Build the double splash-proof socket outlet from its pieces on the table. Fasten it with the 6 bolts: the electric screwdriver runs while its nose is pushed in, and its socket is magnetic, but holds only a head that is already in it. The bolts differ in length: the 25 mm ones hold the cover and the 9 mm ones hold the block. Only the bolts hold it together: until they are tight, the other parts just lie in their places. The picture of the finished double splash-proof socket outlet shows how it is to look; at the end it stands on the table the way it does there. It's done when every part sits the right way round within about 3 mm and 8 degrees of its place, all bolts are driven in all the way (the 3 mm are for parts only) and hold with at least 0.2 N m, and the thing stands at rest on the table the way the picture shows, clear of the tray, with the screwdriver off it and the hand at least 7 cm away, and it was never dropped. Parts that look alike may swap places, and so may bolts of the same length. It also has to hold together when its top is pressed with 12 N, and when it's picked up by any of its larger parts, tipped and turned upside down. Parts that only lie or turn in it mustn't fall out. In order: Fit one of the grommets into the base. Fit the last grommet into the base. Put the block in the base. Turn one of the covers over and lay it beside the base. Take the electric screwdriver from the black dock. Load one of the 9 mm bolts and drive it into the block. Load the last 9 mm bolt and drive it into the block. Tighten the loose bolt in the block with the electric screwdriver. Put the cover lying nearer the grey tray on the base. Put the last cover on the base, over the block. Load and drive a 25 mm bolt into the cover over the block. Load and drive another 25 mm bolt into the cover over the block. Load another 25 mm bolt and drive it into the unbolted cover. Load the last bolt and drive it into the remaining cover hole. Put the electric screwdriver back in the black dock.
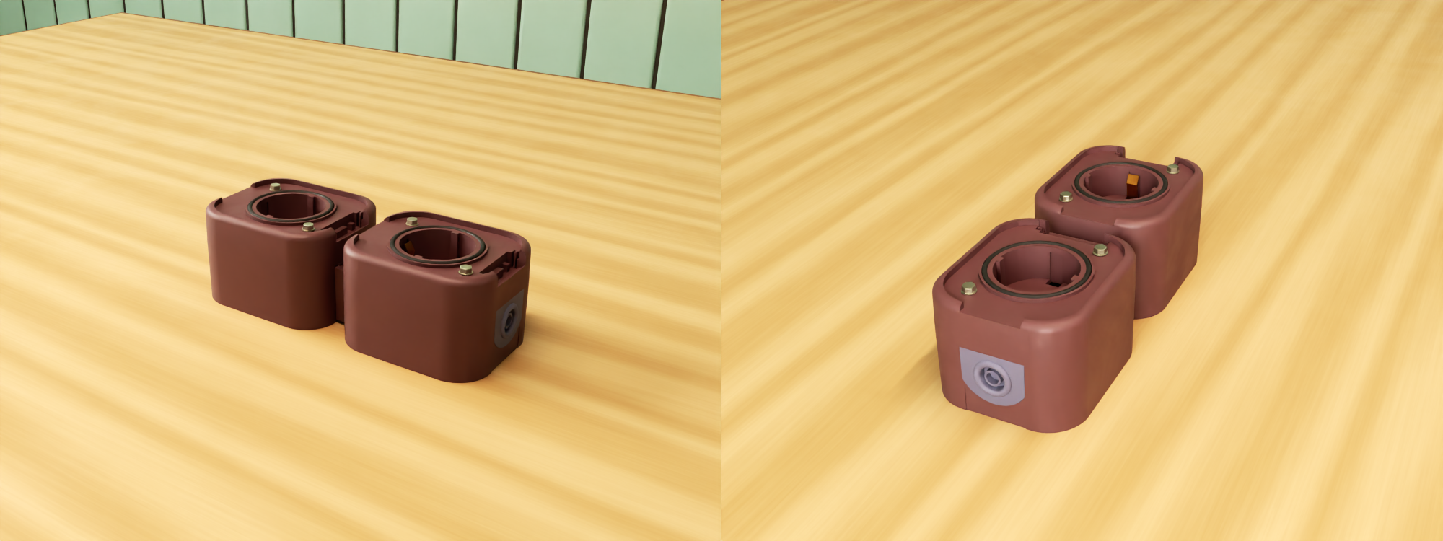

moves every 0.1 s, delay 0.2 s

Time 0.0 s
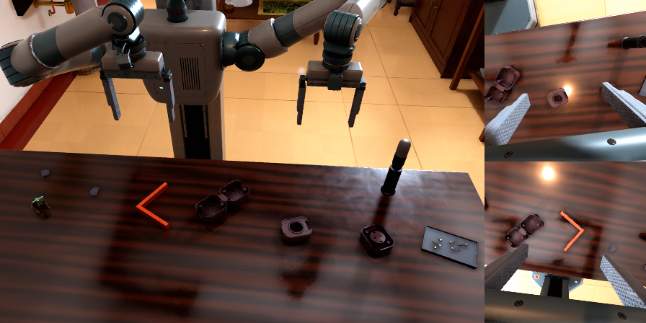C543 R438653454500600500400500507128e364623472 L556666467500600500600500493128e593601544

R499499501 L499499501
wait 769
L499498502
R499495502 L499495502
R499490502e501492499 L499489501e499490498
R499483502e500485499 L499483501e499483497
R499478501e500478499 L499477501e500476497
R498473501e500474499 L499473502e500473497
R499468501e501470499 L499468501e500468498
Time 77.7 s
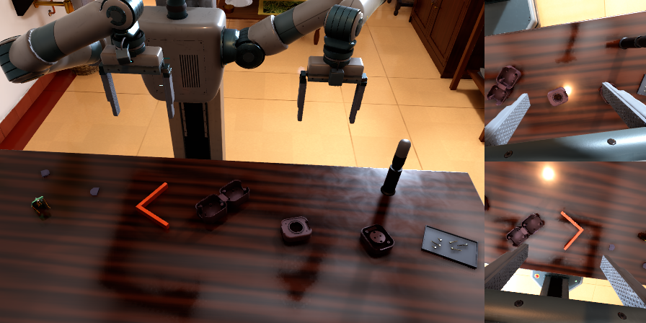C543 R438646454500600500400500507128e364618472 L556659467500600500600500493128e593596544

R499463501e501465499 L499463501e500464498
R499460502e501461499 L499459501e500460497
R499457502e500458498 L499456502e502456497
R499456502e500457496 L499455502e503452496
R499455501e499455494 L499455502e506450495
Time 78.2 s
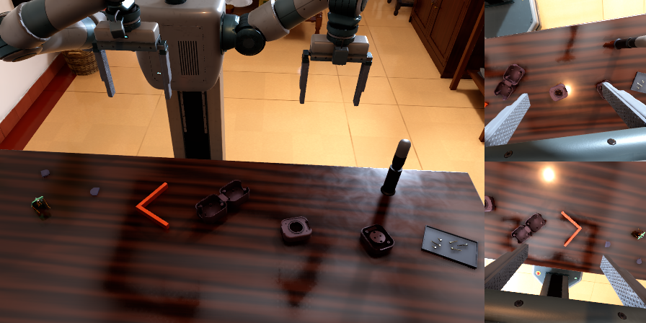C543 R438629454500600500400500507128e365602473 L556642467500600500600500493128e591581545

R499455501e498455492 L499455501e508448494
R499457501e497455490 L499456501e511448493
R499459501e497456488 L499459501e514448492
R499462501e496459486 L499462501e516449492
R499466501e495462485 L499466501e518450491
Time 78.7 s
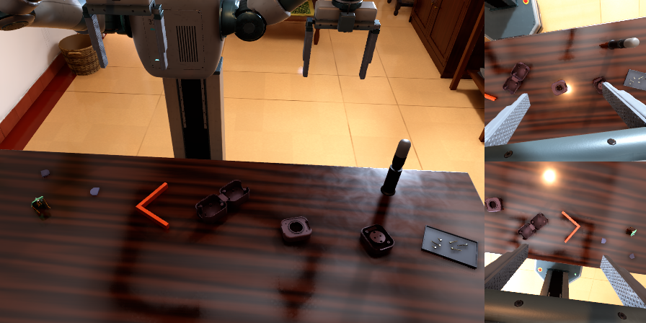C543 R438612454500600500400500507128e366584476 L557625467500600500600500493128e588564546

R499471501e494466484 L499471502e519454491
R499477501e494471483 L499476502e520459491
R499482502e494477483 L499482502e520465491
R499488502e495484483 L498489501e519472491
Re496491485 Le518480491
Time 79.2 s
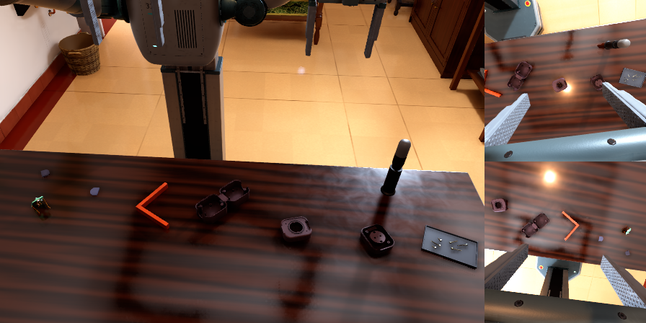C543 R438600454500600500400500507128e366572476 L557613467500600500600500493128e588552546

Re497496487 L499498502e515486492
Le511491494
hold
hold
hold
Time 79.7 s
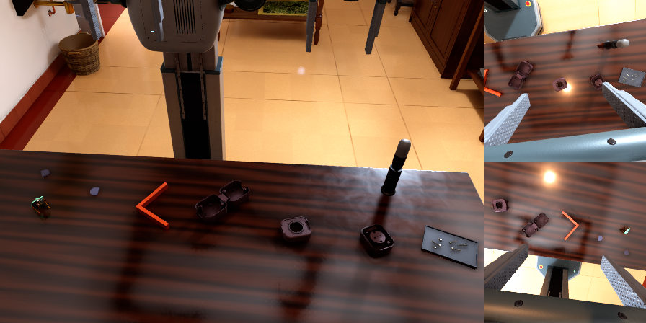C543 R438599454500600500400500507128e364569472 L557612467500600500600500493128e593547544

hold
R499498501
hold
L499498501
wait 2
L499499500499499500500
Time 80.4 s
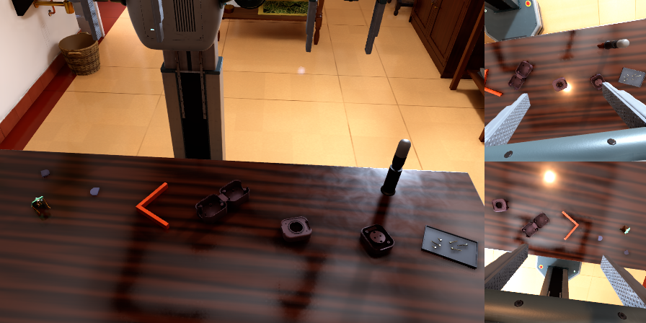C543 R438599454500600500400500507128e364569472 L557612467500600500600500493128e593547544

L499499499497499500500
L499500498496498500500
L499500497495498501500e502501504
L499500495494497501500
L499500493492496502500e502501507
L498500492491495502500
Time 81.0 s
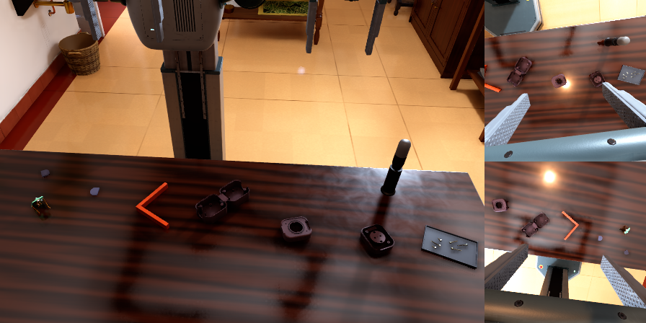C543 R438599454500600500400500507128e364569472 L557612465499600495600501496128e594548546

L497499491489495503500e504503511
L497499490488495503500
L496498489487495504500e504505513
L495498488487495504500
L493496486485495505500e505506515
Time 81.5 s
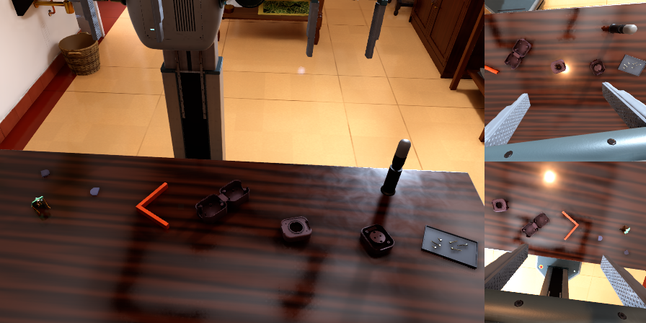C543 R438599454500600500400500507128e364569472 L556613460496597478600505504128e596550552

L491495486484495506500e506508516
L489493486483495508500e507510517
L487491486483495509500e508513517
L485488486482496511500e508514517
L481486487482497512500e508515517
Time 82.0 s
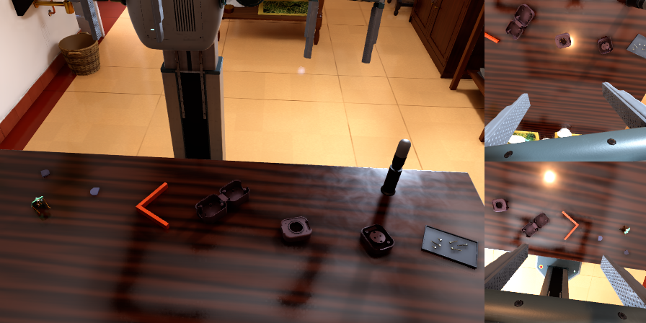C543 R438599454500600500400500507128e364569472 L553611454489590457598516509128e599554560

L479483488481498513500e509518517
L481479484477501510500e510522514
L489474475473507504500e513528509
L499471468469511496500
L505470465468513489500
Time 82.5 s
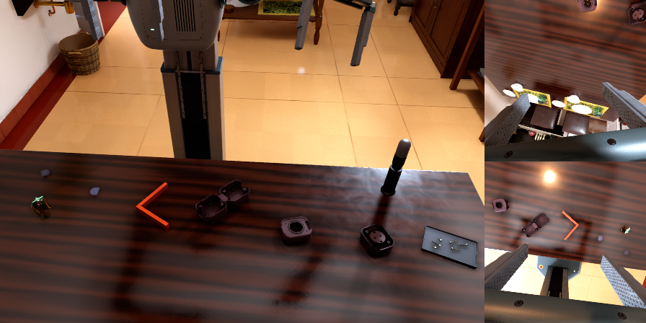C543 R438599454500600500400500507128e364569472 L545603446476567430594535500128e603562567

L505470467467514485500e513534495
L501469472467514483500
L495468477466514481500
L488468483466515480500
L482470488465515479500
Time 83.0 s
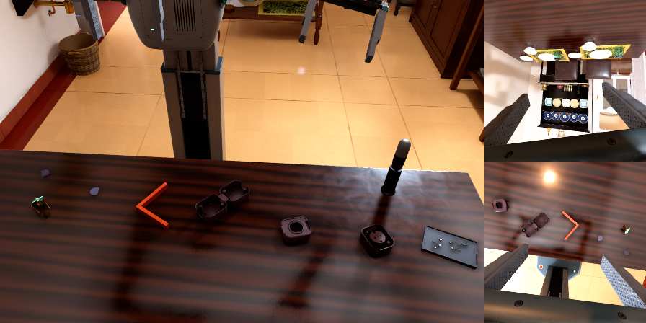C543 R438599454500600500400500507128e364569472 L547592432469535412595510470128e609577566

L476472493465516478500
L469475498464516477500
L463479504464516476500
L457483510464517475500
L451488517464517474500
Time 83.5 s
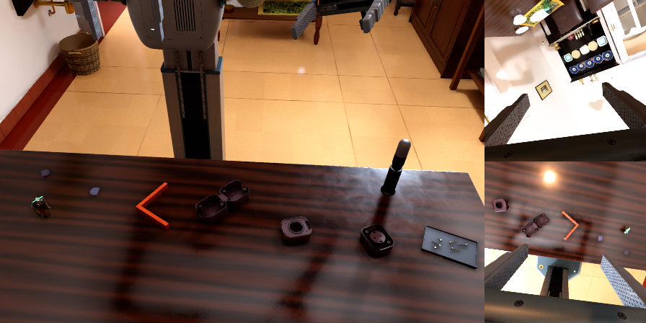C543 R438599454500600500400500507128e364569472 L537580427452500412580459456128e612592559

L447495522464518474500
L444502527464518474500
L443511531464519474500
L442519535464520474500e496526469
Re502503499 L442526538464521474500
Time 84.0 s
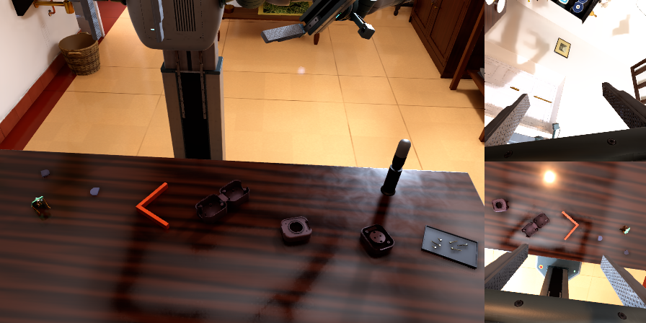C543 R438599454500600500400500507128e364569472 L515577435426480435544413477128e612604548

L443532542464522473500e493520466
L446540544463523473500
L450545546462524473500e490510464
L455552545463526473500
L461557543463527473500e487508461
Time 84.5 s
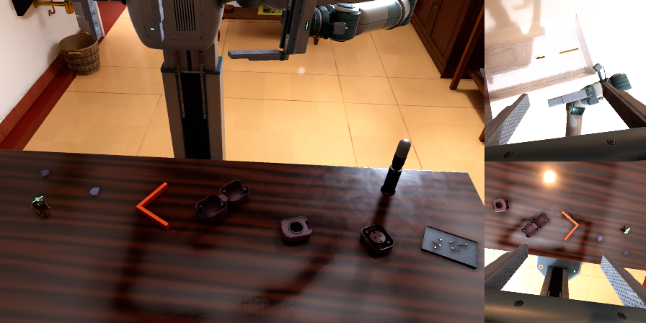C543 R438599454500600500400500507128e364569472 L490590453404489473505403524128e608614533

L469561539464527473500
L478565533466527474500e485502463
L486566528468526474500
L494564521470526474500e484498464
L502562514471526475500
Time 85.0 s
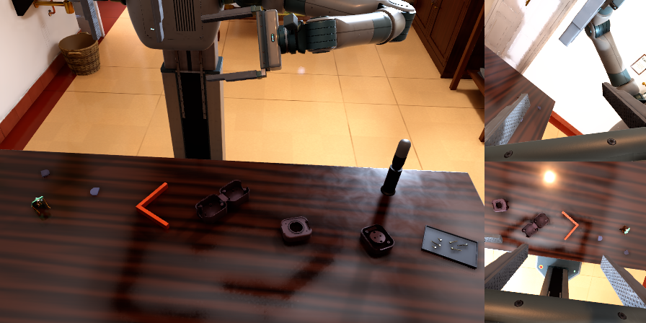C543 R438599454500600500400500507128e364569472 L476620471405528513492437577128e602616518

L508559508473525475500e482494467
L513555502474524475500
L517550497476523475500e482489470
L520545492478522476500
L523537487480521477500e483489474
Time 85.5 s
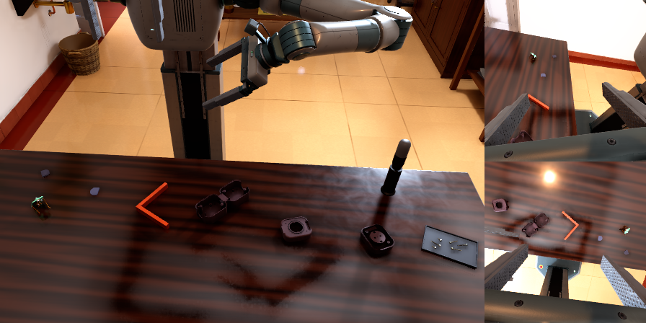C543 R438599454500600500400500507128e364569472 L479647474431568525510475596128e595614504

L525531484482519478500
L525526483483518479500
L525521482485516479500e485489479
L524515481486515481500
L523511481488513482500
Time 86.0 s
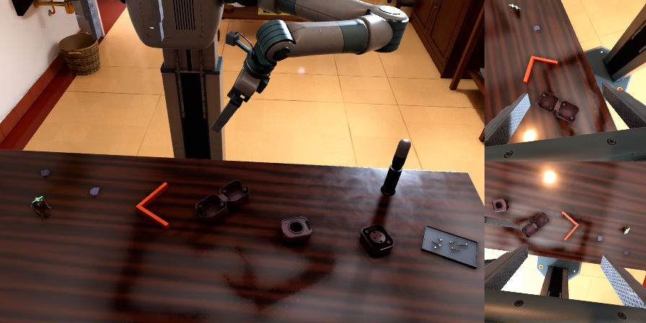C543 R438599454500600500400500507128e364569472 L489661467461590519532494594128e589610495

L521506482489511484500
L518504483491510485500e488490487
Re500501498 L516502485492508487500
L513500487493507489500e491492490
L511498489494506491500
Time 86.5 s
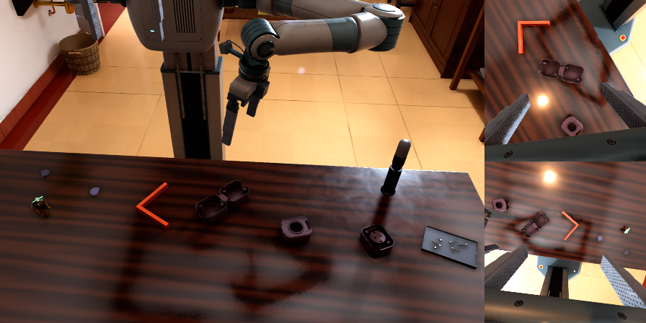C543 R438599454500600500400500507128e365570473 L499665458487599507549500587128e584605489

L508500492496504493500
L506500494497503495500
L503499497498502497500
L501499500499501498500
hold
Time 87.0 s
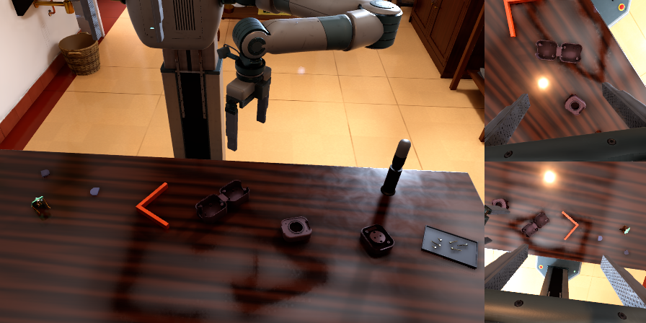C543 R438599454500600500400500507128e364568472 L504665453499600501556500583128e582604487

L499498501
hold
hold
hold
hold
hold
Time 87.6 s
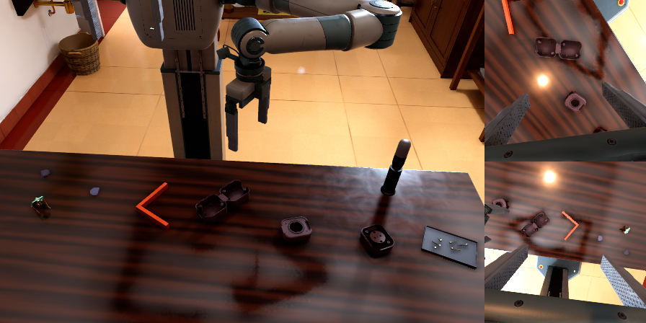C543 R438599454500600500400500507128e364568472 L504665453500600500556500583128e582603487

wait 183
R498501502
R496507503500502500500e492497503
R492515505500505500460e483493507
R487525507500509500460e474490511
R483536509500512500460e469491513
R479546510500516499460e467500510
R477551511500518499474
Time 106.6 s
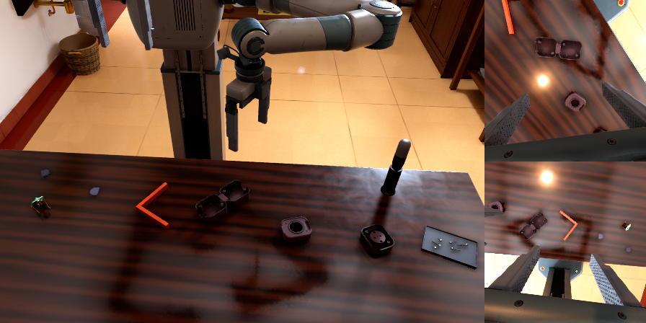C543 R435607455500600500401500516071e356565475 L504665453500600500556500583128e582603487

R476553511500518499500
R476553511500518500500
R475553511500518500500
R474553511500518500500e472527505
R473552511500518500500
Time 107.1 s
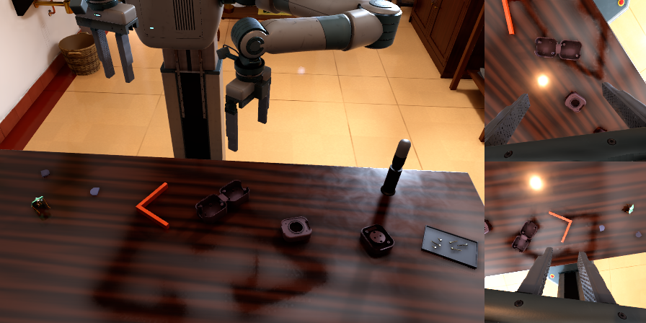C543 R423633460500600500411500545045e342574478 L504665453500600500556500583128e582603487

R473551510500518500500
R475552511500518500500
R477553512500518500500e476540505
R477553512500518500500
R476553511500518499500
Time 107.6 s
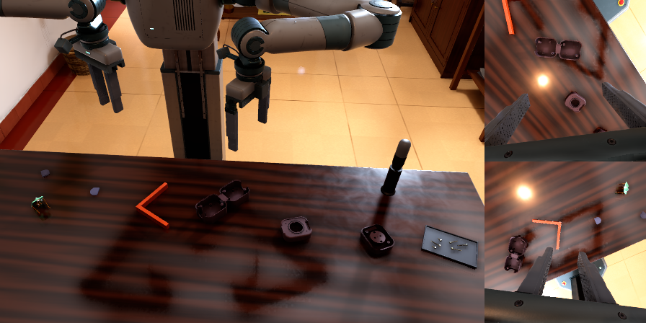C543 R412657465500600500427500568045e330587480 L504665453500600500556500583128e582604487

R475554511500518500500
R474556512500519500500
R473558511500519500500e478535515
R474559509500519500500
R476556509500518500500
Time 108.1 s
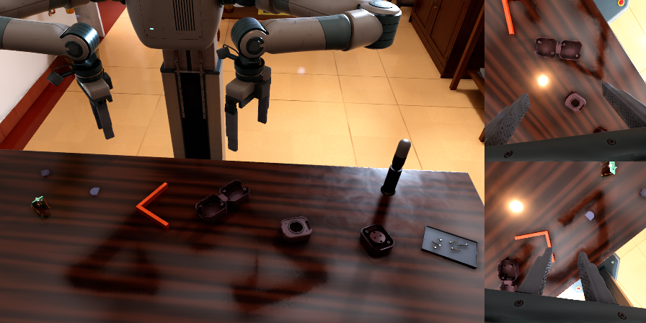C543 R401683469500600500450500586045e320604486 L504665453500600500556500583128e582604487

R477552510499518500500
R477552513499518500500
R477553515499518500500e484532521
R476553515500518500500
R475551514500517500500
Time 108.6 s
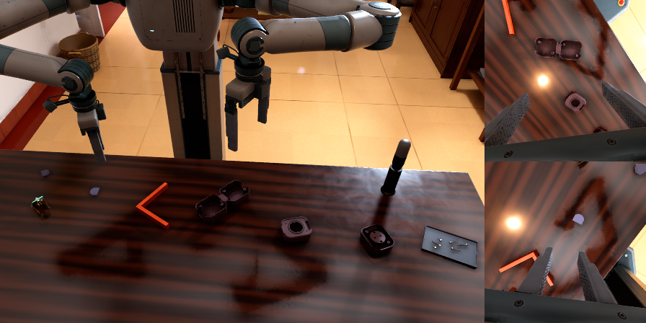C543 R392705473500600500473500596045e312619494 L504665453500600500556500583128e582604487

R476552511500517500500
R480547508499515500500
R486541505499511500500e495521512
R490532504499507500500
R495521501
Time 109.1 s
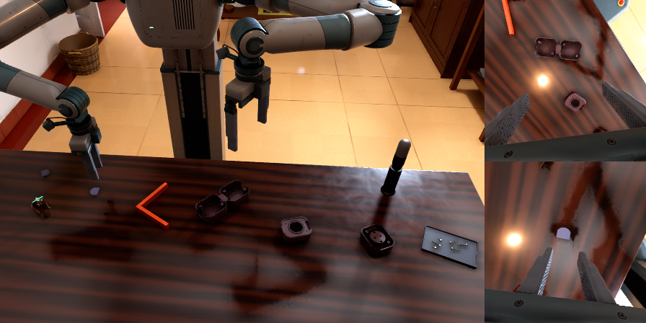C543 R382729478500600500498500600045e307632503 L504665453500600500556500583128e582603487

R498512501 L500499501
R500505500
hold
hold
hold
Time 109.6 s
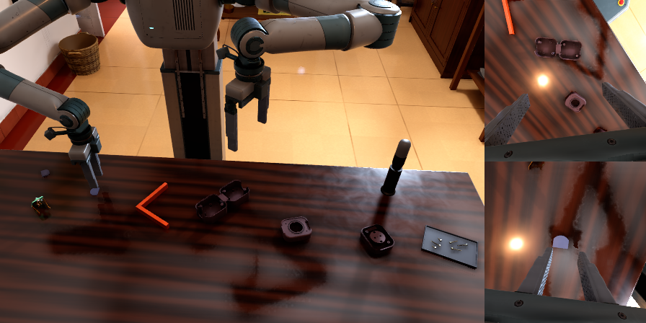C543 R381733477500600500500500600045e307635504 L504665453500600500556500583128e582603487

hold
hold
hold
hold
hold
R500500501500501500500
hold
hold
R500499501
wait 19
R498500500
R495501498500499500500
R491505496
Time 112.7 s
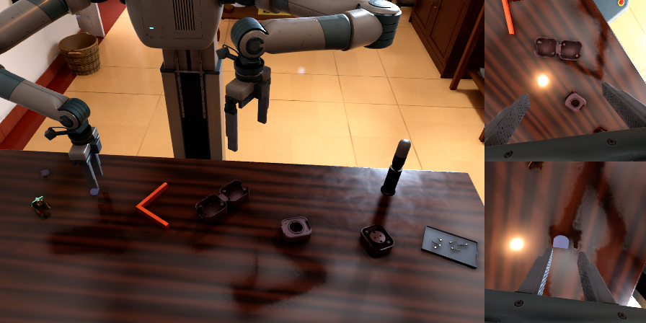C543 R381734477500600500501500600045e307635504 L504665453500600500556500583128e582603487

R490509494
R491514495
R494518496
R497518498
R500516499
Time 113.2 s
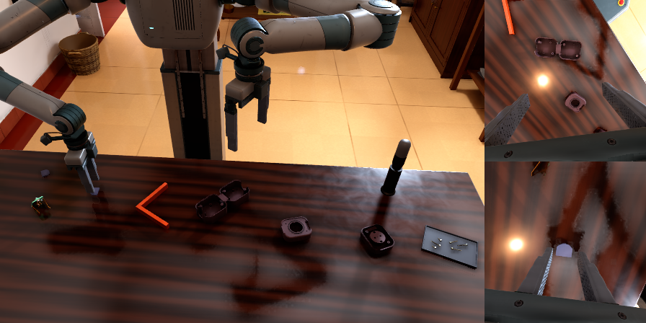C543 R377738475500600500500500600045e306636505 L504665453500600500556500583128e582603487

R500510500
R499507501
R499503501
hold
hold
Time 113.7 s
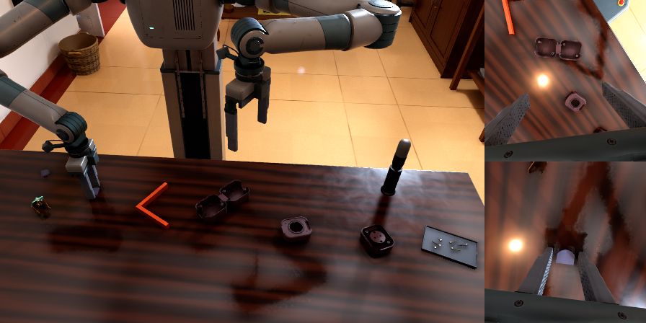C543 R377744475500600500500500600045e307639506 L504665453500600500556500583128e582603487

hold
hold
hold
hold
hold
hold
hold
R500500501
hold
hold
R500500501
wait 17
R500500501500500500483
hold
hold
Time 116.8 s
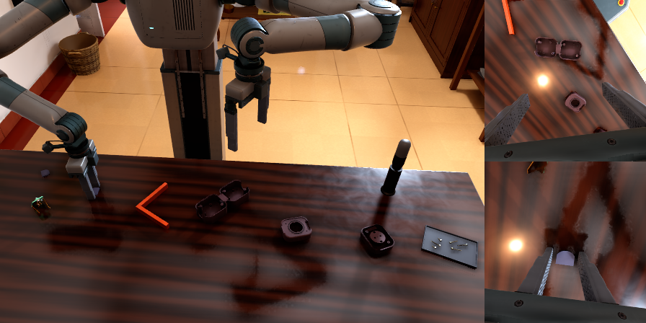C543 R377744475500600500500500600031e307639506 L504665453500600500556500583128e582603487

hold
R500500501500499500496
hold
hold
hold
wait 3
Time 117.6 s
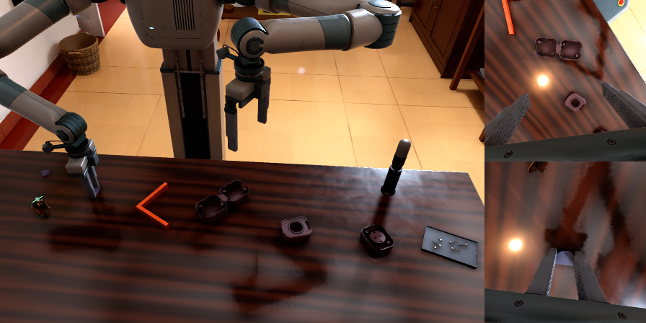C543 R377744475500600500499500600031e307639506 L504665453500600500556500583128e582603487

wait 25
R500499501 L498500502500498500500
R500496500 L494502502500495501500
R500491500 L487505504501488503460
R501483499499501499500e497489498 L476510507503480505460
R506476500498502497500 L466516510505471507460
R517469500497503492500 L457521512507464509460
R530467499496505487500 L452524512509460509460
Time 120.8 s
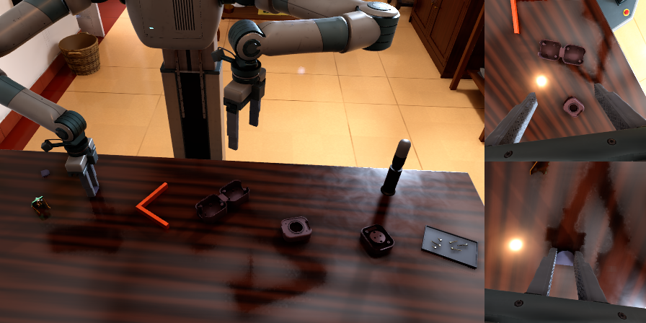C543 R377740474500600499500501600031e306636506 L498668455496600502541500591077e579606484

R543470498494507481500 L449526512511459509467
R553475497492510477500 L449526512512459508500e480522485
R560477497491511472500 L451525513513459508500
R564476497492511469500 L453523514514460507500
R564475497492511469500e497523518 L454523514515461507500
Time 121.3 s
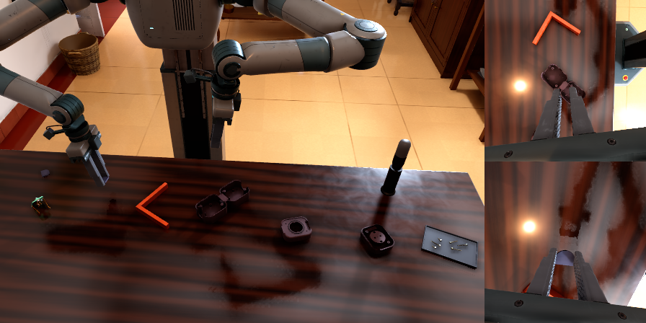C543 R397727473528595488514509599031e302637511 L475680460478597511475484596015e571616478

R564474497493510469500 L454522512517462506500
R566474497494510468500 L453523511518462506500
R564475497495509467500 L455524510519464505500
R558477497495508470500e512543518 L458526510517469504500e479528494
R546481498496506475500 L465527509513476503500
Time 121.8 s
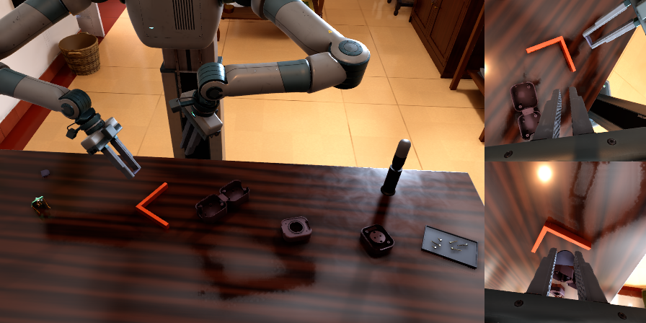C543 R422717471561574474531508595031e304650518 L456690465463591518433461563015e562628474

R534486499497505482500 L473527510508485502500
R522491500498503488500e510526514 L482525509504492501500
R512495501499502493500 L489519506
R505497501 L494511503
L498505502
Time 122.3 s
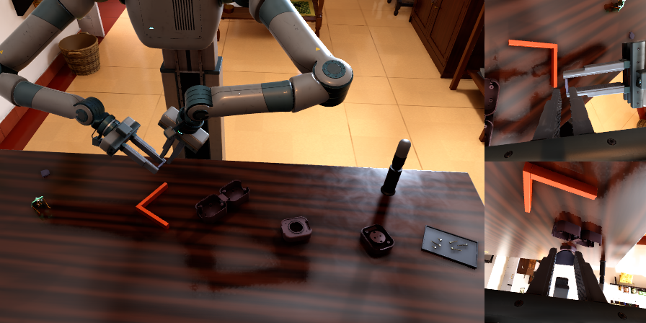C543 R439710470579551465540501592031e308664525 L442702469455587520420450535015e555638473

hold
hold
hold
hold
hold
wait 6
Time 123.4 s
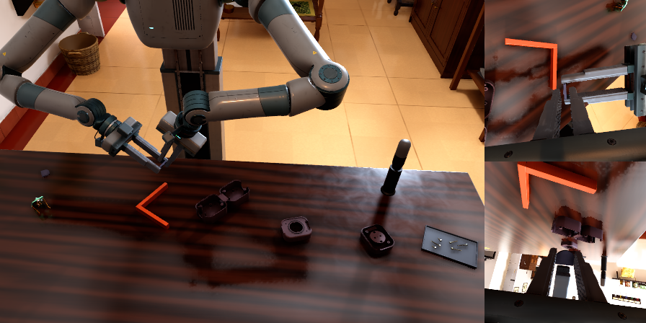C543 R440710470579550465541500591031e308664525 L441704469455587520420450535015e555639473

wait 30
L500500501
L499501501500502501500
L498502501500504501500
L496505502500505501500
L494509504500504501500
L493512506
L493513506
L494511504
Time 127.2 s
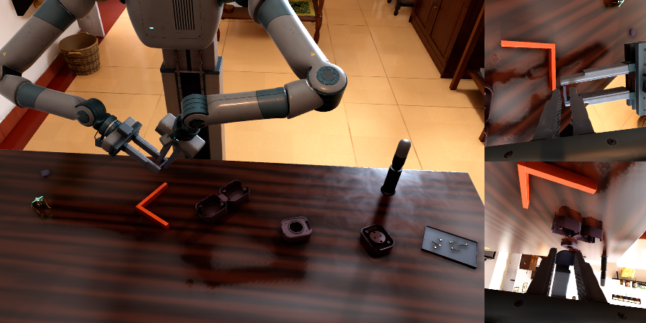C543 R439710470579550465541500591031e308664525 L439707470455586523423449539015e553641473

L496508503
hold
hold
hold
L500499501500500500497
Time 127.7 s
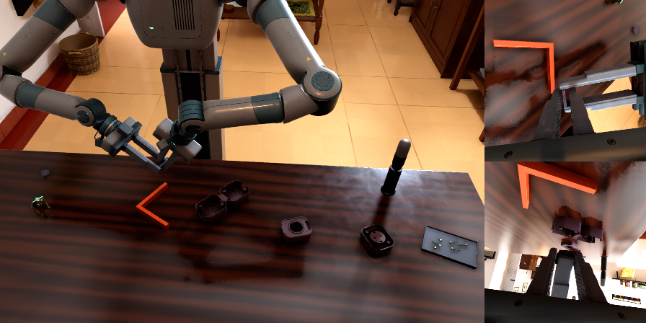C543 R439710470579550465541500591031e308664525 L438711471455586523423449539015e551644473

hold
L500499501500500500497
hold
L500499501500500500497
hold
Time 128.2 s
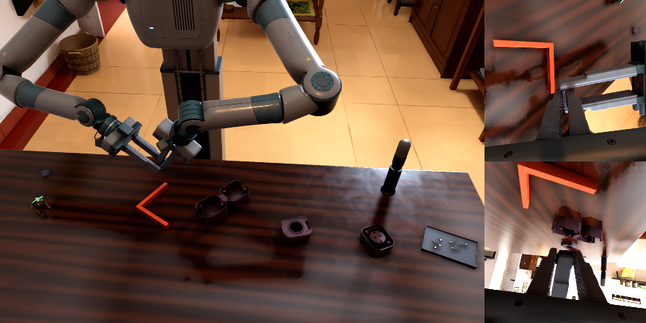C543 R439710470579550465541500591031e308664525 L438711471455586523423449539006e551644473

hold
hold
L500499502500500500500
hold
hold
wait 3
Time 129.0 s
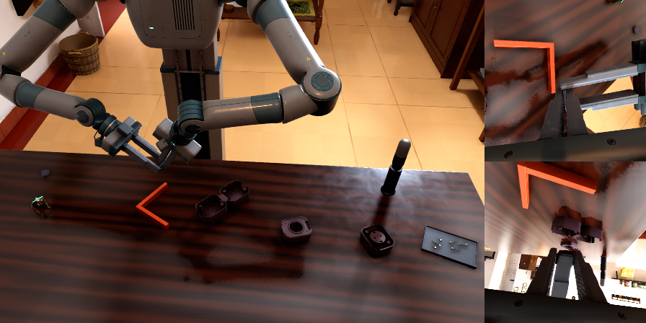C543 R439710470579550465540500592031e308664525 L438711471455587523423450540005e551643473

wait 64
R501500501499500500514
hold
L500499501
R498497501
R494495502 L501499500
R487491505501501501500 L502496499
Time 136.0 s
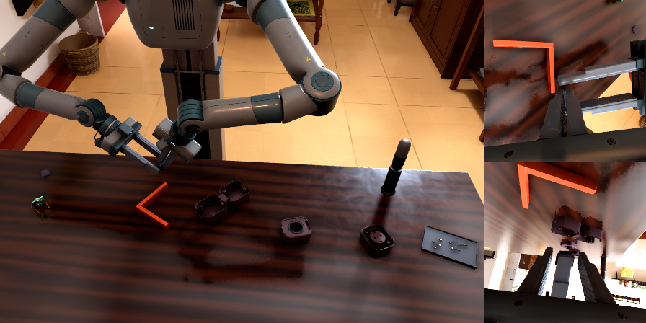C543 R439710470579550465540501592045e308664525 L438711471455586523423450539005e551643473

R480489509503502501500 L504494498499501500500
R469490512509505501500 L508492496496505500500
R458496514515509501500 L512493493493511500500
R449503515523514502500e471467519 L516498489489519499500
R443510516530519503500 L518505486485527499500
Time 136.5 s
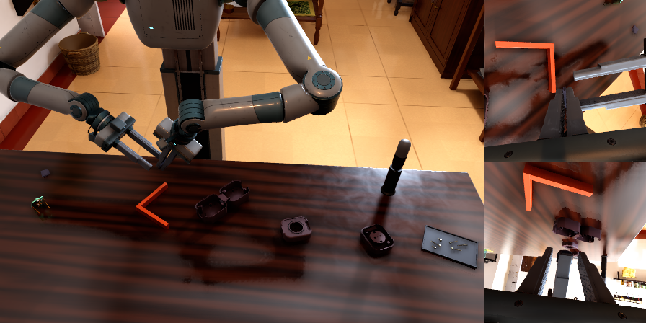C543 R428707473577554465546493589045e300656531 L440709469456587522426451546005e552641473

R439513515533523504500 L520510484482533498500e497489494
R437514515534526505500 L522513484480536498500
R436514515533528506500 L522514485481538497500
R436515515532530507500e484472520 L522514485482538496500
R435515515531532508500 L521513484484538495500
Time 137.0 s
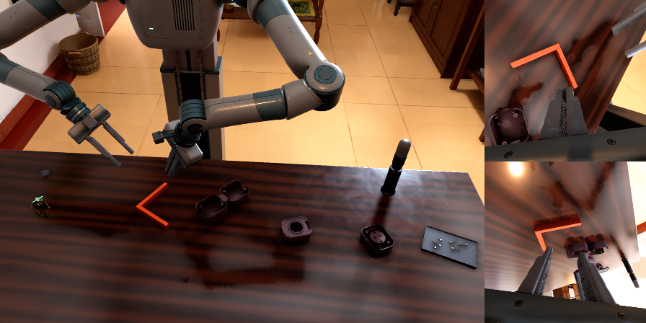C543 R401712480562573471573460555045e289642542 L448713462468593517458470586005e552637471

R434516515530535509500 L520513483485538495500
R434515516528536509500 L520513483486539495500
R436514516525537510500 L521513483487541494500
R436513516522537511500 L522513483488541493500e491489492
R435513515520537512500 L522513483489542492500
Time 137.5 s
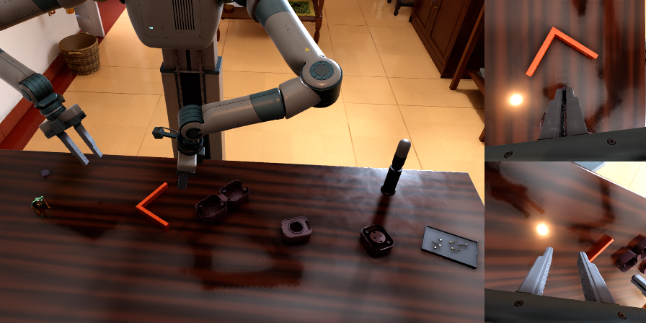C543 R372719487540590482590458490045e284631551 L457719455483598509514493599005e549633469

R435513515518538513500e495486509 L522514485491540492500
R438512516517538513500 L521516485493537492500
R442513515514537514500 L518517489495529494500
R446515514512535514500 L513518491496521495500
R455517511509529512500 L508516496498512497500
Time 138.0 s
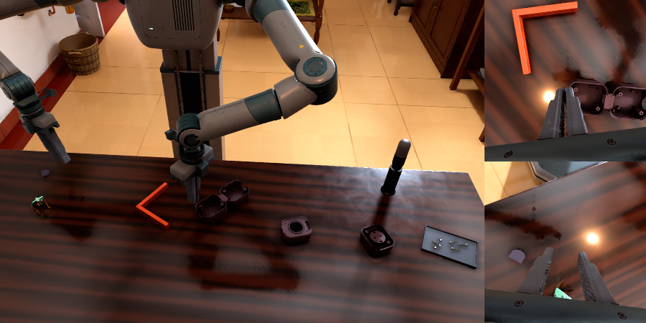C543 R343725494515599493571485432045e281625557 L466726447498600502567500574005e546630466

R466518508506522510500 L503513499
R480516505503513506500 L502508501
R491512502
R498506501500502502500 L501500501
hold
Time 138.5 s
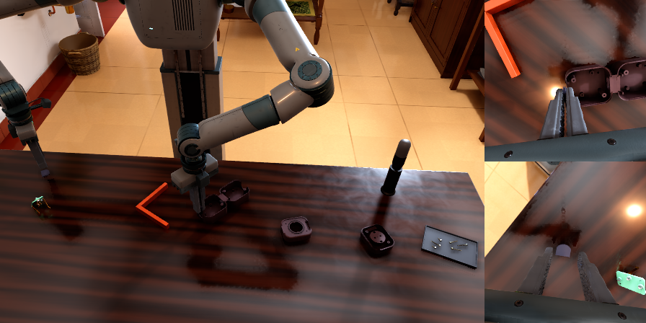C543 R329733497501600500548499412045e282627557 L468732446501600500574499567005e544632466

hold
R501499501500500500500
hold
hold
hold
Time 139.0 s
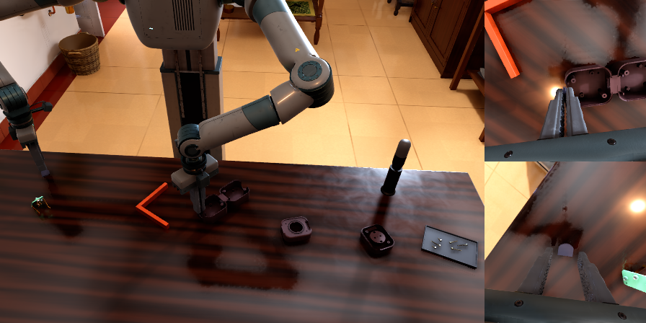C543 R329734497500600500547500412045e282628556 L468732446500600500574499567005e544632466

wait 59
L501501501499501500500
L502503502
L502505502
L503505501
L502504501
L502504502
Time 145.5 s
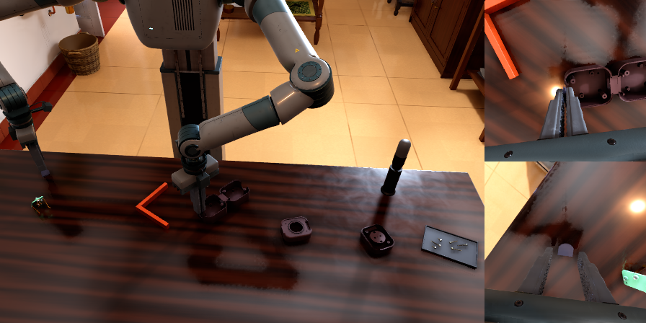C543 R329734497500600500547500412045e282628556 L468733446501600500575500566005e544633466

L501503502
L501503502
L501502502
L501502502
L501502501
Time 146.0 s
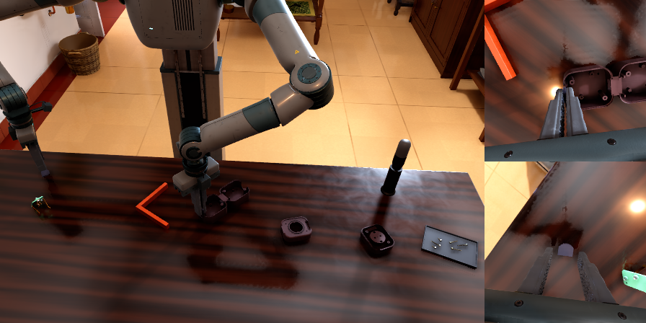C543 R329734497500600500547500412045e282628556 L469735447501600500575500566005e544634467

L500502501
L500502501
L501502501
L501503500
L501504500
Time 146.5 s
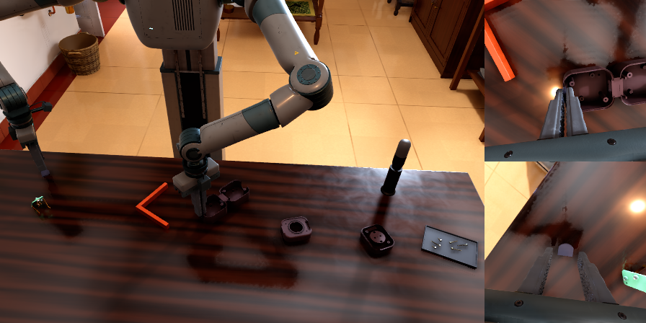C543 R329734497500600500547500412045e282628556 L468736447501600499575500566005e544635467

L501499501
hold
hold
hold
hold
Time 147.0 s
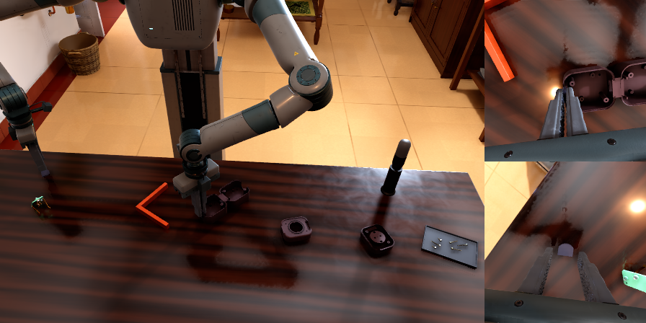C543 R329734497500600500547500412045e282628556 L469736447500600500575500566005e544635467

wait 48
L499500500500500501500
L499500499
L500500499
L502499499
L502499501
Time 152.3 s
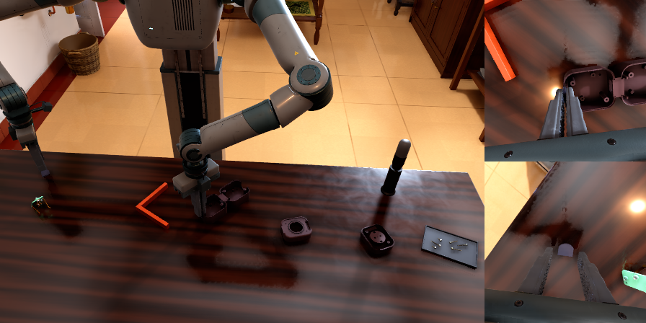C543 R329734497500600500547500412045e282628556 L468736446500600500575500566005e544635467

L502500502
L500500503
L499500503
L499500502
L500500501
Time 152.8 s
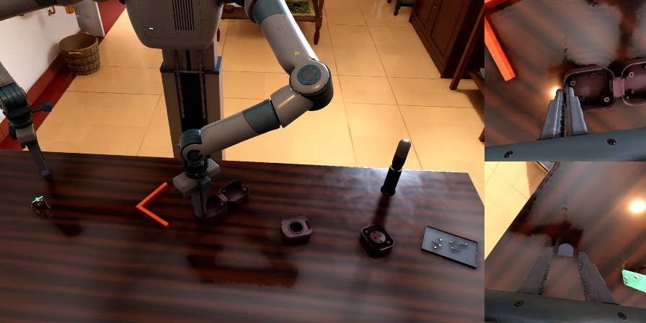C543 R329734497500600500547500412045e282628556 L468736446500600500575501566005e544635467

hold
L502501501
hold
hold
hold
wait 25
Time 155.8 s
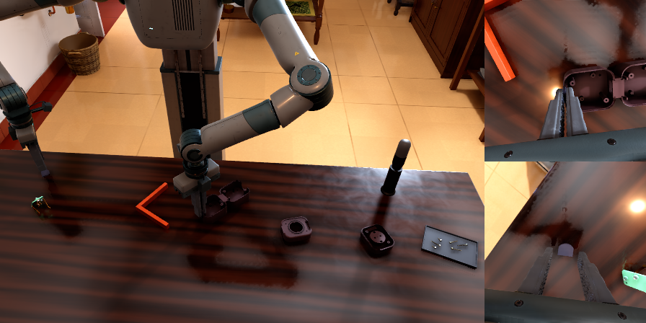C543 R329734497500600500547500412045e282628556 L468737447500600500575500566005e544635467

hold
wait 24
L501501500
L501503500
L501506500
L501507500
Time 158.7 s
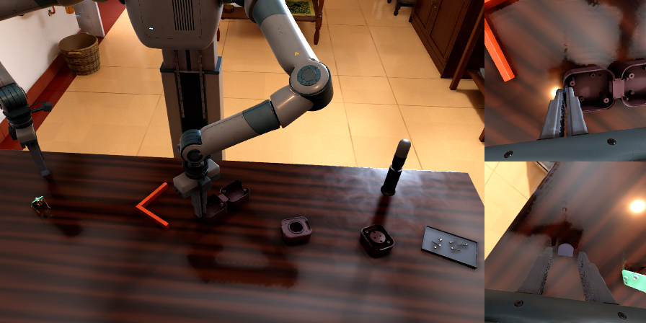C543 R329734497500600500547500412045e282628556 L468738446500600500575500566005e544636467

L501507501500501500500
L501507501
L500505501
hold
L501499501
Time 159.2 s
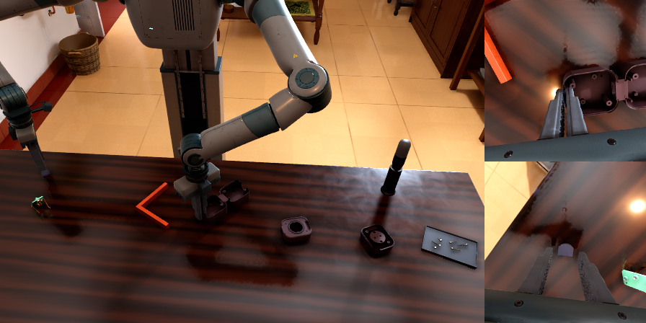C543 R329734497500600500547500412045e282628556 L468741446500600500575500566005e543638467

hold
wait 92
R501500501
R501504500
R502510500
R502517500
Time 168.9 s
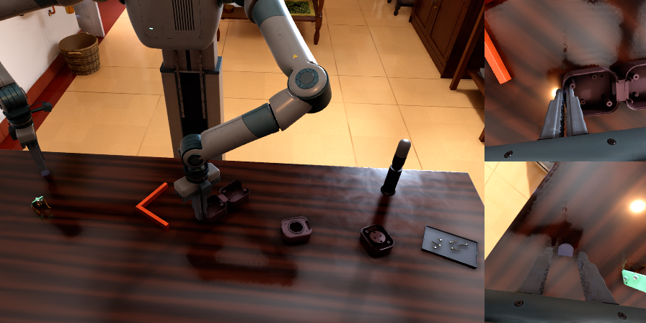C543 R329734497500600500547500412045e282628556 L469740446500600500575500566005e543637467

R501521500500499500500
R500520500
R501516501
R501510501
R501505501
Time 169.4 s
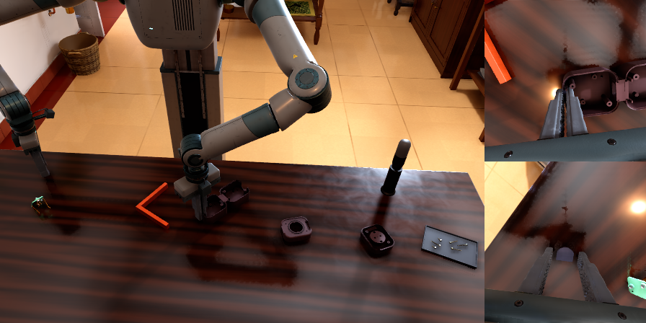C543 R329742497500600500548500412045e283633554 L469740446500600500575500566005e543637467

hold
hold
L500500501
hold
hold
hold
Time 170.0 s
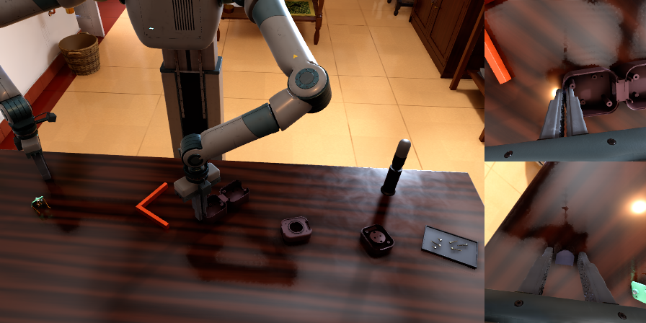C543 R329744497500600500548500412045e283633554 L468740446500600500575500566005e543638467

hold
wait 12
R501500501499500500483
hold
hold
hold
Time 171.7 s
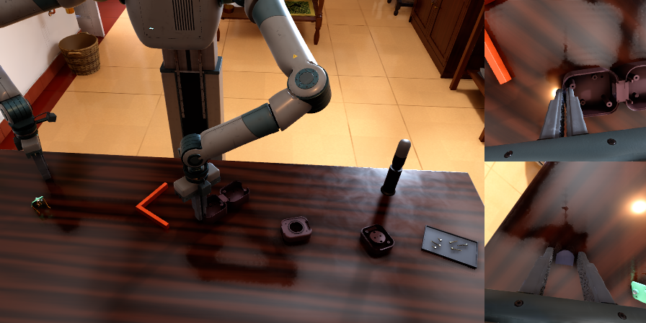C543 R329744497500600500548500412031e283633554 L468740446500600500575500566005e543638467

R501500501500500500496
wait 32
L501500501500500500506
hold
hold
L501499500
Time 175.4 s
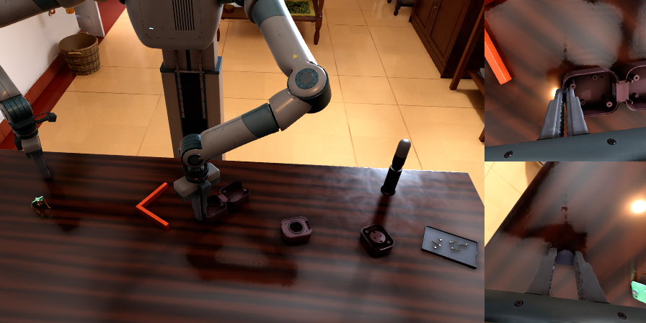C543 R329744497500600500548500412031e283633554 L468741446500600500575500566011e543638467

R501499501
R500497501
R501491501
R502482501500499500500 L501499501
R507475499500495498500
R516471496501489496500
R528473493501480493500
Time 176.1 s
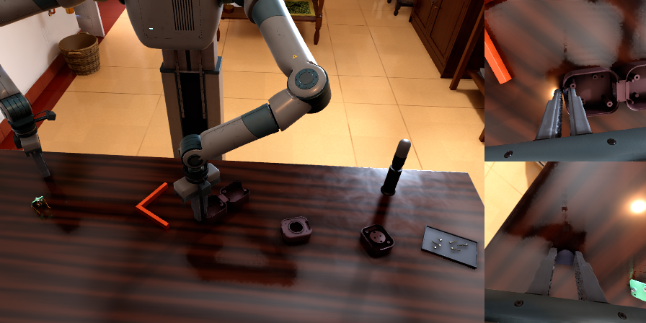C543 R330739497501600499549499413031e283631555 L468741446500600500575500566011e543638467

R539478491501471490500
R549482489500464486500
R556485489499461484500
R557487489497460484500e510513473
R556490490495461484500
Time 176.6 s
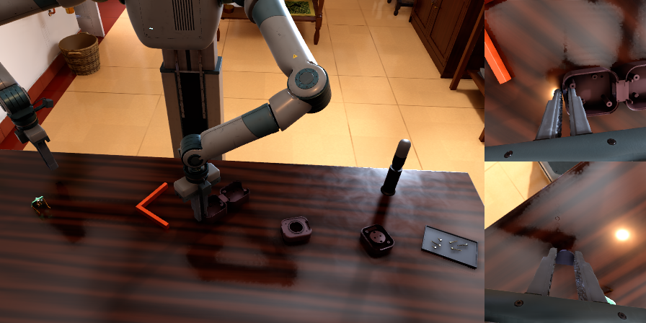C543 R344730493514599503577491437031e284632550 L469741446500600500575500566011e543638467

R554490490493462483500 L501498501
R554489490492462482500 L501496501
R555487489490462482500 L501492501
R557486490488462481500 L501487501
R558486490486463481500 L500481501
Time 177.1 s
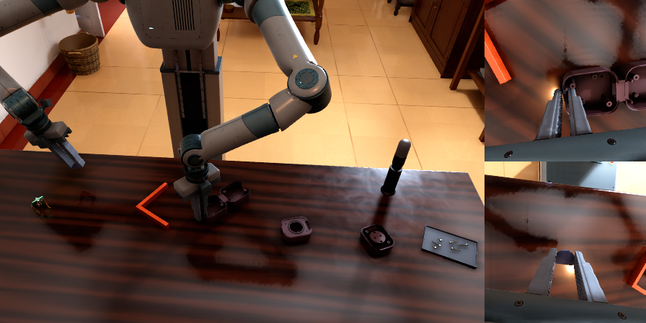C543 R369726488535593509594465493031e289639539 L469740446500600500575500566011e543637467

R557487490485463480500 L499475502500501501500
R556487489483465480500 L495467505499502503500
R554487488482467480500e521519474 L490459511498505506500
R553486488481469480500 L484455519496508509504
R554486488480469479500 L479455528495512513500
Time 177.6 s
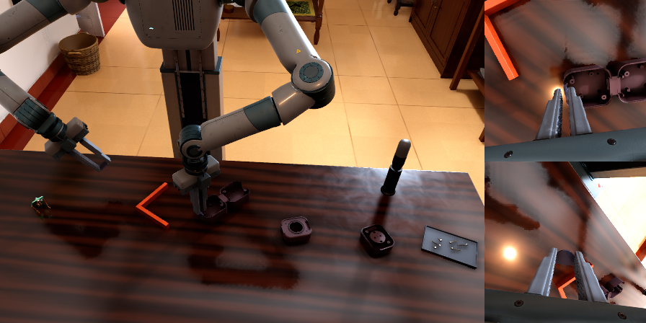C543 R394720482554583515567446552031e297648528 L467730447498600499576502565011e547631467

R554486488478469478500 L476457534493515516500
R554487488476470477500 L473459537492516518500
R554487488474472477500 L470459538491517519500
R554487488473473476500 L469460538490516518500e518498510
R551487489473476478500 L470466533490514516500
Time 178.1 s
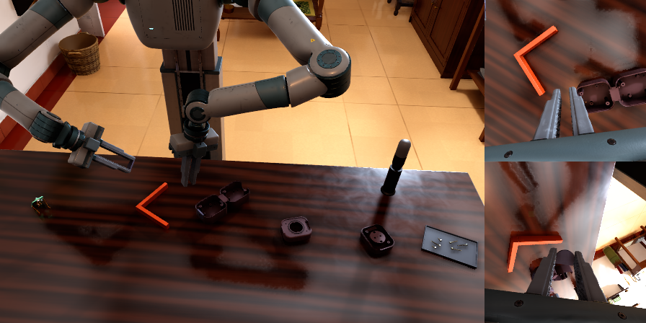C543 R420714475572566521510460591031e308659518 L456709462472596491585529544015e557626471

R544488490476480480500 L473476527492512513500
R534491492480485484500 L476491518494508510500
R524494494486489488500 L480504509496505506500
R515496497491493492500 L484512504
R507498499 L489513501499501502500
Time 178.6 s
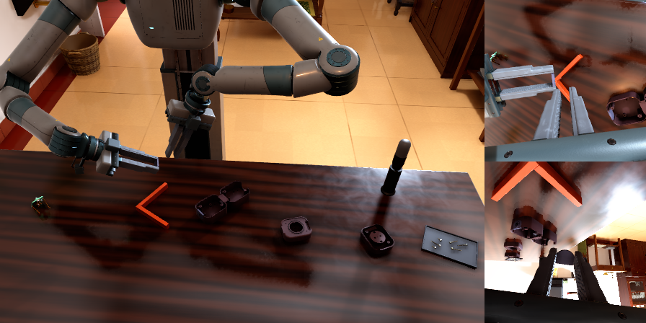C543 R437710471582552524476493597031e321669513 L445700472454588486584548526015e559630473

L493510500
hold
L499501501500500500500
hold
hold
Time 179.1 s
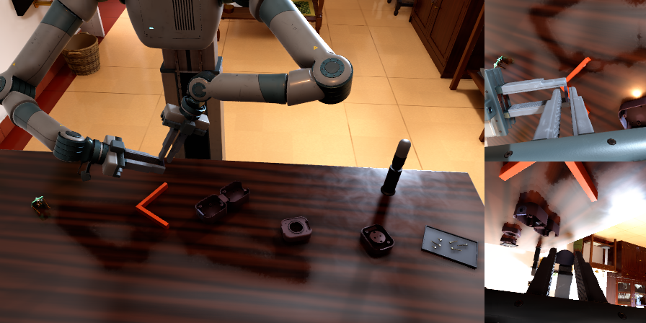C543 R440709470583549525472500596031e322670513 L441704472452586486583550524015e557634473

hold
hold
hold
L501499501
hold
hold
L500499501
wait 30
L500500500
L500502498501501500500
L499505497
L497508496500501499500
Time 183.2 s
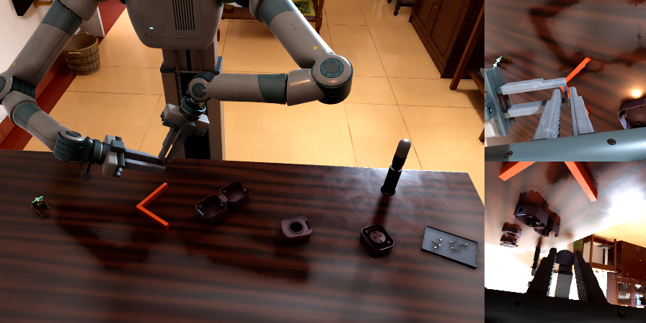C543 R440709470583549525472500596031e322670513 L441704472452586486583550524015e557634473

L495511497
L493512498
L494510499
L495507500500500500500e494502497
L497504501
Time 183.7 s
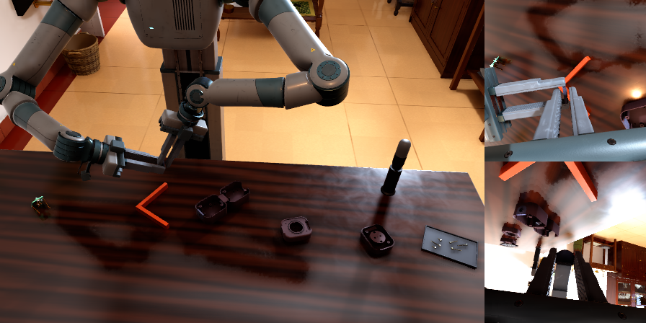C543 R440709470583549525472500596031e322670513 L439709470452587487584549524015e554636472

hold
hold
hold
L500499501500500500497
hold
L500499501500500500497
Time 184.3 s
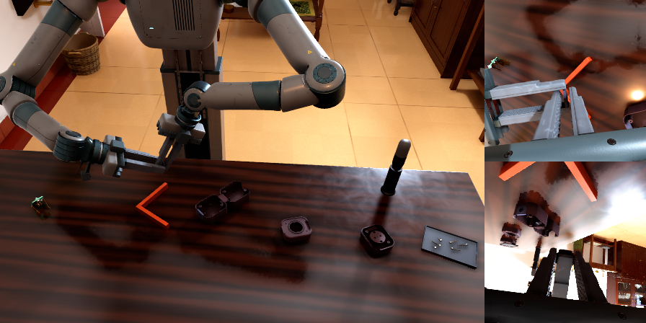C543 R440709470583549525472500596031e322670513 L438710470452587487584549524012e553636471

hold
L500499501500500500497
hold
hold
hold
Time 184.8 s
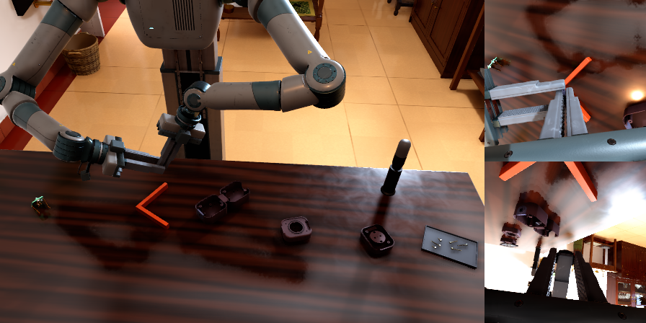C543 R439709470583549525472500596031e322670513 L438710470452587487584549524005e553636471

hold
L500499501500500500507
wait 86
R501499501499500500515
R501499501499500500514
hold
hold
R498498501
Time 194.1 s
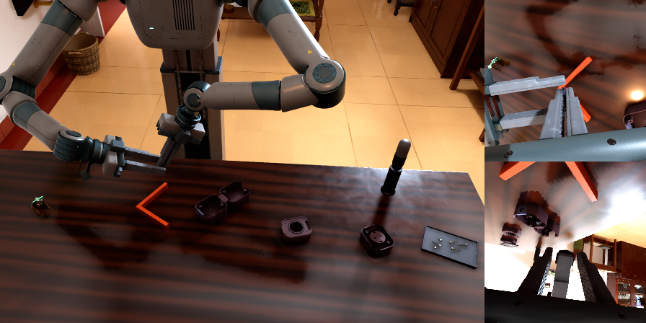C543 R440709470583549524472500596045e322670513 L438710470452587487584549524005e553636471

R494496500 L501499501
R488494499 L502498501
R483492497501501501500 L505495502
R474492495502502504500 L512494503501499499500
R463493493503504509500 L521494505502497497500
R453497492504506514500 L534499505504495494500
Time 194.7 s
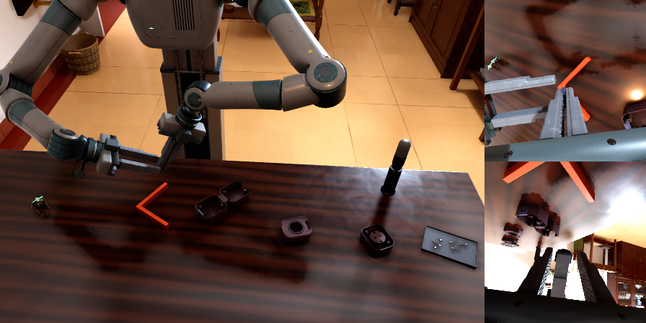C543 R432707469582551524473498596045e319667514 L441709470453588488584548525005e555635472

R445503491506508518500 L546507505506492491500
R440507492507510522500 L555514505508490489500e526488513
R435509493508513524500 L559517507508489488500
R433510494507514525508 L561518508508489487500
R433512495506515525500 L561517508508488486500
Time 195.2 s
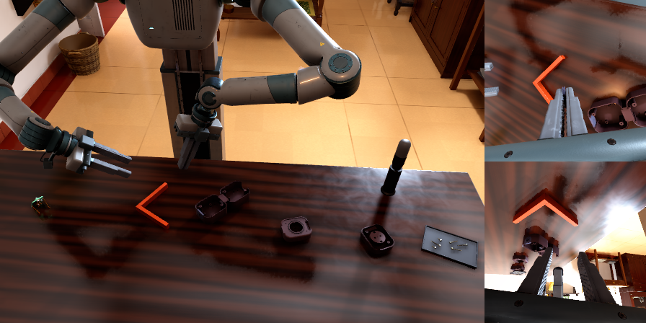C543 R406709465567572519491483598045e307654516 L462713472467594491585533540005e565631477

R435511494505516525500 L560517508507488486500e520492514
R438511492504517525500 L560518508507487486500
R438510491503517524500 L559520507506487486500
R435510491502518524500e489479504 L558522507505488486500
R433508491500519524500 L550523506504490488500
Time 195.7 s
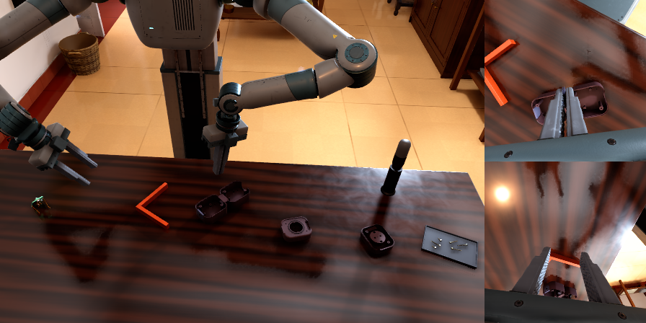C543 R378714462540591511524478595053e299643520 L489722475489599497580510559005e576628485

R435507492499519523500 L540523504503493491500
R438506493498518522500 L525519503502495494500
R441507492497517520500 L514515502
R449509492497515517500 L505509502
R461513494497511513500
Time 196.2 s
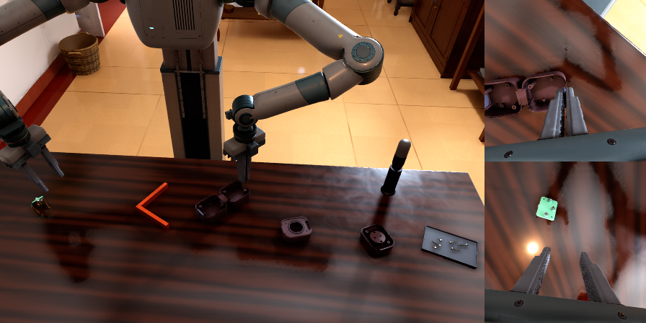C543 R349718458510599502555493583053e294636524 L503731476500600501575499566005e580630489

R475513497498507509500 L500501501
R487511499
R496507500
R500504501
hold
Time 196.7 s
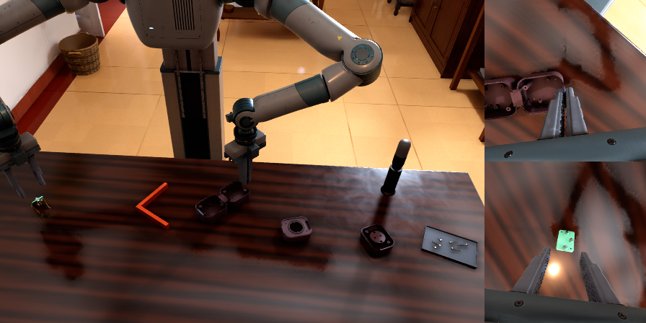C543 R340723457500600500562500578053e294637526 L503732476500600501575499566005e580631489

hold
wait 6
R500499501500501500500
hold
hold
hold
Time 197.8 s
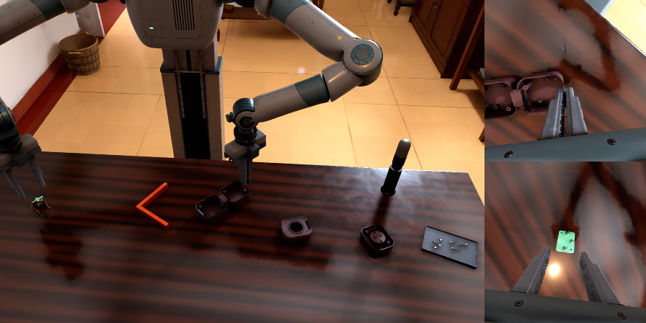C543 R340723457500600500563500578053e294637525 L503732476500600501575500566005e580631489

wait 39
L500500500
L499502500499501500500
L499504499
L499505499499501500500
L500504499
L500504500
L500503501
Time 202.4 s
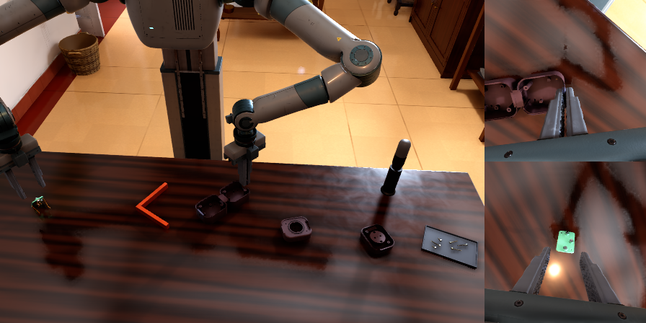C543 R340723457500600500563500578053e294637526 L502733476500600500576500565005e579632489

L499503501
L500503501
hold
L501502501
hold
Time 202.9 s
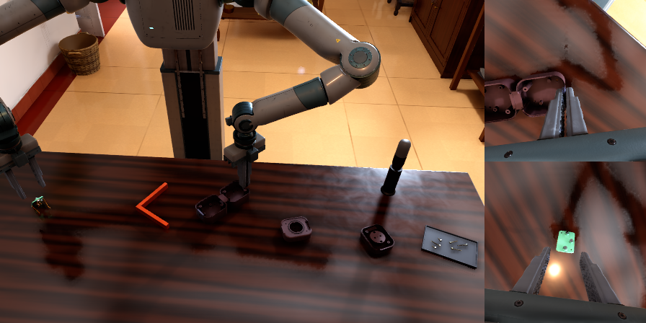C543 R340723457500600500563500578053e294637526 L502735476500600500576500565005e579633489

L501502501
L500502500
L500503500
L500502500
L500503500
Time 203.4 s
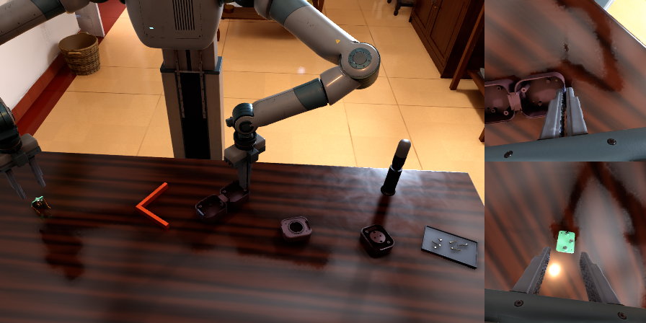C543 R340723457500600500563500578053e294637526 L502736475500600500576500565005e578634489

L500499501
hold
hold
hold
hold
hold
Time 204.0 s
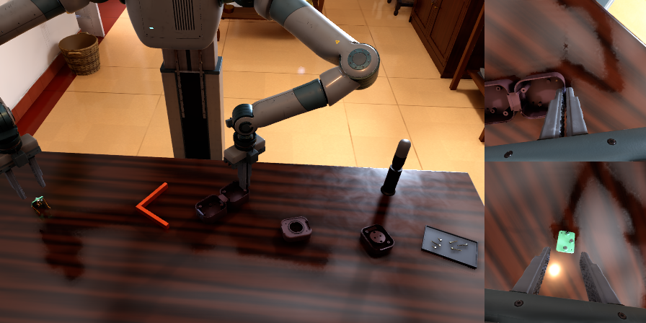C543 R340723457500600500563500578053e294637525 L502737475500600500576500565005e578634489

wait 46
L501500501
L501501502
L500501503
L499501502
L499500500
L500500498
hold
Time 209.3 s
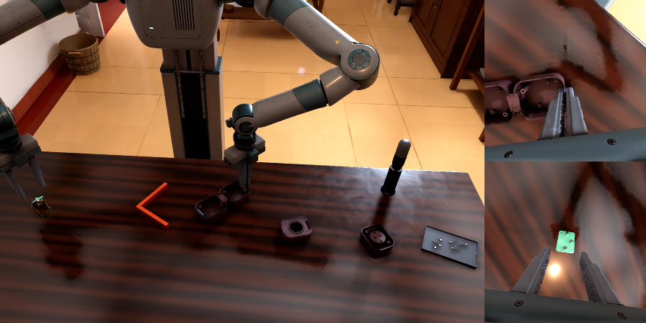C543 R340723457500600500563500578053e294637526 L502737476500600500576500565005e578634489

L501500500
L502500502
L501500503
L500500503
hold
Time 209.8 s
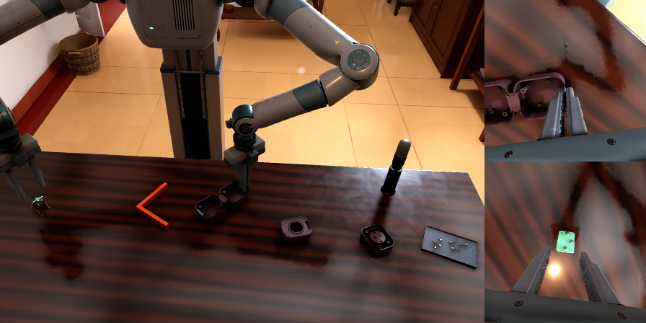C543 R340723457500600500563500578053e294637526 L502737475500600499576500565005e578634489

L500500501500501500500
hold
hold
hold
hold
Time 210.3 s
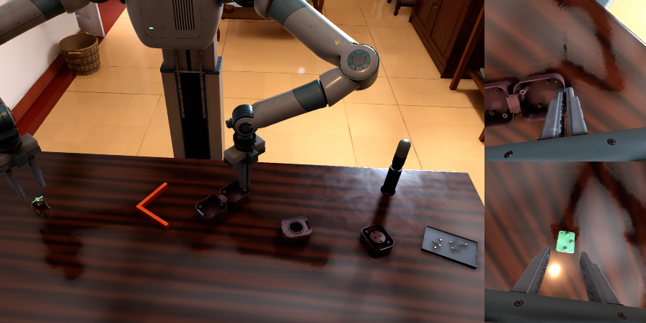C543 R340723457500600500563500578053e294637526 L502737476500600500576500565005e578635489

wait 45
L500500501
L500503501501499501500
L500505501502499502500
L500506501503499503500
L500506501503500504500
L500506501503500504500
L499505501503500503500
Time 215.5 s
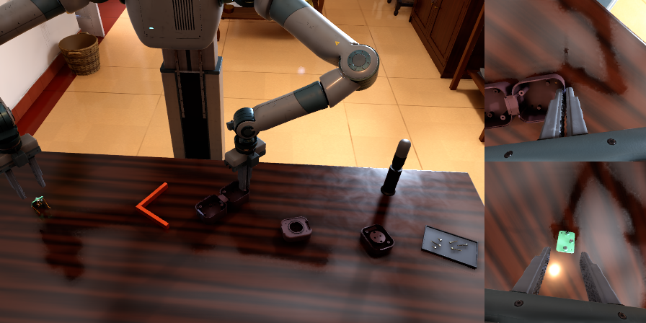C543 R340723457500600500563500578053e294637526 L502740476497600503576500565005e579635490

L500499501500500499500
L501499501
hold
hold
hold
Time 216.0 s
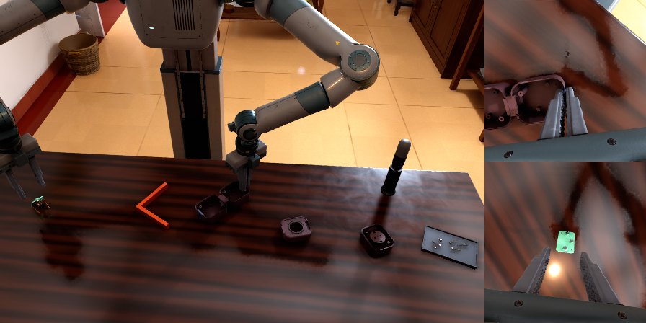C543 R340724457500600500563500578053e294637525 L502740476497600504576500565005e579635490

hold
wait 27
L500501501
L500503501
hold
hold
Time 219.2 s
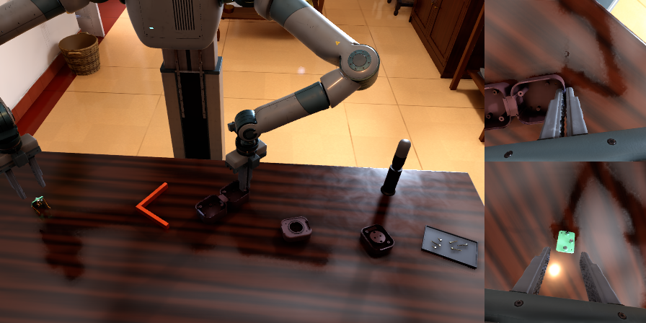C543 R340723457500600500563500578053e294637526 L502740476497600504576500565005e579635490

hold
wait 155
R501501501
R501505501
R501510501
R500515501
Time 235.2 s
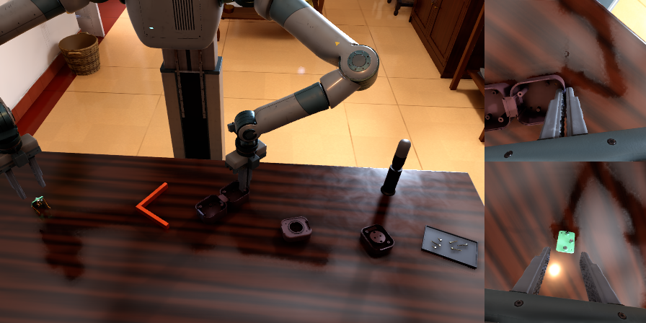C543 R341725457500600500563500578053e294637525 L502741476497600504576500565005e579636490

R500518501
R500520501
R501518501
R500514501
R500508500
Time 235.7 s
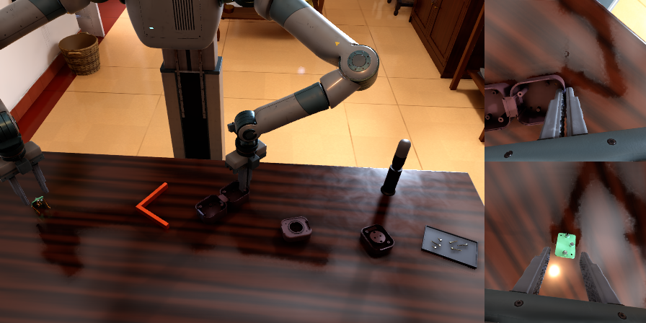C543 R340732457500600500563500578053e295641525 L502741476497600504576500565005e579636490

R500505501
hold
hold
hold
R500499501500500500479
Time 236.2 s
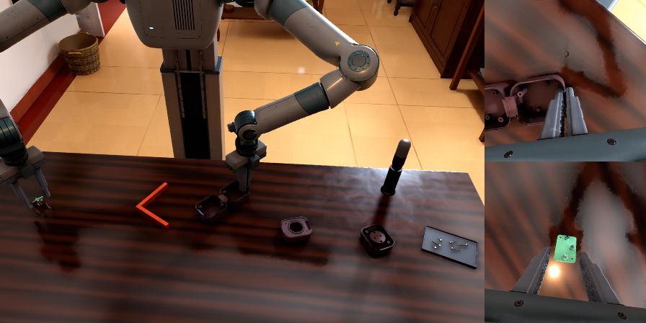C543 R340735457500600500563500578053e296642525 L502741476497600504576500565005e579636490

hold
hold
hold
hold
R501499501500500500494
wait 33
L500501501500500501515
L500501501500500501506
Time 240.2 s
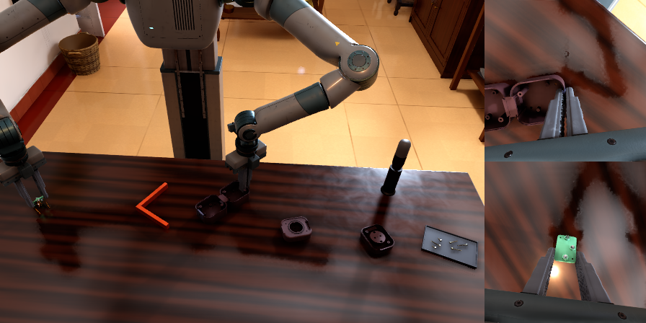C543 R340735457500600500563500578037e296642525 L502741476497600504576500565005e579636490

hold
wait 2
R500497501
R500495501
R501487501
R503479502500500499500
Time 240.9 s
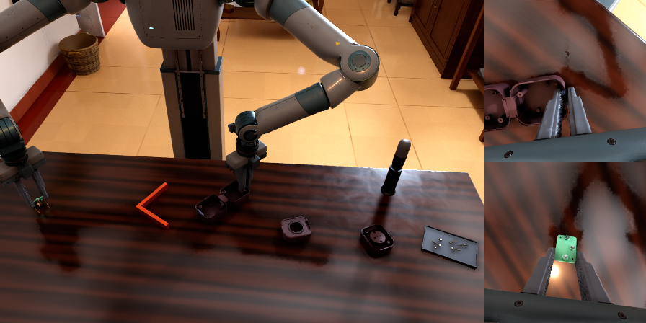C543 R340734457500600500563500578037e296642525 L502741476496600504576501565011e579636490

R511473504499499497500
R521471505497498494500
R537475507495497490500 L501498501
R548480508494497486500 L500496500
R558485510493496483500 L500491500
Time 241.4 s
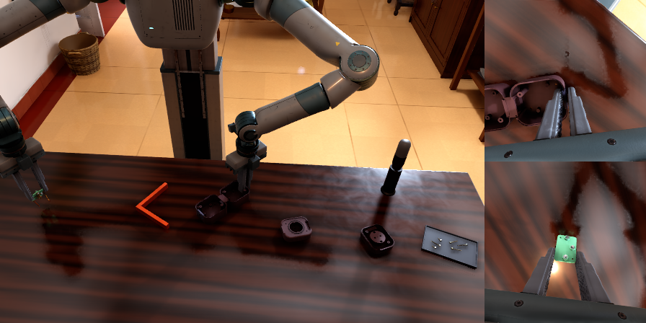C543 R345725458504600498561499579037e293638527 L502741476496600504576501565011e579636490

R562487511491496481500 L500486500
R563487512490495481500e498506510 L499479500
R563487511490495481500 L496472500501499502500
R563488511490495481500 L488466498503497507500
R562489512490495480500 L478462495507494513540
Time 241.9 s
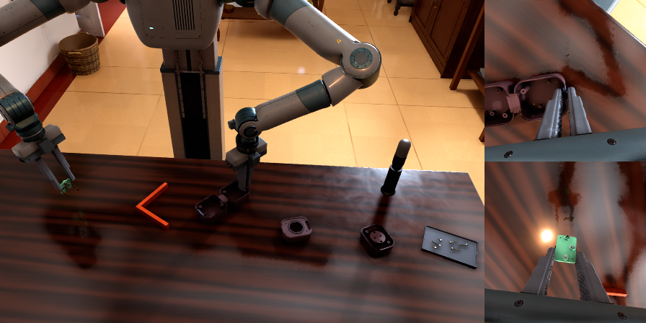C543 R373718462532593485555495584037e292641532 L501734476495600504576501565011e580632490

R562489513489496481500 L463461492512490521540
R562488513489496481500 L449461488516486528540
R563487512489496481500e509522504 L440462486520484532511
R562487511489496481500 L437463485523484534500
R561486512488496482500 L436463485524485534500
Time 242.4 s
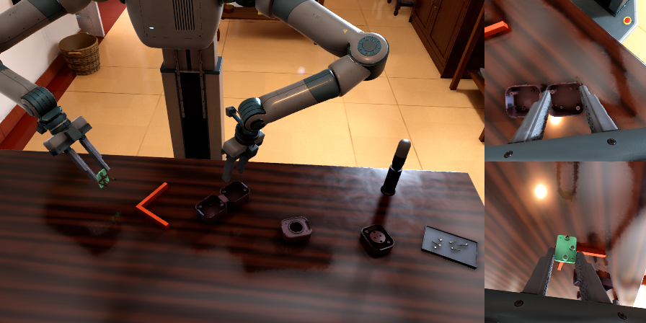C543 R401713467558577474547494588037e295649535 L484717472463591519562509578052e583629492

R560486513488497482500 L437463486525486533500
R557486513488497483500 L442469489522489529500
R551487512490498485500e520535505 L447478493518491524500e477535493
R540490509492498488500 L455491500512494516500
R527493506494499492500 L463501505507497509500
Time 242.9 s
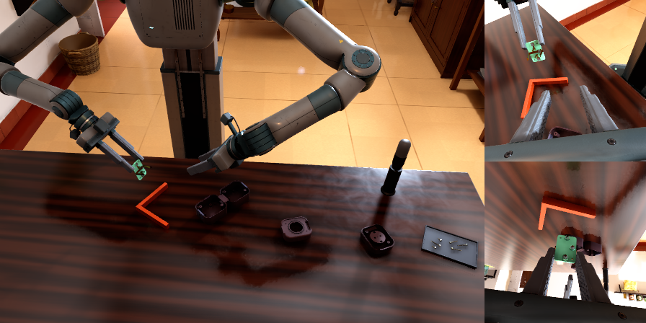C543 R425708471576556466542498591037e302664537 L460704466426558534544504590052e576641490

R514496503 L473506507
R506497502499500498500 L483506507
L491504505
hold
hold
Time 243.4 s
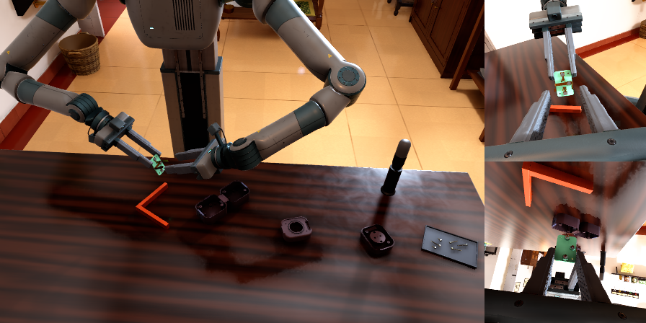C543 R434706473581546464541500591037e306669538 L446704468419546536541500591052e570648488

R500500501
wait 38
L499499501
L497498501
L495499501500500499500
L493501502
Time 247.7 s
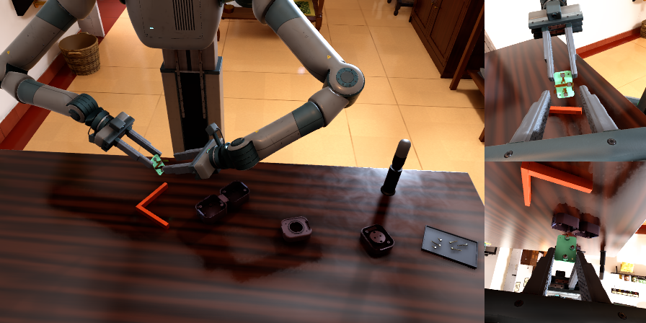C543 R434706473581546464541500591037e306669538 L446705468419546536540500591052e569648487

L490504503500501499500
L488505504
L487506505
L488506505
L489506506
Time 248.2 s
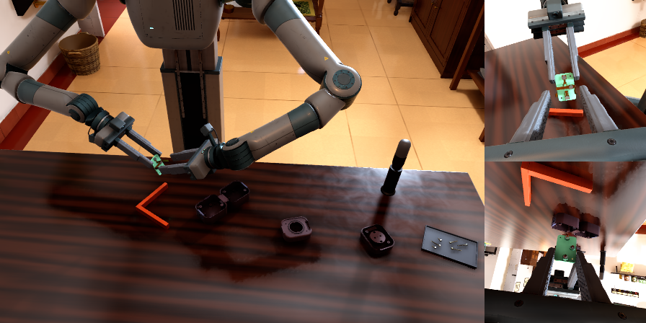C543 R434706473581546464541500591037e306669538 L441706469420547537541500591052e566649485

L490505506
L492504505
L495502504
L497501503
hold
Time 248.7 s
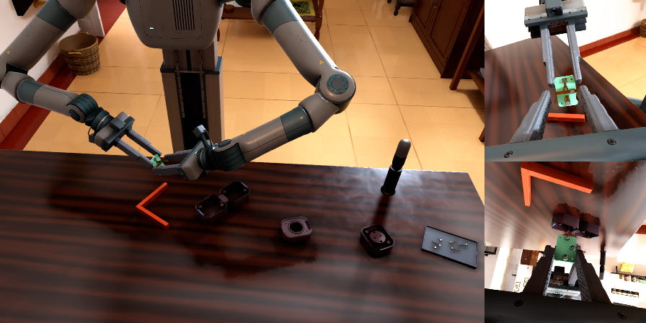C543 R434706473581546464541500591037e306669538 L437709471420547537541500591052e563651484

hold
L500499501500500500481
hold
hold
hold
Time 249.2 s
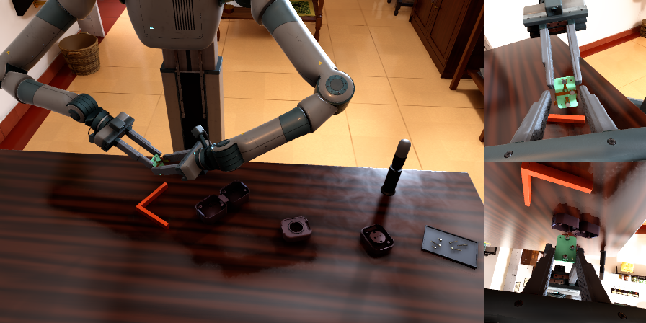C543 R434706473581546464540500591037e306669538 L437709471420547537541500591038e563652484

L500499500500499500494
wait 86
R501499502500500500515
hold
L500499501500500500500
hold
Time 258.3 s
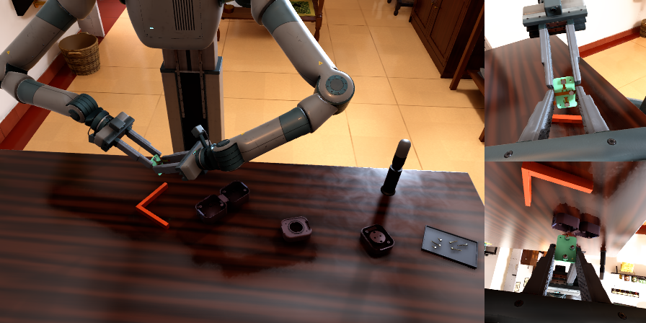C543 R434706473581546464541500591052e306669538 L437709471420547536541499591038e563651484

R499499501 L501499501
R497498502 L501499501
R494496503 L502499501
R489493506 L505497500
R484490507 L510496497498500498500
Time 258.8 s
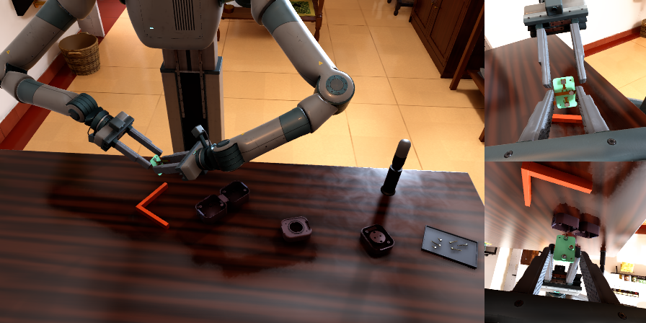C543 R434706473581546464541500591052e305669539 L437709471420547537541499591038e563651485

R480490509 L516497493495501495500
R481490509 L523501489490503489500
R486493507 L532507486485506482500
R492494505 L539513483480509476500e501451479
L543517481477511472500
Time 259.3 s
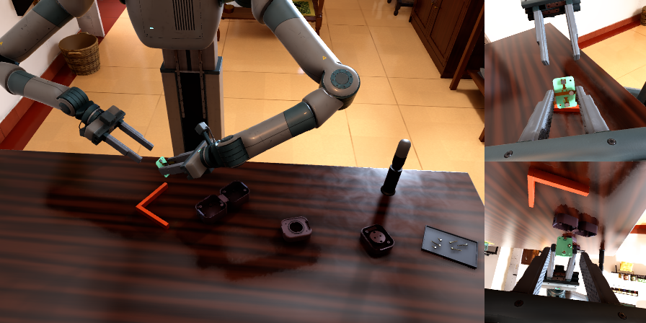C543 R426702476581546464541500591052e298661543 L447710467430563532545505589038e566643483

L544518480477512469500
L545518481477513467500
L545517481478514466500
L543518481480514467500
L537518482483513471500
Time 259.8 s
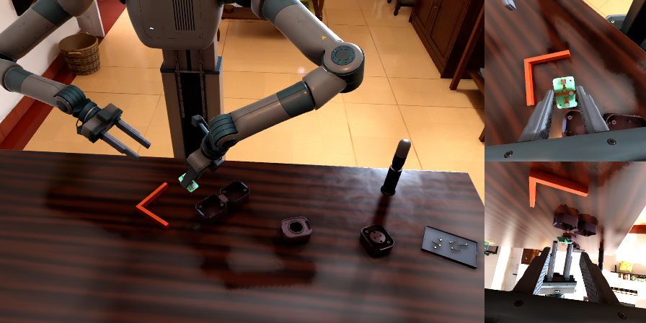C543 R425701477581546464541500591052e298660544 L466718458472595514565508575038e562623473

L528518487488510478500
L519517492492506485500
L511515497496503492500
R501499501 L505512500
hold
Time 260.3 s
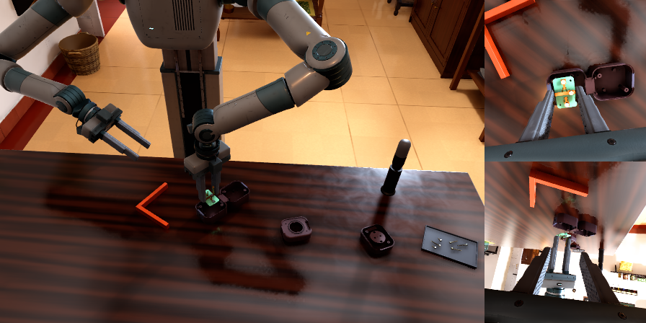C543 R425701477581546464541500591052e298660543 L476726453499600500575500566038e551620467

hold
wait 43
L500500501
L500503501499500499500
L500506501e494502498
L500511501
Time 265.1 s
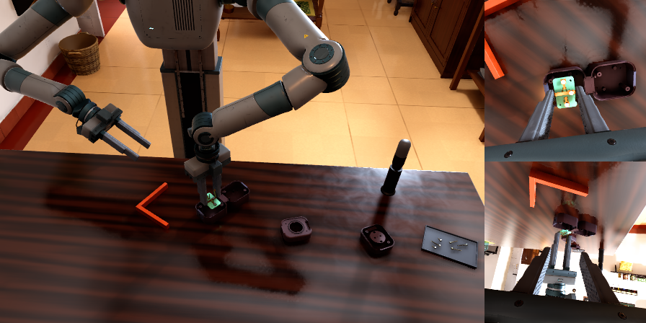C543 R425701477581546464541500591052e298660543 L476727453500600500575500566038e551621466

L500514501499500500500
L501517502
L501516502
L501513501
L501509500
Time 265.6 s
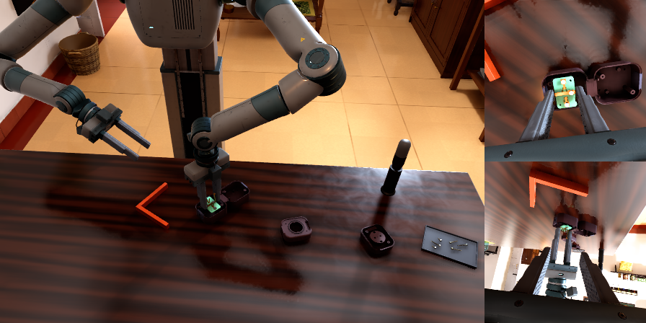C543 R425701477581546464541500591052e298660544 L476733453501600499575500566038e549625466

L501505501
hold
hold
L500499501
hold
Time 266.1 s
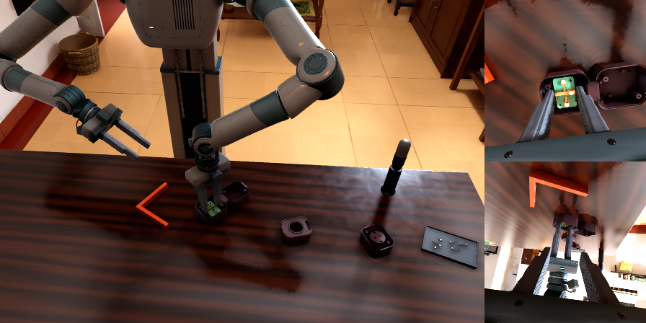C543 R425701477581546464541500591052e298660544 L476737453500600499575500566038e548627467

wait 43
L501501501501500499500
L501502500
L501503500
L501503500
L500503500
L500503500
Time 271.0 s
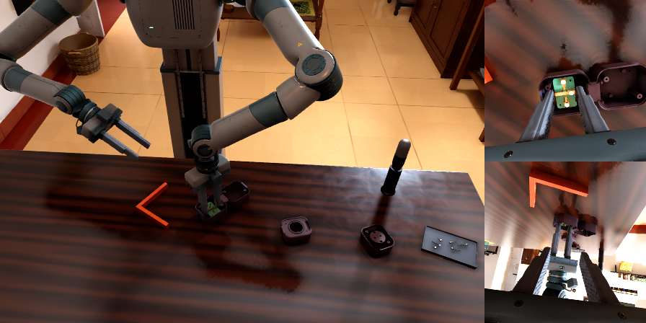C543 R425701477581546464541500591052e298660544 L476738453501600500575499566038e547627466

L500503501
L500503501
L500499501
hold
hold
L501499501
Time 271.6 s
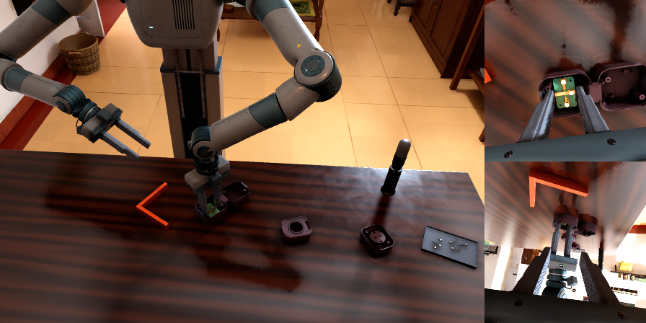C543 R425701477581546464541500591052e298660544 L476739453501600500575499566038e547628466

hold
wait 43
L501499502
L501500503
hold
hold
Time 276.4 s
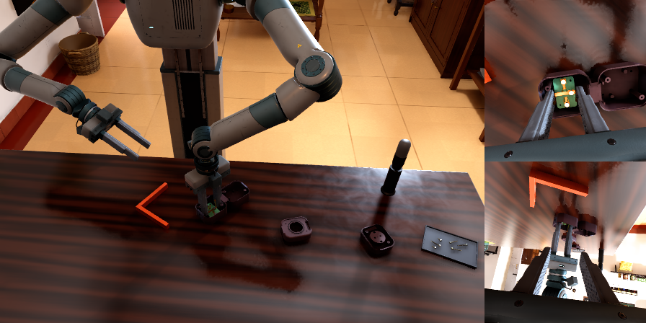C543 R425701477581546464541500591052e298660544 L476739453501600500575499566038e547628466

hold
hold
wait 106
L500500501500500500514
L500500501500500500506
hold
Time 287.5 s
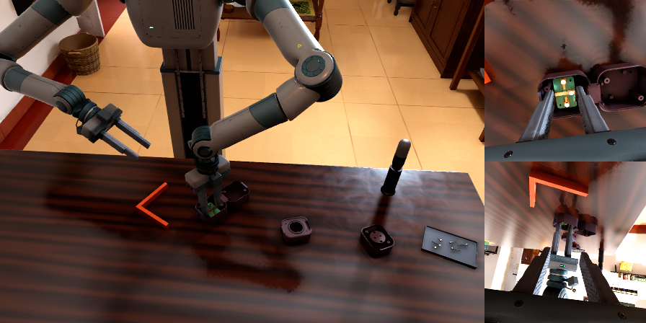C543 R425701477581546464541500591052e298660543 L476739453501600500575499566041e547628466

hold
L501498501
L501496501
L502493500
L501489500
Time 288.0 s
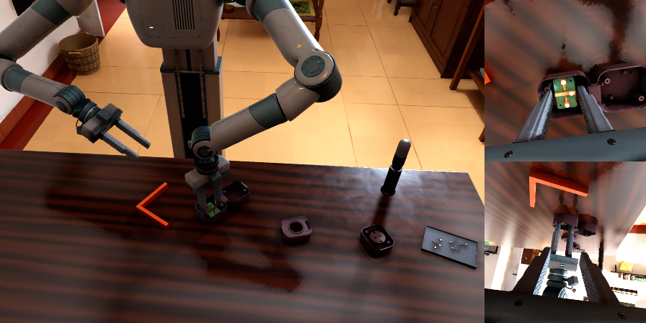C543 R425701477581546464541500591052e298660544 L476739453501600500575499566044e547628466

L501484500
L500475500
L503469499500499500500
L512466498500496500500
L524470495500493500500
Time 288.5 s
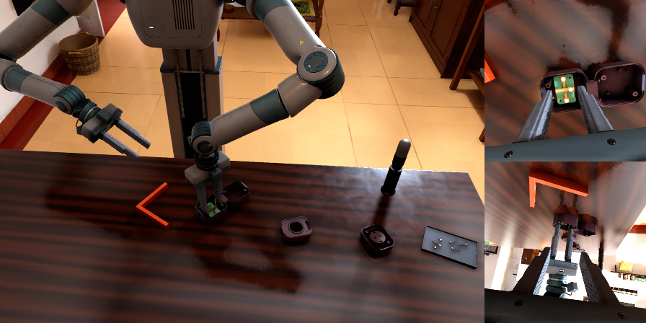C543 R425701477581546464541500591052e298660544 L476731453501600500575499566044e550623466

L539480494500490500500
L549489492500487500500e538488520
L554496491500485500500
L555498489500484500540
L557500489500484500540
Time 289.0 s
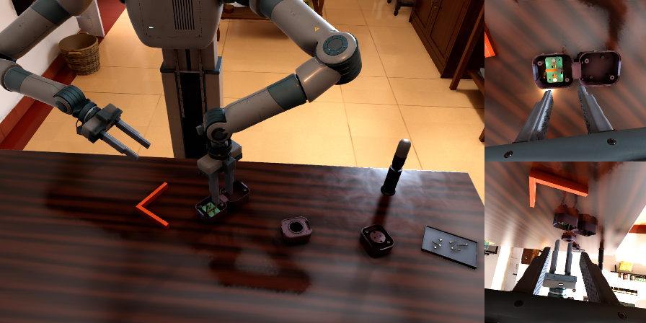C543 R425701477581546464541500591052e298660543 L493722449501600500563499577044e564616473

L559501488500483500540e534495527
L561502489500483500535
L561502488500483500500
L560502489500484500500
L558502490500484500500
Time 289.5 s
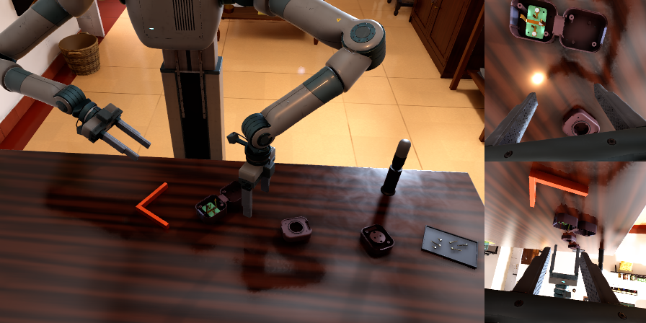C543 R425701477581546464541500591052e297660543 L519723443501600500541499591112e580615486

L559503490499484500500e520498523
L561504490499483500500
L564504489499483500500
L564504489500483500500
L560502488500483499500
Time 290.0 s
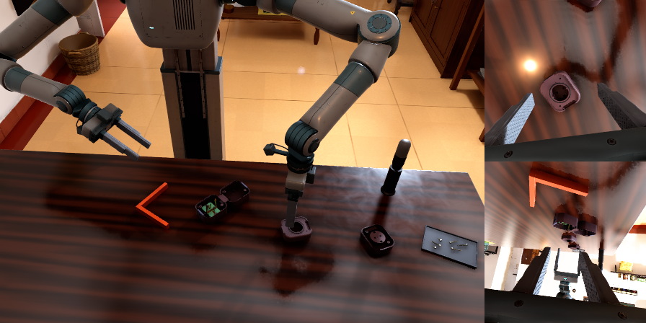C543 R425701477581546464541500591052e298660543 L546725438500600500517500599112e590614497

L557500489500484499500
L557498489499484499500e505500508
Re500500498 L560498488499483500500
L561498488499483500500e502501503
L560501490500483500500
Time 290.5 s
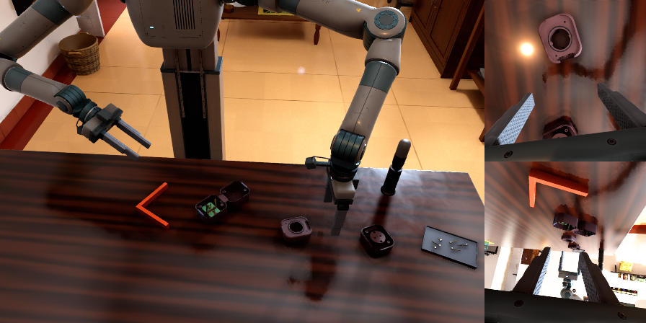C543 R425701477581546464541500591052e298659543 L570725433500600501494499600112e594615503

L556502489499484499500
L549506490499486499500
L537509492499490499500
L525510494500493499500
L513511498
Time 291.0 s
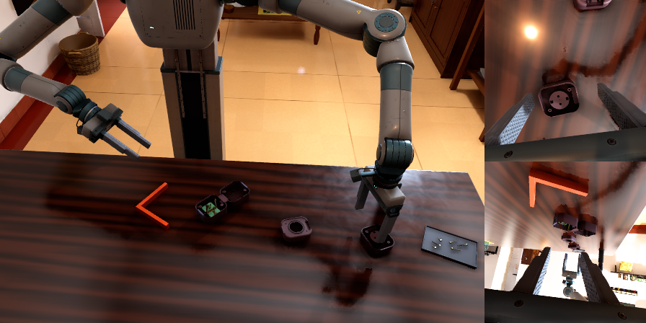C543 R425701477581547464541500591052e298660543 L595727428499600500469500595112e593619502

L505509500
hold
hold
L499499502
hold
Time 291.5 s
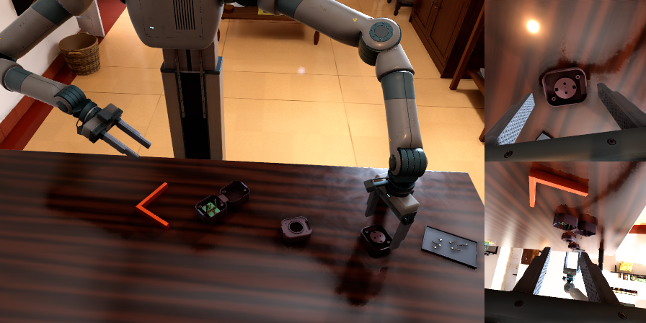C543 R425701477581547464541500591052e298660543 L600732426500600501465499594112e591621500

hold
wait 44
L499500501
L499503501
L499509501499500500500
L499515500
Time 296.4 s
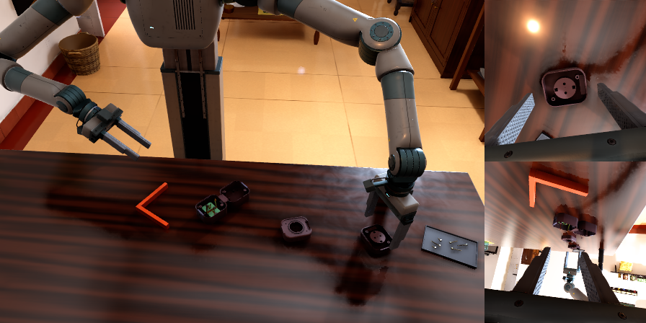C543 R425701477581547464541500591052e298660543 L600732427500600500465500594112e591622500

L499518501
L499518501
L499516502
L499513501
L500509502
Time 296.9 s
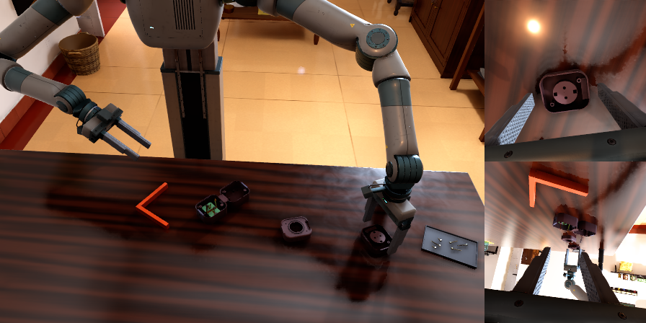C543 R425701477581547464541500591052e298660543 L600740427500600500465500594112e589627498

L499505501
hold
hold
L499499501500500500468
hold
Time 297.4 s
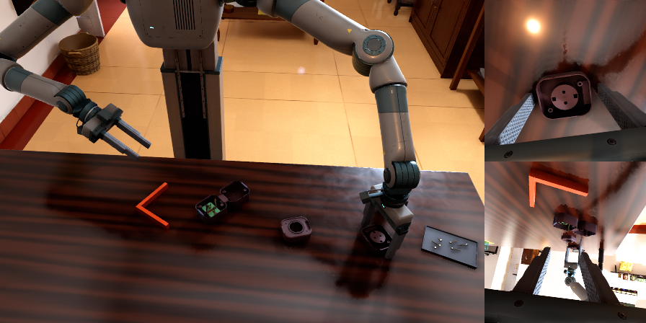C543 R425701477581547464541500591052e298660543 L600743427500600500465500594112e588629498

hold
L499498501
hold
L499498501499500500494
hold
hold
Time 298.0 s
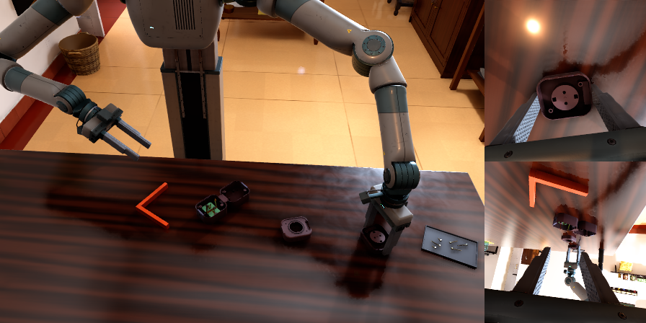C543 R425701477581547464541500591052e298660543 L600743427500600499465500594085e588629498

hold
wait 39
L499495501
L499490500
L498482500
L495476501500501501500
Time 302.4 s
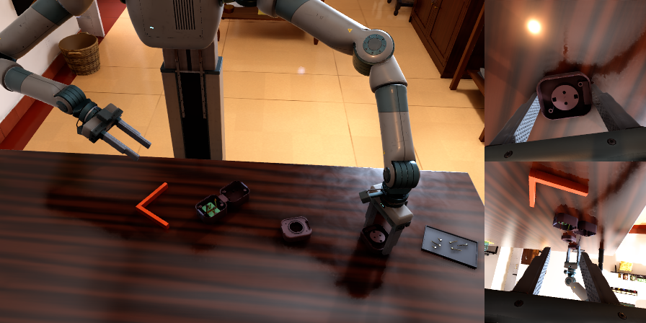C543 R425701477581547464541500591052e298660543 L600742427500600499465501594085e588628498

L485471503500503504500
L473472506501505507500
L460477508500508511500e508487508
L450484510500510514500
L441487510499512517500
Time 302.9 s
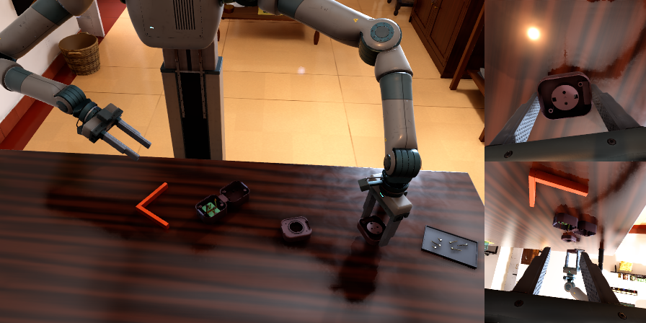C543 R425701477581546464541500591052e298660543 L590731428491600500472498596085e593621502

L435488509499513518500
L434487510498513518500
L435486511497513518500
L434486511496513519500
L433487511496513519500e499507500
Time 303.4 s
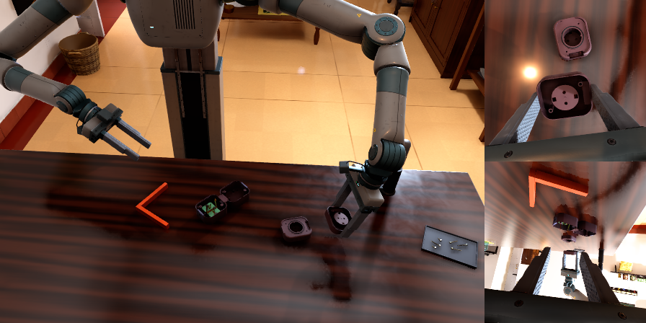C543 R425701477581546464541500591052e298659543 L562726433465594501493496600085e595621506

L434489511495512519500
L435491511495511518500
L434490512494511518500
L432489512493511519500
L432487511492511519500e493516496
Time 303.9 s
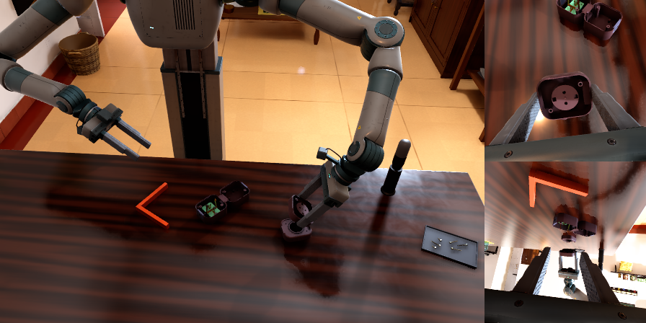C543 R425701477581546464541500591052e298660543 L533721437441581503511504599085e595625507

L433486510492510520500
L436486509492510519500
L437486511491509518500
L437485511490508518500e490523495
R500499500501500499500 L437485512490507519500
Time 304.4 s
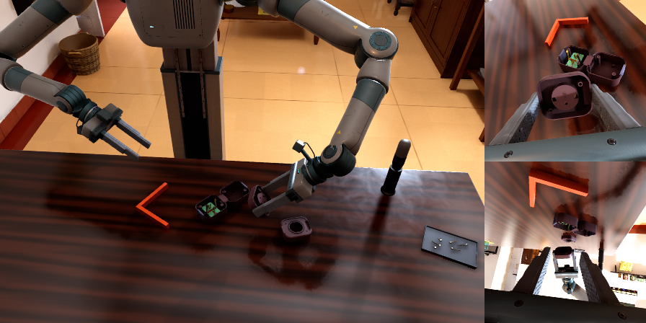C543 R425701477581546464541500591052e298659543 L506716441423564505522520596085e592633505

R500500497503500496500 L438486512490507519500
R500500494505499493540 L444488511490506517500
R499500492506499492540 L456491509492504513500
R498499491507499492540 L467493507494503510500
R498500492507499492500e498482480 L474493506495502508500e490514497
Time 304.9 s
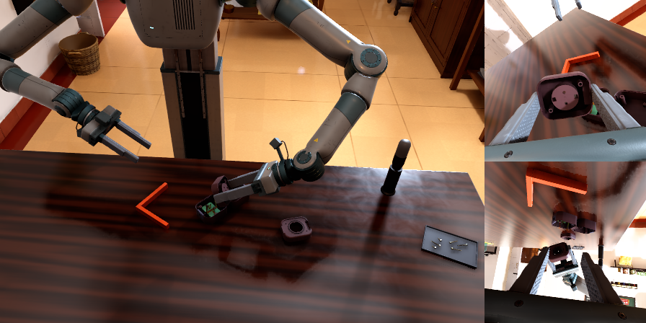C543 R425702474585542468539491591097e297657540 L479711446409541506524540588085e586645504

R497501491507500492500 L475494505496502508500
R498501490507500492500e503501495 L475494505496501507500
R499501488509499490500 L473494505495502508500
R500500485513498486500 L471493507494502509500
R499499482515497483500 L470492507493502510500
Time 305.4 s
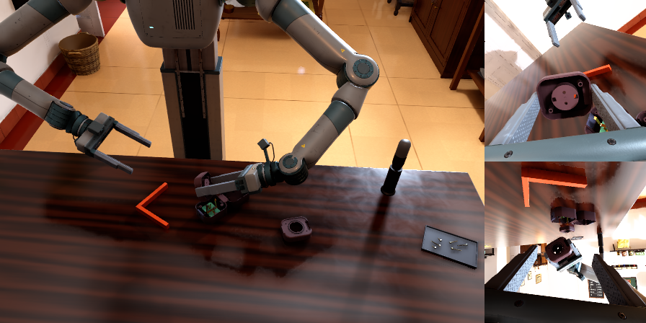C543 R424703469590534473536474590097e297654535 L468708448405530506521549584085e582651503

R498498478518496480500 L465491508493502511500
R497498473522494477500 L453488507491502514500
R500497471524493476500 L445486507489502516500e467538497
R506496473521493480500 L446487507489501516500
R515496481516495485500 L456490507491500514500
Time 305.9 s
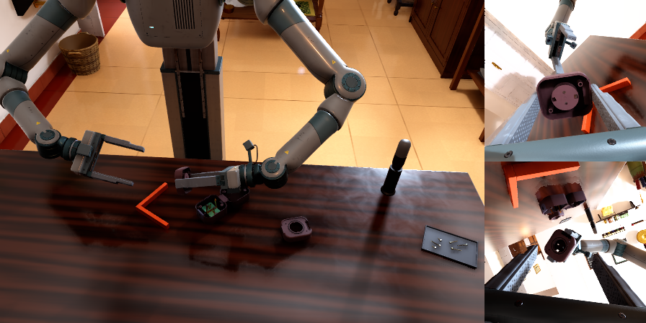C543 R423703459598512487517442580097e310672535 L451705451401514507514562577085e573664503

R522497490509497492500 L469492507494500510500
R524499497505498497500 L480494505496500507500
R521499500
R515499500500500500500
hold
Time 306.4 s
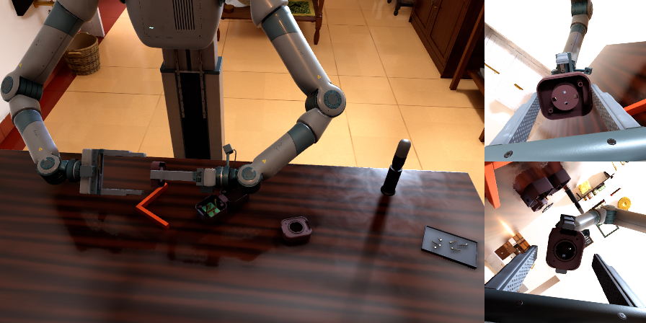C543 R431702454600499494504429570097e321679527 L437701453400499507504570571085e563675505

L500499501
hold
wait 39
R502499501
R504498501501500501500
R508498500
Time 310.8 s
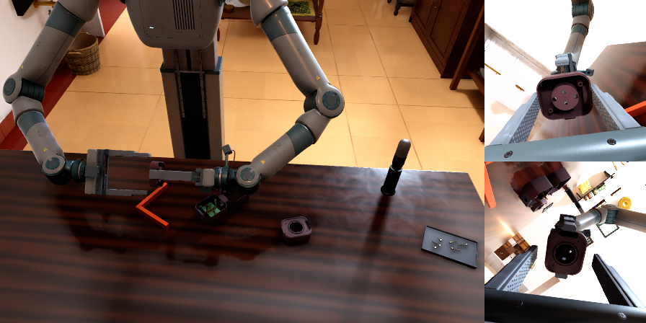C543 R433702454600499493504429571097e322679527 L437701453400499507504570571085e563675505

R512497500501499502500
R515498499
R517498500e508500489
R514499501
R510499501
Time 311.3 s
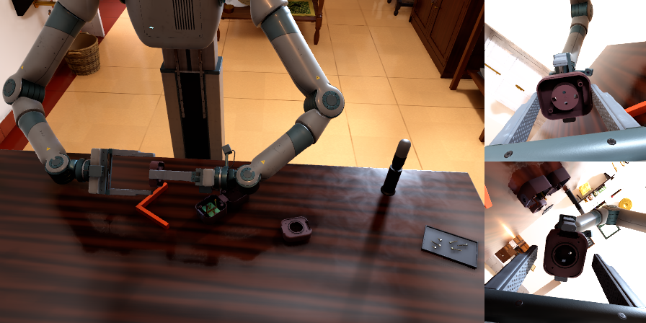C543 R439701453600501494505429570097e324679524 L437701453400499507504570571085e563675505

hold
hold
hold
R500499501500500500472
hold
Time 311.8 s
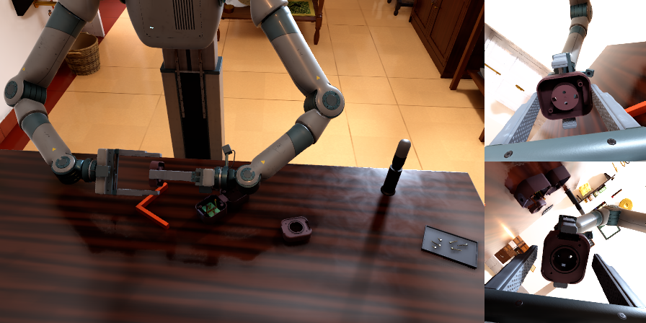C543 R441701453600501494505429570097e325679523 L437701453400499507504570571085e563675505

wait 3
R500498502500500500495
hold
hold
R500499501
hold
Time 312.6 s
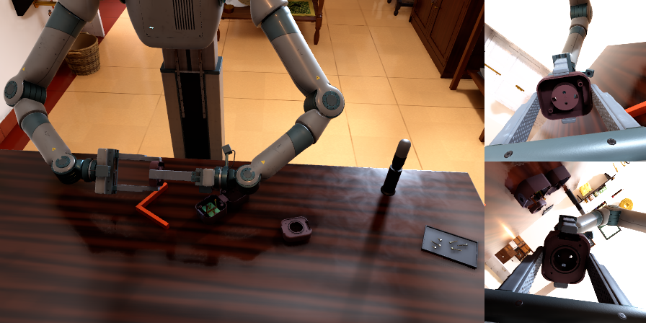C543 R441701453600501494505428570073e324679523 L437701453400499507504570571085e563675505

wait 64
L500499501499500500519
hold
hold
hold
hold
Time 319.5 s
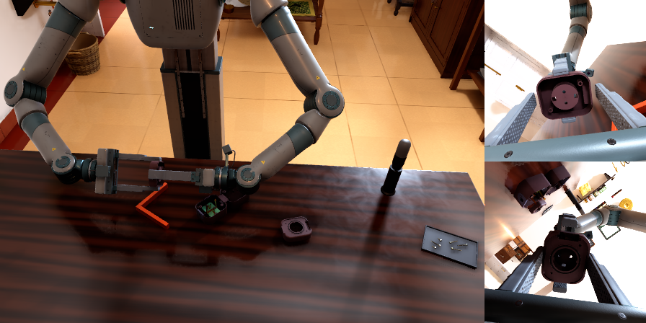C543 R441701453600501494505428570073e324679523 L437701453400499507504571571104e563675505

L502499501
L505500501
R497499501 L510500501
R494499501 L516499500
R492500504498500502500 L522499495
R493503508494500506500 L527499489e508490498
R500508513488499512500 L529499480
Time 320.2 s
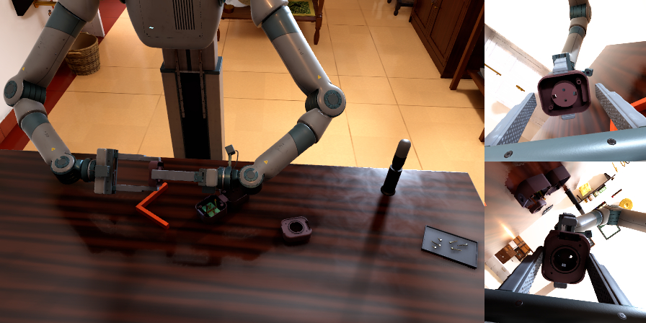C543 R439701453600502494505429570073e323679524 L442701452400499507504571571104e565674506

R510514518482497519500 L530499471
R518518523478494525500 L527499467
R523519526476493528500 L522499469
R522517526477492527500 L515498475
R519513523481491523500 L509499485
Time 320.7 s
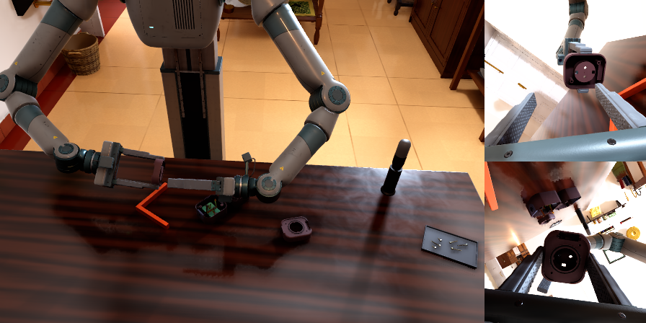C543 R444708461595530495519453586073e317668518 L454702440400499507504571571104e565670502

R515510520484491520500 L504499491
R514510519486490518500e515464457 L502499495
R517512520485488520500 L501499497
R519515521483486523500
R522518522482484526500
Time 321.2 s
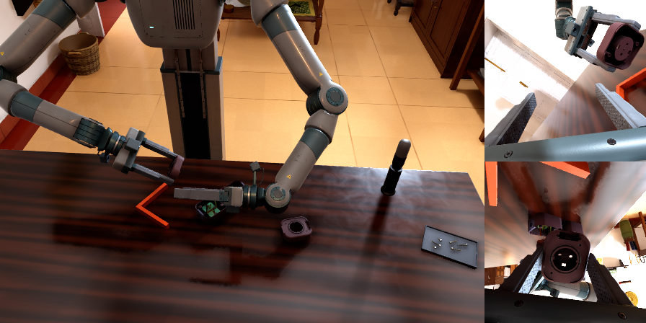C543 R452714470582557497515484597073e320651499 L457701435400499507504571571104e563670499

R522519523482482527500
R523519526483479529500
R523519530485476530500
R523518531486473532500e593479452
R523517532489471532500
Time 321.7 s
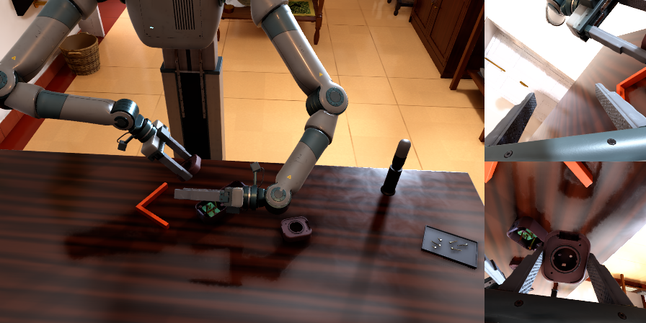C543 R462722480556583498490509599073e344650482 L457701435400499507504571571104e563669499

R521517530491471531500
R518517528494474528500
R515519523496478523500
R510521518498483517500
R506523511500489511500
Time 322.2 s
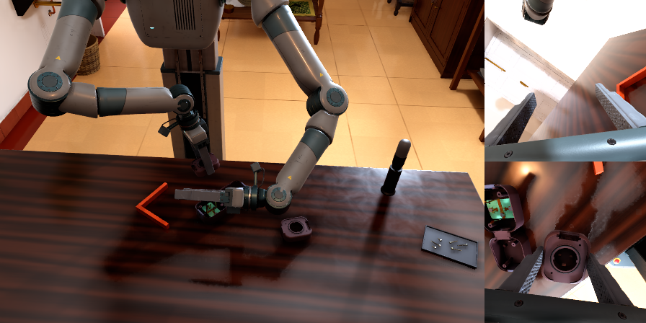C543 R472731494510599499443506582073e387641469 L457702435400499507504571571104e563670499

R503523506500494506500
R501521502
R500516502
R498511502
R498506502
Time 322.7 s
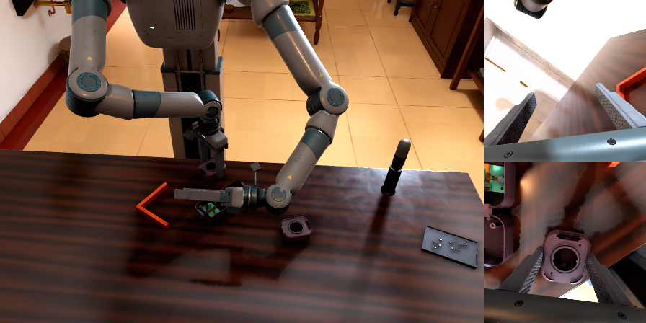C543 R474741496500600500434500576073e399645472 L457702435400499507504571571104e563670499

R498503502
hold
hold
hold
hold
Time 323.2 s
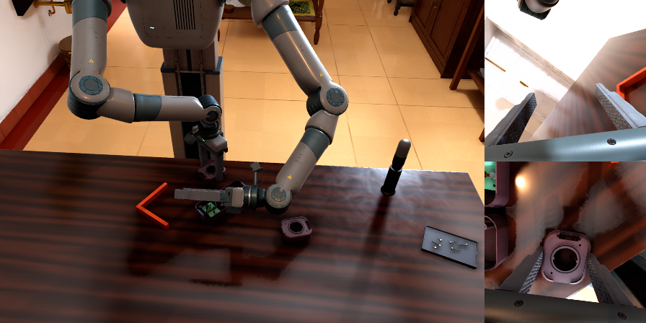C543 R474743497500600500435500576073e398646472 L457702435400499507504571571104e563670499

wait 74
R500499501500500500521
hold
hold
hold
R499498501
R499493501
R499485501
R499474501
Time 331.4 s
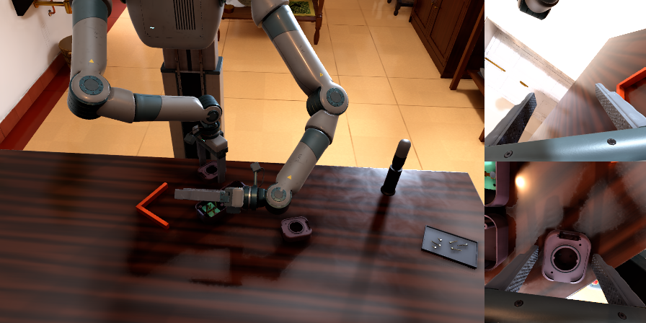C543 R474743497500600500435500576094e398646472 L457702435400499507504571571104e563670499

R498464501e498476491
R499455502
R499448502
R498444501
R498441500
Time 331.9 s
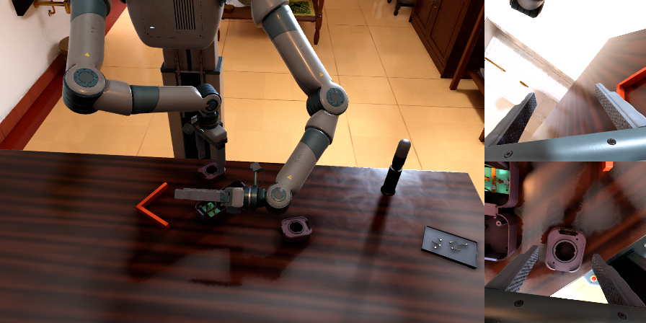C543 R474726497500600500435500576094e398636468 L457702435400499507504571571104e563669499

R500441499 L499499501
R502441499
R502442500
R501445501
R499450502
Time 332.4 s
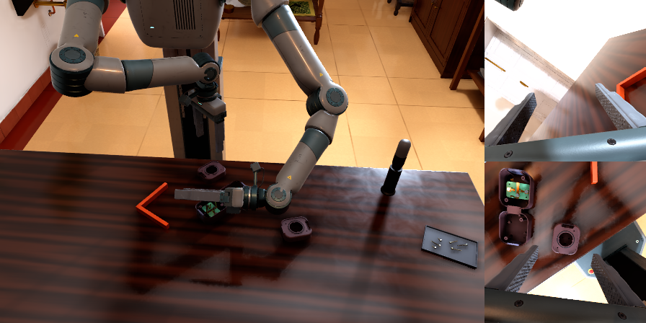C543 R474703496500600500435500576094e397619465 L457702435400499507504571571104e563669499

R499460502
R499471502
R499482502
hold
hold
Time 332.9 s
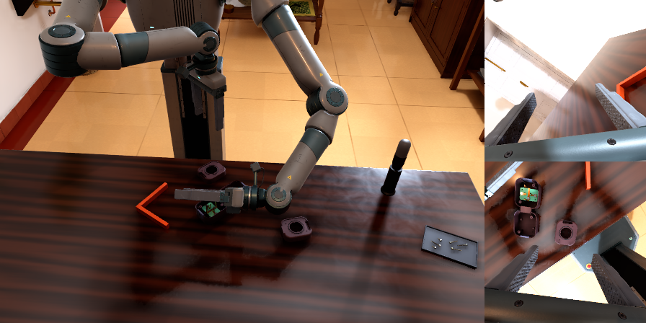C543 R474684497500600500434500576094e397608464 L457702435400499507504571571104e563669499

hold
hold
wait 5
B500501500
B499508500
B498522500
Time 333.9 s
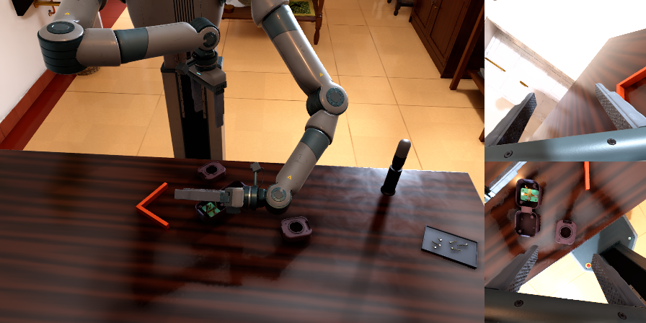C543 R475683497500600500434500576094e397608464 L457702435400499507504571571104e563669499

B498537500
B497547500
B496551500
B496550500
B497542500
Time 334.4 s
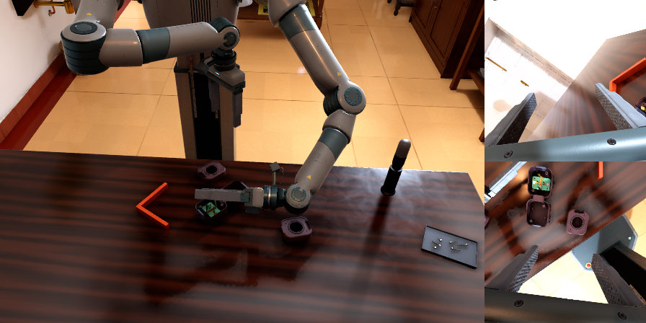C543 R494683497500600500434500576094e417608464 L477702435400499507504571571104e583669499

L495498501500500499500 B498529500
B499514500
hold
hold
B500501500
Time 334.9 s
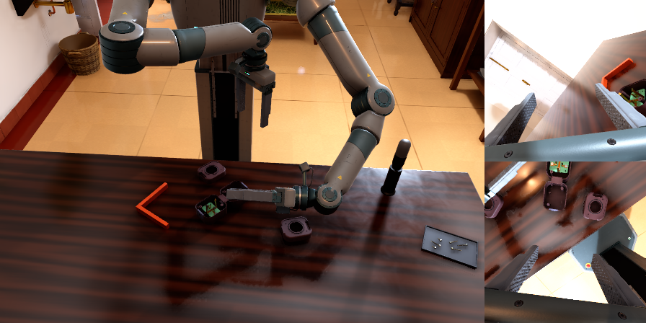C543 R507683497500600500435500576094e429608464 L489702435400500507505571571104e596669499

hold
B500503500
B500504500
B500505500
B500505500
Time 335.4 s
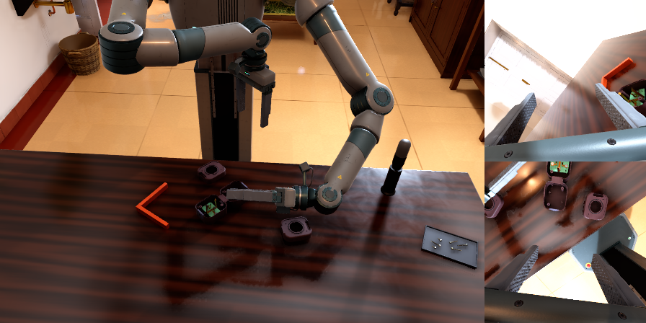C543 R509683497500600500434500576094e431608464 L492702435400499507504571571104e597669499

B500505500
B500505500
B499506500
B499507500
B500508500
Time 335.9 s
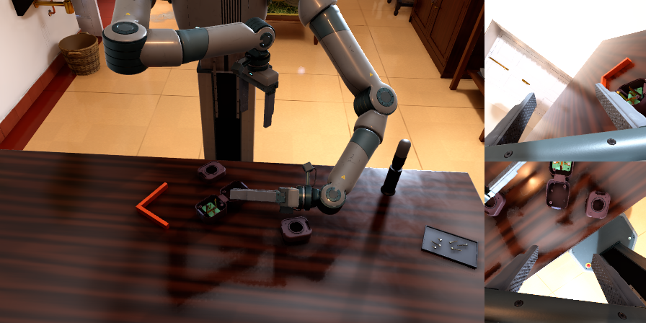C543 R511683497500600500434500576094e434608464 L494702435400500507504571571104e600669499

B500508500
B499508500
B499508500
B499509500
L499499502 B499510500
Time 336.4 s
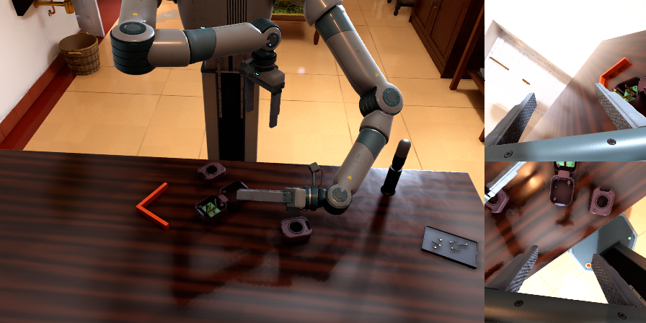C543 R515683497500600500434500576094e438608464 L498702435400500507504571571104e604669499

B500510500
B500510500
B499510500
B499510500
B499511500
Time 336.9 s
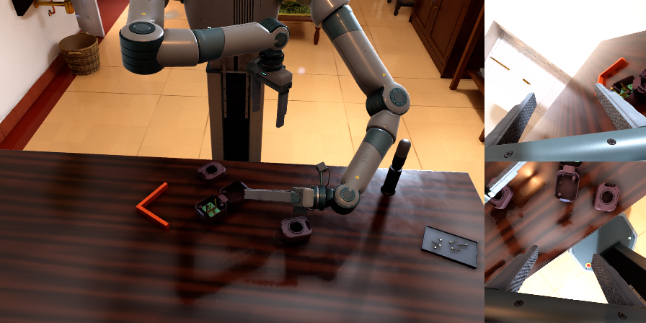C543 R521683497500600500435500576094e443608464 L504702435400500507504571571104e610669499

B499511500
B499511500
B500511500
B500511500
B499511500
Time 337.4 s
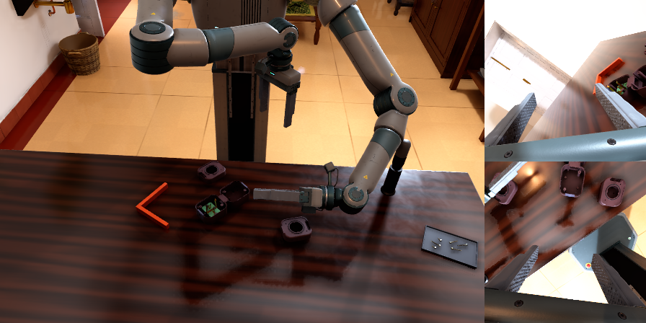C543 R527683497500600500434500576094e449608464 L510702435400500507504571571104e615669499

B499511500
B499511500
B499511500
B499511500
B500511500
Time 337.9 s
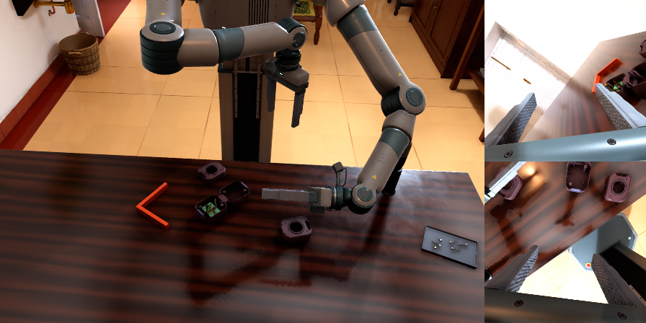C543 R533683497500600500435500576094e455608464 L515701435400500507504571571104e621669499

B500511500
L500499501 B500498500
L500499501
hold
hold
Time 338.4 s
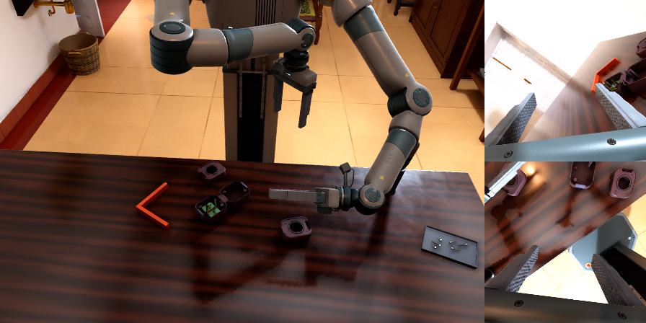C543 R534683497500600500434500575094e457608464 L517702435400500507504571571104e623669499

hold
hold
hold
hold
hold
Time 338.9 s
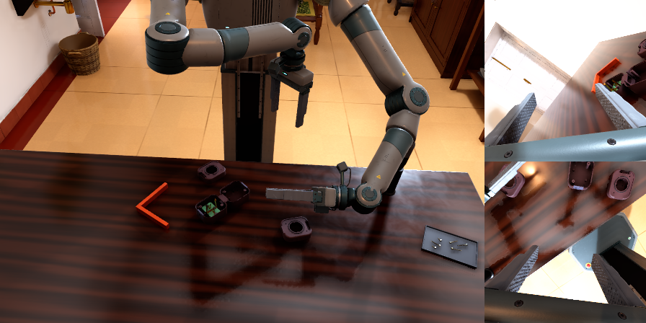C543 R534683497500600500435500576094e457608464 L517701435400499507504571571104e623669499

hold
hold
hold
hold
hold
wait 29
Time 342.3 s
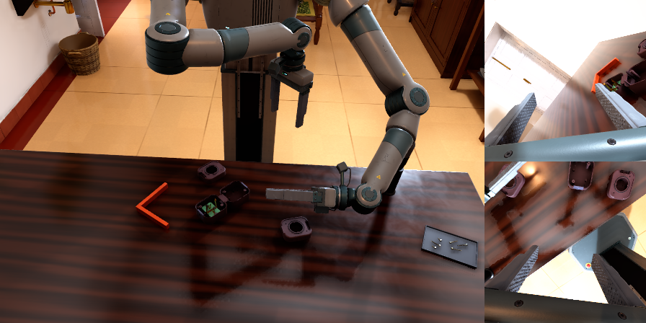C543 R534683497500600500435500576094e457608464 L517701435400500507504571571104e623669499

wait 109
L499497501
L497494502
L495488501
L492482501
L490472500
L489463499
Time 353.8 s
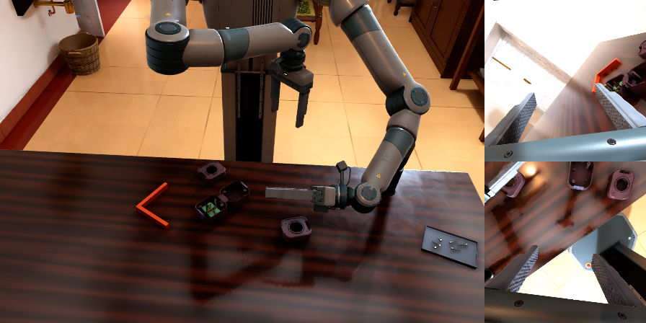C543 R534683497500600500435500576094e457608464 L516699435400500507504571571104e624668499

L490452499
L491445500e513476491
L493444501
L495450503
L497462504
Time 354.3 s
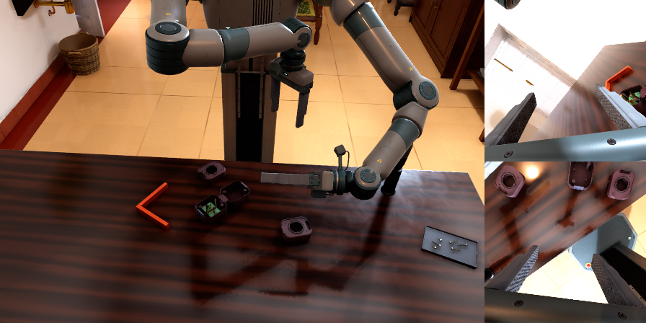C543 R534683497500600500435500576094e457608464 L512680434400500507504571571104e629660496

L498471503
L498482502
hold
hold
hold
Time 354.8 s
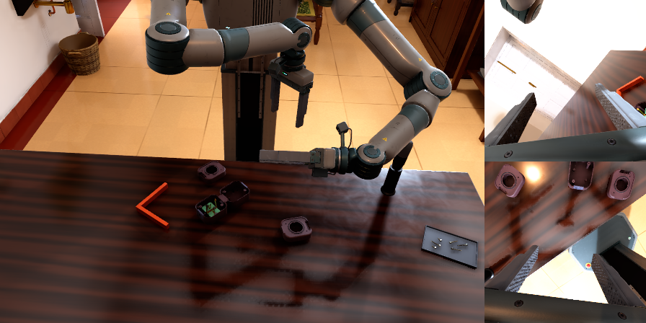C543 R534683497500600500435500576094e457608464 L511666435400500507505571571104e632654495

hold
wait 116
B500502500
B499509500
B499519500
B498530499
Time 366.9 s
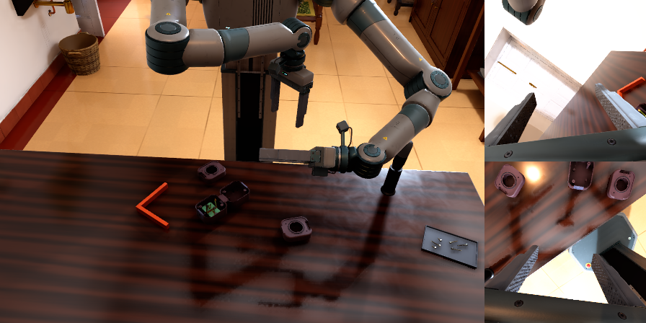C543 R535683497500600500435500576094e458608464 L512666435400500507505571571104e634655495

B497540499
B496548500
B496554500
B496558499
B496561499
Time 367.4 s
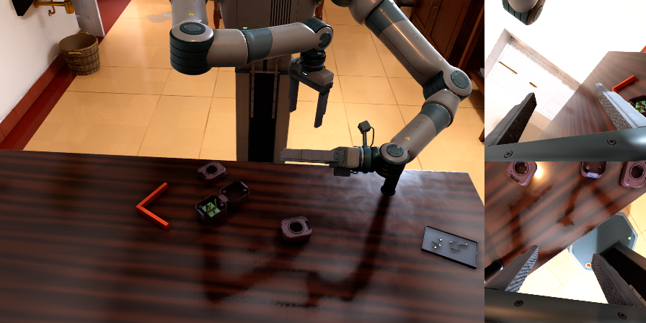C543 R557683497500600500435500576094e480608464 L534666435400500507504571571104e656655495

B495562499
B495561499
B496558499
B496553500
B496546500
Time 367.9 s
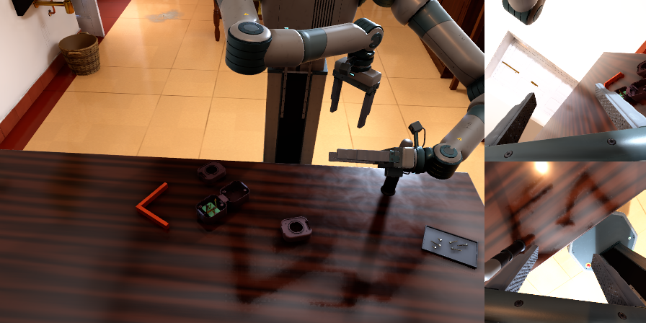C543 R587683497500600500435500576094e512608464 L563666435400499507505571571104e688655495

B497538499
B498529499
B499518500
hold
hold
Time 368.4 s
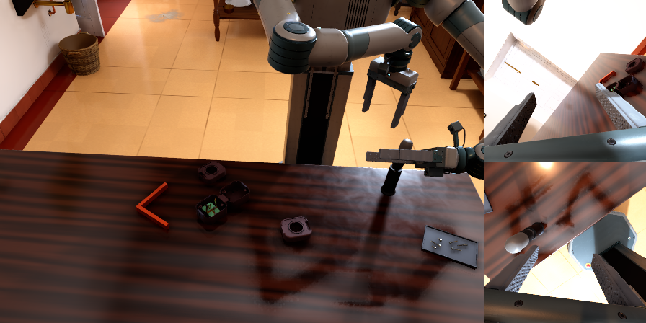C543 R608683497500600500435500576094e530608464 L584666435400499507505571571104e706655495

hold
hold
hold
hold
hold
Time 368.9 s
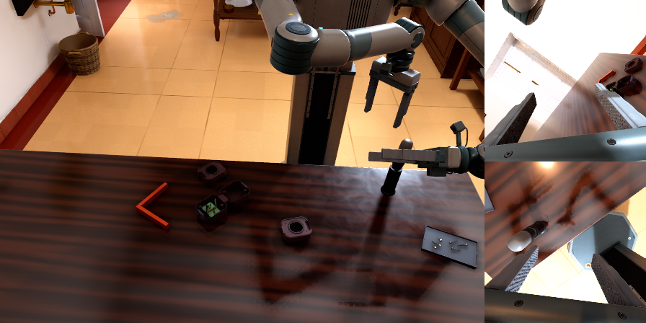C543 R607683497500600500435500576094e530608464 L584666435400500507505571571104e706655495

hold
hold
hold
hold
hold
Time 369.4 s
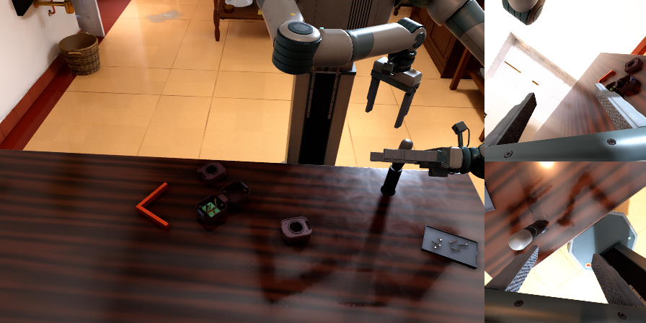C543 R608683497500600500435500576094e530608464 L584666435400500507505571571104e706655495

hold
hold
hold
hold
hold
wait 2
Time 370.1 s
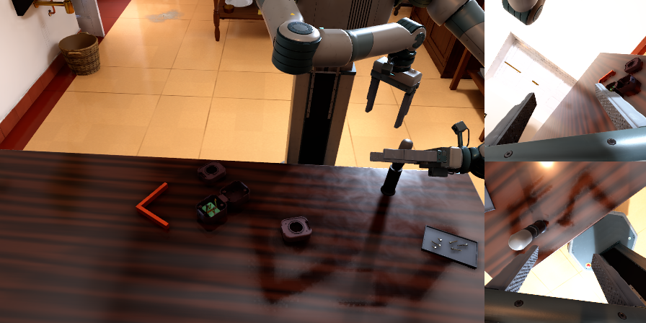C543 R608683497500600500435500576094e530608464 L584666435400500507505571571104e706655495

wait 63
R500499500 L500500501501500499500
R503499495500501500500 L502504501504500497500
R509498488500502500468 L506509501510499493460
R517497478500503500500 L512516500518498488460
R523496470500503500500 L518521499525497483460
R525496466500504499500 L523528498531495479460
R523499467500504499500 L526531498534493476460
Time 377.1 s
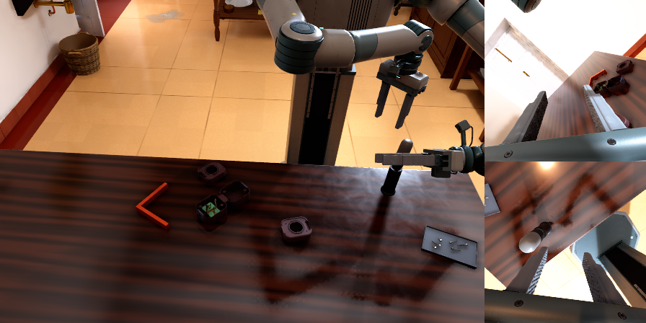C543 R615682488499600501438499578062e533608465 L589673435401514507513550586038e710648494

R519503473499504499500 L528533498535490475484e511455489
R513507482 L528533498534487475500
R507508491 L529533498533485475500
R503507498 L528532498532482475500
L530532498531480475500
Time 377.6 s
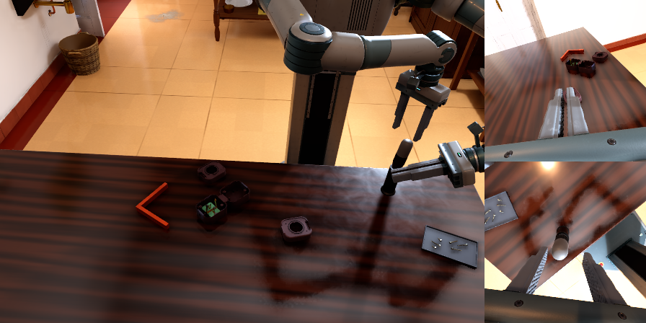C543 R622685478500600500441500581062e538609465 L602688433411546506504496600007e715630490

L530531498530478475500
L531530499528476475500e490459483
L530530499526475476500
L529530500523473476500
L529530500522471476500e481469481
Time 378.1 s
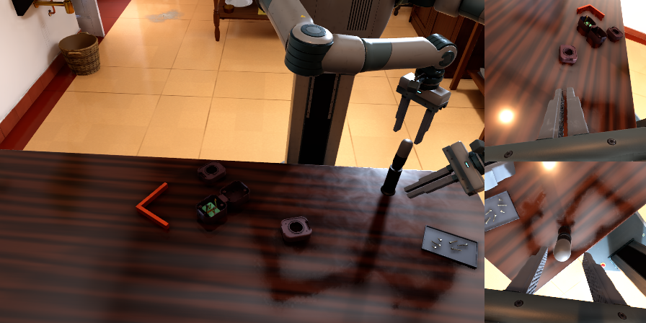C543 R622686478500600500441500581062e538610466 L616702432432573504462460583007e713612484

L530528500520469476500e481478483
L531528499518468476500e483488486
L532528499516466476500e484495487
L532529499514465476500e484502488
Re500499500 L533529499511463476500e486508489
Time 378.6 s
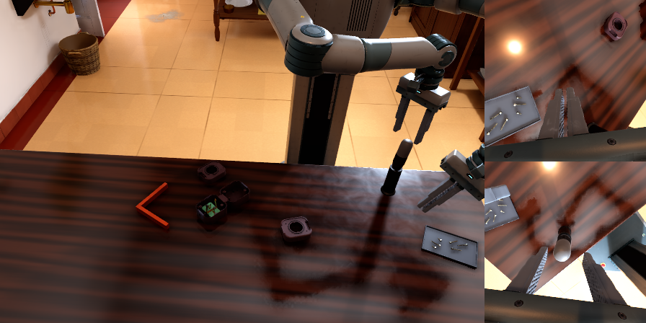C543 R622686478500600500441500581062e538610465 L628715431458591503420461546007e706603478

L532530500508463477500e488518491
Re500497500 L530528498505464478500e490525493
L527529499503468480500e490532495
L521526499502474484500e490530496
L515521499501482489500
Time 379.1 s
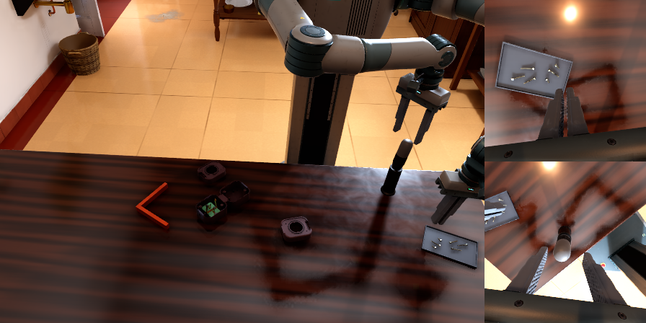C543 R622686478500600500441500581062e538610465 L643730430493600500401493488007e702611475

L508516500500490494500
L503512502
L501506502
hold
hold
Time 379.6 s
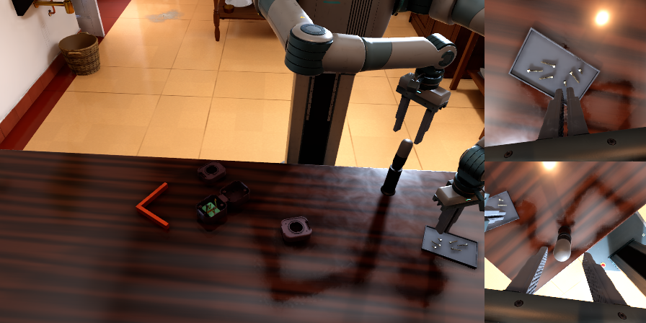C543 R622686478500600500441500581062e538609465 L647736430500600500403500475007e699617473

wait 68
R500500501
R502502501501500501500
R504506501
R506512501502500502500
R505518500
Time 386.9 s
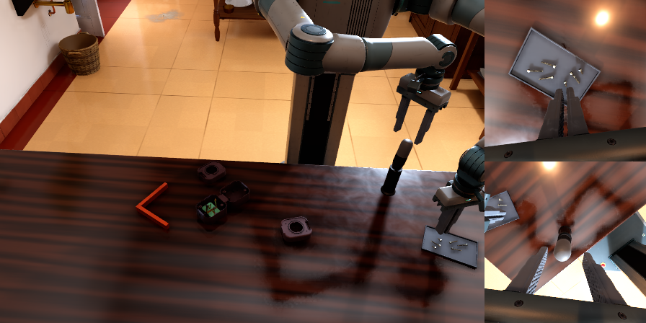C543 R622686478500600501441499581062e539610466 L647736430500600500403500476007e699617473

R503524500501500501500
R501527500
R499528500
R499527501500500500500
R498526502
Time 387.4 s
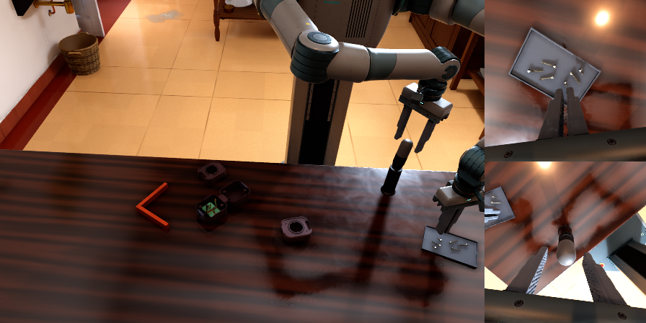C543 R624697478498600502441497581062e542617466 L647736430500600500403500475007e699617473

R498526502
R499525502
R500523502
R500518502
R499513502
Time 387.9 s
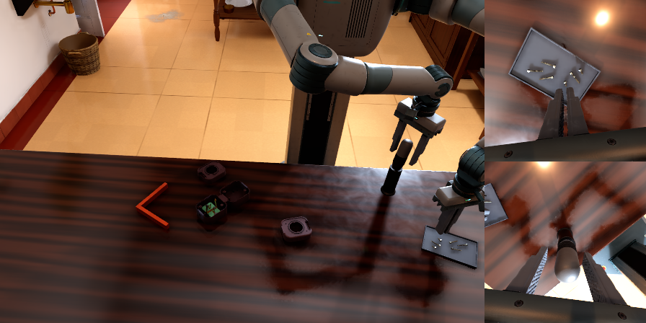C543 R624708478497600503441496581062e543624467 L647736430500600500403500476007e699617473

R499508502
R499504502
hold
hold
R499499501500500500460
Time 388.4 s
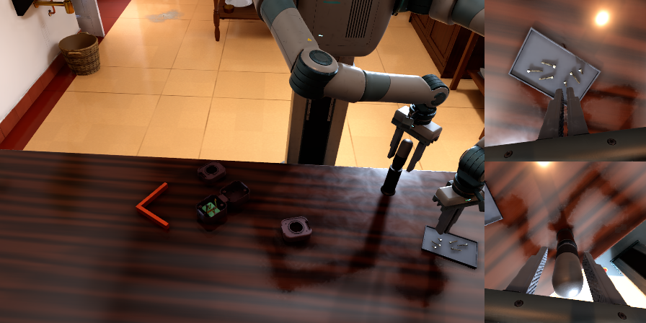C543 R624713478498600503441496581062e543627468 L647736430500600500403500476007e699617473

R499499501500500500460
R499499501500500500460
R500499499499500500490
R500499499499500500490
R500499499499500500490
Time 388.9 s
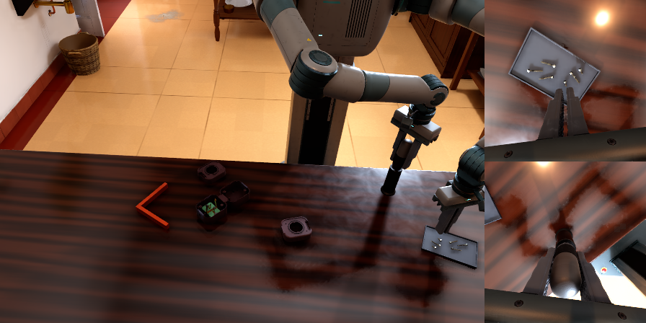C543 R624713479497600503441496581036e543627468 L647736430500600500403500476007e699617473

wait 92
L499499501
L498501501500499500500
L498504501500498500500e500510500
Re500500500 L498509501500497500500e501518502
L499513501500496500500
L499513500
L498514501499498500500
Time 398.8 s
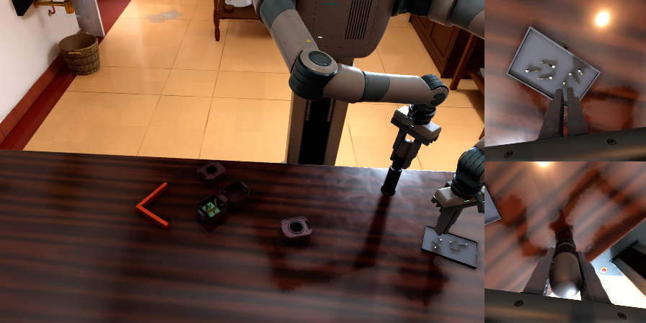C543 R624713479497600503441496581036e543627468 L646738430500600500404500473007e700621474

L497509501
L498506501
hold
hold
hold
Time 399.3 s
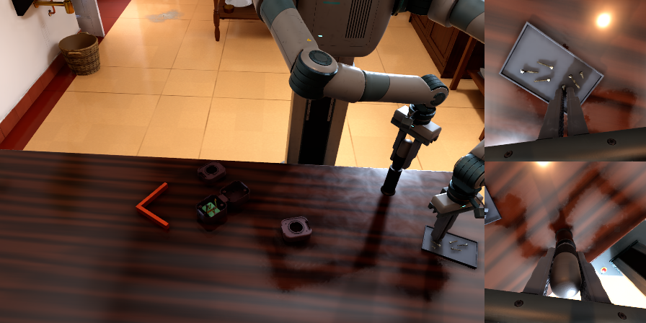C543 R624713479497600503441496581036e543627468 L646743430500600500404500471007e698624473

hold
hold
hold
hold
hold
hold
hold
hold
L500499501
L500500501
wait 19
L499500501500500500494
hold
hold
hold
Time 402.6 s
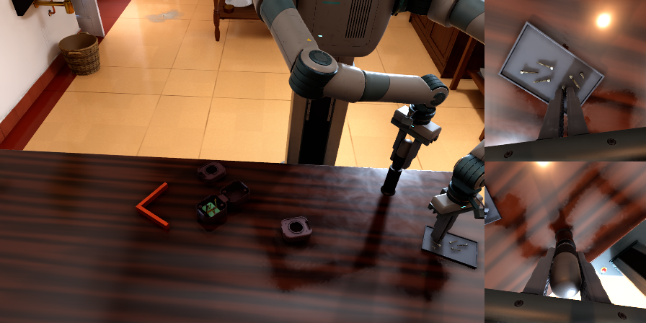C543 R624713479497600503441496581036e543627468 L646743430500600500404500471002e698624473

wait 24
R500498499 L499499501
R500496499 L499498501
R500493499 L499494500
R500486499 L500487499
R500479499 L499479499
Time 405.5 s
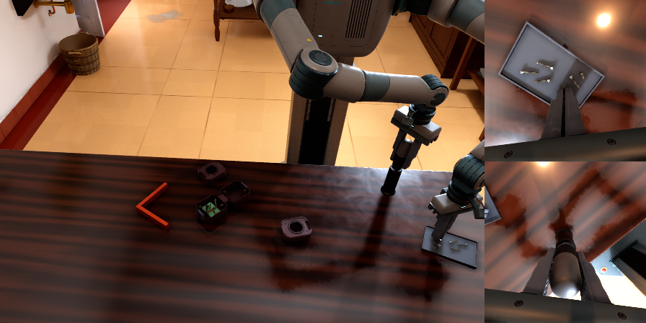C543 R624713479497600503441496581036e543627468 L646743430500600500404500471002e698624474

R499471501 L499475501
R498466503 L498475502
R497461503 L499478501
R498459502 L499484502
R498455501 L499490501
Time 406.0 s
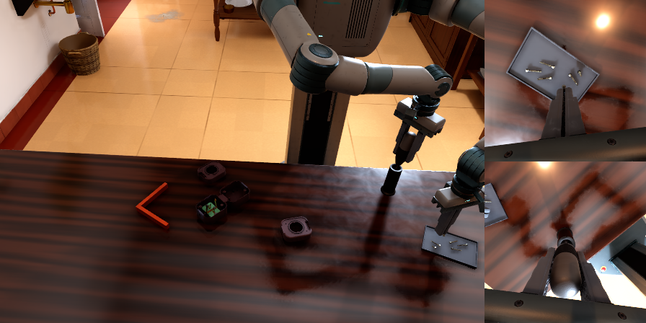C543 R624701479497600502441497581036e542619466 L646734430500600500404500471002e701619475

R499453501
R499452500 L499498501
R499456500
R499465501
R499476502
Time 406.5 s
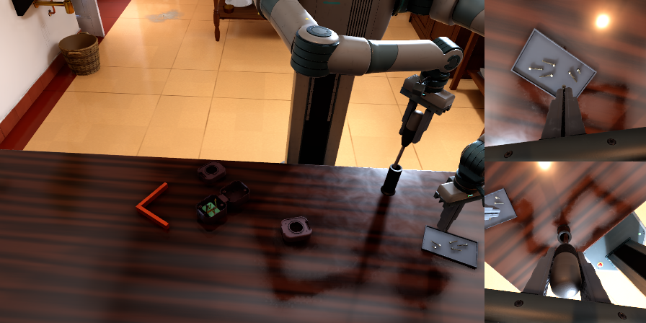C543 R624681478497600502441497581036e541607466 L646731429500600500404500471002e701617475

R499487502
hold
hold
hold
hold
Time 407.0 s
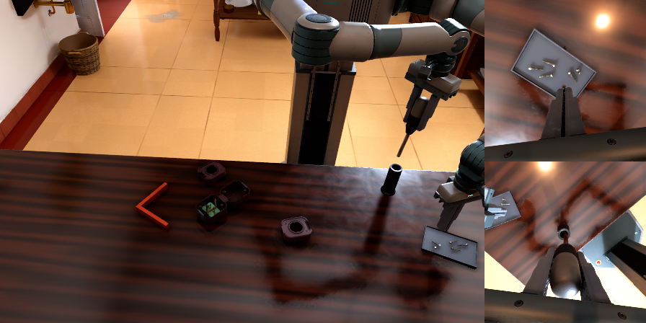C543 R624675479497600502441497581036e541603466 L646731429500600500404500471002e701618475

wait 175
R499498501500500498500
R498499501501500496500
R497502501501500494500
R496507501502500494500
R496512501502500494500
R497515501
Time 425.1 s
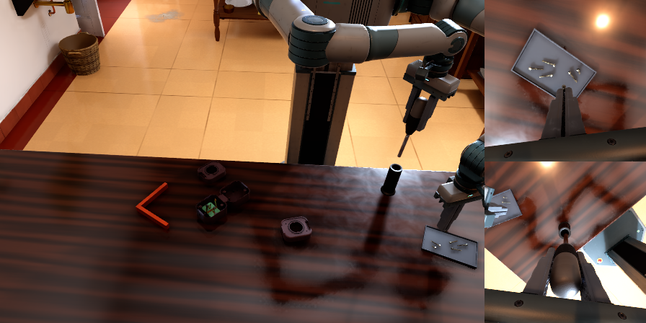C543 R623676479502600503441499581036e537606465 L646731429500600500404500471002e701618475

R498514501500500497500
R499511501
R499506501
hold
hold
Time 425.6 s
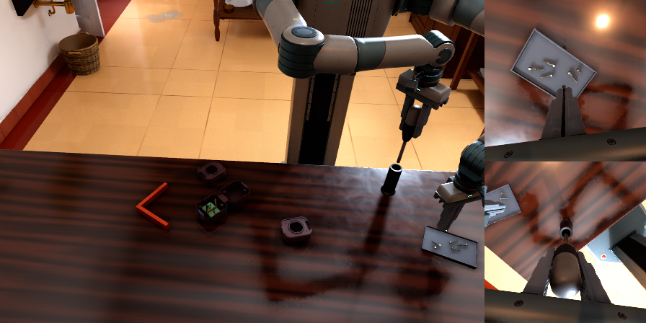C543 R623683478507600504441501581036e534611465 L646731429500600500404500471002e702618475

hold
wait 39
R499499501
R499502501
R500507501
R500513501500500501500
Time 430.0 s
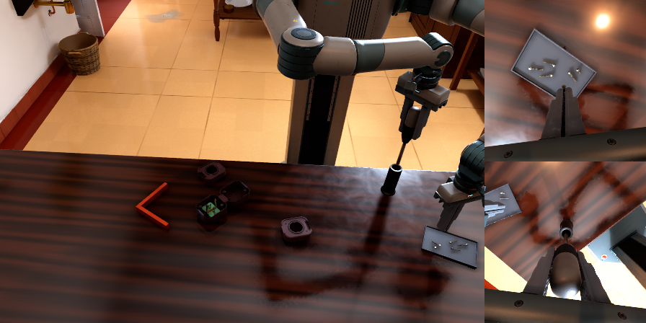C543 R623684478507600504441501581036e534612465 L646731429500600500404500471002e701618475

R500520502
R500527502
R500532502
R499534502
R498533501
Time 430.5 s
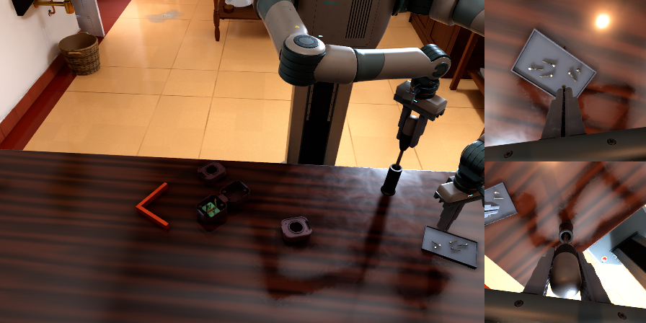C543 R623696478506600505441500581036e535618465 L646731429500600500404500471002e701618475

R498532501
R498527501
R498521501
R499512501
R499505501
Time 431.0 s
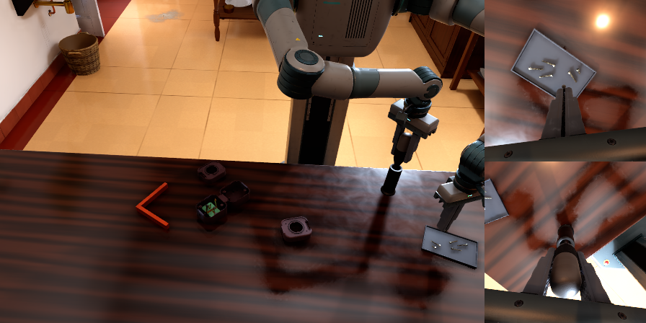C543 R623708478506600505441500581036e535627466 L646731429500600500404500471002e701618475

hold
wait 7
R499499501
R499501502
R499503502
R499504501
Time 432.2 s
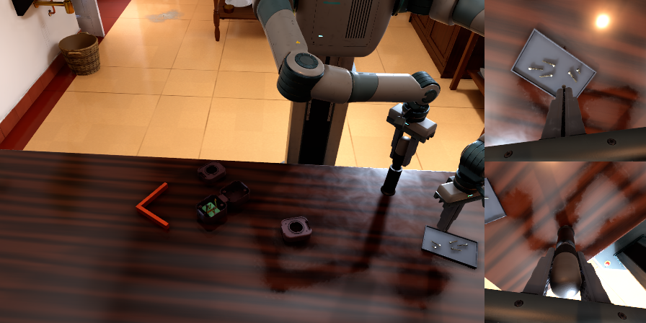C543 R623710478506600505441500581036e535628466 L646731429500600500404500471002e701618475

R499504500
R499504500
R499497501
hold
hold
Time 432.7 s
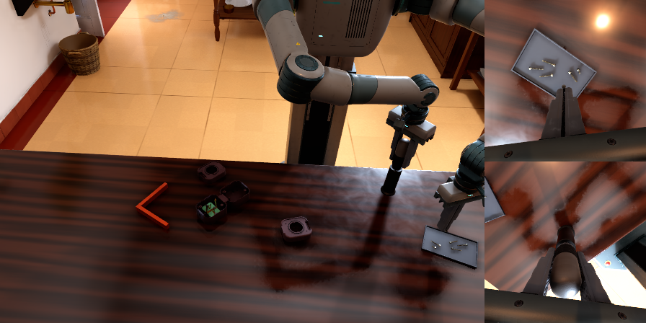C543 R623712479507600505441500581036e535629467 L646731429500600500404500471002e701618475

hold
R499498501
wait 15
R499497501
R498495501
R498495499
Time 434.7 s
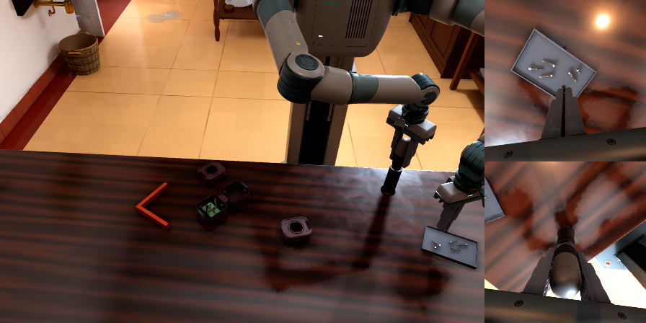C543 R623711479506600505441500581036e536629466 L646731429500600500404500471002e701618475

R497498498
R497500497
R497501498
R499498501500500500500
hold
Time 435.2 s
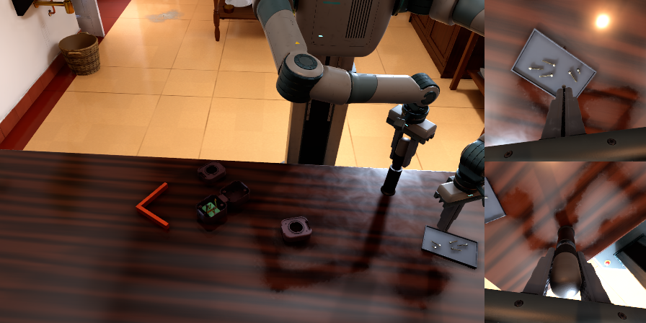C543 R623711478507600505441500581036e535629466 L646731430500600500404500471002e701618475

hold
hold
hold
hold
hold
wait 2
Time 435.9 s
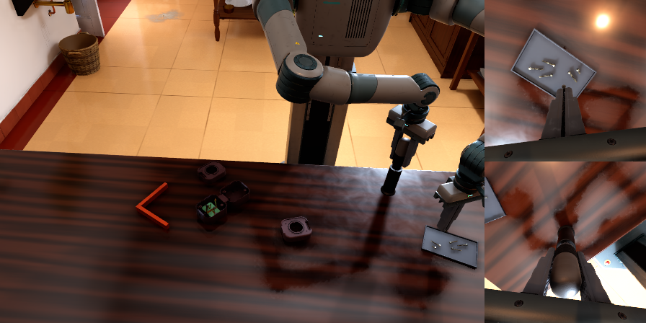C543 R623711478507600505441500581036e535629466 L646731429500600500404500471002e701618475

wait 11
R499497501
R499495501
R499495502
R499498504
R498502505
R498503505
hold
R499501503
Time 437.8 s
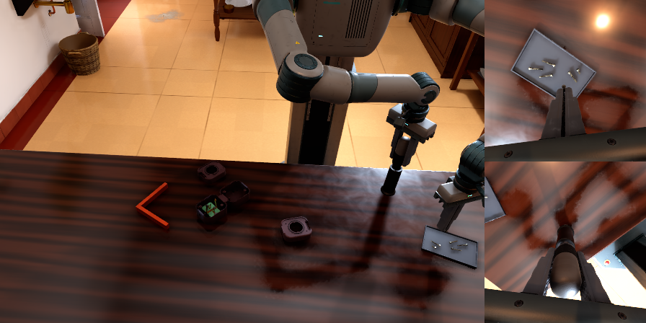C543 R623711479507600505441500581036e535629466 L646731429500600500404500471002e701618475

R499503503
R499498501500500500500
R498496502
hold
hold
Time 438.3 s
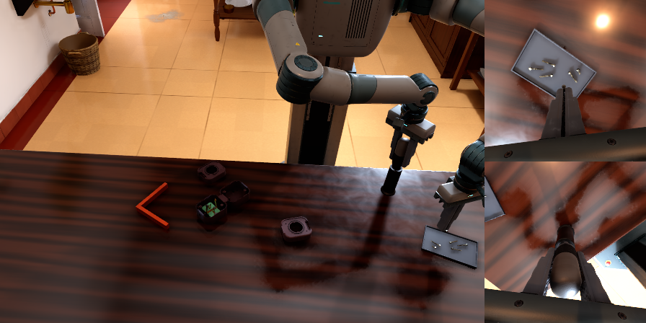C543 R623711479508600505441501581036e535629466 L646731429500600500404500471002e701618475

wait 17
R498496502
R499495501
R500497500
R501500499
R502501499
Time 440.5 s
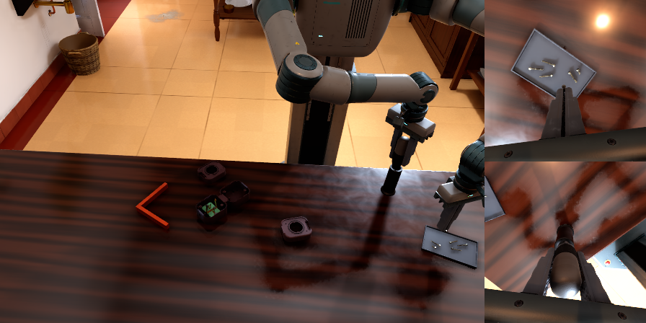C543 R623710479507600505441500581036e535628466 L646731429500600500404500471002e701618475

R501501500
R500501500
R499503501
R499504501
R499505501
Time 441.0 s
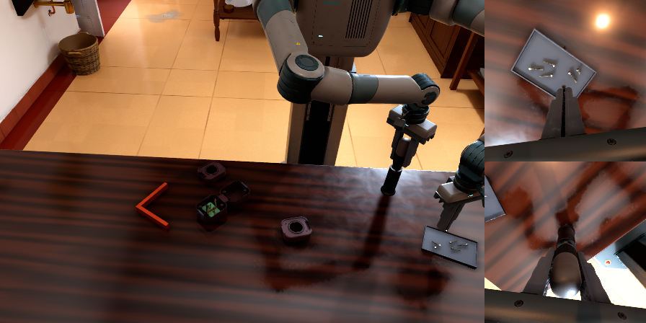C543 R624712479507600505441500581036e536629467 L646731429500600500404500471002e701618475

R499504501
R499498501
hold
hold
hold
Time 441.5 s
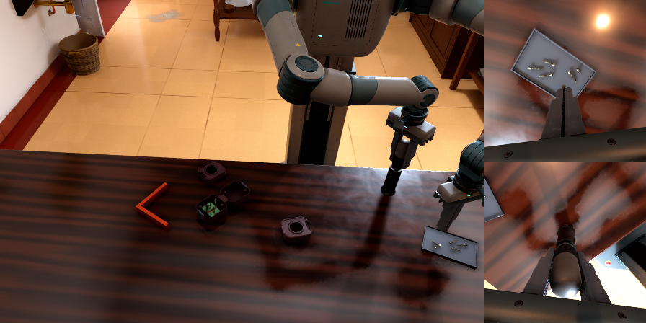C543 R624713479507600505441500581036e536630467 L646731429500600500404500471002e701618475

hold
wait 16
R499496501
R499494501
R497493500
R495493500
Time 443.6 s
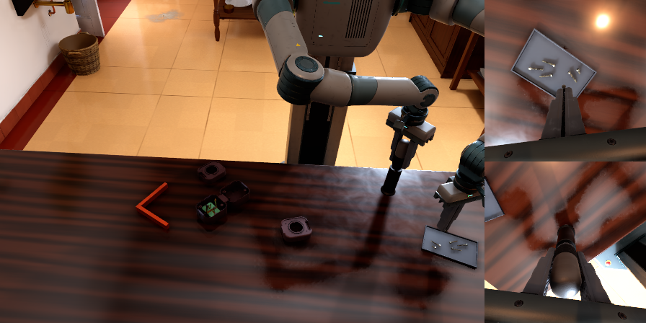C543 R624712479507600505441500581036e535630467 L646731429500600500404500471002e701618475

R494494500
R495496501
R495499501
R499498501500500500500
R497498501500500501500
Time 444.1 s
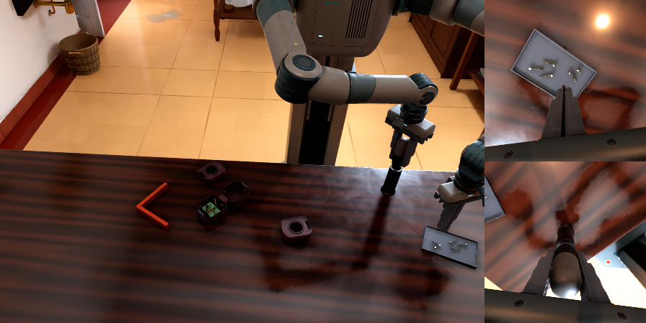C543 R623711479509600505441501581036e533629466 L646731429500600500404500471002e702618475

hold
hold
hold
hold
hold
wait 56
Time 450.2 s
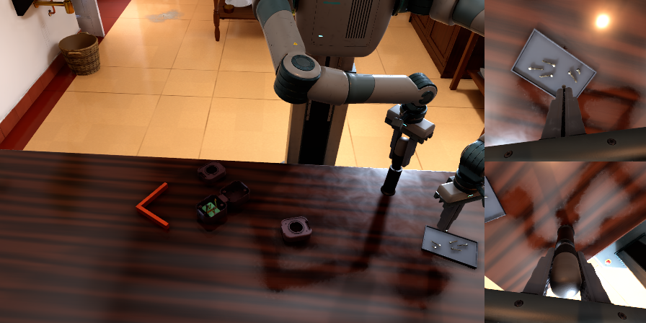C543 R623711479509599505441501581036e533629466 L646731429500600500404500471002e701618475

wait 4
R496497501500500502500
R497495501
R498495501
R503497501
R505499501
R504501502
R501502502
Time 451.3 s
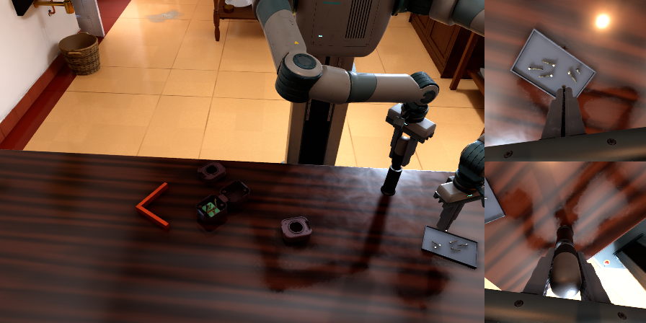C543 R623710478507600506441499581036e535628466 L646731429500600500404500471002e701618475

R499504501
R499504500
R499504500
R499504501
R499504500
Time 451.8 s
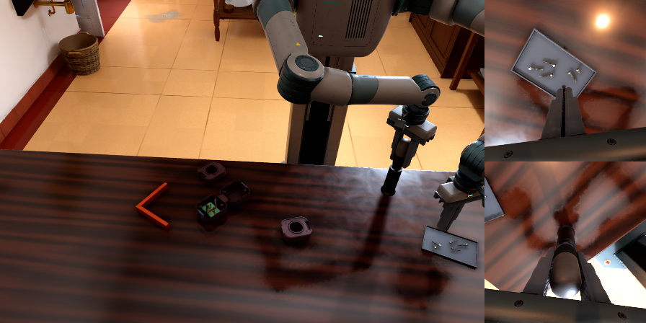C543 R623712479507600506441499581036e536630467 L646731429500600500404500471002e701618475

R499498501
hold
hold
hold
hold
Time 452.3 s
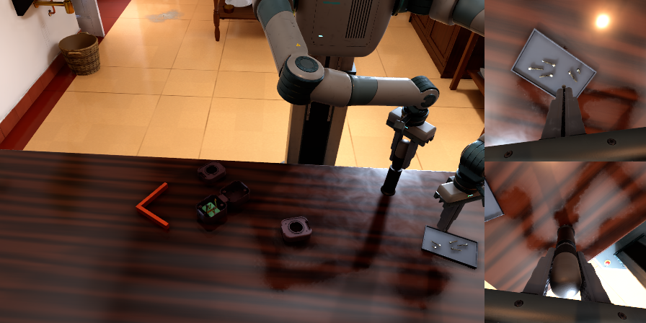C543 R623713479507600506441499581036e536630467 L646731429500600500404500471002e701618475

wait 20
R499499500500500500526
hold
R499499500499500500500
R499499501
hold
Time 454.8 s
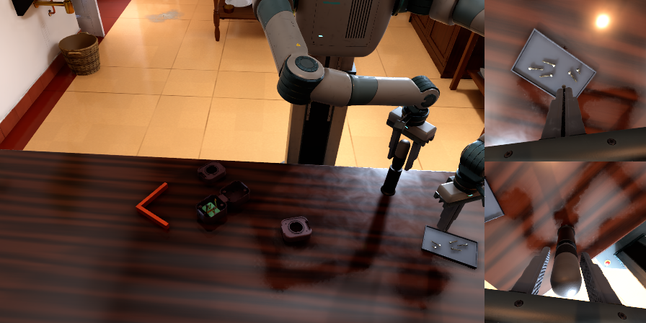C543 R623713478507600506441500581062e536630467 L646731429500600500404500471002e701618475

R499496502
R499491501
R499484501
R500478500
R499471500
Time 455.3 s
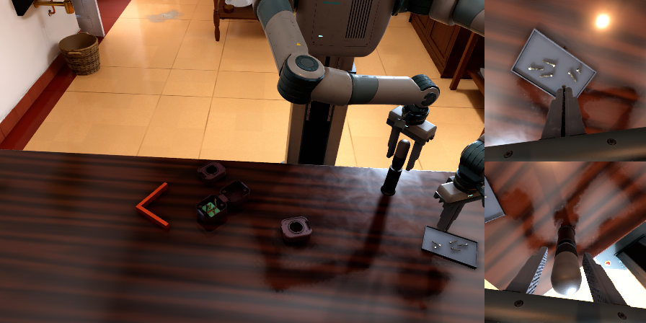C543 R624710478507600505441500581062e536628466 L646731429500600500404500471002e701618475

R498465501
R498461502499500501500
R498460502498500503500
R499463502498500504500
R499469501497500504500
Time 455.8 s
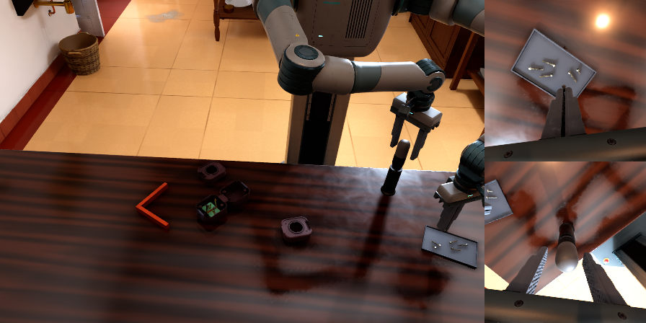C543 R623695478506600504441500581062e536619465 L646731429500600500404500471002e701618475

R498477501498500504500
R498484501498500503500
R498490501
hold
hold
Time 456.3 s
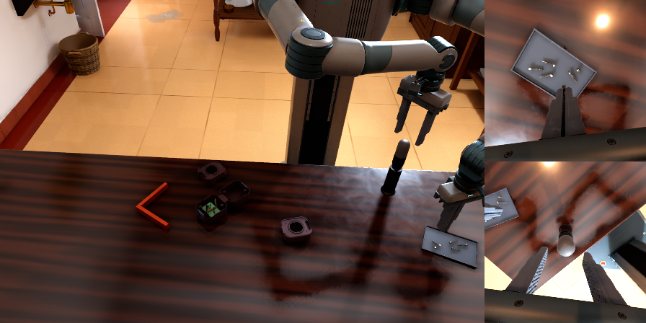C543 R623686478501600501441500581062e539611466 L646731429500600500404500471002e701618475

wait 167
R499501501
R499505501
R498513501
R498521500
R497527500500500499500
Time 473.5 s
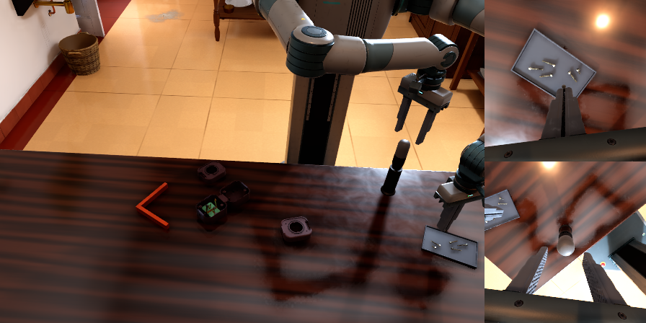C543 R623687478500600501441500581062e539612466 L646731429500600500404500471002e701618475

R497529499
R497530500
R498531501
R498531501
R499530502
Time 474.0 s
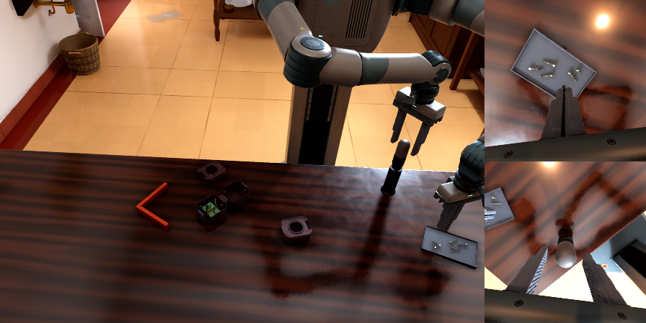C543 R622699478501600501441500581062e538620466 L646731429500600500404500471002e701618475

R499525501
R499520501
R499514500
R499509501
R499505501
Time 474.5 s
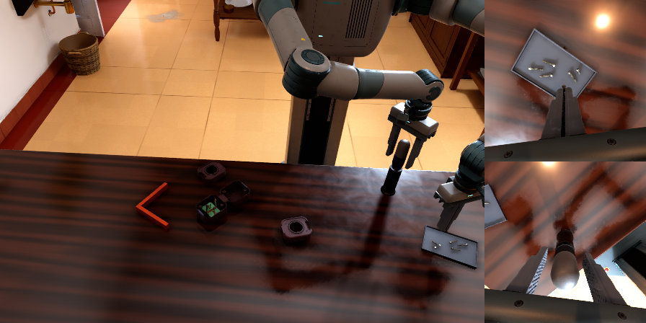C543 R622712478501600501441500581062e539627467 L646731429500600500404500471002e701618475

hold
hold
hold
R499499501500500500460
R499499501500500500460
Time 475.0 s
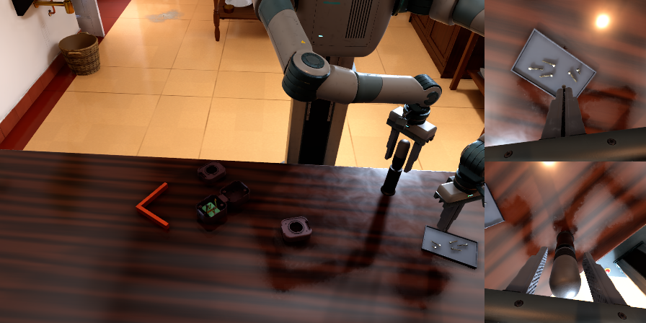C543 R622713478501600501441500581062e539628467 L646731429500600500404500471002e701618475

R499499501500500500460
R499499501500500500490
R499499501500500500490
R499499501500500500490
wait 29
R499497501
R499494501
R499488501
R499481502
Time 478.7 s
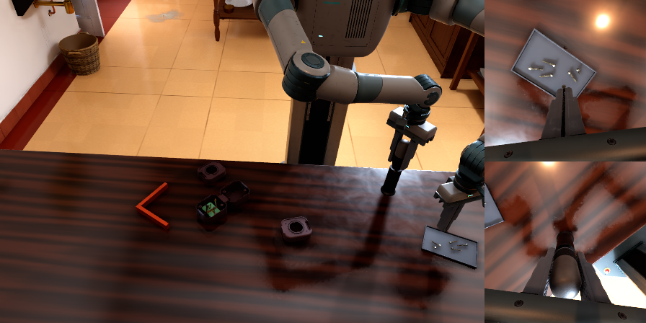C543 R622713478501600501441500581036e539628467 L646731429500600500404500471002e701618475

R498472502
R498465501
R499461500
R500460500
R500458501
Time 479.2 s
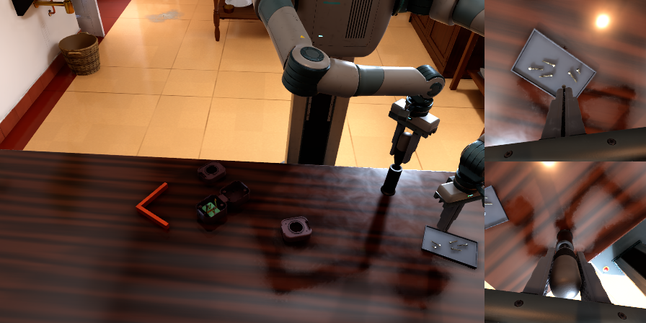C543 R622701478501600501441500581036e538621466 L646731429500600500404500471002e701618475

R500455502
R499453503
R499455503
R498463501
R499472500
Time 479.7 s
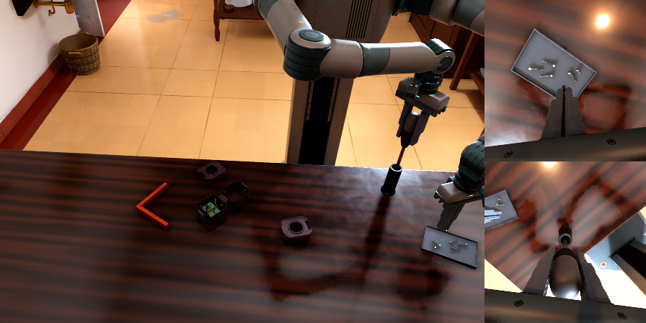C543 R622682478501600501441500581036e537609465 L646731429500600500404500471002e701618475

R499484500
hold
R499497501
hold
hold
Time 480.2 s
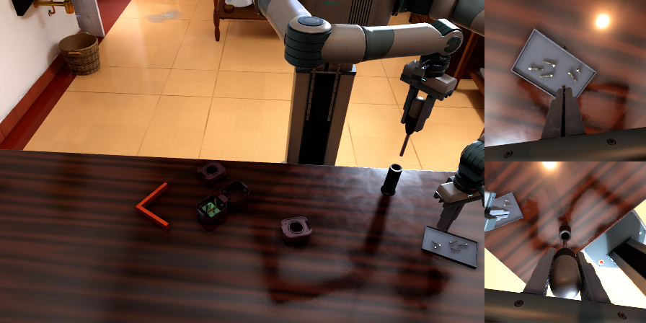C543 R622675477501600501441500581036e537605465 L646731429500600500404500471002e701618475

R499498502
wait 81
B500498500
B500491500
B500479500
R496497501500500499500 B500466500
B500454500
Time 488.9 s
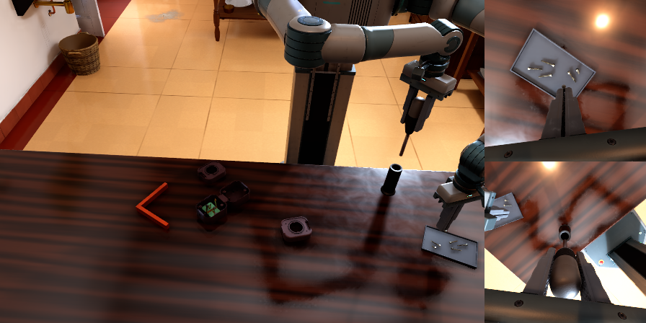C543 R619676478500600501441499581036e533605466 L643732430499600500404499471002e697618475

B499446500
R497498502 B499439500
B500436500
B500435500
B500437500
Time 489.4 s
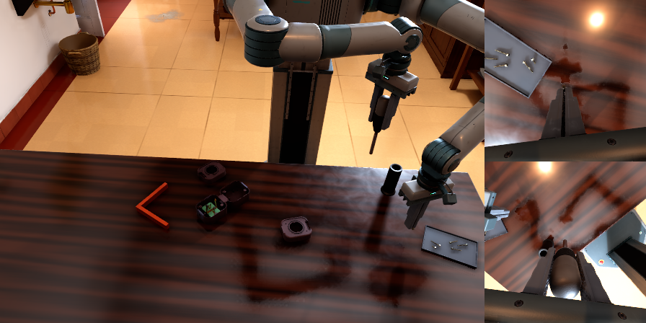C543 R588675480502600501441500581036e503605468 L612731432500600500404500471002e668617477

B500441500
B500448500
B500456500
B500467500
B500480500
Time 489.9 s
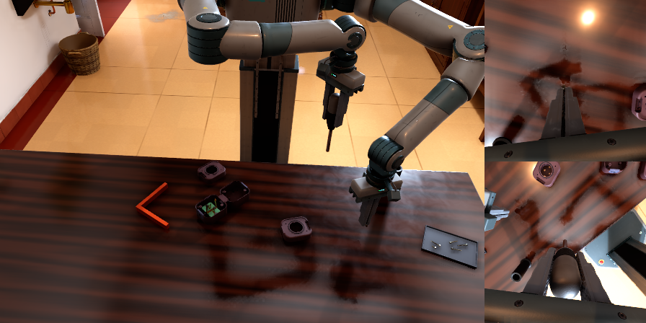C543 R560675482502600501441500581036e474605470 L585731434500600500404500471002e639618480

hold
hold
hold
hold
hold
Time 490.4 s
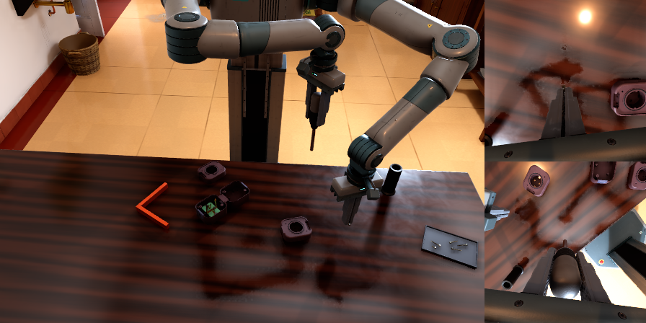C543 R554675483501600501441500581036e469605471 L578731435500600500404500471002e634618480

hold
hold
hold
hold
hold
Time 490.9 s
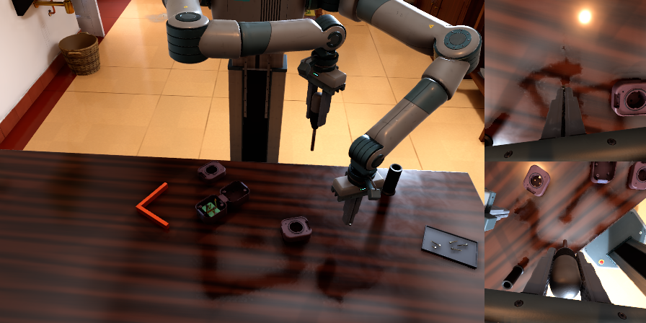C543 R554675483502600501441500581036e469605471 L578731435500600500404500471002e634618480

hold
hold
hold
hold
hold
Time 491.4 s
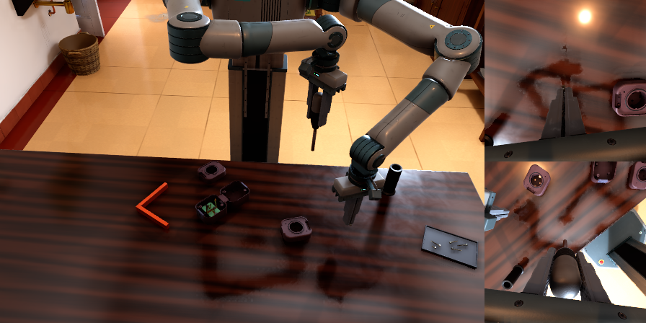C543 R554675483501600501441500581036e469605471 L578731435500600500404500471002e634618480

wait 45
R496498501 L497498502499501501500
R491499501501500499500 L491496502498503502500
R481499499502499498500 L481493504495506505500
R468498497503498496500 L469490505492509507500
R455498494504498495500 L457487508488512510500
R444498492505498494500 L446484510485516513500e506502505
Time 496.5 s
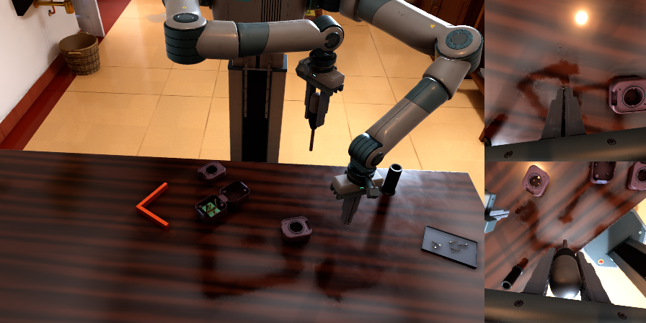C543 R549676482504600503440500580036e462606470 L573730435494600495403493477002e635617481

R439498492506498494500 L440481512482518514500
R438498492506497493500 L439480511481519514500
R438498491506497493500 L440480511480518513500
R440498490506497494500 L440480511479518512500e500522502
R441498489505498494500 L439480512478517512500
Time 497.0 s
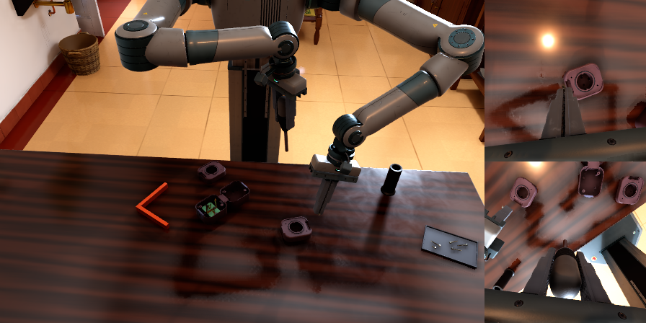C543 R525675479513599510437500578036e428612472 L550723439474594476403475504002e637621483

R442499489505498494500 L439480512477516511500e493531500
R444498489505498494500 L442480512478515510500
R449497491505497494500 L445481511478513508500e489541502
R454497493504498495500 L449483511479512507500e490555510
R461496495503498495500 L457485510482509506500e493569521
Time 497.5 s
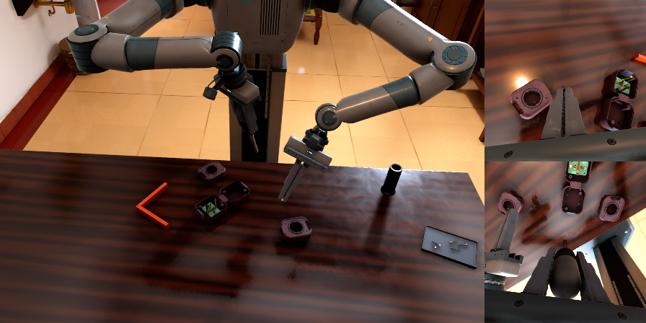C543 R497675473523595520434501575036e400617483 L522714445450574456415467540002e634634484

R469496496502499496500 L468489509486507505500e495577532
R474498497502499497500 L477492508489505504500e494580541
R477498497502499498500 L481494507490504503500e490580547
R477498497502499498500 L482494506490503503500e482579552
R477498497502499498500 L482497508490503503500e474579557
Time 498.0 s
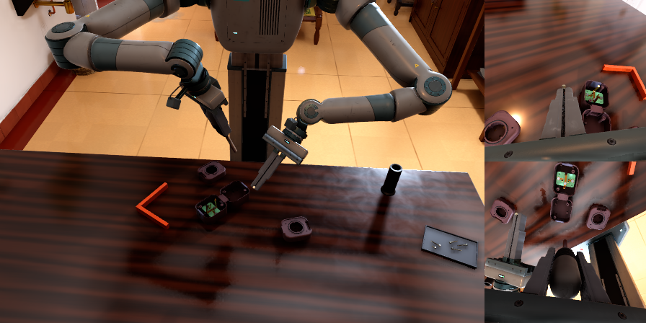C543 R483675471529593524433502574036e387620491 L506709449440560448423471557002e631666496

R479498498502499498500 L483500510491503502500e467578565
R481498498501499498500 L485503512491502502500e459575570
R483498498501499498500 L485504513491502502500e454567572
R483498497501499498500 L486504513491502502500e451556570
R483498497502499498500 L484505514492502502500e448547569
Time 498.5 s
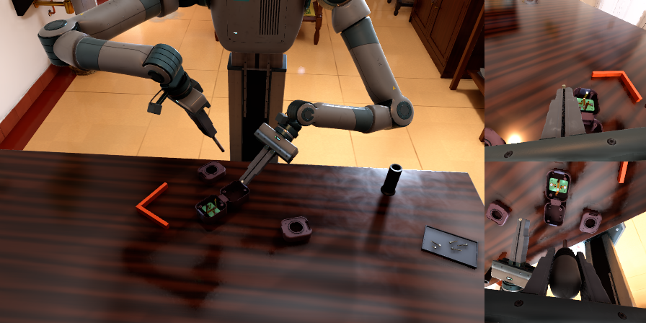C543 R474674470532591527432503573036e381621497 L499709453435551444427477564002e617699524

R484498497 L480510519490502502500e439543579
R486499498501500498500 L476515525488502502500e435536588
R490499499 L473519533485503503500e437526593
L470521539483503503500e449514589
L471521541483503503500e464505575
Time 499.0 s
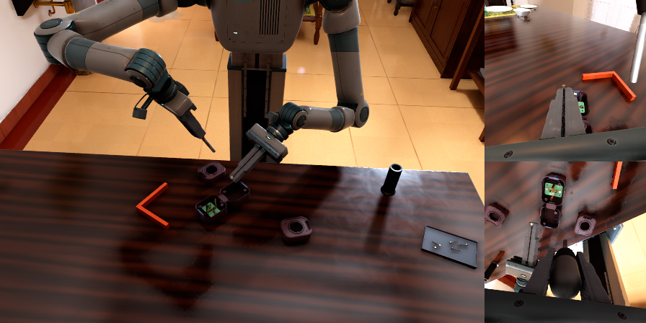C543 R467675468534589529431503572036e377621501 L489714462431539440431485571002e592716560

L474519537485503503500e476499558
L480515529488502502500
L485511521491502502500e491497524
L491506514
hold
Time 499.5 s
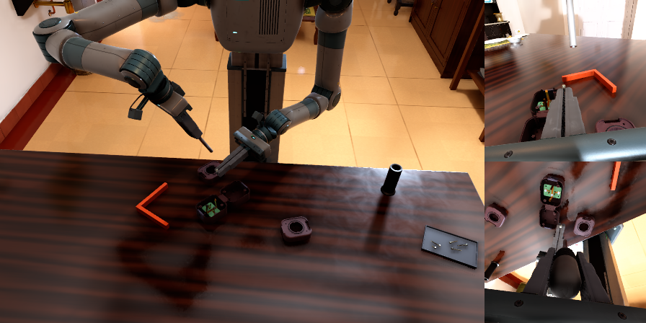C543 R466675468534589529431503572036e377622501 L479721476427524436433498575002e581717585

hold
hold
hold
hold
hold
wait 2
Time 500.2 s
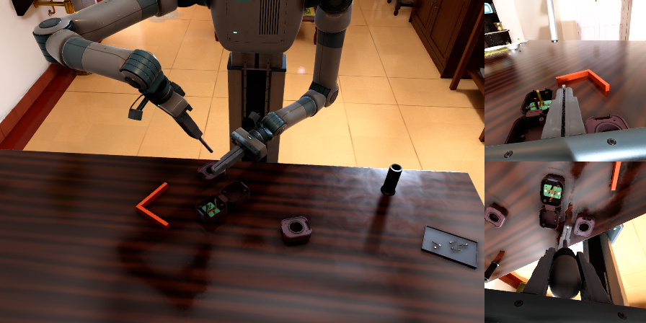C543 R466675468534589529431503572036e377622501 L477723478426522436434499575002e581717587

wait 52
R502499502499500501500
R504500503498500503500
R508502506494499507500
R511505511490499511500
R514507514487499515500
R516510516485500517500
R518510516485500518500
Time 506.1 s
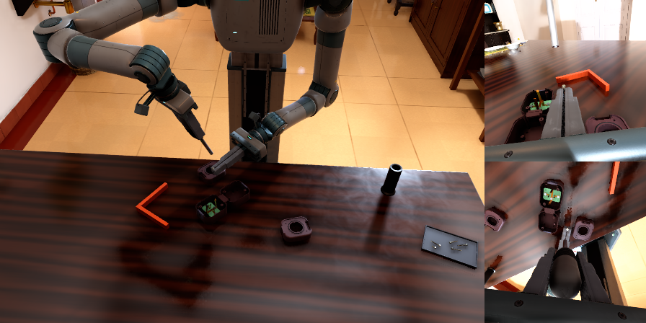C543 R469677470525594521430503572036e380619498 L477723478426522436434499575002e581717587

R518512515486499516500e533489473
R515512512489499513500 Le500500499
R509513507493499509500
R505511503496500505500 L500498501499500500500
R501511503
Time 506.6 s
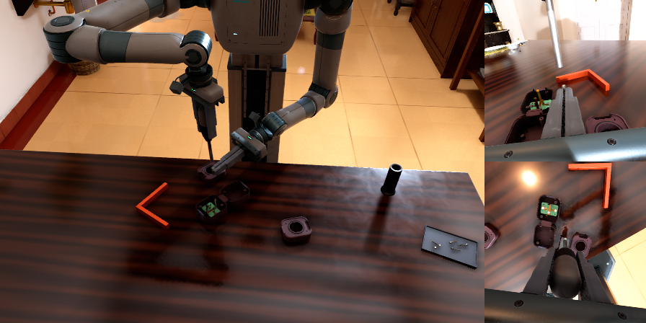C543 R476683476501600501429500571036e392614487 L477723478426522436434499575002e580717587

R500506502
R500501502
hold
hold
hold
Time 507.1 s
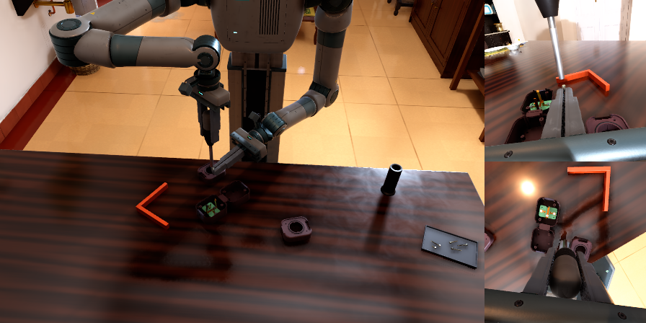C543 R476687477498600499430500571036e394616487 L477723478426521436434500575002e581717587

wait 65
R502499502
R503502504
R503504505
R502503504 L501498501
R501502503
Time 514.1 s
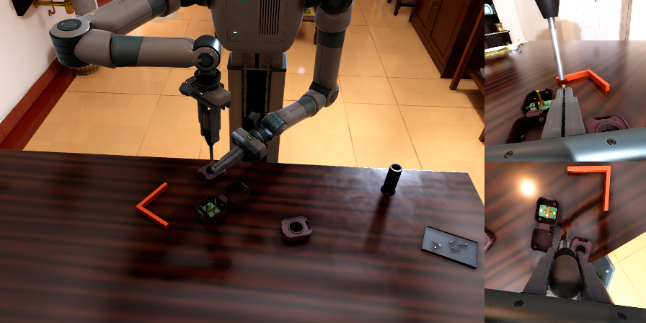C543 R477687477498600499430500571036e394617486 L477723478426521436434500575002e581717587

R500501502
hold
R500500501
R501500501
R501502501
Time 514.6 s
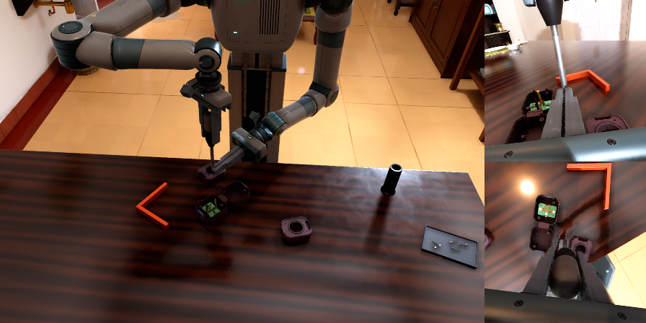C543 R477689478498600499429499571036e394618487 L477723478426521436434500575002e581717587

R501503501
R501503501
R501503501
hold
hold
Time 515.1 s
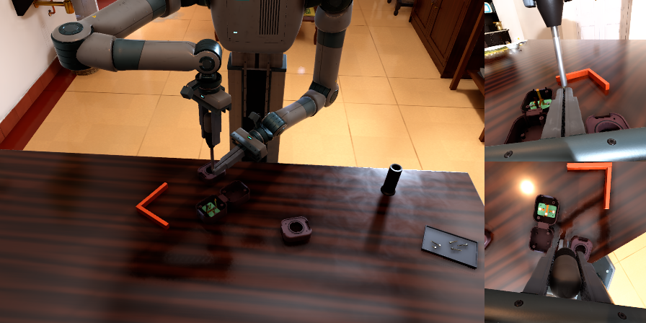C543 R477690478498600499429499571036e394619486 L477723478427522436434500575002e580717587

hold
hold
hold
hold
hold
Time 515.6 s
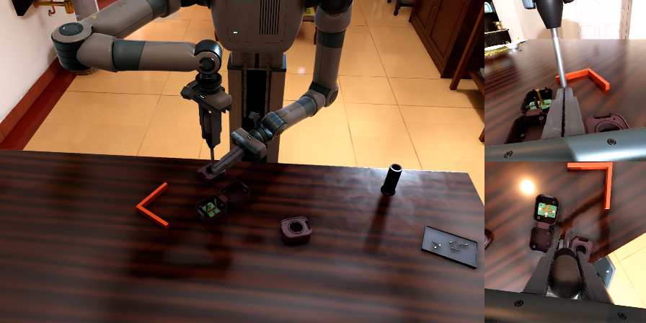C543 R477690478498600499429500571036e394619486 L477723478427522436434500575001e580717587

hold
hold
hold
hold
hold
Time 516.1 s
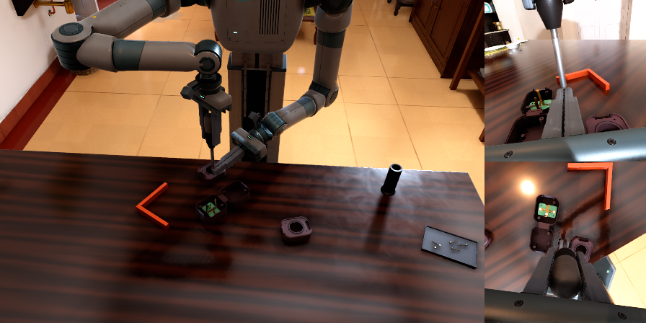C543 R477690478498600499429500571036e394619487 L477723478426522436434500575001e580717587

hold
hold
hold
hold
hold
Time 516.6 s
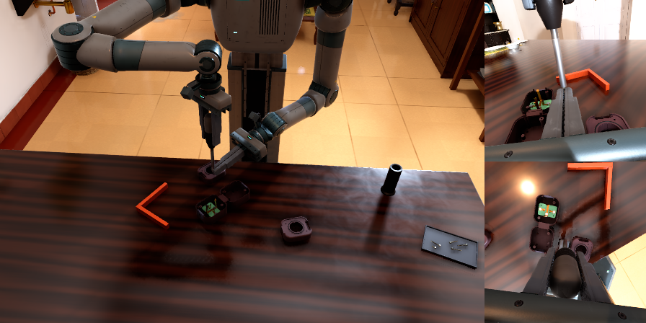C543 R477690478498600499429500571036e394619487 L477723478426522436434500575001e580717587

hold
hold
hold
hold
hold
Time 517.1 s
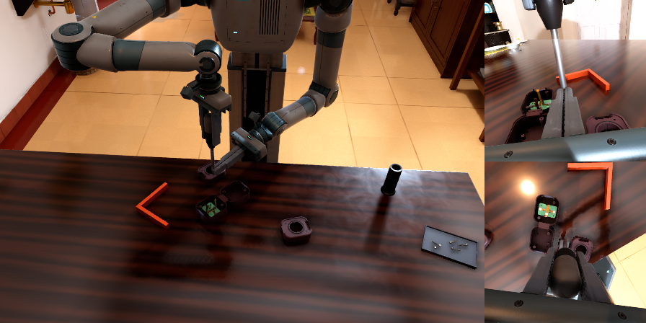C543 R477690478498600499429500571036e394619487 L477723478426522436434500575001e580717587

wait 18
R501501502
hold
hold
hold
hold
hold
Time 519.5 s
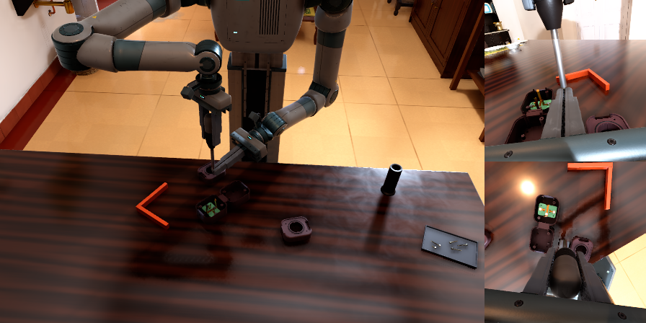C543 R477690478498600499429500571036e394619486 L477723478426522436434500575002e580717587

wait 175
L500498501499500501514
L500498501499500501506
R501501502
hold
R500499501 L501500501500500500497
hold
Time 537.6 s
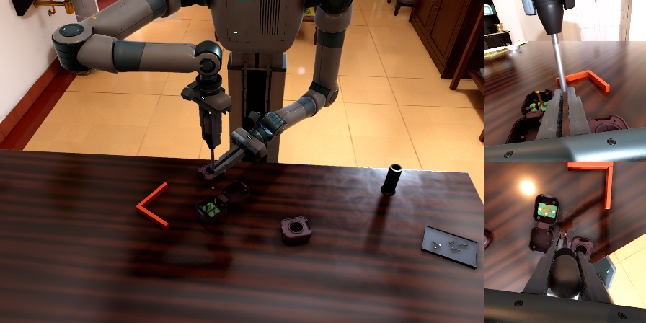C543 R477691478498600499430500571036e394619486 L477723478426521436434500575010e580717587

L501500501
hold
hold
hold
hold
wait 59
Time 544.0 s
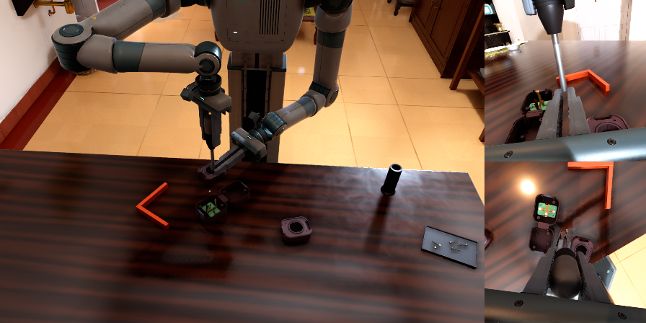C543 R477691478499600499430500571036e394620487 L477723478426521436434500575010e580717587

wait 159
R501497501 L501499501500500500506
hold
hold
L501499501
hold
R501495501 L503498502
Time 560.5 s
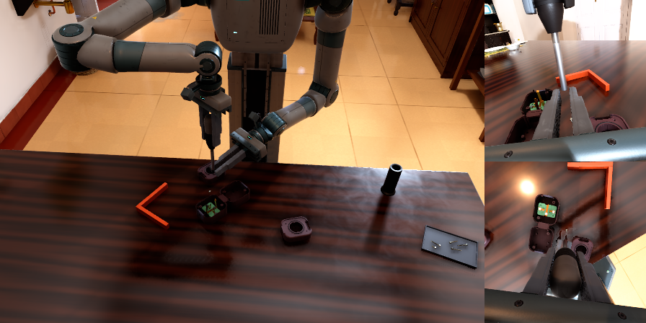C543 R477691478498600499429499571036e394619486 L477723478426521436434500575016e581717587

R500491501 L506497505e500499506
R498485501 L509495509501500500500
R493481502 L508492513503501501500e495497517
R482478502 L498489513506502502500e485498513
R475479502 L489488510509504503500e477499507
R480485500 L488491506e486501497
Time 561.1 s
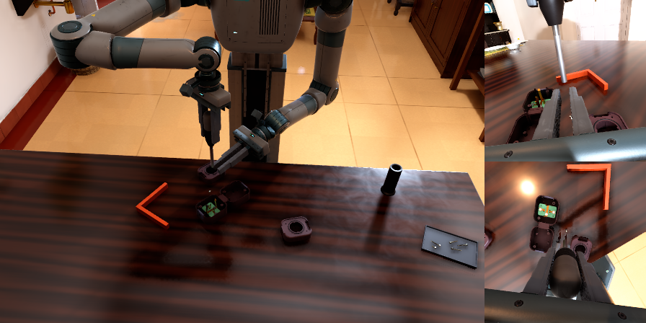C543 R474685478498600499429499571036e392616488 L480721482425523437435497576016e579716592

Le502502490
R497497501 L497498501502501501493e510503487
R484492502 L484494500508503502500
R464485505 L465491501516507503500
R446481507 L447489506523510502500
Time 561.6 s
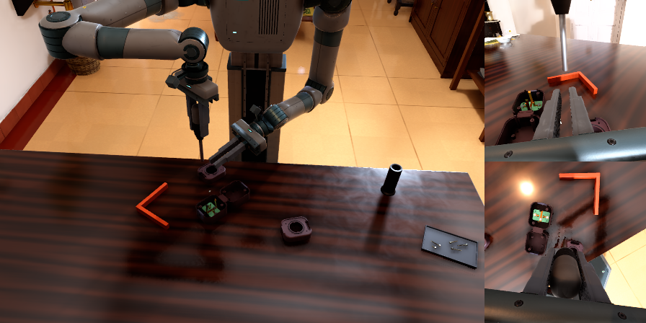C543 R469682478498600499429500571036e386613492 L476719483423526442438490578007e577716589

R440481508 L440491512526513499500
R443483506 L443496516528513494500e446499446
R451484505 L451502518529514488500e460497428
R465486503 L466509517528512481500e476494415
R477488501 L484509511519508483500e488493432
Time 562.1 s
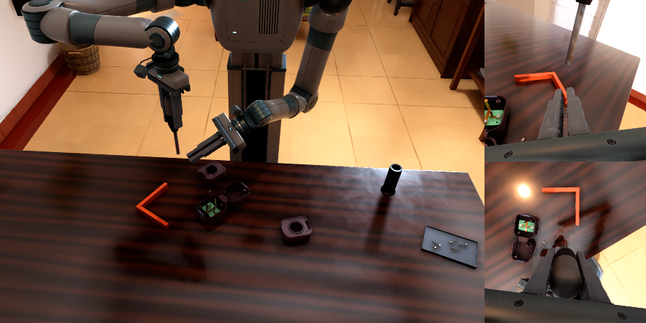C543 R443675481499600499429500571036e366610512 L450716488417547471451460577007e554717570

R488493501 L497506505
L502502503503501496500
hold
hold
hold
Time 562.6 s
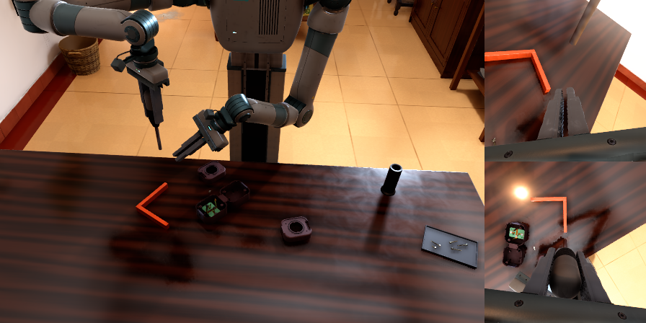C543 R437672481498600499429500571036e362609518 L446719490424563486449455573007e551716553

hold
hold
hold
hold
hold
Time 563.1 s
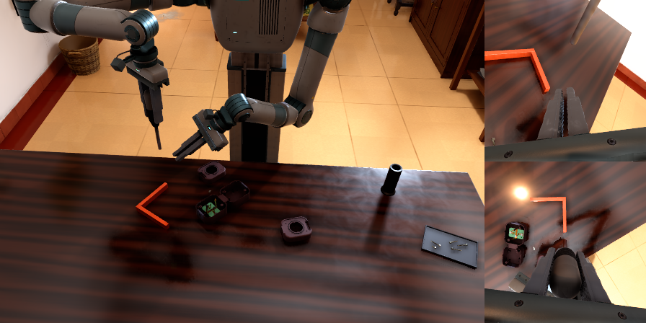C543 R437672481498600499429500571036e362609518 L446719490424563486449455573007e551716553

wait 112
Le507500490
Le520500475
Le532498461
Le537494454
Le536490451
Le534487451
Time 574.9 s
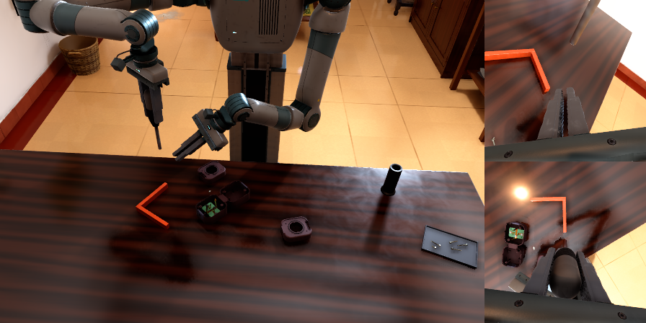C543 R437672481498600499429500571036e362609518 L446719490424563486449455573007e560715542

L501499501e531484450
Le529480450
Le526477450
Le523474451
Le520472452
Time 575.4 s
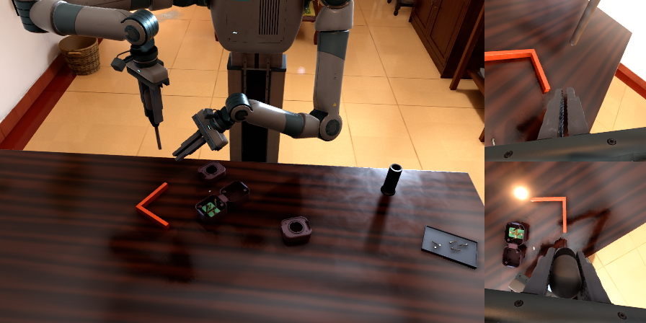C543 R437672481498600499429500571036e362609518 L446719490424563485449455573007e573708521

Le517470454
Le514467455
Le511465456
Le508464457
Le505463459
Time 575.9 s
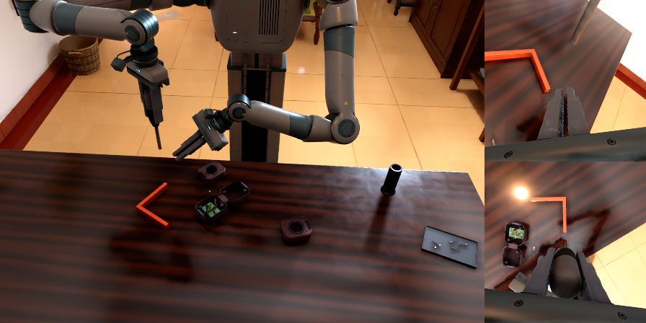C543 R437672481498600499429500571036e362609518 L446719490424563485449455573007e580695501

Le503467466
hold
hold
hold
hold
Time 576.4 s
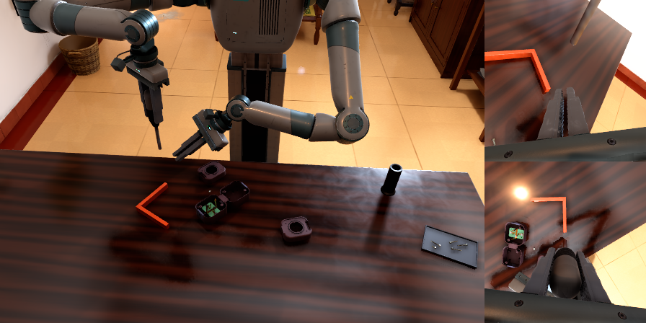C543 R437672481498600499429500571036e362609518 L446719490424563486449455573007e581684489

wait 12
L503500500501500499500
L507502498502499496500
L514505494504498489500
L523510491506497481500e488471475
L533513486509496472500
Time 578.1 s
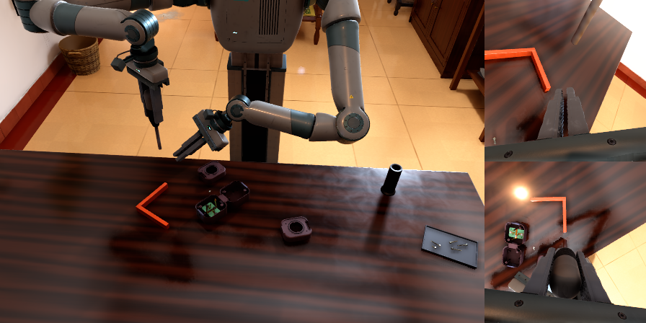C543 R437672481498600499429500571036e362609518 L448720489427567487446456571007e581682487

L542517483511494465500
L547518481512493460500
L548521482511493459500
L544521484509493463500
L535520489507494471500
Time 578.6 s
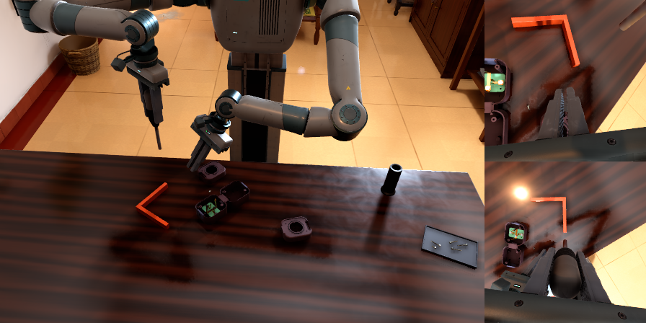C543 R437672481498600499429499571036e362609518 L465728481470595495423480560007e569665475

L525517493504496480500
R502497501 L515514498
L507509500
L502504501500500499500
hold
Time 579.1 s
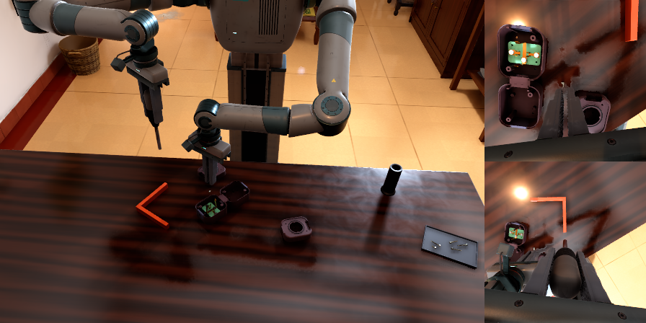C543 R437672481498600499429500571036e362608518 L475735478499600500417499555007e561662474

hold
hold
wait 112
L501500501
L501503502500498500500
L501506503500496499500
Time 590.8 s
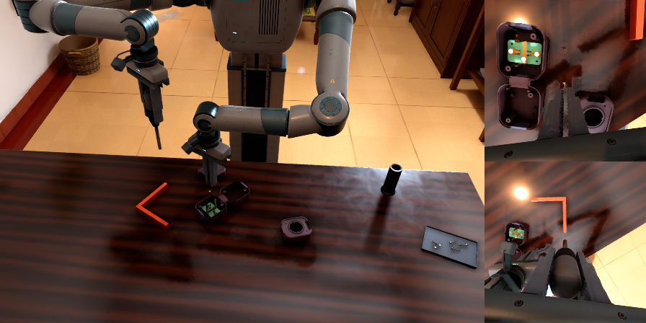C543 R437672481498600499429500571036e362609518 L475736478499600500417499555007e560662474

L501511503500495499500
L500514503499495500500
L500515502
L500512501499498500500
L501508501
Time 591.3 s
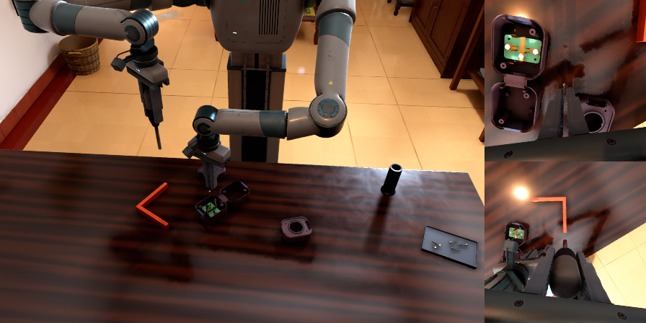C543 R437672481498600499429500571036e362609518 L475741479500600500413500550007e559665476

L501505502
hold
hold
hold
hold
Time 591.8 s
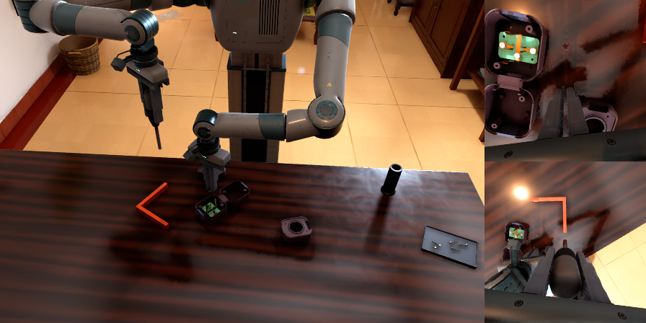C543 R437672481498600499429500571036e362608518 L475744479500600500413500549007e559666476

hold
hold
hold
hold
hold
hold
hold
L501500501
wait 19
L501500501500500500493
hold
hold
hold
hold
hold
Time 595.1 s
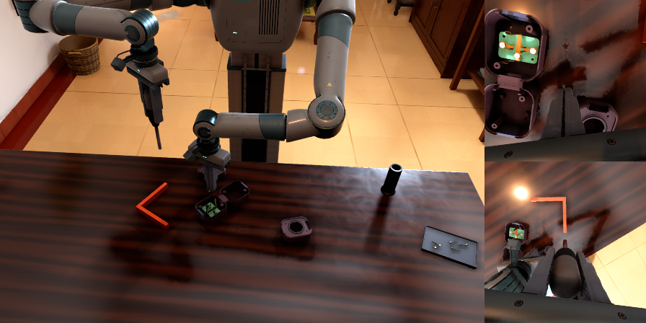C543 R437672481498600499429500571036e362609518 L475744479500600500413500549002e559666476

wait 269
L500497500
L500493500
L500484500
R503498501 L502475500499501502500
R508498499500500499500 L506465498498502505500
R516498495501500497500 L511459495496504508500
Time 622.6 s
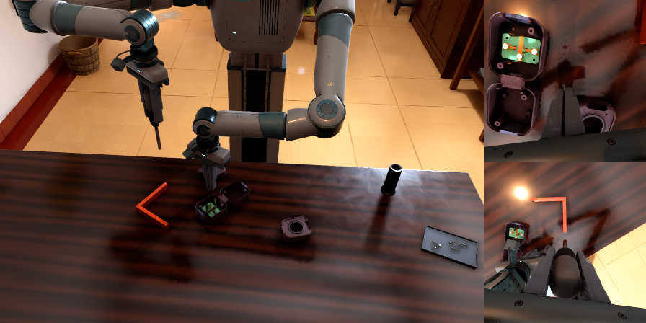C543 R437672481498600499429500571036e362609518 L475738478499600499413500550002e559664475

R528498487503500495500 L516459491493507513500
R538499479504500492500 L521464487489510518500
R548500473505500490500e526505467 L526472482485512524500
R554501471504501489500 L529478478481514528500
R556502472504501489500 L533484477477515531500e605509531
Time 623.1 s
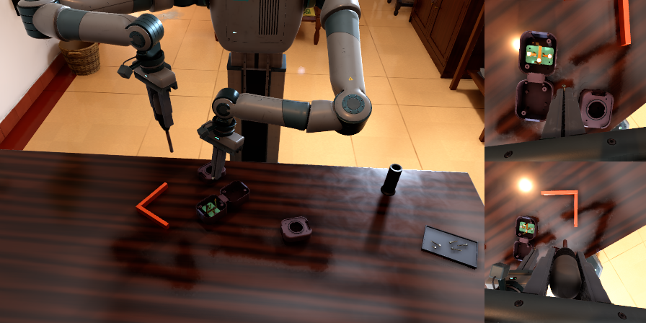C543 R451673472509599505430503571036e369610509 L483723472473595485422487562002e581659472

R555502474504501489500 L535488477474515532500
R555503474505500488500 L536489478473514531500
R554503474505500488500 L534489480473512528500e585521566
R547503476504500490500 L531493482476510524500e565526568
R540501479503501491500 L527499486478508520500e546533569
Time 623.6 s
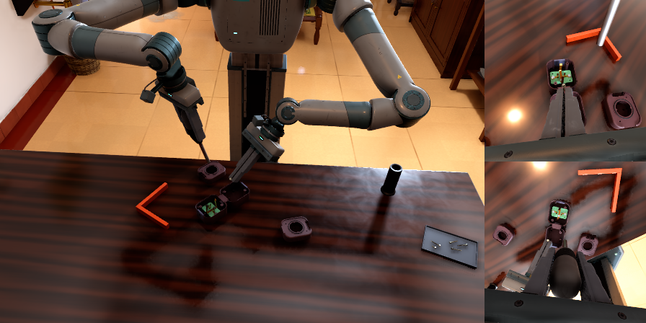C543 R476674460526596513431509572036e383616494 L497717462431563465445484582002e625664491

R536501481503501492500 L525504487480506518500
R538500480503501492500 L524508488480504517500
R541500480503500492500 L524512488481503516500
R537499482503500493500 L521514490485502513500
R527498488502500494500 L516513493489501510500
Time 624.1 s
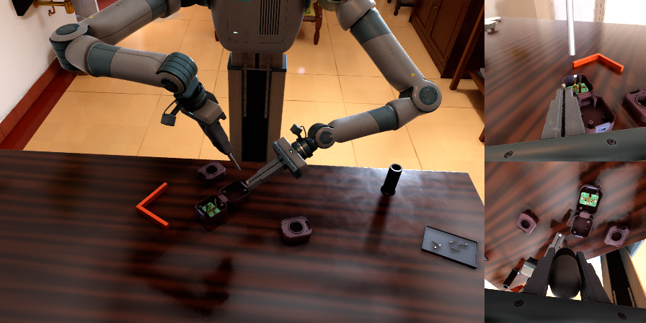C543 R493675450537591518433513573036e396621486 L508719456414531458455496589002e640678518

R514498494 L509509497494500506500
hold
R500498501
hold
hold
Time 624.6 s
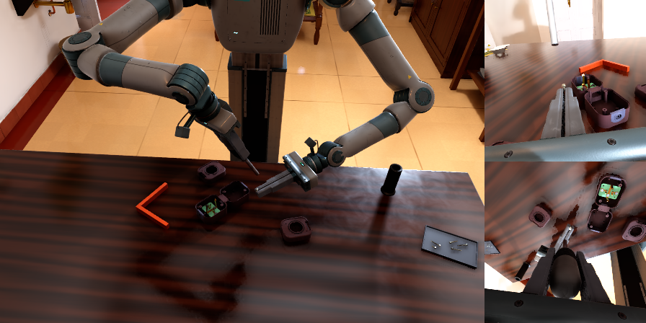C543 R499675447541589519434515573036e401623483 L511722454412522457456500590002e640682525

hold
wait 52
R502499502499499501500
R504500503496496503500e508493495
R508501505493492506500
R511502507490488509500
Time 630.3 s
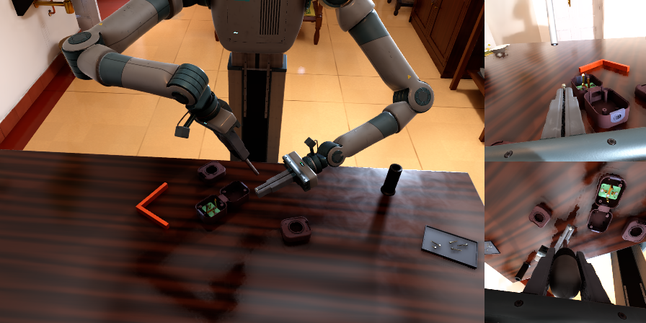C543 R499676447539590518432515572036e402622482 L511723454412522457456499590002e640683525

R514504508488485511500 L500499501
R516506509487483513500
R516506508487482514500
R516504508488482515500
R514504507490483515500
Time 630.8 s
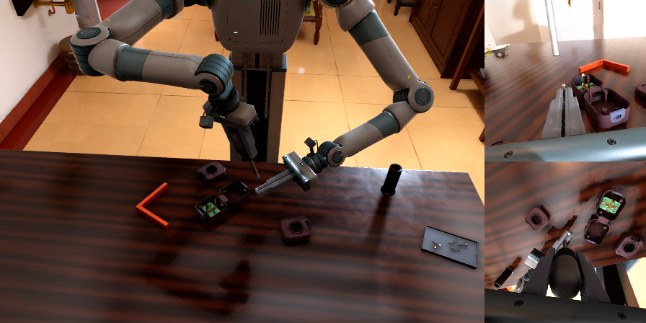C543 R505678450522597510417514555036e413616477 L511723454412522457456499590002e640683525

R513505507491484513500
R509508506494488510500
R505511504496493506500
R502511502
R500509502
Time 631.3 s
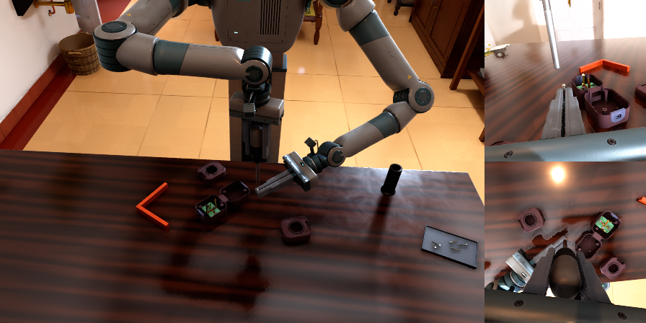C543 R511682452501600499405501532036e428611472 L511723454412522457456499590002e640683525

R499504502
hold
R499499501500499500500
hold
hold
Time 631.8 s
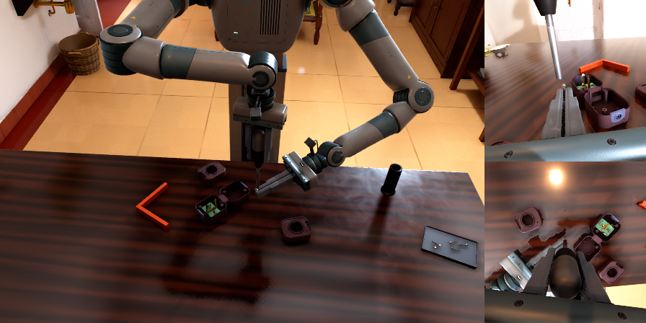C543 R511686453500600498405501531036e428613472 L511723454412522457456499590002e640682525

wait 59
R499499502
R499501505
R499503506
L499498501
R499501502
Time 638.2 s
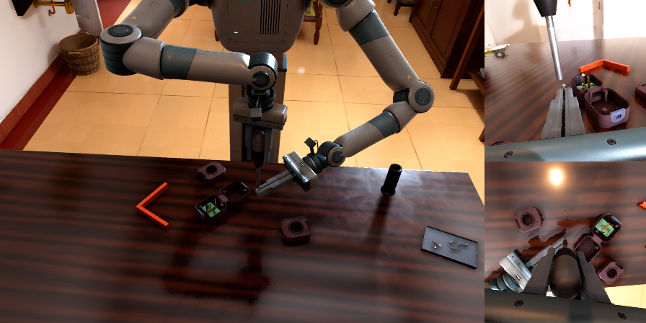C543 R511686454500600498405500530036e428614472 L511723454412522457456499590002e640682525

R499501501
R499502501
hold
R498501501
R498501501
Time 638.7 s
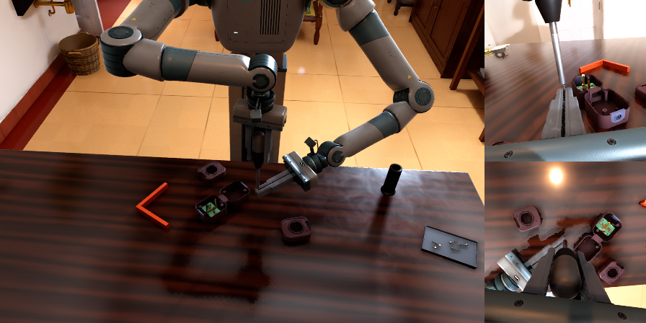C543 R511688454500600498405500530036e428615472 L511722454412522457456499590002e640682525

R498501502
R499501502
R499501502
hold
hold
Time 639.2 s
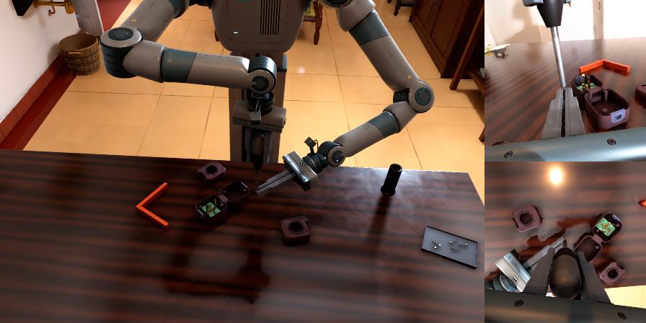C543 R511689454500600498405500530036e428615472 L511723454412522457456499590002e640682525

hold
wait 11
L500498501499500501500
hold
hold
L499498501
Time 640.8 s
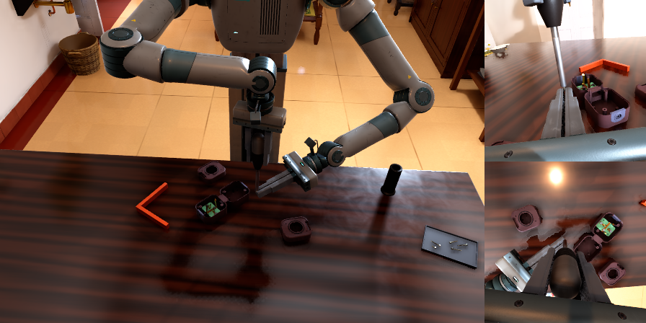C543 R511689454500600498405501530036e428615472 L511723454412522457456500590002e640682525

hold
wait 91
L499499501500500500514
L499499501500500500512
hold
hold
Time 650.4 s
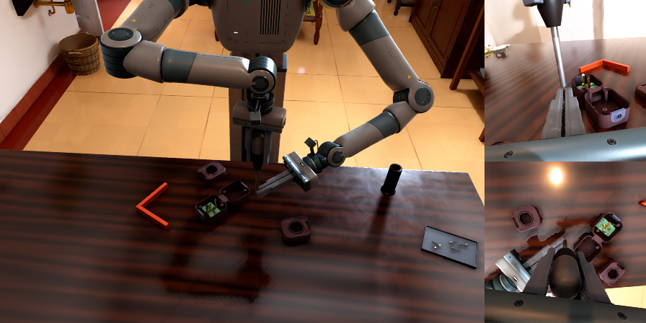C543 R511689454500600498405500530036e428615472 L511722454412521457456500590016e640682525

L500499502
L503499503
L506498505
L510497507500499499500
R499497501 L509496510500498498500
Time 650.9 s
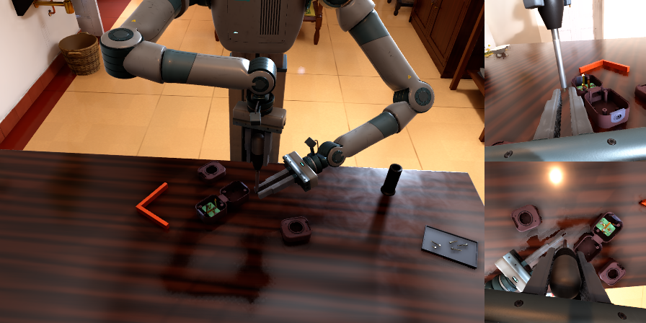C543 R511689454500600498405500530036e428615472 L512722455412521457456499590014e641682526

R498495501500501500500 L500497513502496497500e500510519
R494493500500503500500 L486500515503494495540
R484494498500506500500 L465502517505491493540e457554542
R474497495500510500500 L452505517505488491540
R464502493500514500500 L450507515506487491540e419567551
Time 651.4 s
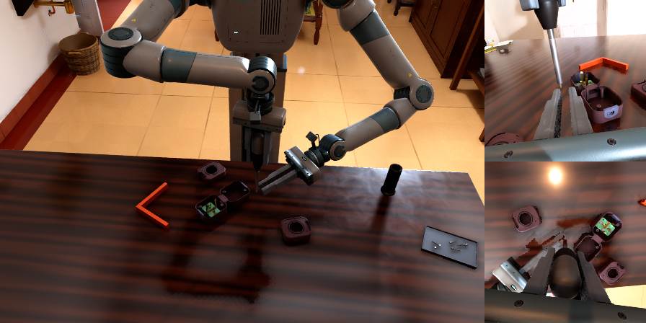C543 R509688453500600498406500533036e426615472 L510722460417528452450499586047e637690536

R459506493499516500500 L456508509505488492540e412558552
R454511491499519500500 L463513504504490493515e409547553
R449515488500521501500 L467519501503492495500e406537555
R449517487500521501500 L474524498502494496500e422523543
R455519489500519501500 L482527495e445512527
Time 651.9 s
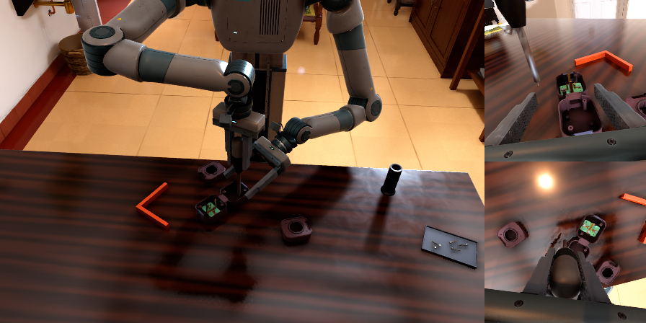C543 R491692449499600498418500557036e411617477 L491727464429541442437500577100e600715559

R468519493499514500500 L490526493e466506515
R481518496499508500500 L496523495e476503511
R492514499500504501500 L498517498e482502509
R497510501 L499510499
R500505501 L499505500e491501504
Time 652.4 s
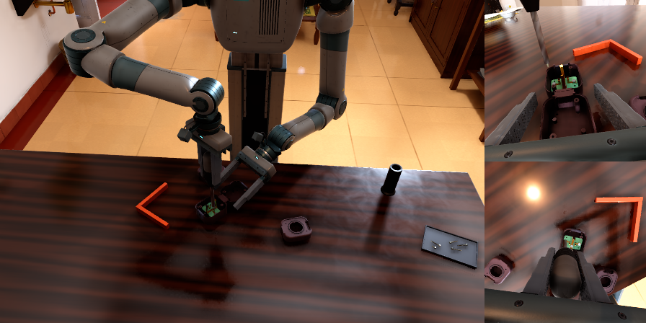C543 R477701446499600498430500572036e402622482 L485738461432542441434500576100e583718569

L501502500500500500468
hold
hold
L500499501
hold
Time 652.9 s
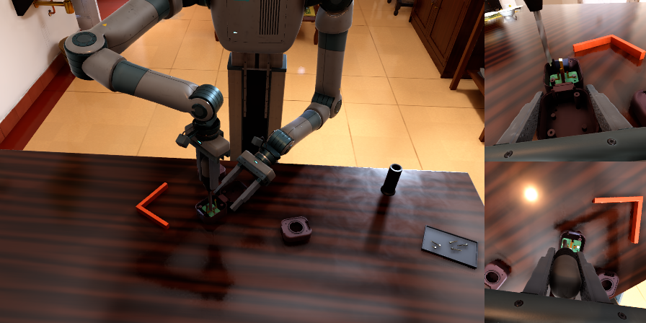C543 R477703446498600499431499572036e402623482 L485740461432542441434500576074e581718570

L500499502500500500493
R501498501499500499500 L500499502500500500504
hold
L500499501
hold
hold
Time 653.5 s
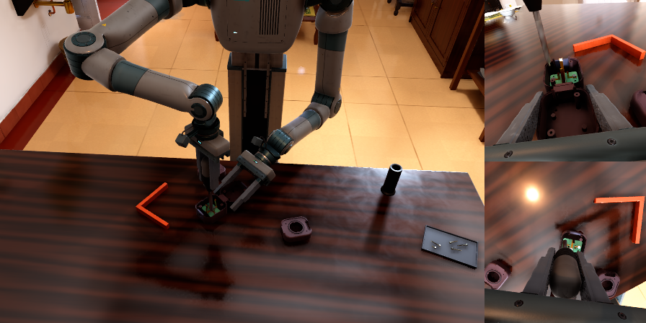C543 R477703446499600498431501572036e402623483 L485740461432542440434500575074e581718570

hold
hold
hold
hold
hold
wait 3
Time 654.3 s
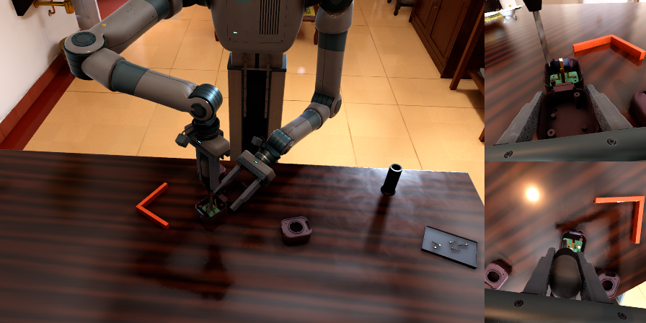C543 R477703446499600498431501572036e402623483 L485740461432542440434500575074e581718570

hold
hold
hold
hold
hold
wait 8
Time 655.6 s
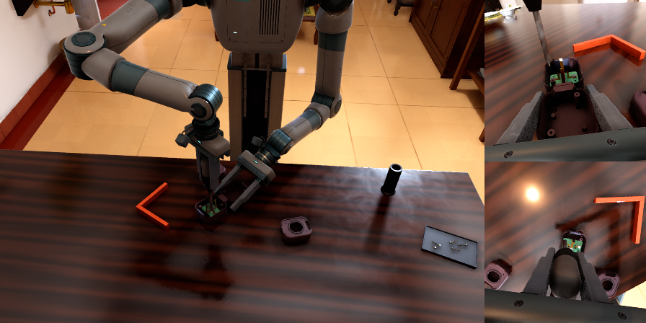C543 R477703446499600498431501572036e402623483 L485740461432542440434500575074e581718570

hold
hold
hold
hold
hold
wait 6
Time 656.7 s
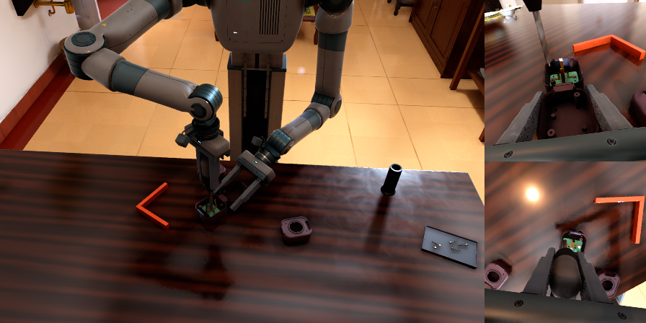C543 R477703446499600498431501572036e402623483 L485740461432542440434500575074e581718570

hold
hold
hold
hold
hold
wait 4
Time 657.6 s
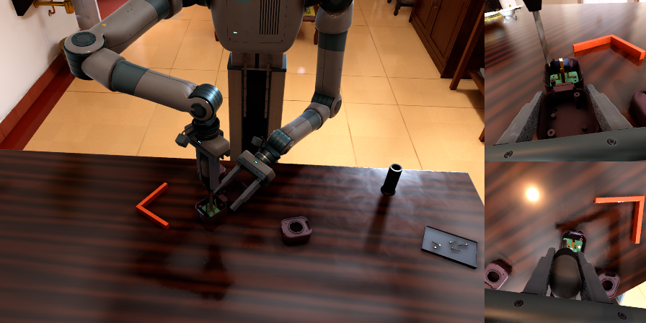C543 R477703446499600498431501572036e402623483 L485740461432542440434500575074e581718570

hold
hold
hold
hold
hold
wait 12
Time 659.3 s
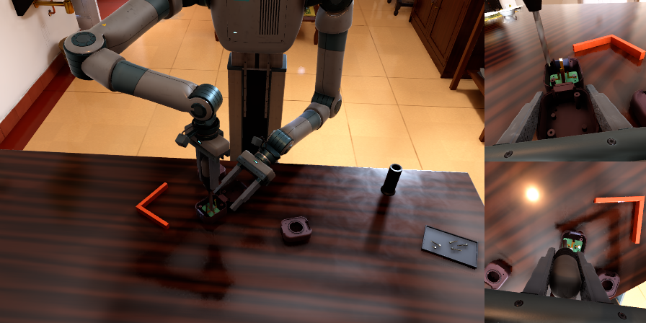C543 R477703446499600498431501572036e402623483 L485740461432542440434500575074e581718570

hold
hold
hold
hold
hold
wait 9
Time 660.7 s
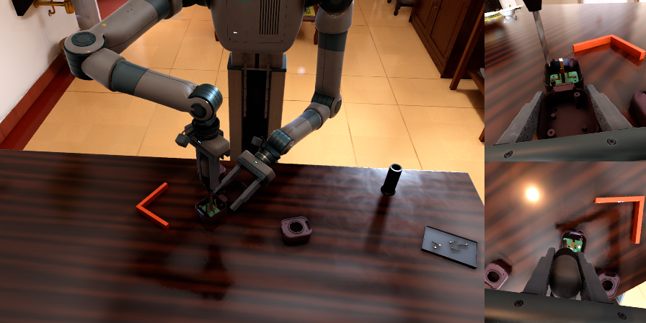C543 R477703446499600498431501572036e402623483 L485740461432542440434500575074e581718570

hold
hold
hold
hold
hold
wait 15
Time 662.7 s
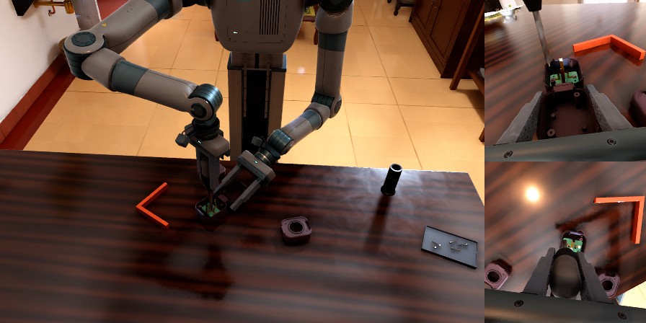C543 R477703446499600498431501572036e402623483 L485740461432542440434500575074e581718570

hold
hold
hold
hold
hold
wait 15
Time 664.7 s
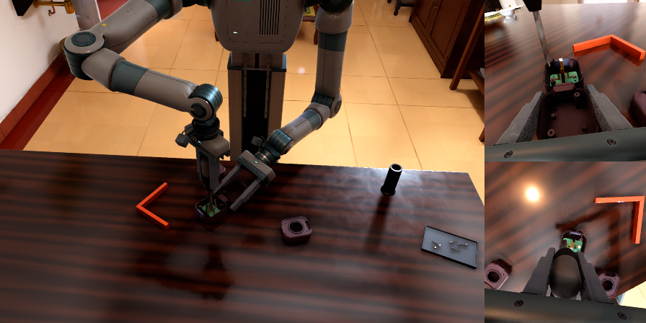C543 R477703446499600498431501572036e402623483 L485740461432542440434500575074e581718570

hold
hold
hold
hold
hold
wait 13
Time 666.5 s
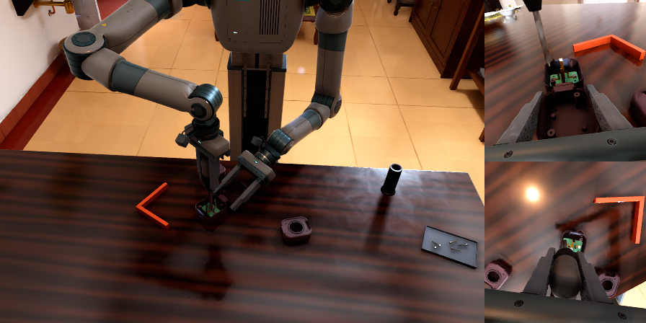C543 R477703446499600498431501572036e402623483 L485740461432542440434500575074e581718570

hold
hold
hold
hold
hold
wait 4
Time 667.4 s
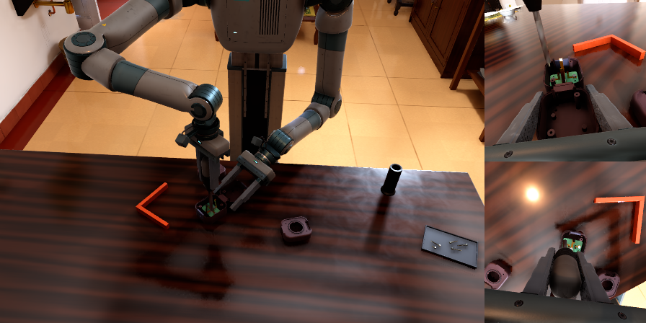C543 R477703446499600498431501572036e402623483 L485740461432542440434500575074e581718570

hold
hold
hold
hold
hold
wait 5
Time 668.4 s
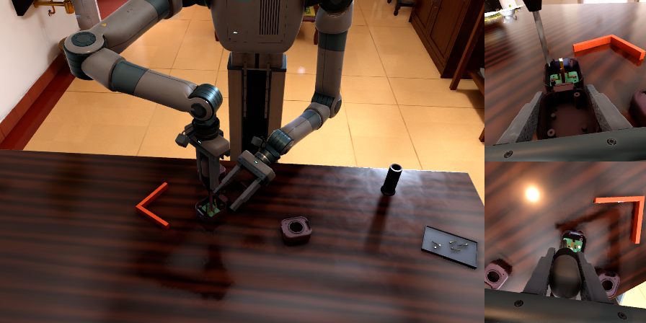C543 R477703446499600498431501572036e402623483 L485740461432542440434500575074e581718570

hold
hold
hold
hold
hold
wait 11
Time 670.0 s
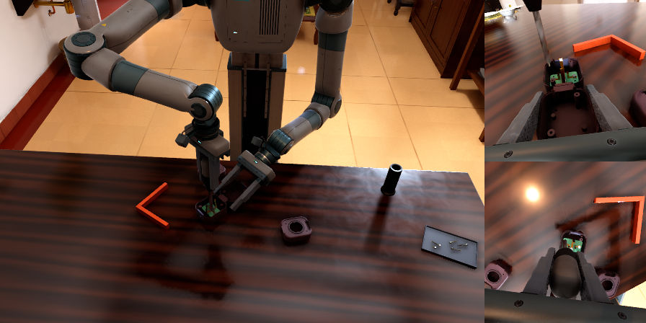C543 R477703446499600498431501572036e402623483 L485740461432542440434500575074e581718570

hold
hold
hold
hold
hold
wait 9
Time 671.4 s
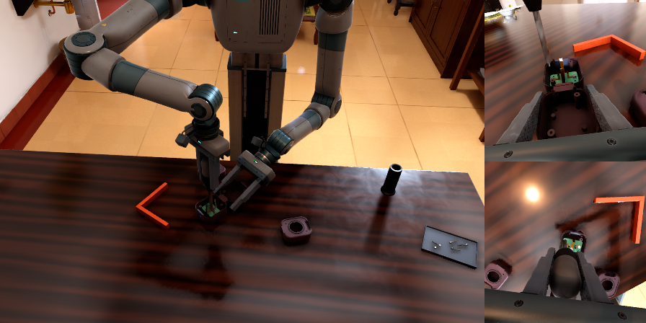C543 R477703446499600498431501572036e402623483 L485740461432542440434500575074e581718570

hold
hold
hold
hold
hold
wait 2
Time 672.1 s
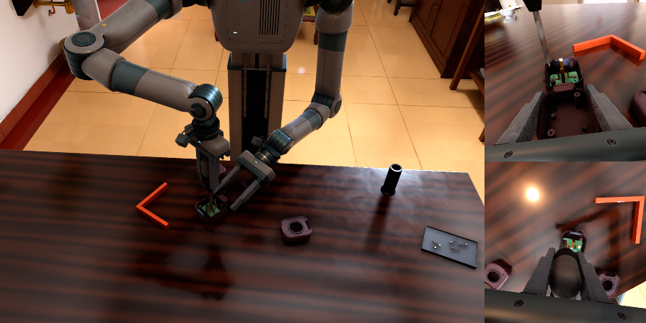C543 R477703446499600498431501572036e402623483 L485740461432542440434500575074e581718570

hold
hold
hold
hold
hold
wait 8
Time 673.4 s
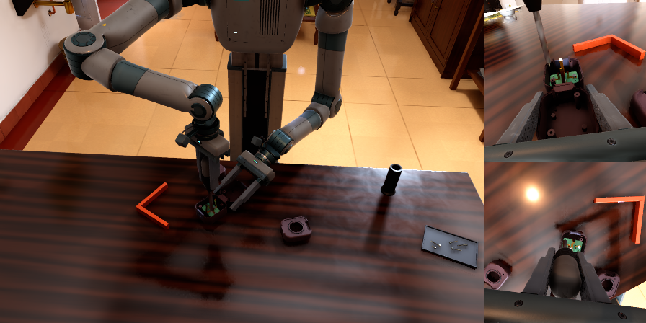C543 R477703446499600498431501572036e402623483 L485740461432542440434500575074e581718570

hold
hold
hold
hold
hold
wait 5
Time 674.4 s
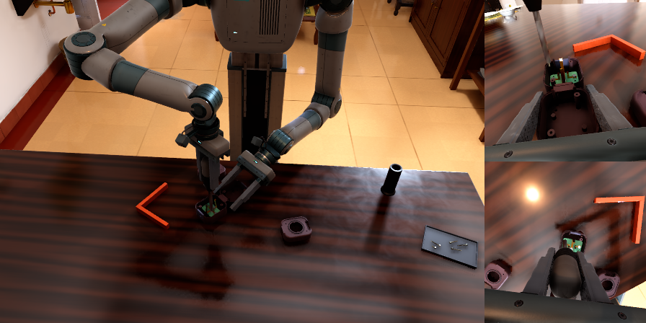C543 R477703446499600498431501572036e402623483 L485740461432542440434500575074e581718570

hold
hold
hold
hold
hold
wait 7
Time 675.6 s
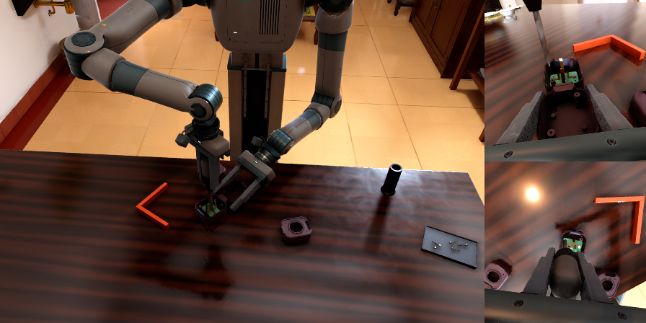C543 R477703446499600498431501572036e402623483 L485740461432542440434500575074e581718570

hold
hold
hold
hold
hold
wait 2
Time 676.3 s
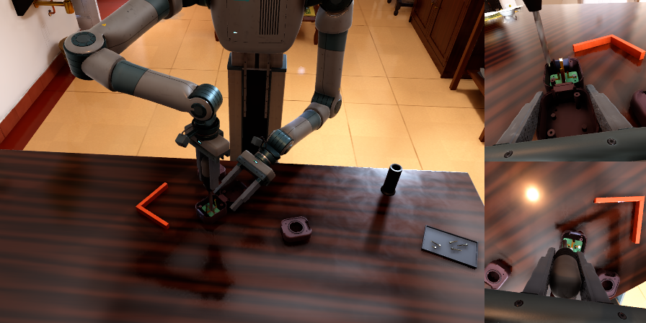C543 R477703446499600498431501572036e402623483 L485740461432542440434500575074e581718570

hold
hold
hold
hold
hold
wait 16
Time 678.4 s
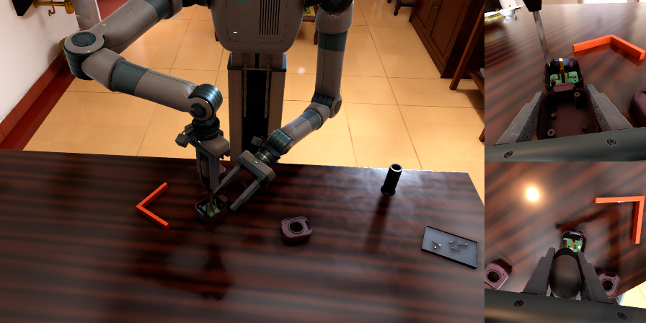C543 R477703446499600498431501572036e402623483 L485740461432542441434500575074e581718570

hold
hold
hold
hold
hold
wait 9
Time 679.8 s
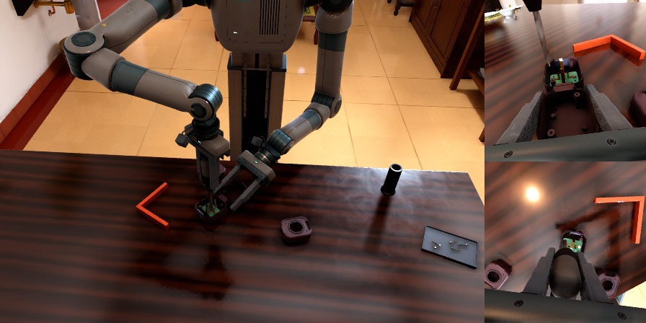C543 R477703446499600498431501572036e402623483 L485740461432542441434500575074e581718570

hold
hold
hold
hold
hold
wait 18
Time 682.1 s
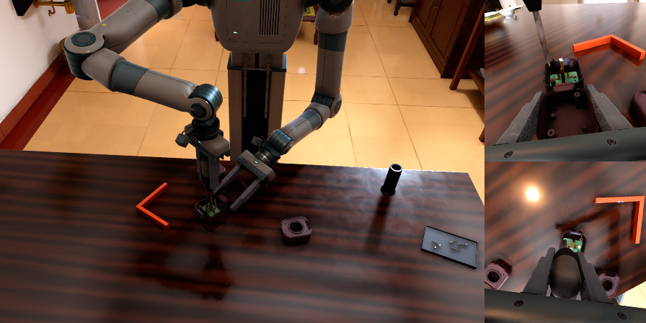C543 R477703446499600498431501572036e402623483 L485740461432542440434500575074e581718570

hold
hold
hold
hold
hold
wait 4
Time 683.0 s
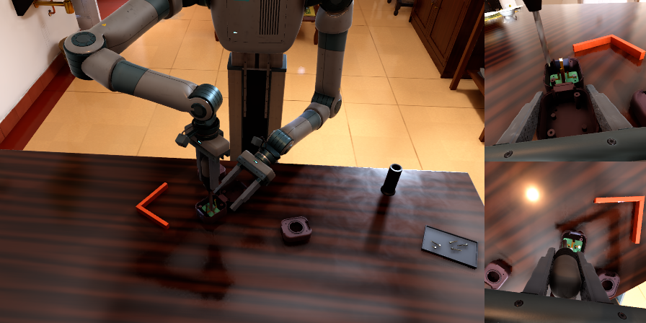C543 R477703446499600498431501572036e402623483 L485740461432542441434500575074e581718570

hold
hold
hold
hold
hold
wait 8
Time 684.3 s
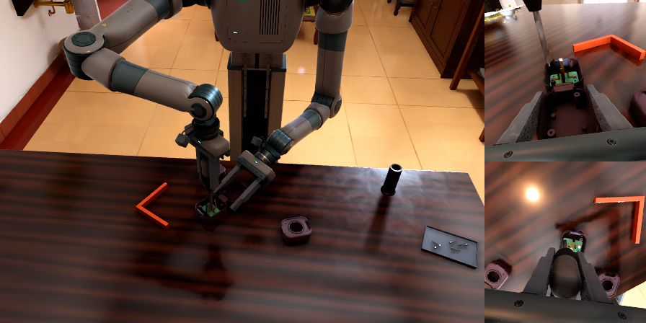C543 R477703446499600498431501572036e402623483 L485740461432542441434500575074e581718570

hold
hold
hold
hold
hold
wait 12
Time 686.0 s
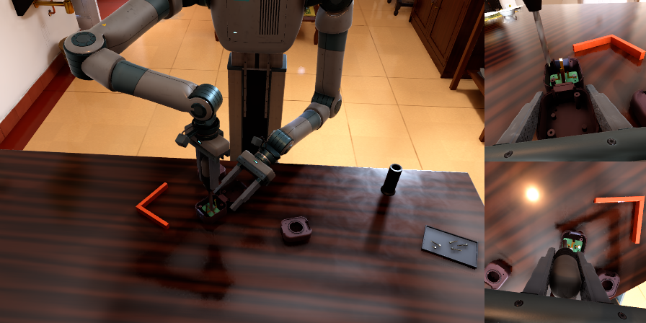C543 R477703446499600498431501572036e402623483 L485740461432542441434500575074e581718570

hold
hold
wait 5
R500498502
R500501503
R501503504
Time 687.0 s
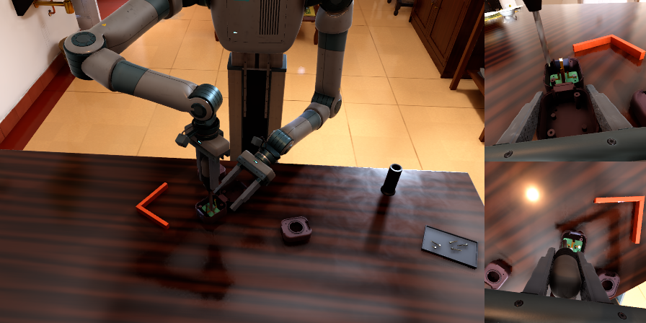C543 R477703446499600498431501572036e402623483 L485740461432542441434500575074e581718570

R501505504
R502505504
R501505503
R501504503
R500503502
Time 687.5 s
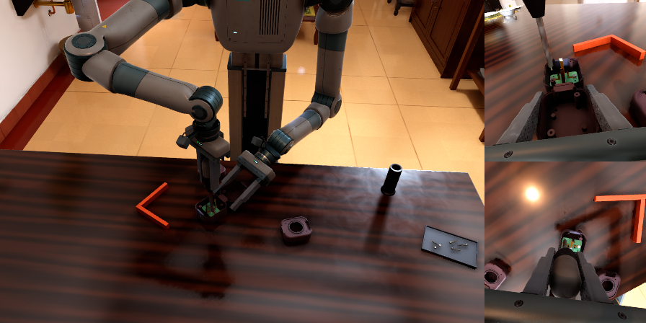C543 R477706447499600498431501572036e402624483 L485740461432542441434500575074e581718570

R501503501
R501502501
R501502501
R500502502
R500502502
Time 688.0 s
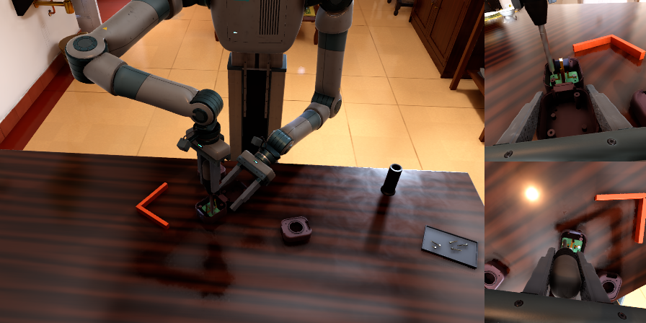C543 R477708447499600498431501572036e402626483 L485740461432542441434500575074e581718570

R500502501
R500501501
R501502500
R501498501
hold
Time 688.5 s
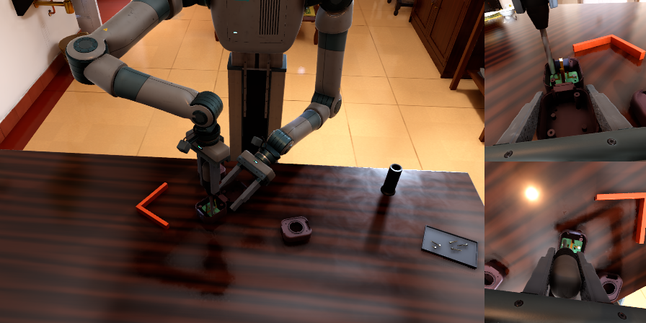C543 R477709447499600498431501572036e402626483 L485740461432542440434500575074e581718570

hold
hold
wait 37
R500496501
R500495500
hold
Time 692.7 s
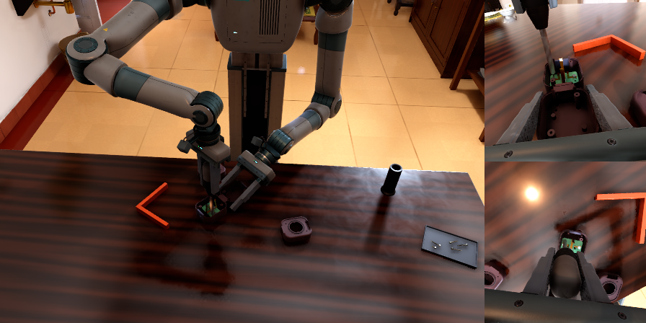C543 R477709447499600498431501572036e402626483 L485740461432542441434500575074e581718570

hold
R501499501
hold
R501500501
R501500501
R501500501
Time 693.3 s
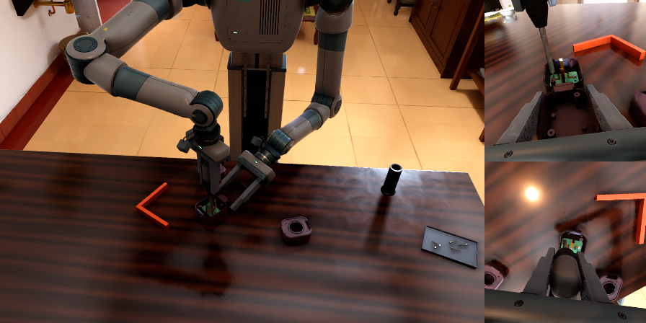C543 R477709447499600498431501572036e402626483 L485740461432542441434500575074e581718570

R501500500
hold
hold
hold
hold
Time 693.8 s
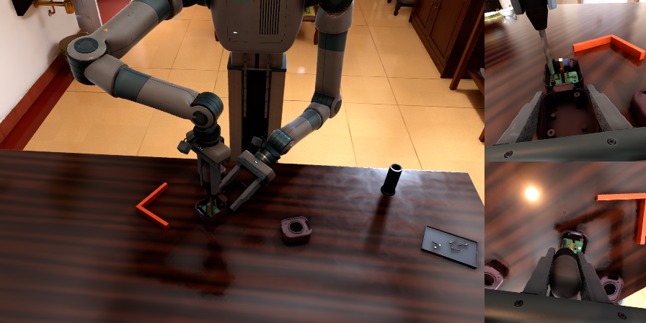C543 R477709447499600498431501572036e402627483 L485740461432542441434500575074e581718570

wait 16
R500499502
R500500502
R500501502
hold
hold
hold
hold
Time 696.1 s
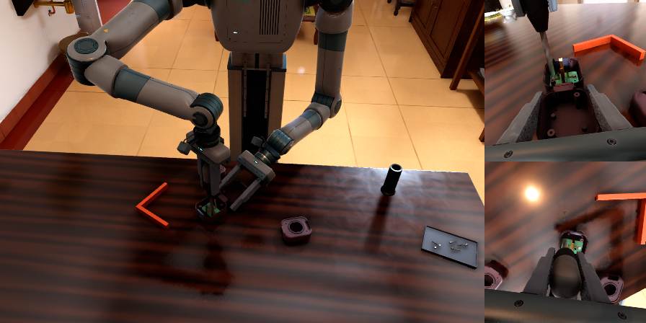C543 R477710447499600498431501572036e402627483 L485740461432542441434500575074e581718570

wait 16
R500499501 L501500501
R500500501 L501501501e495500502
R500502502
R500503502 L501502501e491501505
hold
L501503501
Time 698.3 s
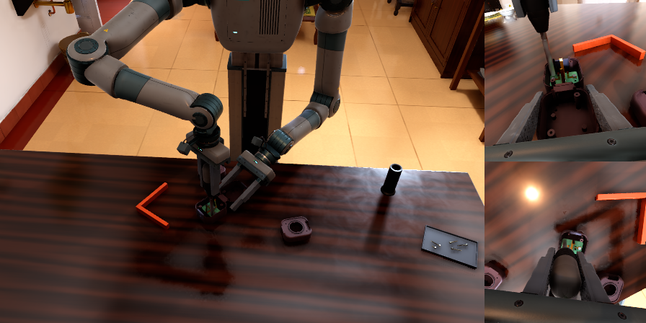C543 R477711447499600498431501572036e402627483 L485740461432542441434500576074e579718571

hold
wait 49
R499502501
hold
R500502500
hold
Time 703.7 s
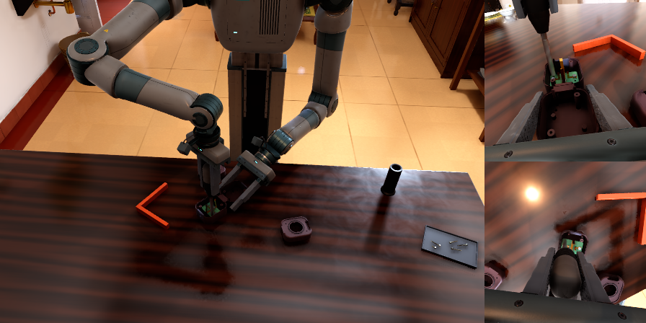C543 R477711447499600498431501572036e402628483 L485740461432542441434500576074e578719572

R501501501
R501501501500500501500
hold
R500502502
R499502502
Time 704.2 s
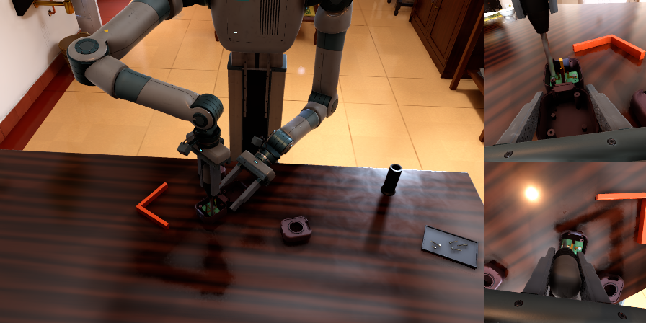C543 R477711447498600498431500572036e402628483 L485740461432542441434500576074e578719572

hold
R499502501
hold
R500502500
hold
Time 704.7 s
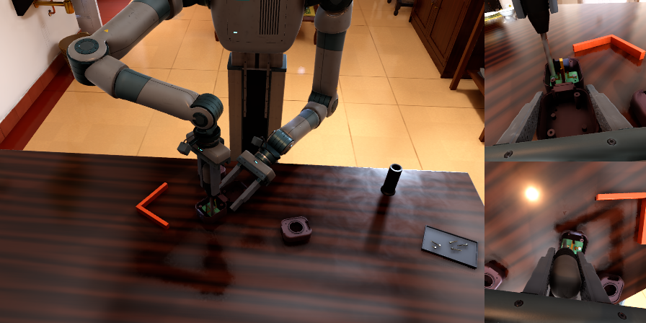C543 R477711447499600498431501572036e402628483 L485740461432542441434500576074e578719572

R500501500
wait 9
R500502500
hold
R500503501
hold
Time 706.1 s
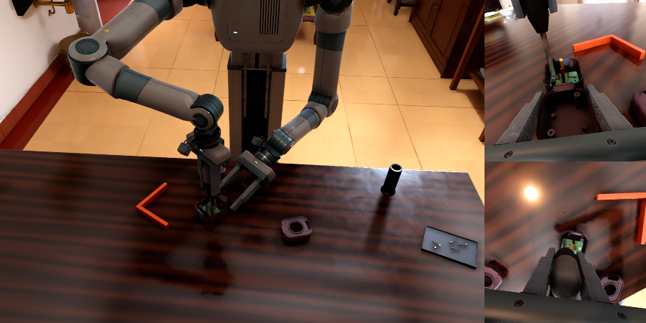C543 R477711447499600499431500572036e403628483 L485740461432542441434500576074e578719572

hold
hold
hold
hold
hold
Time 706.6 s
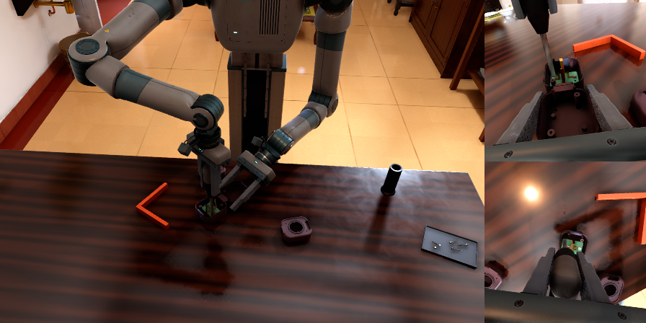C543 R477711447498600498431500572036e402628483 L485740461432542441434500576074e578719572

hold
hold
hold
hold
hold
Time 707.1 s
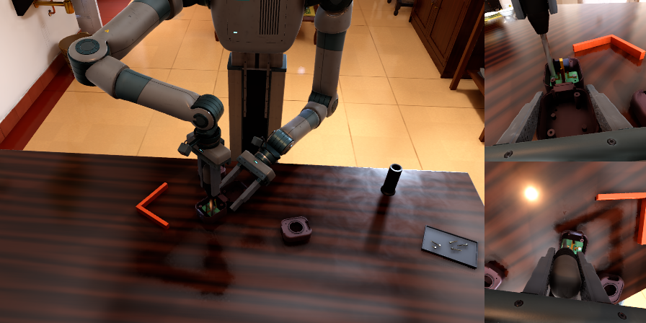C543 R477711447498600498431500572036e402628483 L485740461432542441434500576074e578719572

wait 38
R500501501
R500500501
R500498501
R500496501
R500491501
R501482501
R501471501
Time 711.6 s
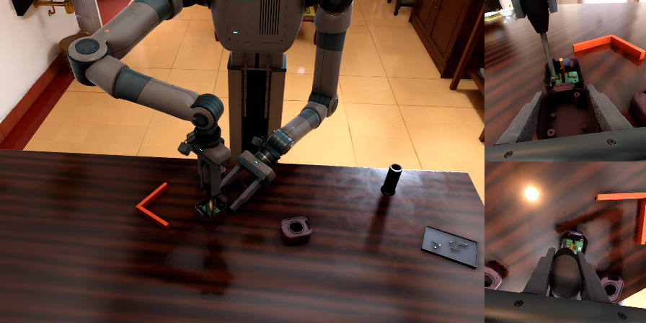C543 R477710447498600498431500572036e402627483 L485740461432542440434500576074e578719572

R502462500
R501460500
R501467500
R501478501
R501488501
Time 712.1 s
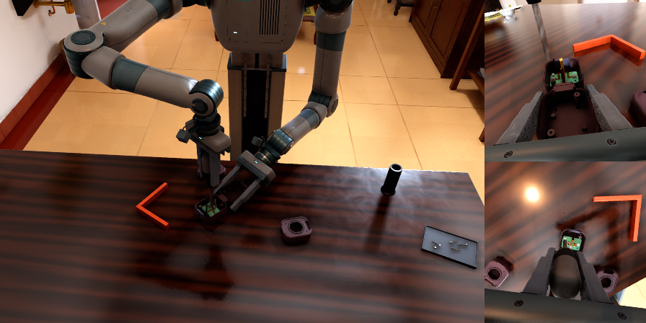C543 R477697447498600498431500572036e401619482 L485740461432542440434500575074e578719572

hold
hold
hold
hold
hold
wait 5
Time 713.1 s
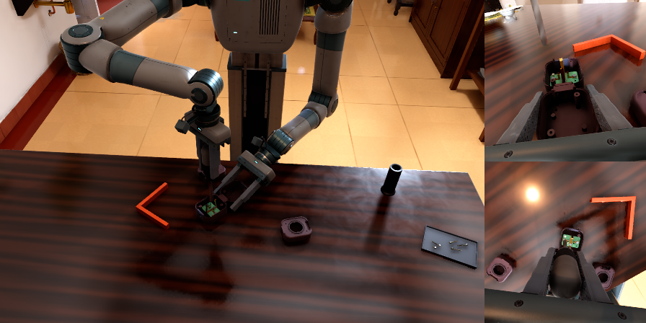C543 R477693447498600498431500572036e401618482 L485740461432542440434500575074e578719572

hold
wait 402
R500500501
R500503501
R500507501
R500512501
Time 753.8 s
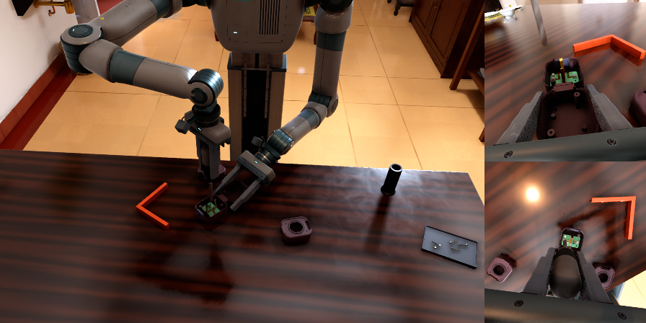C543 R477694447498600498431500572036e401618482 L485740461432542440434500575074e578719572

R500516501
R500518502
R500515501
R500511501
R500506501
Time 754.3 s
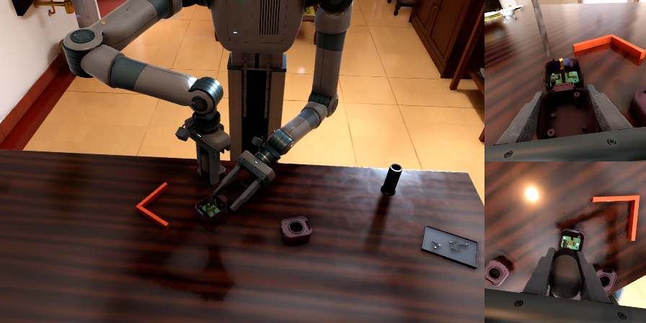C543 R477701447498600498431500572036e401623483 L485740461432542440434500575074e578719572

R500502501500499500500
hold
hold
hold
hold
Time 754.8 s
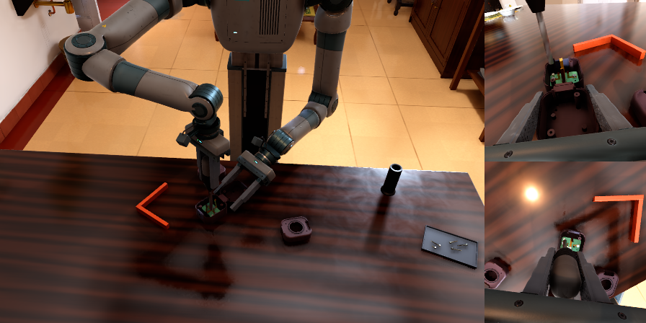C543 R477703447498600498430500571036e401624483 L485740461432542440434500575074e578719572

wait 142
R501499501
R501501501
R501503500
R501504500
R501505500
R501504501
R500504501
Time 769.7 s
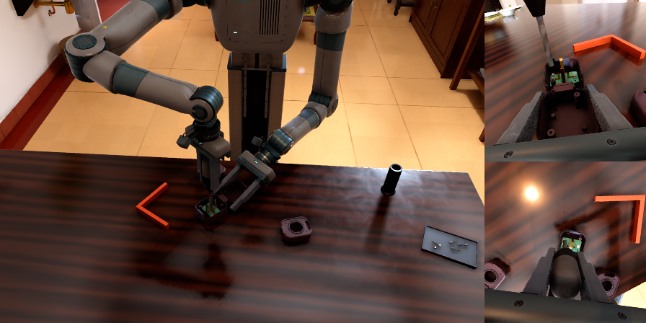C543 R477705447498600498430500571036e402625483 L485740461432542440434500575074e578719572

R501504501
R501504501
R501504501
R501504501
R501504501
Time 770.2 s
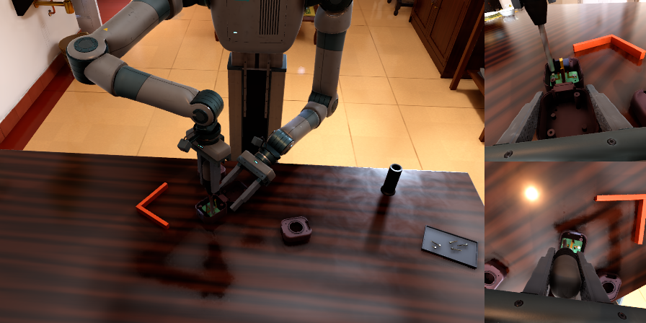C543 R477708447498600498430500571036e402627483 L485740461432542440434500575074e578719572

R501503501
R501502500
R501501500
R500501500
R500501501
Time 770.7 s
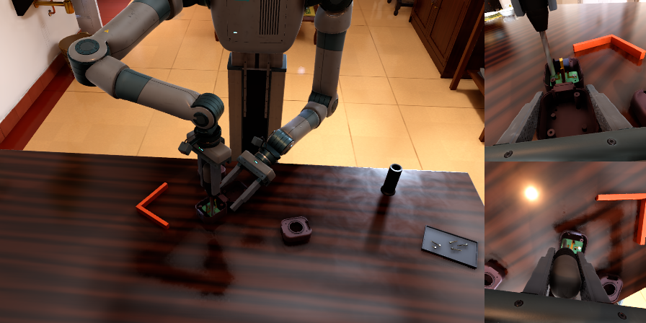C543 R477710447498600498430500571036e403628483 L485740461432542440434500575074e578719572

hold
R501498501 L500499501
hold
hold
hold
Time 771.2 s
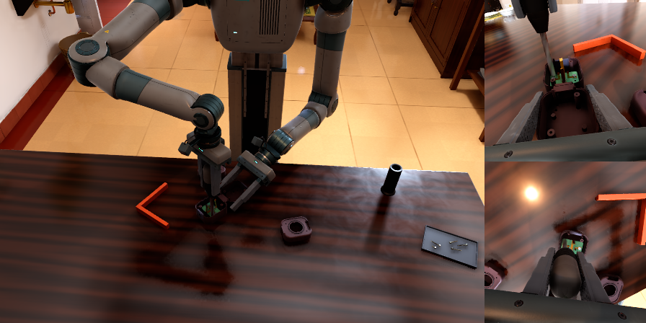C543 R477710447498600498430500571036e403628483 L485740461432542440434500575074e578719572

hold
hold
hold
hold
hold
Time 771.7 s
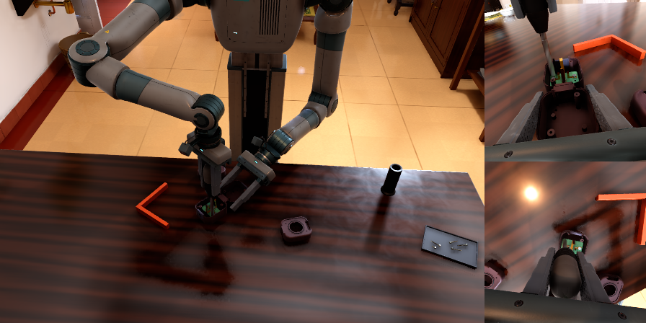C543 R477710447498600498430500571036e403628483 L485740461432542440434500575074e578719572

hold
hold
hold
hold
hold
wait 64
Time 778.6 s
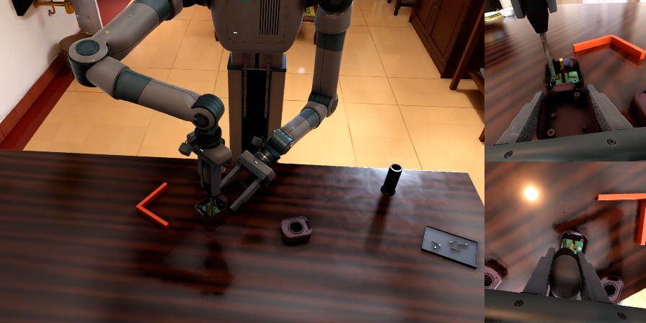C543 R477710447498600498430500571036e403628483 L485740461432542440434500575074e578719572

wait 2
R500499501
R500500501
R500501501
R500503502
R500504502
R500504501
hold
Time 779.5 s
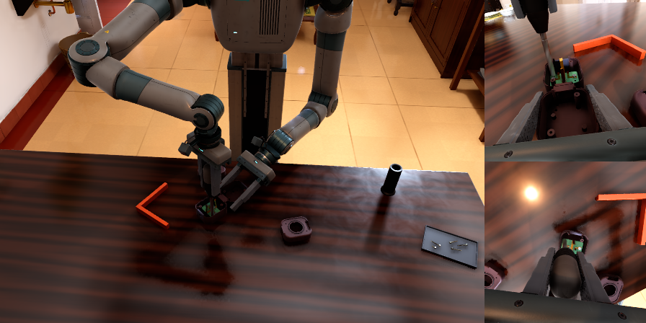C543 R477711447498600498430500571036e403628483 L485740461432542440434500575074e578718572

hold
hold
hold
hold
hold
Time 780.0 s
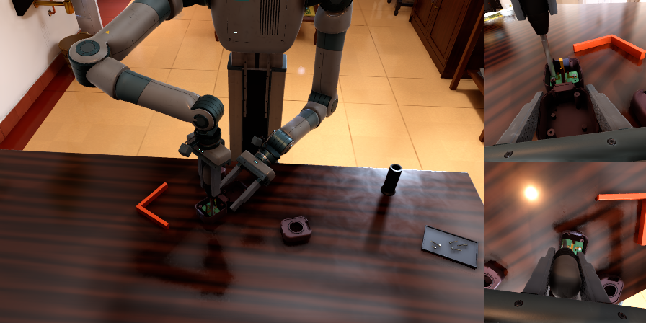C543 R477711447498600498430500571036e403629483 L485740461432542440434500575074e578719572

R500502501
hold
R500501501
R501499501
R501498501
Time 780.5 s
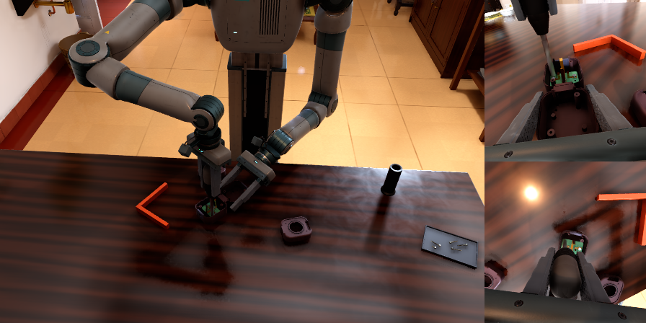C543 R477711447498600498430500571036e403629483 L485740461432542440434500575074e578719572

R501497501
R501497501
hold
hold
hold
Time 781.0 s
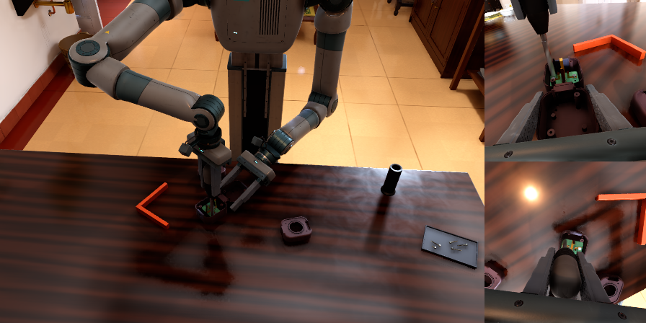C543 R477711447498600498430500571036e403628483 L485740461432542440434500575074e578719572

hold
hold
hold
hold
hold
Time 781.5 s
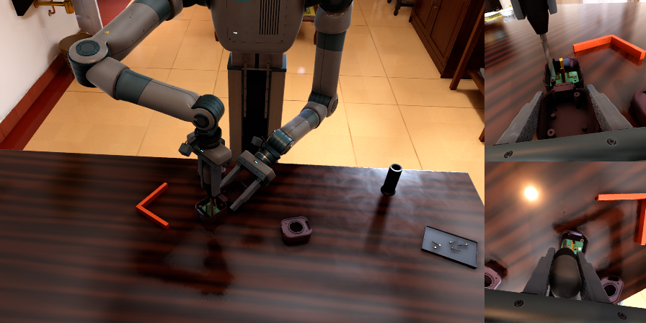C543 R477711447498600498430500571036e403628483 L485740461432542440434500575074e578719572

hold
hold
hold
hold
hold
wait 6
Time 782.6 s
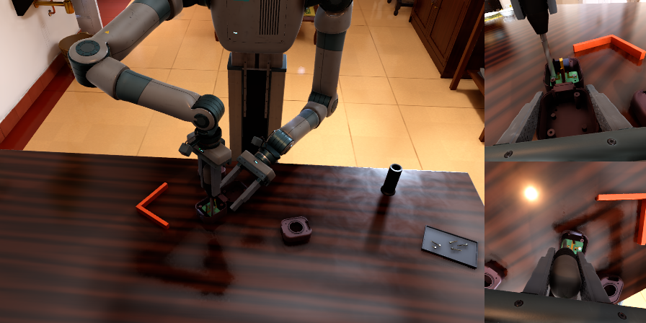C543 R477711447498600498430500571036e403628483 L485740461432542440434500575074e578719572

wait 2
R501496501 L501500501
hold
R500493501 L501502501
R500490501 L501503501
R500482500
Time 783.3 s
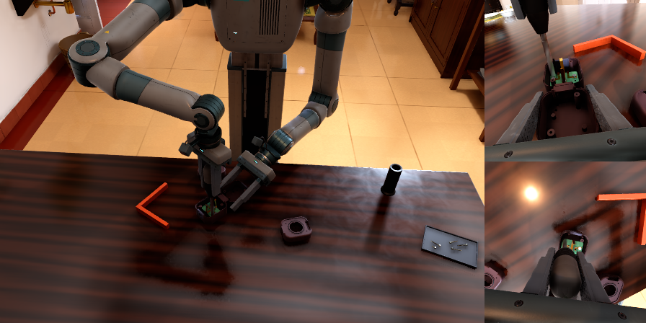C543 R477710447498600498430500571036e403628483 L485740461432542440434500575074e578718572

R500476500
R500468500
R500462501
R501464501
R501472502
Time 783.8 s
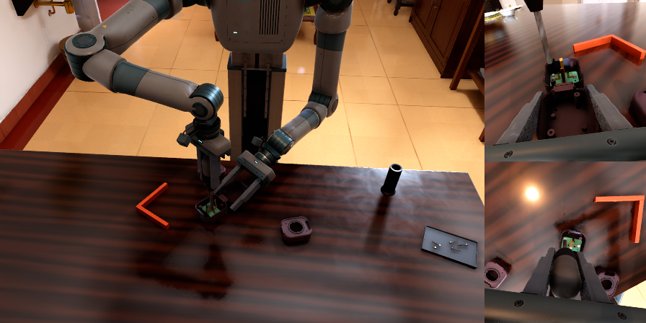C543 R477700447498600498430500571036e401622482 L485740461432542440434500575074e578718572

R502484502
hold
hold
hold
hold
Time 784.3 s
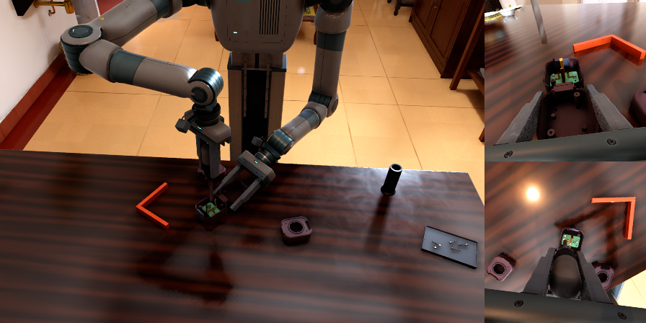C543 R477693447498600498430500571036e401618482 L485740461432542440434500575074e578719572

hold
hold
hold
hold
hold
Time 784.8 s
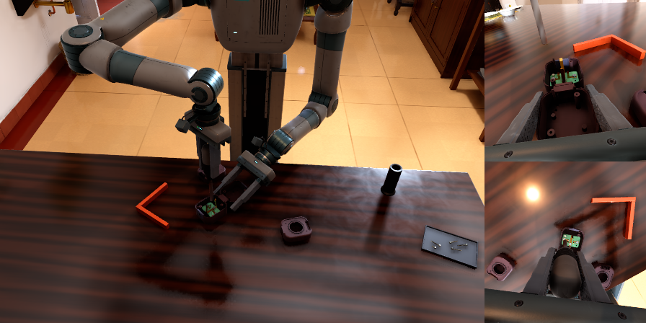C543 R478693447498600498430500571036e401618482 L485740461432542440434500575074e578719572

hold
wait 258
L501500501
L501499501500500500526
L501498501
hold
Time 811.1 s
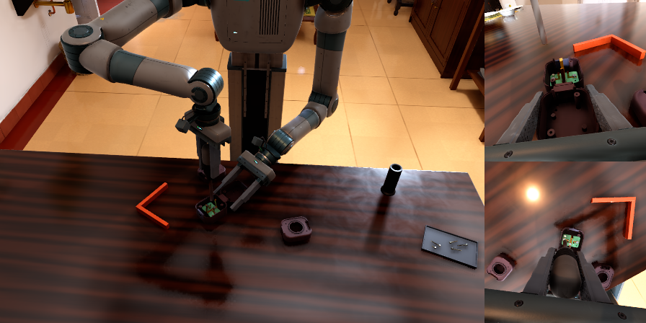C543 R477693447498600498430500571036e401618482 L485740461432543441434500576091e578719572

hold
hold
L501495501
L502490502
L502481503
L502474504
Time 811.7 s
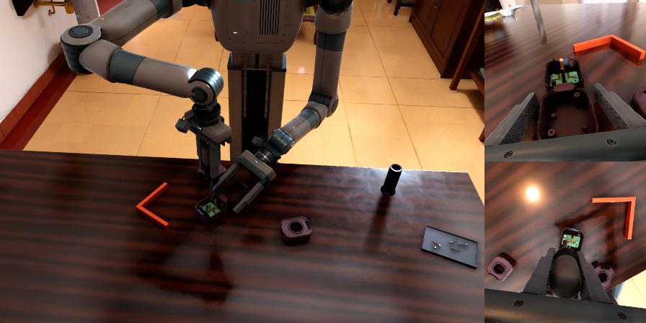C543 R478693447498600498430500571036e401618482 L486738461432542441434500575100e578719572

L504466503
L509463503502499500500
L519467501505498500500
L530475498509496501500
L543486492513494501500
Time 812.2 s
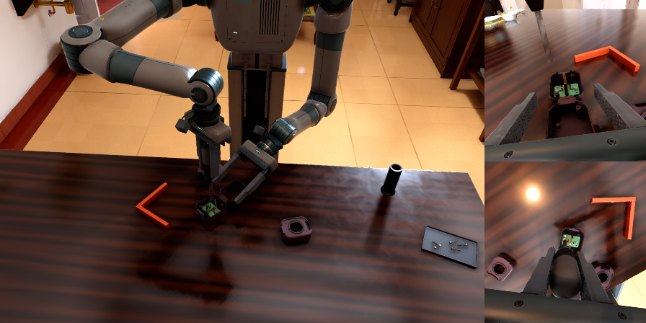C543 R477693447498600498430500571036e401618482 L488726462432543441434499575100e577719572

L553495488517492501500
L557500486519491500500
L558503486519490500460
L559504484519490500460
L562506483519489500460
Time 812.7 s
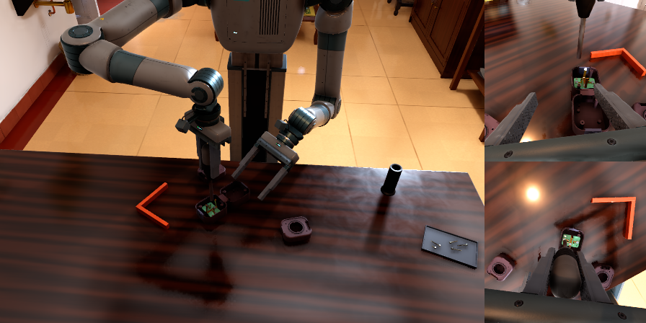C543 R478693447498600498430500571036e401618482 L511722457439557446426480564098e583718565

L565505483519488499460
L567505485519487498460
L565504484519486498480
L563503483519486498500
L559504484518486497500e516490466
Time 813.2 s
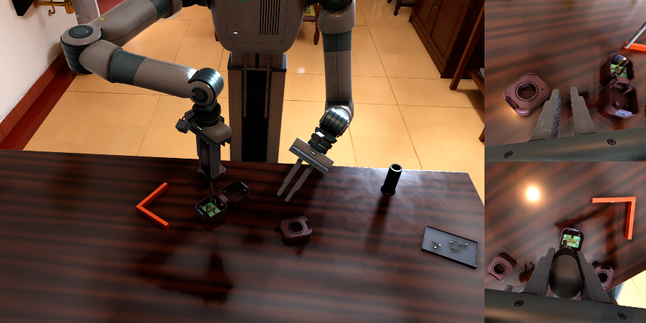C543 R478693447498600498430500571036e401618482 L536725450447571454416466544007e594715552

L558505485517486497500
L558505485516485496500e527484470
L560503484516484496500e547475469
L562502483516484496500e554470469
L564503484515483495500e553466470
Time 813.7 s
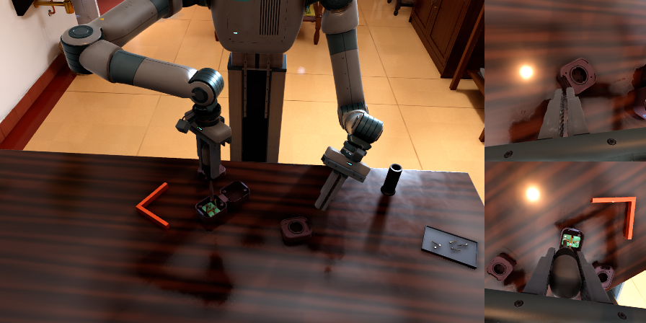C543 R478693447498600498430500571036e401618482 L566727441461585466408462511007e606709539

L563503485515483495500e549464472
L563502486514483494500e542465474
L561501488513483494500
L559501489512483494500e529469477
L559502487512483494500
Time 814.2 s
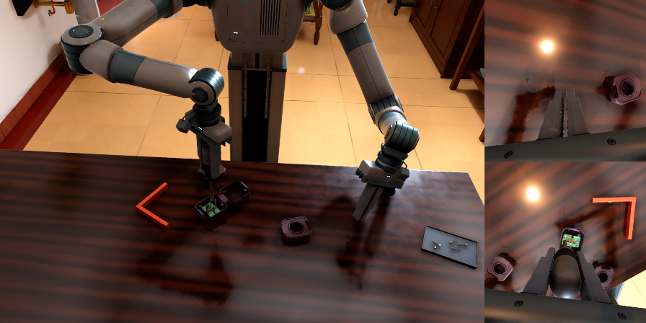C543 R478693447498600498430500571036e401618482 L594729434475594478407471478007e627694527

L562502484512483493500e523465472
L560503484511482492500e516467471
L559504485510482491500
L557506487509482491500
L552507488508484492500e502476473
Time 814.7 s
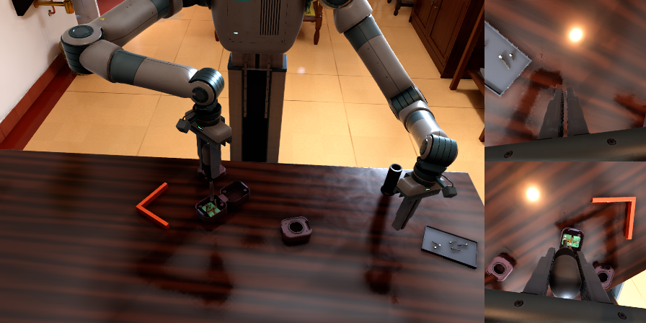C543 R478693447498600498430500571036e401618482 L621731427490599492415487450007e636680516

L541508491506488493500
L528509495504492495500e501485484
L514509498
L505507500500498498500
hold
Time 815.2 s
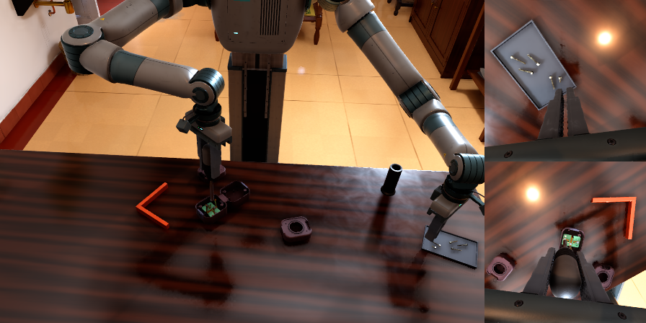C543 R478693447498600498430500571036e401618482 L638735423499600500424499435007e637672508

hold
L499499501
hold
hold
hold
hold
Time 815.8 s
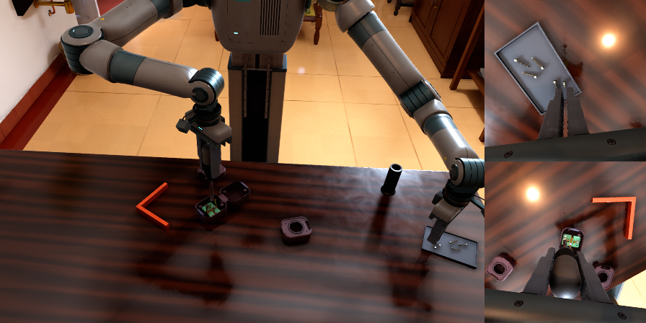C543 R478693447498600498430500571036e401618482 L638737422500600500425500434007e637673508

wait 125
L499498501500501500500
L500497501500505500500
L501496502500510500526
L502495502500517500500
L503494503499525500500
L505493503499534500500
L505493504500539500500
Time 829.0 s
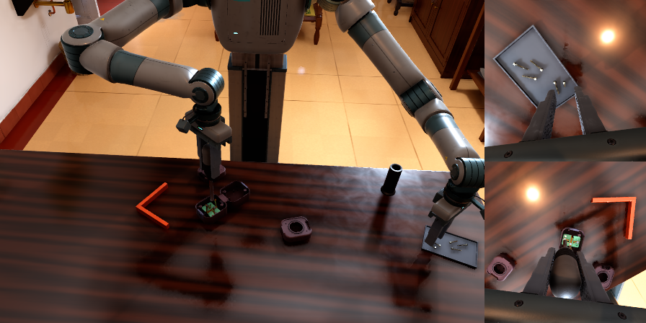C543 R478693447498600498430500571036e401618482 L639736423500600500414500450033e639671508

L505492503500541500500
L505492503500540500500
L504492503500540500500e506492500
L504492504500540500500
L503493504500540500500
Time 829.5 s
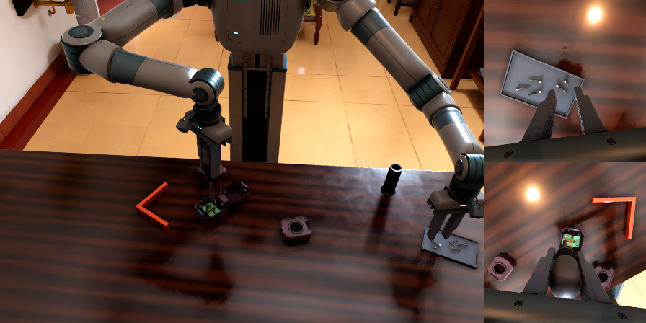C543 R478693447498600498430500571036e401618482 L642733424500600500400500509033e644666509

L504494504500539500500
L504497503500537500500
L504500503500532500500
L503505503500524500500
L501507503500515501500
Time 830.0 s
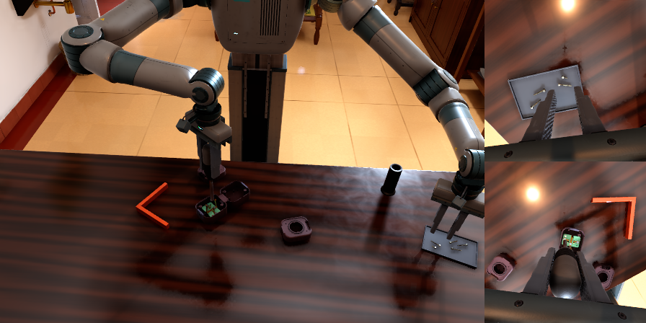C543 R478693447498600498430500571036e401618482 L643732425500600500419500559033e647662510

L500508502500508501500
L499506501
hold
hold
hold
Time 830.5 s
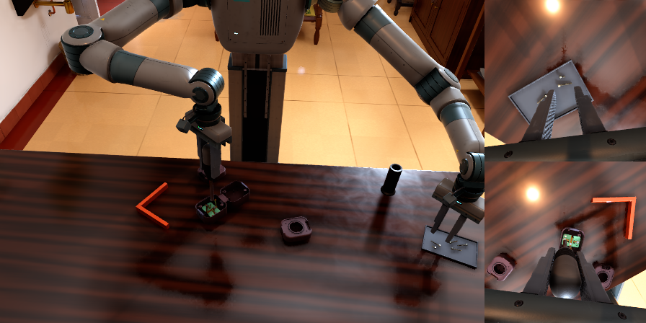C543 R478693447498600498430500571036e401618482 L644735425499600500432499573033e647662510

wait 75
L499500501
L499503501499500499500
L500508502
L500513502
L501515501
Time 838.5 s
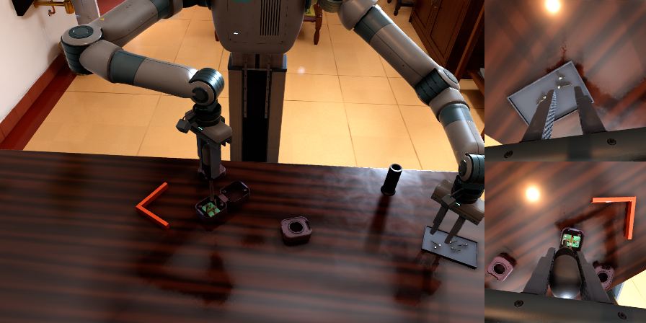C543 R478693447498600498430500571036e401618482 L644737425500600500432500573033e647663511

L500514501
L500510501
L499506501
L499502501
L499500501
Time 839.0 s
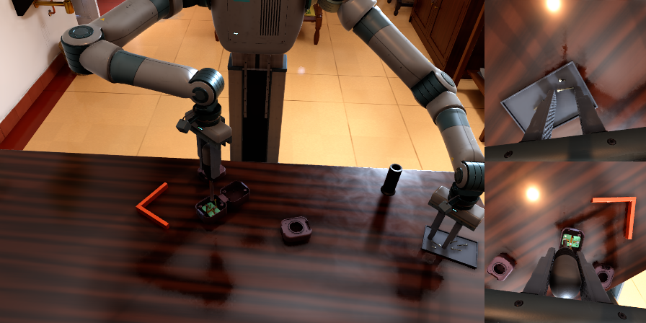C543 R478693447498600498430500571036e401618482 L645743425500600500432500573033e646665511

hold
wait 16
L499499501500499499492
hold
hold
hold
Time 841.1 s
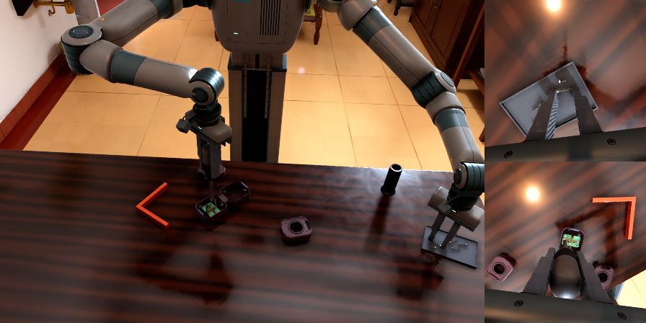C543 R478693447498600498430500571036e401618482 L645743425501600500431501573028e645665510

L499500501500500500496
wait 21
L499499501
L499496501
L499494501499502500500
L500491501499508500500e499499499
L502490502500515500500
L504492503500522500500
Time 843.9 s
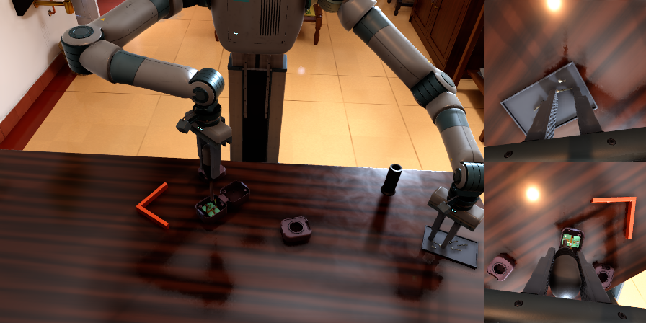C543 R478693447498600498430500571036e401618482 L645742425501600499435501576028e646665511

L505497504500524500500
L504503503500520500500
L501506503500513500500
L499506502
L499504501
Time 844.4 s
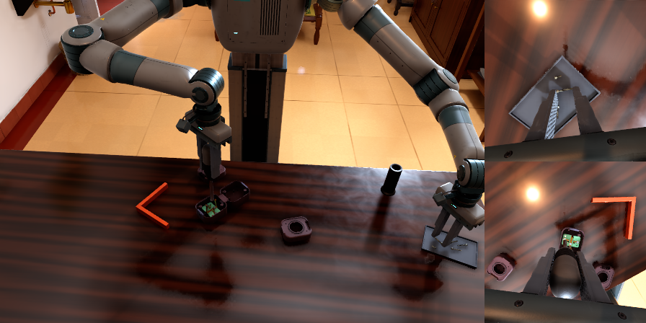C543 R478693447498600498430500571036e401618482 L646742426500600500460500592028e647663511

L499501501
hold
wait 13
L499499501500500500515
L499499501500500500505
hold
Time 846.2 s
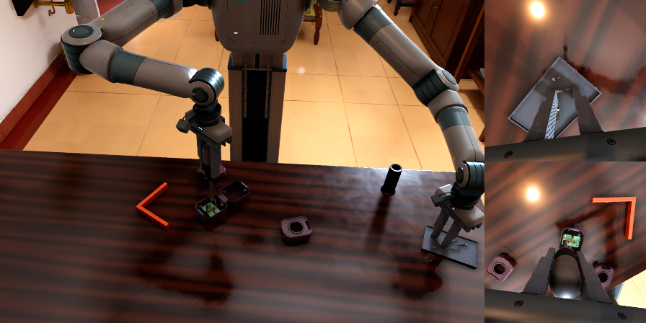C543 R478693447498600498430500571036e401618482 L646743426500600500460501592028e647664511

hold
hold
L500497501
L500493501
L500487501500499500500
L498482500499497500500
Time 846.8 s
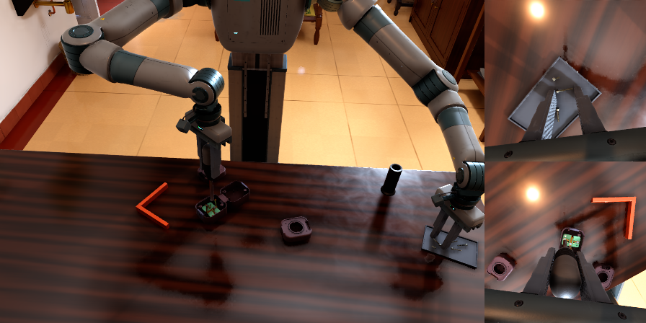C543 R478693447498600498430500571036e401618482 L646743426500600500460500592033e647663511

L497480500499491500500
L497482500500484500500
L497486500500476500500
L495490499500469500476
L494493499500464500500e491507494
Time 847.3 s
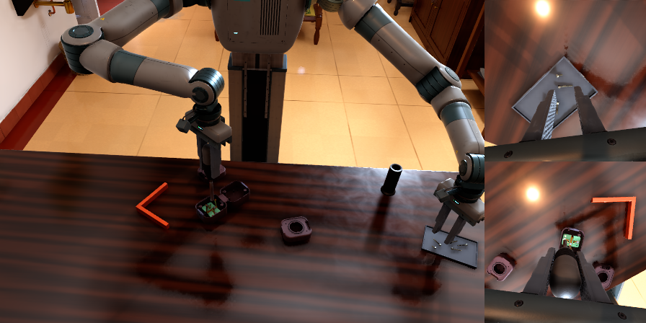C543 R478693447498600498430500571036e401618482 L646736425500600499445501583033e648661511

L494493499500462500500
L493494500500460500500
L493494499500458500500
L492494499500458500500
L492494499500459500500e488509493
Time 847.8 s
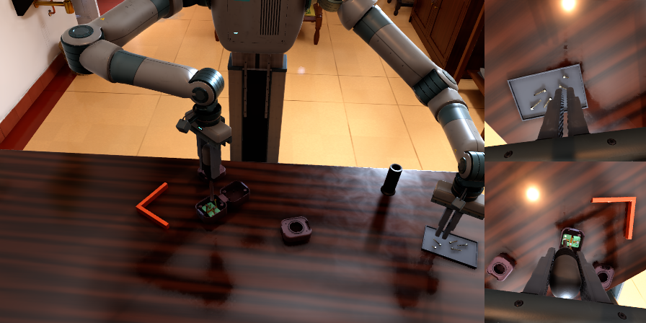C543 R478693447498600498430500571036e401618482 L643733424500600500405500532007e646664510

L493493499500460500500
L494494500500460500500
L494496499500463499500
L494499499500466499500
L495503499500472500500
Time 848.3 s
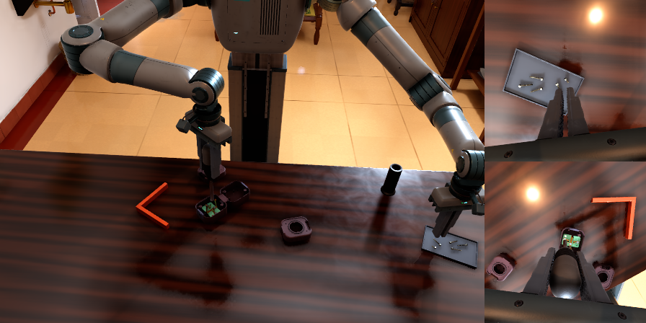C543 R478693447498600498430500571036e401618482 L640731423501600500404501472007e642667509

L496507500500479500500
L497509501500488500500
L498507501
L499504501500498500500
hold
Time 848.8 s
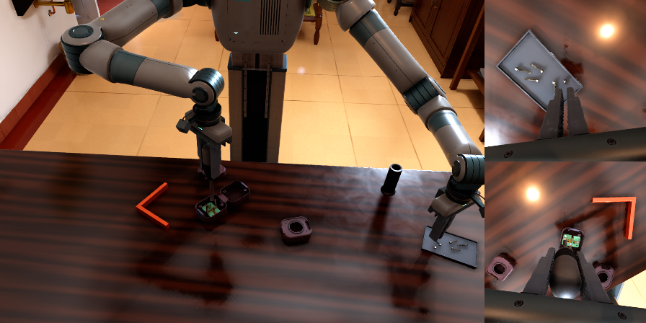C543 R478693447498600498430500571036e401618482 L639735423500600501414501449007e639670508

hold
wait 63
L499499501500499500500
L499502501500497500500
L498507501499494500500
L498513501499492500500
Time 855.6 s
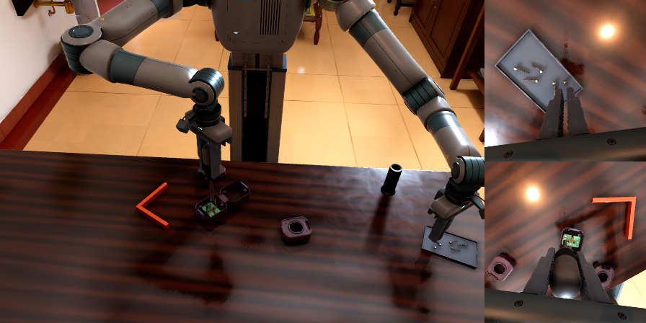C543 R478693447498600498430500571036e401618482 L639735423500600501414501448007e639670508

L498515501499492499500e489510498
L498514501
L499512501500497500500
L500508501
L500504501
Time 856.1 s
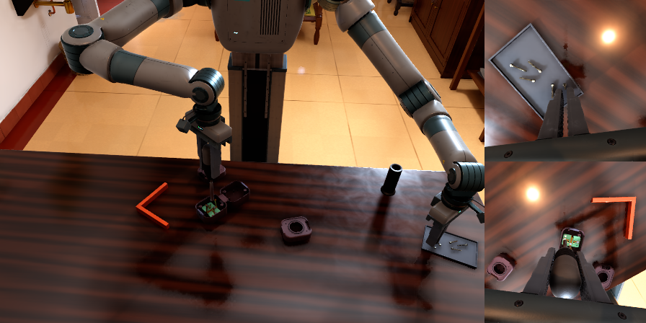C543 R478693447498600498430500571036e401618482 L639741423501600500420500440007e636674508

hold
hold
hold
R499498501
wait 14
L500500501500500500493
hold
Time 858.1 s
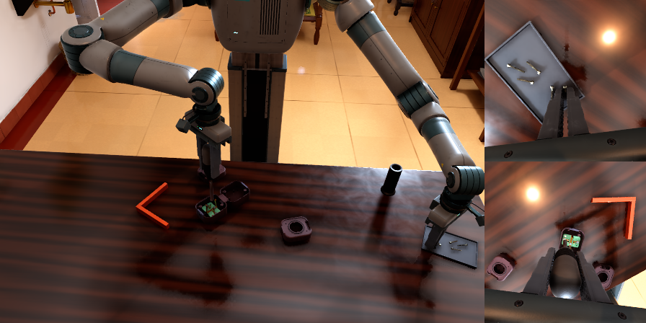C543 R478693447498600498430500571036e401618482 L639743423500600500420500440007e636674508

hold
hold
hold
hold
hold
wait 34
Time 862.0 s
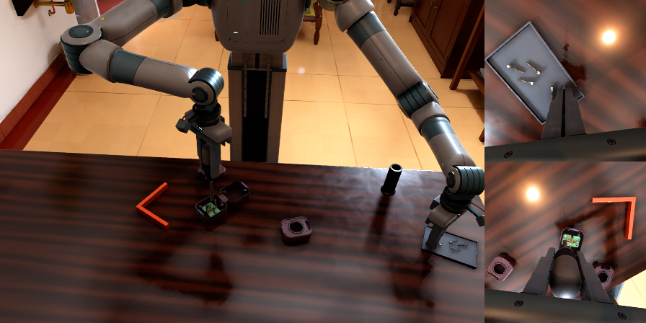C543 R478693447498600498430500571036e401618482 L639743423500600500420500440002e636674508

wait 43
R501497501500500499500 L499499501
R505493502502500496500 L499496501
R513487502504500492500 L498491501
R524479502508501485500 L498483502
R534471501511501479500 L494476503499502501500
R540465501512501474500 L486472505498505503500
R539464501512500475500 L475474507496510506500
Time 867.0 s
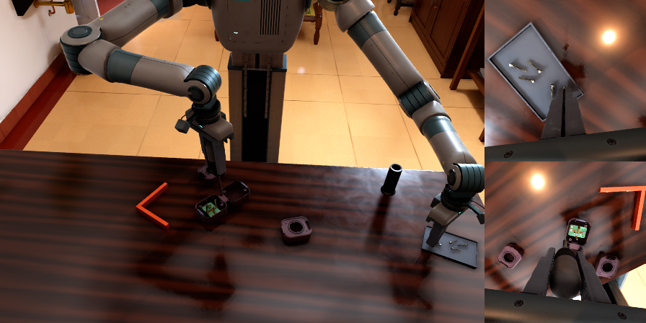C543 R487685447518598509431506572036e401619483 L638738423499600499419499441002e637673509

R531471502509500480500 L460480510494515510500
R521479502506500487500 L448488512491520513500
R511489502503500493500 L441493514490522514500e501519523
L438495515488523515500
L436496516486523515500
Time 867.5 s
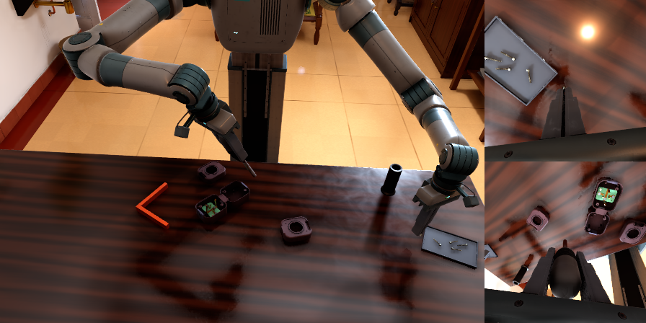C543 R498676447540590519434514573036e402623483 L621731427485598491409483461002e641676517

L435495516484524515500
L435495516483524514500e493521526
L434494515482523513500
L434494514481522512500
L435493513480521511500
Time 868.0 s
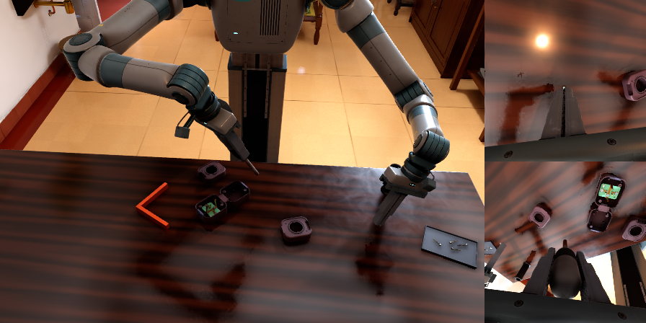C543 R499675447541589519434514574036e402624483 L593730434460589479409459502002e640685529

L436494513479520511500e483524522
L435495514477520511500
L434495515476519511500
L434495516475518510500
L437495516475516509500
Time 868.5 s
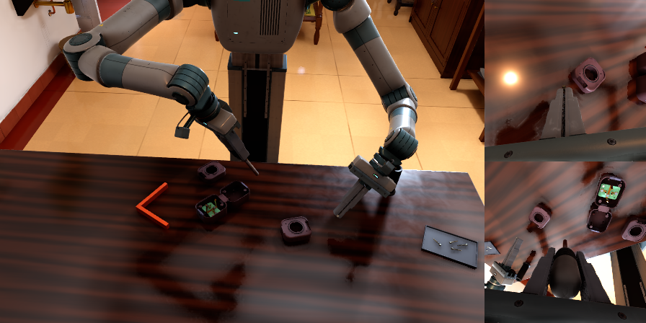C543 R499675447541589519434514574036e402624483 L561727440436569468426454548002e633695540

L440495515475515508500e472523523
L441493514473513508500
L438491515472513508500
L437491517471511508500
L440491517471510507500
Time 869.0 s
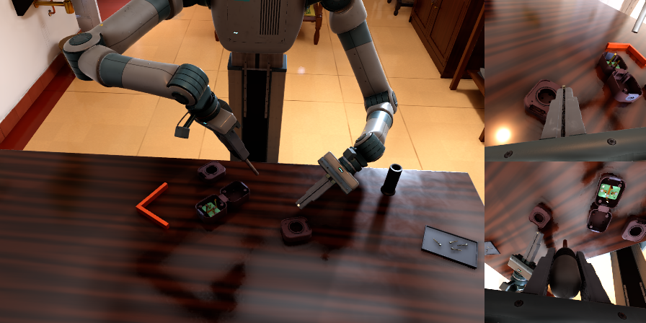C543 R499675447541589519434514574036e402623483 L536725446422548461443469576002e621705551

L447492516474508506500
L457493514478506505500
L468495512484504504500
L478496509489503503500
L488498505494501501500
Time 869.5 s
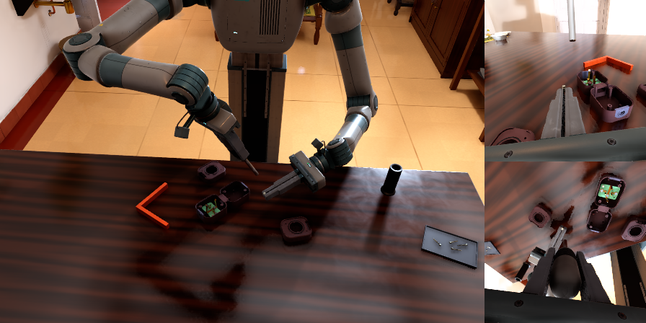C543 R498675447541589519434514574036e402623483 L514722452413525457454496589002e609711558

hold
L499499501499500500500
hold
hold
hold
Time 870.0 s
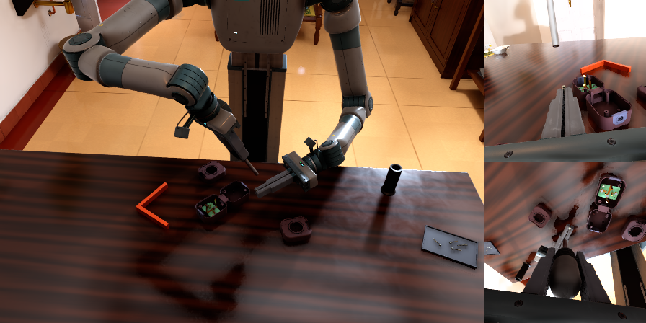C543 R498675447541589519434514574036e402624483 L511722453412521457456500590002e607712559

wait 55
R501498502499500501500
R503500503497499503500
R507501505494497507500
R511504507491495512500
R516505508489493517500
R518507509488491519500
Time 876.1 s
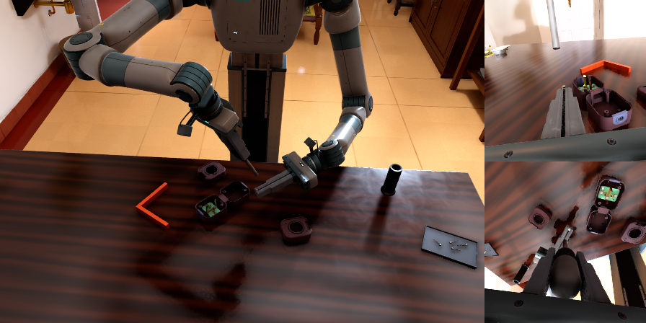C543 R500676448533593515431514571036e405621481 L511722453412521457456500590002e607712559

R519507509488491519500e546476482
R519508509489492518500 Le497501499
R517509508491493516500e544485487
R512513506494495511500 Le499507498
R508511503496497506500
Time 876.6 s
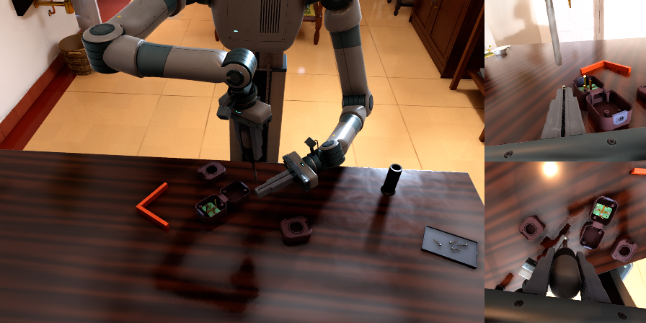C543 R508680451507600502421504561036e424613473 L511722453412521457456500590002e607712560

R502510503
R499506502
R499502502
hold
hold
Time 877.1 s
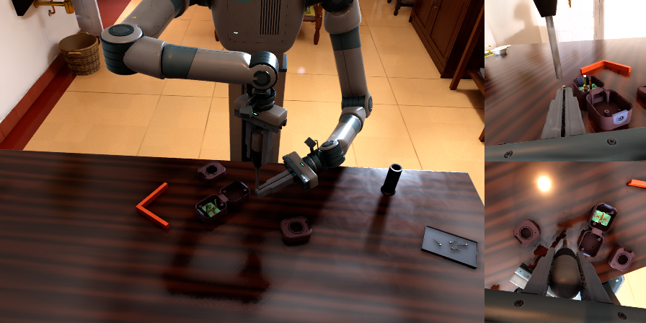C543 R511686452499600498418500558036e429613472 L511722453412521457456500590002e607712560

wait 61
R499499502
R500501504
R501502506
R501502505
R500502504
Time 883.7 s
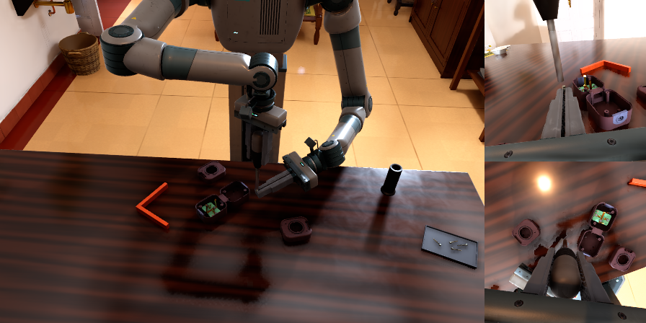C543 R511687453499600498418500557036e429614472 L511722453412521457456500590002e607712560

R499501502
R499501502
R499500501
R499501502
hold
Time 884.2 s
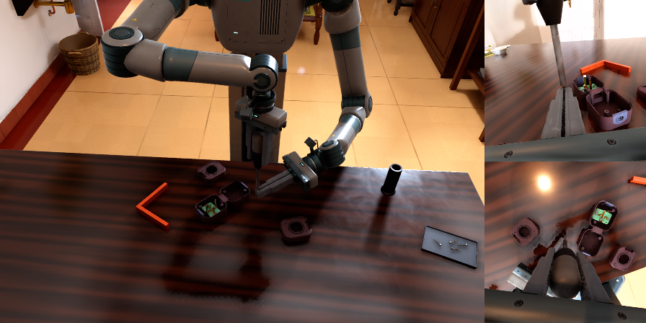C543 R511688454499600498418500558036e429615472 L511722453412521457456500590002e607712560

R500501502
R500501501
R500502500
hold
hold
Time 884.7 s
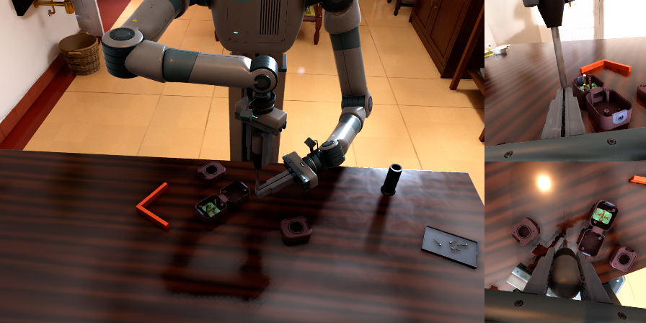C543 R511689454499600498418500558036e429615472 L511722453413522457456500590002e607712560

R499499501500500500500
hold
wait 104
L500498501500500500515
L500498501500500500512
hold
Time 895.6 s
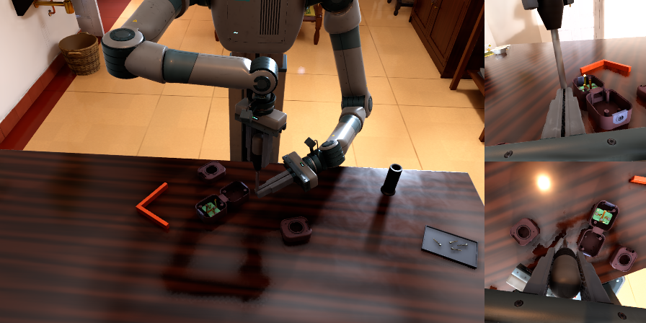C543 R511689453499600498418500558036e429616472 L511722453413522457456500590002e607712559

hold
hold
L501499503
L504499504
R499497502 L508497507
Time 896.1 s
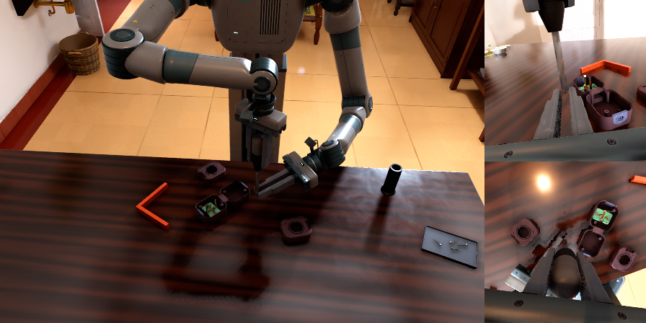C543 R511690453499600498418500558036e429616472 L512722454413522457456500590014e607712560

R499496502 L509496511500499499500
R497494502 L502496514501497498500
R495492502 L490499515503495496540
R486492504500502500500 L472502515505492494540
R475494505500504500500 L458504515506489492540e438518524
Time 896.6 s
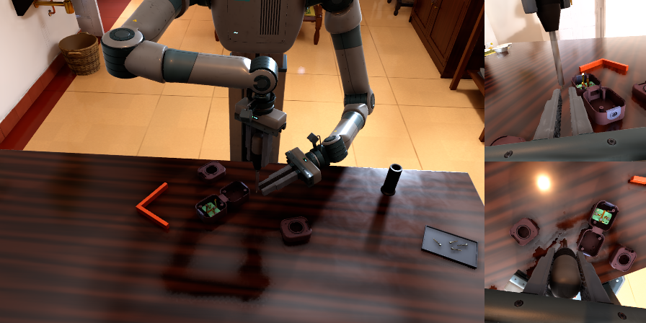C543 R511688454498600498418500558036e428615472 L513721458414524454453500588028e609712565

R462500507500505500500 L451505513506487491540
R453507508500506500500e459502513 L452507510505487491532
R447512509500508500500 L458513505505489492500e424506520
R444515508500508501500 L465520501504492494500
R447517508501508501500 L474526498503495496500
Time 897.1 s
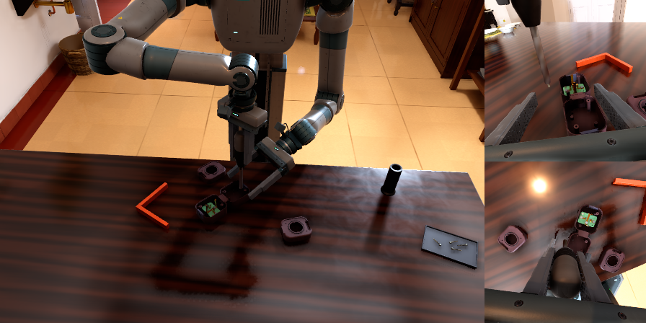C543 R492690457499600497424501565036e413615477 L492725463428539443437499578100e578718576

R454517507501507501500 L483528496
R466518507500505501500 L490527497
R478519506500503501500 L495524498
R490516504500502501500e492507505 L498517500
R497511501 L501512500
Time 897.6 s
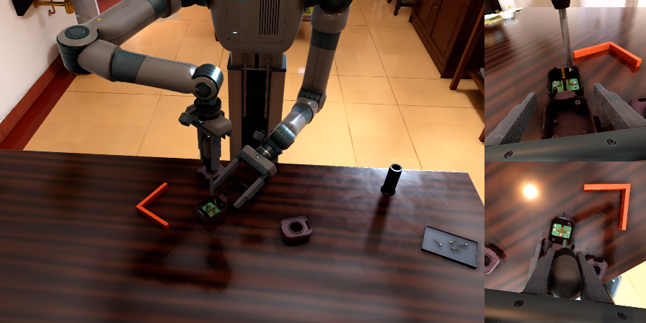C543 R475699459498600498430500571036e397620485 L485736461431542441435500576100e568718578

R500506500
L501502501
hold
hold
L501499501500500500468
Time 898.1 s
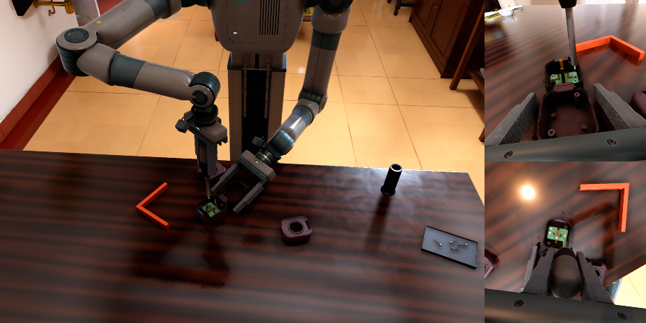C543 R474702459497600498430499572036e396622485 L485740461431542441435500576100e569718577

L501499500
hold
hold
hold
L501499501500500500493
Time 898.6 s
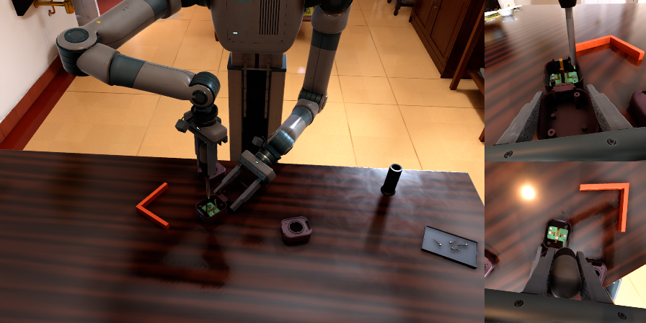C543 R474702459497600498430499572036e396622485 L485740461431542441435499576074e569719577

L501499501500500500504
hold
hold
hold
hold
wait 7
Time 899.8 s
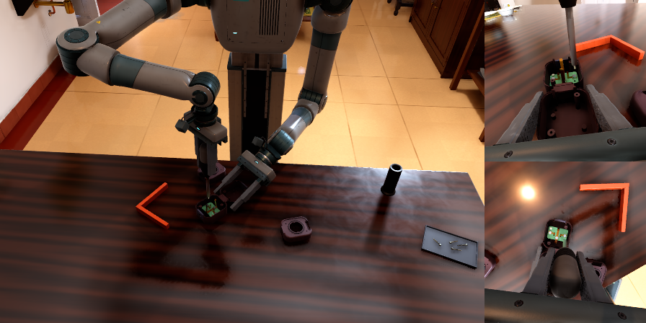C543 R474702459497600498430499572036e396622485 L485740461431542441435499576074e569719577

hold
hold
hold
hold
hold
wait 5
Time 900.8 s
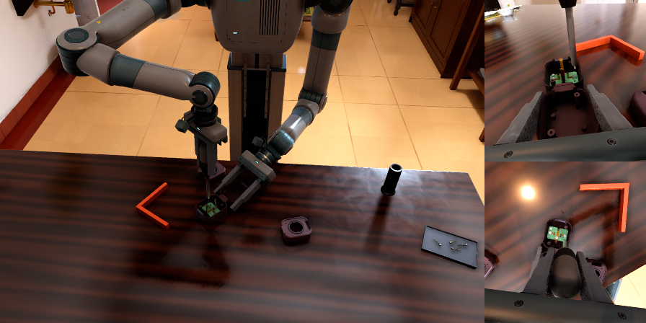C543 R474702459497600498430499572036e396622485 L485740461431542441435499576074e569719577

hold
hold
hold
hold
hold
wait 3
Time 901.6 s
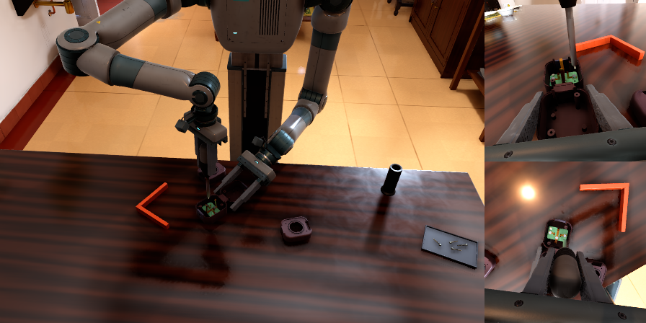C543 R474702459497600498430499572036e396622485 L485740461431542441435499576074e569719577

hold
hold
hold
hold
hold
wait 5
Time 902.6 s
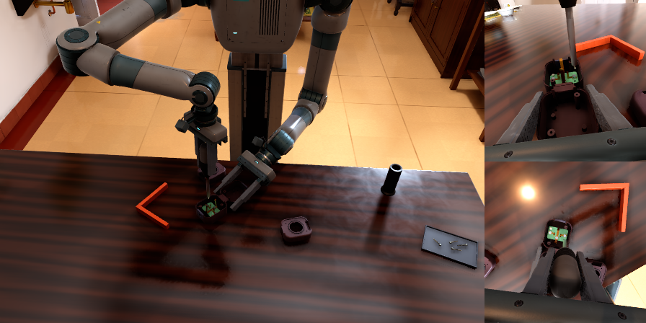C543 R474702459497600498430499572036e396622485 L485740461431543441435499576074e569719577

hold
hold
hold
hold
hold
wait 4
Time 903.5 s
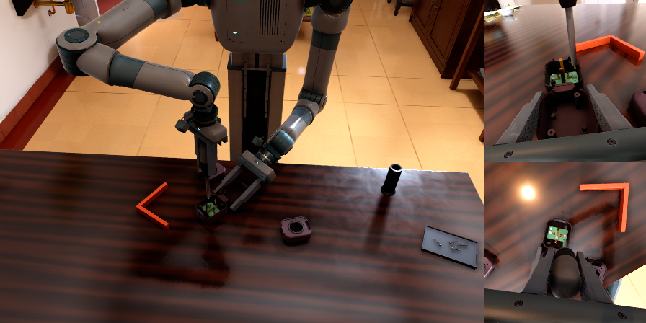C543 R474702459497600498430499572036e396622485 L485740461431543441435499576074e569719577

hold
hold
hold
hold
hold
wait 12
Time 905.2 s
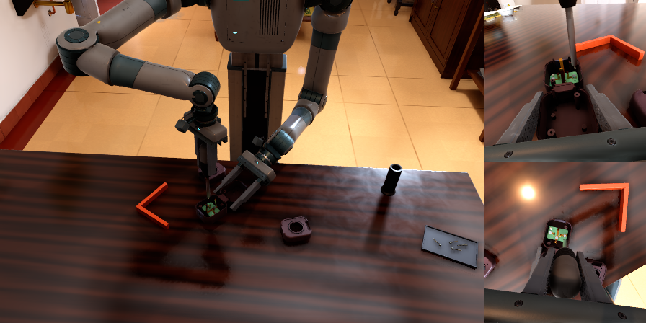C543 R474702459497600498430499572036e396622485 L485740461431543441435499576074e569719577

hold
hold
hold
hold
hold
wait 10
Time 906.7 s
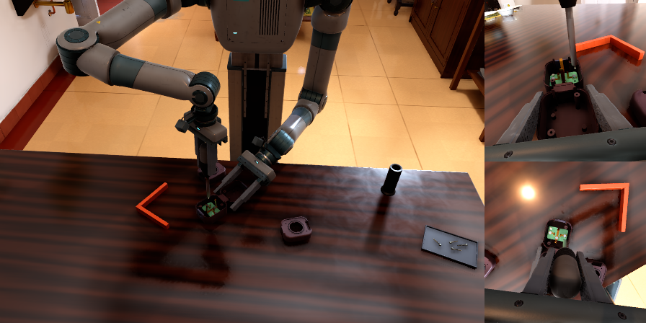C543 R474702459497600498430499572036e396622485 L485740461431543441435499576074e569719577

hold
hold
hold
hold
hold
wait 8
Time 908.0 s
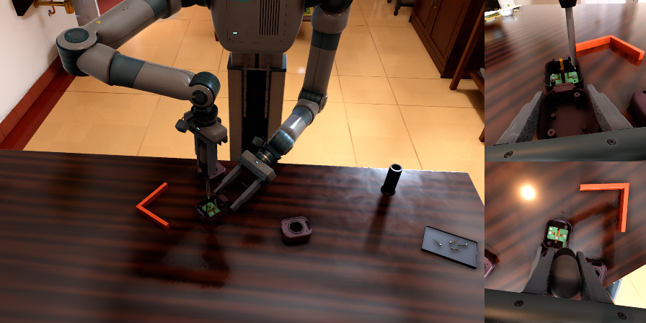C543 R474702459497600498430499572036e396622485 L485740461431543441435499576074e569719577

hold
hold
hold
hold
hold
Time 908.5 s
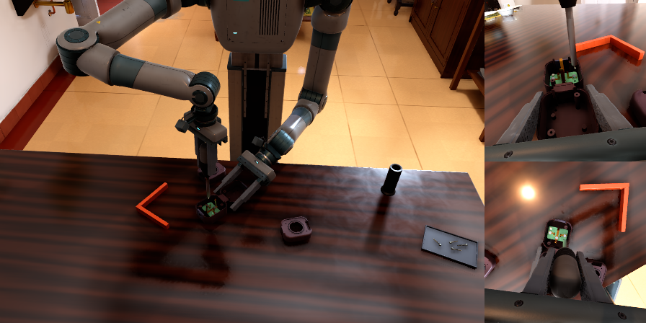C543 R474702459497600498430499572036e396622485 L485740461431543441435499576074e569719577

hold
hold
hold
hold
hold
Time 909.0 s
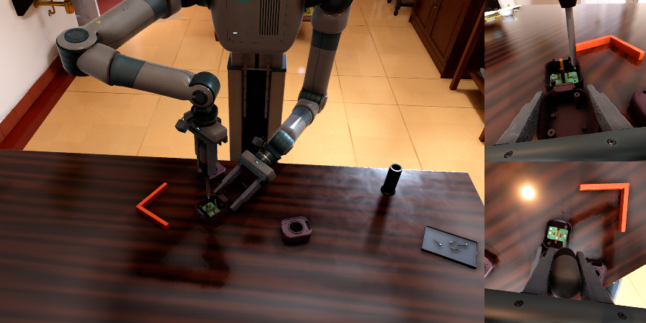C543 R474702459497600498430499572036e396622485 L485740461431543441435499576074e569719577

hold
hold
hold
hold
hold
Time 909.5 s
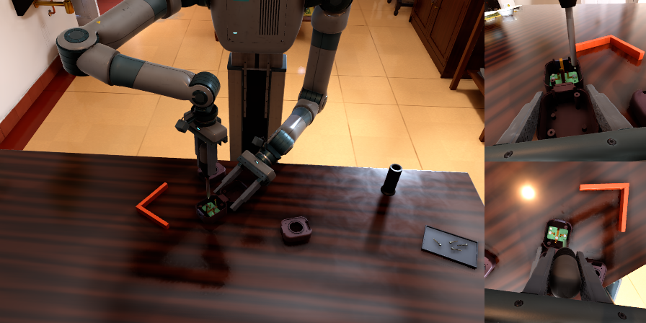C543 R474702459497600498430499572036e396622485 L485740461431543441435499576074e569719577

hold
hold
hold
hold
hold
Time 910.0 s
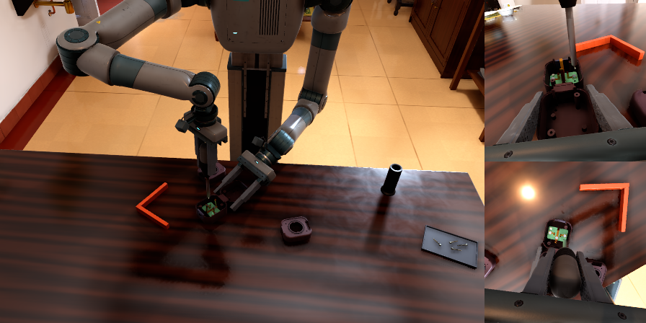C543 R474702459497600498430499572036e396622485 L485740461431543441435499576074e569719577

hold
hold
hold
hold
hold
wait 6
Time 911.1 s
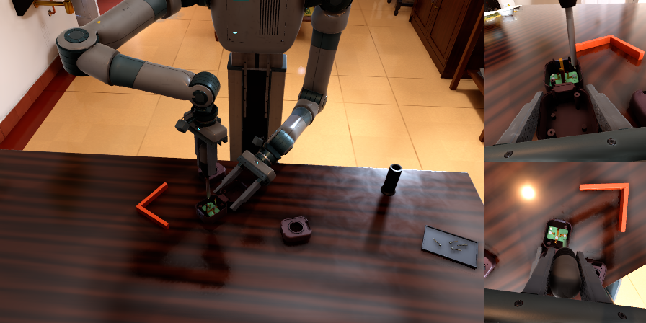C543 R474702459497600498430499572036e396622485 L485740461431543441435499576074e569719577

hold
hold
hold
hold
hold
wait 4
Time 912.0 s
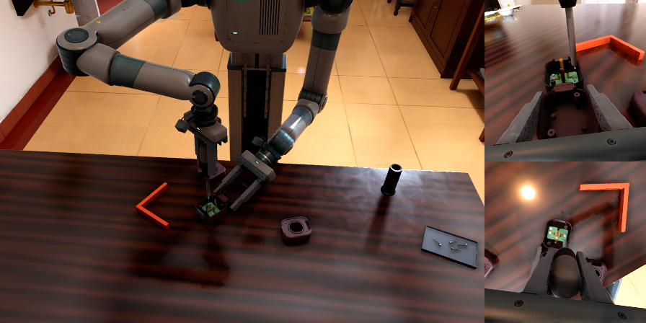C543 R474702459497600498430499572036e396622485 L485740461431543441435499576074e569719577

hold
hold
hold
hold
hold
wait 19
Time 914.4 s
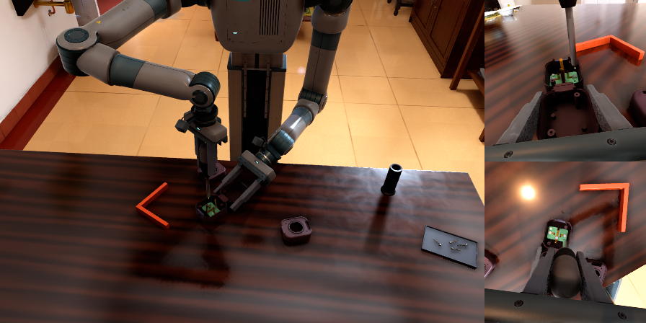C543 R474702459497600498430499572036e396622485 L485740461431543441435499576074e569719577

hold
R502500501
R502503502
R502505502
R502505502
R503504502
R503504502
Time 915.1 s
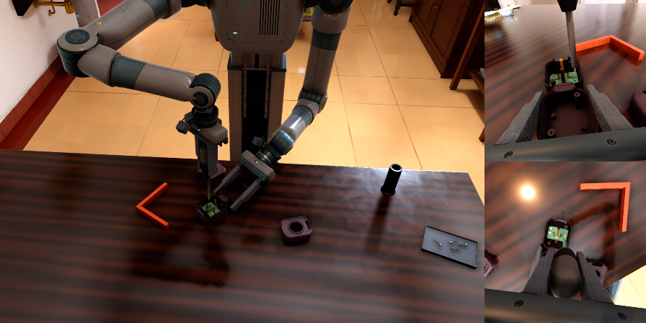C543 R475704459497600498430499572036e397623485 L485740461431543441435499576074e569719577

R503504501
R502505500
R501504500
R501504501
R501502501
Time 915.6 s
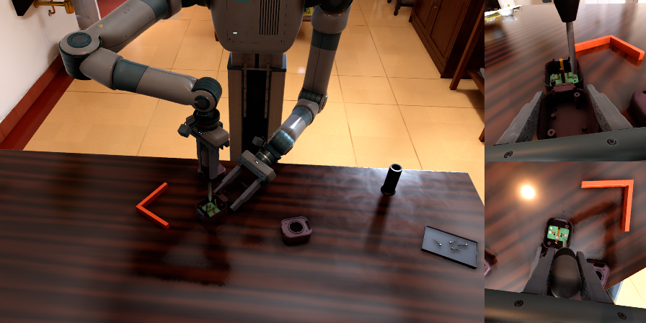C543 R475707459497600498430499572036e398625485 L485740461431543441435499576074e569719577

R501502502
R501501501
R500502501
R500502501
hold
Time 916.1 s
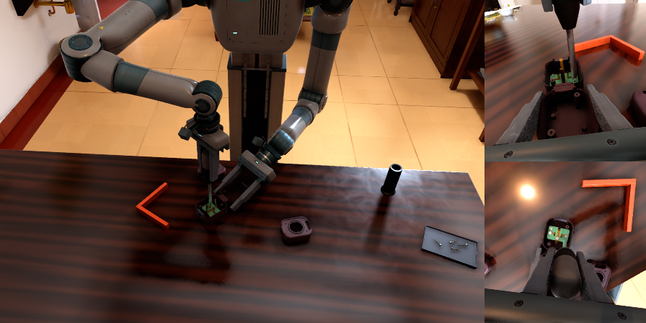C543 R475709459497600498430499572036e398626485 L485740461431543441435499576074e569719577

R501500502
hold
hold
hold
hold
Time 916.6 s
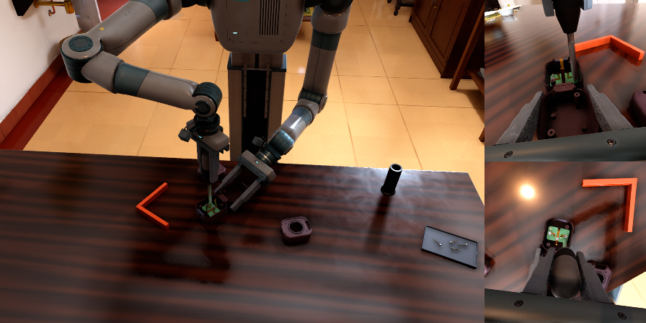C543 R475710460497600498430499572036e398627485 L485740461431543441435499576074e569719577

hold
hold
hold
hold
hold
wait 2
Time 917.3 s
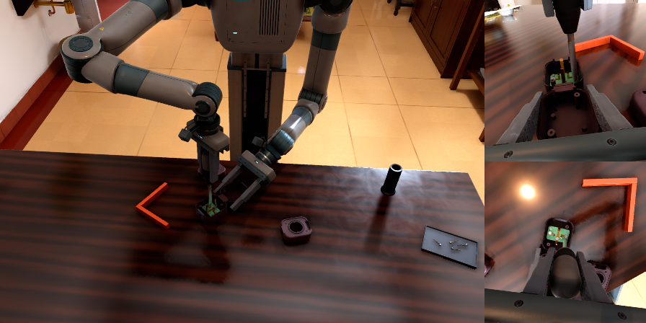C543 R475710460497600498430499572036e398627485 L485740461431543441435499576074e569719577

hold
hold
hold
hold
hold
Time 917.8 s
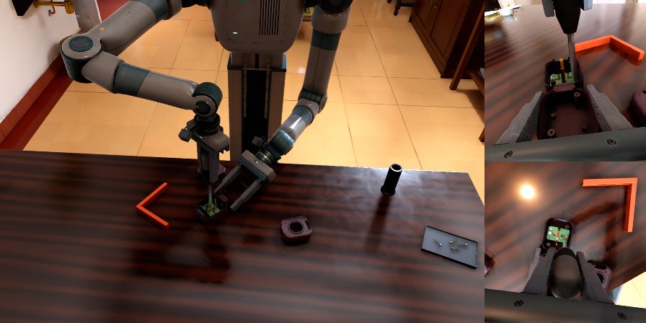C543 R475710460497600498430499572036e398627485 L485740461431543441435499576074e569719577

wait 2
R500499501
hold
R499499500
R499499500
R499500500
hold
R500501501
R500498501
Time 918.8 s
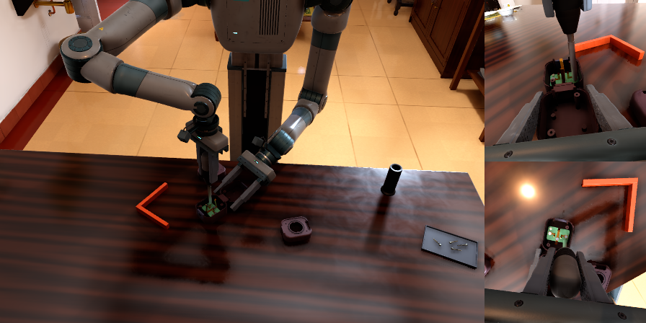C543 R475710459498600499430499572036e397627486 L485740461431543441435499576074e569718577

hold
hold
R500498501500500500500
hold
hold
R501498501
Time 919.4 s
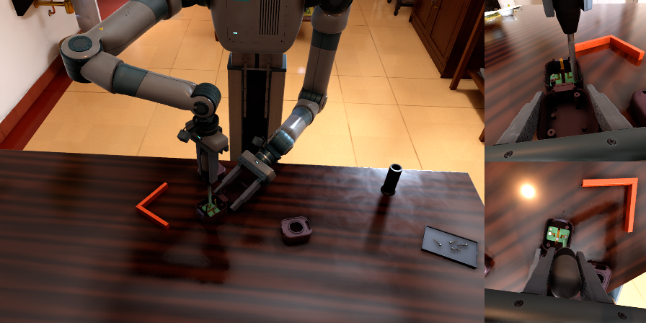C543 R475710459498600499430500572036e397627486 L485740461431543441435499576074e569719577

hold
hold
hold
hold
hold
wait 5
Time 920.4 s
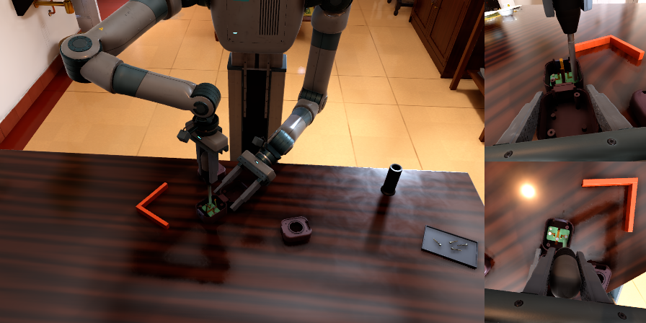C543 R475710459498600499430499572036e397627486 L485740461431543441435499576074e569719577

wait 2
R500498501499500501500
R501499501 L501500501
R501501500 L501501501
R502502500 L501502501
R501504500 L501503501
R501504501
R501505501
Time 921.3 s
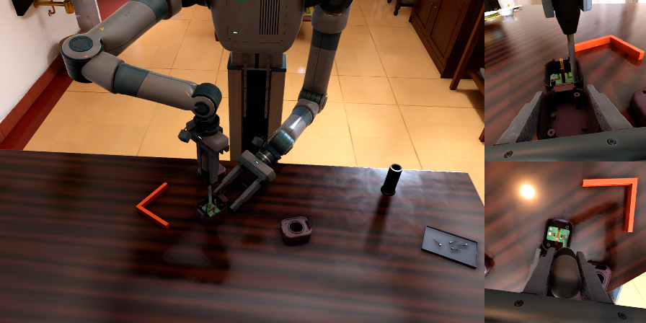C543 R475711459497600498430499572036e398627485 L485740461431542441435499576074e569718577

hold
hold
R500503500
hold
hold
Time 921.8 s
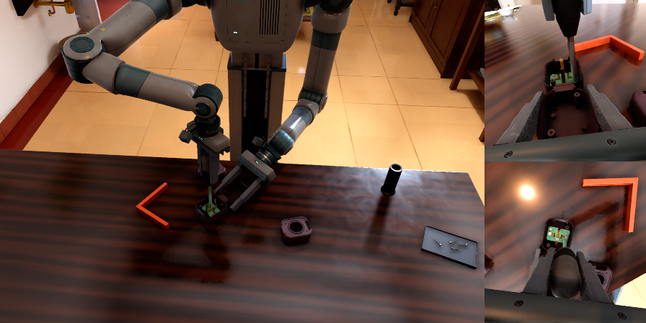C543 R475711459497600498430499572036e398627485 L485740461431542441435499576074e569719577

hold
hold
R500503501
hold
R500503500
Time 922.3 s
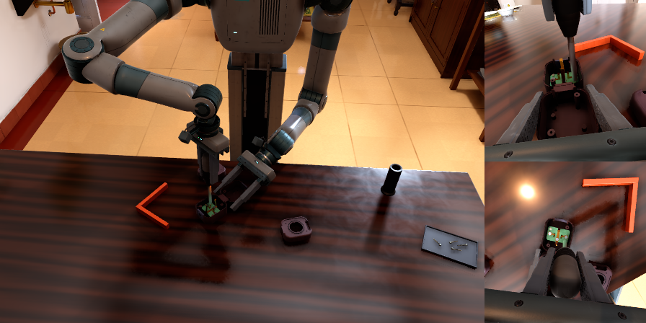C543 R475711459497600498430499572036e398628485 L485740461431542441435499576074e569719577

R500503500
hold
hold
hold
hold
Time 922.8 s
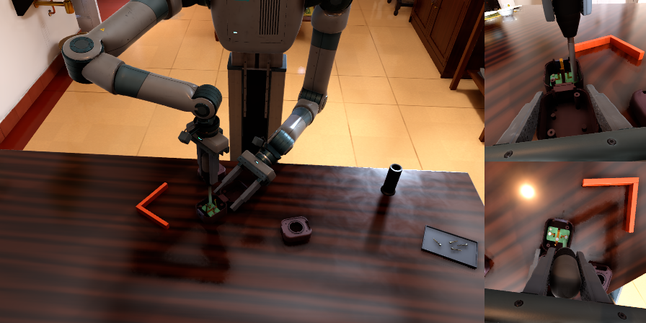C543 R475711459497600499430499572036e398628485 L485740461431542441435499576074e569719577

R500503501
hold
hold
hold
R501503501
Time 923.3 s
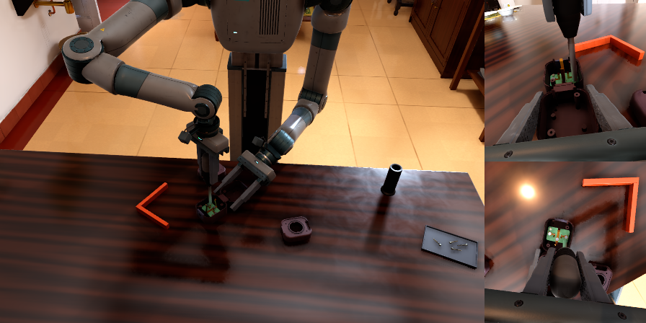C543 R475712459497600498430499572036e398628485 L485740461431542441435499576074e569719577

hold
hold
hold
R500503501
hold
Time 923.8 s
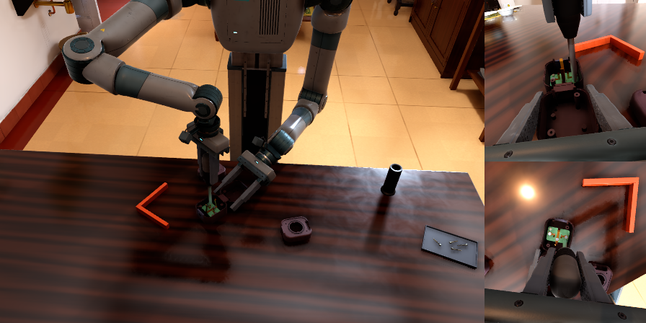C543 R475712459497600498430499572036e398628485 L485740461431542441435499576074e569719577

hold
hold
hold
hold
hold
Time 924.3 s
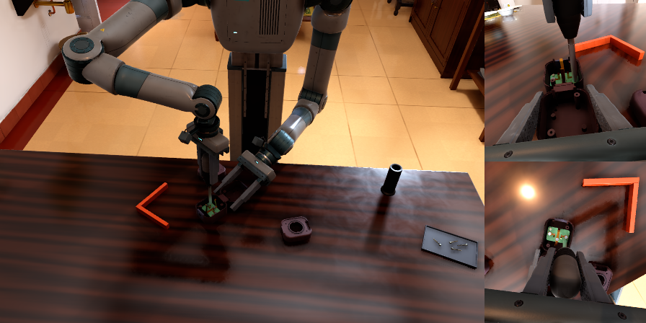C543 R475712459497600498430499572036e398628485 L485740461431542441435499576074e569719577

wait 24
R500501501
R500499500
R500497501
R501493501
R501485500
R501475500
R500465500
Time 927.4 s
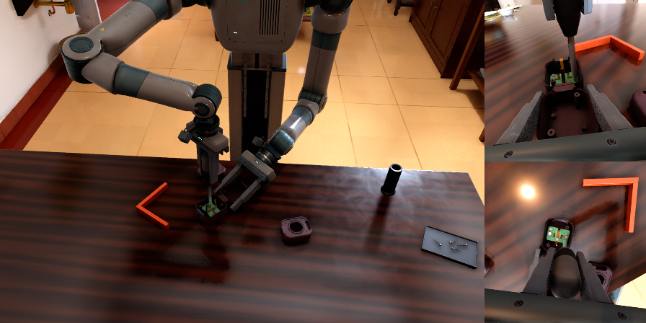C543 R475711459497600498430500572036e398627485 L485740461431542441435499576074e569719577

R499463501
R500468500
R501476501
hold
hold
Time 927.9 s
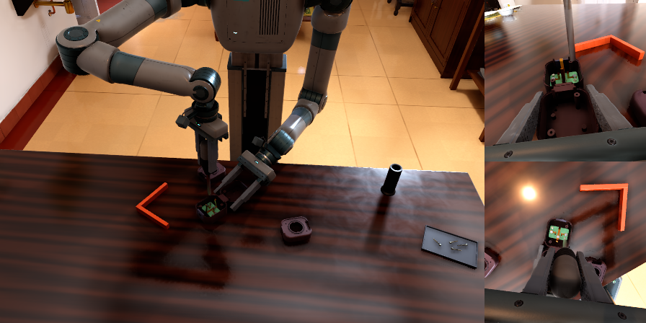C543 R475696459497600498430500572036e396619485 L485740461431543441435499576074e569719577

hold
R500498500
hold
hold
R501498501
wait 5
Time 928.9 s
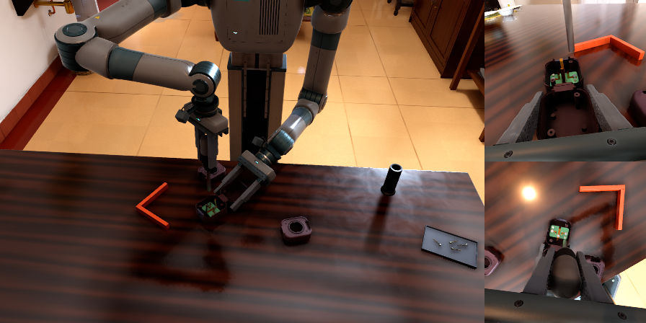C543 R475695459497600498430499572036e397618485 L485740461431542441435499576074e569719577

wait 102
R502498494
R503498486500500499500
R505501476
R506504470500500499500
R506510474
R505516482499500499500
R504517493
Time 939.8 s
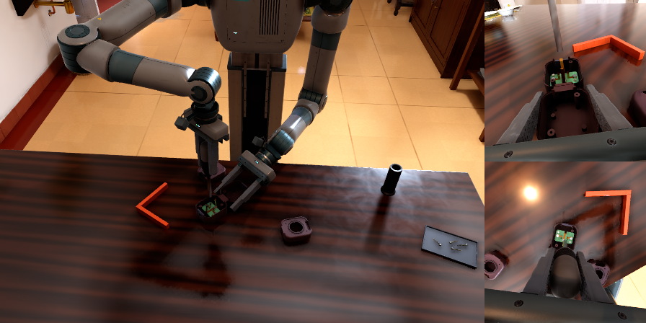C543 R477697449498600499430500572036e400620483 L485740461431543441435499576074e569719577

R503514498
R502508500
hold
hold
hold
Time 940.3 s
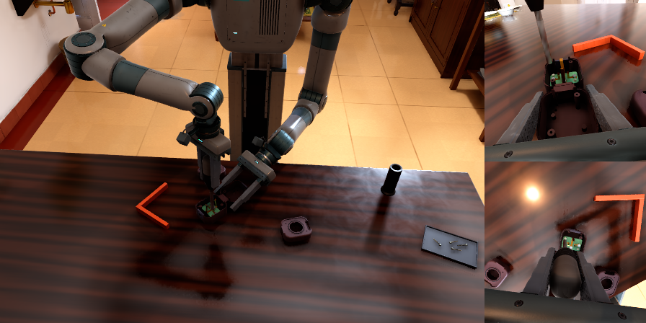C543 R478703447499600498430501572036e402624483 L485740461431542441435499576074e569719577

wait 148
R500500501
R500502501
R500505502
R500505502
R499505502
R499505501e501501500
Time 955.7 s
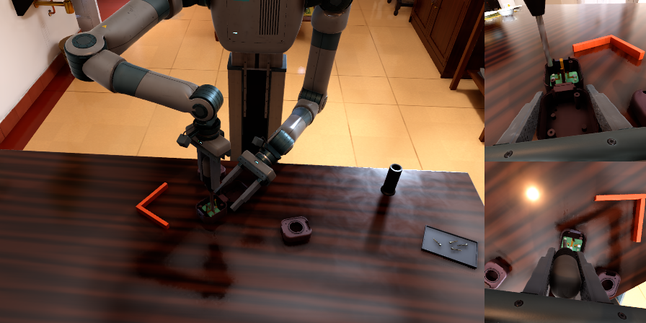C543 R477705447499600498430501572036e402625483 L485740461431542441435499576074e569719577

R500505501
R501505500
R501505500
R500504500
R500503501
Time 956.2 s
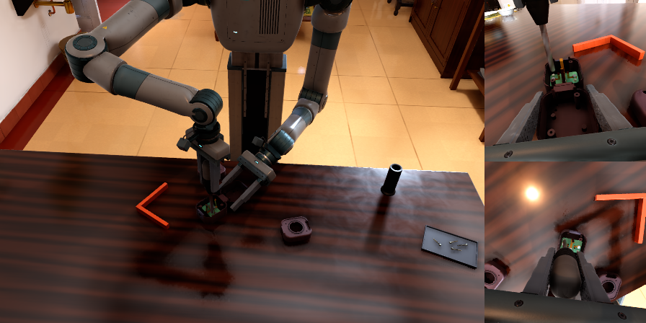C543 R477708447499600498430501572036e402626483 L485740461431542441435499576074e569718577

R500502501
R500502501
R500501501
R501501501
R501501501
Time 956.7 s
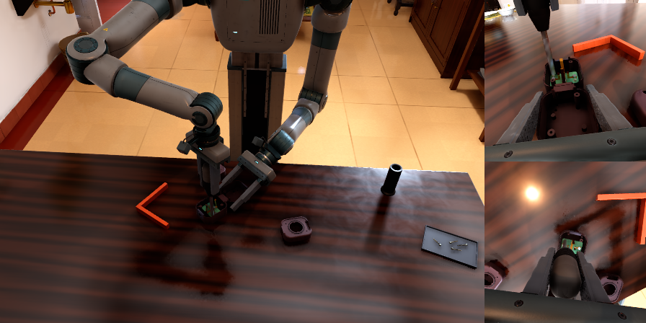C543 R477710447499600498430501572036e402627483 L485740461431543441435499576074e569718577

R501502500
R500498501 L500499501
hold
hold
hold
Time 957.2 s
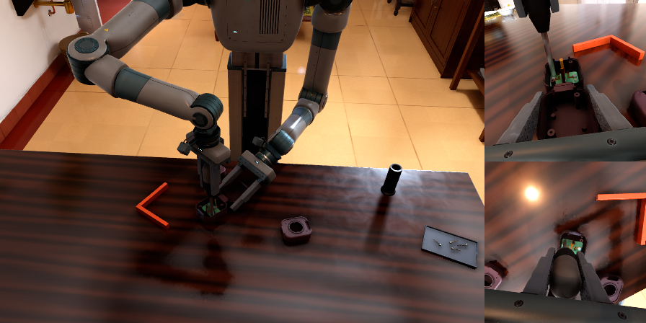C543 R477710447499600498430501572036e402627483 L485740461431543441435499576074e569718577

hold
hold
hold
hold
hold
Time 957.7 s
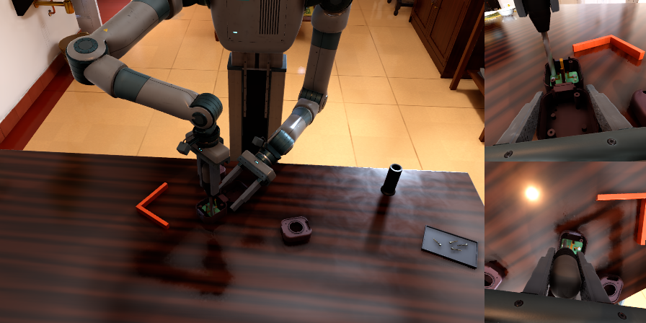C543 R477710447499600498430501572036e402627483 L485740461431543441435499576074e569718577

hold
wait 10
R501499501 L501500501
R501501501 L500501501
R501502501 L500502501
R501503501 L500503501
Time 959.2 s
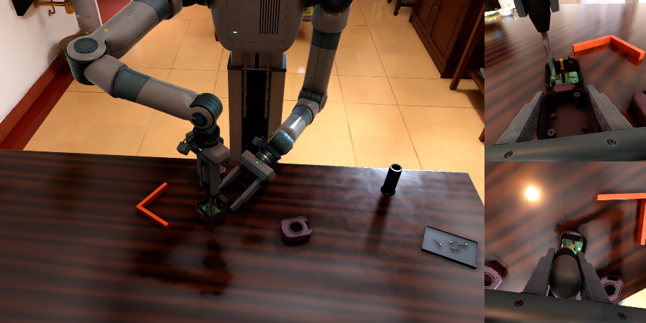C543 R477710447499600498430501572036e402627483 L485740461431543441435499576074e569718577

R501505501
R502506501
hold
R501504500
hold
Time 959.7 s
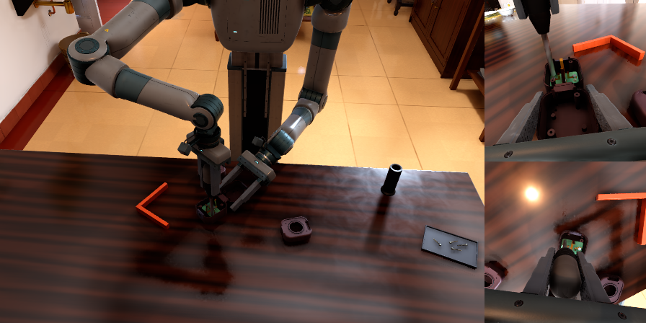C543 R477711447498600497430501572036e403628483 L485740461431542441435499576074e569718577

hold
hold
R500503501
hold
hold
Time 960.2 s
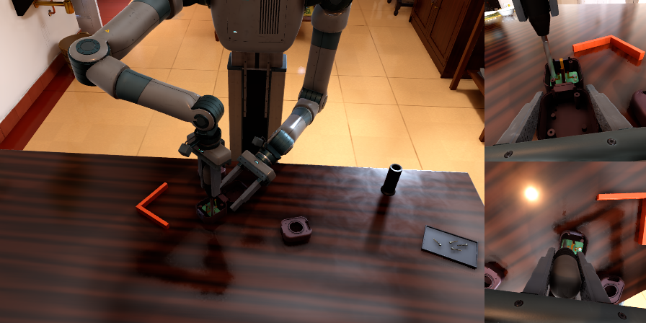C543 R477712447498600498430500572036e403628483 L485740461431542441435499576074e569718577

hold
hold
hold
hold
hold
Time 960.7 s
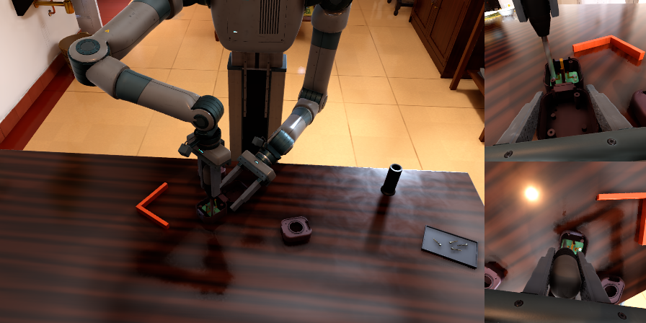C543 R477712447498600498430501571036e403628483 L485740461431542441435499576074e569718577

hold
hold
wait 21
R500501501
R501500501
R501497501
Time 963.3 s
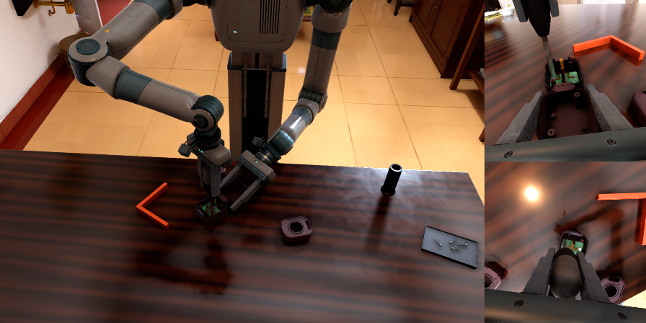C543 R477712447499600498430501572036e403628483 L485740461431542441435499576074e569718577

R501492501
R501484502
R501473502
R501463502
R502462501
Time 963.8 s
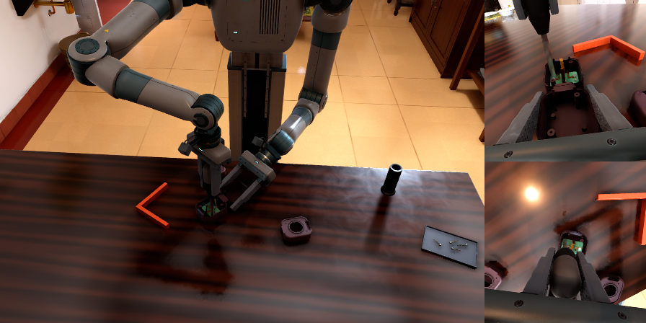C543 R477707447499600498430501572036e402625483 L485740461431542441435499576074e569718577

R501467500
R501476500
R500486500
hold
hold
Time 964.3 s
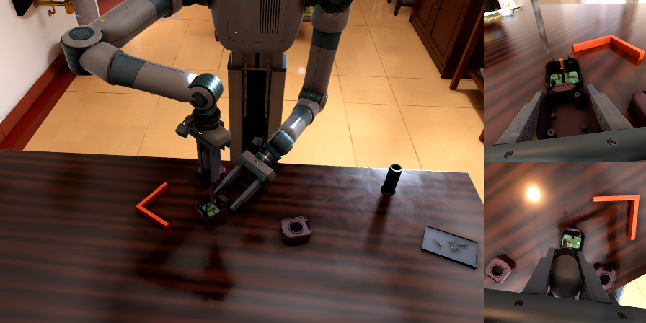C543 R477695447499600498430501572036e401619482 L485740461431542441435499576074e569718577

hold
hold
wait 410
L501502501
L501500501500500500526
hold
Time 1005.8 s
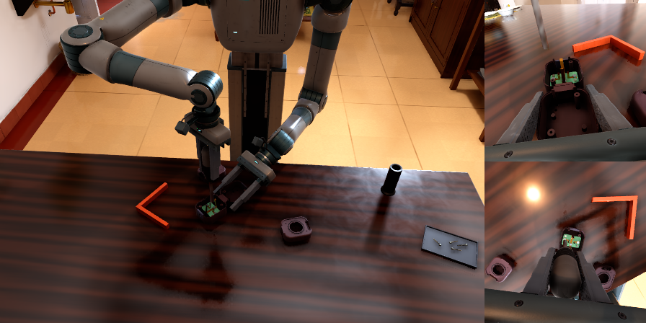C543 R477695447499600498430501572036e401619482 L485740461431542441435499576074e569718577

hold
L501498501
L501498501
L502495502
L503491502
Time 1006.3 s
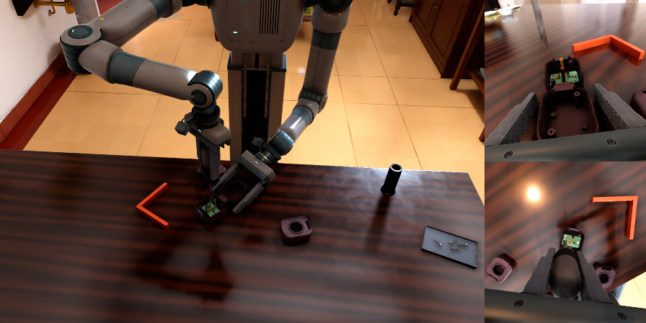C543 R477695447499600498430501572036e401618482 L485740461431543441435499576100e569718577

L504482503
L504475504
L505465503500500499500
L507461503501500498500
L512462499502501494500
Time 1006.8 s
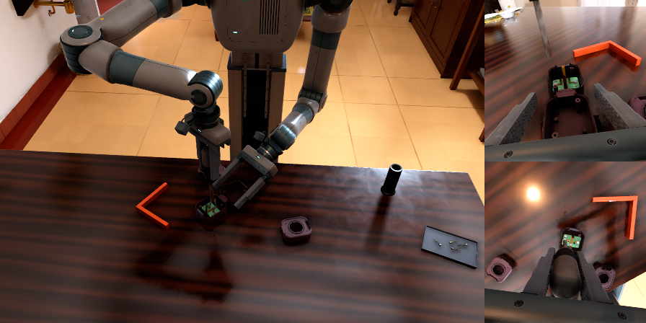C543 R477695447499600498430501572036e401618482 L487730462431543441435500576100e568718578

L520469495504503490500
L530476486507505482500
L539482478509507476500
L545487473511508472500
L548492473513510470500e534481396
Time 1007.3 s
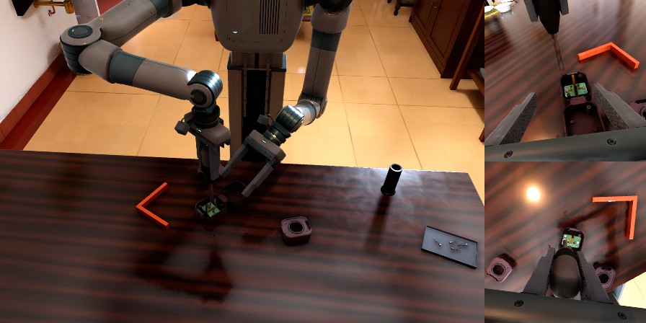C543 R477695447499600498430501572036e401618482 L498718457440563450441508580100e569718562

L551497474514511470500e552467390
L554502474515512469500e563453390
L557509473516513470500e563443400
L556515472517513471500e554436412
L554520474518513474500e544435426
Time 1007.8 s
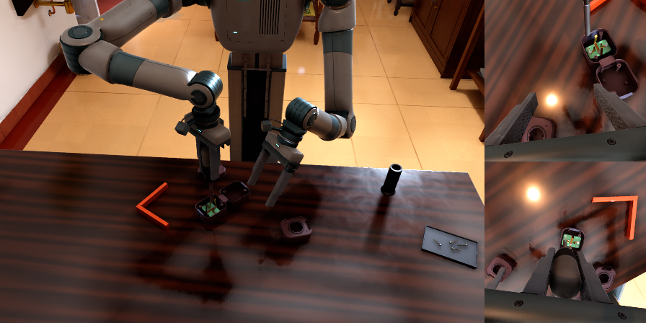C543 R478695447499600498430501572036e401618483 L520719444470592475461512591100e589704517

L551522476517512476500e533437437
L543522482514510481500e522448454
L532520488510507487500e513462469
L519516494506504493500e507477482
L509511498503502497500
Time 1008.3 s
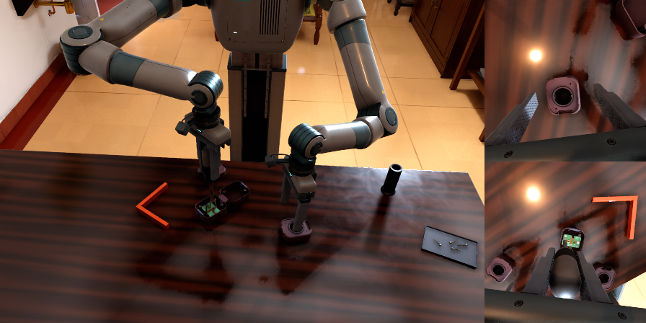C543 R478695447499600498430501572036e401618483 L538728435497600497478502597100e604679491

L503506500e502493495
L501502501
hold
hold
hold
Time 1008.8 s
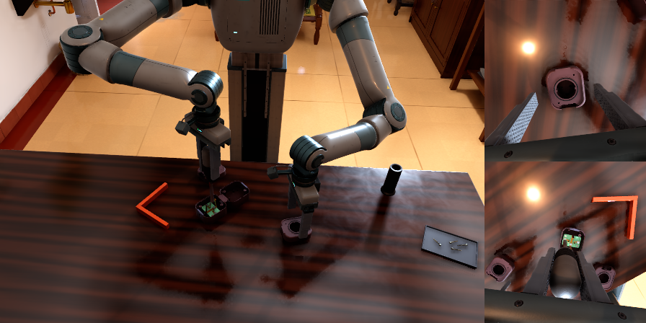C543 R478695447499600498430501572036e401618483 L541732435500600500480500598100e606676489

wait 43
L500501501
L500504501
L500509502500500499500
L501515502
L501518502
L501519502
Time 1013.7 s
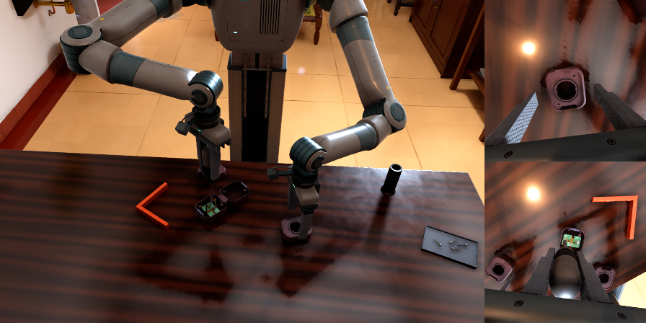C543 R478695447499600498430501572036e401618483 L540734435500600500480500598100e605677490

L500516502
L501513503
L501509502
L501506502
hold
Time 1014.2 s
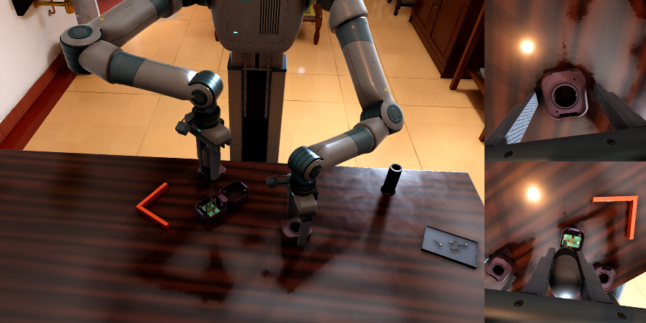C543 R478695447499600498430501572036e401618483 L541742435501600500480500598100e605679491

L500501501
hold
L500499501499500500469
hold
hold
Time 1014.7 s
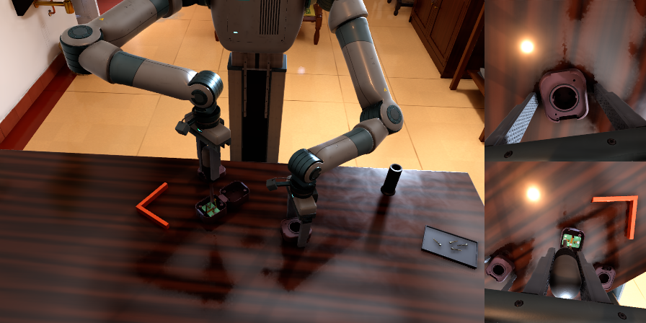C543 R478695447499600498430501572036e401618483 L541743435500600500480500598082e605679492

L500499501
hold
L500499501500500500494
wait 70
R498498502 L500498501
R494497502 L500495501
R484495503 L499490500500501500500
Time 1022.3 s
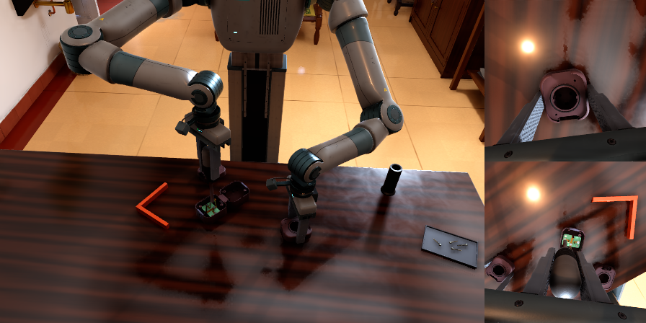C543 R477695447499600498430501572036e401618483 L541743436500600500480500598073e605679492

R471491503 L498482500
R459487504 L495475501500505500500
R451485505 L488469503500511500500
R448484506 L479467505500520500500e488488485
R447484506 L471470506501529500500
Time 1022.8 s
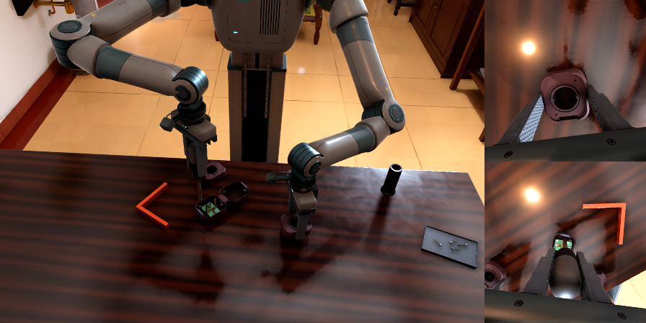C543 R462691448499600498430501572036e390616489 L538734436500600499488501599073e605676489

R447483505e466488529 L465475506501537500500
R446483504 L461478505500541500500e474483479
R447484504 L459480506500542500500
R450488505e473494528 L459483507500542500500
R459489504 L460481506500541500500
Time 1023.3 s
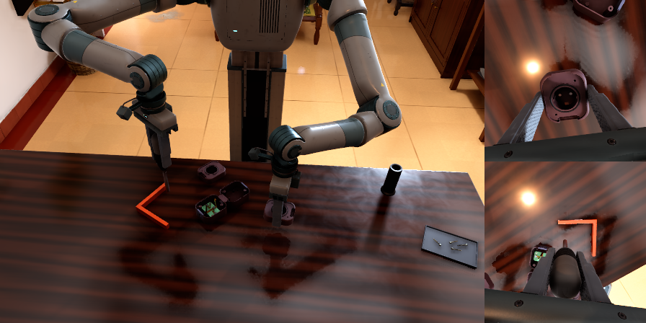C543 R438685450499600498430501572036e373613504 L522724438501600500545500589073e596670481

R472492503 L460482506500542501500
R484494501 L459483506500543501500
L459487506500543501500
L459491507500543500500e464485488
L459495508500542500500
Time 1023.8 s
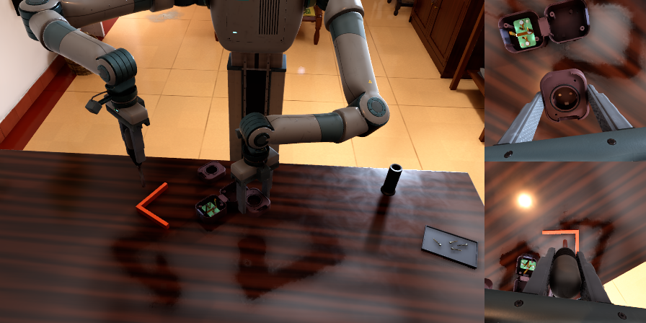C543 R427682451499600498430501572036e367611511 L503717440500600500590500543073e583661473

L459498507500541501500
L460501507500542501500
L460503505500543501500
L459503505500544501500e460490498
L459503504500543501500
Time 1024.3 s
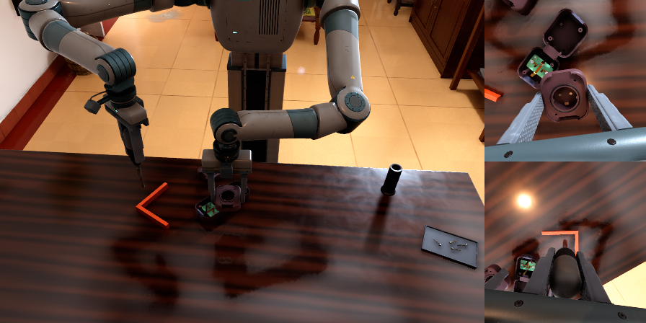C543 R427682451499600498430501572036e367610511 L486718443500600500599500485073e567655470

L461504506499541501500
R501498502 L466506506499537501500
L474509506499529500500
L483510505499520500500
L492510504499511501500
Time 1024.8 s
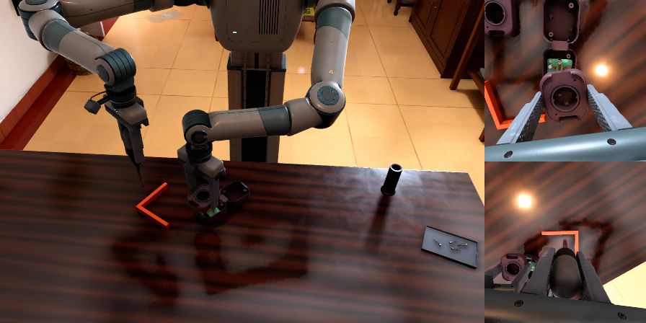C543 R427682451499600498430501572036e367610511 L469721445500600501570501429073e551651470

L498507504500505501500
L501504503
hold
hold
hold
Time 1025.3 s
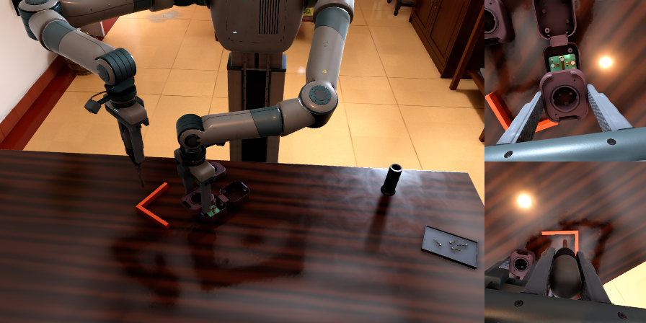C543 R427682451499600498430501572036e367610511 L467724446499600501565501424073e549652471

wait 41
L503499502
L506500505
L511501509
L518503516501501500500
L522505519e521512501
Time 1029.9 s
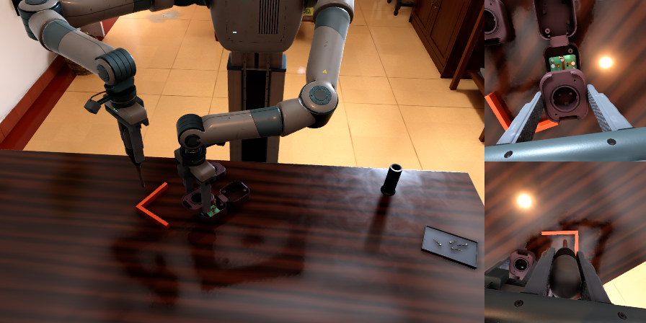C543 R427682451499600498430501572036e367610511 L468724447499600501565501424073e551653471

L521508518502501500500
L516509514
L508508508
L504506504
hold
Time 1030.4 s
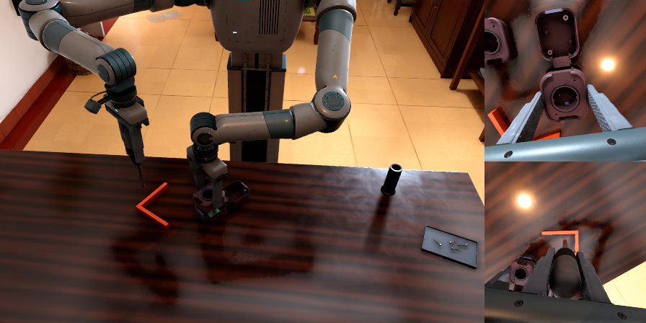C543 R427682451499600498430501572036e367610511 L476728453499600502565502424073e560657472

L501500501
hold
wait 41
L501499501
L501501501501499500500
L501502501
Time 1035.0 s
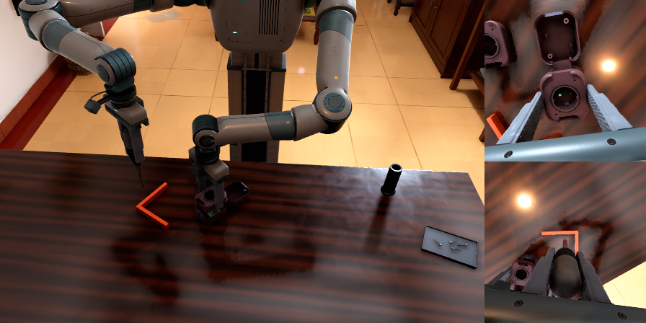C543 R427682451499600498430501572036e367610511 L476729454499600502565502424073e560658472

L500504501
L501504501
L501504501
L501504501
L501504500
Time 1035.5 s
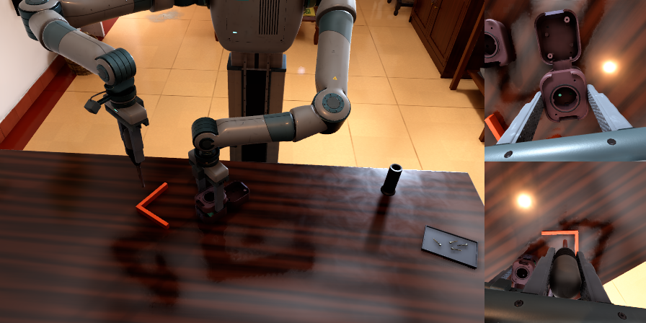C543 R427682451499600498430501572036e367610511 L476731453500600503565503424073e559658472

L501499501
hold
hold
hold
hold
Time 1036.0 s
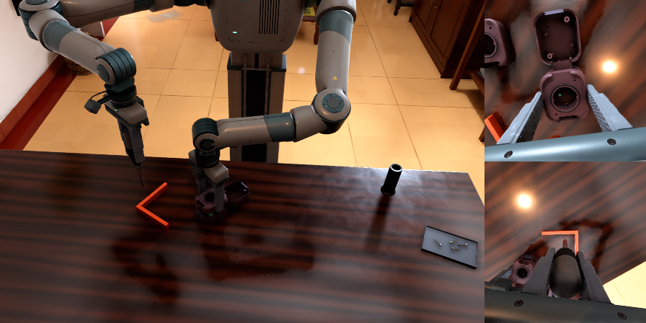C543 R427682451499600498430501572036e367611511 L476731453499600503565503424073e559658472

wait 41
L501499500
L501500500
hold
L501500500
hold
L501501499
hold
L502501499
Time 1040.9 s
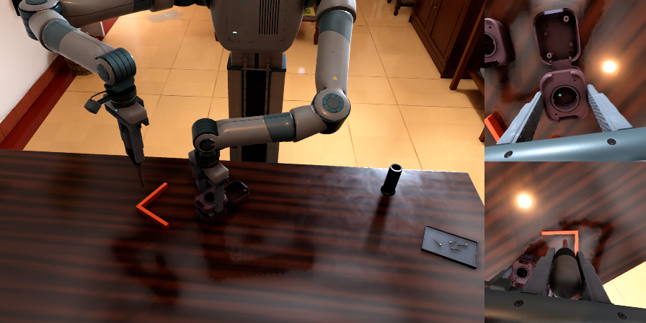C543 R427682451499600498430501572036e367610511 L476731453499600503565503424073e559658472

hold
L502501500
L501501501
L501501502
L500501503
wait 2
L501501502
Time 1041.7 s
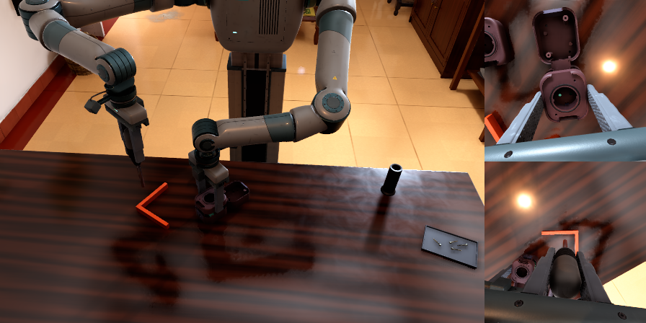C543 R427682451499600498430501572036e367611511 L476731453499600503565503424073e559658472

hold
L502503501
L502504501
hold
hold
L501499501
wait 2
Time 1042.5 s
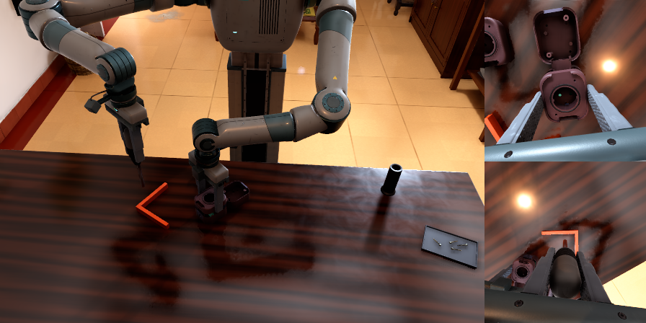C543 R427682451499600498430501572036e367611511 L476731453499600503565503424073e559658472

hold
hold
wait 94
L501499502
L501497502
L501495502
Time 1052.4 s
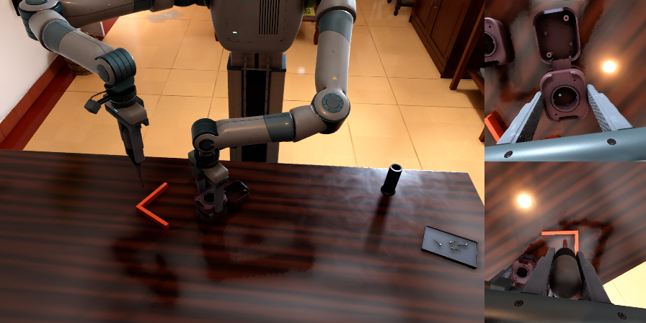C543 R427682451499600498430501572036e367610511 L476731453499600503565503424073e559658472

L501491502
L502488503
L504486504
L509485508
L515486513
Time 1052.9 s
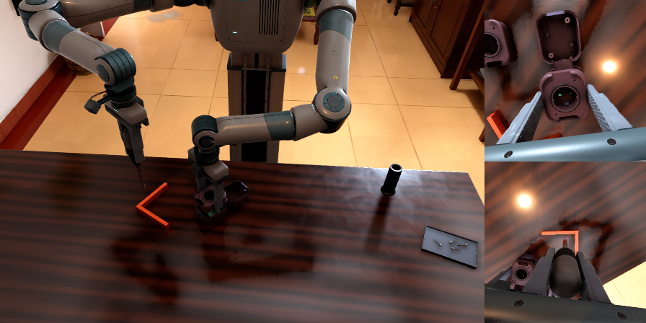C543 R427682451499600498430501572036e367610511 L476728454499600503565503424073e560657471

L519489517
L521493518
L518496516501500500500
L515498511
L510499507
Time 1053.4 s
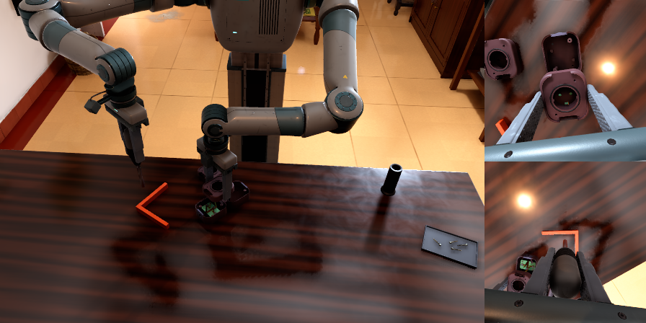C543 R427682451499600498430501572036e367610511 L484724461499600503565503424073e568657471

hold
hold
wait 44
L502499501
L504500503
L508501506
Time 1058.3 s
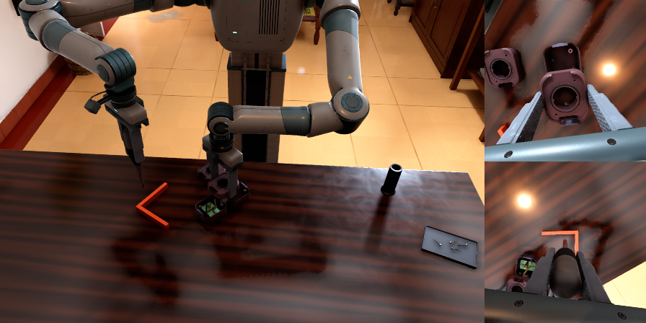C543 R427682451499600498430501572036e367610511 L486724461499600504565503424073e571657471

L514503512
L520505516
L521507518
L518509516e517511507
L511511511500500500500
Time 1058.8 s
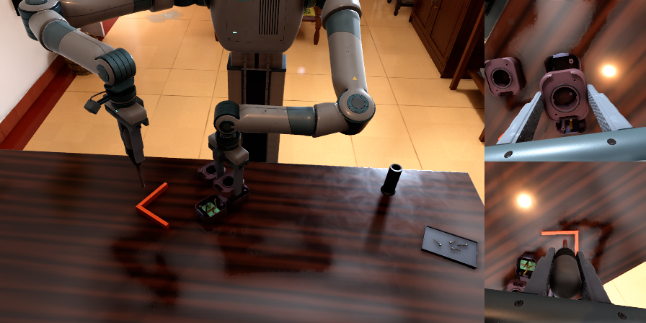C543 R427682451499600498430501572036e367611511 L493726467499600503565503424073e577659472

L505512506
L502511502
L501507501
L501503500
hold
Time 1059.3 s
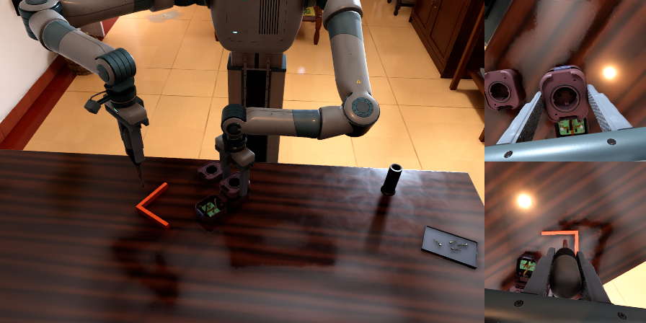C543 R427683451499600498430501572036e367610511 L494731469499600503565503424073e580662474

hold
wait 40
L501501502
L502502502
L502503501
L501503501
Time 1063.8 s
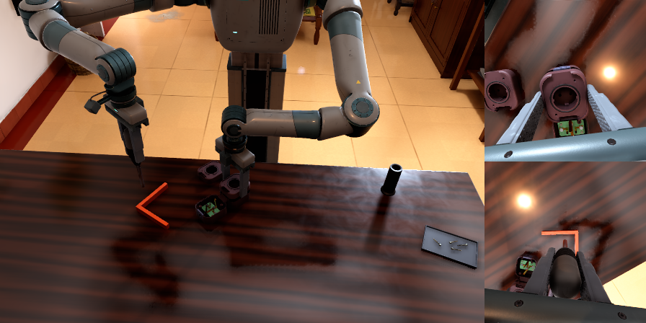C543 R427682451499600498430501572036e367610511 L494732469499600503565503424073e580663474

L501504501
L500504501
L500503501
L500503501
L501503501
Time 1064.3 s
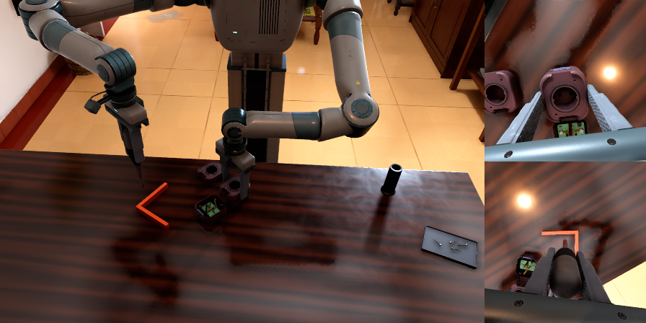C543 R427682451499600498430501572036e367610511 L494734469499600503565503424073e580664475

L501503501
L501503501
L501504502
L501499501500500500500
hold
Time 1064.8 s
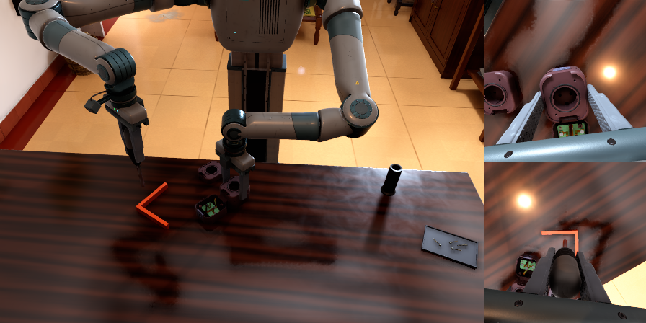C543 R427682451499600498430501572036e367610511 L494735469499600503565503424073e580664475

hold
hold
hold
hold
hold
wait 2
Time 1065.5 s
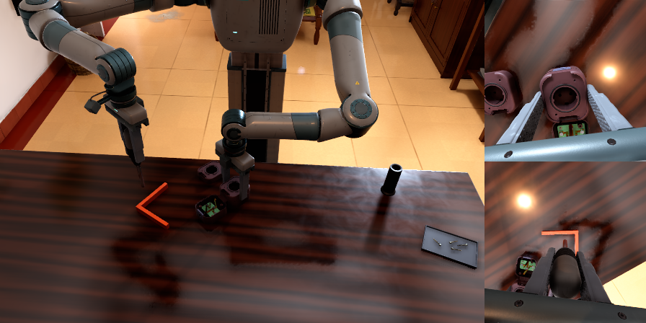C543 R427682451499600498430501572036e367610511 L494735469499600503565503424073e579664475

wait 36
L501499502
L502500503
L502501504
L501500504
L500500503
L499500502
L499500500
L499500499
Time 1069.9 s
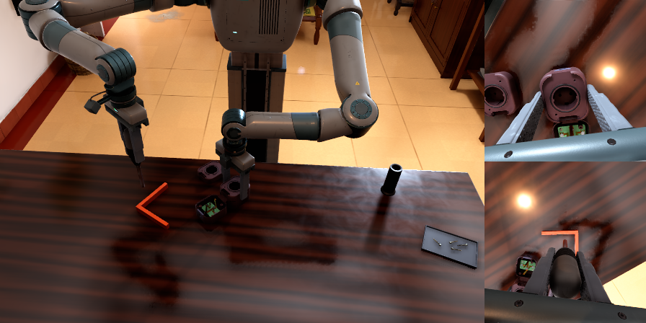C543 R427682451499600498430501572036e367610511 L494735469500600503565502424073e579664475

L500500498
L503500499
L504500500
hold
L504500502
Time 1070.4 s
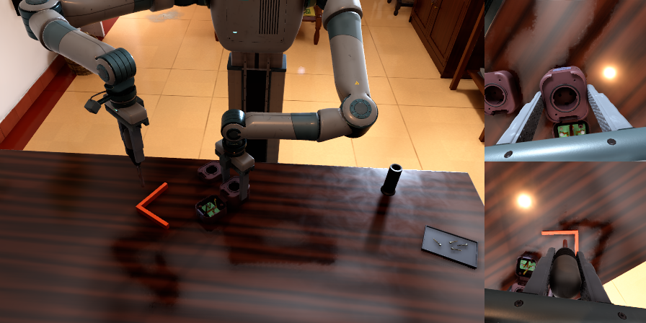C543 R427682451499600498430501572036e367610511 L494735469499600503565503424073e580664475

L503500503
L502500503
L500501502
L499502501
hold
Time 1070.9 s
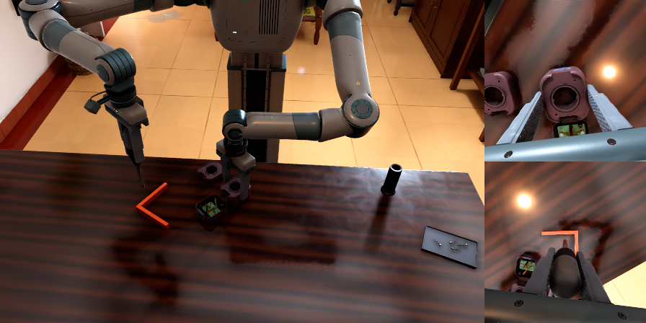C543 R427682451499600498430501572036e367610511 L495735469499600503565503424073e580664475

L500503501
hold
hold
hold
hold
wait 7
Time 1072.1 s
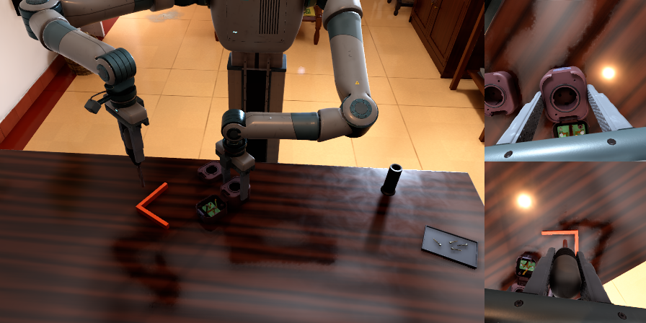C543 R427682451499600498430501572036e367610511 L495735469500600502566502425073e579664475

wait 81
L501501502
L501500502501500501521
hold
hold
hold
L500498501
L500496501
L500493501
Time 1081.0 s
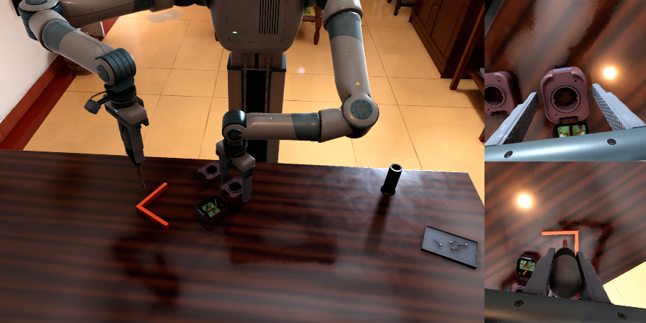C543 R427682451499600498430501572036e367610511 L495735469499600503566503425094e580664475

L500486501
L500479502
L499471505
L497466509499500500500
L491465517
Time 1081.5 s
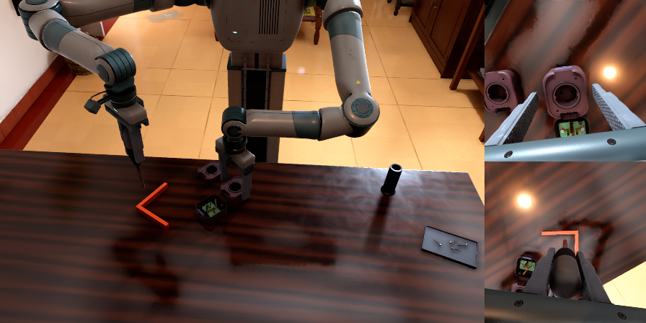C543 R427682451499600498430501572036e367610511 L494729469499600503566503425094e580661473

L485469524499500500506e481494496
L477479532
L472490537
L471503539499501499500
L472513539
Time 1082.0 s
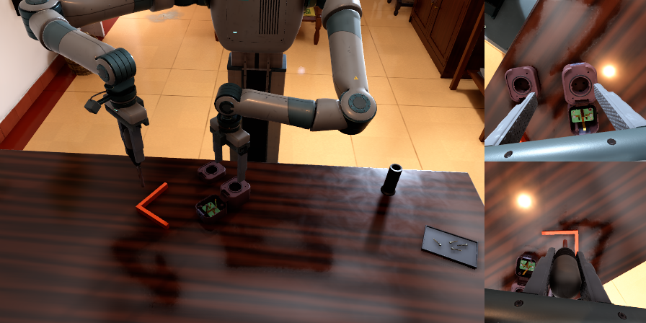C543 R427682451499600498430501572036e367610511 L486717480499600502566502425100e571659472

L474523537
L476529532499500500500
L483529524e481521515
L490524516
L497517509
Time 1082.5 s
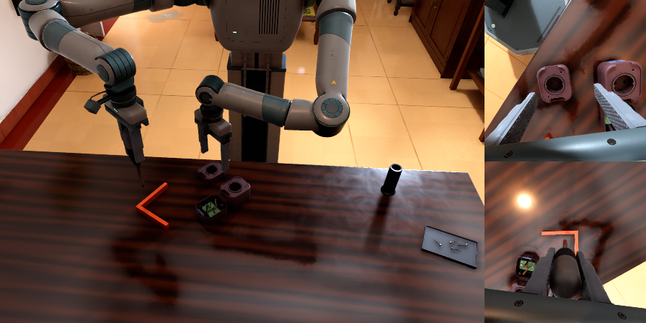C543 R427682451499600498430501572036e367610511 L475727495500600500565500424100e557666477

L500510504
hold
L501501500
hold
hold
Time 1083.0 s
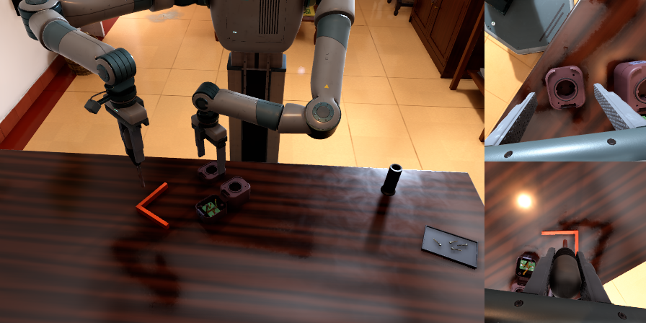C543 R427682451499600498430501572036e367610511 L474732497500600500565500424100e557669479

L501499501
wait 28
L501500501
L501502501
L502506502
L502512501499500500500
L502517501
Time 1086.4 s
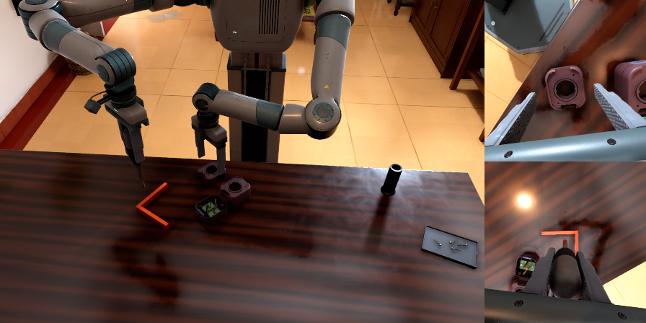C543 R427682451499600498430501572036e367610511 L474734497500600500565500424100e557669479

L501519501
L501517502
L501514502
L501510501
L501507501
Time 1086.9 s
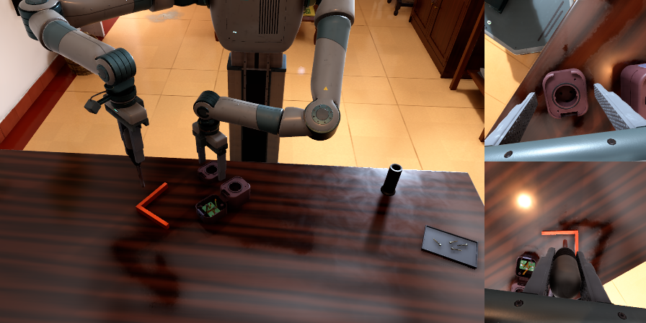C543 R427682451499600498430501572036e367610511 L474741497500600500565500424100e557672481

L501504501
hold
hold
L501499501500500500468
hold
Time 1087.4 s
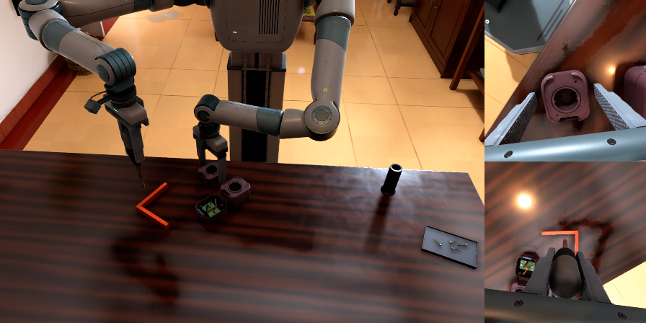C543 R427682451499600498430501572036e367610511 L474743497500600499565500424100e558673482

hold
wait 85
L501498500
L501495500
L501488500e500498498
L501478499
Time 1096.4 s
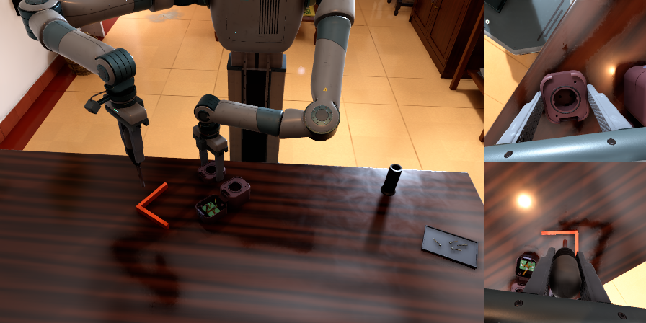C543 R427682451499600498430501572036e367610511 L474743497500600500565500424073e558673481

L501469493
L500462483
L498460471
L497462459e499473484
L496466451
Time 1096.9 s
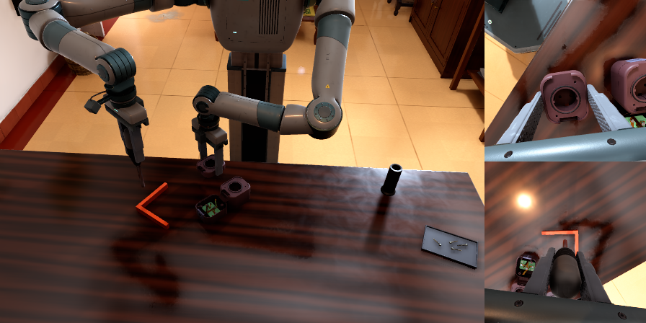C543 R427682451499600498430501572036e367610511 L474730492500600499565500424073e557666477

L494470448
L493475447
L494483445500500501500e493479491
L495492444
L495501444
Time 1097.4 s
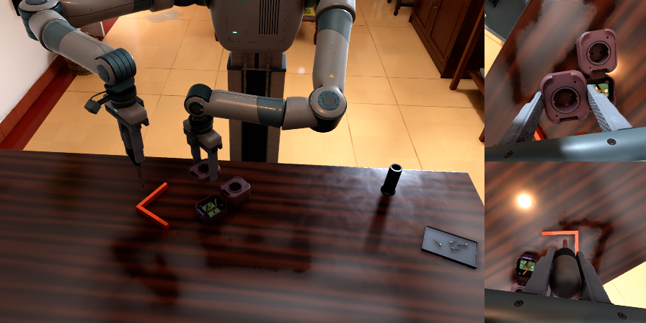C543 R427682451499600498430501572036e367610511 L470717466500600501565501424073e556654471

L495508450
L497512460
L500513473
L503512485499501500500
L503509495
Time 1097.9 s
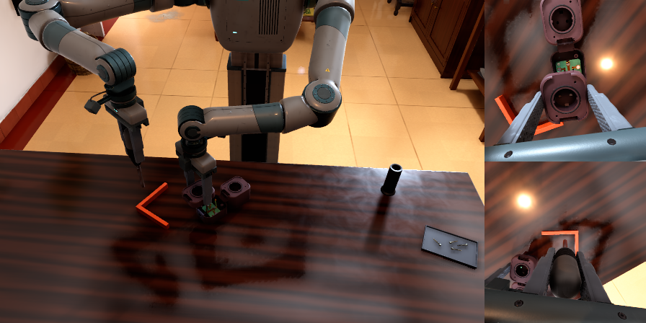C543 R427683451499600498430501572036e367610511 L468722447500600501565501424073e551650470

hold
hold
hold
hold
hold
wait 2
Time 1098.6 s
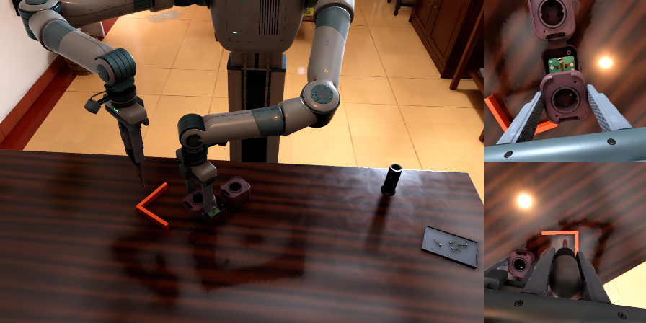C543 R427682451499600498430501572036e367610511 L469724446500600501564501423073e551651470

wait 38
L503499502
L506500506
L511501511
L517503515e518510502
L520506517
L518509515
L514510512
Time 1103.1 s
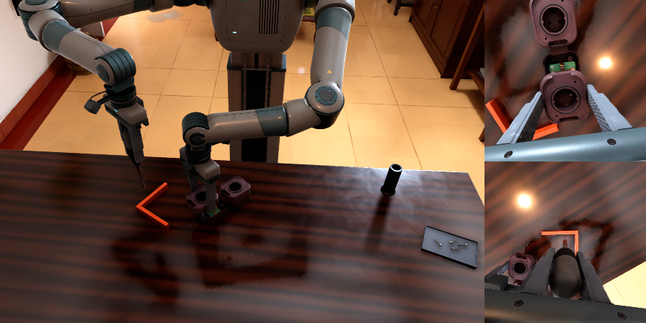C543 R427682451499600498430501572036e367610511 L474725450500600500564501423073e557654471

L508509508
L503505505
hold
hold
L501499501
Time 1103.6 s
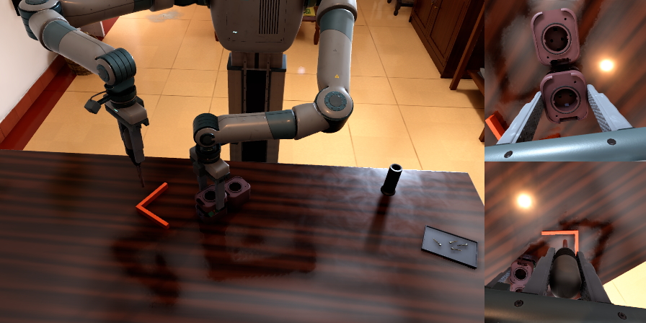C543 R427682451499600498430501572036e367610511 L477729454500600501564501423073e560656471

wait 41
L501500501500499499500
L501502501
L501503501
L502503501499500499500
L502503501
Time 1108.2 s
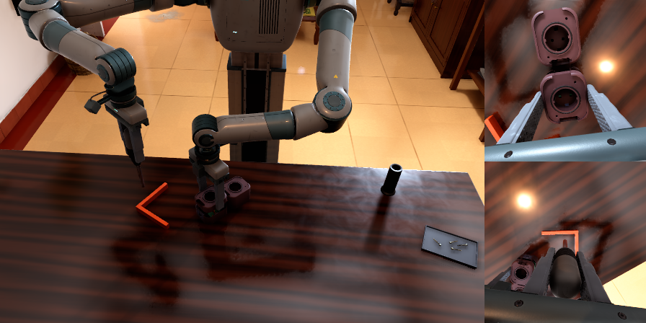C543 R427682451499600498430501572036e367610511 L477730454501600501565500424073e559657472

L501504501
L501504501
L501504501
L501505501
L501505501
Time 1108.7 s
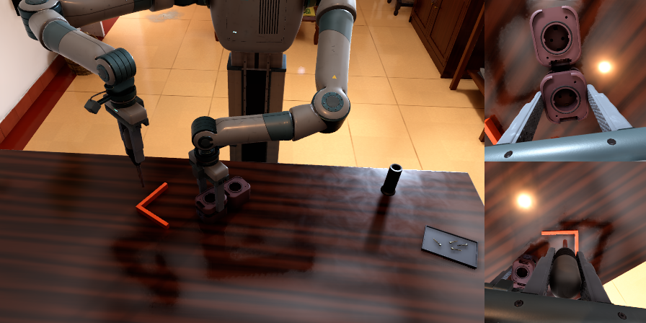C543 R427682451499600498430501572036e367610511 L477732453502600500565499424073e559657472

L501506501
L501505501
L501505501
L501504500
L501499501
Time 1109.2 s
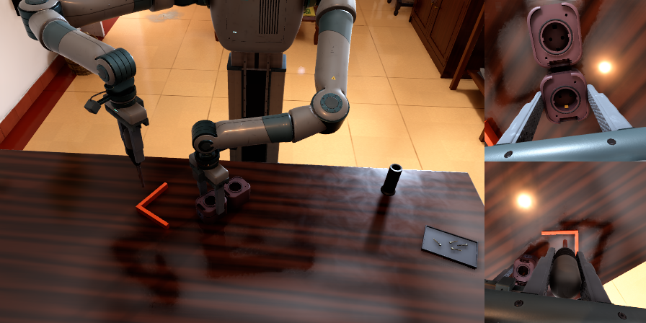C543 R427682451499600498430501572036e367610511 L477734453502600500565499424073e559659473

hold
hold
hold
hold
hold
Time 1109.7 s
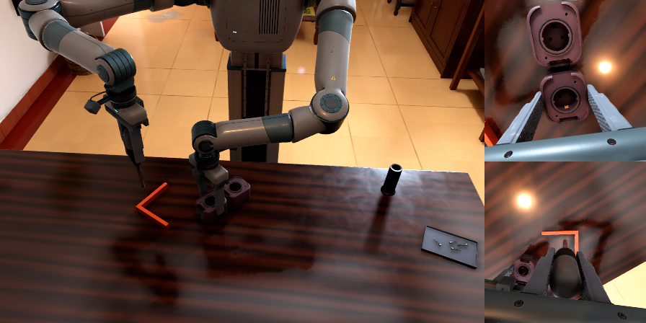C543 R427682451499600498430501572036e367610511 L477735453502600500565499424073e558659473

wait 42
L502499502
L504499503
L503499504
hold
L500499502
L499499501
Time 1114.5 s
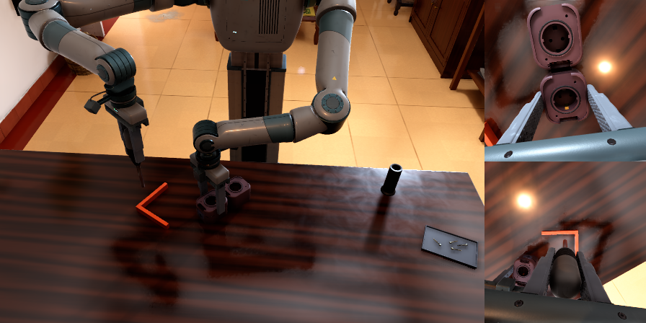C543 R427682451499600498430501572036e367610511 L477735454501600500565499424073e559659473

L499499500
L499498499500500501500
L501498499
L502498499
L503499500
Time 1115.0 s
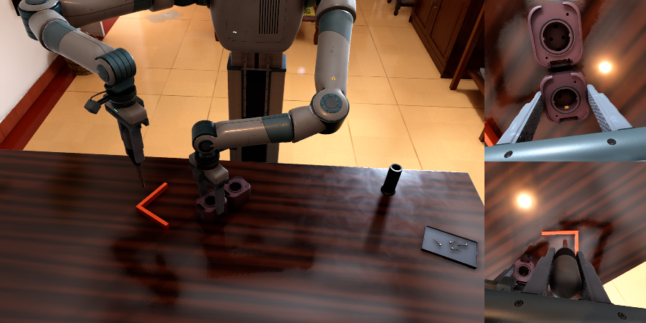C543 R427682451499600498430501572036e367610511 L477734454501600500565500424073e559659473

L504500501
hold
L502499503
L501500502
L500500501
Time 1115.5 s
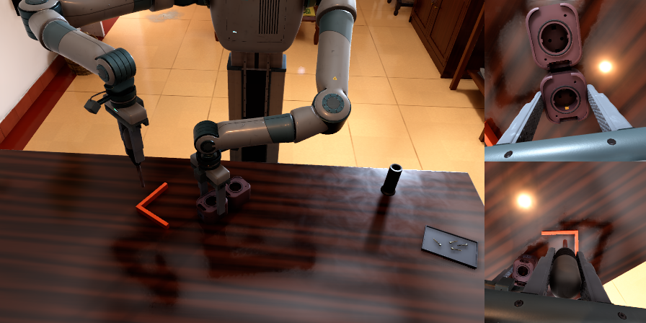C543 R427682451499600498430501572036e367610511 L478735454501600500565500424073e560659472

L499501500
L499502500
L500503500
hold
hold
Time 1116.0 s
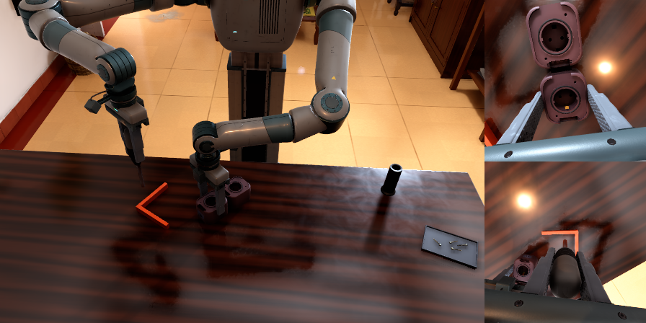C543 R427682451499600498430501572036e367610511 L477735453501600500565499424073e559659473

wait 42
L501501502
L501499503501498500500
L501498503500497501500
L501498503500499501500
L500499501500501501500
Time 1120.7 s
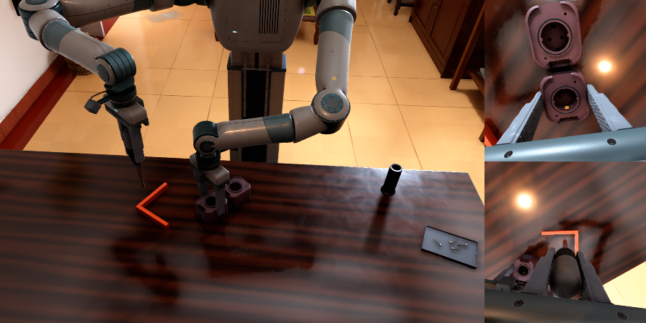C543 R427683451499600498430501572036e367610511 L477735454501600500566499425073e559659473

L500499500500502500500
L500499499
L500499498500499500500
L501499498500498500500
L502499499500497500500
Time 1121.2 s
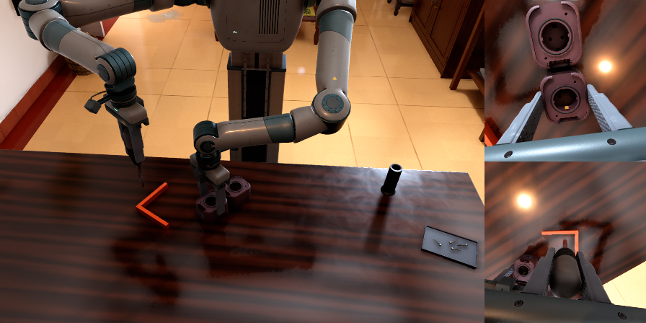C543 R427682451499600498430501572036e367610511 L477735453501600500566499424073e559659473

L503499500
L504499501500501501500
L504499502500503500500
L503499503500503500500
L502499503
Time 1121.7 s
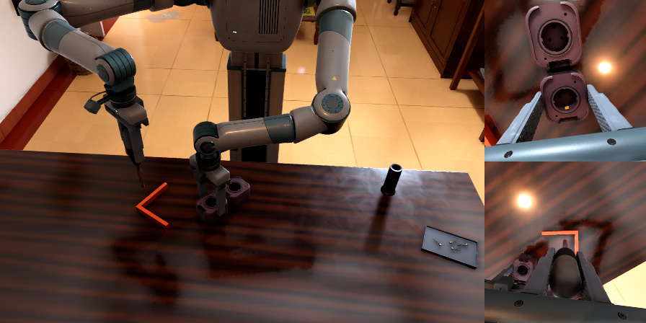C543 R427682451499600498430501572036e367610511 L478735453500600500566500425073e560659472

L501500504500499500500
L500500504500498500500
L500500504500497500500
L499500504
L499500502500500501500
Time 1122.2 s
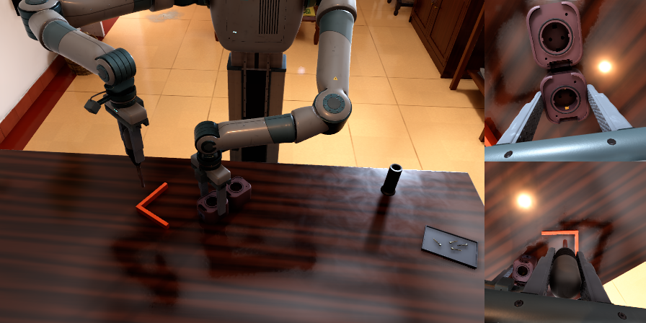C543 R427682451499600498430501572036e367610511 L478735454501600500567499426073e560659472

L500501501
L500502500500501501500
L500503500
hold
hold
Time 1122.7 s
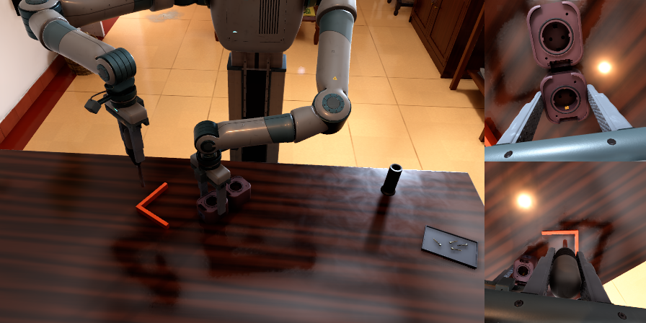C543 R427682451499600498430501572036e367610511 L478735454501600500567499425073e560659473

hold
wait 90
L500501500
L500499500500501501521
hold
hold
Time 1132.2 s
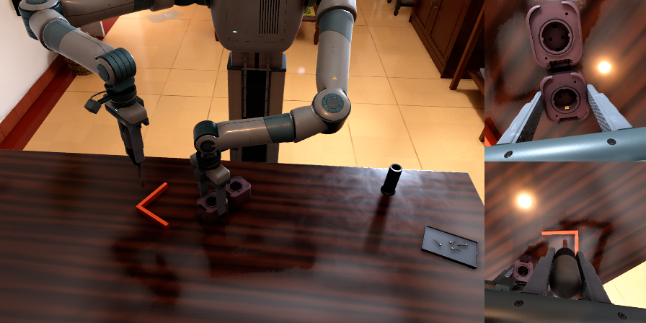C543 R427682451499600498430501572036e367610511 L477735454501600500566499425088e560659472

hold
hold
L501496501
L501493501
L501486501
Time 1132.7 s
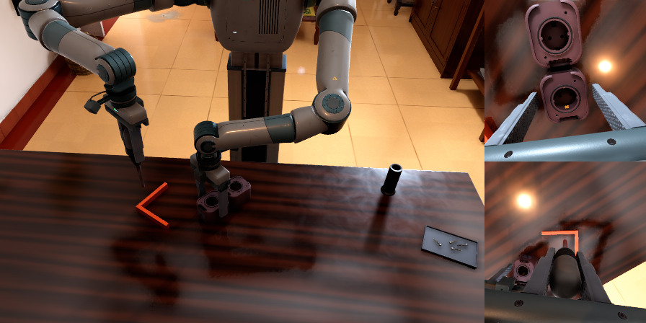C543 R427682451499600498430501572036e367610511 L477735453500600500566499425094e560659472

L501479501
L505473500500496500500
L512470499500492500500e509491495
L523473498500484500500
L534479498500477500500
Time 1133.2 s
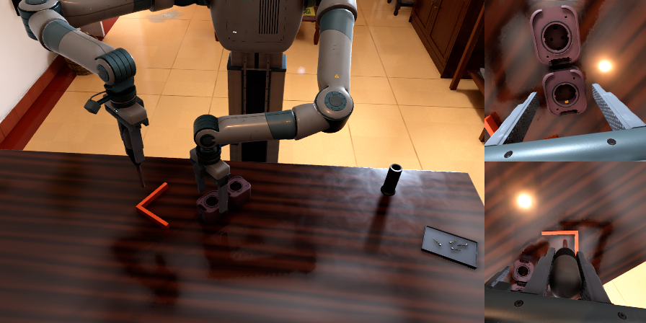C543 R427682451499600498430501572036e367610511 L479726453500600499569499428094e562655470

L544489496500468500500
L551497494500461500460
L556502492501457500460e547514509
L558502491500456500460
L560502492500456500460
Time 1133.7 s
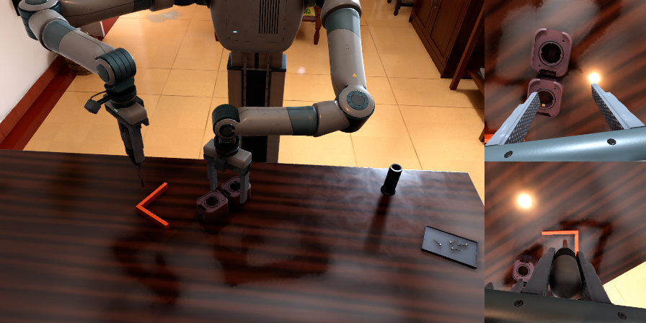C543 R427682451499600498430501572036e367610511 L497721450500600499595500469054e580657471

L560502494500456500460
L560503494500456500487
L560502492500456500500e544510520
L560503490500456500500
L560504488500455500500
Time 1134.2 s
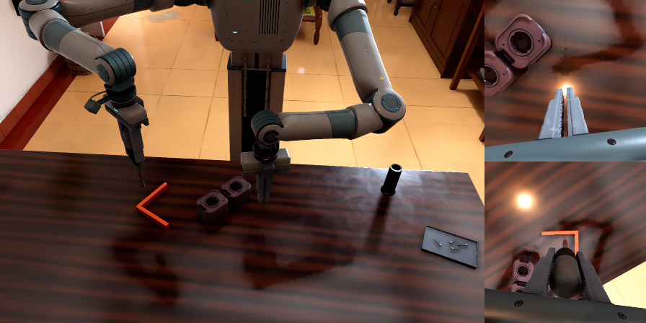C543 R427682451499600498430501572036e367610511 L524723446500600499593500536007e603661478

L560505488500455499500
L558503488500456499500
L556502490500457500500
L555502492499458500500
L556502493499458500500
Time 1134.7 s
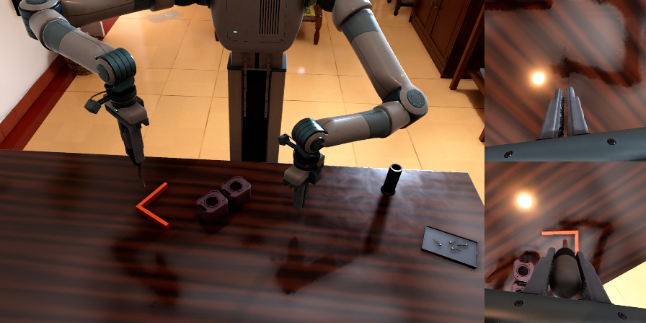C543 R427682451499600498430501572036e367610511 L549724441500600500549500587007e620663488

L557502492499458499500e527503522
L557501491500457500500
L557500491500456500500
L557501492500456500500
L557503493500456499500
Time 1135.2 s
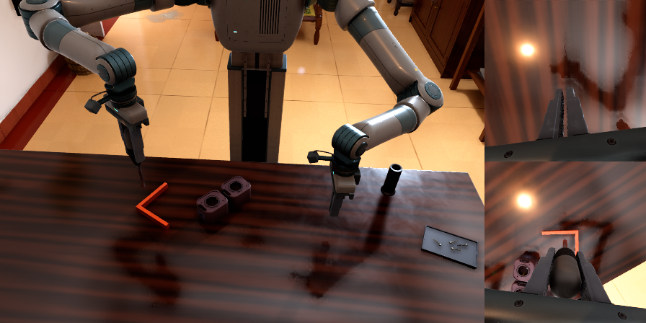C543 R428682451499600498430501572036e367610511 L572725437500600500491500600007e634664498

L558504495500456499500
L558503495499455499500
L557502495499455500500
L557502494499456500500
L557502493500456500500
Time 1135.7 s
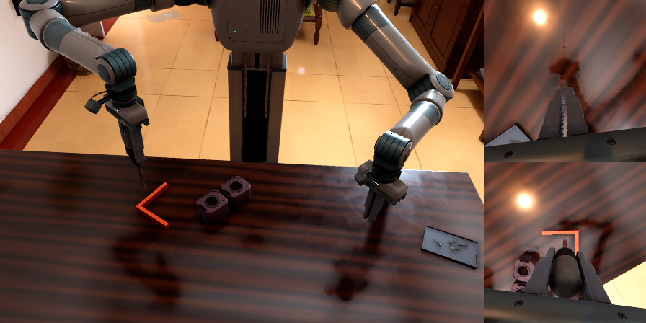C543 R428682451499600498430501572036e367610511 L600727433500600500424500565007e643662506

L555502491500456499500
L555502492500457499500e504500506
L555503492499459499500
L555504493499460499500
L553506493499462499500
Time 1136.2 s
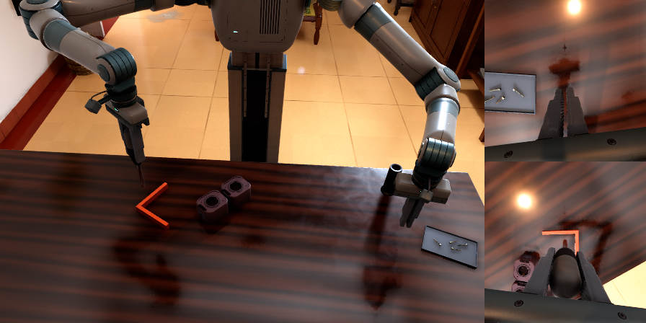C543 R428682451499600498430501572036e367610511 L623728429500600501400500510007e648661511

L544510495500468499500
L532513497500476499500
L518513498500485499500
L508511499
L502506499
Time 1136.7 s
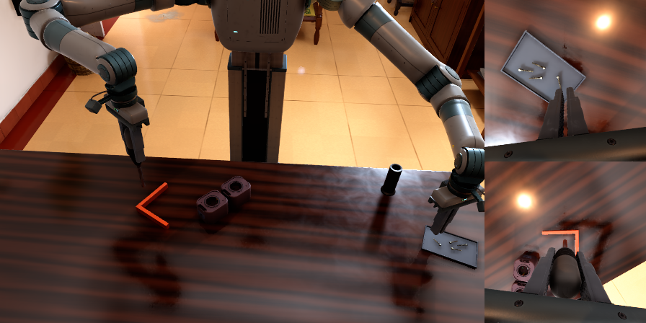C543 R428682451499600498430501572036e367610511 L643733426500600501408500460007e647661511

hold
hold
L499499501499500500500
hold
hold
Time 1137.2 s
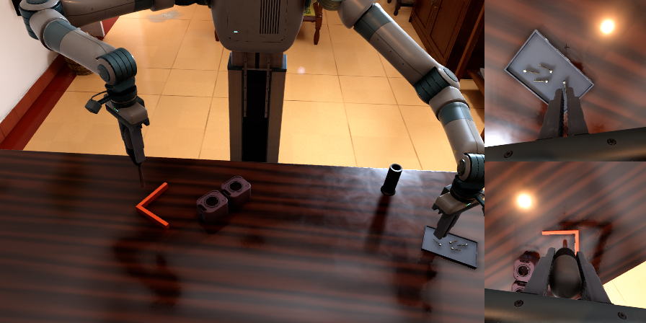C543 R428682451499600498430501572036e367610511 L644735426500600501410501457007e647661510

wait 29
L501501502500501500500
L501505502
L501510502500501500500
L500514501499501500500
L500514501
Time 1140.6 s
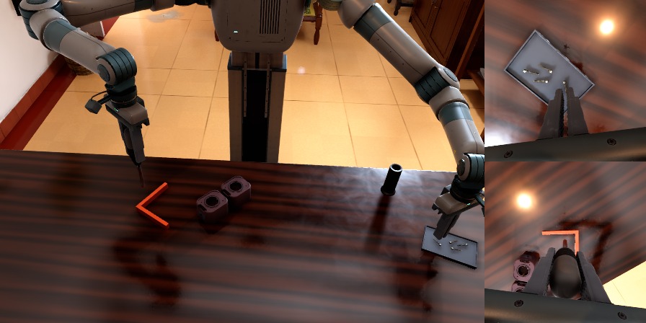C543 R428682451499600498430501572036e367610511 L644737426500600501409500458007e647662511

L500512501499501500500
L500508501
L500505502
hold
hold
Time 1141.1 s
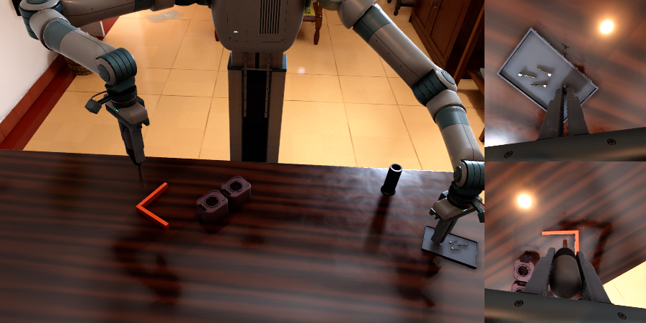C543 R428682451499600498430501572036e367610511 L644743426500600500409500459007e646664511

hold
hold
L499499501
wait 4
L500499501
hold
L501500501
hold
hold
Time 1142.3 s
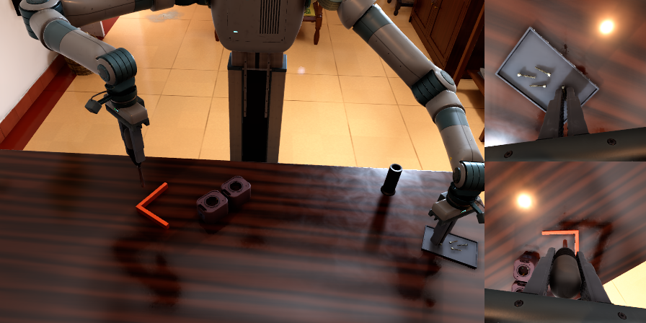C543 R428682451499600498430501572036e367610511 L644743426500600500409500459006e646664511

hold
hold
hold
hold
hold
hold
hold
hold
hold
hold
hold
hold
hold
hold
hold
hold
hold
L500500501500500500494
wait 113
R505497501500500499500 L500498501
R511496500501500498500 L499495501
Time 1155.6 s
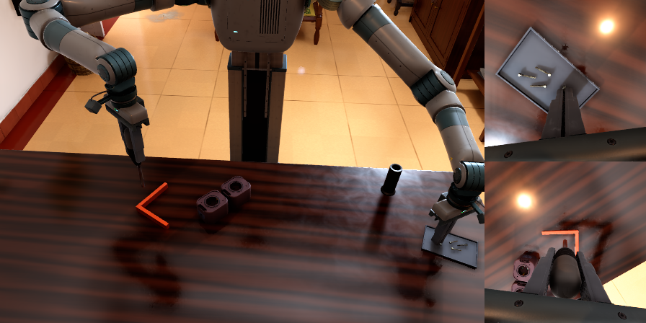C543 R428682451499600498430501572036e367610511 L644743426500600500409500459002e645664511

R524496500502500496500 L499488501
R536495500503500494500 L497479501500501501500
R549495501504500491500 L490473502499503503500
R559494501505500489500 L480470504497507506500
R564493501506500489500 L464475508494512509500
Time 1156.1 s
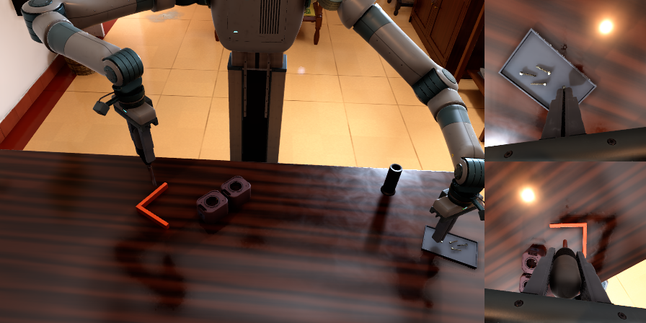C543 R442681450508600502431504572036e371611506 L642736426498600499408498461002e647662512

R566492499506500489500e532505470 L449483511491516513500e509508521
R565492499505500489500 L438491513489519516500
R563492499505500488500 L434495513488520517500
R562491499505500488500 L433496514486521517500
R562489498505500488500 L432496514485521517500
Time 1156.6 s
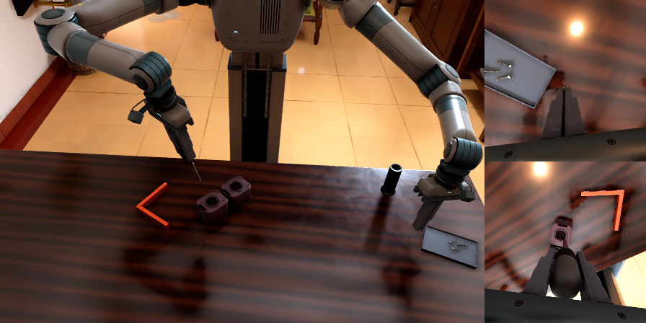C543 R471678449524596511432509573036e384614493 L619730431477596488404475488002e652664521

R560489498505500489500e534507477 L432495515483520516500
R556492498505500490500 L432492515482519516500
R544494498504500492500 L433493515481518515500
R531495499502500494500 L436494513481518514500
R517496500501500496500 L436496512480517513500
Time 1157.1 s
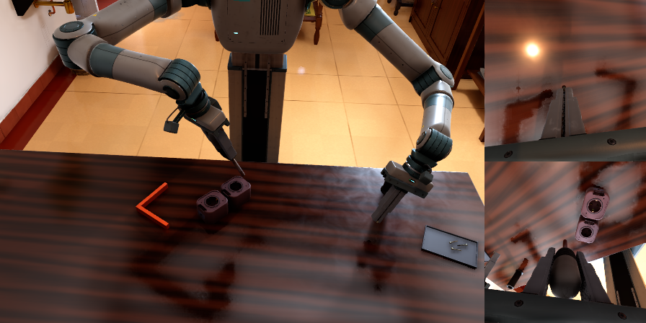C543 R494676448537591518433513573036e399618484 L592729436453585476412457521002e654672533

L436496512478516512500e481528520
L434495513477515512500
L434494513476514512500
L434494514475513512500
L435494514474512511500
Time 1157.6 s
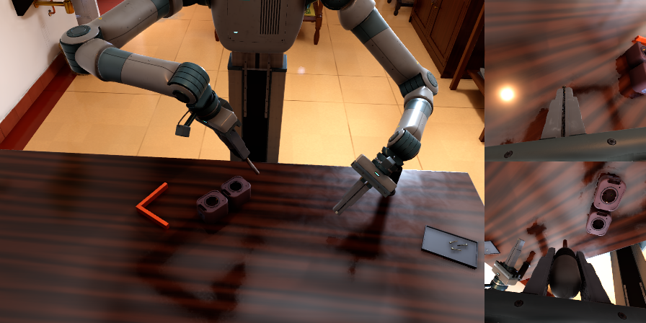C543 R499675447541589519434514573036e401618482 L564727442431564466431455556002e646683542

L435494514473511511500
L435493515473510510500
L436493516473508510500
L438492515472507510500
L442493514473505509500
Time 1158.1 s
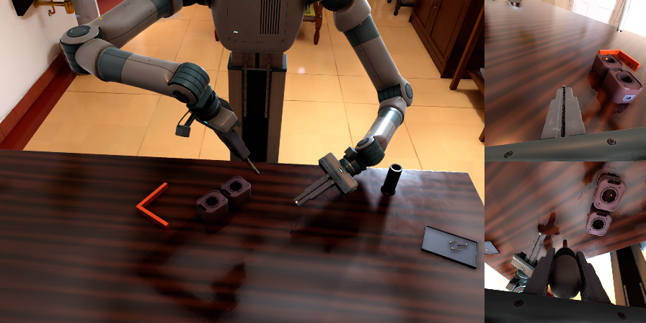C543 R499675447540589519434514573036e401619482 L535725448416536459449474582002e632698551

L446494513475504508500e443531519
L457494511481503506500
L469495509486502504500
L483496505492501502500
L493498503
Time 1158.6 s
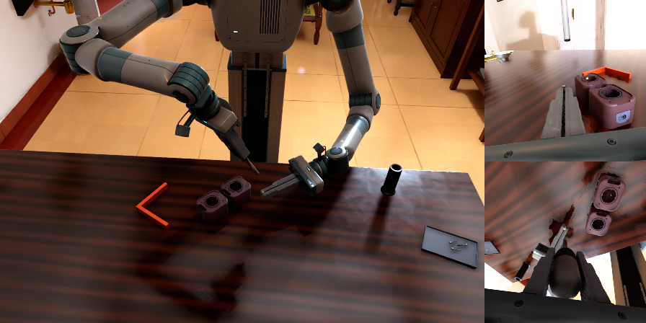C543 R499675447541589519434515573036e401618482 L512722453411510456456499590002e611710559

hold
hold
hold
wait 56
R503499502498500502500
R506500503496499505500
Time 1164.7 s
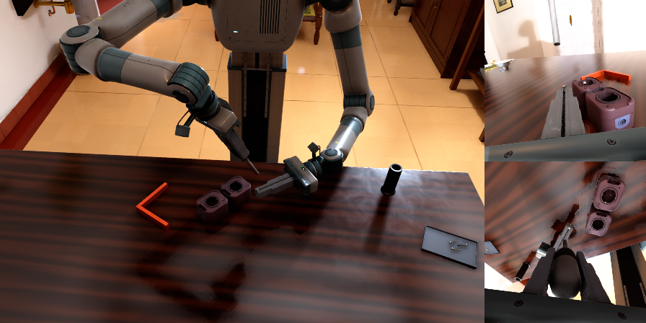C543 R499675447540589519434514573036e401618482 L511722454410509456456500590002e609711560

R512503506493496510500
R516505508491495515500
R520506509489493518500
R521508510488493520500
R520509508488493520500
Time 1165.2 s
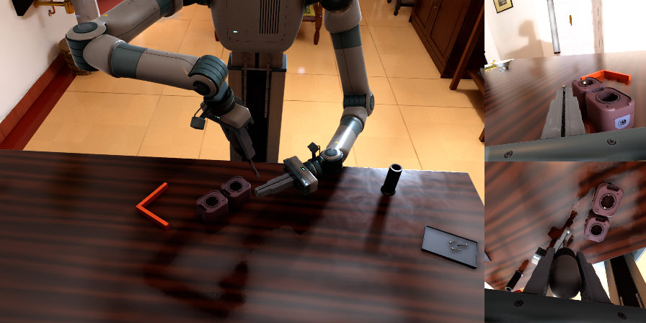C543 R504677450524596511428510568036e411613478 L511722454410509456456500590002e609711560

R518509507489494518500
R512510505492495513500
R506512504496497507500
R501512503
R498509503
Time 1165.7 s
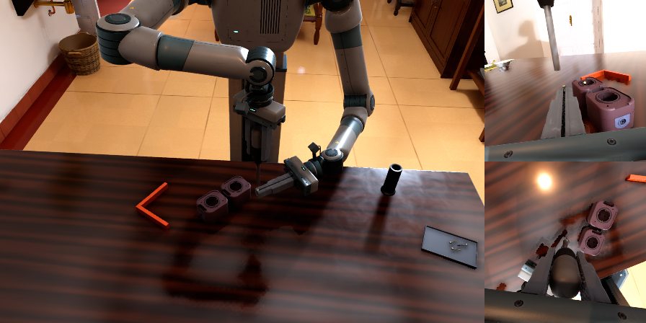C543 R511683452499600498420500561036e429607472 L511722454410508456456500590002e609711560

R499505502500500500500
hold
hold
hold
hold
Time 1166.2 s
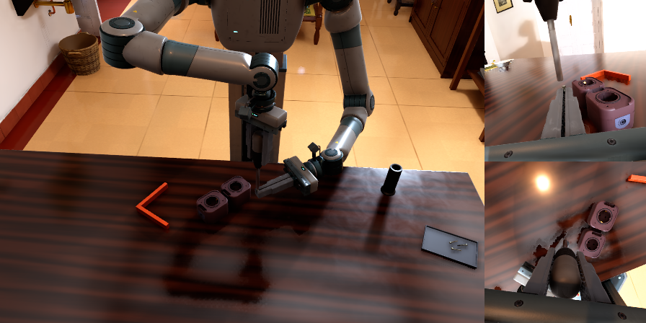C543 R511686452499600498420500561036e430609472 L511722454410509456456500590002e609711560

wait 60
R499498502
R500500504
R500501506
R500501506
R500500504 L499498501
R499500502
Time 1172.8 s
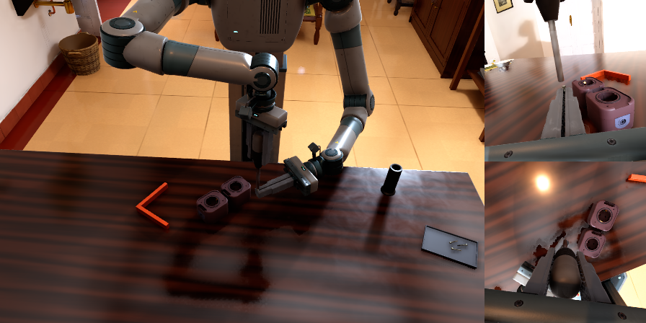C543 R511687453499600498420500561036e430609472 L511722454410509456456500590002e609711560

R499501502
R499501501
R500501501
R500501501
R499501501
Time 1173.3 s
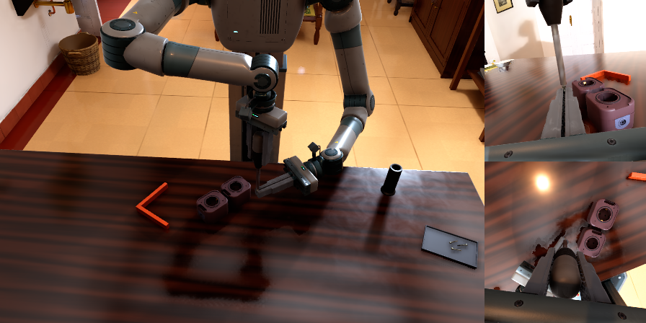C543 R511688454499600498420500561036e430610472 L511722454410509456456500590002e609711560

R499502501
R499502501
R500501501
R500499501499500500500
R500499501
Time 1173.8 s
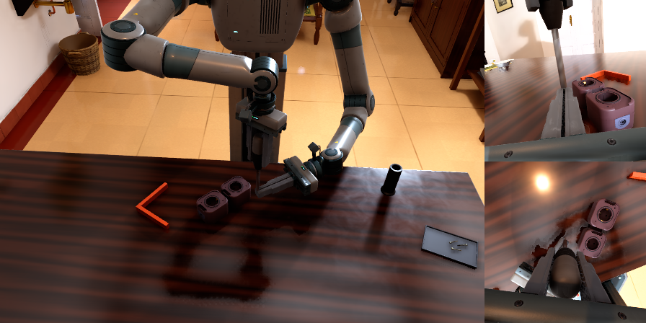C543 R511689453499600499420500561036e430611472 L511722454411509456456500590002e609711560

L499498501499500501500
hold
hold
hold
hold
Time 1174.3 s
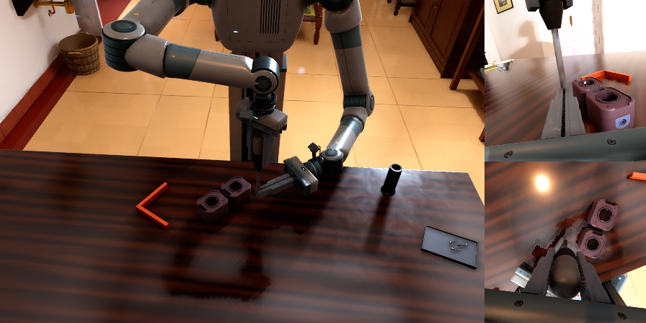C543 R512689454499600498420500560036e430611471 L511722454411508456456500590002e608711560

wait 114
L500499501500500500514
L500499501500500500512
hold
L502499502
L504499504
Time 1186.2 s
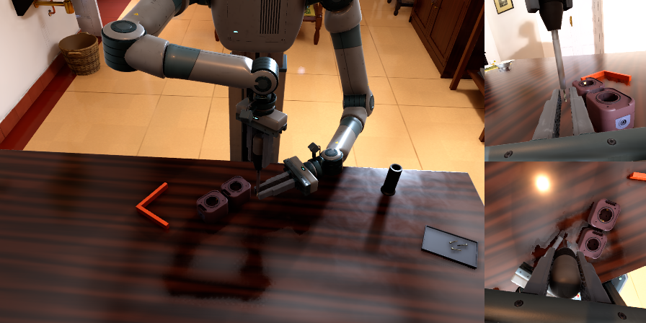C543 R512689453499600498420500561036e430611471 L511722453411508456456500590014e608711560

L509498507
L512497510500500499500
R498495501 L509494512501498497500
R497493501 L501490513503496495540
R493491501 L489488514505495494540
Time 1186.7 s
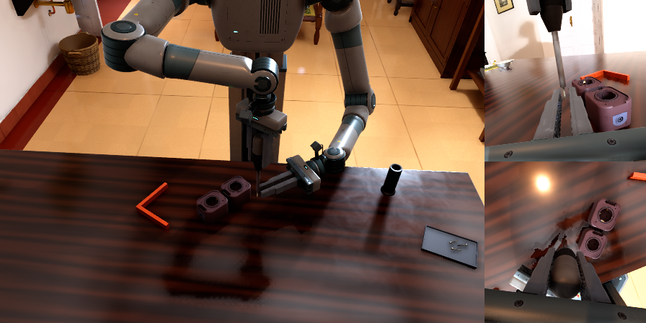C543 R512689453499600498420500561036e430611472 L515721456411509456456500590014e612710563

R488491501500501500500 L479486513505494493540e494503506
R483490500500502500500 L472486512505493492540e464515515
R471491499500503500500 L466493511506491490532
R458492499500504500500 L463504511508489488500
R447496499500505500500 L463516509508488488500
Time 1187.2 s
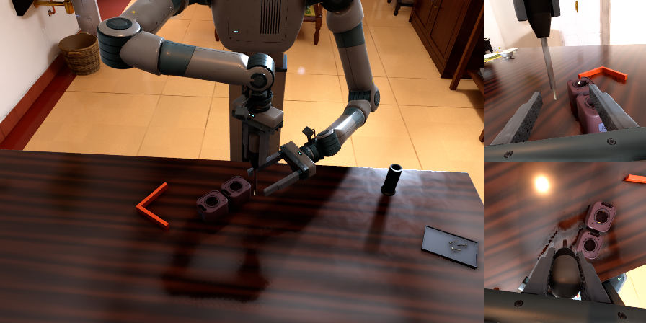C543 R506686453499600498422500562036e424609473 L506716462417523449447499585100e606712568

R442499498500506501500e452497518 L464526507508489489500
R441501497500506501500 L469532502506491491500e435505518
R444501497500506501500 L475534499504494493500
R451503497500505501500 L481532495502497496500
R460508499500504501500 L486531494
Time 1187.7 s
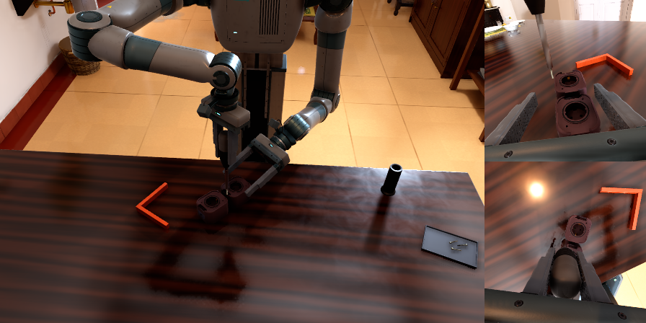C543 R483686452498600498427500568036e403607481 L492726464430540441435499576100e575718579

R472511499500503501500 L492526494
R483513500 L496521497
R492511501 L498514499
R497507502 L499509500
R499503502
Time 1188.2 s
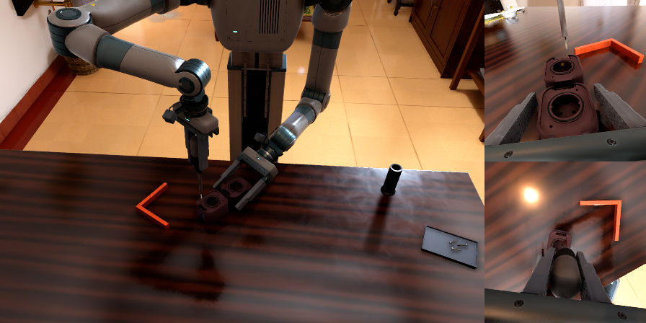C543 R469691451498600498430500571036e394610486 L487738461432542440434500575100e572717577

L501501501
R501499501
hold
L501499501500500500468
hold
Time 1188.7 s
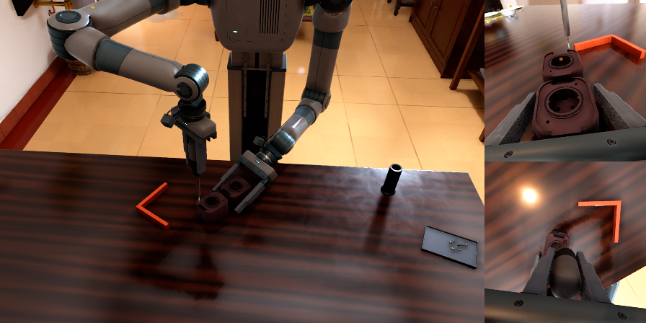C543 R468693451497600498430500571036e393611487 L487740461432542440434500575100e572717577

hold
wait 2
L500499501500500500493
L500499501500500500504
hold
hold
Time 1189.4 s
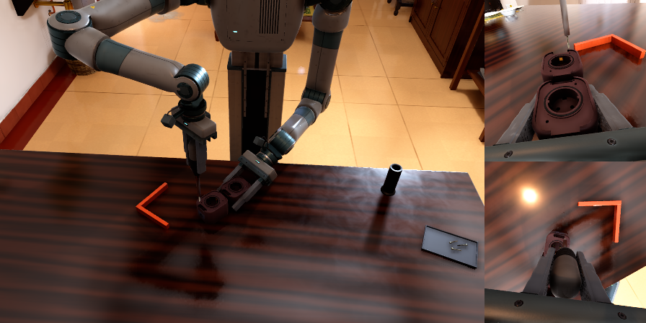C543 R468693451497600498430500571036e394611487 L487740461432542440434500575074e572717577

hold
hold
hold
hold
hold
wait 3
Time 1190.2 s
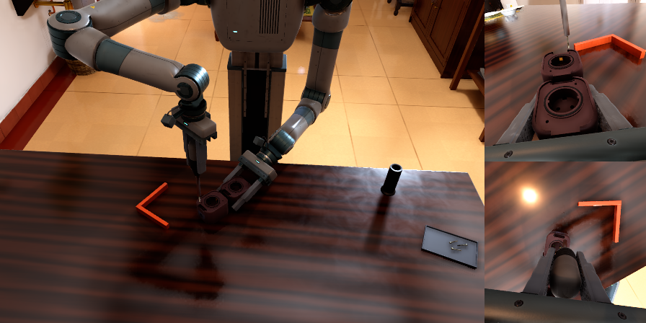C543 R468693451497600498430500571036e394611487 L487740461432542440434500575074e572717577

hold
hold
hold
hold
hold
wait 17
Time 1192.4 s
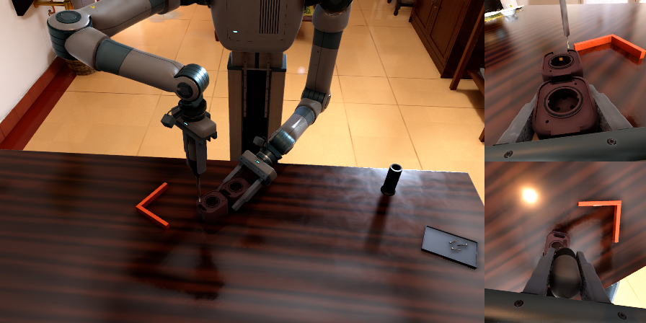C543 R468693451497600498430500571036e394611487 L486740461432542440434500575074e572717577

hold
hold
hold
hold
hold
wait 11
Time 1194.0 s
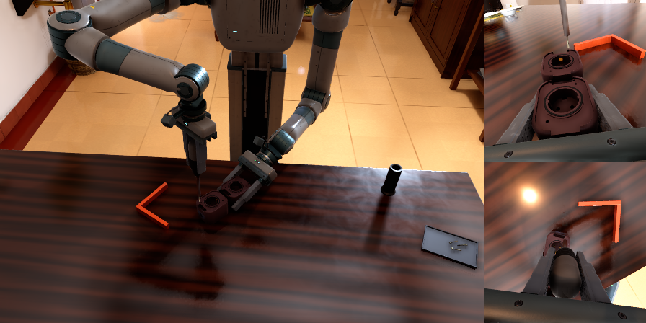C543 R468693451497600498430500571036e394611487 L486740461432542440434500575074e572717577

hold
hold
hold
hold
hold
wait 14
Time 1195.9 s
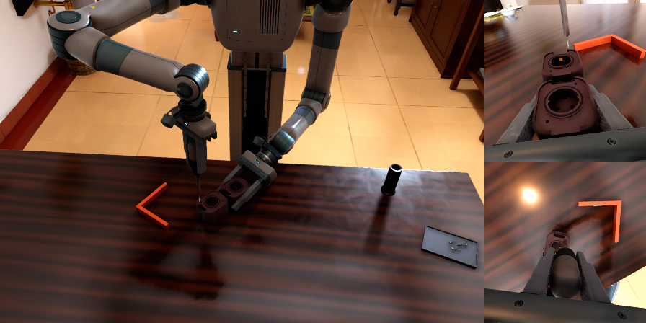C543 R468693451497600498430500571036e394611487 L486740461432542440434500575074e572717577

hold
hold
hold
hold
hold
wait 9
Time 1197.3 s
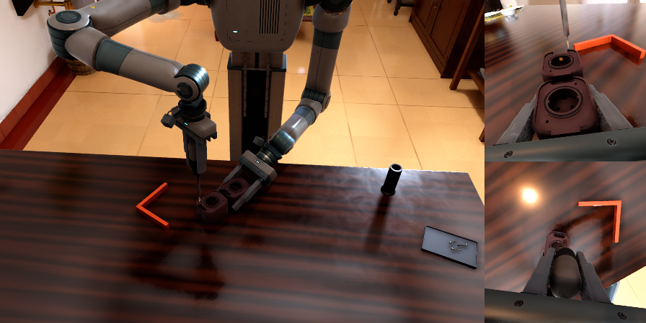C543 R468693451497600498430500571036e394611487 L486740461432542440434500575074e572717577

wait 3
R501498502
R502498502
R502498503
R503499503
R503499504
R503500504
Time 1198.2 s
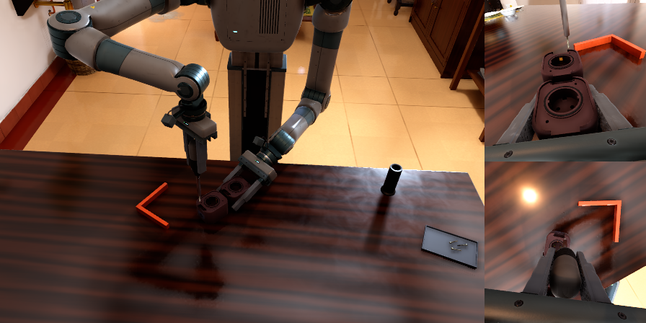C543 R468693452497600498430500572036e394611487 L486740461432542440434500575074e572717577

R502500504
R501501503
R501501502
R501501502
R501501502
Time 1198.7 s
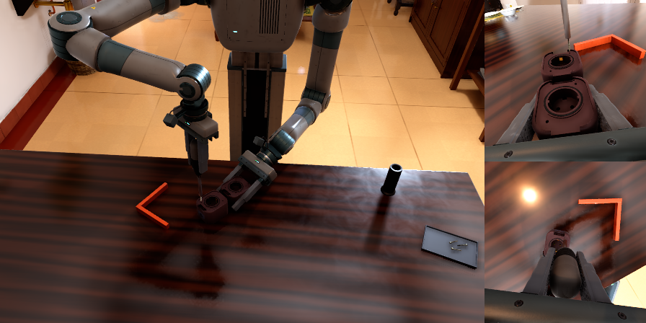C543 R469694453497600498430500571036e394612486 L486740461432542440434500575074e572717577

R501501502
R500501501
R500501500
R500502500
R501498501
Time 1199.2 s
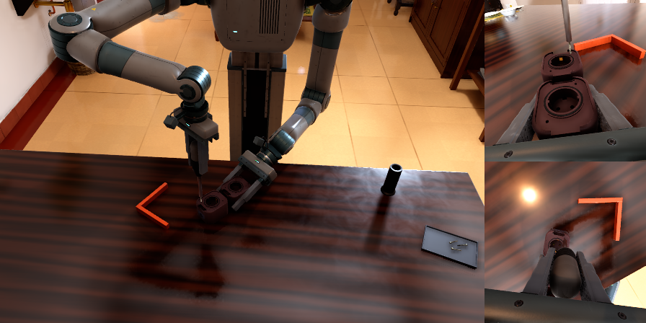C543 R469695453497600498430500571036e394613486 L486740461432542440434500575074e572717577

hold
hold
hold
hold
hold
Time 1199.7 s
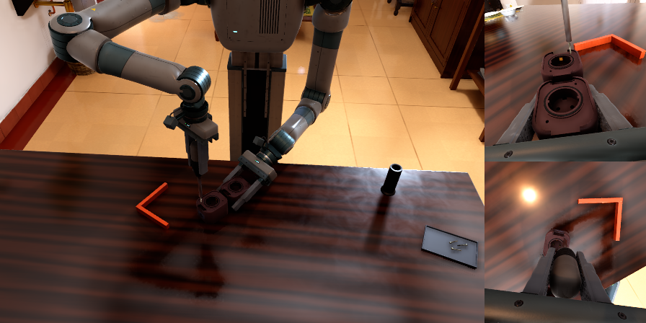C543 R469695453497600498430500571036e394613486 L486740461432542440434500575074e572718577

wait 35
R501497500
hold
R501496499
R500497499
R500498500
hold
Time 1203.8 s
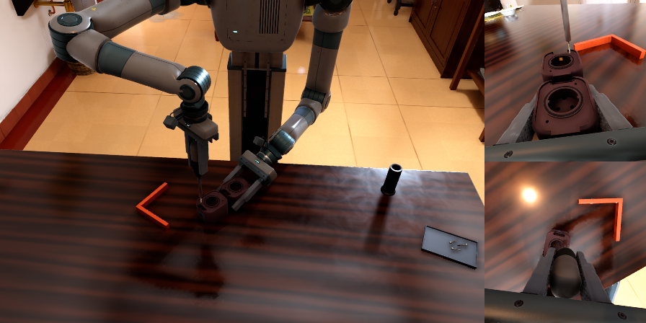C543 R469695452497600498430500572036e394612486 L486740461432542440434500575074e572717577

R501500501
R501500501
R502501501
hold
hold
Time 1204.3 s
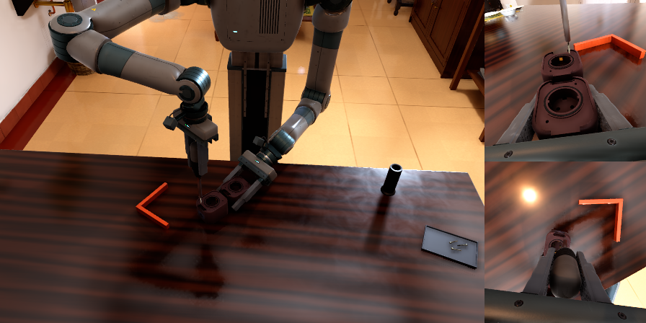C543 R469695452497600498430500572036e394613486 L486740461432542440434500575074e572717577

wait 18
R501499501
R501497501
R501495501
hold
hold
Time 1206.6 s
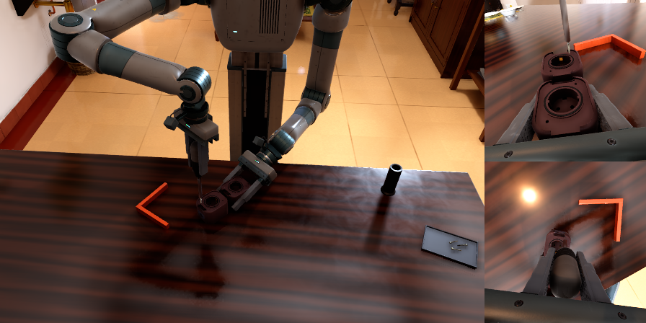C543 R469695452497600498430500571036e394613486 L486740461432542440434500575074e572718577

R500499501
R500500501
R501501502
R501501502
R501501502
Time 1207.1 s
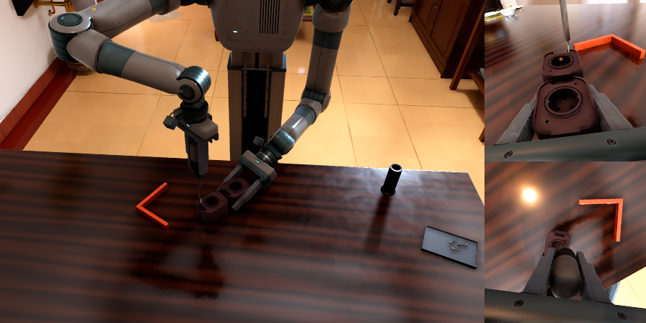C543 R469695452497600498430500572036e394613486 L486740461432542440434500575074e572717577

R501500501
hold
hold
hold
hold
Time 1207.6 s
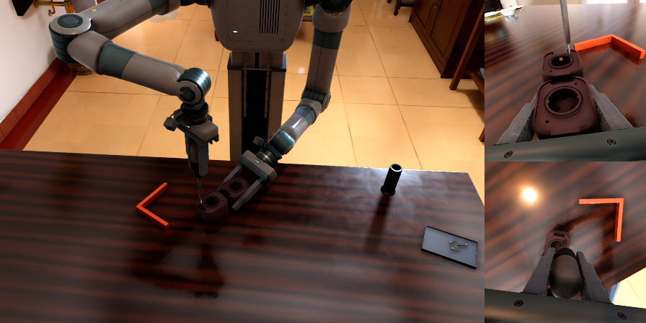C543 R469696452497600498430500572036e394613486 L486740461432542440434500575074e572717577

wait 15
R501500501
R500502501
R500504501
R500504500
R501504500
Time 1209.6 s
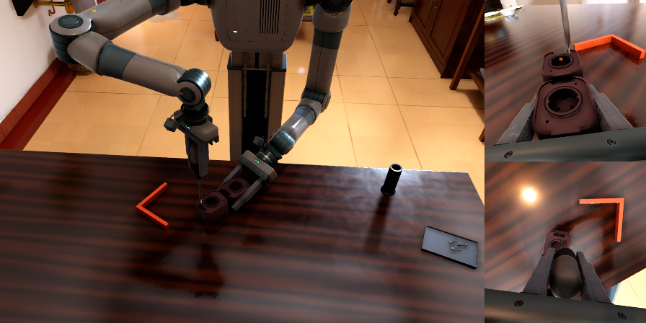C543 R469697452497600498430500571036e394614486 L486740461432542440434500575074e572717577

R501504500
R501503501499500500500
R501502501
R501501502
R501501501
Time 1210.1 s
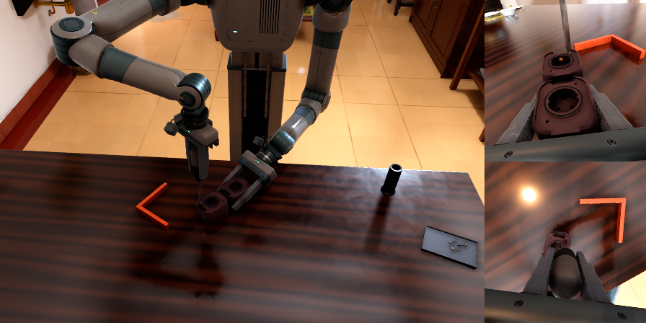C543 R469699452497600498430500571036e394615486 L486740461432542440434500575074e572717577

hold
R501498501
hold
hold
hold
hold
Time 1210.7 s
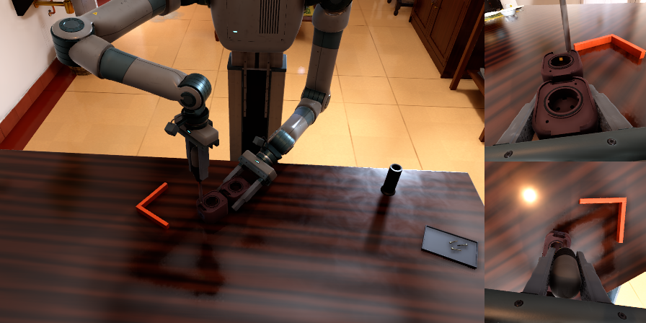C543 R469700452497600498430500571036e394616486 L486740461432542440434500575074e572717577

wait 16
R501500501 L501500501
R501502501 L501501501
R500504501 L501502501
R500505500 L500503501
R500505500
hold
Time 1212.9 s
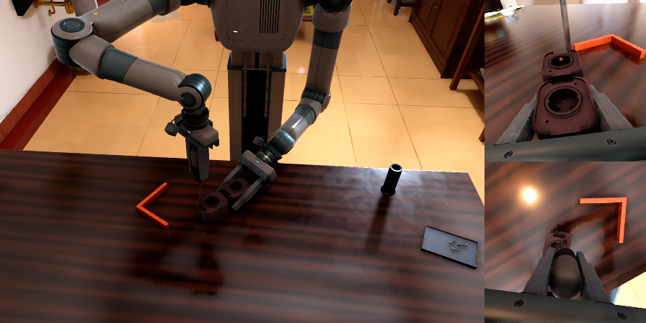C543 R469700452497600498430500571036e394616486 L486740461432542440434500575074e572717577

hold
hold
hold
hold
hold
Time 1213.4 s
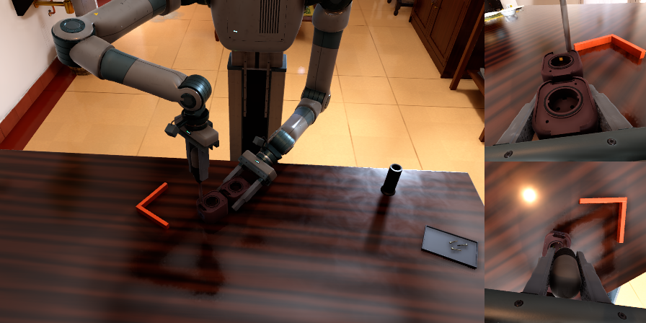C543 R469701452497600498430500571036e395616486 L486740461432542440434500575074e572717577

hold
R501503500
hold
R500503500
hold
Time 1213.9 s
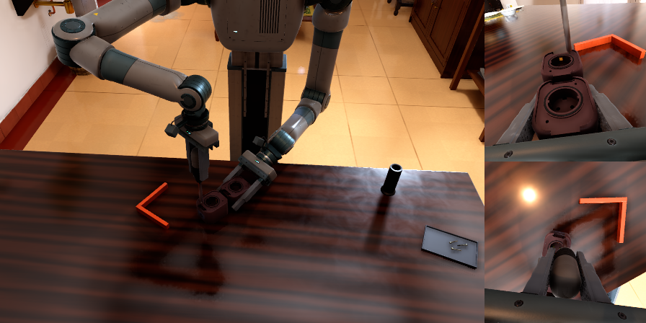C543 R469701452497600498430499571036e395616486 L486740461432542440434500575074e572717577

hold
hold
hold
hold
hold
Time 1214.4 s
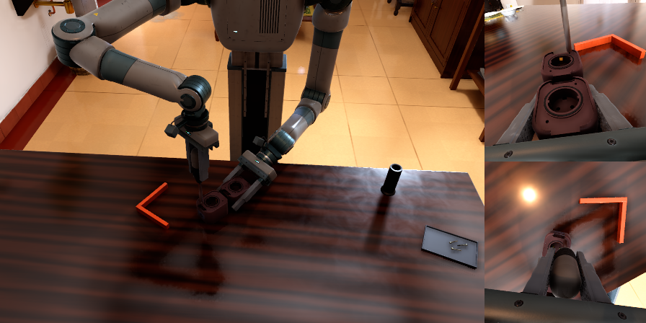C543 R469701452497600498430500571036e395616486 L486740461432542440434500575074e572718577

R500503501
hold
hold
hold
hold
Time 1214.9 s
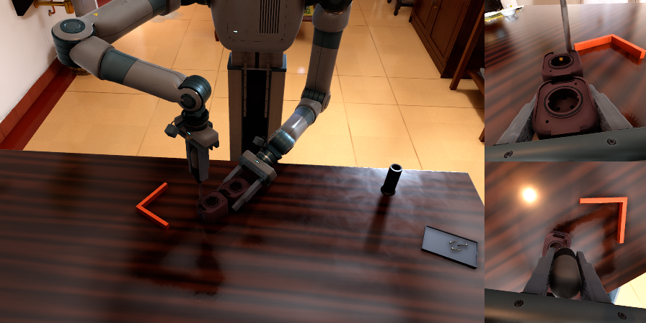C543 R469701452497600498430500571036e394617486 L486740461432542440434500575074e572717577

hold
hold
R500503500
hold
hold
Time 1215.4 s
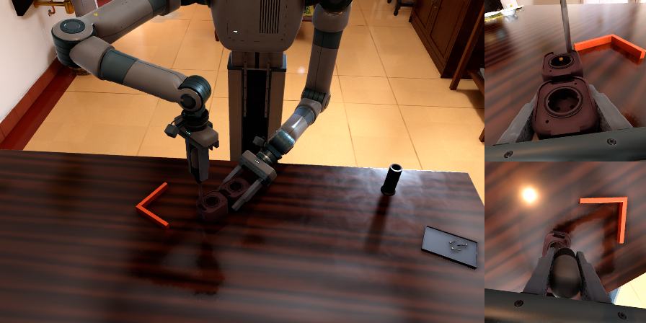C543 R469701452497600498430500571036e394617486 L486740461432542440434500575074e572717577

hold
hold
hold
hold
hold
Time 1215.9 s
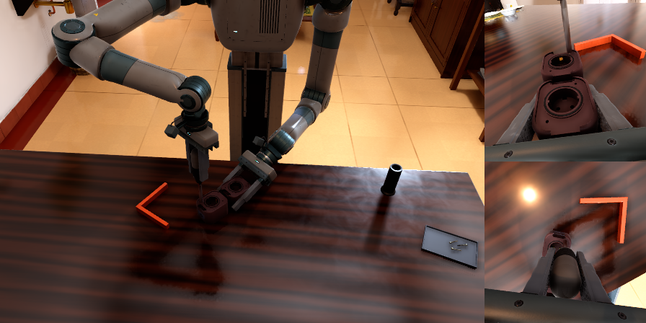C543 R469701452497600498430500571036e394617486 L486740461432542440434500575074e572717577

hold
hold
hold
hold
hold
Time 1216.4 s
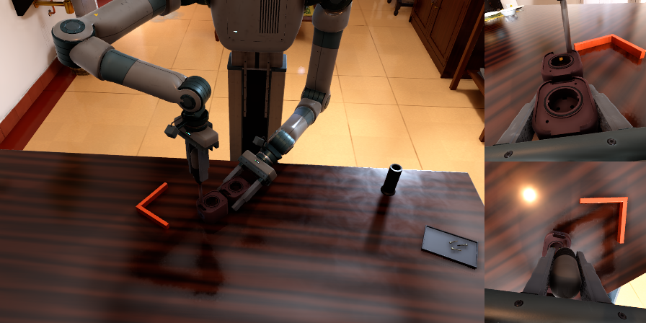C543 R469701452497600498430500571036e394617486 L486740461432542440434500575074e572717577

hold
R500503501
hold
hold
hold
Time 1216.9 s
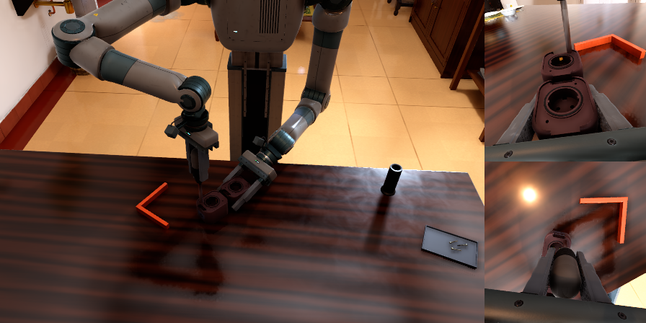C543 R469702452497600498430500571036e394617486 L486740461432542440434500575074e572717577

hold
R501503501
hold
hold
R501503500
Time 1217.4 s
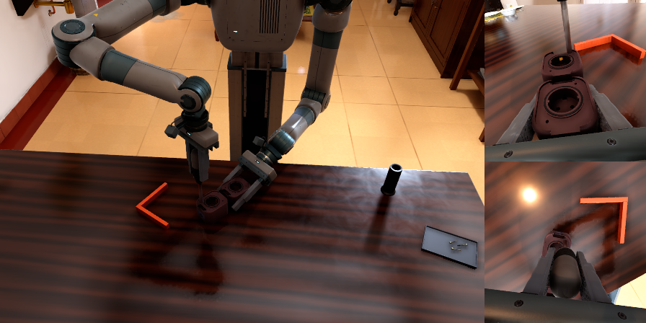C543 R469702452497600498430500571036e395617486 L486740461432542440434500575074e572717577

hold
R500503501
R500503501
hold
hold
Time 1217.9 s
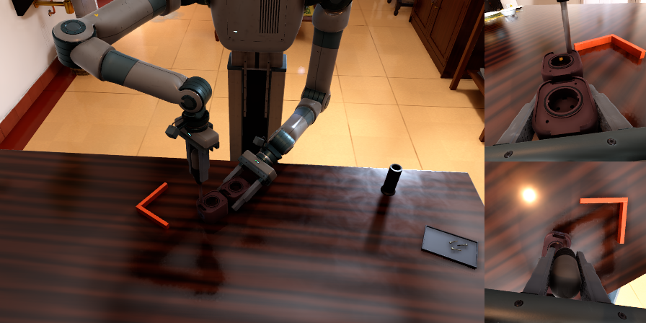C543 R469702452497600497430500571036e395617486 L486740461432542440434500575074e572717577

hold
hold
hold
hold
R500503501
hold
hold
R500503500
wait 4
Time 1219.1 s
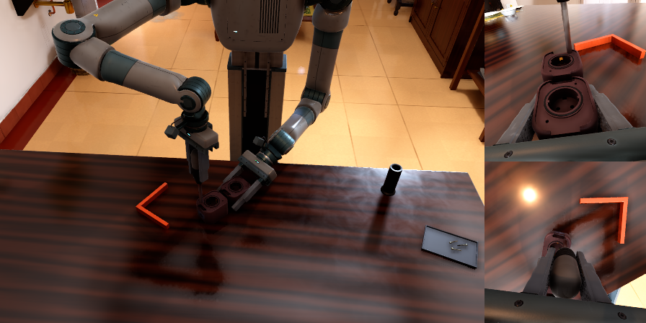C543 R469702452497600498430500571036e394617486 L486740461432542440434500575074e572717577

R501503501
hold
hold
hold
R500503500
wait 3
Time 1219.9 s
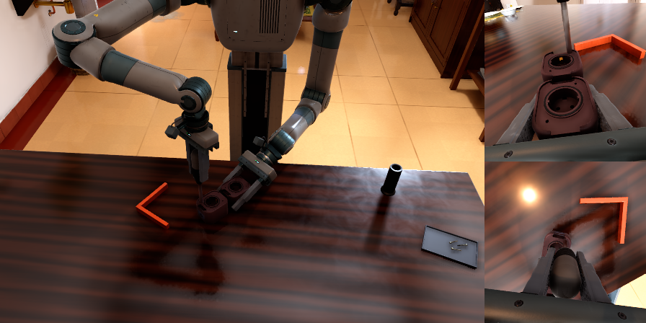C543 R469702452497600498430500571036e395617486 L486740461432542440434500575074e572717577

hold
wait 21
R501502500
R501500500
R501497500
R501491500
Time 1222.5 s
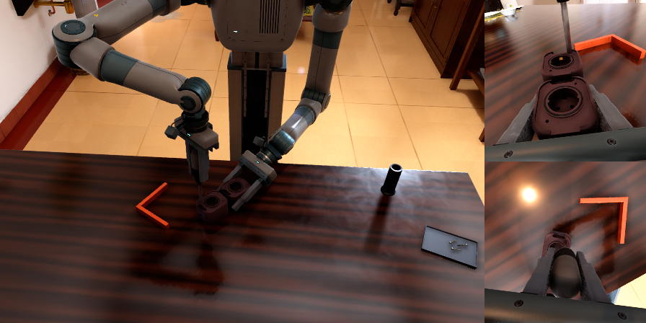C543 R469702452497600498430499571036e395617486 L486740461432542440434500575074e572718577

R501483500
R501471500
R501461501
R501462501
R501469501
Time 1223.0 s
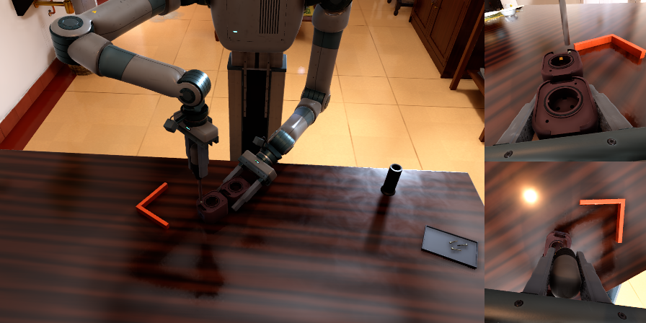C543 R469692452498600497430501571036e394613486 L486740461432542440434500575074e572718577

R501480501
hold
hold
hold
hold
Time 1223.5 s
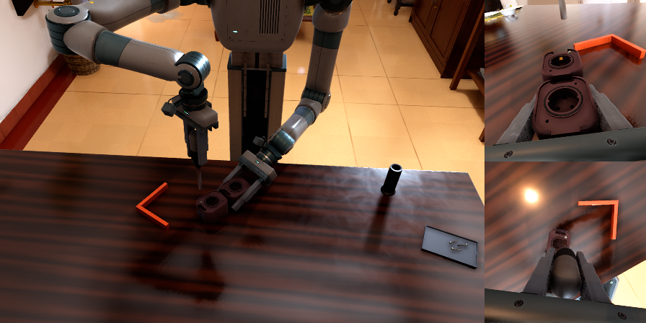C543 R469685452497600497430500571036e393608487 L486740461432542440434500575074e572718577

hold
R501498501
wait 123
L501502501
L501500501
L501499501500500500526
hold
hold
hold
L501497501
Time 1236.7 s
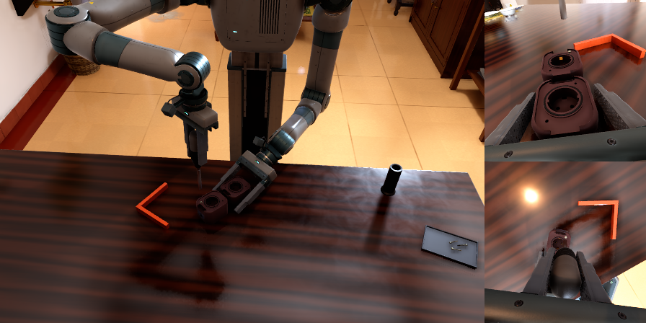C543 R469685452498600497430500571036e393608487 L486740461432542440434500575100e572718577

L501493502
L502487502
L503478503
L505470504
L508463503
L514463502500501498500
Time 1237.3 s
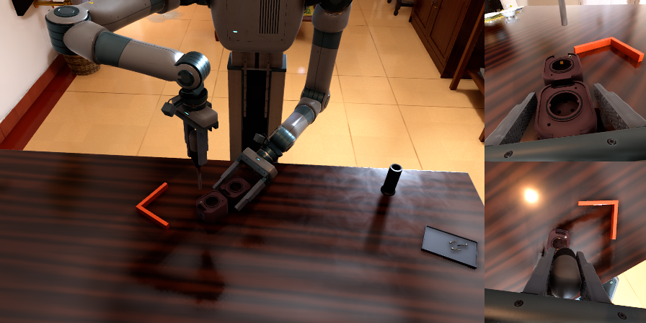C543 R469685452498600497430500571036e393608487 L487733462432542440434500575100e571717578

L524468498500501496500
L535475495500502493500
L546484491501503490500
L554490487502505487460
L561493484502506486460
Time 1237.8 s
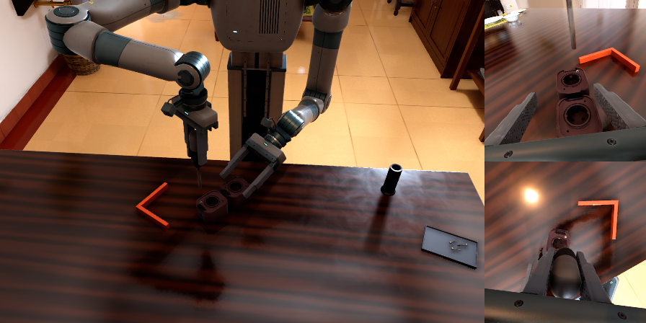C543 R469685452498600497430500571036e393608487 L497721461434546441435504576100e577718573

L565494482502506485460
L566495484502506485460
L564495486502506485460
L562496486502506486483e551480466
L561497484503507486500
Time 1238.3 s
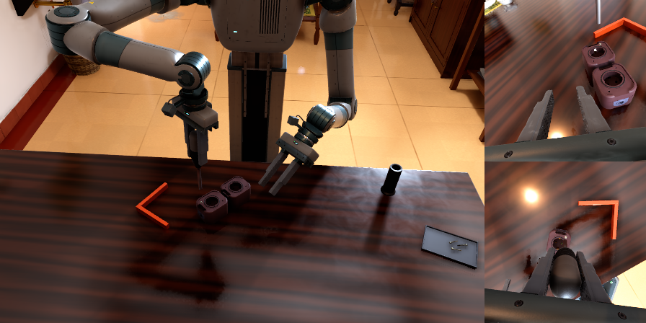C543 R469685452497600497430500571036e393608487 L527719453442563449445516582015e602713555

L560497482503507486500
L561496482503507486500e543472468
L562496483503507486500
L563497484504508487500
L563498486504508487500e537468477
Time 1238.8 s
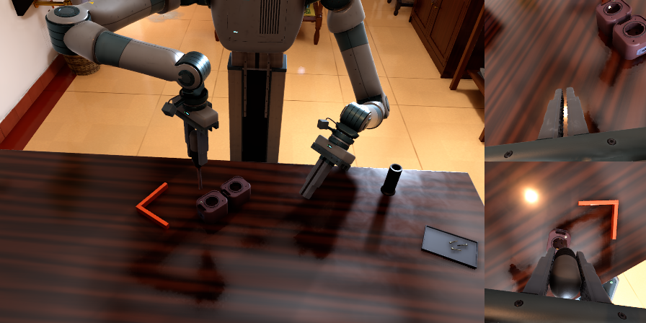C543 R469685452497600497430500571036e393608487 L551718446451576457457522588007e623702542

L563500487504508487500
L563502486504508487500
L565505485504508487500e527470481
L566508484505508487500
L566510484505509488500
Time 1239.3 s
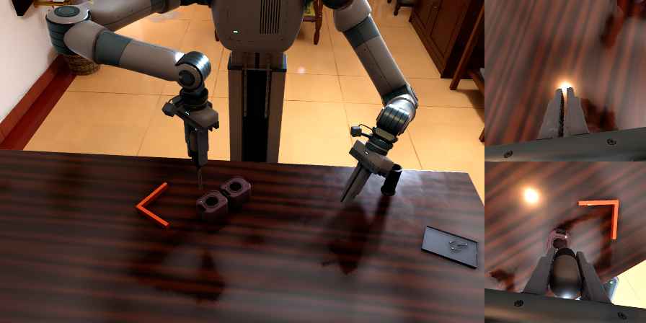C543 R470685452497600497430500571036e393608487 L579718439462587467474524594007e638687533

L564508484505509488500e515474479
L563508485505509488500
L562508486505509488500
L562510485506509488500
L562509484506509488500e500479472
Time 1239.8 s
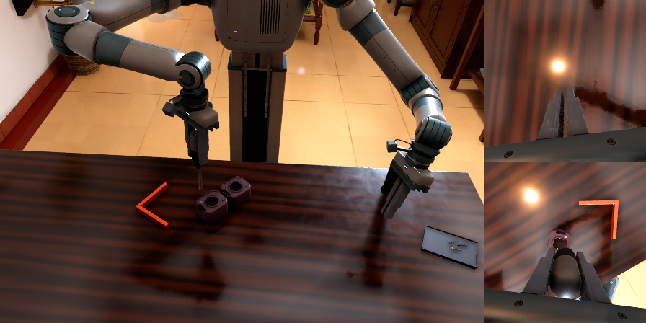C543 R470685452497600497430500571036e393608487 L608723431475594479491519598007e646675525

L562508483506509489500
L561508485506509489500
L560509487506509489500
L558509487506509489500
L552510487506508491500
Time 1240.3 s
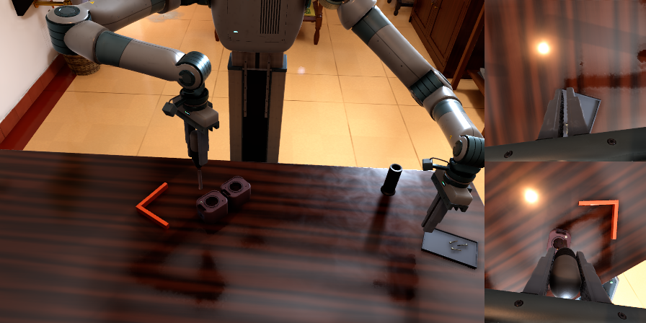C543 R470685452497600497430500571036e393608487 L639728423490599493510508599007e646665513

L541513490505507492500
L528515493503505494500
L514513497
L504509500
L500504501
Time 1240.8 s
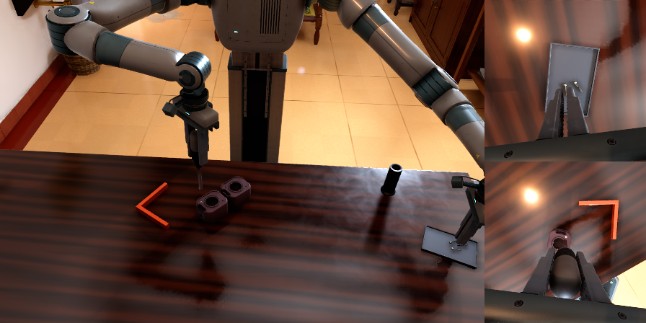C543 R470685452497600497430500571036e393608487 L657734418499600501520500598007e641659502

hold
hold
hold
hold
hold
hold
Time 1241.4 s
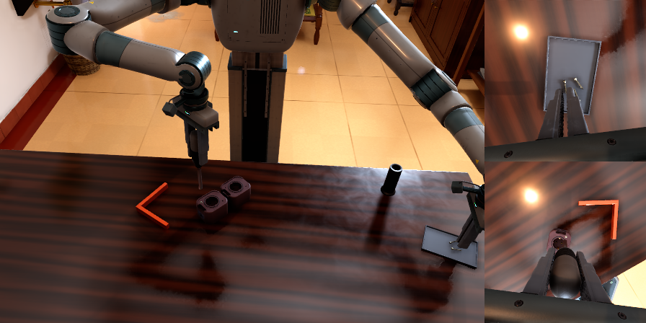C543 R470685452497600497430500571036e393608487 L657736418500600500520500598007e641659502

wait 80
L499501501
L499505501
L499510502
L499513502
L499513502e489507494
L498511502
L498508502
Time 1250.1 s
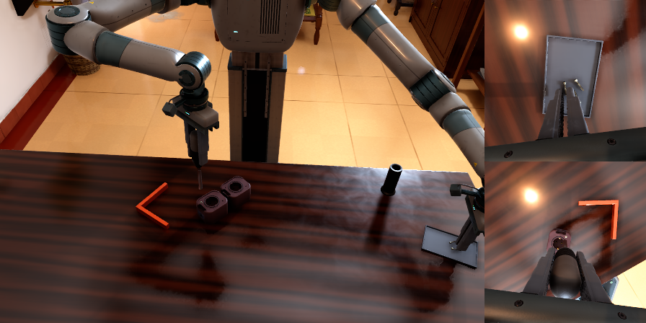C543 R470685452497600497430500571036e393608487 L657740418500600500520500598007e639661501

L499505501
L499502501
hold
hold
hold
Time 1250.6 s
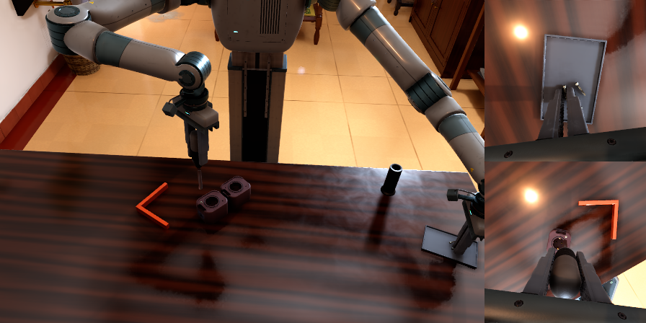C543 R470685452497600497430500571036e393608487 L657743418500600500520500598007e638662501

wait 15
L499499501500500500493
hold
hold
hold
hold
hold
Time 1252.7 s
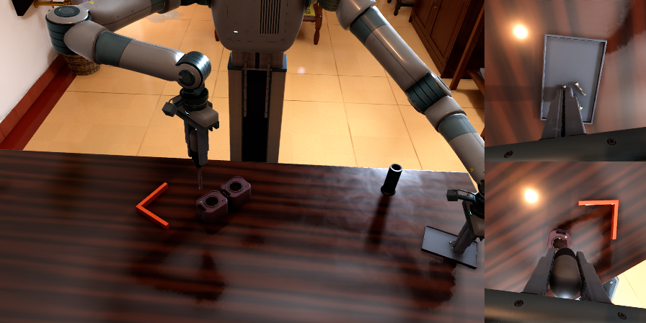C543 R470685452497600497430500571036e393608487 L657743418500600500520500598002e638662501

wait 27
L499497501
L499493502
L498484502
L496474503500499500500
L487470504499498503500
L476471506497497506500
L460479510495495511500
L449486512494494514500
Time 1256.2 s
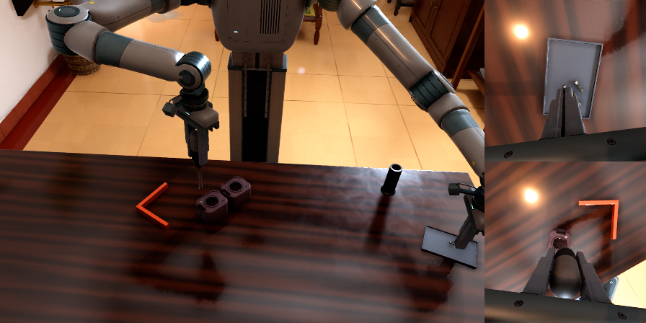C543 R470685452497600497430500571036e393608487 L653734419497600499518502598002e642661505

L440493515494493517500e504524528
L437497516494492518500
L433498516494492519500
L431497515494492519500
L429496515494492520500e490530527
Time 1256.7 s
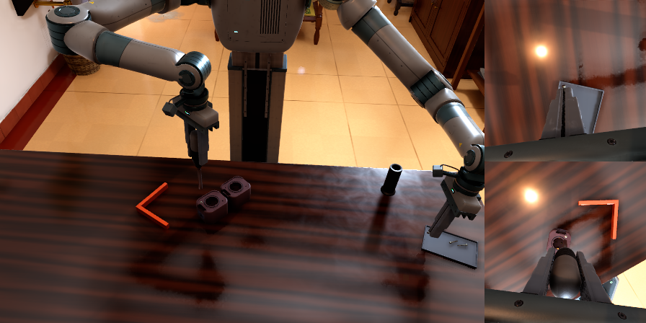C543 R470685452497600497430500571036e393608487 L628731425476596488505514599002e646671519

L429495516495492520500
L430496517495493521500
L431496516495493521500e480534527
L430497517495493521500
L429496517496493521500
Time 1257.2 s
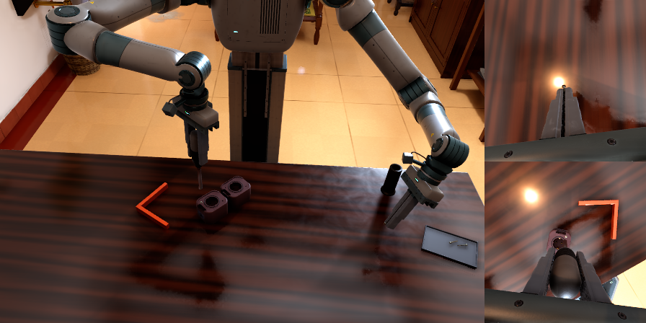C543 R470685452497600497430500571036e393608487 L600729431453585477490520597002e641684532

R503497501 L431495518496494520500e469534527
R509496502 L433495518497494521500
R521494501 L435495518497495521500
R533491501e528495484 L437495517497495520500
R545489501 L437495517497496520500
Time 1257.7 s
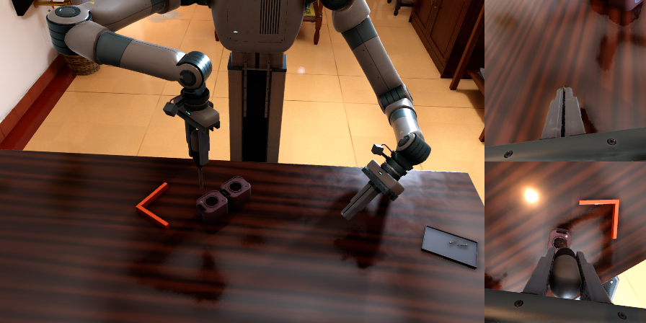C543 R471685452497600497430500571036e396608485 L570728438432565467473520594002e628699545

R551487502500500499500 L437495517498496520500e453528526
R553486503 L435495517498496521500
R553487503 L433494517498496521500
R550491504 L434494517498497521500
R546496503501500499500 L438492516498498520500
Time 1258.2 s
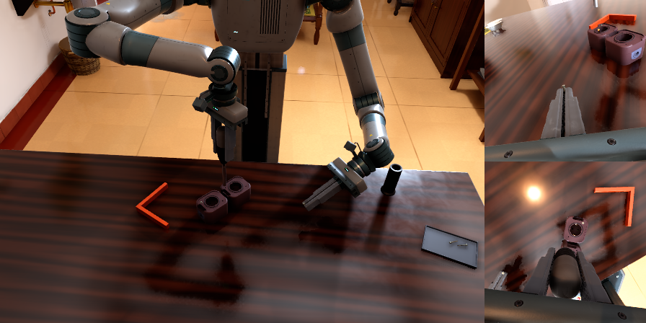C543 R492681452498600498430500572036e414605476 L541726446418540460462512592002e608711557

R536503502 L445492514498498519500e450513518
R525509502 L451492512499498517500
R512513502 L461495511499499513500
R504514501 L472496509499499509500
R500512501 L485498506499500505500
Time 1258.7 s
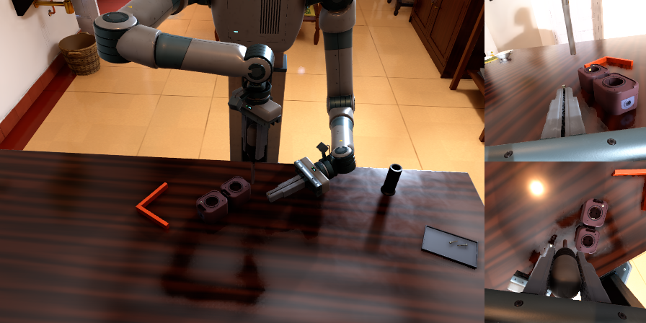C543 R510682453498600499430500572036e428607472 L514723452411513456456502590002e588717566

R501508501
R501503501 L499499501
hold
hold
hold
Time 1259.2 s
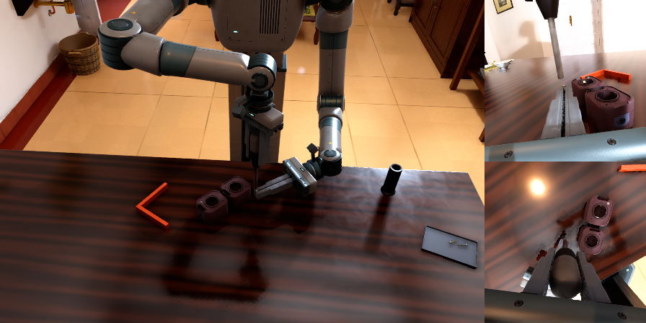C543 R510686452499600499430500572036e429610472 L511723454410508456456500590002e585717567

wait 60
R500499501500501500500
R501500502499503500500
R501502503499505501500
R502503505499506501500
R502503505500506500500
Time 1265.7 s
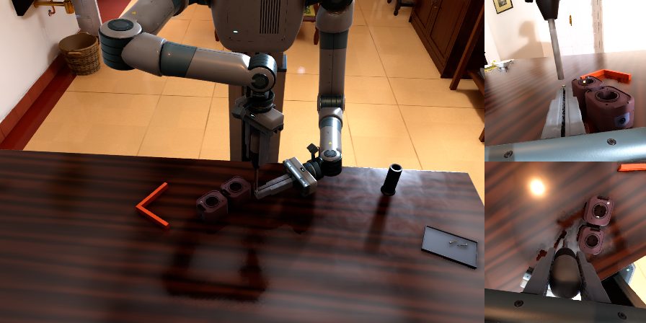C543 R510687453498600498433500574036e429610472 L511723454410508456456500590002e585717567

hold
hold
R499498502
hold
hold
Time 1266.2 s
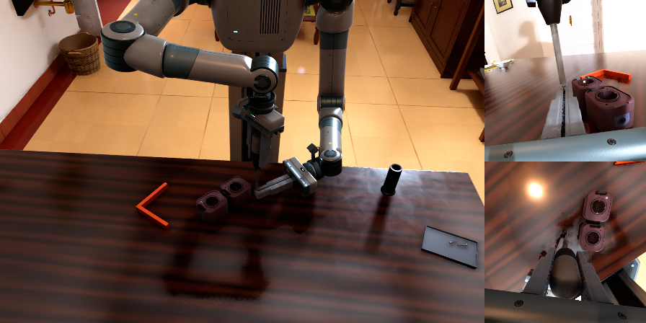C543 R511688454498600498437500577036e429611472 L511723454410508456456500590002e585717567

R500498501
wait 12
Re502496500
hold
R500499501
R500500501
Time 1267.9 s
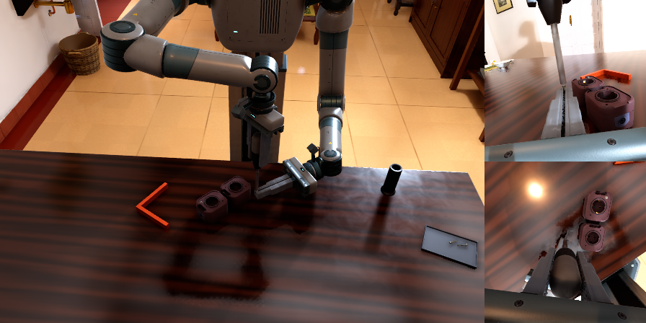C543 R511688454498600498436500577036e430610472 L511723454410508456456500590002e585717567

R500501500
hold
R500501501
R499501502
R499502502
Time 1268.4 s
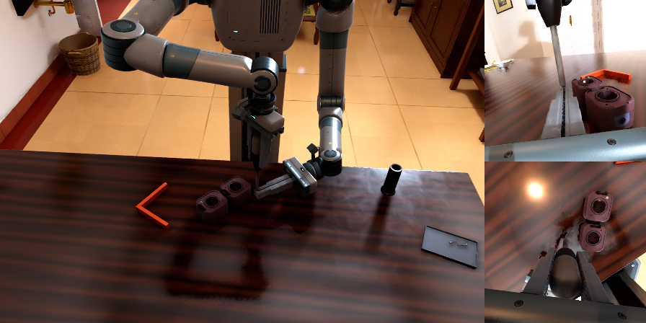C543 R511689453498600498436500577036e430610471 L511723454410508456456500590002e585717567

R499502501
hold
L500496501500500501500
L500496501
hold
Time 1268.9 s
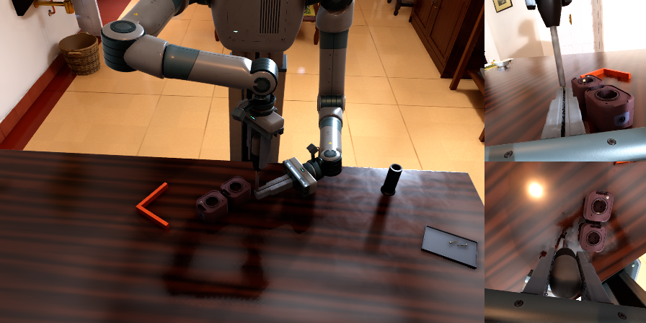C543 R511690453498600499436500577036e430611472 L511723454411509456456500590002e585717567

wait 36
R499500502
R499499503
R499499504
R498499504
R498500503500500501500
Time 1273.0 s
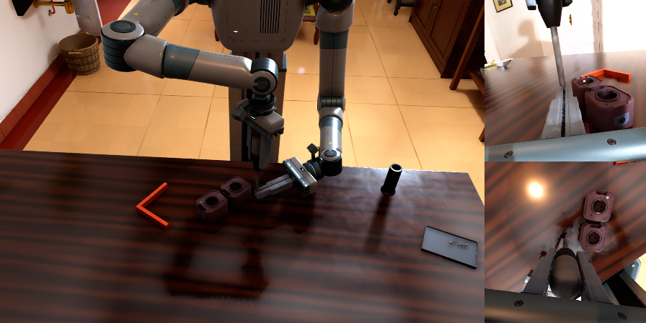C543 R511689454498600498437501577036e429610472 L511723454410509456456500590002e585717567

R498499501
hold
R499499499
R500499500
R501499500 L500499501
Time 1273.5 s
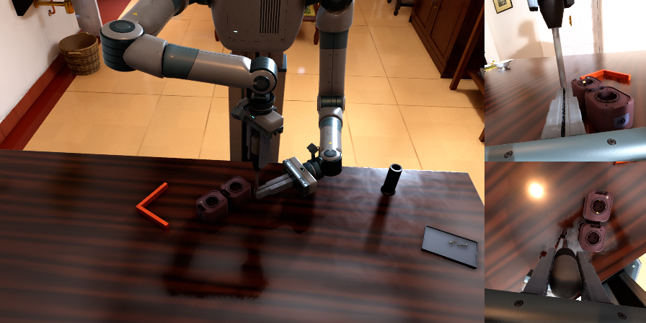C543 R511690454499600498436501577036e429611472 L510723454410508456456500590002e585717567

hold
hold
R500498503
R499498503
R498499503
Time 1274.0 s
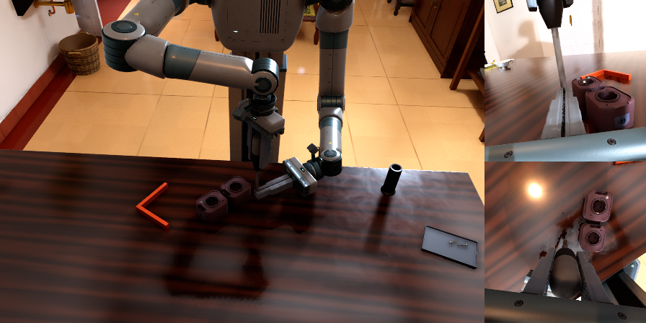C543 R511690454498600498436500577036e430611471 L511723454410508456456500590002e585717567

hold
R498499501
hold
R499500501
hold
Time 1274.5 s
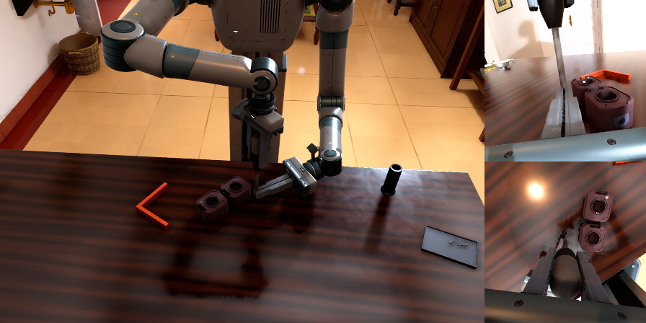C543 R511690454498600498436501577036e429611472 L510723454410508456456500590002e585717567

R499500501
R499500501
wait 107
L500498501500500500514
L500498501500500500512
hold
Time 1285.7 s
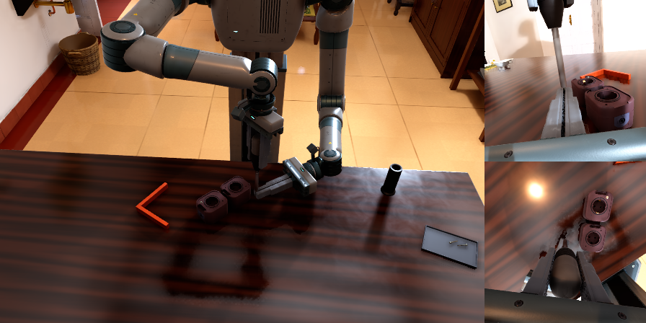C543 R510690454498600498436500577036e429611472 L510723454410509456456500590015e585717567

L501500502
L504499503
L507498506
R500497501 L511497509
R499495501 L509494512501498498500
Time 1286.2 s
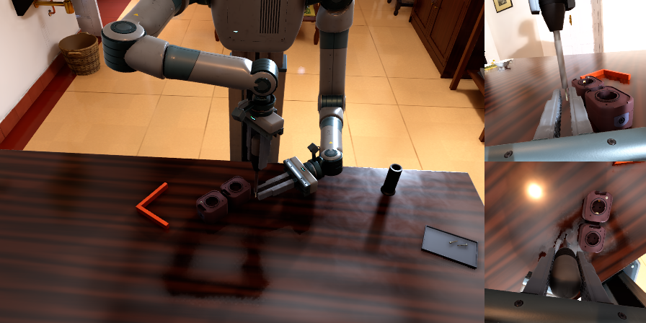C543 R511690454497600498436500577036e430611471 L512722454410509456456500590014e586717568

R497492501 L503490513503496496540e503500515
R489490501500499500500 L488485514505494493540
R479489501500498500500 L472483514507492490540e477503515
R466491500500497500500 L461487512507490488540
R455494500500496500500 L458496512508489487540
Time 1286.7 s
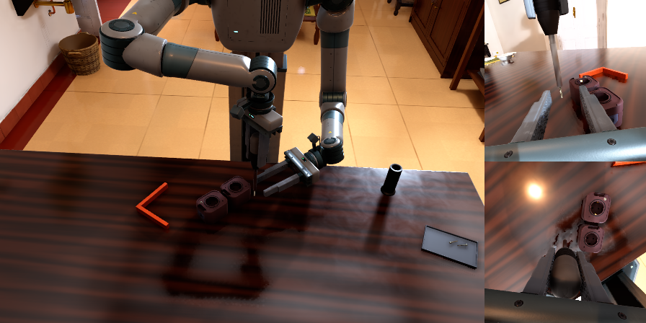C543 R506688454497600498435500576036e427609472 L509718460416520451449498586073e585717575

R450499500500496500500 L460508510508489488512
R452502499500496500500 L463518507508489489500
R462507498500497501500 L467527503506491491500
R475510498500498501500 L472532499505494493500e464495505
R488512500 L480534497503496495500
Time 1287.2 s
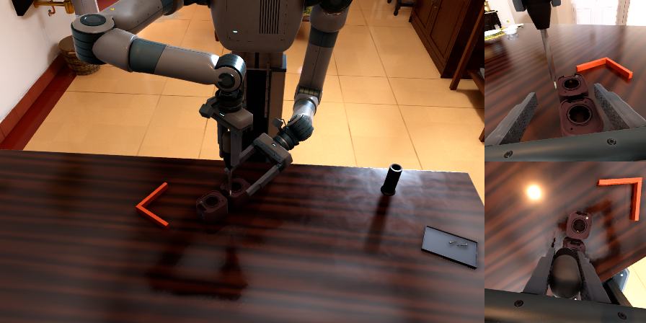C543 R486689453498600498431500572036e409610478 L491724463429539441436499577100e560716583

R496510501 L487532496
R500507501 L493529497
L497525498
L499518499
L500511500
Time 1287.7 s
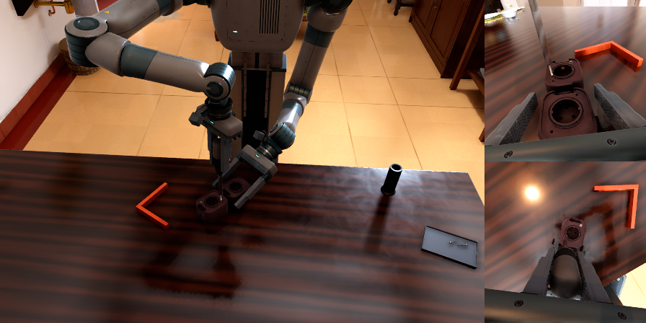C543 R484693453497600498431500572036e406612479 L486737461432543440434500575100e556715583

hold
hold
hold
L500499501500500500468
R501498501500499500500
hold
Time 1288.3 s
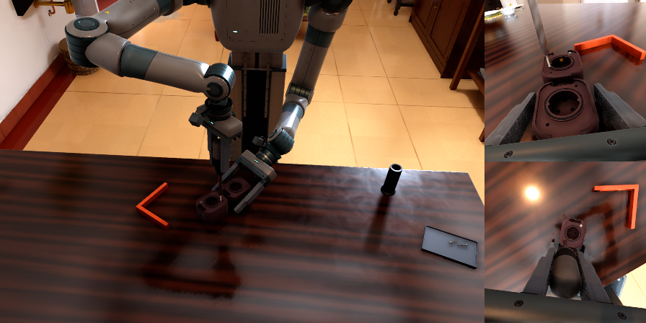C543 R484693453497600498431500572036e406612480 L486740461432543441434500575092e557716583

hold
hold
L501499501500500500493
L501499501500500500504
hold
hold
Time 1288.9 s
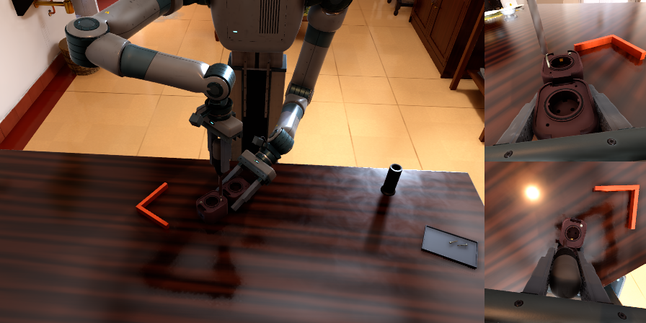C543 R484693453497600498430500571036e406612479 L486740461432543440434500575074e556716583

hold
hold
hold
hold
hold
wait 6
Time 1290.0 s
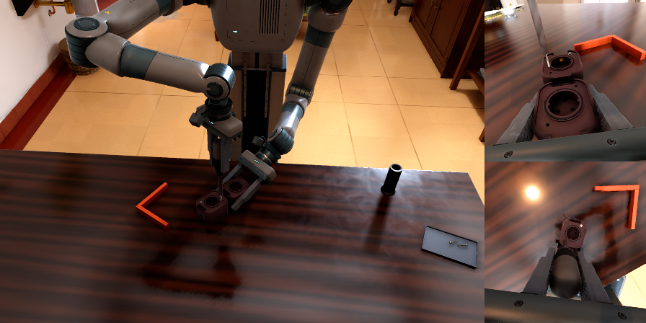C543 R484693453497600498430500571036e406612479 L486740461432543440434500575074e557716583

hold
hold
hold
hold
hold
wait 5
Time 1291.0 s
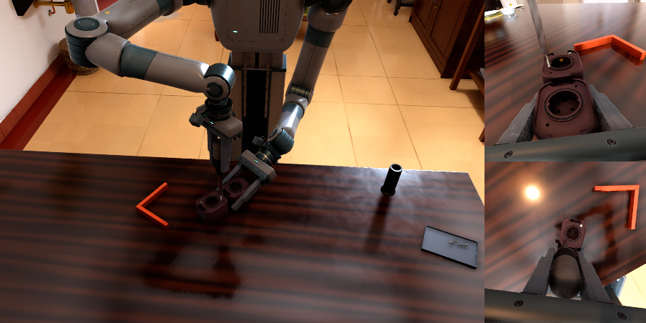C543 R484693453497600498430500571036e406612479 L486740461432543440434500575074e557716583

hold
hold
hold
hold
hold
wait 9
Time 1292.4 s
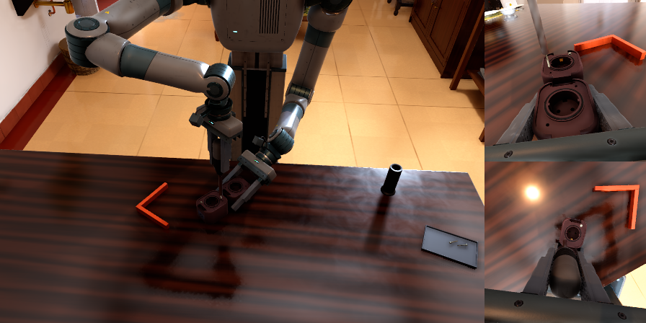C543 R484693453497600498430500571036e406612479 L486740461432543440434500575074e557716583

hold
hold
hold
hold
hold
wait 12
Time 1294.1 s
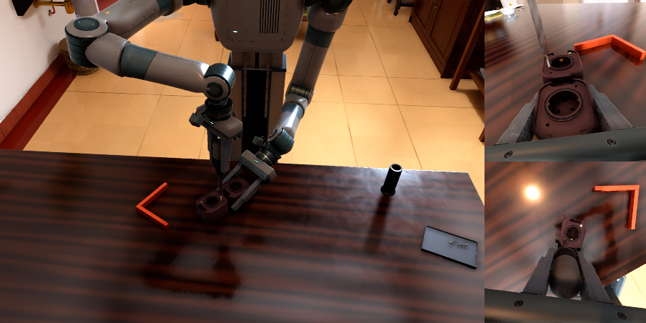C543 R484693453497600498430500571036e406612479 L486740461432543440434500575074e557716583

hold
hold
hold
hold
hold
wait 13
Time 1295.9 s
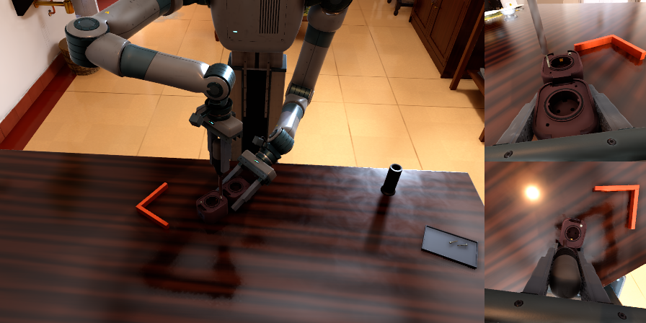C543 R484693453497600498430500571036e406612479 L486740461432543440434500575074e557716583

hold
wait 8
R501498502
hold
R502498503
R503499503
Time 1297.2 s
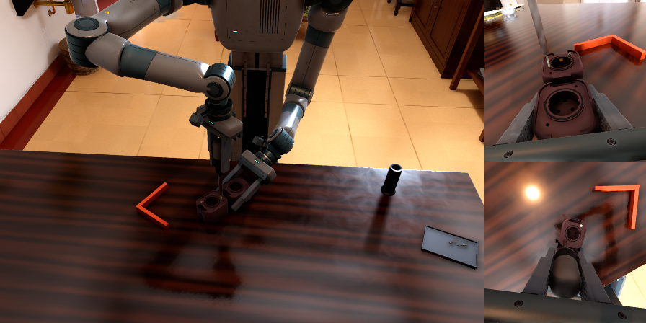C543 R484693453497600498430500571036e406612479 L486740461432543440434500575074e557716583

R503499504
R503500504
R503500504
hold
hold
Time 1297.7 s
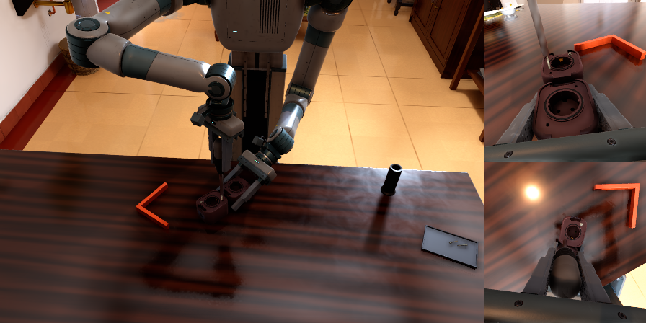C543 R485694454497600498430500571036e407613479 L486740461432543440434500575074e557716583

R501499501
R500500501
R500501501
R500501501
R500501501
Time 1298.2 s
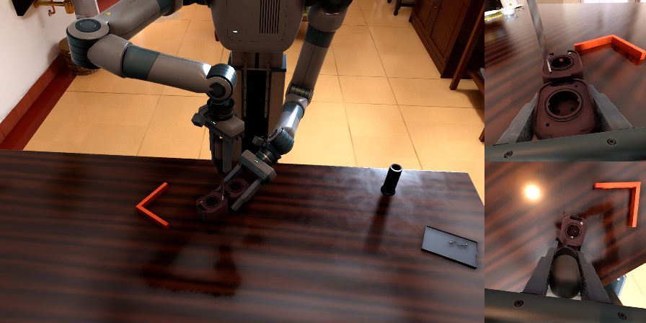C543 R485694454497600498430500571036e407613479 L486740461432543440434500575074e557716583

R500501501
R500502501
R501504501
R501505501
R501505502
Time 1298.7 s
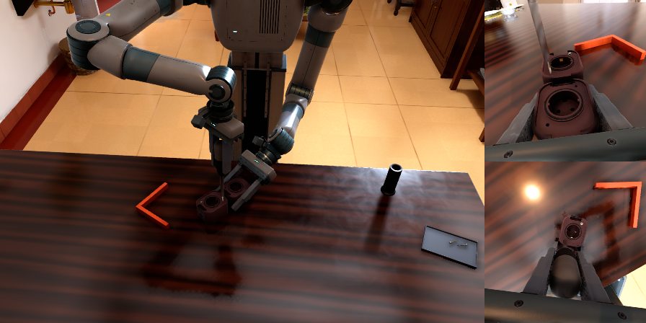C543 R485696454498600498430500572036e407614479 L486740461432543440434500575074e557716583

R501504501
R500504501
R500503500
R500502500
R501502501
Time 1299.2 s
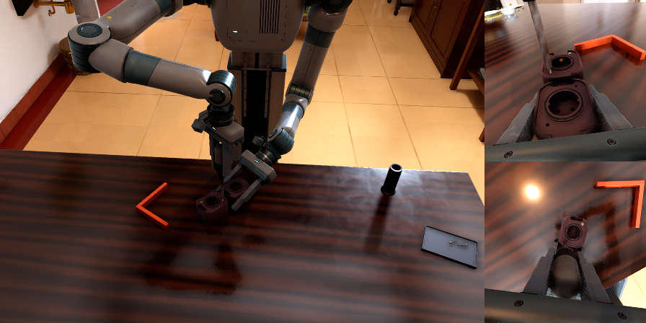C543 R485699454498600498430500571036e407616479 L486740461432543440434500575074e557716583

hold
R501500501
R500498501
hold
hold
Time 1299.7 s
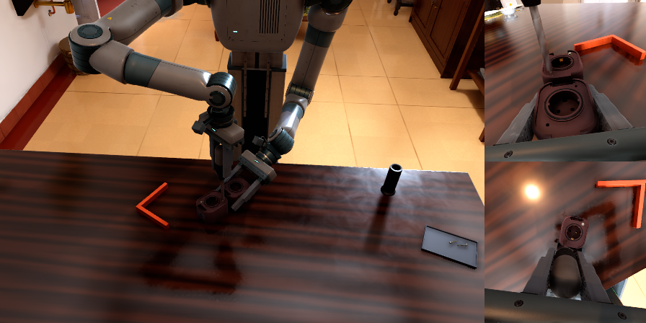C543 R485700454498600498430500571036e407617479 L486740461432543440434500575074e557716583

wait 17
R501499501 L500500501
R501500502 L500501501
R501502502 L500502501
R501503502 L500503501
R501505502
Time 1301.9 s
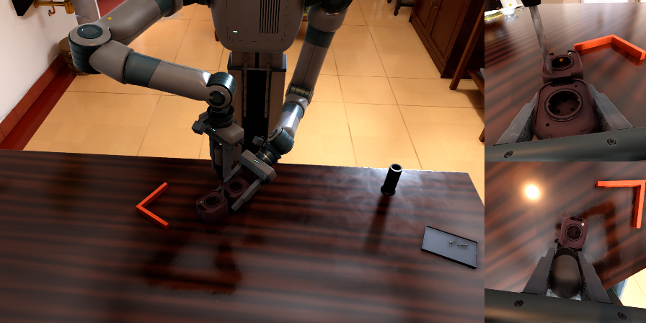C543 R485700454498600498430500572036e407617479 L486740461432543440434500575074e557716583

R501505501
R501505501
R500504501
hold
hold
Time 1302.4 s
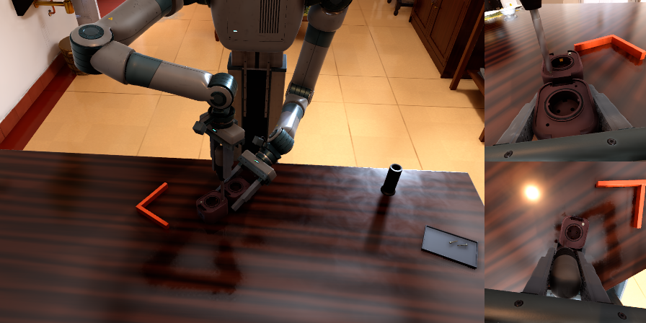C543 R486701454497600497430500571036e408617479 L486740461432543440434500575074e557716582

hold
hold
hold
R501503502
hold
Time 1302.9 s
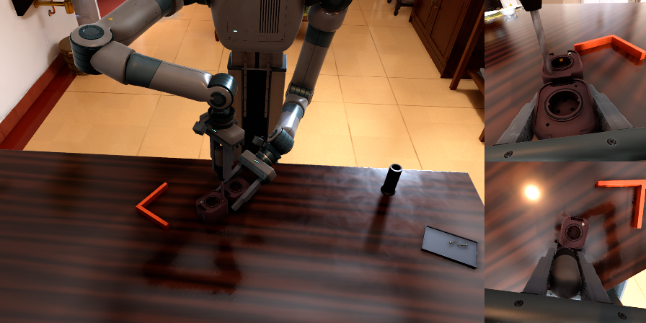C543 R485701454497600497430500571036e408617479 L486740461432543440434500575074e557716582

hold
hold
hold
hold
R501504501
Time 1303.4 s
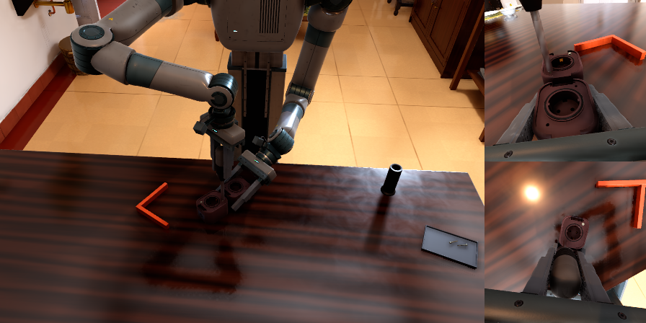C543 R486701454497600497430500571036e408617479 L486740461432543440434500575074e557716582

hold
R500503501
R500503501
hold
hold
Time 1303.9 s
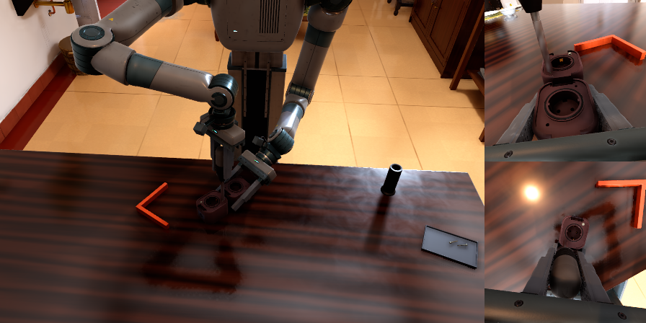C543 R486701454497600497430500571036e408617479 L486740461432543440434500575074e557716582

hold
R500502501
hold
hold
R500503502
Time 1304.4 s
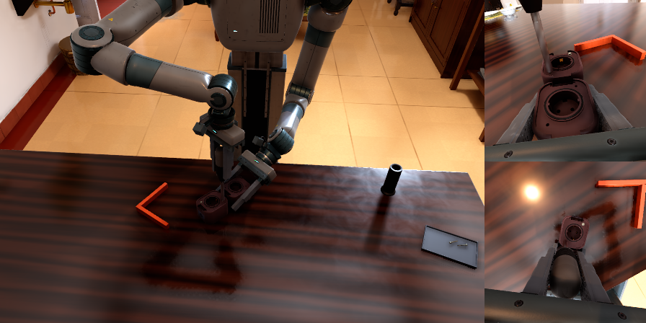C543 R485701454497600498430500571036e408618479 L486740461432543440434500575074e557716582

hold
hold
hold
R501502501
hold
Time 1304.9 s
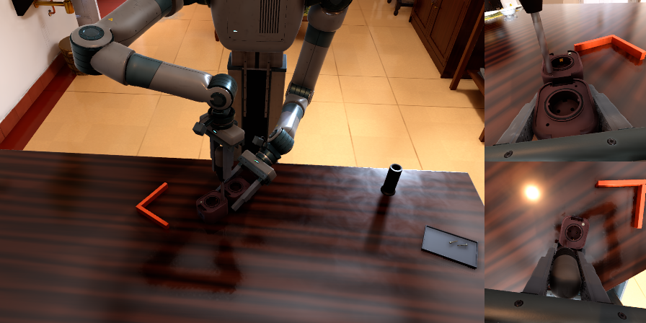C543 R485701454497600497430500571036e407618479 L486740461432543440434500575074e557716582

R501503501
hold
hold
hold
hold
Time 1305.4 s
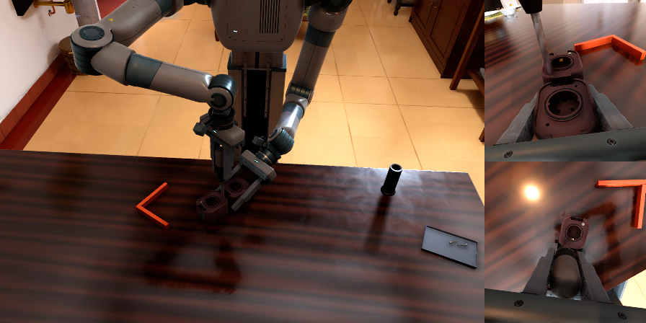C543 R486701454497600497430500571036e408618479 L486740461432543440434500575074e557716583

hold
hold
hold
R500502502
hold
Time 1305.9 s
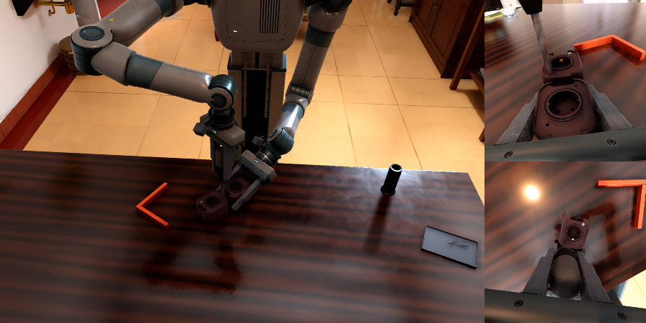C543 R486701454497600497430500571036e408618479 L486740461432543440434500575074e557716583

hold
hold
hold
hold
R500503501
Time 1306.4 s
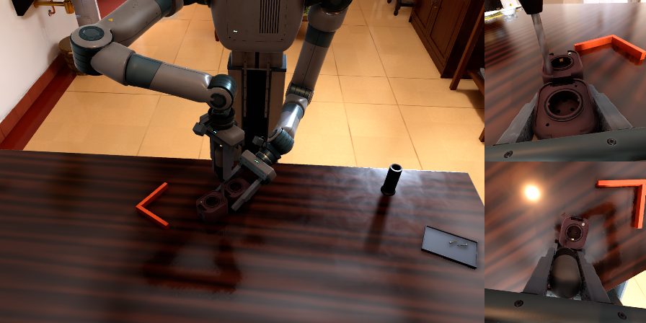C543 R485702454497600497430500571036e408618479 L486740461432543440434500575074e557716583

R501503501
hold
hold
hold
R500503501
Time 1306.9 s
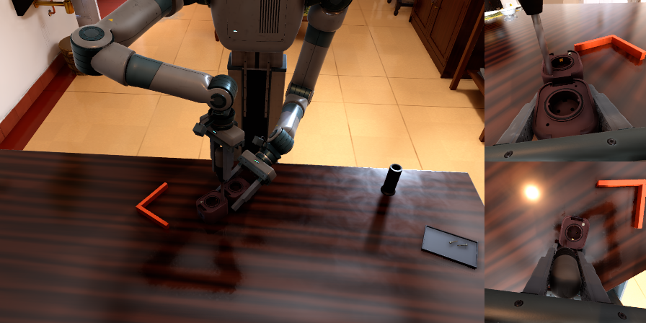C543 R486702454497600497430500571036e408618479 L486740461432543440434500575074e557716583

hold
hold
hold
R501503502
hold
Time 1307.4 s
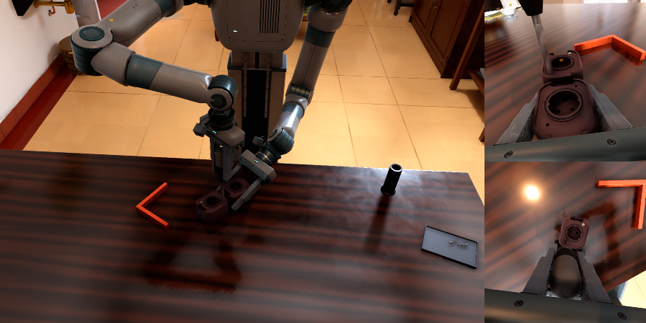C543 R485702454497600497429500571036e408618479 L486740461432543440434500575074e557716583

hold
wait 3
R500503501
hold
hold
R501504502
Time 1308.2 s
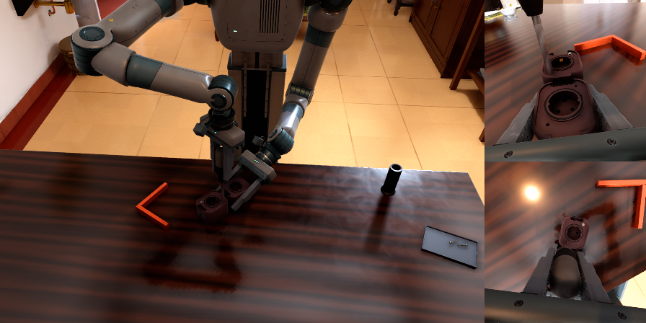C543 R485702454497600497430500571036e408618479 L486740461432543440434500575074e557716583

hold
hold
hold
R500503501
hold
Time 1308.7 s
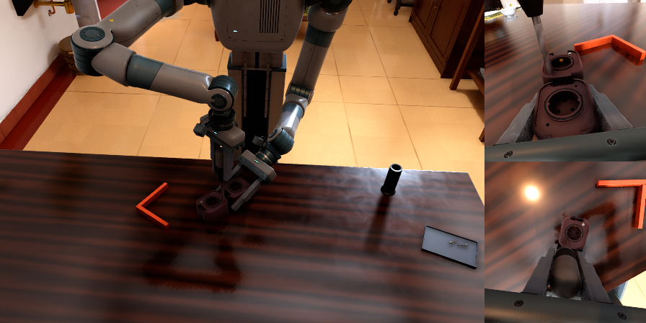C543 R485702454497600497430500571036e408618479 L486740461432543440434500575074e557716582

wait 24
R500502502
R500500502
R501497502
R501493502
R501486502
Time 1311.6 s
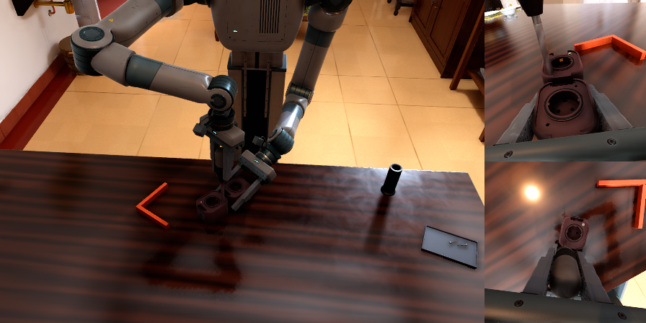C543 R485702454497600497430500571036e408618479 L486740461432543440434500575074e557716583

R501475502
R501463502
R500461502
R501466501
R501475501
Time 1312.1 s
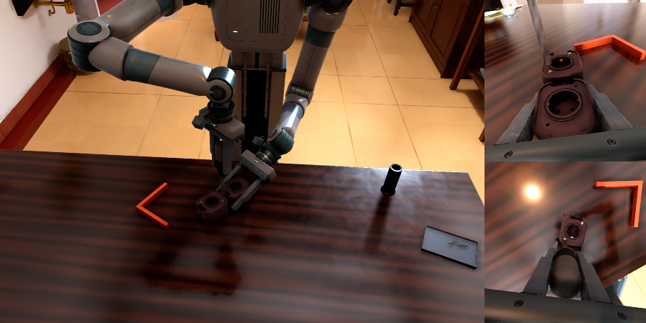C543 R485691455498600498430500571036e407612479 L486740461432543440434500575074e557716583

R501487501
hold
hold
hold
hold
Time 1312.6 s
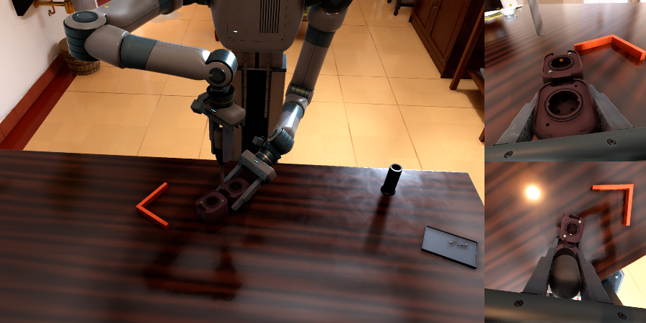C543 R486685455497600498430500571036e407609479 L486740461432543440434500575074e557716583

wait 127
L500500501
L500499501500500500526
hold
hold
hold
L501497502
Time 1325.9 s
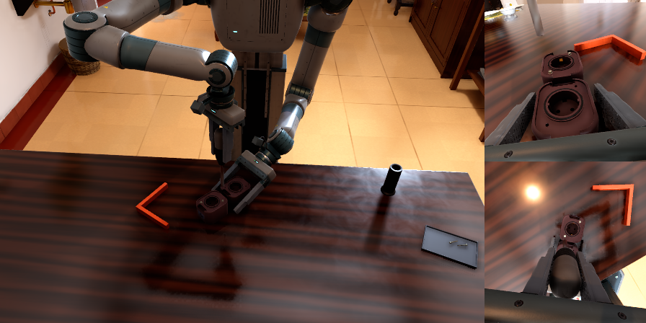C543 R486685455497600498430500571036e407609479 L486740461432543440434500575100e556716583

L502493503
L503486504
L505477504
L509469505
L514463507500500499500
L523463506501501497500
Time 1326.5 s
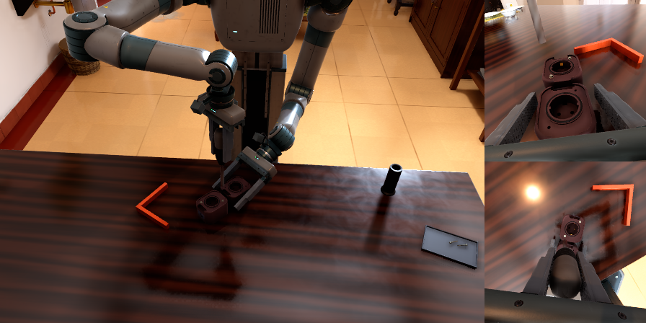C543 R486685455497600498430500571036e407609479 L487732462432543440434500575100e556715584

L535467503502501495500
L546477498502502493500
L552487493503502491500e533506473
L555494488503503489460
L559497485504503488460
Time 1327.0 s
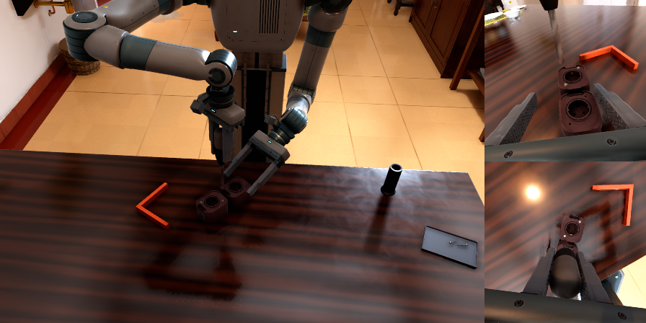C543 R486685455498600498430500571036e406609479 L503720463435550443435503576100e563717579

L563497484504504488460e547501457
L564497485505504488460
L562498486505504488460
L560498485505504488487
L558497485505504488500e545488462
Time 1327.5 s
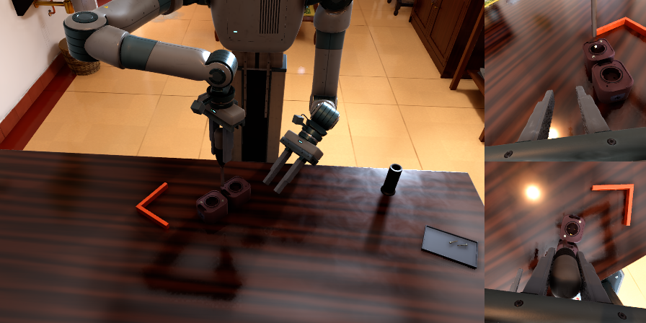C543 R486685455497600498430500571036e406609479 L527719456442563449440509580015e584717562

L559494485505504488500
R500498501 L559492487505504488500e543483463
L560492487505505488500
L559494488505505488500e541479468
L559498487505505488500
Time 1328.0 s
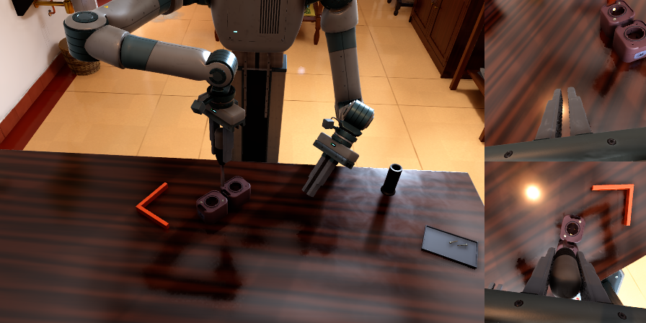C543 R486685455497600498430500571036e406609479 L557717448452578459449513585011e605710546

L559502487506505488500e550469476
L562505486506505488500
L563507487506505488500
L560507488506505489500
L558506488506505490500
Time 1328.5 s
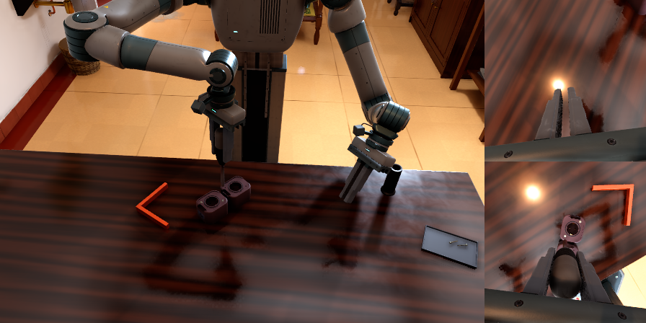C543 R486685454497600498430500571036e406608479 L584719442465589470458514590011e626698536

L559508487506505489500e524474481
L561509485506506489500
L563509485506506489500e518474478
L563509486506506489500
L561509487506505489500
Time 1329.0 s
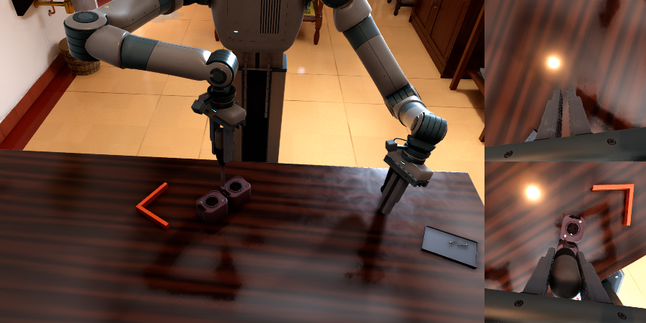C543 R486685454497600498430500571036e406608479 L611723435477596481469511594011e637685528

L560509488507505489500e510475476
L561509488507505490500
L561511487507506490500
L559512487506506490500e499476470
L550514489505505491500
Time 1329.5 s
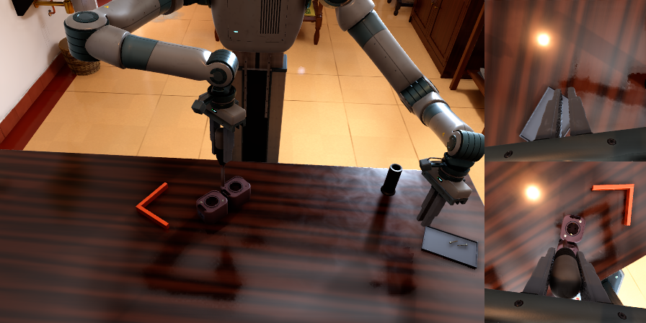C543 R486685454497600498430500571036e406608479 L639728428491599494478504598011e643674517

L536514492504503493500
L523514496502502495500
L510511499
L503508501
L500503501500500499500
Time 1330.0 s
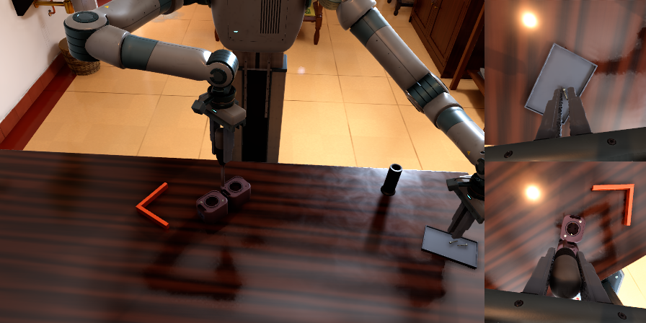C543 R486685454497600498430500571036e406608479 L655735425499600500484500599011e641668509

L499501501
hold
hold
hold
hold
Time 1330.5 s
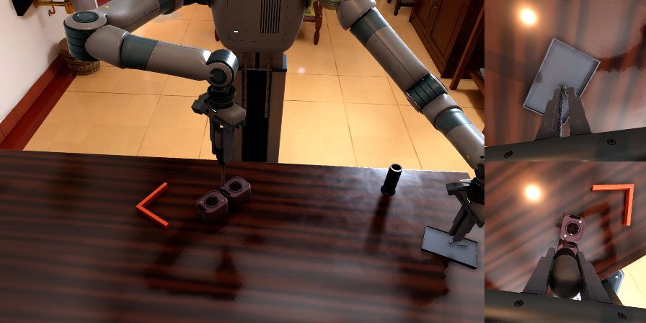C543 R486685454497600498430500572036e406608479 L655736425500600500484500599011e641668509

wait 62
L499499501
L498502501
L497505500
L496509500
L496511499
L497511500
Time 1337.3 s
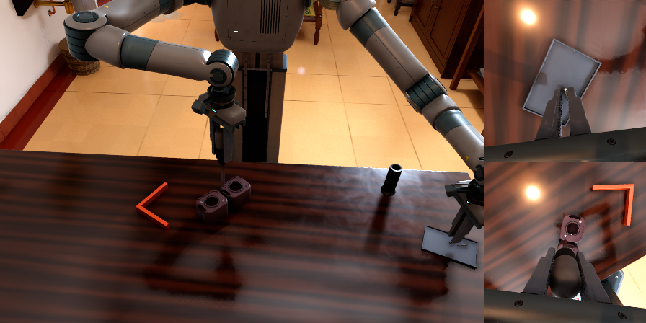C543 R486685454497600498430500571036e406608479 L654739424500600500484500599011e640669509

L497509500
L498505501
L499503501
hold
L499499501
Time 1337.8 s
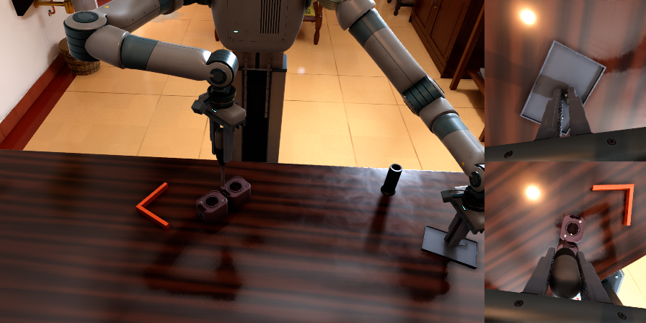C543 R486685454497600498430500571036e406608479 L653743424500600500484500599011e638670508

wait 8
L499499501
hold
hold
hold
hold
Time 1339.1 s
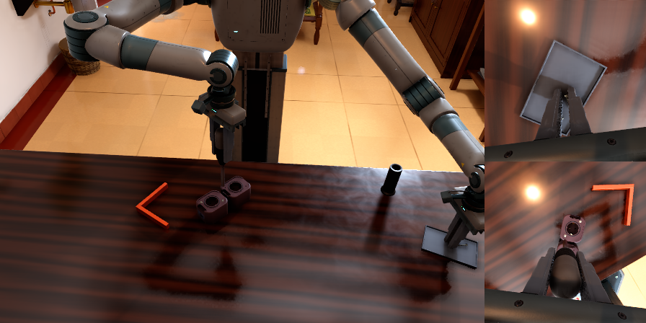C543 R486685454497600498430500571036e406608479 L653743424500600500484500599011e638670508

hold
hold
hold
hold
hold
hold
L499499502
hold
L500500502
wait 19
L499500501500500500489
hold
hold
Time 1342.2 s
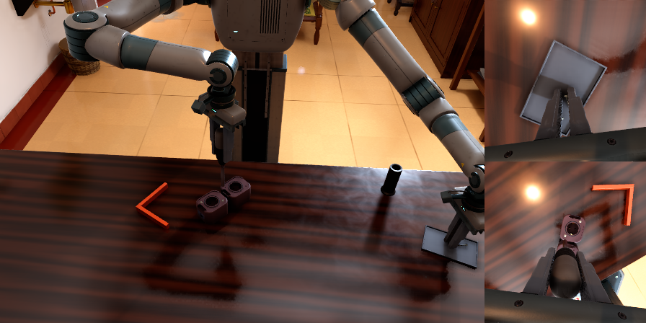C543 R486685455497600498430500571036e406608479 L653743424500600500484500599010e638670508

hold
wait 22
L499497502
L498494503
L495491504
L491491505e499505502
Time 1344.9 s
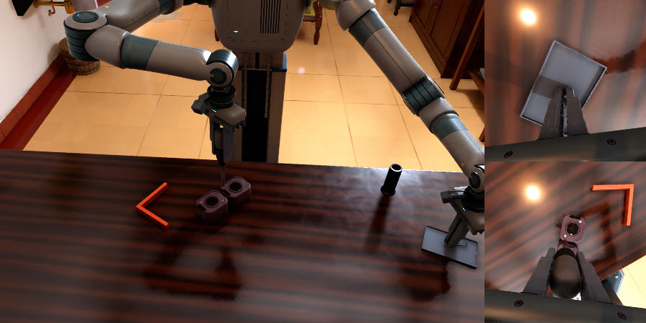C543 R486685454497600498430500571036e406608479 L653742424500600500484500599006e639670508

L490496504
L491502504
L495505502
L497505502
L499503501
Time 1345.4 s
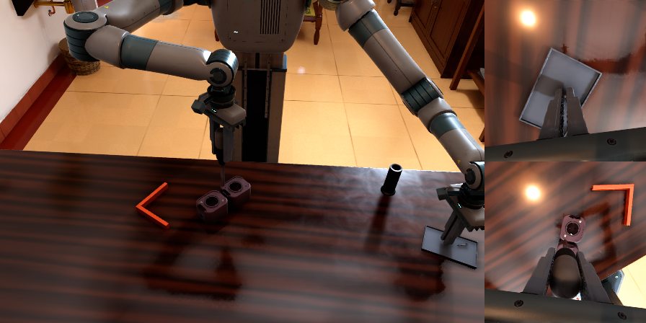C543 R486685454497600498430500572036e406608479 L650742425500600500484500599006e639672510

hold
hold
hold
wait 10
L499499501500500500514
L499499501500500500505
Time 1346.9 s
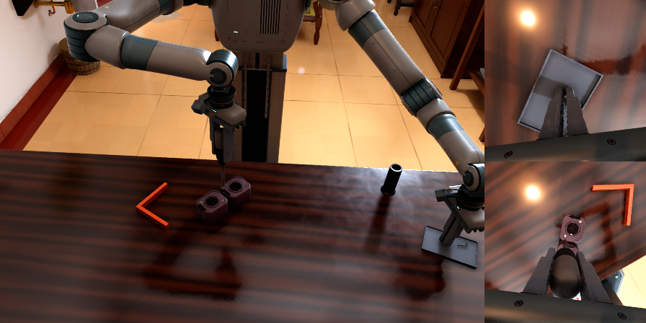C543 R486685455497600498430500571036e406608479 L650743425500600500484500599006e638672510

L499499501
hold
L499498501
L500496501
L500492501
L501486502499499500500
L502482503499497500497
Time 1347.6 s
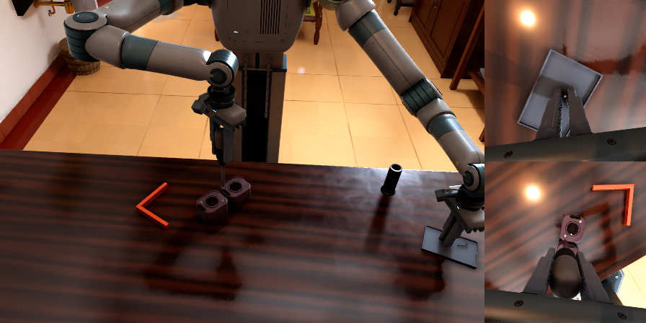C543 R486685454497600498430500571036e406609479 L650743425500600500484500599011e639672510

L504481503500494500505
L506484504500491500500
L507488503500491500500
L506493504500492500500
L503496503
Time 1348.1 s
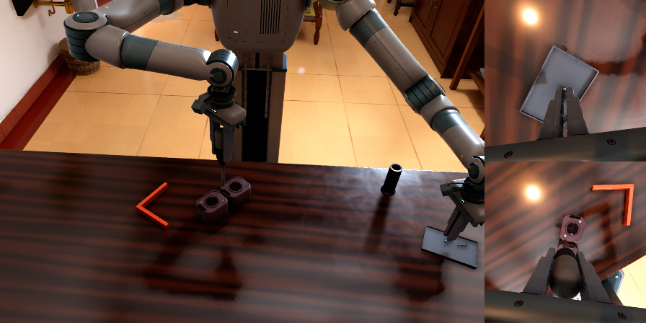C543 R486685455497600498430500571036e406608479 L652736426500600500476500597006e641670511

L501497502
hold
hold
hold
hold
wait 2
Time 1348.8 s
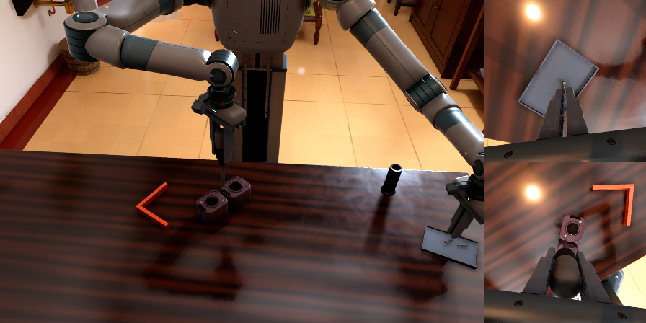C543 R486685454497600498430500571036e406608479 L654735426500600500471500596006e642669511

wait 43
L499501501
L499504501500499500500
L499509501
L500513502500498500500
L500514502e491506496
L500512501
L499509501
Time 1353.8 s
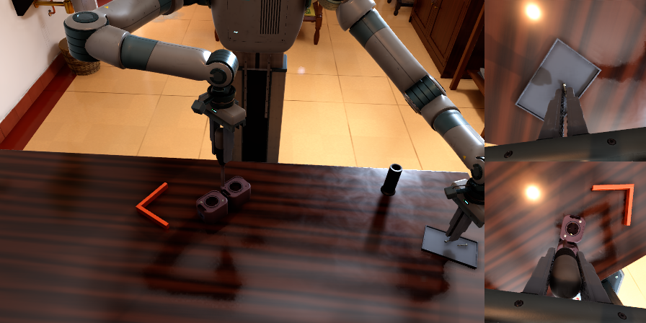C543 R486685454497600498430500571036e406608479 L654740426500600500469500595006e640671511

L499506501
hold
hold
hold
hold
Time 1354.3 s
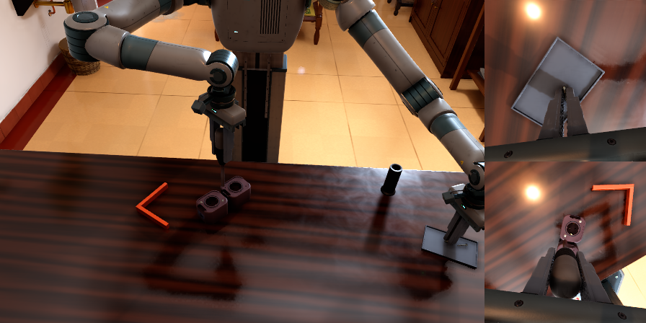C543 R486685454497600498430500571036e406608479 L654743426500600500469500595006e639672511

L500498501
hold
hold
hold
hold
hold
L499499501
hold
L499500501
hold
L499499502
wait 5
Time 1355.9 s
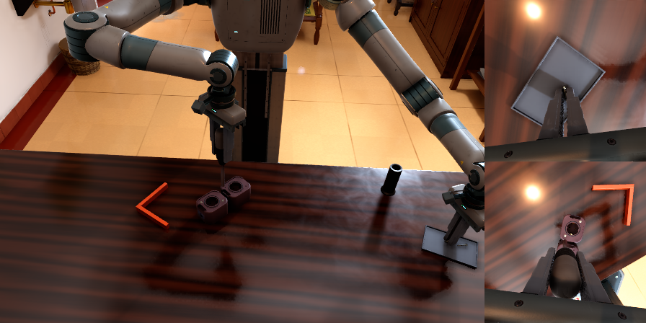C543 R486685454497600498430500571036e406608479 L654743426500600500469500595006e639672511

hold
hold
hold
hold
hold
hold
hold
hold
hold
hold
hold
L499499501500500499494
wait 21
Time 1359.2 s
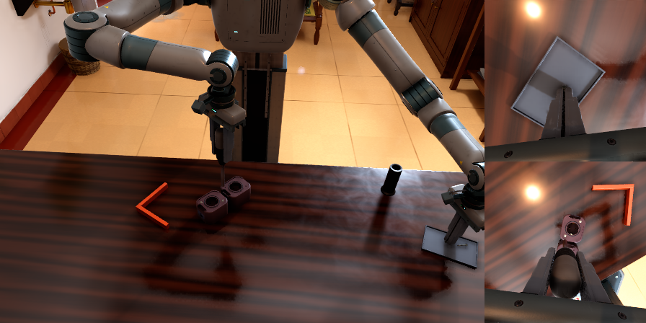C543 R486685455497600498430500571036e406608479 L654743426501600500469500595002e639672511

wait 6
L499498501
L499495501
L498489501
L496479500499500501500
L491473501499500502500
L483471503498500504500
L471475506497499507500e501506509
L457482509495499511500
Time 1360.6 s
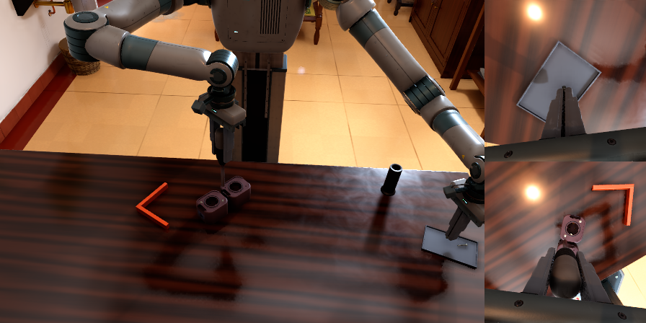C543 R486685455497600498430500571036e406608479 L651735426499600499469501595002e641671512

L445489511493498515500
L437495513492498517500e492527524
L434498513492498518500
L432499514492499519500e483532525
L432497514492499519500
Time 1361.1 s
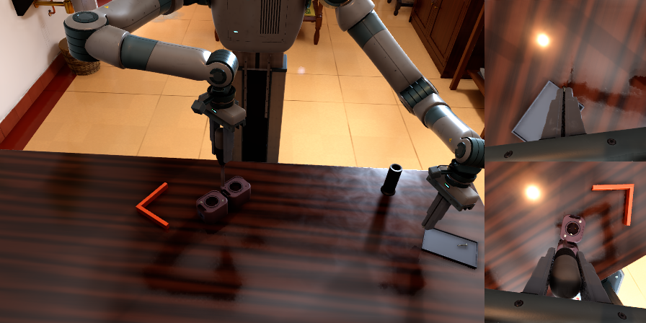C543 R486685455497600498430500572036e406608479 L625731431476596487466504594002e640680523

L431497513492499519500e477532524
L432497513492498519500
L433497512493498518500e471531523
L434496513493499518500
L435494512493499518500e466528522
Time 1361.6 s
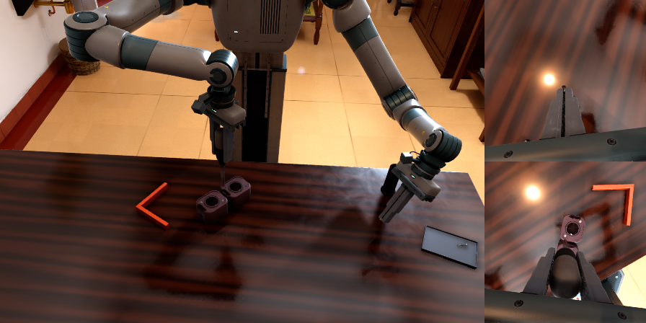C543 R486685455497600498430500571036e406608479 L595730437451584475462505592002e631694535

L436493511492499518500
L435492511492499518500
L435493512492499518500e459525523
L434493513493499518500
R502497501 L435494513493499519500
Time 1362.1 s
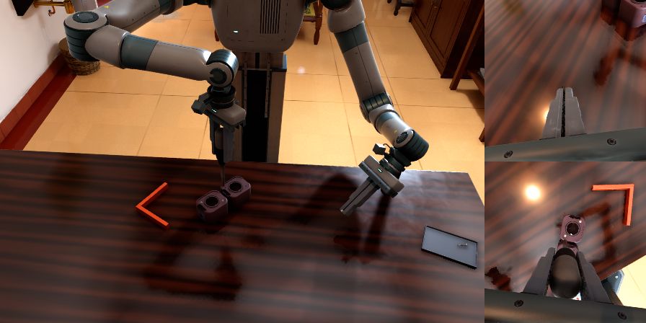C543 R486685455497600498430500571036e407608479 L570728441433566467460505591002e616706546

R507495500 L436494513493499519500e452520525
R516492498 L437494514492499519500
R528488498 L435492514492499518500
R538486498500501499500 L437491514493499518500e448513524
R545486499 L440492513493499518500
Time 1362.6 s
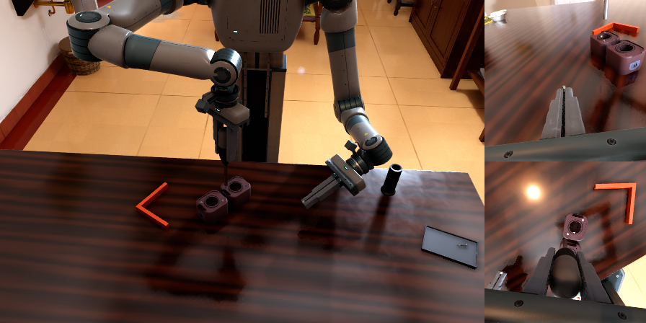C543 R493683454498600498430500571036e411607477 L538725448417538459457503590002e595715558

R544490499 L444493512493499517500
R538496498e535498490 L448495511494500515500e455504515
R527504499 L455495509495500513500
R515512500 L466496507496500510500
R505515501 L478497505
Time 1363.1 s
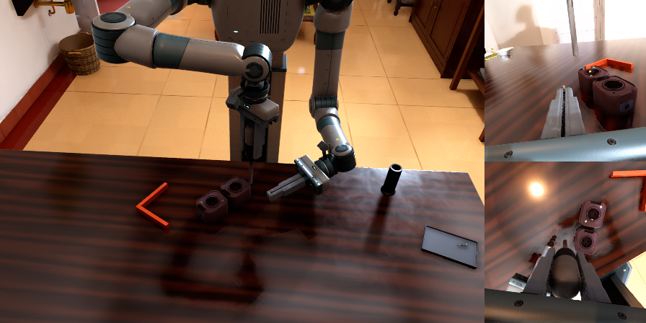C543 R509681452498600498431500572036e427606472 L515722452411513456456500590002e574718567

R501513501 L489498503499500503500
R500508500 L496499502
hold
hold
hold
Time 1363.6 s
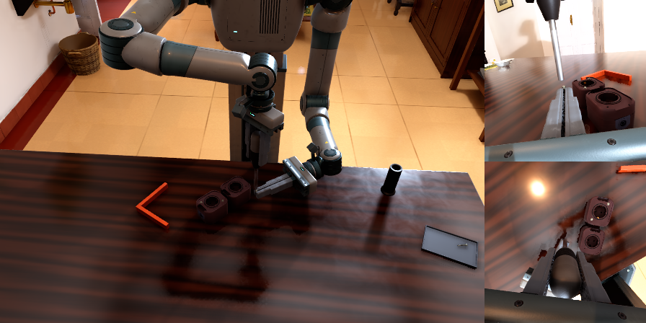C543 R510686452498600498431500572036e429610472 L510722453411509456456499590002e569718568

R499498502
hold
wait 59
R501499502500502500500
R502501503501504500500
R503502504501505500500
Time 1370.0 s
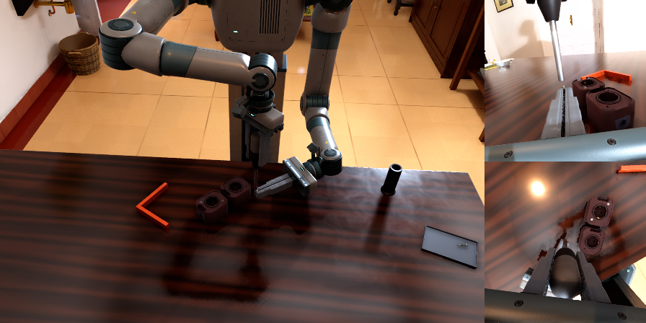C543 R510686452498600498431500572036e429610472 L511722453411509456456499590002e569718568

hold
R501500503500502500500
hold
hold
R500498501
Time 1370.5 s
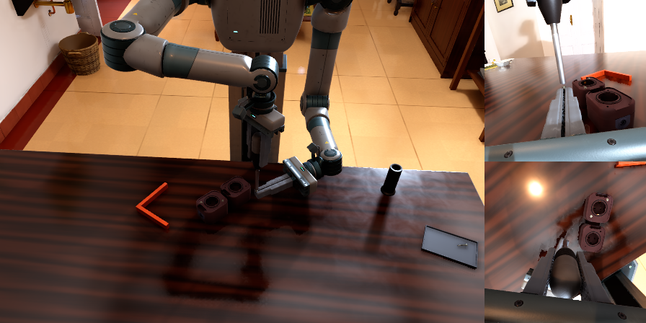C543 R511688453498600499435499576036e430611472 L511722453411509456456499590002e569718568

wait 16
R500499501
R500500501
R500501501
R500501501
R500501501
R500502501
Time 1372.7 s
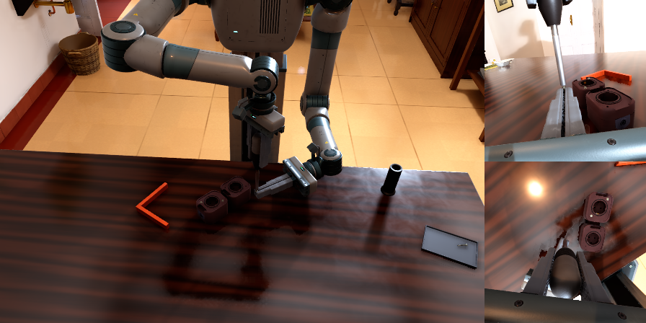C543 R511688453498600499435499576036e430611471 L511722453411509456456499590002e569718568

R500502501
R500501501
hold
hold
L499497501
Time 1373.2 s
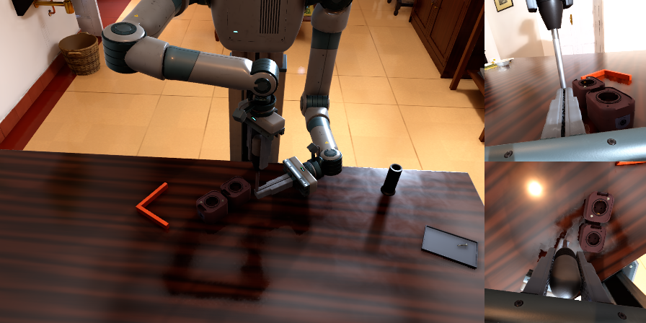C543 R511690453498600499435499576036e430612471 L511722453411509456456499590002e569718568

hold
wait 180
L500498501499500500514
L500498501499500500512
hold
hold
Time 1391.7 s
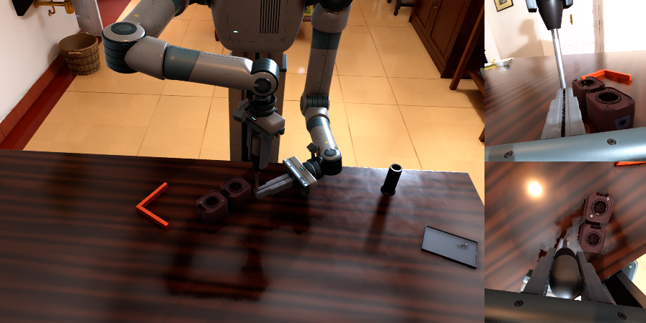C543 R511690453498600499435499576036e430612471 L510722453411509456456500590016e569718568

hold
L502500503
L505499504
L509499507
L512498509501499499500
R499495503 L506499514503497497500
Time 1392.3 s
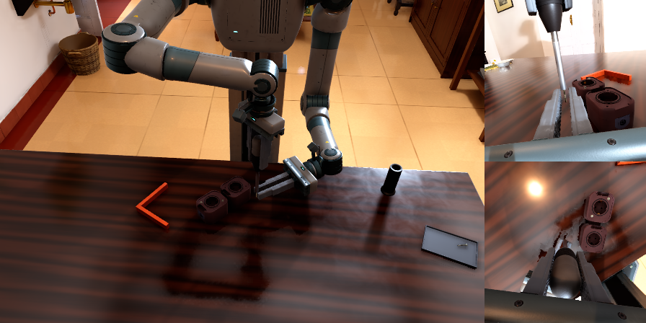C543 R511690453498600499435499576036e430612471 L512722454411509456456500590014e570718569

R498493505 L496500517504495494500
R498492506 L491500515504495494500e501499519
Le522499509
R499497502 Le543498499
Le553497493
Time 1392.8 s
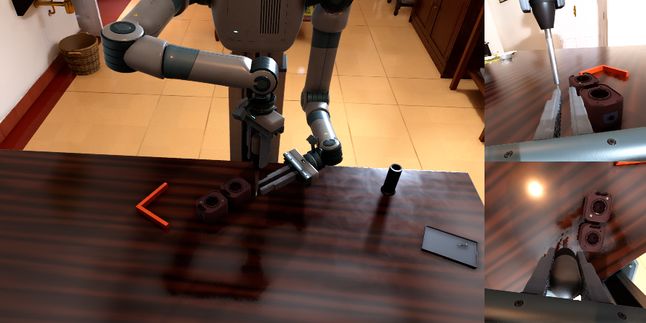C543 R510688454498600499435500576036e429611472 L512722460414517452451499587014e573717577

Le554495490
Le553493487
Le551490485
Le549488482
Le548486479
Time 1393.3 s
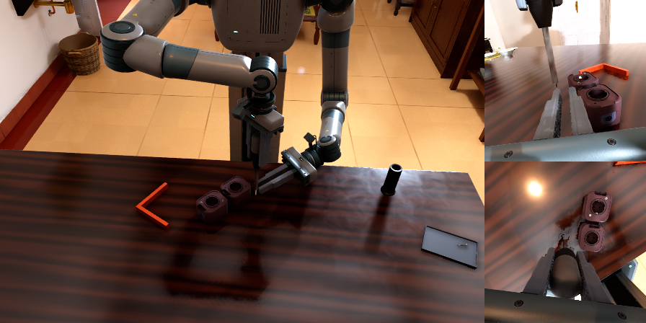C543 R510688454498600499435499576036e429611472 L512722459414517451451499587014e596715573

Le546485477
Le543483475
Le540482473
L499499502e538480471
Le535479470
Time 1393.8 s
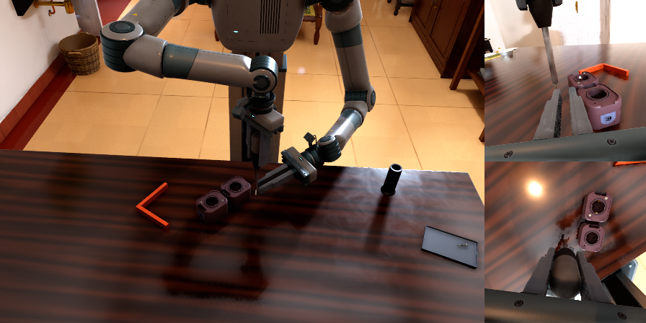C543 R510688454498600499435499576036e429611472 L512722459414517451450499587014e616708563

Le532479469
Le529478468
Le526478467
Le523477467
Le519478469
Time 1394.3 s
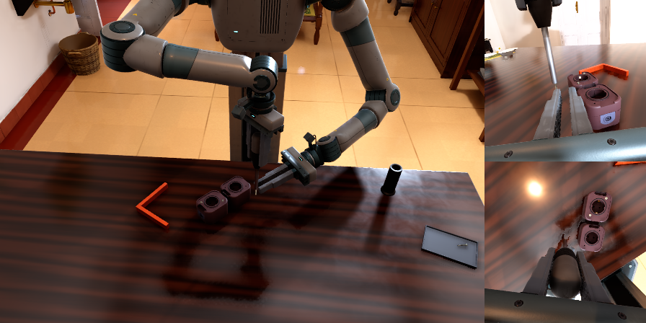C543 R511688454498600499435499576036e429611472 L512722460414517451450499587014e631698550

Le515481473
Le510486479
hold
Le503495491
hold
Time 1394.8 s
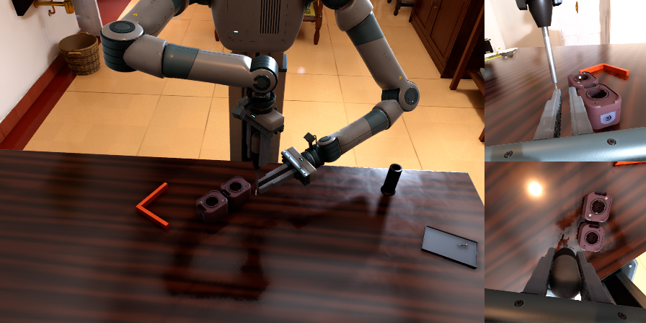C543 R511688454498600499435499576036e429611472 L512722459414517451450499587014e637691540

hold
hold
L499499501
Le500498497
L499499501e500498496
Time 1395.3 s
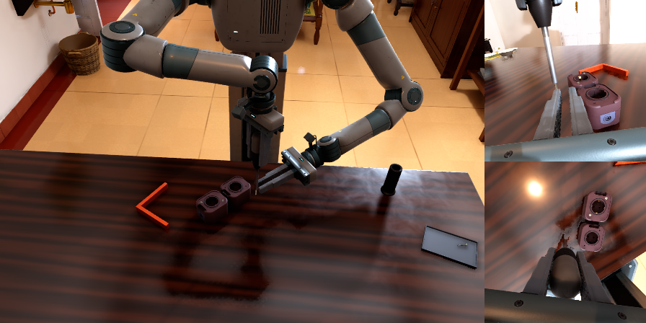C543 R511688454498600499435499576036e429611472 L512722460414517452451499587014e638690539

Le501497494
hold
hold
R498497505 L494499503501499498540e499497492
R492494515500498500500 L480499508504495494540
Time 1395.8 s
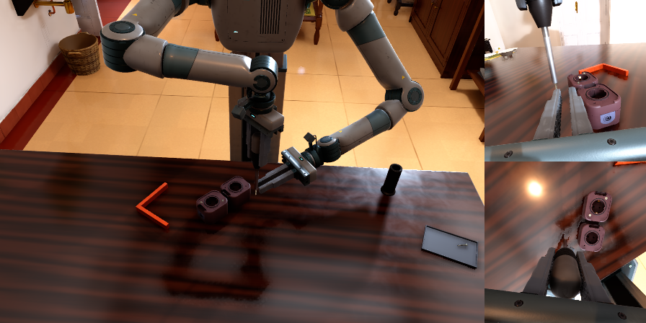C543 R511688454498600499435499576036e429611472 L512722459414517451451499587014e638689538

R486493525499497500500 L466502514507490489540
R482497533499496500500 L454511520511487483540e473498449
R480503535 L449522525514487479540
R484509529500497500500 L456528522512490482515
R490512520 L468526510507493488500
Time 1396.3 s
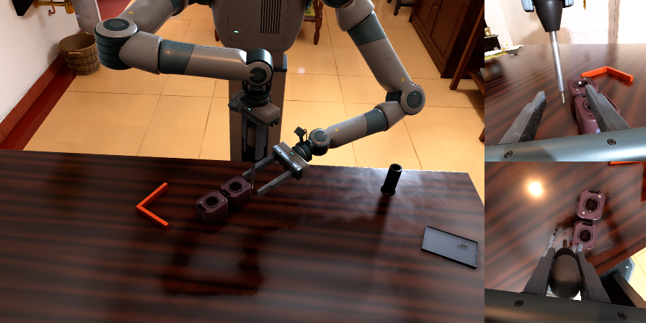C543 R505688464498600498432501573036e423610473 L499723463424531443439498579095e631689525

R496512511 L479526501504496494500
R498509505 L486526496
R499504502 L492524496
L495519498
L498514500
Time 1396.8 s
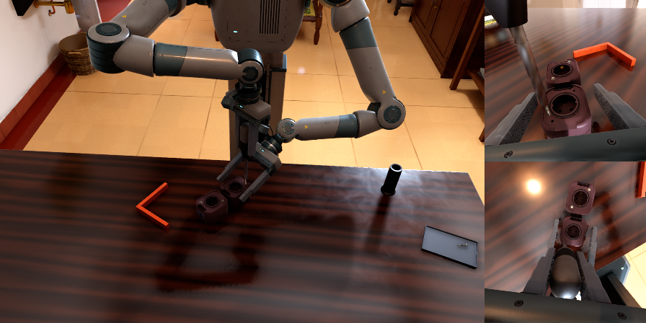C543 R503693469498600498431500572036e420614474 L489734465432543441434500575100e617696521

L500510500
hold
L500501500500500500468
hold
hold
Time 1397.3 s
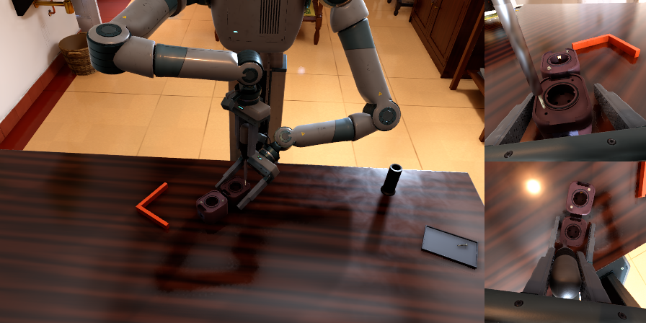C543 R503693469498600498431500572036e420614474 L489739464432543441434499575098e616697522

hold
hold
L500499501500500500493
L500499501500500500504
hold
hold
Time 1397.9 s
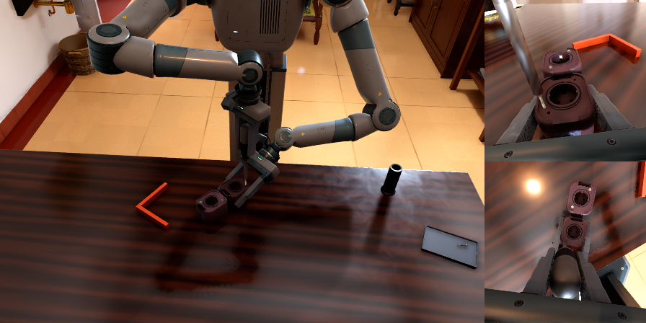C543 R503693469498600498431500572036e420614474 L489739464432543441434500575074e616697522

hold
hold
hold
hold
hold
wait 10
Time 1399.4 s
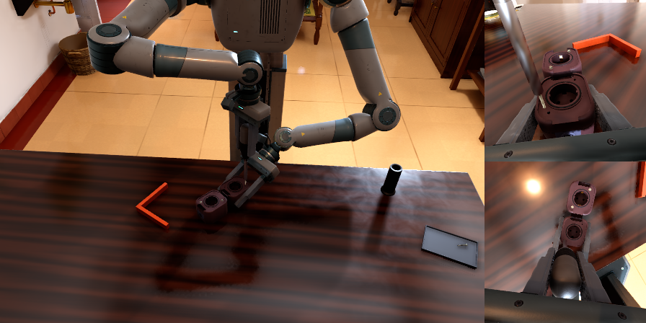C543 R503693469498600498431500572036e420614474 L489739464432543441434499575074e616697522

hold
hold
hold
hold
hold
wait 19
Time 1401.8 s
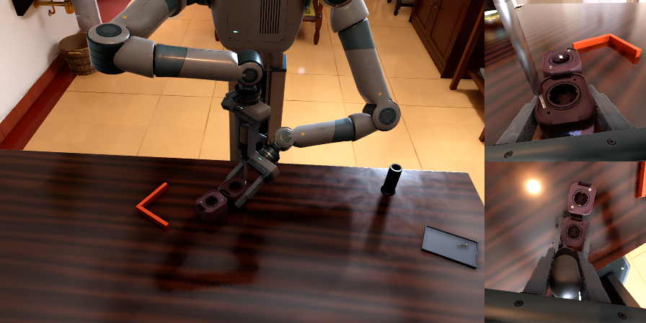C543 R503693469498600498431500572036e420614474 L489739464432543441434499575074e616697522

hold
hold
hold
hold
hold
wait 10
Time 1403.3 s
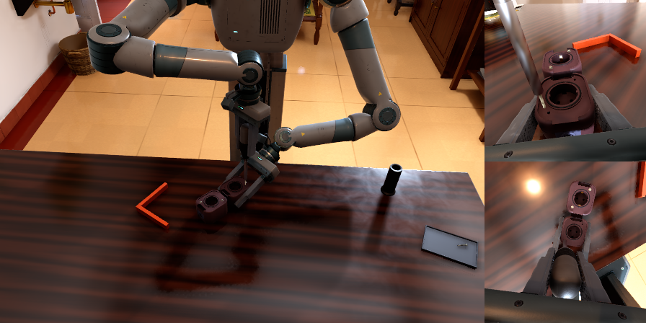C543 R503693469498600498431500572036e420614474 L489739464432543441434499575074e616697522

hold
hold
hold
hold
hold
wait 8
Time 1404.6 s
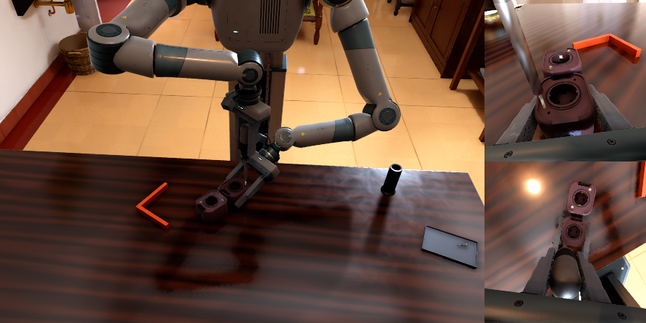C543 R503693469498600498431500572036e420614474 L489739464432543441434499575074e616697522

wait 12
R500499502
R500499503
hold
R501499503
R500499503
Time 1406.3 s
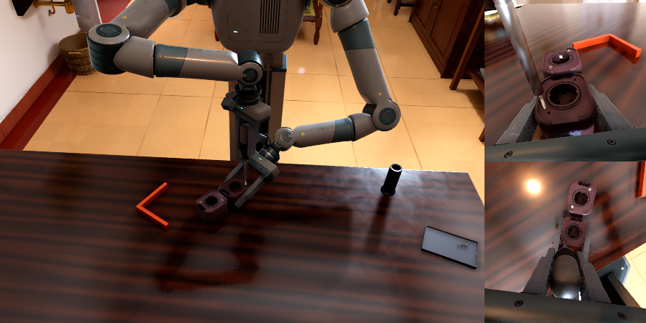C543 R503693470498600498431500572036e420614474 L489739464432543441434499575074e616697522

R500500503
R499500502
R499501501
R499502500
R499502501
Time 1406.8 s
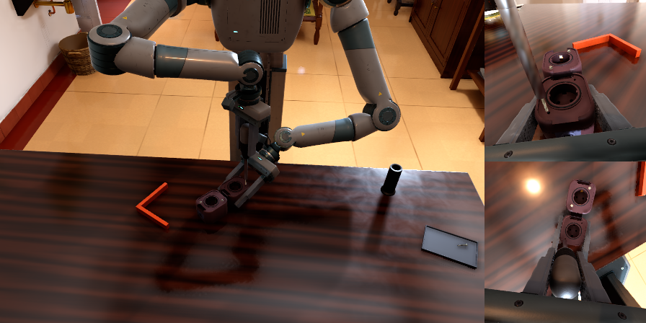C543 R503694470498600498431500572036e420614474 L489739464432543441434499575074e616697522

R500502501
R500501501
R500502501
R499498501
hold
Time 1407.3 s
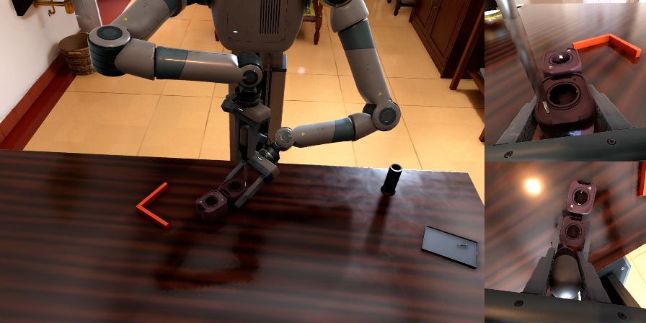C543 R503695470498600498431500572036e420615474 L489739464432543441434499575074e616697522

hold
hold
hold
hold
hold
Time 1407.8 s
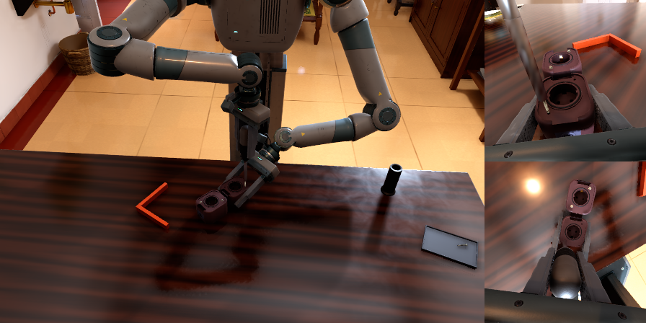C543 R503695470498600498431500572036e420615474 L489739464432543441434499575074e616697522

hold
hold
hold
hold
hold
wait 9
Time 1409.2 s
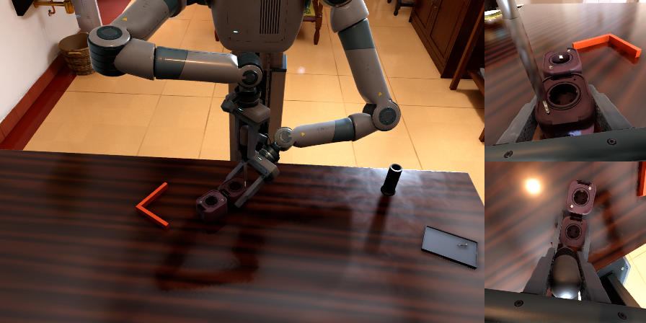C543 R503695470498600498431500572036e420615474 L489739464432543441434499575074e616697522

hold
hold
hold
hold
hold
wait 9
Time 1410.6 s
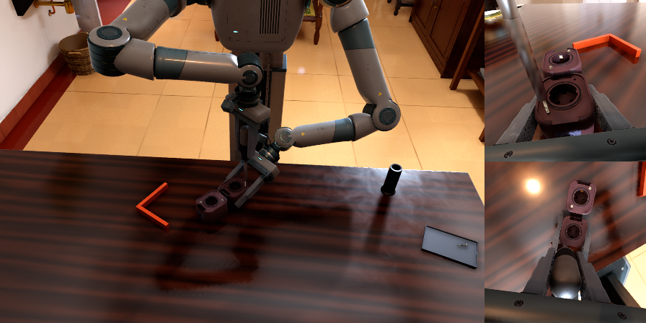C543 R503695470498600498431500572036e420615474 L489739464432543441434499575074e616697522

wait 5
R500497502
hold
R500497503
hold
hold
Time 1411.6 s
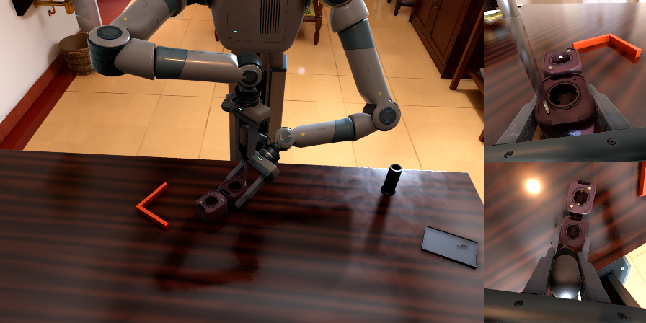C543 R503695470498600498431500572036e420615474 L489739464432543441434499575074e616697522

R500499501
R500500501
hold
R500500502
R499500502
R499500502
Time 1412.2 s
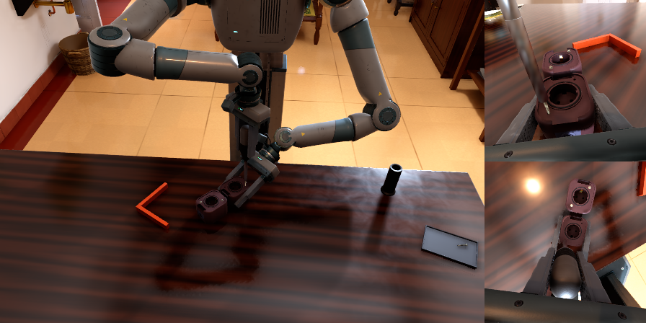C543 R503695470498600498431500572036e420615474 L489739464432543441434499575074e616697522

hold
hold
hold
hold
hold
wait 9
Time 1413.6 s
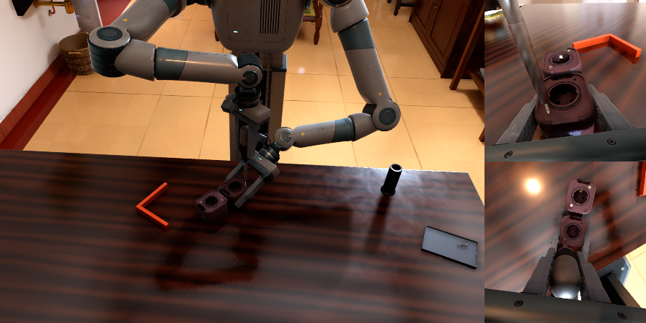C543 R503696470498600498431500572036e420616474 L489739464432543441434500575074e616697522

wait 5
R500499501
R500501501
R499503501
R499504501
R499504501
R500504501
R500504501
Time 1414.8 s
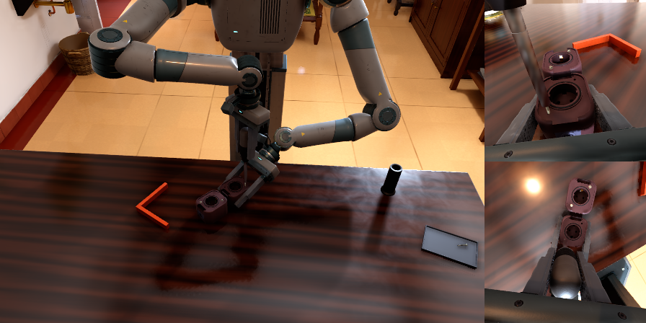C543 R502698470498600498431500572036e420617474 L489739464432543441434500575074e616697522

R500503501
R500502502
R500502502
R500502502
hold
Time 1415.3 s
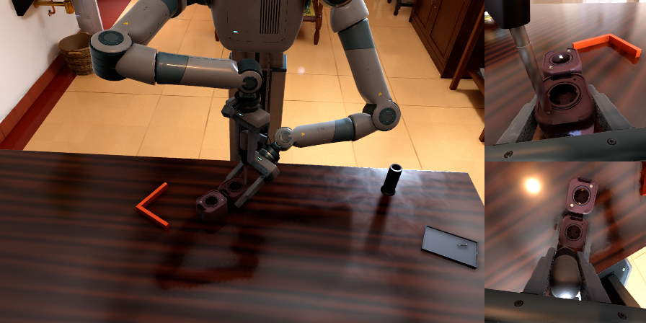C543 R503700470498600498431500572036e420618474 L489739464432543441434499575074e616697522

R500498501
hold
hold
hold
hold
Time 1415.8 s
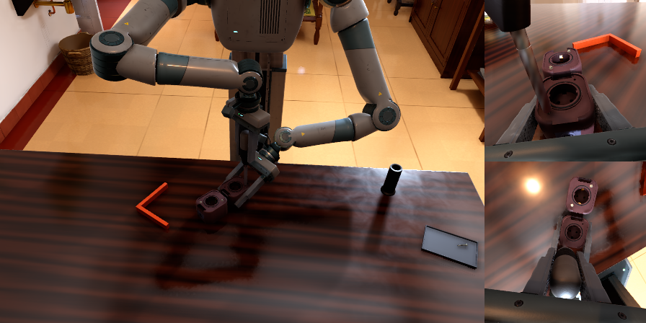C543 R503700470498600498431500572036e421618474 L489739464432543441434500575074e616697522

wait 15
R499499502
R499500502 L500500501
R499502502 L500501500
R499504501 L500502500
R499505501
L500503500
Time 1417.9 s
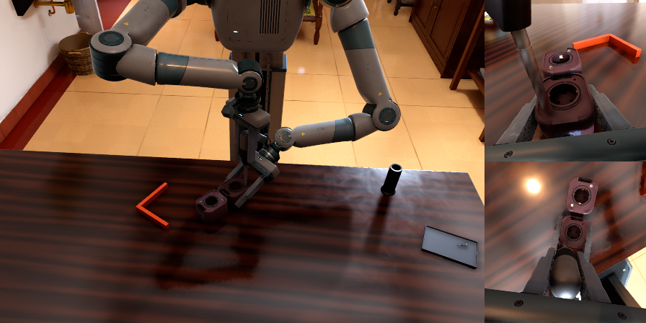C543 R503700470498600497431501572036e420619474 L489739464432543441434499575074e616697522

hold
R499503501
hold
hold
R500503501
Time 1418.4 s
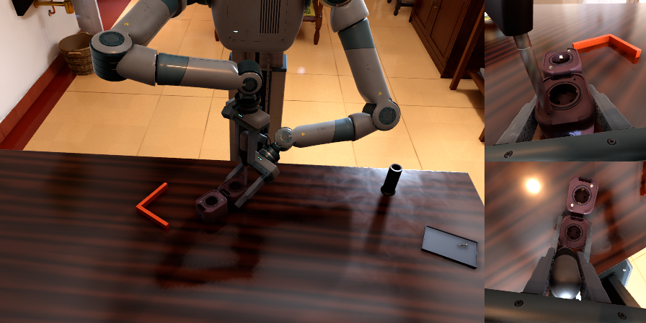C543 R503701470498600497431501572036e420619474 L489739464432543441434499575074e616697522

hold
hold
R499503501
hold
hold
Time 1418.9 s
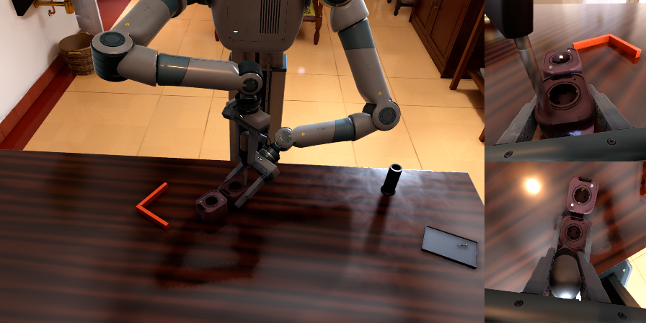C543 R503701470498600498431500572036e421619474 L489739464432543441434499575074e616697522

hold
hold
hold
hold
R499503500
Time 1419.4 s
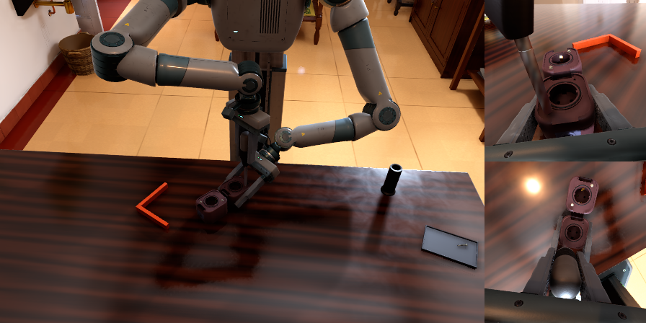C543 R503701470498600498431500572036e420619474 L489739464432543441434499575074e616697522

hold
R499502500
hold
R499502501
hold
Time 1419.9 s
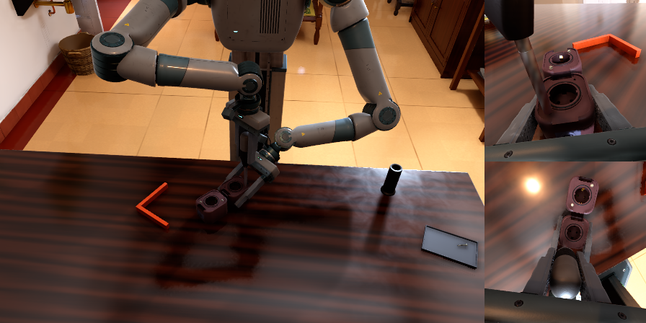C543 R503701470498600498430500572036e420620474 L489739464432543441434499575074e616697522

R499503501
hold
R499503501
hold
hold
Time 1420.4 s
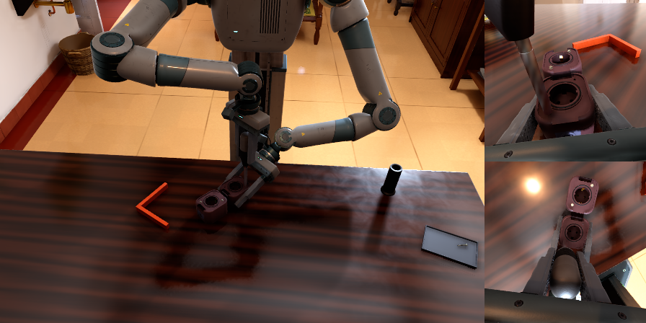C543 R503701470498600498431500572036e420620474 L489739464432543441434499575074e616697522

R499503501
hold
hold
hold
hold
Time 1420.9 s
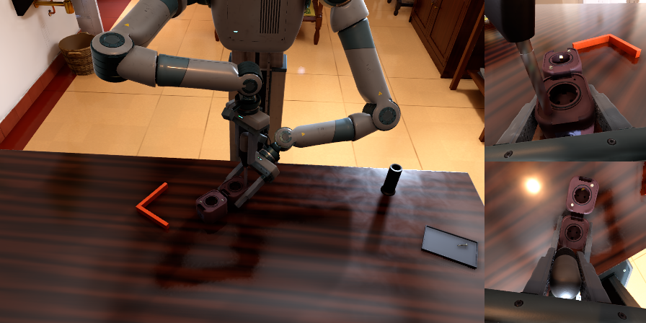C543 R503701470498600498431501572036e420620474 L489739464432543441434499575074e616697522

hold
hold
hold
hold
R499502500
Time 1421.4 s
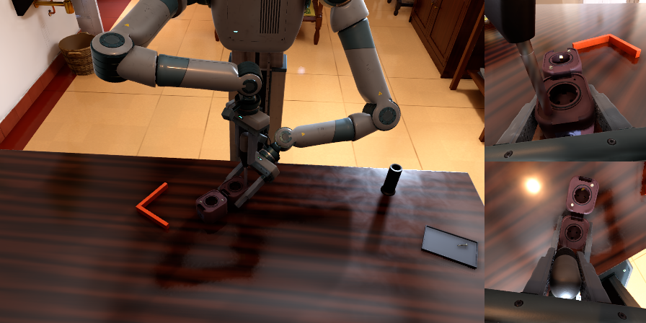C543 R503702470498600498431501572036e420620474 L489739464432543441434499575074e616697522

R499503500
R500503501
hold
hold
R499502501
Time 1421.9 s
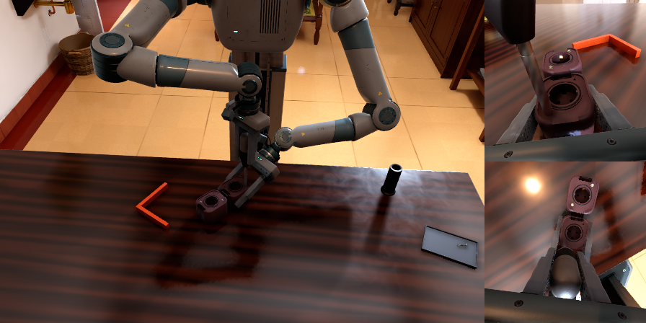C543 R503702470498600498431500572036e421620474 L489739464432543441434499575074e616697522

hold
hold
R499503500
hold
R498502501
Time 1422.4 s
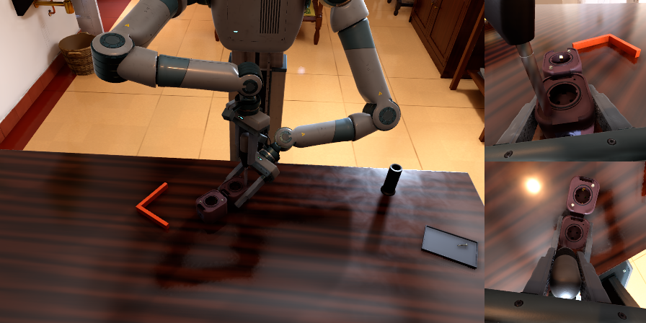C543 R503702470498600497430500571036e421620474 L489739464431543441435499576074e616697522

hold
hold
R499502501
hold
R500502501
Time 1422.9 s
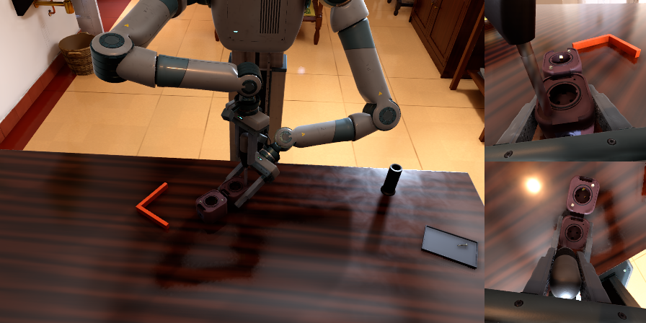C543 R503702470498600498430501572036e420620475 L489739464432543441434499575074e616697522

hold
R500503502
hold
R499503501
hold
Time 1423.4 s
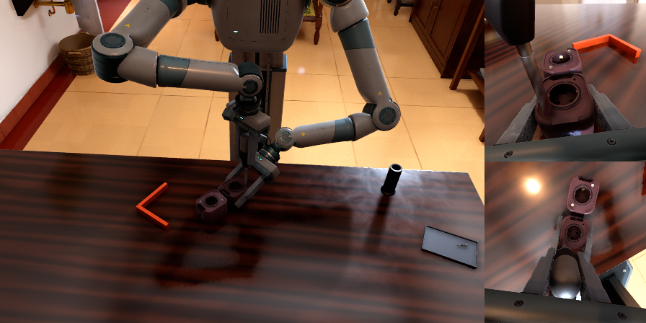C543 R503702470498600497431501572036e421620474 L489739464432543441434499575074e616697522

hold
hold
R499503501
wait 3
R498502501
hold
hold
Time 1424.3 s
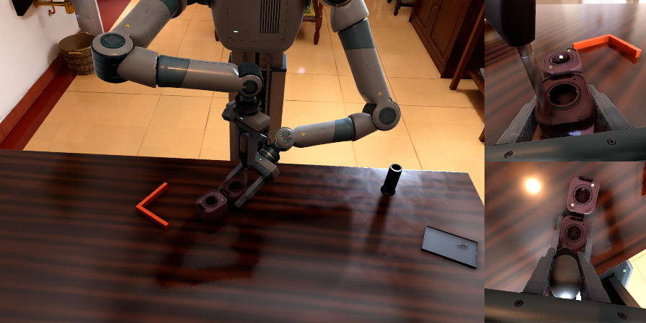C543 R503702470498600497430501572036e421620474 L489739464432543441434499575074e616697522

hold
L500503501
hold
hold
hold
hold
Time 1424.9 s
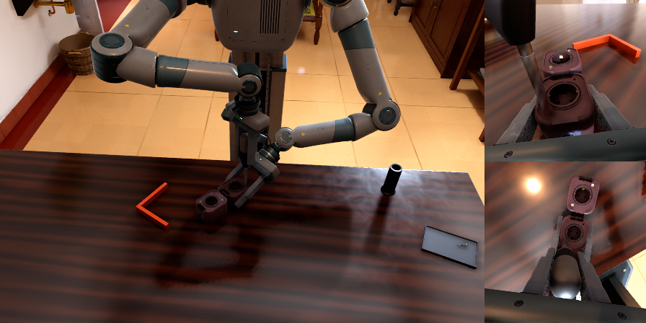C543 R503702470499600498431501572036e420620475 L489739464432542441434499575074e616697522

hold
hold
hold
hold
hold
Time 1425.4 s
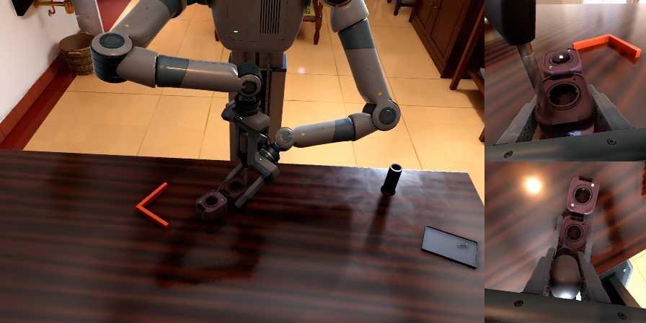C543 R503702470498600498431501572036e420620475 L489739464432542441434499575074e616697522

hold
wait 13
R499501502
R500500502
R500498501
R500495501
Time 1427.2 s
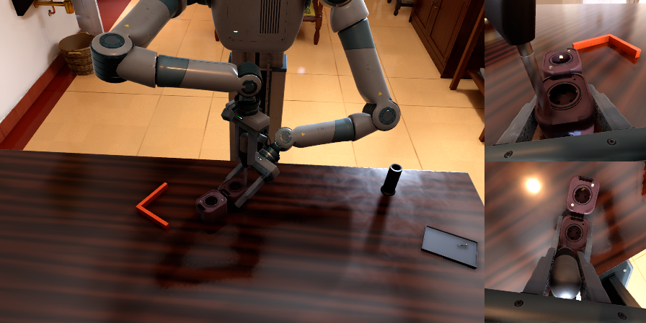C543 R503702470498600497431501572036e420620474 L489739464432542441434499575074e616697522

R499487501
R499478502
R500467501
R501464501
R501467500
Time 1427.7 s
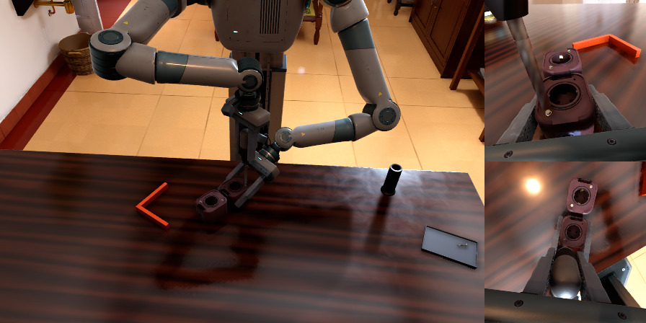C543 R503694470498600498431500572036e420616474 L489739464432543441434500575074e616697522

R500474500
R500483500
hold
R499497501
hold
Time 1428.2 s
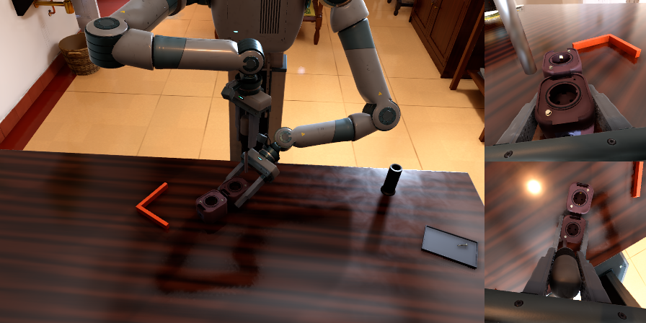C543 R503685470498600498431500572036e420610474 L489739464432543441434499575074e616697522

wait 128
L500502501
L500500500500500500526
hold
hold
L500498501
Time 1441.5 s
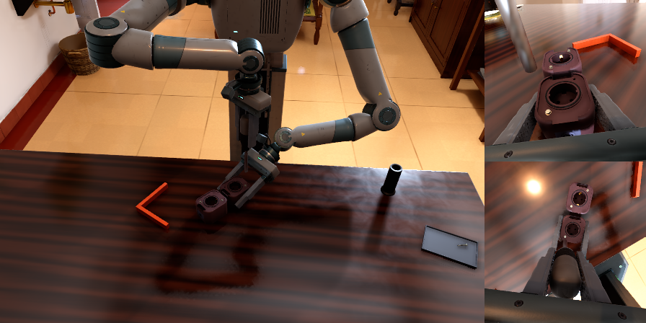C543 R503686470498600498431500572036e420610474 L489740464432543441434499575100e616697522

hold
L501496502
L503493504
L508486508
L513479512
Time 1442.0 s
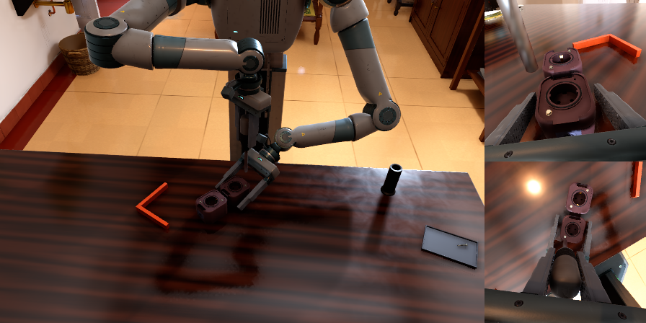C543 R503685470498600498431500572036e420610474 L489738464432543441434499575100e617697522

L520472517
L525469522
L533469525
L539470528501499500500
L545475523505497501500
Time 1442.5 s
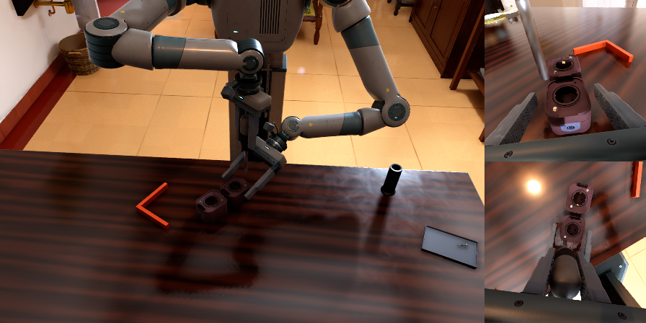C543 R503686470498600498431500572036e420610474 L498727472432543441434499575100e628691524

L550482515510495503500
L553492502516492504500
L554500490521489505460
L555504483524487506460
L557505481525485506460
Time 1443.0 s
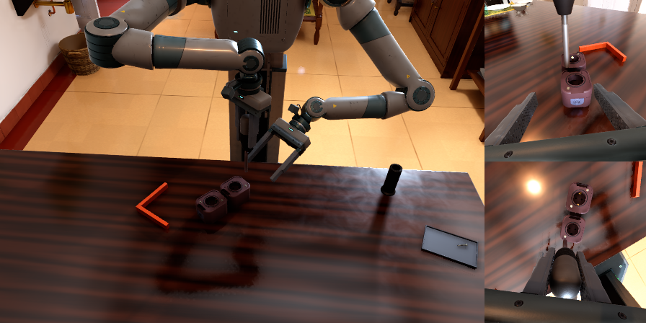C543 R503685470498600498431500572036e420610474 L519720477435549442429487569095e647677530

L558505481525483506460
L558506480525482505460
L558506479524482504500
L560505478524481504500
L560504477523480504500
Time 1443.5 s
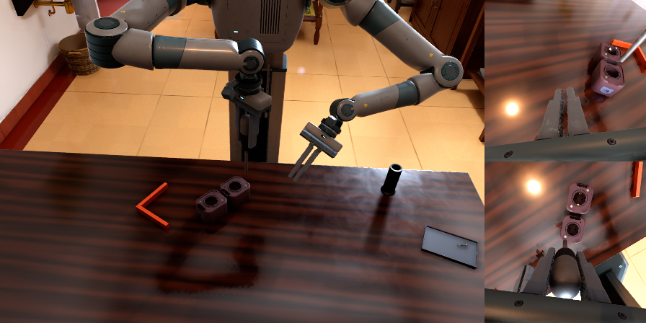C543 R503686470498600498431500572036e420610474 L544723468443565450418458539007e661657530

L561503475523479503500
L561503475523478502500
L561504476523477501500
L561505478522476501500
L561505480521476501500
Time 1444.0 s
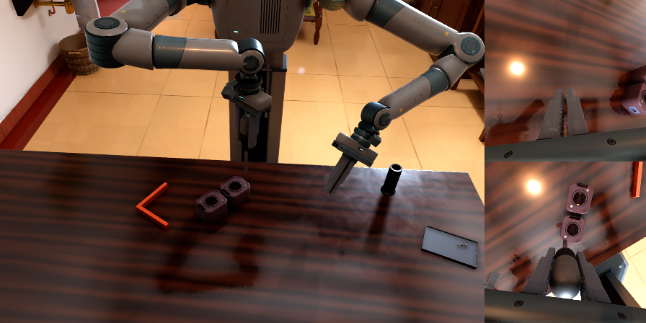C543 R503686470498600498431500572036e420610474 L572726456454579459415447495007e668641530

L561503480520475500500
L561502479519475499500
L560503478518475498500
L561503478517474497500
L561503479516474497500
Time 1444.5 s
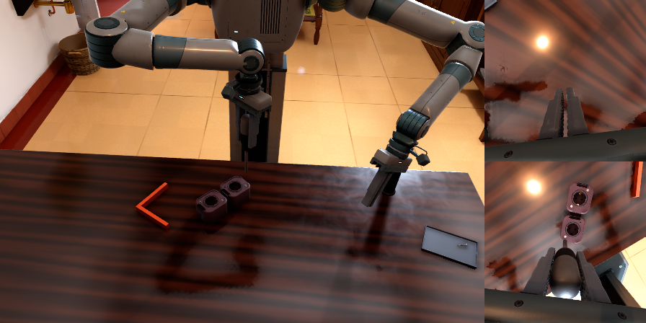C543 R503685470498600498431500572036e420610474 L602728445468591472429458444007e669635529

L562503479515473496500
L562502479514473495500
L561501478514473494500
L560501478513473493500
L559500478512472492500
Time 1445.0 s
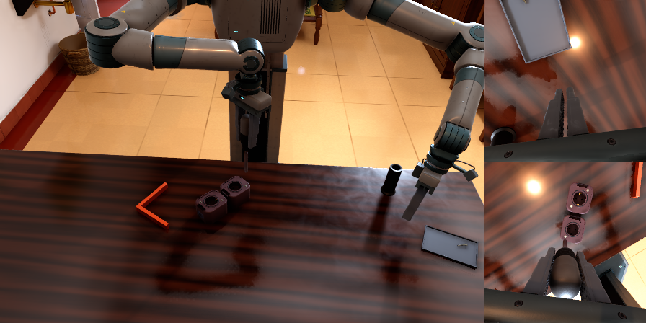C543 R503685470498600498431500572036e420610474 L630730434482597485457478412007e666636522

L557501479511473492500
L555502480509474491500
L547506484508478492500
L537510488505483493500e476507469
L524512492503489495500
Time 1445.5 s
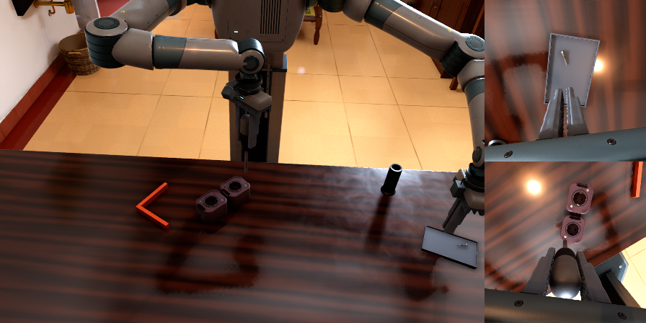C543 R503686470498600498431500572036e420610474 L655731425495600497495497400007e657639509

L512510496
L504506499
hold
hold
L499499501
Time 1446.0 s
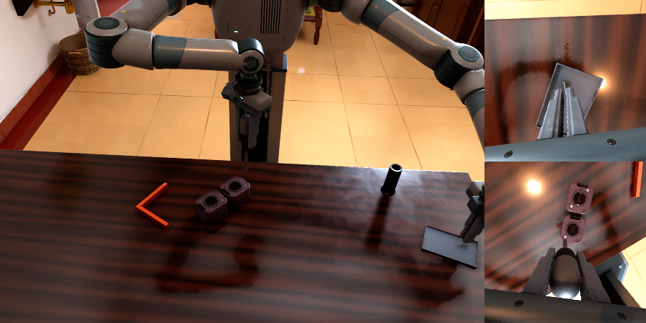C543 R503686470498600498431500572036e420610474 L661736422499600500505500400007e652641503

hold
hold
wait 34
L499500501
L498503501
L498507501500499499500
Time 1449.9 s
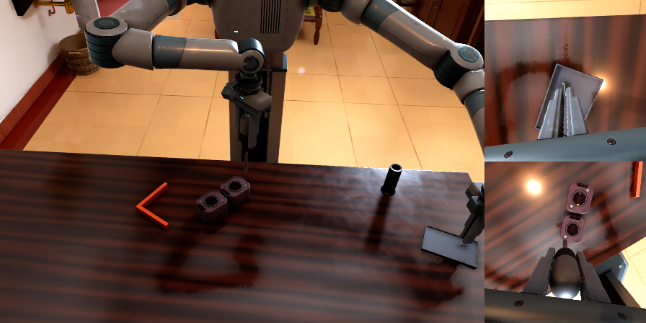C543 R503686470498600498431500572036e420610474 L661736422500600500504500400007e652641503

L498511502
L498513502
L499512502
L499509501
L499506500
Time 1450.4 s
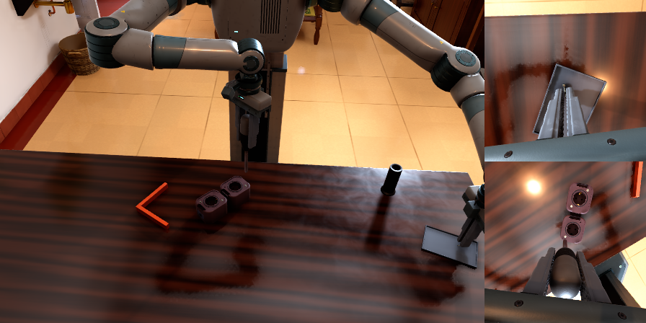C543 R503686470498600498431500572036e420610474 L661741422500600500505500400007e650644502

hold
L498500501
hold
hold
hold
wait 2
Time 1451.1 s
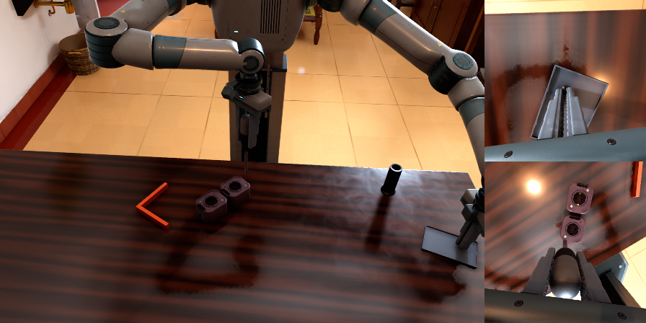C543 R503686470498600498431500572036e420610474 L661743422501600500505500400006e649645502

hold
hold
hold
hold
hold
hold
hold
hold
hold
hold
hold
hold
L499499501500500500494
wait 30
L499496502
L499492501
L499484501500499500500
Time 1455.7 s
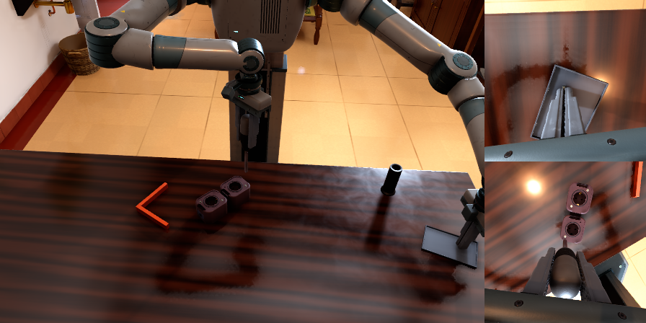C543 R503686470498600498431500572036e420610474 L661743422500600500505500400002e649645502

L497476501499498501500
L489472503499492503500
L479472506498486506500
L465479508498478509500
L455486510497472512500e515495518
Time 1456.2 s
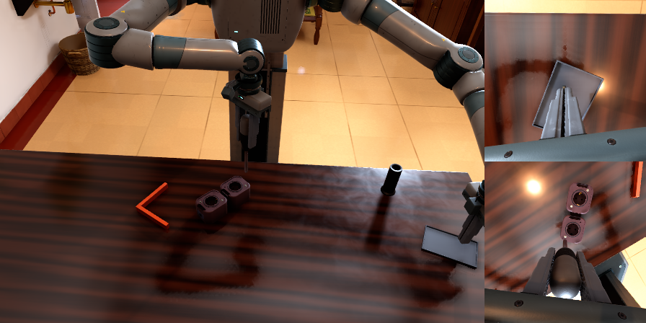C543 R503686470498600498431500572036e420610474 L656733423497600498517499401002e654640505

L445493512498466516500
L439496514499462519500
L435496514501460521500
L434495513503460521500
L436496512504462521500
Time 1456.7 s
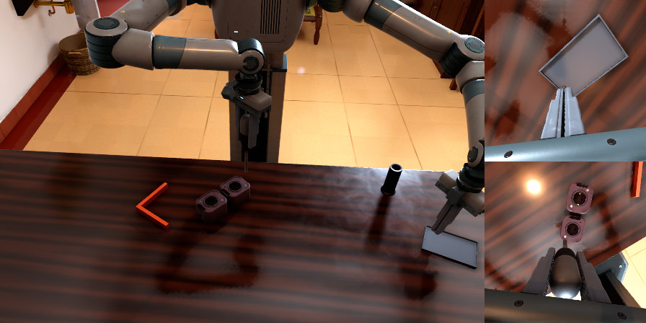C543 R503686470498600498431500572036e420610474 L635731427478597489561505421002e661639516

L439498512505464522500e505505513
L440499513507465523500
L440498514509465524500
L439498513511465525500
L438498512512466526500
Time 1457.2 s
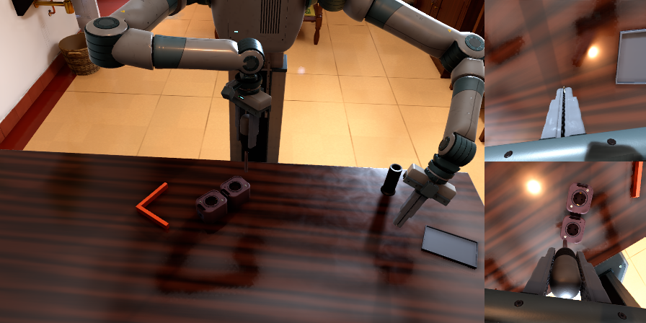C543 R503686470498600498431500572036e420610474 L605730433454586478588539472002e664641522

L439496511514468526500
L441494511515470527500e497513503
L441493511517471527500
L440493512518472528500
L440492513519474528500
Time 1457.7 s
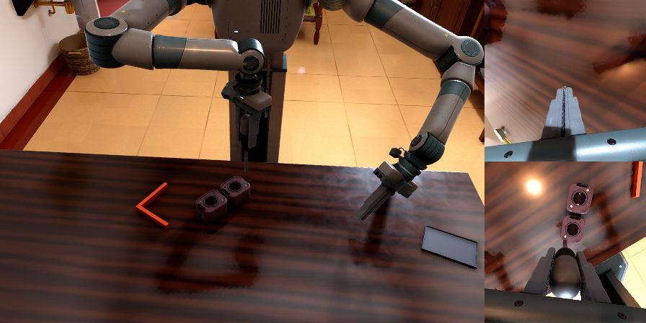C543 R503686470498600498431500572036e420610474 L578728438435570470565571525002e664646525

L442491513519476528500
L441492514521477529500
R500498500 L440493514523478530500
R501496497 L438493514524480531500
R504494491 L439493513524482531500
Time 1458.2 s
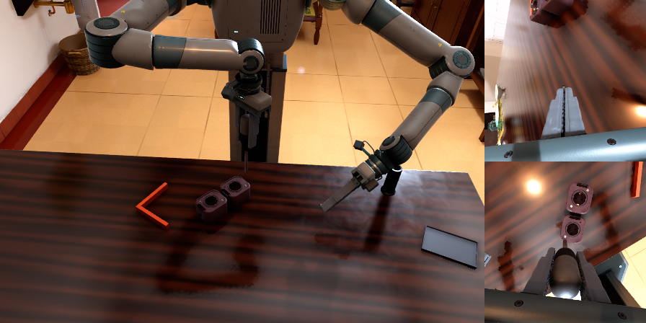C543 R503685470498600498431500572036e420610474 L555726443422551463520575563002e659656526

R508489481 L442493513524484531500
R512486473 L444493512525486531500
R514485467 L445494513526488531500
R513489466 L445494513526490531500e458556521
R510496472 L449494513524492529500
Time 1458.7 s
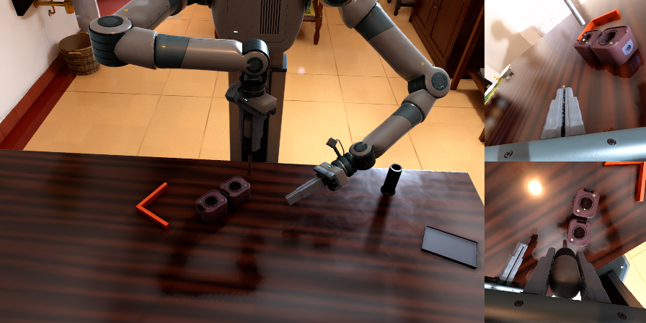C543 R508681459498600498431500572036e424608473 L527723449412525459469537588002e647677531

R506504482 L456494511520494525500
R502510492 L467496509515496518500
R500513498 L478498507510497512500
R499511500 L489499504505499507500
R499508501
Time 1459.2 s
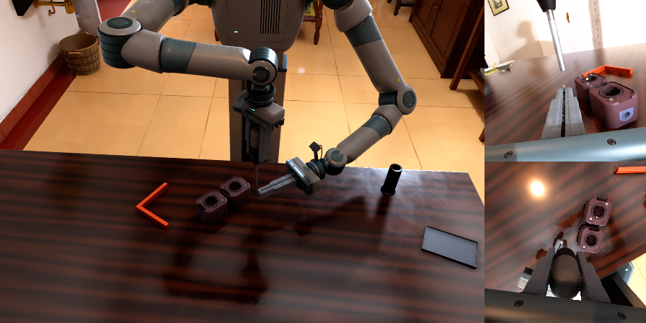C543 R510684452498600498431500572036e428609472 L511722453410509456456503590002e632695539

R499503501
hold
hold
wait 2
L499499501
hold
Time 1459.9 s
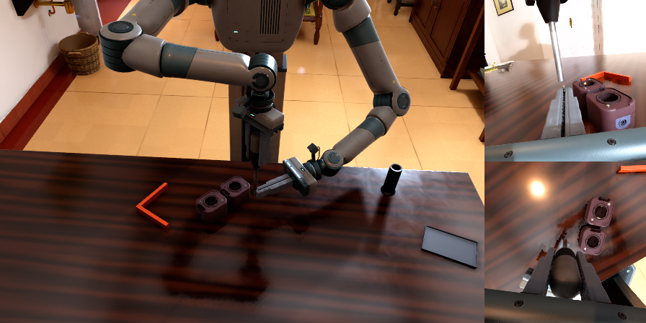C543 R510686452498600498431500572036e428611472 L510722453410507456456500590002e630697541

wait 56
R499499502500502500500
R500500503500505500500
R501501504500509499500
R502501505500511499500
R502500504500509499500e502500500
R501499503500505500500 L499498501e498501500
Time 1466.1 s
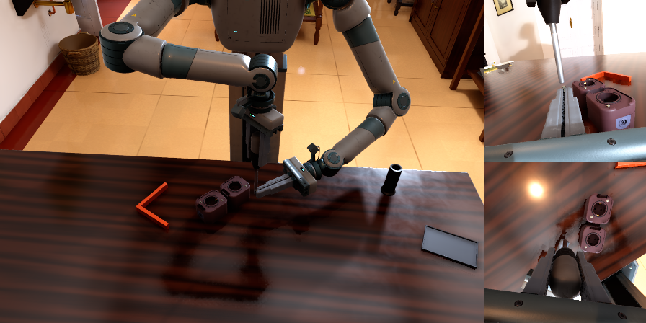C543 R510688453498600498439500579036e429612472 L510722453410507456456500590002e630697541

Re502498500
Le502504497
Re501497500
Le503503496
Re500497500
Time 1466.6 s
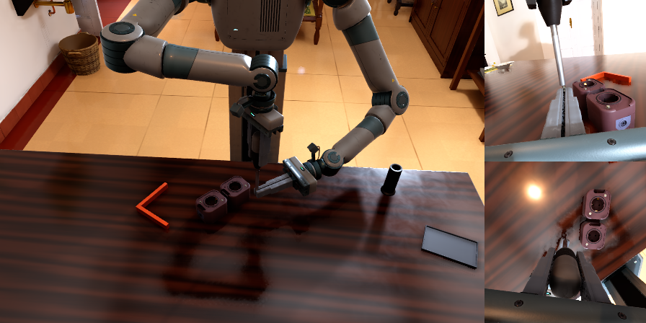C543 R511688454498600499441500581036e429612472 L510722454410507456456500590002e629696541

hold
hold
hold
hold
hold
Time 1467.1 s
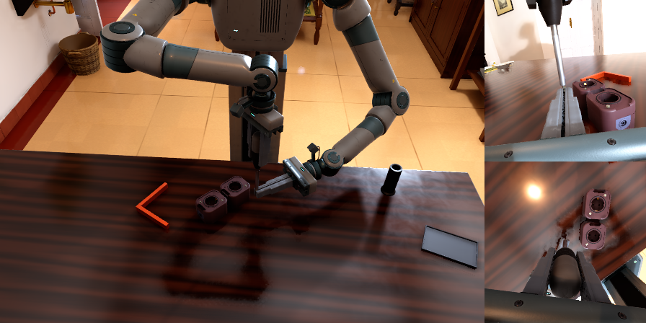C543 R511688453498600499441500581036e429611472 L510722453410507456456500590002e629696541

hold
R499498501
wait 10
R499499501
R499500501
hold
R499500501
R500500502
R500501502
R499501502
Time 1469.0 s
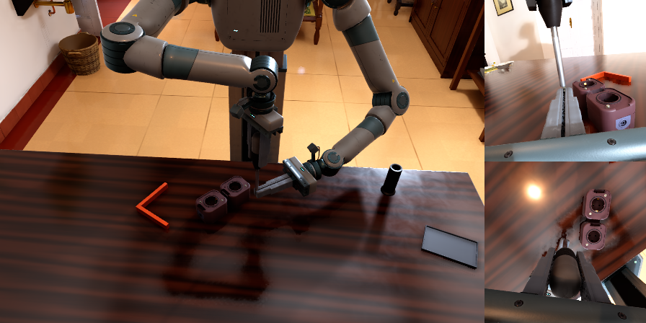C543 R511688453498600498441500581036e429612472 L510722453410507456456500590002e629696541

R499502502 L499498501500500500500
hold
R499502502
hold
hold
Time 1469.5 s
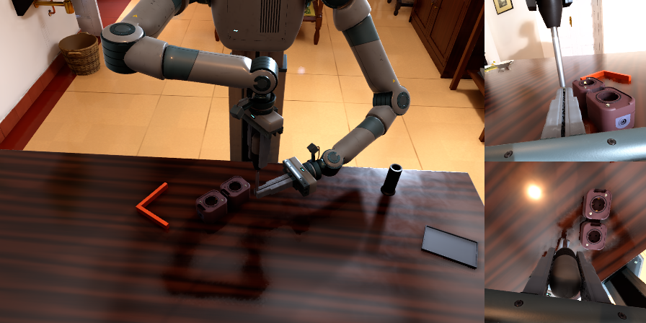C543 R511689453498600498441500581036e429612472 L510722453410508456456500590002e630696541

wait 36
R499500501
R499499501
R498498502
R497499503
R497500502
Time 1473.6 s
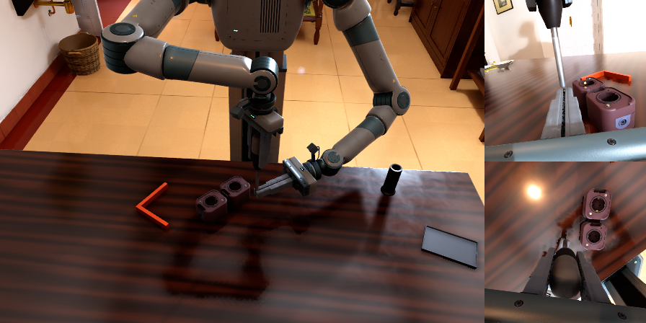C543 R511689453498600498441500581036e429612472 L510722453410508456456500590002e630696541

hold
R499499500
R500499500
hold
R501499501
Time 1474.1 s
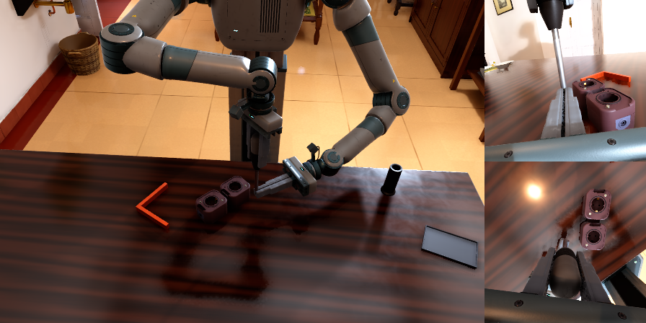C543 R510689453498600499441500581036e429612472 L510722453410507456456500590002e629696541

R500498502
R500499503
R499499503
R498499503
R498498503
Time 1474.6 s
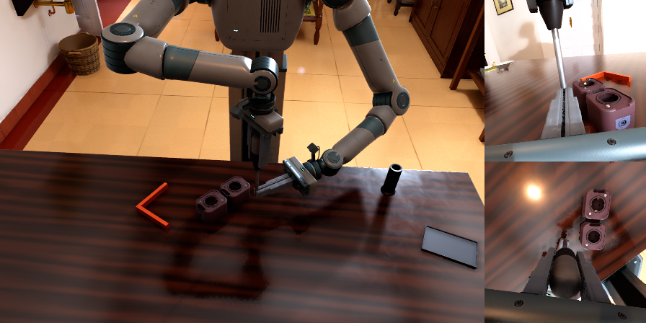C543 R511689454498600498441500581036e429612472 L510722454410507456456500590002e630696541

hold
hold
R499499501
R499500501
R499501501
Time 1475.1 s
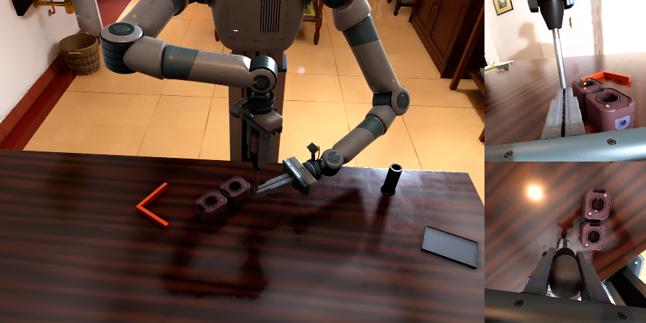C543 R510689454498600498441501581036e429612472 L510722454410507457456500590002e630696541

hold
hold
hold
hold
hold
hold
hold
hold
hold
hold
hold
hold
hold
hold
R499500502
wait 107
L499498501500500500514
L499498501500500500512
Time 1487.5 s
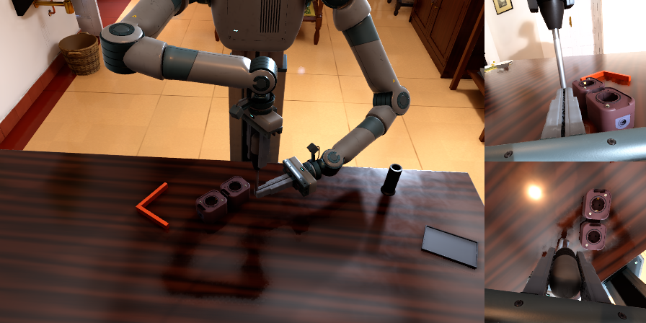C543 R510689454498600498441501581036e429612472 L510722454410508456456500590002e630696541

hold
hold
L500500501
L502500502
L505500504
R499497501 L508499507500499500500
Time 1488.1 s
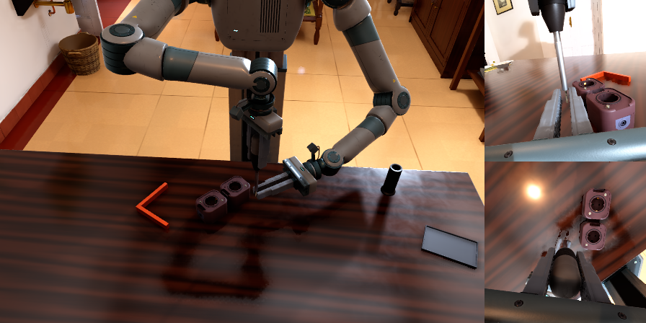C543 R510690454498600498441500581036e429613472 L510722453410507457456500590014e630696541

L510498509501499499500
R498494501 L504499511502497496500
R496492502 L493500513505495493540
R490490505500499500500 L480500513506492491540
R483491509500497500500 L470501513508491490540
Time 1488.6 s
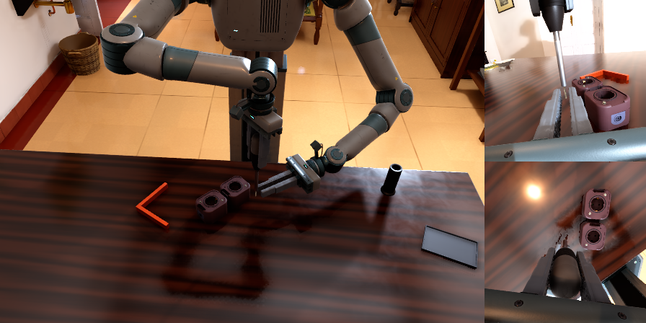C543 R510689454498600498441500581036e428612472 L513722457412511455454499589014e635692541

R477492512500496500500 L465503512508491489540e494478436
R467495518500495500500 L462505512509490487540
R457497525501494500500 L459509512509490486515
R454501527501493500500e455498516 L460513510508491487500
R458505525501493500500 L465519506507493490500
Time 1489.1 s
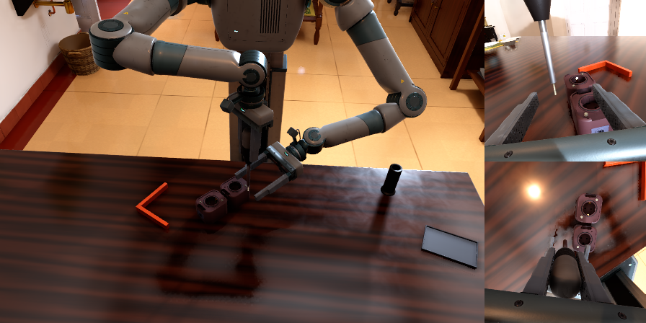C543 R499686460498600498436500577036e416611475 L497723462424532444440497580100e630685517

R469509519 L474524501505496493500
R480512513500497501500 L483527496
R490511506 L491526495501499499500
R496508503 L495523497
R500504502 L498517500
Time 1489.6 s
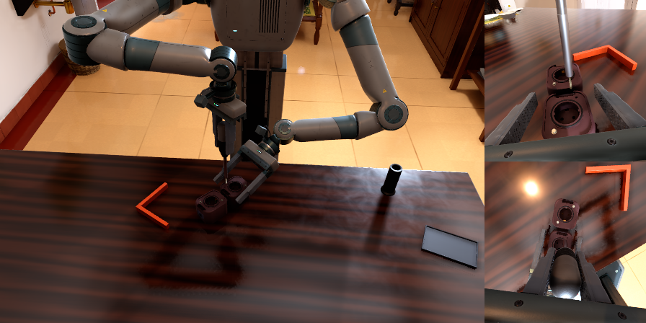C543 R486691467498600498431500572036e404612481 L486734462431543442435499576100e615690512

L500511500
L501505500
L501502501500500500468
hold
L500499501
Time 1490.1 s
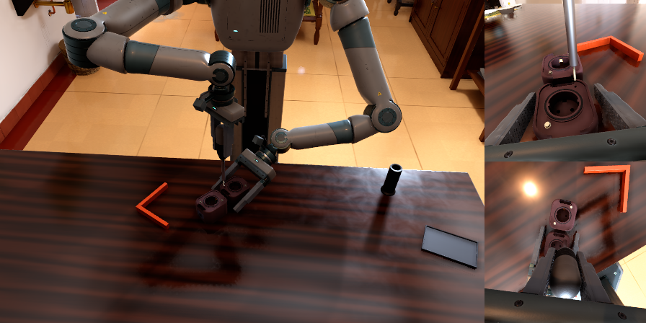C543 R486692468498600498431500572036e404613481 L486739462431543441434498576098e614693514

hold
hold
L500499501500500500493
L500499501500500500504
hold
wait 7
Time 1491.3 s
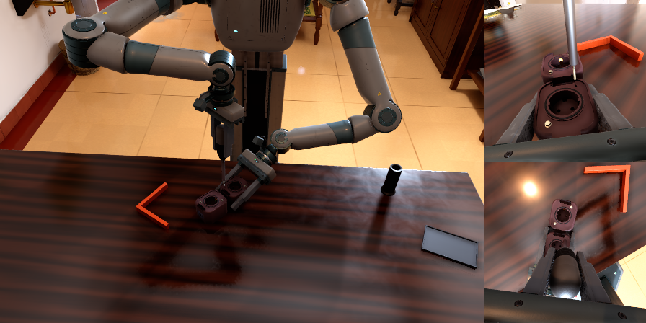C543 R486692468498600498431500572036e404613481 L486739462431543441434498576074e614693514

hold
hold
hold
hold
hold
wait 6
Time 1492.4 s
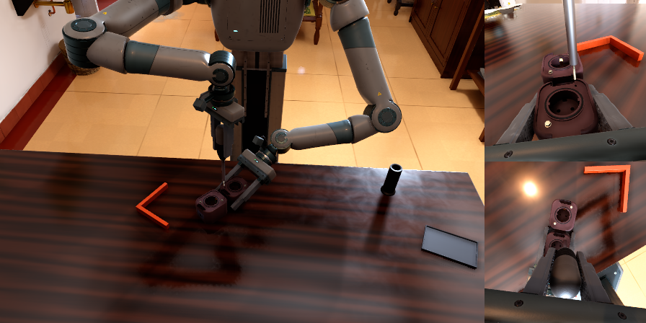C543 R486692468498600498431500572036e404613481 L486739462431543441434498575074e614693514

hold
hold
hold
hold
hold
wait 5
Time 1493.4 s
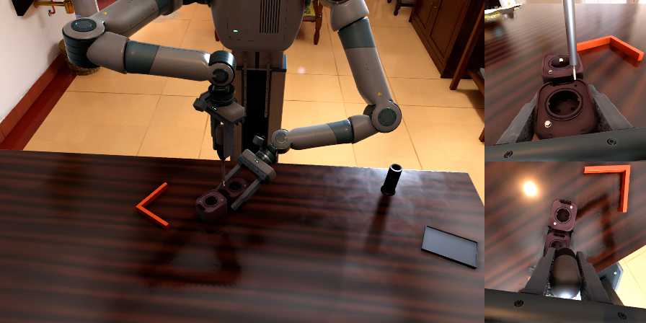C543 R486692468498600498431500572036e404613481 L486739462431543441434498575074e614693514

hold
hold
hold
hold
hold
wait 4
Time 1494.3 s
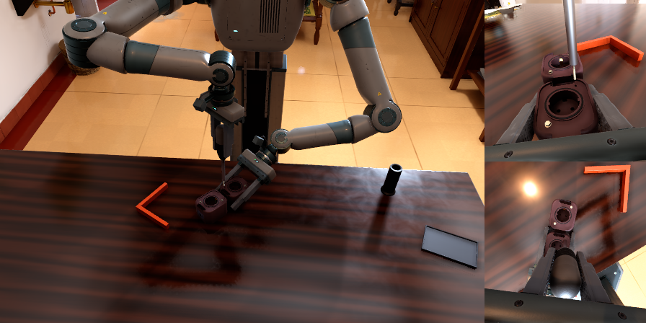C543 R486692468498600498431500572036e404613481 L486739462431543441434498575074e614693514

hold
hold
hold
hold
hold
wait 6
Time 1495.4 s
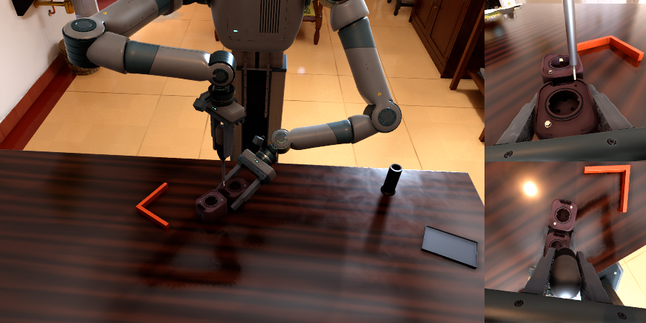C543 R486692468498600498431500572036e404613481 L486739462431543441434498575074e614693514

hold
hold
hold
hold
hold
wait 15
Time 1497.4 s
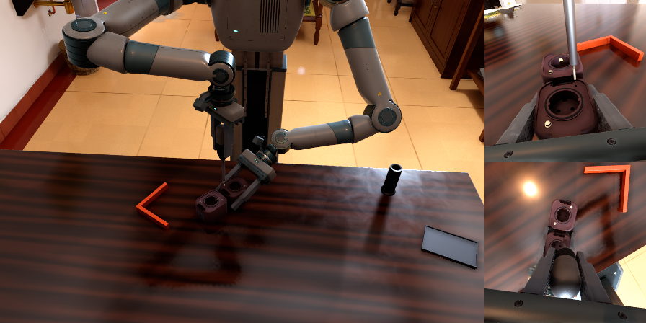C543 R486692468498600498431500572036e404613481 L486739462431543441434498575074e614693514

hold
hold
hold
hold
hold
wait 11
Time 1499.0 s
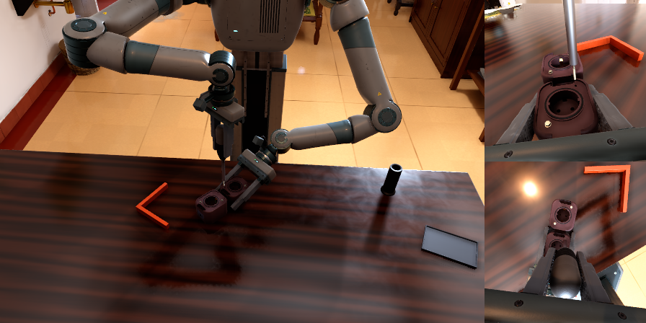C543 R486692468498600498431500572036e404613481 L486739462431543441434498575074e614693514

R501498502
R501498503
R501499503
R501501503
R501502502
R501502502
R500502501
R500502501
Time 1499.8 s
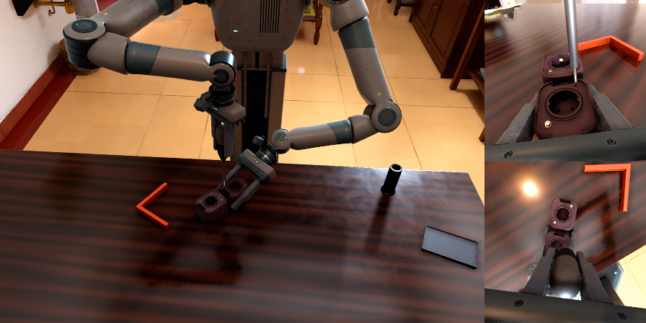C543 R486693468498600498431500572036e404614480 L486739462431543441434498575074e614693514

R500502501
R500502501
R500502501
R500502501
R501503502
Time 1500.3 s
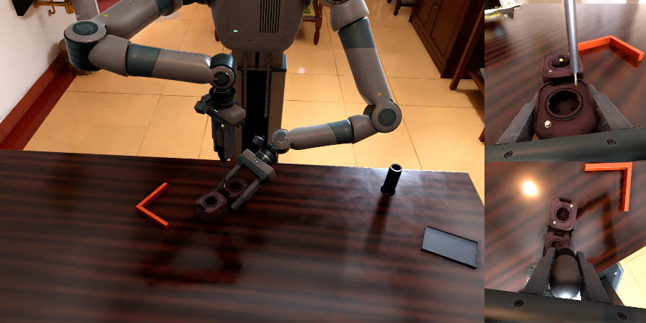C543 R486695468498600498431500572036e404615481 L486739462431543441434498575074e614693514

R501504501
R500504501
R499504501
R499504501
R500503501
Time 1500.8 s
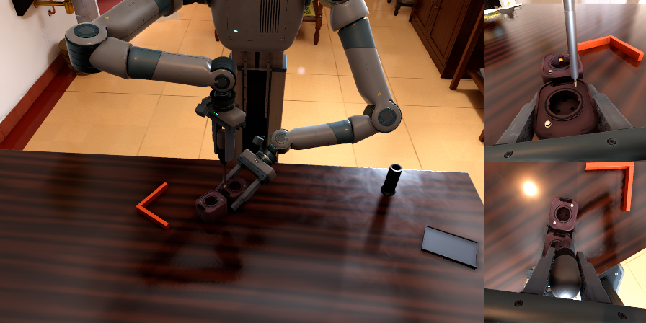C543 R486697468498600498431500572036e405617481 L486739462431543441434498575074e614693514

R500502501
R500501501
R500502502
hold
hold
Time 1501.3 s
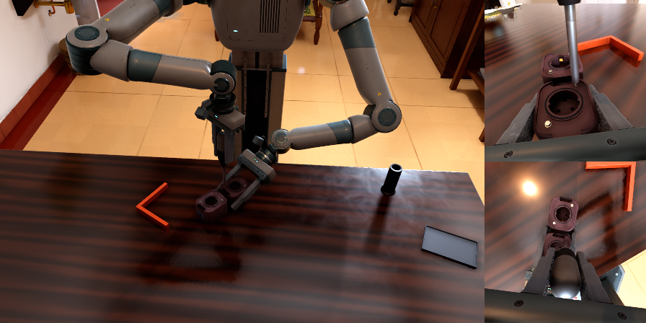C543 R486700468498600498431500572036e405618481 L486739462431543441434498575074e614693514

R500498501
hold
hold
hold
hold
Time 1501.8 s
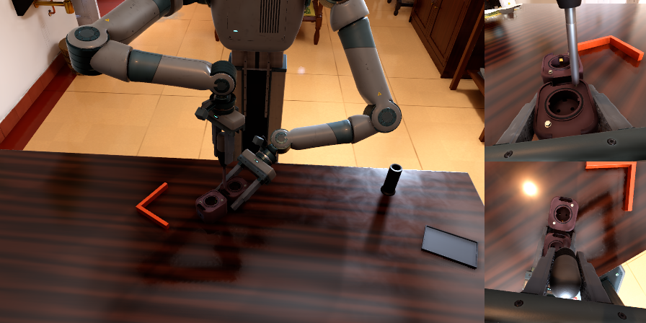C543 R486700468498600498431500572036e405618481 L486739462431543441434498575074e614693514

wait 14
R500499501
R500500501 L500500501
R500502501
R500504501 L500502501
R500505501
hold
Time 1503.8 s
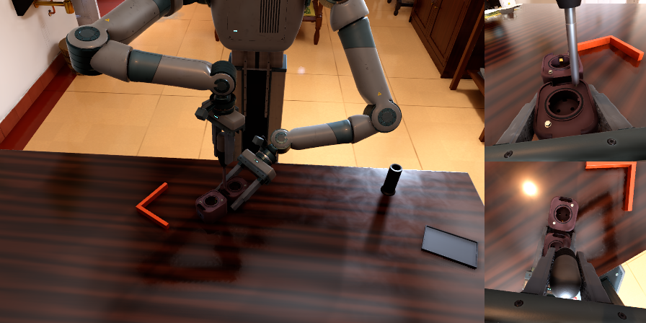C543 R486700468498600498431500572036e405619481 L486739462431543441434498576074e614693514

R500504501
R499503502
R499503502
hold
hold
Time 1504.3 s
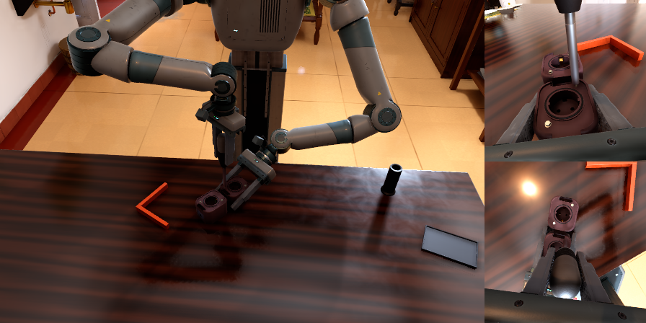C543 R486701468498600498431500572036e405619481 L486739462431543441434499575074e614693514

R499503502
hold
hold
R500503501501500500500
hold
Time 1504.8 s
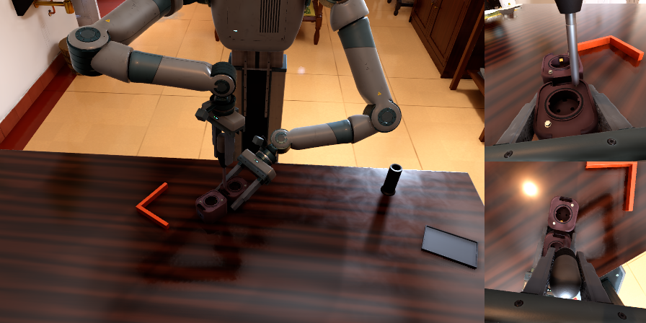C543 R486701468498600498431500572036e405619481 L486739462431543441434499575074e614693514

hold
R499503502
R499503502
hold
hold
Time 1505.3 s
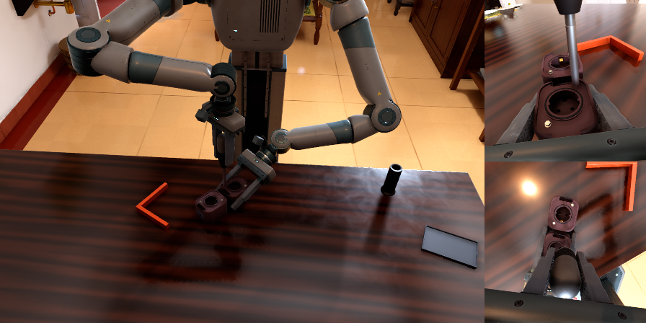C543 R486701468498600498431500572036e405619481 L486739462431543441434499575074e614693514

hold
hold
hold
hold
hold
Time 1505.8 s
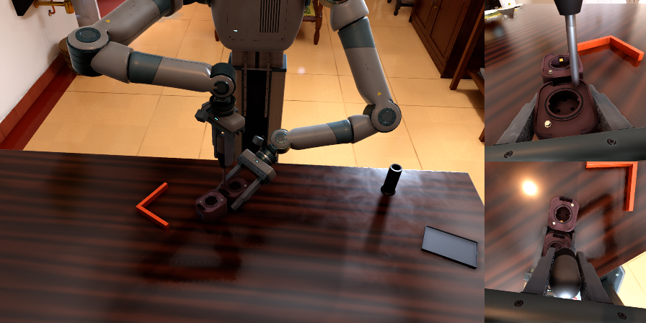C543 R486701468498600499431500572036e405619481 L486739462431543441434499575074e614693514

R499503501
hold
hold
hold
R500503501
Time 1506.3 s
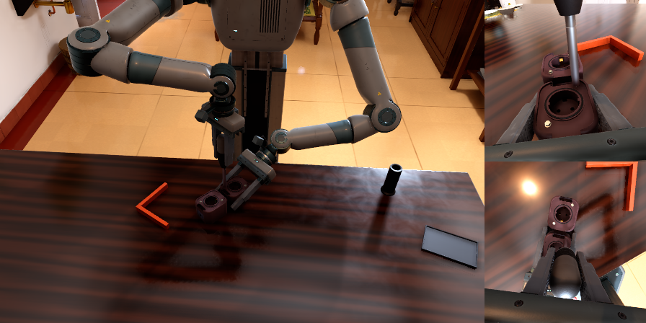C543 R486701468498600499431500572036e404620481 L486739462431543441434499575074e614693514

hold
hold
hold
hold
R500503502
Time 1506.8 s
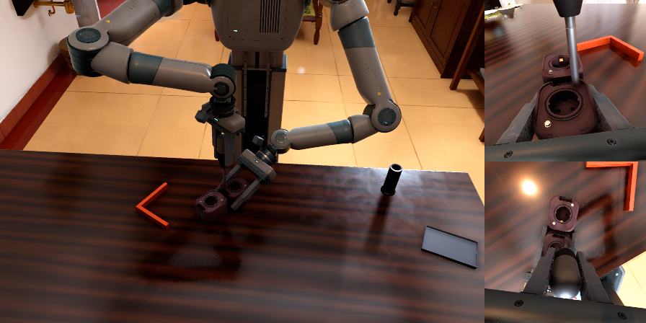C543 R486701468498600499431499572036e405620481 L486739462431543441434499575074e614693514

hold
hold
hold
hold
hold
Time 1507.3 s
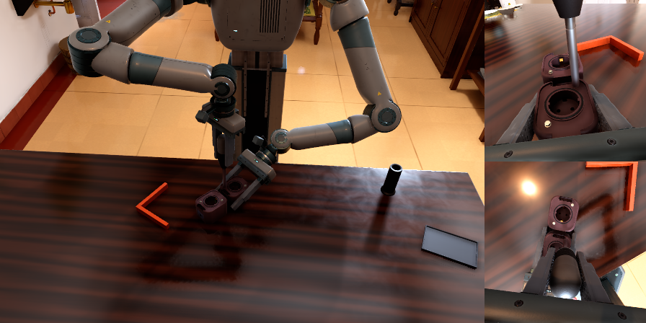C543 R486702468498600499431499572036e405620481 L486739462431543441434499575074e614693514

hold
hold
hold
R499503502
hold
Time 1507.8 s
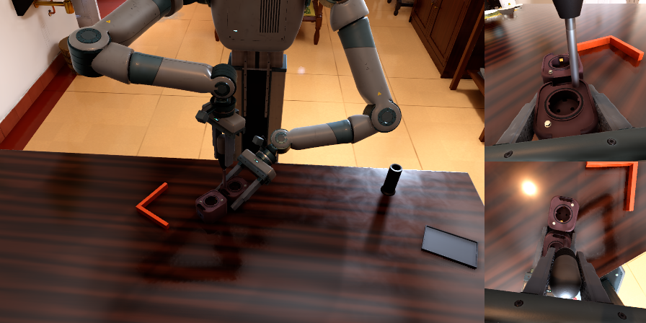C543 R486702468498600499430499572036e405620481 L486739462431543441434499575074e614693514

hold
R500502501
hold
hold
R500503501
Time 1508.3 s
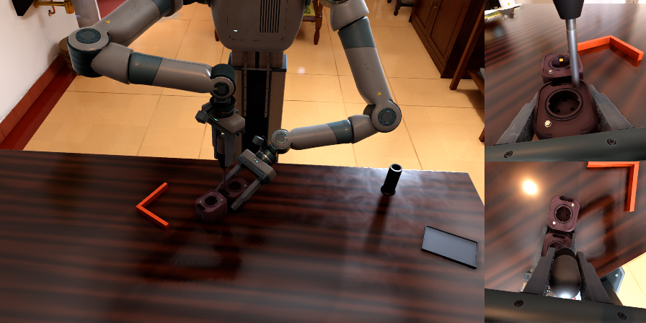C543 R486702468498600499430499571036e405620481 L486739462431543442435499576074e614693514

hold
hold
R499502501
hold
hold
hold
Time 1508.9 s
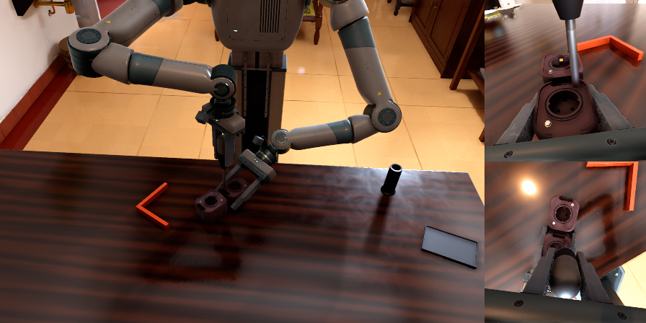C543 R486702468498600499431499572036e405620481 L486739462431543442435498576074e614693514

R499503501
hold
hold
hold
hold
hold
R499503501
hold
hold
hold
hold
hold
hold
hold
hold
hold
hold
hold
hold
L500502501
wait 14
R500501501
R500498501
R499496501
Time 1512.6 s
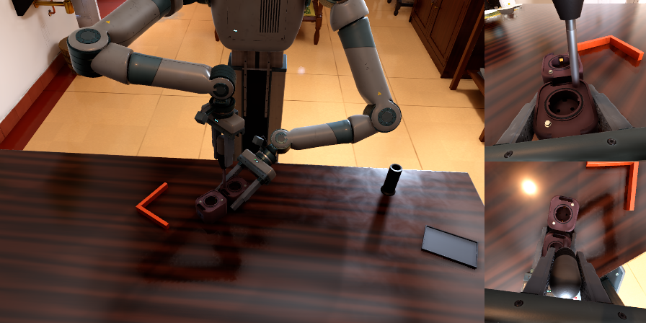C543 R486702468498600499431499572036e405620481 L486739462431543441435499576074e614693514

R499490502
R499481502
R499468502
R500461502
R500463502
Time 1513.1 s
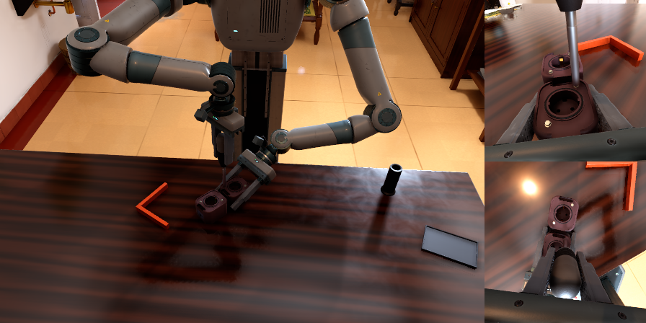C543 R486698468498600499431500572036e404617481 L486739462431543441434498576074e614693514

R501470501
R501481500
hold
hold
hold
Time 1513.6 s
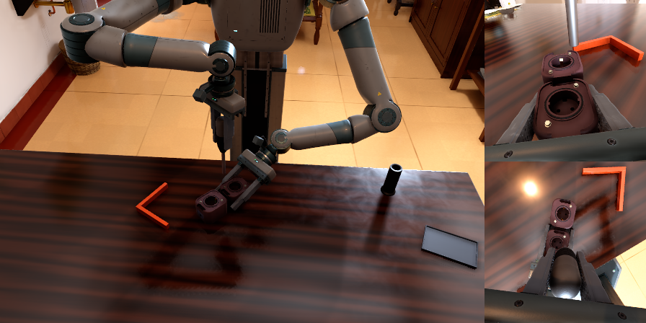C543 R486685468498600499431500572036e404610481 L486739462431543441434498575074e614693514

hold
hold
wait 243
R502498501
R509498502
R518499503
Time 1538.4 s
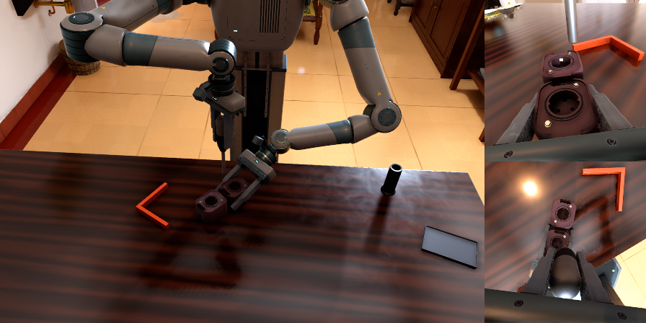C543 R486685468498600499431499572036e404610481 L486739462431543441434498575074e614693514

R532500505499500499500
R540503506e537502485
R537508506
R526514504
R513520503
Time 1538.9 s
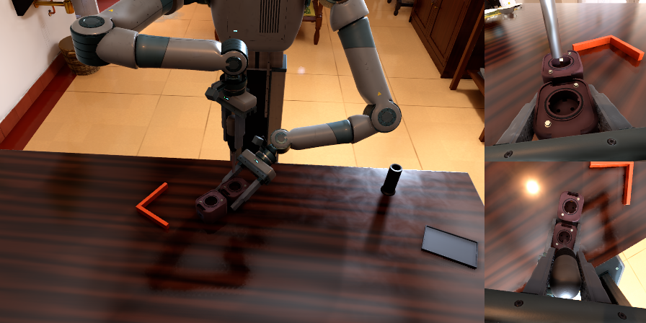C543 R498686470499600498431500572036e416611475 L486739462431543441434498575074e614693514

R505523502
R501519501
R499514501
hold
hold
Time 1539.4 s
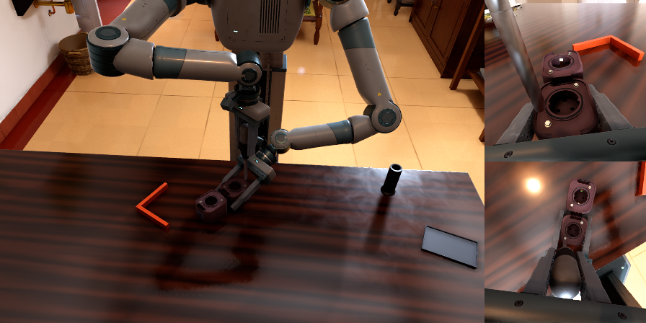C543 R503696470499600498431501572036e420617474 L486739462431543441434498575074e614693514

hold
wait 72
R500499501
R499502500
R499504500
R498506500
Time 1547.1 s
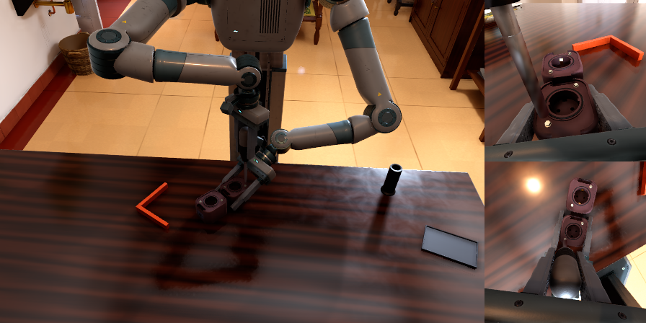C543 R502697470499600498431501572036e419618475 L486739462431543442435498576074e614693514

R499506501
R499505501
R500505501
R500504501
R500503501
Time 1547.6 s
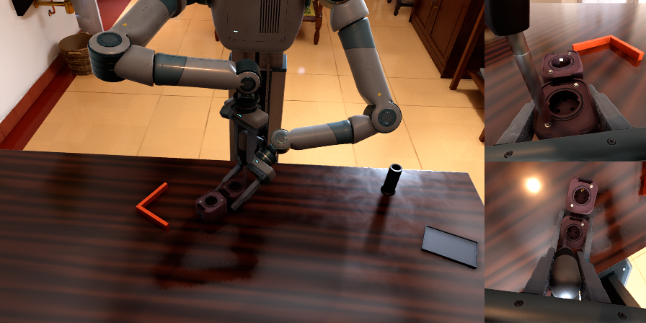C543 R502700470499600498431501572036e419620475 L486739462431543442435498576074e614693514

R500501501
R500498501 L500499501
hold
hold
hold
hold
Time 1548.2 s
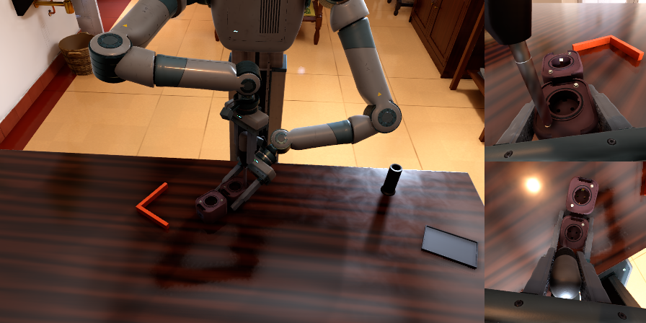C543 R502701470499600498431501572036e419620475 L486739462431543442434498576074e614693514

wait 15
R500499502
R500499504
R500500505
hold
R499500502
hold
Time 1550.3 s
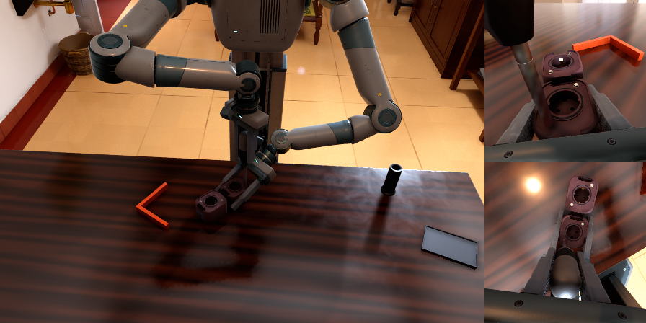C543 R502701471499600498431501572036e419620475 L486739462431543441434498576074e614693514

R499500500
R499500499
R500499499
R501499500
R502498501
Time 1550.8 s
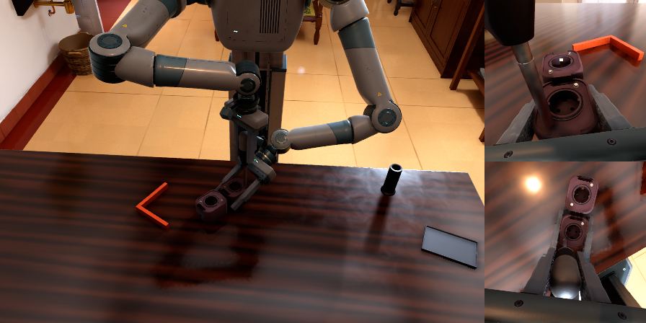C543 R502701470499600499431500572036e419620475 L486739462431543442434498576074e614693514

R502499502
hold
R500499503
hold
R499500501
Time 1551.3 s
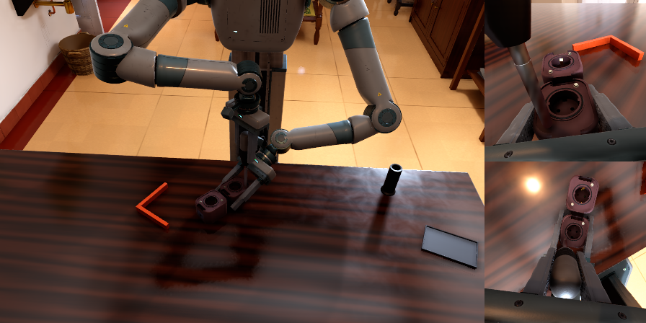C543 R503701471499600498431501572036e420620475 L486739462431543442434498576074e614693514

R499500500
hold
R499500500
hold
hold
hold
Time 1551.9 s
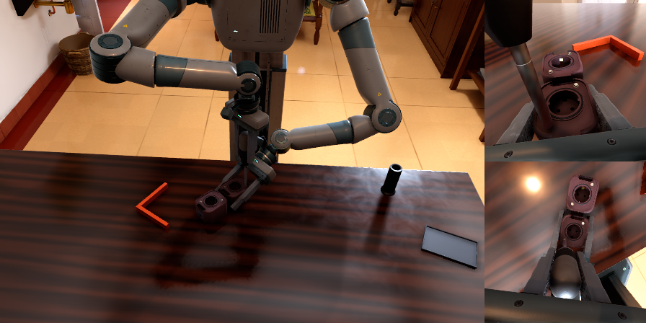C543 R502701470499600498431501572036e419620475 L486739462431543442435498576074e614693514

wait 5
R499501501 L500500500
R499502501 L500501500
R499504501 L500502500
R499505501
R499506501 L500503500
R499506501
hold
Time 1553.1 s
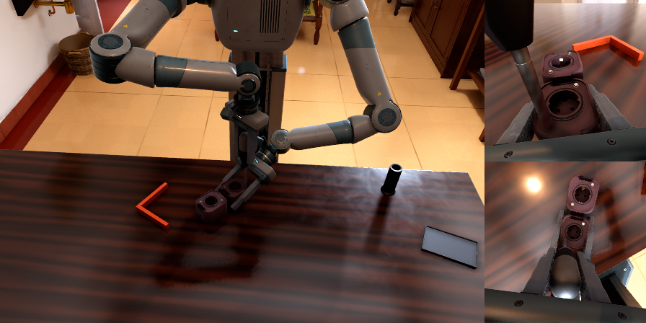C543 R502702470499600497431501572036e419621475 L486739462431543441434498576074e614693514

hold
L500501500
hold
hold
hold
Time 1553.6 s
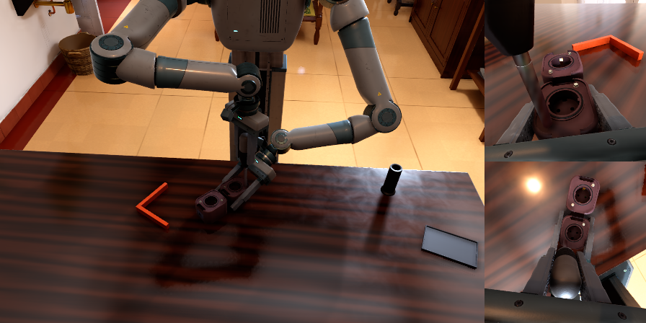C543 R502702470499600498431501572036e419621475 L486740462431543441435499576074e614693514

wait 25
R500502501
R500501501
R500499501
R500496501
R499489502
R499481502
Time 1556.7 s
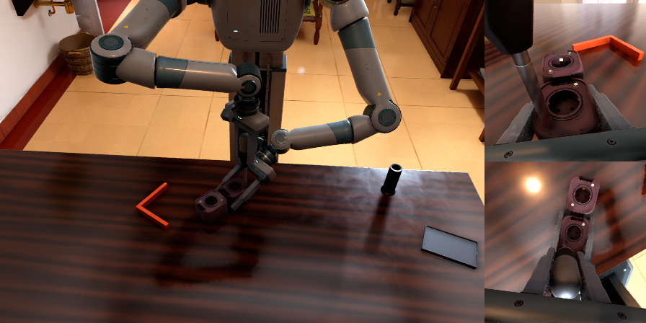C543 R502702470499600498431501572036e420621475 L486740462431543441435499576074e614693514

R499469503
R500461503
R500462502 L500502500
R500470501
R500481500
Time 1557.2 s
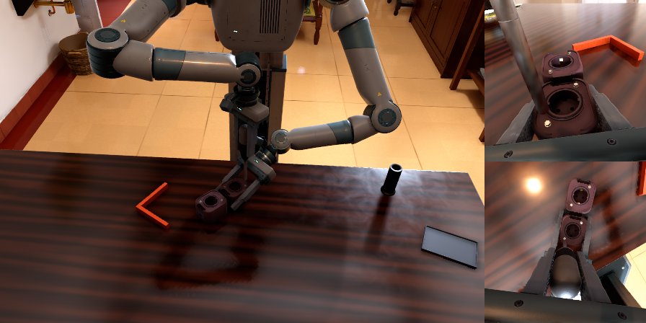C543 R502690471499600498431501572036e419614475 L486740462431543441435499576074e614693514

R500490500
hold
hold
hold
hold
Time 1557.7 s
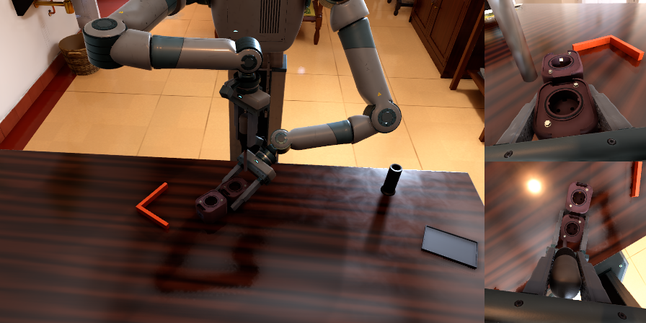C543 R502685471499600498431501572036e419611474 L486740462431543441434498575074e614693514

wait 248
L500501501
L500499502
L500499502500500500526
hold
hold
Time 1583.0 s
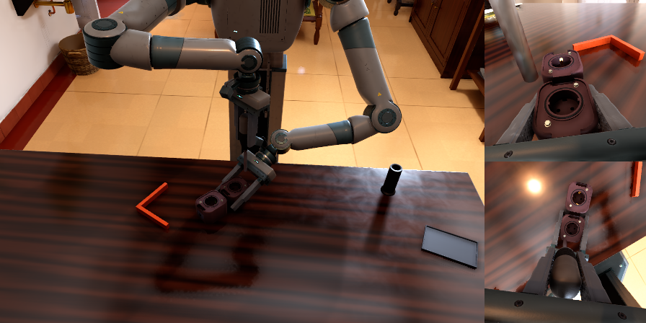C543 R502685470499600498431501572036e419611474 L486740461431543441434498575079e614693514

hold
L500497501
L502494503
L506489506
L512482512
L518476517
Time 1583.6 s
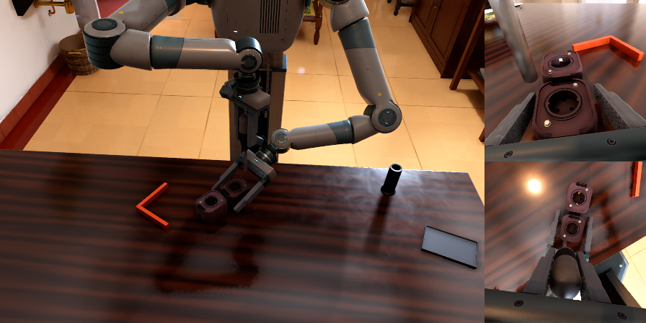C543 R502685470499600498431501572036e419611474 L486738462431543442434498575100e615692514

L524473522
L530473526
L535475530
L538476530
L541475524
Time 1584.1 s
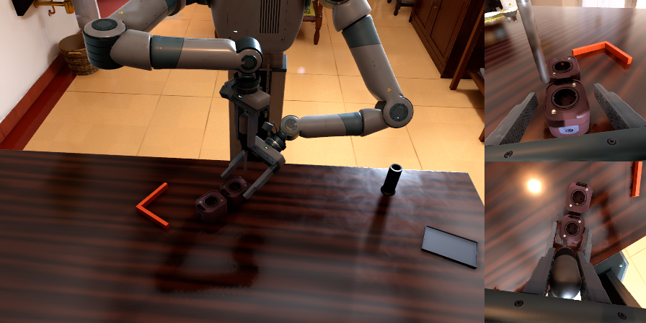C543 R502685471499600498431501572036e419611474 L496728471432544441434498575100e628687518

L544475512
L545474496500500499500e543459503
L547475483e541450494
L547475475e539440487
L549478473501500499500e537434486
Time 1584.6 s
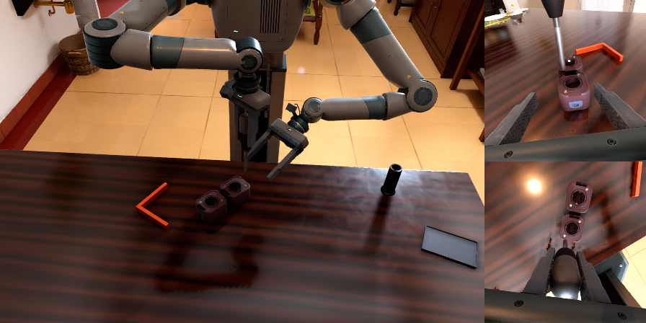C543 R503685471499600498431501572036e419611475 L516717476432544441434498575100e647673523

L548478471e532432487
L547480471501500498500e528435491
L546480470e524438496
L546479471501500498500e521441500
L547476470e519443505
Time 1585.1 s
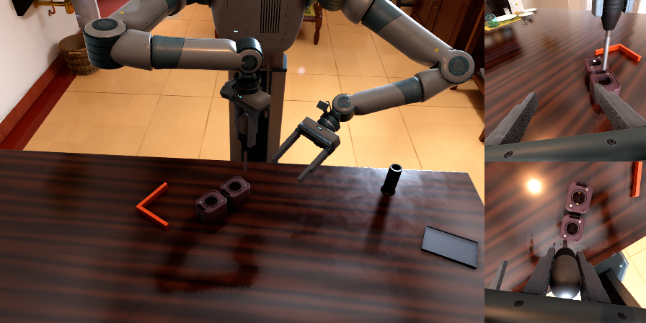C543 R503685470499600498431501572036e419611474 L537708463432546442434499575100e661644519

L548475470501500498500e517447508
L549477469e514453511
L550479468500500498500e511460512
L550479467500500498500
L548479467501500498500
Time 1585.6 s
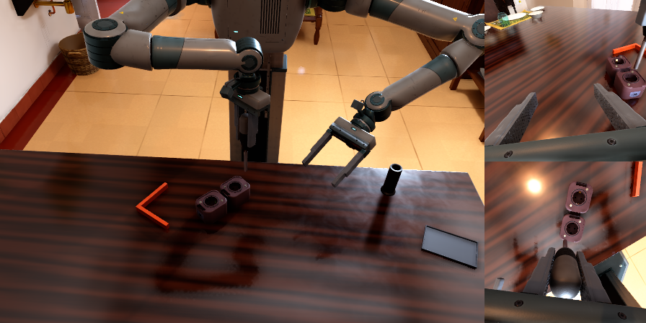C543 R503685471499600498431501572036e419611475 L559698449433547443434499576100e669621523

L544479471
L536482476
L526487483500499499500
L516491489e501496501
Re501498500 L508495494
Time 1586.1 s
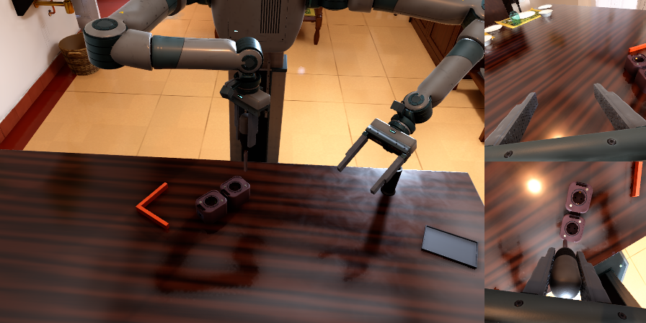C543 R503685471499600498431501572036e419611475 L580690435434549443435499576100e672613529

L502497498500500499500
hold
hold
L499499502
hold
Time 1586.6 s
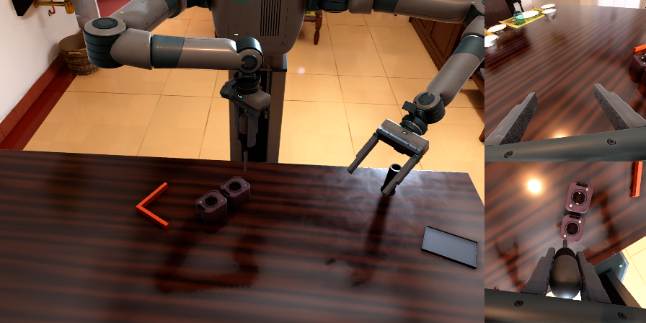C543 R503685471499600498431501572036e419610475 L582689433435550443434500575100e672612529

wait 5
B500502500
B500508500
B500519500
B500530500
B500541500
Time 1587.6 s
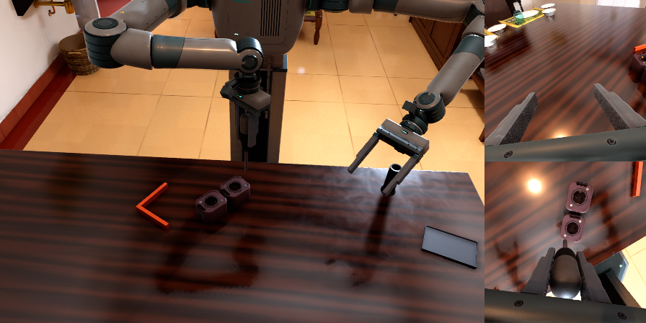C543 R504685470499600498431501572036e422610474 L583688433435550443434500575100e676612529

B500549500
B500556499
B499559499
B499561499
B500561500
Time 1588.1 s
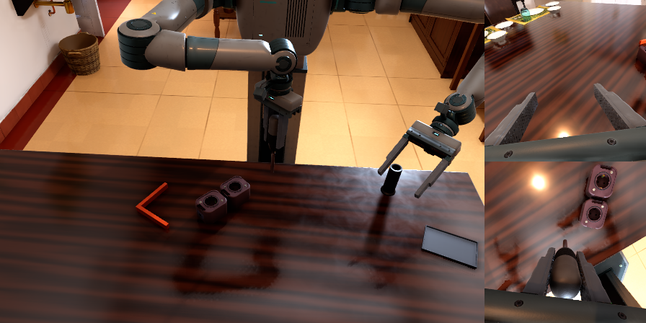C543 R533685468499600498431500572036e449610473 L612689431435550443434500576100e702612527

B500560500
B500555500
B500548499
B500540500
B499530500
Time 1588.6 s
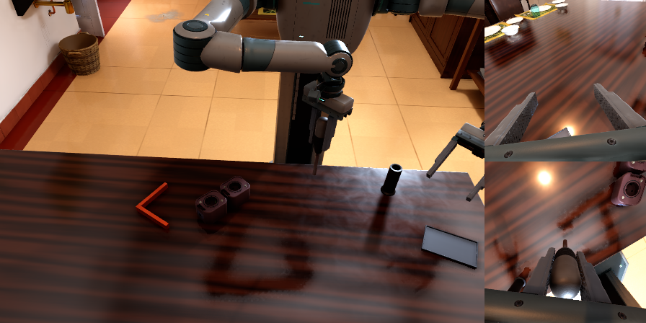C543 R561685466498600498431500572036e478610471 L640689429434550443435500576100e732612524

B500519500
hold
hold
hold
hold
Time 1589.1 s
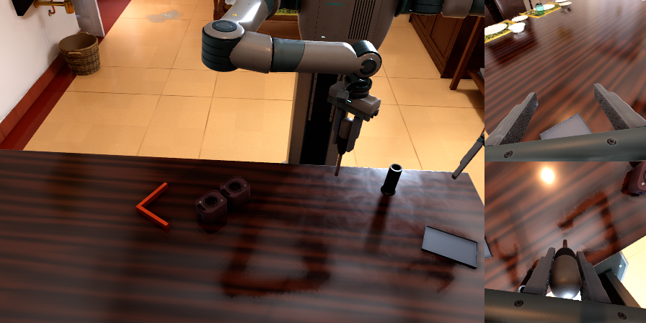C543 R572685466499600498431500572036e487610470 L651689428434550443435500576100e741611523

hold
hold
hold
hold
hold
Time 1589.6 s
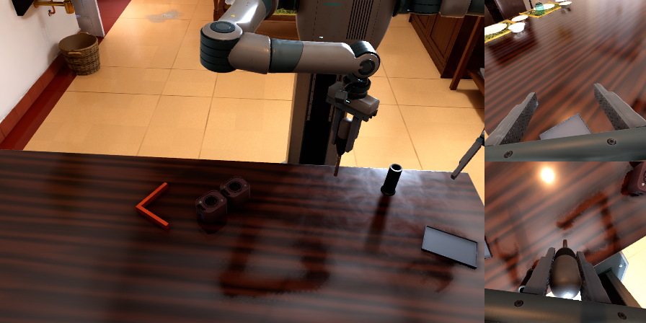C543 R572685466499600498431500572036e488610470 L651689428435550443435500576100e741612524

hold
hold
hold
hold
hold
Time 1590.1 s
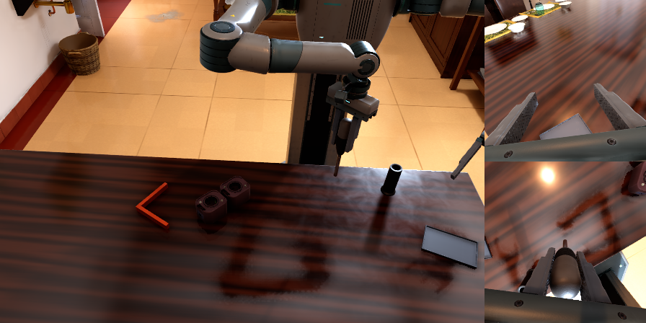C543 R571685466499600498431501572036e487610470 L650689428434550443435500576100e741612524

hold
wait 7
R503497502
R509495504500501500500
R521493507500502500500
R533491510500503500500
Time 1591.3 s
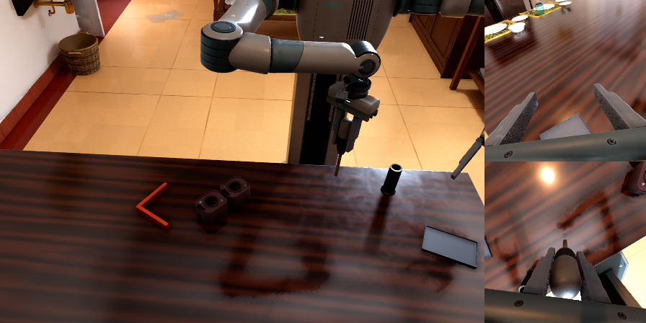C543 R572685466499600498431500572036e489610470 L650689428435550443435500576100e741612524

R545489512500503500500
R553486514500504500500
R557485516499504500500
R558484518499504499500
R559485517499504499500
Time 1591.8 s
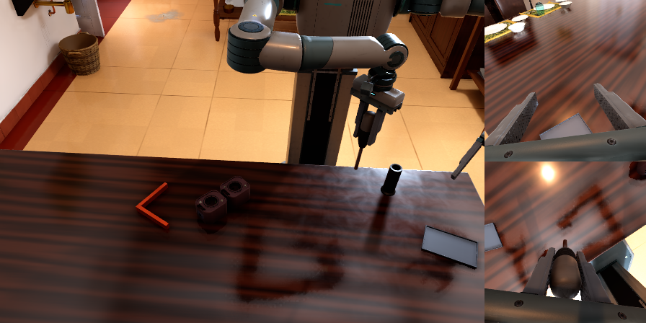C543 R595680471498600498436500576036e509608465 L651689428435550443435500576100e741612524

R559485517500504499500
R554490515500504499500
R546495513500503499500
R531504509
R518511506500502499500
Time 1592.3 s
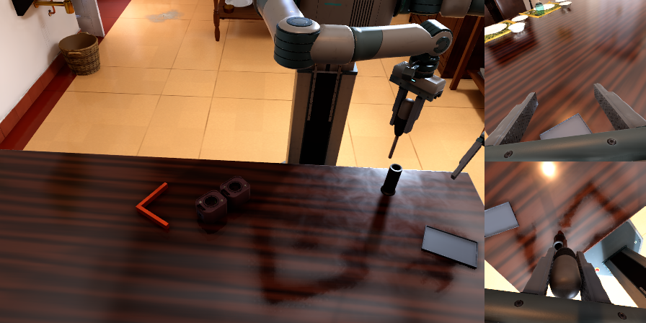C543 R619676477498600499440500580036e535605465 L651689428434550443435500576100e741612523

R507514503
R501511502
R498506501
hold
hold
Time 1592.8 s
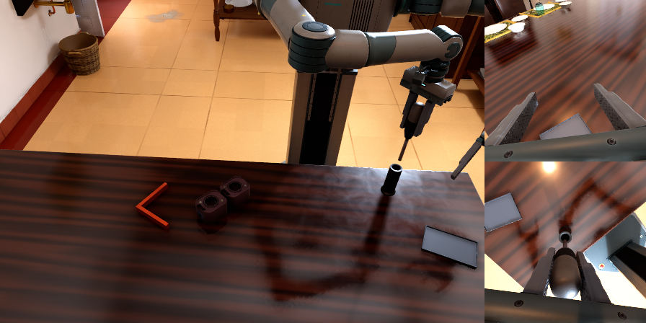C543 R622681478499600499441500581036e539609466 L650689428434550443435500576100e741611523

hold
hold
hold
R499498501
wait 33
R499500501
R499503502
R499509502
R499516502
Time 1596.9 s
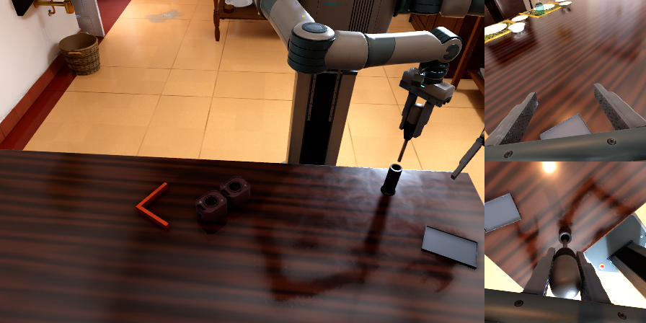C543 R622682478499600499441500581036e539609466 L650689428434550443435500576100e741612523

R498523501
R498529500
R499533499
R501534500
R502533501
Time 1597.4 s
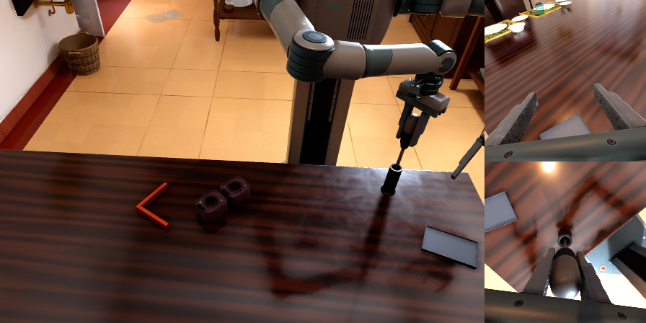C543 R622695478499600499441500581036e539616466 L650689428435550443435500576100e741612523

R500532501
R499526501499500500500
R498519501
R499510502
hold
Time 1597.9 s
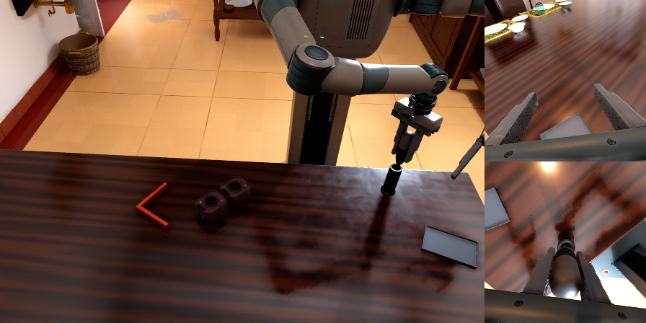C543 R623707478498600498441500581036e541625467 L650689428435550443435500576100e741612523

hold
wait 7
R499499501
R499501502
R498503502
R498504502
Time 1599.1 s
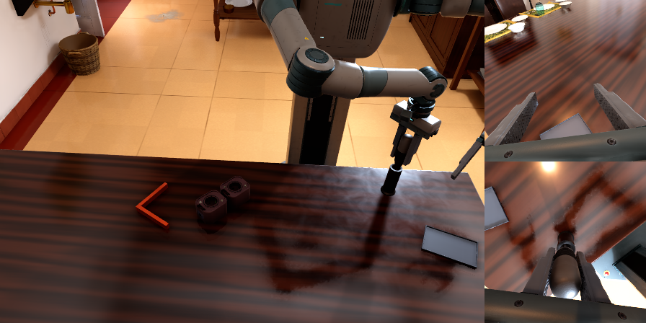C543 R623709478498600498441500581036e541626467 L650689428434550443435500576100e741612523

R498504502
R498504502
R499504501
R499504501
R499504501
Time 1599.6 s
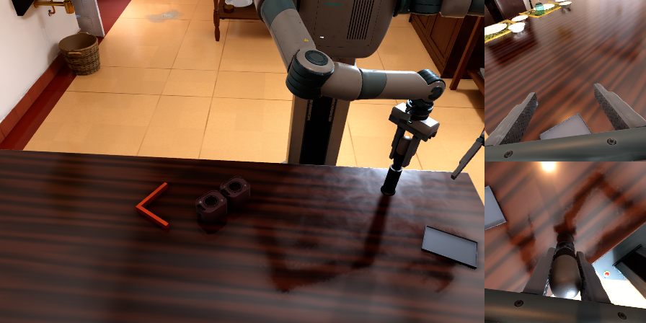C543 R622712478498600498441500581036e541627467 L650689428434550443435500576100e741612523

R499505501
R500504502
R500502502
R499498501
R499498502
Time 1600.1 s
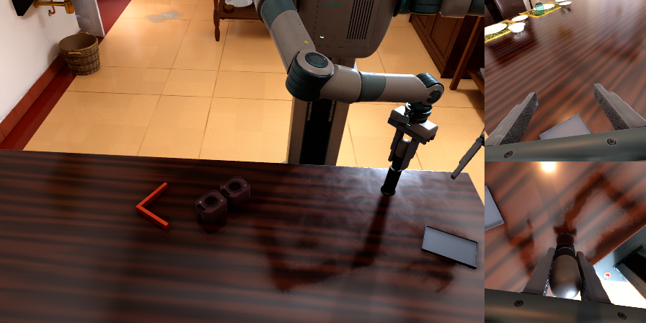C543 R622713478498600498441501581036e541628467 L650689428434550443435500576100e741612523

hold
hold
hold
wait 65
R500499502501500500524
hold
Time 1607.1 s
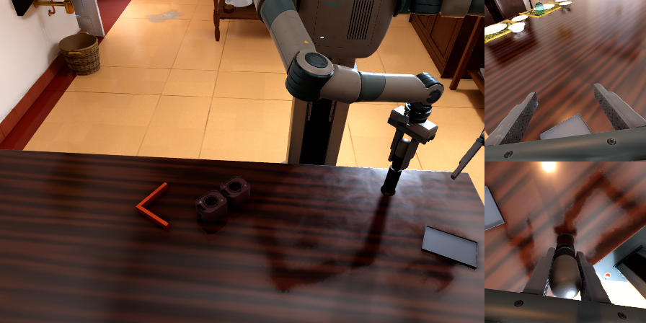C543 R622713478498600498441501581036e541628467 L650689428434550443435500576100e741612523

hold
hold
R499498501
R498493501
R499486501
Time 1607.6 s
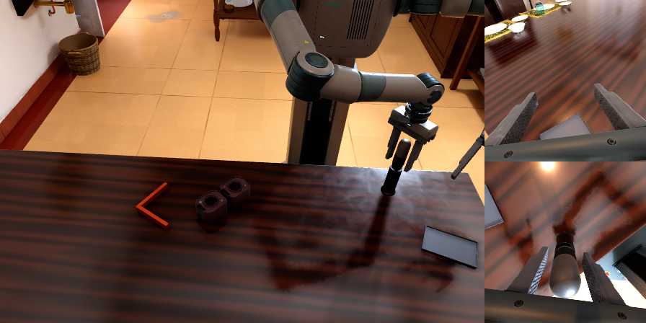C543 R622713478498600499441500581060e541628467 L650689428435550443435500576100e741612523

R499475501
R499466501
R498457502
R497454502
R498453502
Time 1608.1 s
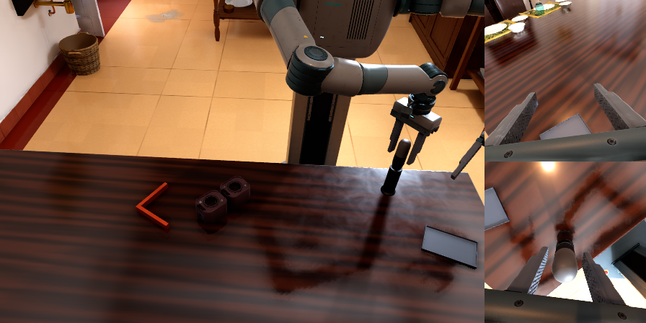C543 R622702478498600499441500581060e540621466 L650689428434550443435500576100e741612523

R499458502
R499468501
R499480500
hold
R499496501
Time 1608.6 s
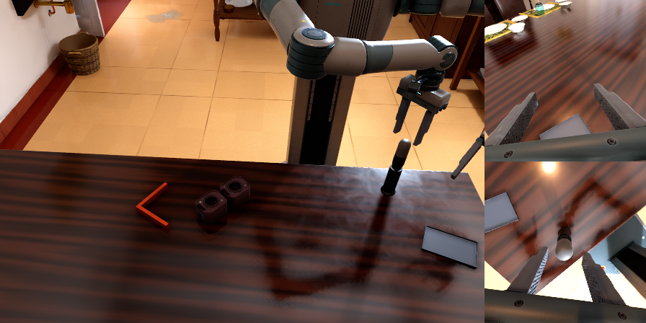C543 R622685478498600499441500581060e539611466 L650689428434550443435500576100e741612523

hold
hold
hold
hold
hold
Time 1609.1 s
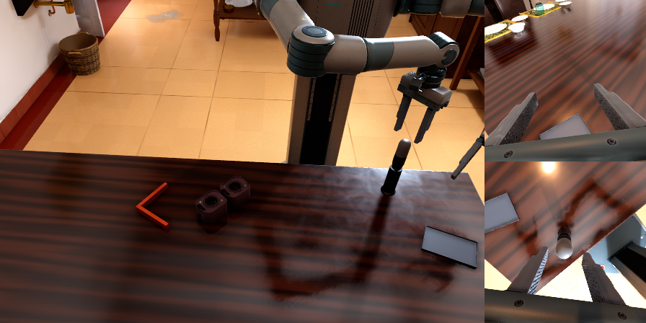C543 R622685478498600499441500581060e539611466 L650689428434550443435500576100e741612523

hold
hold
hold
hold
hold
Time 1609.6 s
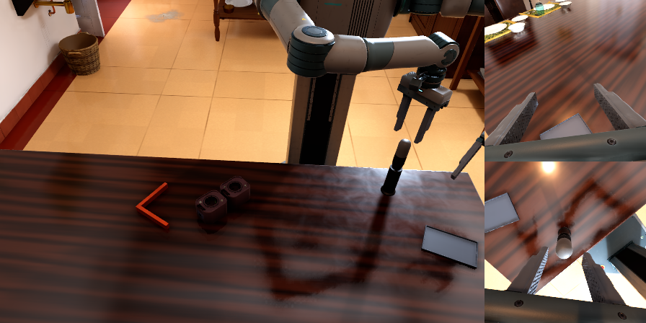C543 R622685478498600499441500581060e539611466 L650689428434550443435500576100e741612523

done
